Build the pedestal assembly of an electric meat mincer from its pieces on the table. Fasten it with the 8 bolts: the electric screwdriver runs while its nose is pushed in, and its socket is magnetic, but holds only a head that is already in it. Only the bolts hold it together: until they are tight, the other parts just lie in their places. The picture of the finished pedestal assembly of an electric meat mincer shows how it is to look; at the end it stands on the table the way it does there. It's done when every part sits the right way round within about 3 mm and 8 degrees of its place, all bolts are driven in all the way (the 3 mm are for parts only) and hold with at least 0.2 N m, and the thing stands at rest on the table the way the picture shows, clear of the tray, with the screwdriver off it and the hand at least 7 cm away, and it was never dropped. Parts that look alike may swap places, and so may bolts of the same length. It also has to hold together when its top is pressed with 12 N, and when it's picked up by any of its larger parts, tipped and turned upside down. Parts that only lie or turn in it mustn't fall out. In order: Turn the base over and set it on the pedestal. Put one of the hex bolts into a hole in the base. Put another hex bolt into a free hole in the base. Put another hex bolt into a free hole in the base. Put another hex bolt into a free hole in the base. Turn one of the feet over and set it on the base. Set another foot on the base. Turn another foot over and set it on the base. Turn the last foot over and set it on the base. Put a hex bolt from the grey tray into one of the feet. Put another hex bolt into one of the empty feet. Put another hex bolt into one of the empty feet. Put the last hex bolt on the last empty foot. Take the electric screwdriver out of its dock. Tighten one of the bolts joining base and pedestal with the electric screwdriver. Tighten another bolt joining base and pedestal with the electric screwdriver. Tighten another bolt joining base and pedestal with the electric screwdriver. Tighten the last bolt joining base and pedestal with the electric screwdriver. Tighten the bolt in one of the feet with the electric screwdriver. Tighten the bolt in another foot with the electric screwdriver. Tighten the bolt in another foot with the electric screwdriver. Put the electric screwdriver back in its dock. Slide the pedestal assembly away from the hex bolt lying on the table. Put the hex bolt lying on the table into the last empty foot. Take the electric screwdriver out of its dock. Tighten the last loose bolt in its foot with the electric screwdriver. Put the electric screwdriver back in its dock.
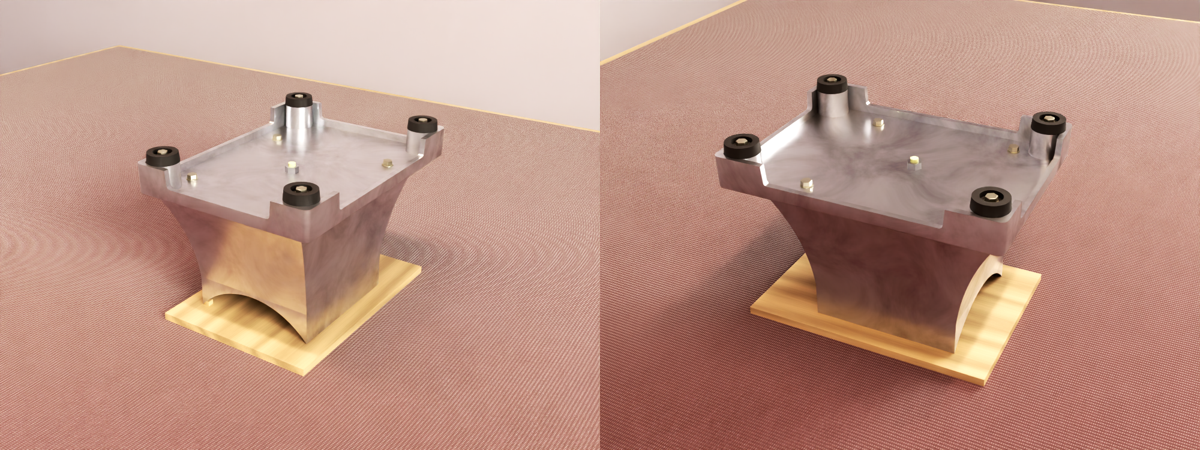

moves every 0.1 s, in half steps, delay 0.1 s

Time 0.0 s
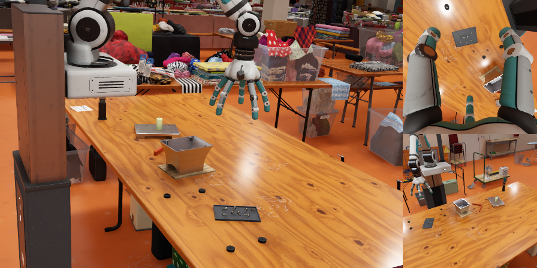C519 R534592594499600500454500589158t500410647i585472647m553573647r447573647l415472647e460459593

R499498498
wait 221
Ri503499499l497499499
Ri512496494l488496494
Ri519494489l481494489
hold
Ri513496491l487496491
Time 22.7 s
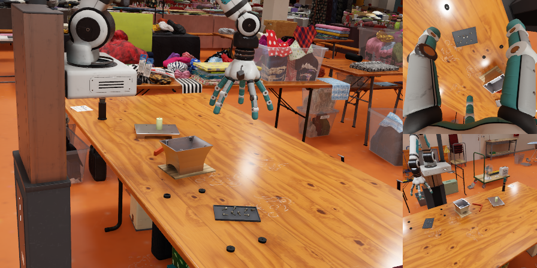C519 R534592594499600500454500589158t500410647i599468640m553573647r447573647l401468640e460459593

Ri511497492l489497492
Ri508497493l492497493
hold
Ri502499498l498499498
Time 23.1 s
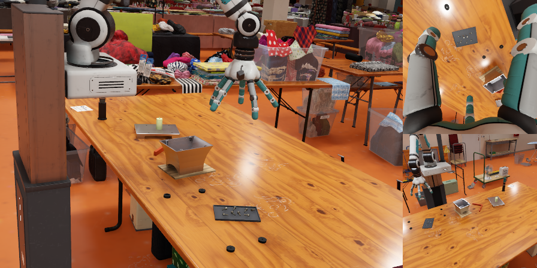C519 R534592594499600500454500589158t500410647i611464631m553573647r447573647l389464631e460459593

hold
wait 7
B500501500
B500505500
B500511500
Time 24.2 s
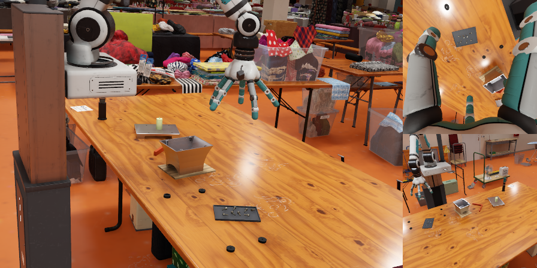C519 R534592595499600500454500589158t500410647i613463629m553573647r447573647l387463629e460459593

B500517500
R495498503 B500523500
B500530500
B500536500
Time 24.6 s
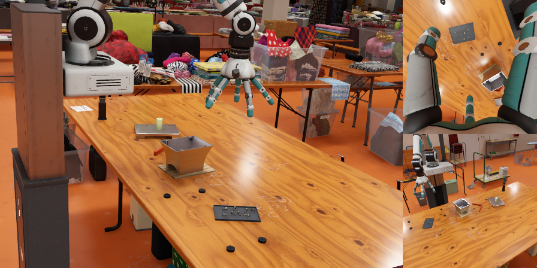C519 R530592602499600500454499589158t500410647i613463629m553573647r447573647l387463629e457459599

B500541500
B500546500
B500551500
B500556500
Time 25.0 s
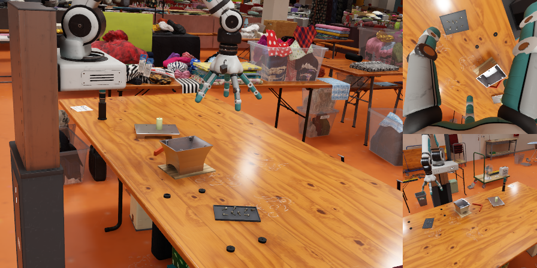C519 R522592618499600500454500589158t500410647i613463629m553573647r447573647l387463629e449459614

B500559500
B500562500
B500565500
B500568500
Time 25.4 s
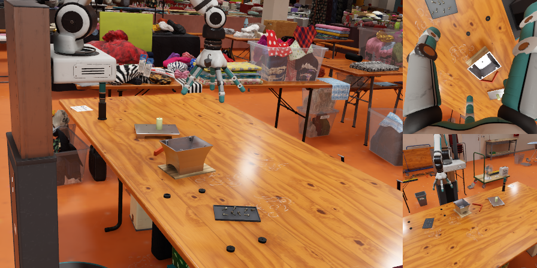C519 R510592641499600500454500589158t500410647i613463629m553573647r447573647l387463629e438459636

B500569500
B500570500
B500571500
B500570500
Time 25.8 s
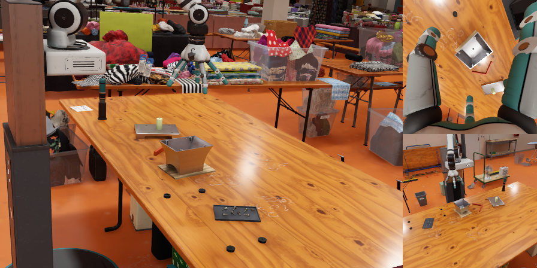C519 R496592668499600500454500589158t500410647i613463629m553573647r447573647l387463629e424459662

B500569500
B500568500
B500566500
B500564500
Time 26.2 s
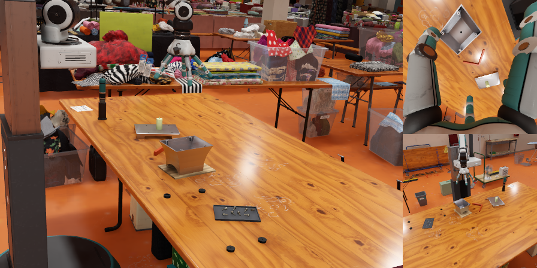C519 R483592694499600500454500589158t500410647i613463629m553573647r447573647l387463629e410459689

B500561500
B500557500
B500552500
B500547500
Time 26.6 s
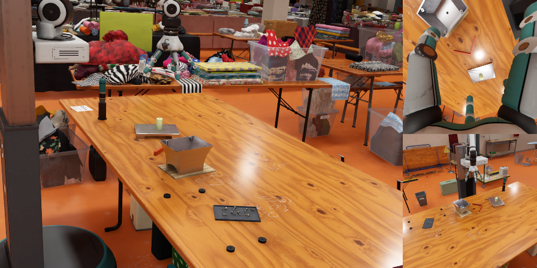C519 R471592717500600500454500589158t500410647i613463629m553573647r447573647l387463629e398459712

B500543500
B500538500
B500532500
B500525500
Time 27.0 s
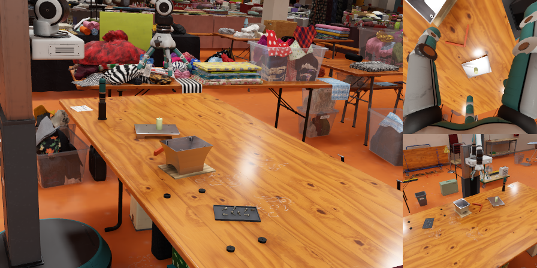C519 R463592733500600500454500589158t500410647i613463629m553573647r447573647l387463629e389459729

B500519500
B500513500
B500507500
hold
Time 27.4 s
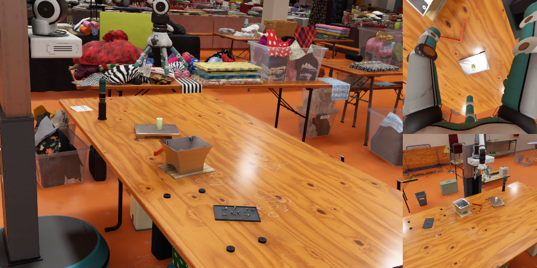C519 R459592739500600500454500589158t500410647i613463629m553573647r447573647l387463629e385459736

hold
hold
hold
hold
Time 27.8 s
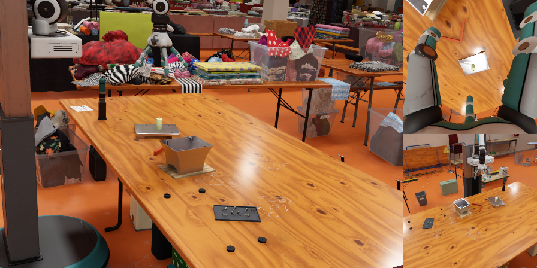C519 R459592739499600500454500589158t500410647i613463629m553573647r447573647l387463629e385459737

hold
hold
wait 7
R498500501500502500500t500504500m498497500r502497500
R498502504500506500500t500503501m498498501r502498501
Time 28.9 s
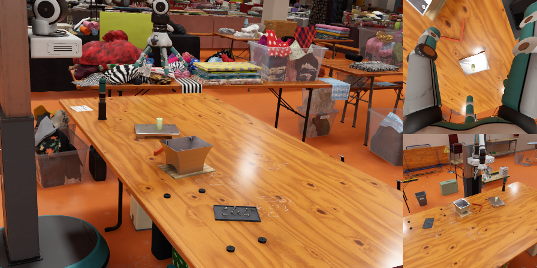C519 R459592739499600500455500589158t500410647i613463629m553573647r447573647l387463629e385459737

R499510513500516500500t500510503i496501503m494493503r506493503l504501503
R499524523500526500500t500520504i494502505m489485504r511485504l506502505
R499536530500534500500t500519503i494502505m490486504r510486504l506502505
R498542533500538500500t500521501i494502505m488483502r512483502l506502505
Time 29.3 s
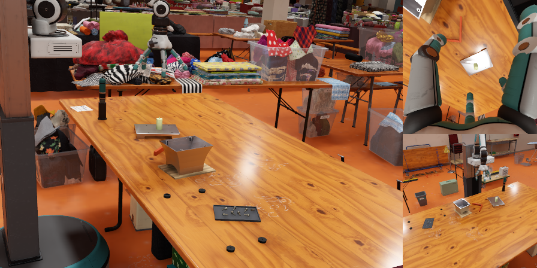C519 R459596743499600500468500595134t500426650i608464633m544562650r456562650l392464633e387460738

R498544533502540499500t500510499i494502505m494491500r506491500l506502505
R496546534502540499500t500512498i494502504m493490499r507490499l506502504
R496546534500538500500t500505498i494502504m496495498r504495498l506502504
R498544533500538500500t500513496i494502504m492490496r508490496l506502504
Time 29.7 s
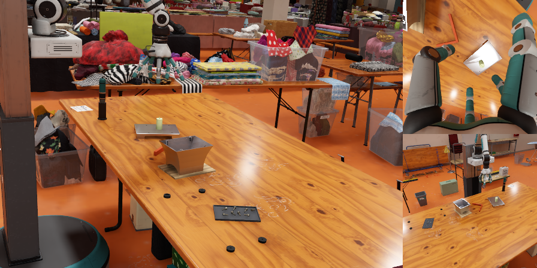C519 R459606750499600500497500600100t500444650i601467638m535548651r465548651l399467638e394464741

R498544533500538500500t500510496i494502504m494492496r506492496l506502504
R498544533501540497500t500497498i512496491m501501497r499501497l488496491
R496544534501540497500t500495500i513496491m502502499r498502499l487496491
R496544534502538499500i512496491l488496491
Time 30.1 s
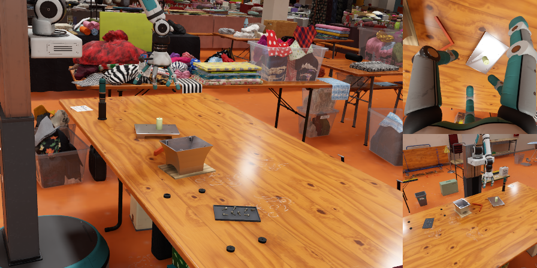C519 R459616758500600500526500597086t500449646i603466637m530542647r470542647l397466637e400469746

R496546534500538500500t500505500i506498494m497496500r503496500l494498494
R496548534500540500500t500505500
R498546536502540499500t500505500m495494500r505494500
R499546534502540499500t500505500m497496500r503496500
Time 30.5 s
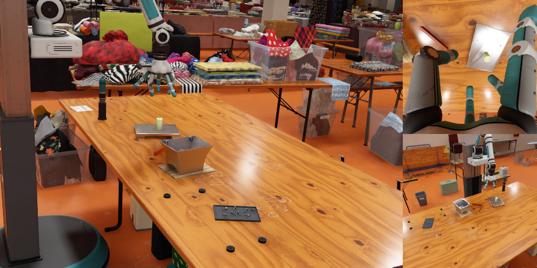C519 R459626765499600500553501585081t500452646i609464633m529540647r471540647l391464632e407475751

R499546534500540500500t500507500m496494500r504494500
R498546533500540500500t500509500
R498548536502542499500t500505500m497496500r503496500
R497552538502546499500t500505500m497496500r503496500
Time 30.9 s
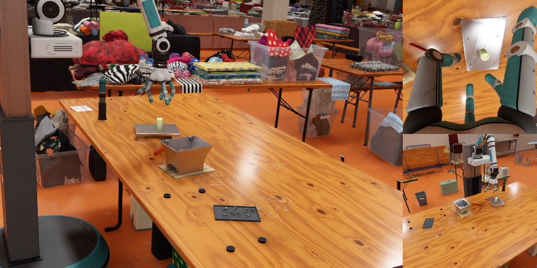C519 R459636773499600500576501565066t500460646i608464633m525534647r475534647l392464633e412483757

R498560543500550500500t500504500m497496500r503496500
R499566549502556499500m497496500r503496500
R498562543502550499500t500505499i504499497m497496499r503496499l496499497
R498544528502534499500t500511496i501500499m494492497r506492497l499500499
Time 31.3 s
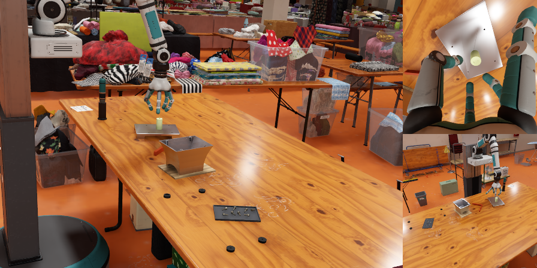C519 R459650783499600500595501532056t500465646i608464633m521529647r479529647l392464633e417494765

R497524514502518499500t500499500i504499496m500499500r500499500l496499496
hold
hold
R501498497500500500500t500498501r499502501
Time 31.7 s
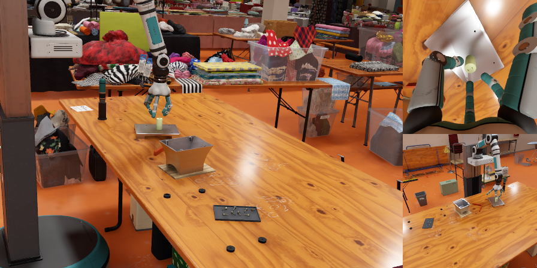C519 R458655786499600500598500520051t500466646i612463630m520527646r480527646l388463630e419499768

hold
hold
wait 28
R499500498t500501500m499500500r501499500
R501512497t500503499i499501501m498498499r502497499l501500501
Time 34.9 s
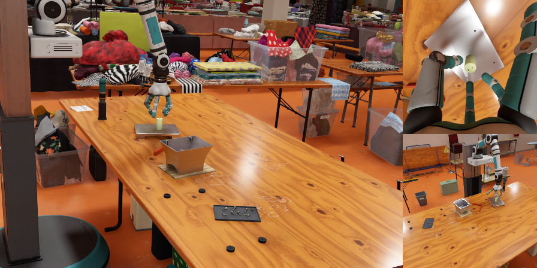C519 R458655786499600500598501520053t500465647i613463629m521528646r479528647l387463629e419499768

R502526496t500507498i495502504m496496499r504495498l505502504
R504536495t500510497i494502505m495493498r505493497l506502505
R505542497t500505499i494502505m497496499r503496499l506502505
R505538497t500496502i503499498m502502501r498503501l496499497
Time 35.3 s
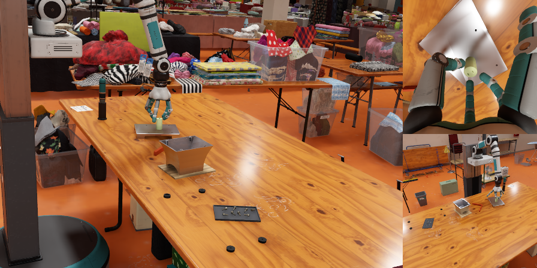C519 R459661785499600500598501520039t500473644i608465633m517523645r484523645l392465633e421504769

R502532496r497504502l495498496
R501526497i505498496
R498526497
R499522498l499500499
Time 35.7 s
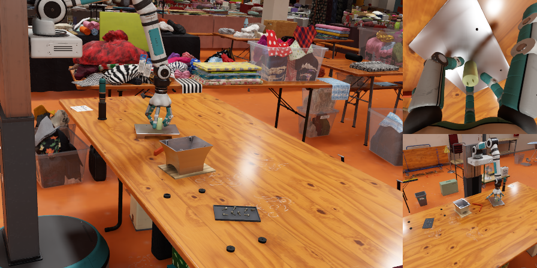C519 R460668785499600500598501520047t500468647i612464630m519526646r481526646l388463630e424511769

R499516498
R499508498
hold
R499498498
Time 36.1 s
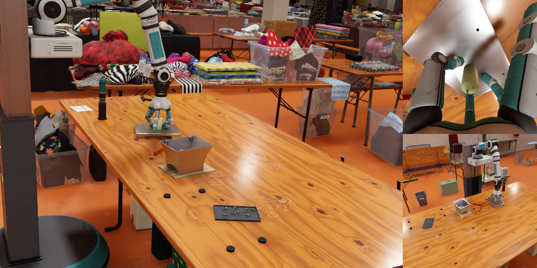C519 R460672785499600500598501520048t500468647i613463629m519526646r481526646l387463629e425514770

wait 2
Rt500502500m499499500r501499500
Rt500505500m497497500r503496500
Rt500505500
Rt500505500m498497500r503496500
Rt500505500m498496500r503496500
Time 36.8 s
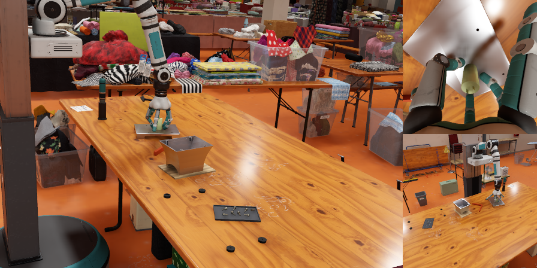C519 R460672785499600500598501520041t500472647i613463629m517524646r483523646l387463629e425514770

Rt500505500m498496500r503496500
Rt500505500m497496500r503496500
Rt500505500m497497500r503496500
Rt500503500m497497500r503496500
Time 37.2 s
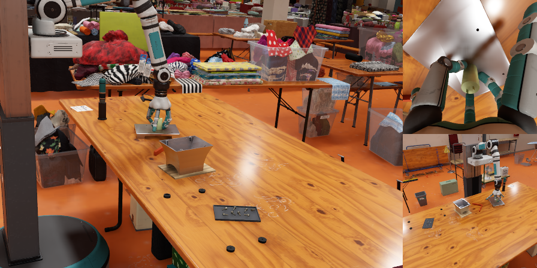C519 R460672785499600500598501520030t500478647i613463629m515520646r486519647l387463629e425514770

Rt500500499m497496500r503496500
Rt500506497m498497498r502497498l501500501
Rt500516492i497501502m494491494r507490493l505502504
Rt500524486i494502505m489485489r511485488l506502505
Rt500524484i494502505m488483488r513483487l506502505
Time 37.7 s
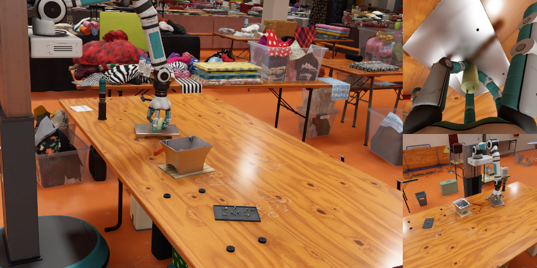C519 R460672785499600500598501520025t500480646i612464630m513517646r488516647l388464630e425514770

Rt500523485i494502505r512483488l506502505
Ri494502505l506502505
Ri494502505l506502504
Ri494502504l506502504
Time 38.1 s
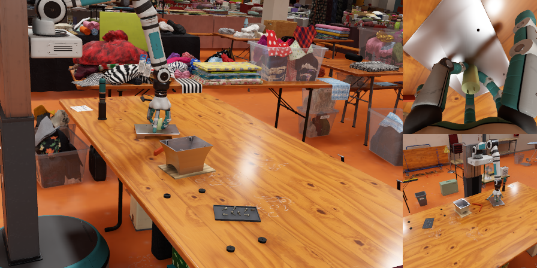C519 R460672785499600500598501520023t500481646i604466636m512517646r489516646l396466637e425514770

Ri494502504l507502504
Ri495502503l507502504
Ri495502503l507502504
R502490499t500523486i495501503l507502503
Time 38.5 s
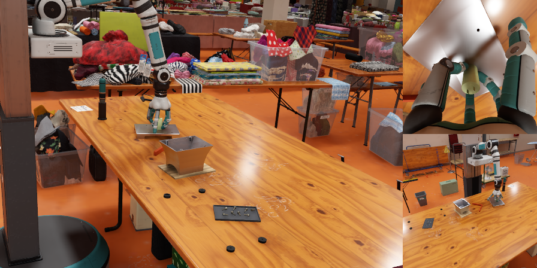C519 R460672785499600500598501520023t500481646i598468641m512517646r489516646l404469641e425514770

R502480499i496501502l505502503
R499468498
R496456498i498501501
R497454499i498501501
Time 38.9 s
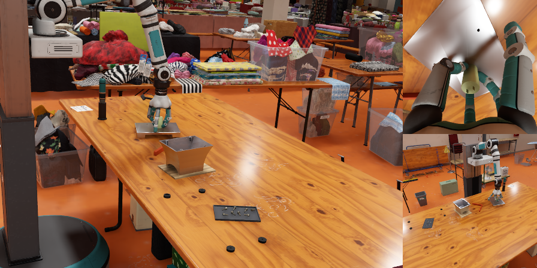C519 R460669785499600500598500520023t500481646i592470644m512517646r489516646l410471645e424512770

R500458500i498501501
R499470498
R499480498i498500500
R499488498
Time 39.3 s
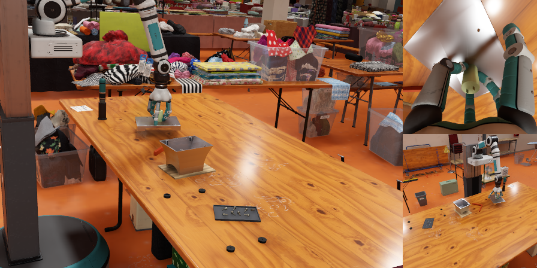C519 R460661785500600500598500520023t500481646i591471645m512517646r489516646l411471645e422505769

Ri499500500
hold
hold
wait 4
B500502500
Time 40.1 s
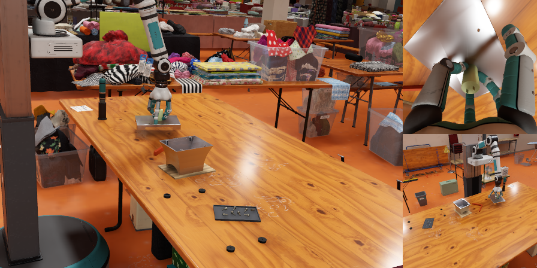C519 R460660785499600500598500520023t500481646i589471645m512517646r489516646l411471645e422504769

B500505500
B500505500
hold
hold
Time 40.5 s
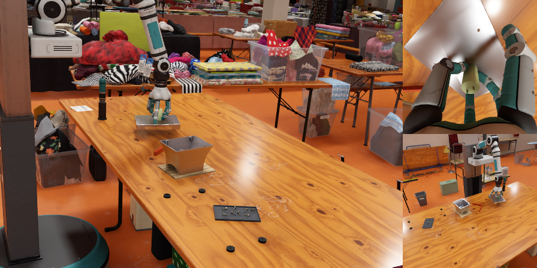C519 R459660787499600500598500520023t500481646i589471645m512517646r489516646l411471645e421504770

Rm488483488
hold
hold
hold
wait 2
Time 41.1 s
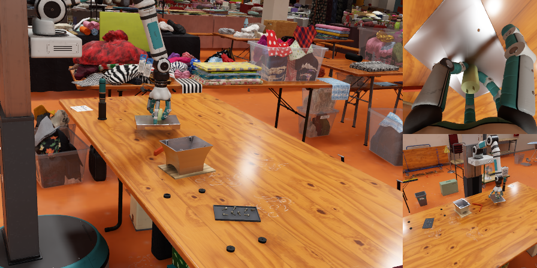C519 R459660787499600500598500520023t500481646i589471645m512517646r489516646l411471645e421504770

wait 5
R499494496
R503488486
R508482473502498499500r513484488
R517472447502496499500
R524462425502494496500t500522486
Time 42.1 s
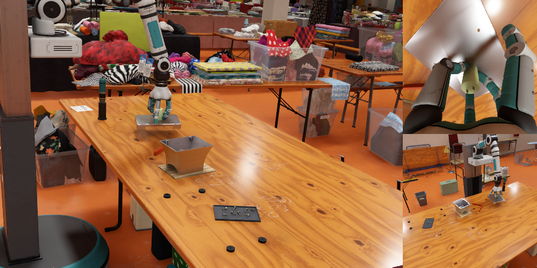C519 R460659783500600501598500521023t500481646i589471645m512517646r489516646l411471645e421503768

R527456412504492495500
R525456408504492495500r512483488
R525456408504492492500
R525456408505492489500
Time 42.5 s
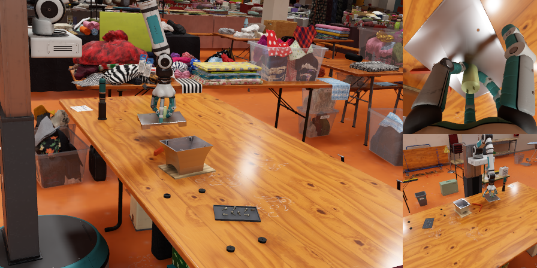C519 R466650765504600504596495526023t500481646i589471645m513517646r489516646l411471645e422496755

R521456406507492488500
R519456407507492488500
R516456409507492486500
R511458413507492486500
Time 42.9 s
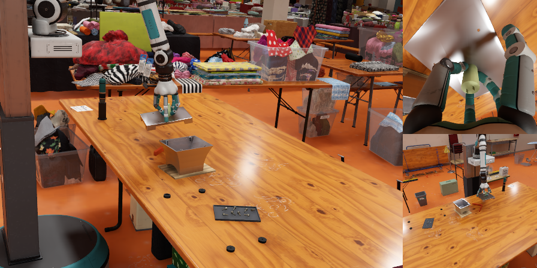C519 R472642745512599510594485531023t500481646i589471645m512517646r489516646l411471645e419489740

R509462417509494484500
R506464421509494484500
R505464422508492483500
R501462420508492480500r513484488
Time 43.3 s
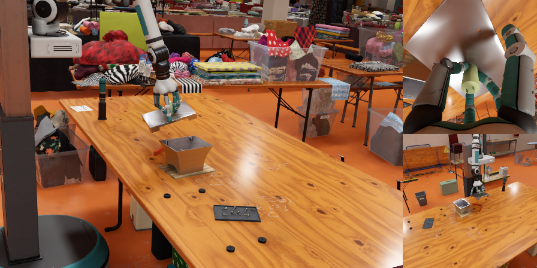C519 R475635728523596517590472534023t500481646i589471645m512517646r489515646l411471645e415484727

R497460415510492479500
R497458410513492477500
R495458407514492474500
R491464405514494471500
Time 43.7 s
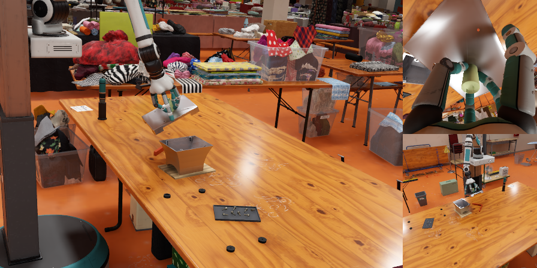C519 R475627710537589527582455536023t500481646i589471645m512517646r489515646l411471645e408481713

R485472404513494469500
R482488403515492468500
R482502406515494465500
R478524411515494465500
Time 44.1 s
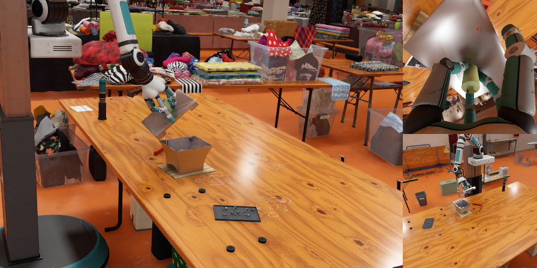C519 R474623689554575538567434534023t500481646i589471645m513517646r489515646l411471645e402484697

R479540415516496467500
R478554421515496468500
R477560424515496468500t500523486
R476562426515498468500
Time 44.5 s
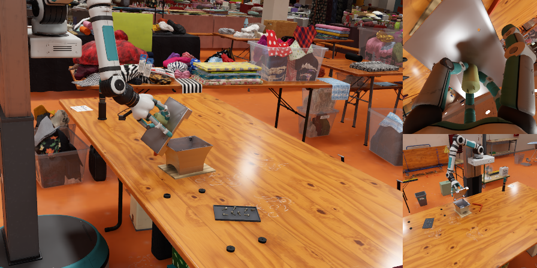C519 R470632671569555548548417527023t500481646i589471645m513517646r489515646l411471645e399502677

R478560433513498469500
R483546451510500476500
R489528469506500484500r512485489
R495510486503500491500
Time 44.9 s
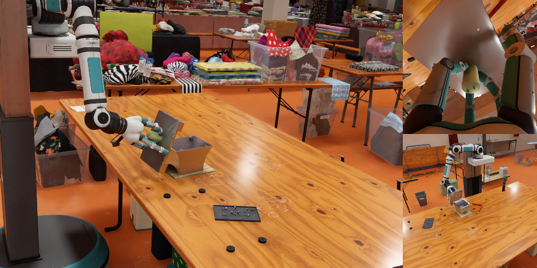C519 R467643658577536553530407520023t500481646i589471645m513517646r489515646l411471645e394527664

R498502497
hold
R498496501
hold
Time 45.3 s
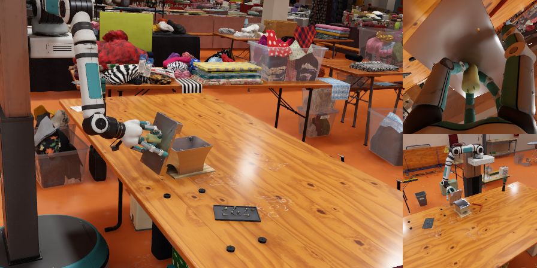C519 R466645657578534553528406519023t500481646i589471645m513517646r489515646l411471645e393532662

hold
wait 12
R501500504
R504506509501500497500
R508514512
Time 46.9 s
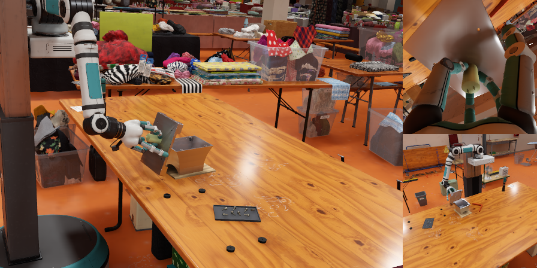C519 R467645657578534553528406519023t500481646i589471645m513517646r489515646l411471645e393532663

R509518513501502497500t501523486
R508516512501502497500t501523486
R505510507t501523486
R501506502t501523486
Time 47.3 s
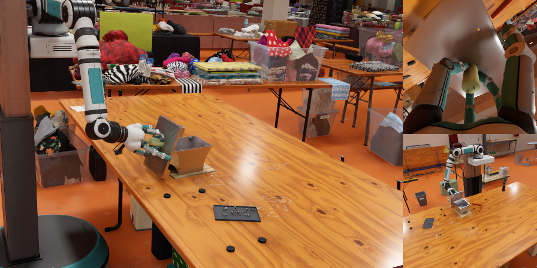C519 R469649660579532553527405519023t500481646i589471645m513517646r489515646l411471645e395537663

R498500501t501523486
Rt501523486
Rt501523486
Rt501523486
R498496501t501523486
R498498501t501523486
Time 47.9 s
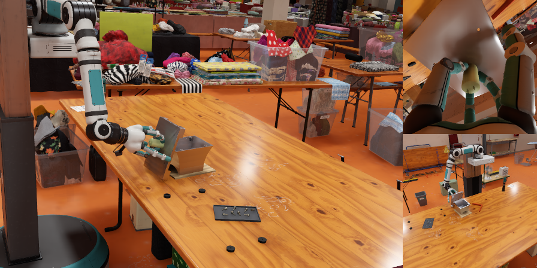C519 R469650660579532553527405518023t500481646i589471645m513517646r489515646l411471645e395538663

R498500501t501523486
R498502501t501523486
R498502501t501523486
R498502501t501523486
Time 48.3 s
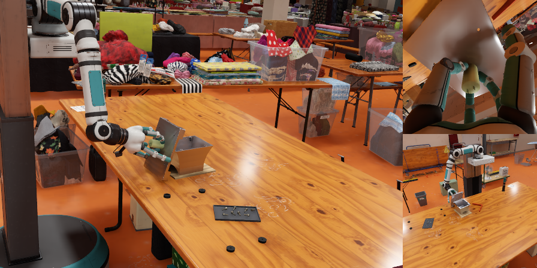C519 R469651660579532553527405518023t500481646i589471645m513517646r489515646l411471645e395538663

R498502501t501523486
R497502502t501523486
R498496501t501523486m487483488
R498496501t501523486
Rt501523486
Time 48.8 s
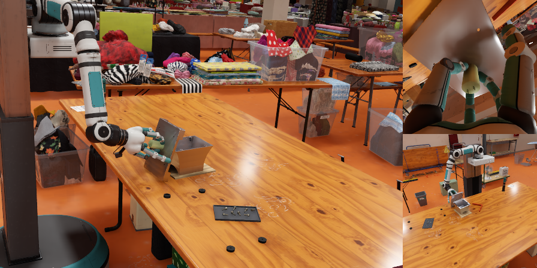C519 R469651660579532553526405518023t500481646i589471645m513517646r489515646l411471645e395539663

Rt501523486
Rt501523486
Rt501523486
Rt501523485
Rt501523485
Rt501523486
R499496503t501523486
R503496505497500502500t501523486
R507496507495500506500t501523486
R507496507495500506500t501523486
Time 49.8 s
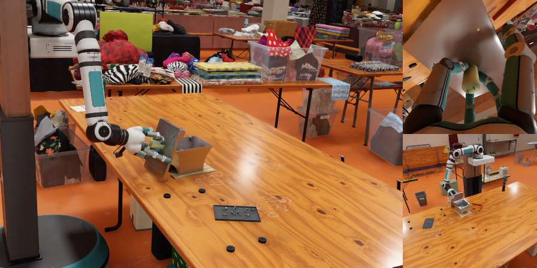C519 R469651660578533552527406519023t500481646i589471645m513517646r489515646l411471645e395539664

R505496507496500505500t501523486
Rt501523486
Rt501523486
Rt501523486
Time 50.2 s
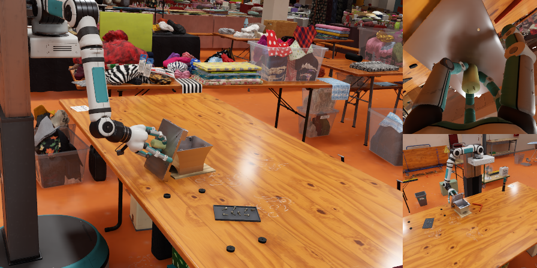C519 R471651661577538551531408522023t500481646i589471645m513517646r489515646l411471645e397536665

Rt501523486
Rt501523486
Rt501523486
Rt501523486
Rt501520488m489485490r510487491
Rt501518490m490486491r509489493
R498498501500500500500t501509495m495493496r505494496
Rt500501500m500499500r501500500
Rt500499500m500500499r500500499
Rm500500499
Rt500500499m500500499r500500499
Rt500499500m500501500r500501500
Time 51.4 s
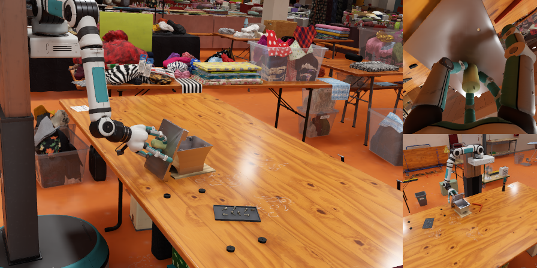C519 R471651661577538551531408522027t500479647i589471645m514519646r488517646l411471645e397536665

Rt500499499m501501500
hold
Rt500497500m502502500r498502500
Rt500493500i510497494m503505500r495506499l489496494
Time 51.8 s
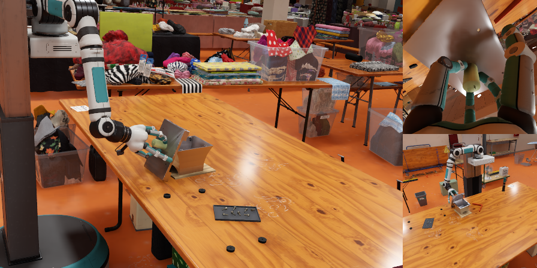C519 R471651661577538551531407522030t500478646i589471645m515520646r487518646l411471645e397536665

Ri513496492r496506500l484495490
Rt500496500i517495490m502503500r497504500l483494489
Ri514496491m500500501l488496491
Rr500500501l491497493
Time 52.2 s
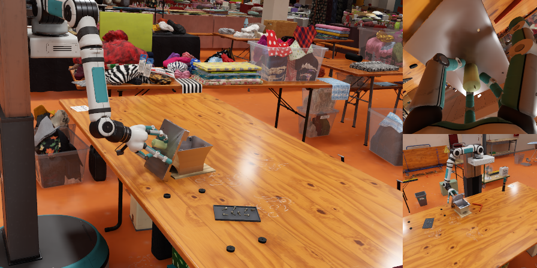C519 R471651661577538551531408522042t500471646i604466636m517524646r483523646l394466635e397536665

R498496501t500498500i506498495m501501500r499502500
R494494499498500501500
R486486493498500504500m501501500r499501500l496499496
R474476486496500508500l497499497
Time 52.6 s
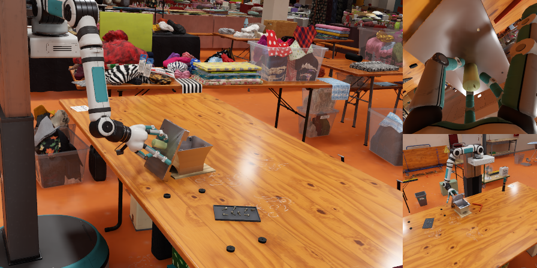C519 R470651661577538551531408522044t500470646i612464630m518525646r482525646l390464632e397535665

R467468484493498512500l497499497
R467464484492498513500l497499497
R480462492488500518500
R498460501484500526500
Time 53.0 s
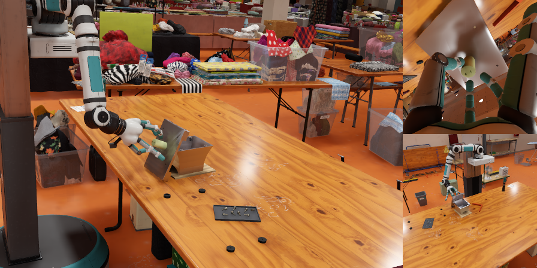C519 R464645657574546550538411526045t500469646i613464629m518525647r482525646l389464631e393525664

R511458509481500530500
R516460513480500531500
R517462515478498532500
R519462514478498532500
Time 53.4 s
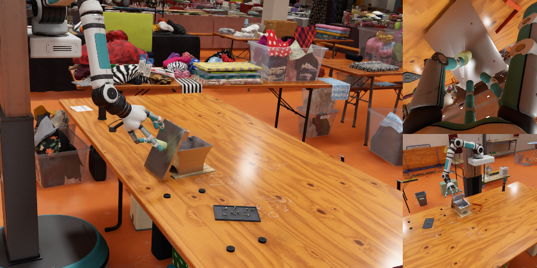C519 R465638658562566542555425537045t500469646i613463629m518525647r482525646l389464631e396508671

R520466515478500532500
R522472519478500532500
R526476521478500532500
R528478520478500532500
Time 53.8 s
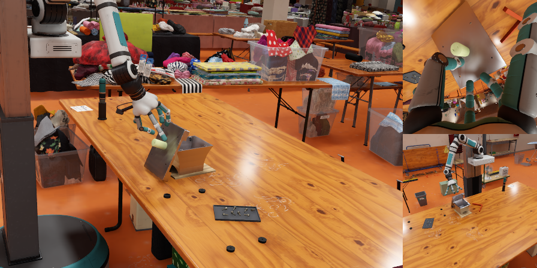C519 R469632661544584530570446547045t500469646i613463629m518525647r482525646l389464631e400495683

R528478520478500532500
R526480521480500531500
R526482521480500531500
R526482521478500532500
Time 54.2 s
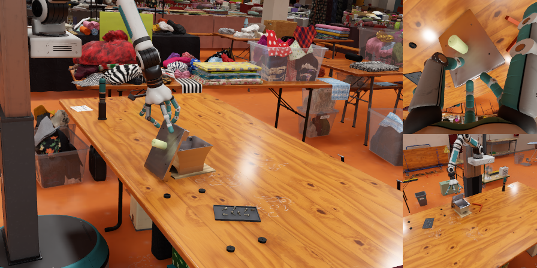C519 R475628665521597515580475554045t500469646i613463629m518525647r482525646l389464631e407490696

R526486521478500532500
R526492521478500532500
R526498521478500532500
R526500521476500533500
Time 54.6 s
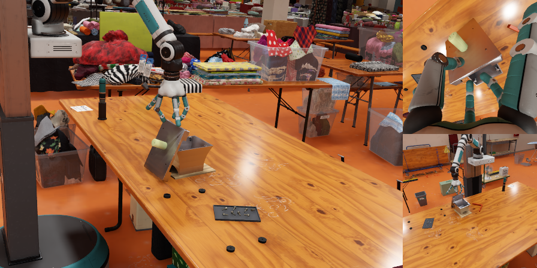C519 R480626668500600501582499557045t500469646i613463629m518525647r482525646l389464631e413493702

R526502521478500532500
R526502521478500532500
R521502517480500528500
R516502513485500520500
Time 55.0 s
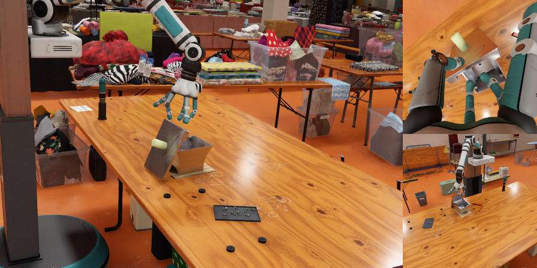C519 R485626672476596485579528555045t500469646i613463630m518525647r482525646l389464631e423505710

R508500509491500511500
R501498504496500505500
hold
hold
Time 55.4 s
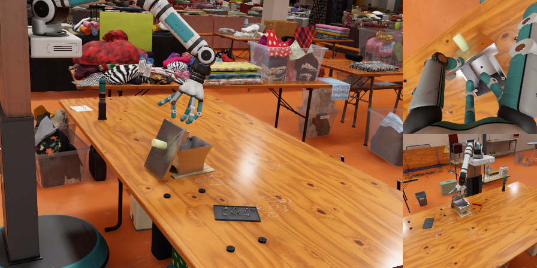C519 R488627674466592478575540552045t500469646i613463630m518525647r482525646l389464631e427512713

hold
hold
R498498501
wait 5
R496498501t500501500m499499500r501499500l499499498
R492504496501500497500t500502499m498497499r501498499l499500499
R485512489502502496500t500506498i498501502m496495498r503496498l501500501
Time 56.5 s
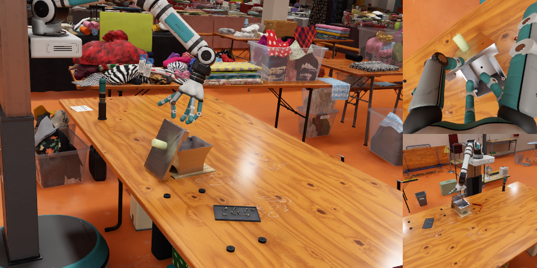C519 R488627674467592478575540552045t500469646i613463630m518525647r482525646l389464631e427512713

R477518484504502495500t500510496i495502505m494492496r505493496l503501502
R475522481503502493500t500510496i493502506m494492496r506492496l505502504
R479522483t500511495i493502506m494491495r507491496l506502505
R485520489501500497500t500507497i494502505m496494497l506502505
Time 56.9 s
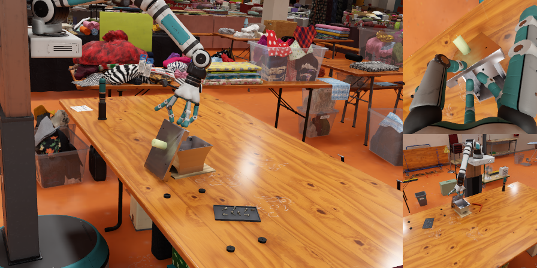C519 R484631670470593480578536552025t500480642i607465634m512516643r487517643l394466635e425511709

R491516497t500503499i494502505m498497499r502497499l506502504
R492512498t500488506i508497493m508510506r494508505l494498495
R494506499t500487507m510513508
Rm507510505l491497493
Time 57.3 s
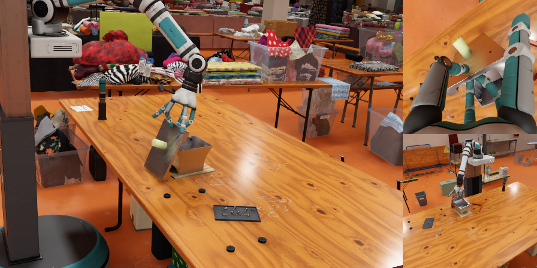C519 R482635669471594480578535552019t500482642i604466637m511515642r490515642l398467638e426512709

Rm501502501l494498495
Rm499499499
hold
Rt500502500m498497500r500500501
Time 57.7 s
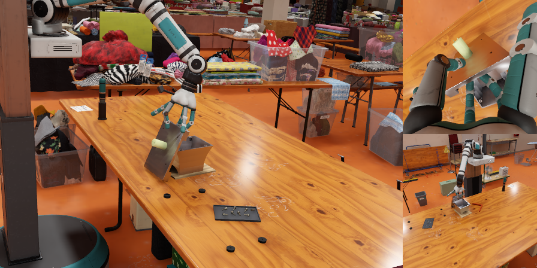C519 R482635669471594480578535552039t500472647i612463630m517523647r485521646l389464631e426512708

Rt500506500m497495500r502497501
Rm497495500
Rt500506500m496495500r503495500
Rt500506500m496495500r504495500
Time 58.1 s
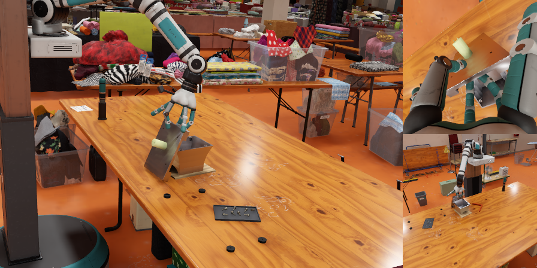C519 R482635669471594480578535552031t500477647i612463630m514519647r486520647l387463629e426512708

Rt500506500m496495500r504495500
Rt500506499m496495499r504495499
Rt500506499m496495499r504495499
Rt500505500m496495500r503495500
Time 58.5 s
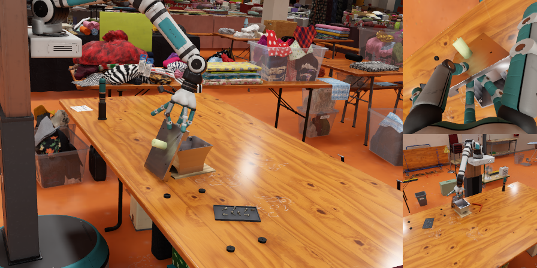C519 R482635669471594480578535552017t500484647i612463630m510513647r490514647l387463629e426512708

Rt500504500m497496500r503496500
Rt500504500m497495500r503495500
Rt500505500m496494501r504495500
Rt500499500m495494502r505495501
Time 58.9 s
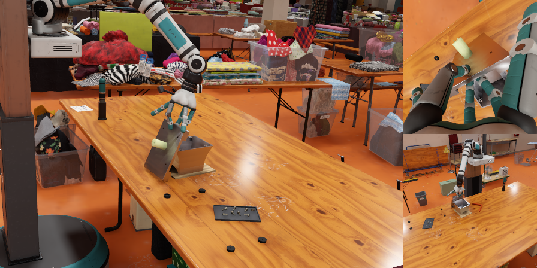C519 R482635669471594480578535552006t500489647i612463630m507509647r493509647l387463629e426512708

Rt500502499m496496499r505494501
Rt500511493i499501501m492491491r507492492l502501502
Rt500520487i496502504m487484484r512485485l505502504
Rt500525482i493502506m484481480r515482479l506502505
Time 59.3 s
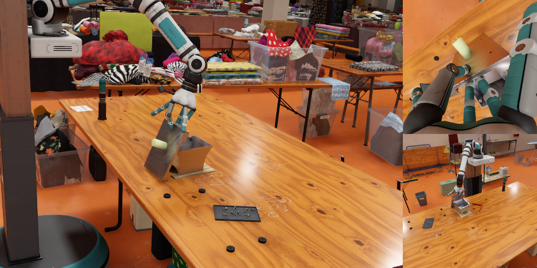C519 R482635669471594480578535552002t500490647i612463630m506506650r494506650l388464630e426512708

Rt500523483m485481482r514482482l506502505
Rt500523484i494502505r515482483l506502505
Ri494502505l506502505
Ri494502505l506502504
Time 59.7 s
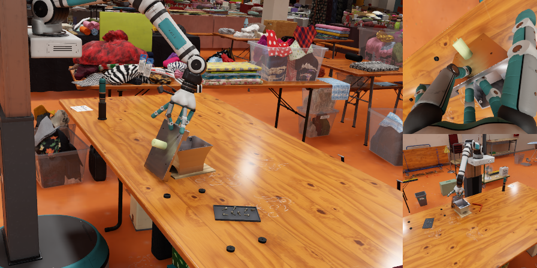C519 R482636669470593480578535552000t500492645i605466636m505506648r494507647l395466636e426513708

Ri496501503m485480483l506502504
Rl506502504
R497494499501500497500r514482484l507502504
R490490492505500494500
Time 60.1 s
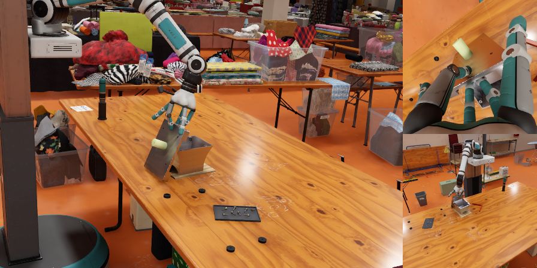C519 R482636669470593480578536552000t500493646i600467640m505506648r494507647l402468641e426513708

R477488484509500489500m485480482
R459484472512500482500m485479482l503501501
R447482466516500477500l503501501
R444480463516500474500l503501501
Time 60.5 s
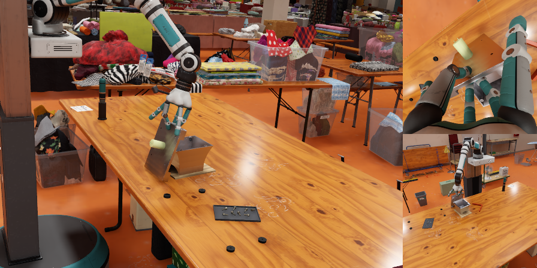C519 R478634666478597486580526554001t500493645i600467640m505507648r494507647l408470644e421505705

R449470467515500475500
R458458473513500479500
R468448481510500486500
R478442489507500493500
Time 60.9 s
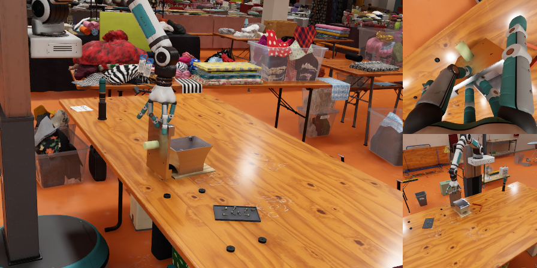C519 R468629659496600497583505555001t500493646i600467640m505507648r494507647l411471645e410493698

R488444493504500495500
R493456497
R496470501
hold
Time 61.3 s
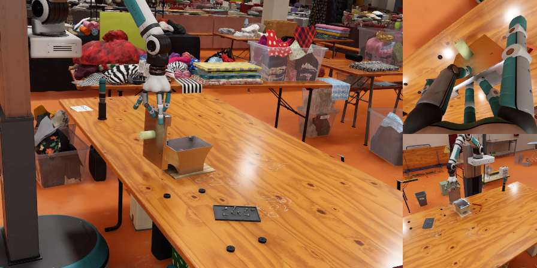C519 R465619657500600501583500555001t500493646i600467640m505507648r494507647l411471645e404485698

Rr514482485
R498494501
hold
hold
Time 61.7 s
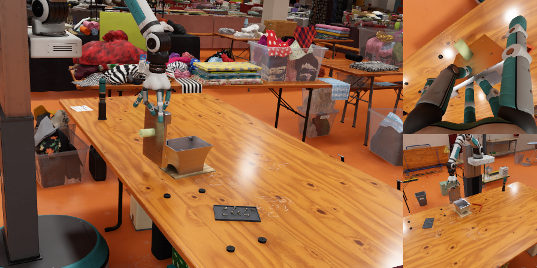C519 R465618657500600501583500555001t500493646i600467640m505507648r494507647l411471645e404485698

hold
hold
R499482503
R505466507
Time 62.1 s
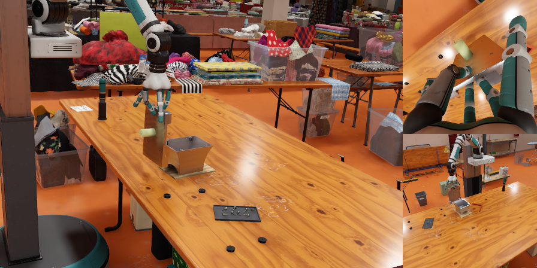C519 R465618657500600501583500555001t500493646i600467640m505507648r494507648l411471645e404485698

R512442514
R518422519r514483485
R531420527
R543430534
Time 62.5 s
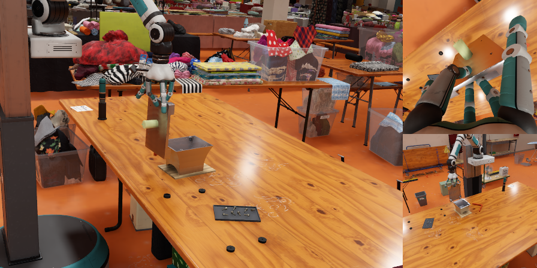C519 R468608659500600500583500555001t500493646i600467640m505507648r494507648l411471645e402480702

R556452544m485479481
R568472550
R575486557
R575490560t499522483
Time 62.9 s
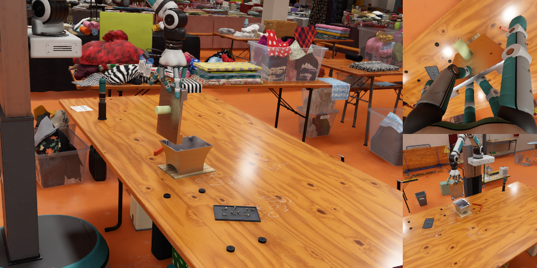C519 R480598668500600500583500555001t500493646i600467640m505507648r494507647l411471645e404479707

R573490561
R574490559
R573492557502498499500
R570492556
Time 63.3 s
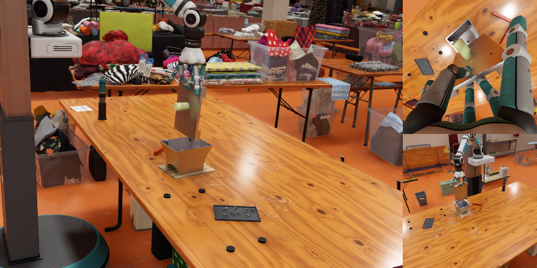C519 R497597681499600500583500555001t500493645i600467640m505507648r494507648l411471645e413486712

R555492545
R536492531
R516492516
R503492505
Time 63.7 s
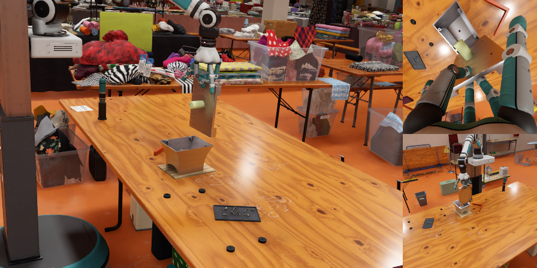C519 R510597690499600501583500556001t500493646i600467640m505507648r494507648l411471645e419494716

hold
hold
hold
Rt499522483
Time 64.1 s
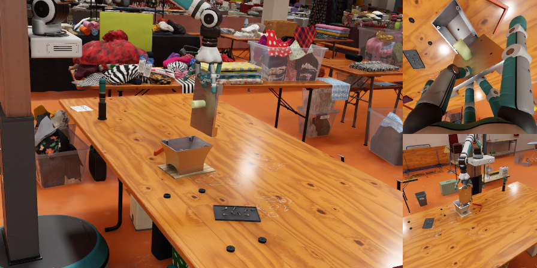C519 R510596691500600501583500556001t500493645i600467640m505507648r494507648l411471645e420494716

Rt499522483
Rt499522484r514483486
Rt499522484
Rt499522484m485478481
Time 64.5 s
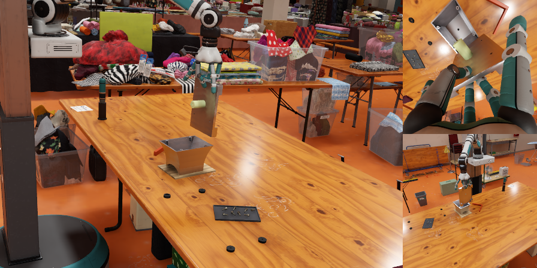C519 R510597691500600501583500556001t500493645i600467640m505507648r494507648l411471645e420494716

Rt499522483
Rt499522483
Rt499522483
Rt499522484
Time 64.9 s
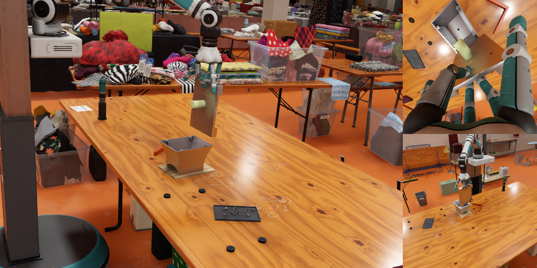C519 R510597691500600501583500556001t500493646i600467640m505507648r494507648l411471645e420494716

Rt499522484
Rt499522484r514484486
Rt499522484
Rt499522483
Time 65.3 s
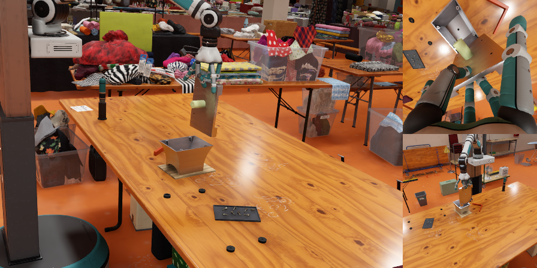C519 R510597691500600501583500556001t500493646i600467640m505507648r494507648l411471645e420494716

Rt499522483
Rt499522483
Rt499522483
Rt499522484
Rt499522484
Rt499522484
Rt499522483
Rt499523483
Rt499523483
Rt499522483
Rt499522483
Rt499522483
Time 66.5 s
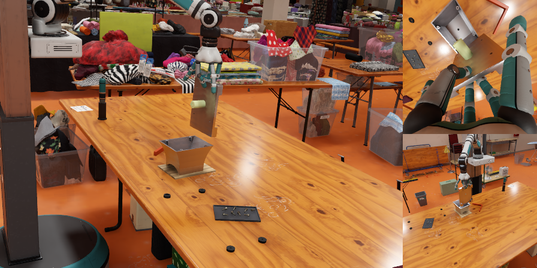C519 R510597691500600501583500556001t500493645i600467640m505507648r494507648l411471645e420494716

Rt499523483
Rt499522483
Rt499522483
Rt499522483
Rt499522483
Rt499522483m484478480
Rt499522483
Rt499522483
Rt499522483
Rt499522483
Rt498522483
Rt498522483
R498496501t498522483
R502506499t498522483
R505514497500502500500t498522483
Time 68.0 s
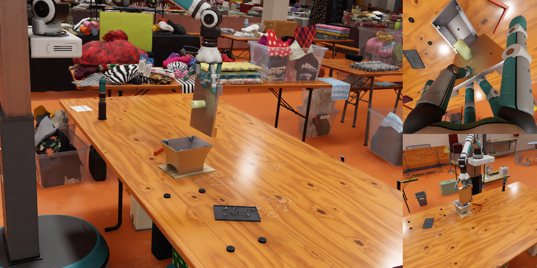C519 R511597691500600501583500556001t500493645i600467640m505507648r494507648l411471645e420494716

R504518495t498522483
R502514496t498522483
R499512498t498522483
R498504501t498522483
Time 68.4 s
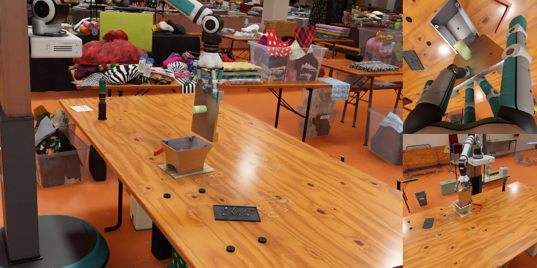C519 R512602690499600501583500555001t500493645i600467640m505507648r494507648l411471645e422498715

R497500502t498522483r514485487
Rt498522483
R496494501t498522483
Rt498522483
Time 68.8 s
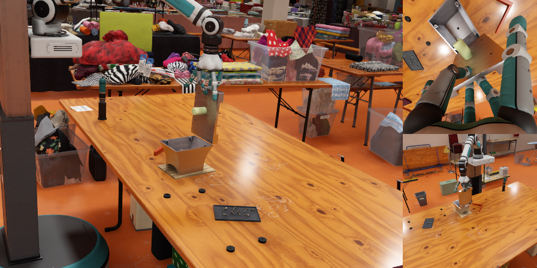C519 R512603690500600501583500555001t500493645i600467640m505507648r494507648l411471645e422499715

Rt498522483
Rt498522483
R497496502t498522483
R497498502t498522483
R497500502t498522483
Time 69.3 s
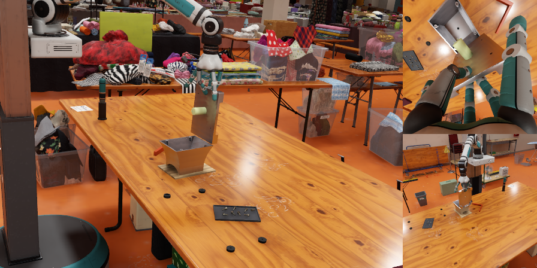C519 R512603690500600501583500555001t500493645i600467640m505507648r494507648l411471645e422499715

R497500499t498522483
R497500499t498522483
R497500499t498522483
R497500502t498522483
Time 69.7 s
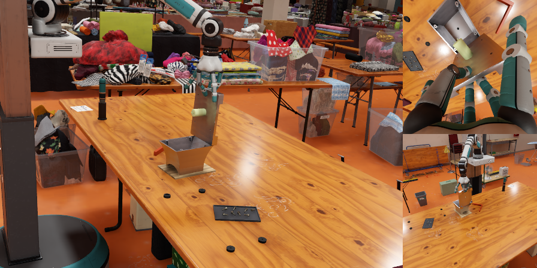C519 R512605690499600501583500555001t500493645i600467640m505507648r494507648l411471645e422500715

R497500502t498522483
R497500502t498522483
R496494501t498522484
Rt498522484
Rt498522484
R498494501t498522483
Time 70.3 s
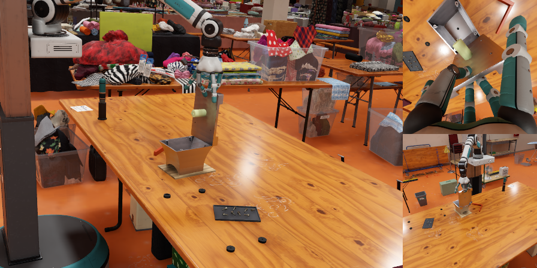C519 R512605690500600501583500555001t500493645i600467640m505507648r494507648l411471645e422500715

Rt498522483
Rt498523483
Rt498522483
Rt498522483
Rt498522483
Rt498522483
R496494501t498522483
R487494495501500494500t498522483
R475496485505500489500t498522483
R458500473510500483500t498522483m484477479
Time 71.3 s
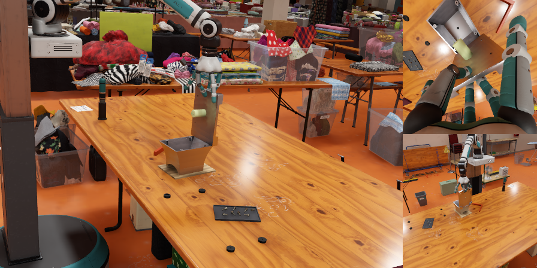C519 R510605689503600503583496555001t500493645i600467640m505507648r494507648l411471645e420496714

R442504462516498477500t498522483
R434510456518498473500t498522483
R432516457520500472500t498522484m484478480
R436522459518500473500t498523483
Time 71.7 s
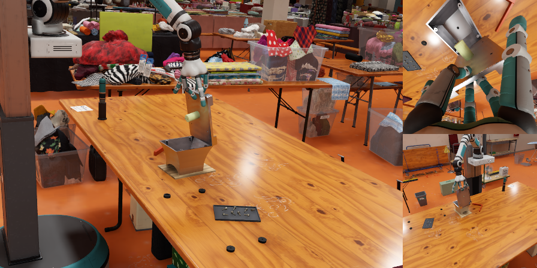C519 R500607681520597514580476555001t500493645i600467640m505507647r494507648l411471645e413488709

R436528459518500473500t498523483
R438536462516500474500t498523483r513486488
R439542464516500474500t498523483
R444546468518500473500t498523482
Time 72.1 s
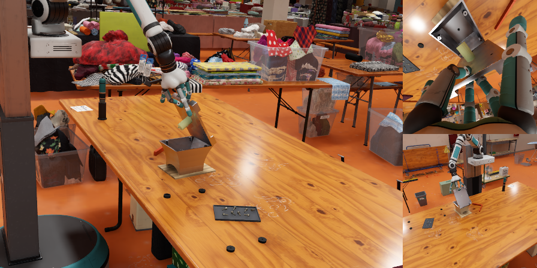C519 R488614673538589526574454550001t500492646i600467640m505507647r494507648l411471645e405485699

R450550469518500473500t498523482m486479481r515481483
R456556472518500473500t498524482m486479482
R460558474517500472500t498524482
R463562477517500472500t498525482m486480483
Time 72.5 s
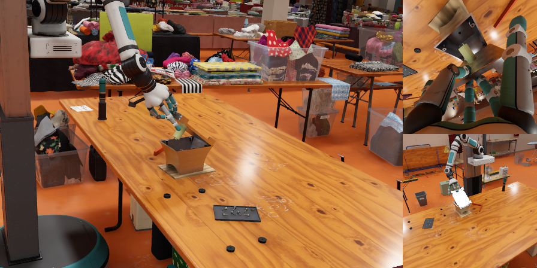C519 R478625666555575537562434541001t500491646i600467640m505506647r494506647l411471645e402493686

R466562479518500473500t498526481m486481484
R474556486516500477500t498526481
R482546491513500479500t498526481
R487536495510500483500t498526480
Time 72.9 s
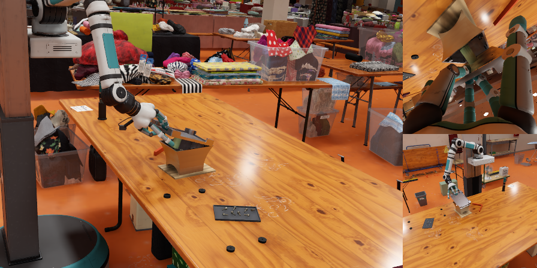C519 R473638662568558546548418532001t500491647i600467640m505506647r494506647l411471645e399510673

R488532496510500486500t498526480
R491530497508500487500t498526480
R493530497508500487500t498526480
R493530497507500486500t498526480
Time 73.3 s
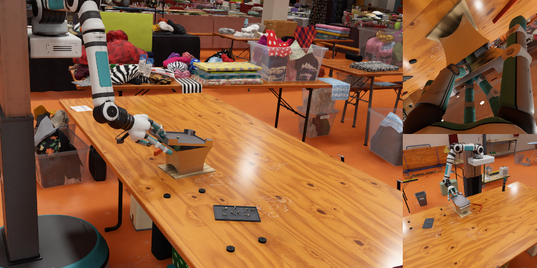C519 R471645661574544550537410525001t500490647i600467640m505506647r494506647l411471645e397526666

R494530499510500486500t498526480
R496524501508500490500t498526480
R496514501504502492500t498526480
R498506501t498527480
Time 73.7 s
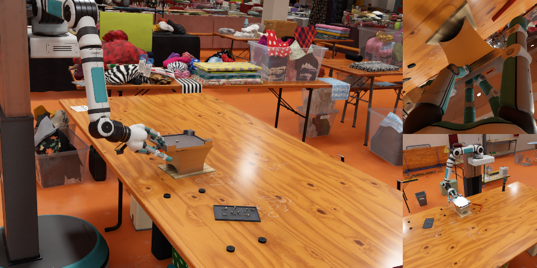C519 R470650661577535553529406520001t500490647i600467640m505506647r494506647l411471645e396536664

R498502501t498526480
Rt498527480
Rt498527480
Rt498527480
R498500501t498521486m489485489r511486489
Rt499507496m496495497r504495497
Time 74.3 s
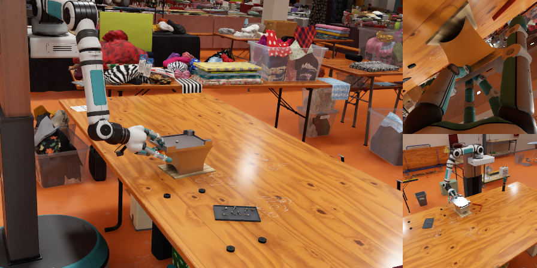C519 R470651661578534552528406519001t500490647i600467640m505506647r494506647l411471645e396538664

Rt500499500m500501500r500501500
Rr500501500
R501496502500500500500t500501499m500502500
Rt500501499m500502500r500501500
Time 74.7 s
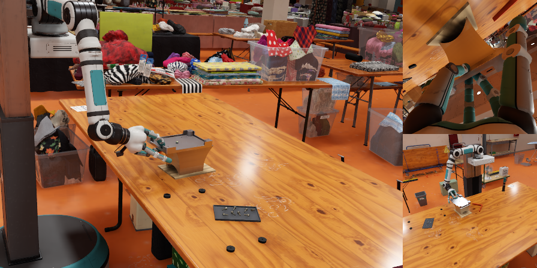C519 R470651661578534552528406519006t500486648i600467640m506507647r492507647l411471645e396538664

R498498501t500500498m501503499r499503499
Rt500499498
Rm501502500
hold
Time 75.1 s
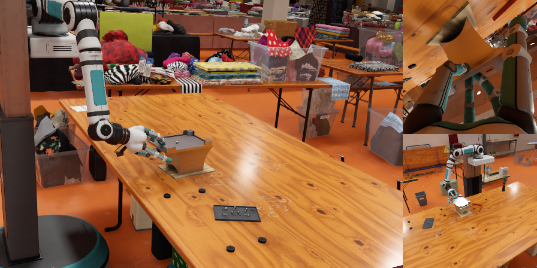C519 R470651661578534552528406519010t500485647i600467640m507509646r491509646l411471645e396538664

Rt500499499i502499498m502503501r499503501l496499498
Rt500495499i506498495m504506500r497505500l486496492
Rt500495499i505499496l484495491
Rt500497500i512497490r498504500l485495490
R499500503i511497491l489496492
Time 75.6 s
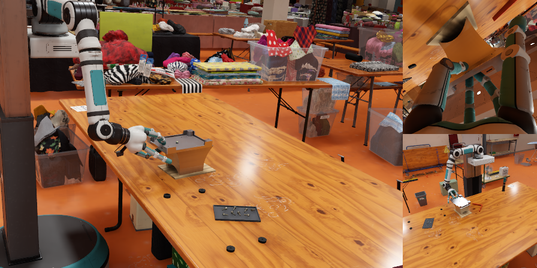C519 R470651661578534552528406519019t500481646i600467640m510513647r489513646l399468639e396538664

Rt500497501i508497493m503504500r498505500l493497494
Rt500496501m503505500r497505500
Ri504499497l498499498
Ri504499496
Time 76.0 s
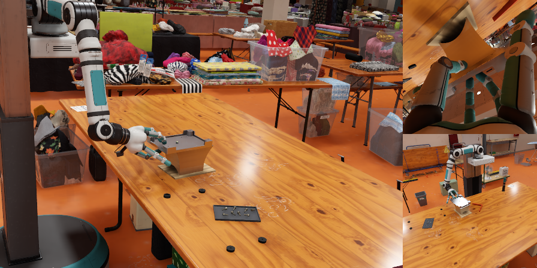C519 R470652661578534552528406519028t500477647i606465635m513517647r487518646l389464631e396538664

hold
R498500501t500499500i504499497m501501500
R497500499t500496500i503499497m503503500r497503500
R492500496t500499500m501501500r499501500
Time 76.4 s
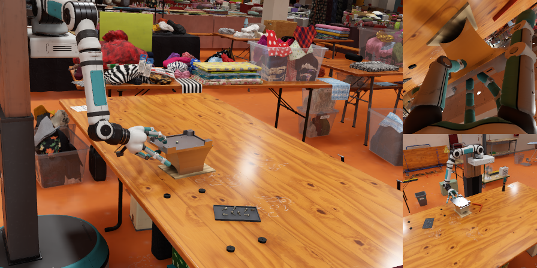C519 R470652661578534552528406519033t500475647i607465635m515520647r486520647l387463629e396538664

R480498489t500497500i504499497m502503500r498503500
R472498483t500499500i503499497m500501500r500501500
R468498478t500495500m502504500r498504500
R470498481t500493500i504498497m504506500r496506500
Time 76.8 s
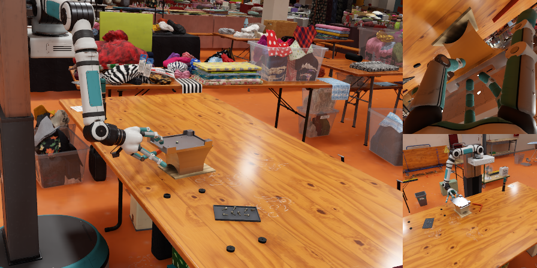C519 R466652658578534552528406519039t500472647i607466635m516523647r484522647l387463629e394538663

R480498489t500492500m505506500r495506500
hold
Ri504499496
hold
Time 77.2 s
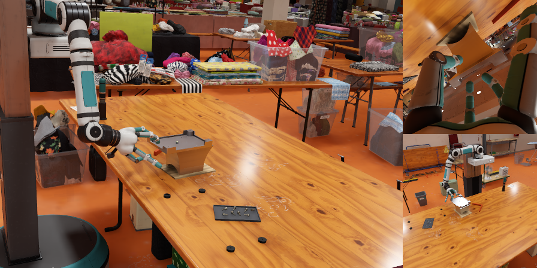C519 R463652656578534552528406519055t500464647i610464631m521528647r479528647l387463629e391539661

hold
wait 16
R498498501498500501500t500497500m502503500r498503500
R497498499498500504500t500500499m500500499r500501500
R496498498495500506500t500497500m502503500r498503500
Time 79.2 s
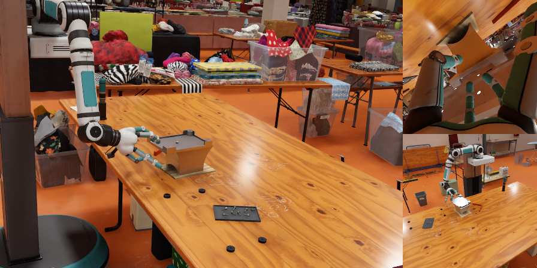C519 R463652656578534552529406519057t500463647i613463629m522529647r479529647l387463629e391538661

R492498496492498510500t500500499m500501500r500501500
R491498494492498513500t500496500m502503500r498503500
R489498495492500513500t500499500m500501500r500501500
R491498494489500512500t500496500m502503500r498503500
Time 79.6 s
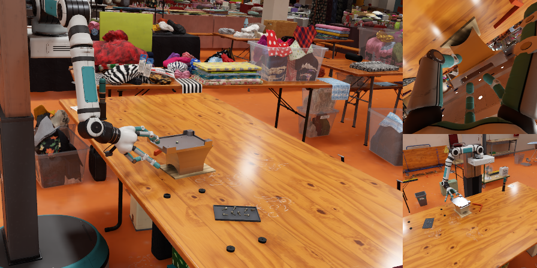C519 R461652654575542551535409523061t500461646i613463629m523531647r477532647l387463629e391534661

R491498497490500514500t500499500m501501500r499501500
R492498496490498514500t500496500m503503500r497503500
R491498494492498513500t500499500m501501500r499501500
R491498494492500513500t500496500m502503500r498503500
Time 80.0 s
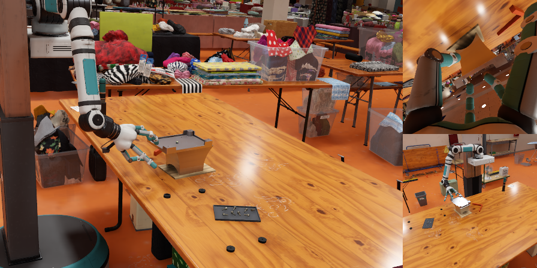C519 R459652653571552548543415530067t500458646i613463629m524534647r476534647l387463629e391528662

R489498495490500514500t500499500m501501500r499501500
R491498497490498514500t500496500m502504500r498503500
R492500496492498513500t500499500m501501500r499501500
R491500494490500514500t500497500m502503500r498503500
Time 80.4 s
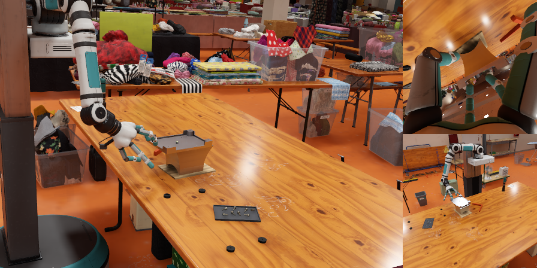C519 R457653651565562544551422535073t500455646i613463629m526536647r474536647l387463629e392523663

R491500494490500514500t500499500m501501500r499501500
R491498494490500514500t500496500m502503500r498503500
R491498494490500514500t500494500m504505500r496505500
R490496492489498515500t500491500m506508500r494508500
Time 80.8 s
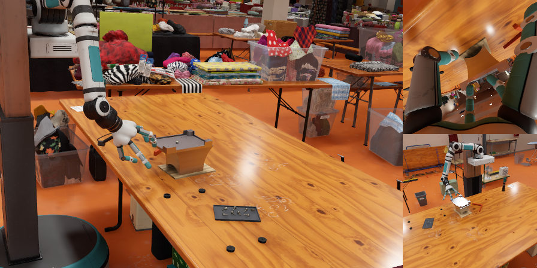C519 R455653650558571540559430540079t500452646i613463629m528538647r472538647l387463629e393519665

R490498492488498518500t500490500m507509500r493509500
R488506493488500518500t500489500m507510500r493510500
R488516493488500518500t500489500m507510500r493510500
R493522497492498513500t500489500m507510500r493510500
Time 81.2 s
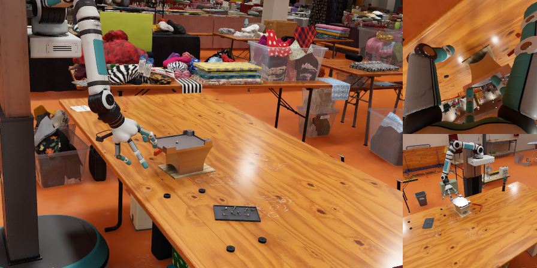C519 R453654647548581534566441546103t500440647i613463629m535548647r465548647l387463629e394514667

R502524503t500489500m507509500r493509500
R508520509498500501500t500488500m507509499r493509499
R515508511498502501500t500491500m507509499r493509499
R517500515t500492500m505508500r495508500
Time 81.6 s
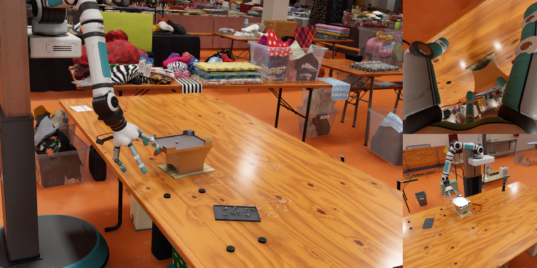C519 R453659648543584531569447549131t500426647i613463629m543559647r457559647l387463629e396517668

R516498516t500494500m503505500r497505500
R516498516
R517498515t500499500m501502500r499503499
R518500516500502500500
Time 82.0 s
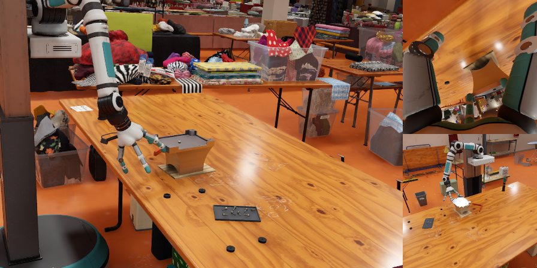C519 R456659650543585531570447549148t500417647i613463629m548566647r452565647l387463629e399517670

R518500516
R513498513
R510498510m500502499
hold
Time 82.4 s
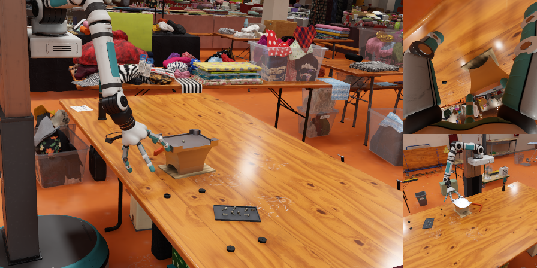C519 R460659653544585531570447548149t500417647i613463629m549566647r451566647l387463629e401517671

R501500504
Rr500501500
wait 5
Rr501501500
hold
hold
hold
Rm500501500
hold
R501498502
R502498503
R502498503
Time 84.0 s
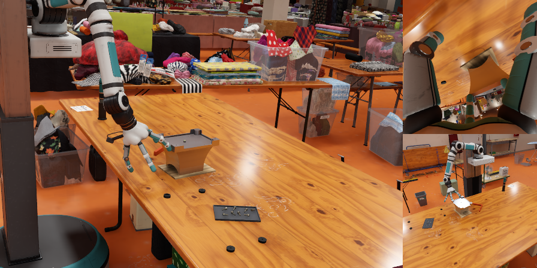C519 R460659653544585530570447548149t500417647i613463629m549567647r451567647l387463629e401517672

R504498502
R504500502500502500500r500501500
R504500502r499500500
R504500502m500501500
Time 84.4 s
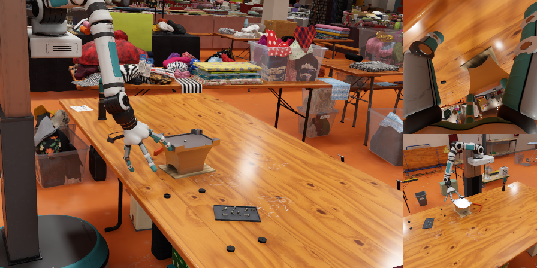C519 R461659654544585530570447547149t500417647i613463629m549567647r452567647l387463629e402517672

hold
Rm500501500
R499498503
hold
hold
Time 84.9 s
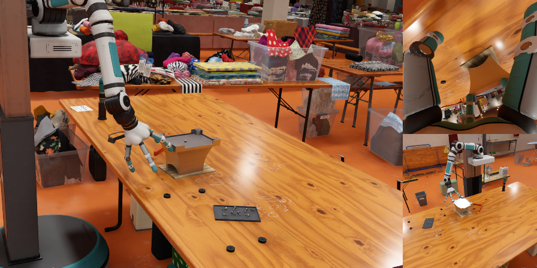C519 R462659654544585530570447547149t500417647i613464629m549566647r451566647l387463629e402517672

hold
hold
Rr501501500
Rm500502499
hold
Rm500503499
hold
hold
Rr500501499
Rm500503500
Rr500502499
R501498502r500501500
Rm500502500
Rm500501500r500500501
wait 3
Rm500500499
Rr500500499
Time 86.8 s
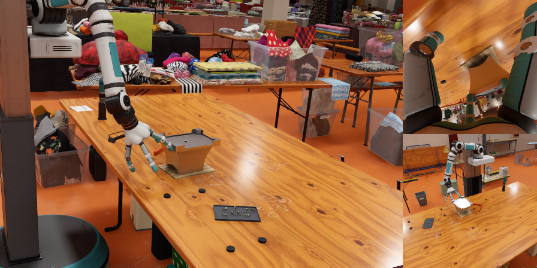C519 R462659654544585530570447547149t500417647i613463629m549567647r452567647l387463629e402517672

hold
Rr499500499
hold
hold
Rm500500501
Rr500500501
Rm500501501
hold
hold
hold
Rm500501499
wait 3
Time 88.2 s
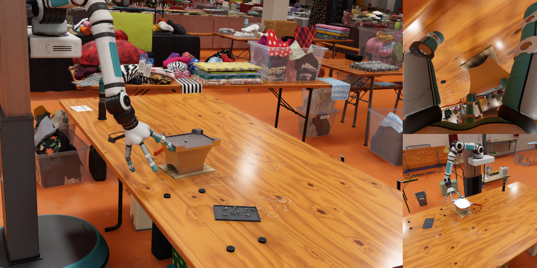C519 R462659654544585530570447547149t500417647i613463629m548567647r451567647l387463629e402517672

Rm501502499r501501499
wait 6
R496498501
R493496497
R491486497
R491472497500502500500m500499501
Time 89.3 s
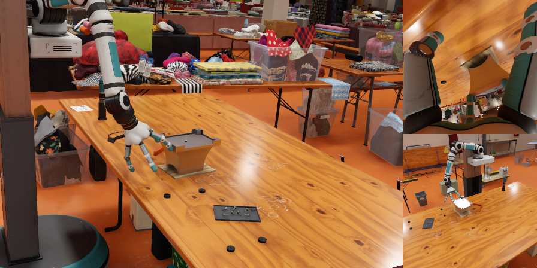C519 R461659653544585530570447547150t500417647i613463629m549568646r452567646l387463629e402517672

R502458499498504501500
R517448500499506503500
R542446505499512506500
R565450507500520507500
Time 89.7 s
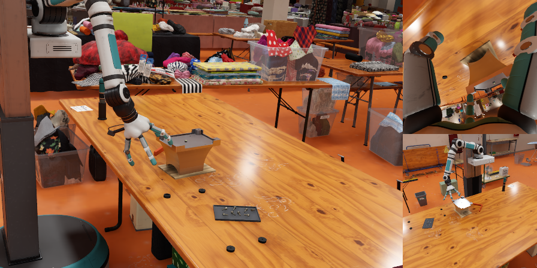C519 R462651653544585529572448545150t500417647i613463629m549567647r452567646l387463629e401510674

R584454510498524508500
R590454511498528508500
R589452514498530508500
R588450515498532508500
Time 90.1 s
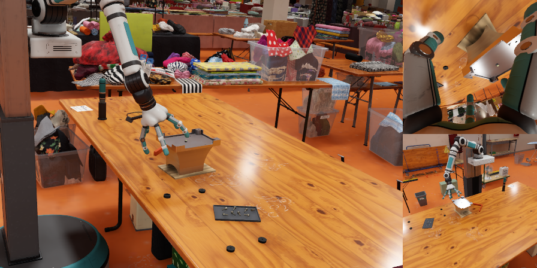C519 R479642654543588521582453532150t500417647i613463629m549567647r452567646l387463629e406505682

R586456519498534508500
R583464526497536507500
R570476532496538505500
R551490536496538505500
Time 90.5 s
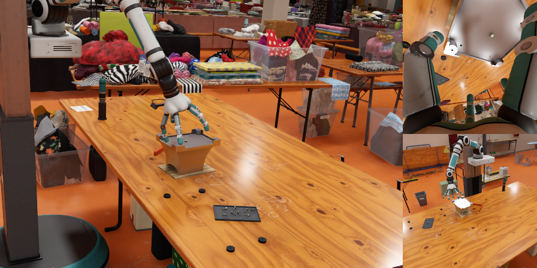C519 R497633658540591509590459511150t500417647i613463629m549567647r452567646l387463629e413502692

R539498539496538505500
R530502540497538502500
R517500539497534499500
R502500538497528499500
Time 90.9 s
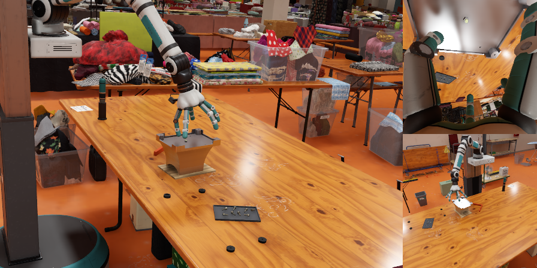C519 R507633666537593496592462487150t500417647i613463629m549567647r452567646l387463629e418503701

R494502538497526499500
R495504539496526498500
R493502539496526498500
R484502537497524499500
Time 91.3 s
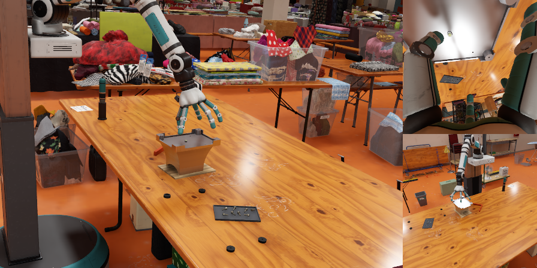C519 R507633673536592486587461470150t500417647i613463629m549567647r452567646l387463629e420500708

R479502536499520498500
R476504536498518497500
R476502536498520497500
R474504537498520497500
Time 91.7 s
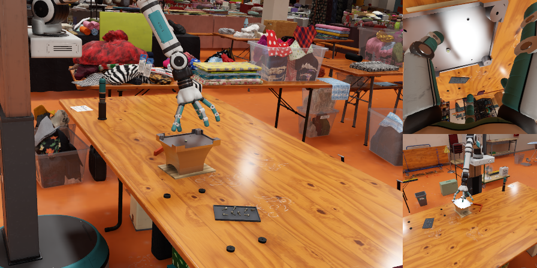C519 R504635681535591479581460458150t500417647i613463629m549567647r452567646l387463629e421498714

R470508535496518498500
R468512534496516498500
R468512534498516497500
R467514537498518497500
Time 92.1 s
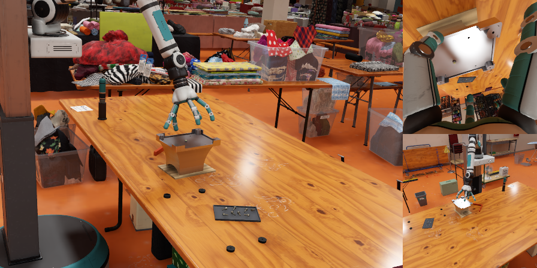C519 R498636688533590472574457448150t500417647i613463629m549567647r452567646l387463629e421496719

R460518541497520495500
R454524546497520495500
R447530550498522494500
R441536555497524492500
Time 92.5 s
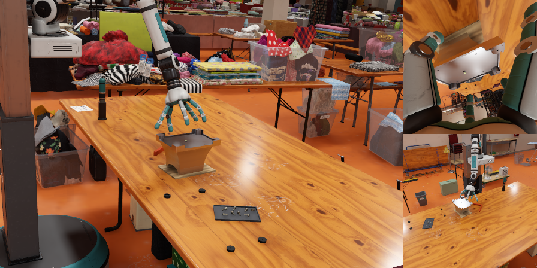C519 R490641696532588466565453440150t500417647i613463629m549567647r452567646l387463629e422495725

R439542556494524492500
R443546551495522493500
R455548538498516494500
R473548521499508496500
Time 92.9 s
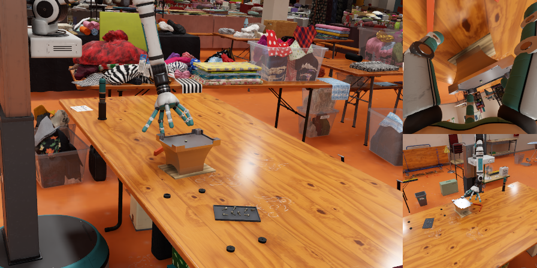C519 R478649708530586458551448432150t500417647i613464629m549567647r452567646l387463629e426500735

R488542508499504498500
R497530502
R497518499
hold
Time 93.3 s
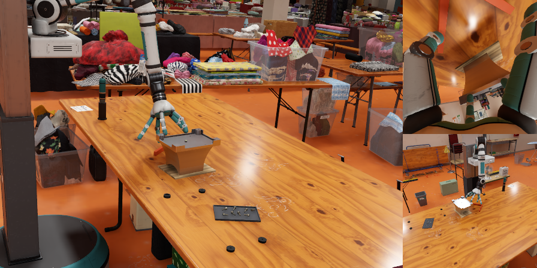C519 R475659711529585456547447430150t500417647i613464629m549567647r452567646l387463629e429508738

hold
R500498500
hold
hold
hold
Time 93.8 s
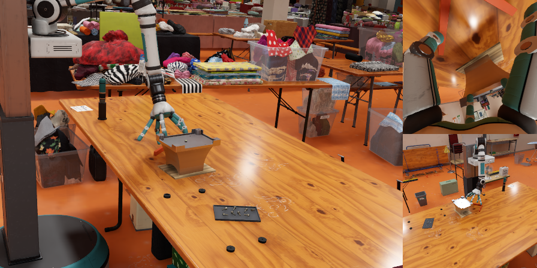C519 R475660711529585456548447430150t500417647i613464629m549567647r452567646l387463629e429508738

R499498498
hold
R501498497
R501498497
R499498496
hold
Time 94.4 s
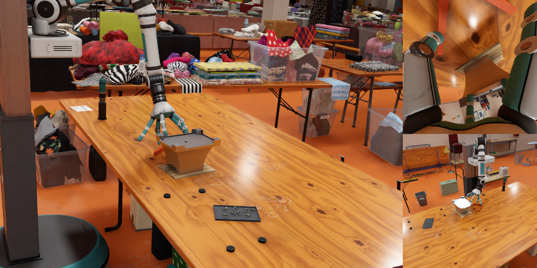C519 R475660710529585456548447430150t500417647i613464629m549567647r452567646l387463629e429508738

R501498497
R501498497
hold
Rm499500500
Rr499500501
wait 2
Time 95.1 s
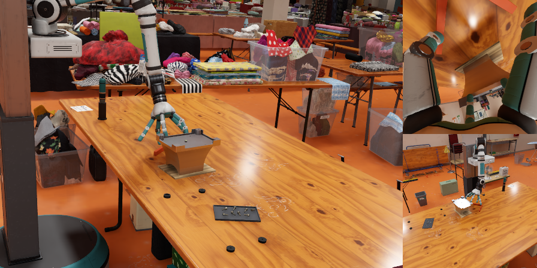C519 R475659710529585456548447430149t500417647i613464629m548567647r451567647l387463629e429508737

hold
hold
Rr500500499
hold
hold
hold
hold
Rm501501499
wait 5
R499498498
R501498497
hold
Rm500501500
hold
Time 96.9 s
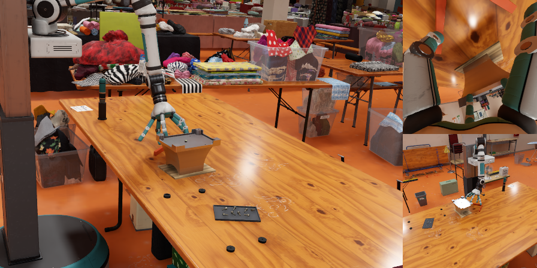C519 R476659709530585456548447430149t500417647i613464629m549566646r451566646l387463629e429508737

Rr500501500
hold
Rm499501500
Rr500502500
hold
hold
Rr500501500
Rm500501500
hold
hold
hold
Rm501501500
R499500498
R499500496
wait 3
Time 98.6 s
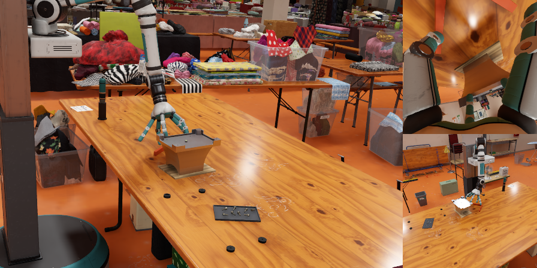C519 R476659709530585456548447430149t500417647i613464629m549567647r451566647l387463629e429508737

hold
hold
Rm499501500
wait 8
Rm499501499
hold
hold
Rr500502499
Rm500501500
hold
hold
hold
hold
hold
Rm501501501
hold
Rr500501500
hold
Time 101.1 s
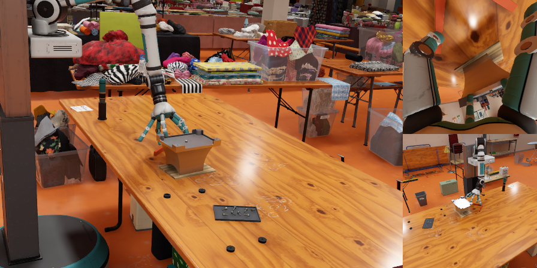C519 R476660709530585456548447430150t500417647i613464629m549567647r452567646l387463629e429508737

Rm500501499
hold
Rr500500501
hold
hold
hold
Rr500501499
hold
hold
hold
Rm501500500
Rm501500500
Rm500501500
Rm499500500
hold
Rr499501500
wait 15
Rr499502499
hold
hold
hold
R499498498
hold
Rr500502500
hold
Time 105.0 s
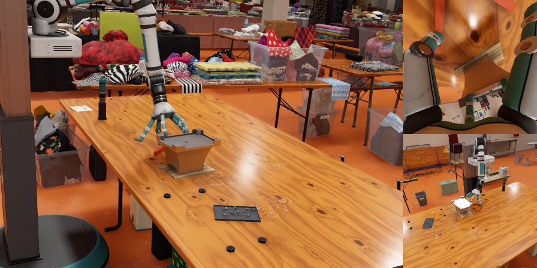C519 R476660709530585456547447430149t500417647i613464629m548567647r451567646l387463629e429508737

hold
hold
hold
hold
Rr500502499
hold
hold
Rm501501500
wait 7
Rm501501499r500501500
hold
hold
hold
Rm501501500
hold
hold
hold
hold
Rm500502500
hold
hold
hold
Rm499501500
Rr500501501
hold
hold
Rm500500499
Rr500500499
hold
hold
hold
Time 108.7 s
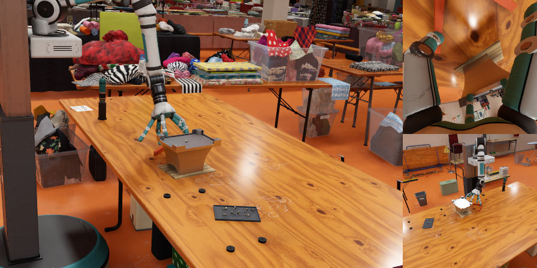C519 R476660709530585456548447430149t500417647i613464629m548567646r451567647l387463629e429508737

Rm500500501
hold
hold
hold
hold
hold
Rm501500499
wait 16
R497498499
R495496503
R495490506
R497476507
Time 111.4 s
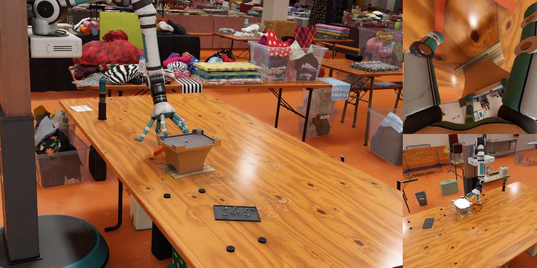C519 R475659709529585456548447430150t500417647i613464629m549567646r451567647l387463629e429508737

R505456507
R522434500
R539420493
R551414487
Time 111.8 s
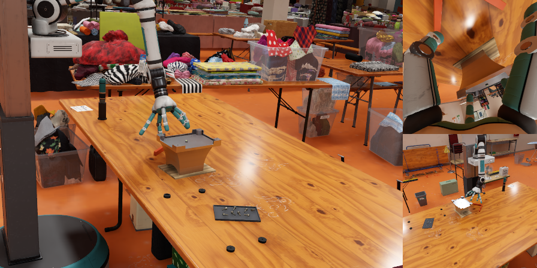C519 R477651710530585456548447430150t500417647i613464629m549567646r451567647l387463629e426501738

R558414485
R558414485
R553420486
R541438489
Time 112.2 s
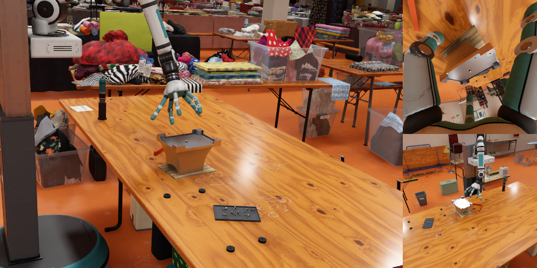C519 R489633707529585456548447430150t500417647i613464629m549567646r451567647l387463629e420491736

R527458494
R512478497500500500500
hold
hold
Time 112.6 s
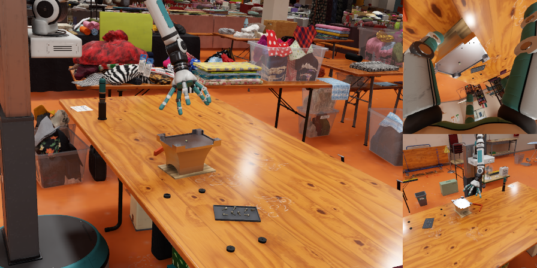C519 R496623706529585456548447430150t500417647i613464629m549567646r451567647l387463629e418487735

hold
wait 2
B500498500
B498493500
R499498498 B497485500
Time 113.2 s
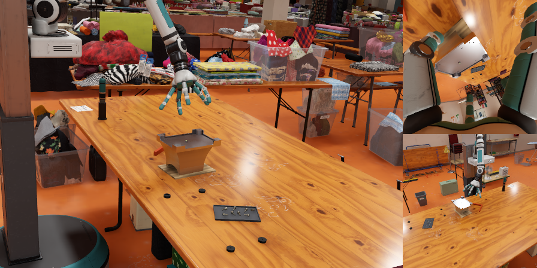C519 R496623706529585456548447430150t500417647i613464629m549567646r451567647l387463629e418487735

B495478500
R501500494 B494471500
B493465500
B492460500
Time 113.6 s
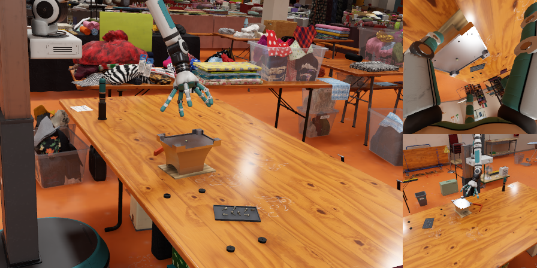C519 R498623697529585456548447430150t500417647i613464629m549567646r451567647l387463629e420487726

B490455500
B489450500
B489446500
B488442499
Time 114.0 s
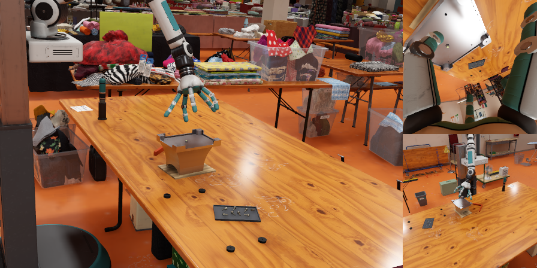C519 R503623679529585456548447430150t500417647i613464629m549567646r451567647l387463629e426487708

B488440499
B487438500
B487438500
B487437500
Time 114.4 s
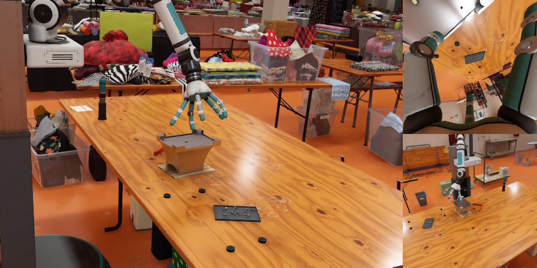C519 R511623653529585456548447430150t500417647i613464629m549567646r451567647l387463629e433487683

B487438500
B487440500
B488442500
B489445500
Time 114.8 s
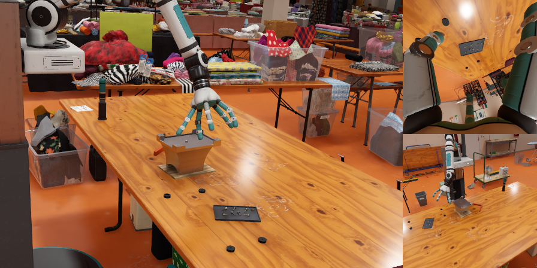C519 R518623627529585456548447430150t500417647i613464629m549567646r451567647l387463629e440487656

B489449500
B490453499
B491458500
B493464500
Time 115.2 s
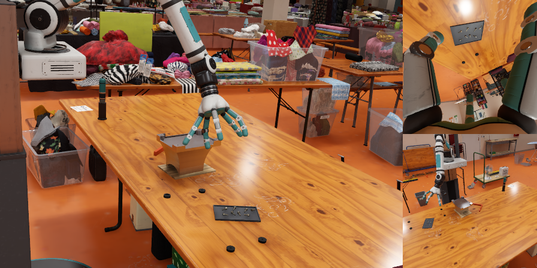C519 R524623605529585456548447429150t500417647i613464629m549567646r451567647l387463629e446487634

B494470500
B495477500
B496484500
B498491500
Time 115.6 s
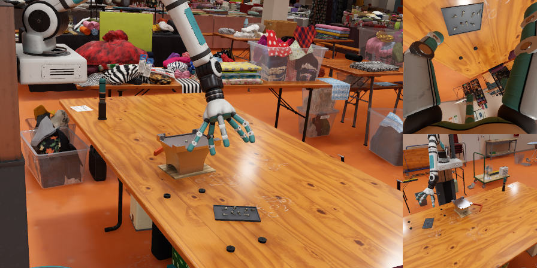C519 R528624592529585456548448430150t500417647i613464629m549567646r451567647l387463629e450487621

hold
hold
hold
hold
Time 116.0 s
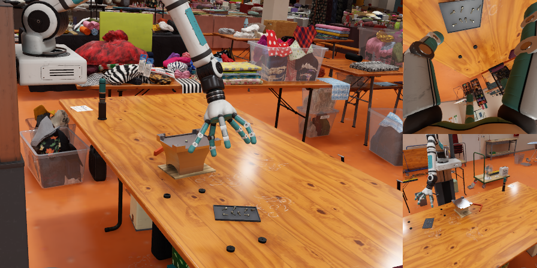C519 R528623590529585456548447430150t500417647i613464629m549567646r451567647l387463629e450487619

hold
hold
hold
hold
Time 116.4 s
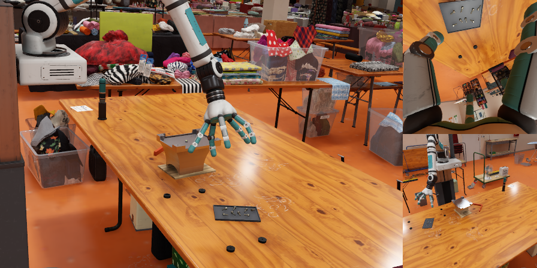C519 R528623590529585456548447430150t500417647i613464629m549567646r451567647l387463629e450487619

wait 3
R497500499
R497510499
R497522499e500526500
R500534500e497540499
R497544499e496552501
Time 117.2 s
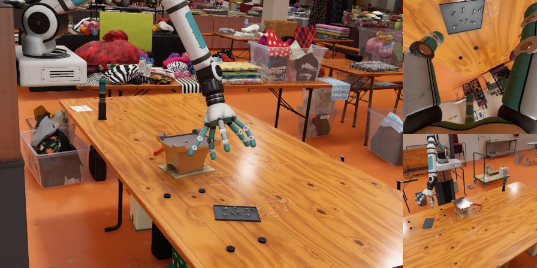C519 R528627590529585456548447430150t500417647i613464629m549567646r451567647l387463629e451489619

R497552499e496558501
R497562499e497566499
R500566500e496574501
R497568499e491578501
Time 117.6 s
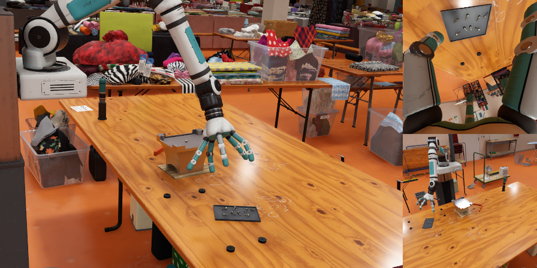C519 R528640590529585456548447430150t500417647i613464629m549567646r451567647l387463629e452501619

R497566499e486578500
R497560499e481578501
R497554499e477574501
R498546501e474568501
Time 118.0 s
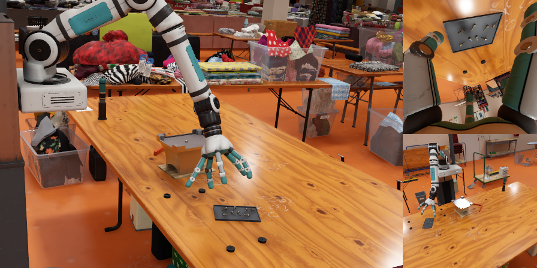C519 R528654590529585456548447430150t500417647i613464629m549567646r451567647l387463629e454514619

R500534500e472558502
R497522499e472544502
R497508499e474530501
Re479518502
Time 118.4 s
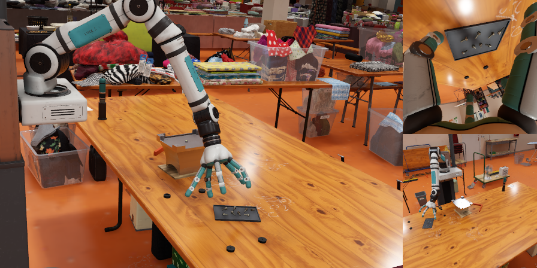C519 R528661590529585456548447430150t500417647i613464629m549567646r451567647l387463629e453523619

hold
hold
hold
hold
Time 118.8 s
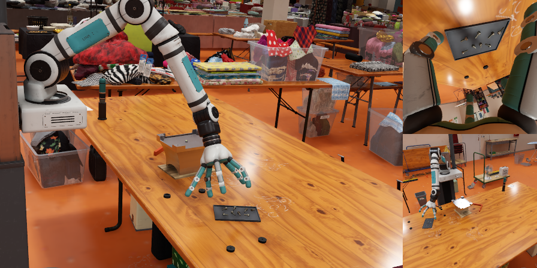C519 R528660590529585456548447430150t500417647i613464629m549567646r451567647l387463629e450524619

hold
Rt500499500m500501501r499501500
Rt500496500m502503501r498503500
Rt500494500m503505500r497505500
Rt500495500m503504500r497504500
Rt500497500
Rr499501500
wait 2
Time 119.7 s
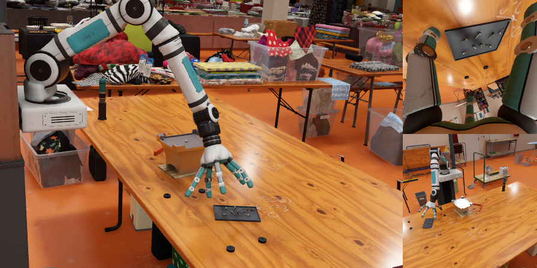C519 R528661590529585456548447430158t500410647i613464629m553573647r447573646l387463629e450525619

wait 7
R497498499500498500500t500503500m499498500r502498500
R499496498499494503500t500502501m499499501r501499501
R501494497498488508500t500507502i498501502m496495502r504494502l501501501
R503494498494474516500t500516504i496501504m491488504r509487504l504501503
R503498498494462523500t500517504i494502505m491488504r509487504l507502506
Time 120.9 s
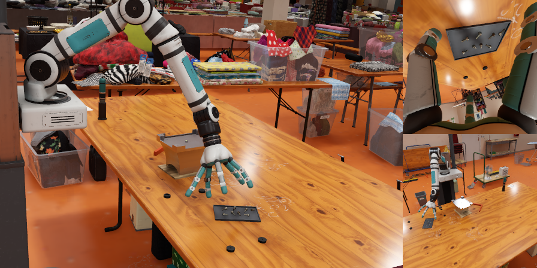C519 R528660589529586457552448432158t500413648i612464629m552571647r449571647l388463630e450524619

R505502497494454526500t500522502i494502505m488484503r512484503l506502505
R505504494494452526500t500514500i494502505l506502505
R507504495494450526500t500512499i494502505m492489500r508490500l506502505
R506504498495448528500t500506498i494502504m495494499r505494499l506502504
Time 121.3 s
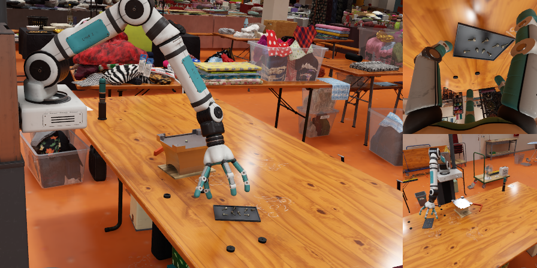C519 R530661589526589461579458456113t500438651i606466635m539554652r461553651l395466635e450525617

R506504498494448526500t500509497i494502504m494492497r506492497l506502504
R505504497495448525500t500509496i493502504m495493496r505492496l506502504
R505504497497448524500t500514495i493502504m492489495r508489495l507502504
R507504495496448522500t500520493m488483494r512484494l505502503
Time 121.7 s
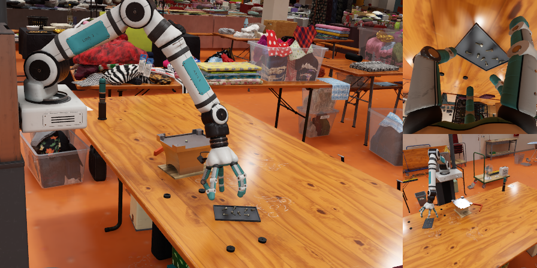C519 R531662589522592467596474491089t500449648i598468640m531544649r469543649l402468641e452527615

R507504495496448522500t500511497i503499498m493490497r507491497l498499498
R505504497497448521500t500498501i512496492m500499500r500499500l488496492
R505504497499446520500t500488504i513496491m505507502r495507502l484495489
R505504497499446520500t500495501i512496491m502503500r498502500l488496491
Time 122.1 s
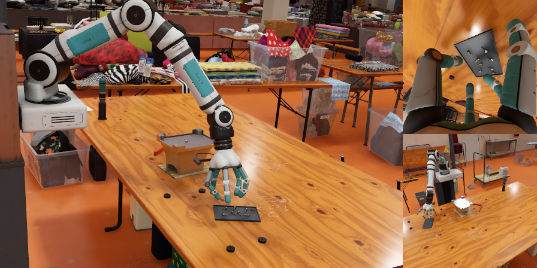C519 R533664588518594473595490529060t500463643i599468640m523531645r477532644l402468640e453529613

R508504497499444520500i509497493m500500499r500500499l492497493
R508504497498444518500t500503498i506498495m498498498r502497498
R505504497500444517500t500505494m497496494r503496494l497499497
R505504497501442516500t500507492m496494492r504494492
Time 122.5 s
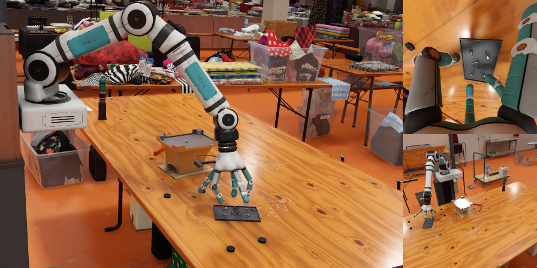C519 R535665588514597479576503565068t500458644i612463630m525534645r475534644l389463631e454532611

R505504497501442516500t500508490m497496494r503496494
R508504497501442516500t500505494m497496494r503496494
R506506498503442515500t500506496m496495495r504495495
R505504497503442512500t500507498m495493496r505493496
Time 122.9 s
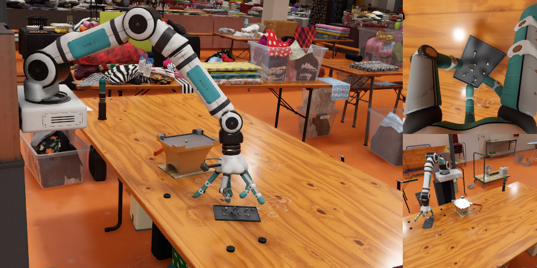C519 R536667587510598485541510591052t500467634i610464631m520528636r480528636l387463629e456535609

R504504495503440512500t500507499m498497498r502497498
R507504495505438511500t500505500m498497500r502497500
R508506497506434513500t500500502m500499500r500499500
R508506497508432512500t500496501i501500499m497496498r503496498l502501502
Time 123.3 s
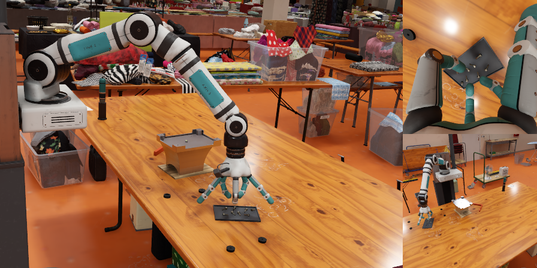C519 R538668587506599491497509600038t500474632i610464631m516523633r484523632l387463629e457539606

R508508494508432509500t500506494i499501501m493490494r507490494l506502505
R505510494507438507500t500510492i495502504m492489494r508489494
R503508498505456504500t500508494i494502505r506493496l506502505
R500506500504476502500t500502499i495501504m498498499r502498499l506502505
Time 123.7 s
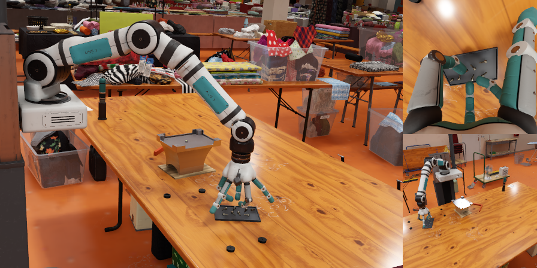C519 R540670586501600499450501587022t500479628i607466635m511515629r489514628l392465633e460546604

R498504501501490502500t500494506i506498495m505507505r495507505l494498495
Ri506498495
Rt500496504l493498494
Ri504499497r498503502
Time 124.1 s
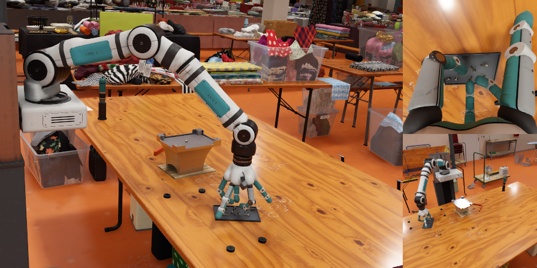C519 R540672586499600500440499580026t500477631i606466635m512517631r488517631l390464632e460548603

hold
Ri504499497
Ri505498496
hold
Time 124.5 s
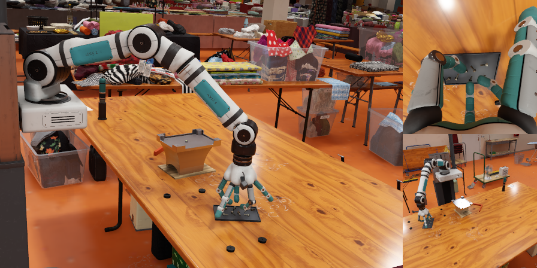C519 R540672586499600500441499581031t500476632i609465632m514519632r486519632l387463629e460548603

hold
hold
hold
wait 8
R498508501
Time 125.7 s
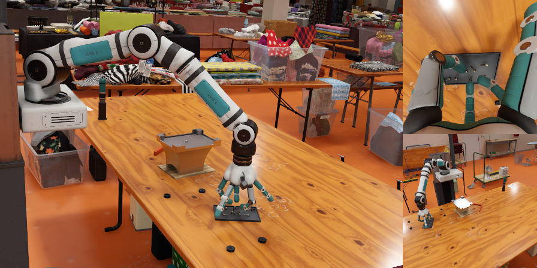C519 R540672586499600500441499581031t500476632i613463629m514519632r486519632l387463629e460548603

R499532503501500497500
R499540503
R498524501500502500500
hold
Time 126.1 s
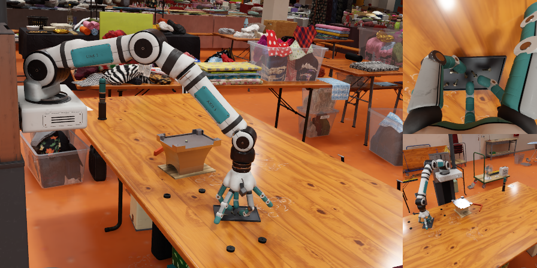C519 R540678586500600500441500581031t500476632i613463629m514519632r486519632l387463629e461551603

hold
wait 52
R498498497
R499498481500496500500
R499496467500494500500
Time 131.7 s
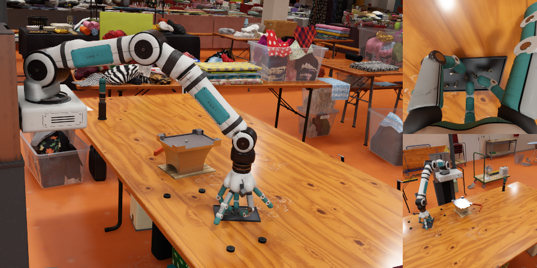C519 R540678586500600500441500581031t500476632i613463629m514519632r486519632l387463629e462552603

R500496457500494500500
R501496451499494498500
R502498450499494498500
R501498448500492500500
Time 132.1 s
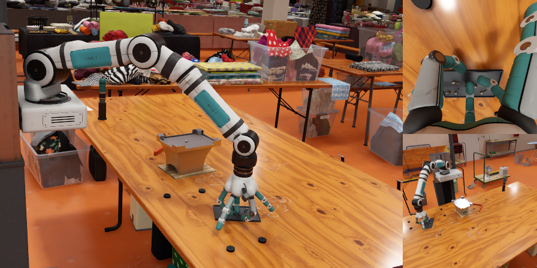C519 R541678577500600500438500578031t500476632i613463629m514519632r486519632l387463629e461554599

R501498448500492500500
R501500456500494500500
R499506474
R499508488499498498500
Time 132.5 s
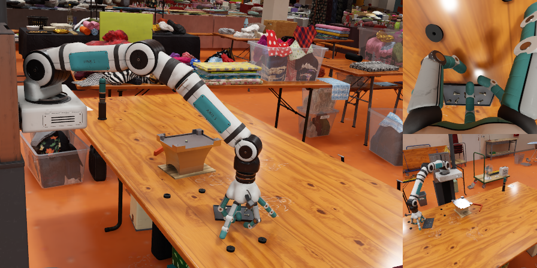C519 R542678567500600501434499575031t500476632i613463629m514519632r486519632l387463629e461559594

R498510497
R497508499
hold
hold
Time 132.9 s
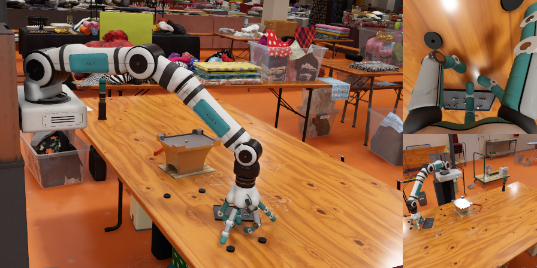C519 R542681565500600500433500574031t500476632i613463629m514519632r486519632l387463629e461561593

hold
hold
R498498501
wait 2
R498500501
R498502501
R497502499
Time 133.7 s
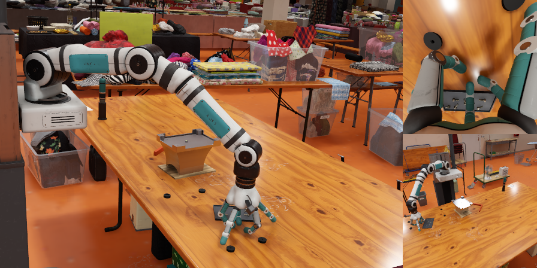C519 R542681565500600500433500574031t500476632i613463629m514519632r486519632l387463629e461562593

R497502499
R497502502
R497502502
R498502501
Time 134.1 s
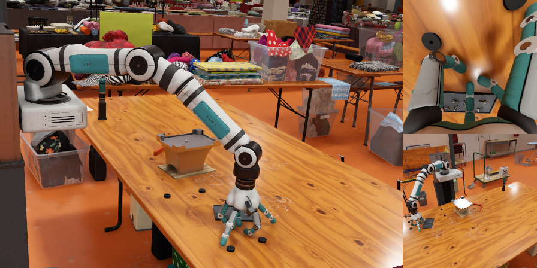C519 R542682565500600500433500574031t500476632i613463629m514519632r486519632l387463629e461562593

R497504499
R498498501
hold
hold
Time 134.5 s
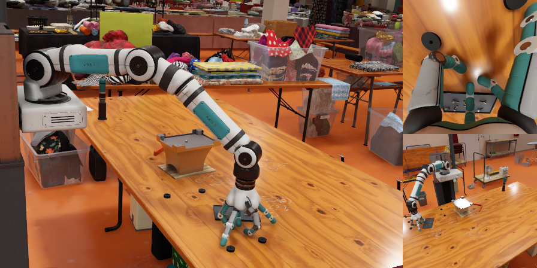C519 R542682565500600500433500574031t500476632i613463629m514519632r486520632l387463629e461563593

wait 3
R497498499
Rr499499500
hold
hold
R497500502
hold
Rr500500501
hold
Rm501501501r500501501
hold
Rt500500501
hold
hold
Rr500502501
hold
Rt500499501m500501501
hold
hold
Rm501502501
hold
hold
R497494499
R497486499501500502500t500498500
R498478501t500499500m500500501
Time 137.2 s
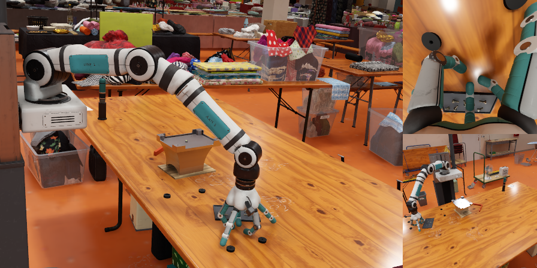C519 R542682565500600500433500574032t500476633i613463629m515520633r486520633l387463629e461562593

R499476506500502500500t500501499m499498499r500499499
R496482522m499498499
R493492543m499498499r501498499
R491498554t500501499i499500501m499499499
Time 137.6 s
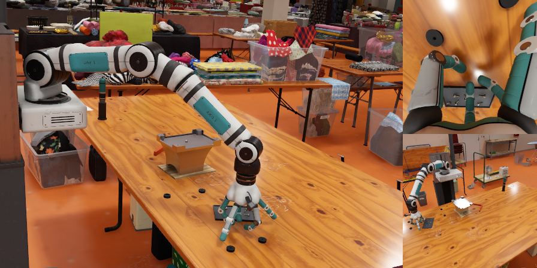C519 R542678567500600501434499575032t500476633i613463629m514519633r486520633l387463629e461559594

R492496556t500503498i496501504m498497498r502497498l504501503
R491496554t500506497i494502505m497496497r503496497l506502505
R493498553t500506497i494502505m496495497r504495497l506502505
R497500548i494502505l506502505
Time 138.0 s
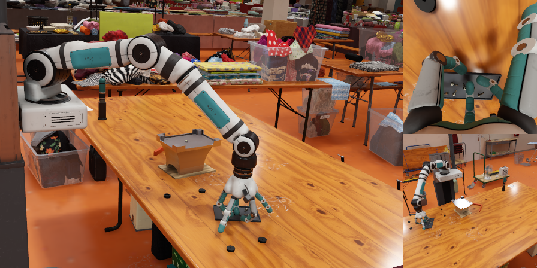C519 R540678578500600500434500575025t500479631i610464632m512517631r488517631l391464632e461554599

R502496542t500497503i506498495m502502503r498502503l495498496
R509496528
R513498515t500496503
R509502506m501502501
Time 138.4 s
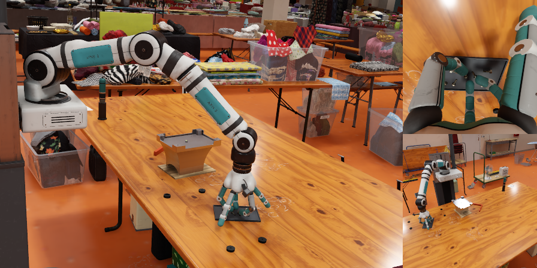C519 R541678587500600500434500575024t500480632i611464631m512516632r488516632l389464631e462553604

R504502502l499500499
R498504501
R497504499
R496502498
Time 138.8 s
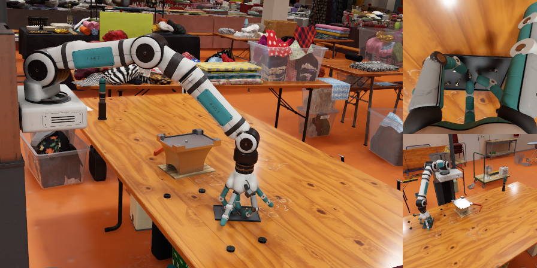C519 R543679588499600501434499575027t500478633i613463629m513518633r487517633l388463630e463555604

R495502496
R495500496
R493500497
R493496497
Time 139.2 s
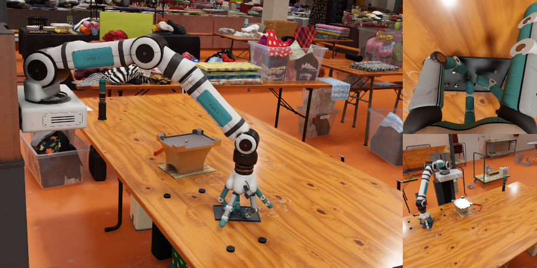C519 R542679587499600501434499575026t500478633i613463629m512517632r487517633l389464631e463555604

R496494498
R498490501m501501501
R498488501
R493492500
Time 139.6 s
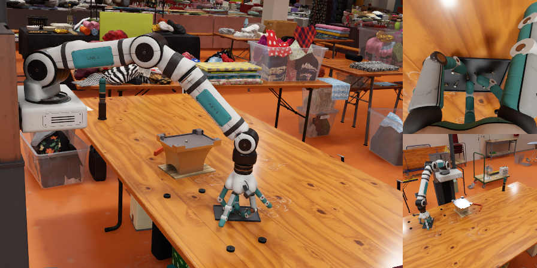C519 R542679587499600501434499575027t500478633i613463629m513518633r487517633l389464631e462554603

R487496499
R484498498
R484498498
R490502500
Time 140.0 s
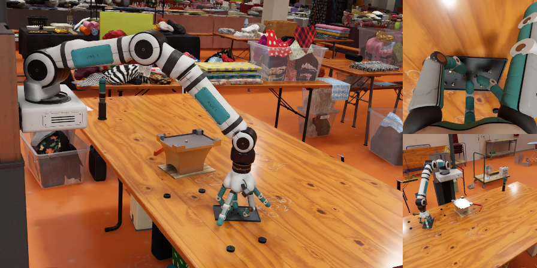C519 R540678587500600501434499575027t500478633i613463629m513518633r487517633l389464631e462552603

R496506501
R498508501
R498506501
hold
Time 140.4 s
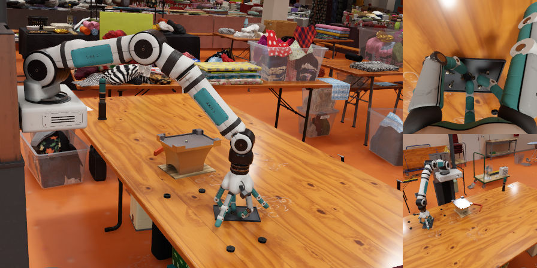C519 R539680586500600501434499575027t500478633i613463629m513518633r487517633l389464631e462552603

hold
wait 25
R498498501500498500500
R497498502500496500500
R497498502500492500500
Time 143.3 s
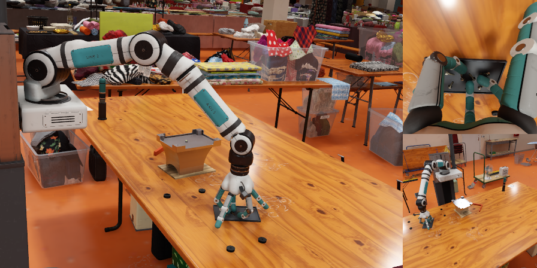C519 R539680586500600501433499575027t500478633i613463629m513518633r487517633l389464631e462553603

hold
hold
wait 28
Rt500502500m499498500r501498500
Rt500505500m497496500r503496500
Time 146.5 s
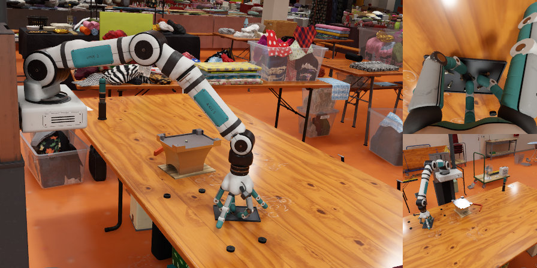C519 R539680587499600501431499572027t500478633i613463629m513518633r487517633l389464631e462552603

Rm497496500
Rt500505500m497496500r503496500
Rt500500499m499499499r501499499
Rt500500499i499501501l499500499
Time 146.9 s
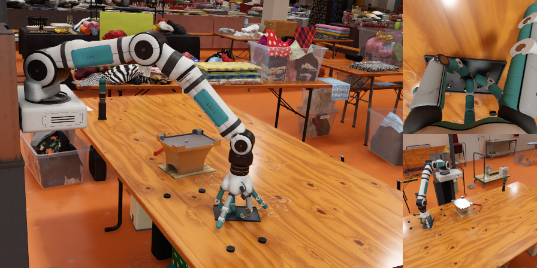C519 R539680587499600501431499572017t500484633i613463629m510514633r490513633l389464631e462552603

Rt500499500
Ri499501501l500500499
Ri498500502l499500499
Ri498500502
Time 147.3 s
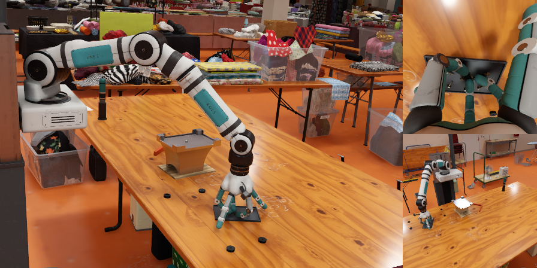C519 R539680587499600501431499572018t500483632i612464630m511514632r490513632l391465633e462552603

Rl498499498
Ri500500499
Ri501500499
Ri501500499
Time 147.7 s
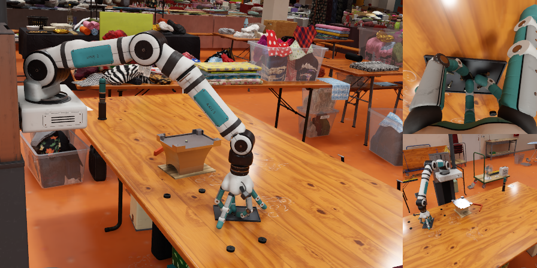C519 R539680587499600501431499572018t500483632i609464632m511514632r490513632l392465633e462552603

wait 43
R498494501
R498490501
R498486501
R498484501
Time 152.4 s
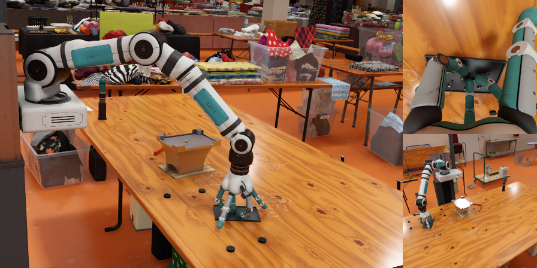C519 R539679587499600501431499572018t500483632i609465633m511514632r490513632l392465633e462552603

R498480501
R498480501
R497482499
R496488501
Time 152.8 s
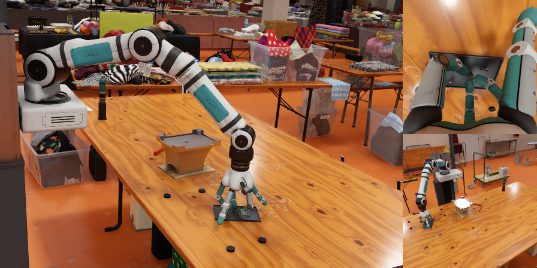C519 R539676587500600501431499572018t500483632i609465633m511514632r490513632l392465633e461549603

hold
R498496501
hold
hold
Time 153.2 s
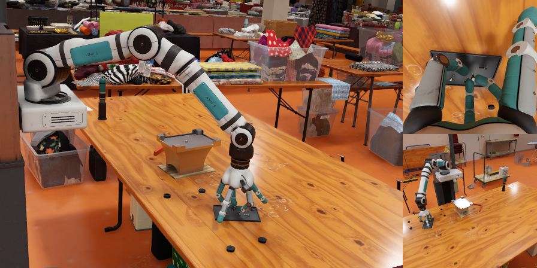C519 R539675587499600501431499572018t500483632i609465633m511514632r490513632l392465633e461548603

hold
hold
hold
hold
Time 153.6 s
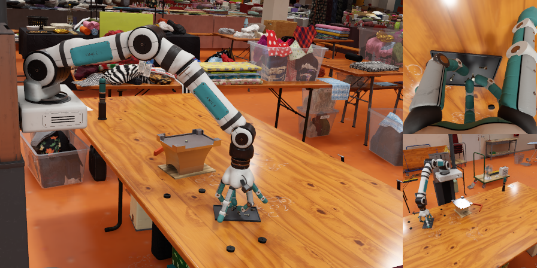C519 R539675587499600501431499572018t500483632i609465633m511514632r490513632l392465633e461548603

hold
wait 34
R496492505
R495482511
R490470531499500498500
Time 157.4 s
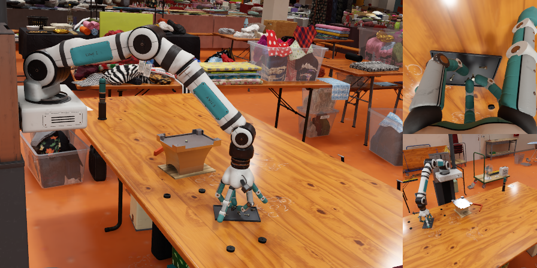C519 R539674587499600501431499572018t500483632i609465633m511514632r490513632l392465633e460548604

R484464555
R478460578497500499500
R474460590
R470462595499500498500
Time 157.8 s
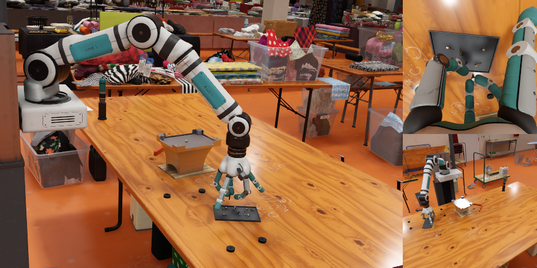C519 R536668598500600499431500572018t500483632i609465633m511514632r490513632l392465633e458539610

R470462595
R470462595499498498500
R473462596
R473462596500500500500
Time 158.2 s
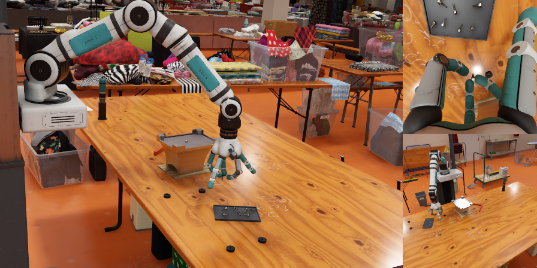C519 R530660618502600498431503572018t500483632i609465633m511514632r490513632l392465633e453529620

R473462596
R472462594499500498500
R472462594
R472462594
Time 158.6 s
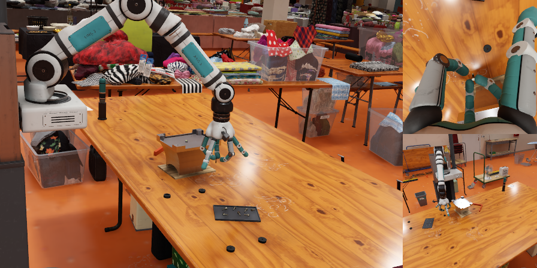C519 R524652639502600497431504572018t500483632i609465633m511514632r490513632l392465633e447521630

R475462595500500500500
R474462593499500498500
R473464591
R477470573500500500500
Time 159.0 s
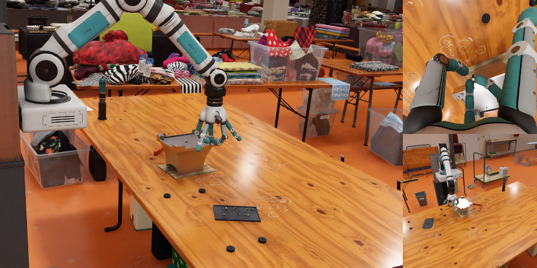C519 R519644659503600496431505572018t500483632i609465633m511514632r490513632l392465633e441516640

R484478552500500500500
R492488527
R497494509
hold
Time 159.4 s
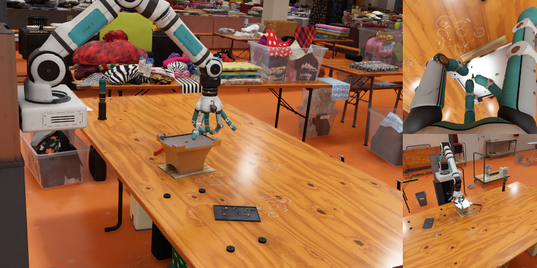C519 R515640671504600495431506572018t500483632i609465633m511514632r490513632l392465633e437515645

hold
hold
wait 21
R499504498t500501500i502499498m499499500r501499500
R503526501i501499499l498500498
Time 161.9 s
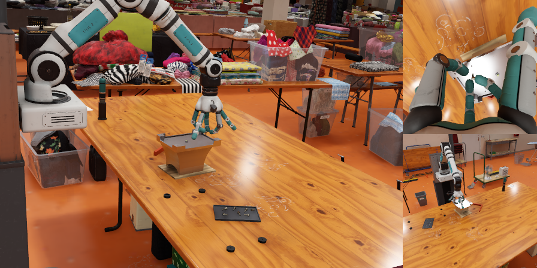C519 R515640672504600495431506572018t500483632i609465633m511514632r490513632l392465633e437515645

R504540502i501500499l499500499
R503528501i501500499m499499499
Rt500501499
Rl498499498
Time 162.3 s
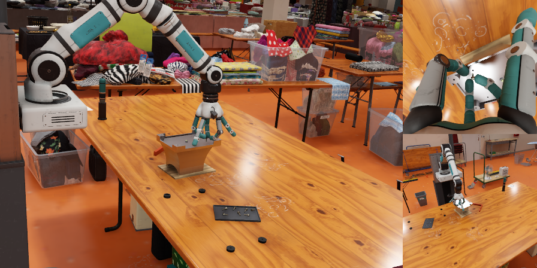C519 R516646672503600495431506572016t500484632i607465634m510513633r490512632l394466635e440518646

Ri502499498
hold
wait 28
R499502498
R499506498
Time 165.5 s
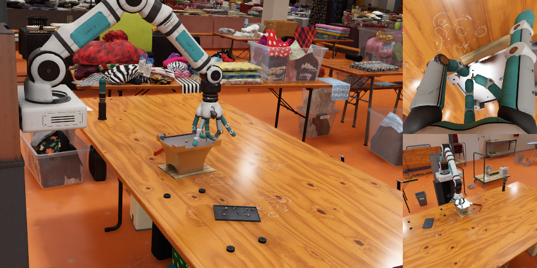C519 R516646672504600495431506572016t500485631i606465635m510513632r490512632l395466636e440518646

R499508498
R499506498
R499506498
R499504498
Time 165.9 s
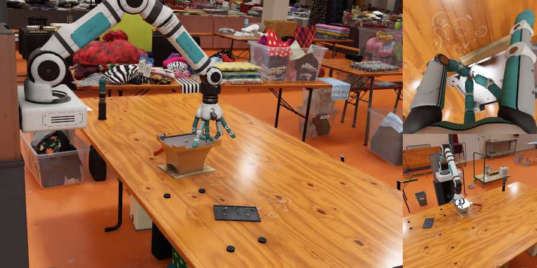C519 R516647672504600495431506572016t500485631i606465635m510513632r490512632l395466636e441519646

R499502498
hold
R499500498
R499500498
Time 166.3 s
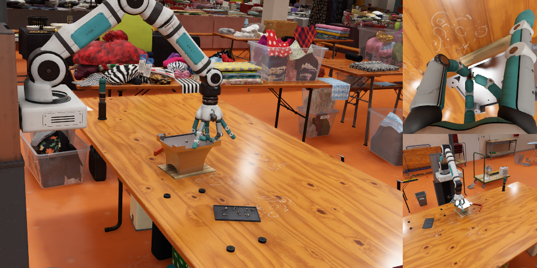C519 R516648672504600495431506572016t500485631i606465635m510513632r490512632l395466636e441519646

R499502498
hold
R500500500
R498500501
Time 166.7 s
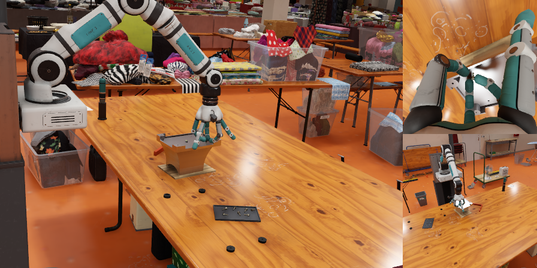C519 R516649672504600495431506572016t500485631i606465635m510513632r490512632l395466636e442520646

R497502499
hold
hold
hold
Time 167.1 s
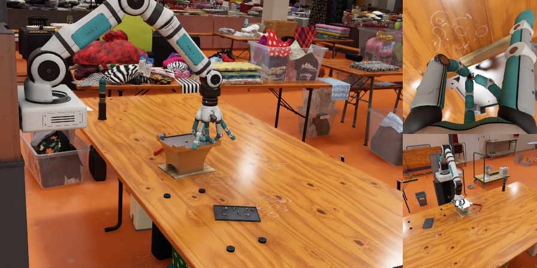C519 R516649673504600495431506572016t500485631i606465635m511513632r490512633l395466636e442520647

R501500497
hold
hold
R498500497
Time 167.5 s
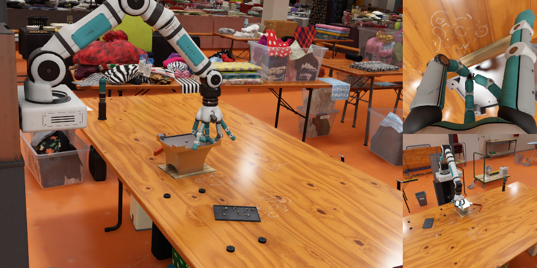C519 R516650672504600495431506572016t500485631i606465635m511513632r490512633l395466636e442520647

hold
R498502497
hold
hold
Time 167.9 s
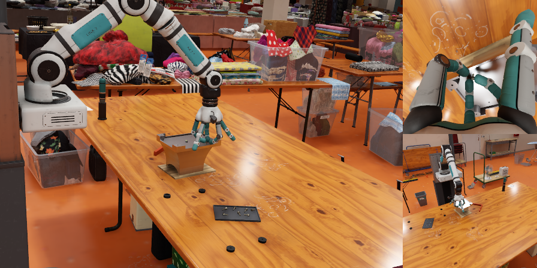C519 R516650672504600495431506572016t500485631i606465635m510513632r490512633l395466636e442520647

hold
hold
hold
hold
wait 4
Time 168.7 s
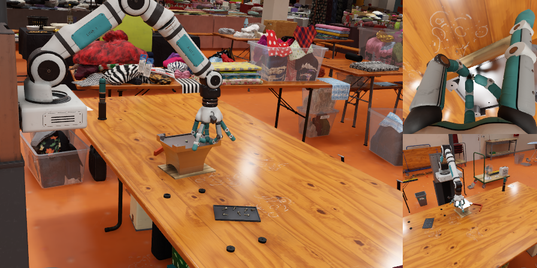C519 R516650672504600495431506572016t500485631i606465635m511513632r490512633l395466636e442520647

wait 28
Ri504499497l497499498
Rt500499501m499500500r501500500
Rt500498501i504499497m500501500r500502500l496499497
Rt500497501i505499496m501502500r499503500l495498495
Rl495499495
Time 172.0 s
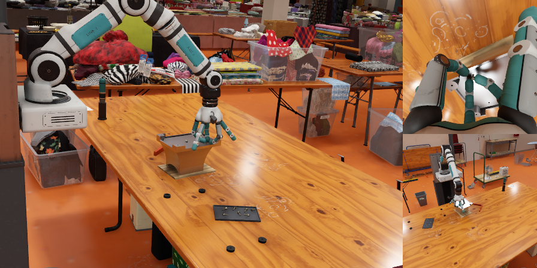C519 R516650672504600495431506572017t500484632i609465633m511513632r490513633l392465634e442520647

hold
R499496498t500498500m501502500r499502500
R499492498t500498500
R499486498i500499500l496498496
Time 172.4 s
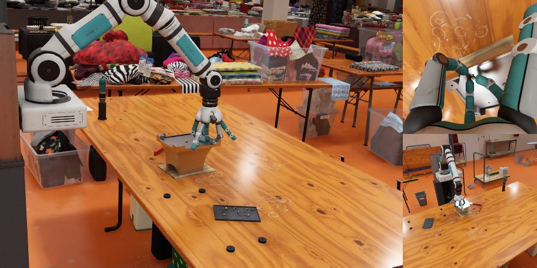C519 R516650672504600495431506572022t500481633i613464629m512515632r489515633l391465633e442520647

R499480498
R499480498
R499486498
Rl496499496
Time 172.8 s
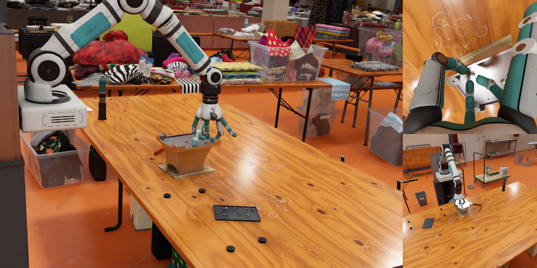C519 R516647672504600495431506572024t500480633i613463629m512516632r488516633l390464632e441519646

hold
hold
Rl497499497
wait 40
R499500496
R505500482500502500500
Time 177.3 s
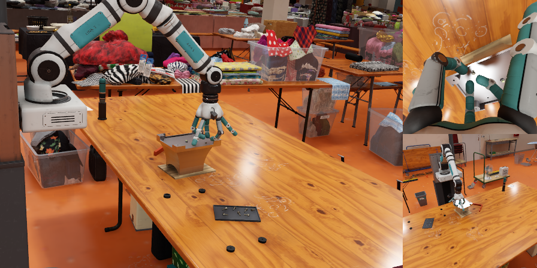C519 R516646672504600495431506572024t500480632i613463629m512516632r488516633l388464630e441518646

R510504462501504502500
R519510436503508501500
R525518415503512501500
R527526404503512501500
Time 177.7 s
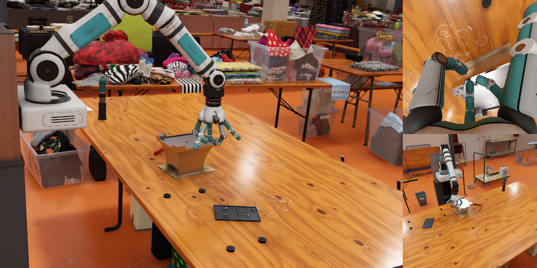C519 R519648663503600496434505575024t500480632i613463629m512516632r488516633l388464630e443519643

R528532403502512499500
R531536404500512500500
R532536405500512500500t500499500m500501500r499501500
R530536405501512502500
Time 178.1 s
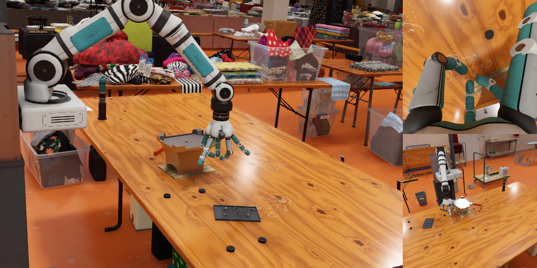C519 R526656642502600497441503581024t500480632i613463629m512516632r488517633l388464630e449524633

R530534405503512501500
R530534405502512499500
R528534406500512500500
R528534406500512500500
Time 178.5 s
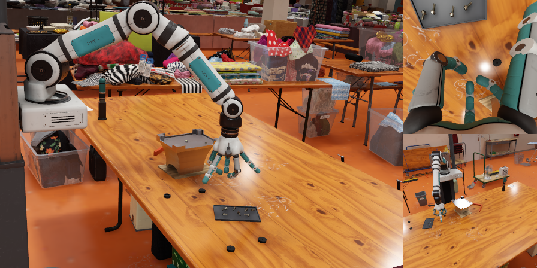C519 R533664622501600499448501586026t500479633i613463629m512517632r487517633l388464630e455532623

R530534405500512500500
R528534406502512499500
R527534409502510499500
R527534412500510500500
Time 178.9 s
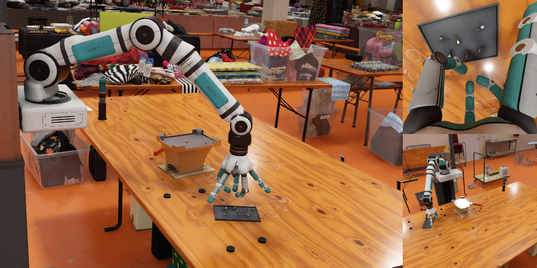C519 R539671602500600500456500590026t500479633i613463629m512517632r487517633l388464630e460543613

R524532421500510500500
R517524443500508500500
R509514467
R503506486499502498500
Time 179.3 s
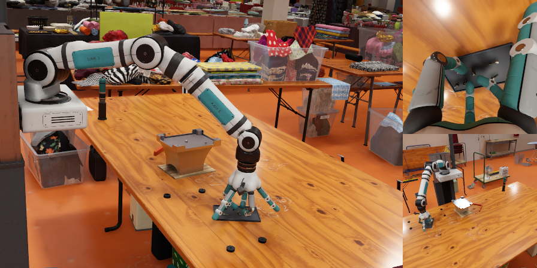C519 R544678587499600501462499592026t500479633i613463629m512517632r487517633l388464630e463555604

hold
hold
hold
hold
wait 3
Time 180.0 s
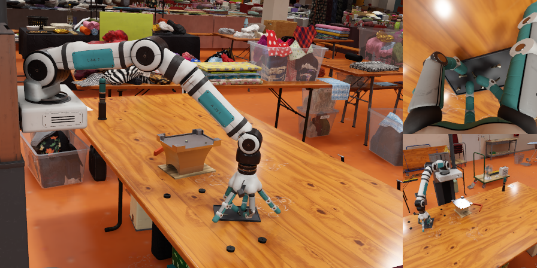C519 R545679586500600500462500593026t500479633i613463629m512517632r487517633l388464630e463557603

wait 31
R504496502500502500500
R512494504500504500500
R512498504
R506502501
R500504500
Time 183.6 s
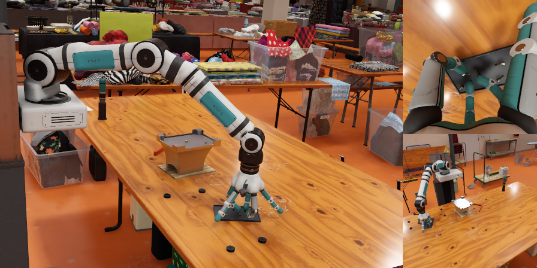C519 R547678586500600501464499593026t500479633i613463629m512517632r487517633l388464630e463559604

R497504499
R496502501
R493500500
R492498498m501501501
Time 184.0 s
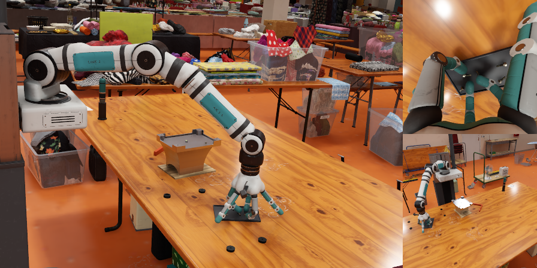C519 R547679586500600501464499593026t500479633i613463629m512517632r487517633l388464630e464560603

R493498497m501501502
R494496499
R496494501m501501502
R497490499
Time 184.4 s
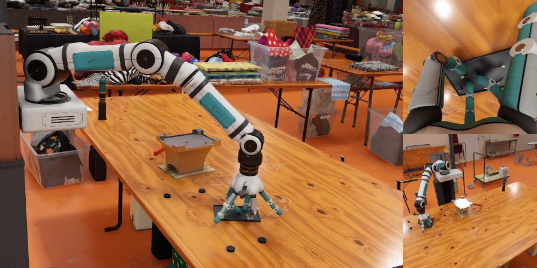C519 R546679586500600501464499593026t500479633i613463629m512517632r487517633l388464630e463559603

R498488501m501501501
R494492502m500500499
R488496503m500500499
R485498503
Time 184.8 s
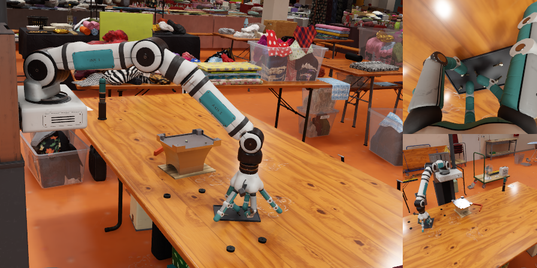C519 R546678586500600501464499593027t500479632i613463629m513518633r487517633l388464630e463557603

R485498503
R489500502
R494506502
R498508501
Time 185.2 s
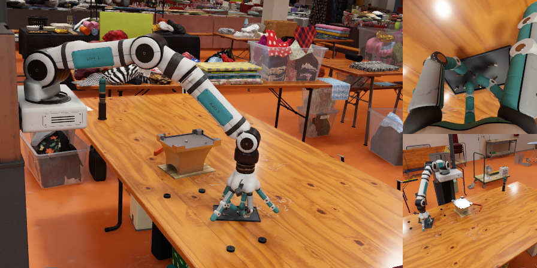C519 R543678586500600500464500593027t500479632i613463629m513517632r487517633l388464630e462555603

R498506501
hold
hold
R497498499
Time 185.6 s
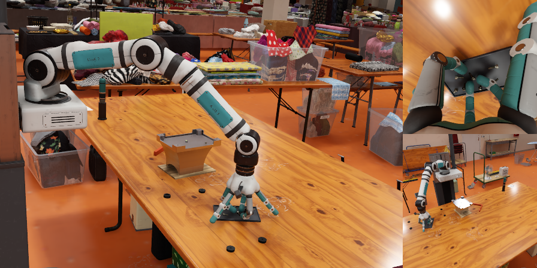C519 R543680587500600500464499593027t500479632i613463629m513517632r487517633l388464630e463556603

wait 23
Rt500503500m498497500r502497500l499500499
Rt500505500m497496500r503496500
Rm497496500r503496500
Rt500505500m497496500r503496500
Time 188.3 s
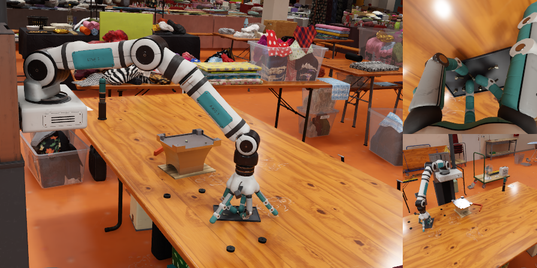C519 R543680586500600500464499593020t500482633i613463629m511515633r489515633l389464631e463556603

Rt500500499m500500499r500499500
Rt500499500i499501501r500500499l499499499
Rt500498500m500501499
Rt500501500i499501501m499500500r501500499
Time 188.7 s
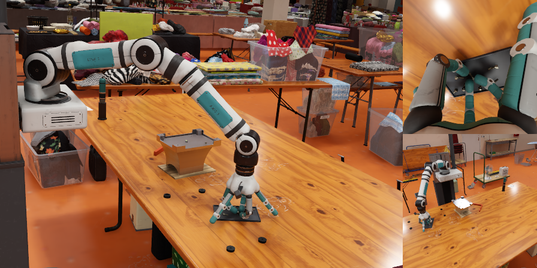C519 R543680586500600500464499593018t500483632i612464630m511514632r489513632l389464631e463556603

Rt500501500i498501501
Ri498500502m499499500
Ri499500501l501501500
hold
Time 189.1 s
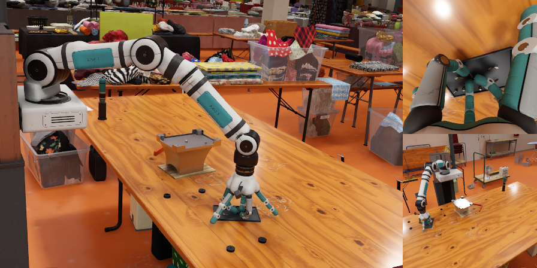C519 R543680586500600500464499593017t500484632i610464631m510513632r490513632l389463631e463556603

Ri500500499l501500501
Rl501500501
Rl501500501
hold
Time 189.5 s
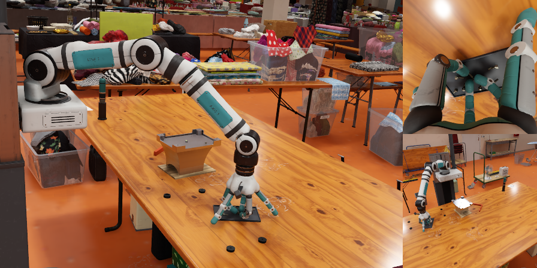C519 R543680586500600500464499593017t500484632i607465635m510513632r490513632l391464632e463556603

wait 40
R498496501
R498492501
R498488501
R498484501
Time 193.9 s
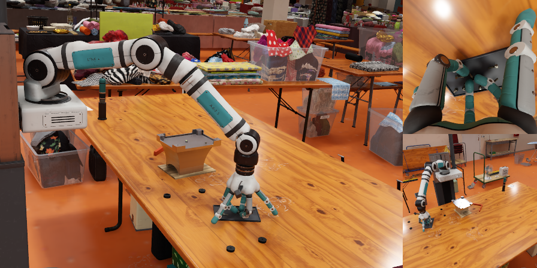C519 R543679586500600500464499593017t500484632i607465635m510513632r490513632l391464632e463556603

R498482501
R498480501
R498482501
R497484499
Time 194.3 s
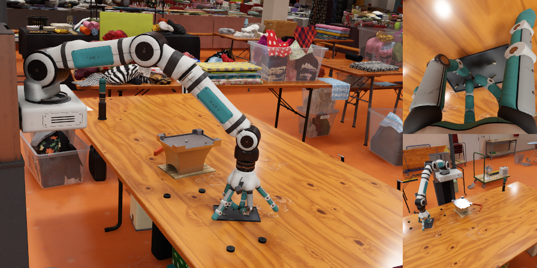C519 R543676587500600500464500593017t500484632i607465635m510513632r490513632l391464632e462554604

R496490501
hold
hold
hold
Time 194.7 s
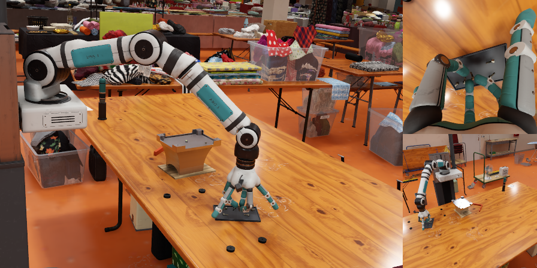C519 R543675587500600500464500593017t500484632i607465635m510513632r490513632l391464632e462552604

hold
hold
hold
hold
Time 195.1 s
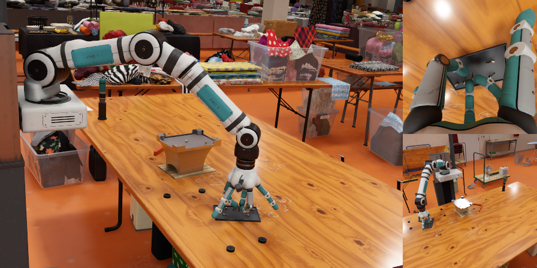C519 R543675587500600500464499593017t500484632i607465635m510513632r490513632l391464632e462552604

hold
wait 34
R498496501
R496490505
R491484511
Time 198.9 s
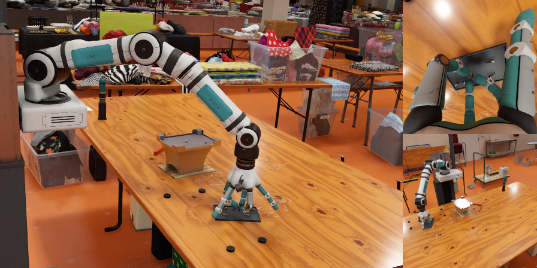C519 R543674587500600501464499593017t500484632i607465635m510513632r490513632l391464632e462552604

R479474529500498500500
R467466551500496500500
R458462570500494500500
R452464579500494500500
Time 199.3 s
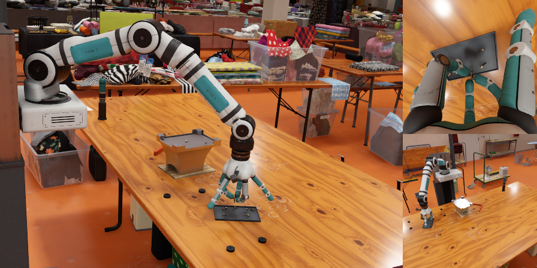C519 R538669595500600500462500592017t500484632i607465635m510513632r490513632l391464632e460544607

R450464580500492500500
R450464580500492500500
R450464580501492502500
R450464580501492502500
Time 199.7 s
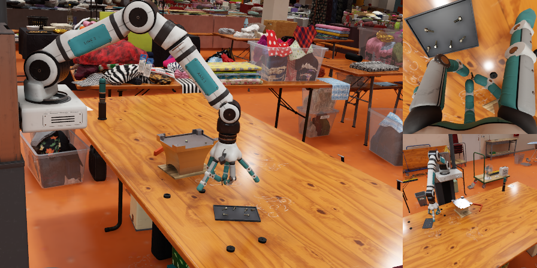C519 R528662612500600500457500590017t500484632i607465635m510513632r490513632l391464632e454530615

R450464580501494502500
R450464580501494502500
R449464581501492502500
R449464581500492500500
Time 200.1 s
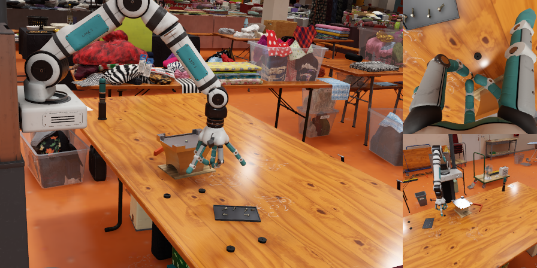C519 R517654629500600500452500588016t500484632i607465635m510513632r490513632l391464632e447520624

R450466580500492500500
R449468578501492502500
R449472578501494502500
R451476577501494502500
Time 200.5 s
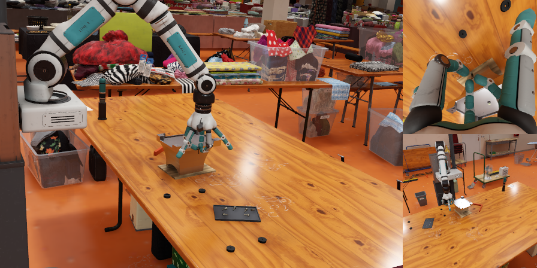C519 R507648646500600500447500585016t500484632i607465635m510513632r490513632l391464632e438512632

R461482563500494500500
R473492542500496500500
R485498520501498502500
R495498506
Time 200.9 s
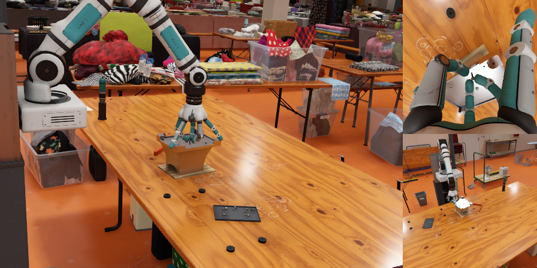C519 R499645658500600499444501583016t500484632i607465635m510513632r490513632l391464632e432508638

hold
hold
hold
hold
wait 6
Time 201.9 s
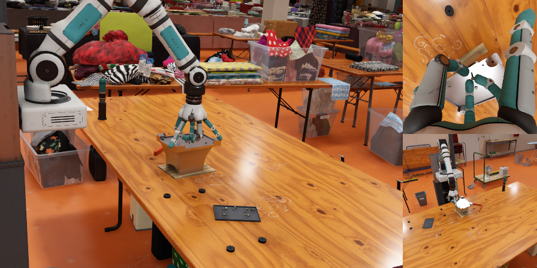C519 R499645659499600500444500583016t500484632i607465635m510513632r490513632l391464632e432508638

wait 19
R499500498
R501508497
R501516494
R502516492
R503508491
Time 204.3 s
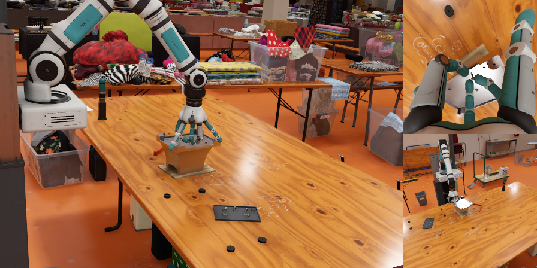C519 R499647658499600500444500583016t500484632i607465635m510513632r490513632l391464632e433509638

R505502489
R505500489
R503498491
R503498491
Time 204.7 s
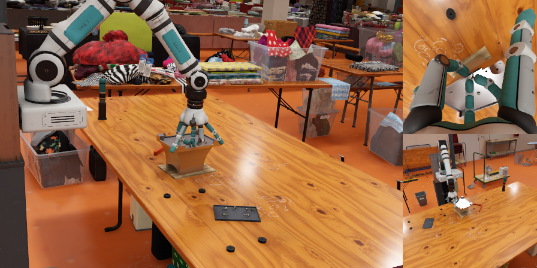C519 R501648656499600500444500583016t500484632i607465635m510513632r490513632l391464632e435510638

hold
hold
hold
hold
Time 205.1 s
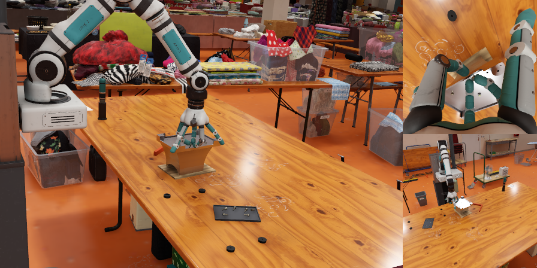C519 R501648656499600500444500583016t500484632i607465635m510513632r490513632l391464632e435510637

hold
hold
hold
hold
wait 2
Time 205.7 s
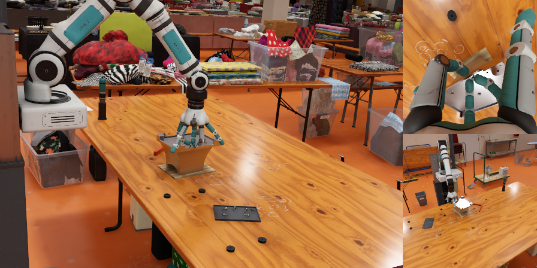C519 R501648656499600500444500583016t500484632i607465635m510513632r490513632l391464632e435510637

hold
hold
hold
hold
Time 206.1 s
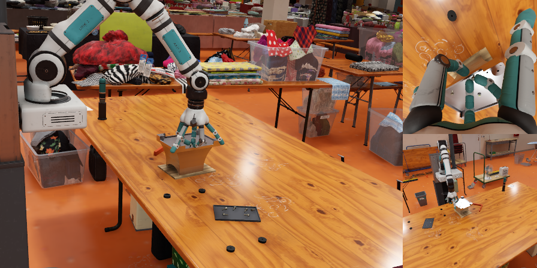C519 R501648656499600500444500583016t500484632i607465635m510513632r490513632l391464632e435510637

hold
hold
hold
hold
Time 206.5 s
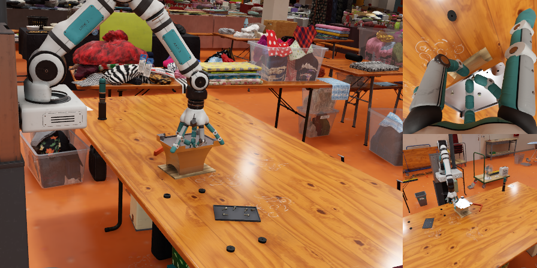C519 R501648656499600500444500583016t500484632i607465635m510513632r490513632l391464632e435510637

hold
hold
hold
hold
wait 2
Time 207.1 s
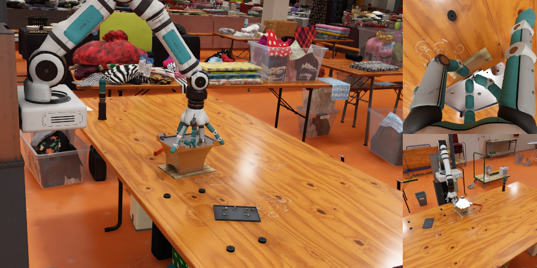C519 R501648656499600500444500583016t500484632i607465635m510513632r490513632l391464632e435510637

hold
hold
hold
hold
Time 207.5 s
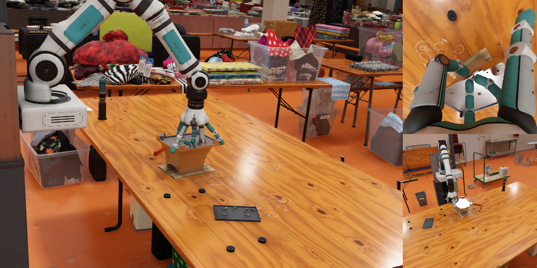C519 R501648656499600500444500583016t500484632i607465635m510513632r490513632l391464632e435510637

hold
hold
hold
hold
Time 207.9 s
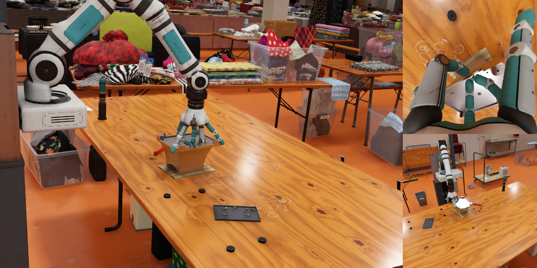C519 R501648656499600500444500583016t500484632i607465635m510513632r490513632l391464632e435510637

hold
hold
hold
hold
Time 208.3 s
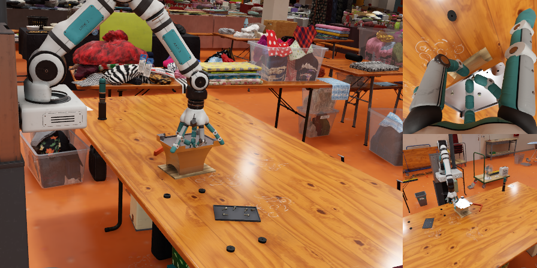C519 R501648656499600500444500583016t500484632i607465635m510513632r490513632l391464632e435510637

hold
R497494499
R496490501497504499500
R491486504488514501500
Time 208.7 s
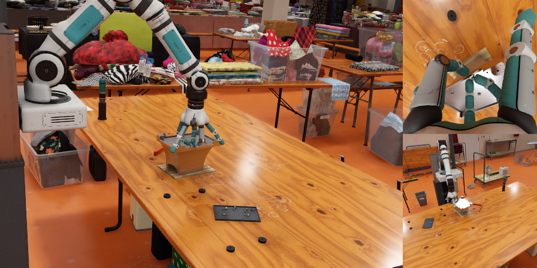C519 R501648656499600500444500583016t500484632i607465635m510513632r490513632l391464632e435510637

R485484506481526501500
R480486509472538498500
R477492509466546496500
R475494510462550494500
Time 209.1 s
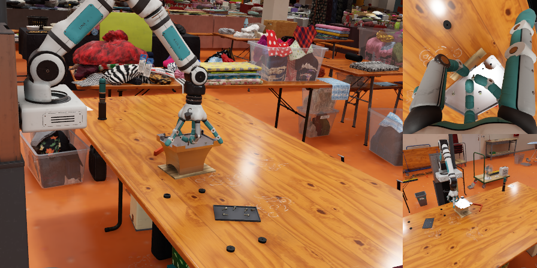C519 R498645656498599487460511591016t500484632i607465635m510513632r490513632l391464632e433509641

R477496509463548492500
R477498506465544488500
R481500504469536487500
R487502502480524492500
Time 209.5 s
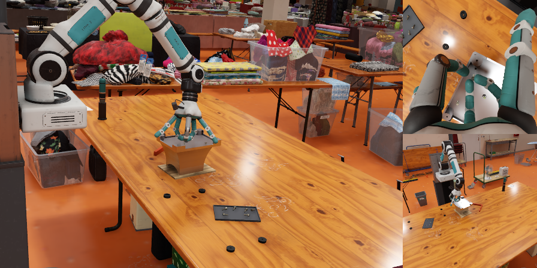C519 R493644658495592462494538592016t500484632i607465635m510513632r490513632l391464632e433513649

R493504500489512495500
hold
R498500497500502500500
R499498498
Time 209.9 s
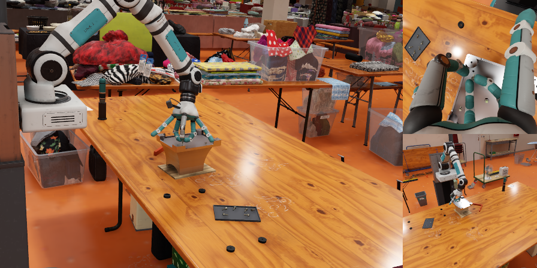C519 R491645658494588453507547588016t500484632i607465635m510513632r490513632l391464632e434515653

hold
hold
hold
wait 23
R498502494
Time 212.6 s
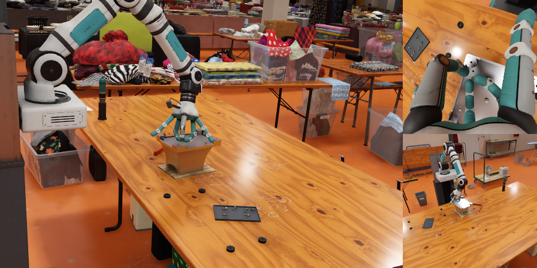C519 R491645658494588453507547588016t500484632i607465635m510513632r490513632l391464632e434515653

R497504492
R497504492
R499504491
R499506491
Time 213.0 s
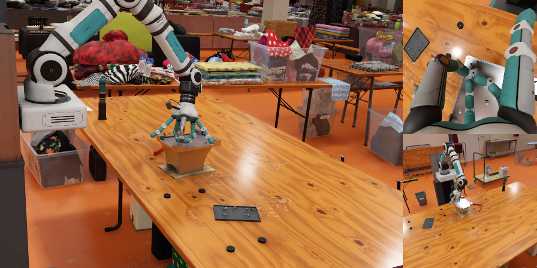C519 R491646657494588453507547588016t500484632i607465635m510513632r490513632l391464632e434515653

R498506494
hold
R498500497
hold
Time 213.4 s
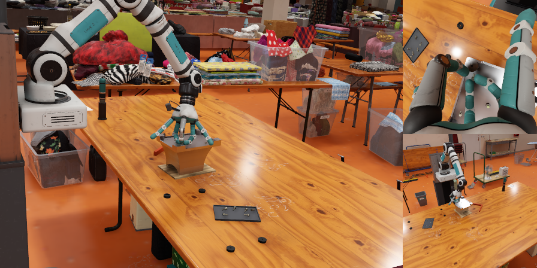C519 R491647656494588453507547588016t500484632i607465635m510513632r490513632l391464632e435516653

R501500497
hold
R501502497
hold
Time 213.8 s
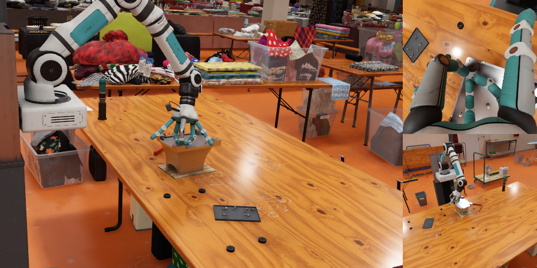C519 R491647656494588453507547588016t500484632i607465635m510513632r490513632l391464632e435516653

R499502498
hold
R501500497
R499500496
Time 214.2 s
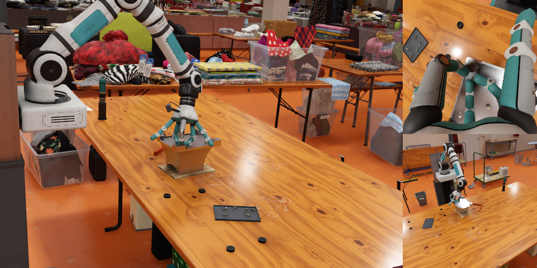C519 R491648656494588453507547588016t500484632i607465635m510513632r490513632l391464632e435516653

hold
hold
R499500496
hold
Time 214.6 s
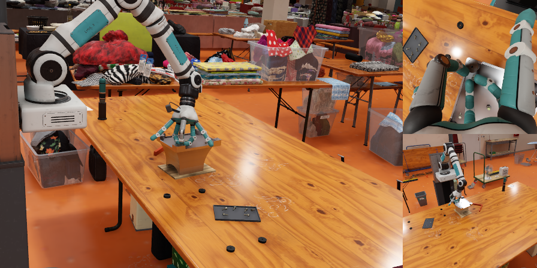C519 R491648656494588453507547588016t500484632i607465635m510513632r490513632l391464632e435516653

hold
hold
R498500497
hold
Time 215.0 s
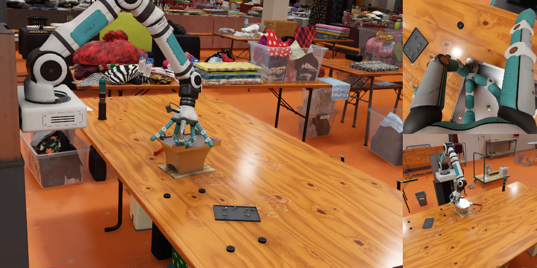C519 R491649656494588453507547588016t500484632i607465635m510513632r490513632l391464632e436516653

hold
hold
hold
hold
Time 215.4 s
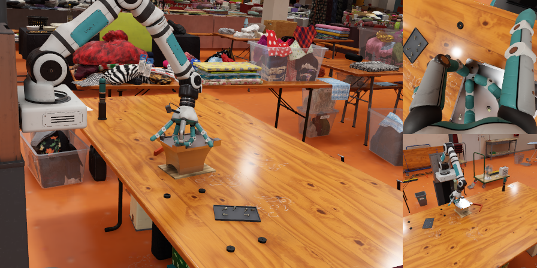C519 R491649656494588453507547588016t500484632i607465635m510513632r490513632l391464632e436516653

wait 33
Ri502499498
Rt500499500i505499496m500501500l499500499
Rt500498500i506498495m500502500r500501500l497499498
Rt500497500i507498494m501502500r499502500l497499497
Ri504499496m501502500
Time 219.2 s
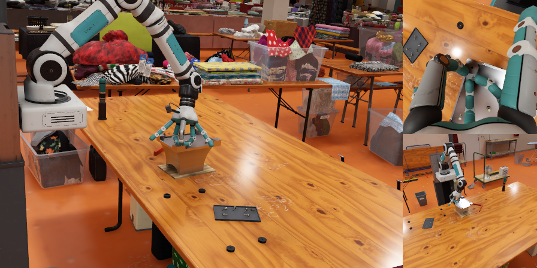C519 R491649656494588453507547588018t500483632i610464632m510514632r490514632l389464631e436516653

R499492498t500497500m501502500r499503500
R500486500r499502500l499500499
R498482501
R499482503
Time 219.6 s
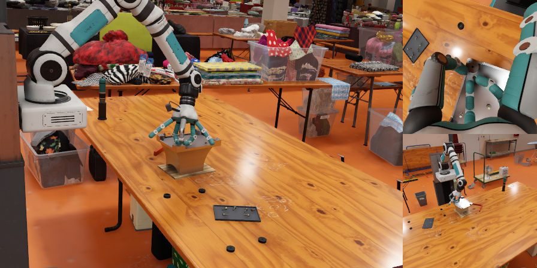C519 R491647656494588453507547588024t500480632i613464629m511516632r488516632l388463629e435516652

R498486501
hold
hold
R501500497
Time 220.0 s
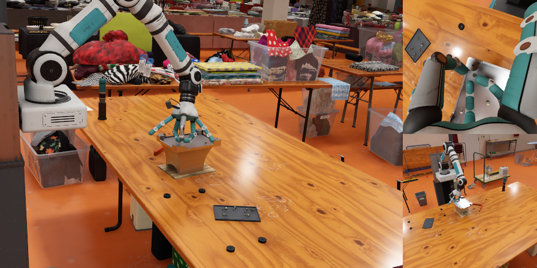C519 R491645656494588453507547588024t500480632i613464629m512516632r488517632l387463629e434514652

hold
hold
hold
hold
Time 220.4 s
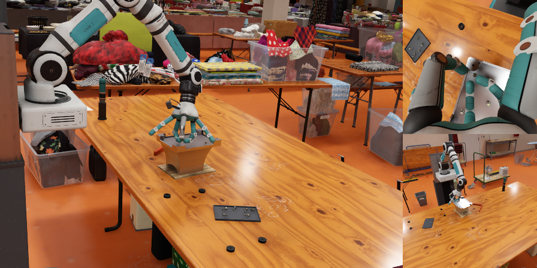C519 R491645656494588453507547588024t500480632i613464629m512516632r488517632l387463629e434515652

hold
hold
hold
hold
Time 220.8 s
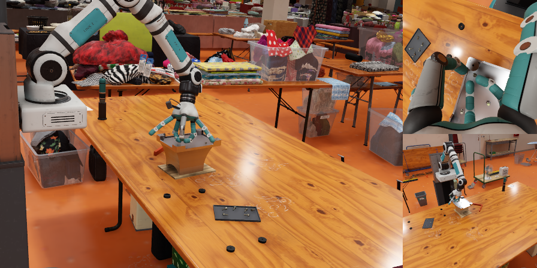C519 R491645656494588453507547588024t500480632i613464629m512516632r488517632l387463629e434515652

hold
hold
hold
hold
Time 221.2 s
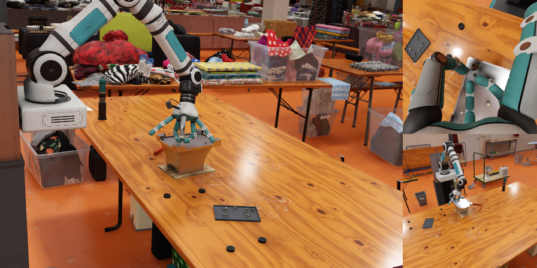C519 R491645656494588453507547588024t500480632i613464629m512516632r488517632l387463629e434515652

hold
hold
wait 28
R501496494
R507488486503506498500
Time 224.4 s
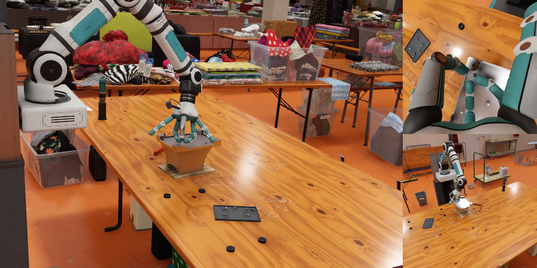C519 R491645656494588453507547588024t500480632i613464629m512516632r488517632l387463629e434515652

R516482467507512493500m501501500
R530482441511522488500
R544492422513530484500
R550512413516534484500
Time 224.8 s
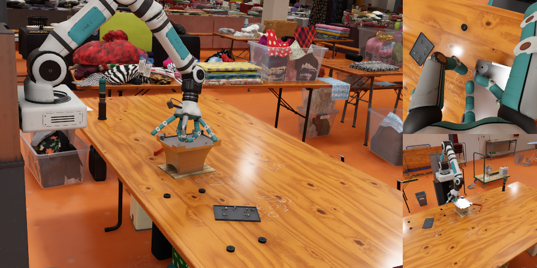C519 R495642650494591458517542589025t500480632i613464629m512517632r488517632l387464629e434512647

R550532413516536484500
R547546417517536486500
R547552420517534486500t500499500r499501500
R545554421515532487500
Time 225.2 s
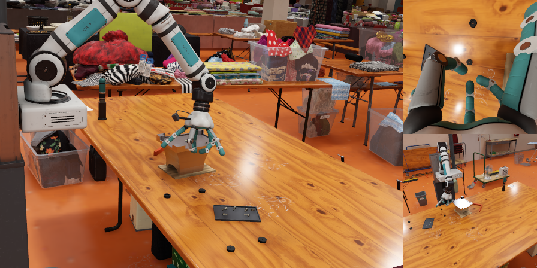C519 R506649632495595471545529585025t500480632i613464629m512517632r488517632l387464629e440515635

R545554421515534487500
R545554421517534489500
R545554421516534492500
R545554421517534493500
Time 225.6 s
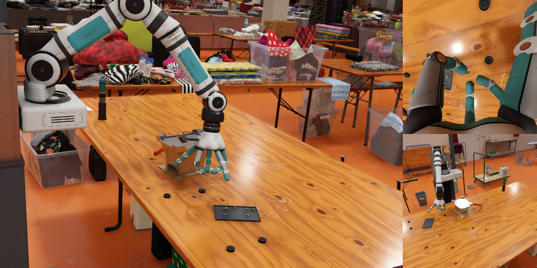C519 R516661616497599483567514573026t500479632i613464629m512517632r487517632l387464629e449523624

R546554422517534493500
R543552425515532494500
R537548436511528495500
R522534458508520497500
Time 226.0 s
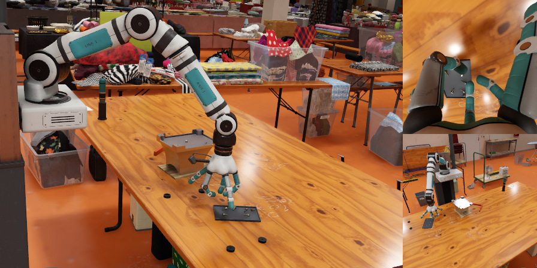C519 R526673600498600496583504555027t500479632i613464629m512517632r487517632l387464629e457537611

R510520479505510497500
R504506492
hold
R498498501500500500500
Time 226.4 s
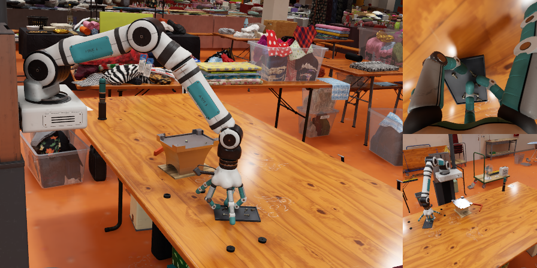C519 R530678594500600501588500547027t500479632i613464629m512517632r487517632l387464629e459543606

hold
hold
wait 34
R497496495500502500500
R495496489
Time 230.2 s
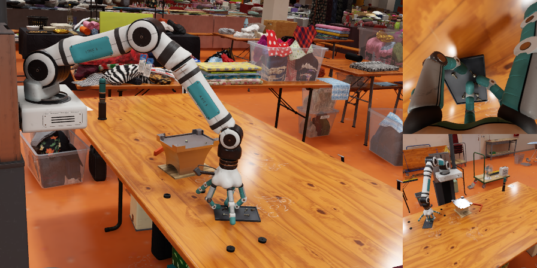C519 R530679594499600501588500547027t500479632i613464629m512517632r487517632l387464629e459543606

R495494486500504500500
R497496485
R498498489499502498500
R497504495
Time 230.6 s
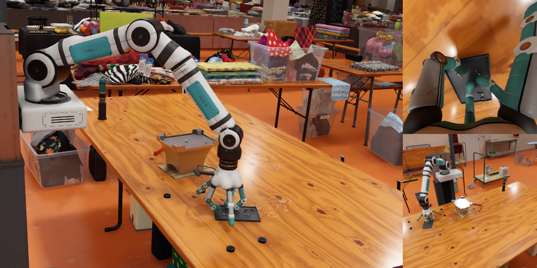C519 R530678591499600501589500545027t500479632i613464629m512517632r487517632l387464629e459543605

R497504499
R497504499
R497502502
R496500505
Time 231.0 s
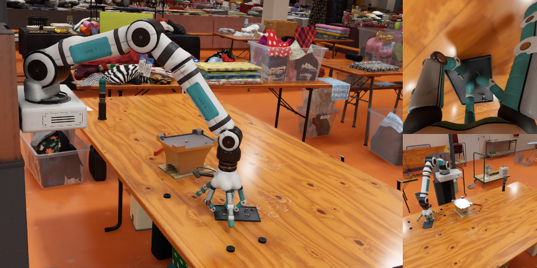C519 R530679590500600500589500545026t500479632i613464629m512517632r487517632l387464629e459544605

R495498506
R495498506
R496496505
R497492502m501501501
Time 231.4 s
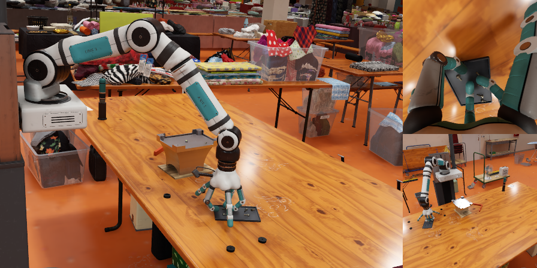C519 R529679592500600500589500545026t500479632i613464629m512517632r487517632l387464629e459543605

R498490501
R500488500
R501492504
R500496510
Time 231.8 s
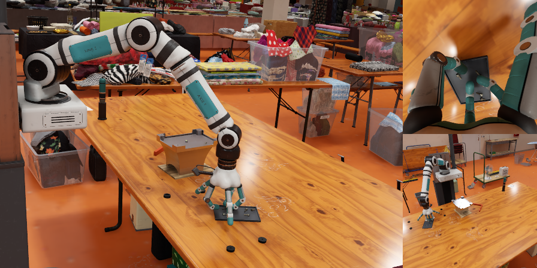C519 R529678592500600500589500545027t500479632i613464629m513518633r487517632l387464629e459542606

R499500513
R499498513
R500502510
R499506506
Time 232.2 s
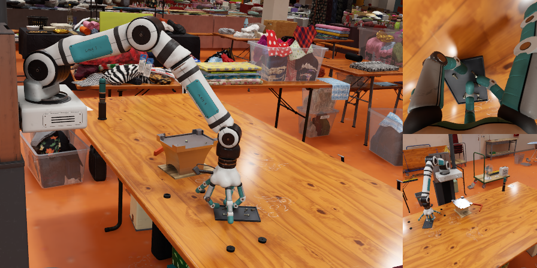C519 R529678594500600500589500545027t500479632i613464629m513518633r487517632l387464629e459542607

R498508501
R499506498
hold
hold
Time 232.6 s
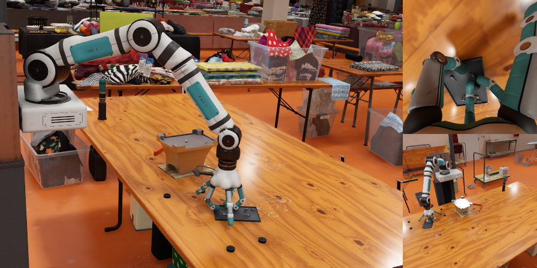C519 R529680594500600500589500545027t500479632i613464629m513518633r487517632l387464629e459543607

hold
hold
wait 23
R498498501500504500500
R499500503500508500500
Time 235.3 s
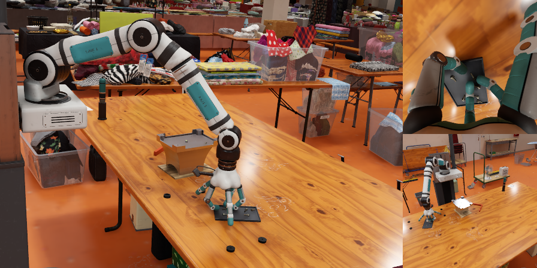C519 R529680594500600500590500544027t500479632i613464629m513518633r487517632l387464629e459544607

R501500504500510500500
hold
hold
hold
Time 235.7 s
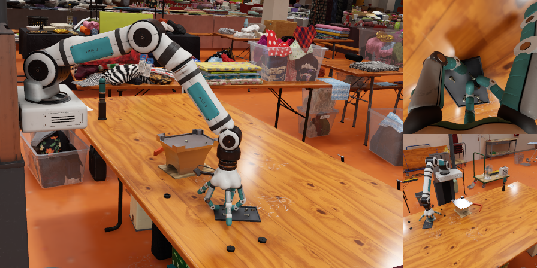C519 R530680595500600500592500540027t500479632i613464629m513518633r487517632l387464629e460544607

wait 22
Rt500502500m499498499r501499500
Rt500504500m497496499r503496500
Rt500504500m497496500
Rt500504500m497496500r503496500
Rm499498500r501498500
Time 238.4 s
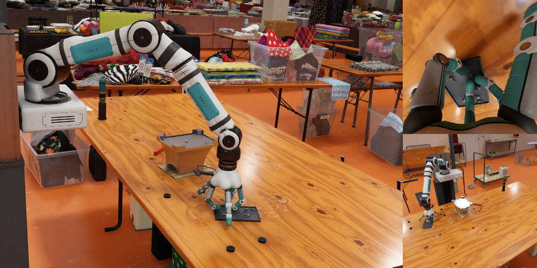C519 R530680595500600500592500540019t500482632i613464629m511514633r490514633l387464629e460544607

Rt500499500i499500501m500500499r500500499l501500501
Ri498500502l502500502
Ri497501503m500501500
Rt500501500m499500500r501500500l502501502
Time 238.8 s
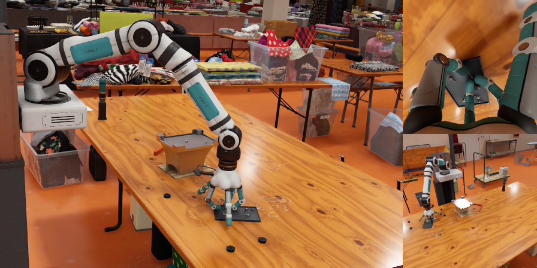C519 R530680595500600500592500540018t500482632i612464630m511514632r490514632l388463630e460544607

Rt500501500l502501502
Ri499500501
hold
hold
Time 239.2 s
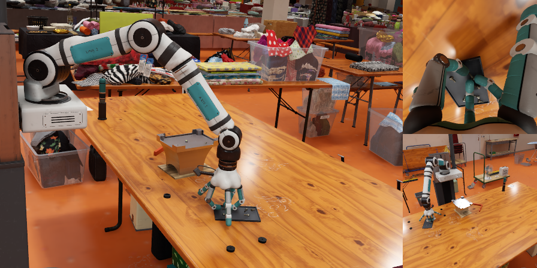C519 R530680595500600500592500540018t500483632i610464632m511514632r490514632l390464632e460544607

Ri501500499
Ri501500499
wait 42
R497494499
R497490499
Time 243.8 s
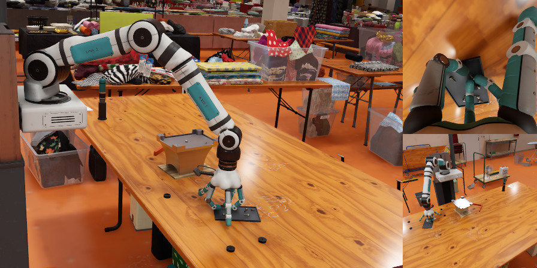C519 R530680595500600500592500540018t500483632i609465633m511514632r490514632l391464632e460544607

R498486501
R498484501
R498480501
R497480499
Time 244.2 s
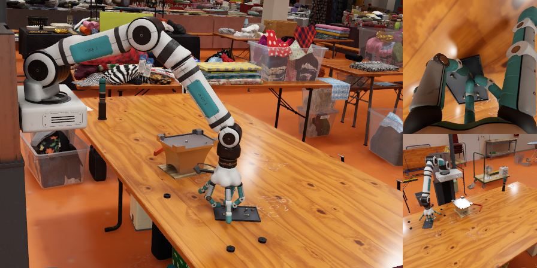C519 R530678595500600500592500540018t500483632i609465633m511514632r490514632l391464632e459542607

R497482499
R498488501
R498492501
hold
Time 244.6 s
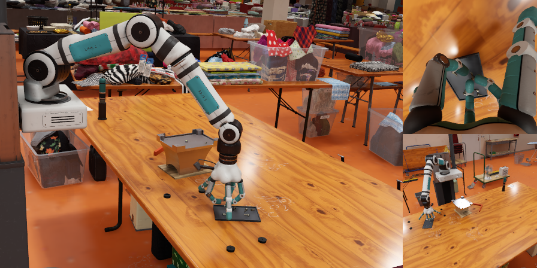C519 R530675595500600500592500540018t500483632i609465633m511514632r490514632l391464632e458540607

hold
hold
hold
hold
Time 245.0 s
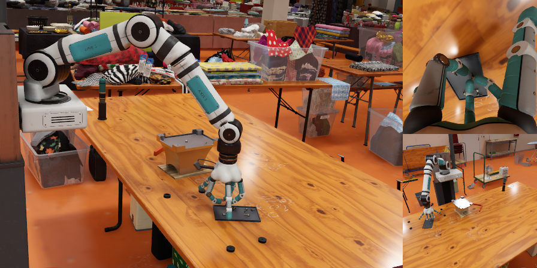C519 R530675595500600500592500540018t500483632i609465633m511514632r490514632l391464632e458540607

hold
hold
hold
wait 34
R497492502t500501500i502499498r501499500l501500501
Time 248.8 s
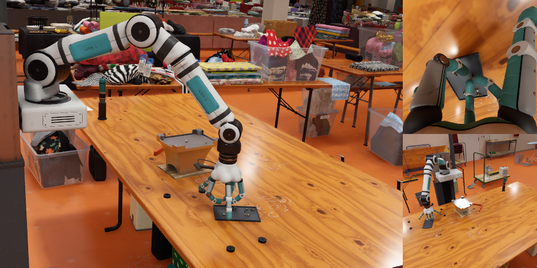C519 R530675595500600500592500540018t500483632i609465633m511514632r490514632l391464632e458540607

R493480505i501500499l502501502
R485464517l503501502
R472450536500498500500i501500499r501499499l502501501
R460442554500496500500l502501501
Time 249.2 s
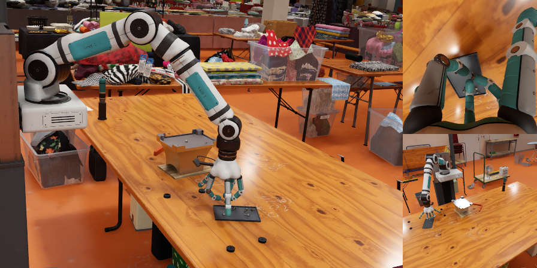C519 R528671597500600500592500540017t500484632i607465634m511514632r490513633l392465634e456536608

R451438563501494502500i502499498m499499499
R447438568501494502500i502499498
R445438569500494500500
R445440569500494500500
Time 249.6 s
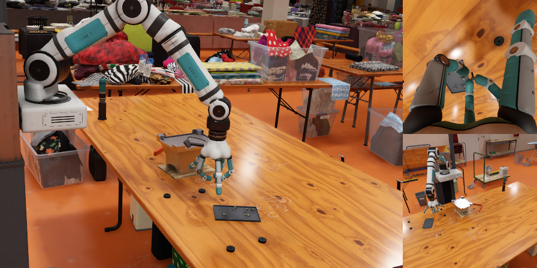C519 R519658609500600500590500543017t500484632i606466635m511513632r490512632l394466635e448522615

R447440568501494502500
R447442568501494502500
R445448569501494502500
R443462573501494502500
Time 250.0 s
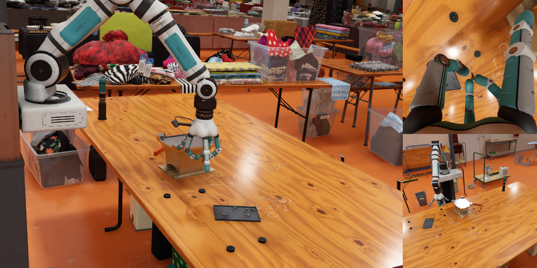C519 R508646624500600500588500547016t500484632i606466636m511513632r490512632l394466635e436510623

R442478578501494502500
R439488581501494502500
R437492582501492502500
R436498580501492502500
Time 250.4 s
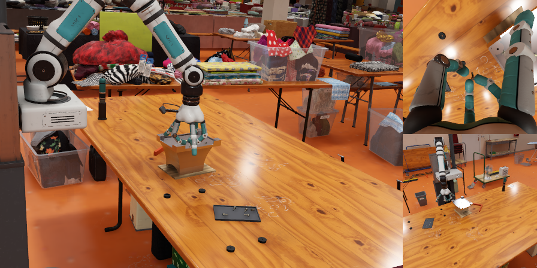C519 R495640641499600500586500551016t500484632i606466636m511513632r490512632l394466635e427503629

R438506579500494500500
R447518568500494500500
R461530549
R474534525503498501500
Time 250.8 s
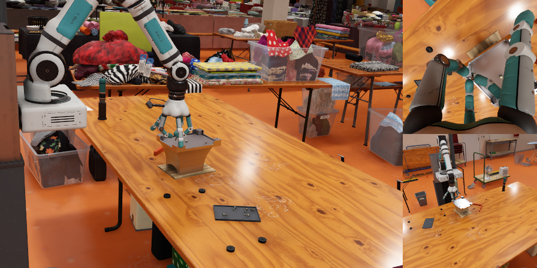C519 R482642657500600499583501555016t500484632i606466636m511513632r490512632l394466635e421500636

R485526506
R488514493
R490506492
R493500493
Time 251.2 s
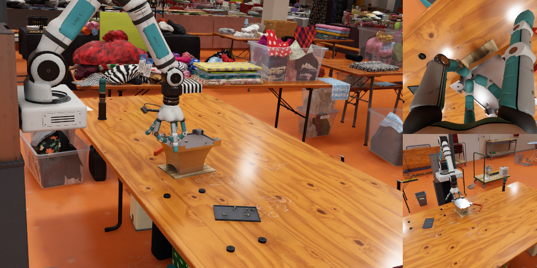C519 R478648660499600500583501556016t500484632i606466636m511513632r490512632l394466635e423502639

R494498495
R494500495
hold
R499496498
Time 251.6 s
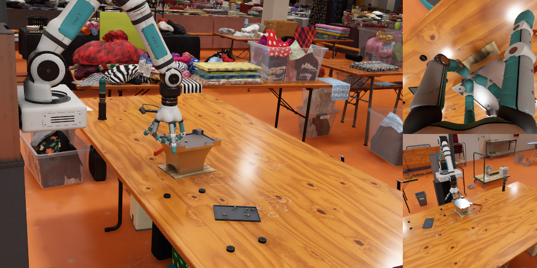C519 R477648659499600500583500556016t500484632i606466636m511513632r490512632l394466635e423502638

R503490501500498500500
R510484515498494501500
R521480534497486502500
R532482558493478505500
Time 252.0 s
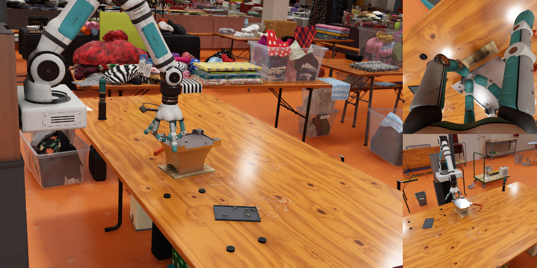C519 R478646661499600500582501558016t500484632i606466636m511513632r490512632l394466635e422501639

R543488577493474507500
R551494589493470507500
R554500589493468507500
R549502585495470506500
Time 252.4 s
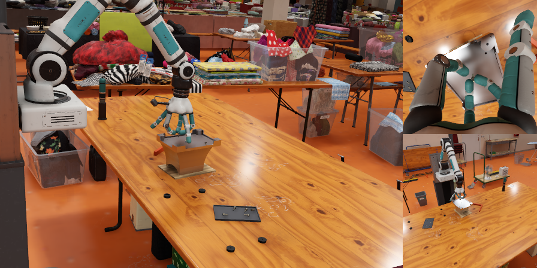C519 R487644676495600494569508572016t500484632i606466636m511513632r490512632l394466635e427507647

R544502579495472506500
R533504560496478505500
R521506534499486503500
R510502515500494500500
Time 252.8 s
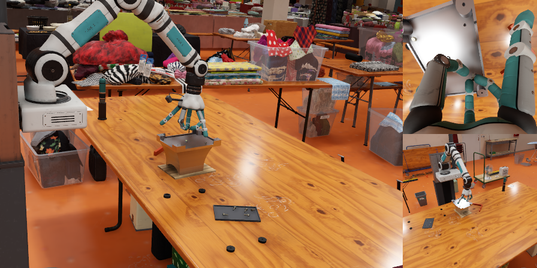C519 R496645693492599488553515584016t500484632i606466636m511513632r490512632l394466635e434518657

hold
hold
hold
hold
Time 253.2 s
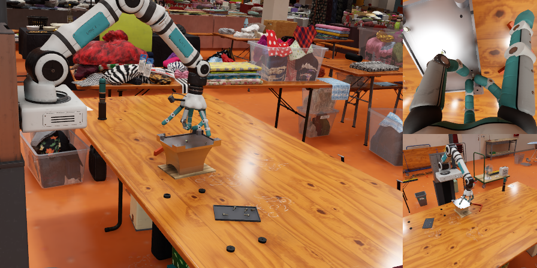C519 R497645695492599488551515585016t500484632i606466636m511513632r490512632l394466635e435520659

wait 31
R499502496
R499506496
R498506494
R498506494
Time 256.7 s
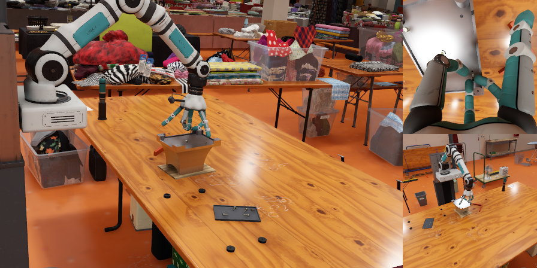C519 R497646695492599488551515585016t500484632i606466636m511513632r490512632l394466635e436520659

R498506494
R498506497
R498504497
hold
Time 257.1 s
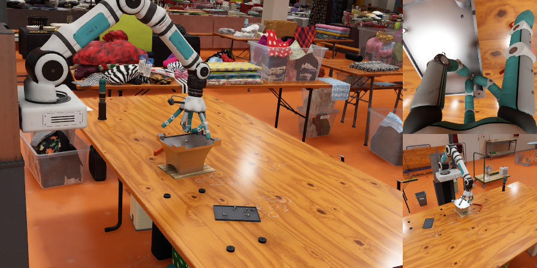C519 R497648694492599488551515585016t500484632i606466636m511513632r490512632l394466635e436520659

R501500497
hold
R501500497
R501500497
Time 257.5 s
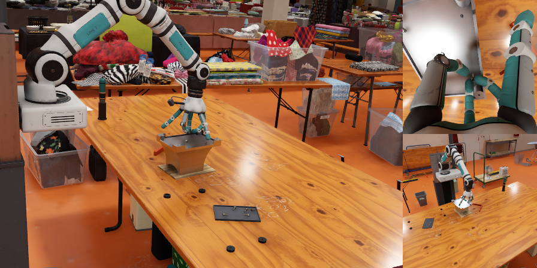C519 R497648694492599488551515585016t500484632i606466636m511513632r490512632l394466635e436521659

R502500499
R502500499
R499500498
R498500497
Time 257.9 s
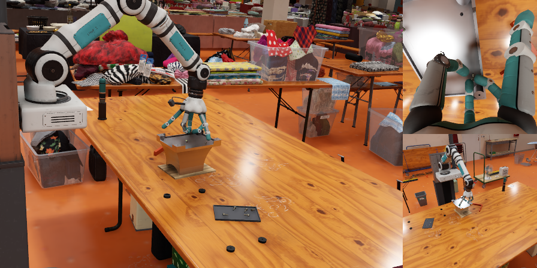C519 R498649694492599488551515585016t500484632i606466636m511513632r490512632l394466635e437521659

hold
hold
R498500497
hold
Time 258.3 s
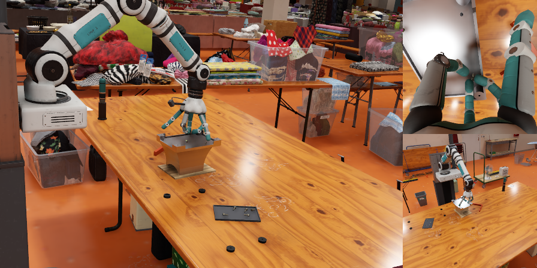C519 R497649694492599488551515585016t500484632i606466636m511513632r490512632l394466635e437521659

hold
R501500497
hold
R499502498
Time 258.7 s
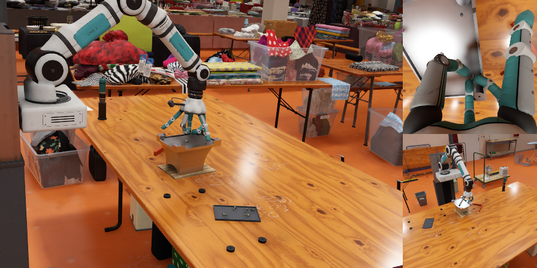C519 R497650694492599488551515585016t500484632i606466636m511513632r490512632l394466635e437521659

hold
hold
hold
hold
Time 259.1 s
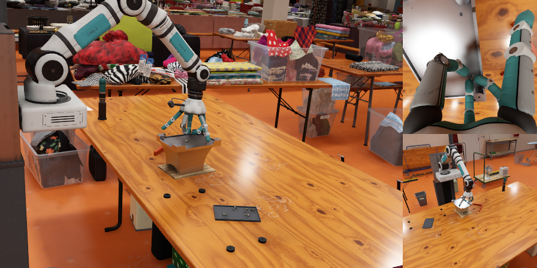C519 R497650694492599488551515585016t500484632i606466636m511513632r490512632l394466635e437522659

hold
hold
hold
hold
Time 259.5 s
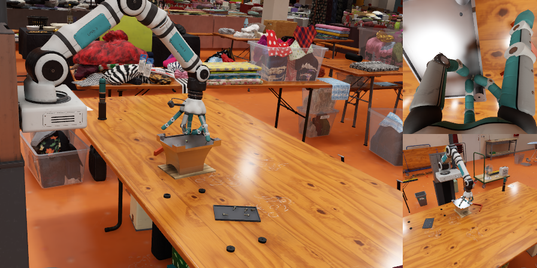C519 R497650694492599488551515585016t500484632i606466636m511513632r490512632l394466635e437522659

hold
hold
hold
hold
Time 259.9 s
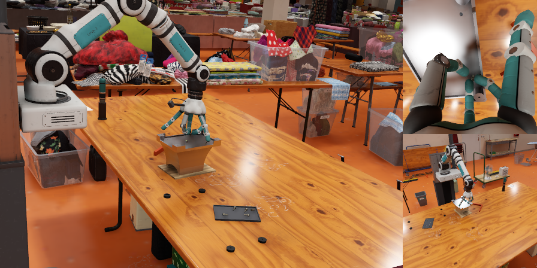C519 R497650694492599488551515585016t500484632i606466636m511513632r490512632l394466635e437522659

hold
hold
hold
hold
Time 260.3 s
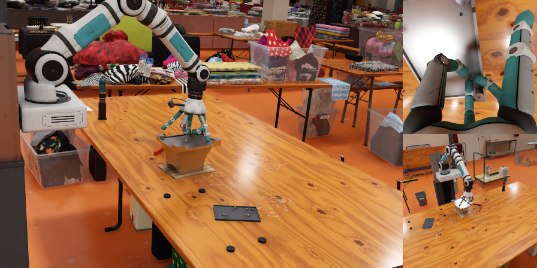C519 R497650694492599488551515585016t500484632i606466636m511513632r490512632l394466635e437522659

hold
hold
hold
hold
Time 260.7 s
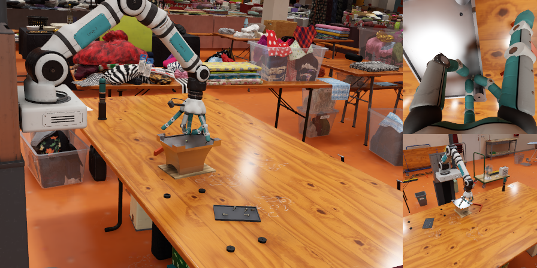C519 R497650694492599488551515585016t500484632i606466636m511513632r490512632l394466635e437522659

hold
hold
hold
hold
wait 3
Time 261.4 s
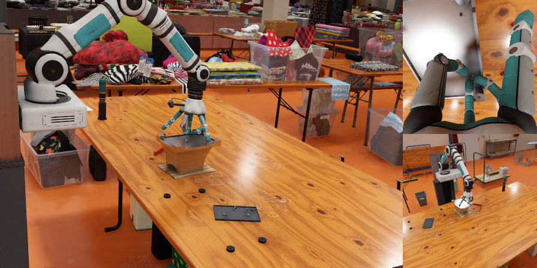C519 R497650694492599488551515585016t500484632i606466636m511513632r490512632l394466635e437522659

hold
hold
hold
hold
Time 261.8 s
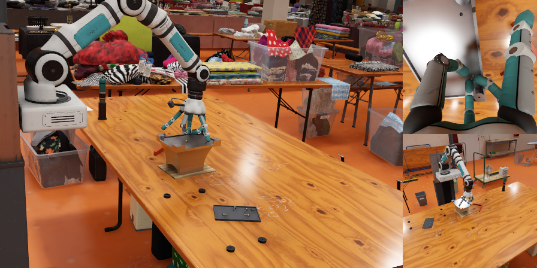C519 R497650694492599488551515585016t500484632i606466636m511513632r490512632l394466635e437522659

hold
hold
hold
hold
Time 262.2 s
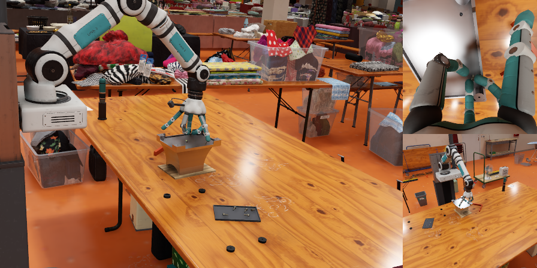C519 R497650694492599488551515585016t500484632i606466636m511513632r490512632l394466635e437522659

hold
hold
hold
Ri504499497
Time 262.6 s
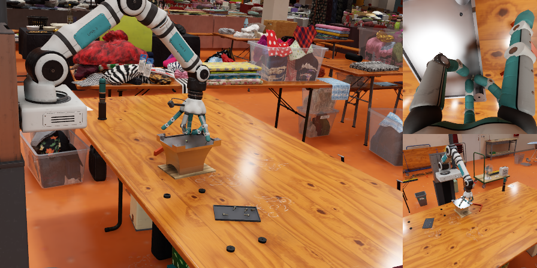C519 R497650694492599488551515585016t500484632i606466636m511513632r490512632l394466635e437522659

Rt500499500m499500500r501501500l498499499
Rt500498501m500502501r500502501l496498497
R501492497t500496501i504499497m501503501r498504501l494498495
R501484497i504499497m501503500l495498496
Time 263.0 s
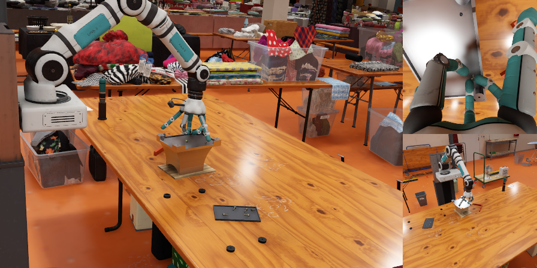C519 R497650694492599488551515585018t500483633i608465634m511514632r490513632l392465633e437522659

R499480498i504498496m501502500
R497480499
R499486498
hold
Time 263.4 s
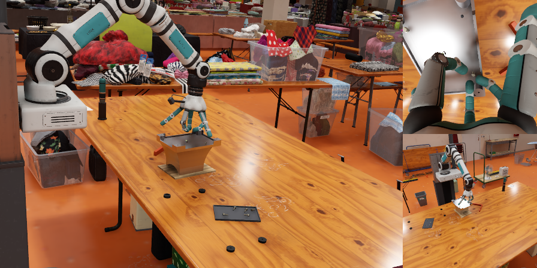C519 R497646694492599488551515585024t500480633i611464631m512516632r488516633l387463629e436520659

hold
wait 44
R499498496
R505498482
R514498464502498499500
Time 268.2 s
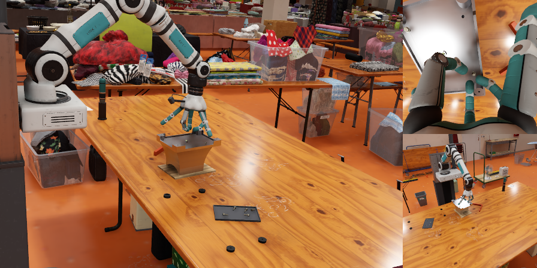C519 R497646694492599488551515585024t500480633i611464631m512516632r488516633l387463629e436520659

R523498438504496499500
R530498416504496499500t500499499
R537498405503496498500
R537500402503496498500t500499500r500501500
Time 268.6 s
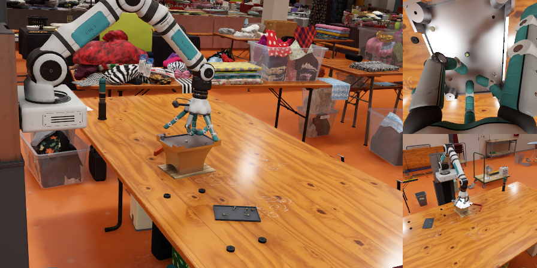C519 R503646680493599490549512586024t500480633i611464631m512516632r488516633l387463629e437518652

R537500402502496499500
R539498401503496498500
R537498402503494498500
R536500403503494498500m501501500
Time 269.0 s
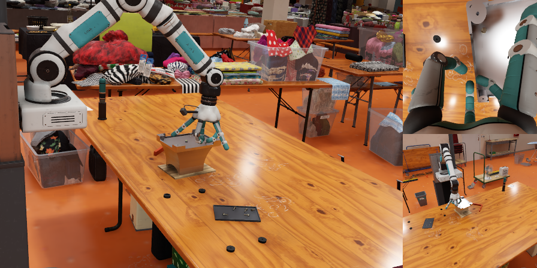C519 R512646659494600493546509588025t500479633i611464631m512516632r488517633l387463629e441517642

R536510408503496498500
R536522410503496498500
R532534413502496499500
R532542413502496499500
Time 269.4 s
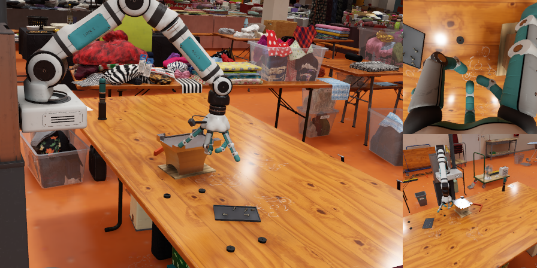C519 R520650640495600495543506590026t500479633i611464631m512517632r488517633l387463629e445520633

R530548416502496496500
R530548416502496496500
R530548416503496498500
R532548415503496498500
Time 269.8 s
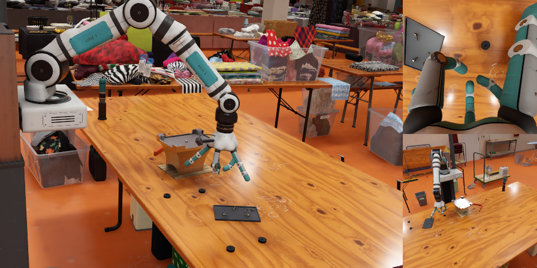C519 R527660622497600497540504592026t500479633i611464631m513517632r488517633l387463629e452528624

R531548418502496496500
R531548418
R531548421501496497500
R528546428502496496500
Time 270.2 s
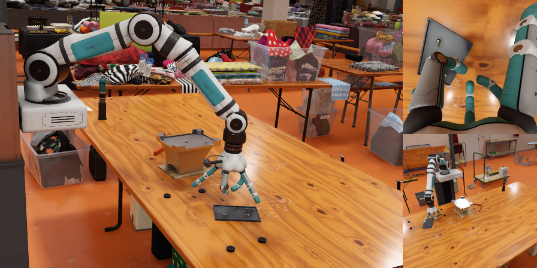C519 R534671604498600499538502593026t500479633i611464631m513517632r488517633l387463629e458539614

R520534448
R512520468
R505508487
R498502497500500500500
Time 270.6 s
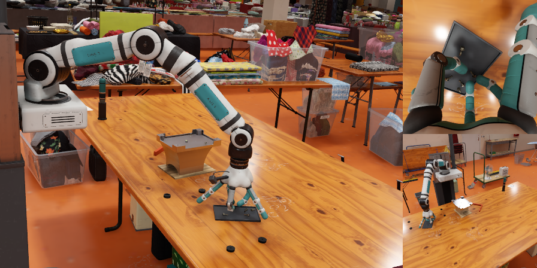C519 R539678594499600500536500593026t500479633i611464631m513517632r488517633l387463629e462549607

hold
hold
hold
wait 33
R501498497500498500500
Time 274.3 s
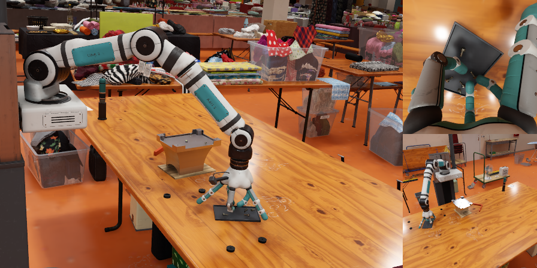C519 R539678594499600501536500593026t500479633i611464631m513517632r488517633l387463629e462550607

R507496495500494500500
R510496493499492498500
R512498492499492498500
R507500493
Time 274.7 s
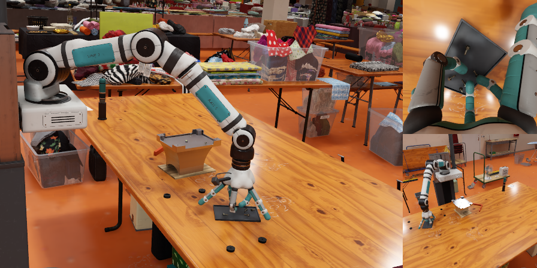C519 R540678593499600500532500595026t500479633i611464631m513517632r488517633l387463629e462551607

R502502496500498500500
R500504500
R498504501
R496502501
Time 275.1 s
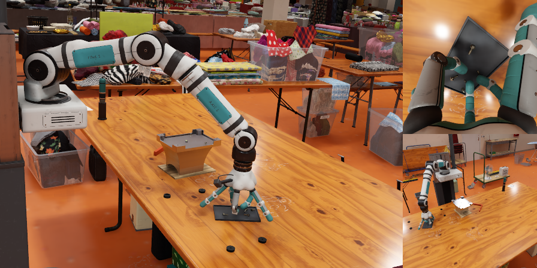C519 R542679592499600500530500595026t500479633i611464631m512517632r488517633l387463629e463553606

R494500502
R492500503
R492500503
R494498502m501501502
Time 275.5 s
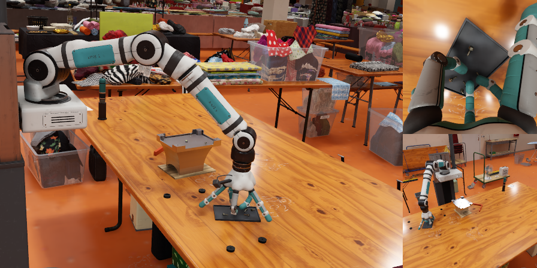C519 R541679593499600500530500595025t500479633i611464631m512516631r488517633l387463629e463553606

R496494501
R498492501m501502502
R498490501m500501501
R497490502m500500499
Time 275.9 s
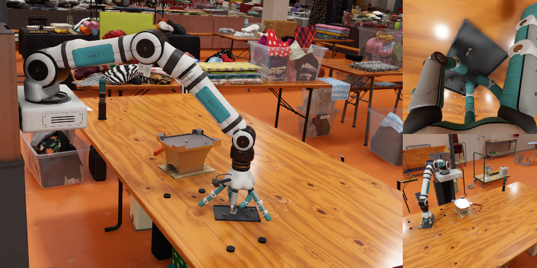C519 R540679593499600500530500595026t500479633i611464631m513518633r488517633l387463629e462552606

R492494506
R490498510
R491498511
R491500508
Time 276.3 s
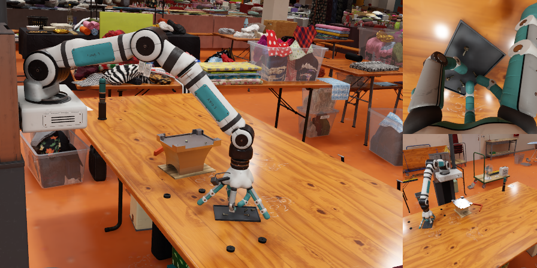C519 R539678594499600500530500595026t500479633i611464631m513517632r488517633l387463629e462550607

R495504503
R498508501
R498508501
R498504501
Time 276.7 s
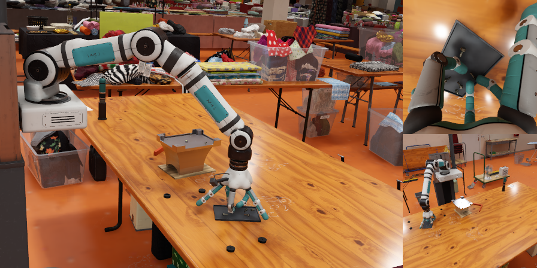C519 R538680595499600500530500595026t500479633i611464631m513517632r488517633l387463629e462550607

hold
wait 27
R497498502
hold
R497498502502500499500
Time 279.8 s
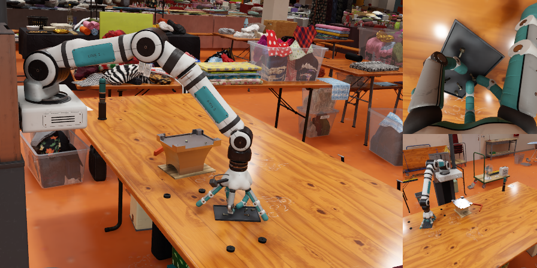C519 R538680595499600500530500595026t500479633i611464631m513517632r488517633l387463629e462551608

hold
R498496501
hold
hold
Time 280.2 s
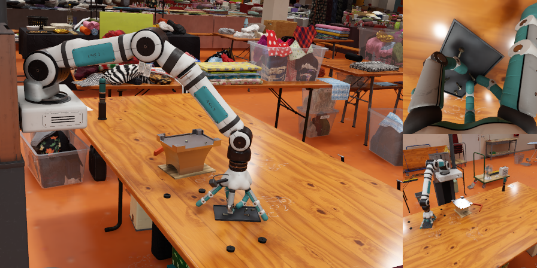C519 R538680595500600501530499595026t500479633i611464631m513517632r488517633l387463629e462551607

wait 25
R498498501499502498500
R498498501497506499500
R498498501498506501500
R498500501500504500500
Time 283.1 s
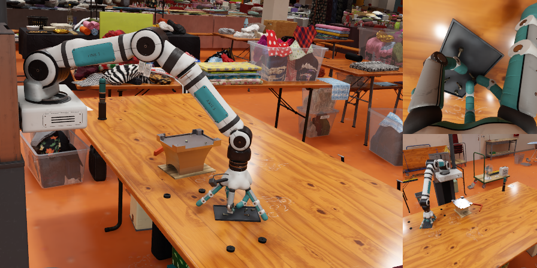C519 R538680595500600500533500594026t500479633i611464631m513517632r488517633l387463629e462551608

hold
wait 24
Rt500502500r501498500
Rt500505500m497496501r503495500
Rt500505500
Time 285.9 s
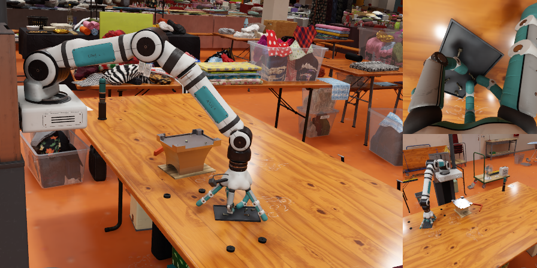C519 R538680595500600500534500594025t500480633i611464631m513517632r488516633l387463629e462551608

Rt500505499m497496500r503496499
Rt500501499m499499499r501499499
Ri501500499l501501501
hold
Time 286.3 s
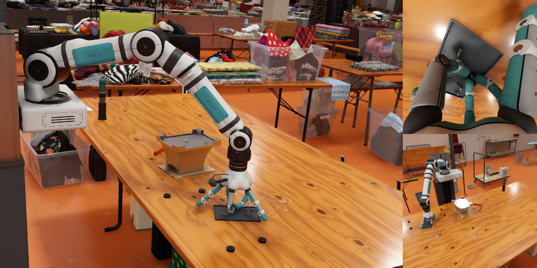C519 R538680595500600500534500594016t500485632i611464631m511514633r490512633l387463629e462551608

Rl502501501
Ri501500499l502501502
hold
Rl501500501
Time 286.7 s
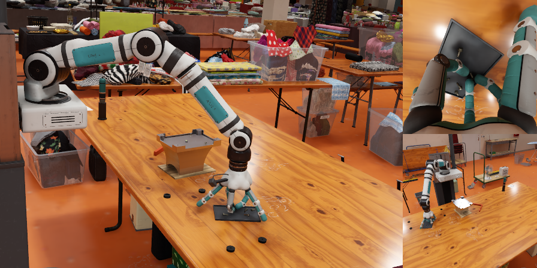C519 R538680595500600500534500594017t500484632i609464632m511514633r490512632l389464631e462551608

hold
hold
R498494501
R498492501i502499498
R497488499
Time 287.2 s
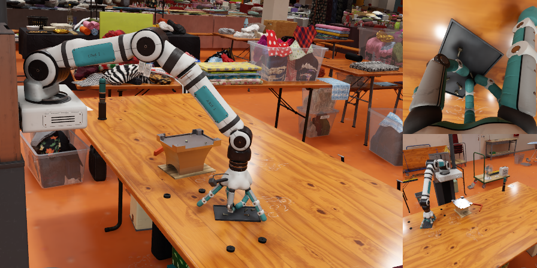C519 R539680596500600500534500594017t500484632i609465633m511514633r490512632l391464632e462550608

R497486499
R497482499
R497480499
R498480501
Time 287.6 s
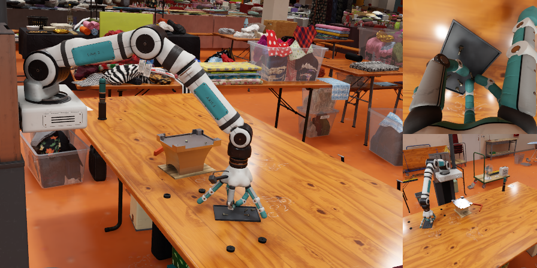C519 R538677595500600500534500594017t500484632i609464633m511514633r490512632l391464632e461549608

R498484501
R498490501
hold
hold
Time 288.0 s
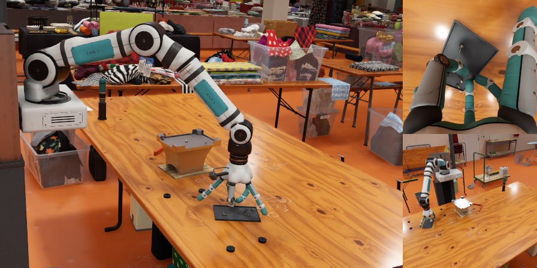C519 R538675595500600500534500594017t500484632i609464633m511514633r490512632l391464632e461546608

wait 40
R497498495
R494498477
R492498467501500502500
R493498476
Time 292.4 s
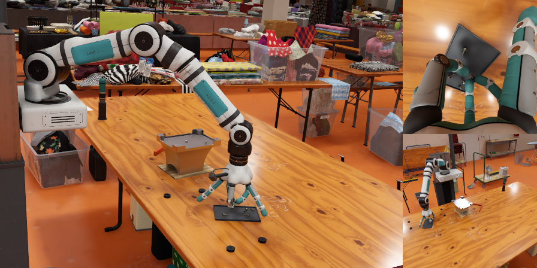C519 R538675592500600500534500594017t500484632i609464633m511514633r490512632l391464632e461547607

hold
hold
hold
hold
R498500501
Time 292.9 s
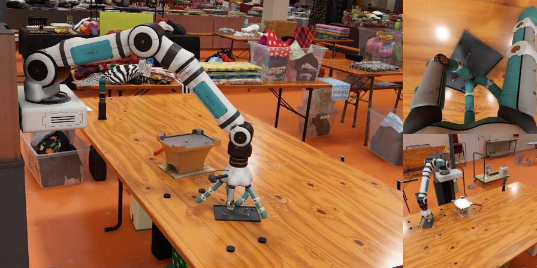C519 R538675591499600500534500594017t500484632i609464633m511514633r490512632l391464632e460547605

R498506501
R498510501
R498512501
R497514502
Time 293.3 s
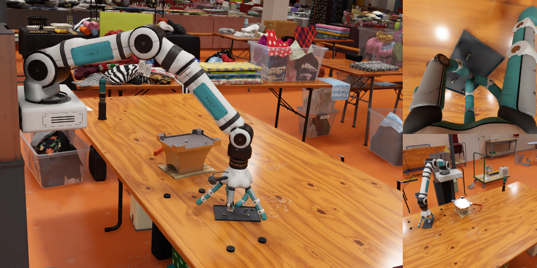C519 R538677591499600500534500594017t500484632i609464633m511514633r490512632l391464632e461548605

R498512504
R499508506
R502504506
R501504504
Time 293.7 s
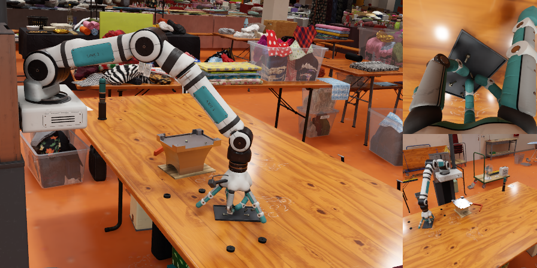C519 R538680591499600500534500594017t500484632i609464633m511514633r490512632l391464632e462550606

hold
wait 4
Ri503499497
Rl499500499
Rt500498501i504499496m500501500r499502500l498499498
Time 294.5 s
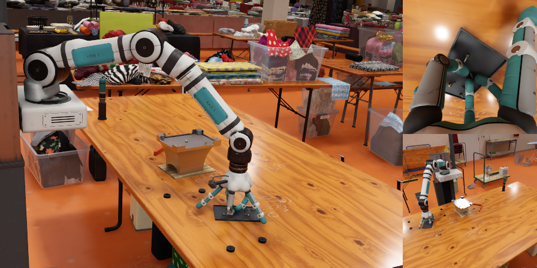C519 R538680592499600500534500594017t500484632i609464633m511514633r490512632l391464632e462551606

Rt500495501m502503500r497505500l497499497
R498496501m502503500r497505500
hold
hold
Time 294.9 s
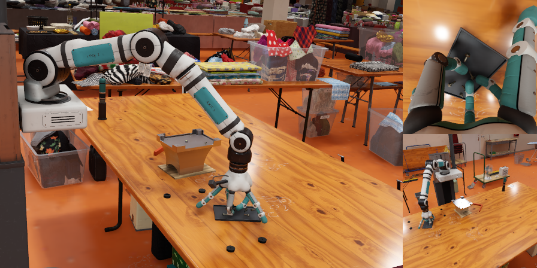C519 R538680592499600500534500594025t500479633i609465633m512517633r488516632l388464629e462551606

hold
R497496499
R497490499
R497484499
hold
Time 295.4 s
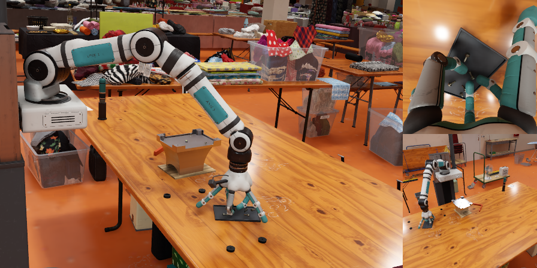C519 R538679592499600500534500594026t500479633i609465633m513517633r487517633l388463629e461550606

R498494501
hold
hold
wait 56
R497500499499508498500
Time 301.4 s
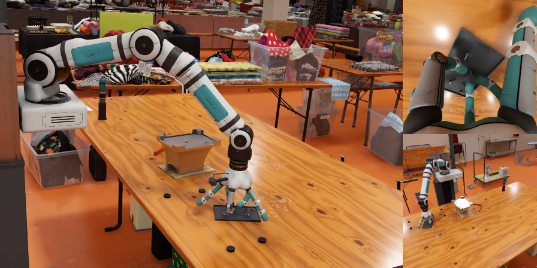C519 R538678592499600500534500594026t500479633i609465633m513517633r487517633l388463629e461549606

R494506499499522498500
R493508500501522497500
R494510499502512499500
R497506499500504500500
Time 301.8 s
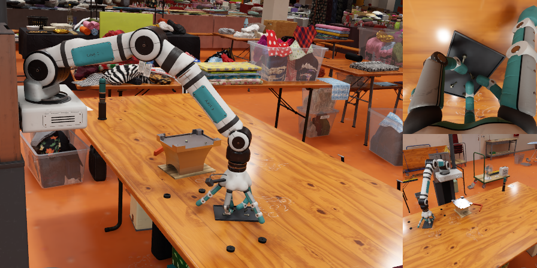C519 R537680592500600500545499589026t500479633i609465633m513517633r487517633l388463629e461549606

R497502499
hold
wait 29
R498496501
hold
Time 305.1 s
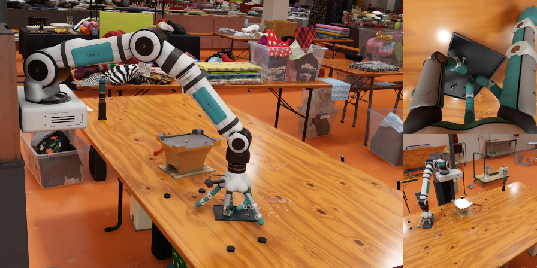C519 R537680591500600500546500589026t500479633i609465633m513517633r487517633l388463629e462550606

R500496500
R498498501501500502500
R498498501
hold
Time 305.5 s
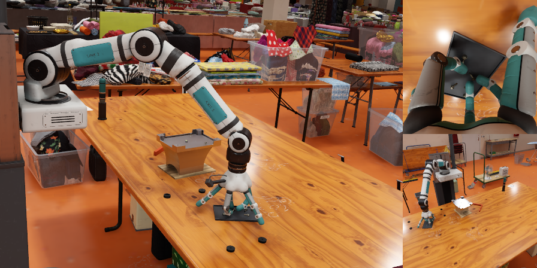C519 R537680592499600501546500589026t500479633i609465633m513517633r487517633l388463629e462550606

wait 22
Rt500503500m498498500r502498500
Rt500506500m497496500r503496500
Rm497496500
Rt500504500m497496500r503496500
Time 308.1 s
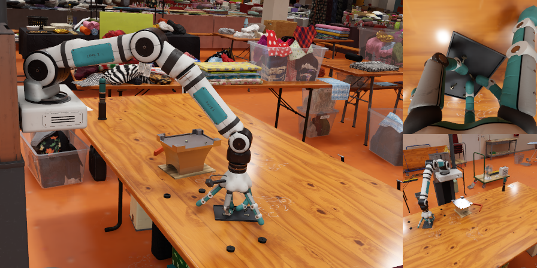C519 R537680592499600501546500589022t500482633i609465633m511516633r488516633l388463629e462551606

Rt500501499m499499499r501499499l500500501
Ri503499497l501501502
Ri502499498l502501502
Rl503501502
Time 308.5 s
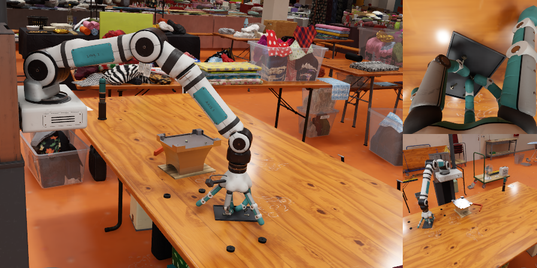C519 R537680592499600501546500589016t500485632i609465633m510513633r489513632l387463629e462551606

Rl501500501
hold
hold
hold
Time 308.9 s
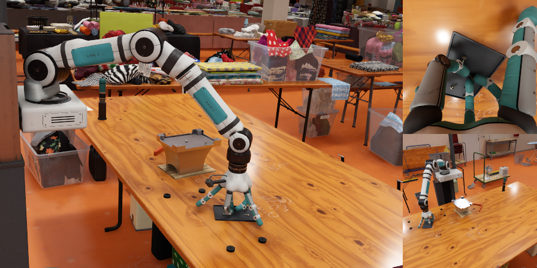C519 R537680592499600501546500589016t500485632i609464633m510513632r489514632l391465633e462551606

R497496499
R497494499
R497492499
R498488501
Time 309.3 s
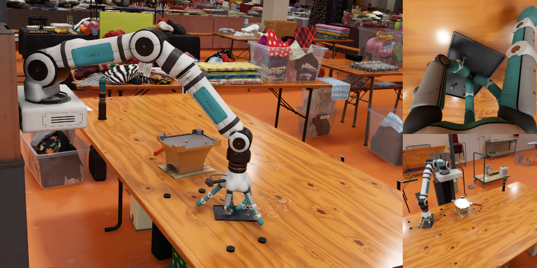C519 R537680591499600501546500589016t500485632i609464633m510513632r489514632l389464631e462550605

R498484501
R498482501
R498480501
R498482501
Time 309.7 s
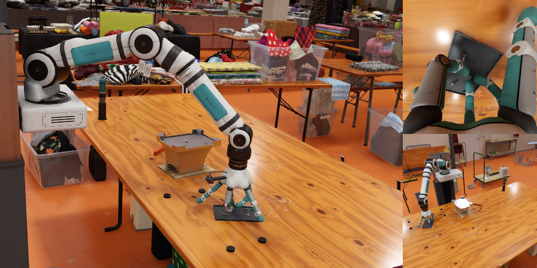C519 R537677591499600501546500589016t500485632i609464633m510513632r489514632l389464631e461549606

R497486499
R497492499
hold
hold
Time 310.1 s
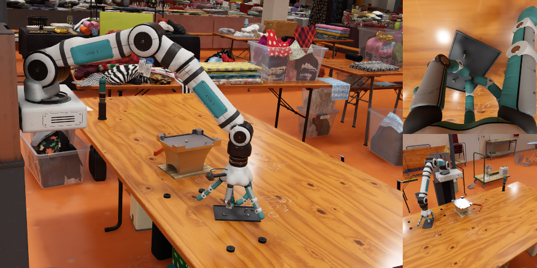C519 R538675591499600501546500589016t500485632i609464633m510513632r489514632l389464631e460547606

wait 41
R504498495499500498500
R512498489
R510500490
hold
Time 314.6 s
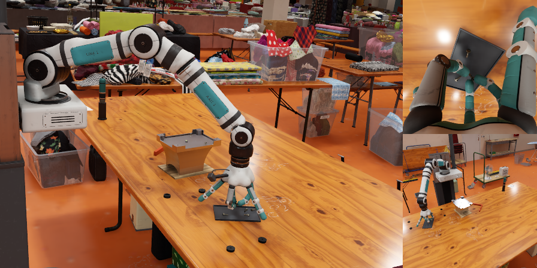C519 R539675590500600500546500589016t500485632i609464633m510513632r489514632l389464631e461548605

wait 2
R497496499
hold
R497502499
R498508501
R498512501
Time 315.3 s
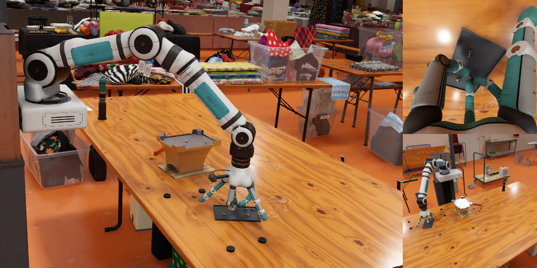C519 R539675590500600500546500589016t500485632i609464633m510513632r489514632l389464631e461549605

R498514501
R497516499
R497514499
hold
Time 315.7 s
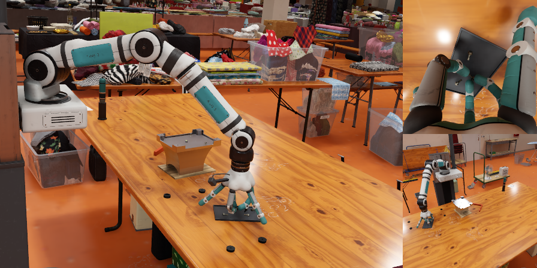C519 R539679590500600500546500589016t500485632i609464633m510513632r489514632l389464631e462551605

R498500501
R498498501
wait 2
Ri503499497
Rt500499500i504499497r500501500
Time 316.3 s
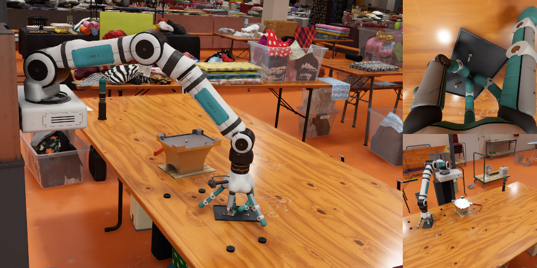C519 R540680590500600500546500589016t500485632i609464633m510513632r489514632l389464631e462552605

Rt500498500m500501500l499500499
Rt500494500i504499496m502504500r498503500l498499498
Rm503504500r498503500
R497496499i501500499
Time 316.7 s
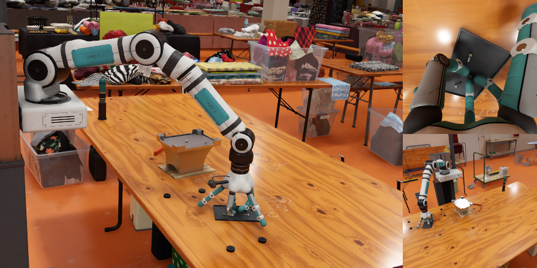C519 R540680590500600500546500589019t500482632i612464630m510514632r489515632l389464631e462552605

hold
R498490501
R498486501
R498486501
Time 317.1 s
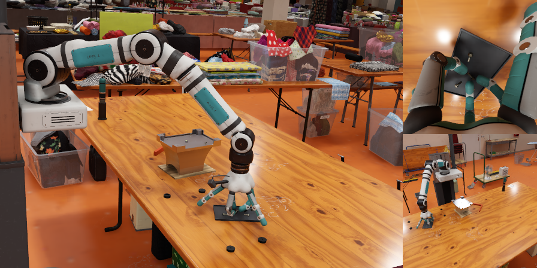C519 R539679590500600500546500589026t500479632i613464629m513517632r487517632l388463629e462552605

hold
hold
hold
R497498499
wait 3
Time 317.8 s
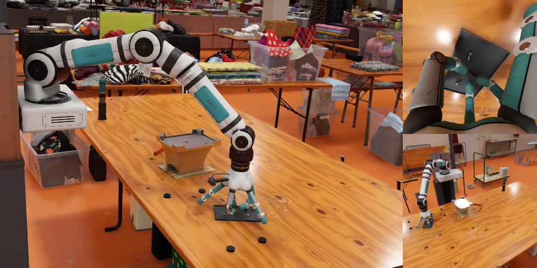C519 R539678590500600500546500589026t500479632i613464629m513517632r487517632l387463629e462551605

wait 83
R502500499
R504506499
R503508498
R499508498
R497504499
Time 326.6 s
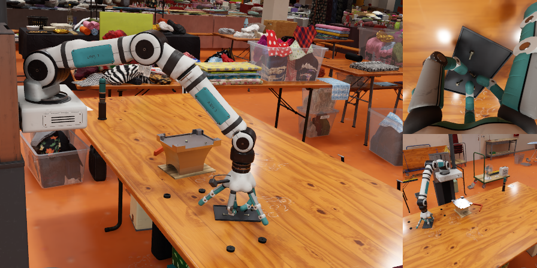C519 R540679589500600500546500589026t500479632i613464629m513517632r487517632l387463629e462553605

hold
R498498501
hold
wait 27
R496498501500494500500
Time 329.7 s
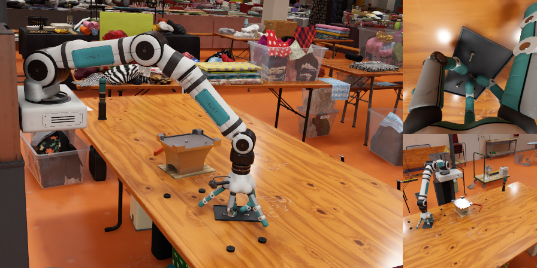C519 R540680589500600500546500589026t500479632i613464629m513517632r487517632l387463629e462553605

R496498501500488500500
R496498501500490500500
hold
hold
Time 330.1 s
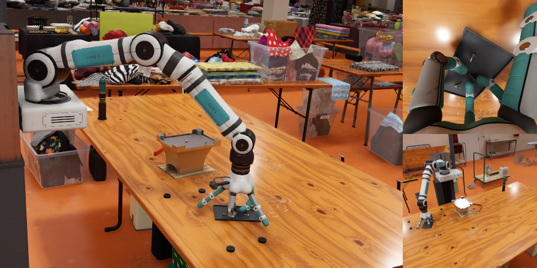C519 R540680589500600500540500592026t500479632i613464629m513517632r487517632l387463629e462553605

hold
hold
hold
hold
hold
hold
hold
hold
hold
hold
hold
hold
hold
hold
hold
hold
hold
hold
hold
hold
hold
hold
hold
R498496501500498500500
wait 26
Rm499500500r501500500
Rt500504500m497497500r503497500
Rm497496500
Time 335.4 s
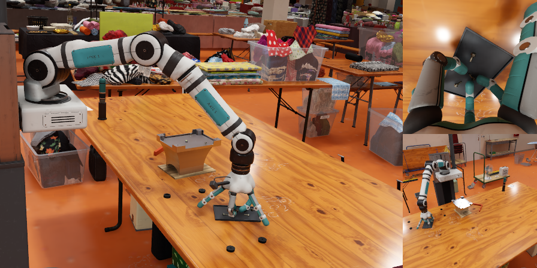C519 R540680589499600500540500592026t500479632i613464629m513517632r487517632l387463629e462553605

Rt500504500r503496500
Rt500504500m497496500r503496500
Rt500499500i499500501m500500499r500500499
Ri498500502m500501499r500501499l501501501
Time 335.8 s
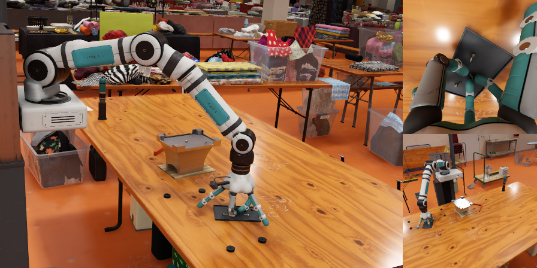C519 R540680589499600500540500592017t500484632i613464629m511513633r490513633l387463629e462553605

Ri498501502
Rt500501500i498501502m499500500
Rt500501500l502500501
Ri499500501l502500502
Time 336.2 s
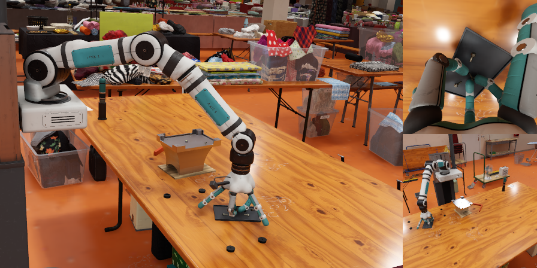C519 R540680589499600500540500592019t500482632i611464631m511514632r490514632l389464631e462553605

hold
hold
Ri500500499r501499500l500500499
Ri501500499
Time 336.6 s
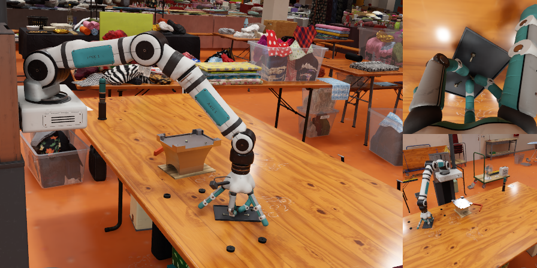C519 R540680589499600500540500592018t500483632i610464632m510514632r489514632l390464632e462553605

Ri501500499
Ri500500501
hold
hold
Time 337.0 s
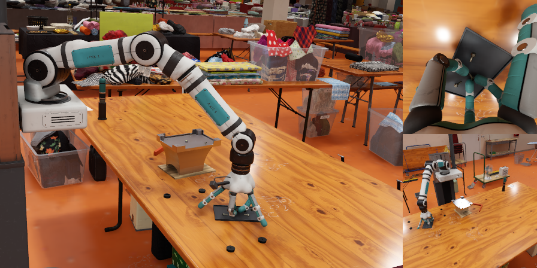C519 R540680589499600500540500592018t500483632i611464631m510514632r489514632l394465635e462553605

Ri500500499
hold
hold
hold
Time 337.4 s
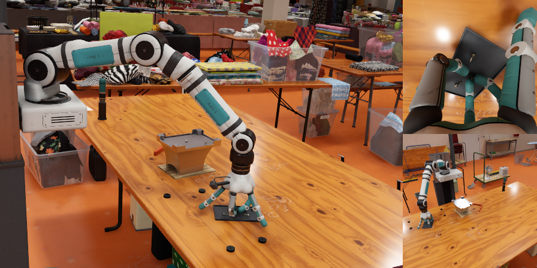C519 R540680589499600500540500592018t500483632i607465634m510514632r490514632l394465635e462553605

hold
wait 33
R498494501
R498492501
R498488501
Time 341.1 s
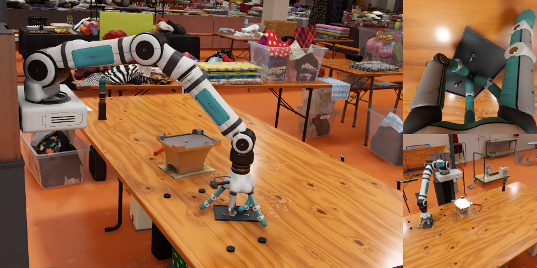C519 R540680589500600500540500592018t500483632i606466635m510514632r490514632l394465635e462552605

R496486501
R497480499
R497478499
R498480501
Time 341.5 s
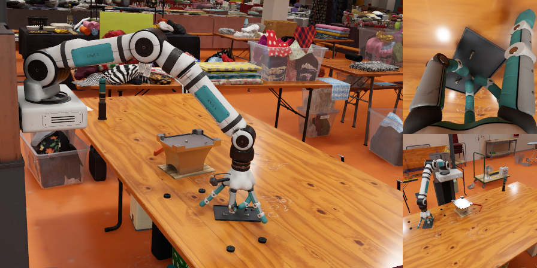C519 R540677589500600500540500592018t500483632i606466635m510514632r489514632l394465635e462551605

R498486501
R498492501
hold
hold
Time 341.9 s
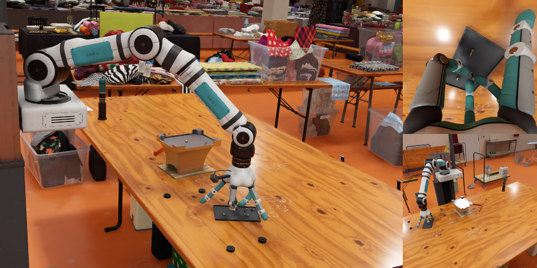C519 R540675589500600500540500592018t500483632i606466635m510514632r490514632l394465635e461549605

hold
hold
hold
hold
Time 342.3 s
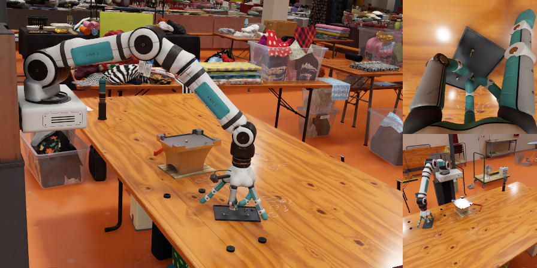C519 R540675589499600500540500592018t500483632i606466635m510514632r490514632l394465635e461549605

hold
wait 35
R496496501
R493488505i504499497l496499497
R489476512500502500500i503499497l497499497
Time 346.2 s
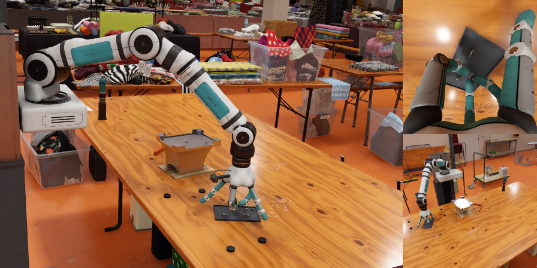C519 R540674590499600500540500592018t500483632i606466635m510514632r490514632l394465635e461549605

R474466530500506500500l497499498
R458460548500510500500i502499498
R446458563500512500500
R441460569500514500500l499500499
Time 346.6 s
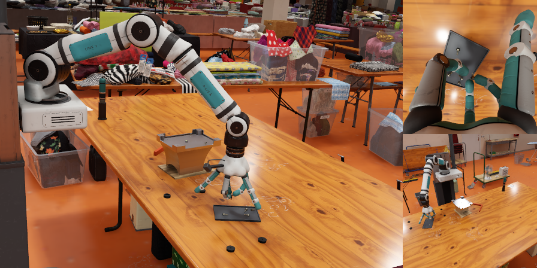C519 R533667597500600500544500590018t500483632i606466635m510514632r490514632l392465633e458540608

R439460573500514500500i503499498l501501501
R440460575501514502500l502501501
R439460573501514502500t500501499m499499499l502501502
R438460572501516502500l502500502
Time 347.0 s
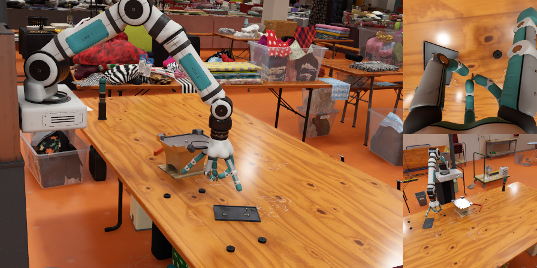C519 R521659613500600500554500584018t500483632i608465634m510514632r490514632l393465634e450525616

R439460573501516502500t500501500i499500500
R437460574501514502500l499500499
R439460573500514500500i498501501m499500500
R439458571500514500500i499501501r501499499
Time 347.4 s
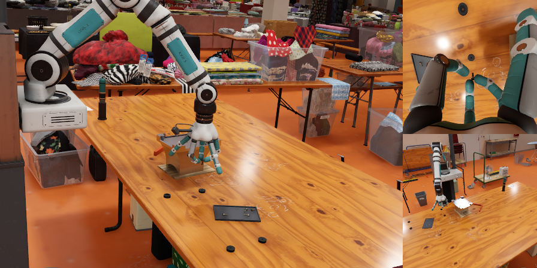C519 R507651628500600500563500578017t500484632i607465634m510513632r490514632l394466635e441514624

R438460572501514502500l497499498
R438462572501514502500i499500501
R436468570501514502500
R435474571501514502500
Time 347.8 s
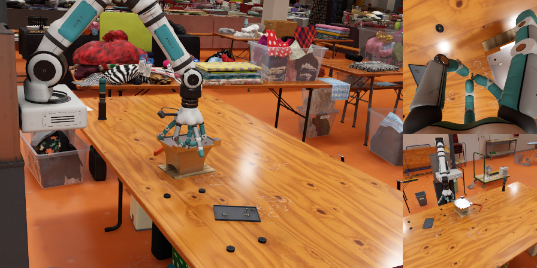C519 R494643644500600500571500570017t500484632i606466635m510513632r490513632l392465634e429505630

R436488573501516502500l501500500
R437502574501516502500
R439512571501514502500l502500501
R445516564503512501500l501500501
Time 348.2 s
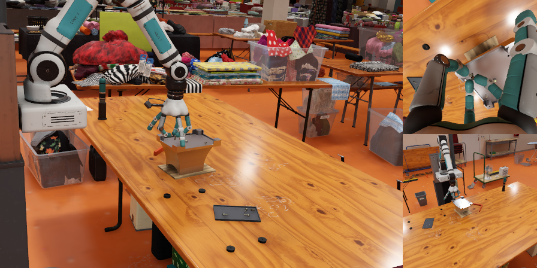C519 R480642660499600500579501562017t500484632i605466635m510513632r490513632l393465634e421500636

R459514547502510499500
R476510529
R488504511501502502500
hold
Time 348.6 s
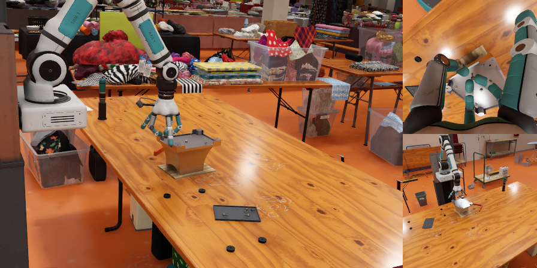C519 R473645669500600500582500557017t500484632i605466635m510513632r490513632l394465635e418500642

hold
hold
hold
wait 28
R499506496
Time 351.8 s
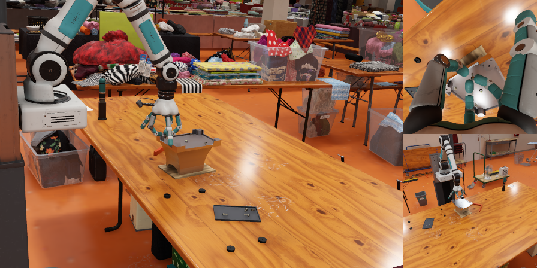C519 R473645669499600500582501557017t500484632i605466635m510513632r490513632l394465635e419500642

R498516494
R495518493
R492510491
R490504490
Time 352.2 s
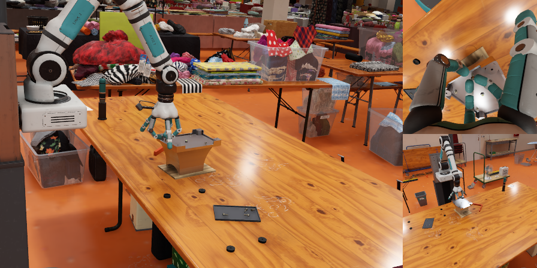C519 R472648668499600500582501557017t500484632i605466635m510513632r490513632l394465635e420501642

R492500491
hold
hold
R499498498
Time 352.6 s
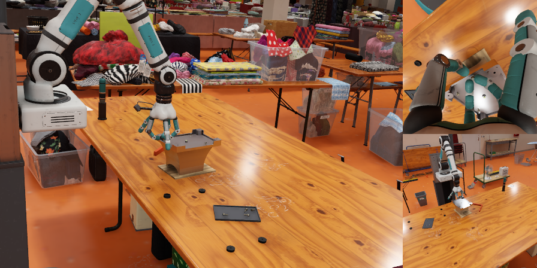C519 R471648667499600500582501557017t500484632i605466635m510513632r490513632l394465635e420501642

hold
hold
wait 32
R499494498
R501490502501504502500
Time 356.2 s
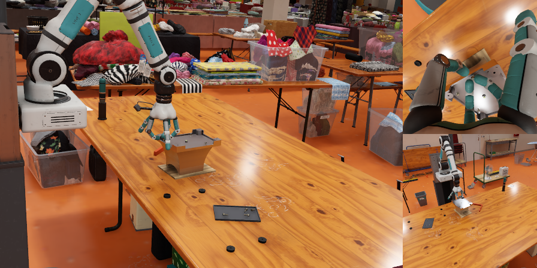C519 R471648667499600500582501557017t500484632i605466635m510513632r490513632l394465635e420501642

R506486508501514509500
R508484516500524517500
R511488524498536526500
R511492531496546534500
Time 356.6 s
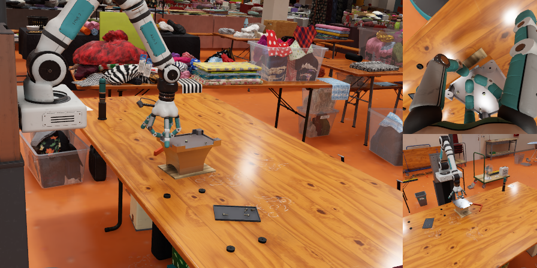C519 R472645669493600501587506549017t500484632i605466635m510513632r490513632l394465635e421502642

R513494533493550536500
R513494533490550536500
R513498530489544534500
R512500525489538530500
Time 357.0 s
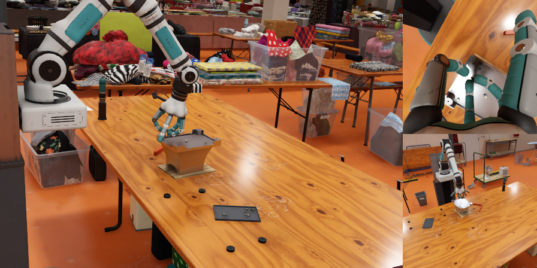C519 R474644677468595502594531515017t500484632i605466635m510513632r490513632l394465635e431510646

R508502516490526521500
R503504508496514512500
R500502500499506506500
hold
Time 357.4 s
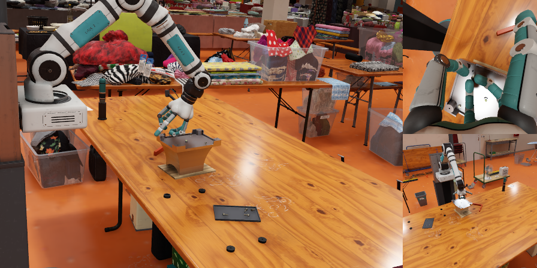C519 R476645681454588504588547493017t500484632i605466635m510513632r490513632l394465635e438517649

R499498498
hold
hold
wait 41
R498502497
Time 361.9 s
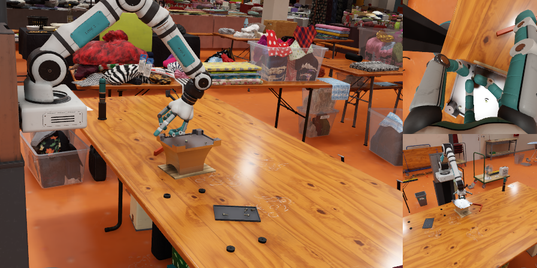C519 R476645681453588504588547493017t500484632i605466635m510513632r490513632l394465635e439518649

R496504498
R494506499
R493506500
R492506498
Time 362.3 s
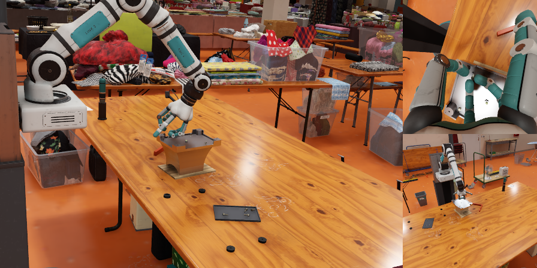C519 R475646681453588504588547493017t500484632i605466635m510513632r490513632l394465635e439518649

R493504497
R495502496
hold
R499500498
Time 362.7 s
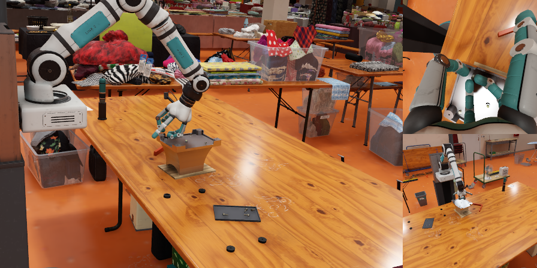C519 R474647681453588504588547493017t500484632i605466635m510513632r490513632l394465635e439518649

R499502498
hold
hold
R499500496
hold
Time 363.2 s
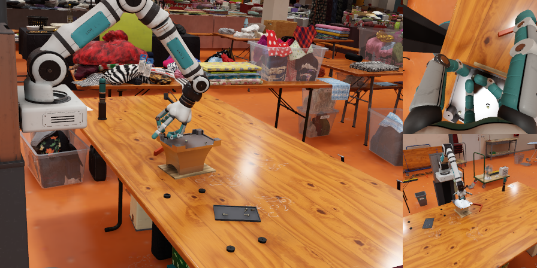C519 R474647681453588504588547493017t500484632i605466635m510513632r490513632l394465635e439518649

hold
R499500498
hold
R499500498
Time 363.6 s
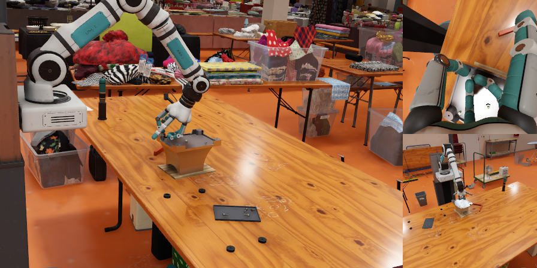C519 R474648681453588504588547493017t500484632i605466635m510513632r490513632l394465635e439518649

hold
R496500498
hold
hold
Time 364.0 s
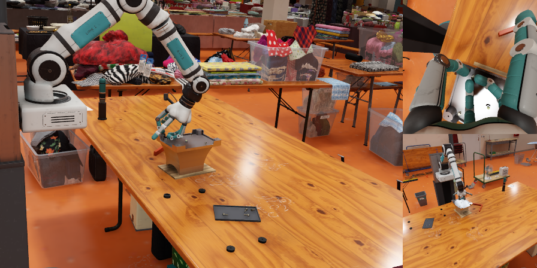C519 R474648681453588504588547493017t500484632i605466635m510513632r490513632l394465635e439518649

R499500498
R497502499
hold
hold
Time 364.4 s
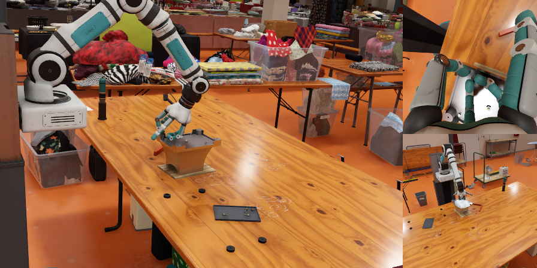C519 R473649681453588504588547493017t500484632i605466635m510513632r490513632l394465635e439519650

hold
hold
hold
hold
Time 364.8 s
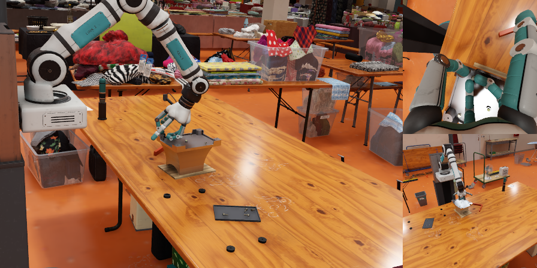C519 R473649681453588504588547493017t500484632i605466635m510513632r490513632l394465635e439519650

hold
hold
hold
hold
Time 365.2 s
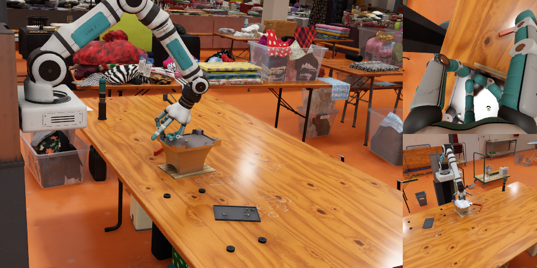C519 R473649681453588504588547493017t500484632i605466635m510513632r490513632l394465635e439519650

hold
hold
hold
hold
hold
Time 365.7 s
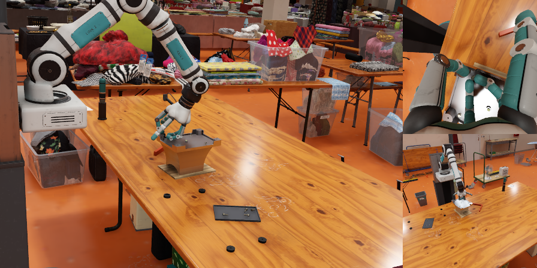C519 R473649681453588504588547493017t500484632i605466635m510513632r490513632l394465635e439519650

hold
hold
hold
hold
hold
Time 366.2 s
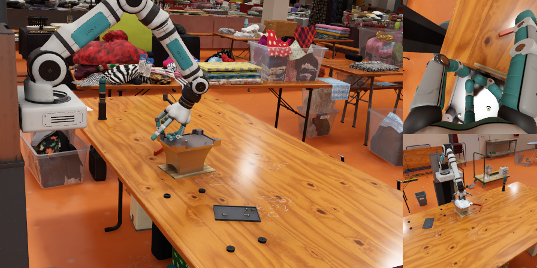C519 R473649681453588504588547493017t500484632i605466635m510513632r490513632l394465635e439519650

hold
hold
hold
hold
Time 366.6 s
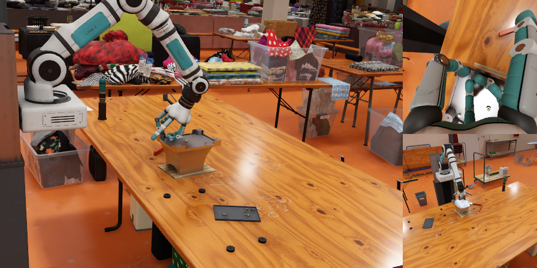C519 R473649681453588504588547493017t500484632i605466635m510513632r490513632l394465635e439519650

hold
hold
hold
hold
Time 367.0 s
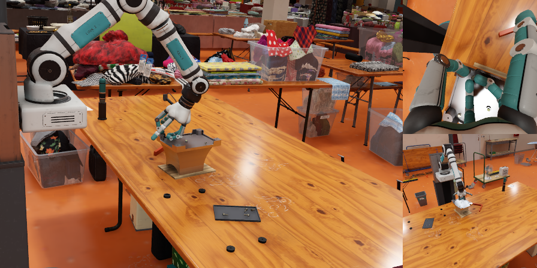C519 R473649681453588504588547493017t500484632i605466635m510513632r490513632l394465635e439519650

hold
hold
hold
hold
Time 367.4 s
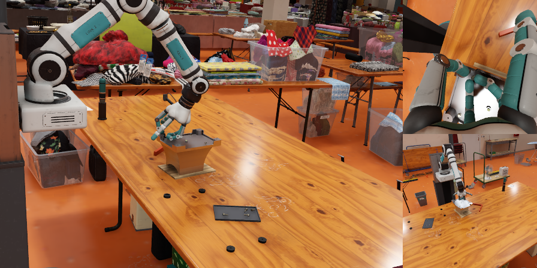C519 R473649681453588504588547493017t500484632i605466635m510513632r490513632l394465635e439519650

hold
hold
hold
hold
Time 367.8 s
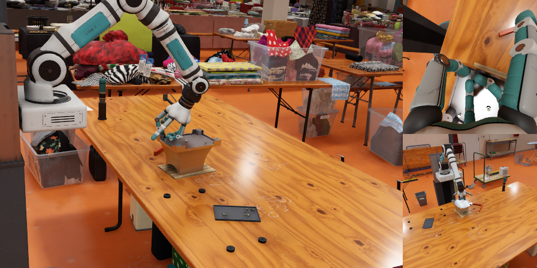C519 R473649681453588504588547493017t500484632i605466635m510513632r490513632l394465635e439519650

hold
hold
hold
Rr501500500
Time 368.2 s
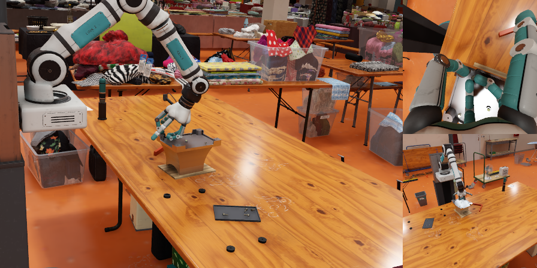C519 R473649681453588504588547493017t500484632i605466635m510513632r490513632l394465635e439519650

Rt500499500i503499498r501501500l498499498
R499496496t500497500i506498495m501502500r499502500l495498495
R501492497t500496500i507498494m502503500r498503500l493498494
R501486497t500497500m502503500r498503500
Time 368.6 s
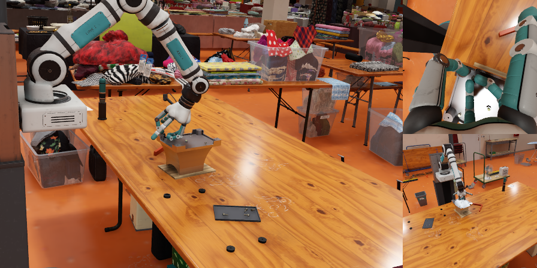C519 R473648681453588504588547493019t500482632i609464632m511514632r489514632l391464632e439519649

R503480498t500498501
R503482498i501500499
hold
R499496498
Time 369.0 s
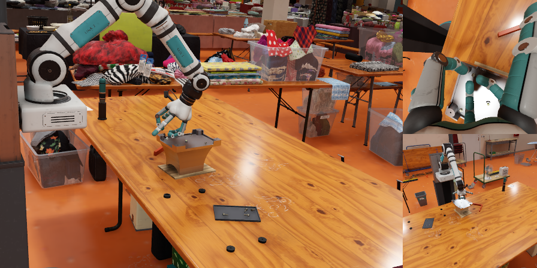C519 R474645681453588504588547493025t500480633i613463629m512516632r488516632l387463629e438517649

hold
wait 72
R501494494502498499500t500498500m501502500r499501500
R507488488505492497500
R516486474510480493500t500497500m501503500r499502500
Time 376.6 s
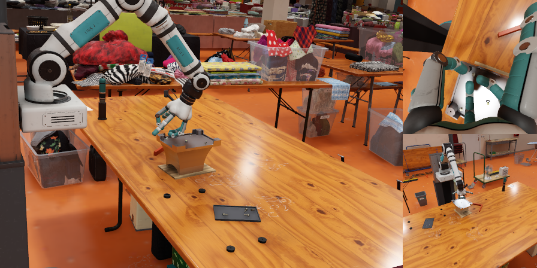C519 R474645681453588504588547494026t500479633i613464629m513517632r487517632l387463629e438517649

R529486454518462488500t500497500m502502500r498503500
R539490437523446484500m501502500
R547494427525436480500t500496499m502503500r498504500
R547498424524432479500t500498499r499502500
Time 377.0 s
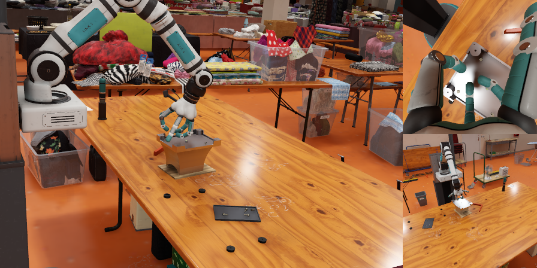C519 R482642670461592504589537528033t500475633i613464629m514520632r485520632l387463629e437514644

R549496423521430478500t500495500m503504500r497504500
R549498423520428479500t500498500m502502500r499502500
R549502423518426480500t500495500m503504500r497504500
R549510423515426480500t500498500m501502500r499502500
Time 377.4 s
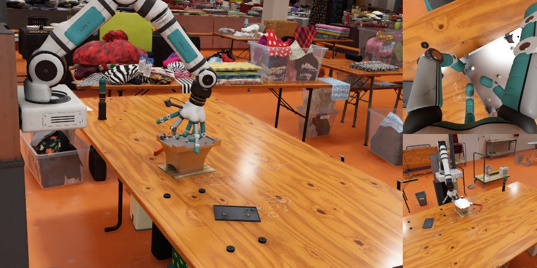C519 R493643654474596503565516574041t500471632i613464629m517523632r483523632l387463629e437512636

R547518424513428479500t500495503m503504503r497504503
R544534426510430479500t500497502
R539554437506438481500
R535572445504446485500
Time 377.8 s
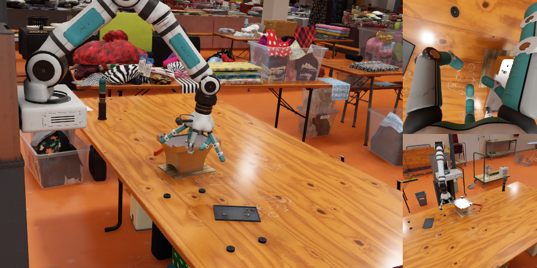C519 R504649638487599502520501598050t500466634i613464629m520527635r481527635l387463629e440513629

R531584450501452487500
R529588454501456487500
R525586461501460487500
R519572470500470490500
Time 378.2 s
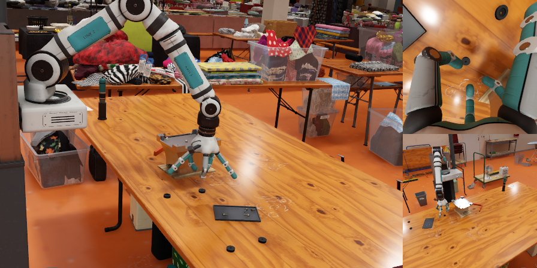C519 R511666628495600501485498599051t500466634i613464629m520527635r480527635l387463629e449523625

R509550484498482494500
R503526493
R499510498
hold
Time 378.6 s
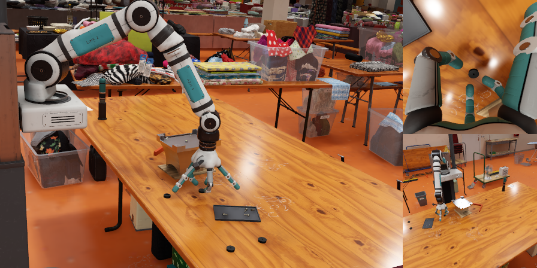C519 R513676625499600500473500596051t500466634i613464629m520527635r480527635l387463629e454530623

hold
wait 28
R500500500
R499510503502498499500
R499518503
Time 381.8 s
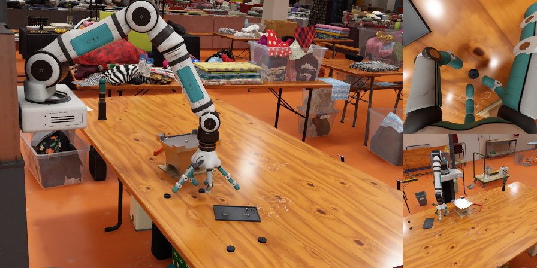C519 R513676625499600500474500596051t500466634i613464629m520527635r480527635l387463629e454531623

R498518501
R497512499499500498500
hold
hold
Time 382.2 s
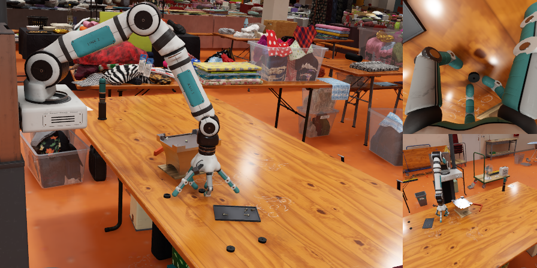C519 R513680625500600500473500596051t500466634i613464629m520527635r480527635l387463629e456533623

hold
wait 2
R500500500
R500502500
R500504500
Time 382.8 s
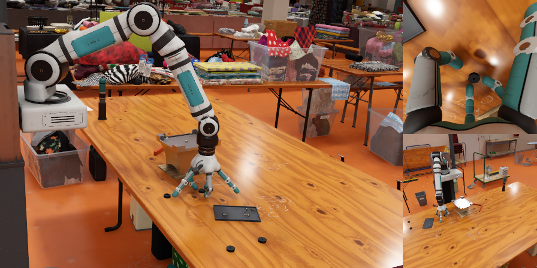C519 R513680625500600500473500596051t500466634i613464629m520527635r480527635l387463629e456533623

hold
R497502499
R497502499
R497504499
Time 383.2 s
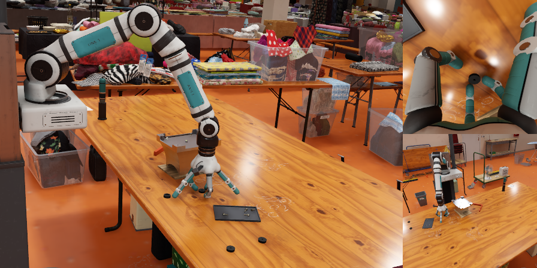C519 R513681625500600500473500596051t500466634i613464629m520527635r480527635l387463629e456534623

R500502500
R499498498
Rm500501501r499501501
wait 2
Rt500499501
hold
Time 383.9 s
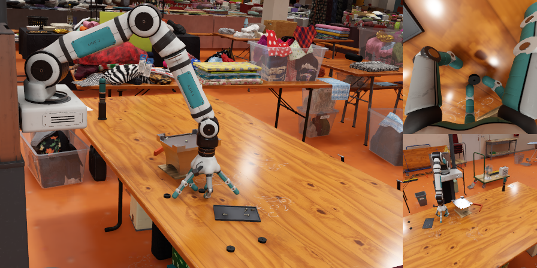C519 R513681625500600500473500596052t500466635i613464629m520528636r480528636l387463629e456534623

Rt500500501
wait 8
Rt500499501
hold
hold
hold
R501498497
R501498494501502502500
R502498489
R503500486t500499500
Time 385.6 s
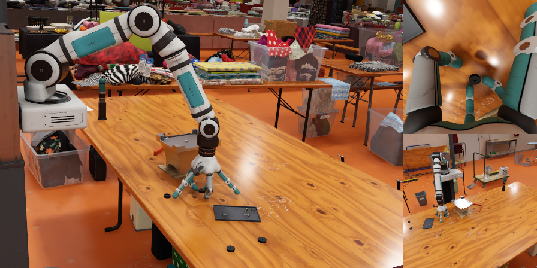C519 R514681625499600500473500596053t500466636i613464629m520528636r480528636l387463629e456534623

R501500487
R500500490
hold
R499500498
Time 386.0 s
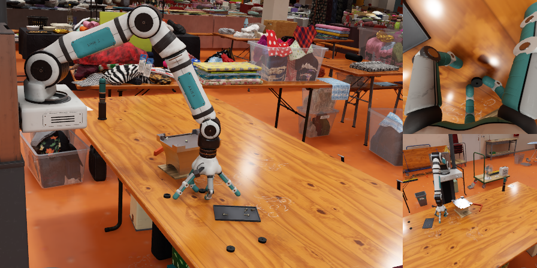C519 R514681622499600501474499597053t500466635i613464629m520528636r480528636l387463629e457535622

hold
Rr500499500
hold
Rt500503498m499498497r502498497
Rt500505498m497496497r503496497
hold
Rm500501501r500501501
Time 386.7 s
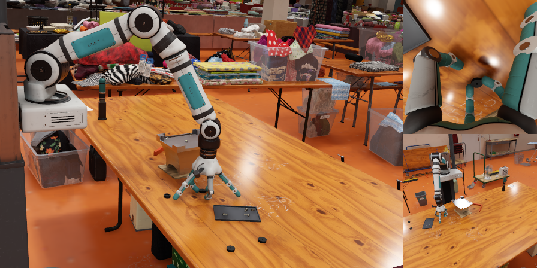C519 R514682622499600501474499597047t500469633i613464629m519526634r481526633l387463629e457535622

hold
hold
Rt500497501i499500501m499500499r500500499l501500501
Ri498500502l502501502
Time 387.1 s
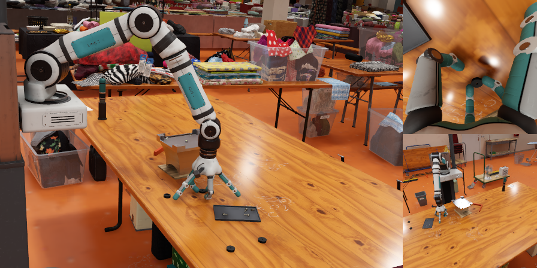C519 R514681622499600501474499597048t500471633i613464629m520527635r480527635l387463629e457535622

Ri497501503
Rr501500500
R497494499i499500501l502500502
R497484499l502500502
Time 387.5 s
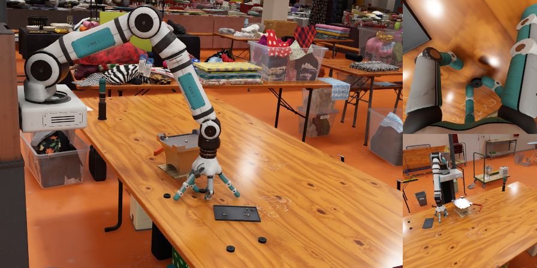C519 R514681622499600501474499597049t500468634i610464631m519526634r480527634l389464631e457535622

R500474500l501500501
R500472500
R498478501l499500499
R497488499
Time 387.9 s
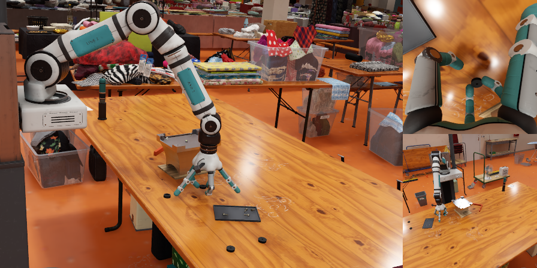C519 R514677622499600501474499597049t500468634i611464631m519526634r480527634l390464632e455532622

hold
Rl499500499
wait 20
R498496501
R498486504
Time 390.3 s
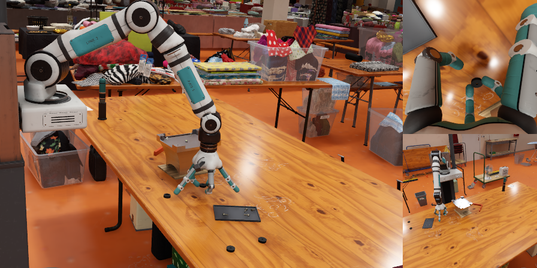C519 R514676622499600501474499597049t500468634i611464631m519526634r480527634l392465634e454531622

R496472508
R491452523499504498500
R487434538500508500500
R484422552500508500500
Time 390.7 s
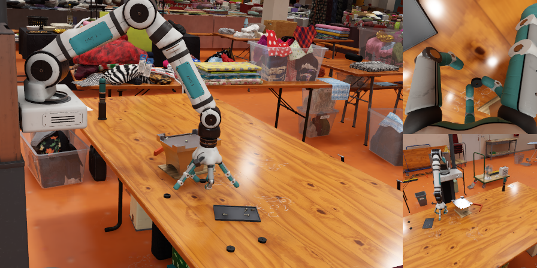C519 R514671625500600500475500597049t500468634i611464631m519526634r480527634l392465634e452527623

R481418557500508500500
R480418560500510500500
R480422562501512502500
R477432569501512502500
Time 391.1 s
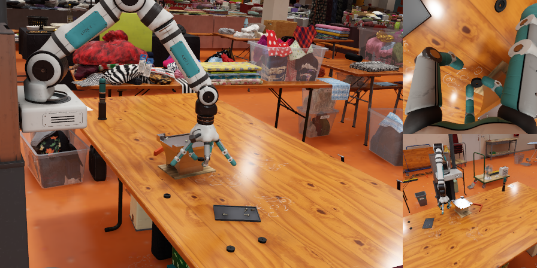C519 R510654636500600500482500598049t500468634i611464631m519526634r480527634l392465634e442515629

R474444576501512502500
R475458585500512500500
R474470590500514500500
R472482594501516502500
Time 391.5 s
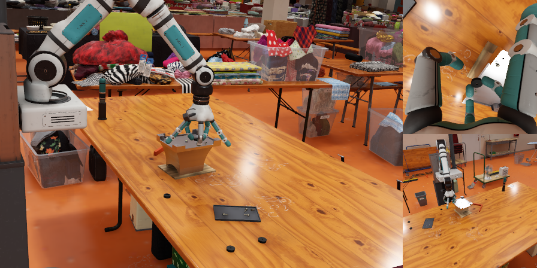C519 R505641653500600500491500600049t500468634i611464631m519526634r480527634l392465634e433508635

R472490594501516502500
R472494597500516500500
R470496595500516500500
R469498596503514501500
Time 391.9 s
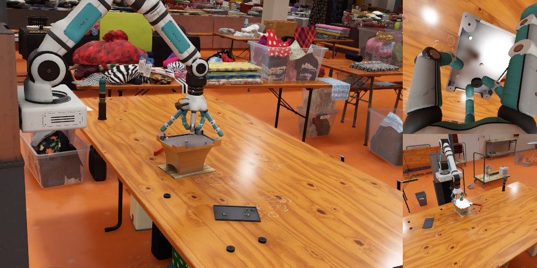C519 R499639674500600499503501600049t500468634i611464631m519526634r480527634l392465634e430508644

R469498596503514501500
R469498594500516500500
R471498592500516500500
R472498594502516499500
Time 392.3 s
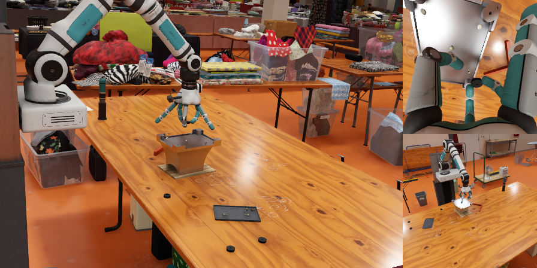C519 R493639694499600499514501599049t500468634i611464631m519526634r480527634l392465634e427510653

R470500595503516501500
R470502595503516501500
R473508591500514500500
R475520585500512500500
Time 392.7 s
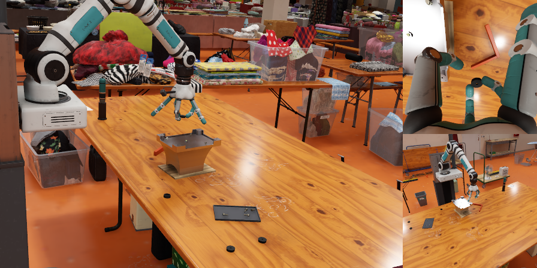C519 R487639715499600499526501596049t500468634i611464631m519526634r480527634l392465634e426514663

R479532572503512501500
R486542546503508501500
R491546523502504499500
R497546507
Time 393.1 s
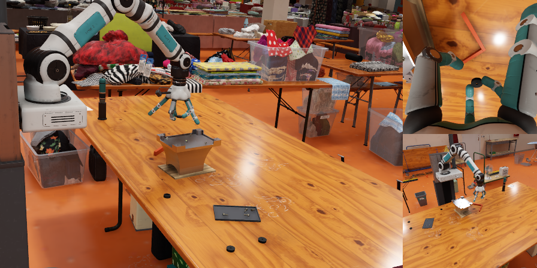C519 R482646731499600499534501594049t500468634i611464631m519526634r480527634l392465634e426522672

R499544498
R499546496
R501546497
R499546498
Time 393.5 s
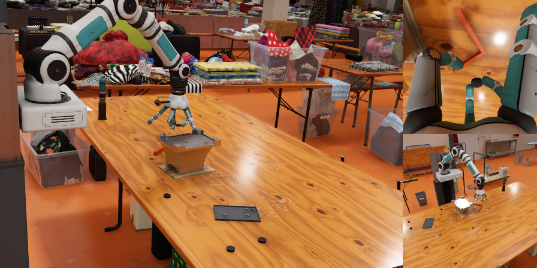C519 R482656732499600499535501594049t500468634i611464631m519526634r480527634l392465634e429527675

R499544498
R498544497
R499542498
R499532498
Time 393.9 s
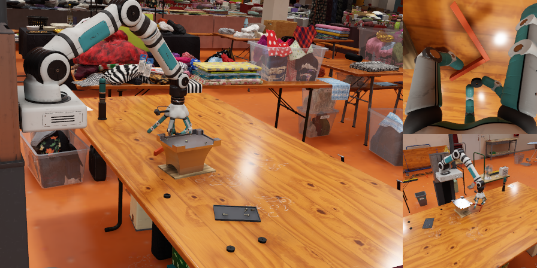C519 R482667732499600499535501594049t500468634i611464631m519526634r480527634l392465634e431534678

R499520498
R499508498
hold
hold
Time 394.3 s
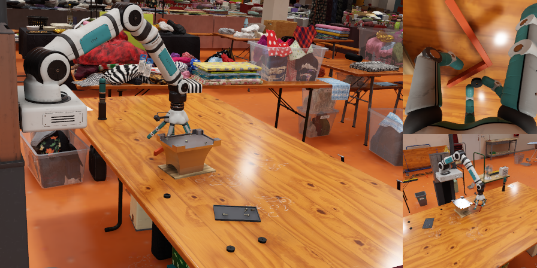C519 R482672732500600499535501594049t500468634i611464631m519526634r480527634l392465634e433537680

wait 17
R501504497
R502514499501502502500
R503520501
R502518499
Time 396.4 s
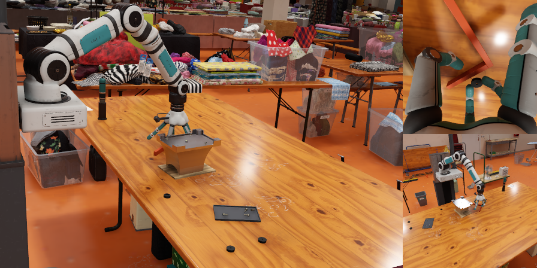C519 R482674732499600499535501594049t500468634i611464631m519526634r480527634l392465634e433538680

R501514497
R501512497
R501512497
R499512498
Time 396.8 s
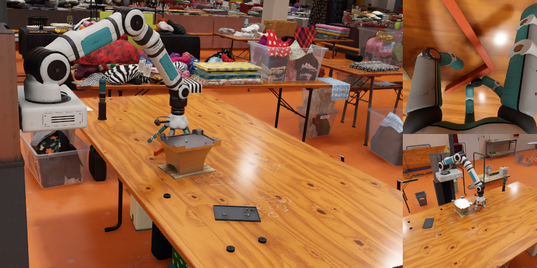C519 R483677732499600500535501593049t500468634i611464631m519526634r481527634l392465634e434541681

R499510498
R499508498
R499504498
R500502500
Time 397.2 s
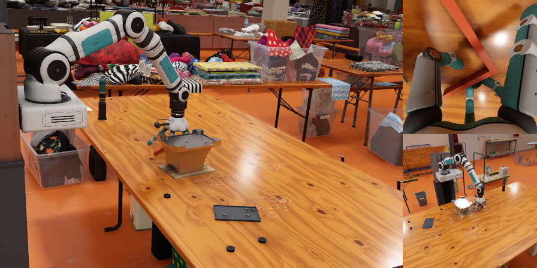C519 R482680732499600500536501593049t500468634i611464631m520527634r481527634l392465634e435543681

R502502503
R503500508
R504500509
R504500509
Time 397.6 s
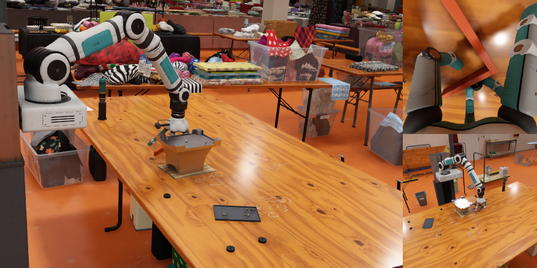C519 R483681734499600500535501593049t500468634i611464631m520526633r480527634l392465634e435544682

R504498509
R503498508
R503498508
R503498508
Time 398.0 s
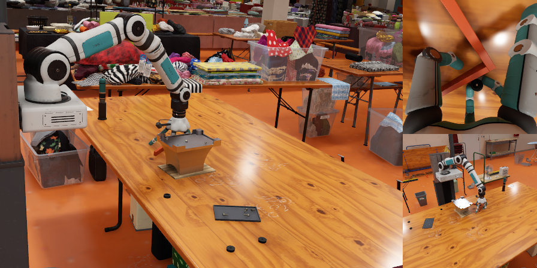C519 R484681736499600500535501593049t500468634i611464631m519526634r480527634l392465634e435546683

R502498506
hold
hold
hold
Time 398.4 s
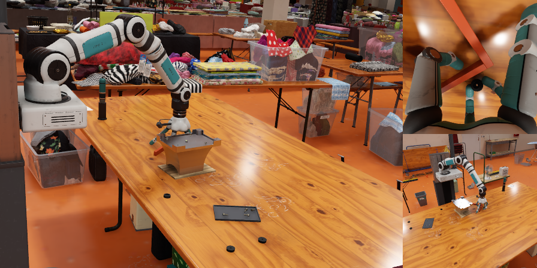C519 R484681738499600500535501594049t500468634i611464631m519526634r480527634l392465634e435548683

hold
Rl496499497
hold
R499494498t500499500i501500499m500500501l496499496
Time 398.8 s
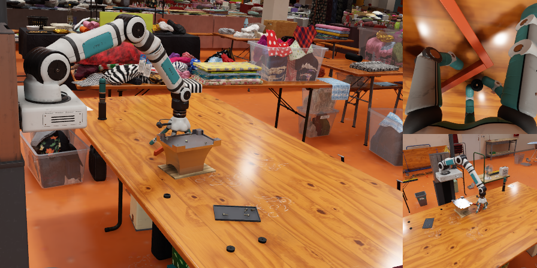C519 R484681738499600500535501593049t500468634i611464631m519526634r480527634l392465633e435548683

R499492498t500496504i502500498m502503504r498503504l497499497
R499490498t500497503m500501501r500501501
R499484498t500496504i503499497m502503504r498503504
R499478498t500498502m499500500r500500499
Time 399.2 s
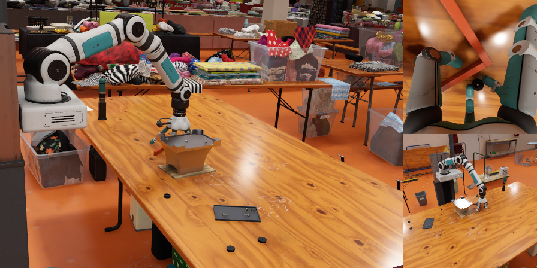C519 R484680738499600500535501593054t500465637i610464632m521528636r479528636l388464630e435547683

R499472498t500499501m501502502r499501502
R501468497i503499497
R501474497
hold
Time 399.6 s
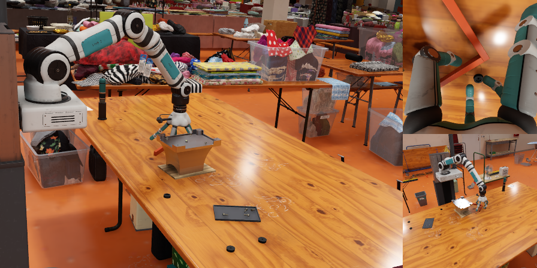C519 R484675738499600500535501593057t500463639i611464631m521530638r479530638l387464629e434543682

hold
hold
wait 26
Ri501500498m500499500
R499496498500506500500t500502499
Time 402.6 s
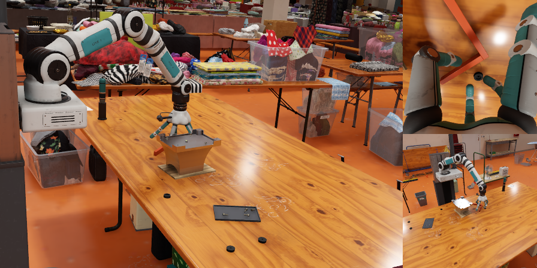C519 R485674738499600500535501593057t500463639i611464631m521530638r478530638l387464629e434542682

R500494500502514499500t500504498i500500499m498497499r502497499l502500502
R502494506502528499500t500509495i499500500m495494497r505493497l506501505
R503496512500546500500t500514492i498500501m492489494r508489494l506502505
R506498515500560500500i497501503l506502505
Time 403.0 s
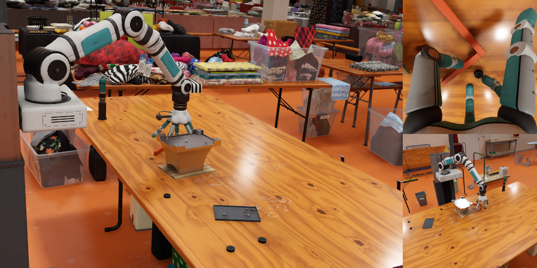C519 R485673739499600500550500587046t500470635i606465635m519526636r481525637l391464632e434542682

R506500515500566500500t500510494i497501502m493490492r507491492l506502505
R506500515500568500500t500504496i494502504m497495494r503495494l506502505
R506500515500568500500t500492503i509497492m504505501r496505501l493498494
R505502514502564499500i509497492l492497493
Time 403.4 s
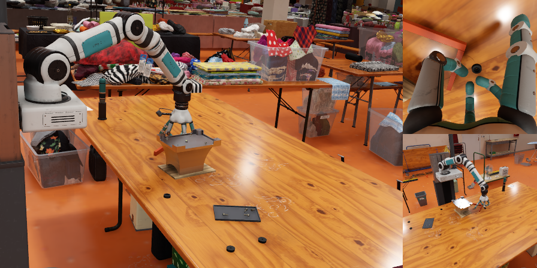C519 R486674743499600500585501553023t500481628i601467639m512516628r488516628l397467638e434546684

R505506514502556499500t500492504i510497492
R504508509500542500500i505498495l496499496
R502508506500524500500
R500506500500510500500
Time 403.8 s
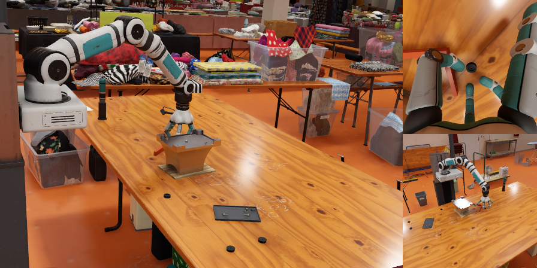C519 R487675746499600500598501519041t500471632i612463630m517523632r483523632l389464630e434549685

Ri504499497
Ri504499496
R499496498502500499500
Ri501500499
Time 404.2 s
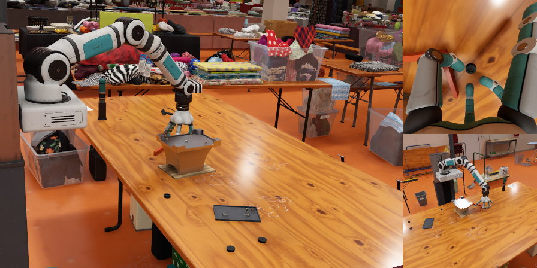C519 R487676746499600500599501516041t500471632i612463630m517523632r483523633l388464629e434550685

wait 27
R499500498t500503500m499499500r501498500
R499512498t500502499i499500501r501499499l500500501
R500522500t500505498i496501504m497497498r503497498l503501503
R500522500t500507496i494502505m496494496r504495496l506502505
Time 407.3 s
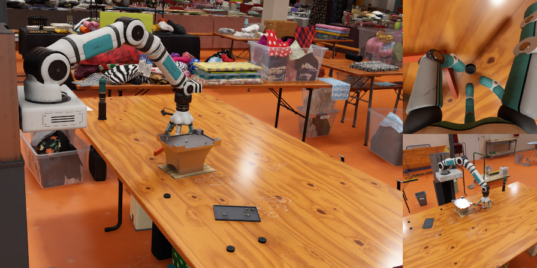C519 R487677746500600500599500516039t500473632i613463629m516522632r484522632l387464629e434551685

R499516498t500506497i494502505m496495497r504495497l506502505
R499506498500500500500t500497502i503499497m501501502r499501502l497499497
Rl495498496
hold
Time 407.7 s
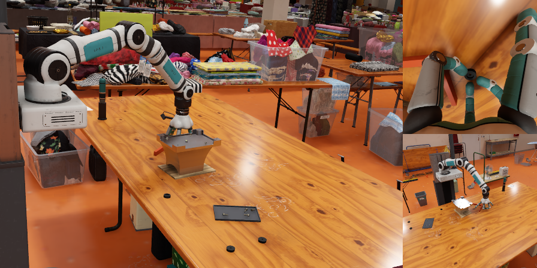C519 R488681746500600500599500516028t500478630i608465634m513518630r487518630l392465633e435554686

hold
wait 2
R498500497
R498502497
R499502498
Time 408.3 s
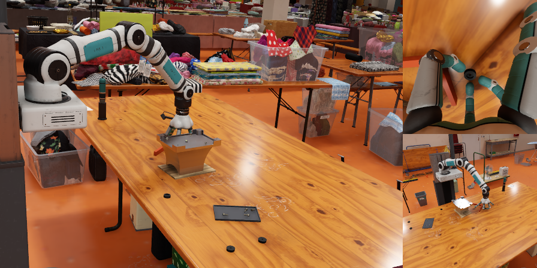C519 R487681746500600500599500516036t500474632i613463629m515521633r485521632l387463629e435554686

R499502498
R499502498
R499502498
R499502498
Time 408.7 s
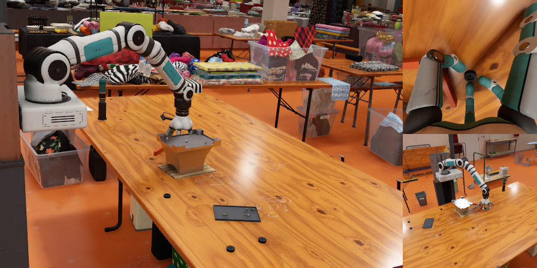C519 R487682747500600500599500516036t500474632i613463629m515521632r485521632l387463629e435555686

R499498498m501501500
hold
Rm501501501
hold
Rr500501500
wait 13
Rt500502500m499499500r501499500
Rt500506500m497496500r503496500
Rt500509500m495493500r505493500
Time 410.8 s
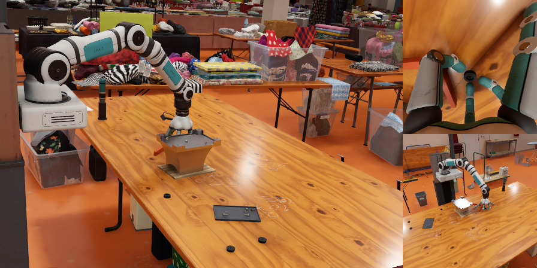C519 R487682747500600500599500516035t500475632i613463629m515521632r485521632l387463629e435555686

Rt500510500m493491500r506491500
Rt500500499m499499500r500499500
Rt500501498i497501503m499499498r501499498l502501502
Ri494502505r501499498l505502505
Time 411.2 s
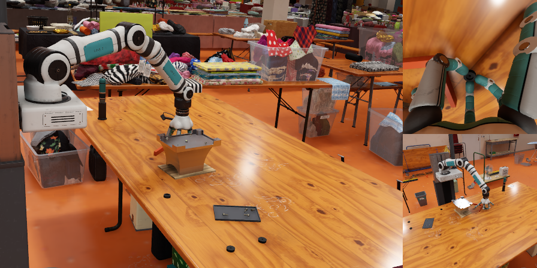C519 R487682747500600500599500516022t500481632i613463629m511515633r488516633l387463629e435555686

Rt500503499i494502505m499498499r502498499l507502506
Ri494502505l507502506
Ri494502505
R501498497i494502505m498498499r501498499l505502504
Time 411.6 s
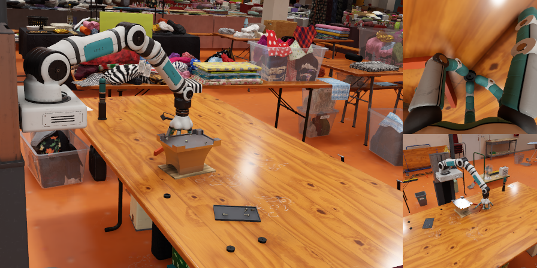C519 R487682747499600500599501516020t500482632i608465634m511515632r489515632l392465634e435555686

Rt500502499i494502505
Ri494502505
R499498498l505501503
R499492498i496501503r502498499l505502504
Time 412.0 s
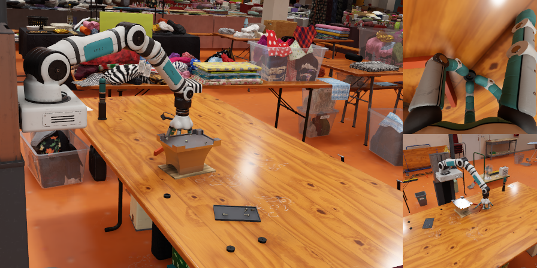C519 R487682747499600500599501516020t500482632i606465635m510514632r489515632l394465635e435555686

R499480496l506502504
R503466493t500502499l506502504
R507448486
R509432474l504501502
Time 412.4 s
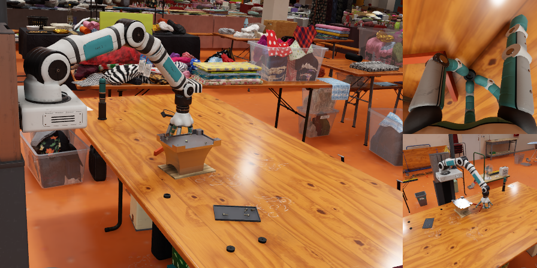C519 R488677746500600500599500516019t500482632i600467640m510514632r489515632l401468640e435552686

R513422462l504501502
R517418454r501498498l504501502
R519418450
R520420448t500503499
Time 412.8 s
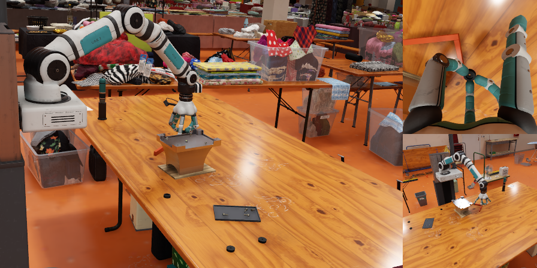C519 R491661738500600500599500516019t500482632i600467640m510514632r489515632l405469642e434539680

R524426443
R528436435t500503498
R533450427
R534464419
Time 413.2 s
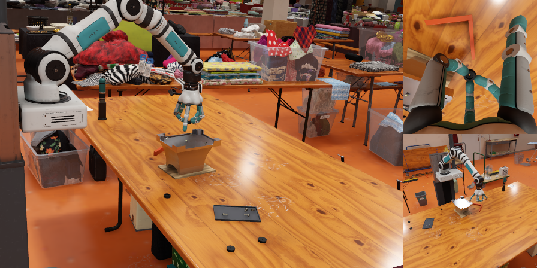C519 R497646726500600501599500516019t500483632i600467640m510514632r489515632l405469642e433527671

R535474416
R534480419
R527484433m499499500
R519490453
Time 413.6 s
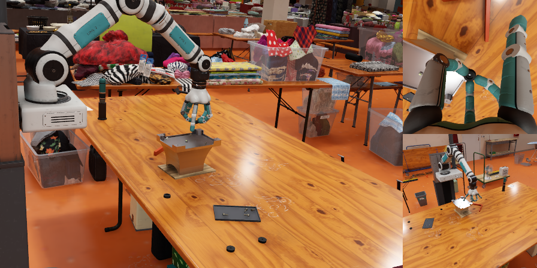C519 R504641709499600501599500516019t500483632i600467640m510514632r489515632l405469642e435521661

R509496474
R504498488
Rm499498499
hold
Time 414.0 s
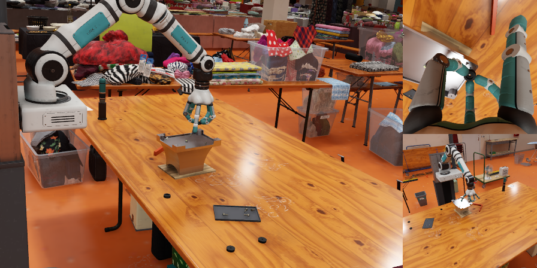C519 R506641704500600500599500516019t500483632i600467640m510514632r489515632l405469642e436520658

Rr501497499
hold
hold
hold
Rr502498498
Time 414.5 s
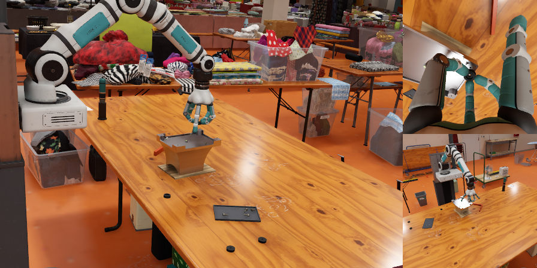C519 R506641704500600500599500516019t500483632i600467640m510514632r489515632l405469642e436520658

hold
Rm499499499
hold
hold
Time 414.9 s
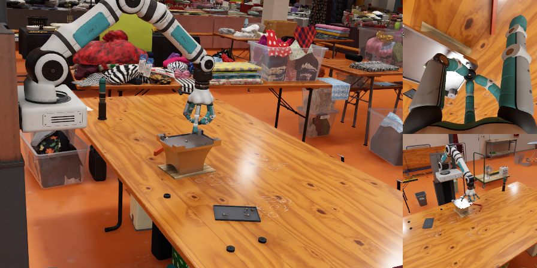C519 R506641704500600500599500516019t500483632i600467640m510514632r489515632l405469642e436520658

hold
hold
R499502498
R501506497
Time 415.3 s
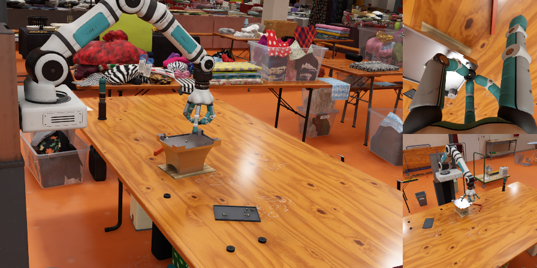C519 R506641704500600500599500516019t500483632i600467640m510514632r489515632l405469642e436520658

R501510497
R502510499
R502508499
R502508499r501498499
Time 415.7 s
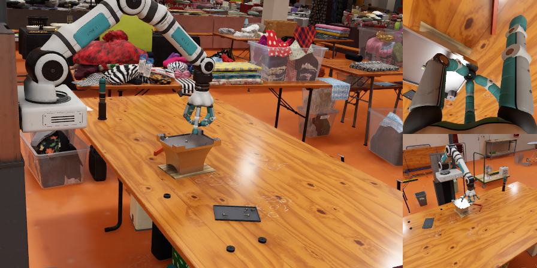C519 R507643704499600500599501516019t500483632i600467640m510514632r489515632l405469642e437521659

R501508497
R499510498
R499508498
R499506498
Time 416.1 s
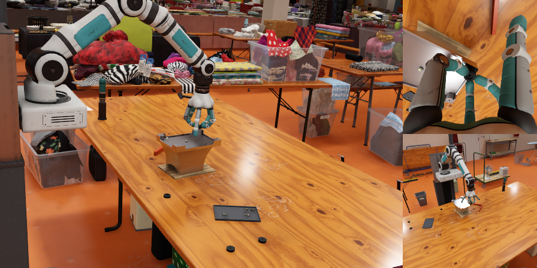C519 R507645704500600500599500516019t500483632i600467640m510514632r489515632l405469642e437522659

hold
R498500497
R498500497
R501502497
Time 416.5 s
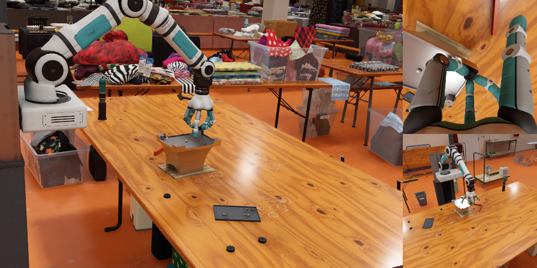C519 R507646704500600500599500516019t500483632i600467640m510514632r489515632l405469642e438523660

R501502497
R499498498
hold
hold
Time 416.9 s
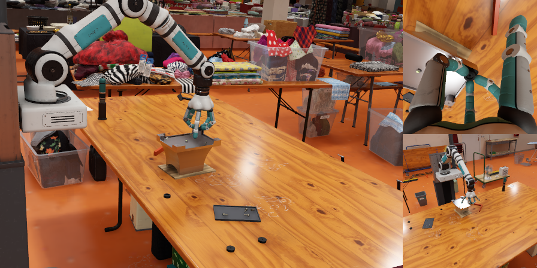C519 R507647704500600500599500516019t500483632i600467640m510514632r489515632l405469642e438523660

hold
hold
hold
Rr502497498
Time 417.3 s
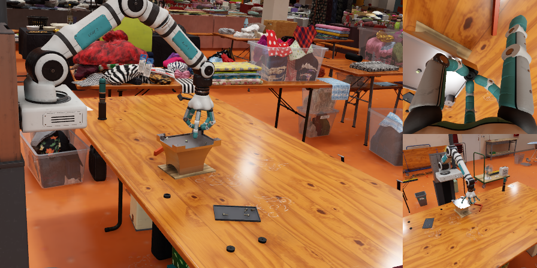C519 R507647705500600500599500516019t500483632i600467640m510514632r489515632l405469642e438523660

Rr501498499
Rt500501500i501500500m499500500r500499500
Rt500499500m500501500r500501500
Rm501501500r500501500
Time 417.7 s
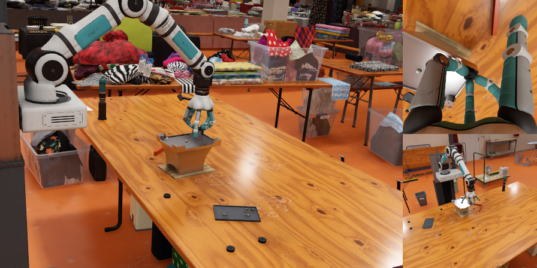C519 R507647705500600500599500516019t500483632i600467640m510515632r489515633l405469642e438523660

Rt500499500r499501500
Rt500498500i499500501m501501500r499501500
Rt500496500i504499497m502503500r498503500l494498496
Ri508498494m502503500l489497493
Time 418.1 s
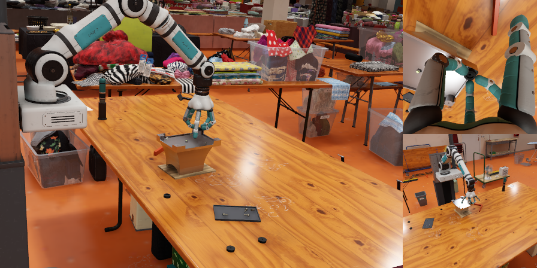C519 R507647705500600500599500516022t500481632i601467639m511516632r488516633l405469642e438523660

Ri509497493m502502500l488496492
Rt500499501l490497493
Rt500498501i506498494m501501500r499501500l492497494
R501494497t500496500i504499497m503503500r498503500l494498495
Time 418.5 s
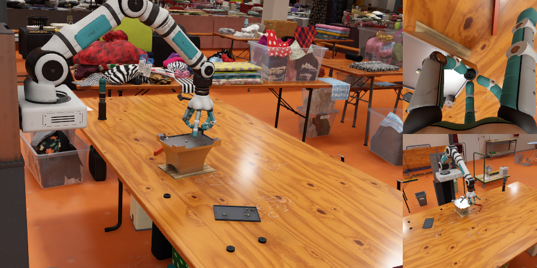C519 R507647705500600500599500516028t500478632i608465634m513518632r487518633l392465634e438523660

R501490497t500498500i504499496m501501500r499501500
R499480496t500497500m502503500r498503500
R498476497i503499497
R499482498t500498500
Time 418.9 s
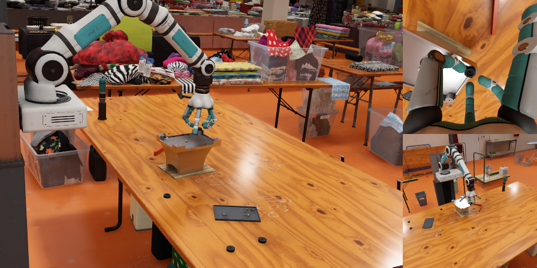C519 R507644704500600500599500516035t500474633i611464630m515520632r485521633l388463630e437522659

R499492498
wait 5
R501498497
hold
hold
hold
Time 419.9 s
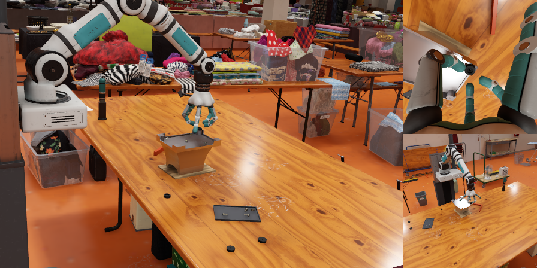C519 R507643704500600500599500516038t500473632i613463629m516522632r484522633l388463630e437521659

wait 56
R498498494
R494498480
R489498462t500499500
R481500433
R475502410
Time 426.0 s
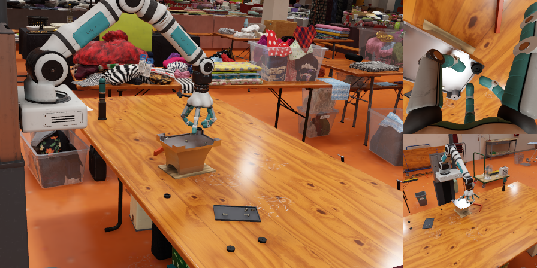C519 R505643699500600500599500516038t500473632i613463629m516522632r484522633l388463630e436519657

R473502400
R472502398m501501500r499501500
R471502397
R472502395
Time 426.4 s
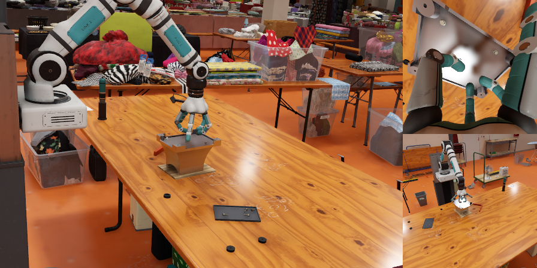C519 R500644678500600501599500516039t500472632i613463629m516522632r484523633l388463630e433512648

R473502397
R472502398t500499500
R471504397
R472508398
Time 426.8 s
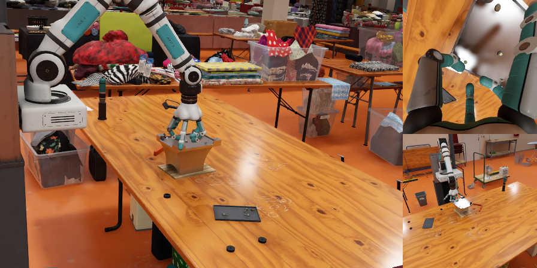C519 R494645656500600501599500516040t500472632i613463629m517523632r483523633l388463630e430506638

R471520401
R473532404
R476546415
R478560425
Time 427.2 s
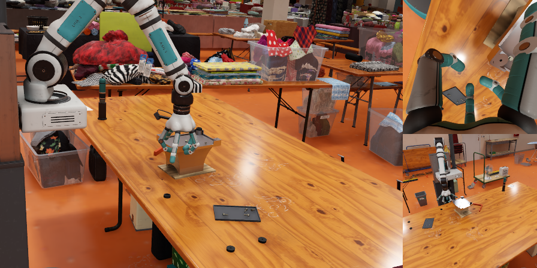C519 R489650636500600501599500516041t500471632i613463629m517523632r483523633l388463630e429504629

R479570430
R480574431
R480574436500502500500
R482570442
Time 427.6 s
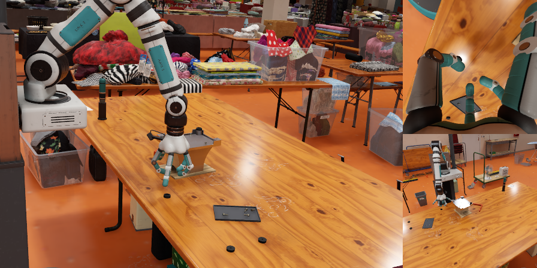C519 R484665621499600501599501516041t500471632i613463629m517523632r483523633l388463630e438511622

R486552459
R491532477
R496514491
hold
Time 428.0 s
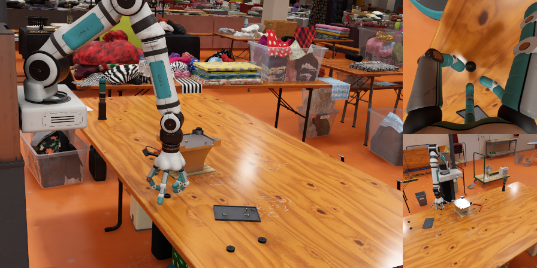C519 R482676613499600501599501515041t500471632i613463629m517523632r483523633l388463630e445518616

hold
hold
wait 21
Rt500501500
R497506502500498500500r501499500
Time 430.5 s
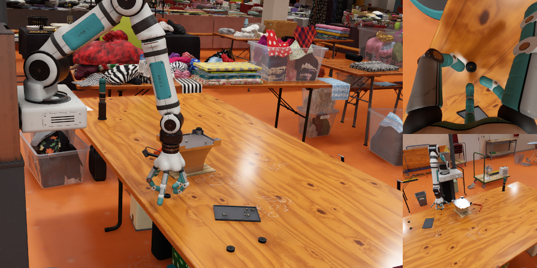C519 R482676613499600501599500515041t500471632i613463629m517523632r483523633l388463630e445518616

R495516503t500503499i498501502m498498499r502497499l501500501
R496522505t500505497i494502505m497496497r503495497l504501503
R497522502t500507497i494502505m496494497r504495497l506502506
R496518501t500505498i494502505m497496498l506502505
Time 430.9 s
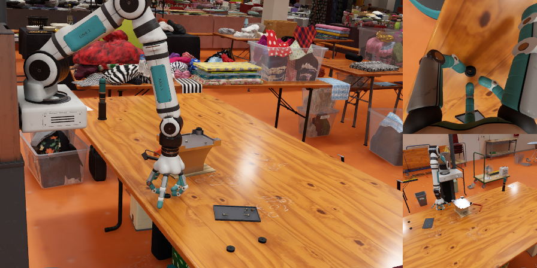C519 R482680614499600501599501516033t500476631i610465632m515520631r486520631l390464632e447521616

R498514501t500497502i504498496m502502502r498502502l496499496
R498508501t500495503
Rl495499496
Rr499502501l497499497
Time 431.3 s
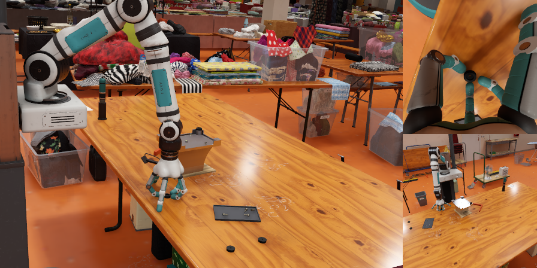C519 R482682614499600501599501516034t500475632i611464630m515520632r485520632l389464630e449523616

Rl499500499
Rr499502501
Rt500501501m500500501r500501501
Rt500505501m498497501r502497501
Rt500508500m495494500r504494500
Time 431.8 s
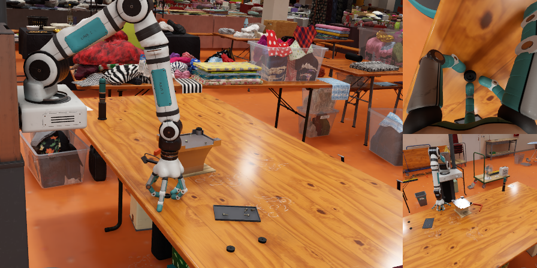C519 R482682614499600501599501516036t500474632i612463629m516521632r485521632l390465632e449523616

Rt500510500m494492500r506491500
Rt500505500m494492500r504494500
Rm497496500r501499500
Rt500501498i500501501m499499498r501499498l497499497
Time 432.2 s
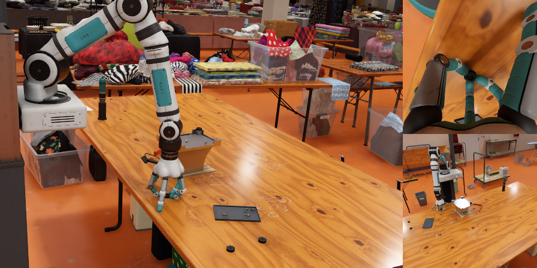C519 R482682614499600501599500516020t500482633i612463629m511515633r489515633l391465632e449523616

Rt500503496i497501503m499499497r502498497l500499500
Rt500503497i494502505l503501502
Ri494502505l504501503
Rt500502499i494502505r501498499l505501504
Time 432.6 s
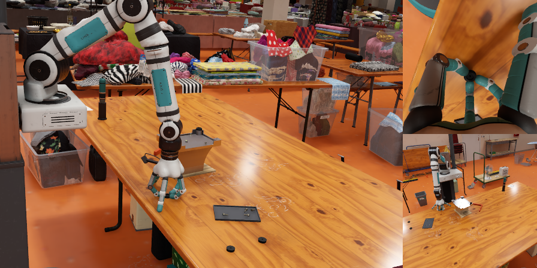C519 R482682614499600501599500516020t500483632i610464632m511515632r489515632l391465633e449523616

R497500499500500500500i494502505l506502505
Ri494502505
R500496500i494502505l506502505
R500492500
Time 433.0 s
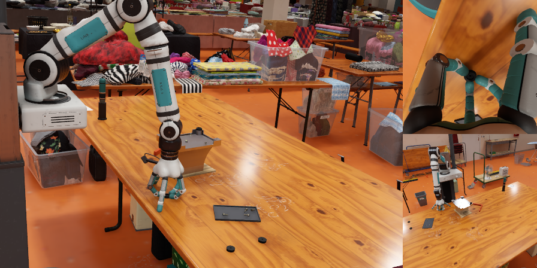C519 R482682614499600500599501516020t500483632i607466635m511515632r489515632l392466634e449523616

R499480503i494502504
R498464508i497501502l503500502
R503446522i497501502m499498499
R507434539i497501502
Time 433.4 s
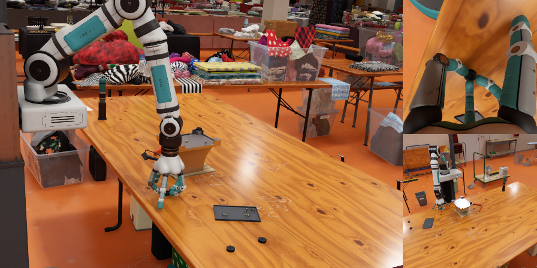C519 R482678615499600500599501516020t500483632i600468639m511515632r489514632l398467638e446520617

R509428552
R506428559r502498499
R507428560i498500501
R508428562500500500500
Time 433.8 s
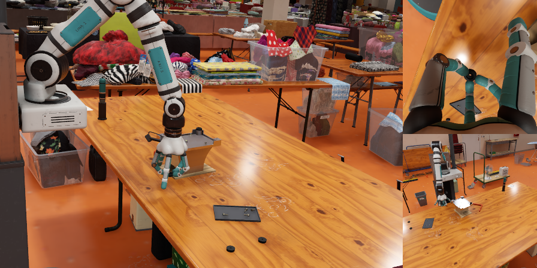C519 R483663625500600500599500516019t500483632i598468641m511515632r489514632l400467640e437510623

R510430564
R510434568i499501500
R511444570
R510454571i498501501
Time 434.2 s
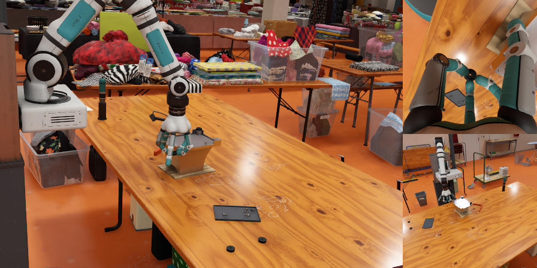C519 R486649639500600500599500516019t500483632i596469642m511514632r489514632l400467640e427503630

R509466559
R507478542r502498498
R503488522
R500496507500500500500
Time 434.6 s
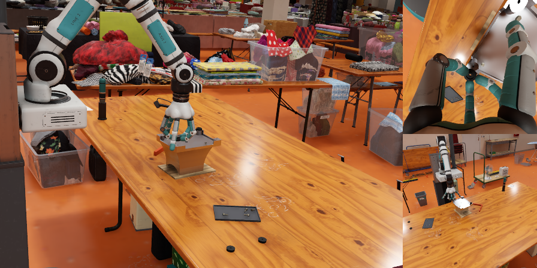C519 R488641652500600500599501516019t500483632i594470642m511514632r489514632l400467640e424501634

hold
hold
hold
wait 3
Rm498499500
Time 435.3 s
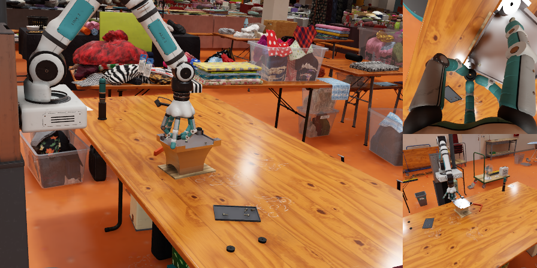C519 R488641653499600500599501516019t500483632i594470643m511514632r490514632l400467640e423501635

hold
hold
Rr501498498
hold
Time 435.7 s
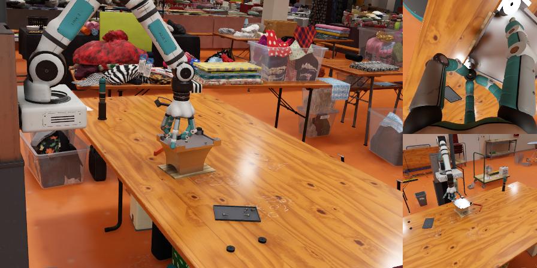C519 R488641653499600500599501516019t500483632i594470643m511515633r490514632l400467640e423501635

hold
hold
Rm499498499
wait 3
R499500498
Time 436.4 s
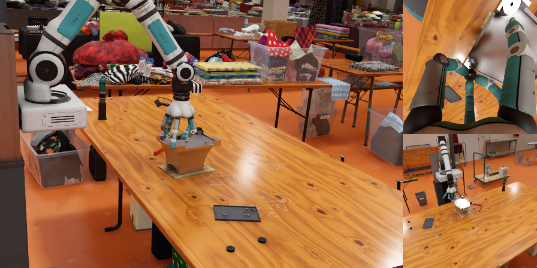C519 R488641653499600500599501516019t500483632i594470643m511514632r489514632l400467640e423501635

R498504497
R498506497
R499508498
R499510498
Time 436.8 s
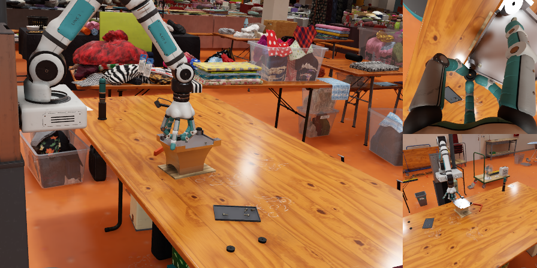C519 R488642653499600499599501516019t500483632i594470643m511514632r489514632l400467640e424502635

R497510499
R497510499m498499498
R497508499
R499508498
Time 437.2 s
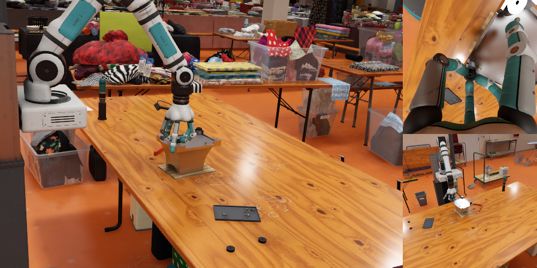C519 R488645653499600499599501516019t500483632i594470643m511514632r489514632l400467640e426503635

R499506498m499498499
R499506498
hold
R499502498
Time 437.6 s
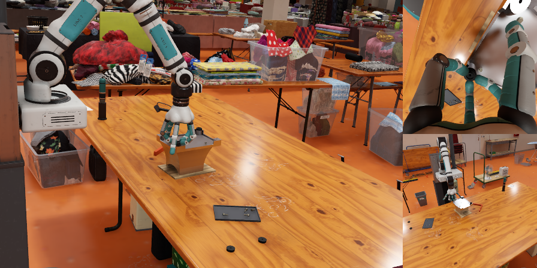C519 R487646653499600499599501516019t500483632i594470643m511514632r489514632l400467640e427504636

Rr501499499
R499502498
hold
R497502499
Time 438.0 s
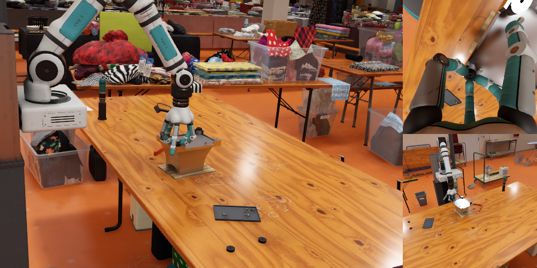C519 R488647653499600499599501516019t500483632i594470643m511514632r489514632l400467640e427504636

R499498498
hold
R499498498r502498499
Rt500502499
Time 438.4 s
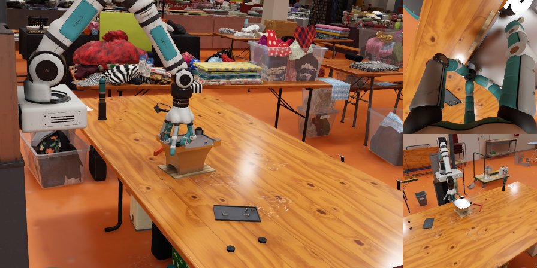C519 R488647653499600499599501516019t500483632i594470643m511514632r489514632l400467640e427504636

hold
Rr501498499
hold
Ri501499499m499499499l497500498
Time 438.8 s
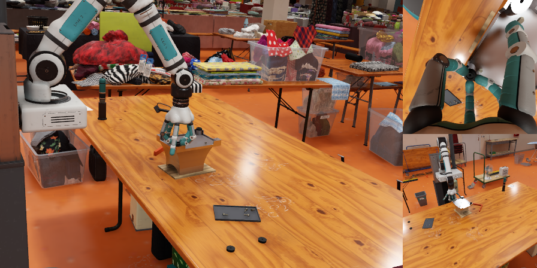C519 R487647653499600499599501516019t500483632i594470643m511514632r489514632l400467640e427504636

Rt500501499r501499499
Rt500501500i501500500l499500499
Rt500499500i500501501m501500500r500501500l501500501
Ri499501501m501501500
Rt500499500r499501500
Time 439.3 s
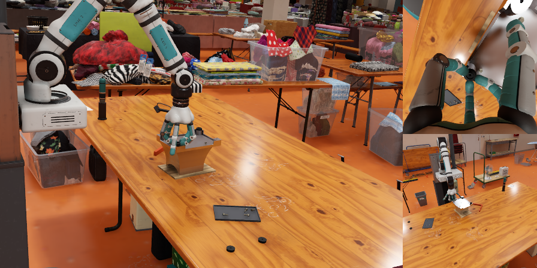C519 R487647653499600499599501516019t500482632i596469642m511514632r489514632l400468640e427504636

Rt500498500m501501500r499501500
Rt500497500m501502500r498502500
Rt500496500i506498496m501503500r498503500l496498497
Ri512496492l492497494
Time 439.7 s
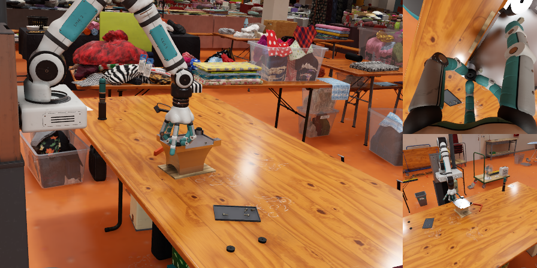C519 R487647653499600499599501516023t500480632i594470643m512516632r488516632l400468640e427504636

Ri513495491r499502501l490497492
Ri512496491m501501501l492498493
R499496498t500496501i508497493m503504501r498504501l494498494
R498492497t500499500m501501500r499501500
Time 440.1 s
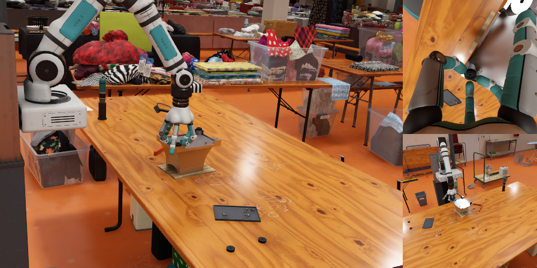C519 R487647653499600499599501516028t500477632i608465634m513518632r487518632l392465633e427504636

R498482497t500496500m502503500r498503500
R499476498
R497480499t500498500i501500499
Rl496499496
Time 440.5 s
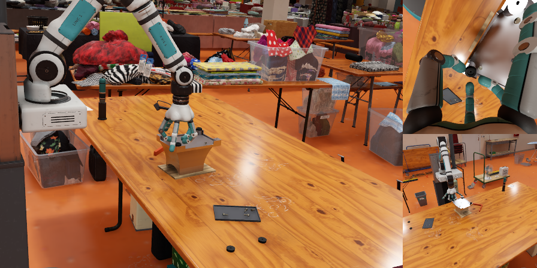C519 R487644653500600500599500516036t500474632i612464630m515521633r485521633l392465633e425502635

R499498498
hold
hold
Rl496499496
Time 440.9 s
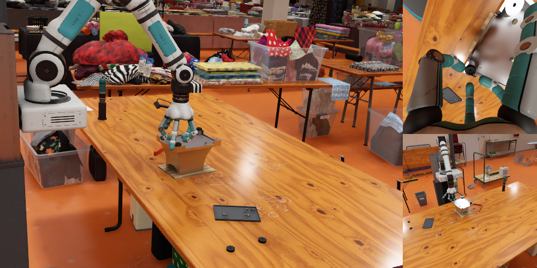C519 R487643653499600499599501516037t500473632i613464629m516522633r484522633l392465634e424502635

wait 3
Rl496499497
hold
hold
Rl497499497
hold
hold
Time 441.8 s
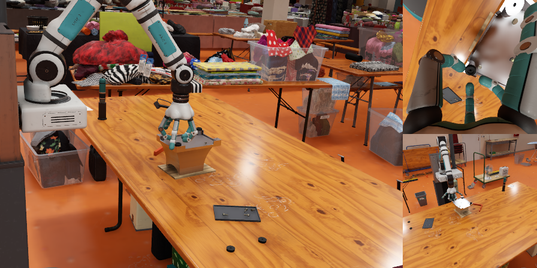C519 R487643653499600499599501516037t500473632i613464629m516522633r484522633l388464630e424502635

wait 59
R499498496t500499500m501501500r499501500
R504500485500496500500
R510502469500492500500m501501500r499501500
R519508443500486500500t500499500
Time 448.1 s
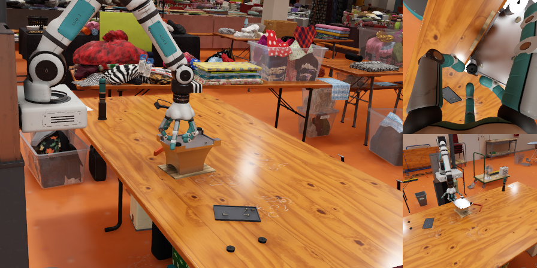C519 R488643651499600499598501518039t500472632i613464629m516522633r484522633l387464629e425502635

R529512422500482500500t500499500m501501500r499501500
R533516410500478500500t500499500
R533518407500478500500t500498500m501502500r499501500
R533520407500478500500
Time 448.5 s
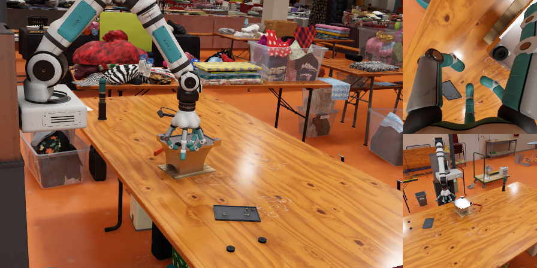C519 R494646635499600500595501532042t500471633i613464629m517523633r483523633l387464629e429504629

R531522406500478500500r499501500
R531522406500476500500
R533522407499476498500t500499500m501501500r499502500
R533524407499478498500
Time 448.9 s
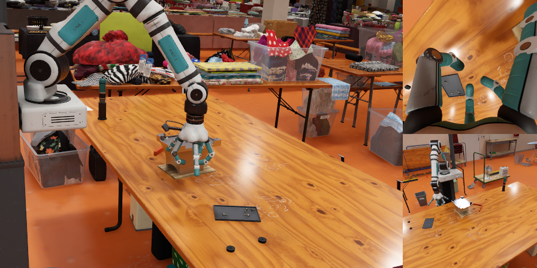C519 R502651615499600501588501548044t500470633i613464629m518525633r482524633l387464629e436509619

R532526408499478498500t500498500m501501500
R532524408499478498500
R532522408497478499500t500499501m501501501r499501501
R532522408498478501500t500499501
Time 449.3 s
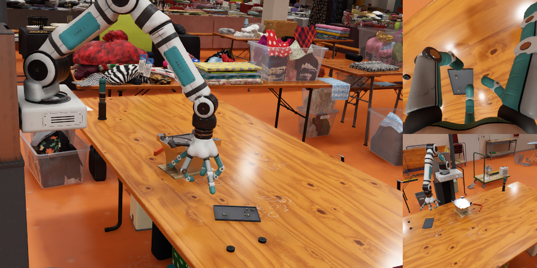C519 R509657595499600501578500562048t500468633i613464629m519526633r481526633l387464629e443517610

R533524410500478500500t500499502m501502502r499502502
R532524408499478498500t500499501
R532524408499478498500t500499501
R532522408499478498500m501501501
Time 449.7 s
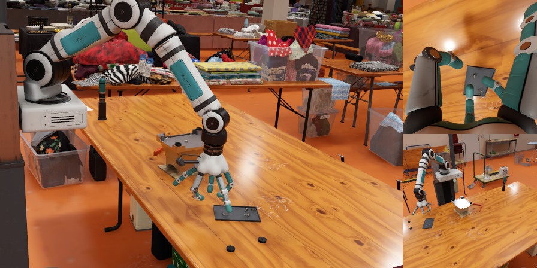C519 R517662576499600500567500574051t500467634i613464629m520527635r480527635l387464629e448526599

R532524408499476498500
R532524408499476498500
R530524409499478498500t500499501
R530522409499478498500
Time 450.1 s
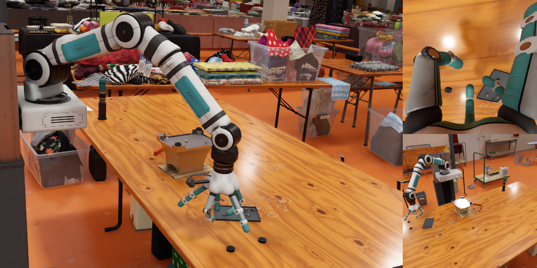C519 R524668556499600501553500585052t500466635i613464629m520528635r480527635l387464629e452539589

R530522409500478500500
R529524418500480500500
R525524430499484498500
R516518455498488497500
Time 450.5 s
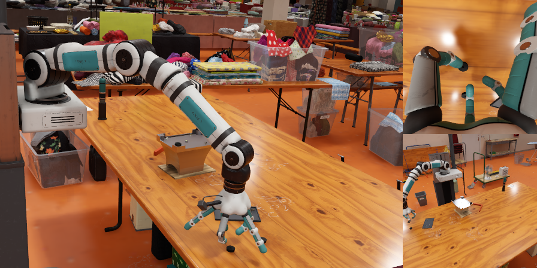C519 R531673537499600501539499592052t500465636i613464629m520528635r480527635l387464629e454557580

R507512478
R500506493499498498500
hold
hold
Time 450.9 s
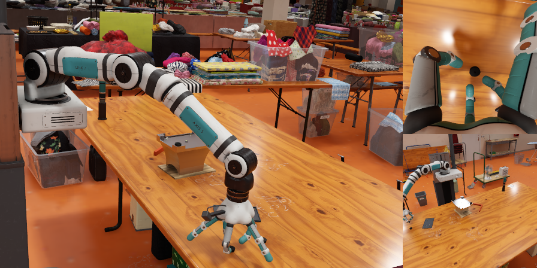C519 R533676532500600501535499594052t500465636i613464629m520528635r480527635l387464629e455566577

hold
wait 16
R496502501
R493510500
R490518500
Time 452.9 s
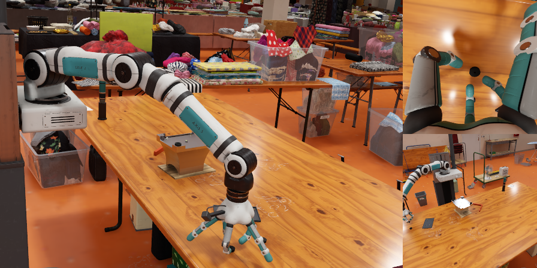C519 R533677532500600501535500594052t500465636i613464629m520528635r480527635l387464629e455566577

R493520500
R494514499
R497508495
R494502492
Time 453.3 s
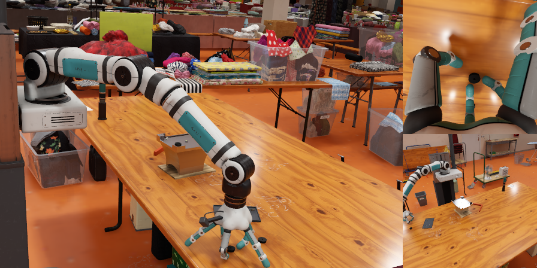C519 R531681532500600501535499594052t500465636i613464629m520528635r480527635l387464629e455568577

R493500490
R492500488
R492500491
R494500495
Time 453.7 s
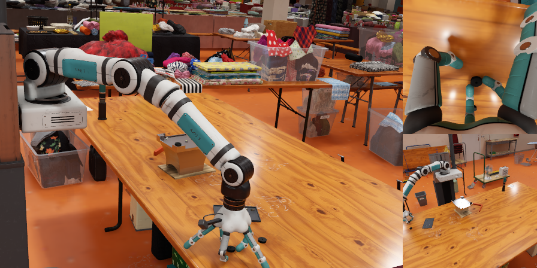C519 R531681530500600501535500594052t500466635i613464629m520528635r480527635l387464629e454569576

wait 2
Rt500498501
Rm500499500
hold
Rt500503498m498496497r502497497
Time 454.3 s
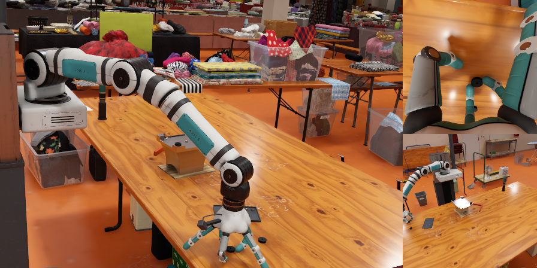C519 R530681529500600501535500594052t500466635i613464629m520528635r480527635l387464629e454569576

Rt500505498m497495497r503496498
Rm497496498
Rm500502500r499501500
Rm500503501
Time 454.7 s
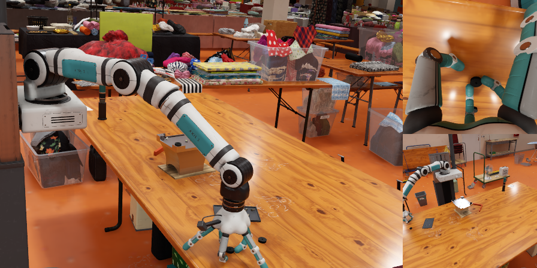C519 R530682529500600501535500594044t500471633i613464629m519524633r481524633l387464629e454570575

Rt500496501i499500501m498499499r502499499l501500501
Ri498500502l502500502
Rt500499499i497501502m497496499r504496499l503501503
Ri497501502m497497499r503497499l502500501
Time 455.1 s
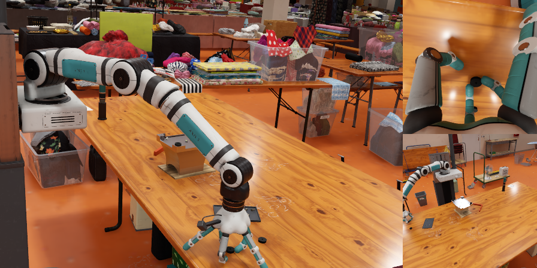C519 R530682529500600501535500594046t500468634i612464630m519525633r481524633l388464630e454569575

Rt500501499
R498494501i500500501
R498484501l498500498
R497474502
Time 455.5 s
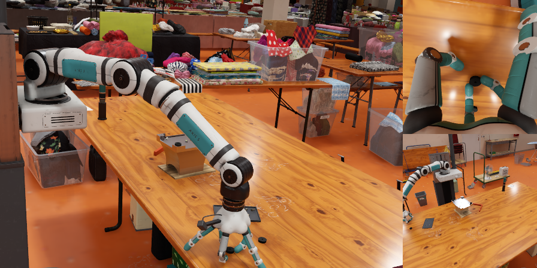C519 R530681529500600501535500594043t500469632i610464631m519523633r482522633l393465634e454569575

R496470501i499500500
R497476499i501500499
hold
hold
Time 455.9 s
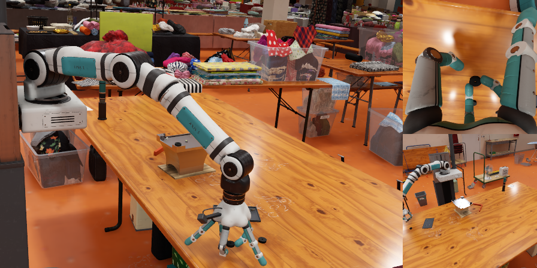C519 R530676529500600501535500594043t500469632i608465634m519523633r482522633l394466635e453565576

hold
hold
Ri502499498
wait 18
R498496501
R496490508
R494482519
R488474542
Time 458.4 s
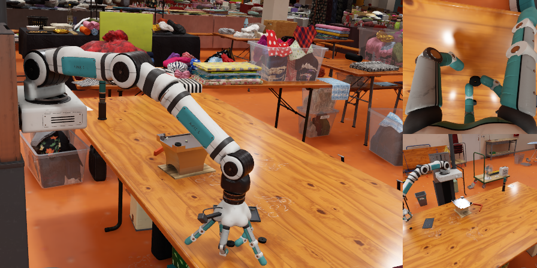C519 R530676530500600501535500594043t500469632i608465633m519523633r482522633l394466635e453564576

R483470567
R478468588
R475470595
R476470599
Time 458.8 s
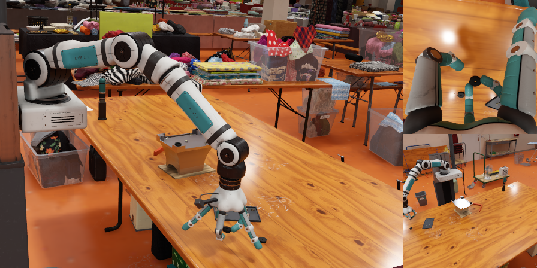C519 R527671543500600500535500594043t500469632i608465633m518523633r482522633l394466635e453549582

R476470599
R476470599
R476470599
R477470601
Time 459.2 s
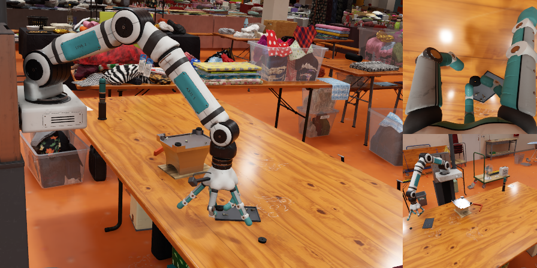C519 R522665564500600500535500594043t500469632i608465633m518523633r482522633l394466635e451534592

R476470599
R476470599
R477470598
R474470597
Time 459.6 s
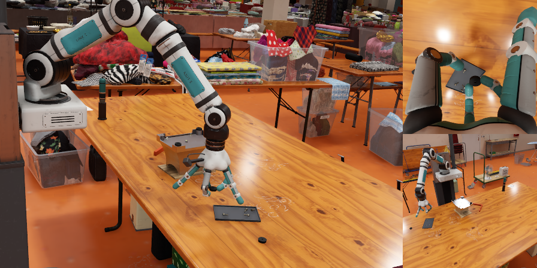C519 R517659585500600500535500594043t500469632i608465633m518523633r482522633l394466635e447524603

R474470597
R477472598
R477472598
R477472598
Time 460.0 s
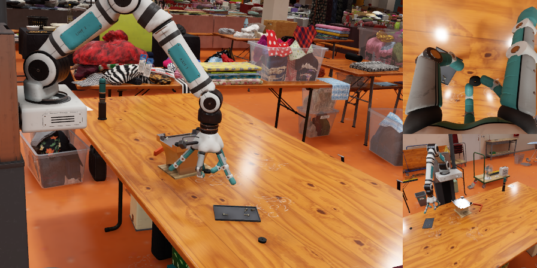C519 R512653606500600500535500594043t500469632i608465633m518523633r482522633l394466635e443516614

R477472598500502500500
R476472596
R474472597501500502500
R474472597
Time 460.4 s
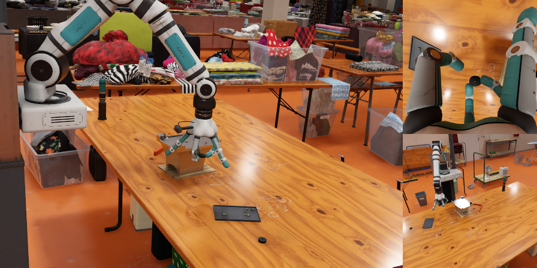C519 R508647627500600499536501593043t500469632i608465633m518523633r482522633l394466635e437510624

R476472596
R476476596
R474480597
R476486599
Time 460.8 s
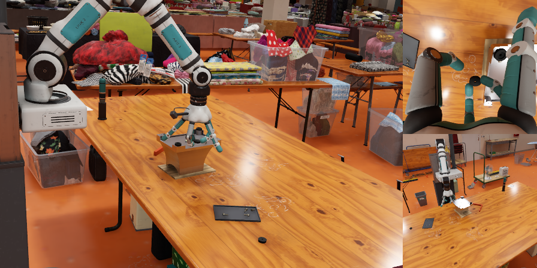C519 R503642648499600499536501593043t500469632i608465633m518523633r482522633l394466635e432507633

R476492599
R476494599
R476494599
R476494599
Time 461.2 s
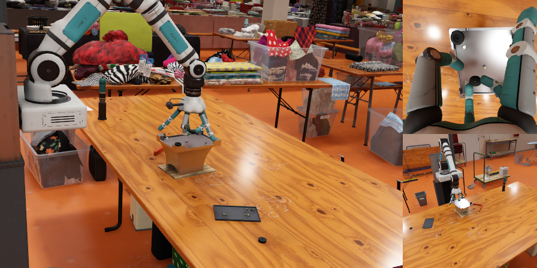C519 R497640670499600499536501593043t500469632i608465633m518523633r482522633l394466635e429507642

R476494599
R477494598
R476496596
R476496596
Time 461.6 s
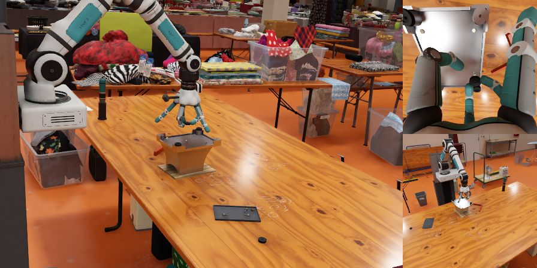C519 R492639692499600499536501593043t500469632i608465633m518523633r482522633l394466635e427509652

R476494599
R476496599
R476500596
R477516591
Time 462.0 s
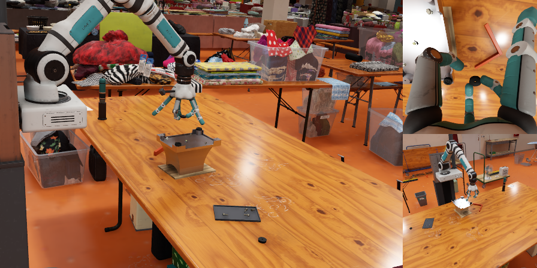C519 R487638713499600499536501593043t500469632i608465633m518523633r482522633l394466635e426513661

R479532582
R486544561
R490548536
R497550514
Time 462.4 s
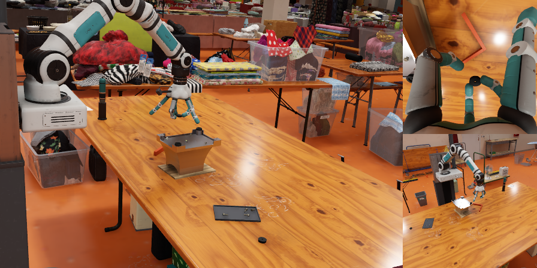C519 R483645731499600499536502593043t500469632i608465633m518523633r482522633l394466635e426521672

R499548503
R499548498
R498548497
R498548497
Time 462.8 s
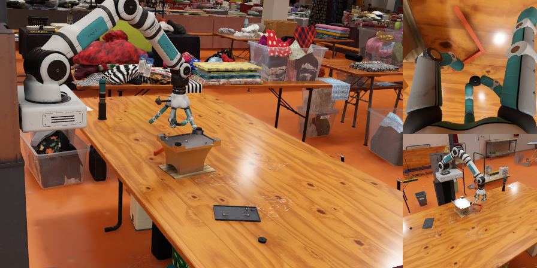C519 R483656733499600499536501593043t500469632i608465633m518523633r482522633l394466635e429528676

R499546496
R501544497
R498544497
R499536498
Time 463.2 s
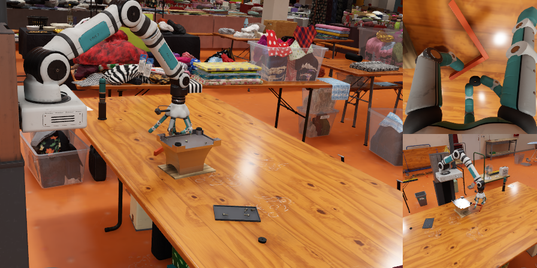C519 R483666733499600499536501593043t500469632i608465633m518523633r482522633l394466635e432534678

R499524498
R501510497
hold
hold
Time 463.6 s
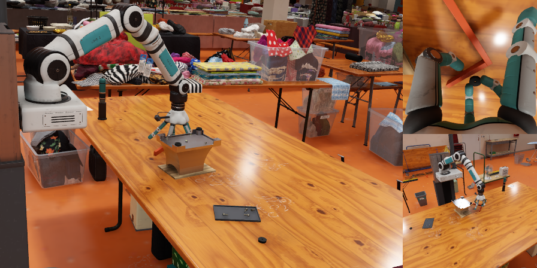C519 R482672733499600499536501593043t500469632i608465633m518523633r482522633l394466635e433538680

hold
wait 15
R499502498
R500512500
R500518500
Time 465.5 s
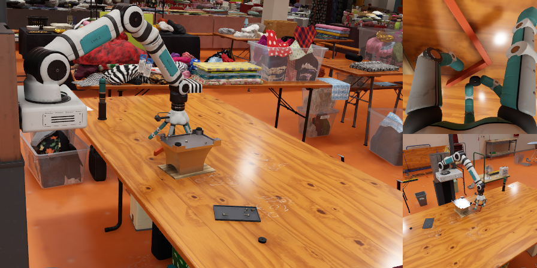C519 R483673733499600499536501593043t500469632i608465633m518523633r482522633l394466635e433538680

R500518500
R499516498
R499514498
R498512497
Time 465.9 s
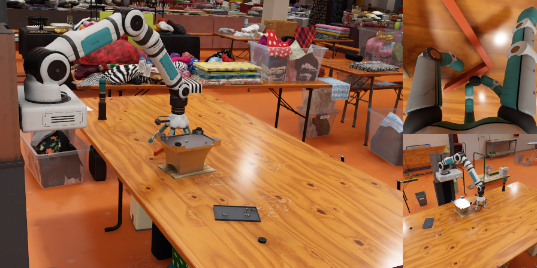C519 R483677734499600499536501593043t500469632i608465633m518523633r482522633l394466635e434541681

R497510492
R496510491
R498510494
R499508498
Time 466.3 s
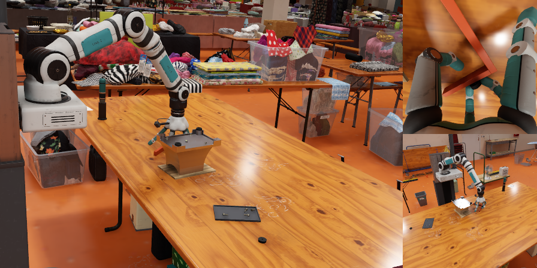C519 R482680733499600500536501593043t500469632i608465633m517523633r483523633l394466635e435543681

R500504500
R501500502
R502500503
R503500508
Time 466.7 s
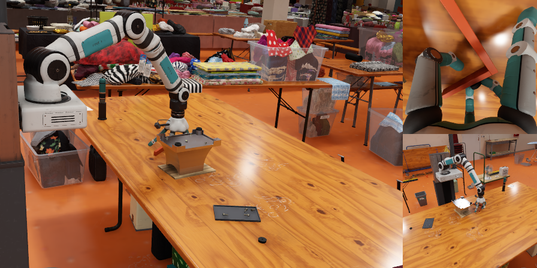C519 R483681734499600499536501593042t500469632i608465633m517523633r483522633l394466635e435544682

R504500509
R504498509502500499500
R504498509
R503498508
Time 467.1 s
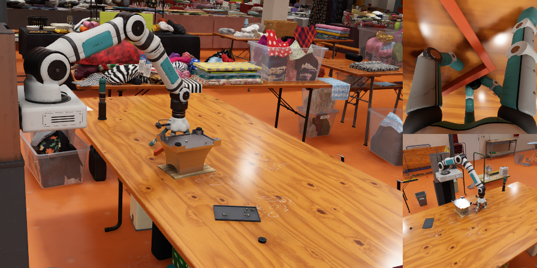C519 R484681736499600500536500593042t500469632i608465633m517522633r483522633l394466635e435546683

R503500508
R502500506
hold
R500498500
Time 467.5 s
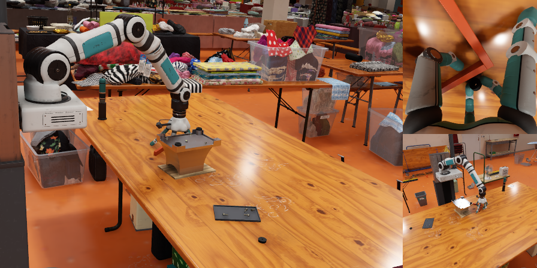C519 R484682738499600500536500593041t500469632i608465633m517522632r483522632l394465635e435547683

hold
hold
hold
Ri504499497r501500500
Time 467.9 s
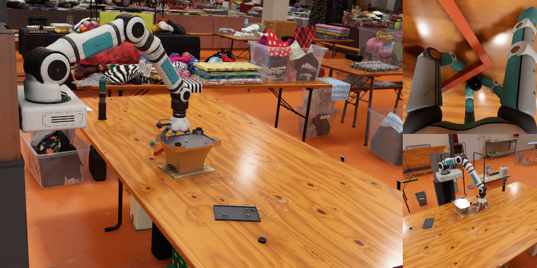C519 R484682738499600500536500593041t500469632i608465633m517522632r483522632l394465635e435548683

R499494498t500499501m501502501r499502501l495498496
R499492498t500498502m502504502r498505502
R501490497t500494506i503499497m505507506r495508506l494498495
R501486497t500499500m502504501r498504501
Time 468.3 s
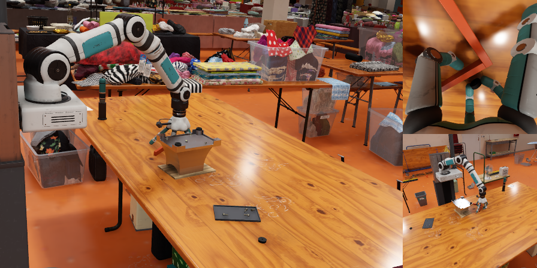C519 R484681738499600500536500593046t500468634i611464631m518525634r482525634l391464633e435547683

R499480498t500496504m503504504r497504504
R499474498m501502502r499502502
R498468497t500498503l499500499
R498472497
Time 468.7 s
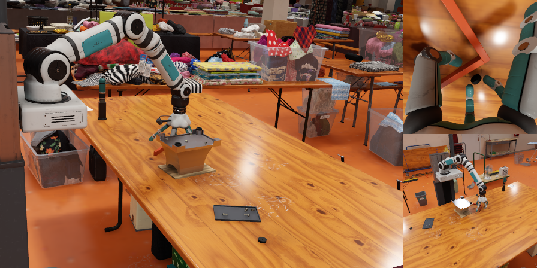C519 R484677738499600500536500593057t500463639i613463629m522530638r478530638l388463630e434545683

R499484498
hold
hold
hold
hold
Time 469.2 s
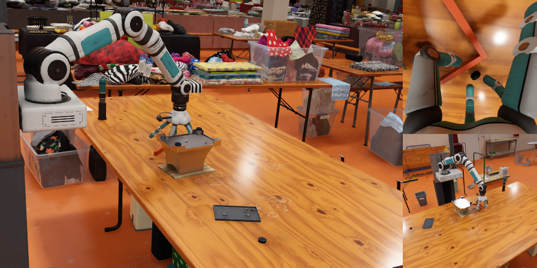C519 R484674738499600500536500593057t500464639i613463629m522530638r478530638l387463629e434542682

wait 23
R503498508t500504495m498497495r502497495
R507496524500498500500t500505496i499500501m499498499r501498499
R511500534t500507496i495501504m496495498r504494498l504501504
R511506534t500511494i494502505m493491496r507491496l506502505
R508510526t500514492i494502505m491488493r509487493l506502505
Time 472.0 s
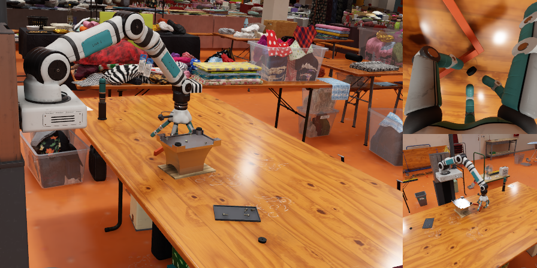C519 R486674743499600500535500594049t500469635i612464630m520527636r480527636l388464630e434546684

R506512515t500511493i494502505m492489491r508489491l506502505
R504510509t500491504i505498496m504505500r496505500l494498495
R504504509
R505500514t500489504
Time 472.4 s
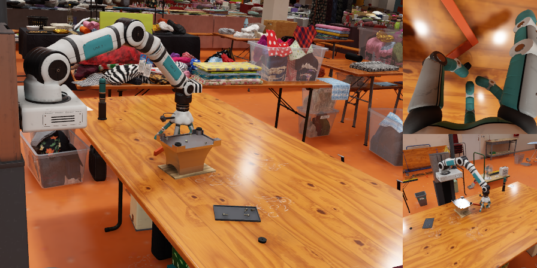C519 R488677747499600500535501594024t500480628i607465634m512517629r488516629l393465634e434552686

R506502515t500494502
R506500520t500495502i501500499
R508496519
R505488511
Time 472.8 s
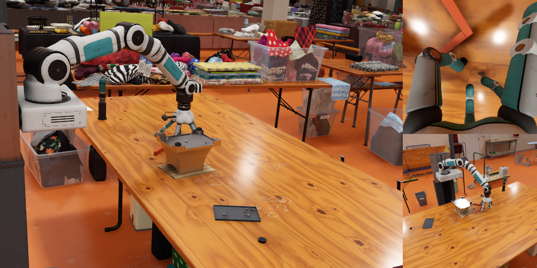C519 R489676751499600500535501594045t500469631i612463629m518525632r482525632l387463629e434556687

R500480500t500498502
R495480493t500501500
R498488494
Rt500502499
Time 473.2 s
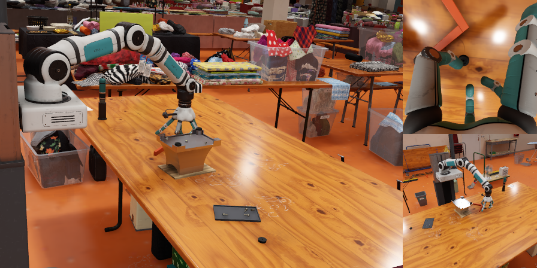C519 R489674753499600500535500594047t500467633i611464631m518525632r482525632l387463629e434555687

hold
hold
R498496497
hold
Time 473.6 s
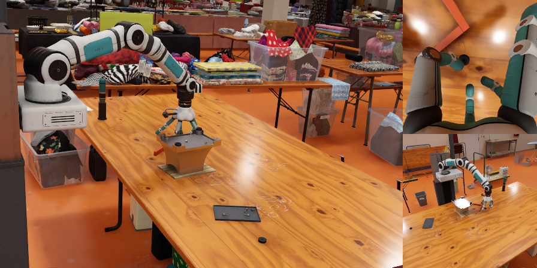C519 R489673752499600500535500594046t500468632i611464631m518525632r482525632l387463629e434555687

hold
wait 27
R501498497500504500500
R499496496500512500500t500501500
R497496492500524500500m499499500r500499500
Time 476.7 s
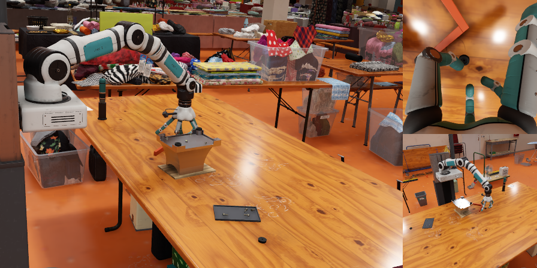C519 R489673752499600500537501593046t500468632i611464631m518525632r482525632l387463629e434554687

R496496491500542500500t500501500i501500499m499499499r501498499l501500501
R497498488500556500500t500503498i499500501m498497498r503497498l503501503
R497498488502564499500t500506497i496501503m496495497r504495497l506502505
R495500486502566499500t500507496i494502505m496494497r504495497l507503506
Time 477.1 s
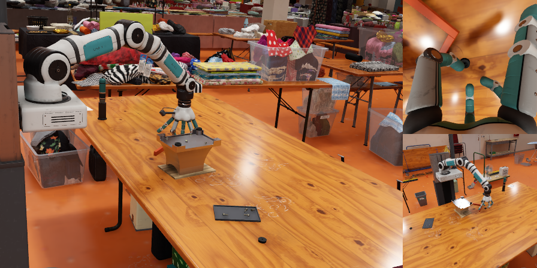C519 R489673751499600500565501576041t500471631i610464632m517523631r483523631l389464631e434553687

R495500486500568500500t500506497i494502505m496495498r503495498l506502505
R495502486500566500500t500496503i506498495m502503503r497503503l494498495
R497504488500560500500
R498506489500548500500i505498495r497505503
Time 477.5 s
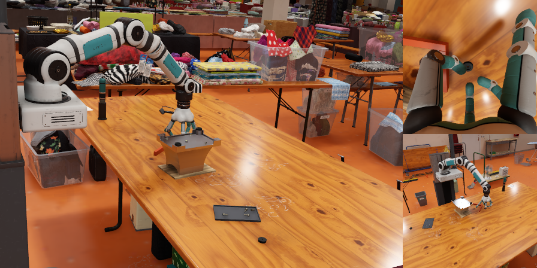C519 R488674748500600500593500536034t500474631i608465633m515520631r485520631l391465633e434551686

R497508492500530500500i503499497
R497508495500514500500i503499497m501501500
Ri503499497
Ri503499497
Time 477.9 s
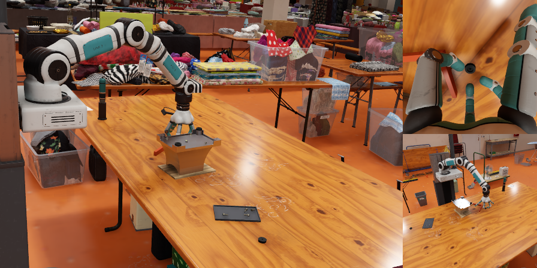C519 R488676747499600500599501516042t500471633i611464631m517523633r483524633l388464630e434551686

hold
hold
hold
R501498497
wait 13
R499498498t500502500i502500498m499499500r501499500
R499506498
R499518498t500505498i501500499m498497498r502497498l501500501
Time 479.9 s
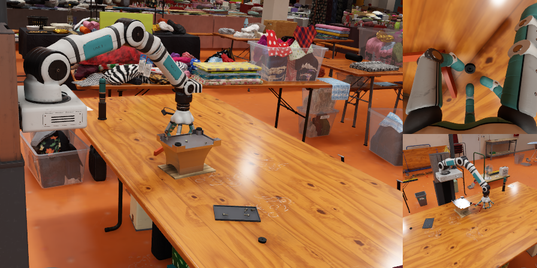C519 R488676747499600500599501517042t500471633i611464631m517523632r483524633l388464630e434552686

R499522498t500507496i498501502m496494497r504494497l504501503
R499520498t500507496i495501504m496494497r504494497l507502506
R499514498t500504498i494502505m497496498l506502505
R498512497t500495503i505498496m502503502r498503502l495499496
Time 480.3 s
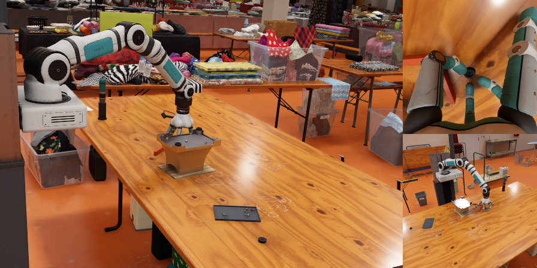C519 R488681747499600500599501517029t500478629i608465634m514518630r487519630l392465633e435555686

Rt500494504m503504503r497504503
Ri507498494l494498494
R499500498i505499495
Ri502499498
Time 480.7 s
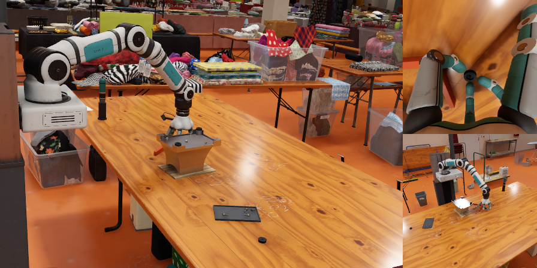C519 R488682747499600500599501517034t500474632i611464630m515520632r485520632l388464630e435556687

Rm501501501l496499496
Rt500502501m499499501r501499501l497499497
Rt500506501i499500501m497496501r503496501
Rt500509501m495494501r505494501
Rt500511500m494491500r506492500
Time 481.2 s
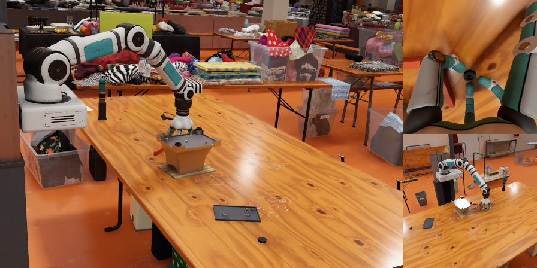C519 R488682747500600500599500517032t500476633i613463628m514520633r486519633l390464632e435556687

R498500497501500502500t500501499i499501501m499498499r501499499
Rt500502498i496502504m498498498r502497498l500499500
Rt500502497i494502505l503501502
Ri494502505m498497499l504501503
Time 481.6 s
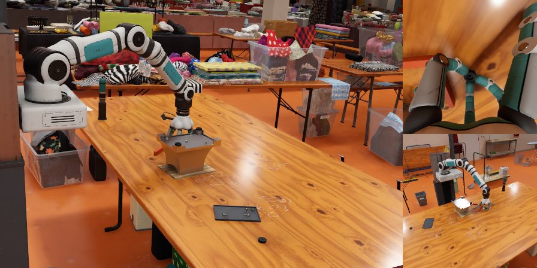C519 R488682747499600500599501517021t500482633i612464630m511515632r489515632l391464632e435556687

Rt500503498i494502505l505502504
Ri494502505l506502505
Ri494502505l506502505
Ri494502505
Ri495501504l506502505
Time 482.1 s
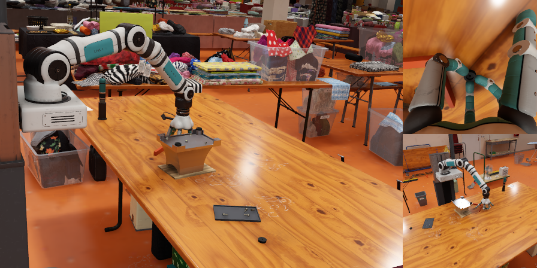C519 R488682747499600500599501517020t500482632i606466635m511515633r489515632l393465634e435556687

R501502497i497501503m498498498l505502504
R501500497t500502499l504501503
R501494497
R499484496m499498498
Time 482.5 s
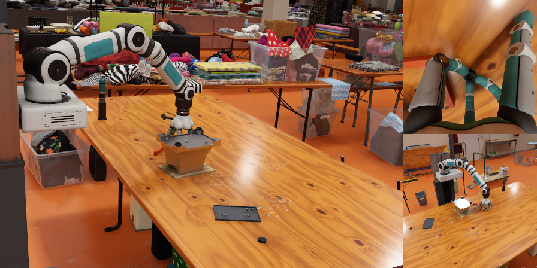C519 R488682747498600500599502517019t500482632i605466636m510515632r489515632l394466636e435556687

R498466489
R495448479
R490432461t500503499
R484426445m499498499
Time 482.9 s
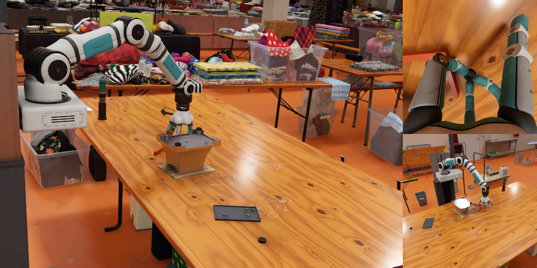C519 R487674745499600500599501517019t500482632i601467639m510514632r489514632l399467639e435550685

R481422433
R481422426t500503498r501498499
R480422424
R480426424r501497499
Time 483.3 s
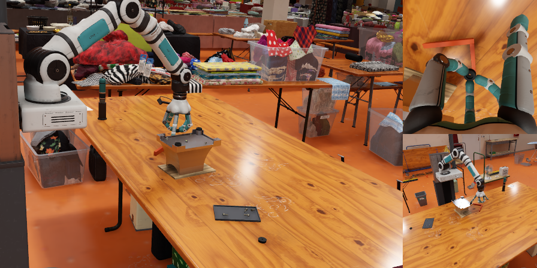C519 R483658731499600501599500517019t500482633i601467639m510514632r490514632l399467640e431530676

R478432421
R476440415
R476452408
R475466403
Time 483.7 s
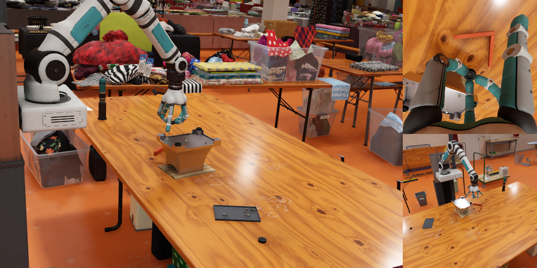C519 R479644713499600501599500517019t500482633i601467639m511514632r489513633l399467640e424514664

R473480400
R473490397
R472494398
R475496406r502498498
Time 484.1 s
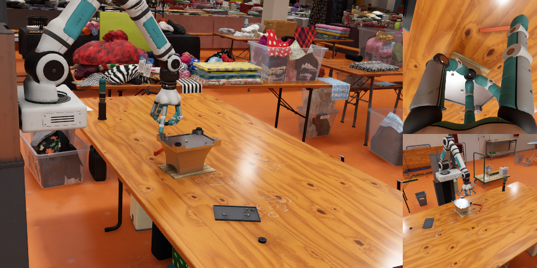C519 R473641692499600501599501517019t500482633i601467639m511514632r489513633l399467640e419504652

R482498430
R490500456
R495500479
Rt500504497
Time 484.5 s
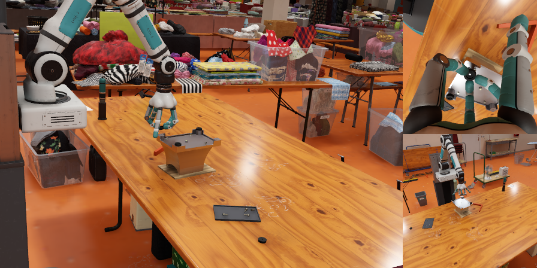C519 R470641679499600501599501517019t500482633i601467639m511514632r490513632l399467640e415499645

hold
hold
hold
hold
hold
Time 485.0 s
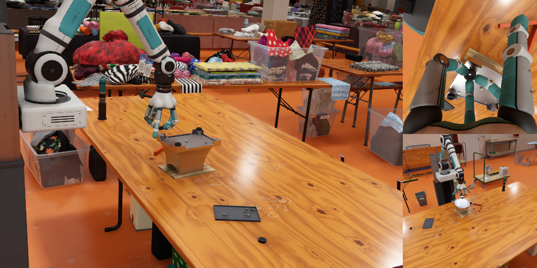C519 R470641679499600500599501517019t500483633i601467639m511514632r490514632l399467640e415499644

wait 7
R498500497
R498504497
R499508498r502498499
R501510497m498498499
R501510497
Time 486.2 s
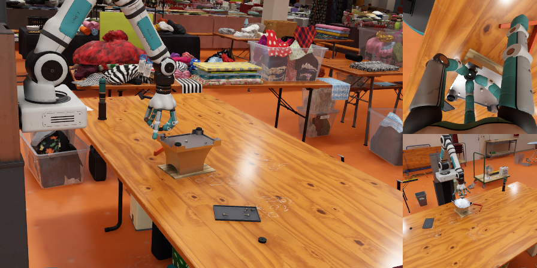C519 R470642679499600500599501517019t500483633i601467639m511514632r490514633l399467640e416500645

R499510498
R499510498
R499510498r502498498
R499508498
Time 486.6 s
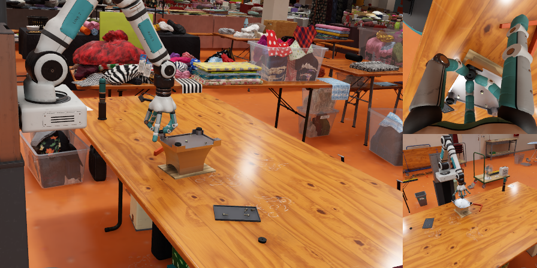C519 R470645679499600500599501517019t500483632i601467639m511514633r490514633l399467640e417501646

R499506498
R501504497
hold
R499500496
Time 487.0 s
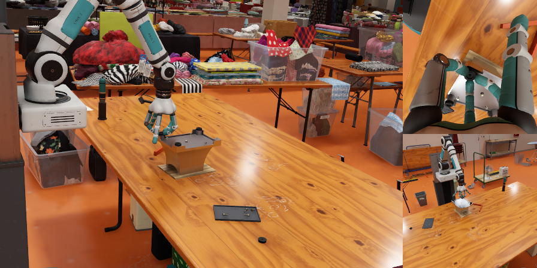C519 R470646679499600500599501517019t500483632i601467639m511514633r490514633l400467640e419502647

R498500497
R499502498
R499502498
R499498498t500503498
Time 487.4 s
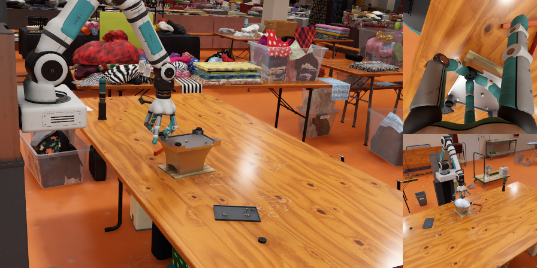C519 R470647679499600500599501517019t500483632i601467639m511515633r490514633l399467640e419502647

hold
hold
hold
hold
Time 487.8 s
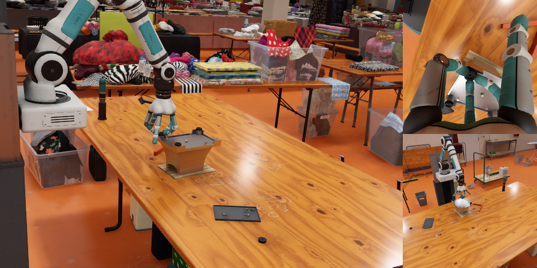C519 R470647679499600500599501517019t500483632i601467639m511514633r490514633l400467640e419502647

hold
hold
Rt500502499l498500499
Rt500501500i501500500m500499500r501499500l499500500
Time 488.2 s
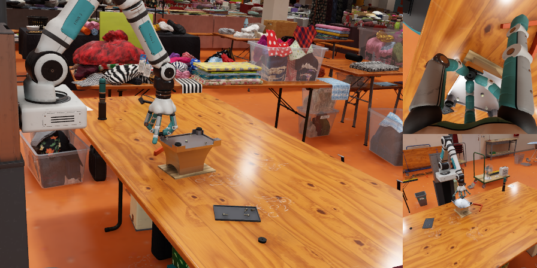C519 R470647679499600500599501517019t500483632i601467639m511514633r490514633l400467640e419502647

Rt500499500m500501500r500501500
Rr499501500l501500500
Rt500499500i500499500m501501500
Rt500498500m501501500r499501500
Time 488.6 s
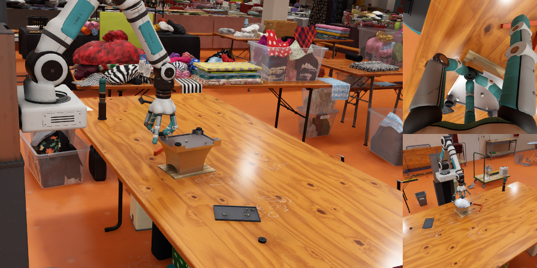C519 R470647679499600500599501517020t500482632i602467639m511515633r489515633l401468641e419502647

Rt500496500i499500501m502503500r498503500
Rt500496500i504499497m502503500r498503500l491497494
Ri506498495l493498495
Ri508498493l488496491
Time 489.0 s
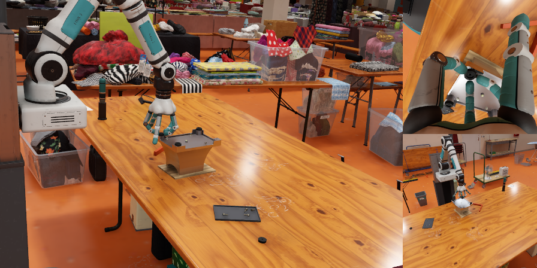C519 R470647679499600500599501517027t500478632i603466638m513518633r487517633l401468641e419502647

Rt500499500i507498494r499501500l492497494
R501494497t500496500i507498494m502503500r497503500
R499490496t500499500i507498494m501501500r499501500l496499496
R498482497t500496500i504499496m502503500r498503500l495499495
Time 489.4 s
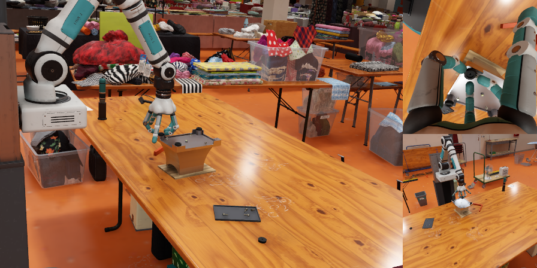C519 R470646679499600500599501517032t500476632i610464632m514519633r486519633l393465634e419502647

R499476498t500498500i502499498l494498495
R500480500
hold
hold
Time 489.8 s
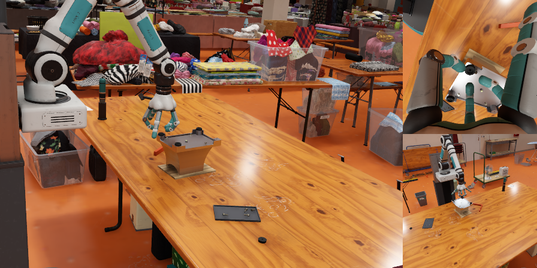C519 R470642679499600500599501517037t500473632i613463629m516521633r484521633l387463629e416500645

hold
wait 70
R498494497
R498476497
R501462497
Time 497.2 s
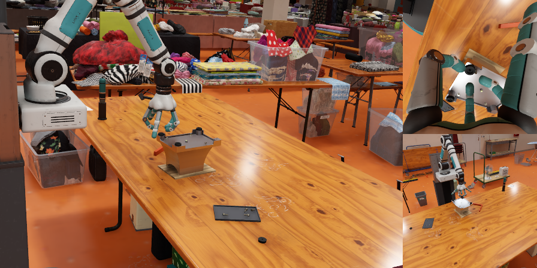C519 R470642679499600500599501517037t500473632i613463629m516522633r484522633l387463629e416500645

R501470497
hold
R499498498
hold
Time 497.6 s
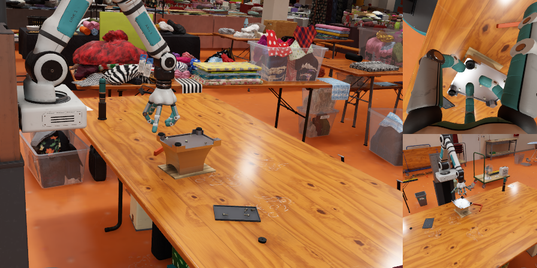C519 R470637679499600500599501517037t500473632i613463629m516522633r484522633l387463629e413498643

hold
B500498500
B500489500
R499498496 B500474500
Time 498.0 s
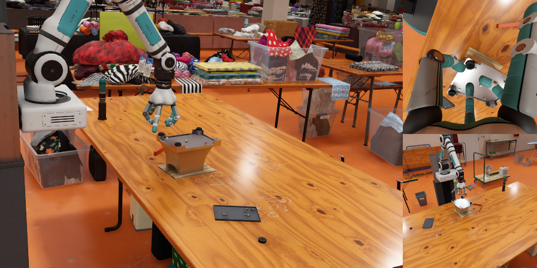C519 R470637679499600500599501517037t500473632i613463629m516522633r484522633l387463629e413498643

B500460500
B500455500
B501461500
B501475500
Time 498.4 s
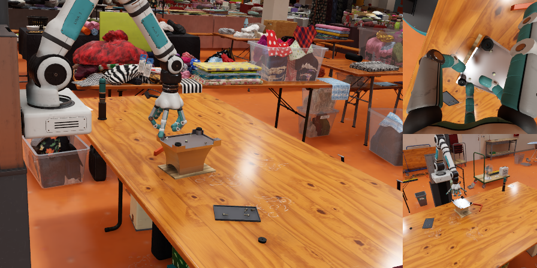C519 R478637663499600501599501517037t500473632i613463629m516522633r484522633l387463629e420498630

hold
hold
hold
hold
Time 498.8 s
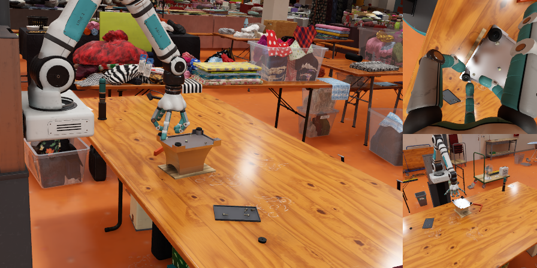C519 R479637661499600500599501517037t500473632i613463629m516522633r484522633l387463629e423498625

hold
hold
hold
hold
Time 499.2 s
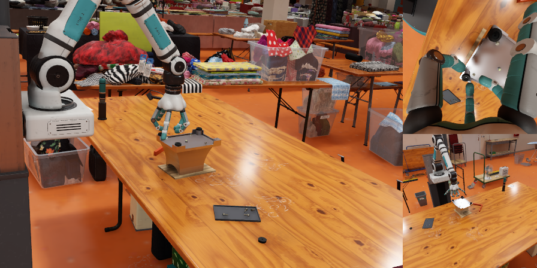C519 R479637661499600500599501517037t500473632i613463629m516522633r484522633l387463629e423498625

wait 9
R505500489500498500500t500499500r500501500
R511500478500496500500r500501500
R525506459500490500500t500498500m501501499r499501500
R540514439500484500500t500499500
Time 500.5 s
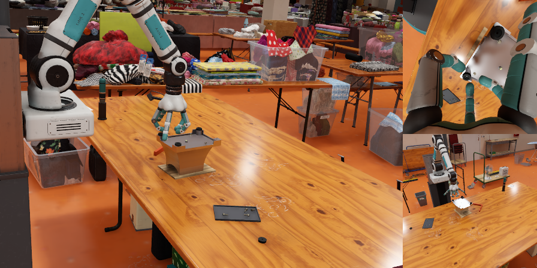C519 R481637659499600500598501518038t500473632i613463629m516522633r484522633l387463629e423498624

R550518425500480500500t500499500m501502500r499501500
R553520418500480500500m501501500
R552520416502480499500t500498500m501502500r499501500
R552522416501478497500t500499500m500501500
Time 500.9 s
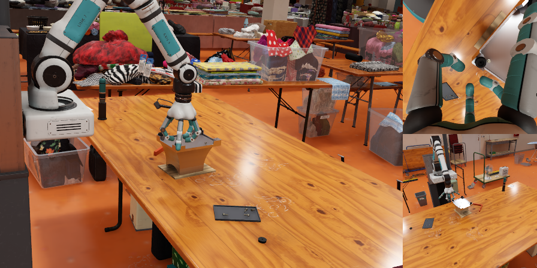C519 R491641645498600501595501531041t500472632i613463629m517523632r483523633l387463629e430500620

R553524418499478498500t500498500m501501500r499501500
R552524421497480499500t500499500
R554526420499480498500t500499500m501501500r499502500
R554526420499478498500t500499500m501502500
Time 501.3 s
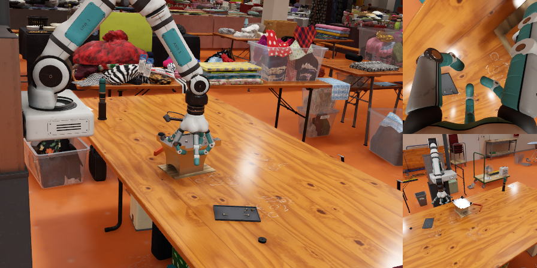C519 R502647627498600501589501546044t500470632i613463629m518524632r482524633l387463629e439505614

R553526418499478498500
R553526418499480498500t500499500r499501500
R554526420499480498500t500499501m501501501
R552526421499480498500t500499501
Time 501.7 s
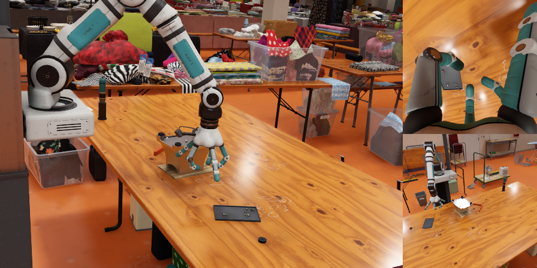C519 R514653610499600501580500559047t500469632i613463629m518526633r481526633l387463629e449512606

R552526421500480500500t500498501m501501501r499501501
R552524421500480500500t500499501
R553526418499478498500t500499501m501501502r499501502
R550526417499478498500m500500501r500501501
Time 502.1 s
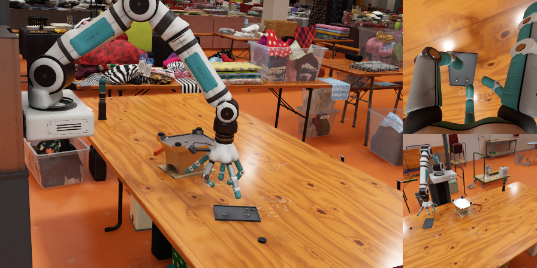C519 R526658593498600501570500571049t500467634i613463629m519527633r481526634l387463629e457521598

R551526419499480498500m501501502r499501502
R552526421499480498500
R551526422499480498500
R551526422499480498500t500499501
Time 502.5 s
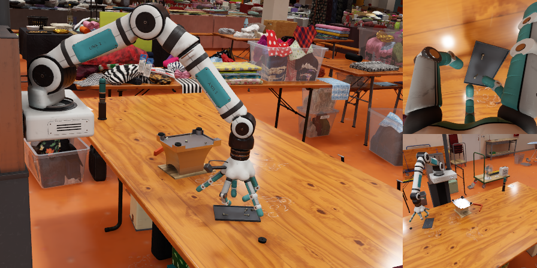C519 R538665575498600501558500582052t500467634i613463629m520528636r480528636l387463629e464533589

R551524422499480498500
R551524422499478498500
R549524426501480497500
R546526432501482497500
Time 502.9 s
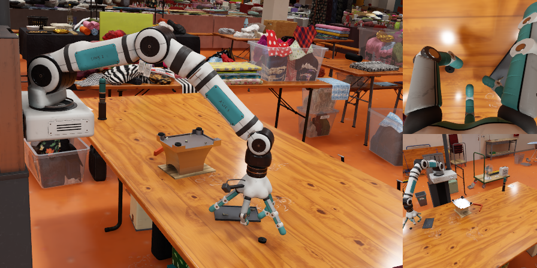C519 R549670559498600501544500590053t500466635i613463629m520528636r479528636l387463629e469549580

R532522451499488498500
R515518473499494498500
R505508489
hold
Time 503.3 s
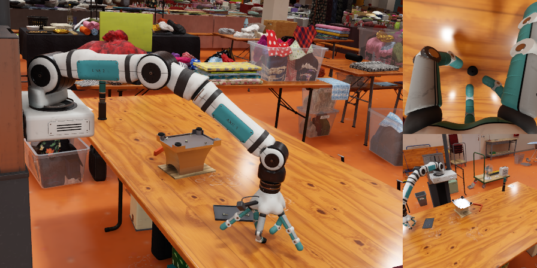C519 R557676548499600501535499593053t500466635i613463629m520528636r479528636l387463629e472564575

hold
hold
hold
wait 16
R496504501
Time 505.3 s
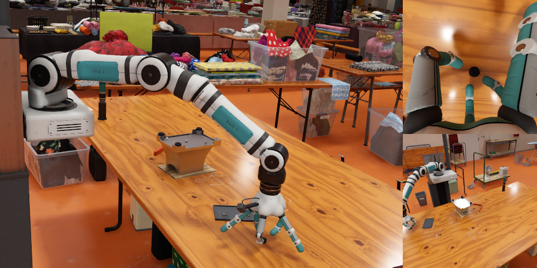C519 R557676547499600501535499593053t500466635i613463629m520528636r479528636l387463629e472565575

R493514500497498499500
R492520498
R493518500
R495512496
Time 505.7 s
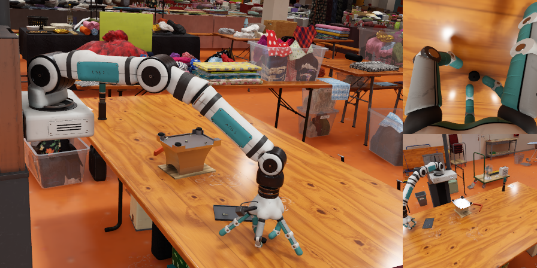C519 R556680547499600500535500594053t500466635i613463629m520528636r479528636l387463629e472566575

R495506493
R493500490
R492498488
R495500489
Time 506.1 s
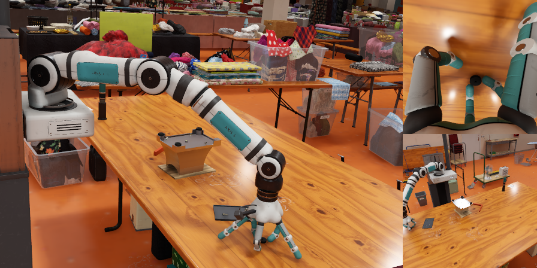C519 R555681545500600500535500594053t500466635i613463629m520528636r480528636l387463629e472567574

R495500493
R495500496
Rr500500499
hold
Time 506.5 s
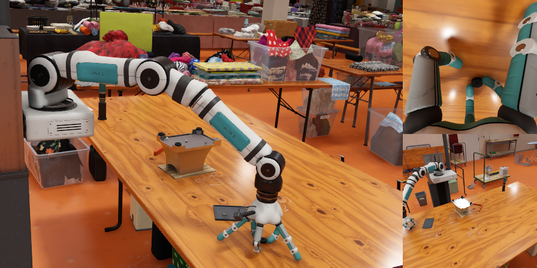C519 R555681544500600500535500594053t500466635i613463629m520528636r480528636l387463629e471567573

R498500501
hold
Rm500499500r500500501
Rt500500499m499498498r501499498
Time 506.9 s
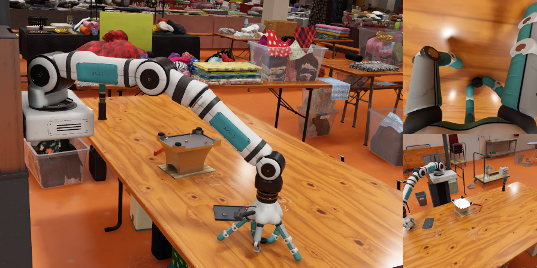C519 R555681544500600500535500594053t500466635i613463629m520528636r480528635l387463629e471568573

Rt500504498m497496497r503496498
Rt500505498
Rm500501500r500499500
Rm500501501r500501500
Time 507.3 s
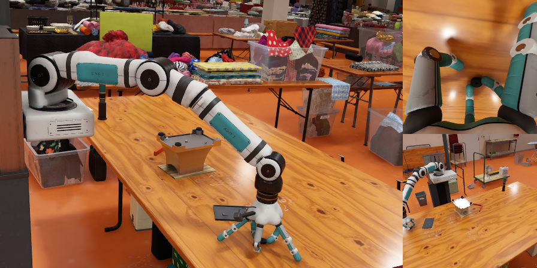C519 R555682544499600500535500594046t500470633i613463629m519525633r481525633l387463629e471568573

hold
Rt500496501m499499499l501501501
Ri499501501l502501502
Rt500497501i498501501l503501503
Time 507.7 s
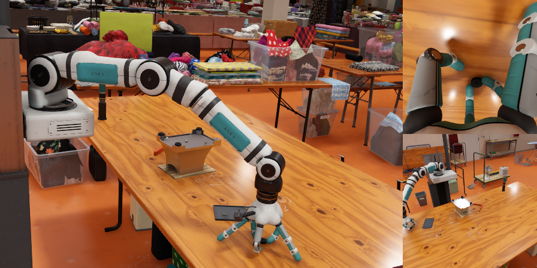C519 R555682544500600500535500594048t500469633i613463629m520526634r480526634l388464630e471568573

Ri499501501
Ri498501502
R498486501l501500500
R497476502
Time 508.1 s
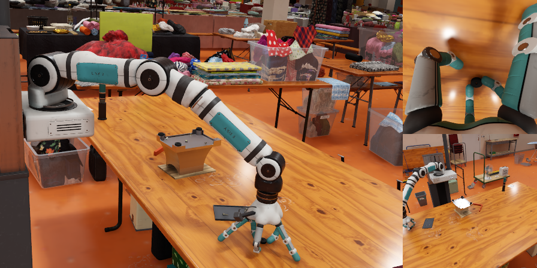C519 R555681544499600500535500594049t500467634i611464631m519526633r480526634l390464632e471568573

R497470499l499500499
R497474499
R497484499
R498492501
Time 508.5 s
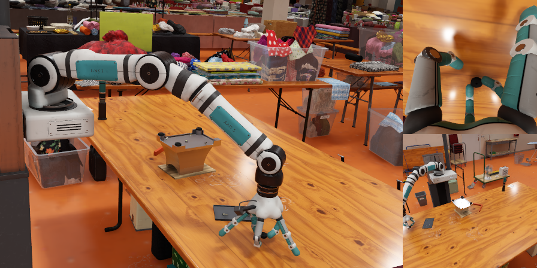C519 R555676544500600500535500594049t500467634i609465632m519526633r480526634l392465634e471564574

hold
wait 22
R495494503
R493486512
R489476527
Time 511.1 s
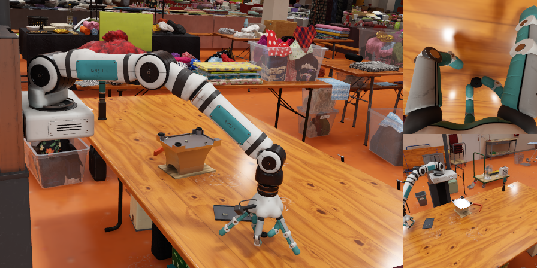C519 R555676544500600500535500594049t500467634i609465632m519526633r480526634l392465634e471563574

R478468553
R470464576
R464462590
R460466595
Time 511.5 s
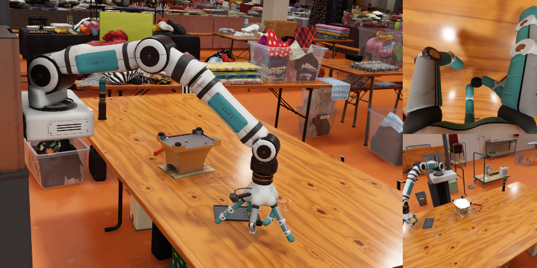C519 R551670554500600500535500594049t500467634i609465632m519526633r480526634l392465634e469550579

R460466597
R462466596
R463466595
R463466595
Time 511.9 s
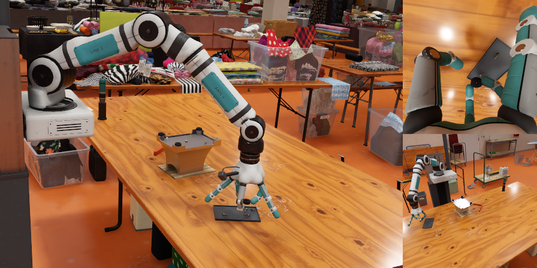C519 R543663575500600499535501594049t500467634i609465633m519526633r480526634l392465634e465535589

R462466594
R462466594
R462466594
R462464594
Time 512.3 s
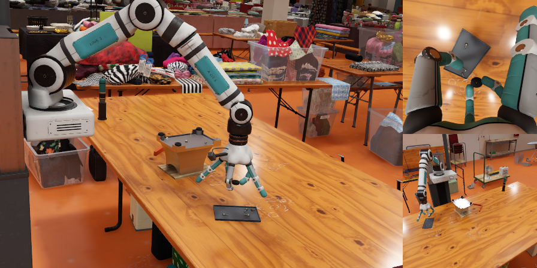C519 R535657595500600499535501594049t500467634i609465632m519526633r480526634l392465634e460525599

R462464594
R464466592
R464468592503500501500
R462466594
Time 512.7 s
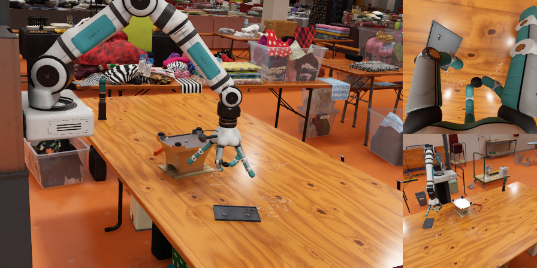C519 R527649615500600499535501594049t500467634i609465633m519526633r480526634l392465634e453517609

R462466594
R462466594
R462466594
R462468594
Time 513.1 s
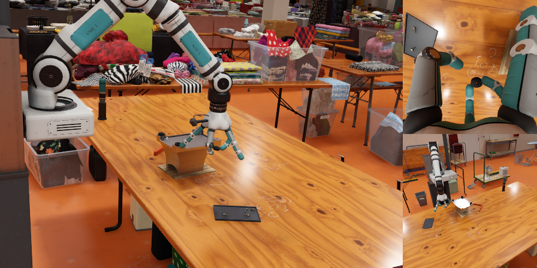C519 R519643636500600500535500594049t500467634i609465633m519526633r480526634l392465634e446511617

R462476594
R463484595
R462492596
R460498597
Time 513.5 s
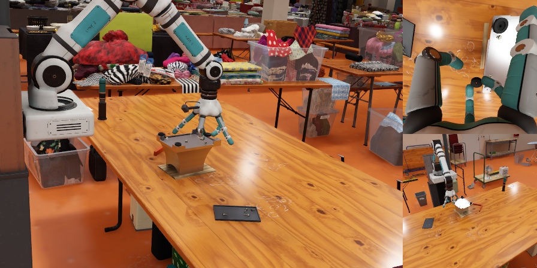C519 R512638656500600500535500594049t500467634i609465633m519526633r480526634l392465634e440508625

R460500597
R462498596
R462498596
R462498596
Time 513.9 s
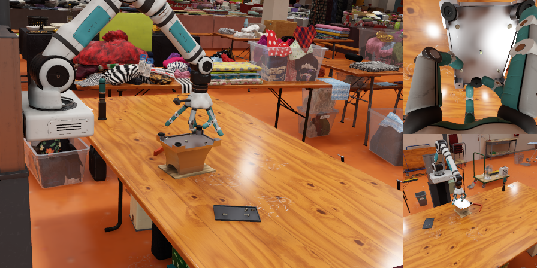C519 R503638678500600499535501594049t500467634i609465633m519526633r480526634l392465634e437510635

R462500596
R463498595
R462498594
R463498595
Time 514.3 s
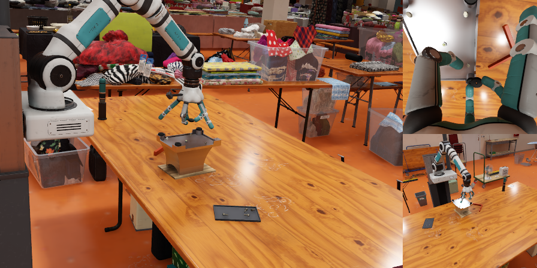C519 R495638699500600499535501594049t500467634i609465633m519526633r480526634l392465634e434513644

R462502596
R463508595r501499499
R465520587
R470534574
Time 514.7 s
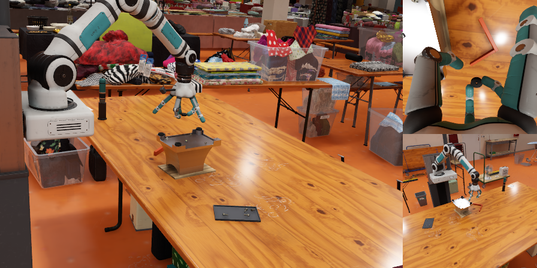C519 R487639720500600499535501594049t500467634i609465633m519526633r480526634l392465634e432520655

R478546553
R487552531
R494552509
R497548499t500501500
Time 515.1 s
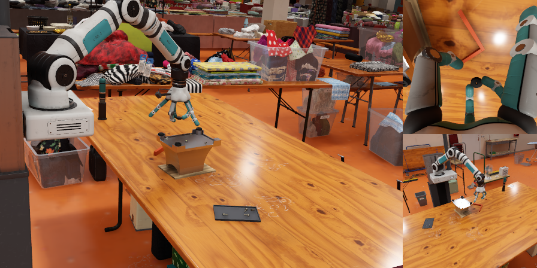C519 R482648732499600499535501594049t500467634i609465633m519526633r481526633l392465634e432529664

R498546497
R499548498
R501548497
R501548497
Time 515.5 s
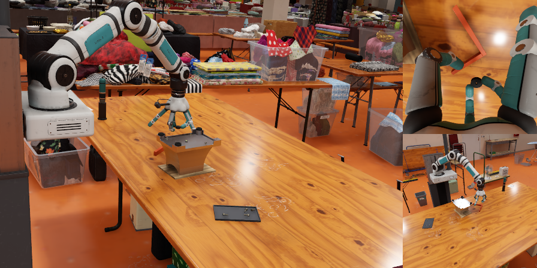C519 R482659733499600500535501594048t500468634i609465633m519526633r481526633l392465634e434535666

R501546497
R499540498
R499530498
R498518497
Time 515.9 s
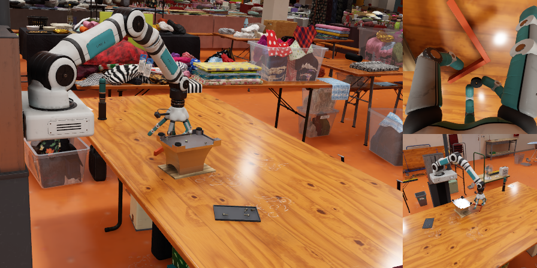C519 R482670733499600500535501594048t500468634i609465633m519526633r481526633l392465634e436541669

R499506496
hold
hold
R499498498
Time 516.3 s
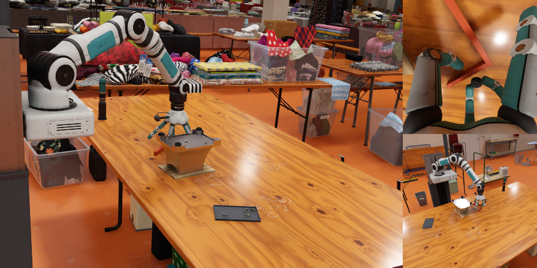C519 R482672733499600500535500594048t500468634i609465633m519526633r481526633l392465634e437543669

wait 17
R501508497
R502518499
R502520499
R499516498
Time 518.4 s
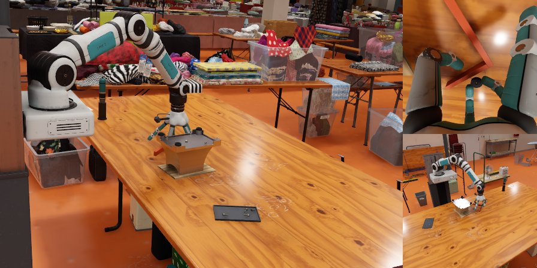C519 R482674733499600500535500594048t500468634i609465633m519526633r481526633l392465634e437545670

R499512498
R499512498
R499512498
R498512497
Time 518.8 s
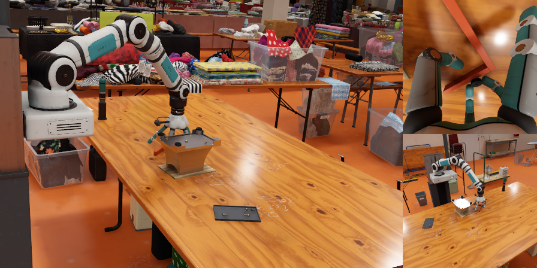C519 R483678733500600500535500594048t500468634i609465632m519526633r481526633l392465634e438547671

R498510497
R499508496
R500504500
R501502502
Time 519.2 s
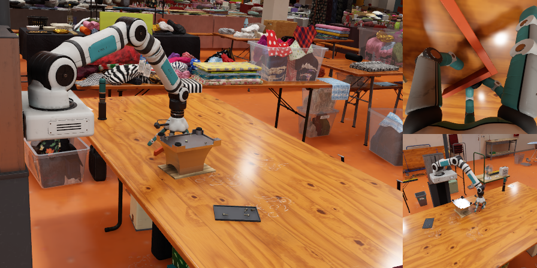C519 R482681733499600500535500594048t500468634i609465633m519526633r481526633l392465634e438549671

R502500503
R503498508
R504498509
R504500509
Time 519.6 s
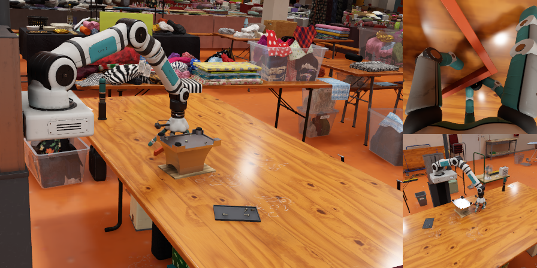C519 R483681734499600500535500594048t500468634i609465633m520525633r481525633l392465634e438551672

R504498509
R501498509
R503498508
R503500508
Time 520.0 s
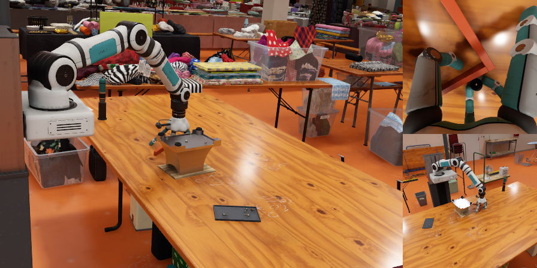C519 R484681737499600500535500594048t500468634i609465633m520526633r481525633l392465634e438553673

hold
hold
hold
hold
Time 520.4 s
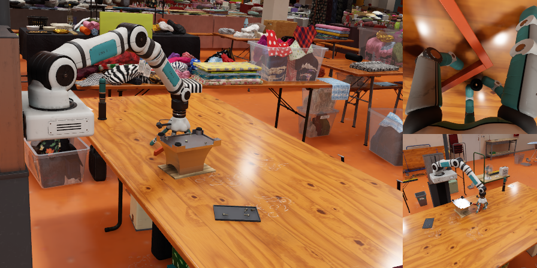C519 R484682738499600500535500594048t500468634i609465633m520526633r481525633l392465634e438555673

hold
Rl496499497
R501496497t500499500i501499499r500501501
R501494497t500498501i502499498m500502502r500502502l496499496
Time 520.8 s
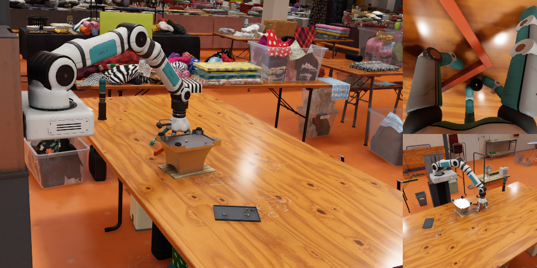C519 R484682738499600500535500594048t500468634i609465632m520526633r481525633l390465632e438554673

R499490498t500496504i503499497m502504505r498504505l498499497
R499488498t500498502m501502502r499502502l498499498
R499482498t500497503m502503504r498503504
R499476496t500499500m500501500r500501500
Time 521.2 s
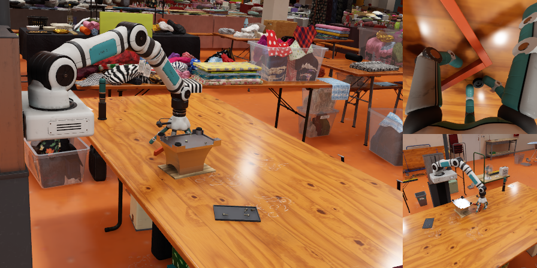C519 R484680738499600500535500594054t500465637i612464630m521528636r479529637l387464629e438554673

R499468498m501501502r499501502
R499468498
R499478498
Rt500499501
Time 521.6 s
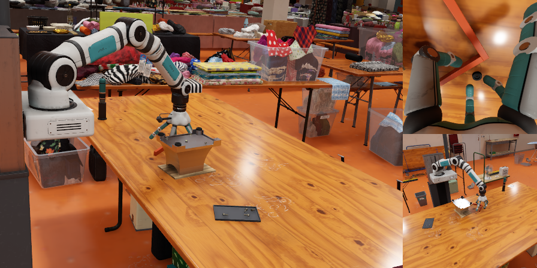C519 R484674738500600500535500594057t500464637i612464629m522530639r478530639l387463629e437549672

hold
hold
Rt500500501
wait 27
Rt500501499m499500499r501499499
R499496498500494500500m499499500r501499500
R501494502501482502500t500505498i498500502m497497499r503497499l503501502
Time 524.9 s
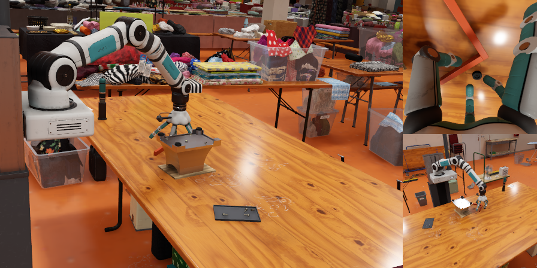C519 R484674738499600500534500594057t500464638i612464629m522530638r478530638l387463629e437549672

R502492506501462502500t500510495i495502505m495493497r505493497l505501505
R504494509500444500500t500513493i494502505m493490495r507490495l506502505
R503496512500434500500t500511493i494502505m493491494r507490494l506502505
R505498514500430500500t500508495i494502505m494491492r506491492l506502505
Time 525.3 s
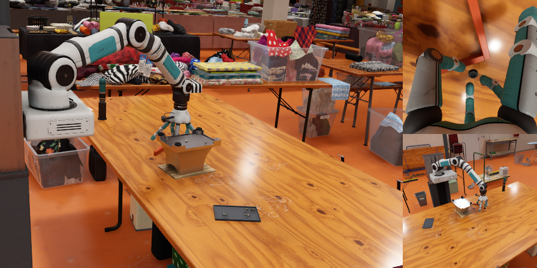C519 R485673740499600500503500600036t500475632i607465634m516522635r484522635l392465633e437550672

R506500515502428499500t500495502i506498494m502503499r498503499l494498495
R505500514500426500500t500491504r496506501
R505502511500432500500t500492503i504499496
R505504511502438499500i504499496
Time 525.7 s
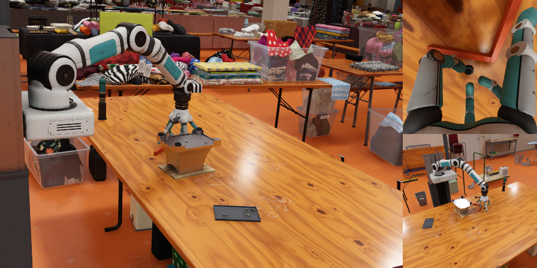C519 R486674744499600499451500587038t500472633i608465633m516522632r484522632l389464631e438554673

R502508506500456500500m501501500
R499508503500476500500i504498496
R500506500500490500500
hold
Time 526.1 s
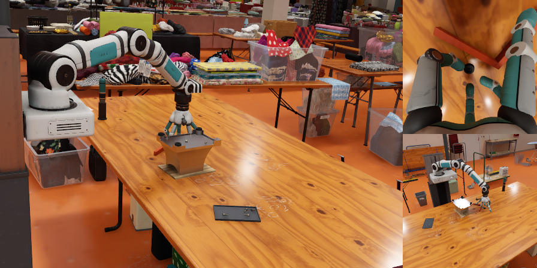C519 R487676745499600499429500571042t500471633i608465634m517523633r483523633l387464629e438558674

hold
hold
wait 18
R501502497502500499500t500501500i505499495
R501512497t500504498i504499496m499498499r501498499l501500500
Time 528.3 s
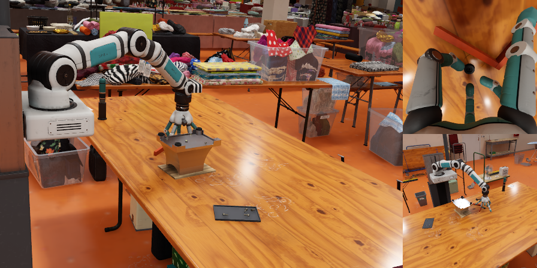C519 R487676745499600499429500570042t500471633i608465634m517523633r483523633l387463629e438559674

R501520497502498499500t500506497i502500499m497496498r503496498l503501503
R501522497t500508495i498501501m495494496r505493496l506502505
R501520497t500506497i496501504m496495497l506502505
R500514500t500497503i504498496m501501502r499501502l497499497
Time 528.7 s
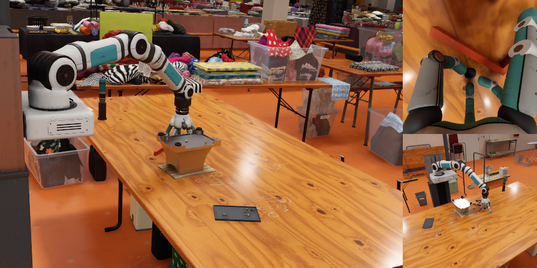C519 R487681745499600500428500570029t500478629i607466634m514519630r487519630l391465633e438561675

R499508498i507498494
Ri505498496r497504503
Ri503499497
Rt500498501
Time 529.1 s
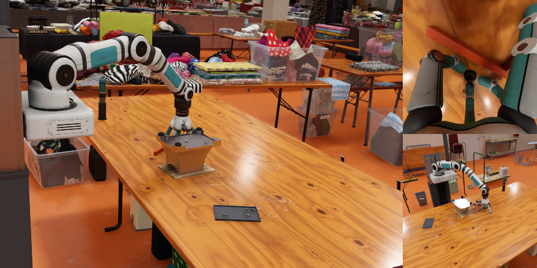C519 R487682745500600500428500570034t500475632i612464630m515520632r485520632l388464629e438563675

R499500498m501501501
hold
Rt500499501m500500501
Rt500504501m498497501r502497501
Rt500507501m496494501r504494501
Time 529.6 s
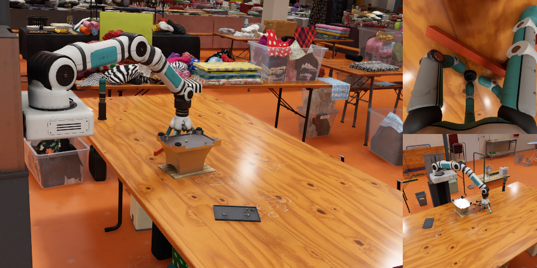C519 R487682745500600500428500570035t500474632i609464632m515520632r485521632l387463629e438563675

Rt500510500m494492500r506492500
Rt500503499m499499499r502498499
Rt500502498i502499498m498498498r502498498l502501502
Ri499500501m498498498l506502505
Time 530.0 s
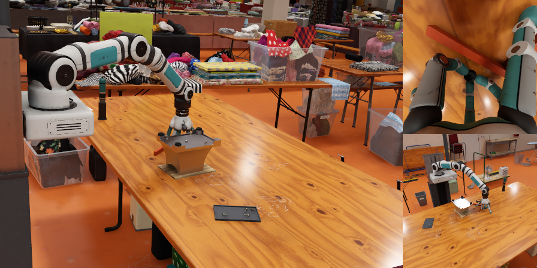C519 R487682746500600500428500570021t500482632i609464633m511515632r489515632l387463629e438563675

Ri497501503
Ri496502504l506502505
Ri495502504m499498499l506502505
Rt500502499i495502504
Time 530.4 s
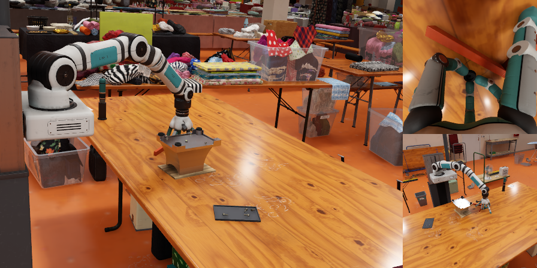C519 R487682745500600500428500570021t500482632i608465633m511515632r489515632l391465633e438563675

Ri495501504l506502505
Rl506502505
hold
R499500498m499498499l506502505
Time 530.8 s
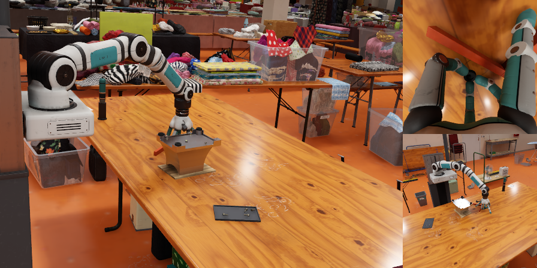C519 R487682745500600500428500570020t500482632i607465635m511515632r489515632l392465634e438563675

R499494498
R501486497r501498500
R500470493l504501503
R504452485m499498499
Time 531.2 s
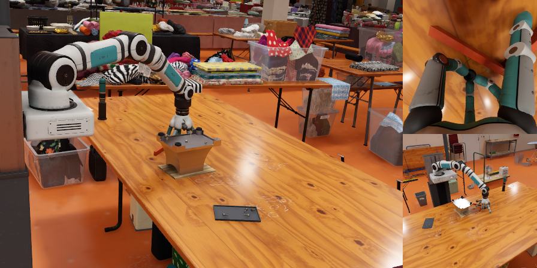C519 R488680745500600500428500570020t500482631i604466637m511514632r489515632l397467638e438562675

R514434471
R521426457t500502499l501500501
R527420448l502500501
R531420443r501498499l501500501
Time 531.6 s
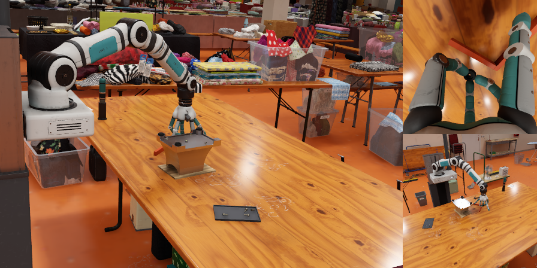C519 R491667739500600500428500570019t500482632i603466638m511514632r489514632l398467638e439550671

R534420440m499498499
R533424439l501500500
R533430434l499500499
R534440429l500500499
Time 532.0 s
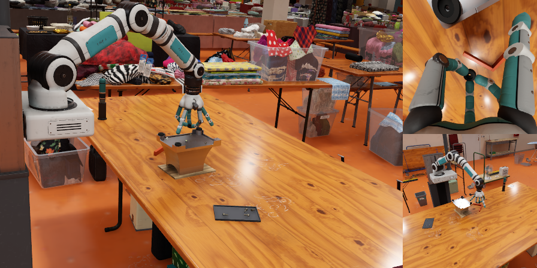C519 R498651726500600501428499570019t500482632i603466638m511514632r489514632l400467640e440535662

R541454421l503501502
R545466416l504501503
R546478411l505502503
R546486408l502501501
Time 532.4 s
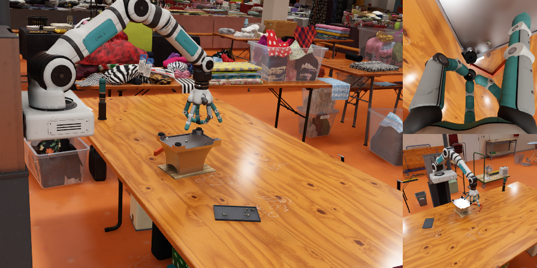C519 R507642710500600501428499570019t500482632i603466638m511514632r489514632l402468641e442526652

R546492408
R547494410l501500501
R544496412
R541498419
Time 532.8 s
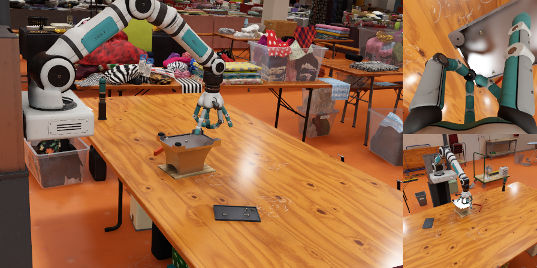C519 R518641691499600501428499570019t500482632i603466638m511514632r489514632l404469642e446522643

R532500437l499500499
R521500459
R508500480
Rl501500500
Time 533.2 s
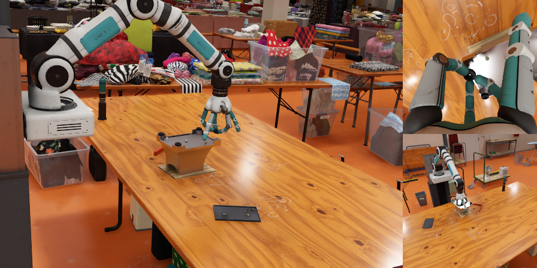C519 R524641679499600501428499570019t500482632i603466638m511514632r489514632l404469642e449522637

R499498498
Rr501498498
hold
hold
Rr501498499
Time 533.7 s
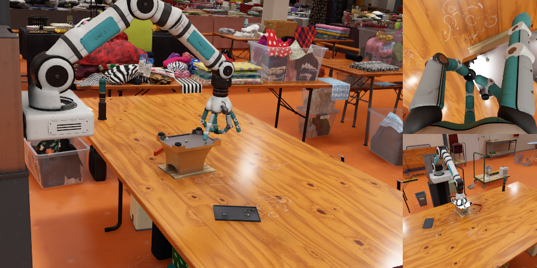C519 R524641679500600500428500570019t500482632i603466638m511514632r489514632l405469642e449522637

hold
hold
hold
hold
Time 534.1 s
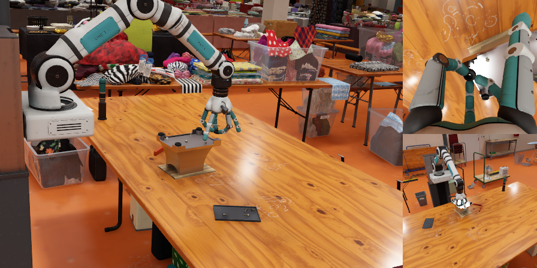C519 R524641679500600500428500570019t500482632i603466638m511514632r489514632l405469642e449522637

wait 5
Rm499498500
hold
hold
Rt500503499m499498499
hold
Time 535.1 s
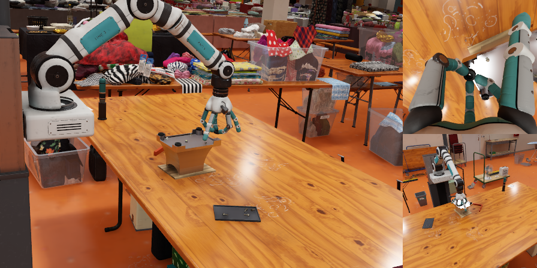C519 R524641679500600500428500570019t500482632i603466638m511514633r489514632l405469642e449522637

hold
hold
Rt500503498
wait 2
Rm499497498
hold
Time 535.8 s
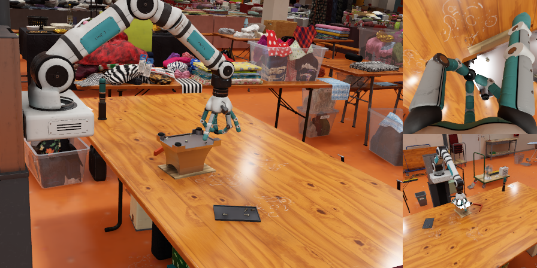C519 R524641679500600500428500570019t500482633i603466638m511514633r489514632l405469642e449522637

hold
hold
R499504496
R499508496
R501508497
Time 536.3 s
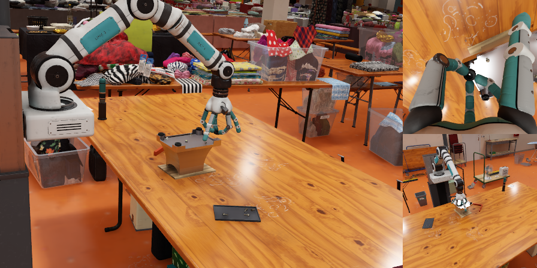C519 R524642679500600500428500570019t500482633i603466638m511514633r489514632l405469642e449522637

R501508497
R501508497
R501510497
R501510497
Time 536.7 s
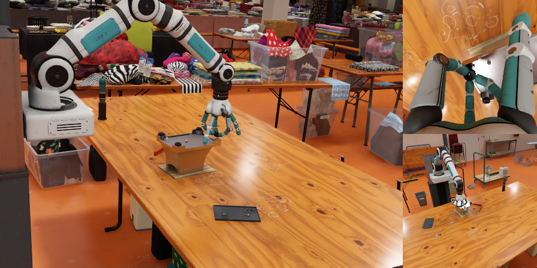C519 R524644679500600500428500570019t500482633i603466638m511514633r489514632l405469642e450523637

R501508497
R501506497
R501504497
R501502497
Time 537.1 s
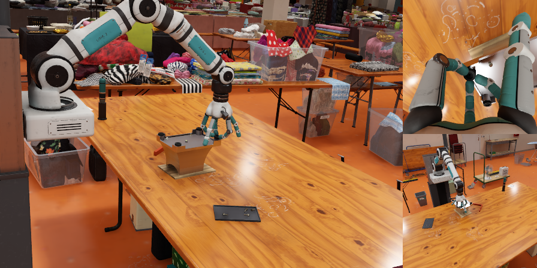C519 R525646679500600500428500570019t500482633i603466638m511514633r489514632l405469642e451525638

Rt500504497
R499500498
R499500498
R498502497r501498499
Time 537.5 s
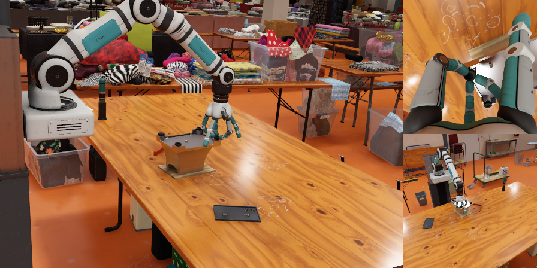C519 R525647679500600500428500570019t500482632i603466638m511514633r489514632l405469642e451525638

R499498498t500503498
Rm498497498
hold
hold
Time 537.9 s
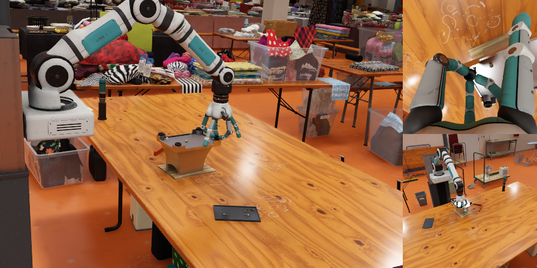C519 R525647679500600500428500570019t500483632i603466638m511514633r489514632l405469642e451525638

hold
hold
Rr501498499
Rt500501499m499499499r500499499
Rt500499500m500501500r500501500
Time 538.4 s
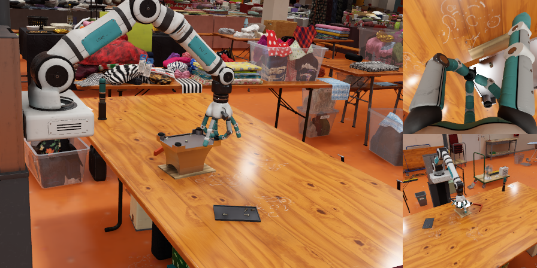C519 R525647679500600500428500570019t500482632i603466638m511514633r489514633l405469642e451525638

hold
R499498496t500499500m501501500r499501500
Rt500498500m501501500r499501500
Rt500497500m502502500r498502500
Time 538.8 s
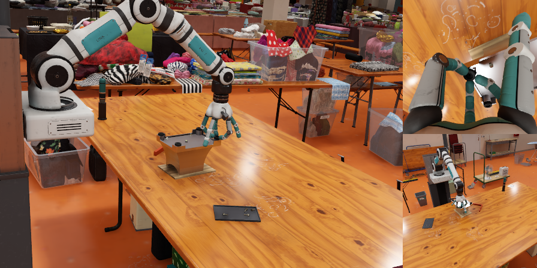C519 R525647679500600500428500570021t500481632i603466638m511515633r489515632l405469642e451525638

Rt500496500i505499496m502504500r498503500l491497495
Rm502503500l488496492
Rl488496491
Ri504499497l492497493
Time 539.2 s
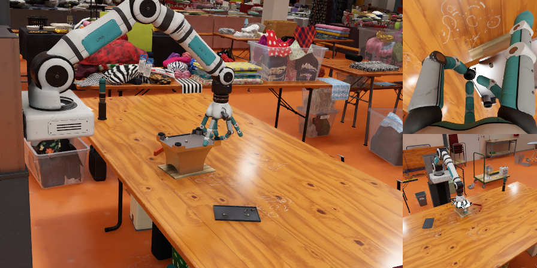C519 R525647678500600500428500570028t500477632i605466636m513518633r487518632l396466637e451525638

R499496498t500497500i504499497m502503500r498503500l493498494
R499492498t500499500i504499497m500501500r500501500
R499482498t500497500i504498496m502503500r498503500
R498474497i504498496
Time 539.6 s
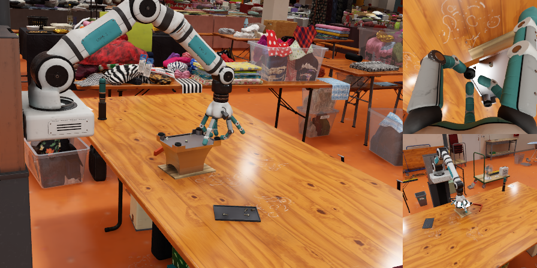C519 R525646679500600500428500570032t500475632i609465633m514520633r486519632l388464630e451525638

R498478497t500498500
hold
hold
hold
hold
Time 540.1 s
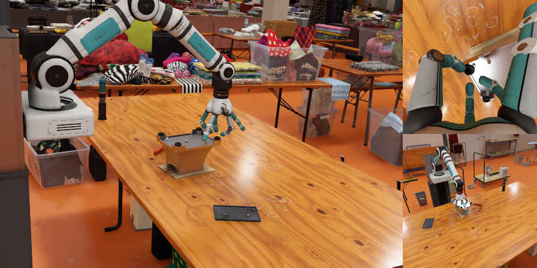C519 R525642678500600500428500570037t500473632i612463629m516522633r484521632l388464630e450523637

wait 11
R499502498
R499508498
R499512498
R499512498t500501500m499499500r501499500
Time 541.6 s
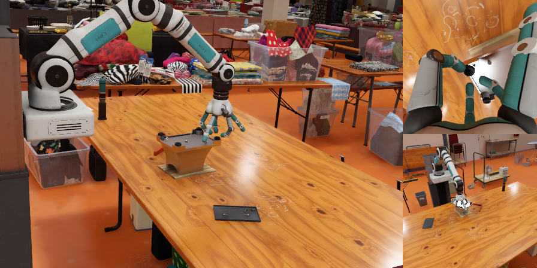C519 R525644679500600500428500570037t500473632i612463629m516522633r484521632l388464630e450523637

R499510498
R499510498t500502500
R498506497t500501500
R498504497t500503498i498501502m498497498r502498498l502501502
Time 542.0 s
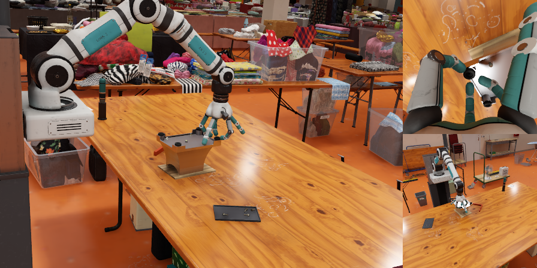C519 R525647679500600500428500570034t500475632i612463629m515521633r485521632l388464630e451525638

R498500497t500505497i495502505m497495497r503496497l506502505
Rt500506497i494502505m496495497r503495497
Ri494502505m498497498l506502505
Rt500497503i504499496m502503502r499502503l495498496
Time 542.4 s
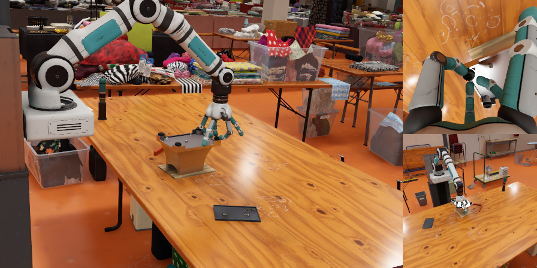C519 R524647679500600500428500570024t500480629i607465634m512516630r488517630l393465634e451525638

Rr498503503
Rt500498503m501501503r499502503
Rt500504501m498497501r502497501
Rt500505500r503496500
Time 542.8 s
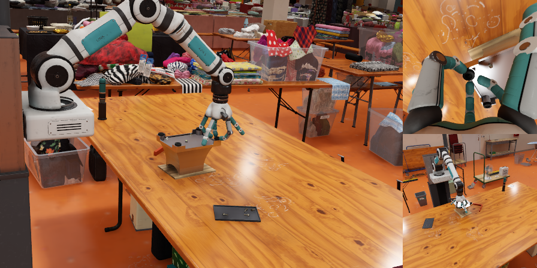C519 R524647679500600500428500570029t500478633i612464630m513519633r487518633l388463630e451525638

Rt500505500m497496500r503496500
Rt500501499m499499499r501499499
Rt500501499i497501503m499499499r501499499l501500501
Rt500502499i496501503m499499499r501498499l502501502
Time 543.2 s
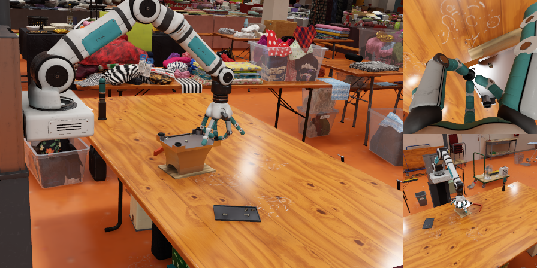C519 R524647679500600500428500570020t500482632i612464630m511515632r489515632l388463630e451525638

Ri496501504l503501502
Ri496501503l502501502
Ri497501503l502501501
Rl503501503
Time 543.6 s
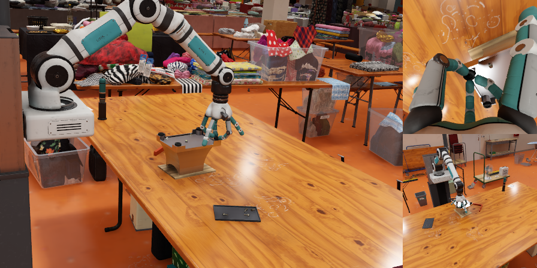C519 R524647678500600500428500570019t500483632i608465634m510514632r489515633l390464632e451525638

Ri498500501l503501502
Rt500501499i499500500r501499499
Rt500501500i501500499r500499500l499500499
Rt500499500r500501500l497499497
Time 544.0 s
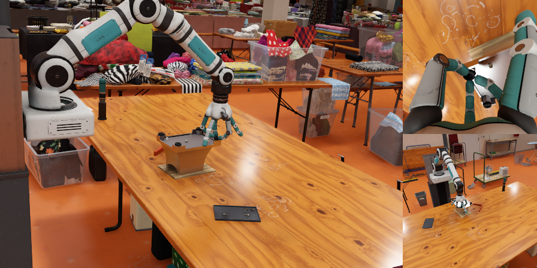C519 R524647679500600500428500570019t500483632i605465635m510514631r489515633l396466637e451525638

Rm501501500r499501500
Rt500498500
Rt500498500m501502500r499502500
Rr499501500
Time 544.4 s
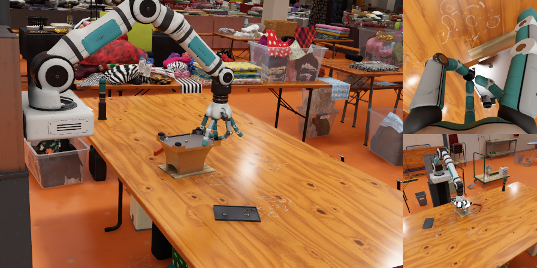C519 R524647679500600500428500570021t500481632i607465634m511515631r489516633l396466637e451525638

Rt500495500i502499498m503504500r497504500
Rt500495500i504499497m504504501
Ri504498496m503504501
Rt500498500i503499497l495498496
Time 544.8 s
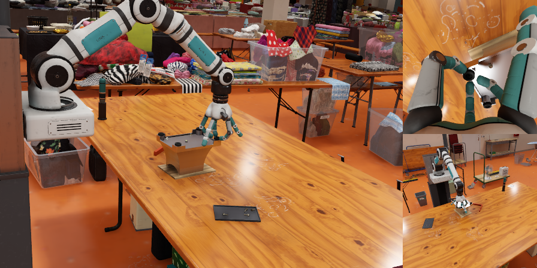C519 R524647679500600500428500570031t500476632i610464631m514518632r486519633l396466637e451525638

hold
R499496498t500499500i504499496m501501500r499501500l491497492
R499490498t500498500i504499496m501502500l494498494
R498484497m501501500r499501500
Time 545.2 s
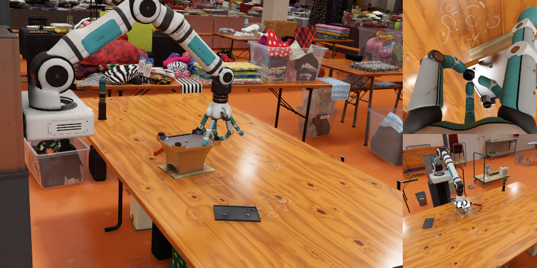C519 R524647679500600500428500570034t500475632i609465633m515520632r485520633l390464632e451525638

R498480497m501501500r499501500l498499498
R499478498r499501500l498499498
R499484498
Rl497499497
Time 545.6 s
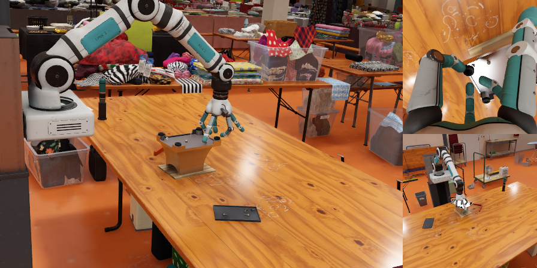C519 R524643679500600500428500570037t500473632i609465633m516521632r484521633l389464631e450523637

hold
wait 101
R501496494500504500500
R503492486500512500500
R506488469500526500500
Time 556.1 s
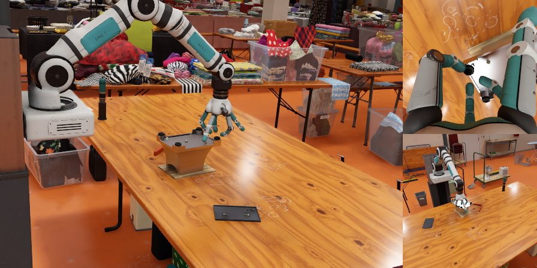C519 R524643678500600500429500570037t500473632i609465633m516522632r484522633l388463630e450523637

R512492446500546500500
R516500428500562500500
R520510419501570502500
R519520414500574500500r501499500l499500499
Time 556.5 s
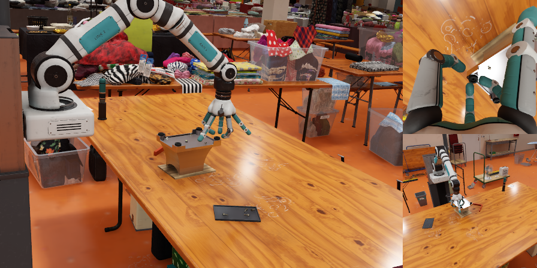C519 R527642668500600500454500589037t500473632i609465633m516522632r484522633l388463630e451521632

R519526414500574500500t500503499i503499497m499498499r502498499l500501500
R517526418500574500500t500505498i499500501m497497498r503496498l503501503
R519526417500574500500t500505497i496501503m497496497r503496497l506502505
R519528417499574498500t500499501i502499498m500500501r500500501l499499499
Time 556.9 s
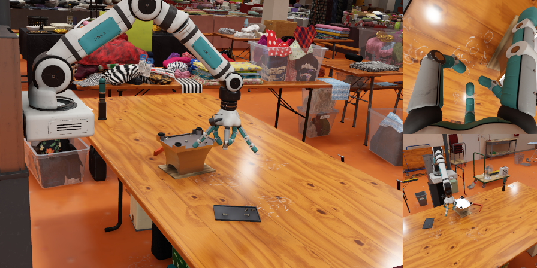C519 R531647651499600501508499600033t500476631i608465634m515520632r486520632l391465633e454522625

R520528416499576498500i505498495l495498496
R520526416500576500500t500498502i507498494l494498494
R519526417500574500500
R520528419500574500500l497499497
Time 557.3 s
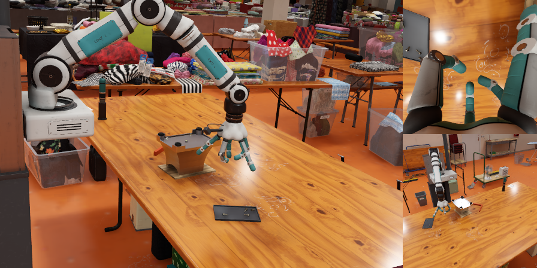C519 R536653633499600501560500580032t500475632i611464631m514520632r486520633l390464631e459525617

R521528418499574498500
R520528416499574498500m500499500
R520526416500574500500
R517526415500576500500
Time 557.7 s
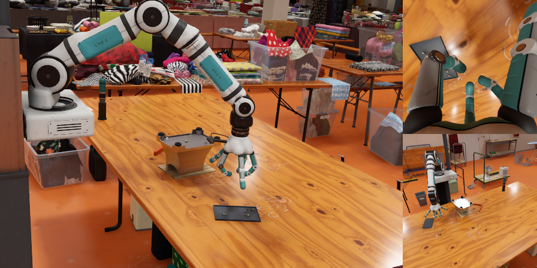C519 R540659616500600501593500536033t500476632i613463629m515520632r486520633l389464631e463530609

R519526417500576500500
R516526421500572500500
R516528424499570498500
R515526434497560499500
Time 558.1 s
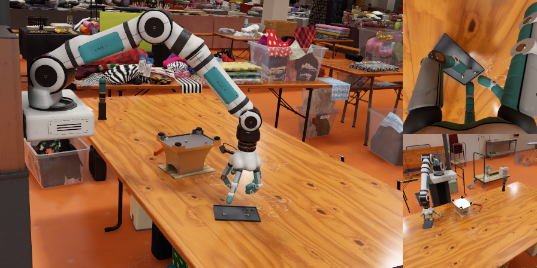C519 R545666598499600501598501481032t500476632i613463629m515519632r486520633l389464631e467536600

R508520456499540498500
R503512476500520500500
R500504493500508500500
hold
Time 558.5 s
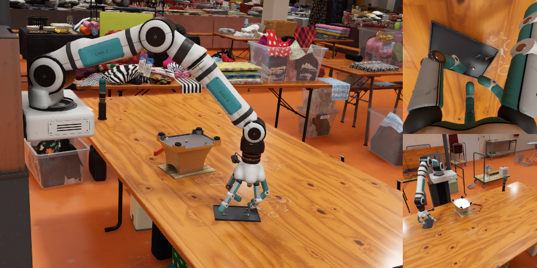C519 R547670588500600501587501451032t500476632i613463629m515519632r486520633l389464631e469542595

R498498501
hold
hold
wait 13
R497502499
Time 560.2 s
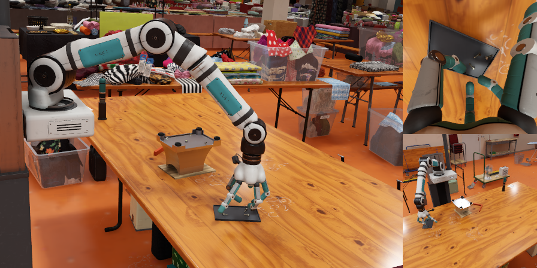C519 R547671588500600501587501450032t500476632i613463629m515519632r486520633l389464631e470542595

R496526501
R496548501
R497538502
hold
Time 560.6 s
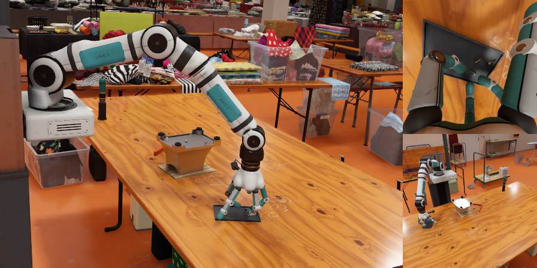C519 R547678588499600501587501450032t500476632i613463629m515519632r486520633l389464631e471546595

hold
hold
R497498499
hold
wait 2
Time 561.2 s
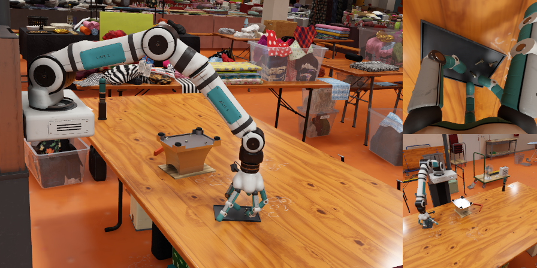C519 R547678588500600501587501450032t500476632i613463629m515519632r486520633l389464631e471547595

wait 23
R499498498
R501498487500494500500
R504498473500484500500
R504500466500480500500
R503504469499480498500
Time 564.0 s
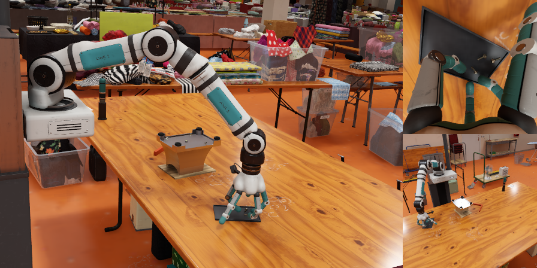C519 R548678584500600501590501457032t500476632i613463629m515519632r486520633l389464631e471548593

R502506482499488498500
R500508493
hold
R497500499500500500500
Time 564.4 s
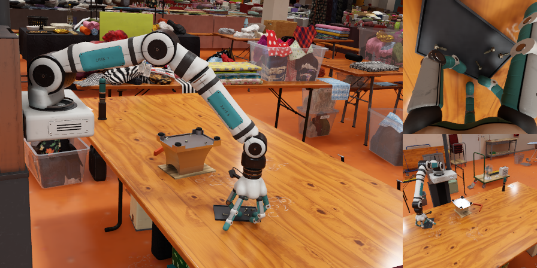C519 R548680581500600500593500464032t500476632i613463629m515519632r486520633l389464631e472550591

hold
R498498501
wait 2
R497500499
R497502499
R498502501
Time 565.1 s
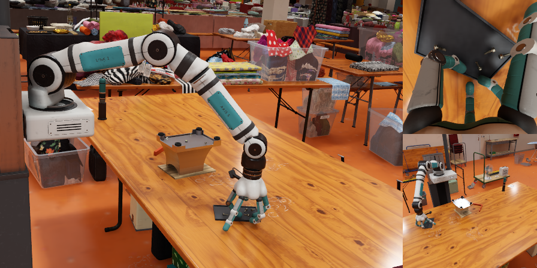C519 R548680581500600500593500464032t500476632i613463629m515519632r486520633l389464631e472550591

R498502501
R498502501
R497502499
R498502501
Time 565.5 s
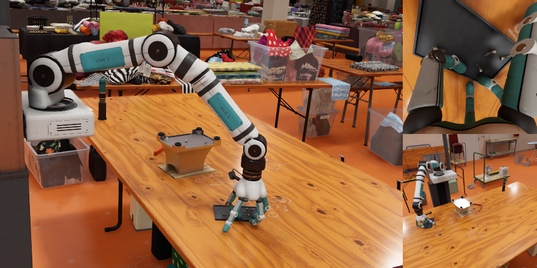C519 R548681581500600500593500464032t500476632i613463629m515519632r486520633l389464631e472551591

R498504501
R498498501
Rt500500501m500501501
R497498499
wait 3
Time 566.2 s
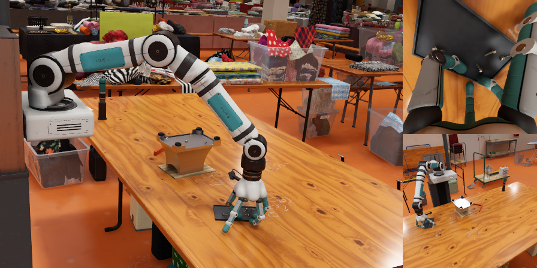C519 R548681581500600500593500464032t500476632i613463629m514519633r486520633l389464631e472551591

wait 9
Rm499501501
hold
hold
Rm500501501
R497492499
R498484501t500501501m500500501r501499500
R497480509t500502499i499500501m499498499r501498499l499500499
R495484521t500504497i497501503m498496497r503496497l501501501
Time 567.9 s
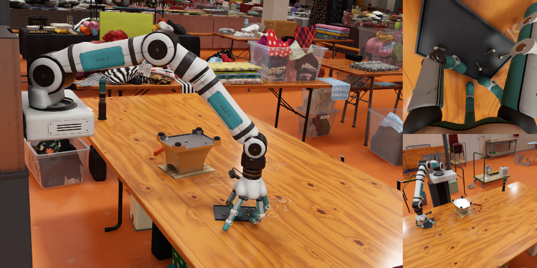C519 R548680581500600500593500464031t500477633i613463629m514520633r486519633l389464631e472550591

R491490530t500506496i493502506m496494496r504495497l505502504
R487494531i493502506l506502505
R484496516t500503499i493502505l506502505
R485498496t500497503i505498495m502503502r498502502l495498496
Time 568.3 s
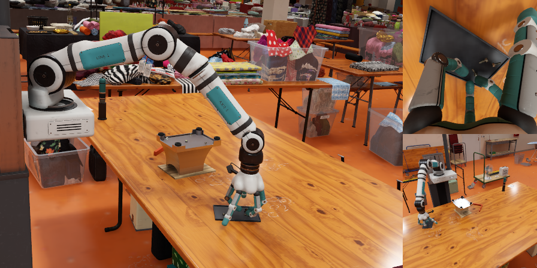C519 R546678587500600500593500464019t500482629i607465635m510514630r490515630l397467638e471547594

R489502491501498502500
R494504495l495498495
R497504499500500500500l496499496
R498504501l496499497
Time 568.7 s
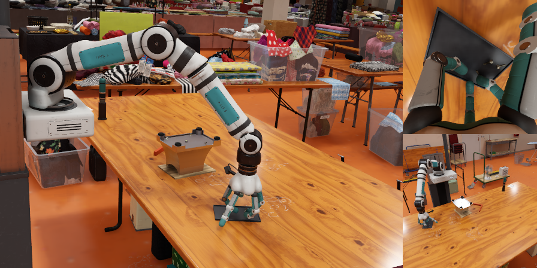C519 R545679585499600501594501465025t500479632i612463630m512517632r488517632l393465634e471546593

R499502503l496499497
R501500504l496499497
R501498504m501500501l496499496
R499498506m501500502l497499497
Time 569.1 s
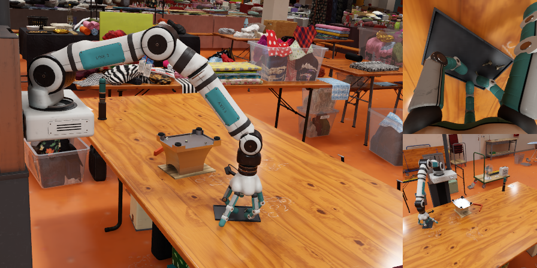C519 R545679586500600500593501464026t500479632i612463629m512517631r488517632l390465632e471547594

R499496503
R498494501
R497492499m500501501
R498490501
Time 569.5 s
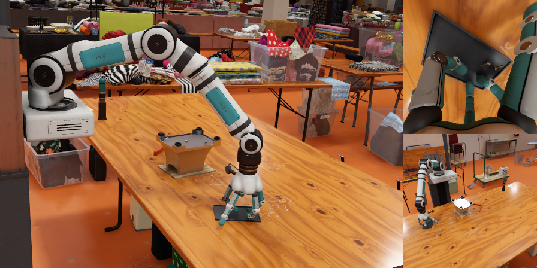C519 R545679586500600500593501464026t500479632i612463629m513517633r488517632l387464629e471546594

R502492503m500500499
R506496505
R510498508
R508498509
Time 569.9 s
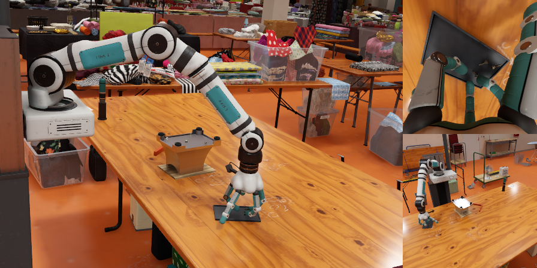C519 R546678587499600500593501464026t500479632i612463629m513517632r488517632l387464629e471546594

R505504507
R501508502
R498508501
R497504499
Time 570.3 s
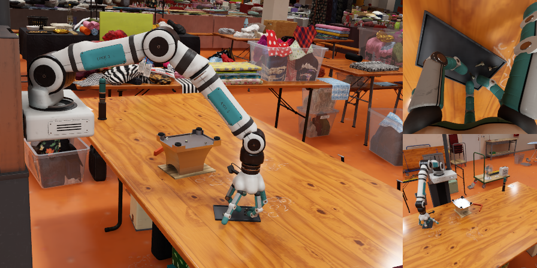C519 R547679588499600500593501464026t500479632i612463629m513517632r488517632l387464629e472548595

hold
hold
R498498501
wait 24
R499498498
hold
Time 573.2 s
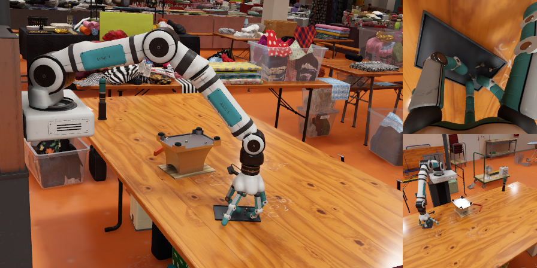C519 R547680588500600500593501464026t500479632i612463629m513517632r488517632l387464629e472549595

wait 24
Rt500503500m498498500r501499500
Rt500505500m497496500r502497500
hold
Rt500504500m497496500r503497500
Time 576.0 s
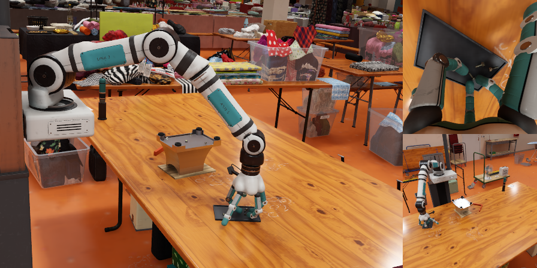C519 R547680588500600500593501464020t500483632i612463629m511515632r489515632l387464629e472549595

Rt500503500r503497500
Rt500499500i500500501m500500499r500501500l501500501
Ri499501502l502500502
Ri498501502
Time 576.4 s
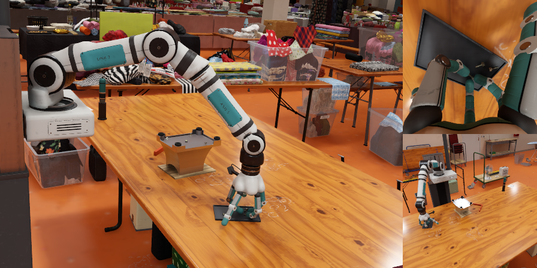C519 R547680588500600500593501464016t500485632i613463629m510512632r490514633l387464629e472549595

Rt500502500m499500500r501499500
Rt500502500
hold
Ri503499497
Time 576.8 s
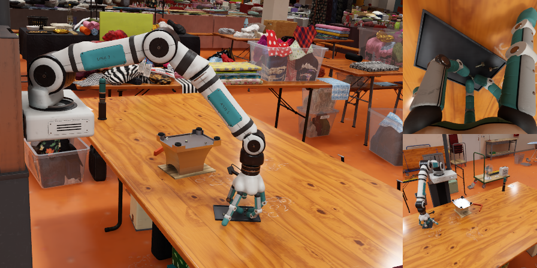C519 R547680588500600500593501464016t500485632i607465634m510513632r489514633l389464631e472549595

hold
hold
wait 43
R497494499
R497490499
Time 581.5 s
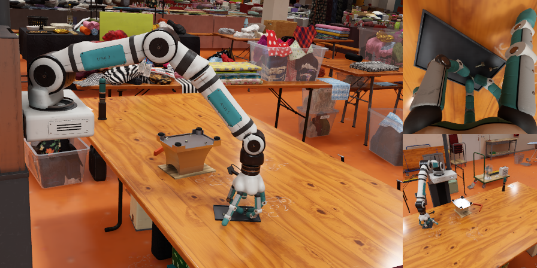C519 R547680588500600500593501464016t500485632i607465635m510513632r489514633l389464631e472549595

R497486499
R498482501
R498478501
R497480499
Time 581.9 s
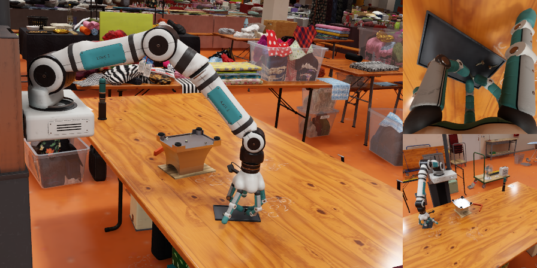C519 R547678588500600500593501464016t500485632i607465635m510513632r489514633l389464631e471547595

R499484498
R499490498
hold
hold
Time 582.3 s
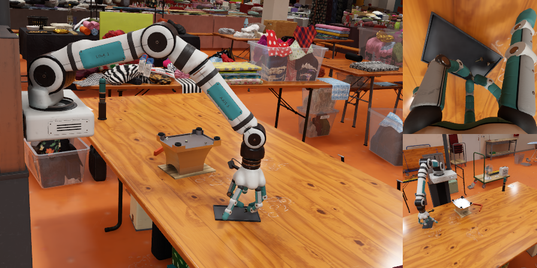C519 R547675588500600501593501464016t500485632i607465635m510513632r489514633l389464631e471545595

hold
hold
hold
hold
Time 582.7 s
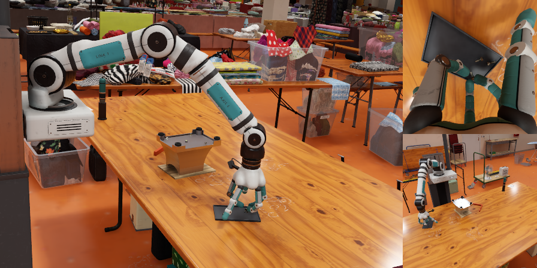C519 R547675588499600501593501464016t500485632i607465635m510513632r489514633l389464631e471545595

hold
hold
hold
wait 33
R497494502
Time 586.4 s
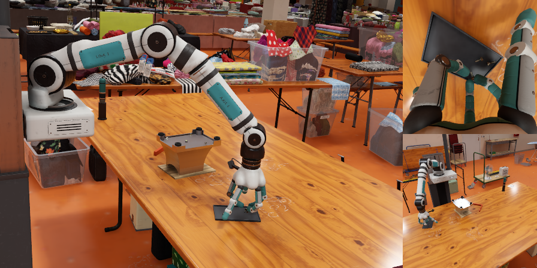C519 R547675588500600501593501464016t500485632i607465635m510513632r489514633l389464631e471545595

R494486509500502500500
R489476520
R478464542500506500500
R469454565500510500500
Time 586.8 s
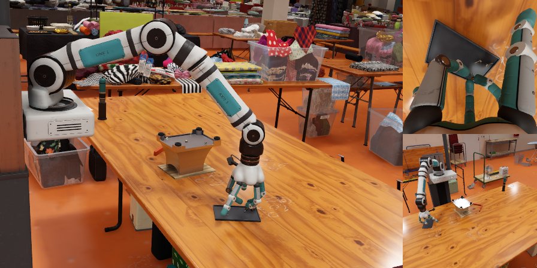C519 R546671591500600501593501463016t500485632i607465635m510513632r489514633l389464631e470542596

R460452580500514500500
R457454585500514500500
R455454586500514500500
R455454586501514502500
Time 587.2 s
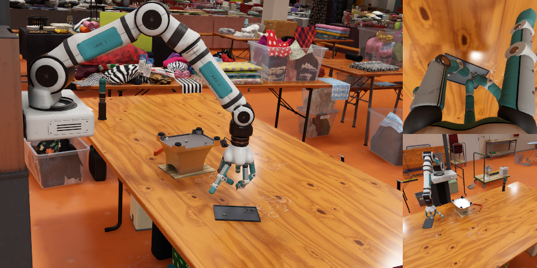C519 R538662608500600500589500454016t500485632i607465635m510513632r490514633l389464631e464531604

R458454587501514502500
R458454587501512502500
R457454585502512499500
R458454584502514499500
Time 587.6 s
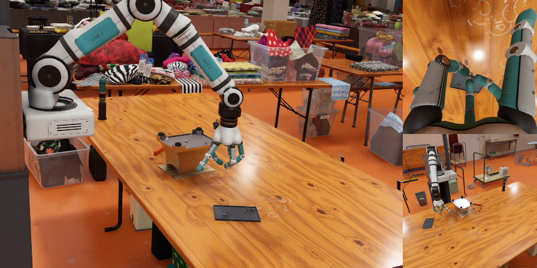C519 R529652627500600500584500446016t500485632i607465635m510513632r490514633l389464631e456521613

R458454584501514502500
R457456585501514502500
R455460586501514502500
R453466588501514502500
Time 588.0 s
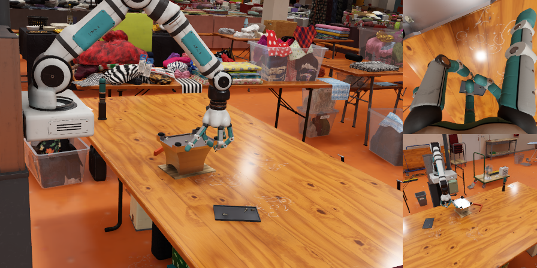C519 R520643645500600500578500437016t500485632i607465635m510513632r490514633l389464631e448513621

R454478589500514500500
R455488591500514500500
R452496593501514502500
R452500593503514501500
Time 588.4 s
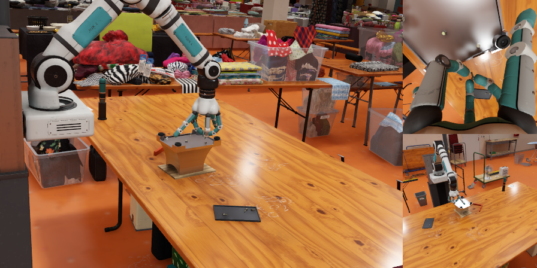C519 R510639665500600500570500429016t500485632i607465635m510513632r490514633l389464631e441510629

R452502593502516499500
R452502593502516499500
R454504592501514502500
R460508583501512502500
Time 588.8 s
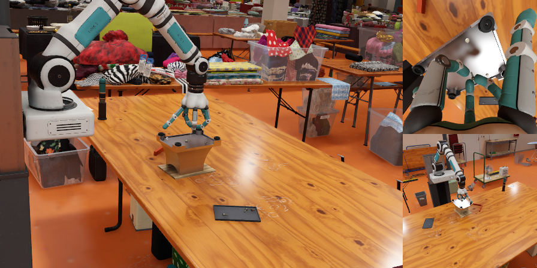C519 R499640686500600500562500421016t500485632i607465635m510513632r490514633l389464631e437511638

R468510560500510500500
R479508536502506499500
R490502514
hold
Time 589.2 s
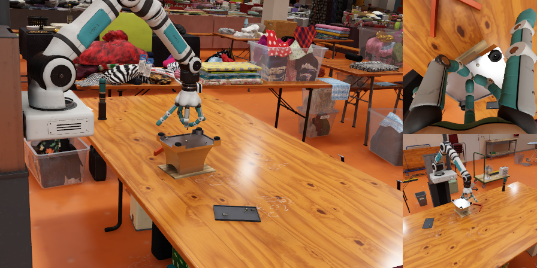C519 R494642698500600500557500418016t500485632i607465635m510513632r490514633l389464631e435514645

hold
hold
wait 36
R499500498
R499510498
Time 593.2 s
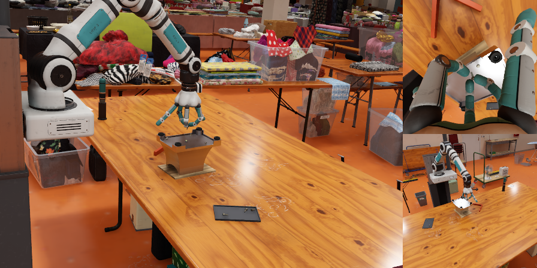C519 R494642698500600500557500418016t500485632i607465635m510513632r490514633l389464631e435514645

R500520500
R501524502
R499522503
R493514505
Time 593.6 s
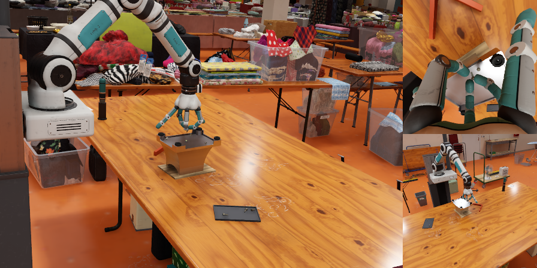C519 R494646698500600500557500418016t500485632i607465635m510513632r490514633l389464631e436516646

R492504506
R493498507
R495498506
R495498506
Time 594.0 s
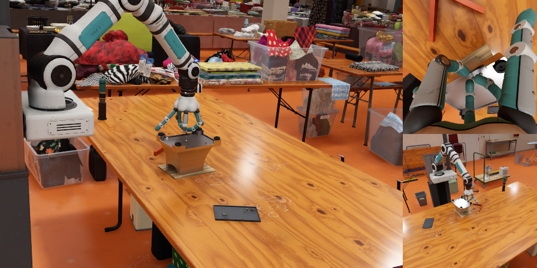C519 R493648700500600500557500418016t500485632i607465635m510513632r490514633l389464631e436517648

R495498503
hold
hold
hold
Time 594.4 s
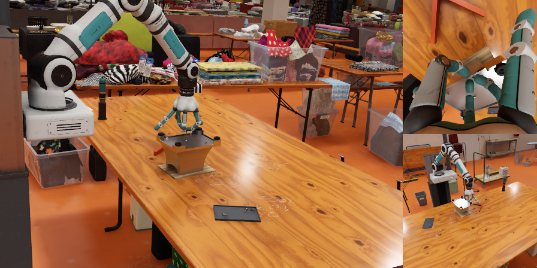C519 R492648701500600500557500418016t500485632i607465635m510513632r490514633l389464631e436517648

hold
hold
hold
hold
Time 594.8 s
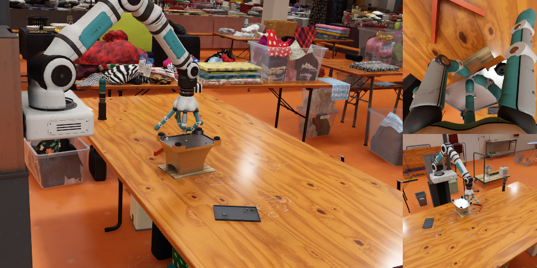C519 R492648701500600500557500418016t500485632i607465635m510513632r490514633l389464631e436517648

hold
hold
hold
hold
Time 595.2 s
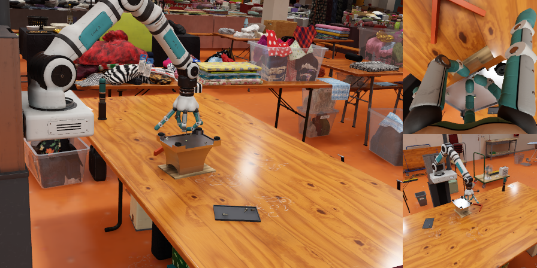C519 R492648701500600500557500418016t500485632i607465635m510513632r490514633l389464631e436517648

hold
hold
hold
hold
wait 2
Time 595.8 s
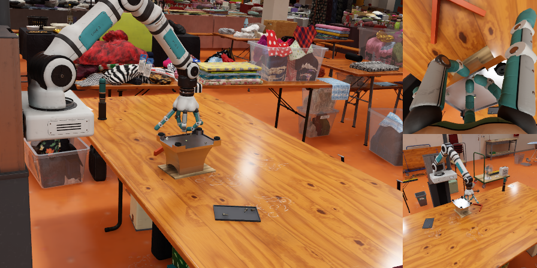C519 R492648701500600500557500418016t500485632i607465635m510513632r490514633l389464631e436517648

hold
hold
hold
hold
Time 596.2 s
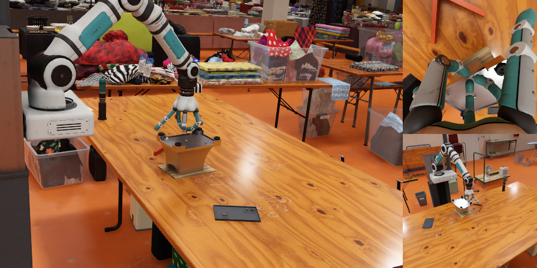C519 R492648701500600500557500418016t500485632i607465635m510513632r490514633l389464631e436517648

hold
hold
hold
hold
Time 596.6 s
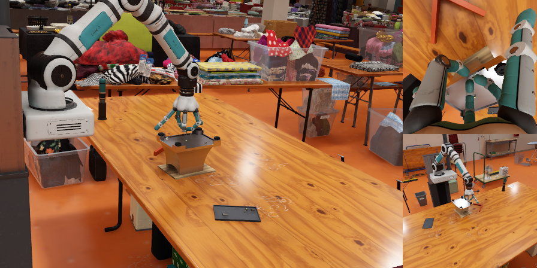C519 R492648701500600500557500418016t500485632i607465635m510513632r490514633l389464631e436517648

hold
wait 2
R501496497
R503490498501502502500
R514482500506502505500
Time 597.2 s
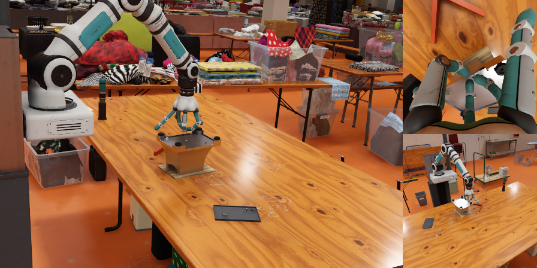C519 R492648701500600500557500418016t500485632i607465635m510513632r490514633l389464631e436517648

R533470506514500510500
R549464512522500514500
R557466517524500518500
R552474516523500516500
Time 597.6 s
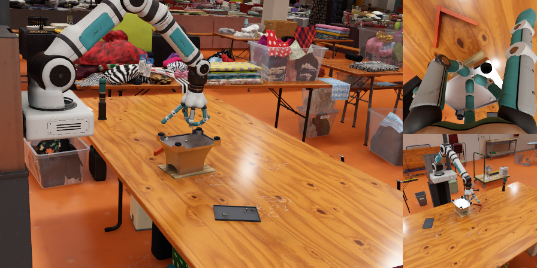C519 R500642704492599512556514418016t500485632i607465635m510513632r490514633l389464631e440518645

R534486511517500510500
R515496504509500506500
hold
R501498497
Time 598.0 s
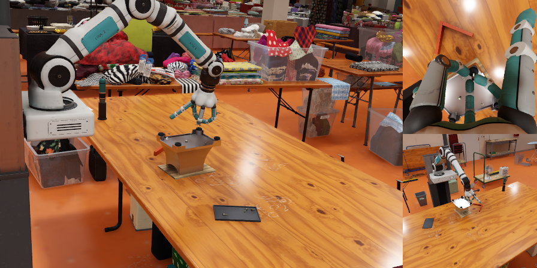C519 R506639707484596521554526420016t500485632i607465635m510513632r490514633l389464631e446522644

hold
hold
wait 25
R497502499
R496506498
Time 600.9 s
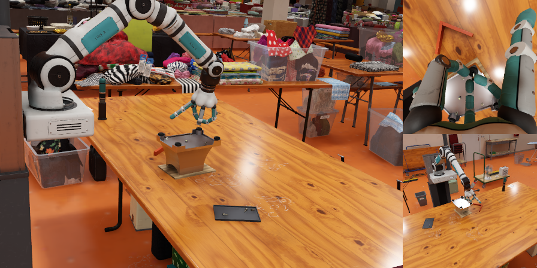C519 R506639707485596521554526420016t500485632i607465635m510513632r490514633l389464631e446523644

R494508499
R496508498
R496506498
hold
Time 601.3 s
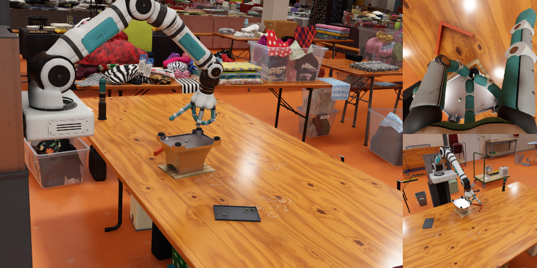C519 R505641707485596521554526420016t500485632i607465635m510513632r490514633l389464631e446523644

hold
hold
R499500496
hold
R498502497
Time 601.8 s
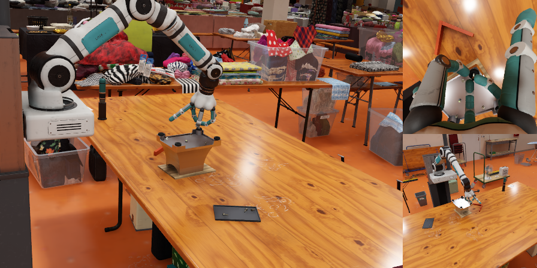C519 R505642707485596521554526420016t500485632i607465635m510513632r490514633l389464631e446523644

hold
hold
hold
R499500498
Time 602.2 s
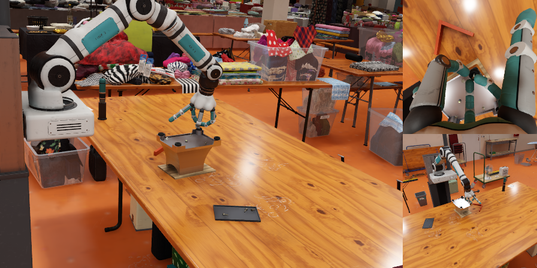C519 R505642707485596521554526420016t500485632i607465635m510513632r490514633l389464631e446524644

hold
hold
R499498498
hold
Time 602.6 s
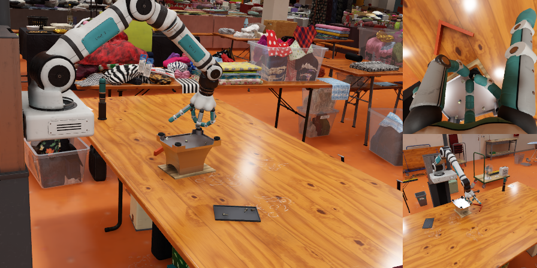C519 R505643707485596521554526420016t500485632i607465635m510513632r490514633l389464631e446524644

R499500498
hold
R500502500
R498502501
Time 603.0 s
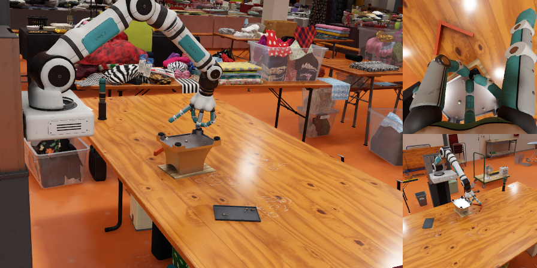C519 R505643707485596521554526420016t500485632i607465635m510513632r490514633l389464631e446524645

R497504499
R497502499
R499502498
hold
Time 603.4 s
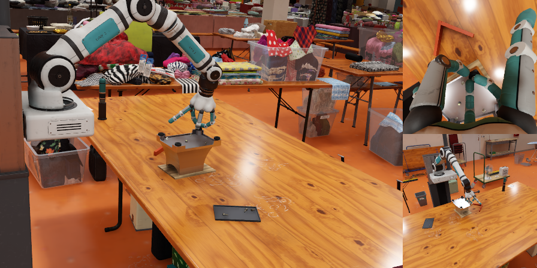C519 R505644707485596521554526420016t500485632i607465635m510513632r490514633l389464631e447525645

hold
R499498498
hold
hold
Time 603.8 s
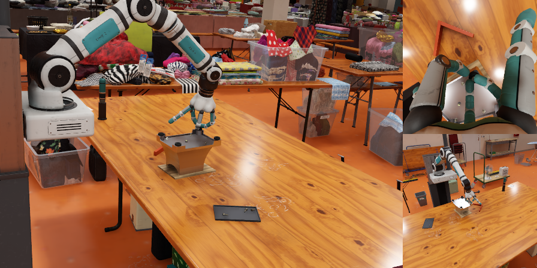C519 R505644708485596521554526420016t500485632i607465635m510513632r490514633l389464631e447525645

hold
hold
hold
hold
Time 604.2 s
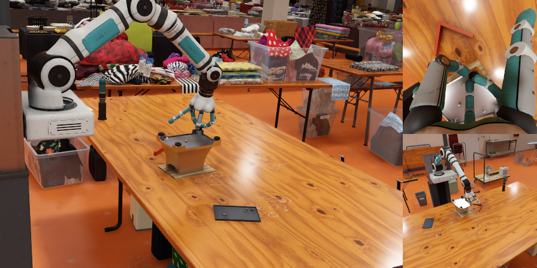C519 R505644708485596521554526420016t500485632i607465635m510513632r490513633l389464631e447525645

hold
hold
hold
hold
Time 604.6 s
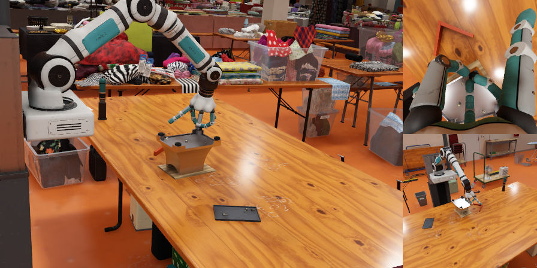C519 R505644708485596521554526420016t500485632i607465635m510513632r490513633l389464631e447525645

hold
hold
hold
hold
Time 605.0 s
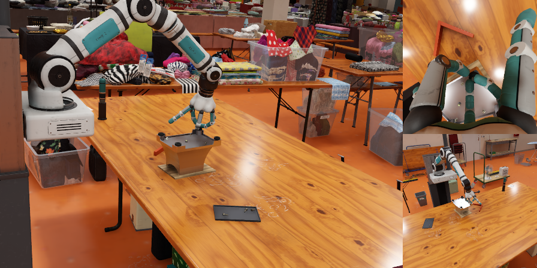C519 R505644708485596521554526420016t500485632i607465635m510513632r490513633l389464631e447525645

hold
hold
hold
hold
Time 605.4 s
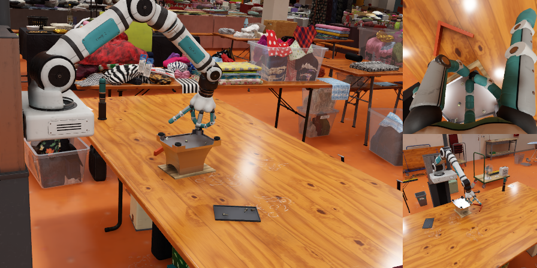C519 R505644708485596521554526420016t500485632i607465635m510513632r490513633l389464631e447525645

hold
hold
hold
hold
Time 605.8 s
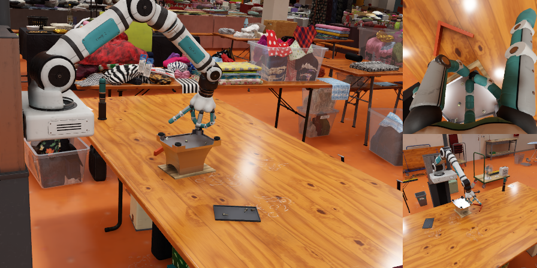C519 R505644708485596521554526420016t500485632i607465635m510513632r490513633l389464631e447525645

hold
hold
hold
hold
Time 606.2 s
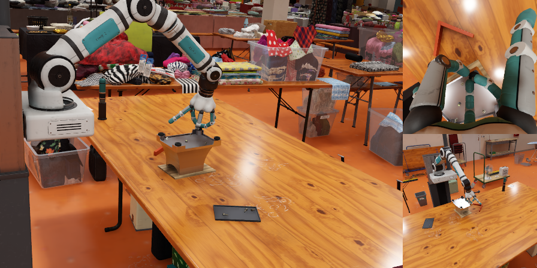C519 R505644708485596521554526420016t500485632i607465635m510513632r490513633l389464631e447525645

hold
hold
hold
hold
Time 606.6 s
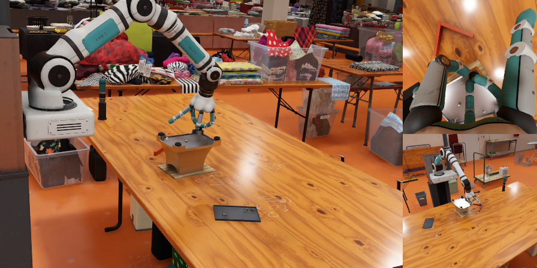C519 R505644708485596521554526420016t500485632i607465635m510513632r490513633l389464631e447525645

hold
hold
hold
hold
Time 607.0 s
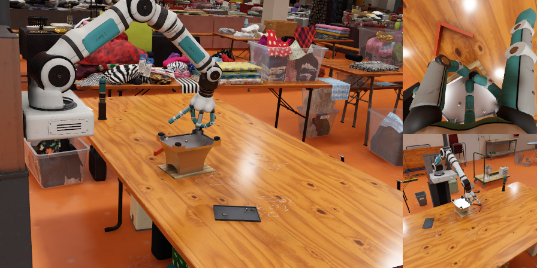C519 R505644708485596521554526420016t500485632i607465635m510513632r490513633l389464631e447525645

hold
Ri502499498
Rt500499500l499500499
Rt500497500m500502500r500501500
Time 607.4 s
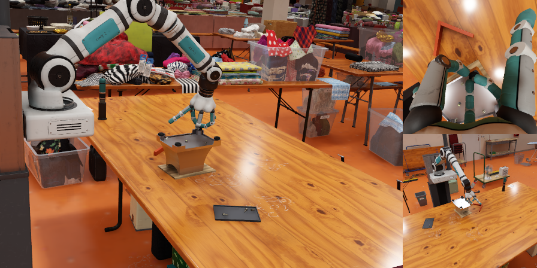C519 R505644708485596521554526420016t500485632i606465635m510513632r490513633l389464631e447525645

Rt500496500m501502500r499502500l498500498
Ri503499497m501502500l497499497
hold
R499496498t500498500m501502500r499502500
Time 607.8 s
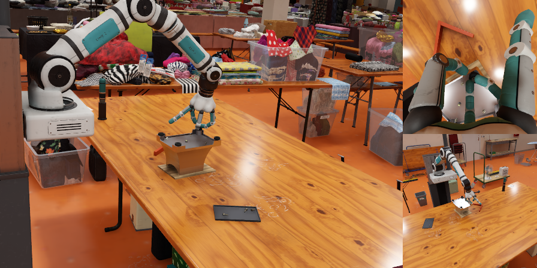C519 R505644708485596521554526420021t500481632i605466636m511515632r489515633l390464632e447525645

R501492497i504499496l497499497
R499486496
R501480494
R499480496
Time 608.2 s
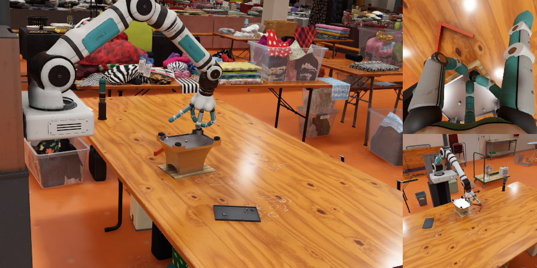C519 R505643707485596521554526420024t500480632i605466636m512516632r488516633l389464631e446524645

R499486496
hold
hold
hold
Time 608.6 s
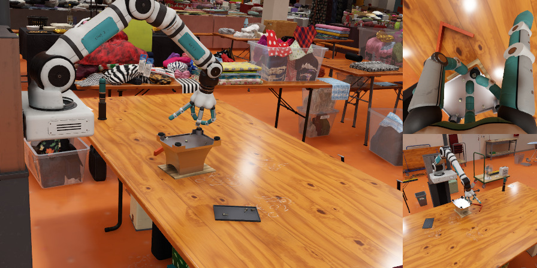C519 R505641707485596521554526420024t500480632i605466636m512516632r488517633l389464631e446523644

hold
hold
hold
hold
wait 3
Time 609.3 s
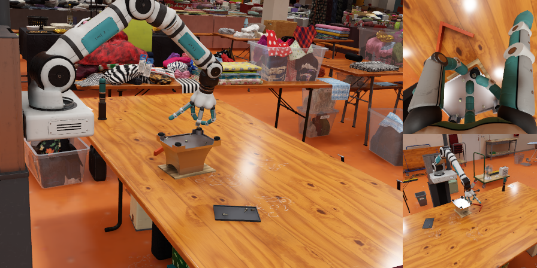C519 R505641707485596521554526420024t500480632i605466636m512516632r488517633l389464631e446523644

hold
hold
hold
hold
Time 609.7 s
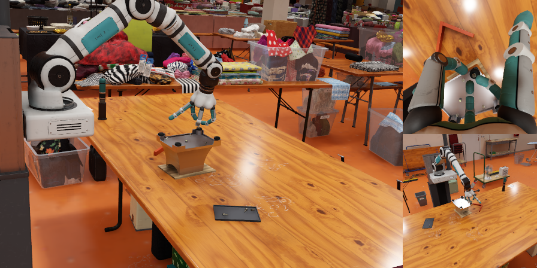C519 R505641707485596521554526420024t500480632i605466636m512516632r488517633l389464631e446523644

hold
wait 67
R501498494500502500500
R503496483500506500500
R507496464497514502500
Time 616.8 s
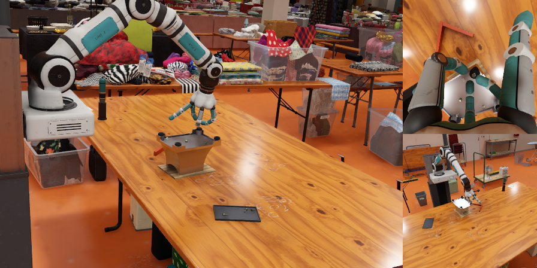C519 R505641707485597521553526420024t500480632i605466636m512516632r488517633l389464631e446523644

R512500439492526503500
R517506418491534504500
R522510408491538504500
R523514402491542504500
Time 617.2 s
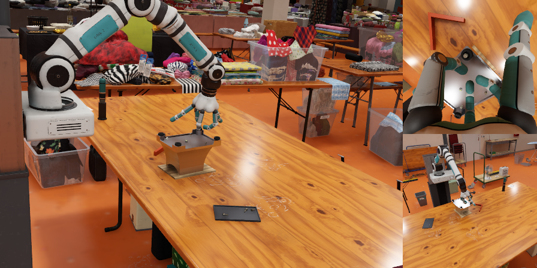C519 R508642693486597519535523409024t500480632i605466636m512516632r488517633l389464631e446520639

R522514400489542502500
R521514403489542502500
R521514403489542502500
R523516402489542502500
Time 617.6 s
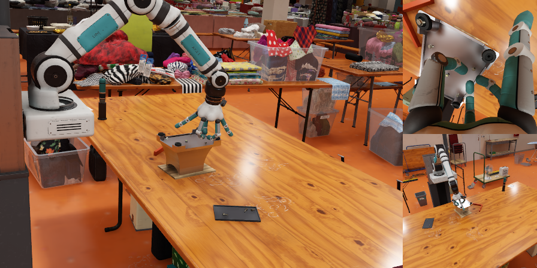C519 R513645672490598516505516401024t500480632i605466636m512516632r488517633l389464631e448518631

R520514402489542502500
R520514402489542502500t500499500m501501500
R520514402491542501500
R521518403491542501500
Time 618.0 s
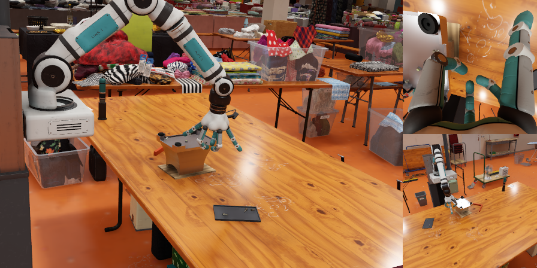C519 R518649651492599512473509404025t500479633i605466636m512517632r488517633l389464631e451517623

R522522405493542500500
R521528406493542500500
R517534408493540500500
R520536412492540498500
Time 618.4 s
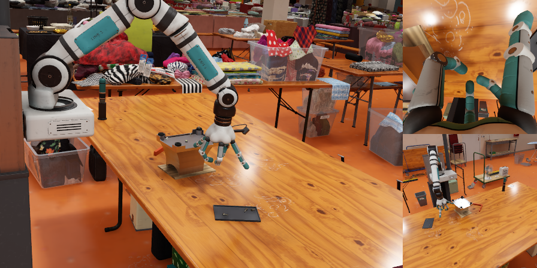C519 R523654631494599509444504417026t500479633i605466636m512517632r488517633l389464631e455519615

R520540412492540498500
R518540410492538498500
R517542408493538497500
R518540410493540497500
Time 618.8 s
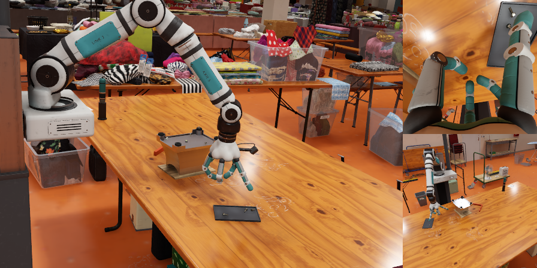C519 R528663612497600505423500436026t500479633i605466636m512517632r488517633l389464631e460525607

R518540410493540497500
R519540414493538497500
R516542421495534496500
R512538436496528498500
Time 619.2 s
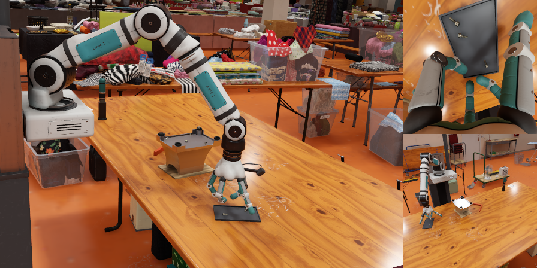C519 R532673593499600501408499462026t500479633i605466636m512517632r488517633l389464631e465532598

R508528458496518498500
R504516481499508498500
hold
hold
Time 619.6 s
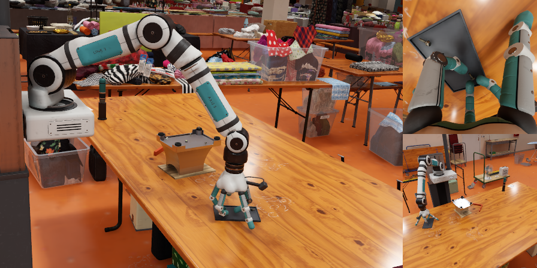C519 R534678585500600500404500472026t500479633i605466636m512517632r488517633l389464631e468538593

hold
hold
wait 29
R497498507499502498500
R497498514499504498500
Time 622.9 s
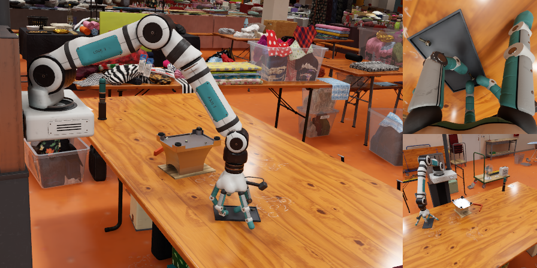C519 R534678585500600500404500472026t500479633i605466636m512517632r488517633l389464631e468538593

R496498519500504500500
R495498518
R496500512500502500500
R496502505
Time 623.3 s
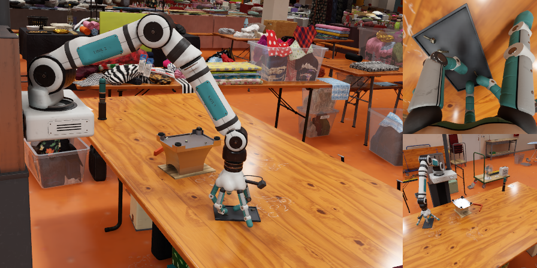C519 R534678589500600500403500474026t500479633i605466636m512517632r488517633l389464631e468538595

R498504501
R497504499
R499502498
R499500496m500500501
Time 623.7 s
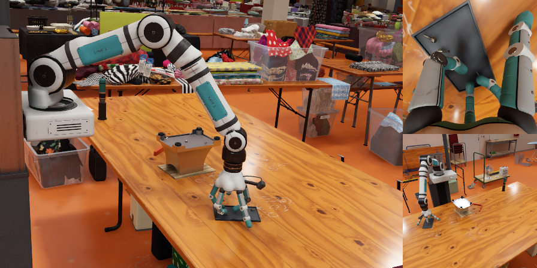C519 R534679589500600500403500475026t500479633i605466636m512517632r488517633l389464631e468538595

R500500493
R498500494
R498498497
R499494498m501502502
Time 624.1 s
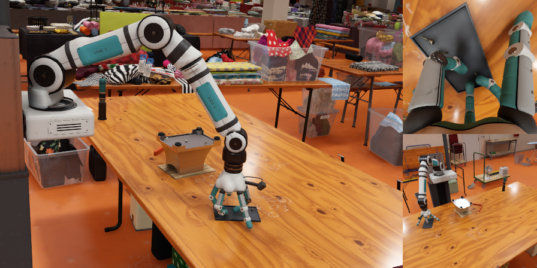C519 R534679588500600500403500475025t500479633i605466636m512516632r488517633l389464631e468539595

R499492498
R497490499m500501500
R498492497
R497496492
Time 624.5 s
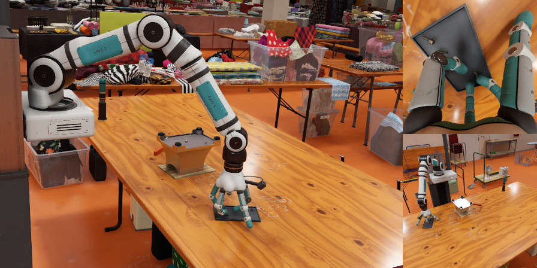C519 R534678588500600500403500475026t500479632i605466636m513518633r488517633l389464630e468538595

R497498488
R494498487
R494502492
R498506497
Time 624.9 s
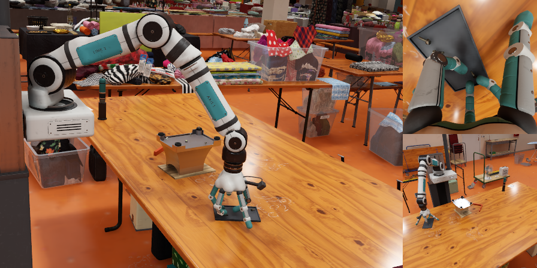C519 R533678586500600500403500475026t500479632i605466636m512518633r488517633l389464630e467538594

R500508500
R498506501
hold
R497500499
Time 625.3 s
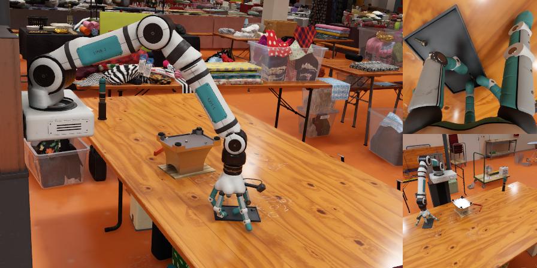C519 R533680585500600500403500475026t500479632i605466636m512518633r488517633l389464630e468539593

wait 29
R496498501
hold
hold
hold
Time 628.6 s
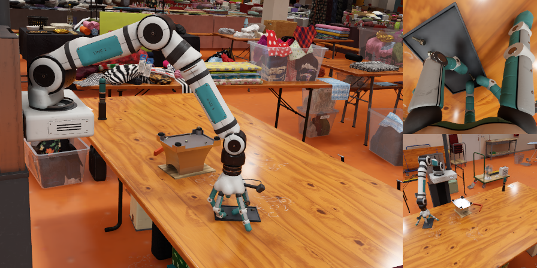C519 R533680585500600500403500475026t500479632i605466636m512518633r488517633l389464630e468539593

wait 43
Rt500502500i508497493m499498500r501498500l499500499
Rt500505500m497496500r503496500
Rm497496500r503496500
Rt500505500i503499497m497496500r503496500l498499498
Rt500499500m500499499r500500499l498499498
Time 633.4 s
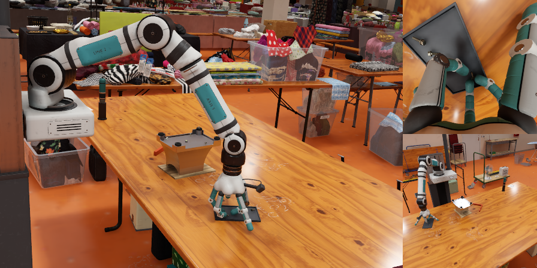C519 R533680585500600500403500475018t500483633i612463630m510515633r490513633l390464632e468539593

Ri499500500r500501499l499499499
Rt500498500i498501502
Rt500502500i498501502m499499500r502499500
hold
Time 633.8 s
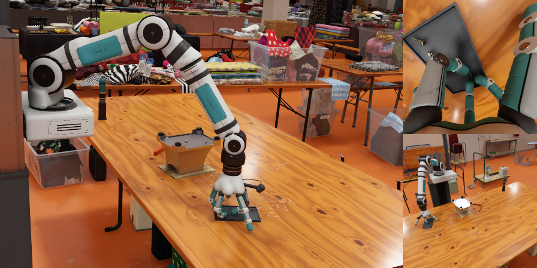C519 R533680585500600500403500475018t500482633i611464630m511514632r490513632l389464631e468539593

hold
Rl500501500
Ri499500501m498499499
hold
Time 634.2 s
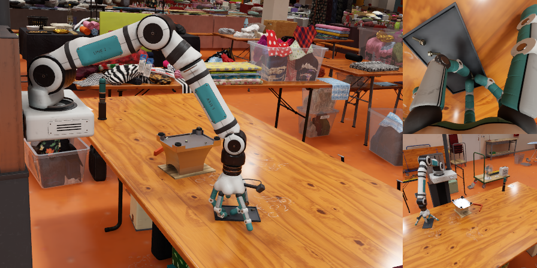C519 R533680585500600500403500475016t500485632i610464632m511513633r491512633l389464631e468539593

R498496501l501500501
R498494501i500500499
R498490501i501500499
R497486499i500500499l500500499
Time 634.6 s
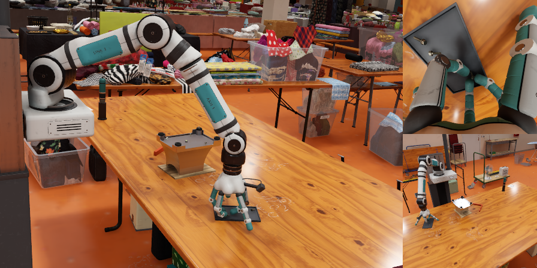C519 R533680586500600500403500475015t500485633i609464632m511513633r490512633l390464632e468539593

R497482499i500500501l499500499
R499478498l500500499
R500480500l501500501
R498486501l501500501
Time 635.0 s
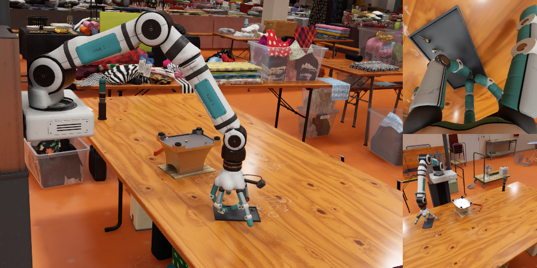C519 R533676585500600500403500475015t500485633i609464632m511513633r490512633l390464631e467536593

R497490499
R497494499
hold
hold
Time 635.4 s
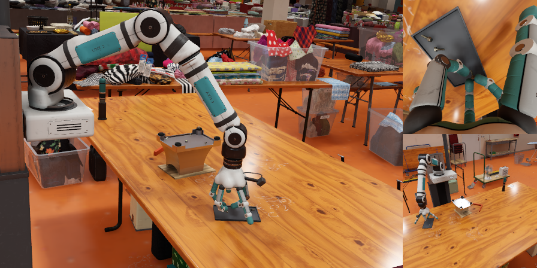C519 R533675585500600500403500475015t500485633i609464633m511513633r490512633l391464632e466535593

hold
hold
hold
hold
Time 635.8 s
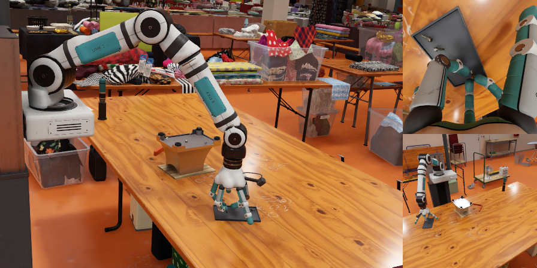C519 R533675585500600500403500475015t500485633i609464633m511513633r490512633l391464632e466535593

hold
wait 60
R499498503500496500500
R505498507500486500500
R509498513500474500500
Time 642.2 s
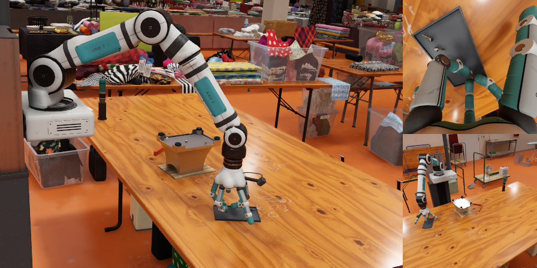C519 R533675586500600500404500473015t500485633i609464633m511513633r490512633l391464632e466535594

R514498520500458500500
R516498523500450500500
R512500518500460500500
R506500513500474500500
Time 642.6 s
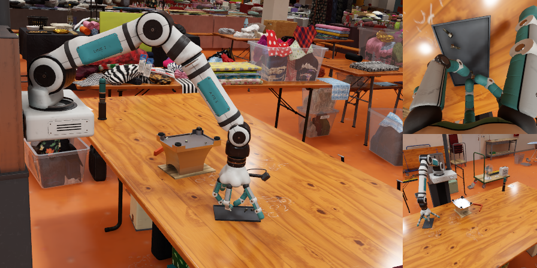C519 R536675590500600500416500445015t500485633i609464633m511513633r490512633l391464632e467537596

hold
hold
hold
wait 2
R500502500
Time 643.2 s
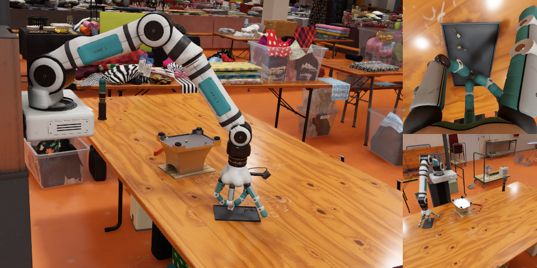C519 R537675591500600500421500439015t500485633i609464633m511513633r490512633l391464632e468537597

R500506500
R497510499
R494510499
R493508497
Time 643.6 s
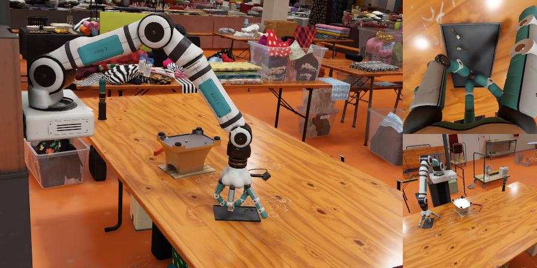C519 R537676591500600500421500439015t500485633i609464633m511513633r490512633l391464632e468539597

R493504497
R492504496
R492504496
R495504496
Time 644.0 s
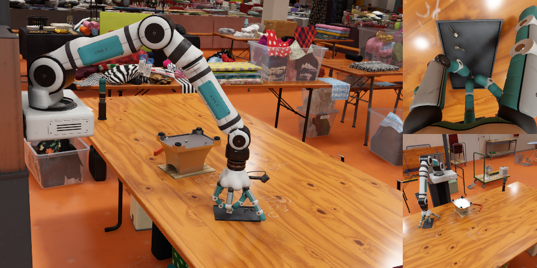C519 R536678590500600500421500439015t500485633i609464633m511513633r490512633l391464632e468539596

R495504496
R496506498
R496506498
R497502499
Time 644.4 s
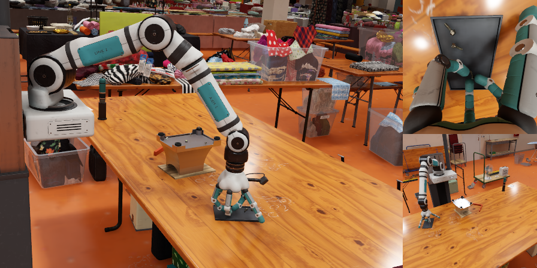C519 R535680590500600500421500439015t500485633i609464633m511513633r490512633l391464632e469540596

hold
R497498499
hold
hold
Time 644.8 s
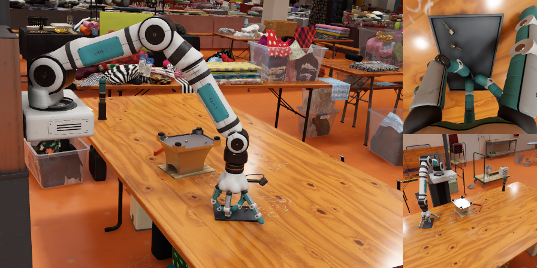C519 R535680589500600500421500439015t500485633i609464633m511513633r490512633l391464632e469540595

hold
Rt500499500i501500499r501501500
Rt500498500i502499498m499500499r500502500l498500499
Rt500498500i503499497m500501499r499503500l497499497
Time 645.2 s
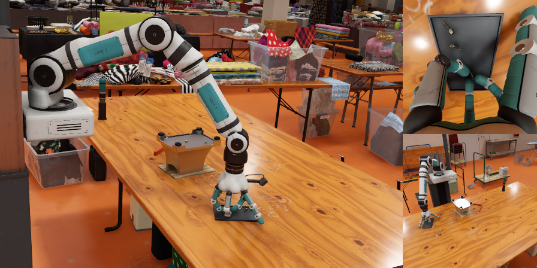C519 R535680589500600500421500439016t500485633i609464633m511513633r490512633l391464632e469540595

Rt500498500i503499497
Rm500502500l498499498
Rm500501500l498499498
Rt500497500m502503500r498503500l496499496
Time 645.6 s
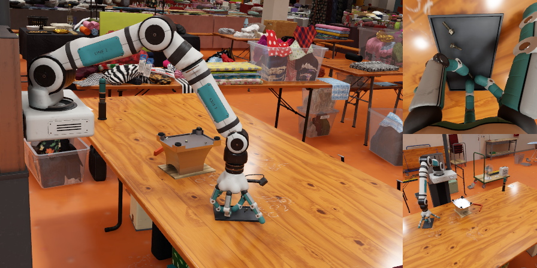C519 R535680589500600500421500439019t500482633i612463630m511514632r489514633l390464632e469540595

R498496501t500497500l498499498
Rt500497500l497499497
hold
R498494501l498500498
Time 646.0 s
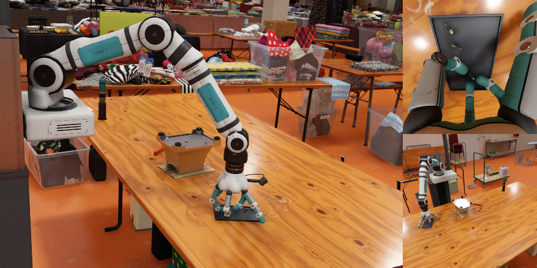C519 R535680589500600500421500439025t500479633i613463629m512517632r488517633l389464630e469540596

R498488501
R497486499
hold
Rl497499497
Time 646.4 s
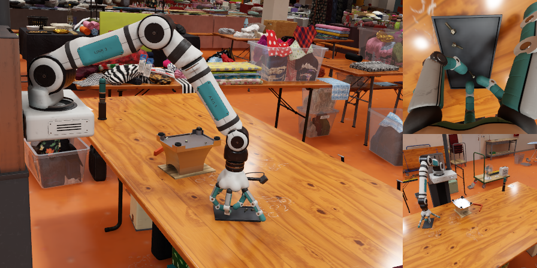C519 R535678590500600500421500439026t500478633i613463629m512517632r487517633l389464631e468539596

hold
R500498500
hold
Rl498499498
R497496499
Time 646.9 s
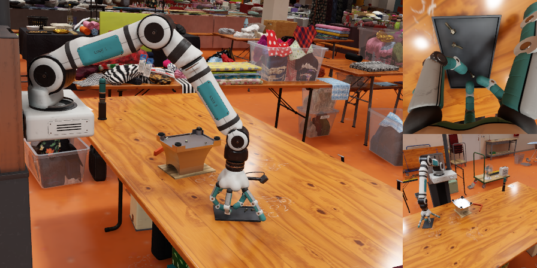C519 R535678589500600500421500439027t500478633i613463629m512517632r487517633l388464630e468539596

hold
Rl500500499
hold
hold
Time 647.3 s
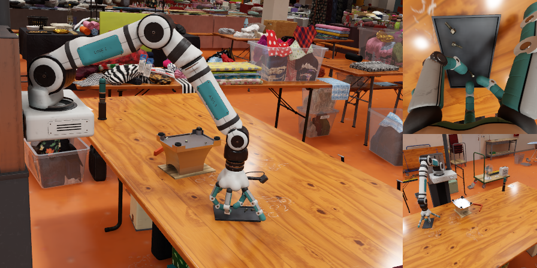C519 R535678589500600500421500439027t500478633i613463629m512517632r487517633l388464630e468538596

Rl498499498
Rl498499498
hold
Rl496499496
Rl496499496
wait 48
R499502503502496499500
R501506504502492499500
R501508502
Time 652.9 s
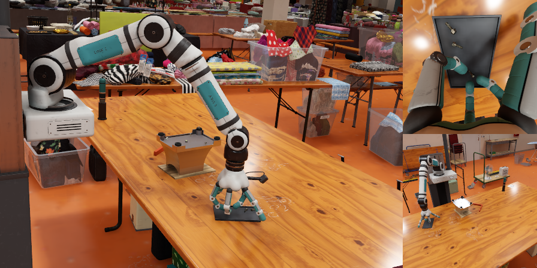C519 R535678590500600500421500438027t500478633i613463629m512517632r487517633l390464632e468539596

R500508500500498500500
hold
hold
R498498501
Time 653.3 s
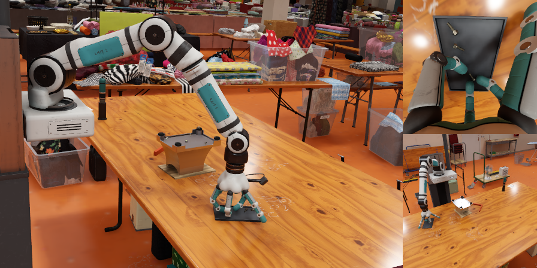C519 R535680590500600501423500436027t500478633i613463629m512517632r487517633l390464632e469540596

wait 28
Rt500501500m499499500r501499500l497499497
Rt500505500m497496500r503496500
hold
Rt500505500m497496500r503496500
Rt500500499m500499499r501499499l498499498
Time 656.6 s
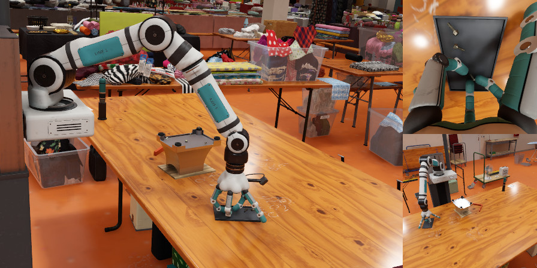C519 R535680590500600501423500436020t500482633i613463629m511514633r489515633l389464631e469540596

Ri499501502m500500499l499499499
Rt500499500i498501502l499500499
hold
Ri498501502
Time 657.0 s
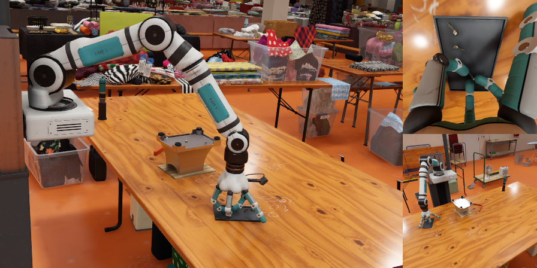C519 R535680590500600501423500436018t500483632i611464630m511514632r490513632l389464631e469540596

Rl501500501
Ri499500501l502500502
hold
Rl501500500
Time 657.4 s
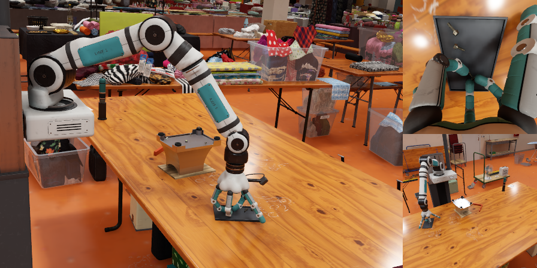C519 R535680590500600501423500436018t500483632i610464632m511514632r490513632l390464632e469540596

Rl499500499
hold
hold
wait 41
R497494499
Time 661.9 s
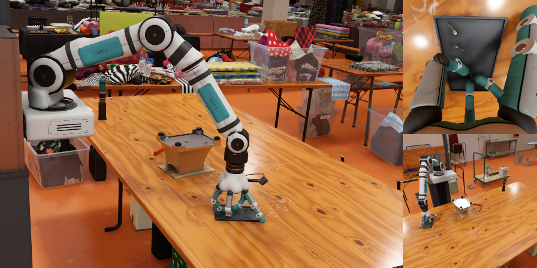C519 R535680590500600501423500436018t500483632i610464632m511514632r490513632l392465633e469540596

R499492498
R499488498
R497484499
R498482501
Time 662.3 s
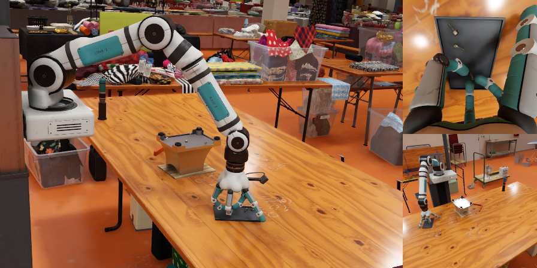C519 R535679590500600501423500436018t500483632i610464632m511514632r490513632l392465633e468539596

R498480501
R498482501
R497486499
hold
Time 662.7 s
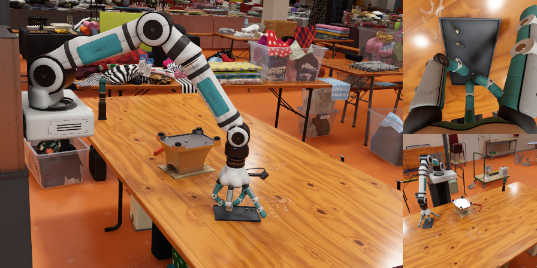C519 R535675590500600501423500436018t500483632i610464632m511514632r490513632l392465633e467537596

hold
hold
hold
hold
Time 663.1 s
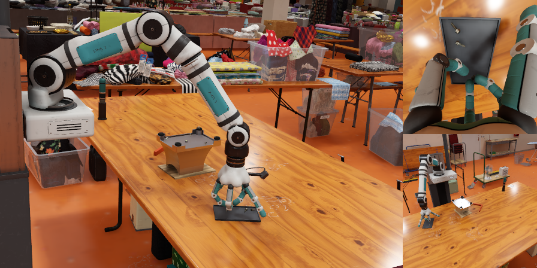C519 R535675590500600501423500436018t500483632i610464632m511514632r490513632l392465633e467536596

hold
hold
hold
hold
hold
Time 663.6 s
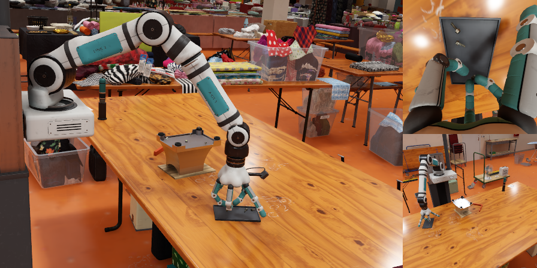C519 R535675590500600501423500436018t500483632i610464632m511514632r490513632l392465633e467536596

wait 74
R497496502i499500501m499500500l498499498
R492488510502500499500i498501501
R483478521503500498500t500501500i499500501r501499500l499500499
R469466540504500495500t500501499i499500501
R456456556506500491500i498501502m499499499l499500499
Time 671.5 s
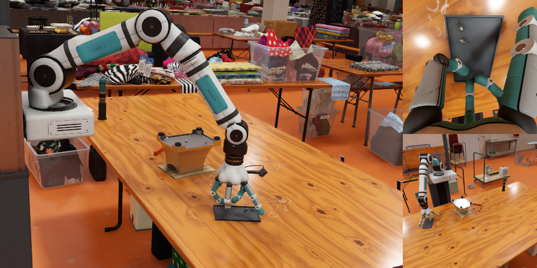C519 R534673592501600502423502436018t500483632i608465633m511514632r490513632l392465634e466534597

R451450567508500490500i499500500
R448450569509500492500i501500499l498499498
R446450570509500492500i500500499
R446450570509500492500i498501501
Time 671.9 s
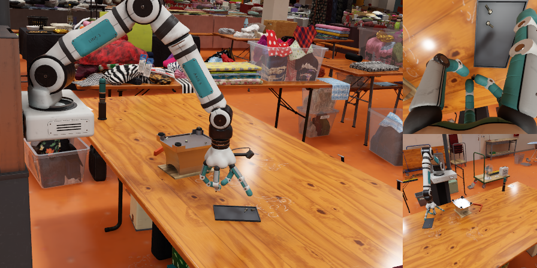C519 R524663606508600506423510437017t500484631i607465634m511513632r490513633l394466635e457520602

R446452570509500492500
R448454569509500492500
R448452569509500492500
R449454571509500492500
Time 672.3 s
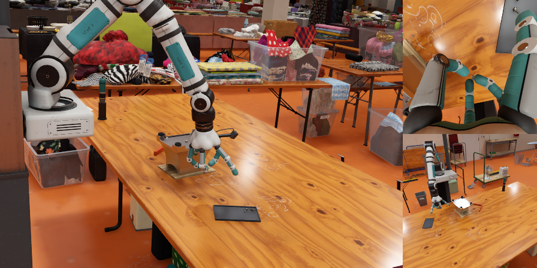C519 R512652623515598513424520438017t500484631i605466635m511513632r490513633l394466636e442506609

R446458573509498492500
R444464574509498492500
R444468574509500492500
R445472572509500492500
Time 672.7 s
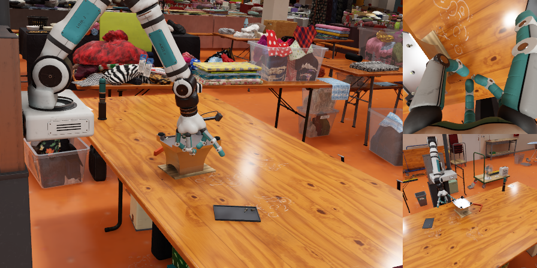C519 R502644637521596518426528438017t500484631i605466635m511513632r490513633l394466636e432500613

R449478567509500492500
R456484556509500492500
R472490536
R485496517503500498500
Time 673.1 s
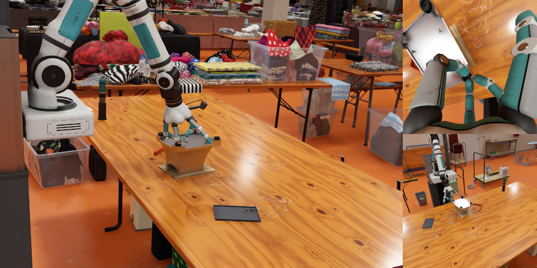C519 R492640652528593523428536440017t500484631i605466635m511513632r490513633l394466636e422496616

R496498505
hold
hold
hold
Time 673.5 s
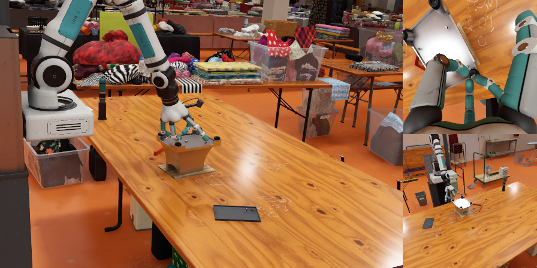C519 R490639654529593524428537441017t500484631i605466635m511513632r490513633l394466636e421496617

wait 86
R494498499
R490498500
R490498500
hold
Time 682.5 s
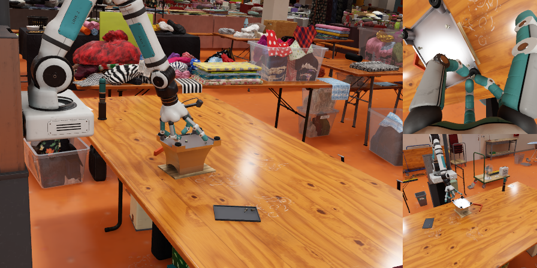C519 R489639654529593524428537441017t500484631i605466635m511513632r490513633l394466636e421495617

hold
R501498497
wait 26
R499500498
R500504500
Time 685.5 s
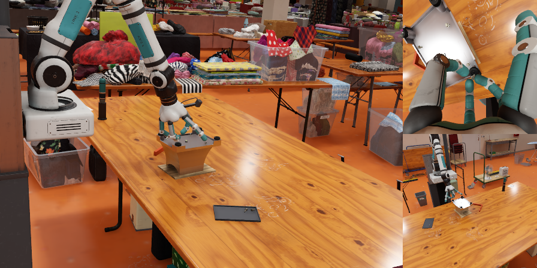C519 R489639655529593524428537441017t500484631i605466635m511513632r490513633l394466636e420495617

R503506501
R504508502
R503506501
hold
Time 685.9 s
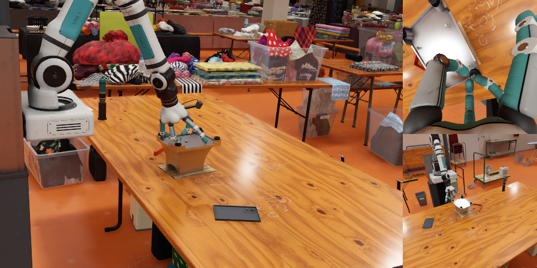C519 R489641655528593524428537441017t500484631i605466635m511513632r490513633l394466636e422496618

hold
R498500497
hold
R499502498
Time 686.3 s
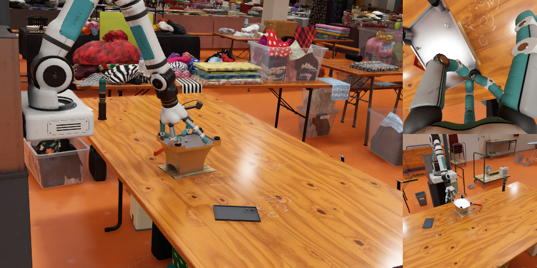C519 R489641655529593524429537441017t500484631i605466635m511513632r490513633l394466636e423496618

hold
R497500499
R497500499
hold
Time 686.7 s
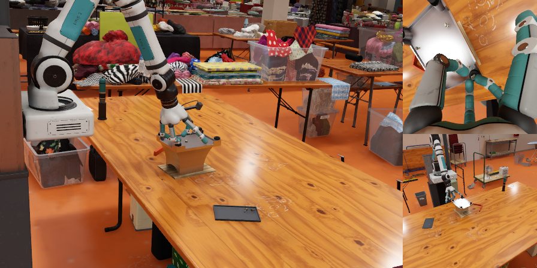C519 R489642655529593524428537441017t500484631i605466635m511513632r490513633l394466636e423497618

hold
hold
R501500497
hold
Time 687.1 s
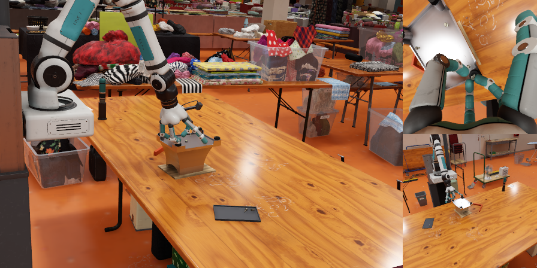C519 R489642655529593524428537441017t500484631i605466635m511513632r490513633l394466636e423497619

hold
R499500498
R501500497
R502502499
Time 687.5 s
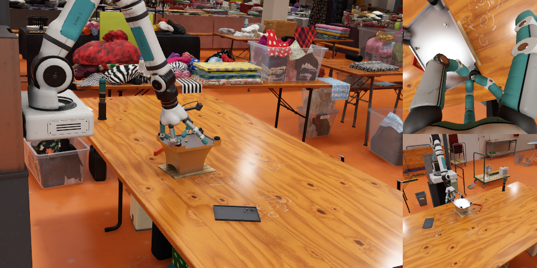C519 R490643655529593524429537441017t500484631i605466635m511513632r490513633l394466636e424497619

R502502499
R502502499
R501502497
R499502498m499500500
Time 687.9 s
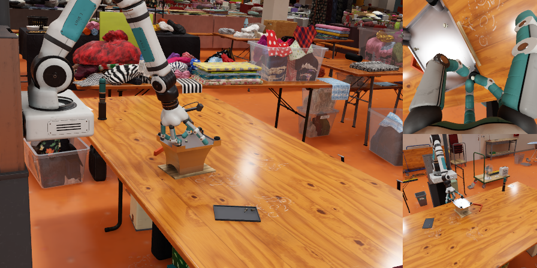C519 R490643656529593524429537441016t500484631i605466635m511513632r490512632l394466636e425497619

R499498498
R499496498
hold
hold
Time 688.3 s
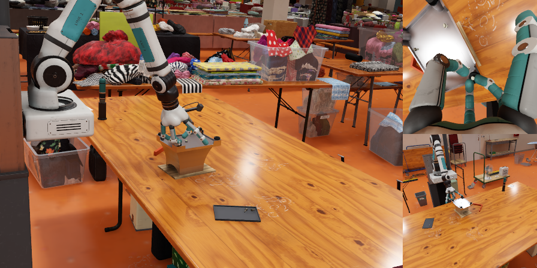C519 R490643656529593524428537441016t500484631i605466635m510513632r490512632l394466636e425498619

hold
hold
hold
hold
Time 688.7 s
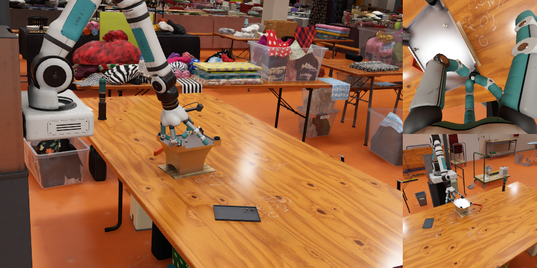C519 R490643656529593524428537441016t500484631i605466635m510513632r490512632l394466636e425498619

hold
hold
hold
hold
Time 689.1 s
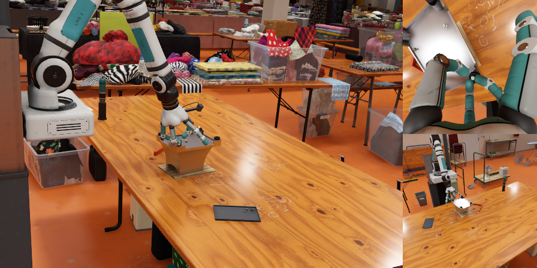C519 R490643656529593524428537441016t500484631i605466635m510513632r490512632l394466636e425498619

hold
hold
hold
hold
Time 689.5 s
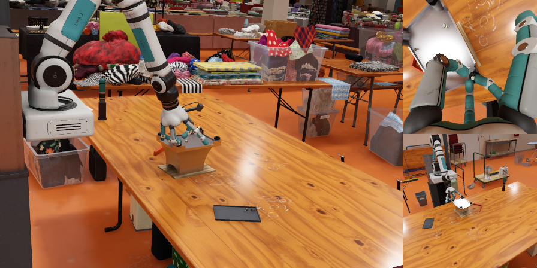C519 R490643656529593524428537441016t500484631i605466635m510513632r490512632l394466636e425498619

hold
hold
hold
hold
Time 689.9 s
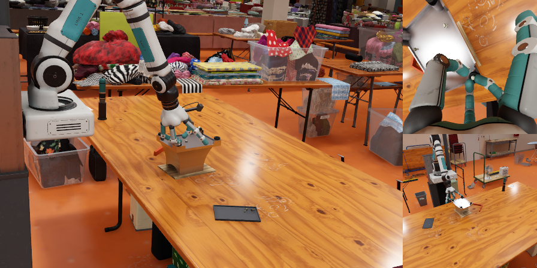C519 R490643656529593524428537441016t500484631i605466635m510513632r490512632l394466636e425498619

hold
hold
hold
hold
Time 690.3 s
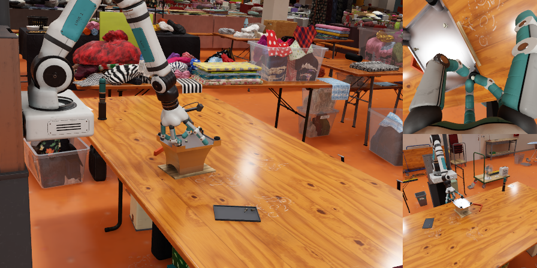C519 R490643656529593524428537441016t500484631i605466635m510513632r490512632l394466636e425498619

hold
hold
hold
hold
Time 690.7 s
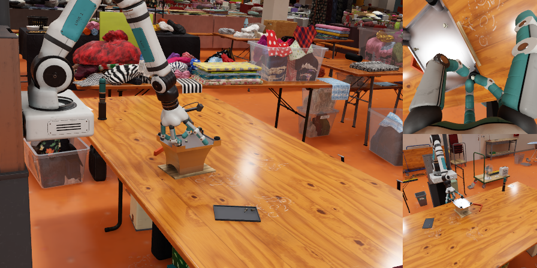C519 R490643656529593524428537441016t500484631i605466635m510513632r490512632l394466636e425498619

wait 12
Rl496499497
Rt500500501i502499499r500501500
Rt500499501i505498497m500501500r500502500
R498494497t500496501i507498495m501503500r498504500l496499497
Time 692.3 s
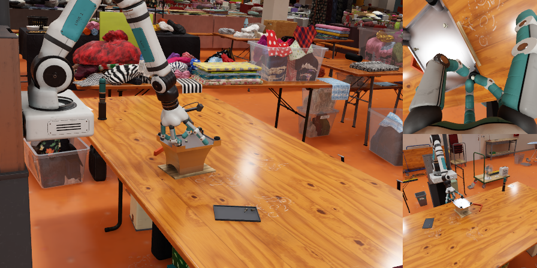C519 R490643656529593524428537441017t500484632i607465634m510513632r490513633l392465634e425498619

R498488497m502503500l496499496
R497482495l496499496
R497480495l497499497
R498486497
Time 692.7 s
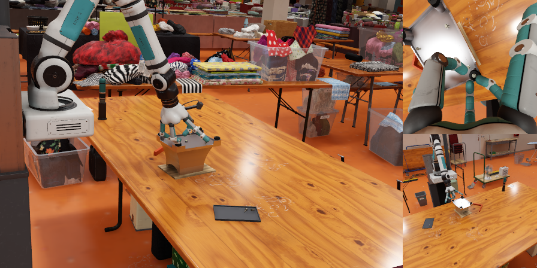C519 R490641655529593524429537441024t500480633i612464630m512516632r488516632l389464630e423497618

hold
R499498498
hold
hold
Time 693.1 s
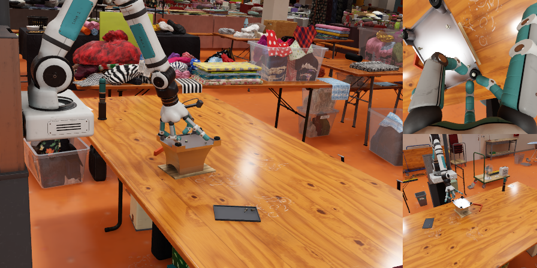C519 R490640655529593524428537441024t500480632i612464630m512516632r488516633l388464629e422496618

hold
hold
hold
hold
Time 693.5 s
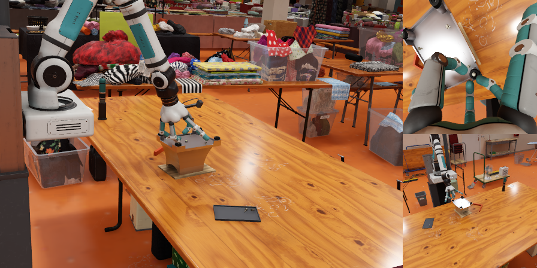C519 R490640655529593524428537441024t500480632i612464630m512516632r488516633l388464629e422496618

hold
hold
hold
hold
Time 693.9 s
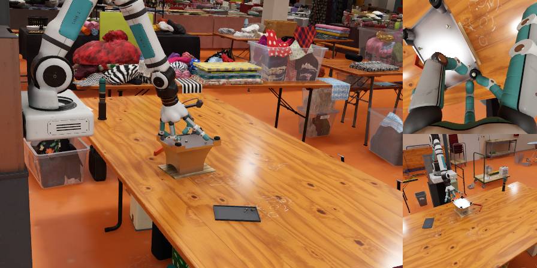C519 R490640655529593524428537441024t500480632i612464630m512516632r488516633l388464629e422496618

hold
hold
hold
hold
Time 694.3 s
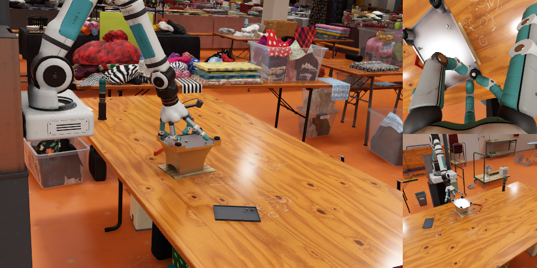C519 R490640655529593524428537441024t500480632i612464630m512516632r488516633l388464629e422496618

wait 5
Rt500499500m500501500r499501500
R498498497497496502500t500497500m502503500r498503500
R496498498492490506500
R496500498487484509500t500497500
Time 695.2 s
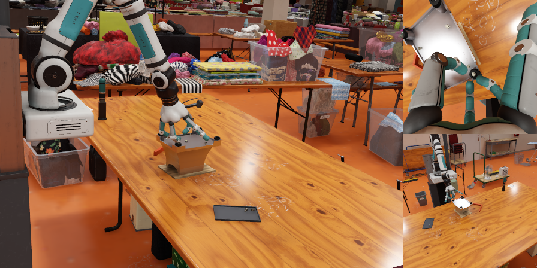C519 R489640655528593524429536440026t500479633i612464630m513517632r487517632l388464629e422496618

R498504497482476512500t500496500m502503500r498503500
R497506495479472515500t500499500m500501500r499501500
R495506493474468518500t500497500m502502500r498502500
R495506493473464521500
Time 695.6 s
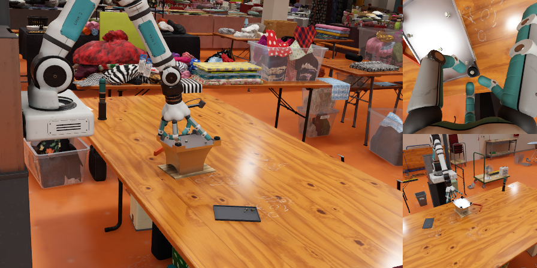C519 R488641655516597515437522425034t500475633i612464630m515520632r485520633l388464629e424497620

R497506495477468520500
R498504497486478515500
R498502497494488509500
hold
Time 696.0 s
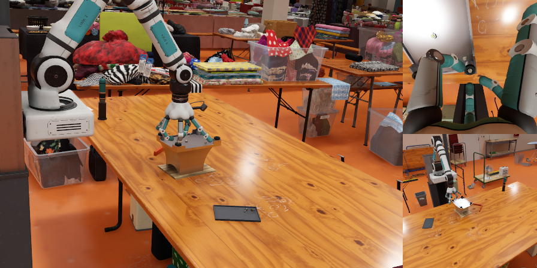C519 R488642654501600501454502411037t500473633i612464630m516521632r484521633l388464629e429501624

R498498497500500500500
hold
hold
hold
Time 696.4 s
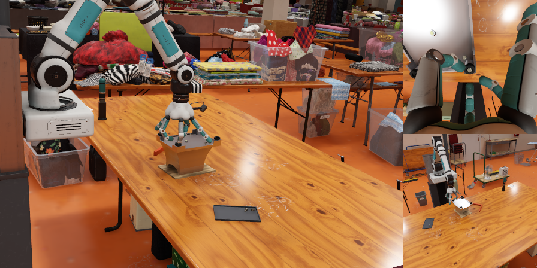C519 R487643653500600500456500410038t500473633i612464630m516522632r484521633l388464629e430501624

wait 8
R501502497t500501500m499500500
R502506499
R502510499
R500512500
R499512498t500501500r501499500
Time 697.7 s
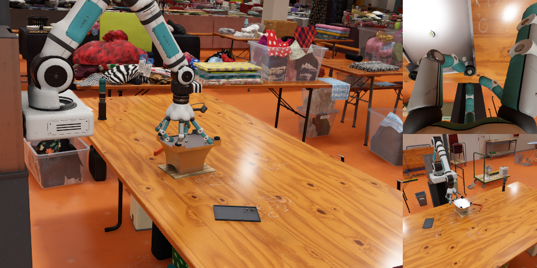C519 R488644653500600500456500410037t500474633i612464630m515522632r484521633l388464629e431502624

R499510498t500503499i499500500m499498499r502498499l502501502
R498508497t500505497i497501503m498496498r503496497l506502505
R498506497t500508495i495502505m496493496r505494496
Ri494502505m496494497l506502505
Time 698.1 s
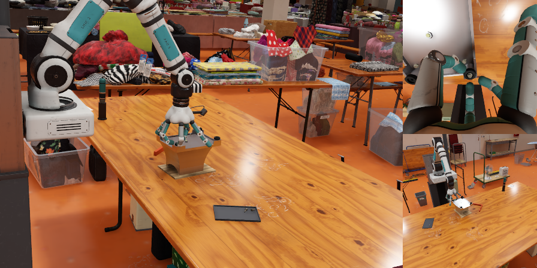C519 R488647654500600500456500410032t500476631i609465633m514520631r486520632l390464631e432503625

R499500498t500504499i494502505l506502505
Rt500495504i505498495m502504503r497503503l494498495
Ri506498495
Rt500493504
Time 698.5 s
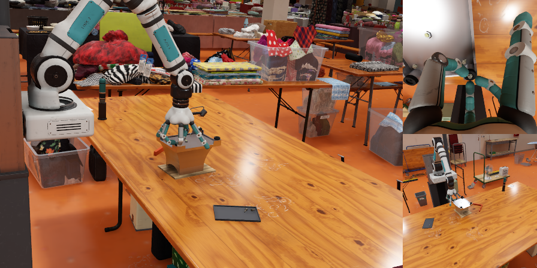C519 R487647654500600500456500410021t500482629i605466636m511515629r489516629l395466636e433503625

Rt500495504
Rt500499501i504498496m499498501r502498501
R499498498m498496501r503497501
Rr503496500
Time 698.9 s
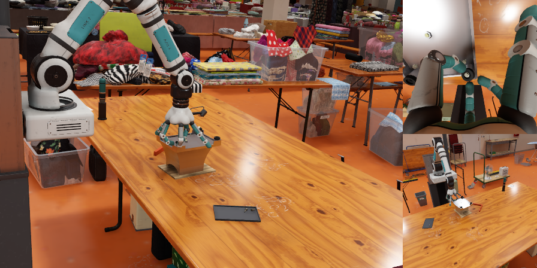C519 R487647654500600500456500410032t500475633i610464632m514519632r486519632l388464630e433503625

Rt500501500m497496500r503496500
Rt500502499i502500498m499499499r501499499
Rt500503499i500500499l503501503
Ri499500501m500500499r500500499l504501504
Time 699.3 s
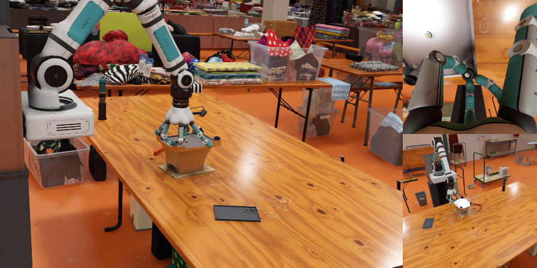C519 R487647654500600500456500410024t500476633i611464631m511515633r490514633l388464630e433503625

hold
Ri501500499l502500501
hold
Rl501500500
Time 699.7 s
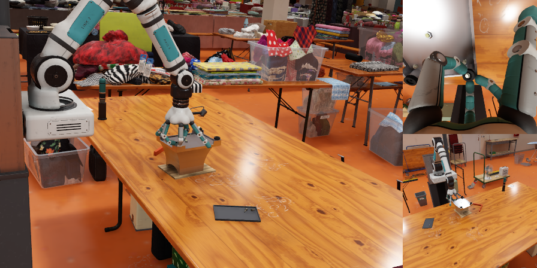C519 R487647654500600500456500410023t500478632i609464633m511515632r489515632l392465633e433503625

Ri498501501l502501502
Ri497501502
Ri497501502l502501502
hold
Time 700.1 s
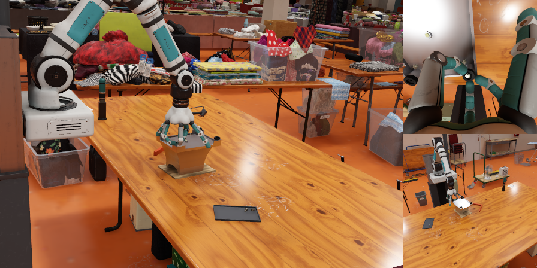C519 R487647654500600500456500410022t500479632i607465634m511515632r489515632l393465634e433503625

hold
hold
hold
hold
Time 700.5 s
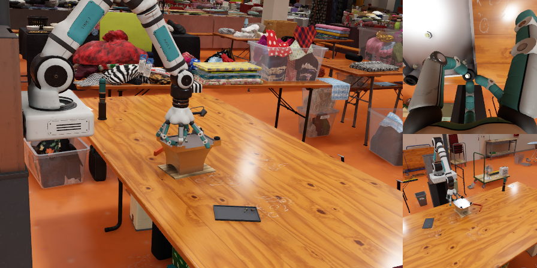C519 R487647654500600500456500410022t500479632i606466635m511515632r489515632l394466635e433503625

hold
hold
hold
hold
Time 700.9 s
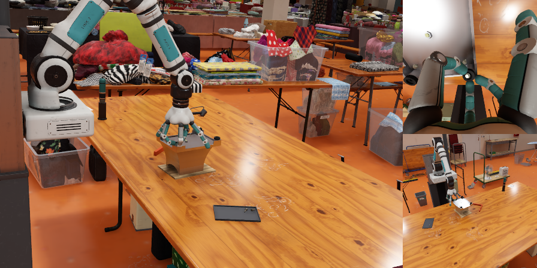C519 R487647654500600500456500410022t500479632i606466635m511515632r490515632l394466635e433503625

hold
hold
hold
hold
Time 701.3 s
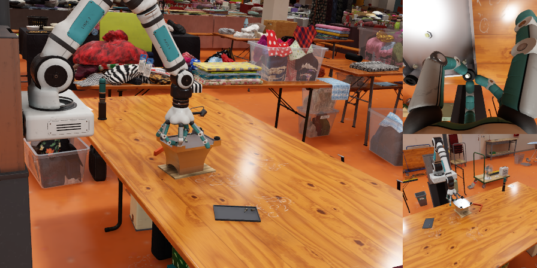C519 R487647654500600500456500410022t500479632i606466635m511515632r489515632l394466635e433503625

hold
hold
hold
hold
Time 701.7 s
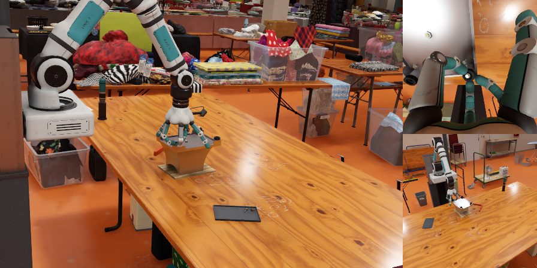C519 R487647654500600500456500410022t500479632i606466635m511515632r489515632l394466635e433503625

hold
hold
hold
hold
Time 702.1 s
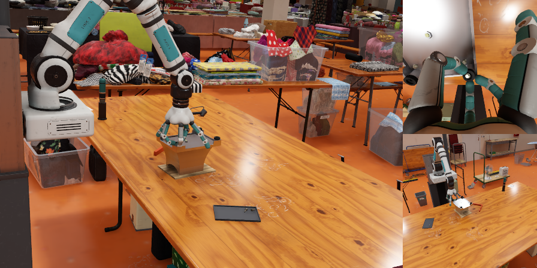C519 R487647654500600500456500410022t500479632i606466635m511515632r489515632l394466635e433503625

hold
hold
hold
hold
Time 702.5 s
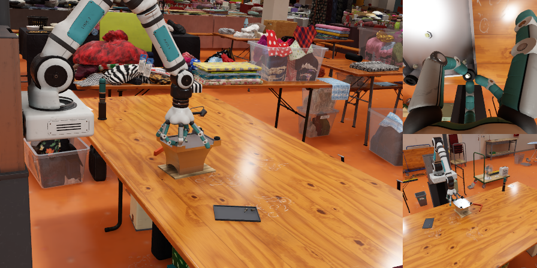C519 R487647654500600500456500410022t500479632i606466635m511515632r489515632l394466635e433503625

hold
hold
hold
hold
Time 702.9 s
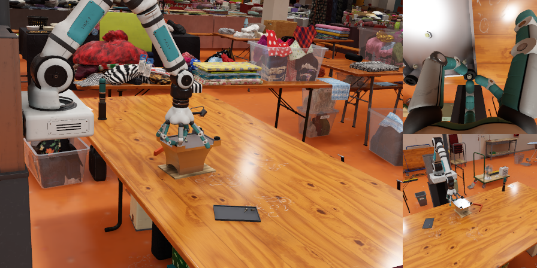C519 R487647654500600500456500410022t500479632i606466635m511515632r490515632l394466635e433503625

hold
hold
hold
hold
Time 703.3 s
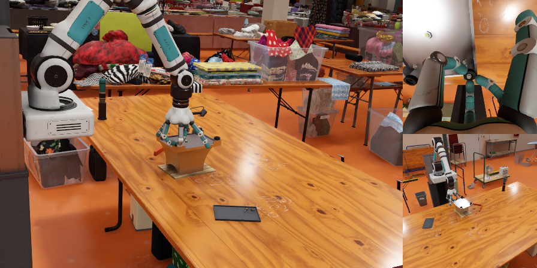C519 R487647654500600500456500410022t500479632i606466635m511515632r490515632l394466635e433503625

hold
hold
hold
hold
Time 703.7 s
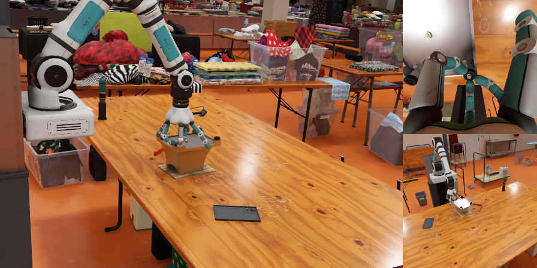C519 R487647654500600500456500410022t500479632i606466635m511515632r490515632l394466635e433503625

hold
hold
hold
hold
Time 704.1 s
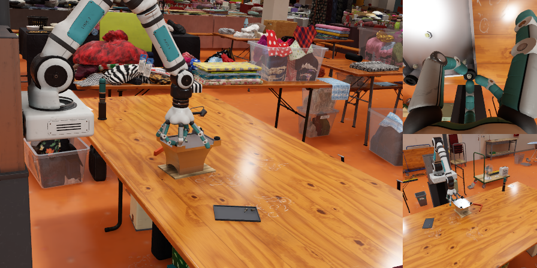C519 R487647654500600500456500410022t500479632i606466635m511515632r490515632l394466635e433503625

hold
Ri501500500l499500499
Ri503499498r499501500l497499497
Rt500498501i506498495m503504501r497504501l494498495
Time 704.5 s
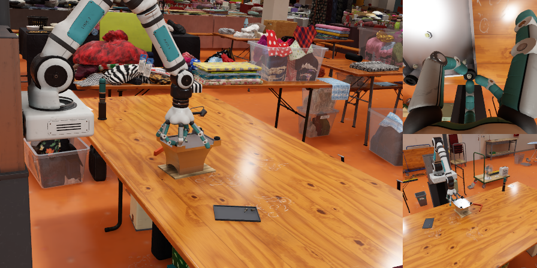C519 R487647654500600500456500410022t500479632i607465634m511515632r490515632l394466635e433503625

Rt500496501i506498495m504505501r496506501l493498494
hold
Rl498499498
Rr499501500
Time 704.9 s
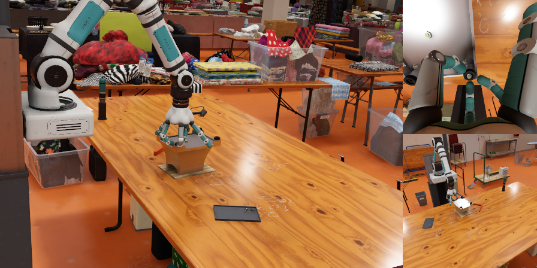C519 R487647654500600500456500410032t500476633i613463629m514519633r486519633l388464630e433503625

hold
R499494498t500499500m501502500r499501500
R499488498
R498480497t500498500r499501500
R498478497
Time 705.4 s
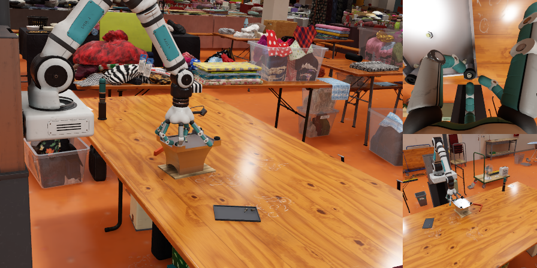C519 R487646654500600500456500410036t500474633i613463629m515521633r485521633l387463629e432503625

R499482498
R501490497
hold
hold
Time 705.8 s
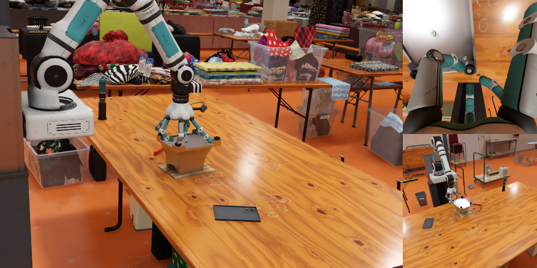C519 R487643654500600500456500410037t500473633i613463629m516522633r484522633l387463629e430501624

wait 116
R500496500500496500500
R503492501500488500500
R508490504500472500500
R513490508500454500500
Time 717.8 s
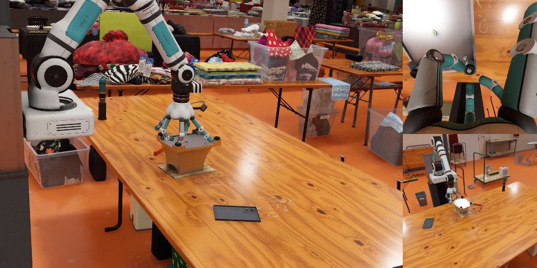C519 R488642654500600500459500409038t500473633i613463629m516522633r484522633l387463629e430501624

R517492510500440500500
R520496511500430500500
R520498511500428500500
R520498511502428499500
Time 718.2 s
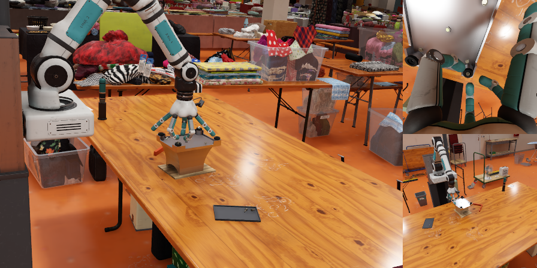C519 R491641656500600500500500400038t500473633i613463629m516522633r484522633l387463629e431502625

R521498513502428499500
R518500512500428500500
R519500514500428500500
R521498513501428502500
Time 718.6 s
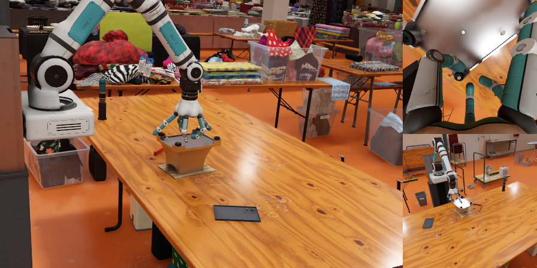C519 R496641659500600500551500414038t500473633i613463629m516522633r484522633l387463629e434504627

R520498511500428500500
R520498511500428500500
R518498512500426500500
R521500513502426499500
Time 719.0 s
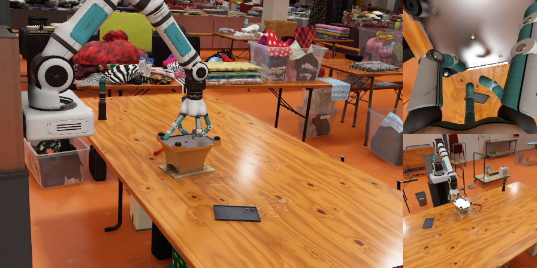C519 R500641662499600500588501453038t500473633i613463629m516522633r484522633l387463629e436506628

R520500511502428499500
R520498511500428500500
R520498511500428500500
R521498513500428500500
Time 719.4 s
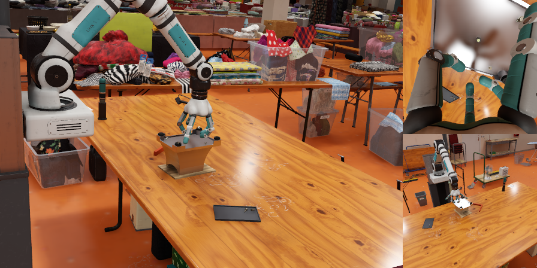C519 R504641665499600500600501506038t500473633i613463629m516522633r484522633l387463629e439509630

R521498513500428500500
R520500511500428500500
R521498513500428500500
R521498513500428500500
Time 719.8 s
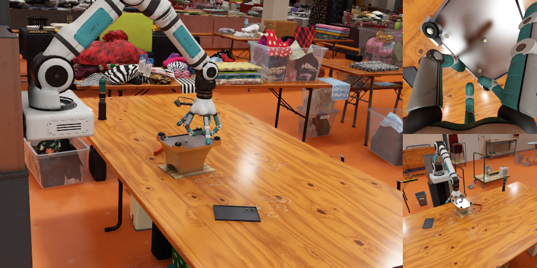C519 R509641668499600500583501556038t500473633i613463629m516522633r484522633l387463629e441512632

R519498514500428500500
R519498514502428499500
R521498513502426499500
R520500511500426500500
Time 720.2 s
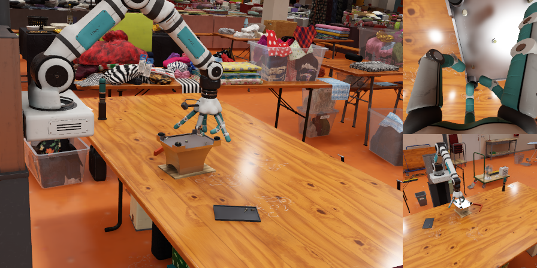C519 R514641672499600500542501591038t500473633i613463629m516522633r484522633l387463629e444515633

R520498511500428500500
R520500511500428500500
R521498513500428500500
R519498514500428500500
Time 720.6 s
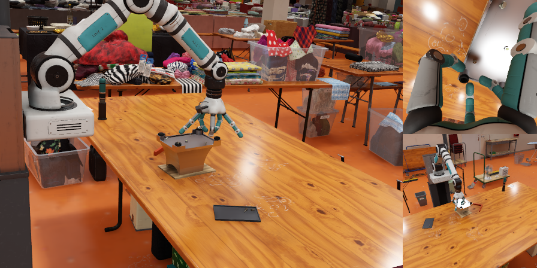C519 R518641675499600500489500599038t500473633i613463629m516522633r484522633l387463629e446518635

R518500512502430499500
R517502510502434499500
R514504507500448500500
R509504506500466500500
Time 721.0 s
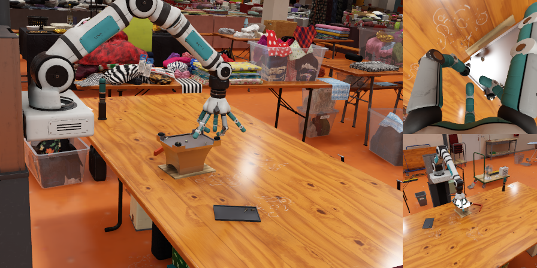C519 R522642678499600500441500581038t500473633i613463629m516522633r484522633l387463629e449521637

R503504501500482500500
hold
hold
hold
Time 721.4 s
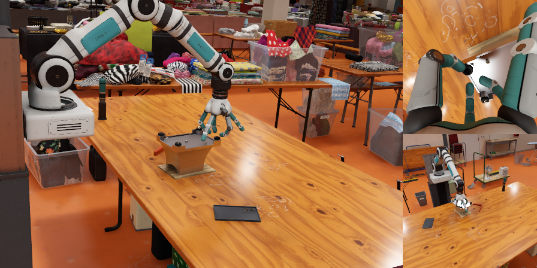C519 R524643679499600499428500569038t500473633i613463629m516522633r484522633l387463629e450523638

R499498498
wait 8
Rt500501500
R502500496502500499500
R507504495
R507510495
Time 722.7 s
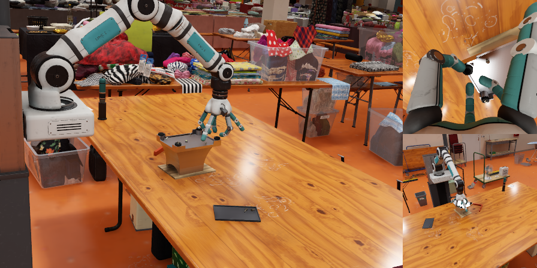C519 R524643679500600500428500570037t500473633i613463629m516522633r484522633l387463629e450523637

R503512498t500501500m499499500r500499500
R499510498t500502499m499498499r501499499
R498510497t500504498i497501502m498497498r502497498l504501504
R498508497t500506497i494502505m497495497r504495497l506502505
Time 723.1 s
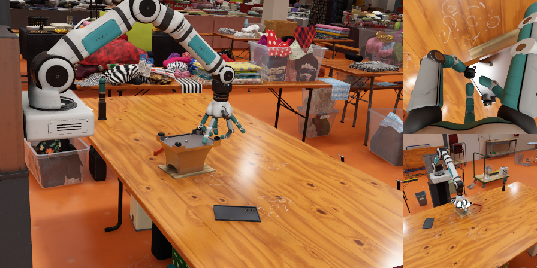C519 R525646679500600500428500570035t500475633i613463629m515521633r484521633l387463629e451525638

R495504496t500506497i494502505m496495497r504495497l506502505
Ri494502505l506502505
Rt500496503i505498496m501502503r498502503l495498495
Rm502503503
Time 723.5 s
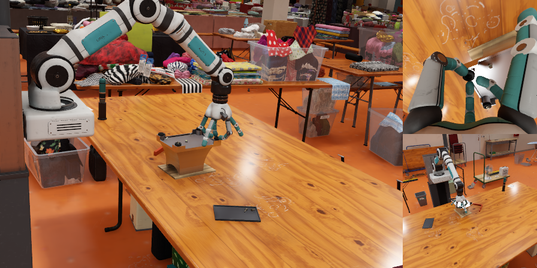C519 R524647678500600500428500570023t500481629i607465634m512516630r488516629l394465635e451525638

hold
hold
Rt500502500m499499500r501499500
Rt500506500m497496500r503496500l499500500
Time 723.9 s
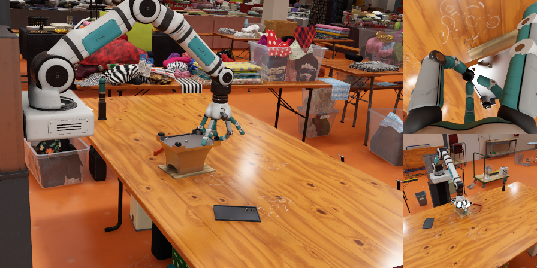C519 R524647678500600500428500570031t500476633i612463630m513519633r486519633l388463629e451525638

hold
Rt500505500m497496500r503496500
Rt500501499i500501500m499499499r501499499l502501501
Ri498501501l503501502
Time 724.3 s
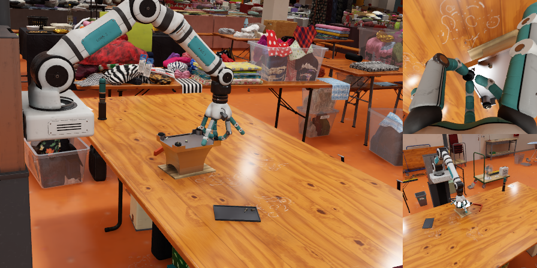C519 R524647678500600500428500570020t500482633i612463630m510515633r489515633l387463629e451525638

Rt500502499i498501502m499499500r502498499l503501503
Ri499500501m499499500l503501503
Rl504501503
hold
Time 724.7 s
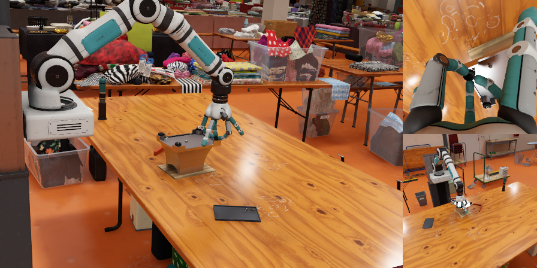C519 R524647678500600500428500570019t500483632i609465633m510514632r490515633l391464632e451525638

Rl502501502
Rl501501501
hold
Rl500500499
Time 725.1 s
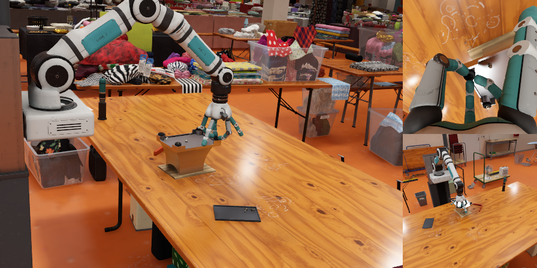C519 R524647678500600500428500570018t500483632i609465633m510514632r490514633l394466635e451525638

Rt500499500r500501500l498499498
Rt500498500i501500499m501501500r499501500
Rm502502500r499502500
Rt500498500r498502500l499499499
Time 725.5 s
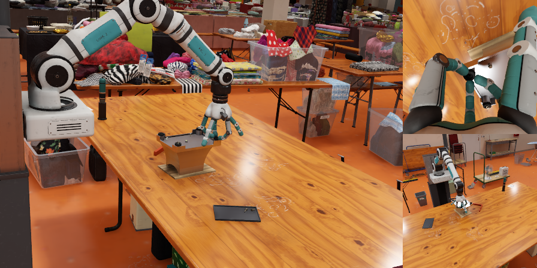C519 R524647678500600500428500570020t500482632i609465633m510514632r490515632l393465633e451525638

Rt500499500i502499498r499501500l498499499
Rt500496500i504498496m503504500r498503500l497499498
Rt500495500m503505500r497504500l497499498
Rl498500498
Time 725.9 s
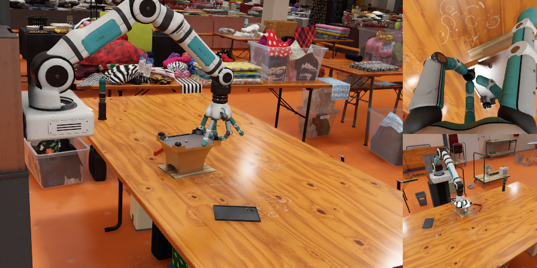C519 R524647678500600500428500570026t500479632i608465633m512517632r488517632l389464631e451525638

hold
Rt500499500i504499496
Rt500499500m501501500r499501500
R498492497t500498500r499501500
R498484497
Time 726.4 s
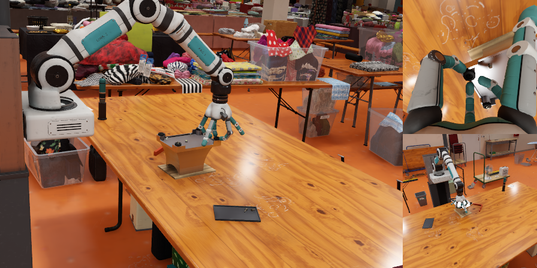C519 R524647678500600500428500570033t500475632i609464632m514520632r485520632l388464630e451525638

R499478498t500498500m501501500r499501500
R499478498
R499484498
R501492497
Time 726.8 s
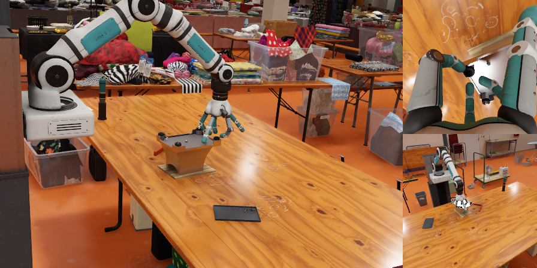C519 R524644678500600500428500570037t500473632i609464632m515521632r484521632l388464629e450523637

hold
hold
hold
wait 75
R500498493t500501500
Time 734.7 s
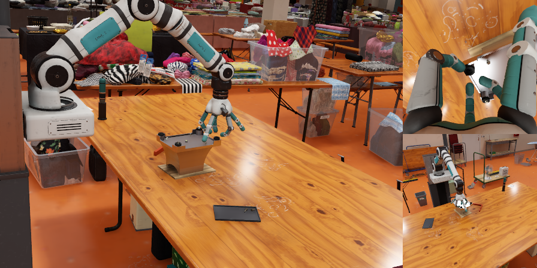C519 R524643678500600500428500570037t500473632i609464632m516522632r484521632l388464629e450523637

R504502478
R511506459
R519514432t500502499i503499497m499498499r501498499l501500501
R525520413t500504498i500500499m498497498r503497498l505501505
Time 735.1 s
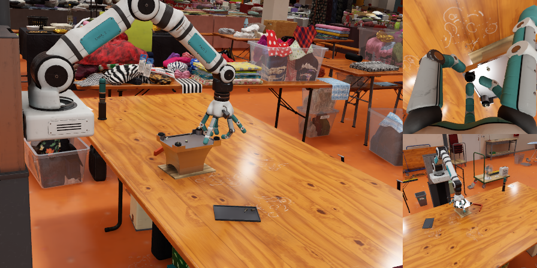C519 R526644673500600500428500570037t500474632i609464632m516522632r484521632l388464629e451523635

R528528406t500506497i497501502m496495497r504495497l506502505
R526534407i495502504m497496498l506502505
R527536409t500504498i496501503m497496498r503496498l506502505
R528536406500500500500t500501500i497501502m499499500r501499500l506502505
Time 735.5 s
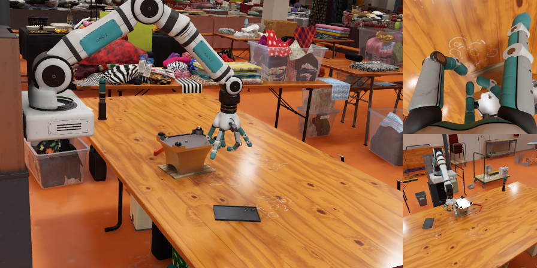C519 R532651653500600500428499570025t500480629i602467638m512517630r488517630l394465635e455524627

R529536408t500496503i503499498m502503503r498503503l501500501
R529536408i511497491m502503503r498503503l492497493
R527538409t500498503m501502503l490497491
R526538407t500499501i511496491m501501501
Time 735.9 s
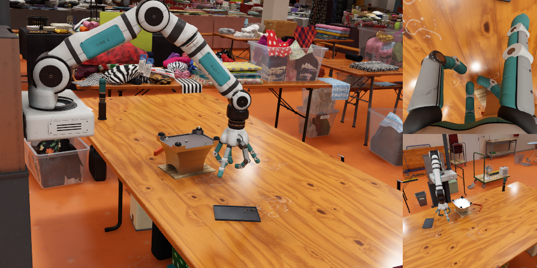C519 R538659634499600501428499570029t500477632i604466637m513519632r487518632l393465634e462529619

R526538407t500502499i507497494m499499499r501499499l498499498
R526538407t500501500i507497493m500499500r500500501l498499499
R527538409i504499496
R527538409i502500498r500500501
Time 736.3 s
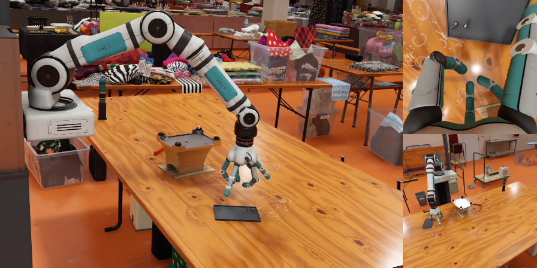C519 R545668614499600501428499570028t500478632i612463630m513518632r487518632l387463629e467537609

R525538413
R523534424
R516524445
R507514468
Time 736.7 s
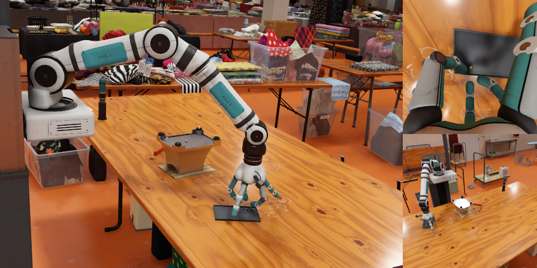C519 R550676596499600501428499570028t500478633i613464629m513518633r487518633l388463630e472547600

R501506487
hold
R498498501
hold
hold
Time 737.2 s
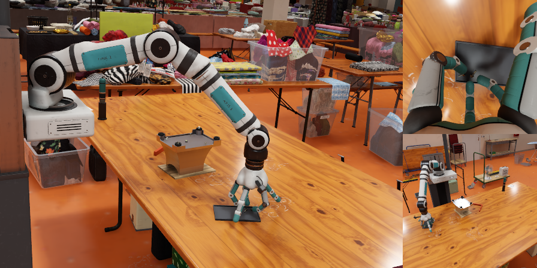C519 R551677594500600501428499570028t500478633i613464629m513518633r487518633l388463630e473549598

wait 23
R497498499500502500500r500499500
R495498503500504500500l499500499
R491498508500508500500t500503498i498500502m498497498r502497498l500501500
R490500510500512500500t500507496i494502505m496495496r504495496l502501502
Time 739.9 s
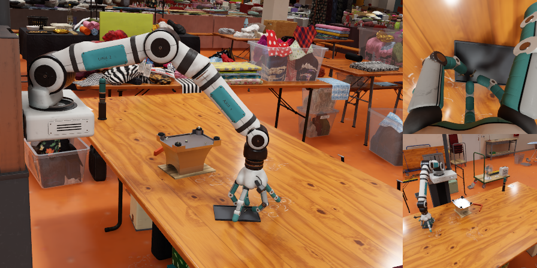C519 R551677594500600501430499571028t500478632i613464629m513518633r487518633l389464631e472549598

R490502510500510500500t500511493m494491494r506492494l504501504
R492506506500506500500t500510494i494502505m494492494r506492494l506502505
R497508502t500506497i494502505m496495497r504494497l507502505
R499508498t500493506i499500501m503505505r497505505l502501502
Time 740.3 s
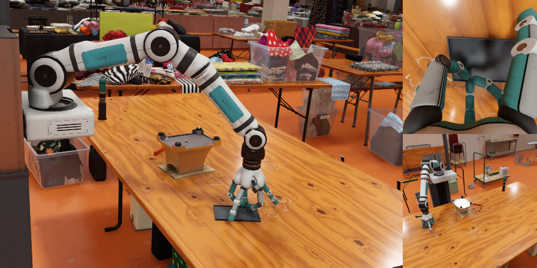C519 R549679596499600500434499576007t500489626i606466635m508509627r493510627l394466636e472548599

R500506500i507498494r496506506l493497493
R497504499
Rl492497493
hold
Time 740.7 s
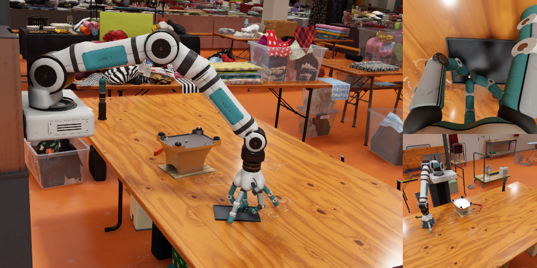C519 R549680596499600501434499576020t500482632i611464631m511515632r490514632l390464632e473550599

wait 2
Rt500501500m500499500r501499500
Rt500504500m498496500r503496500
hold
Rt500504501m497497501r503496500
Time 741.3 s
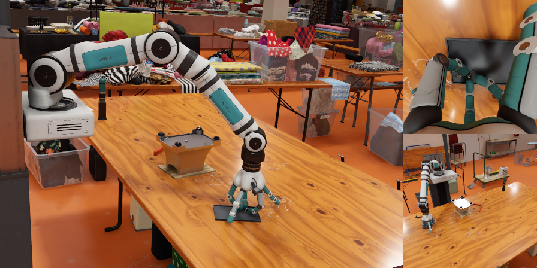C519 R549680596499600501434499576016t500484632i612464630m510513632r491513633l387463629e473550599

Rt500504501m497497501r503496500
Rt500505500m497496500r503496500
Rt500505500m497495500r503496500
Rt500505500m496495499r504495500
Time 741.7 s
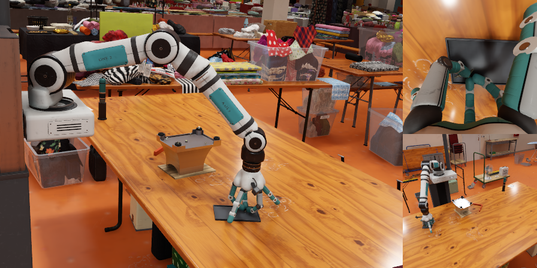C519 R549680596499600501434499576006t500489633i612464630m507509633r494508633l387463629e473550599

Rt500500499m495495500r501500499
Rt500502498m498499498r502498498
Rt500503497i497501503m498498496r503498496l503501502
Ri495501505m499499497r502498498l504502504
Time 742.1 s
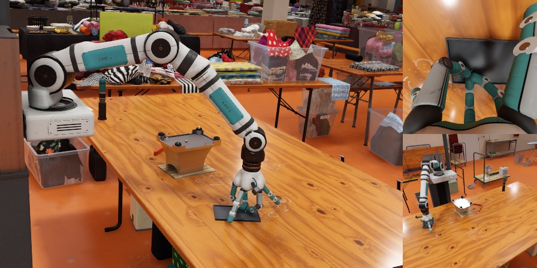C519 R549680596499600500434499576003t500490633i612464630m506507634r494507633l387463629e473550599

Rt500503498i494502505l505502504
Ri496501503l506502505
Rr501497499
R498498501l505502504
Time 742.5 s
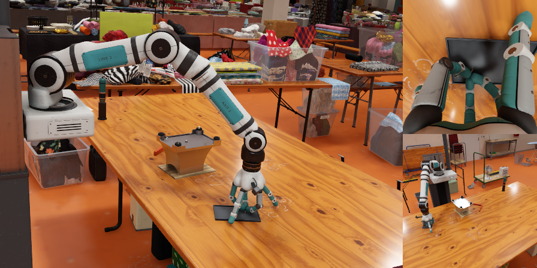C519 R549680596499600500434499576003t500490633i604466637m506507633r495508633l393465634e473550599

R498494501r500497499
R498490497l503501502
R497486492499498498500r502498498
R497488485499494498500
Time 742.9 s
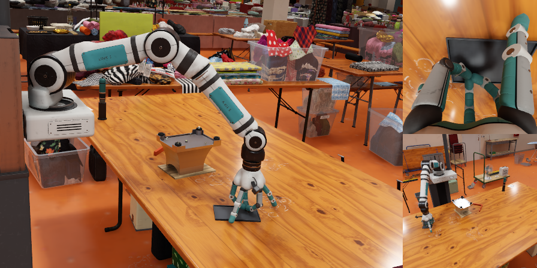C519 R549679595499600500434499575000t500492632i602467638m506506633r494505632l398467638e472549599

R497492478500490500500
R499500506500502500500m498499499
hold
hold
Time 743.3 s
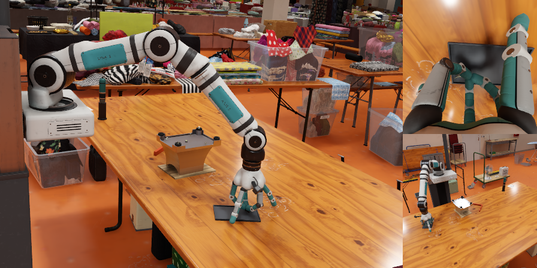C519 R549679595500600500433500575000t500492632i602467638m506506632r495505632l398467638e472548598

hold
hold
hold
R497498499
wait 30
Ri504499497
R499496498i507498494m499500499r501500500l499500499
R499494498t500500501i506498495r501501500l495498496
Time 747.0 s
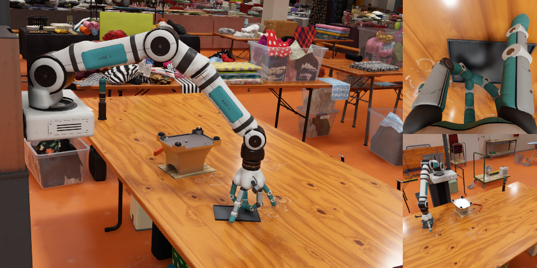C519 R549679595500600500434500575000t500492631i602467638m505506633r495505632l398467638e472548599

R501492497t500496501m501503500r498504500l491497493
R502490496t500494501i505498496m502504500r497505501l490497492
R504488495t500496500i503499497
R504488495t500495500i504499497m503504500r497505501
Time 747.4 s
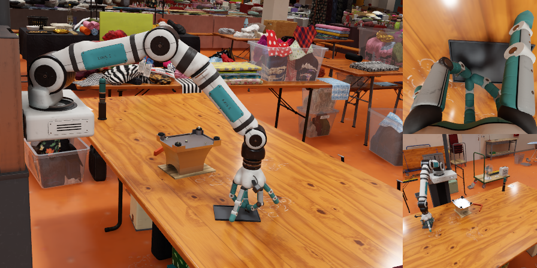C519 R549677594500600500434500575005t500489632i606466636m506508632r494508632l390464632e472548598

R502490496t500493500i504499497m504506500r496506500
R501492497t500492500m505507500r495507500
R499494498t500494500i504499496
Ri504499496
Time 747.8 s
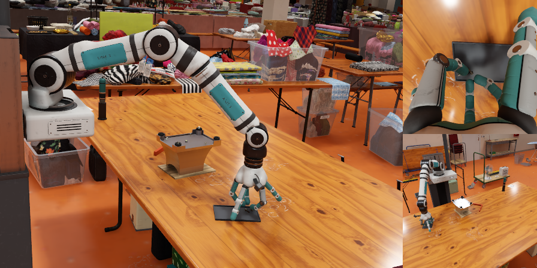C519 R550676593500600500434500575020t500481632i609465633m510514632r489514632l387464629e472547598

Ri503499497
hold
R498498501
hold
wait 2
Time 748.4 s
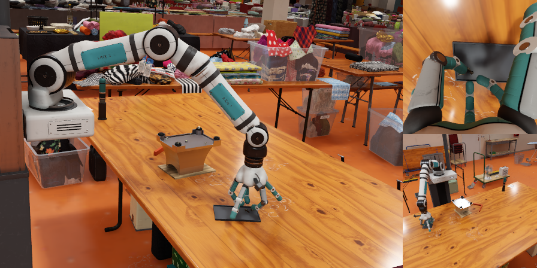C519 R550676593500600500434500575027t500478632i612464629m513517632r487517633l387464629e472547598

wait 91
R501504497
R505514494500502500500
R507514493
hold
hold
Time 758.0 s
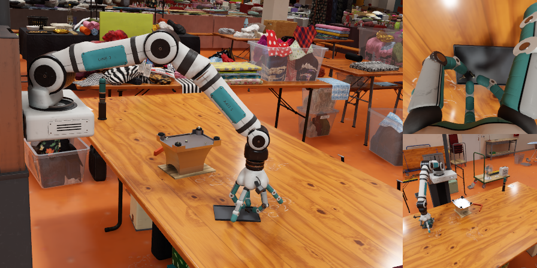C519 R552678592500600500434500575027t500478632i612464629m513517632r487517633l387464629e473550597

hold
hold
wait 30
R499498503500498500500
R506498505500494500500
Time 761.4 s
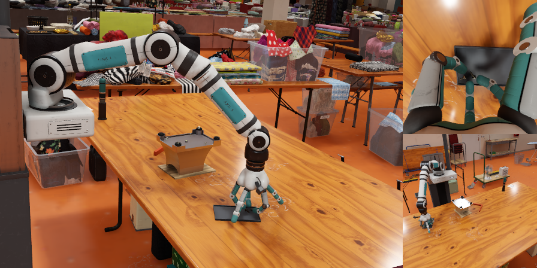C519 R552678592500600500434500575027t500478632i612464629m513517632r487517633l387464629e473550597

R511498509500492500500
R512498511500490500500
R508500509500492500500
R504504502
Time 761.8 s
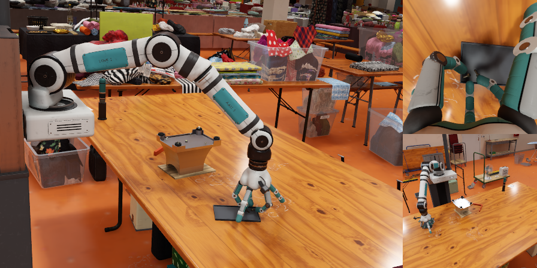C519 R554678594499600500430500571027t500478632i612464629m513517632r487517633l387464629e473552598

R500506500
R499504498
R497502499
R496502498
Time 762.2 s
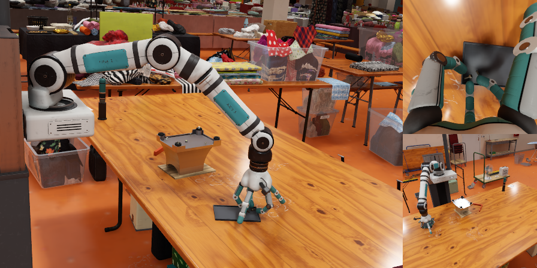C519 R555679594499600500429500571027t500478632i612464629m512517632r487517633l387464629e474554598

R495500496
R495500496
R493498497m501501502
R494494499m501502502
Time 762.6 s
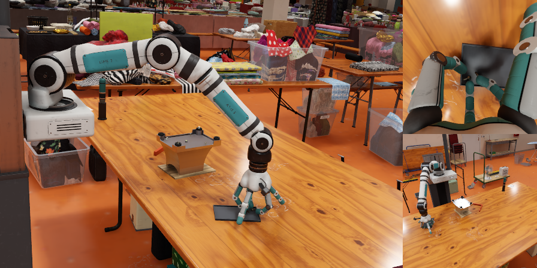C519 R554680594499600500429500571026t500478632i612464629m512516631r487517633l387464629e474554598

R497492499m501502502
R500490500
R496490498m500499500
R491494497m500499499
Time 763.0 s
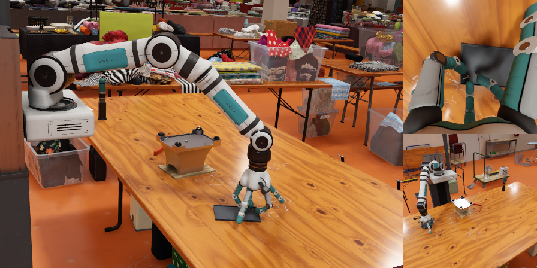C519 R554678593500600500429500571028t500478632i612464629m513518633r487517633l387464629e474553598

R486498497
R486498497
R489500498
R494504499
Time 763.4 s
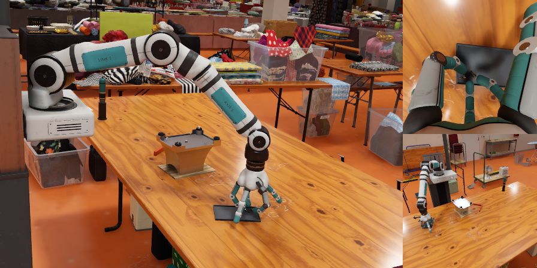C519 R552678593500600500429500571027t500478632i612464629m513517632r487517633l387464629e473551598

R497508499
R497508499
R497504499
hold
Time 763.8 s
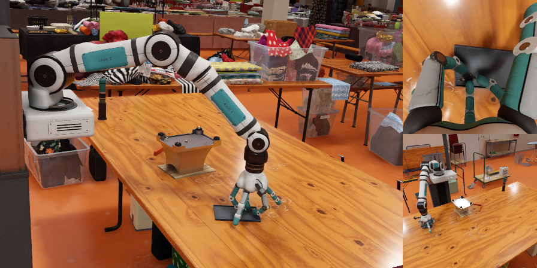C519 R551680593499600500429500571027t500478632i612464629m513517632r487517633l387464629e473551597

R498498501
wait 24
Rt500501500m499499500r501499499
Rt500505500m497497500r503496499
Rr503496500
Rt500505500m497496500r503496500
Rt500502500m499498500r501498500
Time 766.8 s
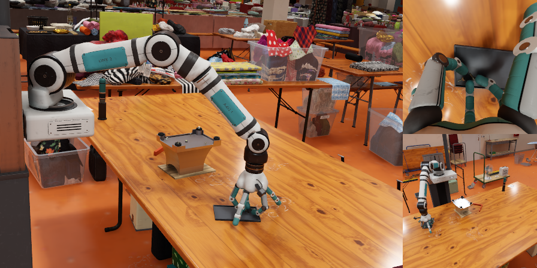C519 R551680593500600500429500571020t500482632i612464629m511515632r489515632l387464629e473552598

Rt500499500i499500501m500500499r500500499l501500501
Ri498500502m500501500l502500502
Rt500499500m500501500r500501500l503501503
Rt500501500i498501502m499500500r501500500
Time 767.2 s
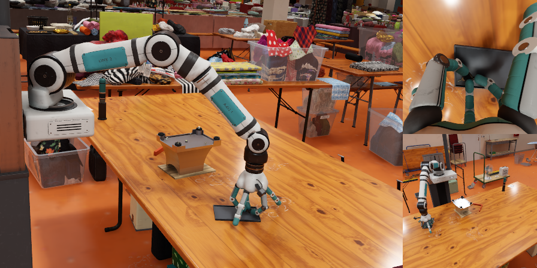C519 R551680593499600500429500571018t500483632i612464630m510514632r489513632l388463630e473552598

Ri499500500l501500501
hold
Ri499500500
hold
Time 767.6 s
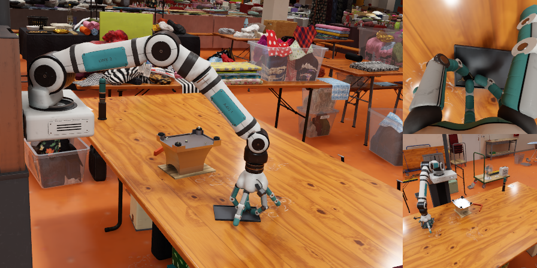C519 R551680593500600500429500571018t500483632i610464632m510514632r490514632l389464631e473552598

hold
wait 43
R497496499
R497492499
R500488500
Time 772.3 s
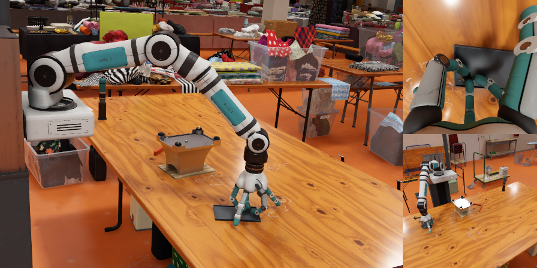C519 R551680593499600500429500571018t500483632i609464632m510514632r490514632l389464631e473551598

R500484500
R497482499
R496480501
R497482499
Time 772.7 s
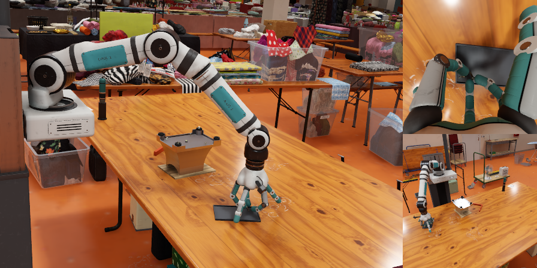C519 R551677593500600500429500571018t500483632i609464632m510514633r490514632l389464631e473550598

R500484500
hold
hold
hold
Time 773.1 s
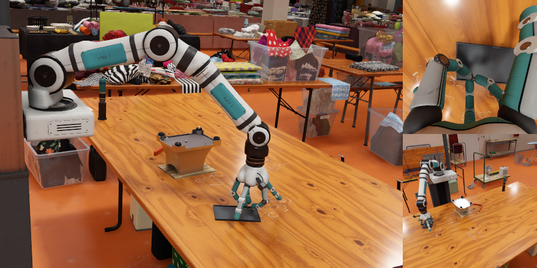C519 R551675593499600500429500571018t500483632i609464632m510514633r490514632l389464631e472548598

hold
hold
hold
hold
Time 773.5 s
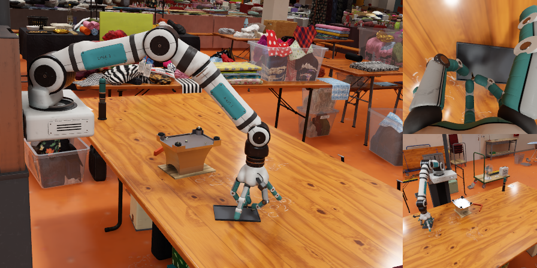C519 R551675593499600500429500571018t500483632i609464632m510514633r490514632l389464631e472548598

hold
hold
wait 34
R497494502
R493486505
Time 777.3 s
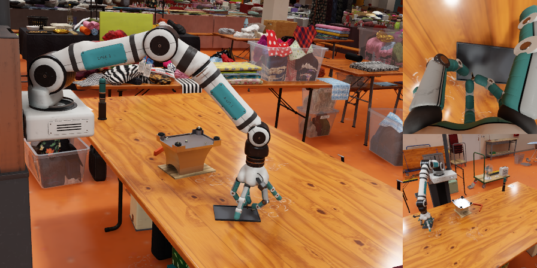C519 R551675593499600500429500571018t500483632i609464632m510514633r490514632l389464631e472548598

R486476515
R469466536500502500500
R455458558500504500500
R442458571500506500500
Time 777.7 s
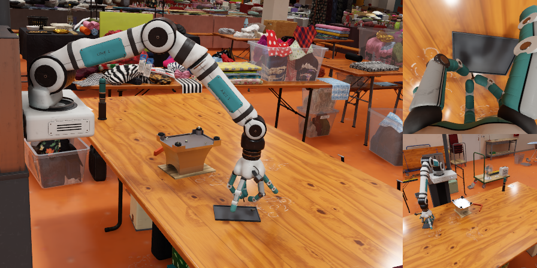C519 R547669598500600500430500571018t500483632i609464632m510514633r490514632l389464631e470542600

R436462577500506500500
R434464577501506502500
R434462577501506502500
R435460578501506502500
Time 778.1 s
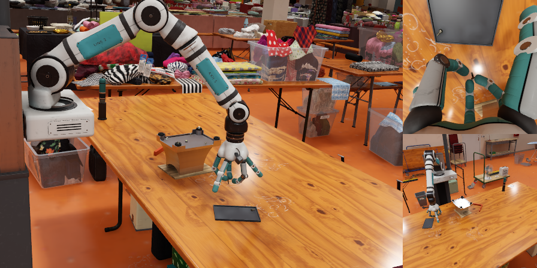C519 R534661614500600500433500574018t500483632i609464632m510514632r490514632l390464631e462528608

R436460580500508500500
R439462581500508500500
R438464579501506502500
R438464579501506502500
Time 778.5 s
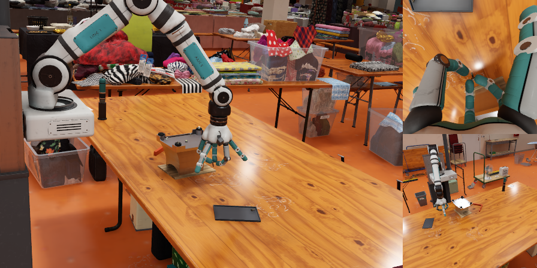C519 R520653632500600500437501578018t500483632i609464632m510514632r490514632l390464631e453517616

R438464579501506502500
R438466579501506502500
R440472575501506502500
R446484566503506501500
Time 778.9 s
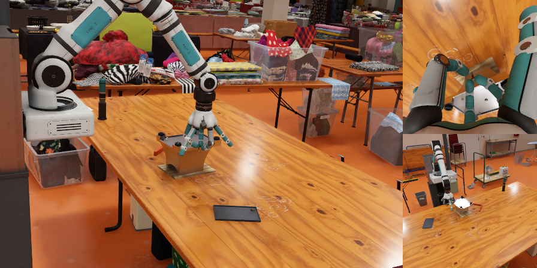C519 R507646649500600500441500581018t500483632i609464632m510514632r490514632l390464631e443510623

R457498551
R476512526501502502500
R493516505
R504512492
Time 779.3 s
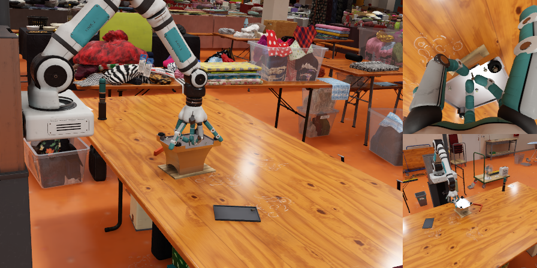C519 R499647658500600500443500582018t500483632i609464632m510514632r490514632l390464631e438508627

R507504488
R505498489
R503498491
hold
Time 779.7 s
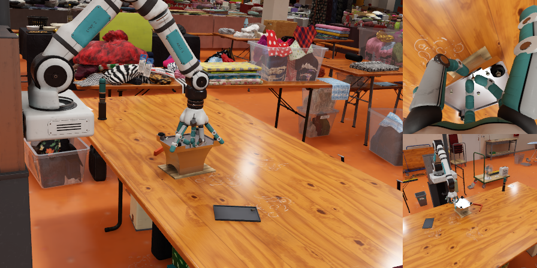C519 R501648656499600500443499582018t500483632i609464632m510514632r490514632l390464631e440509627

R501498494
R501496497
R497492499499500498500
R486486507
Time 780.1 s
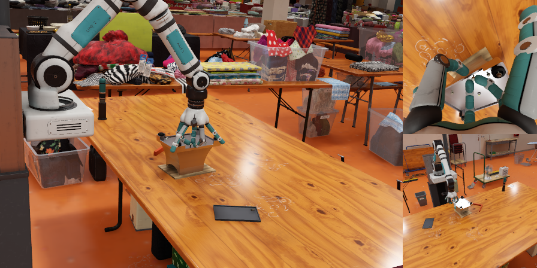C519 R501648656499600500443499582018t500483632i609464632m510514632r490514632l390464631e440509627

R469482519496500498500
R444478536491500494500
R426478551489500491500
R414476559489500491500
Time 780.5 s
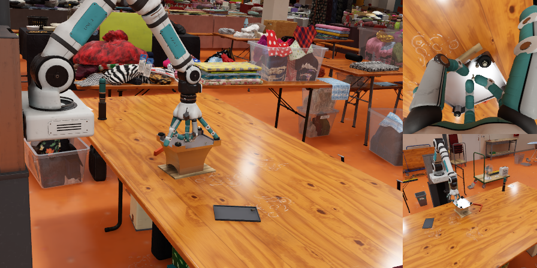C519 R491643663504600494443507582018t500483632i609464632m510514632r490514632l390464631e431504630

R416478557488500493500
R421482554488500493500
R434486545491500494500
R454494529495500496500
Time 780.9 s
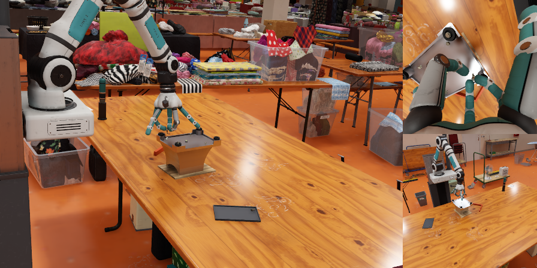C519 R476640674509599487444516581018t500483632i609464632m510514632r490514632l390464631e423501635

R477498513497500499500
R492500503
hold
R499498498
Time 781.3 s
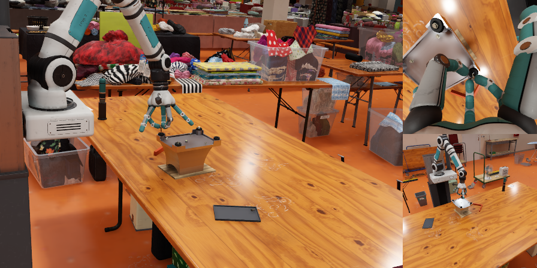C519 R471640677510598484444519581018t500483632i609464632m510514632r490514632l390464631e419501637

hold
hold
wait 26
R501498497505500504500
R503498498511500509500
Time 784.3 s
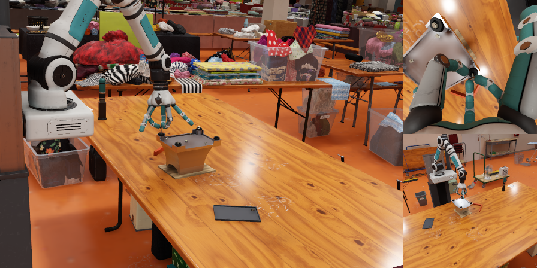C519 R471640677510598485444518581018t500483632i609464632m510514632r490514632l390464631e419501637

R504500495517500515500
R504502495521500517500
R501502494516500513500
R501498497
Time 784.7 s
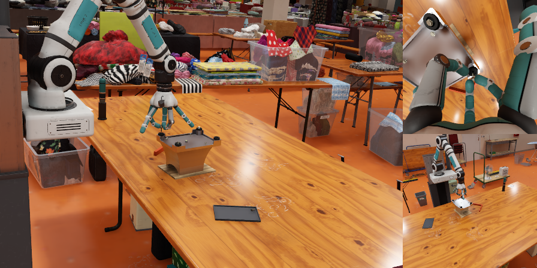C519 R472640677500600496443504582018t500483632i609464632m510514632r490514632l390464631e422501634

R499498498
hold
hold
hold
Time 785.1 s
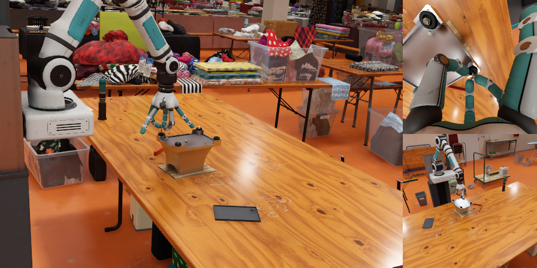C519 R472640677498600499443500582018t500483632i609464632m510514632r490514632l390464631e422501633

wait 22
R498504497
R498508497
R499510496
R499506496
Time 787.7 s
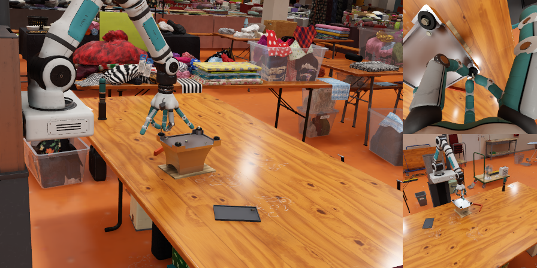C519 R471642677498600499443500582018t500483632i609464632m510514632r490514632l390464631e423501634

R499502498
R499500498
R499500498
R499500498
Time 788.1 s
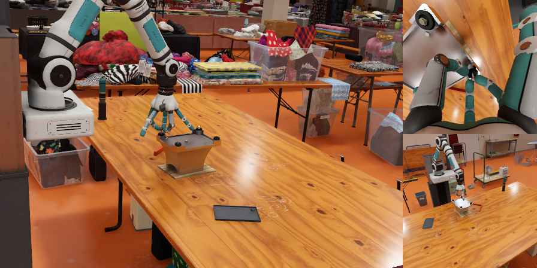C519 R471643677498600499443500582018t500483632i609464632m510514632r490514632l390464631e424501634

R500500500
R500500500
R499502498
hold
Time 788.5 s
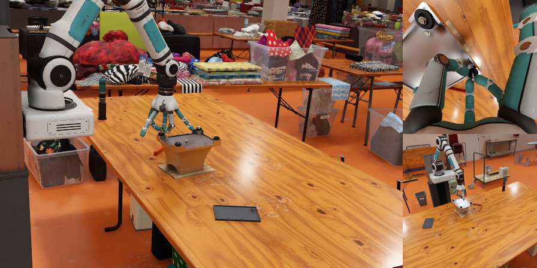C519 R472643677498600499443500582018t500483632i609464632m510514632r490514632l390464631e424502634

hold
hold
R499500498
hold
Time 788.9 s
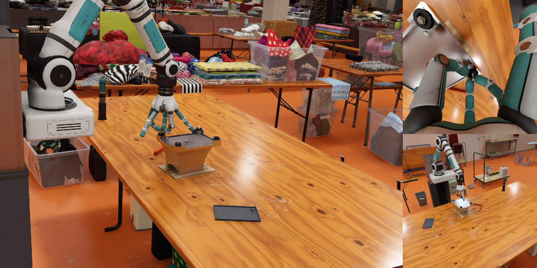C519 R471643677498600499443500582018t500483632i609464632m510514632r490514632l390464631e424502635

R501500497
hold
hold
R498500497
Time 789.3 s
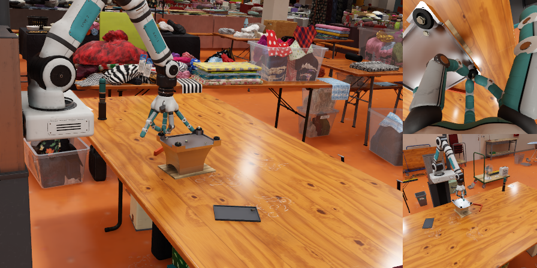C519 R472644677498600499443500582018t500483632i609464632m510514632r490514632l390464631e424502635

R499502496
R499502496
R499502496
R498502497
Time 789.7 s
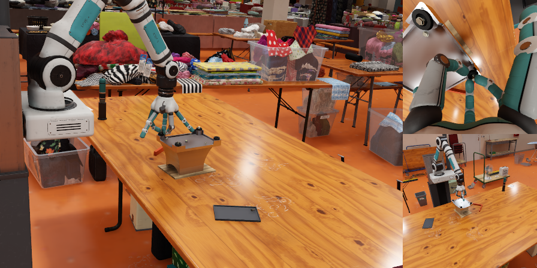C519 R472644677498600499443500582018t500483632i609464632m510514632r490514632l390464631e425502635

R501502497
R501502497
hold
hold
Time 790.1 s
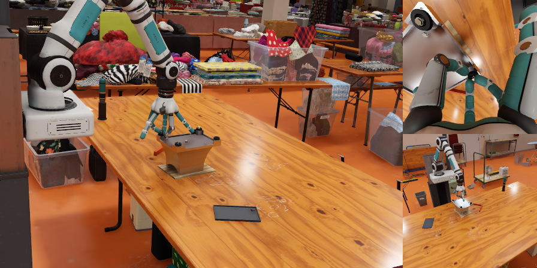C519 R472645677498600499443500582018t500483632i609464632m510514632r490514632l390464631e425503635

hold
hold
hold
hold
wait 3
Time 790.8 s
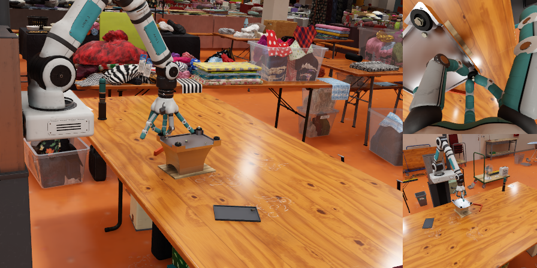C519 R472645677498600499443500582018t500483632i609464632m510514632r490514632l390464631e425503635

hold
hold
hold
hold
hold
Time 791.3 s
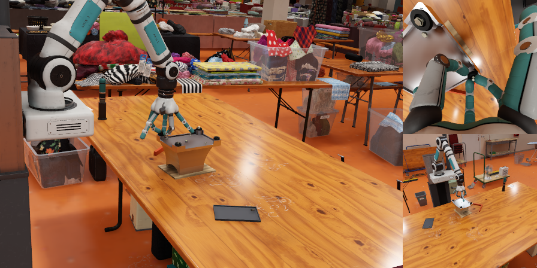C519 R472645677498600499443500582018t500483632i609464632m510514632r490514632l390464631e425503635

hold
hold
hold
hold
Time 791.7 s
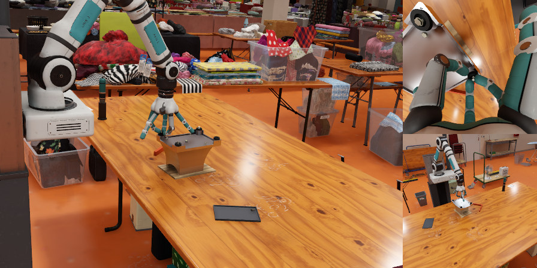C519 R472645677498600499443500582018t500483632i609464632m510514632r490514632l390464631e425503635

hold
hold
hold
hold
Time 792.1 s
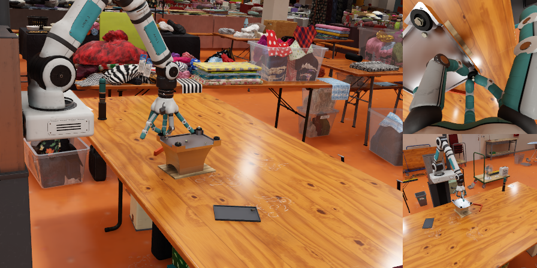C519 R472645677498600499443500582018t500483632i609464632m510514632r490514632l390464631e425503635

hold
hold
hold
hold
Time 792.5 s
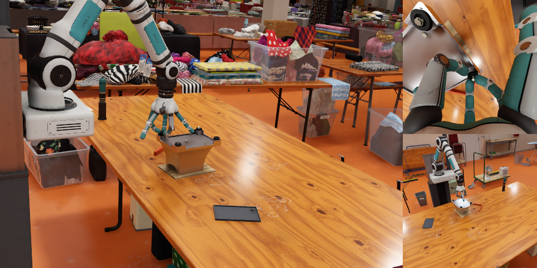C519 R472645677498600499443500582018t500483632i609464632m510514632r490513632l390464631e425503635

hold
hold
hold
hold
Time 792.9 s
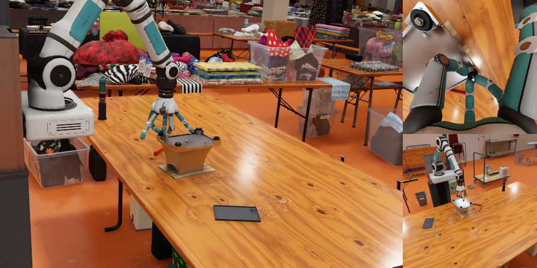C519 R472645677498600499443500582018t500483632i609464632m510514632r490514632l390464631e425503635

hold
hold
hold
hold
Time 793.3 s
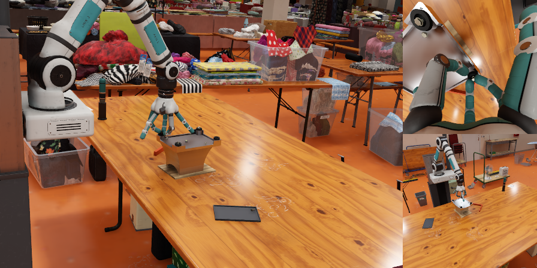C519 R472645677498600499443500582018t500483632i609464632m510514632r490514632l390464631e425503635

hold
hold
hold
hold
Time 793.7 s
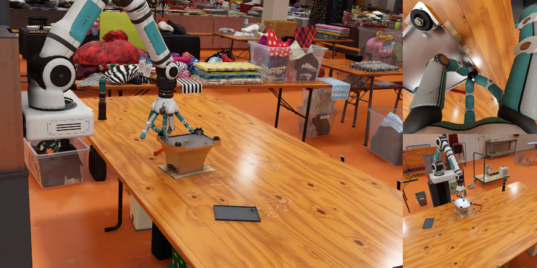C519 R472645677498600499443500582018t500483632i609464632m510514632r490514632l390464631e425503635

Ri501500500
Rt500499500r500501500l499500499
R499496498t500497500i503499498m501502500r499502500l498500498
R499490498t500496500m502503500r498503500
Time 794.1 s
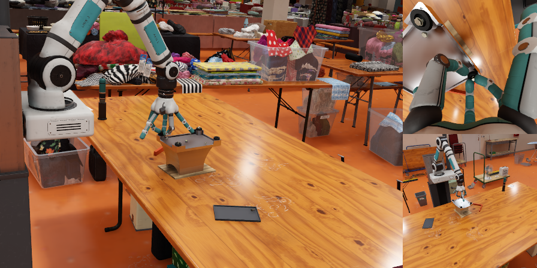C519 R472645677498600499443500582018t500483632i610464631m510514632r490514632l389464631e425503635

R499484498l496499497
R498480497i501500499
R498482497l498499498
hold
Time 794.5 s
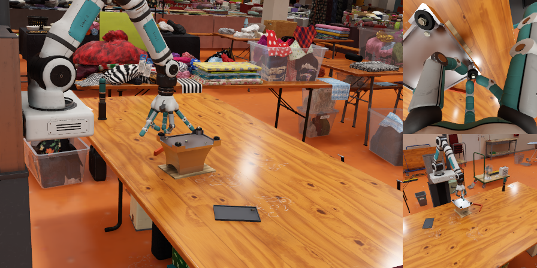C519 R472643677498600499443500582024t500479632i613463629m512517632r488516632l388464630e424501634

hold
hold
hold
hold
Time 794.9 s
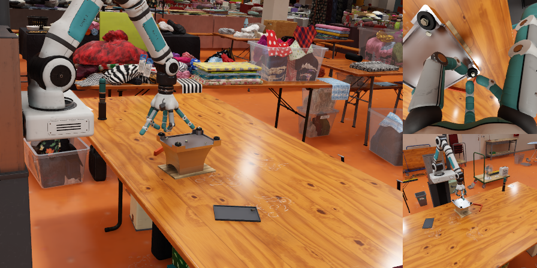C519 R471642677498600499443500582025t500479632i611464631m512517633r488517632l387463629e423501634

hold
hold
hold
hold
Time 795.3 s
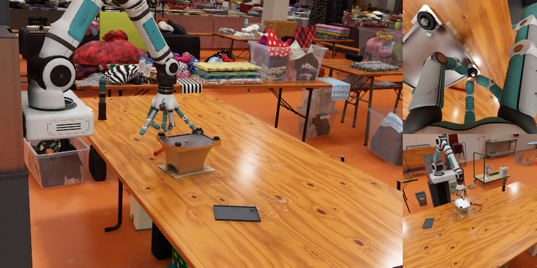C519 R471642677498600499443500582025t500479632i611464631m512517633r488517632l387463629e423501634

hold
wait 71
R504496495500506500500
R508492490500514500500
R518492480500528500500
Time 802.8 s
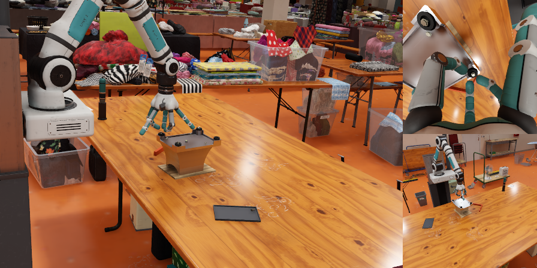C519 R472642676498600499444500583025t500479632i611464631m512517633r488517632l387463629e423501633

R532494466500548500500
R544496458499564498500
R548500453499572498500
R547502451499574498500
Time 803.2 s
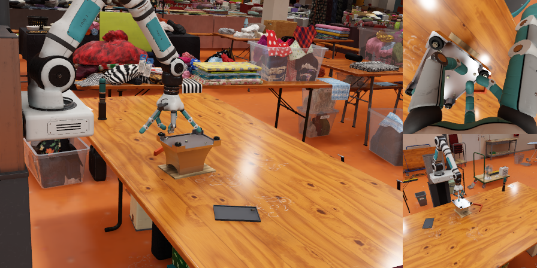C519 R478640671498600499474501597025t500479632i611464631m512517633r488517632l387463629e425501631

R548502450499574498500
R548502453499574498500
R548504453499574498500
R548506453499574498500
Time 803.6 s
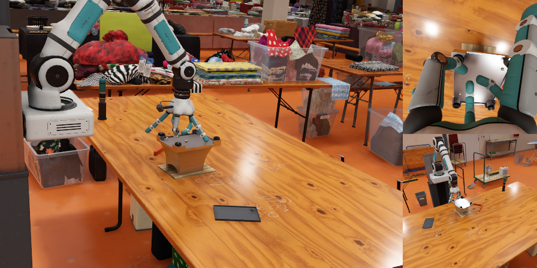C519 R489641661498600499529501596025t500479632i611464631m512517633r488517632l387463629e431503627

R549508452499574498500
R548512453499574498500
R547512451499574498500
R547512451499574498500
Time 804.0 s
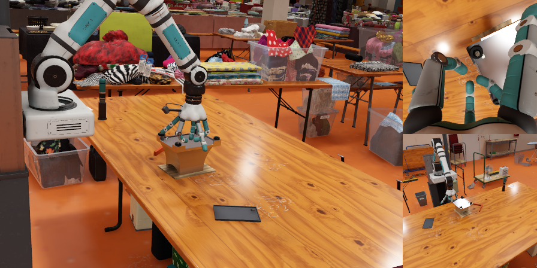C519 R499643651498600499575502566025t500479632i611464631m512517633r488517632l387463629e437506624

R548514453499574498500
R549514455499574498500t500499500r500501500
R549514452499574498500
R549516452501574497500
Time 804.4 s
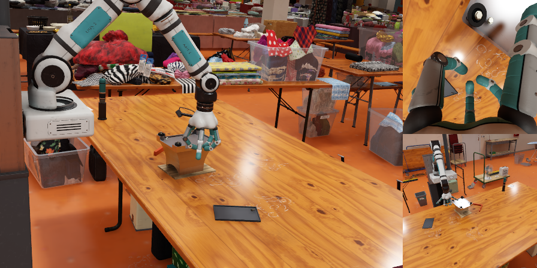C519 R510647641498600500599502516025t500479632i611464631m512517633r488517632l387463629e444510620

R548520453501574497500
R546524454499574498500
R547530456499574498500
R547532456499574498500
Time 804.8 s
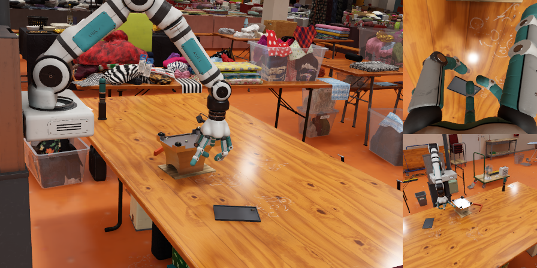C519 R521651631499600500592501462026t500479632i611464631m512517633r488517632l387463629e451516616

R546532454499574498500
R546530454499574498500
R546530454501574497500
R548532453501574497500
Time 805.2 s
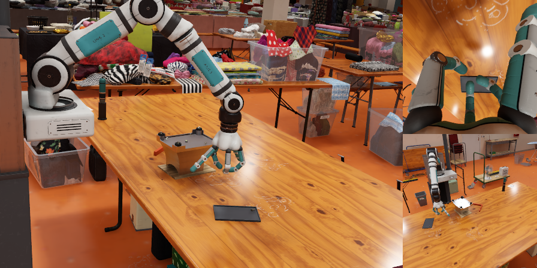C519 R531658622499600500558501419026t500478632i611464631m512517633r488517632l387463629e459525612

R546532454499574498500
R547532456499574498500
R547530456499574498500
R546530454501574497500
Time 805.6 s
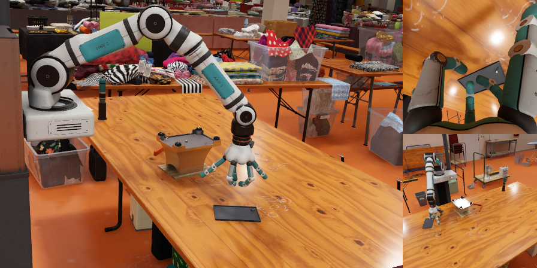C519 R542666612499600500507500400026t500478632i611464631m512517633r488517632l387463629e466535608

R546530454501574497500
R546532457500570500500
R543532461500564500500
R532528469499550498500
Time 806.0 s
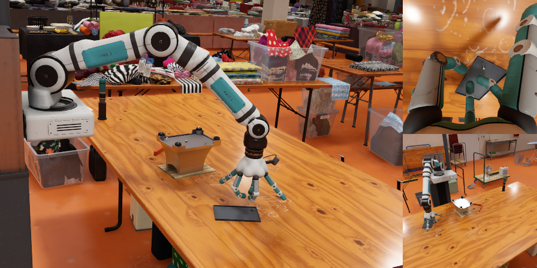C519 R552673603499600501454500411026t500478632i611464631m512517633r488517632l387463629e472547603

R518522480499530498500
R507512493499514498500
hold
R498498501
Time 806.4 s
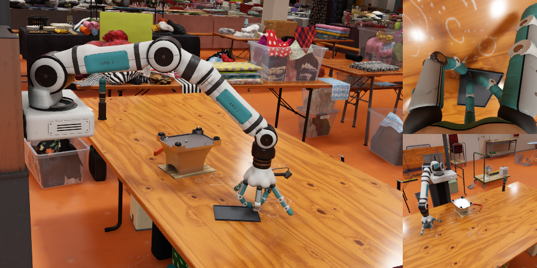C519 R557678598499600500433499426026t500478632i611464631m512517633r488517632l387463629e475556600

hold
hold
hold
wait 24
R495498506502498499500
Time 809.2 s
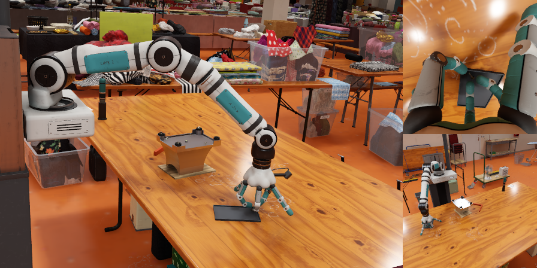C519 R557678598499600500433500426026t500478632i611464631m512517633r488517632l387463629e474556600

R489498512
R486496515499496498500
R486496515499494498500
R492500510
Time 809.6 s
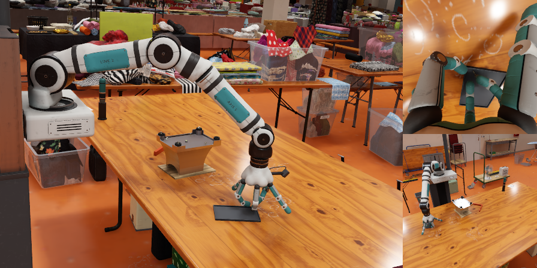C519 R555678601500600500435500424026t500478632i611464631m512517633r488517632l387463629e474554601

R497504502
R497506499
R497504499
R499502498
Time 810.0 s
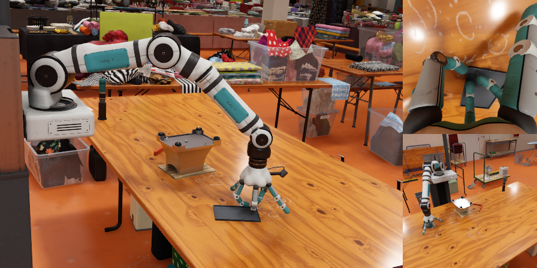C519 R555679602500600500435501424026t500478632i611464631m512517632r488517632l387463629e474554602

R501500497
R502500496m501501501
R502498496
R501496497m501502502
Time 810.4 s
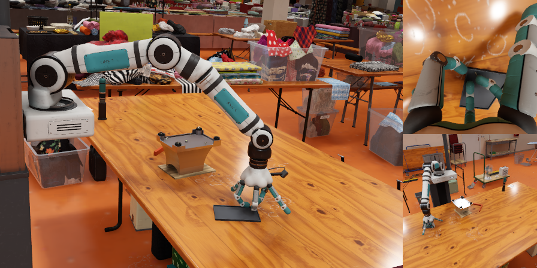C519 R556679601500600500435500424025t500478632i611464631m512516632r488517632l387463629e474554602

R499494498
R500490500m501502501
R499490498m501500500
R499492496m500500499
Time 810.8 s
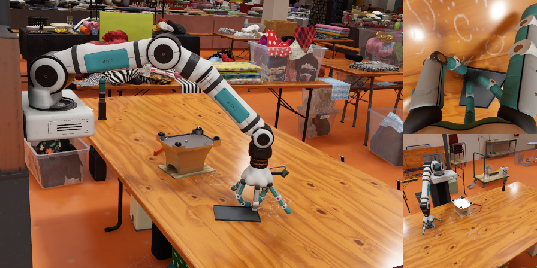C519 R556678601500600500435501424027t500479632i611464631m513518633r488517632l387463629e474554602

R500496490
R504498488
R502500489
R500504493
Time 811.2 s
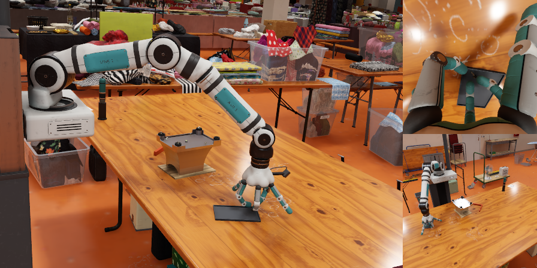C519 R557678599500600500435501424027t500479632i611464631m513518632r488517632l387463629e474554601

R499508498
R498508501
R498504501
hold
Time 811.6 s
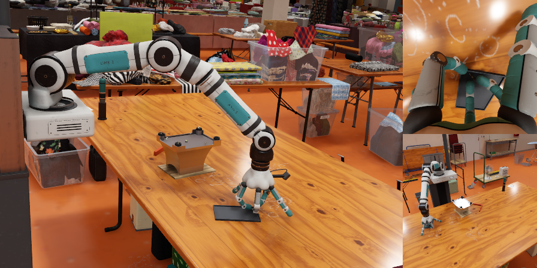C519 R557680598500600500435500424027t500479632i611464631m513518632r488517632l387463629e474556600

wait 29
R497500499
hold
R497500499501500502500
hold
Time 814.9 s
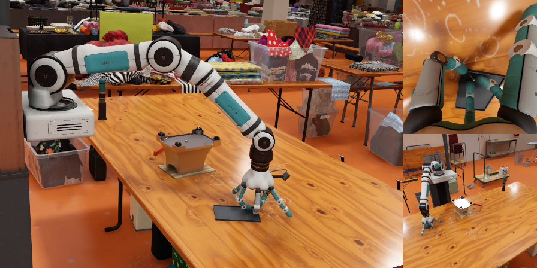C519 R557680598500600500435501424027t500479632i611464631m513518632r488517632l387463629e475556600

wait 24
Rt500503500m498497500r502497500
Rt500505500m497496500r502496500
Rr502496500
Rt500505500m497496500r503496500
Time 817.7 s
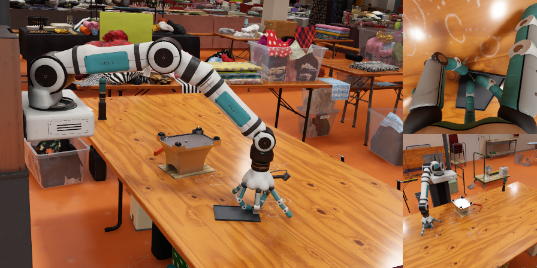C519 R557680598500600501435500424022t500481632i611464631m511516632r489515633l387463629e475557600

Rt500499500i501500499m500500499r501500500
Rt500499500m500501500l501500501
Rt500498500i500500499r500501499
Rl501501501
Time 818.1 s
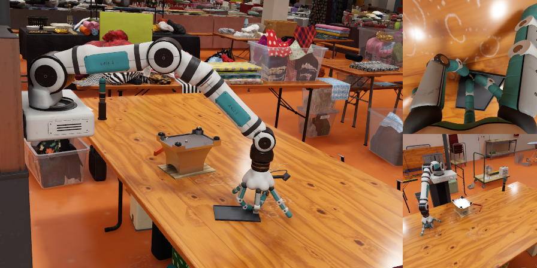C519 R557680598500600501435500424018t500483632i611464631m511514632r490513633l388463630e475557600

Ri501499499
Rt500501500m499499500
Rl501500501
Rl502500501
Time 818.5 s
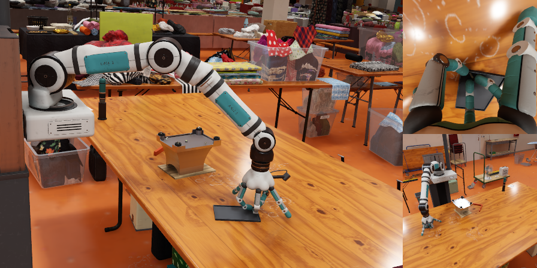C519 R557680598500600501435500424019t500483632i609464633m511515633r490514632l389464631e475557600

hold
hold
hold
hold
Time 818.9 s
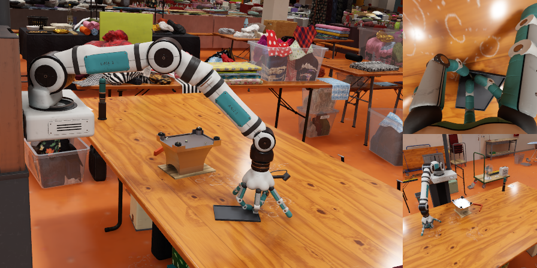C519 R557680598500600501435500424018t500483632i611464631m510514633r489514632l391464632e475557600

hold
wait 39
R497494499
R497492499
R498488501
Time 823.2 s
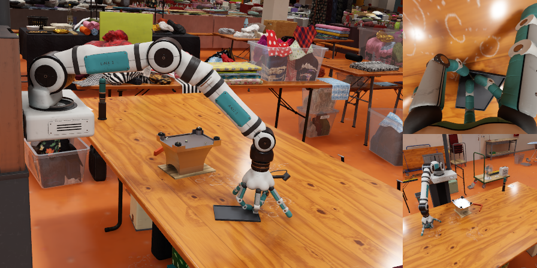C519 R556680598500600501435500424018t500483632i611464631m510514633r489514632l391464632e475556600

R498486501
R500482500
R499480498
R497480499
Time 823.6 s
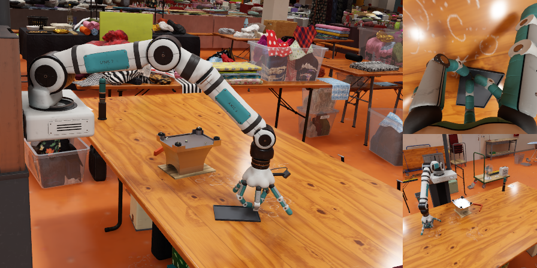C519 R557678598500600501435500424018t500484632i611464631m510514633r489514632l391464632e474555600

R497484499
R498490501
hold
hold
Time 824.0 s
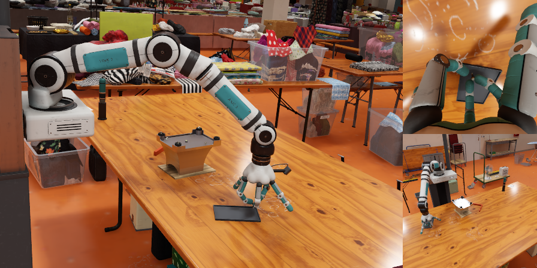C519 R557675598500600501435500424018t500484632i611464631m510514633r489514632l391464632e474553600

hold
hold
hold
hold
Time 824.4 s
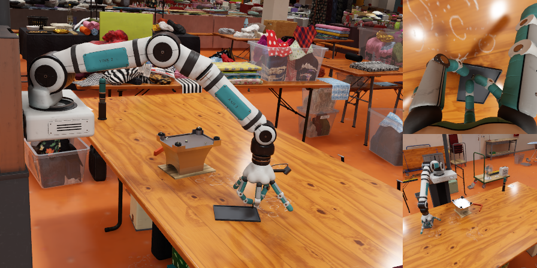C519 R557675598500600501435500424018t500484632i611464631m510514633r489514632l391464632e474553600

hold
hold
hold
hold
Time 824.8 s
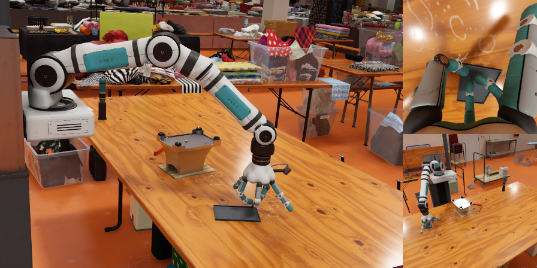C519 R557675598500600501435500424018t500484632i611464631m510514633r489514632l391464632e474553600

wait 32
R497494502
R494486509
R490476524501500497500
R483464546504500495500
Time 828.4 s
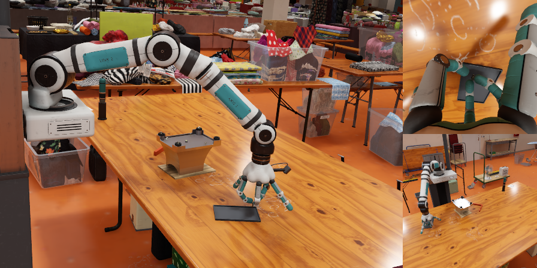C519 R556674599500600501435500424018t500484632i611464631m510514633r489514632l391464632e473551601

R475454563505500497500
R470452574505500497500
R468454580507500495500
R467454583505500494500
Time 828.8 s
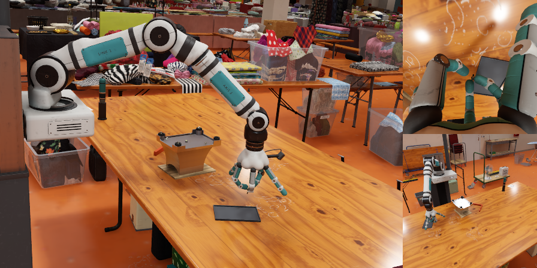C519 R552666611503600504435505424018t500484632i611464631m510514633r489514632l391464632e469540606

R466454581507500495500
R466452581507500495500
R468452580507500495500m500500499
R468452580507500495500
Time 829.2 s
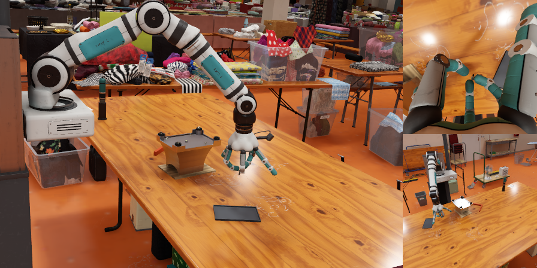C519 R545656629507599508436511424018t500484632i611464631m510514633r489514632l391464632e462529613

R468454580507500495500
R468454580508500494500r501499500
R468458580508500494500
R467466583507500495500
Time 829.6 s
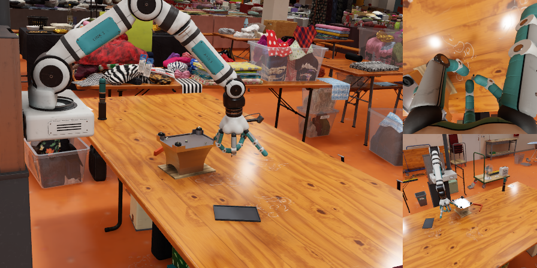C519 R538646647511599512436517425018t500484632i611464631m510514632r489514632l391464632e454520620

R467474586507500495500r501500500
R466480589507500495500
R464484585508500494500
R468490577508500494500
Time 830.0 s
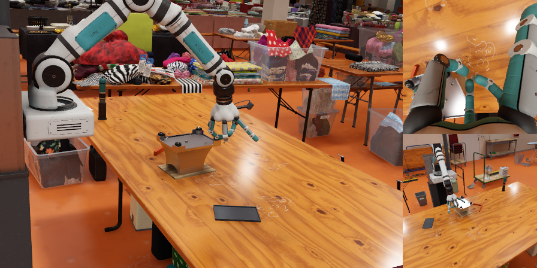C519 R531640666515597517437522426018t500484632i611464631m511514632r490513633l391464632e448515626

R475492563
R484498537503500498500
R492502517
hold
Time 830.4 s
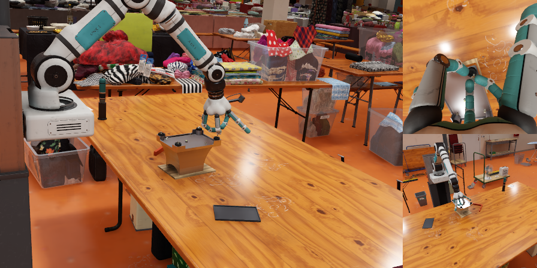C519 R526639680518596520437527427018t500484632i611464631m511514632r490513633l391464632e444514631

hold
hold
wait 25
R499500498
R500504500
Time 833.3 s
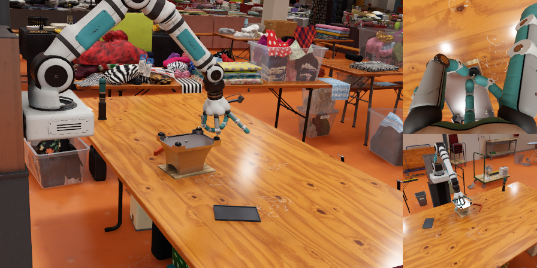C519 R526640680518596521437527427018t500484632i611464631m511514632r490513633l391464632e444514631

R498508501
R498508501
R500504500
hold
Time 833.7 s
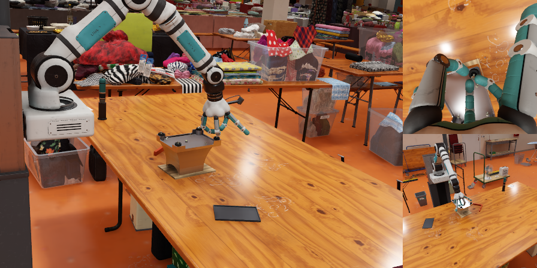C519 R526641681518596521437527427018t500484632i611464631m511514632r490513633l391464632e445515632

R499500498
hold
R496500498
R496500498
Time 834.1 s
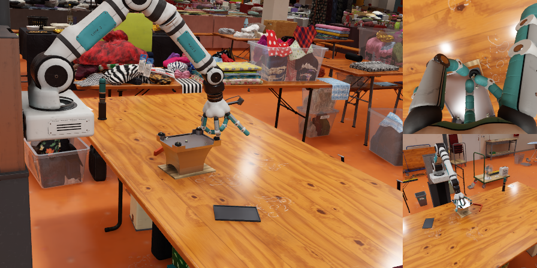C519 R526642681518596521437527427018t500484632i611464631m511514632r490513633l391464632e445515632

R498500497
R499500498
R499500498
R499500498
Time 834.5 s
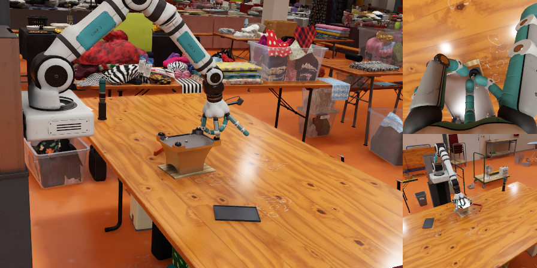C519 R526642681518596521437527427018t500484632i611464631m511514632r490513633l391464632e445515632

hold
R499498498
hold
hold
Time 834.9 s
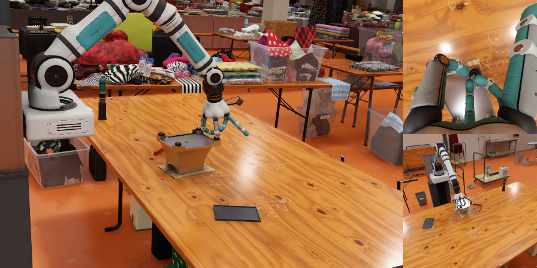C519 R526642681518596521437527427018t500484632i611464631m511514632r490513632l391464632e445515632

hold
R499498496
hold
hold
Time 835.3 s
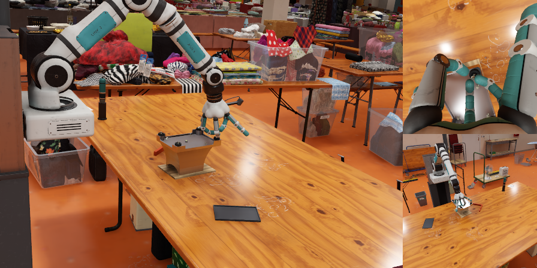C519 R526642681518596521437527427018t500484632i611464631m511514632r490513632l391464632e445515632

R499498498
hold
hold
hold
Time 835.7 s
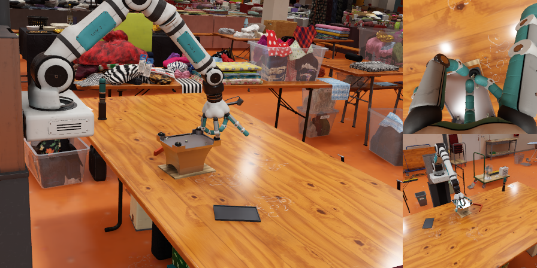C519 R526642681518596521437527427018t500484632i611464631m511514632r490513633l391464632e445515632

hold
hold
hold
hold
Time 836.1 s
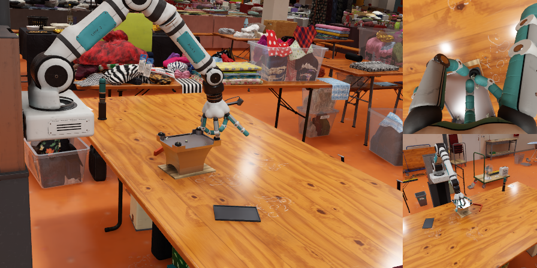C519 R526642681518596521437527427017t500484632i611464631m510514632r490513632l391464632e445515632

hold
hold
hold
hold
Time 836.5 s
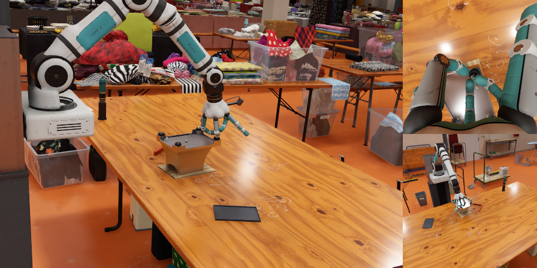C519 R526642681518596521437527427017t500484632i611464631m510514632r490513632l391464632e445515632

hold
hold
hold
hold
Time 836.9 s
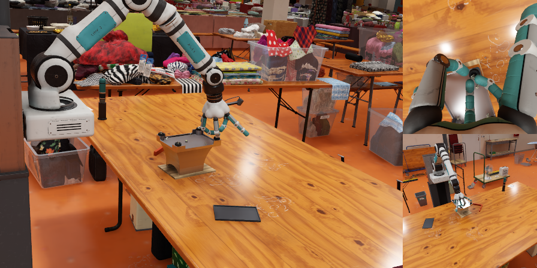C519 R526642681518596521437527427017t500484632i611464631m510514632r490513632l391464632e445515632

hold
hold
hold
hold
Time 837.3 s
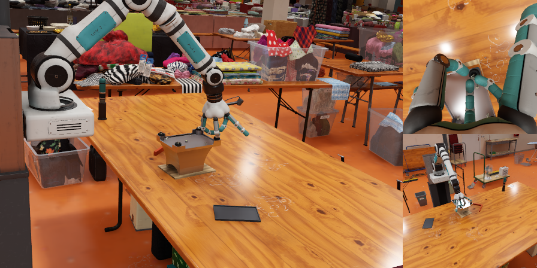C519 R526642681518596521437527427017t500484632i611464631m510514632r490513632l391464632e445515632

hold
hold
hold
hold
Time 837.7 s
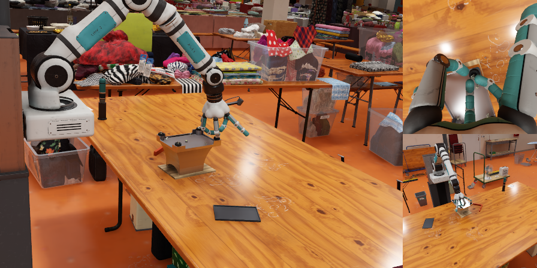C519 R526642681518596521437527427017t500484632i611464631m510514632r490513632l391464632e445515632

hold
hold
hold
hold
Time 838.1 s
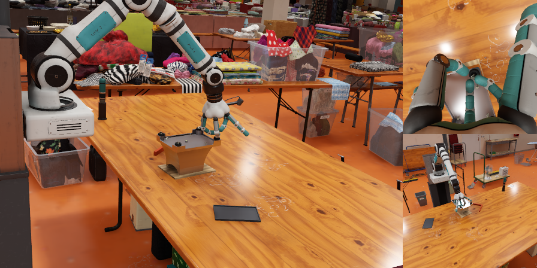C519 R526642681518596521437527427017t500484632i611464631m510514632r490513632l391464632e445515632

hold
hold
hold
hold
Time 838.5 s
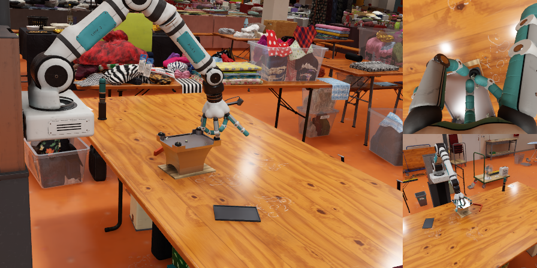C519 R526642681518596521437527427017t500484632i611464631m510514632r490513632l391464632e445515632

hold
hold
hold
hold
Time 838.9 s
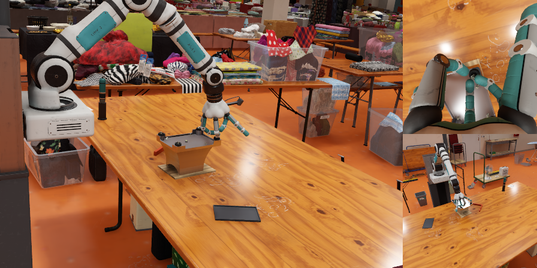C519 R526642681518596521437527427017t500484632i611464631m510514632r490513632l391464632e445515632

hold
Rm499499500
Rl501500501
Ri499501500
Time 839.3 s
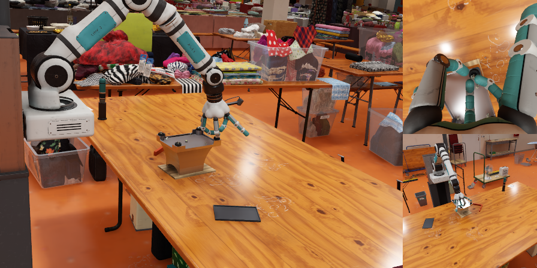C519 R526642681518596521437527427017t500484632i611464631m510514632r490513632l391464632e445515632

Rt500501500i499501501r500499500l501501501
Rl501501501
Ri498501502
Rr501499500
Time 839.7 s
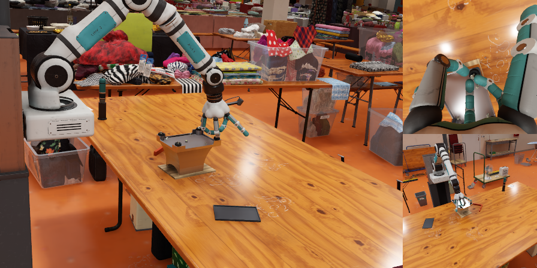C519 R526642681518596521437527427016t500484632i610465632m510513632r490513632l392465633e445515632

Ri498500501
Rm499499500
hold
Rt500501500
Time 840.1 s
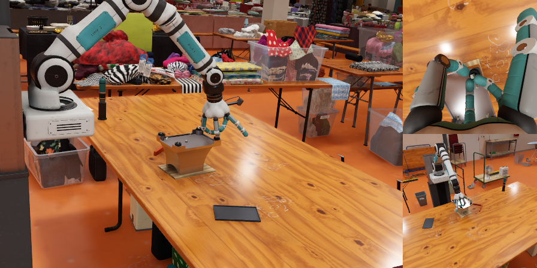C519 R526642681518596521437527427014t500484632i607465634m509513632r491512632l392465633e445515632

hold
hold
hold
hold
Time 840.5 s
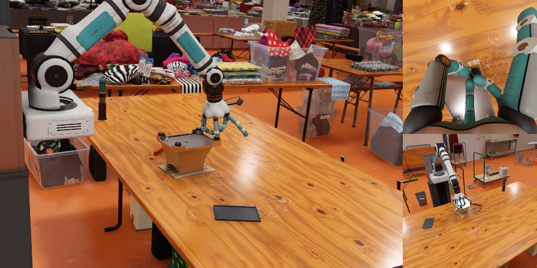C519 R526642681518596521437527427013t500485632i607465633m509512632r491512632l392465633e445515632

hold
hold
R498496497
R499494496
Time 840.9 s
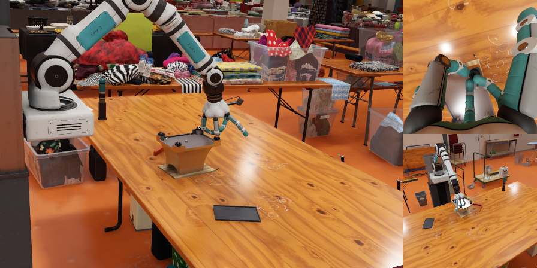C519 R526642681518596521437527427013t500485632i607465633m509512632r491512632l392465633e445515632

hold
R499496498
R499494498
R499494498
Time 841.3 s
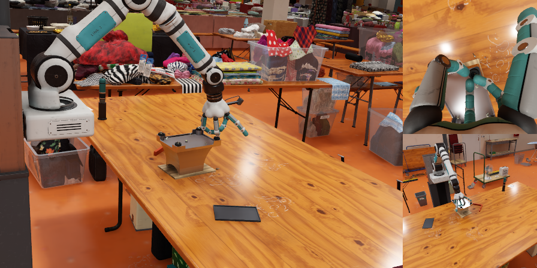C519 R526642681518596521437527427013t500485632i607465633m509512632r491512632l392465633e445515632

R499492498
R498492497
R498490494
R498490494
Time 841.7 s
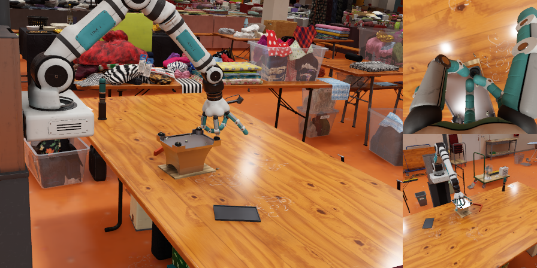C519 R525641681518596521437527427013t500485632i607465633m509512632r491512632l392465633e445514632

R499492496
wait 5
Rt500501500i499501501m500499500r501499500l501500501
hold
Ri498501502m499499500l502500502
Ri506498495l494498495
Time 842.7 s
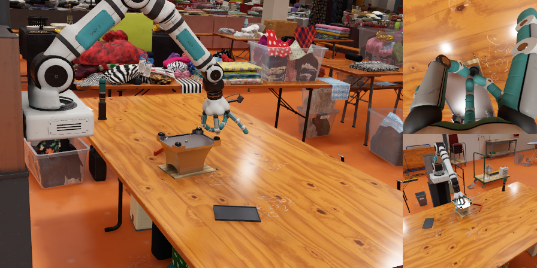C519 R526640680518596521437527427012t500486632i607465634m509511632r492511632l393465634e444514631

Rl494498495
hold
hold
hold
hold
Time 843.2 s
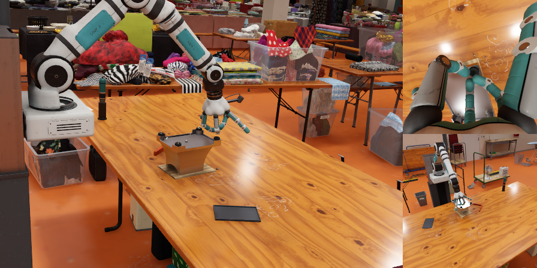C519 R526640680518596521437527427011t500486632i613464629m508511632r492511632l387463629e444514631

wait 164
R499496498
R499486498e500490500
R498470497e501472502
R498458497e503460501
R501456497e503460501
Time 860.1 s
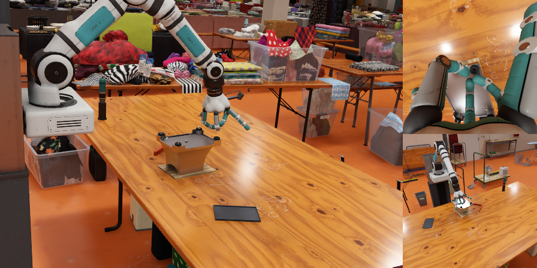C519 R525635680518596521437527427011t500486632i613464629m508511632r492511632l387463629e444511631

R501466497e503468501
R499482498
hold
hold
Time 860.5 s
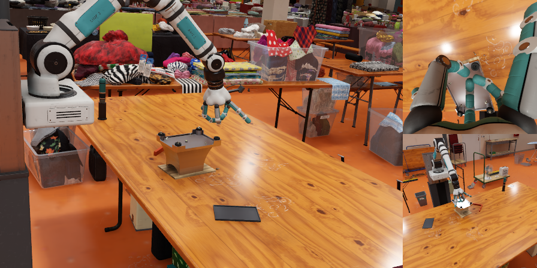C519 R525630680518596521437527427011t500486632i613463629m508511632r492511632l387463629e444504631

hold
hold
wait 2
B501505500
B504514500
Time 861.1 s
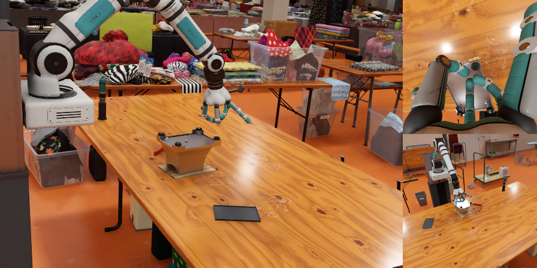C519 R525630680518596521437527427011t500486632i613463629m508511632r492511632l387463629e444504631

B508525500
B511535500
B513544500
B515551500
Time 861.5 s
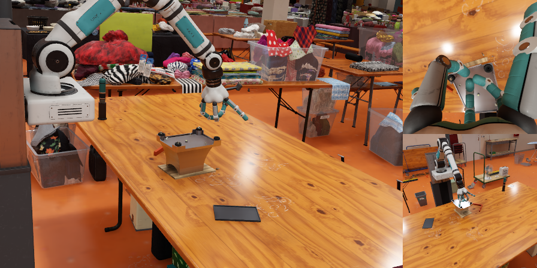C519 R523630692518596521437528427011t500486632i613463629m508511632r492511632l387463629e442504641

B517557500
B518562500
B519564500
B519565501
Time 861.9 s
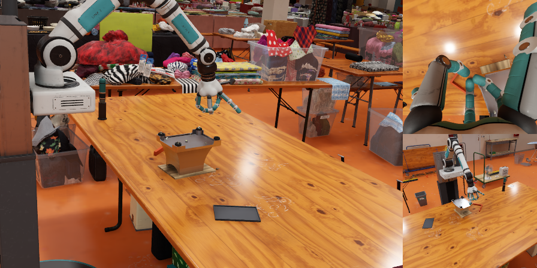C519 R518630718518596521437527427011t500486632i613463629m508511632r492511632l387463629e438504666

B519563501
B518560500
B516555500
B514549500
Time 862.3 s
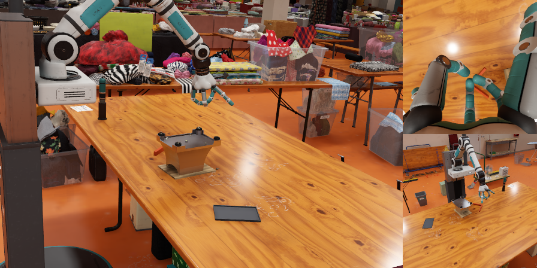C519 R513630746518596521438527427011t500486632i613463629m508511632r492511632l387463629e432504693

B512541500
B509531500
B506521500
B503510500
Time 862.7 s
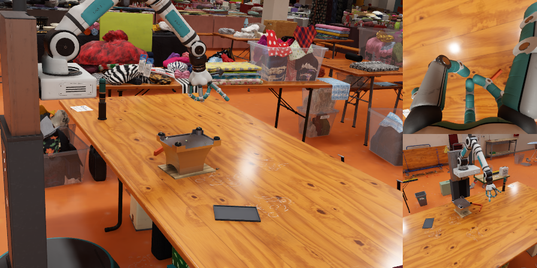C519 R510630762518596520438527427011t500486632i613463629m508511632r492511632l387463629e429504712

hold
hold
hold
R498498501
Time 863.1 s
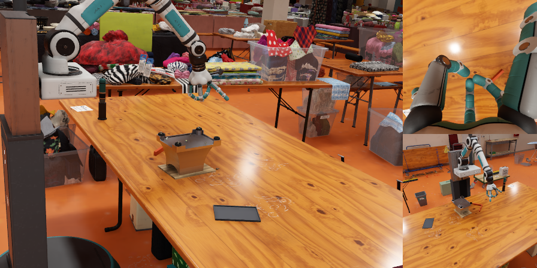C519 R510630763518596521437528427011t500486632i613463629m508511632r492511632l387463629e428504714

hold
hold
hold
hold
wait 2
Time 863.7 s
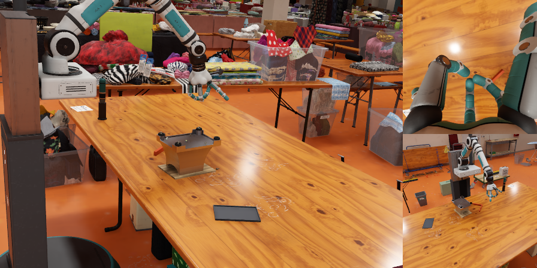C519 R510630763518596521438527427011t500486632i613463629m508511632r492511632l387463629e428504714

hold
Rt500499501m501501501r499501501
Rt500487509i495502504m507510509r494509507l504501503
Rt500467517i486504511m520527518r481526518l511504509
Rt500443515i485505511m536550515r465548516l518506513
Rt500446507i484505510m533546507r467545508l520507512
Rt500464499i484505509m522530499r477531499l517506509
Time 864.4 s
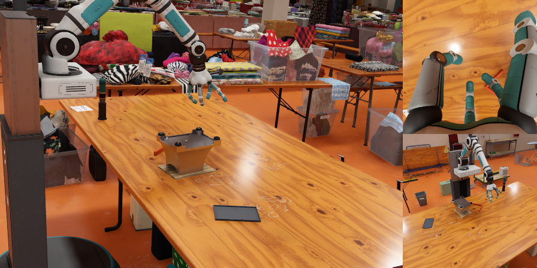C519 R510630763518596521438527427075t500453649i602467638m527537650r474536650l397467637e428504714

Rt500481496i488504506m511515496r488516496
Rm507510496r492511496
Rt500494498
Rm503504499
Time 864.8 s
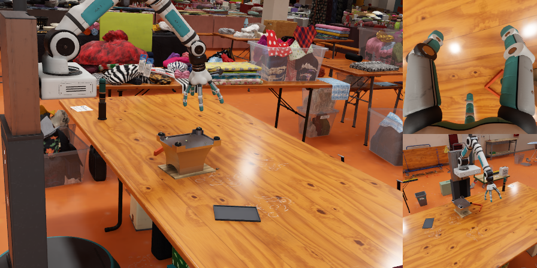C519 R510630763518596521438527427153t500415648i587472646m550569648r450568648l413472646e428504714

Rt500498500
Rt500498500r499501500
hold
hold
R497496499500498500500t500501500i499500501m500499500r501499500l502500501
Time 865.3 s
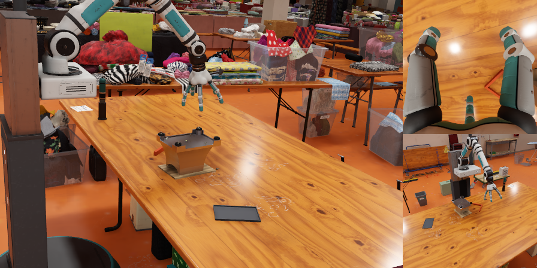C519 R510630763518596521438527427158t500410647i586472646m553573647r447573647l414472646e428504714

R491492501499490498500t500505501i493502502m496495502r504495502l507502502
R480490506495478496500t500510503i485505505m491488505r509488505l515505505
R466488514490458492500t500519505i472509506m483476506r517477506l528509506
R454488522488444489500t500518504i474508504m484478504r516478504l526508504
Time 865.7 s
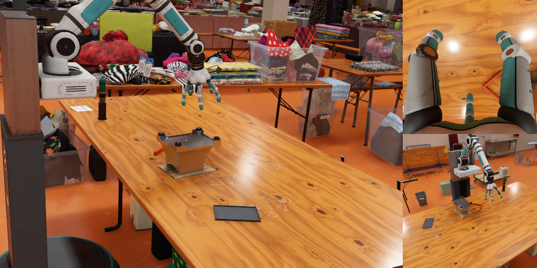C519 R507629765518596520447526419146t500417649i576475650m547565650r453565650l424475650e427503715

R449492525488436489500t500521502i469510500m481473500r519473500l531510500
R446494524486432490500t500511500i484505499m491487499r510487499l516505499
R446494524486430490500t500512497i485505496m491487496r509487496l515505496
R445492526486430490500i492503496m495493496r505493496l508503496
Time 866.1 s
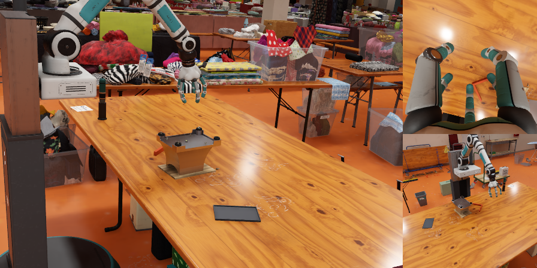C519 R496627770516597519494520402088t500440652i545485651m528539652r472539652l455485651e421500717

R445492526486430490500t500496498i506498498m503505498r496505498l494498498
R445492526486430490500t500502498i508498498m505507498r495507498l492497498
R444492524489430491500t500499497i514496498m508512498r492512498l486496498
R444494524489430491500t500504498i506498498m504505498r496505498l494498498
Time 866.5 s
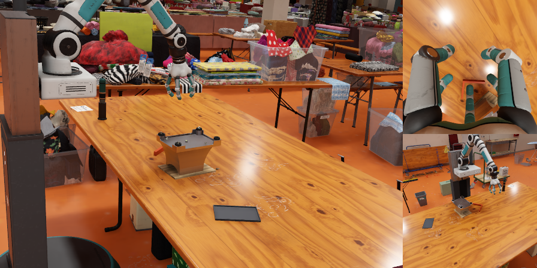C519 R484626776515598517545508411087t500443649i547485648m529540648r471540648l453485648e415497719

R446494524487430492500t500498499i507498499m504506499r496506499l493498499
R446492524487430492500t500500499i502499500m501502500r499502500l498499500
R445492523488430493500t500496500i504498500m503504500r497504500l496498500
R444492524488430493500t500498500i502499500m501502500r499502500l498499500
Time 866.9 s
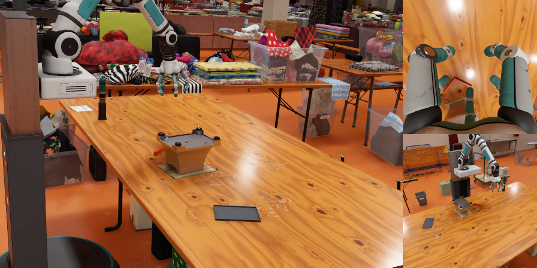C519 R472625782513598515584497446097t500443646i554483647m533546647r467546647l446483647e410495721

R445494526490430492500t500495500i505498500m503504500r497504500l495498500
R445494526490430492500t500498500i502499500m501502500r499501500l498500500
R445494526490430492500t500495500i505499500m503504500r497504500l495499500
R445492526489430495500t500498500i502500500m502502500r499502500l498499500
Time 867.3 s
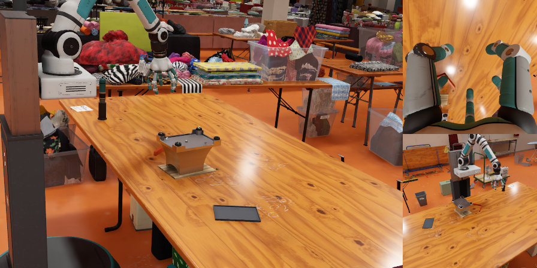C519 R460624788511599513599489496105t500439647i557481647m535549647r465549647l443481647e405493722

R445492526489428495500i502500500r499502500l498499500
R445492526489428495500t500501500i499500500r500499500l501500500
R444494524491430494500t500505500i493502500m496494500r504494500l507503500
R444494524492430496500t500512499i485505498m491487498r509487498l515505498
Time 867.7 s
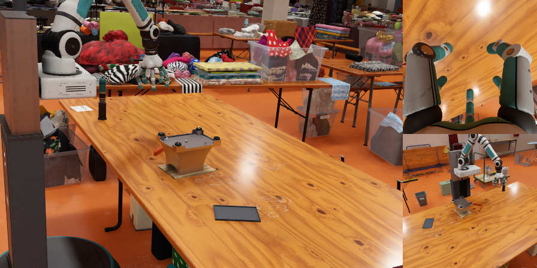C519 R449623794509599511587487548108t500438647i559481647m537550647r464550647l441481647e400492724

R445494523492428496500t500520497i473509495m483477495r517477495l527509495
R446492524492428496500t500518497m486481495l523507495
R445492526491430497500t500495501i509497501m505507501r495507501l491497501
R443492527491430497500t500492502i513496503m508511503r492511503l487496503
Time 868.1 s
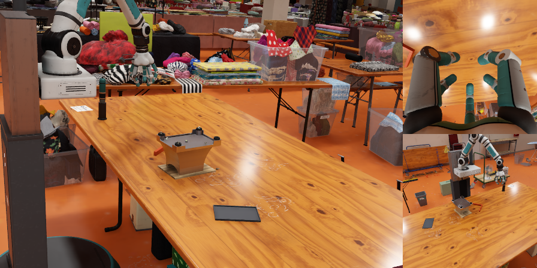C519 R437622799508599509549488586061t500458644i534489643m522530643r479529643l466489643e395491726

R445492526493428497500t500491502i514495503m508512503r491512503l485495503
R445492526493428497500t500501501i502499501m501502501r499502501l498499501
R445492526493430497500t500501500i500500501r500500501l500500501
R445492526493430497500t500503500i497501500m498497500r502497500l503501500
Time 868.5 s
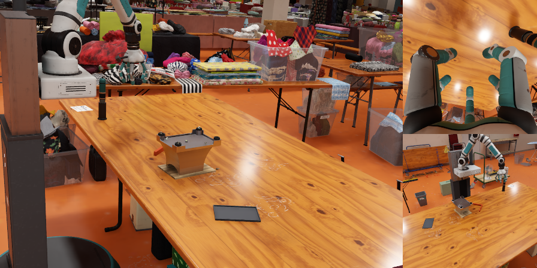C519 R425620805506600507498494600086t500449647i549484647m530542647r470542647l451484646e391492729

R445492523494428499500t500503499i496501499m497496499r503496499l504501499
R445492523494428499500t500509498i487504497m493489497r508489497l512504497
R445492526494428499500t500517496i477507494m486481494r514481494l523508494
R445494526494428499500t500515497i481506495l519506495
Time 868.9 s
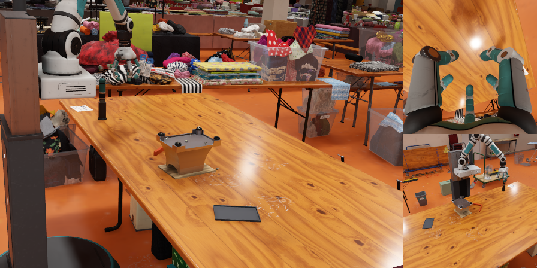C519 R413619811504600505448498585070t500456645i540487645m525534645r475534645l459487645e387492731

R445494526494428499500t500496502i507498503m504506503r496506503l494498503
R445492526494428499500r491512504
R446492524496428501500i514496504m509512504r491512504l486496504
R446492524496430501500l494498501
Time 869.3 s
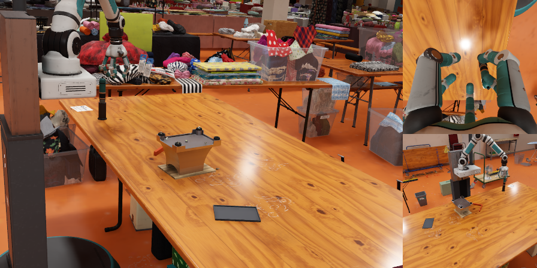C519 R401618817503600503411502546068t500457646i540487647m524534646r476534646l461487646e383494735

R445492526498430501500
R444492524498428501500t500499500
R445492526497428502500
R446494524497430502500
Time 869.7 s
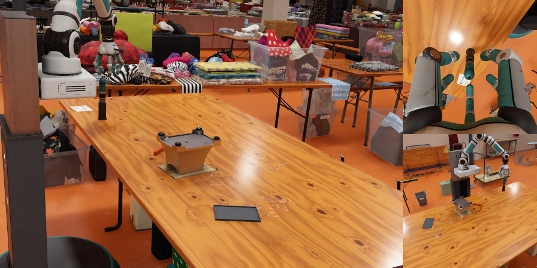C519 R389617823502600501400502495074t500455647i543486647m527537647r474537647l457486647e379495738

R450498522498434501500
R458500517498444501500
R472502509498462501500
R485502506501480502500
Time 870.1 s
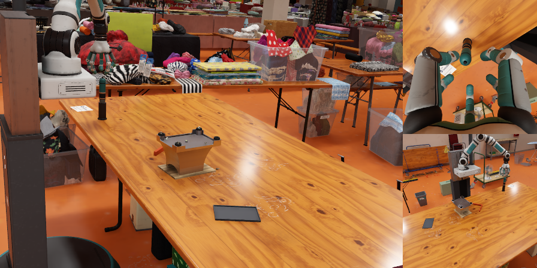C519 R379617827500600500413500452074t500454647i543486647m527537647r474537647l457486647e375498741

R496502501501492502500
R499500498
hold
hold
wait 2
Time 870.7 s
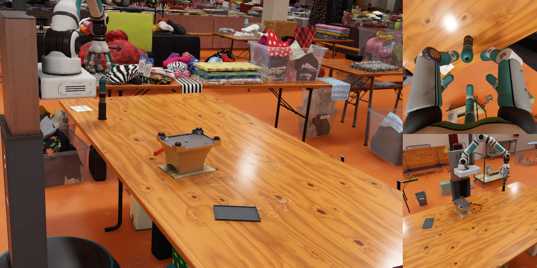C519 R378617828500600500416500446074t500454647i543486647m527537647r474537647l457486647e375499742

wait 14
R502500499t500503500i497501500m498497500r502497500l503501500
R504508499t500504499i494502499m496495499r504495499l506502499
R508518502t500510497i485505496m491488496r509488496l514505496
R511532505t500517494i477507491m486480491r514480491l523508491
R508542504t500511497i485505495m491488495r509487495l514505495
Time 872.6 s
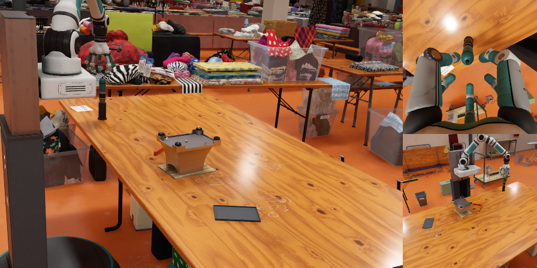C519 R379620829500600500415500447062t500459645i537488646m523531646r478531646l463488645e375500744

R504550502t500494503i509497504m506508504r494508504l491497504
R500552500t500490504i515495506m509512506r491513506l485495506
R501556497t500492503
R499556496t500499501i504499501r497504501l496498501
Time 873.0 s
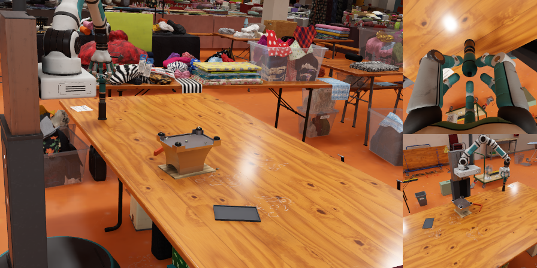C519 R380630830500600500415499447055t500462646i533489645m520528645r480528645l467490645e376505749

R499554496
R499546496
R499534496
R501520497
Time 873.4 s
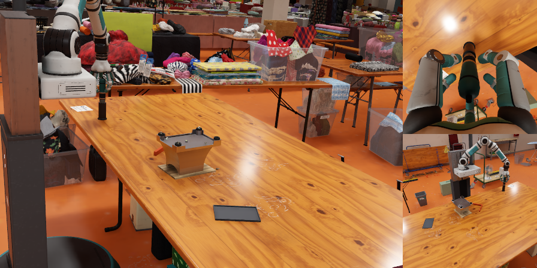C519 R381642829500600500415499447061t500461646i537488646m523531646r477532646l463488646e376510754

R501508497
hold
hold
hold
hold
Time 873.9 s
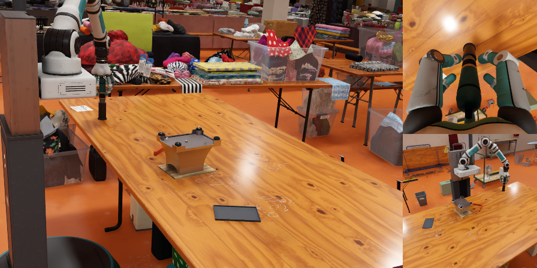C519 R381645830500600500415500447061t500461646i537488646m523531646r477532646l463488646e377512755

R499500498
R499504498
R499506498
R498508497
R498508497
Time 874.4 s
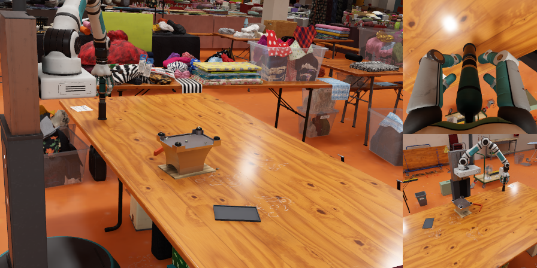C519 R381646830500600500415500447061t500461646i537488646m523531646r477532646l463488646e377512756

R501508497
R501508497
R499508498
R499506498
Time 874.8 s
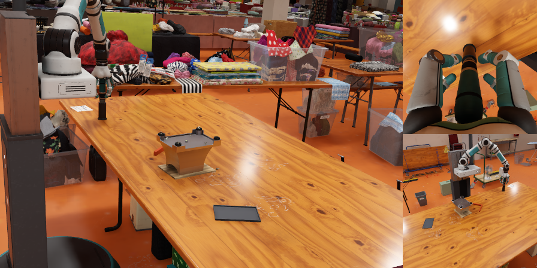C519 R381649830500600500415500447061t500461646i537488646m523531646r477532646l463488646e377514757

R499508498
R499498498
hold
hold
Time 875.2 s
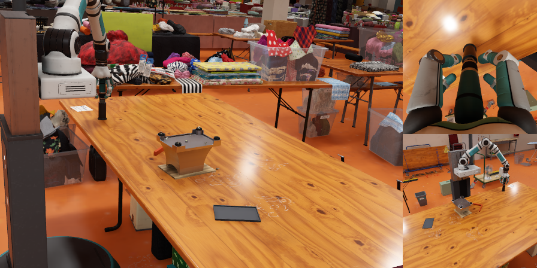C519 R380649830500600500415500447061t500461646i537488646m523531646r477532646l463488646e376514757

hold
R499498496
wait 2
Rt500501500i499500500m499499500r501499500l501501500
Rt500505500i496501500m497497500r503496500l504502500
Ri496501500
Rt500505500i496501500m497497500r503496500l504501500
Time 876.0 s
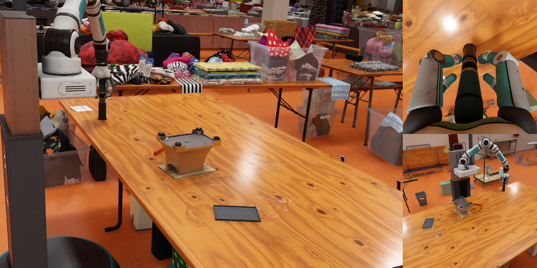C519 R380649830500600500415500447059t500463646i536488646m522530646r478531646l464488646e376514757

Rt500505500i496501500m498496500r503496500l504501500
Rt500505500i496501500m498496500l504501500
Rt500505500i496501500m498496500r503496500l504501500
Rt500505500i496502500m497497500r503496500l504501500
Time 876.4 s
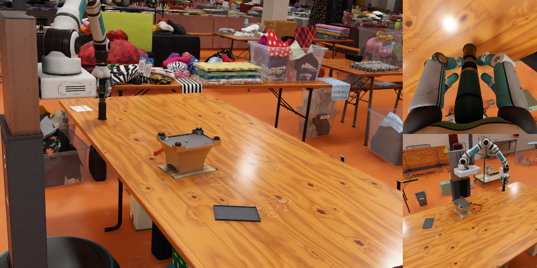C519 R380649830500600500415500447047t500470646i531490646m519526646r481526646l469490646e376514757

Rt500502500i496502500m497497500r503496500l504501500
Rt500499500i496502500m497497500r503496500l504501500
Ri495501500m498496500r503496500l504501500
Ri495501500m498496500r503496500l504501500
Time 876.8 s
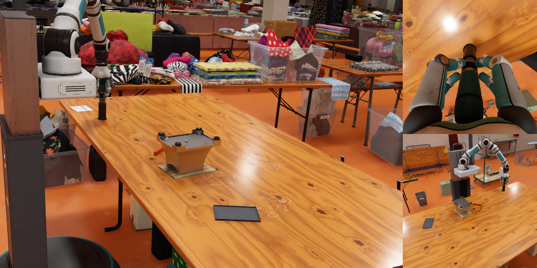C519 R380649830500600500415500447039t500472647i526492647m516523646r485521647l473491646e376514757

Ri500499500m498496500r503496500l504502500
Ri501500499m497496500r503496500l504502500
Rm497496500r503496500l504502500
Rm497496500r503496500l504501500
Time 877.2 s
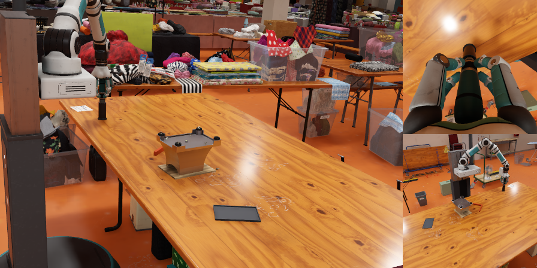C519 R380649830500600500415500447032t500471647i526492647m514518647r488517647l478493646e376514757

Rm497496500r503496500l500499500
Rm500500499r503495500
Rt500509496i488504495m492490493r507490493l513504494
Rt500519491i476507487m485480484r514481483l525509485
Rt500525487i469510480m480473477r519474474l532511477
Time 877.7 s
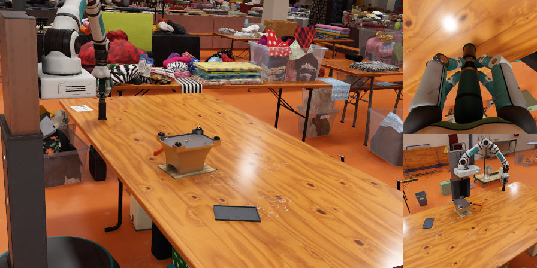C519 R380649830500600500415500447026t500471647i526492646m512515646r490513648l480493646e376514757

hold
Rr519475476l530509478
Rl530508478
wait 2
R501494497m482474478
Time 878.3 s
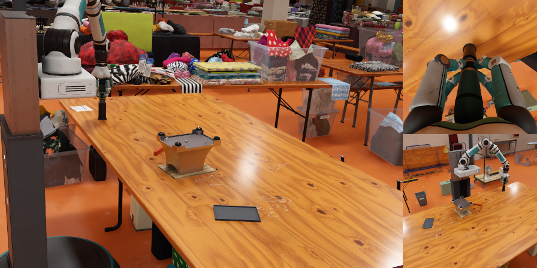C519 R380649830500600500416500447024t500474646i524493645m510515646r491512646l481495646e376514757

R501482497
R501464497
R499440498t500523487
R499426498
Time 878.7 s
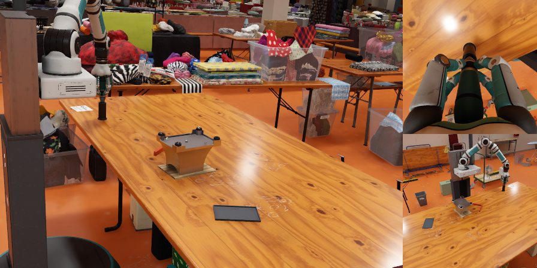C519 R381644830500600500415500447024t500473646i524493645m510515646r491512646l481495646e376512755

R499418498499500498500
R499418498
R497420499
R499426498
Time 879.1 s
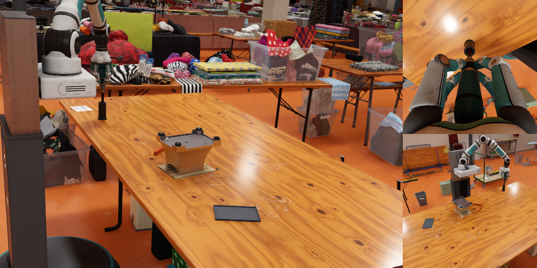C519 R380628830500600500415500447024t500474646i524493645m510515646r491512646l481495646e376505749

R499442498
R501462497
R501482497r520476477
hold
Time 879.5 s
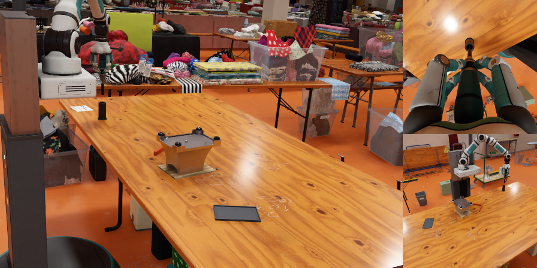C519 R380618830500600500415500447024t500474646i524493645m510515646r491512646l481495646e376500744

hold
R498496497
Ri470508480
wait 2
Rl530507478
hold
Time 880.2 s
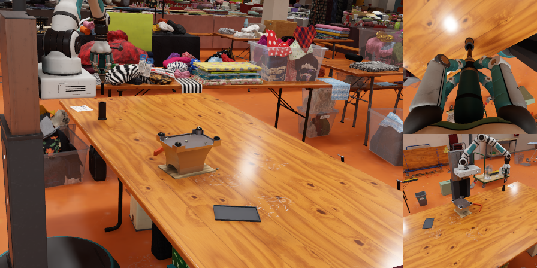C519 R380618830500600499415500447024t500474646i524493645m510515646r491512646l481495646e376500744

hold
hold
Rm482475479
hold
Rr520477477
hold
hold
Ri469508480
hold
hold
hold
Rm483474479
hold
hold
hold
Rm482475479
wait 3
Rl531506479
Rr520477478
hold
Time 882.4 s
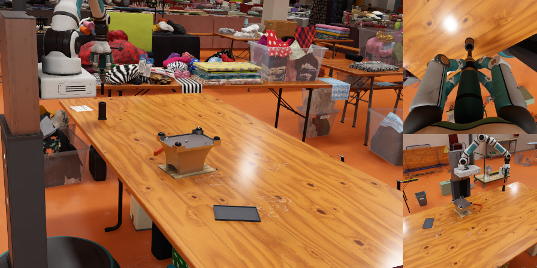C519 R380618830500600499415500447024t500474646i524493645m511515646r491513646l482495646e376500744

Rt500523486
hold
hold
hold
Rt500523487
hold
hold
hold
Rm483475480
hold
hold
Ri469508479
hold
hold
hold
hold
Rr520478478
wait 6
Ri469509479
hold
hold
hold
R503490493500506500500
R505484487500512500500
R516482470500530500500
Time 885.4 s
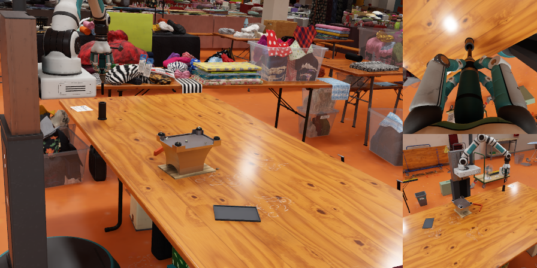C519 R380617830500600499415500448024t500474646i524493645m511515646r491513646l482495646e376500743

R526486453500550500500
R535488442502566499500
R538490435502572499500
R539492432500574500500r520478479
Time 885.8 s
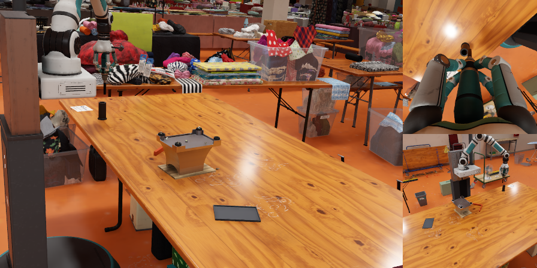C519 R386615821500600500402500479024t500474646i524493645m511515646r491513646l482495646e377495737

R539494432500574500500
R537494434500574500500
R538494435500574500500
R540494434500576500500i468508478l531505478
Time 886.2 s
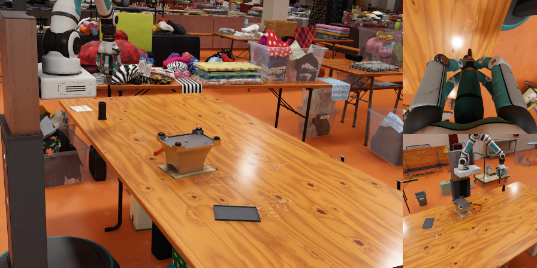C519 R395614806500600500408500540024t500474646i524493645m511515646r491513646l482495646e380488725

R539494432499576498500
R539494432497574499500
R537494434498574501500
R537494434500574500500
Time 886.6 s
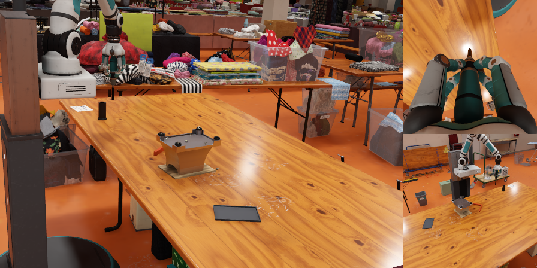C519 R403614794500600500438500579024t500474646i524493645m511515646r491513646l482495646e382485718

R539494432499574498500
R539494432499574498500
R539494432500576500500
R537492434500576500500i468509478
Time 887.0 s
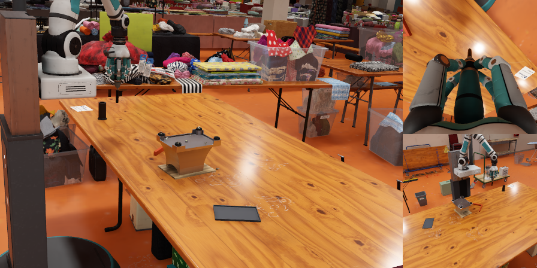C519 R411613780500600500489500599024t500474646i524493645m511515646r492513646l482495646e382482710

R537494434500574500500
R539494432497574499500
R540494434497574499500
R540494434499574498500
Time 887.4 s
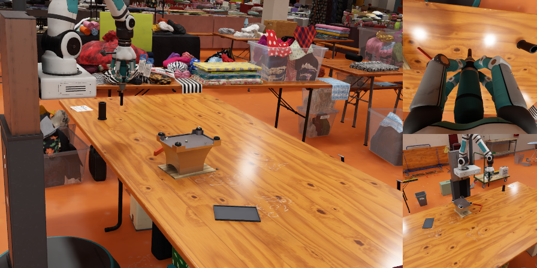C519 R420613766499600500544500590024t500474646i524493645m511515646r492513646l482495646e382480702

R540494434500574500500
R540494434500574500500
R538494435499576498500m483476480
R537494434497576499500
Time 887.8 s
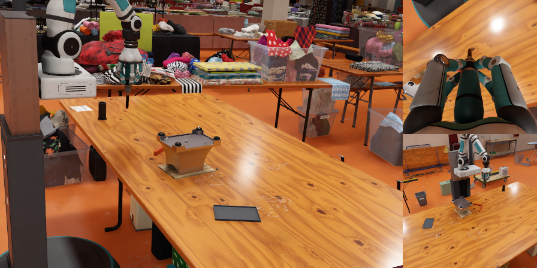C519 R428612752499600500585501553024t500474646i524493645m511515646r492513646l482495646e381479696

R539492432498574501500
R540494434500574500500
R540494434499574498500
R540494434499574498500
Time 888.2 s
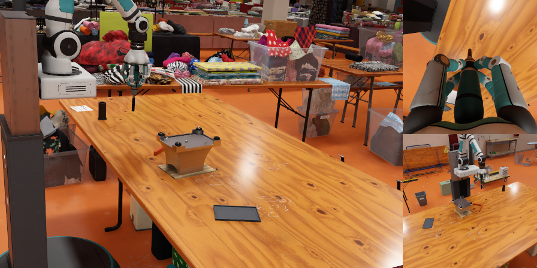C519 R437612739498600500600502500024t500474646i524494645m510515646r492513646l482495646e380479692

R540496434499574498500t500524486
R540496434497574499500
R540494434497574499500i468508477
R540494434499574498500
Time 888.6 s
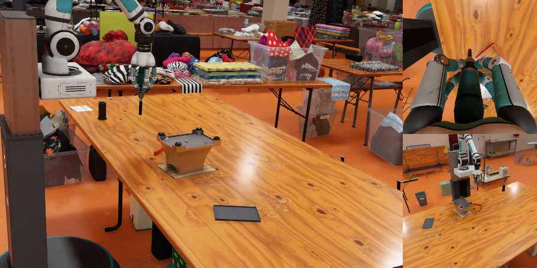C519 R445611725499600500585501447024t500474646i524494645m510515646r492513646l482495646e380479690

R539494432499574498500
R539494432500574500500r520479480
R541494436500574500500
R541496436497574499500
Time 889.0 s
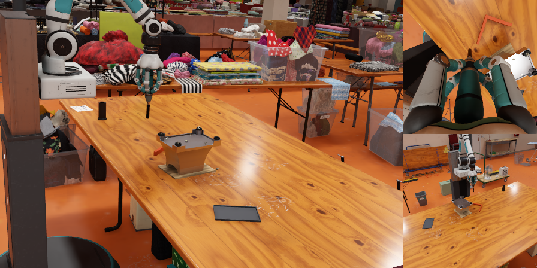C519 R454611711499600501544501410024t500474646i524494645m510515646r492513646l482495646e383479689

R538494435497574499500
R537494434497574499500
R537494434499574498500
R540494434499574498500
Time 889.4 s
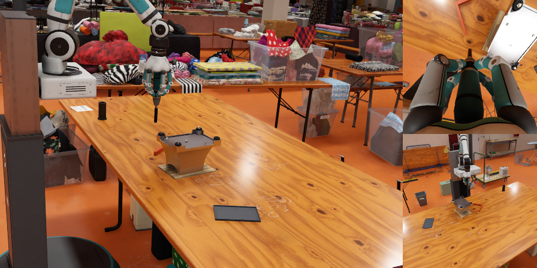C519 R462610697498600500490500401024t500474646i524494645m510515646r492513646l482495646e388480688

R540494434497574499500
R534502443497564499500r519479480
R526510456499550498500
R514514474499532498500i467507477
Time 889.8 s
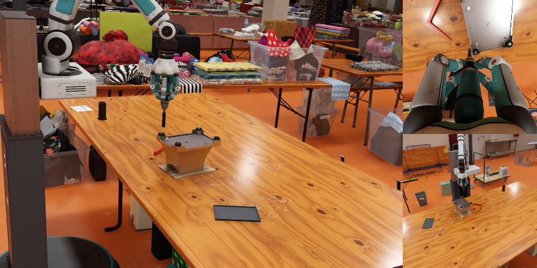C519 R471610684498600500441499419024t500474646i524494645m510515646r492513646l482495646e394481685

R505514489
R501510497500502500500
R500502500500500500500
hold
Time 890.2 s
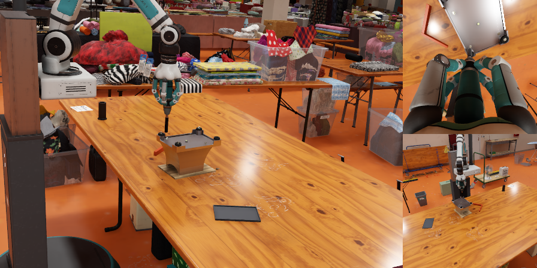C519 R473614680498600500430499429024t500474646i524494645m510515646r492513646l482495646e398482684

R497496499
Rm484475481
hold
hold
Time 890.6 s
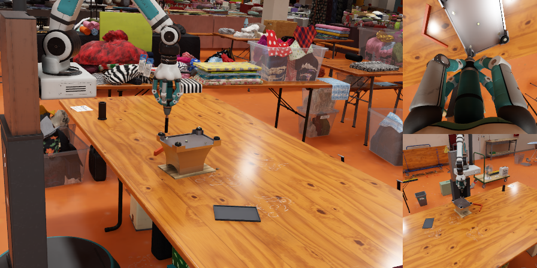C519 R473614681499600500430499429024t500474646i524494645m510515646r492513646l482495646e399482685

hold
hold
hold
hold
hold
hold
hold
hold
hold
hold
Rr519479481
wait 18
Rr518479481
R504500495504500502500
R511504488508500504500
R515510483512500507500i466507476
R517514479513500508500
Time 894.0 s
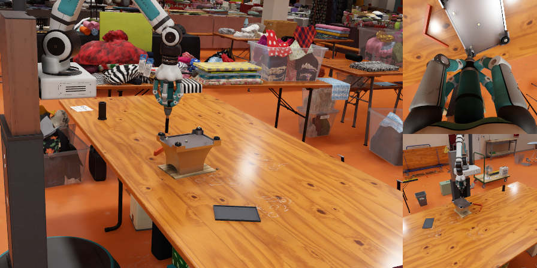C519 R474614680497600503430500429024t500474646i524494645m510515646r491513646l482495646e401483684

R511514485i467507477
R504512495504500502500
R497508499
R496506501r518480481
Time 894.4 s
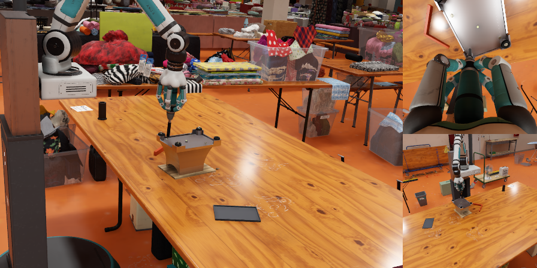C519 R477618677493599509430501429024t500474646i524494645m510515646r491513646l482495646e408486681

R497506499l530506479
R497504499t501524486
Rt501524486
Rt501524486i466507476r518480482
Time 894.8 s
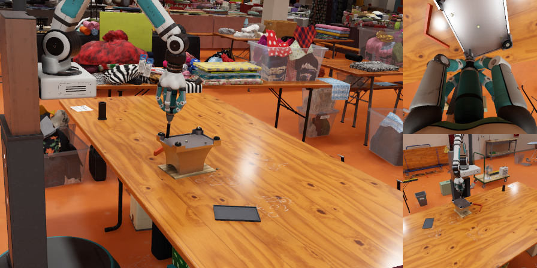C519 R476619677492599509430501429024t500474646i524494645m510515646r491513646l482495646e409486681

Rt501524486
Rt501524486
R500502500t501524486i467506477
Rt501524486
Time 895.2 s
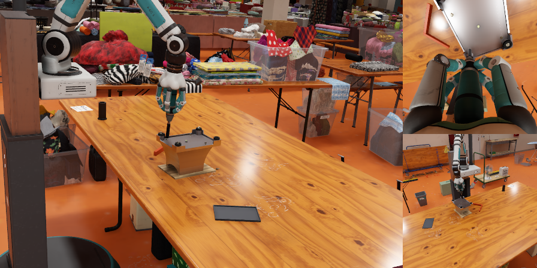C519 R476619677492599509430501429024t500474646i524494645m510515646r491513646l482495646e409486681

Rt501524486i466507476
Rt501524486l531505479
Rt501524486
Rt501524486
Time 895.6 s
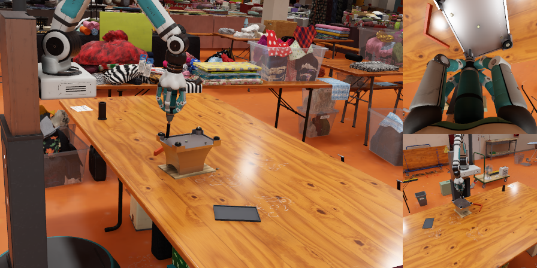C519 R476619677492599509430501429024t500474646i524494645m510515646r491513646l482495646e409486681

Rt501524486i467506477
R497504499t501524486
R497506499t501524486
Rt501524486i466507476
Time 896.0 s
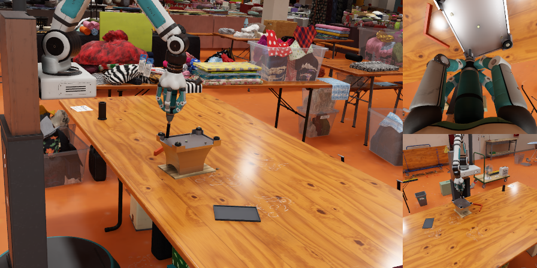C519 R476619677492599509430501429024t500474646i524493645m510515646r492513646l482495646e409486681

R498506501t501524486
R498506504498500497500
R495504503495500496500t501524486i467506477
R493502507494500495500t501524486
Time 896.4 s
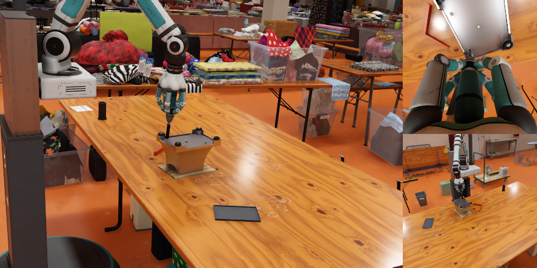C519 R476620678493599509430501429024t500474646i524494645m510515646r492513646l482495646e409486681

R491504508494500495500t501524486i466507476
R491506508491500494500t501524486
R492506510491500494500t501524486i467507477
R492504510494500495500t501524486l531504479
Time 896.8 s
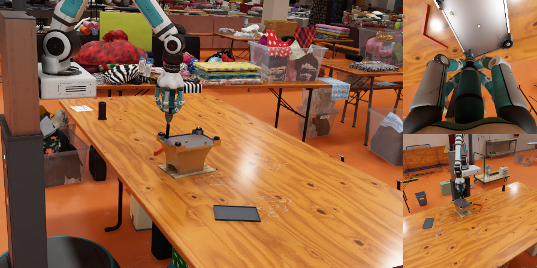C519 R475620679496600504430500429024t500474646i524493645m511515646r492513646l482495646e407485683

R493504507494500495500t501524486
R495506503t501524486
Rt501524486
R499508498t501524486
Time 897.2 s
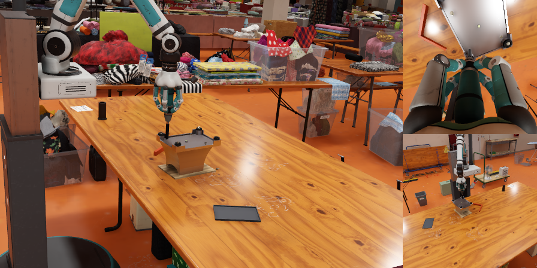C519 R474621681499600500430499429024t500474646i524493645m510515646r492513646l482495646e404484684

Rt501524486
Rt501524486r517480483
Rt501524486
Rt501524486
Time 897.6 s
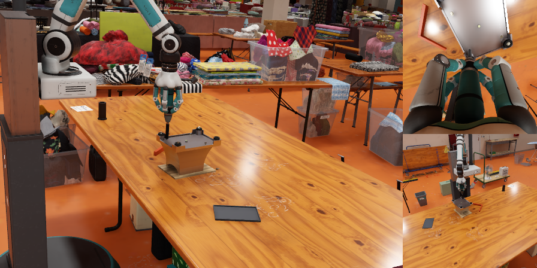C519 R474621681499600500430499429024t500474646i524493645m510515646r492513646l482495646e405485684

R497506499t501524486
R497508499t501524486
Rt501524486
Rt501524486
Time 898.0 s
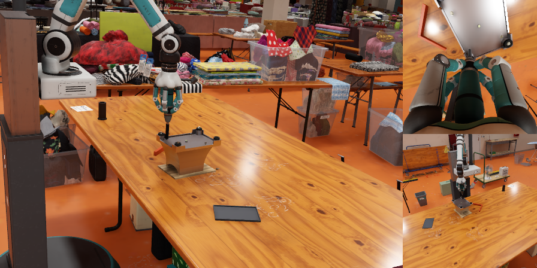C519 R474621681499600500430500429024t500474646i524493645m510515646r492513646l482495646e405485684

Rt501524486
Rt501524486
Rt501524486
Rt501524486
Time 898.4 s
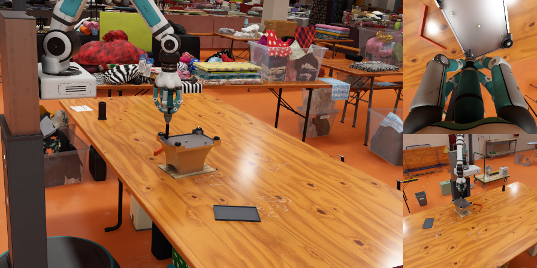C519 R474621681499600500430500429024t500474646i524493645m510515646r492513646l482495646e405485684

Rt501524486
Rt501524486l531503479
Rt501524486
R500506500t501524486
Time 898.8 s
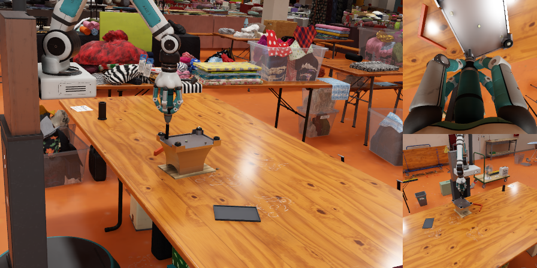C519 R474621681499600500430500429024t500474646i524493645m510515646r492513646l482495646e405485684

R500508500t501524486
Rt501524486
Rt501524486
Rt501524486
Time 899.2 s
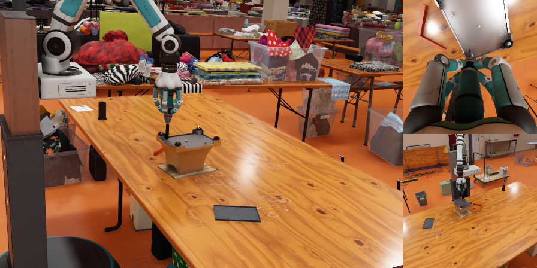C519 R474622681499600500430499429024t500474646i524493645m510515646r492513646l482495646e405485684

R499506498t501524486
Rt501524486
R497508499t501524486
Rt501524486i467507476
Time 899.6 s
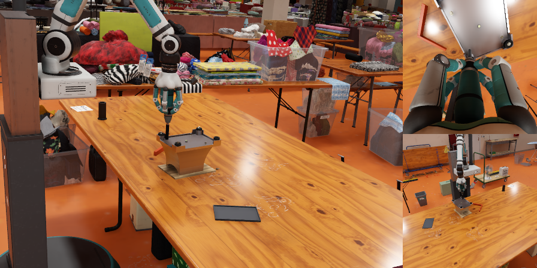C519 R474622681499600500430499429023t500474646i524493645m510515646r492513646l482495646e405485684

Rt501524486
Rt501524486i467507477
Rt501524486m485475481
R499508498t501524486
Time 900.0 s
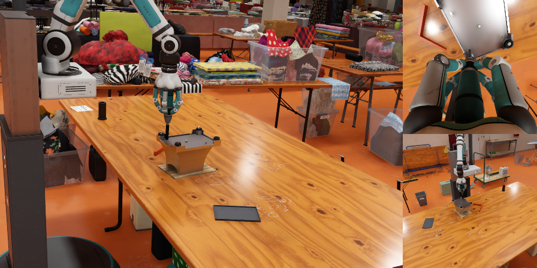C519 R474622681499600500430500429023t500474646i524493645m510515646r492513646l482495646e405485684

Rt501524486i467511477m482476481r513479485l530500480
Rt501524486r510479485l530498480
Rt501524486i466510476r513480484
Rt501524486i465509475r515480484l531501480
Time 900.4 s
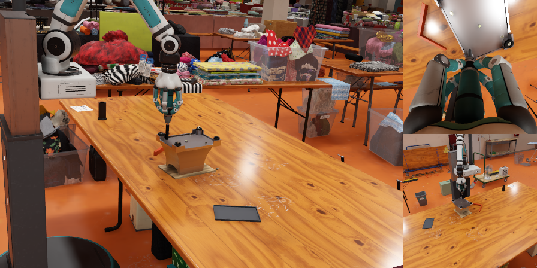C519 R474622681499600500430499428023t500474646i525493645m511515646r492513646l482495645e405485684

Rt501524486l531502479
Rt501524486
Rt501524486i466508476
Rt501524486
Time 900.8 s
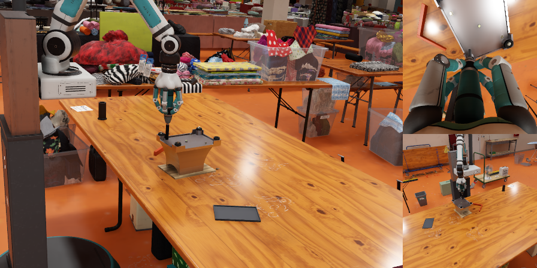C519 R474622681499600500430499429023t500473646i524493645m510515646r492513646l482495646e405485684

Rt501524486
R499506498t501524486
R499502498t501524486
R499496498t501524486
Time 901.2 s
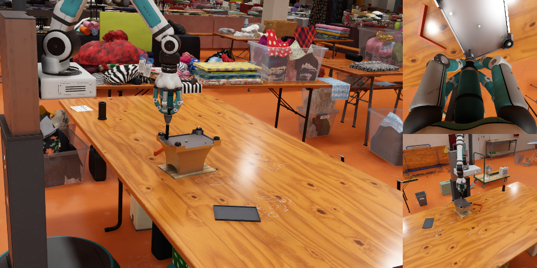C519 R474622681499600500430499429023t500473646i524493645m510515646r492513646l482495646e405485684

R499490498t501524486
R500480500t501524486
R500468500t501524486
R508458497t501524486i466509475
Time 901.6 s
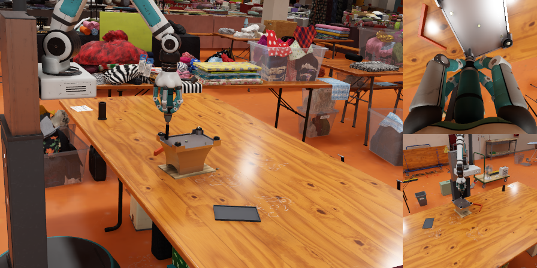C519 R474620681499600500430499429023t500473646i524493645m510515646r492513646l482495646e404484684

R518460495t501524486
R544470490t501524486r515481484
R571484483t501524486
R589496481t501524486i466508475m485475481
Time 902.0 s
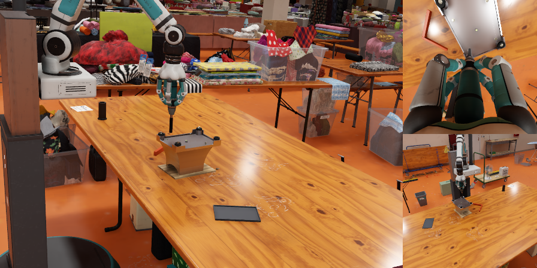C519 R479613680499600500430500429023t500473646i524494645m510515646r492513646l482495646e402484684

R597500480t501524486
R596500478t501524486
R592502479499500498500t501524486
R574502484t501524486i466508476
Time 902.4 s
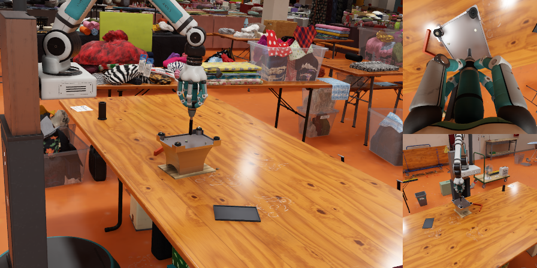C519 R499613676498600500430499429023t500473646i524494645m510515646r492512646l482495646e417491682

R549502491t501524486
R524498496t501524486
R506496498t501524486
R499496498t501524486
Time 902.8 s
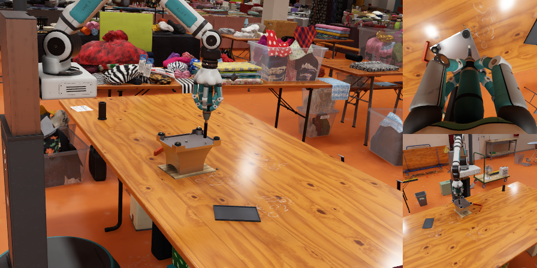C519 R511614673499600500430499429023t500473646i524494645m510515646r492512646l482495646e426497681

Rt501524486
Rt501524486
R498496501t501524486
Rt501524485
Rt501524485
Rt501524485
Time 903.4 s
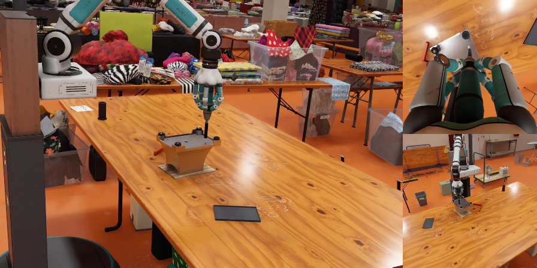C519 R511614673499600500430499429023t500473645i524494645m510515646r492512646l482494646e426497681

Rt501524486
Rt501524486
Rt501524486i466507476
Rt501524486
Rt501524486
Rt501524486l530502479
Rt501524486
Rt501524486
Rt501524486
Rt501524486
Rt501524486
Rt501524486
Rt501524486m485475480
Rt501524486
Rt501524486
Rt501524486
Rt501524486
Rt501524486
R497502507494500499500t501524486
R496508519488500496500t501524486
R495514525487500495500t501524486
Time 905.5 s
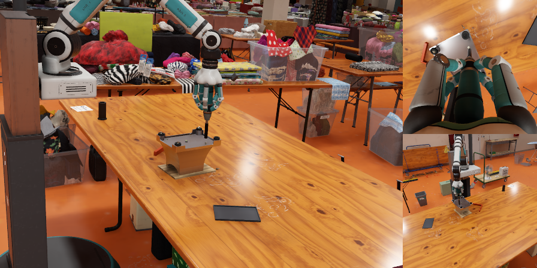C519 R511615674500600497430498429023t500473645i524493645m510514646r492512646l482494646e426497682

R495516521487498495500t501524486
R495514511t501524486
R495512503497500499500t501524486
R498508497t501524486
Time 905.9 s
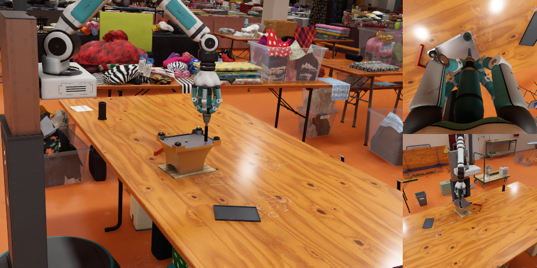C519 R511619678502599489430494428023t500473645i524493645m510514646r492512646l482494646e426497685

R499506498t501524486r515482484
Rt501524486i466507477r515482485
Rt501524486i467507477
Rt501524486
Rt501524486
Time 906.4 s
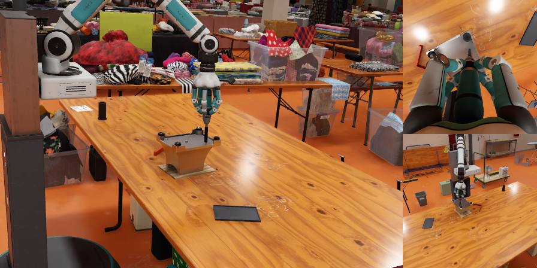C519 R511619677502599489430494429023t500473645i524493645m510514646r492512646l482494646e427497685

Rt501524486i466507476
Rt501524486
Rt501524486i466507477
Rt501524486i467507477
Rt501524486
Rt501524486i466507477
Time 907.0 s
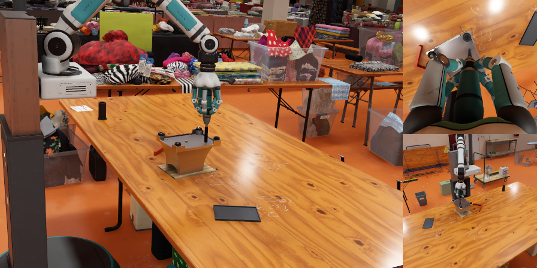C519 R511619678502599489430494429023t500473645i524493645m510514646r492512646l482494646e427497685

R496506498t501524486
Rt501524486
R498506497t501524486i467506477
R499506498t501524486
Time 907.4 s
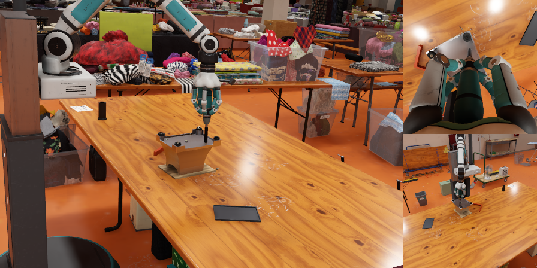C519 R511620677502599489430494429023t500473645i524493645m510514646r492512646l482494646e427497685

R498508497503500501500t501524486
R498506494506500501500t501524486
R499506491508500502500t501524486
R501506487509500503500t501524486
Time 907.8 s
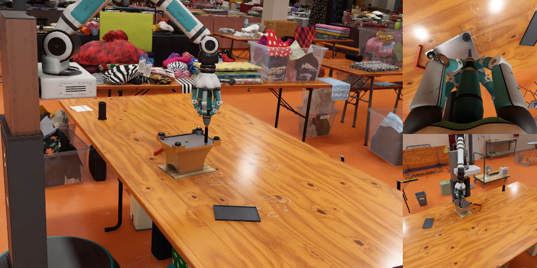C519 R511620677502599490430494429023t500473645i524493645m510514646r492512646l482495646e428498685

R501506487509500503500t501524487i467506478m486475481
R501506487509500503500t501524487
R499508488509500503500t501524486i466507477
R500506490509500503500t501524486i467507478r514483486
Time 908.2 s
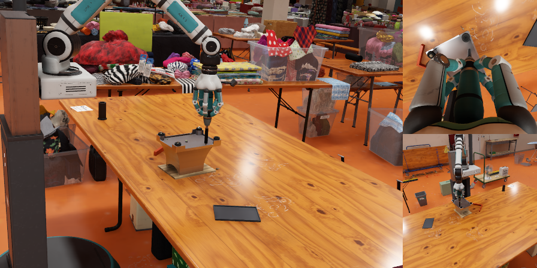C519 R512620675500600496430497428023t500473646i524493645m510514646r492512646l482494646e429499683

R500506493t501524486
R499508496t501524486
Rt501524486
Rt501524486
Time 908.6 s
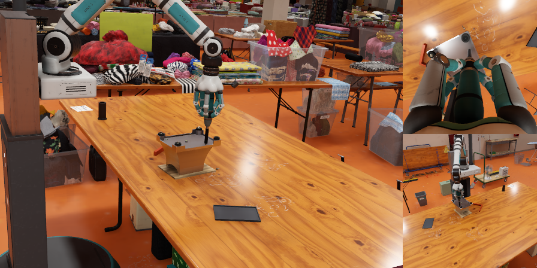C519 R513621674498600500430499428023t500473645i524493645m510514646r492512646l482494645e430500681

Rt501524486
R497508499t501524486
Rt501524486
Rt501524486
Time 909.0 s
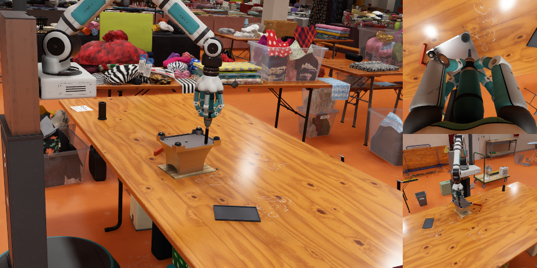C519 R513621674498600500430499428023t500473645i524493645m510514646r492512646l482495645e430500681

R497508499t501524486
Rt501524486
Rt501524486
R497508499t501524486l530501480
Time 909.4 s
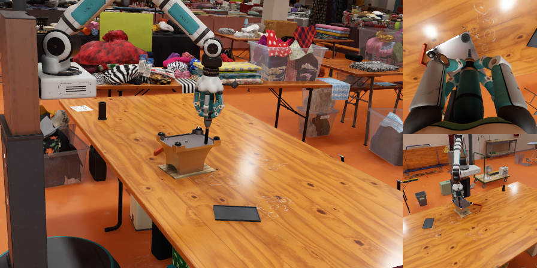C519 R513621674498600500430499428023t500473645i524493645m510514646r492512646l482495645e430500681

Rt501524486
Rt501524486
Rt501524486
Rt501524486
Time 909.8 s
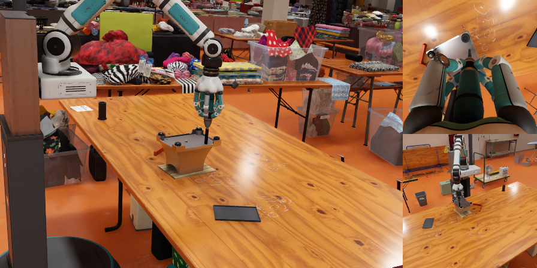C519 R513621674498600500430499428023t500473645i524493645m510514646r492512646l482494645e430500681

Rt501524486
Rt501524486
R496508498t501524486
Rt501524486
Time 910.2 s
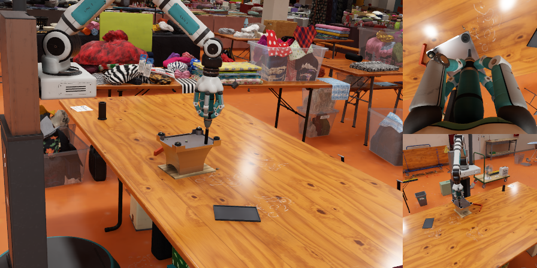C519 R513621674498600500430499428023t500473645i524493645m510514646r492512646l482494645e430500681

R497508499t501524486
Rt501524486
R497508499t501524486
Rt501524486
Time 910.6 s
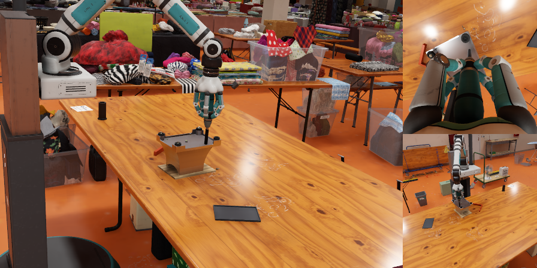C519 R513621673498600500430499428023t500473645i524493645m510514646r492512646l482494645e430500681

Rt501524486
R497508499t501524486
R497510499t501524486
Rt501524486i467506478
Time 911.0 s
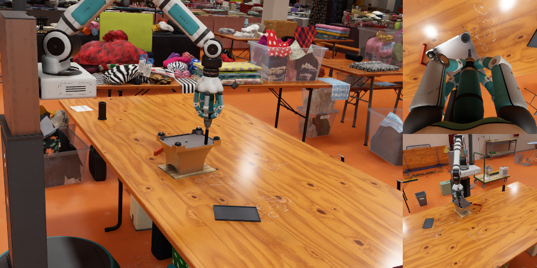C519 R513622673498600500430499428023t500473645i524493645m510514646r492512646l482494645e431500681

Rt501524486
Rt501524486
Rt501524486
Rt501524486
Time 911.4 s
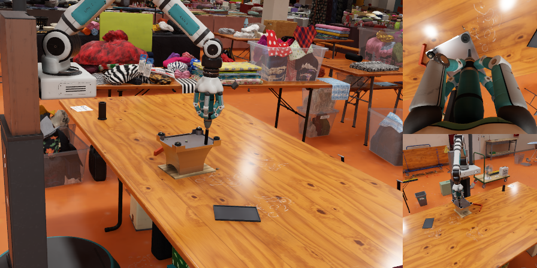C519 R513622673498600500430499428023t500473645i524493645m510514646r492512646l482494645e431500681

Rt501524486
Rt501525486
Rt501525486
Rt501524486
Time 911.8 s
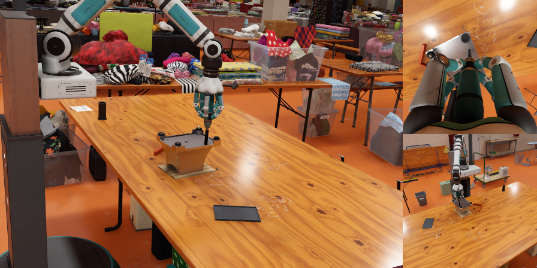C519 R513622673498600500430499428023t500473645i524493645m511514646r492512646l482495645e431501681

Rt502524486i467510478m483476480r509481487l530496480
Rt502525486l530498480
R497508499t502525486i466509476r512483487
Rt502525486i465508476
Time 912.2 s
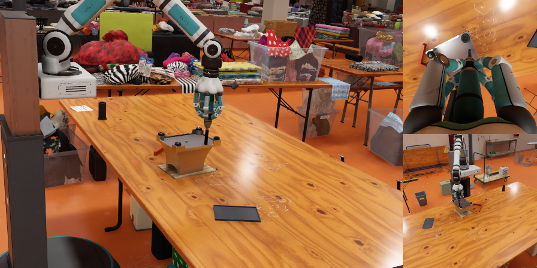C519 R513622673498600500431499428023t500473645i524493645m510514646r492512646l482494645e431501681

Rt502525486i466507476
Rt502525486i467507478
R497510499t502525486
Rt502525486i467507477
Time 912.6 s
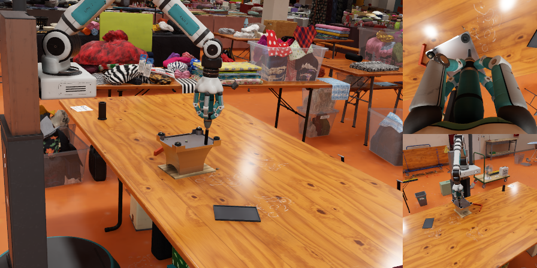C519 R513622673499600500430499428023t500473645i524493645m510514646r491512646l482494645e431500681

Rt502525486i466507477
R497508499t502525486m486474481
Rt502525486i467507477
Rt502525486
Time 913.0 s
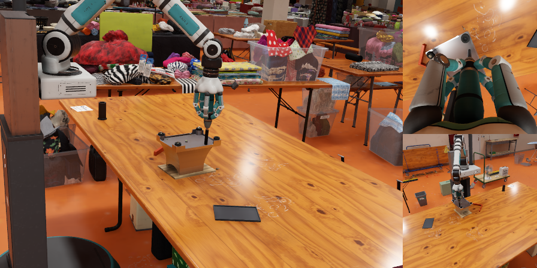C519 R513622673499600500430499428023t500473645i524493645m510514646r491512646l482494645e431500681

Rt502525486
Rt502525486l530500480
Rt502525486i466507477
Rt502525486
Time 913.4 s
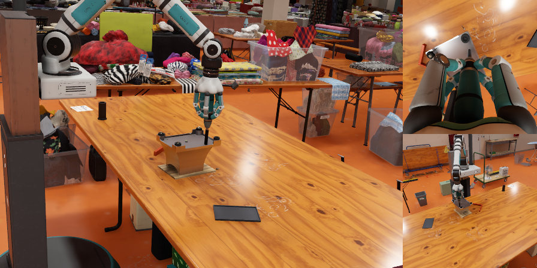C519 R513622673499600500430499428023t500473645i524493645m510514646r491512646l482494645e431500681

Rt502525486
Rt502525486
Rt502525486
Rt502525486
R497506499t502525486
R497502499t502525486
R496494501t502525485i467506477
R496488501t502525486
R497478499t502525485r513484487
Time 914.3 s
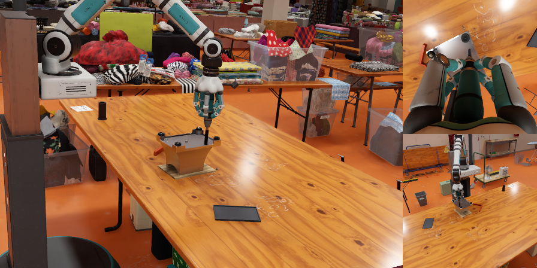C519 R512621674498600500430499428023t500473645i524493645m510514646r491512646l482494645e430500681

R496466498t502525485
R489452495t502525485
R478452489t502525485
R460458474t502525485
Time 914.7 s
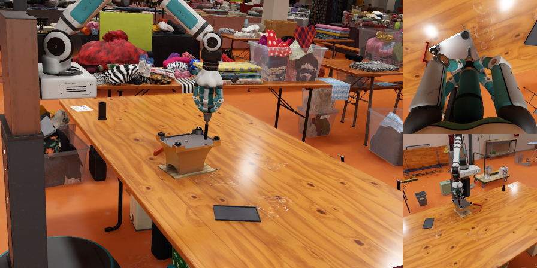C519 R511614673499600500430499428023t500473645i524493645m510514646r491512646l482494645e427497681

R441468460t502525485
R426474451t502525485
R422478449t502525485
R428488452t502525485
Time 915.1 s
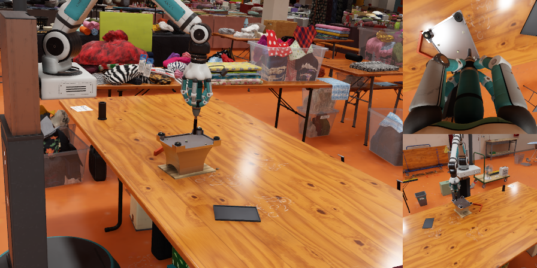C519 R499608664499600500430499428023t500473645i524493645m510514646r491512646l482494645e416490679

R442498462t502525485
R463516477t502525485
R482528491t502525485m487474480
R493528497t502525485
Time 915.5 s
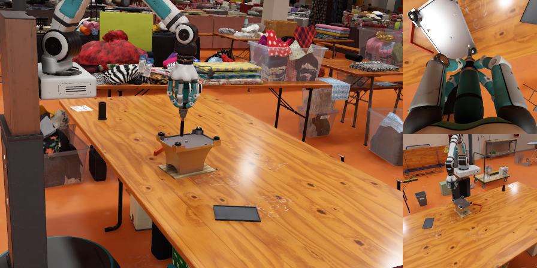C519 R488610657499600500430499428023t500473645i524493645m510514646r491512646l482494645e409487677

R497518499t502525486i467506478
Rt502525486
Rt502525486r513484488
Rt502525486
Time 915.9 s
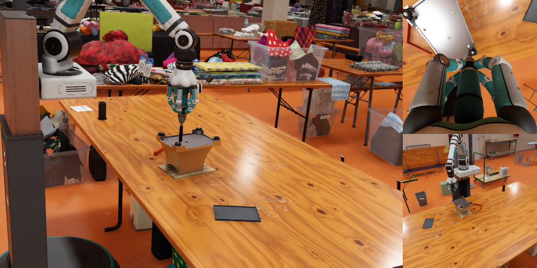C519 R488614657498600500430499428023t500473646i524493645m510514646r491512646l482494645e411488676

Rt502525486
Rt502525485
Rt502525485
Rt502525485
Rt502525485
Rt502525485
Rt502525485
Rt502525485
Rt502525485
Rt502525485
Rt502525486
Rt502525486
Rt502525485
Rt502525485
Rt502525486l530500481
Rt502525486
Rt502525486
Rt502525485i466505477
Rt502525485
Rt502525486i467505478
Rt502525485
Rt502525485
Rt502525485
Rt502525485
R498498501t502525485
R501502509494500499500t502525485
R502506518490500500500t502525485
R502512525487500499500t502525485
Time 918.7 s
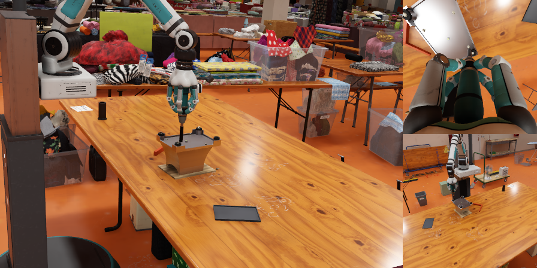C519 R488614658499600497430497428023t500473646i524493645m510514646r491512646l482494646e411488677

R502514525486500497500t502525485
R501514516489500498500t502525485
R499512506t502525485
R497508499t502525485
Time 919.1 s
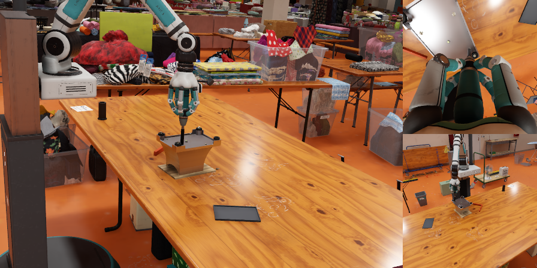C519 R489618662499599488430491429023t500473646i524493645m510514646r491512646l482494646e413489680

R496506498t502525485
R497506499t502525486r513485488
R497508499t502525486i467505479
Rt502525486
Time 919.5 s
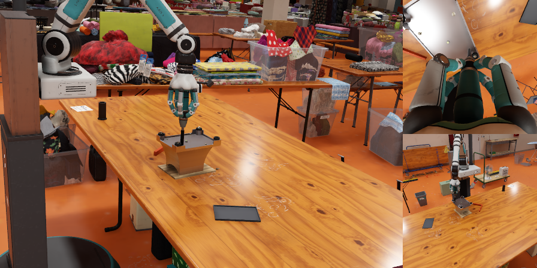C519 R489619662500599488430491429023t500473646i524493645m510514646r491512646l482494646e414489680

Rt502525486
Rt502525486
Rt502525486
Rt502525486r512484488
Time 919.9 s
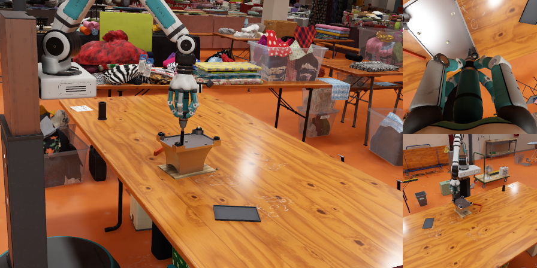C519 R489620662500599488430491429023t500473646i524493645m511514646r492512646l482494646e414489680

Rt502525486
Rt502525486
Rt502525486
Rt502525486
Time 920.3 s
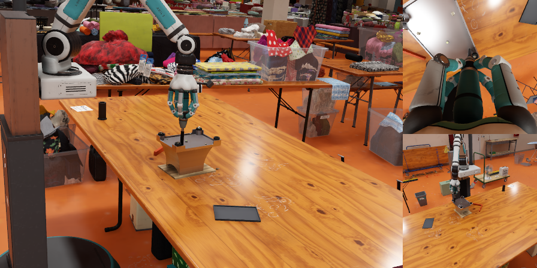C519 R489620662500599488430491429023t500473646i524493645m510514646r491512646l482494646e414489680

Rt502525486r512485488
R497504499t502525486
R497506499t502525486
R497506499t502525485
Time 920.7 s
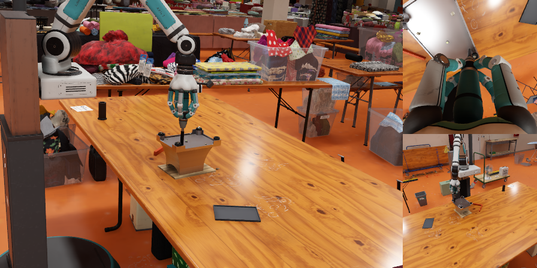C519 R489620662500599488430491429023t500473646i524493645m510514646r491512646l482494646e414489680

R497506499t502525485
R498506497503500501500t502525485
R498506494507500500500t502525485
R498506489510500500500t502525486
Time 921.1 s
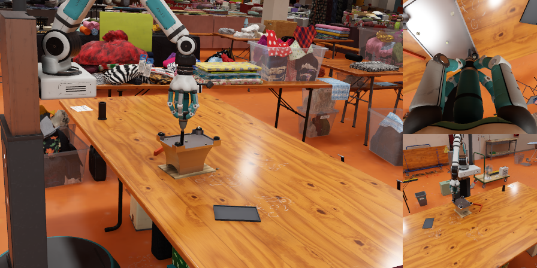C519 R489620661499599489430492429023t500473645i524493645m511514646r492512646l482494646e415490680

R498506487510500500500t502525486
R498506487510500500500t502525486
R499506488510500500500t502525486
R499506488508500502500t502525486
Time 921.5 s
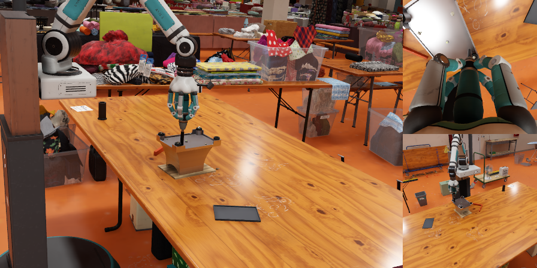C519 R489621659499600496430496428023t500473646i524493645m511514646r492512646l482494646e415490677

R499506491507500500500t502525485
Rt502525485i467506478
R498508497t502525485
Rt502525485
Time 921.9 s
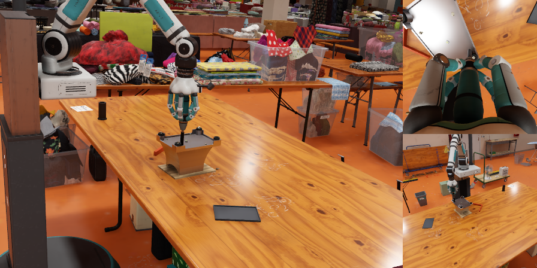C519 R489621658499600500430499428023t500473645i524493645m510514646r491512646l482494646e416491676

Rt502525485
Rt502525485
Rt502525485
R498508501t502525485
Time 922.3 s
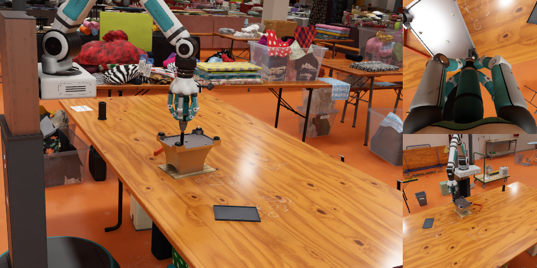C519 R489621658499600500430499428023t500473645i524493645m510514646r491512646l482494646e416491676

Rt502525485i467505478
Rt502525486
Rt502525486i467505479
Rt502525486
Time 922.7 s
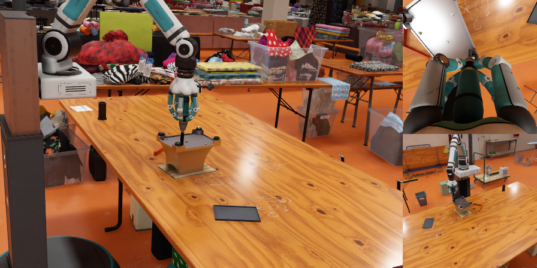C519 R489621658499600500430499428023t500473645i524493645m510514646r491512646l482494646e416491676

R499508498t502525486
Rt502525486
Rt502525486r512485489
R497506499t502525485i467505478
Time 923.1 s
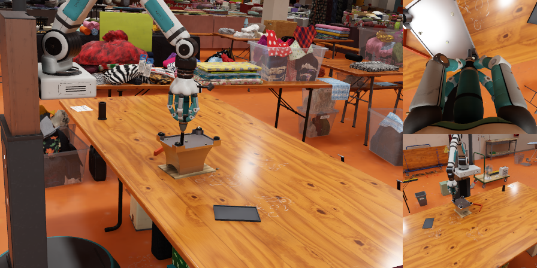C519 R489621658499600500430499428023t500473645i524493645m510514646r491512646l482494646e416491676

Rt502525485
Rt502525486
Rt502525486
Rt502525486
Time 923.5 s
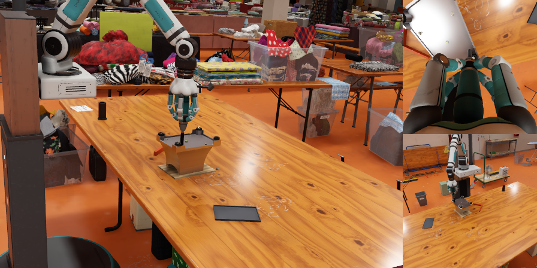C519 R489622658499600500430499428023t500473645i524493645m510514646r491512646l482494646e416491676

R497508499t502525486
Rt502525486
Rt502525486
Rt502525486i467505479m486475481
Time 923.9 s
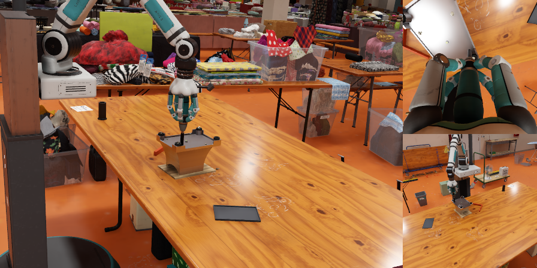C519 R489622658499600500430499428023t500473645i524493645m510514646r491512646l482494646e416491675

R499508498t502525486
Rt502525486
Rt502525485i467505478l530499480
R497508499t502525486
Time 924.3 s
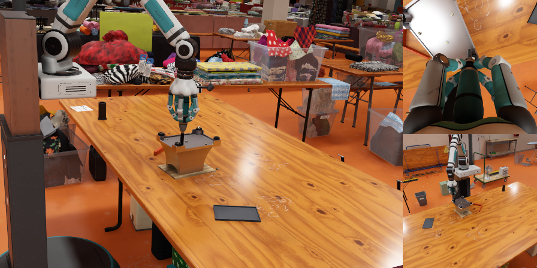C519 R489622658499600500430499428023t500473645i524493645m510514646r491512646l482494646e417491675

Rt502525485i468506479
R500508500500500500500t502525485r508484489l530496481
Rt502525486i466507478r510485489
Rt502525485i466507477l530498481
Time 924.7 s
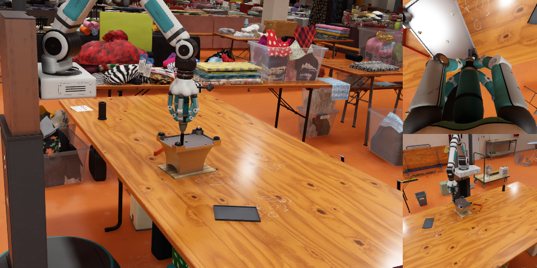C519 R489622658499600500431499428023t500473645i524492645m511514646r492512646l482494645e417491675

Rt502525486i467507478
Rt502525486i467506479
Rt502525486
Rt502525486i467506478
Rt502525486
Rt502525485
Rt502525486
R497506499t502525486
R497502499t502525486
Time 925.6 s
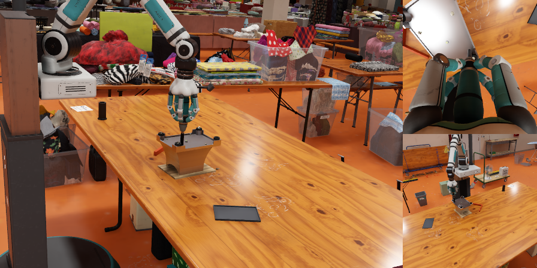C519 R489622658499600500431499428023t500473645i524493645m510514646r491512646l482494645e417491675

R497498499t502525486
R498492501t502525486
R498484501t502525486
R500472500t502525485
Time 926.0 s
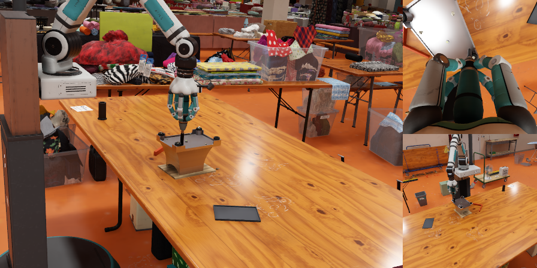C519 R489621658499600500431499428023t500473646i524493645m510514646r491512646l482494646e416491676

R500460507t502526485
R501460523t502526486i466506478
R505470547500498500500t502526486
R512480571500494500500t502526485l530499480
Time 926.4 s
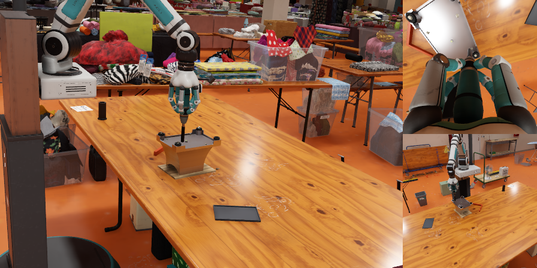C519 R490614661499600500431499428023t500473646i524493645m510514646r491512646l482493646e413489677

R515492589501492502500t502526485i467506478m487475481
R516496598501494502500t502526485
R514498599500494500500t502526485r512486489
R514498595500494500500t502526485
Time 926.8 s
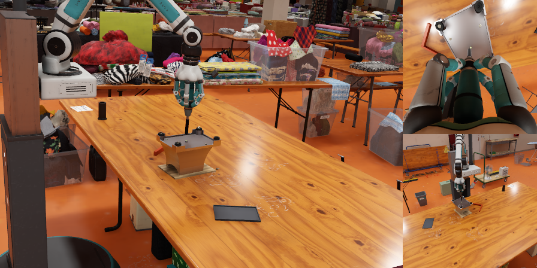C519 R494613683498600499435498424023t500472646i524493645m510514646r491512646l482493646e414489685

R512500579502494499500t502526485
R508500555502496499500t502526485
R503500529t502526485
R500498510t502526485l530500480
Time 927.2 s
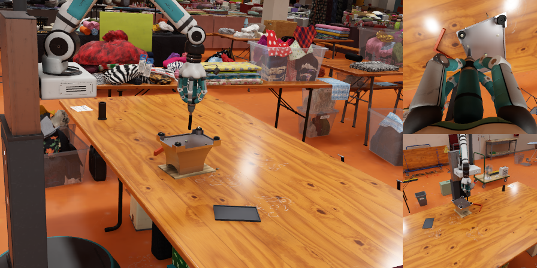C519 R496614696498600499437498422023t500472646i524493645m510514646r491512646l482493646e415490689

Rt502526485
Rt502526485
R499496498t502526485
Rt502526485
Rt502526485
Rt502526485
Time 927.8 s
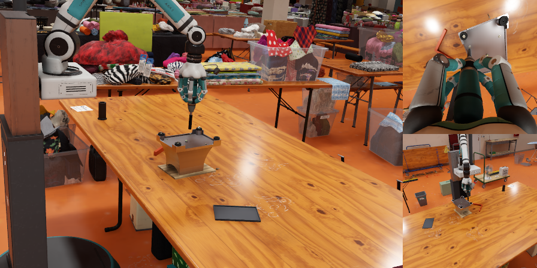C519 R496614696498600499437498422023t500472646i524492645m510514646r491512646l482493646e416490690

Rt502526485
Rt502526485i466505478
Rt502526485
Rt502526485i467505478
Rt502526485i467505479
Rt502526485
Rt502526485i466505478
Rt502526485
Rt502526485i467505478
Rt502526485i467505479
Rt502526485
Rt502526485i466505478
Rt502526485
Rt502526485i467505478
Rt502526485i467505479
Rt502526485
Rt502526485i466505478
Rt502526485
Rt502526485
Rt502526485i467505479
R498498501499500498500t502526485m488475481
R495506511492498496500t502526485
R494512519486498493500t502526485
R494518519486500493500t502526485
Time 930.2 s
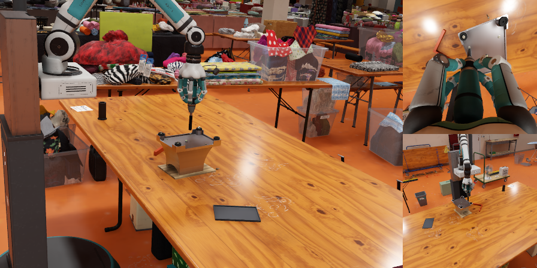C519 R496615698500600495438496422023t500472646i524492645m511514646r491512646l482493646e416490690

R493518512491500494500t502526485
R496514505t502526484
R497510499499500498500t502526484
R498506497t502526485
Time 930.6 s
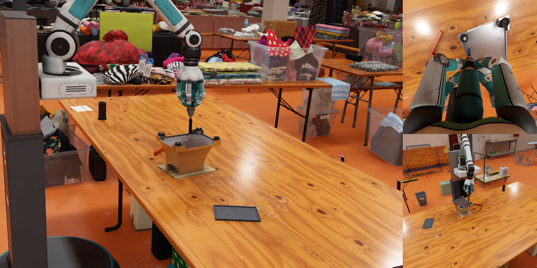C519 R495619700503599490438494422023t500473646i524492645m511514646r491512646l482493646e416490693

R498508497t502526485
Rt502526485
Rt502526485i467504479
Rt502526485
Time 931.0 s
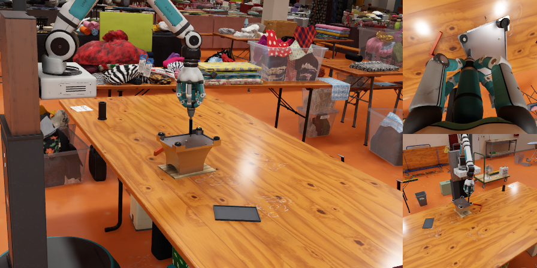C519 R495620700504599489438494422023t500473645i524492645m511514646r491512646l482494646e417491694

Rt502526485
Rt502526485l530500480
Rt502526485
Rt502526485
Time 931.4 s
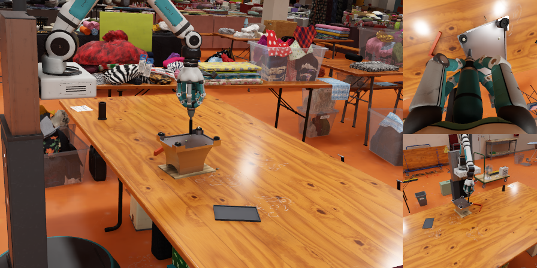C519 R495620700504599489437494422023t500473645i524492645m511514646r491512646l482494646e417491694

Rt502526485
Rt502526485
Rt502526485
R496506498t502526485
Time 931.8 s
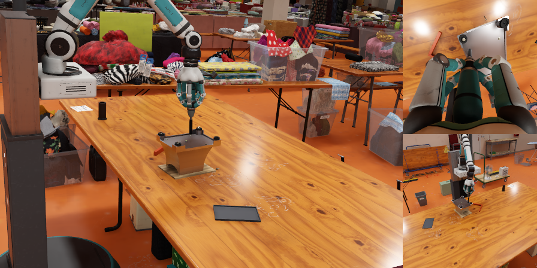C519 R495620700504599489437494422023t500473645i524492645m511514646r491512646l482494646e417491694

Rt502526485
R496506498t502526485
R498506497t502526485
R498508494504500502500t502526485
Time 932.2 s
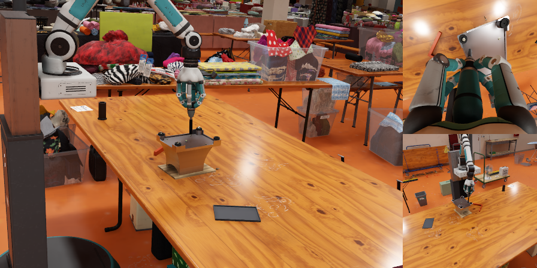C519 R495620700504599489437494422023t500473645i524492645m511514646r491512646l482494645e417491694

R500506493507500503500t502526485
R502506489508500504500t502526485
R503506486509500506500t502526485
R503506486511500505500t502526485
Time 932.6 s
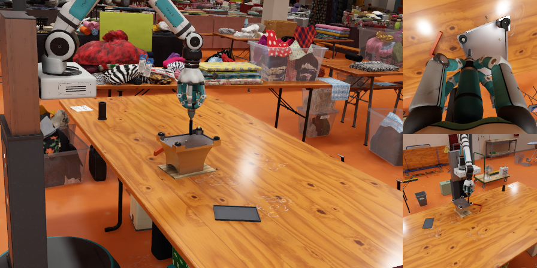C519 R496620698502600492438495422023t500473645i524492645m511514646r491512646l482494645e418491693

R503506486511500505500t502526485
R502506489508500504500t502526485m487475482
R500506490505500504500t502526485
R500506493t502526485
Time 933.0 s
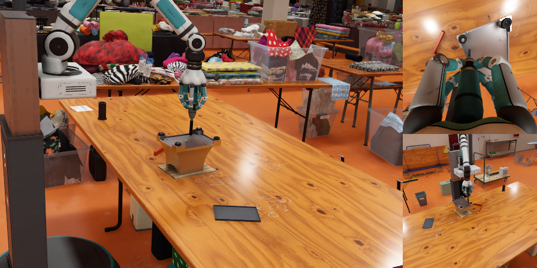C519 R497620697499600498438498422023t500473645i524492645m511514646r491512646l482494645e420492690

R498508497t502526485
Rt502526485
Rt502526485
R498506497t502526485
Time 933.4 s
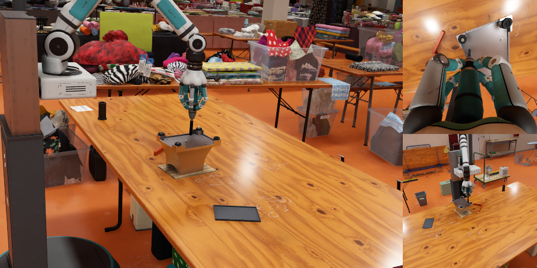C519 R497621696498600499438498422023t500473645i524492645m511514646r491512646l482494645e420493690

R498508497t502526485
Rt502526485
Rt502526485
Rt502526485
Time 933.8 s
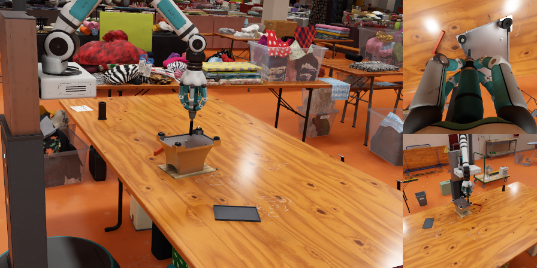C519 R497621696498600499438498422023t500473645i524492645m511514646r491512646l482494645e421493690

Rt502526485
R498508497t502526485
Rt502526485
Rt502526485
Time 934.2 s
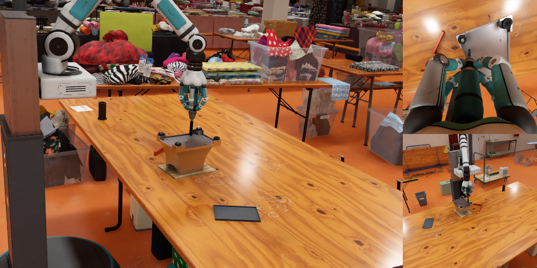C519 R497621696498600499438498422023t500473645i524492645m511514646r491512646l482494645e421493690

Rt502526485
Rt502526485
Rt502526485
Rt502526485
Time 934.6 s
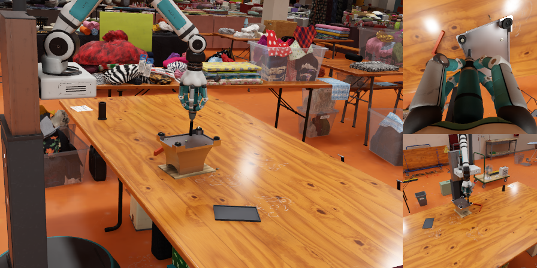C519 R497621696498600499438498422023t500473645i524492645m511514646r491512646l482494645e421493690

Rt502526485
Rt502526485
R496508498t502526485
Rt502526485
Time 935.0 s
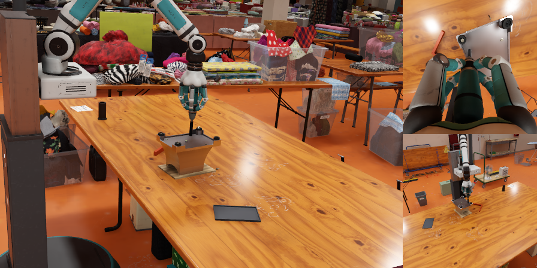C519 R497621696498600499438498422023t500473645i524492645m511514646r491512646l482494645e421493690

Rt502526485
Rt502526485
Rt502526485
R498508497t502526485
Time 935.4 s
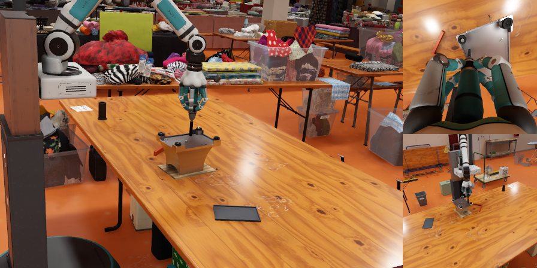C519 R497622696498600499438498422023t500473645i524492645m511514646r491512646l482494645e421493690

Rt502526485
Rt502526485
Rt502526485
Rt502526485
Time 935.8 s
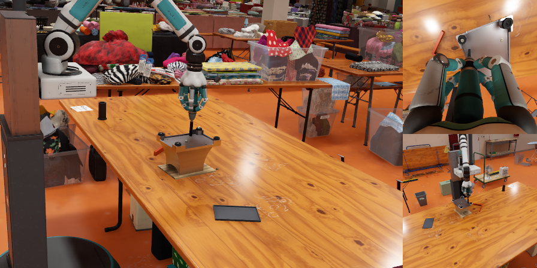C519 R497622696498600499438498422023t500473645i524492645m511514646r491512646l482494645e421493690

Rt502526485
R496508498t502526485
Rt502526485
Rt502526485
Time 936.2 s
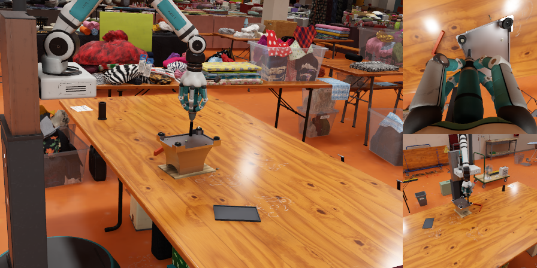C519 R497622696498600499438498422023t500473645i524492645m511513646r492512646l482494645e421493690

R499508498500500500500t502526485i468508480m485476481r509485489l530497480
Rt502526485r507484490l530496481
Rt502526485i467507478
Rt502526485i466507478r510485489l530498480
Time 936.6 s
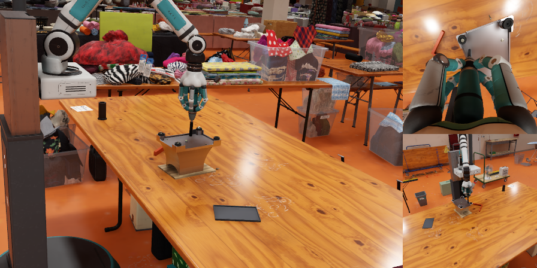C519 R497622696499600499438499421023t500473645i524492645m511513646r492512646l482494645e421493690

Rt502526485
Rt502526485i467506479
Rt502526485i468506480
Rt502526485i467506479
Rt502526485
Rt502526485
Rt502526485
Rt502526485
Rt502526485
Rt502526485
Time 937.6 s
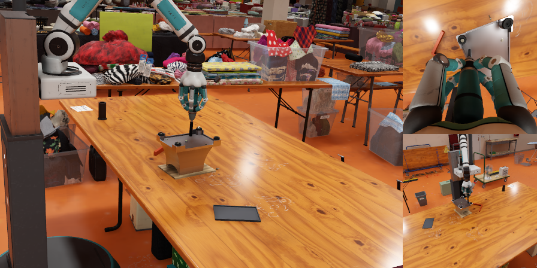C519 R497622696499600499438499422023t500473645i524492645m511514646r491512646l482494645e421493690

Rt502526485
Rt502526485
Rt502526485
Rt502526485
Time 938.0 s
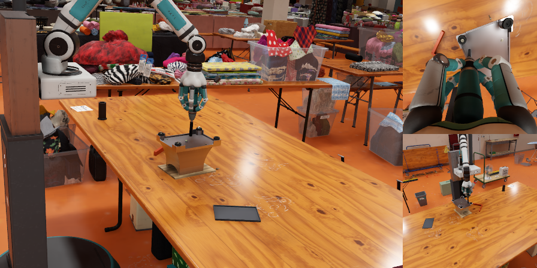C519 R497622696499600499438499422023t500473645i524492645m511514646r491512646l482494645e421493690

Rt502526485
Rt502526485
Rt502526485
Rt502526485l531498480
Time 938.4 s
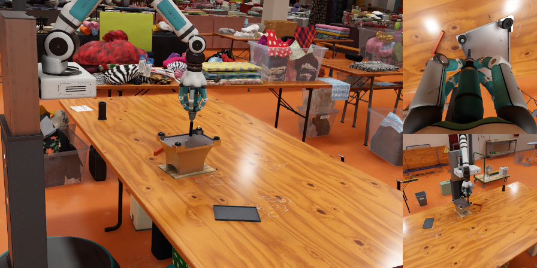C519 R497622696499600499438499422023t500473645i524492645m511514646r491512646l482494645e421493690

Rt502526485
Rt502526485
Rt502526485
Rt502526485
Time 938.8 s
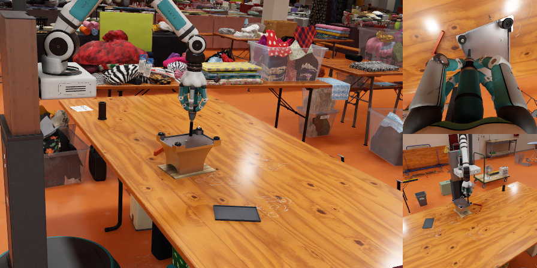C519 R497622696499600499438499422023t500473645i524492645m511514646r491512646l482494645e421493690

Rt502526485
Rt502526485
Rt502526485
Rt502526485
Rt502526485
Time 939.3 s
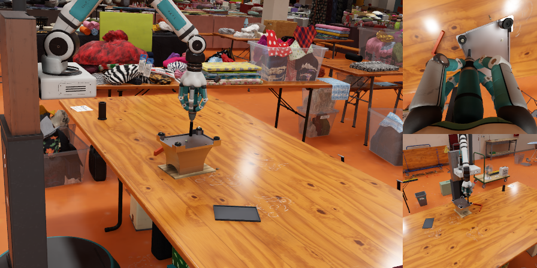C519 R497622696499600499438499422023t500473645i524492645m511514646r491512646l482494645e421493690

Rt502526485
Rt502526485
Rt502526485
Rt502526485
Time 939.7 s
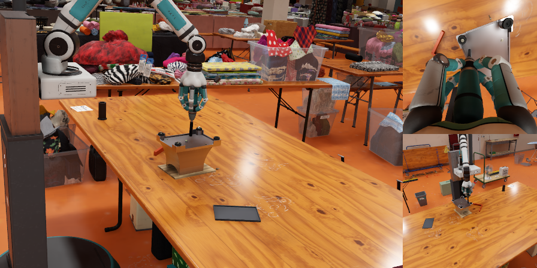C519 R497622696499600499438499422023t500473645i524492645m511514646r491512646l482494645e421493690

Rt502526485
R498506497t502526485
R498502497t502526485
R498498497t502526485m486476481
R496492498t502526485
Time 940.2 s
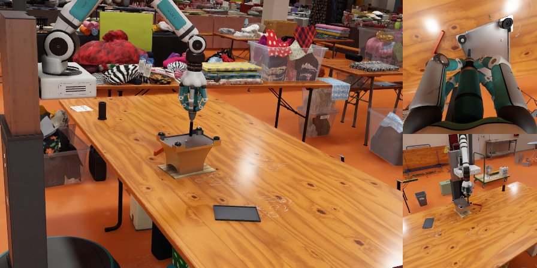C519 R497622696498600499438499421023t500473646i524492645m511514646r491512646l482494645e421493690

R497484499t502526485
R499476498t502526485
R500460500t502526485
R501450502t502526485i467506478r511486489
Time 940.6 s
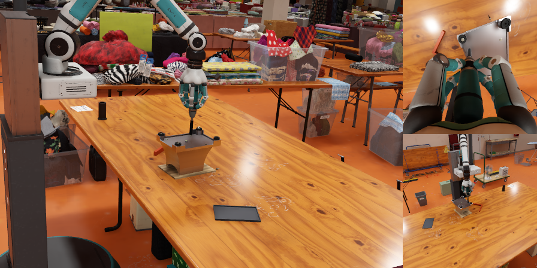C519 R497618696498600499438498422023t500472646i524492645m510514646r491512646l482493646e419492690

R508446509500498500500t502526485
R518448519t502526485
R522460526500496500500t502526485
R521478527501496502500t502526485
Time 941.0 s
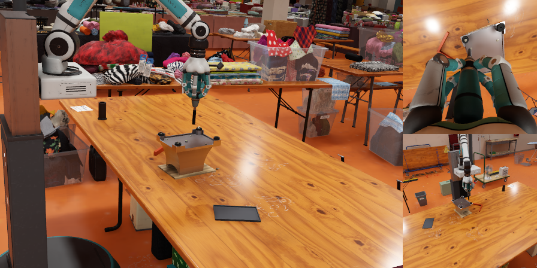C519 R500608699498600499439498421023t500473646i524492645m510514646r491512646l482493646e416490690

R515494519501496502500t502526485
R508504509t502526485
R501506502t502526485l531499480
Rt502526485
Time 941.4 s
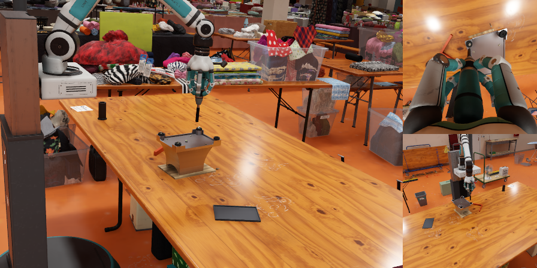C519 R503608703497600499441498419023t500473646i524492645m510514646r491512646l482493646e418491692

Rt502526485m487475481
Rt502526485
Rt502526485
Rt502526485
Rt502526485
Rt502526485
Rt502526485
Rt502526485
Rt502526485
Rt502526485
Rt502526485
Rt502526485
Rt502526485
Rt502526485
Rt502526485
Rt502526485
Rt502526485l531500480
Rt502526485
Rt502526485
Rt502526485
Rt502526485
Rt502526485
Rt502526485
Rt502526485
Rt502526485
Rt502526485
Rt502526485
Rt502526485
Rt502526485
Rt502526485
R502500496503500501500t502526485i466505479
R512506489508500502500t502526485
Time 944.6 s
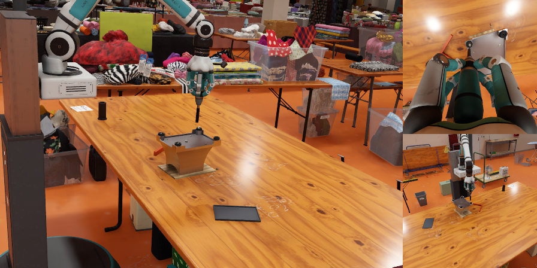C519 R503608703498600500441498419023t500473646i524492645m510514646r491512646l482493646e418491692

R519512485512500504500t502526485r512487490
R519518485513498505500t502526485i467505479
R512516489512498504500t502526485
R503514493t502526485
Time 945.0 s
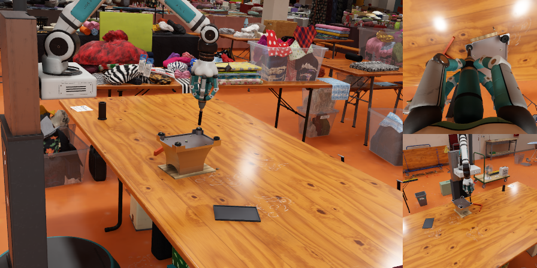C519 R507612700494599509442504419023t500473646i524492645m510514646r491512646l482493646e424495689

R497508499t502526485
R496508501t502526485
Rt502526485
R497506499t502526485
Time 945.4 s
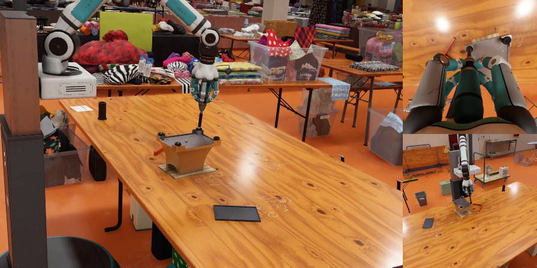C519 R507613700494599510442505419023t500473645i524492645m510514646r491512646l482493646e425496689

Rt502526485
Rt502526485
Rt502526485r511486489
Rt502526485
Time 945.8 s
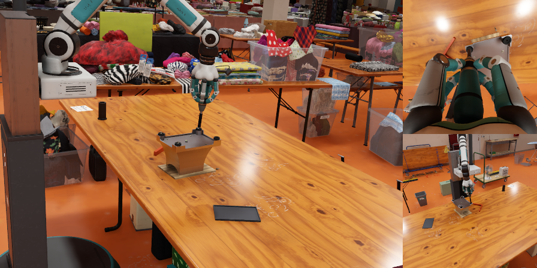C519 R507614700494599510442504419023t500473645i524492645m510514646r491512646l482493646e425496689

Rt502526485
Rt502526485
Rt502526485
Rt502526485
Rt502526485
R497504499t502526485
R497506499t502526485
R497508499t502526485i467505478m488475481
R497506502499500498500t502526485
R496506505496500498500t502526485
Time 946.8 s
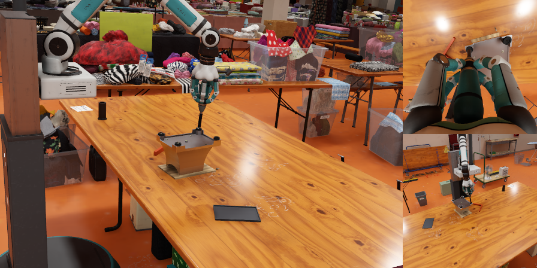C519 R507614700494599510442504419023t500473645i524492645m510514646r491512646l482493646e426496689

R495506506495500496500t502526485i467504479
R494506509492500496500t502526485
R492506510492500496500t502526485
R492506510492500496500t502526485
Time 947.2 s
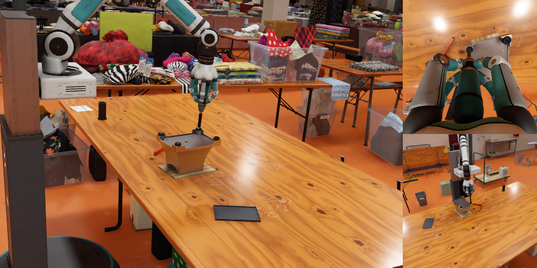C519 R507614702495600506442502419023t500473645i524492645m510514646r491512646l482493646e425496690

R492506510492500496500t502526485m488475482
R494508509492500496500t502526485
R495508506495502496500t502526485
Rt502526485r511487490
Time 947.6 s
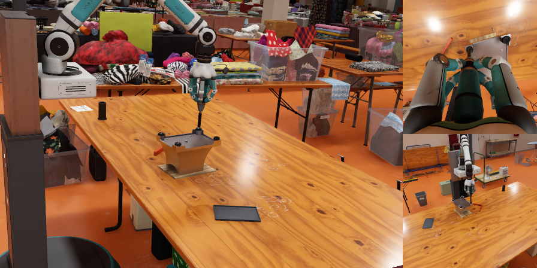C519 R506614704498600500442499419023t500473645i524492645m510514646r491512646l482493646e423495692

R497508499499500498500t502526485
Rt502526485
Rt502526485
Rt502526485
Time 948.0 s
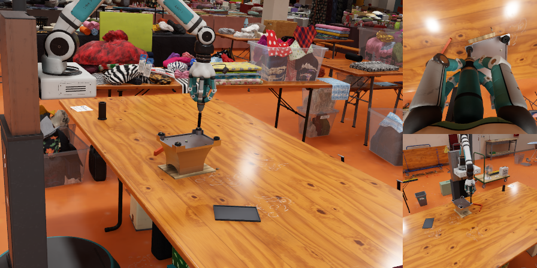C519 R505614704499600499441498419023t500473645i524492645m510514646r491512646l482494646e423494693

Rt502526485
Rt502526485
Rt502526485
Rt502526485
Rt502526485
Rt502526485
Rt502526485l531501480
Rt502526485
Rt502526485
Rt502526485
Rt502526485
Rt502526485
Rt502526485
Rt502526485l531500479
Rt502526485
Rt502526485
R497504499t502526485
R499500498t502526485
R499494498t502526485
R499486498t502526485
R497478499t502526485i467505479
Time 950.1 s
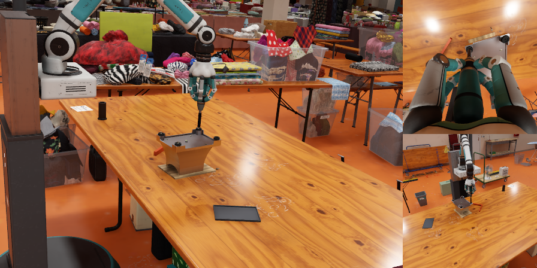C519 R505613704499600499441498419023t500473645i524492645m510514646r491512646l482494645e422494693

R496470498t502526485
R493468497t502526485
R492474496t502526485
R489486495t502526485
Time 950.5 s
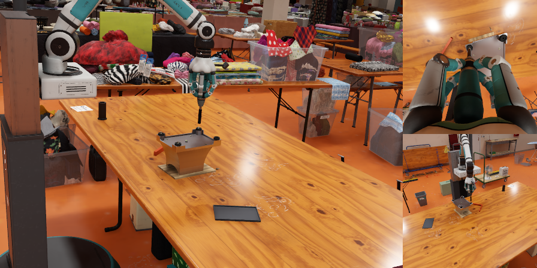C519 R505608704499600499441499419023t500473646i524492645m511514646r491512646l482494645e419492692

R489496495t502526485
R493500497t502526485
R494500499501500502500t502526485
Rt502526485
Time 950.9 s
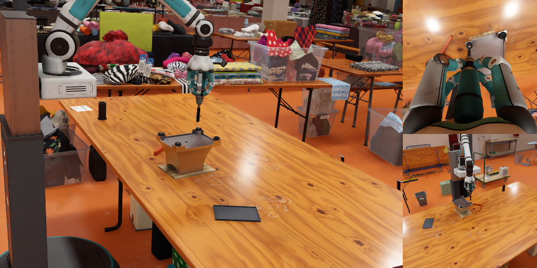C519 R503607703499600499441499419023t500473646i524492645m511514646r491512646l482494645e418491692

Rt502526485
R499496498t502526485
Rt502526485
Rt502526485
Rt502526485
Rt502526485
Rt502526485
Rt502526485
Rt502526485
Rt502526485
Rt502526485
Rt502526485
Rt502526485
Rt502526485
Rt502526485
Rt502526485
Rt502526485
Rt502526485
Rt502526485
Rt502526485
Rt502526485
Rt502526485
Rt502526485
Rt502526485
Rt502526485
Rt502526485
Rt502526485
R497500499502500496500t502526485
R494508499502500489500t502526485
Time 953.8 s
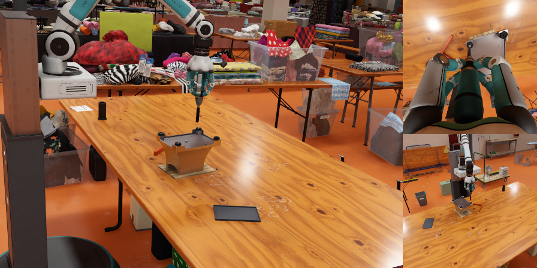C519 R503608703498600499441499419023t500473646i524492645m511514646r491512646l482494645e418491692

R489516498502500484500t502526485
R490518500501500487500t502526485
R494514499t502526485
R499512498501500497500t502526485
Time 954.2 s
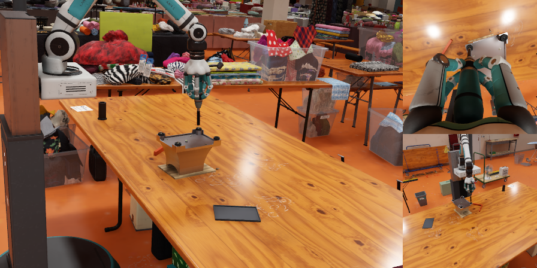C519 R502612703507600500441505419023t500473646i524492645m511514646r491512646l482494645e415490692

R499510498t502526485
R499506498t502526485
R499506498t502526485
Rt502526485
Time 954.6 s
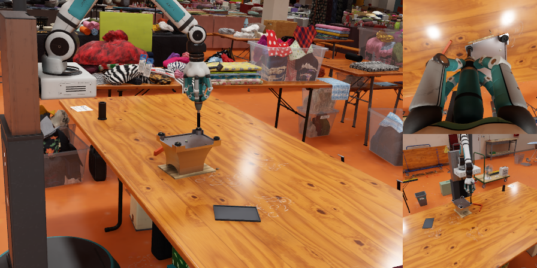C519 R502613703508600501441505419023t500473645i524492645m511514646r491512646l482494645e416490692

Rt502526485
Rt502526485
Rt502526485
Rt502526485
Rt502526485
Rt502526485
Rt502526485
Rt502526485
Rt502526485
R499504498t502526485
R499506498t502526485
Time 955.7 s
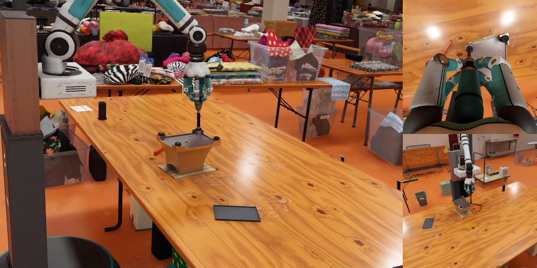C519 R502614703507600501441505419023t500473645i524492645m511514646r491512646l482494645e417490692

Rt502526485
R499506498t502526485
R499506498499500503500t502526485
R502506499t502526485
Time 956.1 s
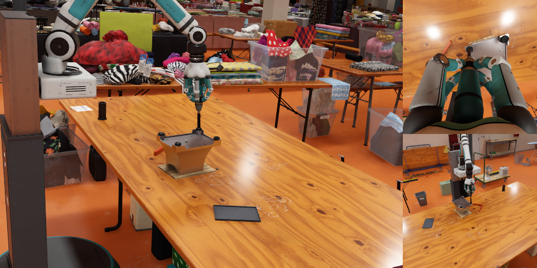C519 R503614703508600501441505419023t500473645i524492645m511514646r491512646l482494645e417491692

R506506498499500506500t502526485r510487491
R507506500500500507500t502526485
R507506500500500507500t502526485
R507506500499500506500t502526485m487476482
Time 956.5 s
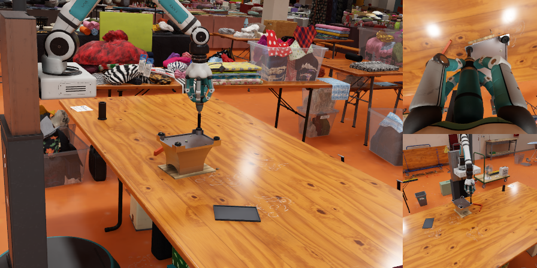C519 R504615704504600500441503419023t500473645i524492645m511514646r492512646l482494645e419492692

R507506500499500506500t502526485
R504506499499500506500t502526485
R502508499t502526485i467505478
Rt502526485
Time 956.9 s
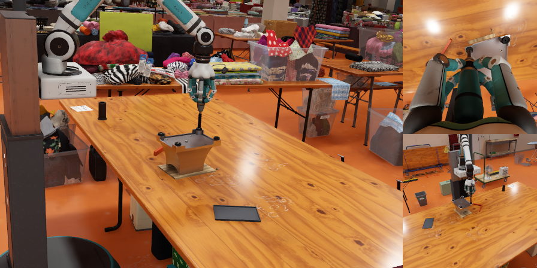C519 R505615704500600500441499419023t500473645i524492645m511514646r491512646l482494645e422494693

Rt502526485
R497508499t502526485
Rt502526485
Rt502526485i467505479
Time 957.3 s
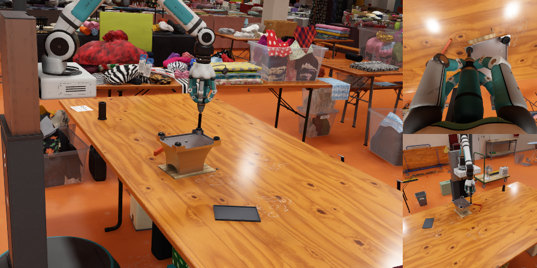C519 R506615704499600499441499419023t500473645i524492645m511514646r491512646l482494645e423495693

Rt502526485
R498508497t502526485
Rt502526485
Rt502526485i467505478
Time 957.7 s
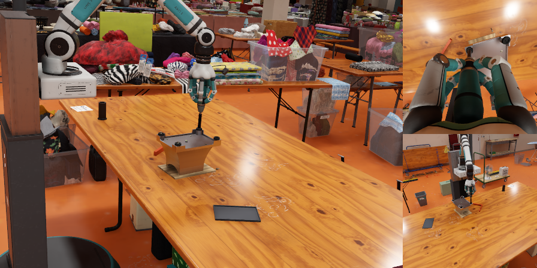C519 R506615704499600499441499419023t500473645i524492645m511514646r491512646l482494645e423495693

Rt502526485
Rt502526485
Rt502526485
Rt502526485
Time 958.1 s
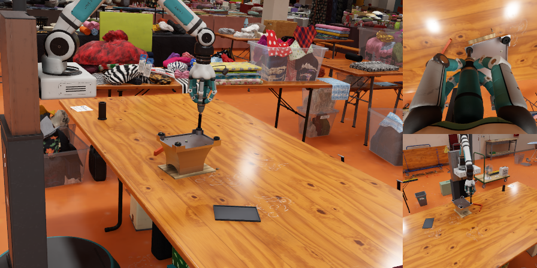C519 R506615704499600499441499419023t500473645i524492645m511514646r491512646l482494645e423495693

Rt502526485
Rt502526485
Rt502526485
Rt502526485
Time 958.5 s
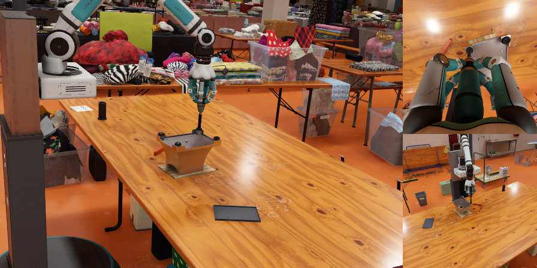C519 R506615704499600500441499419023t500473645i524492645m511514646r491512646l482494645e423495693

R497508499t502526485
Rt502526485
Rt502526485
Rt502526485l531499479
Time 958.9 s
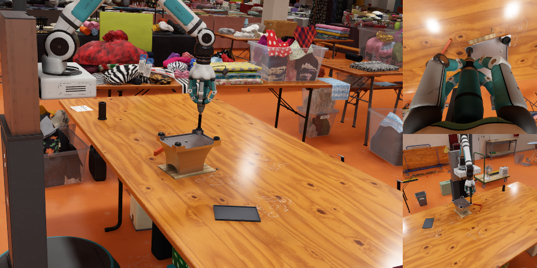C519 R506616704499600499441499419023t500473645i524492645m511514646r491512646l482494645e423495693

R498508497t502526485
Rt502526485
R497508499t502526485
R497508499t502526485
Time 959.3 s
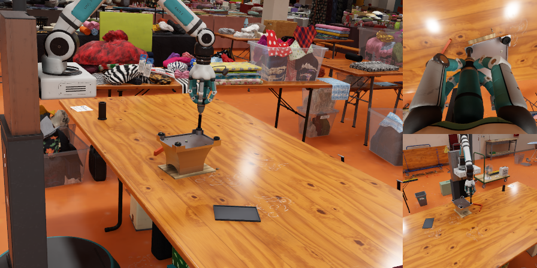C519 R506616704499600499441499419023t500473645i524492645m510514646r491512646l482494645e423495693

Rt502526485
Rt502526485
Rt502526485
R499508498t502526485
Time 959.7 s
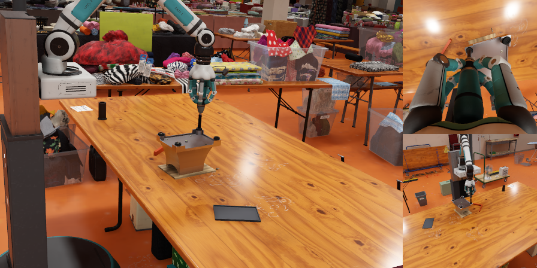C519 R506616704499600499441499419023t500473645i524492645m511514646r491512646l482494645e423495693

R499508498t502526485i467508479m484477482r507485491l531496480
Rt502526485
Rt502526485i466507477r509486490
Rt502526485
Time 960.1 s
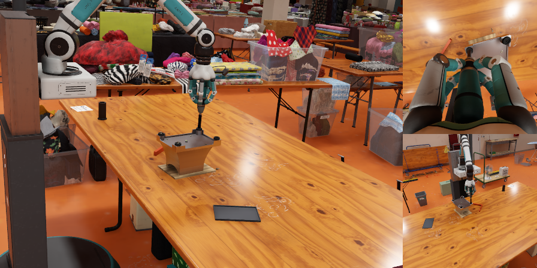C519 R506616704499600499442499419023t500473645i524492645m511514646r491512646l482494645e423495693

Rt502526485m487476482r510486490l531499480
Rt502526485i467506478
Rt502526485
Rt502526485
Rt502526485i466506477
R497504499t502526485
R497500499t502526485r511487490
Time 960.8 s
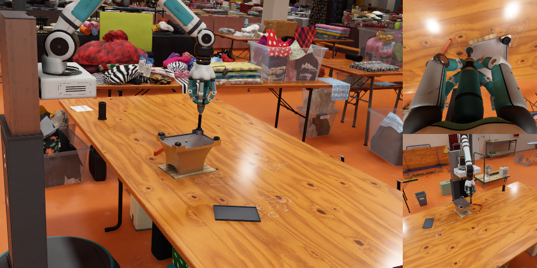C519 R506616704499600499441499419023t500473645i524493645m510514646r491512646l482494645e423495693

R496492498t502526485i467506478
R497486495t502526485
R493480490t502526485
R489470476t502526485i466506477
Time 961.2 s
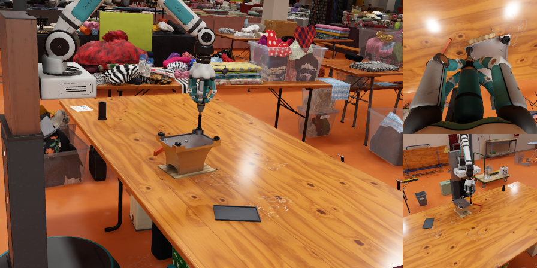C519 R506615704499600499441499419023t500473645i524493645m510514646r491512646l482493645e423494693

R477472453t502526485
R469480429t502526485
R463488414t502526485i467505478
R461490408t502526485
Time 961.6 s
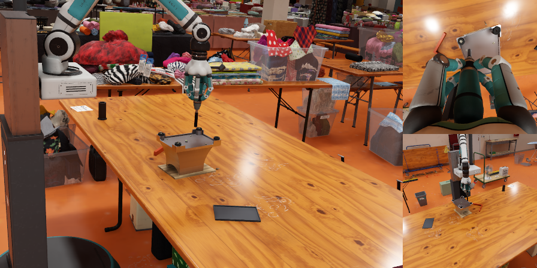C519 R501610692500600500441500419023t500473645i524493645m510514646r491512646l482493645e417491689

R460492406t502526485i466505478
R460492406498500501500t502526485
R460490406t502526485m487475482
R461490408t502526485l531500480
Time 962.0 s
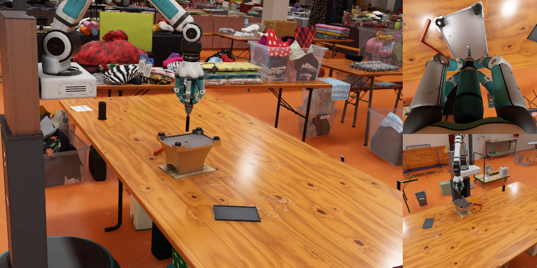C519 R493609672499600500441499419023t500473645i524493645m510514646r491512646l482493645e411487682

R460492413t502526485
R465494424t502526485
R474496445t502526485
R485496467t502526485
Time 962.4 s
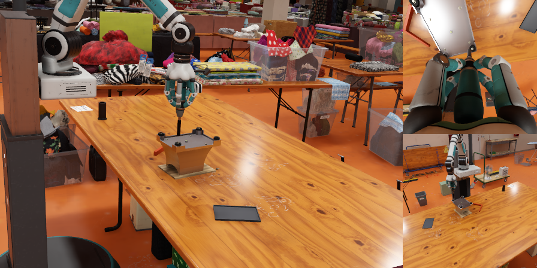C519 R485608655499600500441499419023t500473645i524493645m510514646r491512646l482493645e406486677

R494496487t502526485
Rt502526485
Rt502526485
Rt502526485
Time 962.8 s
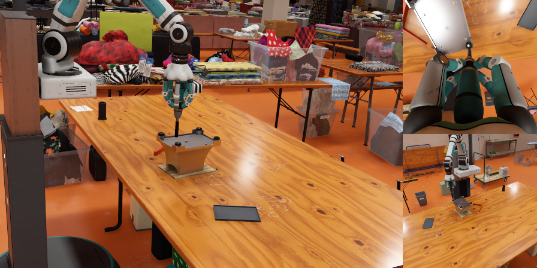C519 R484608652499600499441499419023t500473645i524493645m510514646r491512646l482493645e405485676

Rt502526485
Rt502526485
Rt502526485
Rt502526485
Rt502526485
Rt502526485
Rt502526485
Rt502526485
Rt502526485
Rt502526485
Rt502526485
Rt502526485m488475481l530501480
Rt502526485
Rt502526485
Rt502526485
Rt502526485
Rt502526485
Rt502526485
Rt502526485
Rt502526485
Rt502526485
Rt502526485
Rt502526485
R502500506497500502500t502526485
R507506514492500506500t502526485
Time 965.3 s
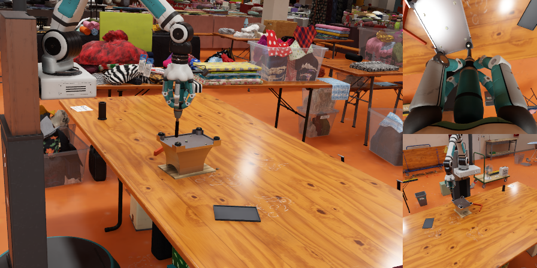C519 R484608652499600499441498419023t500473645i524493645m510514646r491512646l482494645e406485676

R515510521489500505500t502526485
R517512525487500506500t502526485i466504478
R511512519491500504500t502526485
R504512509t502526485r511487490
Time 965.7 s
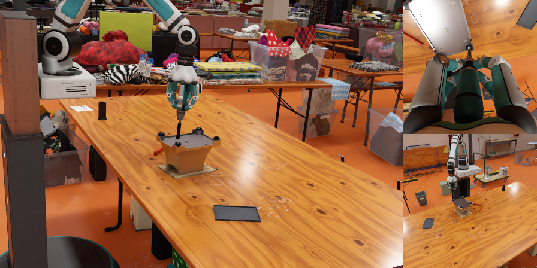C519 R487611657494599491442489419023t500473645i524492645m511514646r491512646l482494645e410487678

R497510499498500501500t502526485
R496508498t502526485i467504478
R497506499t502526485
R497506502t502526485i467504479
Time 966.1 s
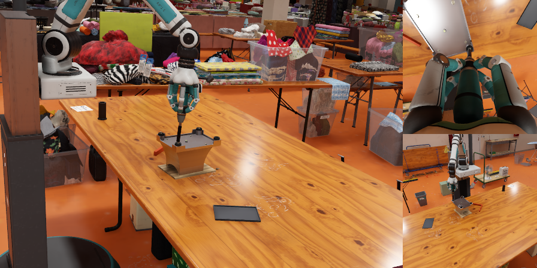C519 R488613657493599489442487420023t500473645i524492645m511514646r491512646l482494645e413488678

R496506501t502526485
R497504499t502526485
Rt502526485
Rt502526485
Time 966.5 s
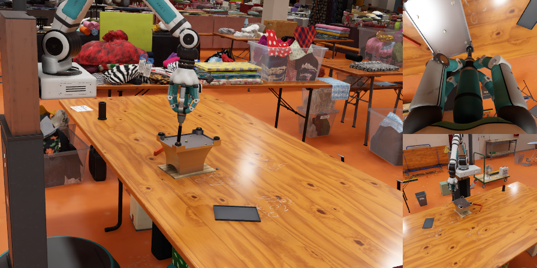C519 R488613657494599489442487420023t500473645i524492645m511514646r491512646l482494645e413489678

Rt502526485
Rt502526485
Rt502526485
Rt502526485
Rt502526485
Rt502526485
R494506499t502526485
Rt502526485
R494506499t502526485
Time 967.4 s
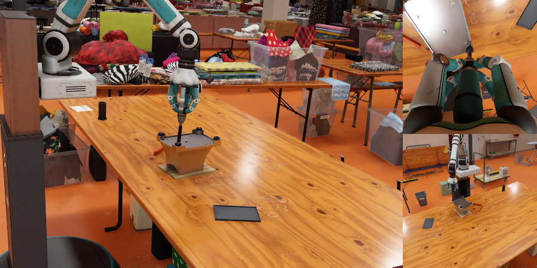C519 R488614657494599489442487420023t500473645i524492645m511514646r491512646l482494645e413489678

R494506499t502526485
R495506496504500499500t502526485
R493506493506500498500t502526485m487476482
R490504490508500497500t502526485
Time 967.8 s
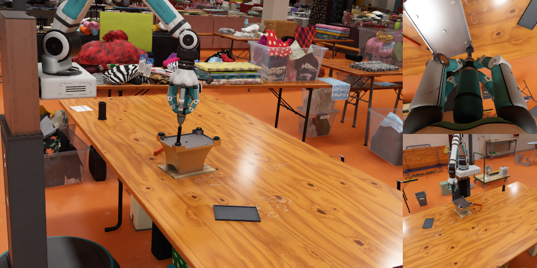C519 R488614657494599490442488419023t500473645i524492645m511514646r491512646l482494645e413489678

R491504487508500497500t502526485
R491506487509500496500t502526485
R489508488509500496500t502526485i467505479
R490506490508500497500t502526485l530500480
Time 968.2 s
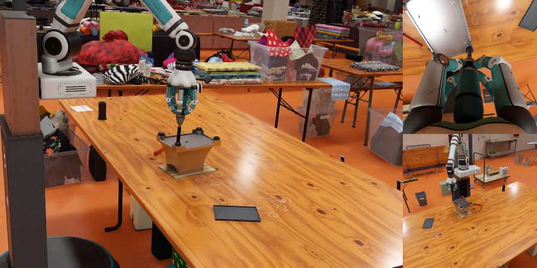C519 R487614654497600495442494419023t500473645i524492645m511514646r491512646l482494645e411488676

R492506491506500498500t502526485
Rt502526485
R496508498t502526485
Rt502526485
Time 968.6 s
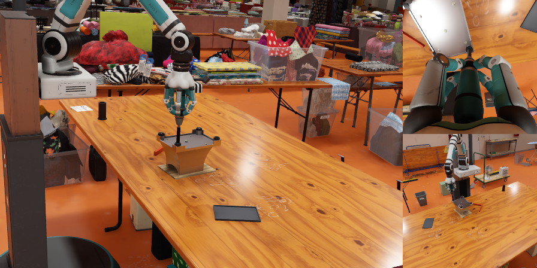C519 R486615653499600499442499419023t500473645i524492645m511513646r491512646l482494645e410488675

Rt502526485
Rt502526485
R496508498t502526485
Rt502526485
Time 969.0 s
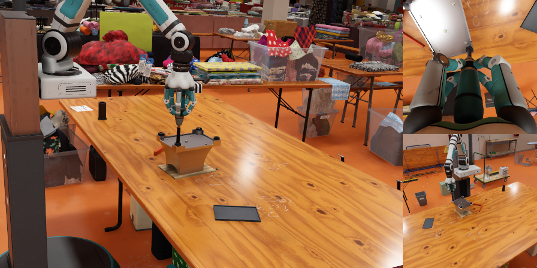C519 R486615653499600499442499419023t500473645i524492645m511513646r491512646l482494645e410488675

Rt502526485
Rt502526485
R497508499t502526485
Rt502526485
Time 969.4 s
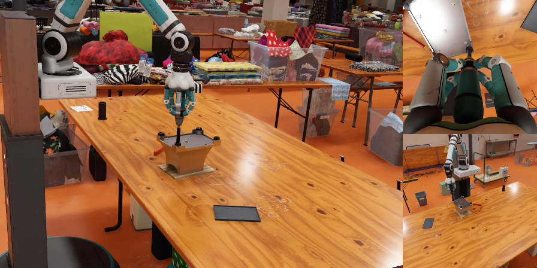C519 R486615653499600500442499419023t500473645i524492645m511513646r491512646l482494645e411488675

Rt502526485
Rt502526485
Rt502526485
Rt502526485
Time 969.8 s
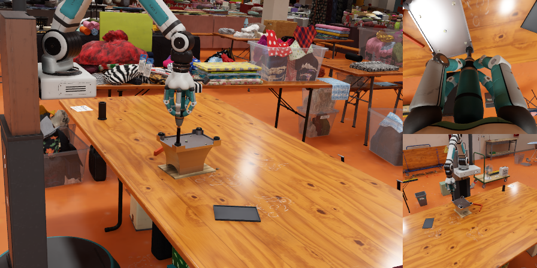C519 R486615653499600500442499419023t500473645i524492645m511513646r491512646l482494645e411488675

Rt502526485
Rt502526485
Rt502526485
Rt502526485
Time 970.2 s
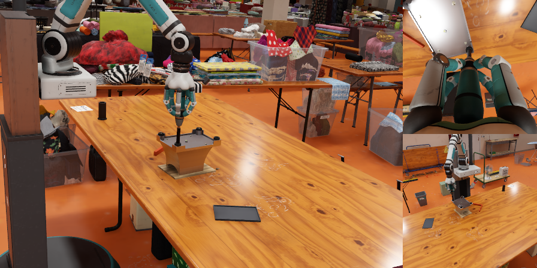C519 R486615653499600500442499419023t500473645i524492645m511513646r491512646l482494645e411488675

R497508499t502526485
Rt502526485
Rt502526485
R494508499t502526485
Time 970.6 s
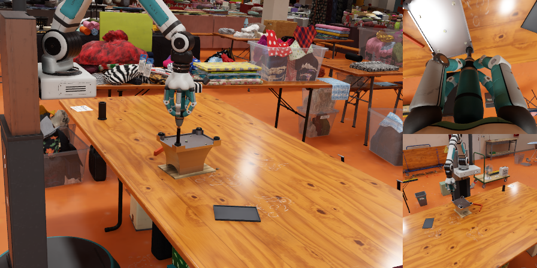C519 R486616653499600500442499419023t500473645i524492645m511513646r491512646l482494645e411488675

Rt502526485l531499480
Rt502526485m486476482
R497508499t502526485
Rt502526485
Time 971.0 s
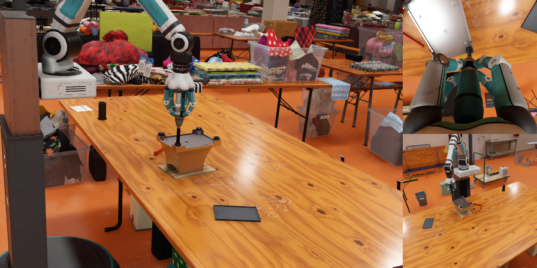C519 R486616653499600500442499419023t500473645i524492645m511513646r491512646l482493645e411488675

Rt502526485r511486490
Rt502526485
R497508499t502526485i467506479r510486490
Rt502526485i467509479r507485491l530496481
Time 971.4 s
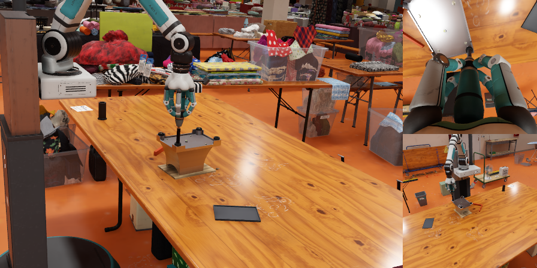C519 R486616653499600500442499418023t500472646i524490645m513513646r494513646l482495645e411488675

Rt502526485i467507478m485476481l530498480
Rt502526485i466507478
Rt502526485i466507477r510486490
Rt502526485
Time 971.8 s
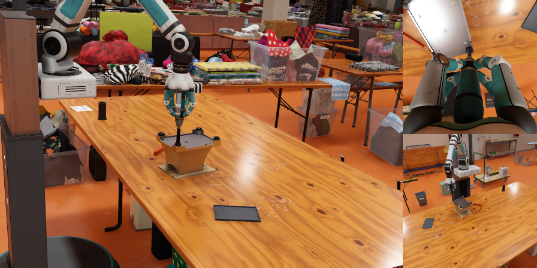C519 R486616653499600499442499419023t500473645i524492645m511514646r491512646l482493645e411488675

Rt502526485i467506478
Rt502526485
Rt502526485
Rt502526485
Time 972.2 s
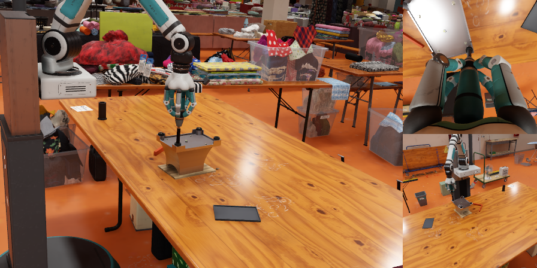C519 R486616653499600499442499419023t500473645i524492645m510514646r491512646l482493645e411488675

R497504499t502526485
R497500499t502526485
R497494499t502526485
R496488501t502526485
R493480505t502526485
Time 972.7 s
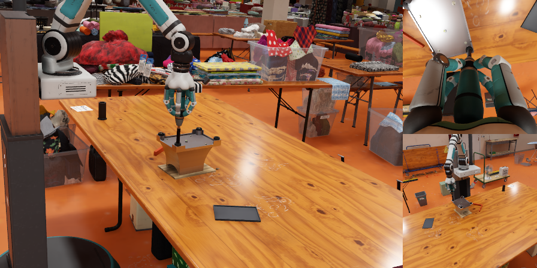C519 R486615653499600499442499419023t500472646i524492645m510514646r491512646l482493645e411488675

R486472515500500500500t502526485l530499480
R469468533t502526485i466506477
R454478553t502526485
R447484568t502526485r511487490
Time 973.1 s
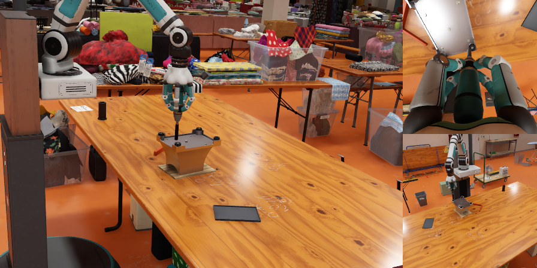C519 R483611656499600499442499419023t500473646i524492645m510514646r491512646l482493646e406485677

R443488573t502526485l530500480
R443488573t502526485
R449490564t502526485
R463494545t502526485
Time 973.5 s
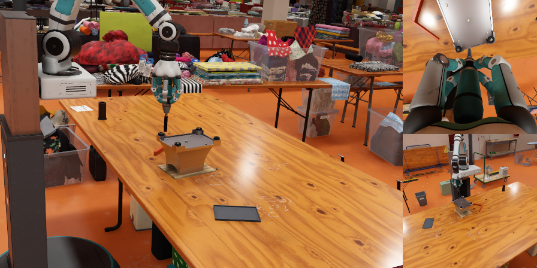C519 R470608673499600499442499419023t500473646i524492645m510514646r491512646l482493646e391481684

R478496525t502526485
R490498510t502526485
Rt502526485
Rt502526485
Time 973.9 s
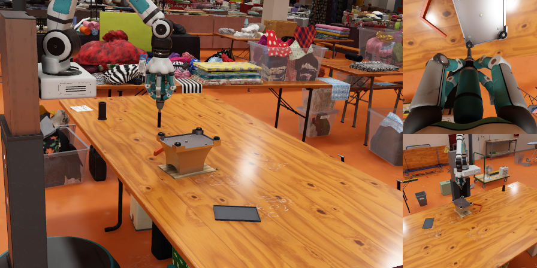C519 R466608678499600499442499419023t500473646i524492645m510514646r491512646l482493646e389480685

Rt502526485
Rt502526485m487475481
Rt502526485
Rt502526485i466506478
Rt502526485
Rt502526485
Rt502526485i467505478
Rt502526485
R499496498t502526485
Rt502526485
Rt502526485
Rt502526485
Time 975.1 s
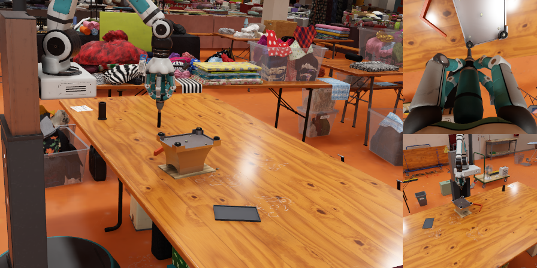C519 R466608678499600499442499419023t500473646i524492645m510514646r491512646l482493646e389480685

Rt502526485
Rt502526485
Rt502526485
Rt502526485
Rt502526485
Rt502526485l530501480
Rt502526485
Rt502526485r512486489
Rt502526485
Rt502526485
Rt502526485
Rt502526485
R500498500t502526485
R504504502t502526485
R509510503501500497500t502526485
R509514503t502526485
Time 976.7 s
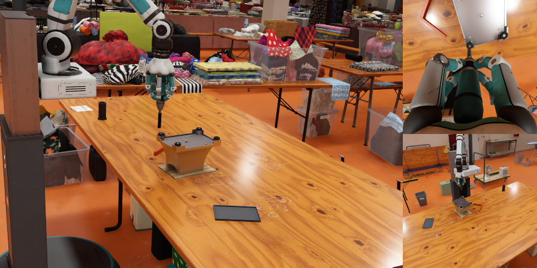C519 R466609678499600499442499419023t500473646i524492645m510514646r491512646l482493646e390480685

R506514501t502526485
R502512499t502526485
R499510498t502526485
R499508498t502526485
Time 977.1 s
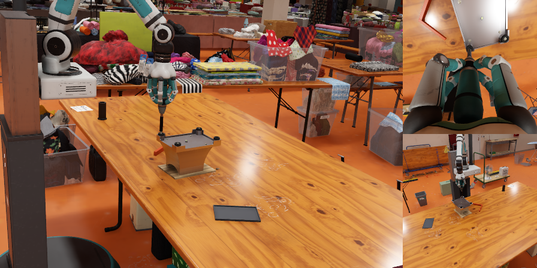C519 R468613679500600499442499419023t500473646i524492645m510514646r491512646l482493646e393481685

R499504498t502526485
R499504498t502526485
Rt502526485
Rt502526485
Rt502526485
Rt502526485l530501481
Rt502526485
Rt502526485
Rt502526485
Rt502526485
Rt502526485
R499504498t502526485
R499506498t502526485
Rt502526485
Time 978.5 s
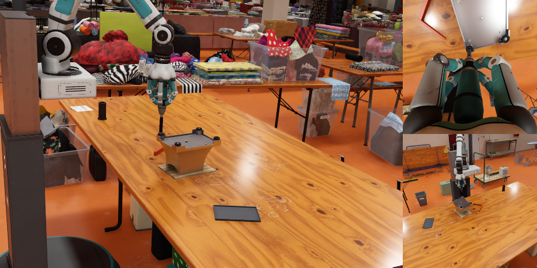C519 R468613679500600500442499419023t500473645i524492645m510514646r491512646l482493646e394481684

R499506498t502526485i466505478
Rt502526485
R500506500t502526485i467505478
R500506500t502526485
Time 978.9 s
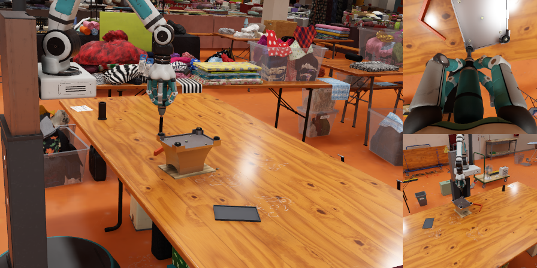C519 R468614679500600500442500419023t500473645i524492645m510514646r491512646l482494645e394481684

Rt502526485
R499508498500500500500t502526485
R501508497t502526485
Rt502526485
Rt502526485
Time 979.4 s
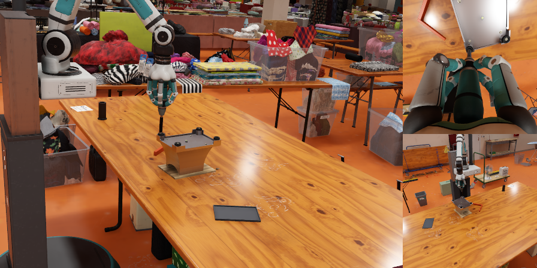C519 R468614679499600500442499419023t500473645i524492645m510514646r491512646l482494645e395481684

Rt502526485
Rt502526485
Rt502526485
Rt502526485
R500508500t502526485
Rt502526485
Rt502526485
R499508498500500500500t502526485
Rt502526485
Rt502526485
R499506498t502526485
Rt502526485
Rt502526485
Rt502526485
Rt502526485
Rt502526485
Rt502526485
Rt502526485
R499504498t502526485
R499500498t502526485
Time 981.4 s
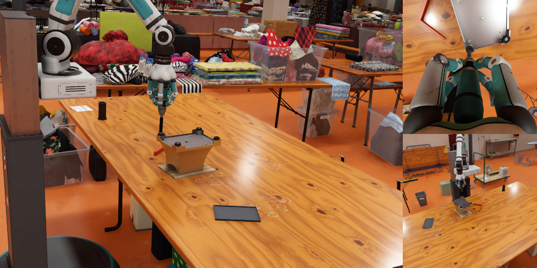C519 R468614679499600500442499419023t500473645i524492645m510514646r491512646l482494645e395481684

R499496498t502526485
R500494500t502526485
R500494500t502526485
R502492499499500498500t502526485
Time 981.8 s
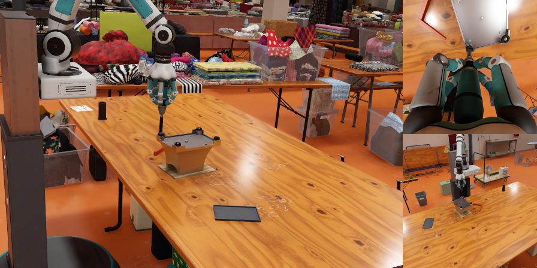C519 R468613679499600500442499419023t500473645i524492645m510514646r491512646l482493646e394481684

Rt502526485
Rt502526485i467505479
Rt502526485m488475481
Rt502526485
Rt502526485
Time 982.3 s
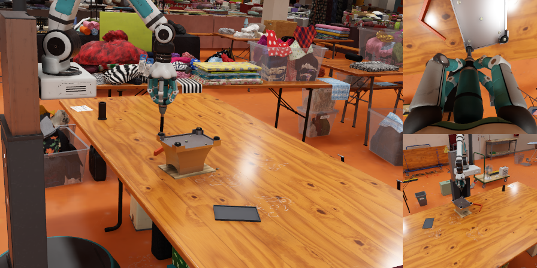C519 R468612679499600499442499419023t500473646i524492645m511514646r491512646l482493646e394481685

Rt502526485
Rt502526485
Rt502526485
Rt502526485
Rt502526485
Rt502526485
Rt502526485
Rt502526485
Rt502526485
Rt502526485
Rt502526485
R500500500t502526485
R500502500t502526485
R500502500t502526485
R499502498t502526485
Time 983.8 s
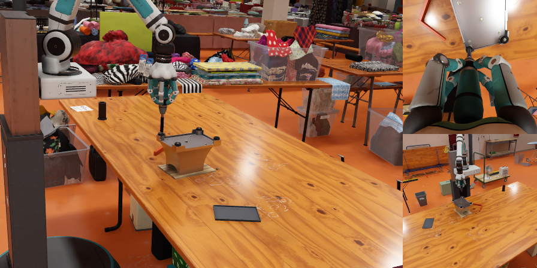C519 R469613679499600499442499419023t500473645i524492645m511514646r491512646l482494646e394481685

R499504498t502526485
Rt502526485
Rt502526485
Rt502526485
Rt502526485
Rt502526485
Rt502526485m487475482
Rt502526485
R497504499t502526485
R497506499t502526485
Rt502526485
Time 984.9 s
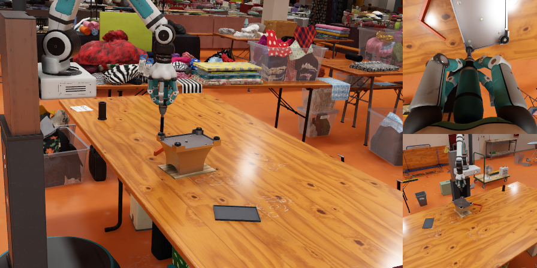C519 R469613679499600499442499419023t500473645i524492645m511514646r491512646l482493646e394481684

R499506498t502526485
R499508498t502526485
Rt502526485
Rt502526485
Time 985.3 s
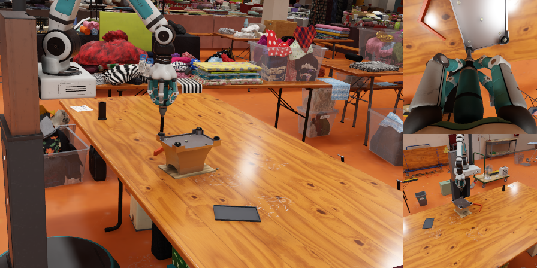C519 R469614679500600499442499419023t500473645i524492645m511514646r491512646l482494646e395481684

Rt502526485
R497506499t502526485
R497508499t502526485
Rt502526485r512485488
Rt502526485
Rt502526485
Rt502526485
Rt502526485
R499508498t502526485
Rt502526485
Rt502526485
Rt502526485
Rt502526485
Rt502526485
Rt502526485
Rt502526485
Rt502526485
Rt502526485
Rt502526485
R497504499t502526485
R497500499t502526485
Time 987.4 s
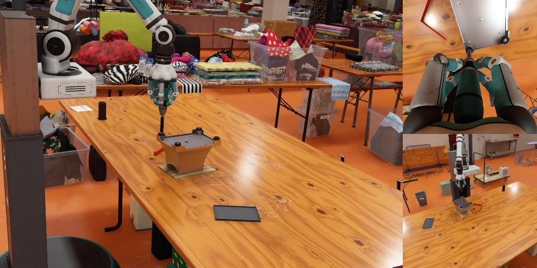C519 R469614679500600499442499419023t500473645i524492645m511514646r491512646l482494645e395481684

R498496501t502526485
R499490498t502526485
R496480498498500501500t502526485
R493472497t502526485
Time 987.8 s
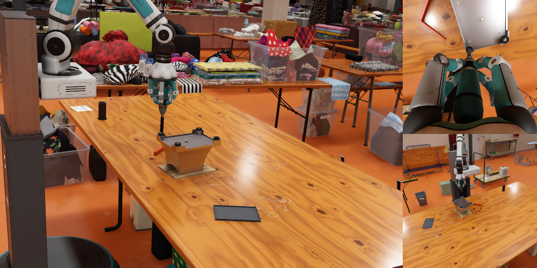C519 R468613679499600499442499419023t500473646i524492645m511514646r491512646l482493646e394481685

R488472496t502526485
R487480495t502526485
R491490497t502526485
R496494498t502526485
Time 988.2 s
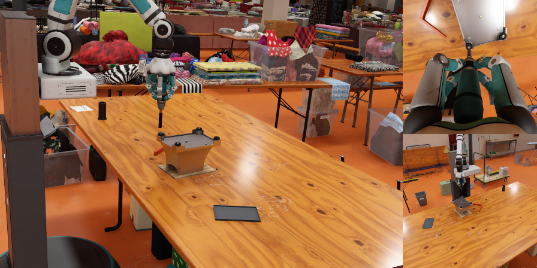C519 R467608678499600498442498419023t500473646i524492645m511514646r491512646l482493646e389480685

Rt502526485
Rt502526485m487475481
Rt502526485
Rt502526485
Rt502526485
Rt502526485
Rt502526485
Rt502526485
Rt502526485
Rt502526485
Rt502526485
Rt502526485
Rt502526485
Rt502526485
Rt502526485
Rt502526485
Rt502526485
Rt502526485
Rt502526485
Rt502526485
Rt502526485
Rt502526485
Rt502526485
Rt502526485
Rt502526485
Rt502526485
Rt502526485
Rt502526485
Rt502526485
Rt502526485
Rt502526485
Rt502526485
R497500499501500497500t502526485
R491508501500500490500t502526485
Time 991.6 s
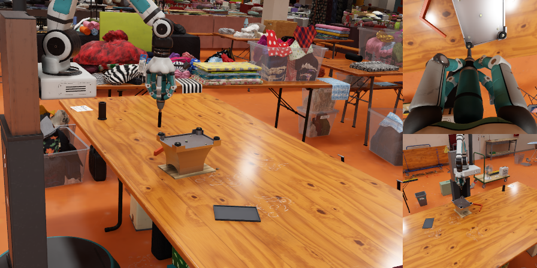C519 R466608678499600498442498419023t500473646i524492645m511514646r491512646l482493646e389480685

R487516502500500486500t502526485
R488518503500500486500t502526485
R492516503500500490500t502526485
R496514501t502526485
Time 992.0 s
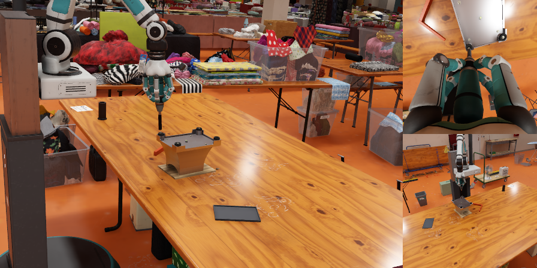C519 R465611679507600498442503419023t500473646i524492645m511514646r491512646l482493646e386479685

R499510498t502526485
R501506497t502526485
R499504498t502526485
R499506498t502526485
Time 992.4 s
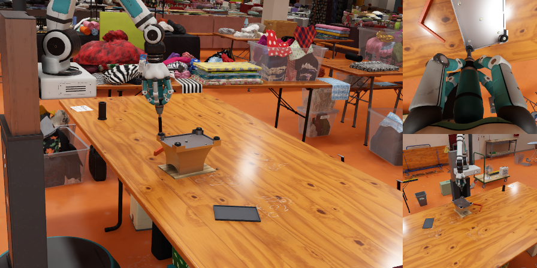C519 R465613679509600499442504419023t500473645i524492645m511513646r491512646l482493646e387480685

Rt502526485
Rt502526485
Rt502526485
Rt502526485i467504479
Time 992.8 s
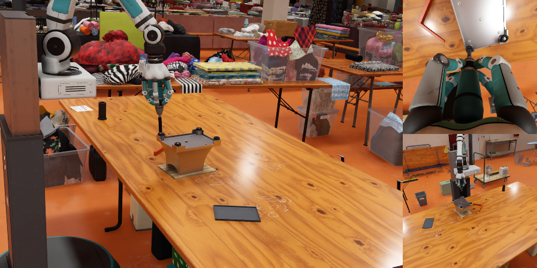C519 R465614679509600499442504419023t500473645i524492645m511514646r491512646l482493646e387480685

Rt502526485
Rt502526485m486476481
Rt502526485
Rt502526485
Rt502526485
R500504500t502526485
Rt502526485
R501504497t502526485
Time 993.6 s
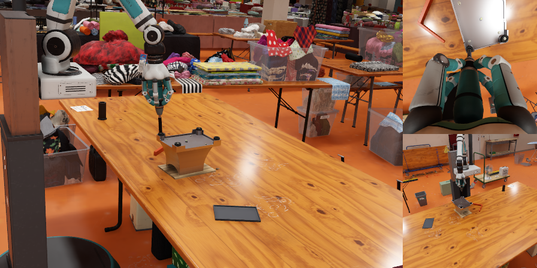C519 R465614679509600499442504419023t500473645i524492645m511514646r491512646l482494646e387480685

R501506497t502526485l530500480
R503506498501500502500t502526485
R506504498501500504500t502526485
R509504499500500507500t502526485
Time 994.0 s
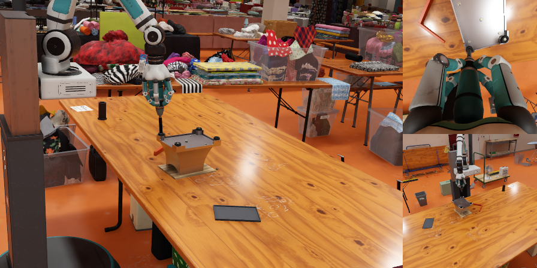C519 R465615679509600499442504419023t500473646i524492645m511513646r491512646l482494645e388480685

R512506499500500510500t502526485
R511506498500500510500t502526485
R511506498500500510500t502526485
R508506497500500507500t502526485
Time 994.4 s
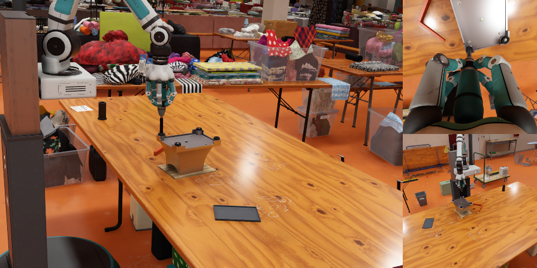C519 R467615679502600499442501419023t500473646i524492645m511513646r491512646l482494645e393481685

R506506498500500507500t502526485
R503506498t502526485i468505479
Rt502526485
Rt502526485
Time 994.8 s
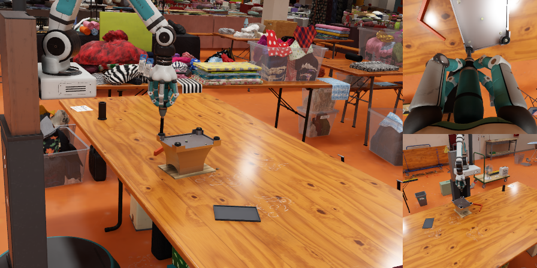C519 R469615679499600499442499419023t500473645i524492645m510513646r491512646l482494645e396482684

R497506499t502526485
R497508499t502526485
Rt502526485
Rt502526485
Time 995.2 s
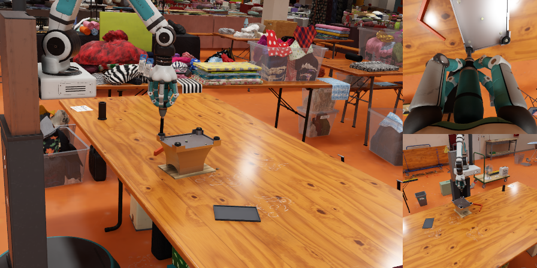C519 R469615679499600499442499419023t500473645i524492645m510514646r491512646l482494645e397482684

Rt502526485
Rt502526485
R499508498t502526485
Rt502526485
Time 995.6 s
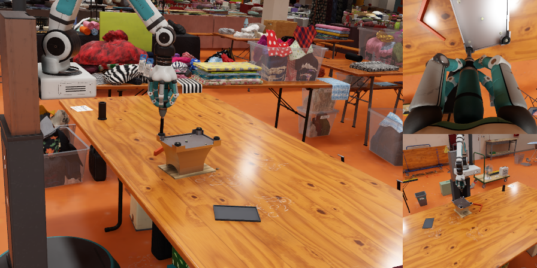C519 R469615679499600499442499419023t500473645i524492645m510514646r491512646l482494645e397482684

Rt502526485i467506479
Rt502526485
Rt502526485
Rt502526485
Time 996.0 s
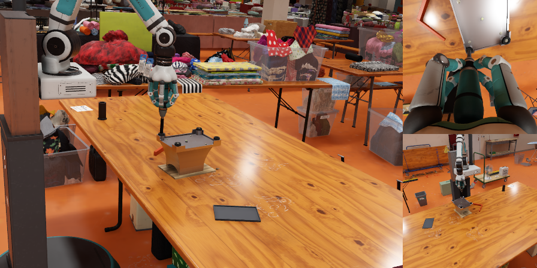C519 R469615679499600499442499419023t500473645i524492645m510514646r491512646l482494645e397482684

Rt502526486
Rt502526486
Rt502526486
Rt502526485
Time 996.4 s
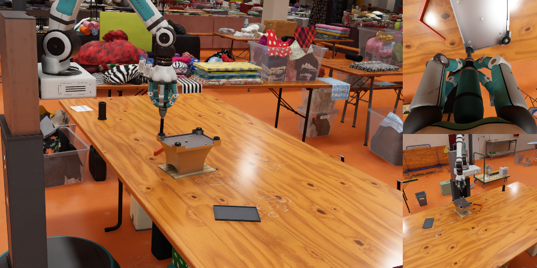C519 R469615679499600499442499419023t500473646i524492645m510514646r491512646l482494645e397482684

Rt502526485
R496508498t502526485
Rt502526485
Rt502526485i467505479
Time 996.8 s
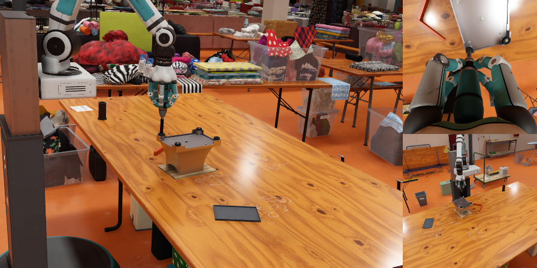C519 R469616679499600499442499419023t500473646i524492645m510514646r491512646l482493645e397482684

R499506498t502526485l530500481
Rt502526485
R499508498t502526485
Rt502526485
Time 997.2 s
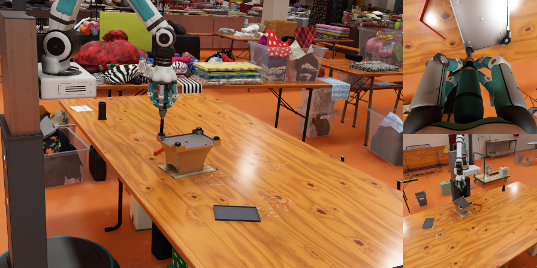C519 R469616679499600500442499419023t500473646i524492645m510514646r491512646l482493645e397482684

Rt502526485
Rt502526485
Rt502526485i468505480r511485489l530499481
R499508498t502526485i468509479r508484489l530496481
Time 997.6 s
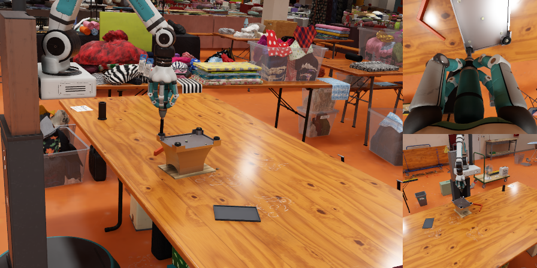C519 R469616679499600500442499418023t500473646i524490645m512513646r494513646l482495645e397482684

Rt502526485i467507478
Rt502526485i466507478l530498481
Rt502526485r511485489
Rt502526485i467506479
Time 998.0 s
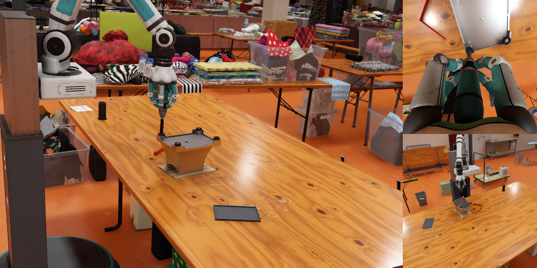C519 R469616679499600500442499419023t500473646i524492645m510514646r491512646l482493645e397482684

Rt502526485i468506480
Rt502526485i468506479
Rt502526485i467506479
Rt502526485
Rt502526485
Rt502526485
Rt502526485
Rt502526485
Rt502526485
R499504498t502526485m487476482
R499500498t502526485
R499494498t502526485
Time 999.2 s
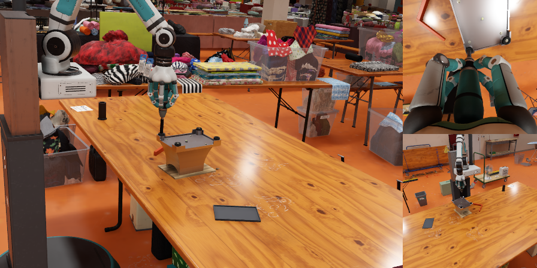C519 R469616679499600500442499419023t500473646i524492645m510514646r491512646l482493645e397482684

R499488498t502526485
R497476499t502526485
R497460499t502526485i466506478
R495450503499496498500t502526485
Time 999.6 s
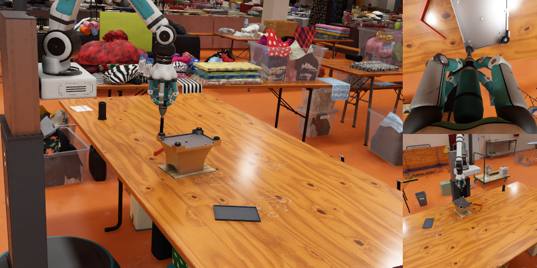C519 R469612679498600499442499419023t500472646i524492645m510514646r491512646l482493646e395482684

R492450510500490500500t502526485i467506478l530499480
R482462527500472500500t502526485i467506479
R472478548501454502500t502526485
R463492564501440502500t502526485i467506478r512486489
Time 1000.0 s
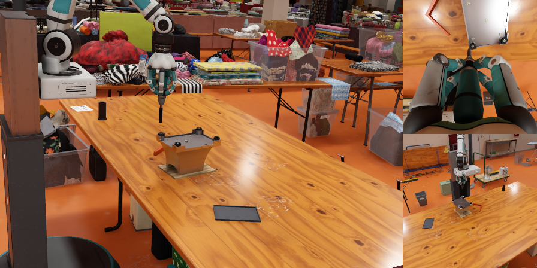C519 R466604683499600499455499411023t500472646i524492645m510514646r491512646l482493646e387480685

R459498571503432501500t502526485
R456502574503428501500t502526485
R455502572503426501500t502526485
R457504573503426501500t502526485
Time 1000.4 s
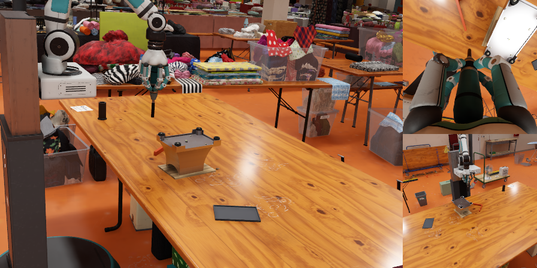C519 R457604698499600499504499400023t500473646i524492645m510514646r491512646l482493646e379479687

R457504573501428502500t502526485
R456504574501428502500t502526485
R454502575504426502500t502526485l530500480
R454504575504426502500t502526485
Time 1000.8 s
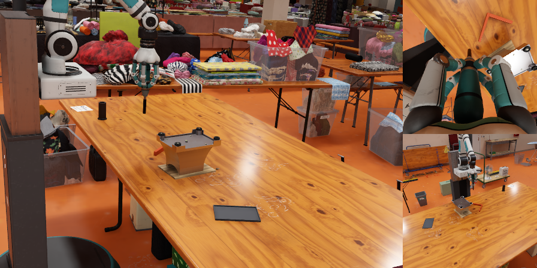C519 R448605714499600498555499416023t500473646i524492645m510514646r491512646l482493646e375479687

R459504574503428501500t502526485
R460504573503428501500t502526485
R457502573504426502500t502526485
R457502573502426503500t502526485
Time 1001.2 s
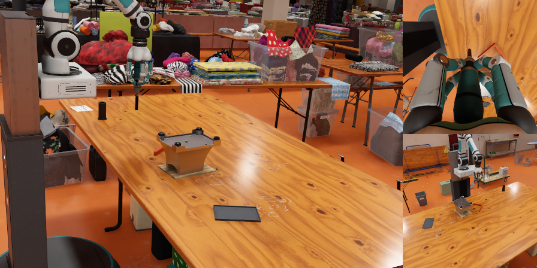C519 R439607730499600499590500457023t500473646i524492645m510514646r491512646l482493646e374478687

R459504571501428502500t502526485
R459504571504428502500t502526485
R457502573504426502500t502526485i467505478
R457500575502426503500t502526485
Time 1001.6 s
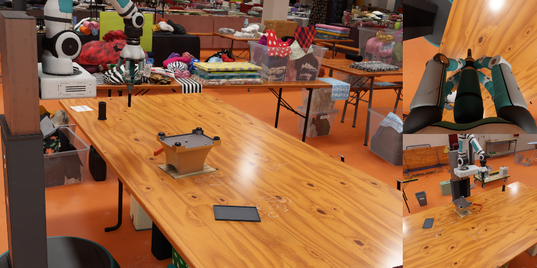C519 R430608746499600499600501510023t500473646i524492645m510514646r491512646l482493646e376479690

R458500577503428501500t502526485
R459502574503428501500t502526485
R457502573502426503500t502526485
R455502572502426503500t502526485
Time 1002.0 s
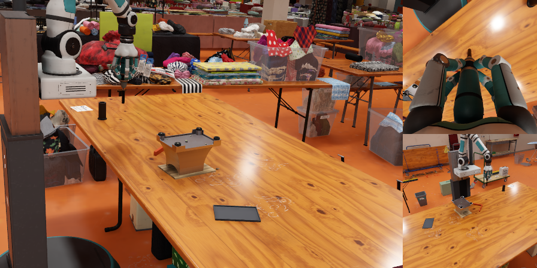C519 R420609762499600499580501560023t500473646i524492645m510514646r491512646l482493646e379479696

R455504572503428501500t502526485
R456504574503428501500t502526485
R459502574502428503500t502526485
R457500573502428503500t502526485
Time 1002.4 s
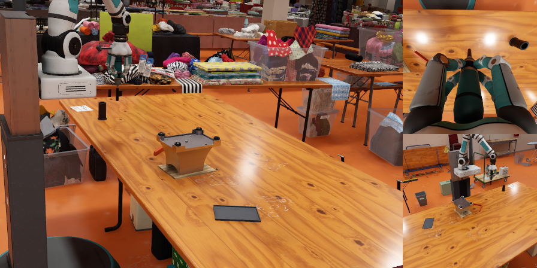C519 R411610779499600499537501593023t500473646i524492645m510514646r491512646l482493646e381481706

R459500571503428501500t502526485
R457502573503428501500t502526485
R457502573503428501500t502526485
R456502571503426501500t502526485
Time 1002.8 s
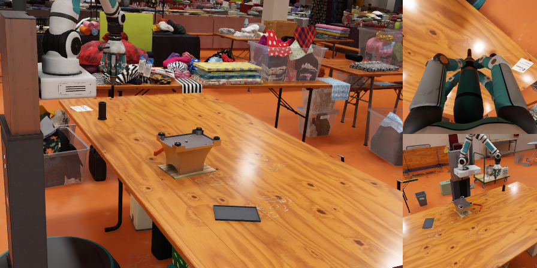C519 R402611795498600499484501599023t500473646i524492645m510514646r491512646l482493646e381484716

R458502570503426501500t502526485
R458502570503428501500t502526485l530501480
R456502571503428501500t502526485
R456502571501428502500t502526485
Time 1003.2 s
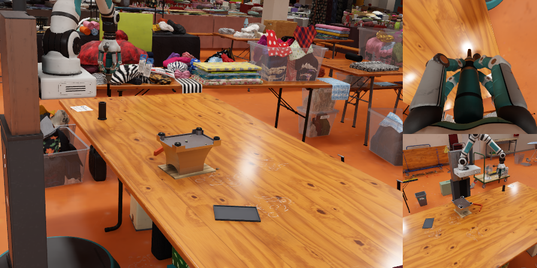C519 R393612811498600500435499576023t500473646i524492645m510514646r491512646l482493646e380489727

R456502571501428502500t502526485
R460502569503430501500t502526485
R462502562503436501500t502526485
R473504542502454499500t502526485
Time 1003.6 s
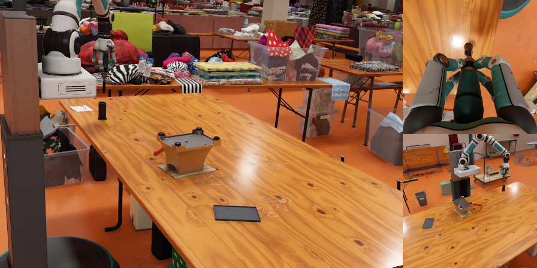C519 R384614826498600499406498533023t500473646i524492645m510514646r491512646l482493646e377496739

R484504523502474499500t502526485
R493502507503488501500t502526485
Rt502526485
R501496497t502526485
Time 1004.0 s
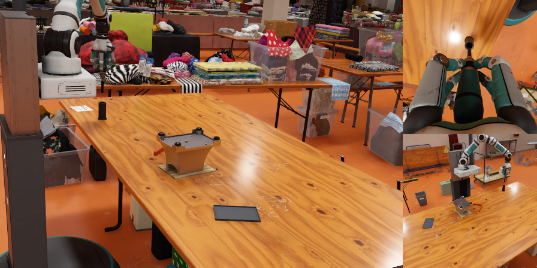C519 R381615831498600500401498515023t500473646i524492645m510514646r491512646l482493646e376500744

Rt502526485m488476482
Rt502526485
Rt502526485
Rt502526485
Rt502526485
Rt502526485
Rt502526485
Rt502526484
Rt502526485
Rt502526485
Rt502526485
Rt502526485
Rt502526485
Rt502526485
Rt502526485
Rt502526485
Rt502526485
Rt502526485
Rt502526485
Rt502526485
Rt502526485
Rt502526485
Rt502526485
R499502496t502526485
R499510496t502526485
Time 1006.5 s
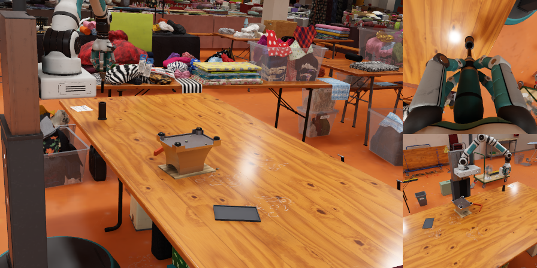C519 R381615831498600500401498516023t500473646i524492645m511514646r491512646l482493646e376500743

R499522496t502526485
R502532496t502526485
R501540494499500498500t502526485
R499544496t502526485
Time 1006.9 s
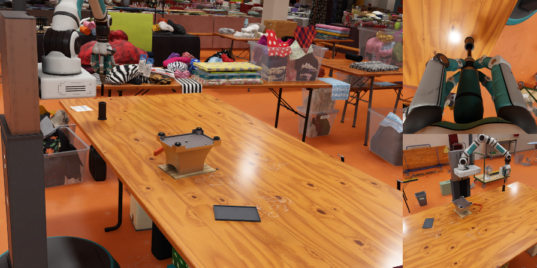C519 R381620831498600500401498516023t500473646i524492645m511514646r491512646l482493646e376501745

R498546497t502526485
R501546497t502526485
R501546497t502526485
R501546497t502526485
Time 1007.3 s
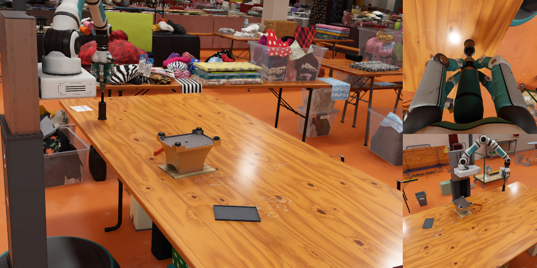C519 R381632831499600499401499516023t500473646i524492645m511514646r491512646l482493646e377507751

R499548498t502526485
R499544498t502526485m487476483l530502480
R499532498t502526485
R499518496t502526485i466504478
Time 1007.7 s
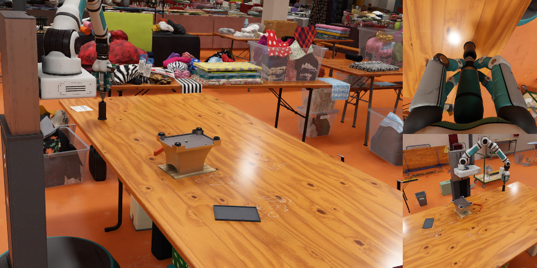C519 R381642831499600499401499516023t500473646i524492645m511514646r491512646l482493646e377511755

Rt502526485
Rt502526485
Rt502526485i467504479
R499496498t502526485
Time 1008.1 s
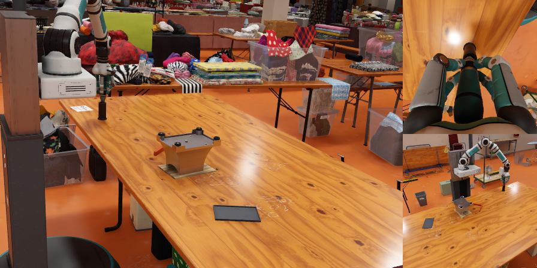C519 R381645831499600499401499516023t500473646i524492645m511514646r491512646l482493646e377513756

Rt502526485
Rt502526485i466505478
R501498497t502526485
R501502497t502526485
R498504497t502526485i467504479
R498506497t502526485
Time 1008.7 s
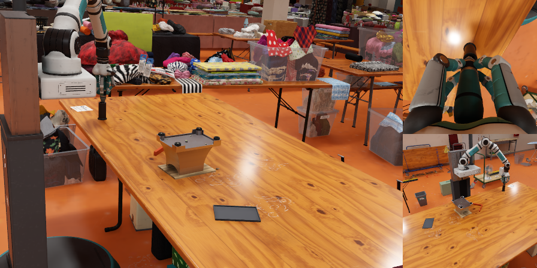C519 R381646831499600499401499516023t500473646i524492645m511514646r491512646l482493646e377513756

R498504497t502526485
R501504497t502526485i466505478
R501504497t502526485
R501504497t502526485i467504479m487476482
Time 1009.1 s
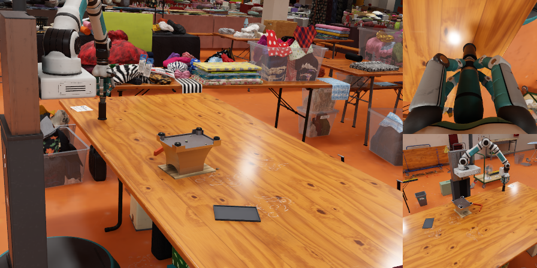C519 R381648831499600499401499516023t500473645i524492645m511514646r491512646l482494646e377514757

R501506497t502526485
R501496497t502526485
Rt502526485
Rt502526485
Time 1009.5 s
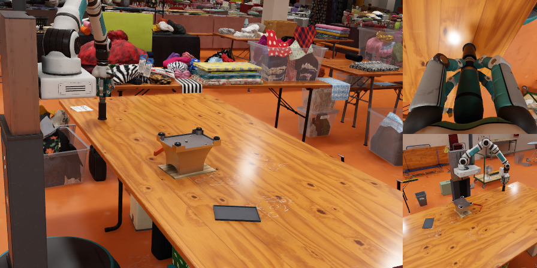C519 R381648831498600499401499516023t500473646i524492645m511514646r492512646l482494646e377515757

Rt502526485
Rt502526485i466505478
Rt502526485
Rt502526485i467505479
Rt502526485
Rt502526485
Rt502526485i466505478
Rt502526485
Rt502523487i470503482m490478485r509488491l528500482
Rt501519491i475501487m493483490r507493495l523499487
R502498499t501513494i483502492m495489494r504496497l516501492
Rt500505498i494500498m498496498r502498499l506500498
R501498497t500500499i499500500m499500500r500499500l500500499
Rt500499500i500500499m500500499r500500499l500499500
Ri500500499m500500499r500500499l500499499
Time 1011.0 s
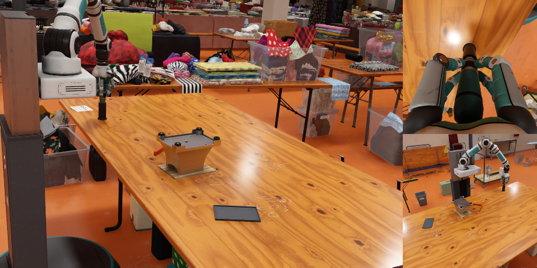C519 R381648831498600499401499516027t500471646i526492646m511516647r491513647l480494646e377514757

Rt500500499i500499499r500500499l500499499
Rt500498500i501499500m502501500r499502500l498499500
Ri501499500r498502500l498499500
Rt500498500i501499500
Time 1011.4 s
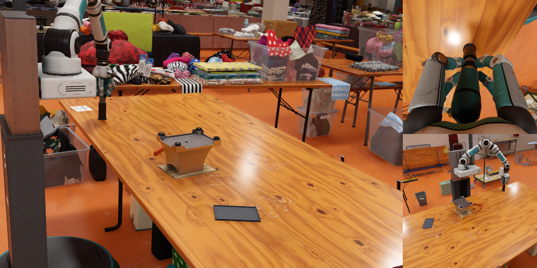C519 R381648831499600499401499516030t500469646i527492646m513516646r490515646l479493646e377514757

Rt500499500m501501500l499499500
Rt500499500i502499500m503505500r497504500l494498500
Rt500496501i505498501m506510500r493510500l491497501
Rt500494501i506498501m507511500r491512500l490497501
Rt500496500
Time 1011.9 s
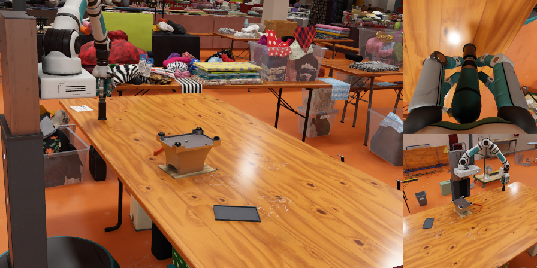C519 R381648831499600499401499516039t500467646i530490646m516521646r486519646l473491646e377514757

Rt500499500i502499500
Rt500501500
Rt500499500i502499500m501502500r498503500l497499499
R501496497t500497500i504499500m502504500r497504500l496499499
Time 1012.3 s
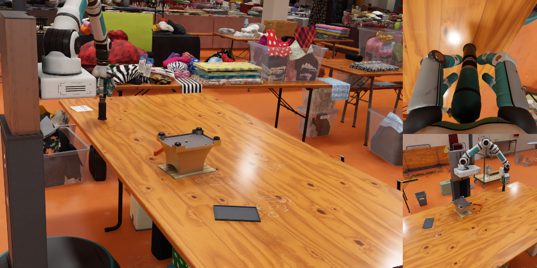C519 R381648831499600499401499516055t500464647i534489646m521529646r479528646l467489647e377514757

R501490497t500499500i502500500m501502500r499502500l498500500
R501472497t500497500i504499500m502503500r498503500l496499500
R501452497t500498500i502499500
R501432497t500496500i504499500m503503500r497503500l496499500
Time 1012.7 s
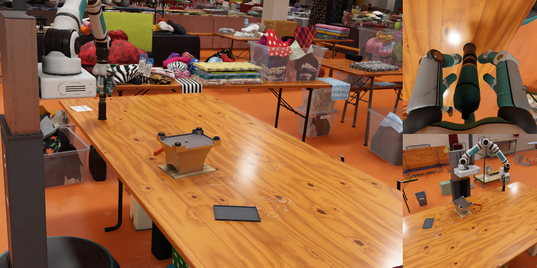C519 R381644831499600500401499516062t500461646i537488646m523532646r477532646l463488646e377513756

R501420497t500498500i501499500m501501500r499502500l498499500
R501416497t500497500i503499500m502503500r498503500l497499500
R499420498
R499438498
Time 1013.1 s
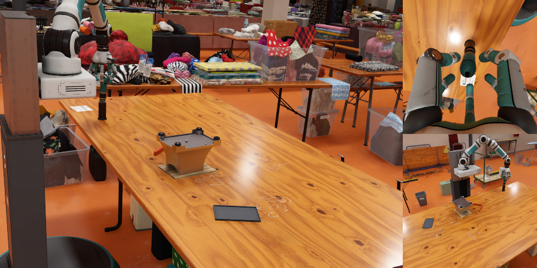C519 R381628831499600500401499516069t500457647i540487646m525534647r475535646l460487646e377505749

R498458497
R498478497
R499490498
hold
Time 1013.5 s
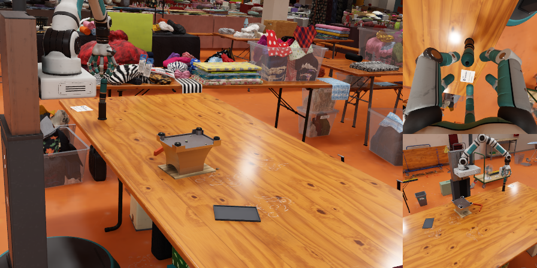C519 R381621831499600499401499516072t500456647i541486646m526536647r474536646l458486646e376501745

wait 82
Rt500499500i502500501l498499501
Rt500490503i512496502m505507503r495507503l486495503
Rt500476504i533489503m513518503r487518503l464488502
Rt500463501i556481491m522531501r478531501l441481488
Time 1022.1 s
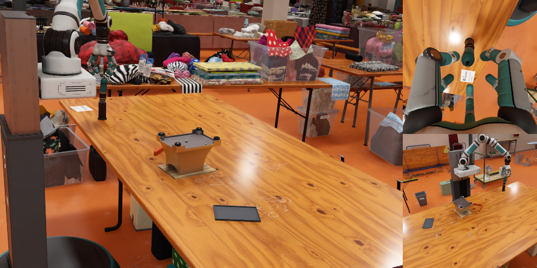C519 R381621831499600499401499516076t500454647i545486648m527537647r473537647l455485648e376501746

Rt500468498i551483485m522530498r478530498l449484484
Rt500478496m515520496r485520496l465489482
Ri514496491l485495490
Rt500495499i509497493l492497493
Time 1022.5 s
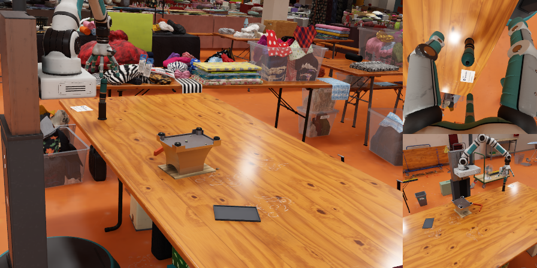C519 R381621831499600499401499516156t500415648i601467638m551570648r449570648l395466636e376501746

Ri507498495
Ri506498495
hold
Ri501500499
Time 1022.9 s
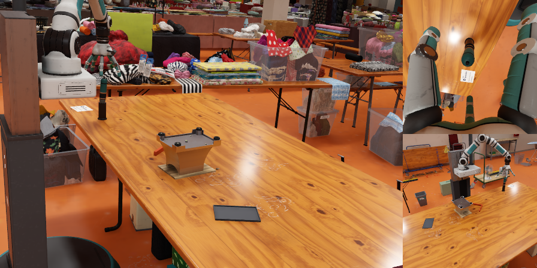C519 R381621831499600499401499516158t500409647i612464630m553573646r447573646l389464631e376501746

hold
R502498496500502500500
R508494490500510500500i504499497
R521492481500520500500t500501499m499499500r501500500
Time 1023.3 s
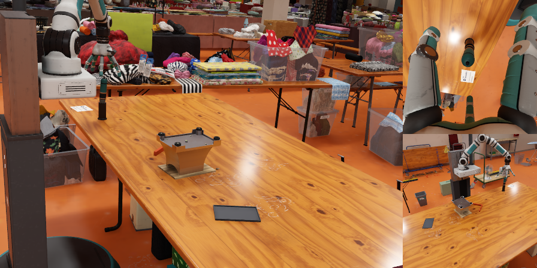C519 R382621831499600499401499517158t500409647i611464631m553573646r447573646l389464631e376501746

R540494466498540501500i502499498
R558498451498558501500t500501500r501499500
R567500445498568501500
R569502441498572501500t500501500
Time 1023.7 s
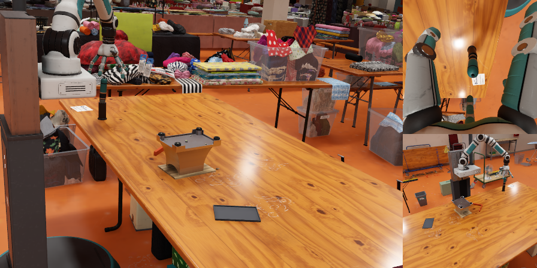C519 R391620823498600499413499549158t500411646i614463628m552572646r448572646l389464631e380498742

R570504440497574502500t500501500
R569504438496572501500m500499500r500499500
R570506440494572499500
R570506440494572499500
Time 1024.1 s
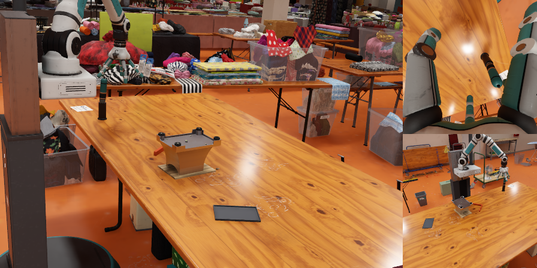C519 R406621811496600498451500587158t500412647i613463629m552571647r448571646l389464631e386495735

R572508439497574499500
R571510437497574499500t500501500m499500500r501499500
R572510439494572499500r501500500
R572510442494572499500
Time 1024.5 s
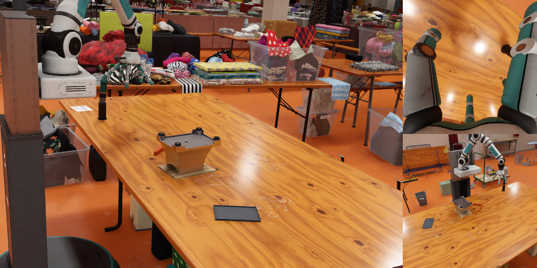C519 R422623798495600498504502600158t500412647i613463629m551570647r449570647l389464631e392493730

R570510440494572499500t500501500
R570510440494572499500m500499500r500499500
R570510440493572497500t500501500
R570510440493572497500
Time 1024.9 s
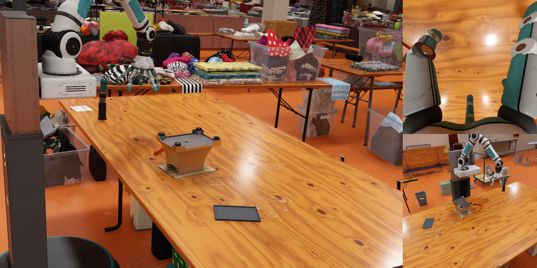C519 R437626786493600497555506583156t500413647i613463629m551570647r449570647l389464631e399493727

R572510439493572497500
R572510439493572497500
R570510440493574497500t500501500m499500500
R569508441493574497500
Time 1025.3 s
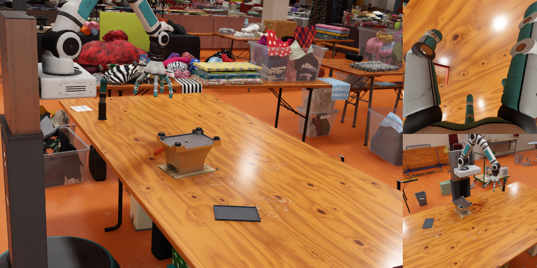C519 R453629773492600495590509542155t500414647i613463629m551569647r449569647l389464631e407494724

R569508441493572497500t500504501i499501501m498497501r502497501l499500499
R570510440493572497500t500501500m500499500r501500500l498500498
R572510439492572496500
R570510440491572497500i501500499
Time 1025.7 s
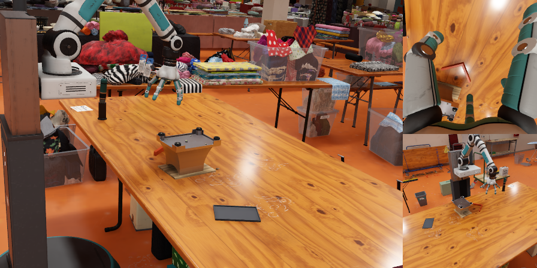C519 R468631761491599495599508488151t500416647i612464630m549568647r451568647l390464632e415497720

R570510443491572497500t500503501i499500501m498498501r502497501l498499498
R570510443492572496500t500507502i494501505m496495502r504494502l501500501
R570510440492572496500t500499500i500499500m500500499r500500499l496499496
R572508439491572497500t500498499i502499498m501501499r499501499l497499497
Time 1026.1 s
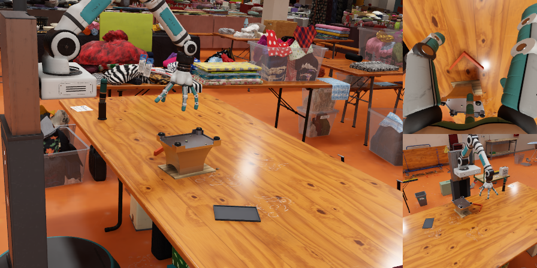C519 R484634749490599494579504439145t500420648i610464632m548566648r453565648l391464632e424502716

R572508439491572497500t500500499i502500498m500501500r499500500
R570510440489572495500t500499499i501500499m501501499r499501499l497499497
R570510440491572494500i502500498r499501500
R572510442491572494500i503499497
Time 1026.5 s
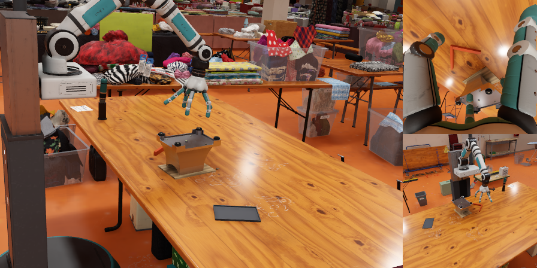C519 R499636737488599492536497407148t500418647i610464632m549567647r452566647l390464632e433508712

R573510440489572495500i504499496l497499497
R572510442489572495500
R570510440489572495500
R570512440488572493500
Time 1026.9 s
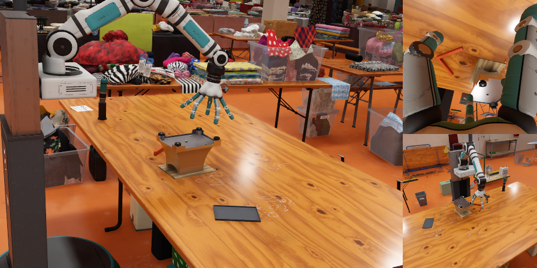C519 R515638724486599492482490402151t500417646i611464631m549567646r451568647l389464631e442516707

R570512440488572493500
R568514444488570493500
R563522447489566495500
R555532453491556494500
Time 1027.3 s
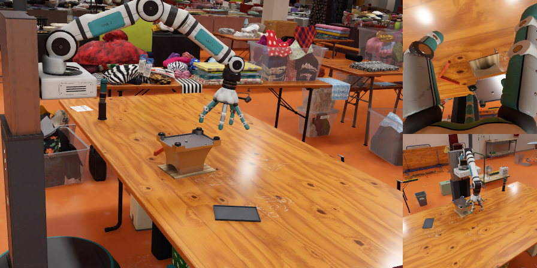C519 R531642712485598491435483426151t500417646i611464631m549567646r451568647l389464631e451529701

R536540468494536495500
R518544483496518498500
R503538493499508498500i503499497
R495530496
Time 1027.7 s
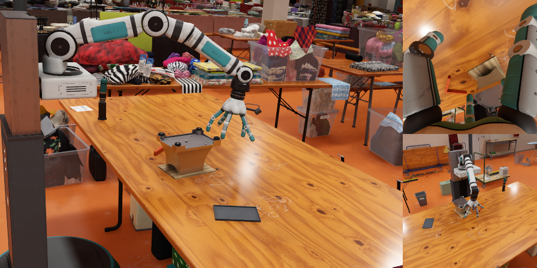C519 R538651706484598491419482445151t500417646i611464631m549567646r451568647l389464631e457542698

R492514496
R488504493i502499498
R488498493
R488498493
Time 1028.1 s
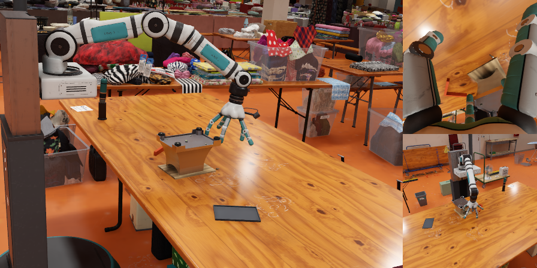C519 R536654705485598491418482445151t500416646i612464630m549567646r451568647l389464631e457543698

R488498493
R487498492
R486498490
R483498490i499500500m500501500
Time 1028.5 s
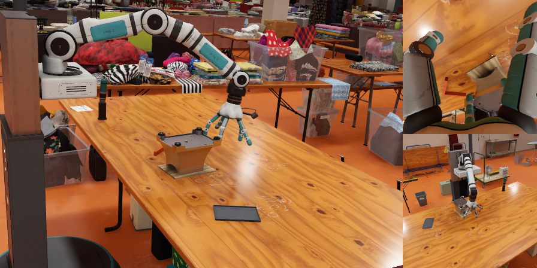C519 R534654704485599491418483445149t500416646i613463629m549566647r450566647l389464631e456540697

R479500487r501503499
R475502485i500500499m500506499r501506498
R473504482i502499498m501509499r500509498
R470506481i502499498m502512498r499512497
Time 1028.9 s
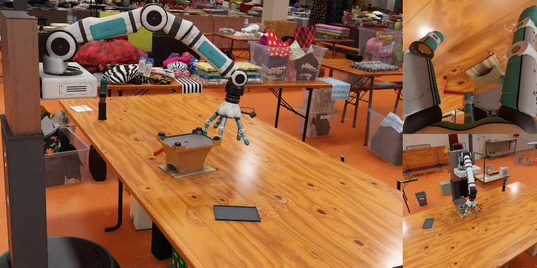C519 R532653703486599491418483445140t500417646i609464632m549557648r451557648l389464631e455537697

R469506480m500516497r498514497
R473504482i504499496m502515496r498515496
R473502485i504499496m502516496r498516496
R473502485m501516496r498516496
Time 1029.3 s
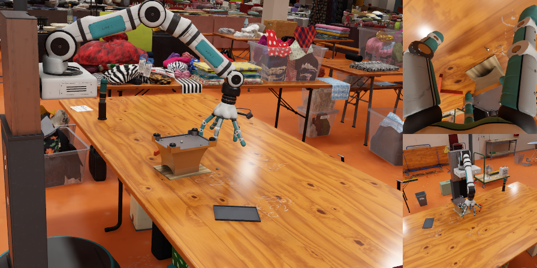C519 R528653700485598491418483445144t500417646i610464632m549562648r451561647l389464631e454533696

R475500485m501516496r498516496
R475498485i503499498m501514496
R477498484r499512496
R477500484m501511496
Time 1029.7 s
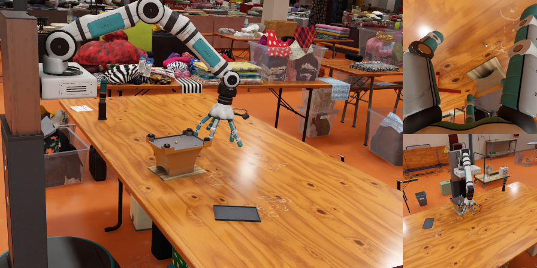C519 R524653697486599491418483445152t500416646i611464631m549569647r451569646l388464630e452529694

R475500485
R475500485i501500499m501509496
R474498484r499508497
R474500484m501508497
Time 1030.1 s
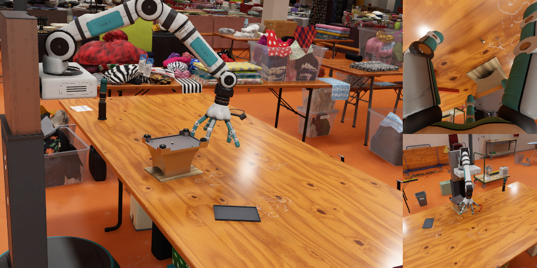C519 R521654695486599491418483445153t500416646i612463629m549570646r451570646l388464630e451527693

R478500486m501508497
R483500490m501507498r499507498
R492498496
R501498502r499506498
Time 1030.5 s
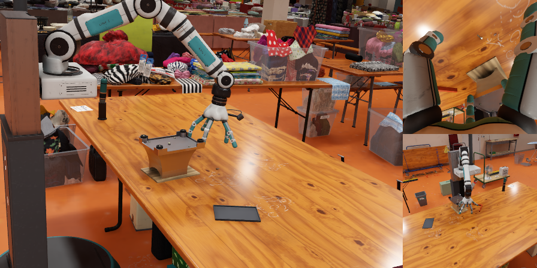C519 R519654693486599491418483445153t500416646i613463629m549569646r451570646l388464630e450525692

R505498504m502506498
R506498505r499504499
Rm501502499r499501500
Rm500497501r500497501
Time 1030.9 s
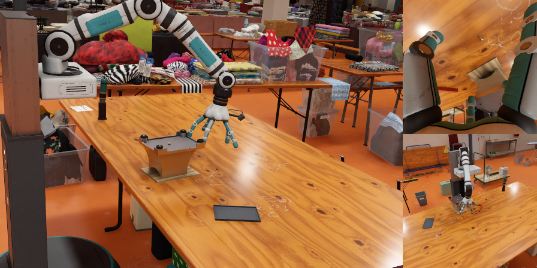C519 R520654694485599491418483445158t500416646i613463629m550574644r450574645l388464630e451526693

Rm499494502r501494502
Rm499494502r501494502
Rm499496501
hold
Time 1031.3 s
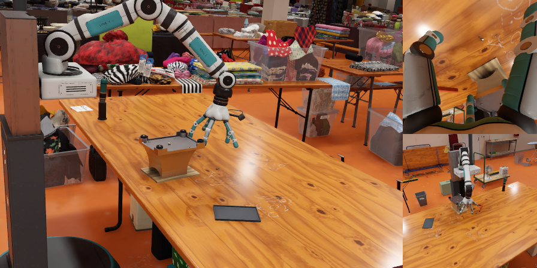C519 R520654694485598491418482445153t500416646i613463629m549569646r451569646l388464630e451527693

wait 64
Rt500501500m499497500r501499500l499500499
R500498500t500504500m497495500r502496500
Rt500506500m497495500r503495500
R501498502t500508500m497496500r505493500l498499498
R502498503t500509500m496495500r503496500
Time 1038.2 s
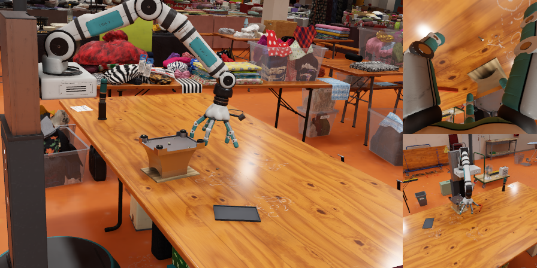C519 R520654694485598491418482445142t500421647i613463629m546563646r453564647l389464631e451527693

R505498504t500508500r504495500
R505498504t500506500m496495500r504494500
R505498504t500506500m495493500r506492500
R505498504t500506500m494492500r506491500
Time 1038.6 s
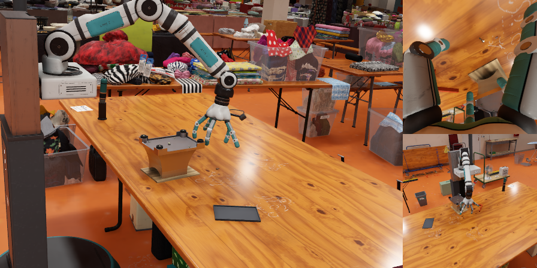C519 R521654695485598491418482445126t500431647i613463629m542558646r458558647l388464630e452528693

R504502499502498499500t500506500m494491500r507491500
R504508495502494499500t500506500m494491500r506491500
R504514492502492496500t500506500m493491500r506491500
R505518489504492495500t500506500m494491500r503496500
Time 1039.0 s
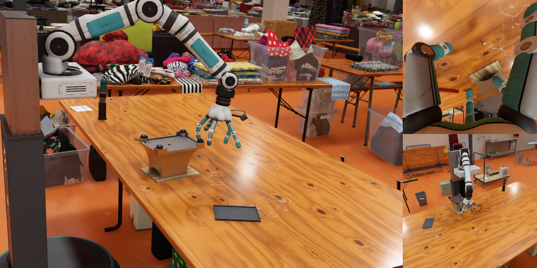C519 R523655695485599491419483443104t500438647i613463629m535548646r466547647l388464630e452529693

R505520487504492495500t500507500m494491500r503496500
R505520487504492495500t500508500m497496500r504495500
R505520487503492498500t500509500m497496500r506493499
R504520488503492498500t500510499m496495498r507491495
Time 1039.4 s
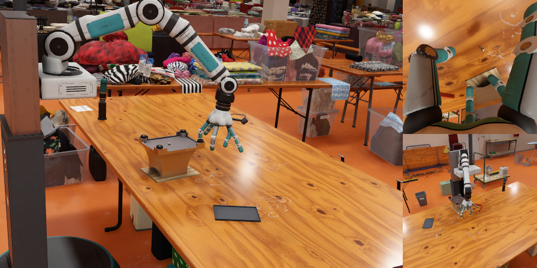C519 R524659693489599493422487438085t500447647i613463629m529539646r470541647l388464630e453531692

R505520489504490495500t500511495m495493494r507491491
R505518489504490495500t500511491m494492490r506491489
R507518488504492495500t500511489m494492489r506492491
R507518488504492495500t500510491m494492492r503496494
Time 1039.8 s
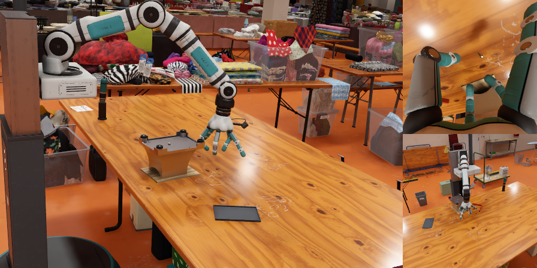C519 R526664691492600495427491433060t500460642i613463629m523531641r479530638l388464630e454534690

R507518488504490495500t500510495m494492496r503496497
R507520488504490495500m497497499r502497499
R509528484503488493500m498497499r503496500
R509534484504488492500t500503500m498497500r503496500
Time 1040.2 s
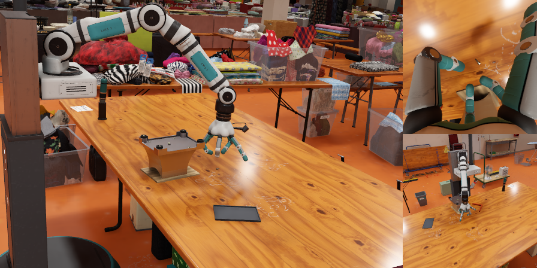C519 R528668688495600498431495428040t500473633i613463629m516522633r483524633l388464630e456536688

R507532486504490495500t500496502m499498499r501499499
R505522489502492496500t500499499i497501503m496494497r503495497l502501502
R501512494t500502499i501500500m499499500r501498500l500500499
hold
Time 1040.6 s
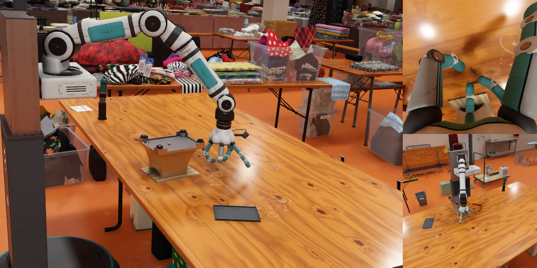C519 R530675686499600500437499422035t500472634i612464630m514520632r485521632l388464630e457541686

Rl498499498
Rl498499498
hold
Rl497499497
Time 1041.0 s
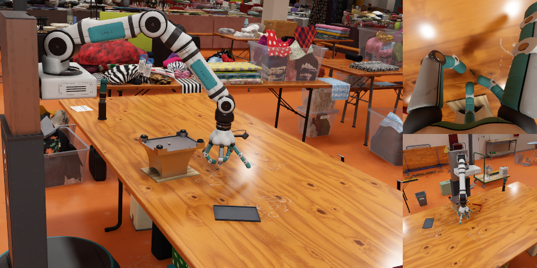C519 R530676685500600500437500422032t500476633i613463629m514519633r486519632l389464631e457542686

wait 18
R497502499502500499500
R496508501
R494514499
R496518498
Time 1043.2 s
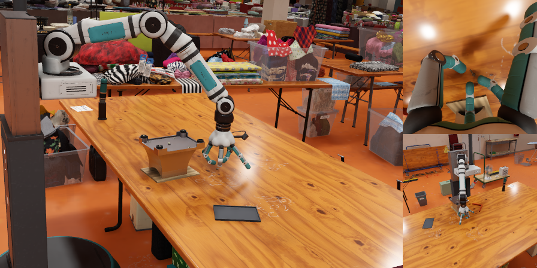C519 R530677685500600500437500422032t500476633i613463629m514519633r486519632l388464630e457542685

R496516498
R497512499
R500506500
hold
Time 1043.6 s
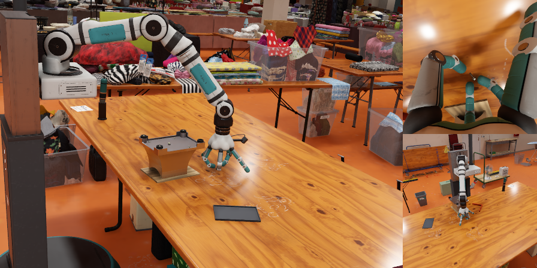C519 R530681685500600500437500422032t500476633i613463629m514519633r486519632l388464630e458544685

R497498499
hold
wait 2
R497500499
R497502499
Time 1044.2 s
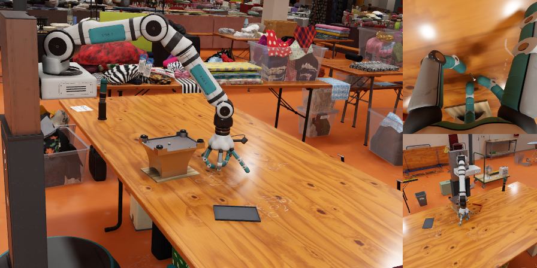C519 R530681685500600500437500422032t500476633i613463629m514519633r486519632l388464630e458545685

R497504499
R500502500
R500502500
R498502501
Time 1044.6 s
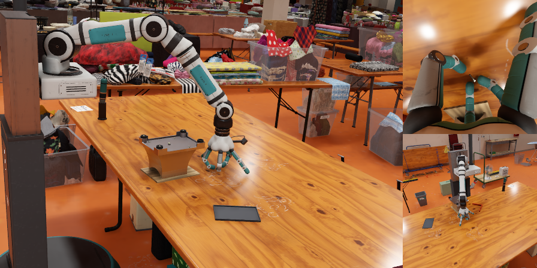C519 R530682685500600500437500422032t500476633i613463629m514519633r486519632l388464630e458546685

R497502499
R497502499
R497504499
R498498501
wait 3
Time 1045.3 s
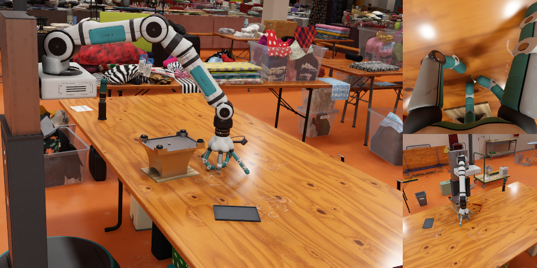C519 R530682685500600500437500422031t500476632i613463629m514519632r486519632l388464630e458546685

hold
hold
hold
hold
hold
R497500499
Rm501500501
hold
hold
hold
hold
Rm501501501
hold
hold
hold
Rt500501501
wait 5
Rt500499500
Rt500501500m500500501l499500499
R499496498t500502499i499500501m499499499r501499499
R499488498t500504497i496501503m498497498r502497498l501500501
R499484498t500506496i494502505m496495496r504495497l503501503
R497482499t500506497i494502505m496495497l506502505
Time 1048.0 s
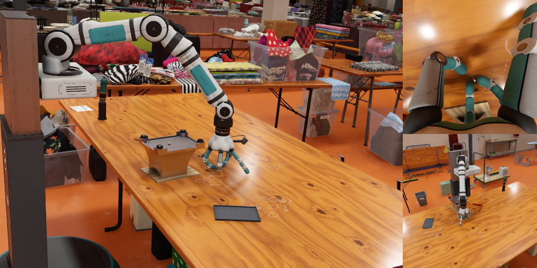C519 R530681685500600500437500422027t500479631i611464631m513518631r487517631l390464632e458545685

R497488499i494502505l507502506
R498492501t500496504i505498496m502502503r498502503l495498495
Rl494498494
Rt500495503
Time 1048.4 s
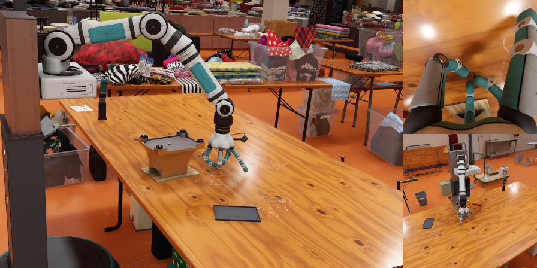C519 R530679685500600500437500422021t500482631i609465633m511515631r489515631l392465634e458543685

Rl496499497
Rr500501500
hold
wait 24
R499502498
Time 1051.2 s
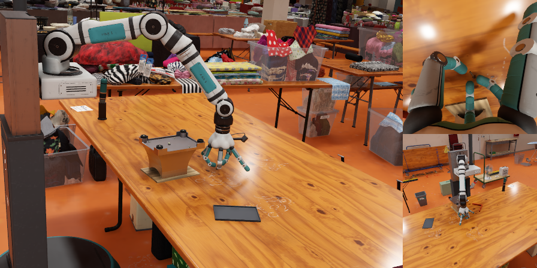C519 R530679685500600500437500422027t500478633i613463629m513517632r488517633l387463629e458543685

R498508497
R496510498
R497506499
hold
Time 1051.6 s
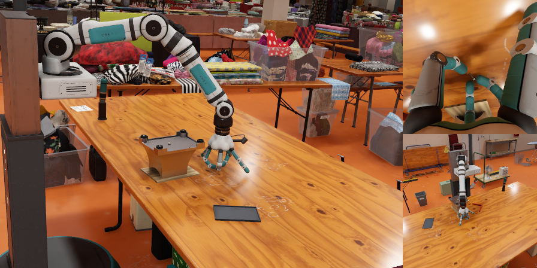C519 R529681685500600500437500422027t500478633i613463629m513517632r488517633l387463629e458545685

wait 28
Rt500501500
Rt500504500m498497500r502497500
Rt500505500m497496500r503496500
Rt500505500m497496500r503496500
Rt500504500m497496500r503496500
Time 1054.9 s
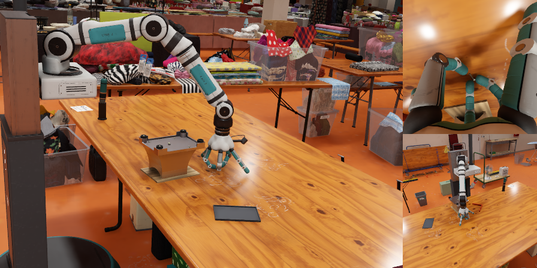C519 R529681685500600500437500422021t500482633i613463629m511515633r489516633l387463629e458545685

Rt500500499i499500500m499500499r500500499l501500501
Ri499500501l502501502
Ri499501501r500501499
Ri498501502
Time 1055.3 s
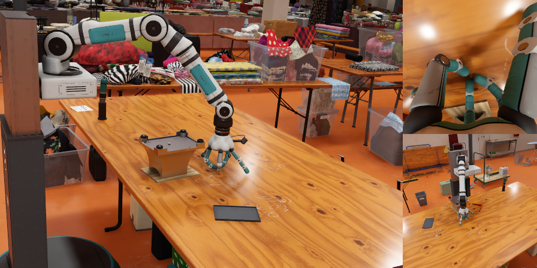C519 R529681685500600500437500422017t500484632i612463630m510513632r489514632l388463630e458545685

Rl501500501
Rl501500501
hold
Rl501500500
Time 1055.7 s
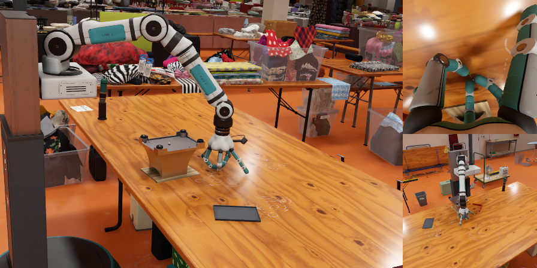C519 R529681685500600500437500422018t500483632i610464632m510514632r489514632l389464631e458545685

R497496499
R497492499l499500499
R497488499
R500484500
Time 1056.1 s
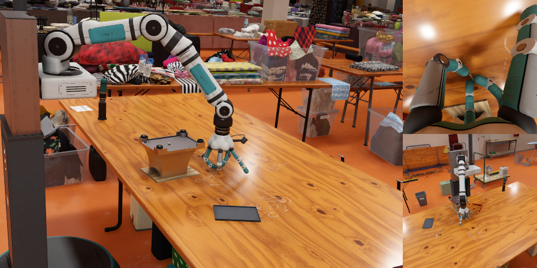C519 R529680685500600500437500422018t500483632i610464632m510514632r489514632l393465634e458544685

R500482500
R499480498
R497482499
R497486499
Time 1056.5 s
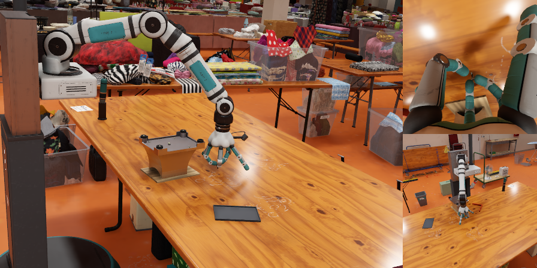C519 R529677685500600500437500422018t500483632i610464632m510514632r489514632l392465633e457542685

R498490501
hold
hold
hold
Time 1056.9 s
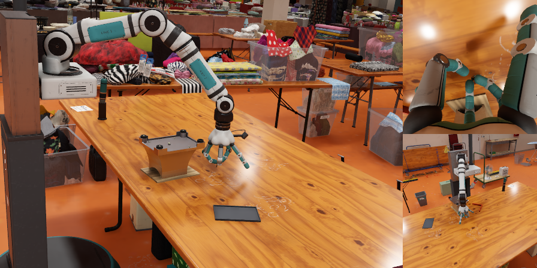C519 R529675685500600500437500422018t500483632i610464632m510514632r489514632l392465633e457540685

hold
hold
hold
hold
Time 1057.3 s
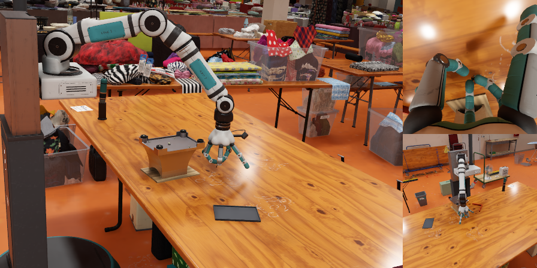C519 R529675685500600500437500422018t500483632i610464632m510514632r489514632l392465633e457541685

hold
hold
hold
hold
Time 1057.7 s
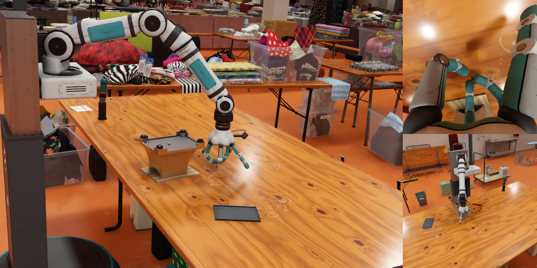C519 R529675685500600500437500422018t500483632i610464632m510514632r489514632l392465633e457541685

hold
hold
hold
hold
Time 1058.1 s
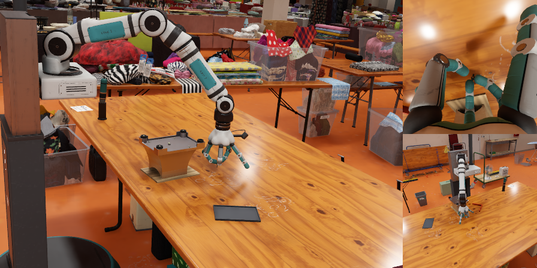C519 R529675685500600500437500422018t500483632i610464632m510514632r489514632l392465633e457541685

hold
hold
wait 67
R496488498502498499500t500501500i498500501r501499500l498499498
R493474497i497501502m499499500l499499499
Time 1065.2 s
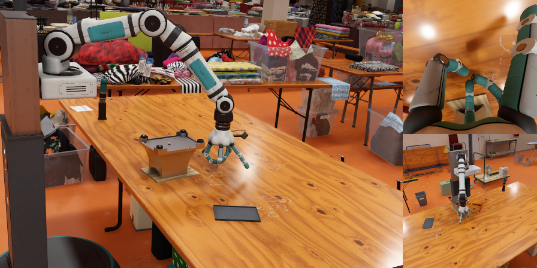C519 R529675685500600500437500422018t500483632i610464632m510514632r489514632l392465633e457541685

R487450492503500498500i497501502
R482426488503500498500l499500499
R478410481505500497500i499500501
R472406480507500495500i499500501
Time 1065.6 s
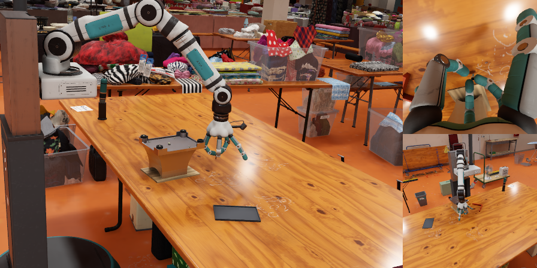C519 R527663683502600503438503422017t500484632i606465634m510513632r489513633l392465634e453531684

R464410472508500494500
R455416466512500492500
R449424460513500491500
R445430455513500491500
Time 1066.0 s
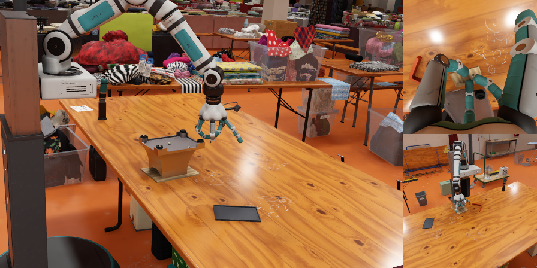C519 R519645677508599510438513422017t500484632i606465635m510513632r489513633l394466635e443514679

R451444461512500492500
R464460472508500494500
R480478485505500497500
R491490494
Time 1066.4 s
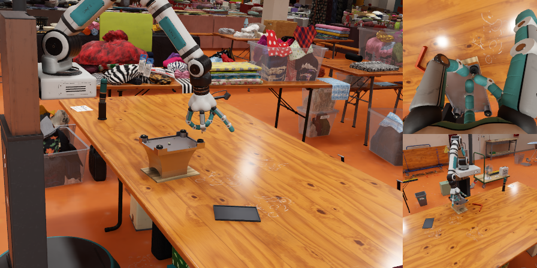C519 R510634670514598517439522424017t500484632i606465635m510513632r489513633l394466635e431502674

hold
hold
hold
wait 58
R497502499
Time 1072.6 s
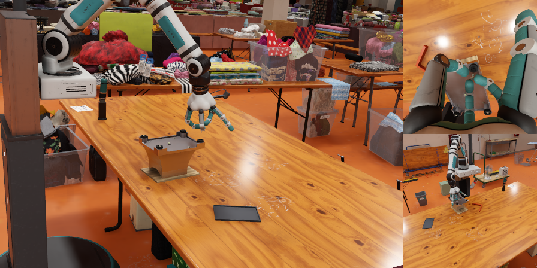C519 R510634669514597518439522424017t500484632i606465635m510513632r489513633l394466635e430501673

R497510499
R497518499
R497520499
R497518499
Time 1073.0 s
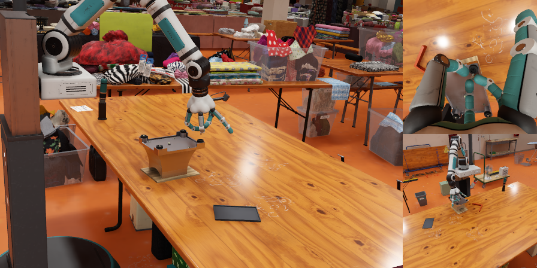C519 R510637669514597518439522424017t500484632i606465635m510513632r489513633l394466635e431502673

R497514499
hold
hold
R497498499
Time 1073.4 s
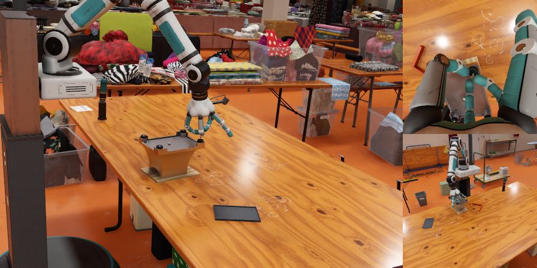C519 R510639669514597518439522424017t500484632i606465635m510513632r489513633l394466635e433504673

hold
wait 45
R498502501
R499506503
R501508504
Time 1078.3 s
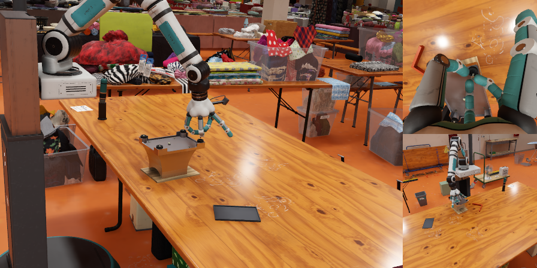C519 R510640669514597518439522424017t500484632i606465635m510513632r489513633l394466635e433504673

R501508504
R498506501
hold
R497500499
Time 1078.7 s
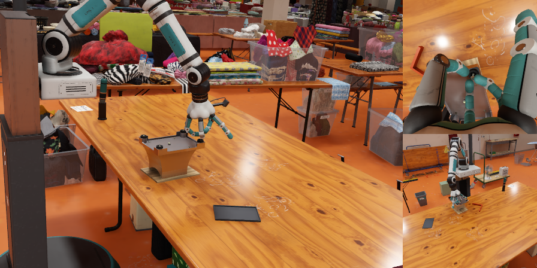C519 R510642670514597518439522424017t500484632i606465635m510513632r489513633l394466635e434505673

hold
R497500499
R497500499
R497502499
hold
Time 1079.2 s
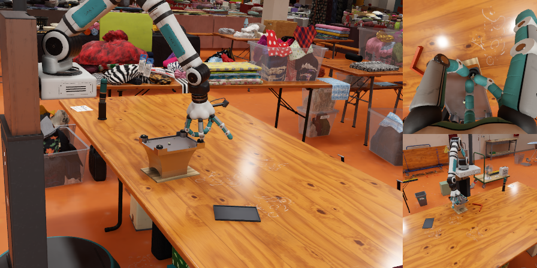C519 R510642670514597518439522424017t500484632i606465635m510513632r489513633l394466635e434505673

R497500499
hold
R498500501
R498500501
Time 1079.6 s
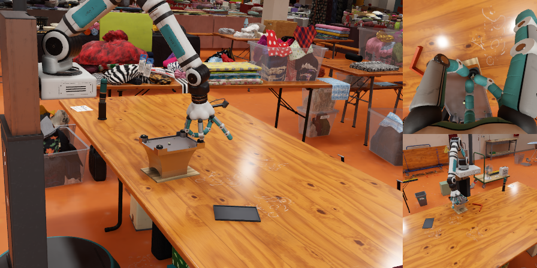C519 R510643670514597518439522424017t500484632i606465635m510513632r489513633l394466635e435505673

R498500501
hold
hold
R498500501
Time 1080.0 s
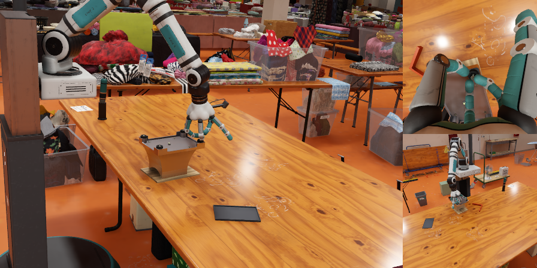C519 R510643670514597518439522424017t500484632i606465635m510513632r489513633l394466635e435506673

hold
R500502500
R500502500
R497504499
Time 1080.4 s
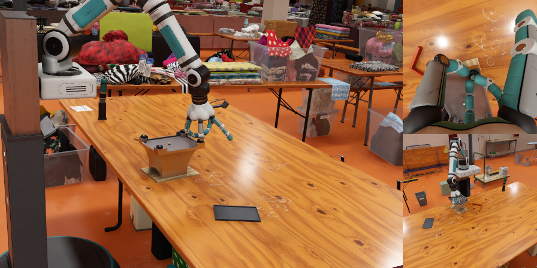C519 R510644670514597518439522424017t500484632i606465635m510513632r489513633l394466635e435506673

R497504499
hold
R500500500
hold
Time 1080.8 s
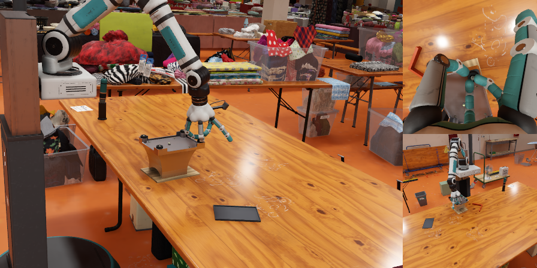C519 R510645670514597518439522424017t500484632i606465635m510513632r489513633l394466635e436507673

hold
Rt500501500
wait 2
Rr501499499
hold
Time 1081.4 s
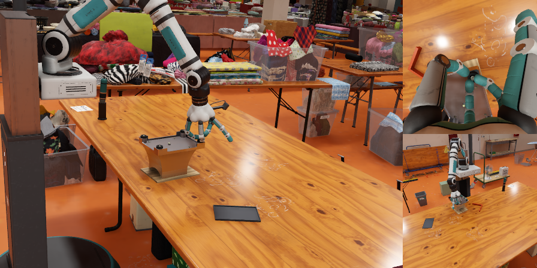C519 R510645670514597518439522424016t500485632i606465635m510513632r489513633l394466635e436507673

hold
hold
hold
hold
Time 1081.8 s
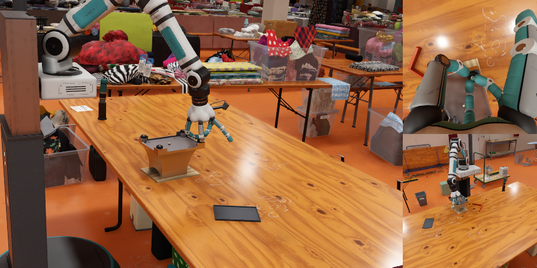C519 R510645670514597518439522424016t500485632i606465635m510513632r490513632l394466635e436507673

hold
hold
hold
hold
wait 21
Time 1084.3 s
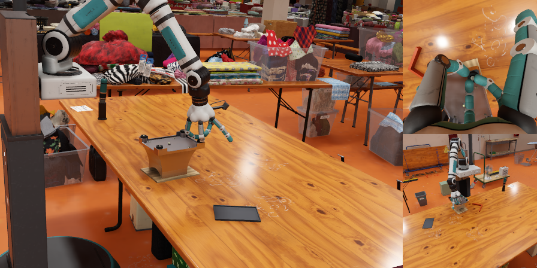C519 R510645670514597518439522424016t500485632i606465635m510513632r490513632l394466635e436507673

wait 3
Rl496499497
Rt500499500i501500499r501500500
Rt500498501i505499496m500501500r500502500l496499497
Rt500496501i507498494m501502500l496498496
Rr499503500
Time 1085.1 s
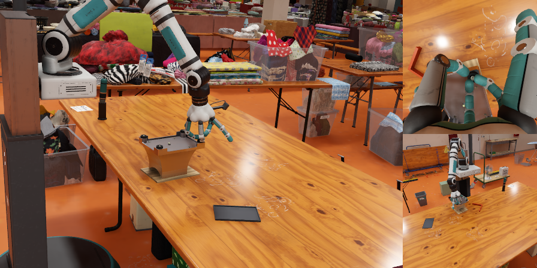C519 R510645670514597518439522424016t500484632i607465634m510513632r490513632l390465632e436507673

Rl497499497
Rt500499500m501501500l497499497
R497492499t500499500m501502500r499501500
R497486499t500499500l497499497
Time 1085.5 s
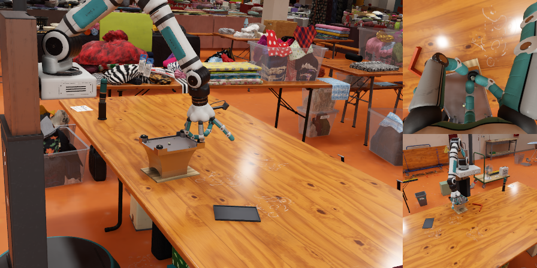C519 R510645670514597518439522424022t500481633i612464629m511515632r489515632l389464631e436507673

R497482499t500499500
R496480498
R497484499
hold
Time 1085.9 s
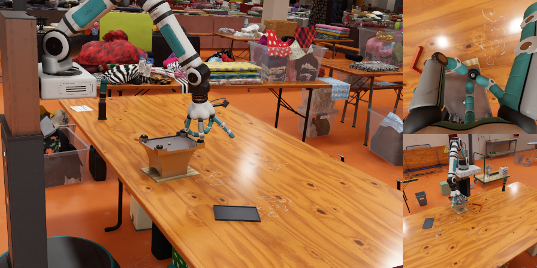C519 R510642670514597518439522424024t500480633i612463629m512516632r488516632l389464631e434505673

hold
hold
R497498499
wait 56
R490498510
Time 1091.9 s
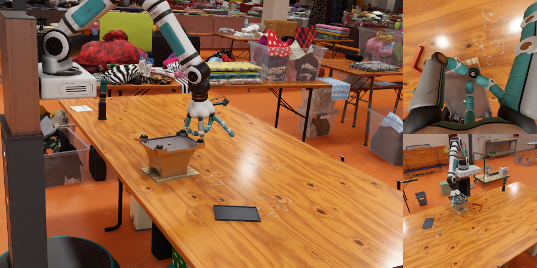C519 R510641670514597518439522424024t500480633i612463629m512516632r488516632l389464631e434505673

R478496525
R461494549
R445490569
R436490577
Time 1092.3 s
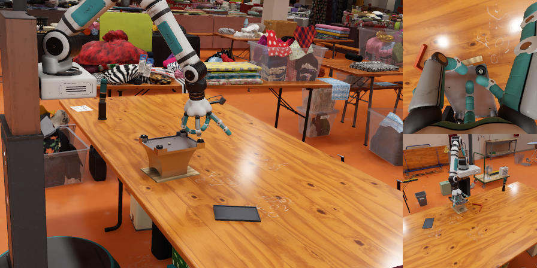C519 R506640675514597518439522424024t500480633i612463629m512516632r488516632l389464631e431502676

R436490577
R446494563
R461496546
R480496524501500502500
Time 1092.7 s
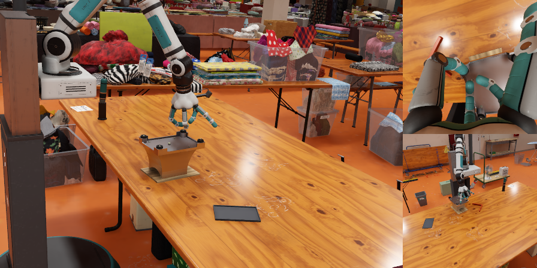C519 R493639691514597517439522424024t500480633i612463629m512516632r488516632l389464631e424495683

R493498507
hold
R499498498
hold
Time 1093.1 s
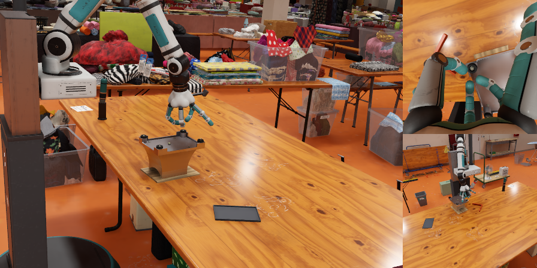C519 R491639694514598517439522424024t500480633i612463629m512516632r488516632l389464631e423495685

hold
Rt500494504i498501502m503505505r497505505l501500500
Rt500478513i490503509m514520515r486520515l508503507
Rt500456516i481506514m526536516r474536517l518506512
Rt500445510i476508515m533545509r467545509l521507512
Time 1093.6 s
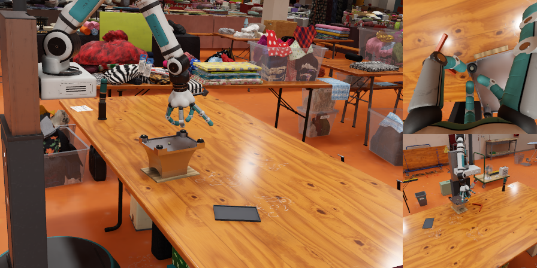C519 R491639694513598517439522424039t500472639i610464632m516523639r484522639l392465634e423494684

Rt500457501i481506510m528538500r472538500
Rt500473496r483524496l509503503
Rt500488497
hold
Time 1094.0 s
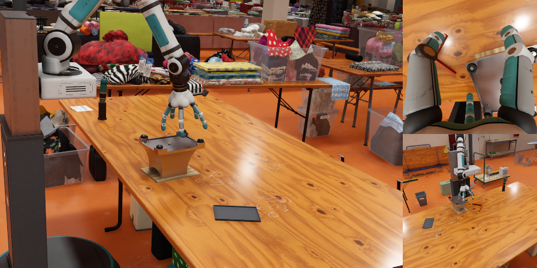C519 R491639694513598517439522424155t500415648i587472646m550569648r450569648l414472646e423494684

hold
hold
Rt500502500i499500500r500499500l501500500
R493494505499494498500t500504501i496501501m498498501r502497501l503501501
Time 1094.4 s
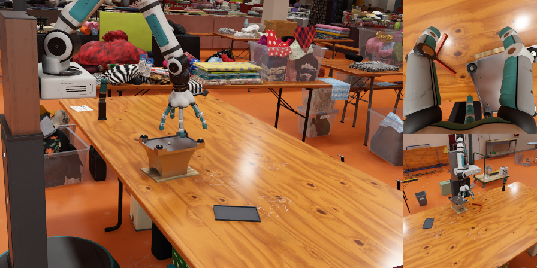C519 R491639694513598517439522424158t500410646i586472646m552572647r447573647l414472646e423494684

R489490512498486497500t500507502i491503503m495493503r505492503l509503503
R478488527495468496500t500514504i481506505m488483505r512484505l519506505
R466488543491448494500t500520504i472509505m483476505r517476505l528509505
R456488552489434491500t500518503i474509503m484477503r516478503l527509503
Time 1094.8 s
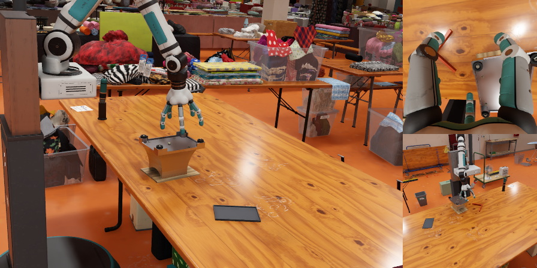C519 R487637698513598517454521414137t500421650i572476650m544561651r455561650l428476650e421493686

R452488557490430490500t500518500i473509499m483477499r517477499l527509499
R450488558490428490500t500511499i485505498m491487498r510487498l515505498
R450490558489428491500t500485496i521493495m513518495r487518495l479493495
R450490558489426491500t500499496i512496496m508511496r492511496l488496496
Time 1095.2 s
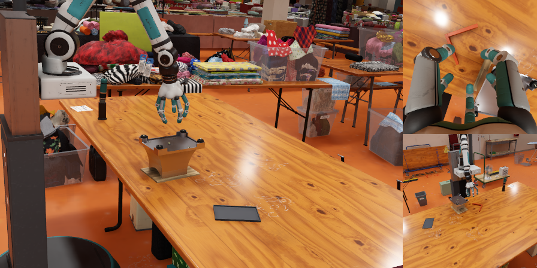C519 R477635710512598515505515401085t500441650i545485651m528538651r473538651l455485651e414489692

R450488558490426492500t500509497i502499496m501502496r499502496l498499496
R452488557490428492500t500512498i495502497m497496497r503495497l505502497
R453490556493428493500t500497499i505499499m503504499r497503499l496499499
R452490557493428493500t500489500i511497500m507509500r493509500l489497500
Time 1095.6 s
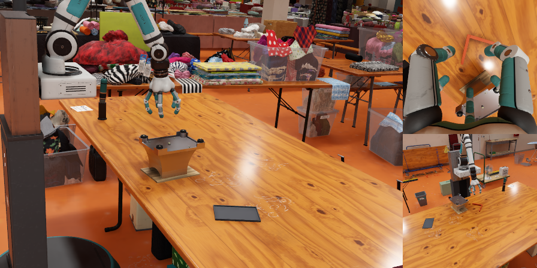C519 R467633723511599513557505418097t500443647i554483647m533546647r467546647l446483647e407486697

R453488559491426494500t500494500i501500500m500501500r500501500l499500500
R451490560491426494500t500501500i499500500m500499500r501500500l500500499
R453490559493428493500t500500499i501499500m501501500r499501500l499499500
R452488557493428493500t500497500i505498500m503504500r497504500l495498500
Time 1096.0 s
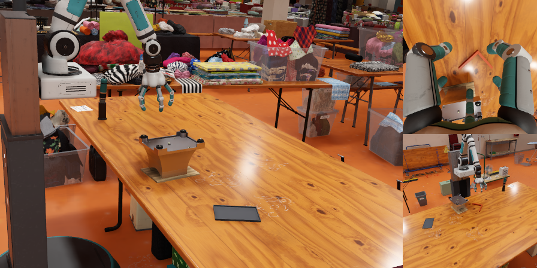C519 R457631736509599512591496460108t500437647i559481647m536550647r464550647l442481646e402485701

R453488559491426494500t500499500i501499500m501501500r499501500l498499501
R453488559492426496500i500500499m500500499l499500500
R452490557492428496500t500502500i500500499m500501500r500500499
R453488556494428495500t500503500i498501500m499499500r502498500l503501500
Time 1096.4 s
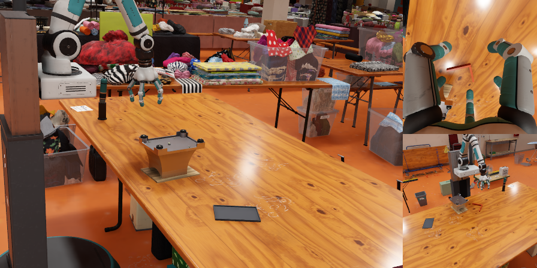C519 R447629749508599510599491514113t500435647i561480646m538552647r462552647l438480647e396484705

R452488557495426496500t500504500i495502500m497496500r502497500l504501500
R452488557493426497500t500511499i485505499m491487499r509488499l514504499
R453490559493426497500t500518498i475508497m484478497r515479497l524508497
R455490558493428497500t500522496i472509494m482476494r517476494l528509494
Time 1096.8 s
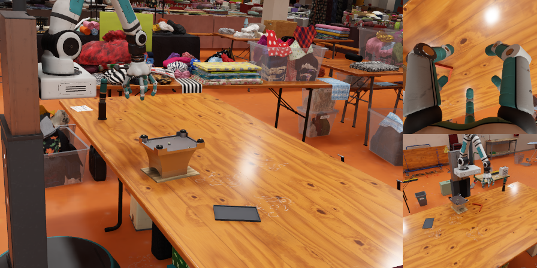C519 R436627762506599508576490564095t500443646i552483646m533545646r468545646l447483646e392484708

R455490558495428496500t500499501i504499501m502503501r498503501l497499501
R453488556495426496500t500491502
R453486556495426496500t500497502i508497503m505507503r495506503l493498503
R453488556494426499500t500501500i502499501m502502500r499502500l498499500
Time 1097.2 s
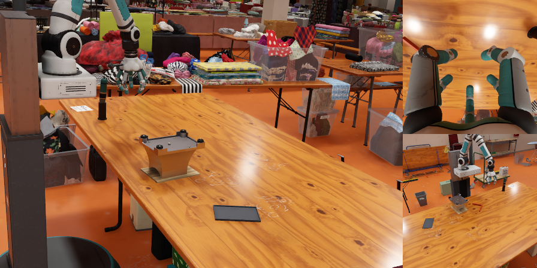C519 R427625774505600506531492595085t500448647i547485646m529540647r471540646l452484647e389484713

R452490557494426499500t500501500m500499500l501500500
R453490559496426498500t500499500
R452488557496426498500t500501500i499500500m499499500r500499500l501500500
R452488557494426499500t500501500i498501500l502501500
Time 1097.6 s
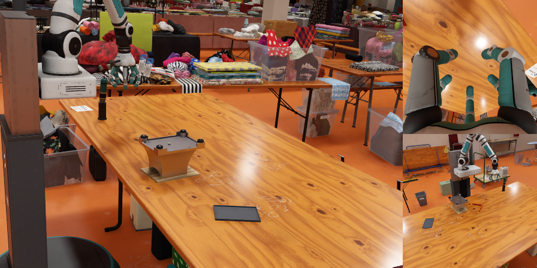C519 R416623787504600505476496597083t500450647i547485647m529540647r471540646l453484647e387486718

R452488557494426499500t500506499i491503498m494493498r505493499l509503498
R452488557497426499500t500513497i482506495m489485495r511485496l518506495
R452488557497426499500t500521494i473509491m483477491r517477491l527509491
R453490559497426499500t500498502i505498502m503504502r498503502l495499502
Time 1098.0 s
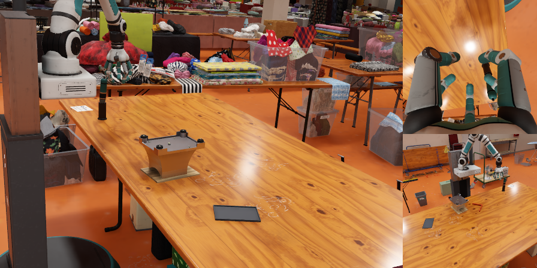C519 R406620800503600503428500570059t500460645i534489644m521530644r478530644l466489644e384488725

R453490559497426499500t500491503r492511504
R453490556497426502500
R453488559497426502500i507498501
R453488559498426501500
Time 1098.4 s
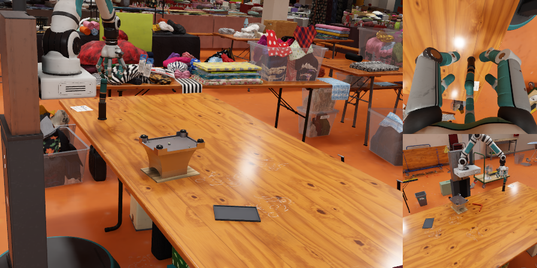C519 R396619813501600501402501521072t500455647i542486647m526536647r474535646l458487647e381492732

R452488557498426501500
R452490554498428501500
R456492552498432501500
R465498538498448501500
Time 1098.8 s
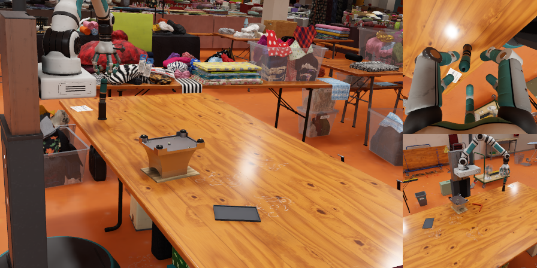C519 R385617826500600500405500468074t500455647i543486646m526537647r473537647l457486647e378497740

R480502524501468502500
R491502508501486502500
hold
hold
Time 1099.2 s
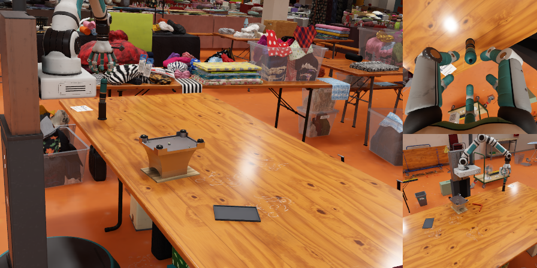C519 R381617831500600499414499448074t500455647i543486646m526537647r473537647l457486647e376500744

hold
hold
hold
R501498497
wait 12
R501500497t500502500i498501500m499498500r501498500l502500500
R501506494i497501499m498496499r502497499l504501499
R503516493t500508498i489504497m493490497r507490497l512504497
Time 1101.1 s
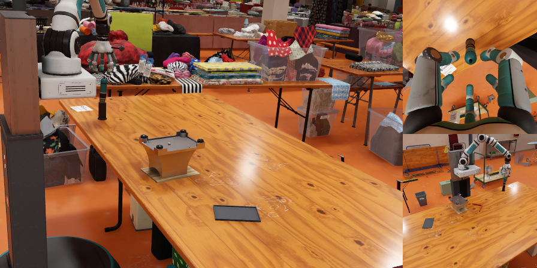C519 R382618831500600499414499449072t500456647i542486646m526536647r474536646l458486647e376500744

R503530493502500499500t500515495i480507493m487482493r513483493l521507493
R503542493t500514496i482506494r511485494
R500550493i490503497m494492497r506491497l510503497
R501554494t500491504i512496505m508511505r492510505l487496505
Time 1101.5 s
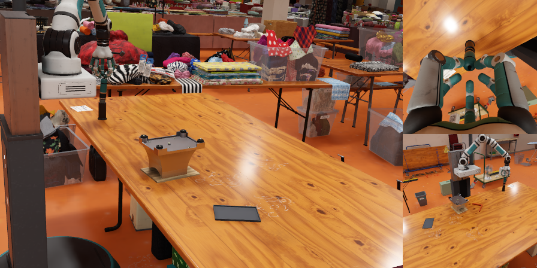C519 R382625830500600500414500449036t500470642i524493640m514520641r485520640l477493641e377502746

R499556496t500489504i515495506r491513506
R501554497t500492504i511496505m507510505r493510505l488496505
R499554498t500498501i504498502
R498550497
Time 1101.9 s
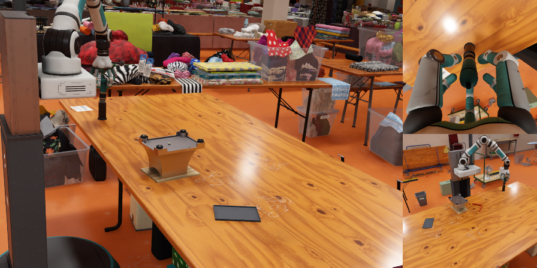C519 R382638829500600500414500449061t500461647i536488646m523531647r478531646l464488647e377507751

R498538497
R501522497
R501510497
hold
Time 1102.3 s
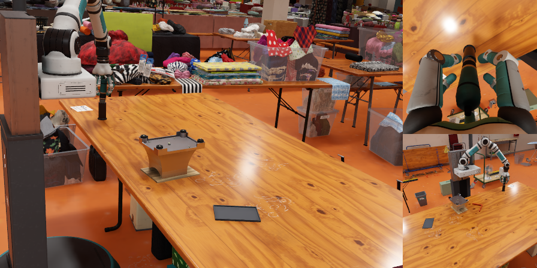C519 R382645829500600500414500449061t500461647i537488647m523531647r477531647l463488647e377512755

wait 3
R501500497
R501504497
R499508498
R499508498
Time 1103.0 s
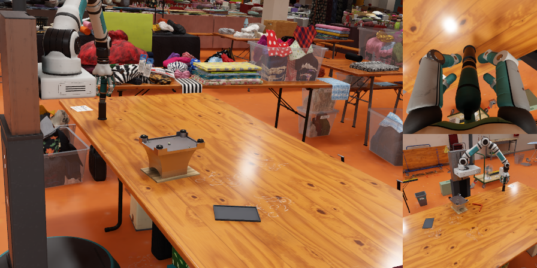C519 R382646829500600500414500449061t500461647i537488647m523531647r477531647l463488647e377512756

R501510497
R499510496
R499510496
R498508497
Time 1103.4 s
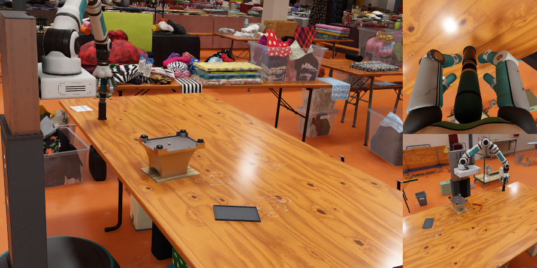C519 R382648829500600500414500449061t500461647i537488647m523531647r477531647l463488647e377514757

R499508498
R501498497
hold
hold
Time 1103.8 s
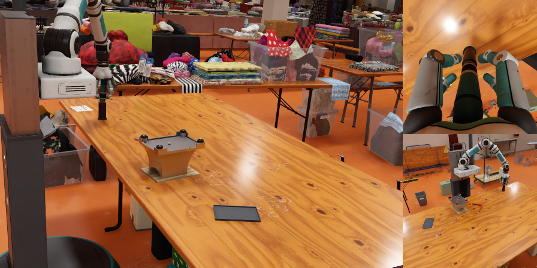C519 R382649829500600500414500449061t500461647i537488647m523531647r477531647l463488647e377514757

R499498498
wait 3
Rt500502500i498501500m498497500r502498500l503501500
Rt500505500i495502500m496495500r503496500l506502500
Rt500505500i495502500r503496500
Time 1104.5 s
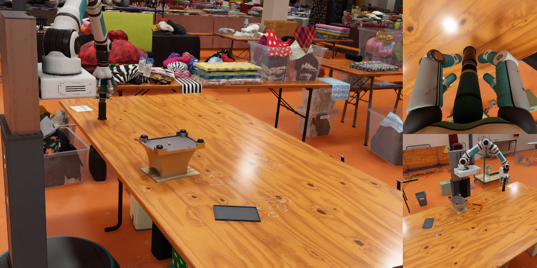C519 R382649830500600500414500449060t500462647i536488647m523531647r478531647l463488647e377514757

Rt500505500i495502500m496495500r503495500l506502500
Rt500505500i495502500m496495500r503495500l506502500
Rt500505500i495502500m496495500r503495500l506502500
Rt500505500i495502500m496495500r504496500l506502500
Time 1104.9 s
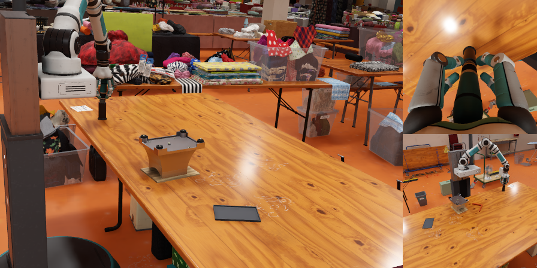C519 R382649830500600500414500449046t500468647i531490647m518525647r481526647l470491647e377514757

Rt500505500i495502500m496495500r504496500l506502500
Rt500505500i495502500m496495500r504495500l506502500
Rt500505500i494502500m496494499r503495500l506502499
Rt500505500i494501500m496494499r503495500l502500499
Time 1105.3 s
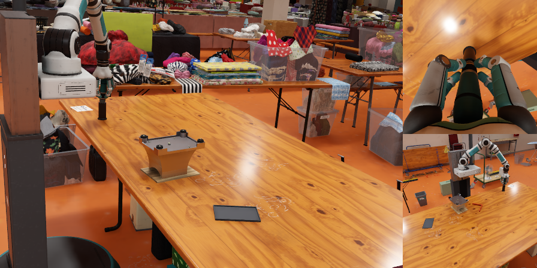C519 R382649830500600500414500449033t500475647i525492647m513519647r486521647l477493648e377514757

Rt500500499i494501500m499498499r501499500l501500499
Rt500506497i492502496m494492495r505493496l510503495
Rt500515492i481506488m487482487r513482488l523507488
Rt500524487i471510479m481473478r519474478l533511478
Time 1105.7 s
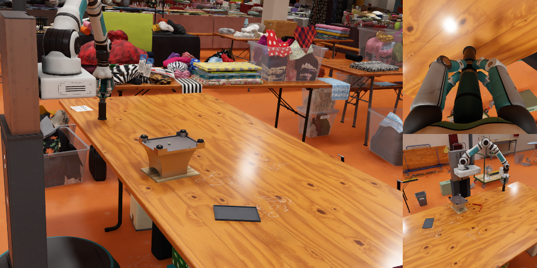C519 R382649829500600500414500449028t500476647i521493647m512517647r487518647l477493647e377514757

Rt500525485i469510477m480472476r520472476l535511476
hold
Rt500524486
R499492496
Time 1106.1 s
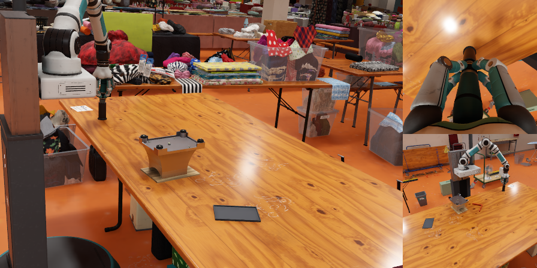C519 R382649830500600500414500449026t500478646i520493646m512516647r488517646l479494647e377514757

R499480496m479473476l534509476
R498464497i470511478r518472477
R499440498
R499426498
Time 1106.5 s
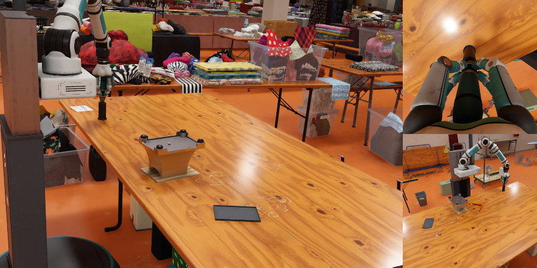C519 R382645829500600500414500449026t500478646i520493646m512516647r488517646l479494647e377512755

R499418498
R499420498
R499420498
R499428498
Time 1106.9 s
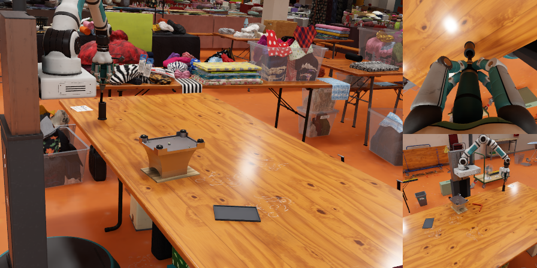C519 R382628829500600500414500449026t500478646i520494646m512516647r488517646l479494647e377504748

R499444498
R499462498
R499480498l534508477
hold
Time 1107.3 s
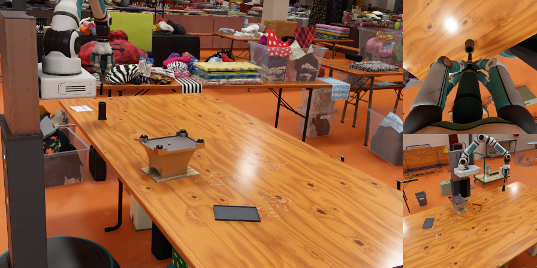C519 R382618829500600500414500449026t500478646i520494646m512516647r488517646l479494647e376500744

R501496497
hold
Ri470511478
hold
Rr517472478
hold
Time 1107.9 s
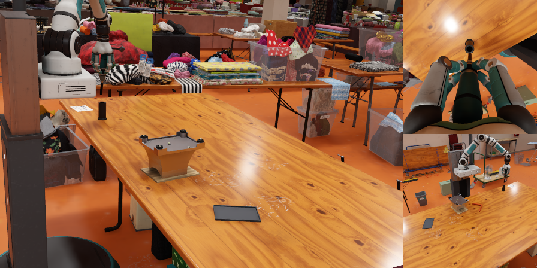C519 R382618830500600500414500449026t500478646i520494646m512516647r488517646l479494647e376500743

hold
Rm479473477r518472477
hold
hold
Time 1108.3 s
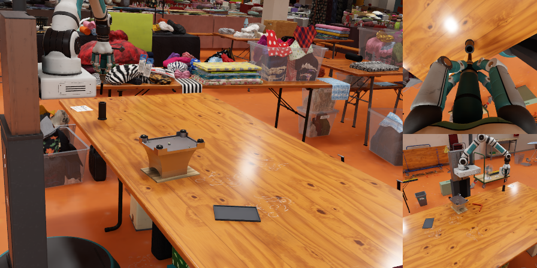C519 R382618830500600500414500449026t500478646i520495646m511517647r487517646l479493647e376500743

Rm481473477l534510477
Ri470508478m482472477r520473477l533512476
hold
Rr521474477
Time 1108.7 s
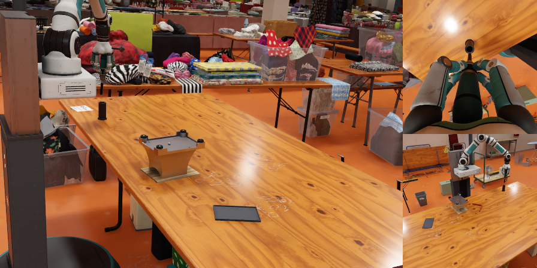C519 R382618830500600500414500449026t500478646i520495646m510517646r486516646l479492647e376500743

Ri469508478
Rl534511476
Rr519472477
Rr518472477
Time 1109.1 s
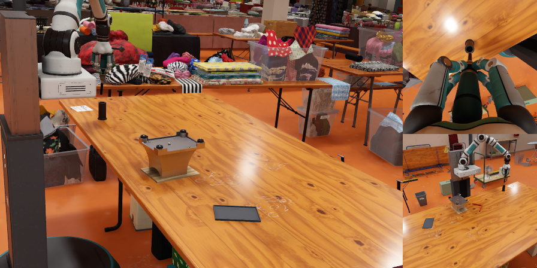C519 R382618830500600500414500449026t500478646i519493646m512516647r488517646l478494647e376500743

Ri470510478
Rl535509476
hold
hold
Rl534509476
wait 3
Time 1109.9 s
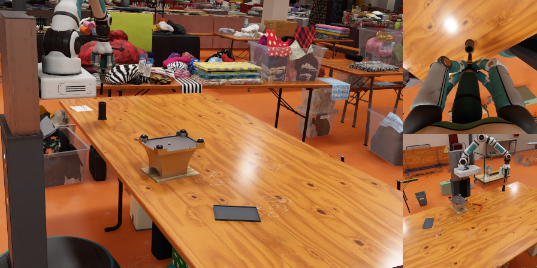C519 R382618830500600500414500449026t500478646i520494646m511516647r488517646l478493647e376500743

hold
Rm480474477
hold
Rr518472477l535509476
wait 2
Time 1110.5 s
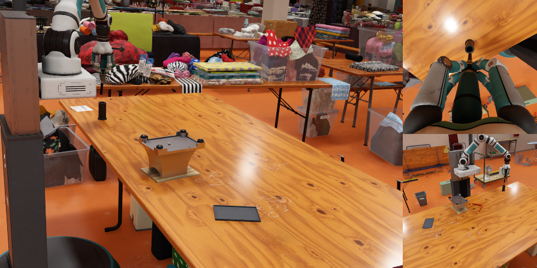C519 R382618830500600500414500449026t500478646i520494646m511516646r487517646l478493647e376500743

hold
Rt499524485l534510476
Rt499524485
Rt499524485
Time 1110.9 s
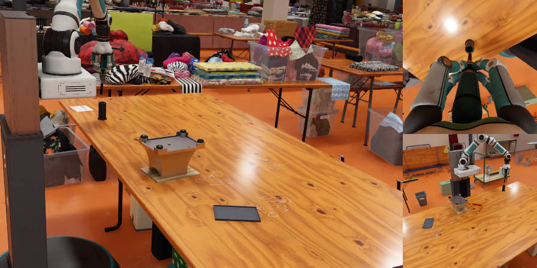C519 R382618830500600500414500449026t500478646i520494646m511517646r487517646l479493647e376500743

Rt499524485i470508478
Rt499524485
Rt499524485
Rt499524485
Rt499524486m481473478
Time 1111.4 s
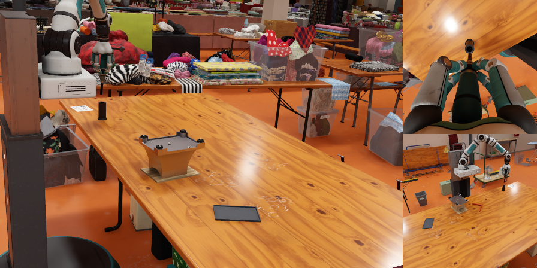C519 R382618830500600500414500449026t500478646i519494646m511516646r487517646l478493647e376500743

Rt499524486
Rt499524486
Rt499524485
Rt499524485
Rt499524486
Rt499524486
Rt499524486
Rt499524485
Rt499524486
Rt499524486
Rt499524486
Rt499524486
Rt499524485l535509476
Rt499524485
Rt499524485i470509479
Rt499524485
Rt499524485
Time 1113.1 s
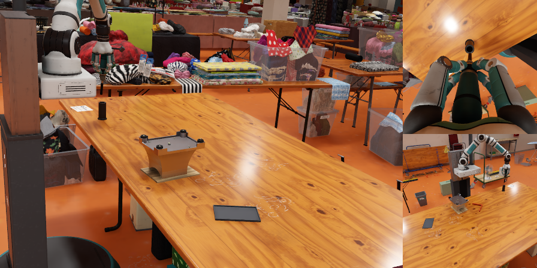C519 R382618830500600500414500449026t500478646i519494646m511516646r487517646l478493647e376500743

Rt499524485
Rt499524485
Rt499524485
Rt499524485m481474478
Rt499524485
Rt499524485
Rt499524485
Rt499524485
Rt499524485
R501492494500502500500t499524485l535509475
R505486489500508500500t499524485
R515482475500524500500t499524485
R530482455502544499500t499524485
R542486440502560499500t499524485
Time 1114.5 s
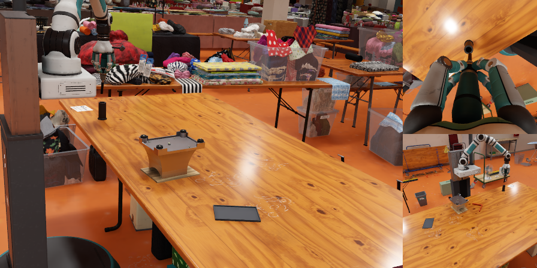C519 R384616828500600500410500456026t500478646i519494646m511516646r487517646l478493647e377498741

R548488431500568500500t499524485
R551490429500572500500t499524485
R552492431500574500500t499524485m481474479
R550492432500574500500t499524485
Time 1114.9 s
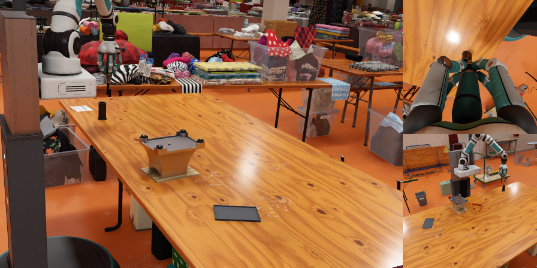C519 R394615814500600500400500503026t500478646i519494646m511516646r488517646l478493647e380492732

R549494430499574498500t499524485
R550492427501574497500t499524485
R553490428502574499500t499524485
R553490428500574500500t499524485i471509479
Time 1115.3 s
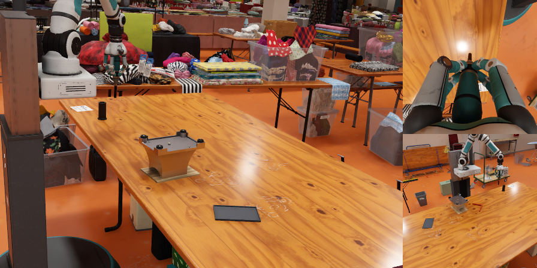C519 R405614800501600500417501556026t500478646i519494646m511516647r488517646l478493647e383487722

R553492428500574500500t499524485
R551494429502574499500t499524485m481475479
R550494427501574497500t499524485
R550492427499574498500t499524485
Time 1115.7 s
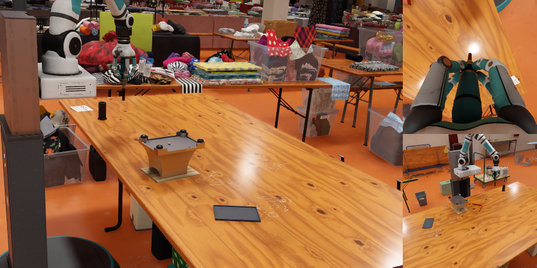C519 R418613783501600501465500594026t500478646i519494646m511516647r488517646l478493647e384483711

R550490427502574499500t499524485
R551492429502574499500t498524485
R551492429502574499500t498524485
R551492429502574499500t498524485
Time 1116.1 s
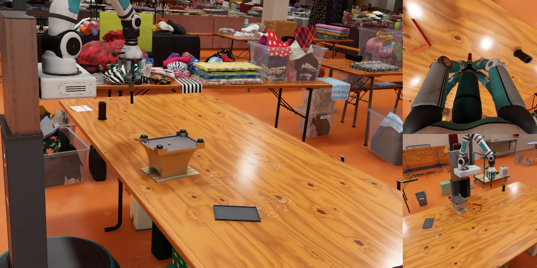C519 R428612770502600501513499599026t500478646i519494646m511516647r488517646l478493647e385481705

R551494429502574499500t498524485
R552494431502574499500t498524485
R552492431500574500500t498524485
R551490429502574499500t498524485l535508475
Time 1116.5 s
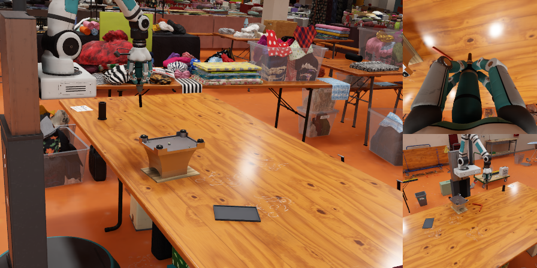C519 R439611755503600501563497577026t500478646i519494646m511516647r488517646l478493647e385480699

R551492429502574499500t498524485
R549494430502574499500t498524485
R549494430502574499500t498524485
R551492429502574499500t498524485i471509480
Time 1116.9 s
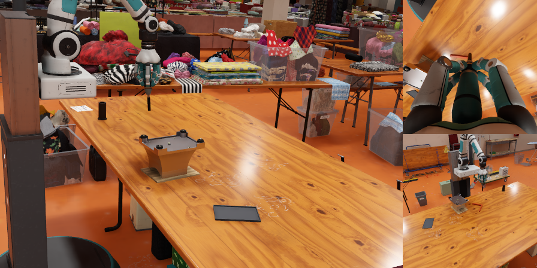C519 R450610740503600501595497532026t500478646i519494646m511516647r488517646l479493647e386480696

R553492428502574499500t498524485
R553492428502572499500t498524485
R550492427503572501500t498524485
R549490430504574499500t498524485
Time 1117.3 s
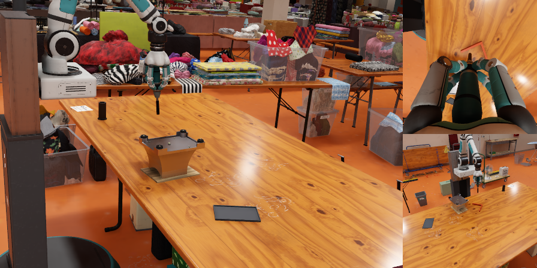C519 R461609726503600501597497478026t500478646i519494646m511516647r488517646l479493647e388480693

R550492432503574498500t498524485
R552492431502574499500t498524485
R552492431502574499500t498524485m481475480
R551492429502574499500t498524485
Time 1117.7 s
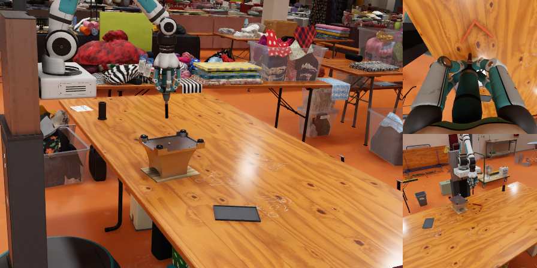C519 R472608711504600502571499430026t500478646i519494646m511516647r488517646l479493647e393481691

R549494430503574501500t498524485
R549492430504574499500t498524485
R551492429503574498500t498524485
R551492429503574498500t498524485
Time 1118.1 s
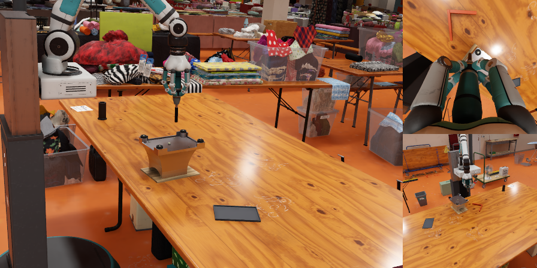C519 R484607696504600502523501403026t500478646i519494646m511516647r487517646l478493647e400483688

R549492430504574499500t498524485
R549492430503574501500t498524485
R549492430503574501500t498524485
R547494434503570498500t498524485
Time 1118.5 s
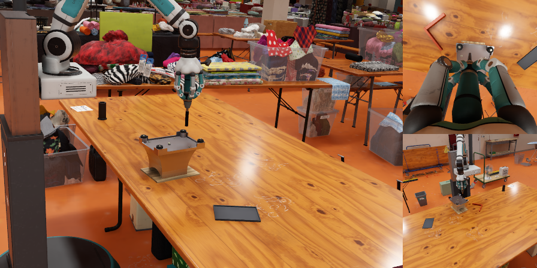C519 R495607682505600502468504405026t500478646i519494646m511516647r487517646l478493647e408486684

R545496438503566498500t498524485
R534500450502552499500t498524485
R520504469502532499500t498524485
R508504487502514499500t498524485
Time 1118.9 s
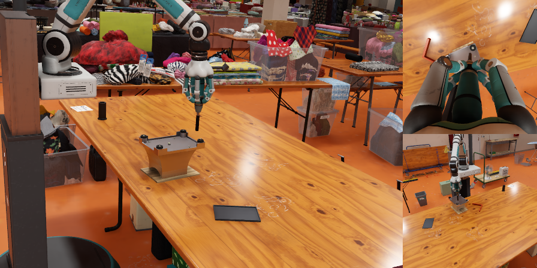C519 R505607669506600502429506430026t500478646i519494646m511516647r487517646l479493647e415490680

Rt498524485
Rt498524485m482475480
R496496501499500498500t498524485
R497496499t498524485
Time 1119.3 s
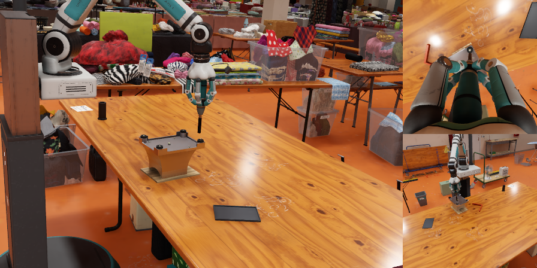C519 R506608667507600502424507435026t500478646i519494646m511516647r488517646l479493647e417491679

Rt498524485
Rt498524485
Rt498524485i472509480
Rt498524485
Rt498524485
Rt498524485
Rt498524485
Rt498524485l536508474
Rt498524485
Rt498524485m482476480
Rt498524485
Rt498524485
Rt498524485
Rt498524485
Rt498524485
Rt498524485
Rt498524485
Rt498524485i472508481
Rt498524485
Rt498524485
Rt498524485m482476481
Rt498524485
Rt498524485
Rt498524485
Rt498524485
Rt498524485
Rt498524485
Rt498524485
Rt498524485
Rt498524485
Rt498524485
Rt498524485
Rt498524485
Rt498524485
Rt498524485
Rt498524485
Rt498524485
Rt498524485
Rt498524485
Rt498524485
R501498502499500503500t497524485
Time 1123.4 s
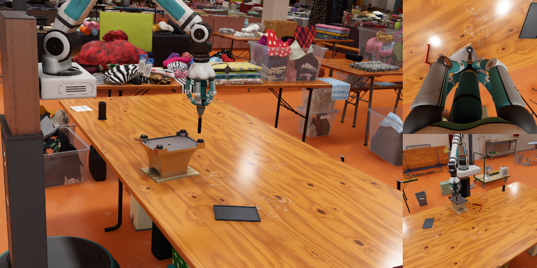C519 R506608667507600502424507435026t500478646i520494646m511516647r488517646l479493647e416490679

R508502509495500506500t497524485
R517508515491500508500t497524485
R523512516491500511500t497524485
R519514514491500511500t497524485
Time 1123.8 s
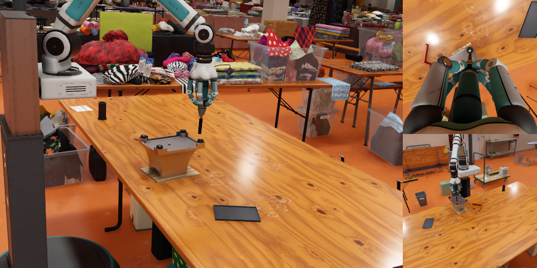C519 R508609669503600499424501435026t500478646i520494646m511516647r488517646l479493647e420493680

R510512508t497525485
R502510503497500502500t497525485
R498508501t497524485
R497506499t497524485
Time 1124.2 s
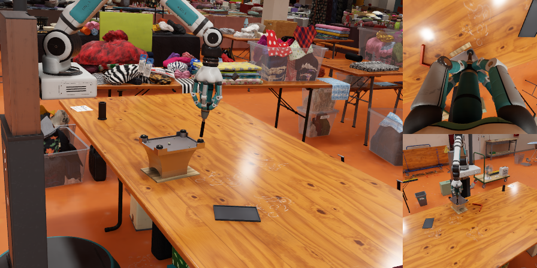C519 R511612670497600494424494435026t500478646i520494646m511516647r488517646l479493647e426496681

R497506499t497525485
Rt497525485
Rt497524485r519472477
Rt497524485
Rt497525485
Rt497525485
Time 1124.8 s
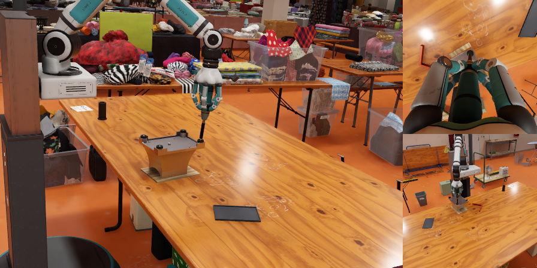C519 R511613671497600494424494435026t500478646i520494646m511516647r488517646l479493647e426497681

Rt497525485
R496502498t497525485i473508482
Rt497525485m483476482
Rt497525485
Rt497525485
Rt497525485
R497506499t497525485
Rt497525485m482477482
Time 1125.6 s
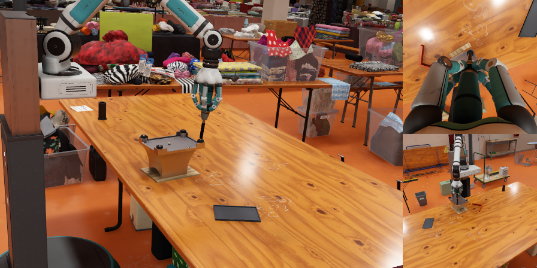C519 R511614670497600494424494435026t500478646i520494646m512516647r488517646l479493647e426497681

R496506498t497525485
R496506498502500499500t497525485
R495506496503500498500t497525485
R491504494504500495500t497525485r518471477
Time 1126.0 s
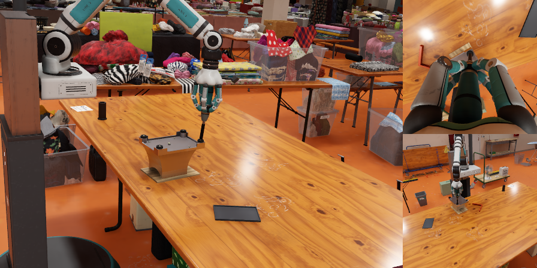C519 R511615670498600494424494435026t500478646i520493646m512516647r488517646l479493647e427497681

R490504492505500494500t497525485
R487506492505500494500t497525485
R489506491505500494500t497525485i473510482r516471477l536506474
R489506491505502494500t497525485m479479482l537505474
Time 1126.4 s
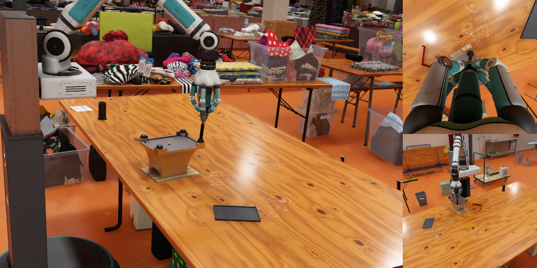C519 R510615669501600497424499435026t500478646i520492646m514515647r490518646l479495646e425496680

R490506492505502494500t497525485i473513482l537503474
R491506494504500495500t497525484i473511481r515471478l536505474
R494506495502500496500t497525484
R496508498t497525484
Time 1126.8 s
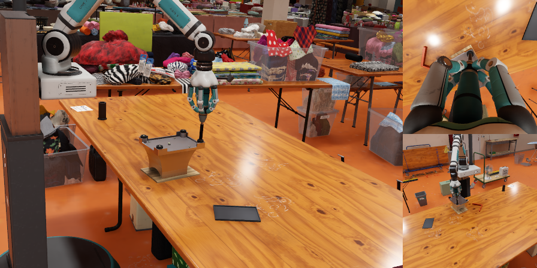C519 R509615668505600501424505435026t500477646i520493646m512516647r489517646l479493646e422494679

Rt497525485i473510482
Rt497525485l536507475
Rt497525485
Rt497525485i472509482m482477482
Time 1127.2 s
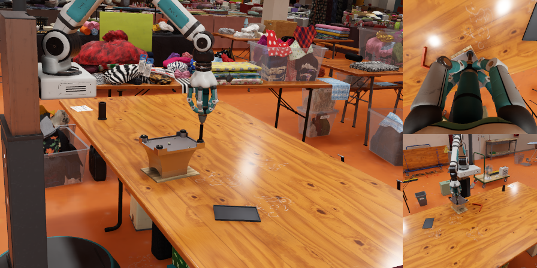C519 R508615668506600501424506435026t500477646i520494646m511516647r488516646l479492647e422494679

R497508499t497525485i472508482
Rt497525485r518473479l535509475
Rt497525485i472507482l535510475
Rt497525484
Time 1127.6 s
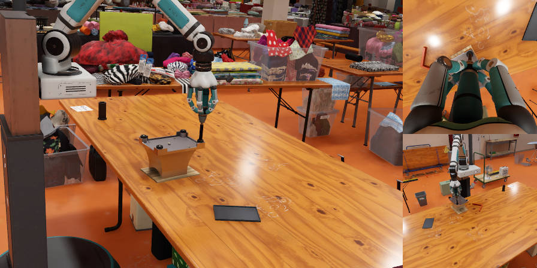C519 R508616668506600501424506435026t500477646i520495646m511517647r487516646l479492647e422494679

R497508499t497525484r518473478
Rt497525484
Rt497525484
Rt497525485i472507482m483477482
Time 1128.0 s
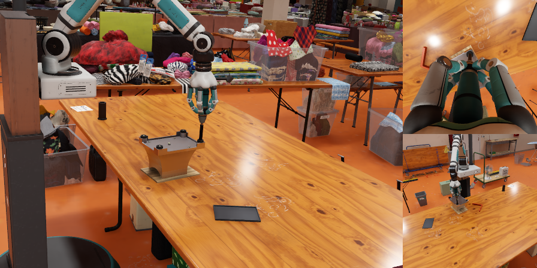C519 R508616668506600501424506435026t500477646i520494646m511516647r488516646l479493647e422494679

Rt497525485
Rt497525485m482477482
Rt497525485
Rt497525485i472509482
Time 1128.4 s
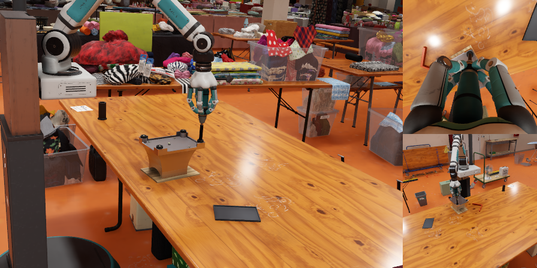C519 R508616668506600501424506435026t500477646i520493646m512516647r488517646l479493647e422494679

Rt497525485
R498508501t497525485l535507475
Rt497525485
Rt497525485
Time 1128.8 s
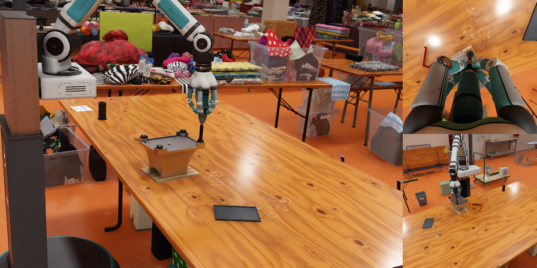C519 R508616668506600501424506435026t500477646i520493646m512516647r488517646l479493647e422494679

Rt497525485m481478482
R499508498t497525485
Rt497525485r516472478
Rt497525485
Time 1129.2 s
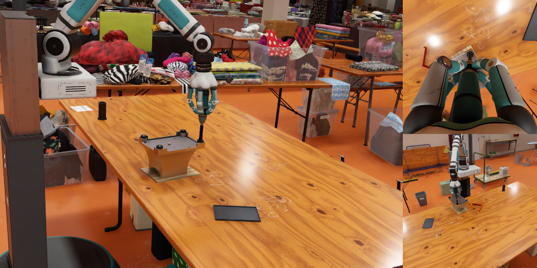C519 R508616668506600501424505435026t500477646i520493646m512516647r488517646l479493647e423494679

Rt497525485
Rt497525485
Rt497525485
R498508501t498525484l536505475
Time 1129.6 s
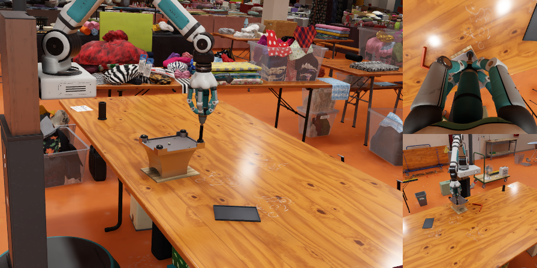C519 R508616668506600501424505435026t500477646i520492646m513515647r489517646l479494646e423495679

Rt498525484i473514481m477481481r511469478l537501474
R499508498500502500500t498525484r512471479l536503475
Rt498525484i472511481m479479482l535505475
Rt498526484i472509481m481478482r515473479l535507475
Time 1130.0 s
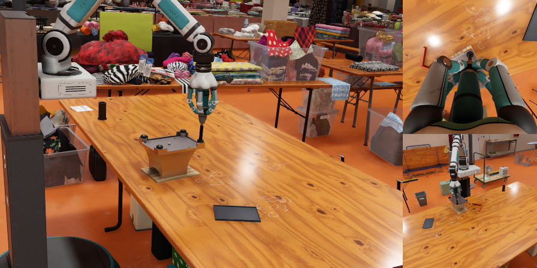C519 R508616667506600501424505435026t500477646i520494646m511516647r488516646l479492646e423495679

Rt498525484i472507481m484477482r518474479l535510475
Rt497525484i472506481m484476482
Rt497525484m485476482l535511475
Rt497525484i472505481
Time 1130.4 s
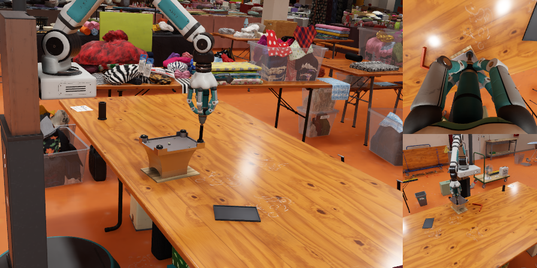C519 R509616667506600501424505435026t500477646i520495646m510517646r486515646l479491646e423495679

Rt497525484r519474479
Rt497525484
Rt497525484m484476482l534511475
Rt497525484i471505481
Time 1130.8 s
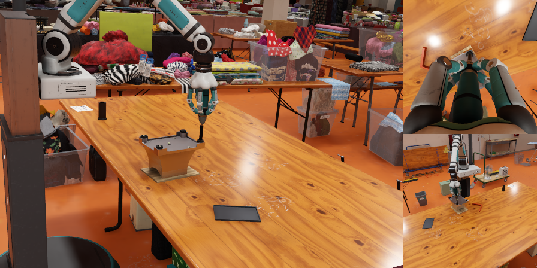C519 R508616667506600501424505435026t500477646i520495646m510517646r487516646l479492646e423495679

Rt497525484m484476482r518474479
Rt497525484
Rt497525484
Rt497525484
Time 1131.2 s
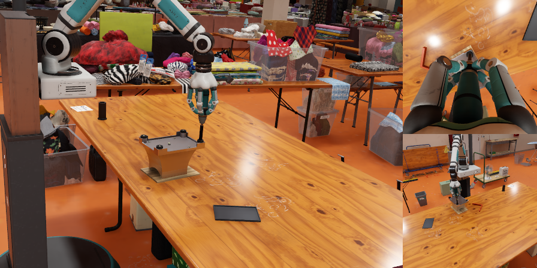C519 R508616667506600501424505435026t500477646i520493646m512516647r488516646l479493646e423495679

Rt497525484l535509475
Rt497525484
Rt497525484
Rt497525484l535508475
Rt497525484
Rt497525484
Rt497526484i472507481r517473479
Rt497526484
Rt497526484
Rt497526484
Rt497526484
Rt497526484i472508481
Rt497526484
Rt497526484
Rt497526484
Rt497526484
Rt497526484
Rt497526484l535507475
Rt497526484m482478482r516473479
Rt497526484
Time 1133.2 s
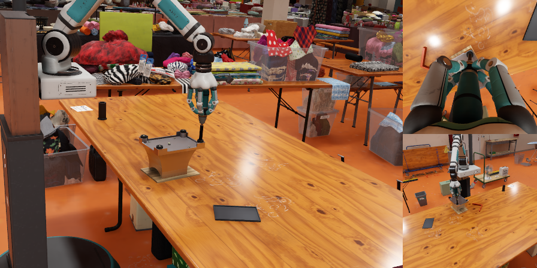C519 R508617667506600501424506435026t500477646i520493646m512516647r488516646l479493646e423495679

Rt497526484
Rt497526484
Rt497526484
R498506501t497526484
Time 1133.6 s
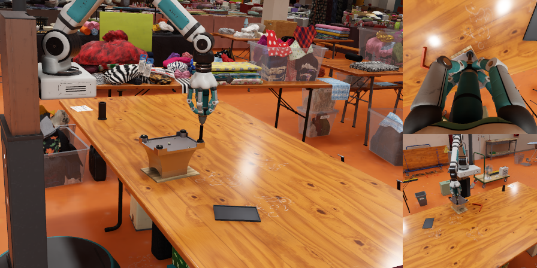C519 R508617667506600501424506435026t500477646i520493646m512516646r488516646l479493646e423495679

R498502501t497526484
R498496501t497526484
R497488499t497526484
R497480499t497526484
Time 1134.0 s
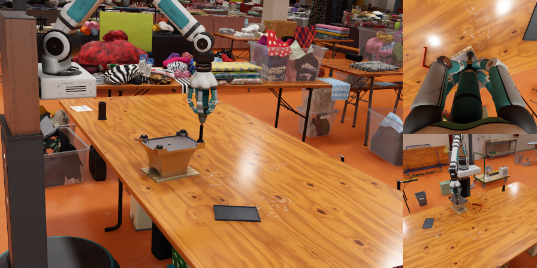C519 R508616668506600501424505435026t500477646i520493646m512516647r488516646l479493646e422494679

R500468500t497526484
R498452501t497526484
R493444505500496500500t497526484
R484450518500482500500t497526484
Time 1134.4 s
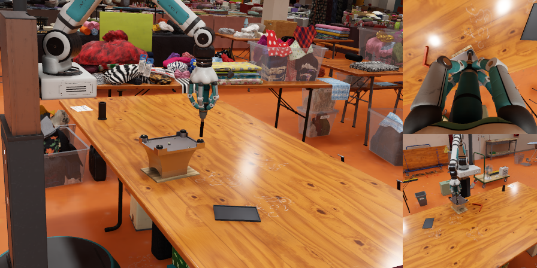C519 R509610668506600501424505435026t500477646i520493646m512516647r488516646l479493646e420492679

R470466537497464499500t497526484
R453482556496448501500t497526484l535507476
R444490570496434501500t497526484
R440496575496428501500t497526484
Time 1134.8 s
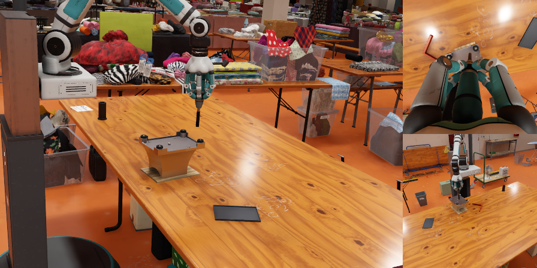C519 R503603675506600501442504419026t500477646i520493646m511516647r488516646l479493646e412488682

R440498575496428501500t497526484
R440498575496428501500t497526484
R438500576496428501500t497526484m483477482
R439500578497428499500t497526484
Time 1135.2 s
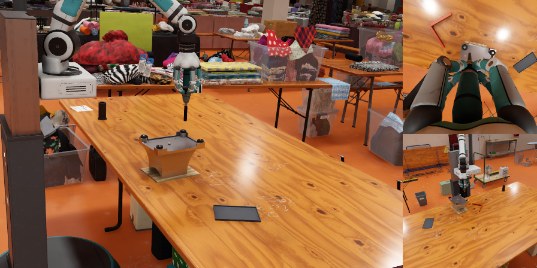C519 R488603693506600500499500400026t500477646i520493646m511516647r488516646l479493647e400483688

R440502575496428501500t497526484
R441502574496428501500t497526484
R441502574497428502500t497526484
R441502574497428502500t497526484
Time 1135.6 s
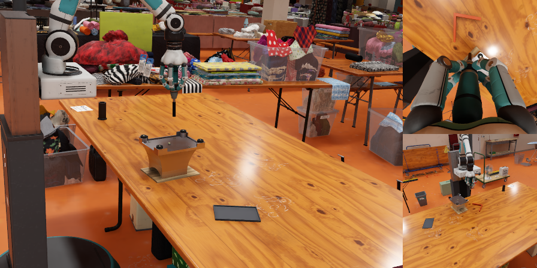C519 R477604708506600499545496411026t500477646i520493646m511516647r488516646l479493647e393481691

R441504574497428502500t497526484
R440504572497428502500t497526484
R440502572497428502500t497526484
R439502573497428502500t497526484
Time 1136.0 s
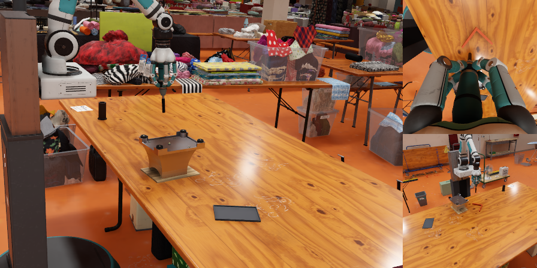C519 R465605724505600498584495447026t500477646i520493646m511516647r488516646l479493647e388480693

R440502575497428502500t497526484r516473480
R443502575497428502500t497526484
R444502574497428502500t497526484
R444502574497428502500t497526484
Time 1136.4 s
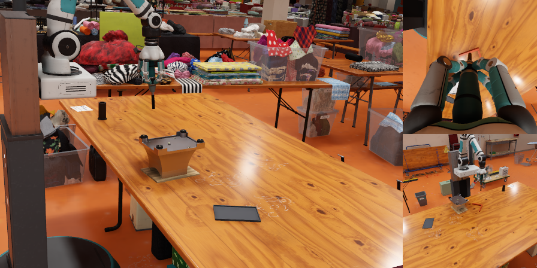C519 R452607740506600498600494498026t500477646i520493646m511516647r488516646l479493647e384480695

R441502574497428502500t497526484
R440504575497428502500t497526484
R441504577498428504500t497526484l535508476
R443502575498428504500t497526484i471506481
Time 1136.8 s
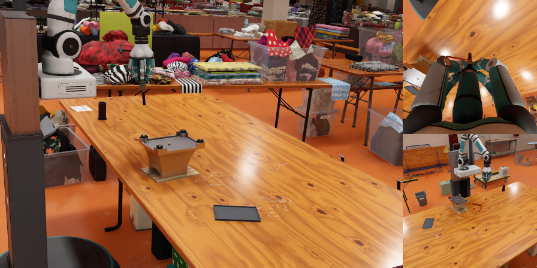C519 R439608756506600497586496550026t500477646i520494646m511516647r487516646l479492647e384480699

R443502575497430502500t497526484r518474480l534510476
R443502575497428502500t497526484i471505481m485476482
R443502575495428503500t497526484
R441500574495428503500t497526484i471504481
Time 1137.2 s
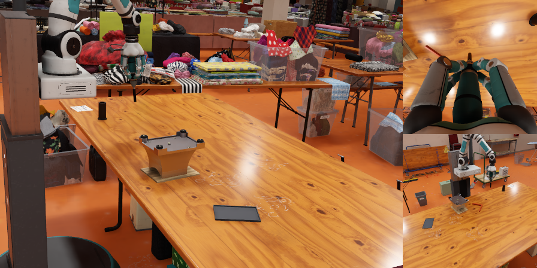C519 R427609773506600497548500587026t500477646i520495646m510517647r487516646l479492647e384482707

R441502574498428504500t497526484r518474479l535510475
R441502574498428504500t497526484m484476482
R440502572497428502500t497526484i471506481
R440502572497428502500t497526484i471507481m483477482
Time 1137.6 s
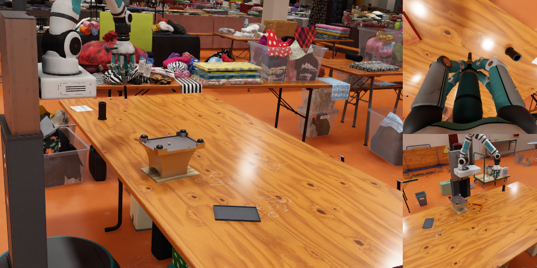C519 R414610790506600496497504600026t500477646i520493646m512516647r488516646l479493647e383484716

R440502572498428504500t497526484l536508475
R441502574496428505500t497526484
R440500572495428503500t497526484l535507476
R440500572497428502500t497526484
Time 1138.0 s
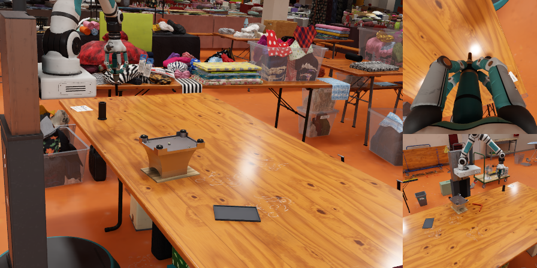C519 R402612806505600496446506584026t500477646i520493646m512516647r488517646l479493647e381489727

R441502574498428504500t497526484
R444504570498430504500t497526484
R449506567498434504500t497526484r516473480
R457506551497446502500t497526484m482477482
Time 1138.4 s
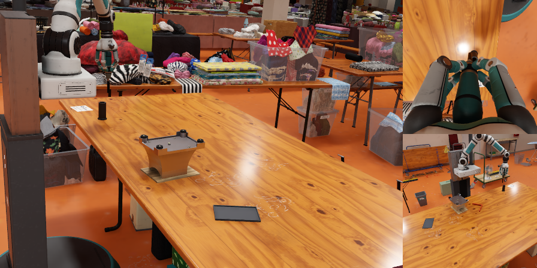C519 R389613822505600496410506544026t500477646i520493646m512516647r488517646l479493647e377496738

R473506531498466501500t497526484i471508481
R486502515501484502500t497526484
R495498503503494501500t497526484
Rt497526484r516473479l535507476
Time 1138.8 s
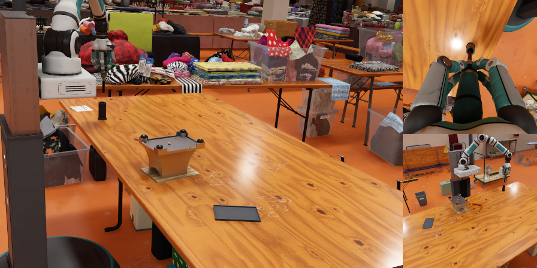C519 R383615830505600495402506517026t500477646i520493646m512516647r488516646l479493647e375500744

Rt497526484
Rt497526484
Rt497526484
Rt497526484
Rt497526484
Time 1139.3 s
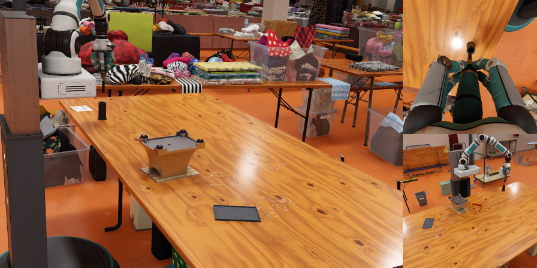C519 R382615830505600496402506516026t500477646i520493646m512516647r488516646l479493647e375500744

Rt497526484
Rt497526484
Rt497526484
Rt497526484
Rt497526484
Rt497526484
Rt497526484
Rt497526484
Rt497526484l535506476
Rt497526484
Rt497526484
Rt497526484l535507476
Rt497526484
Rt497526484
Rt497526484
Rt497526484
Rt497526484
R501498497t497526484
R499504496t497526484
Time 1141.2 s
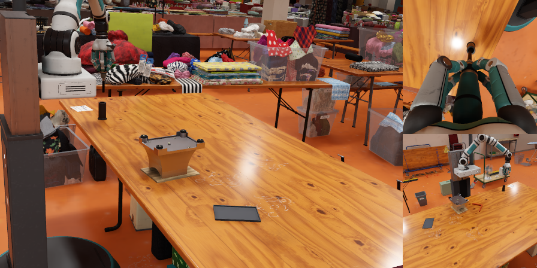C519 R382615830505600496402506517026t500477646i520493646m512516647r488516646l479493647e375500744

R499512496499500503500t497526484
R498522497t497526484
R499532496t497526484
R498540494t497526484
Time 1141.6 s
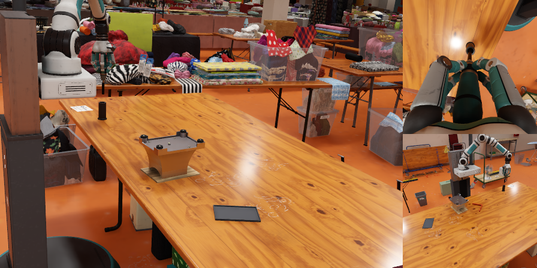C519 R382618830504600496401504517026t500477646i520493646m512516647r488516646l479493647e375502746

R498544494t497526484
R498546497t497526484
R498546497t497526484
R498548497t497526484
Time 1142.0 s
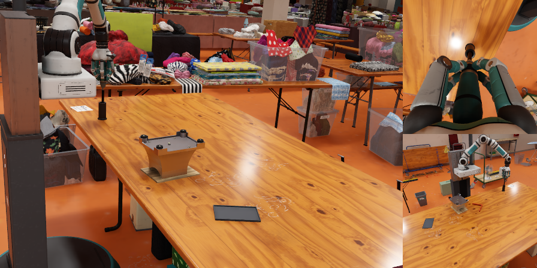C519 R382629830504600496401505517026t500477646i520493646m512516647r488516646l479493647e376505750

R501548497t497526484m483477481
R501546497t497526484
R499542498t497526484
R499530498t497526484
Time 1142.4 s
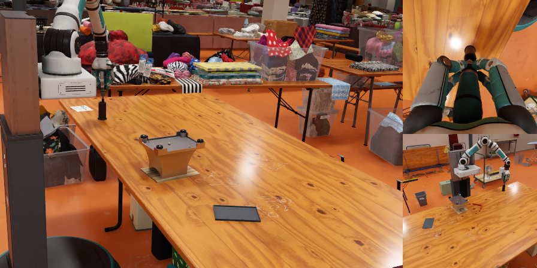C519 R382640830504600496401505517026t500477646i520493646m512516647r488516646l479493647e376511754

R499518498t497526484
Rt497526484
Rt497526484
Rt497526484
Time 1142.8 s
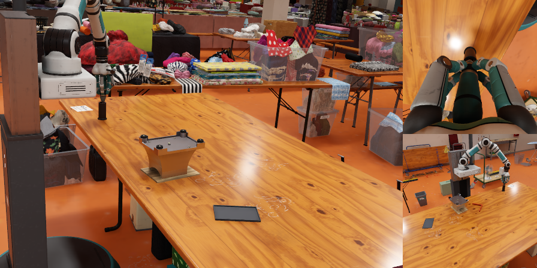C519 R382645830504600496401505517026t500477646i520493646m512516647r488516646l479493647e376514757

Rt497526484
Rt497526484
R499498498t497526484
R499500498t497526484
R499502496t497526484
R499504496t497526484
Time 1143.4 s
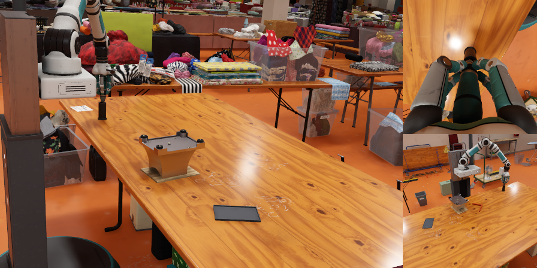C519 R382646830504600496401505517026t500477646i520493646m512516647r488516646l479493647e376514757

R501504497t497526484
R499504498t497526484
R499504498t497526484r517474480
R499506496t497526484
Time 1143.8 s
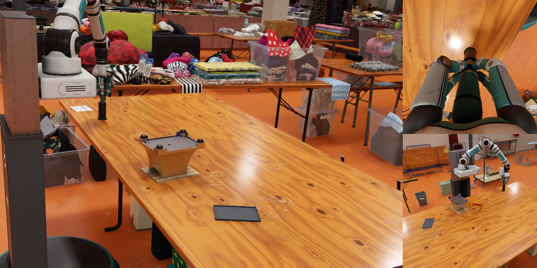C519 R382647830504600496401505517026t500477646i520493646m512516647r488516646l479493647e376515757

R499506496t497526484
R501506497t497526484
R501506497t497525484
R501494497t497525484
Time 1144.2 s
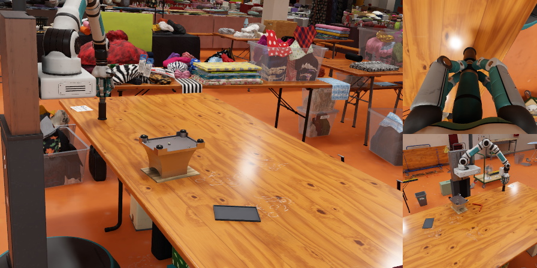C519 R382649830504600496401504517026t500477646i520493646m512516647r488516646l479493647e376516758

Rt497525484
Rt497526484
Rt497526484
Rt497526484
Rt497525484
Rt497525484
R502496496t497525484
Rt497526484
Rt497525485i472507481m483477482r515474481l534506477
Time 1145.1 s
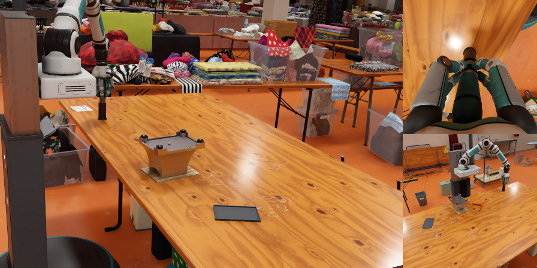C519 R382649830504600496401504517026t500477646i520493646m512516647r488516646l479493647e376515758

R501496497500500500500t497524486i473507482m484478483r515475482l533506478
R501498497t498516491i481505489m489485490r510483489l523504487
Rt500504498i495501498m497496498r503496498l506501498
Rt500499500i501500500m501500500r500501500l499500500
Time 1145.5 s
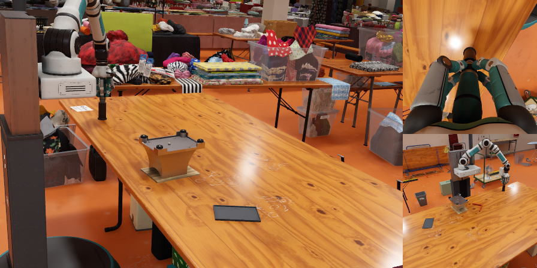C519 R382649830503600496401504517026t500477646i520493646m512516647r488517646l479493647e376515758

hold
Rm500500499r500500499
Rt500500499i500500499m500500499r500500499l500499499
R501496497t500497499i503499499m501502499r498502499l498498499
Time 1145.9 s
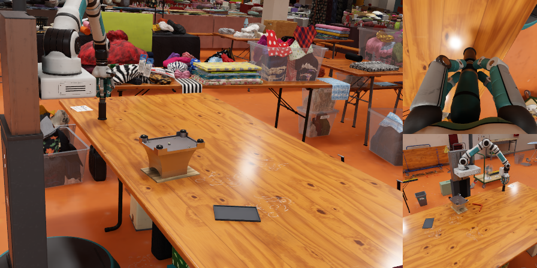C519 R382649830503600496401504517031t500475647i522493647m513518647r487519647l476493647e376515758

Rt500493499i507497499m505507499r495506499l494497499
Rt500494501i506498501r495505500l495498500
Rt500498501i504499501m503504500r497504501
Rt500498501i504499501m503504501r498503501l497499501
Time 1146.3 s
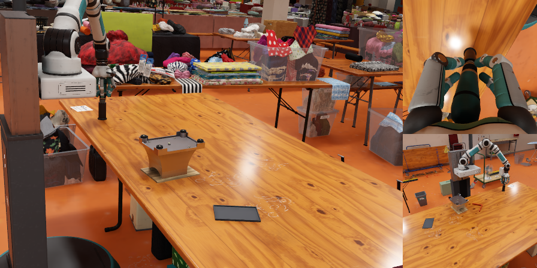C519 R382649830504600496401504517044t500469646i528491646m517524646r482524646l472490647e376515758

Rt500496500i505498500m503505500r497505500l495499500
Rm503504500
Ri503499500r498503500
hold
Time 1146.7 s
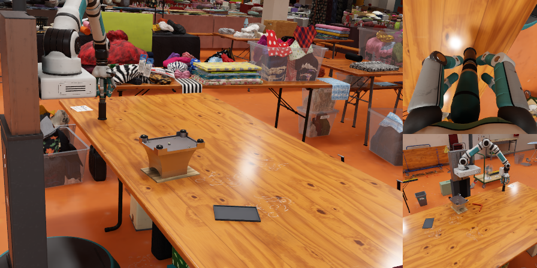C519 R382649830504600496401504517053t500465647i532489647m520528646r480528646l467489647e376515758

hold
Rt500498500i503499500m501502500r499502500l498499500
R499496498t500495500i505499500m503504500r497503500l496499500
R499488498t500498500i502499500m501502500r499502500l498499500
R501468497t500496500i504499500m503503500r498503500l496499500
R501448497t500498500i502499500m501502500
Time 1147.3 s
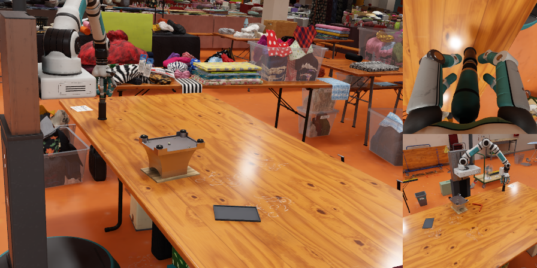C519 R382647830504600496401504517060t500462647i536488647m522531646r478531647l464488647e376515758

R501428497t500496500i504499500m503503500r497503500l496499500
R499418496t500498500i502499500m501501500r499502500l498499500
R501416497t500497500i503499500m502503500r498503500l497499500
R501424497
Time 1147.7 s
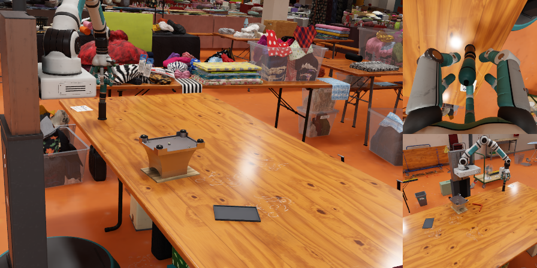C519 R382632830503600496401504517067t500458647i540487647m525533647r476534647l460487647e376508752

R499442498
R499462498
R499482498
hold
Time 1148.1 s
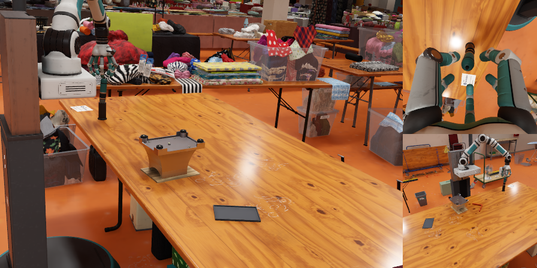C519 R382621830503600496401504516072t500456647i541486647m526536647r474536647l459487647e376503747

hold
hold
hold
hold
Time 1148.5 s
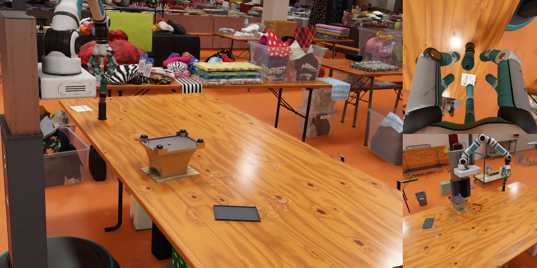C519 R382621830503600496401504516072t500456647i541486647m526536647r474536647l459487647e376502747

hold
hold
hold
hold
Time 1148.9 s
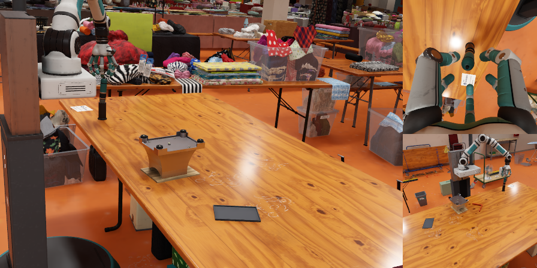C519 R382621830503600496401504516072t500456647i541486647m526536647r474536647l459487647e376502747

done
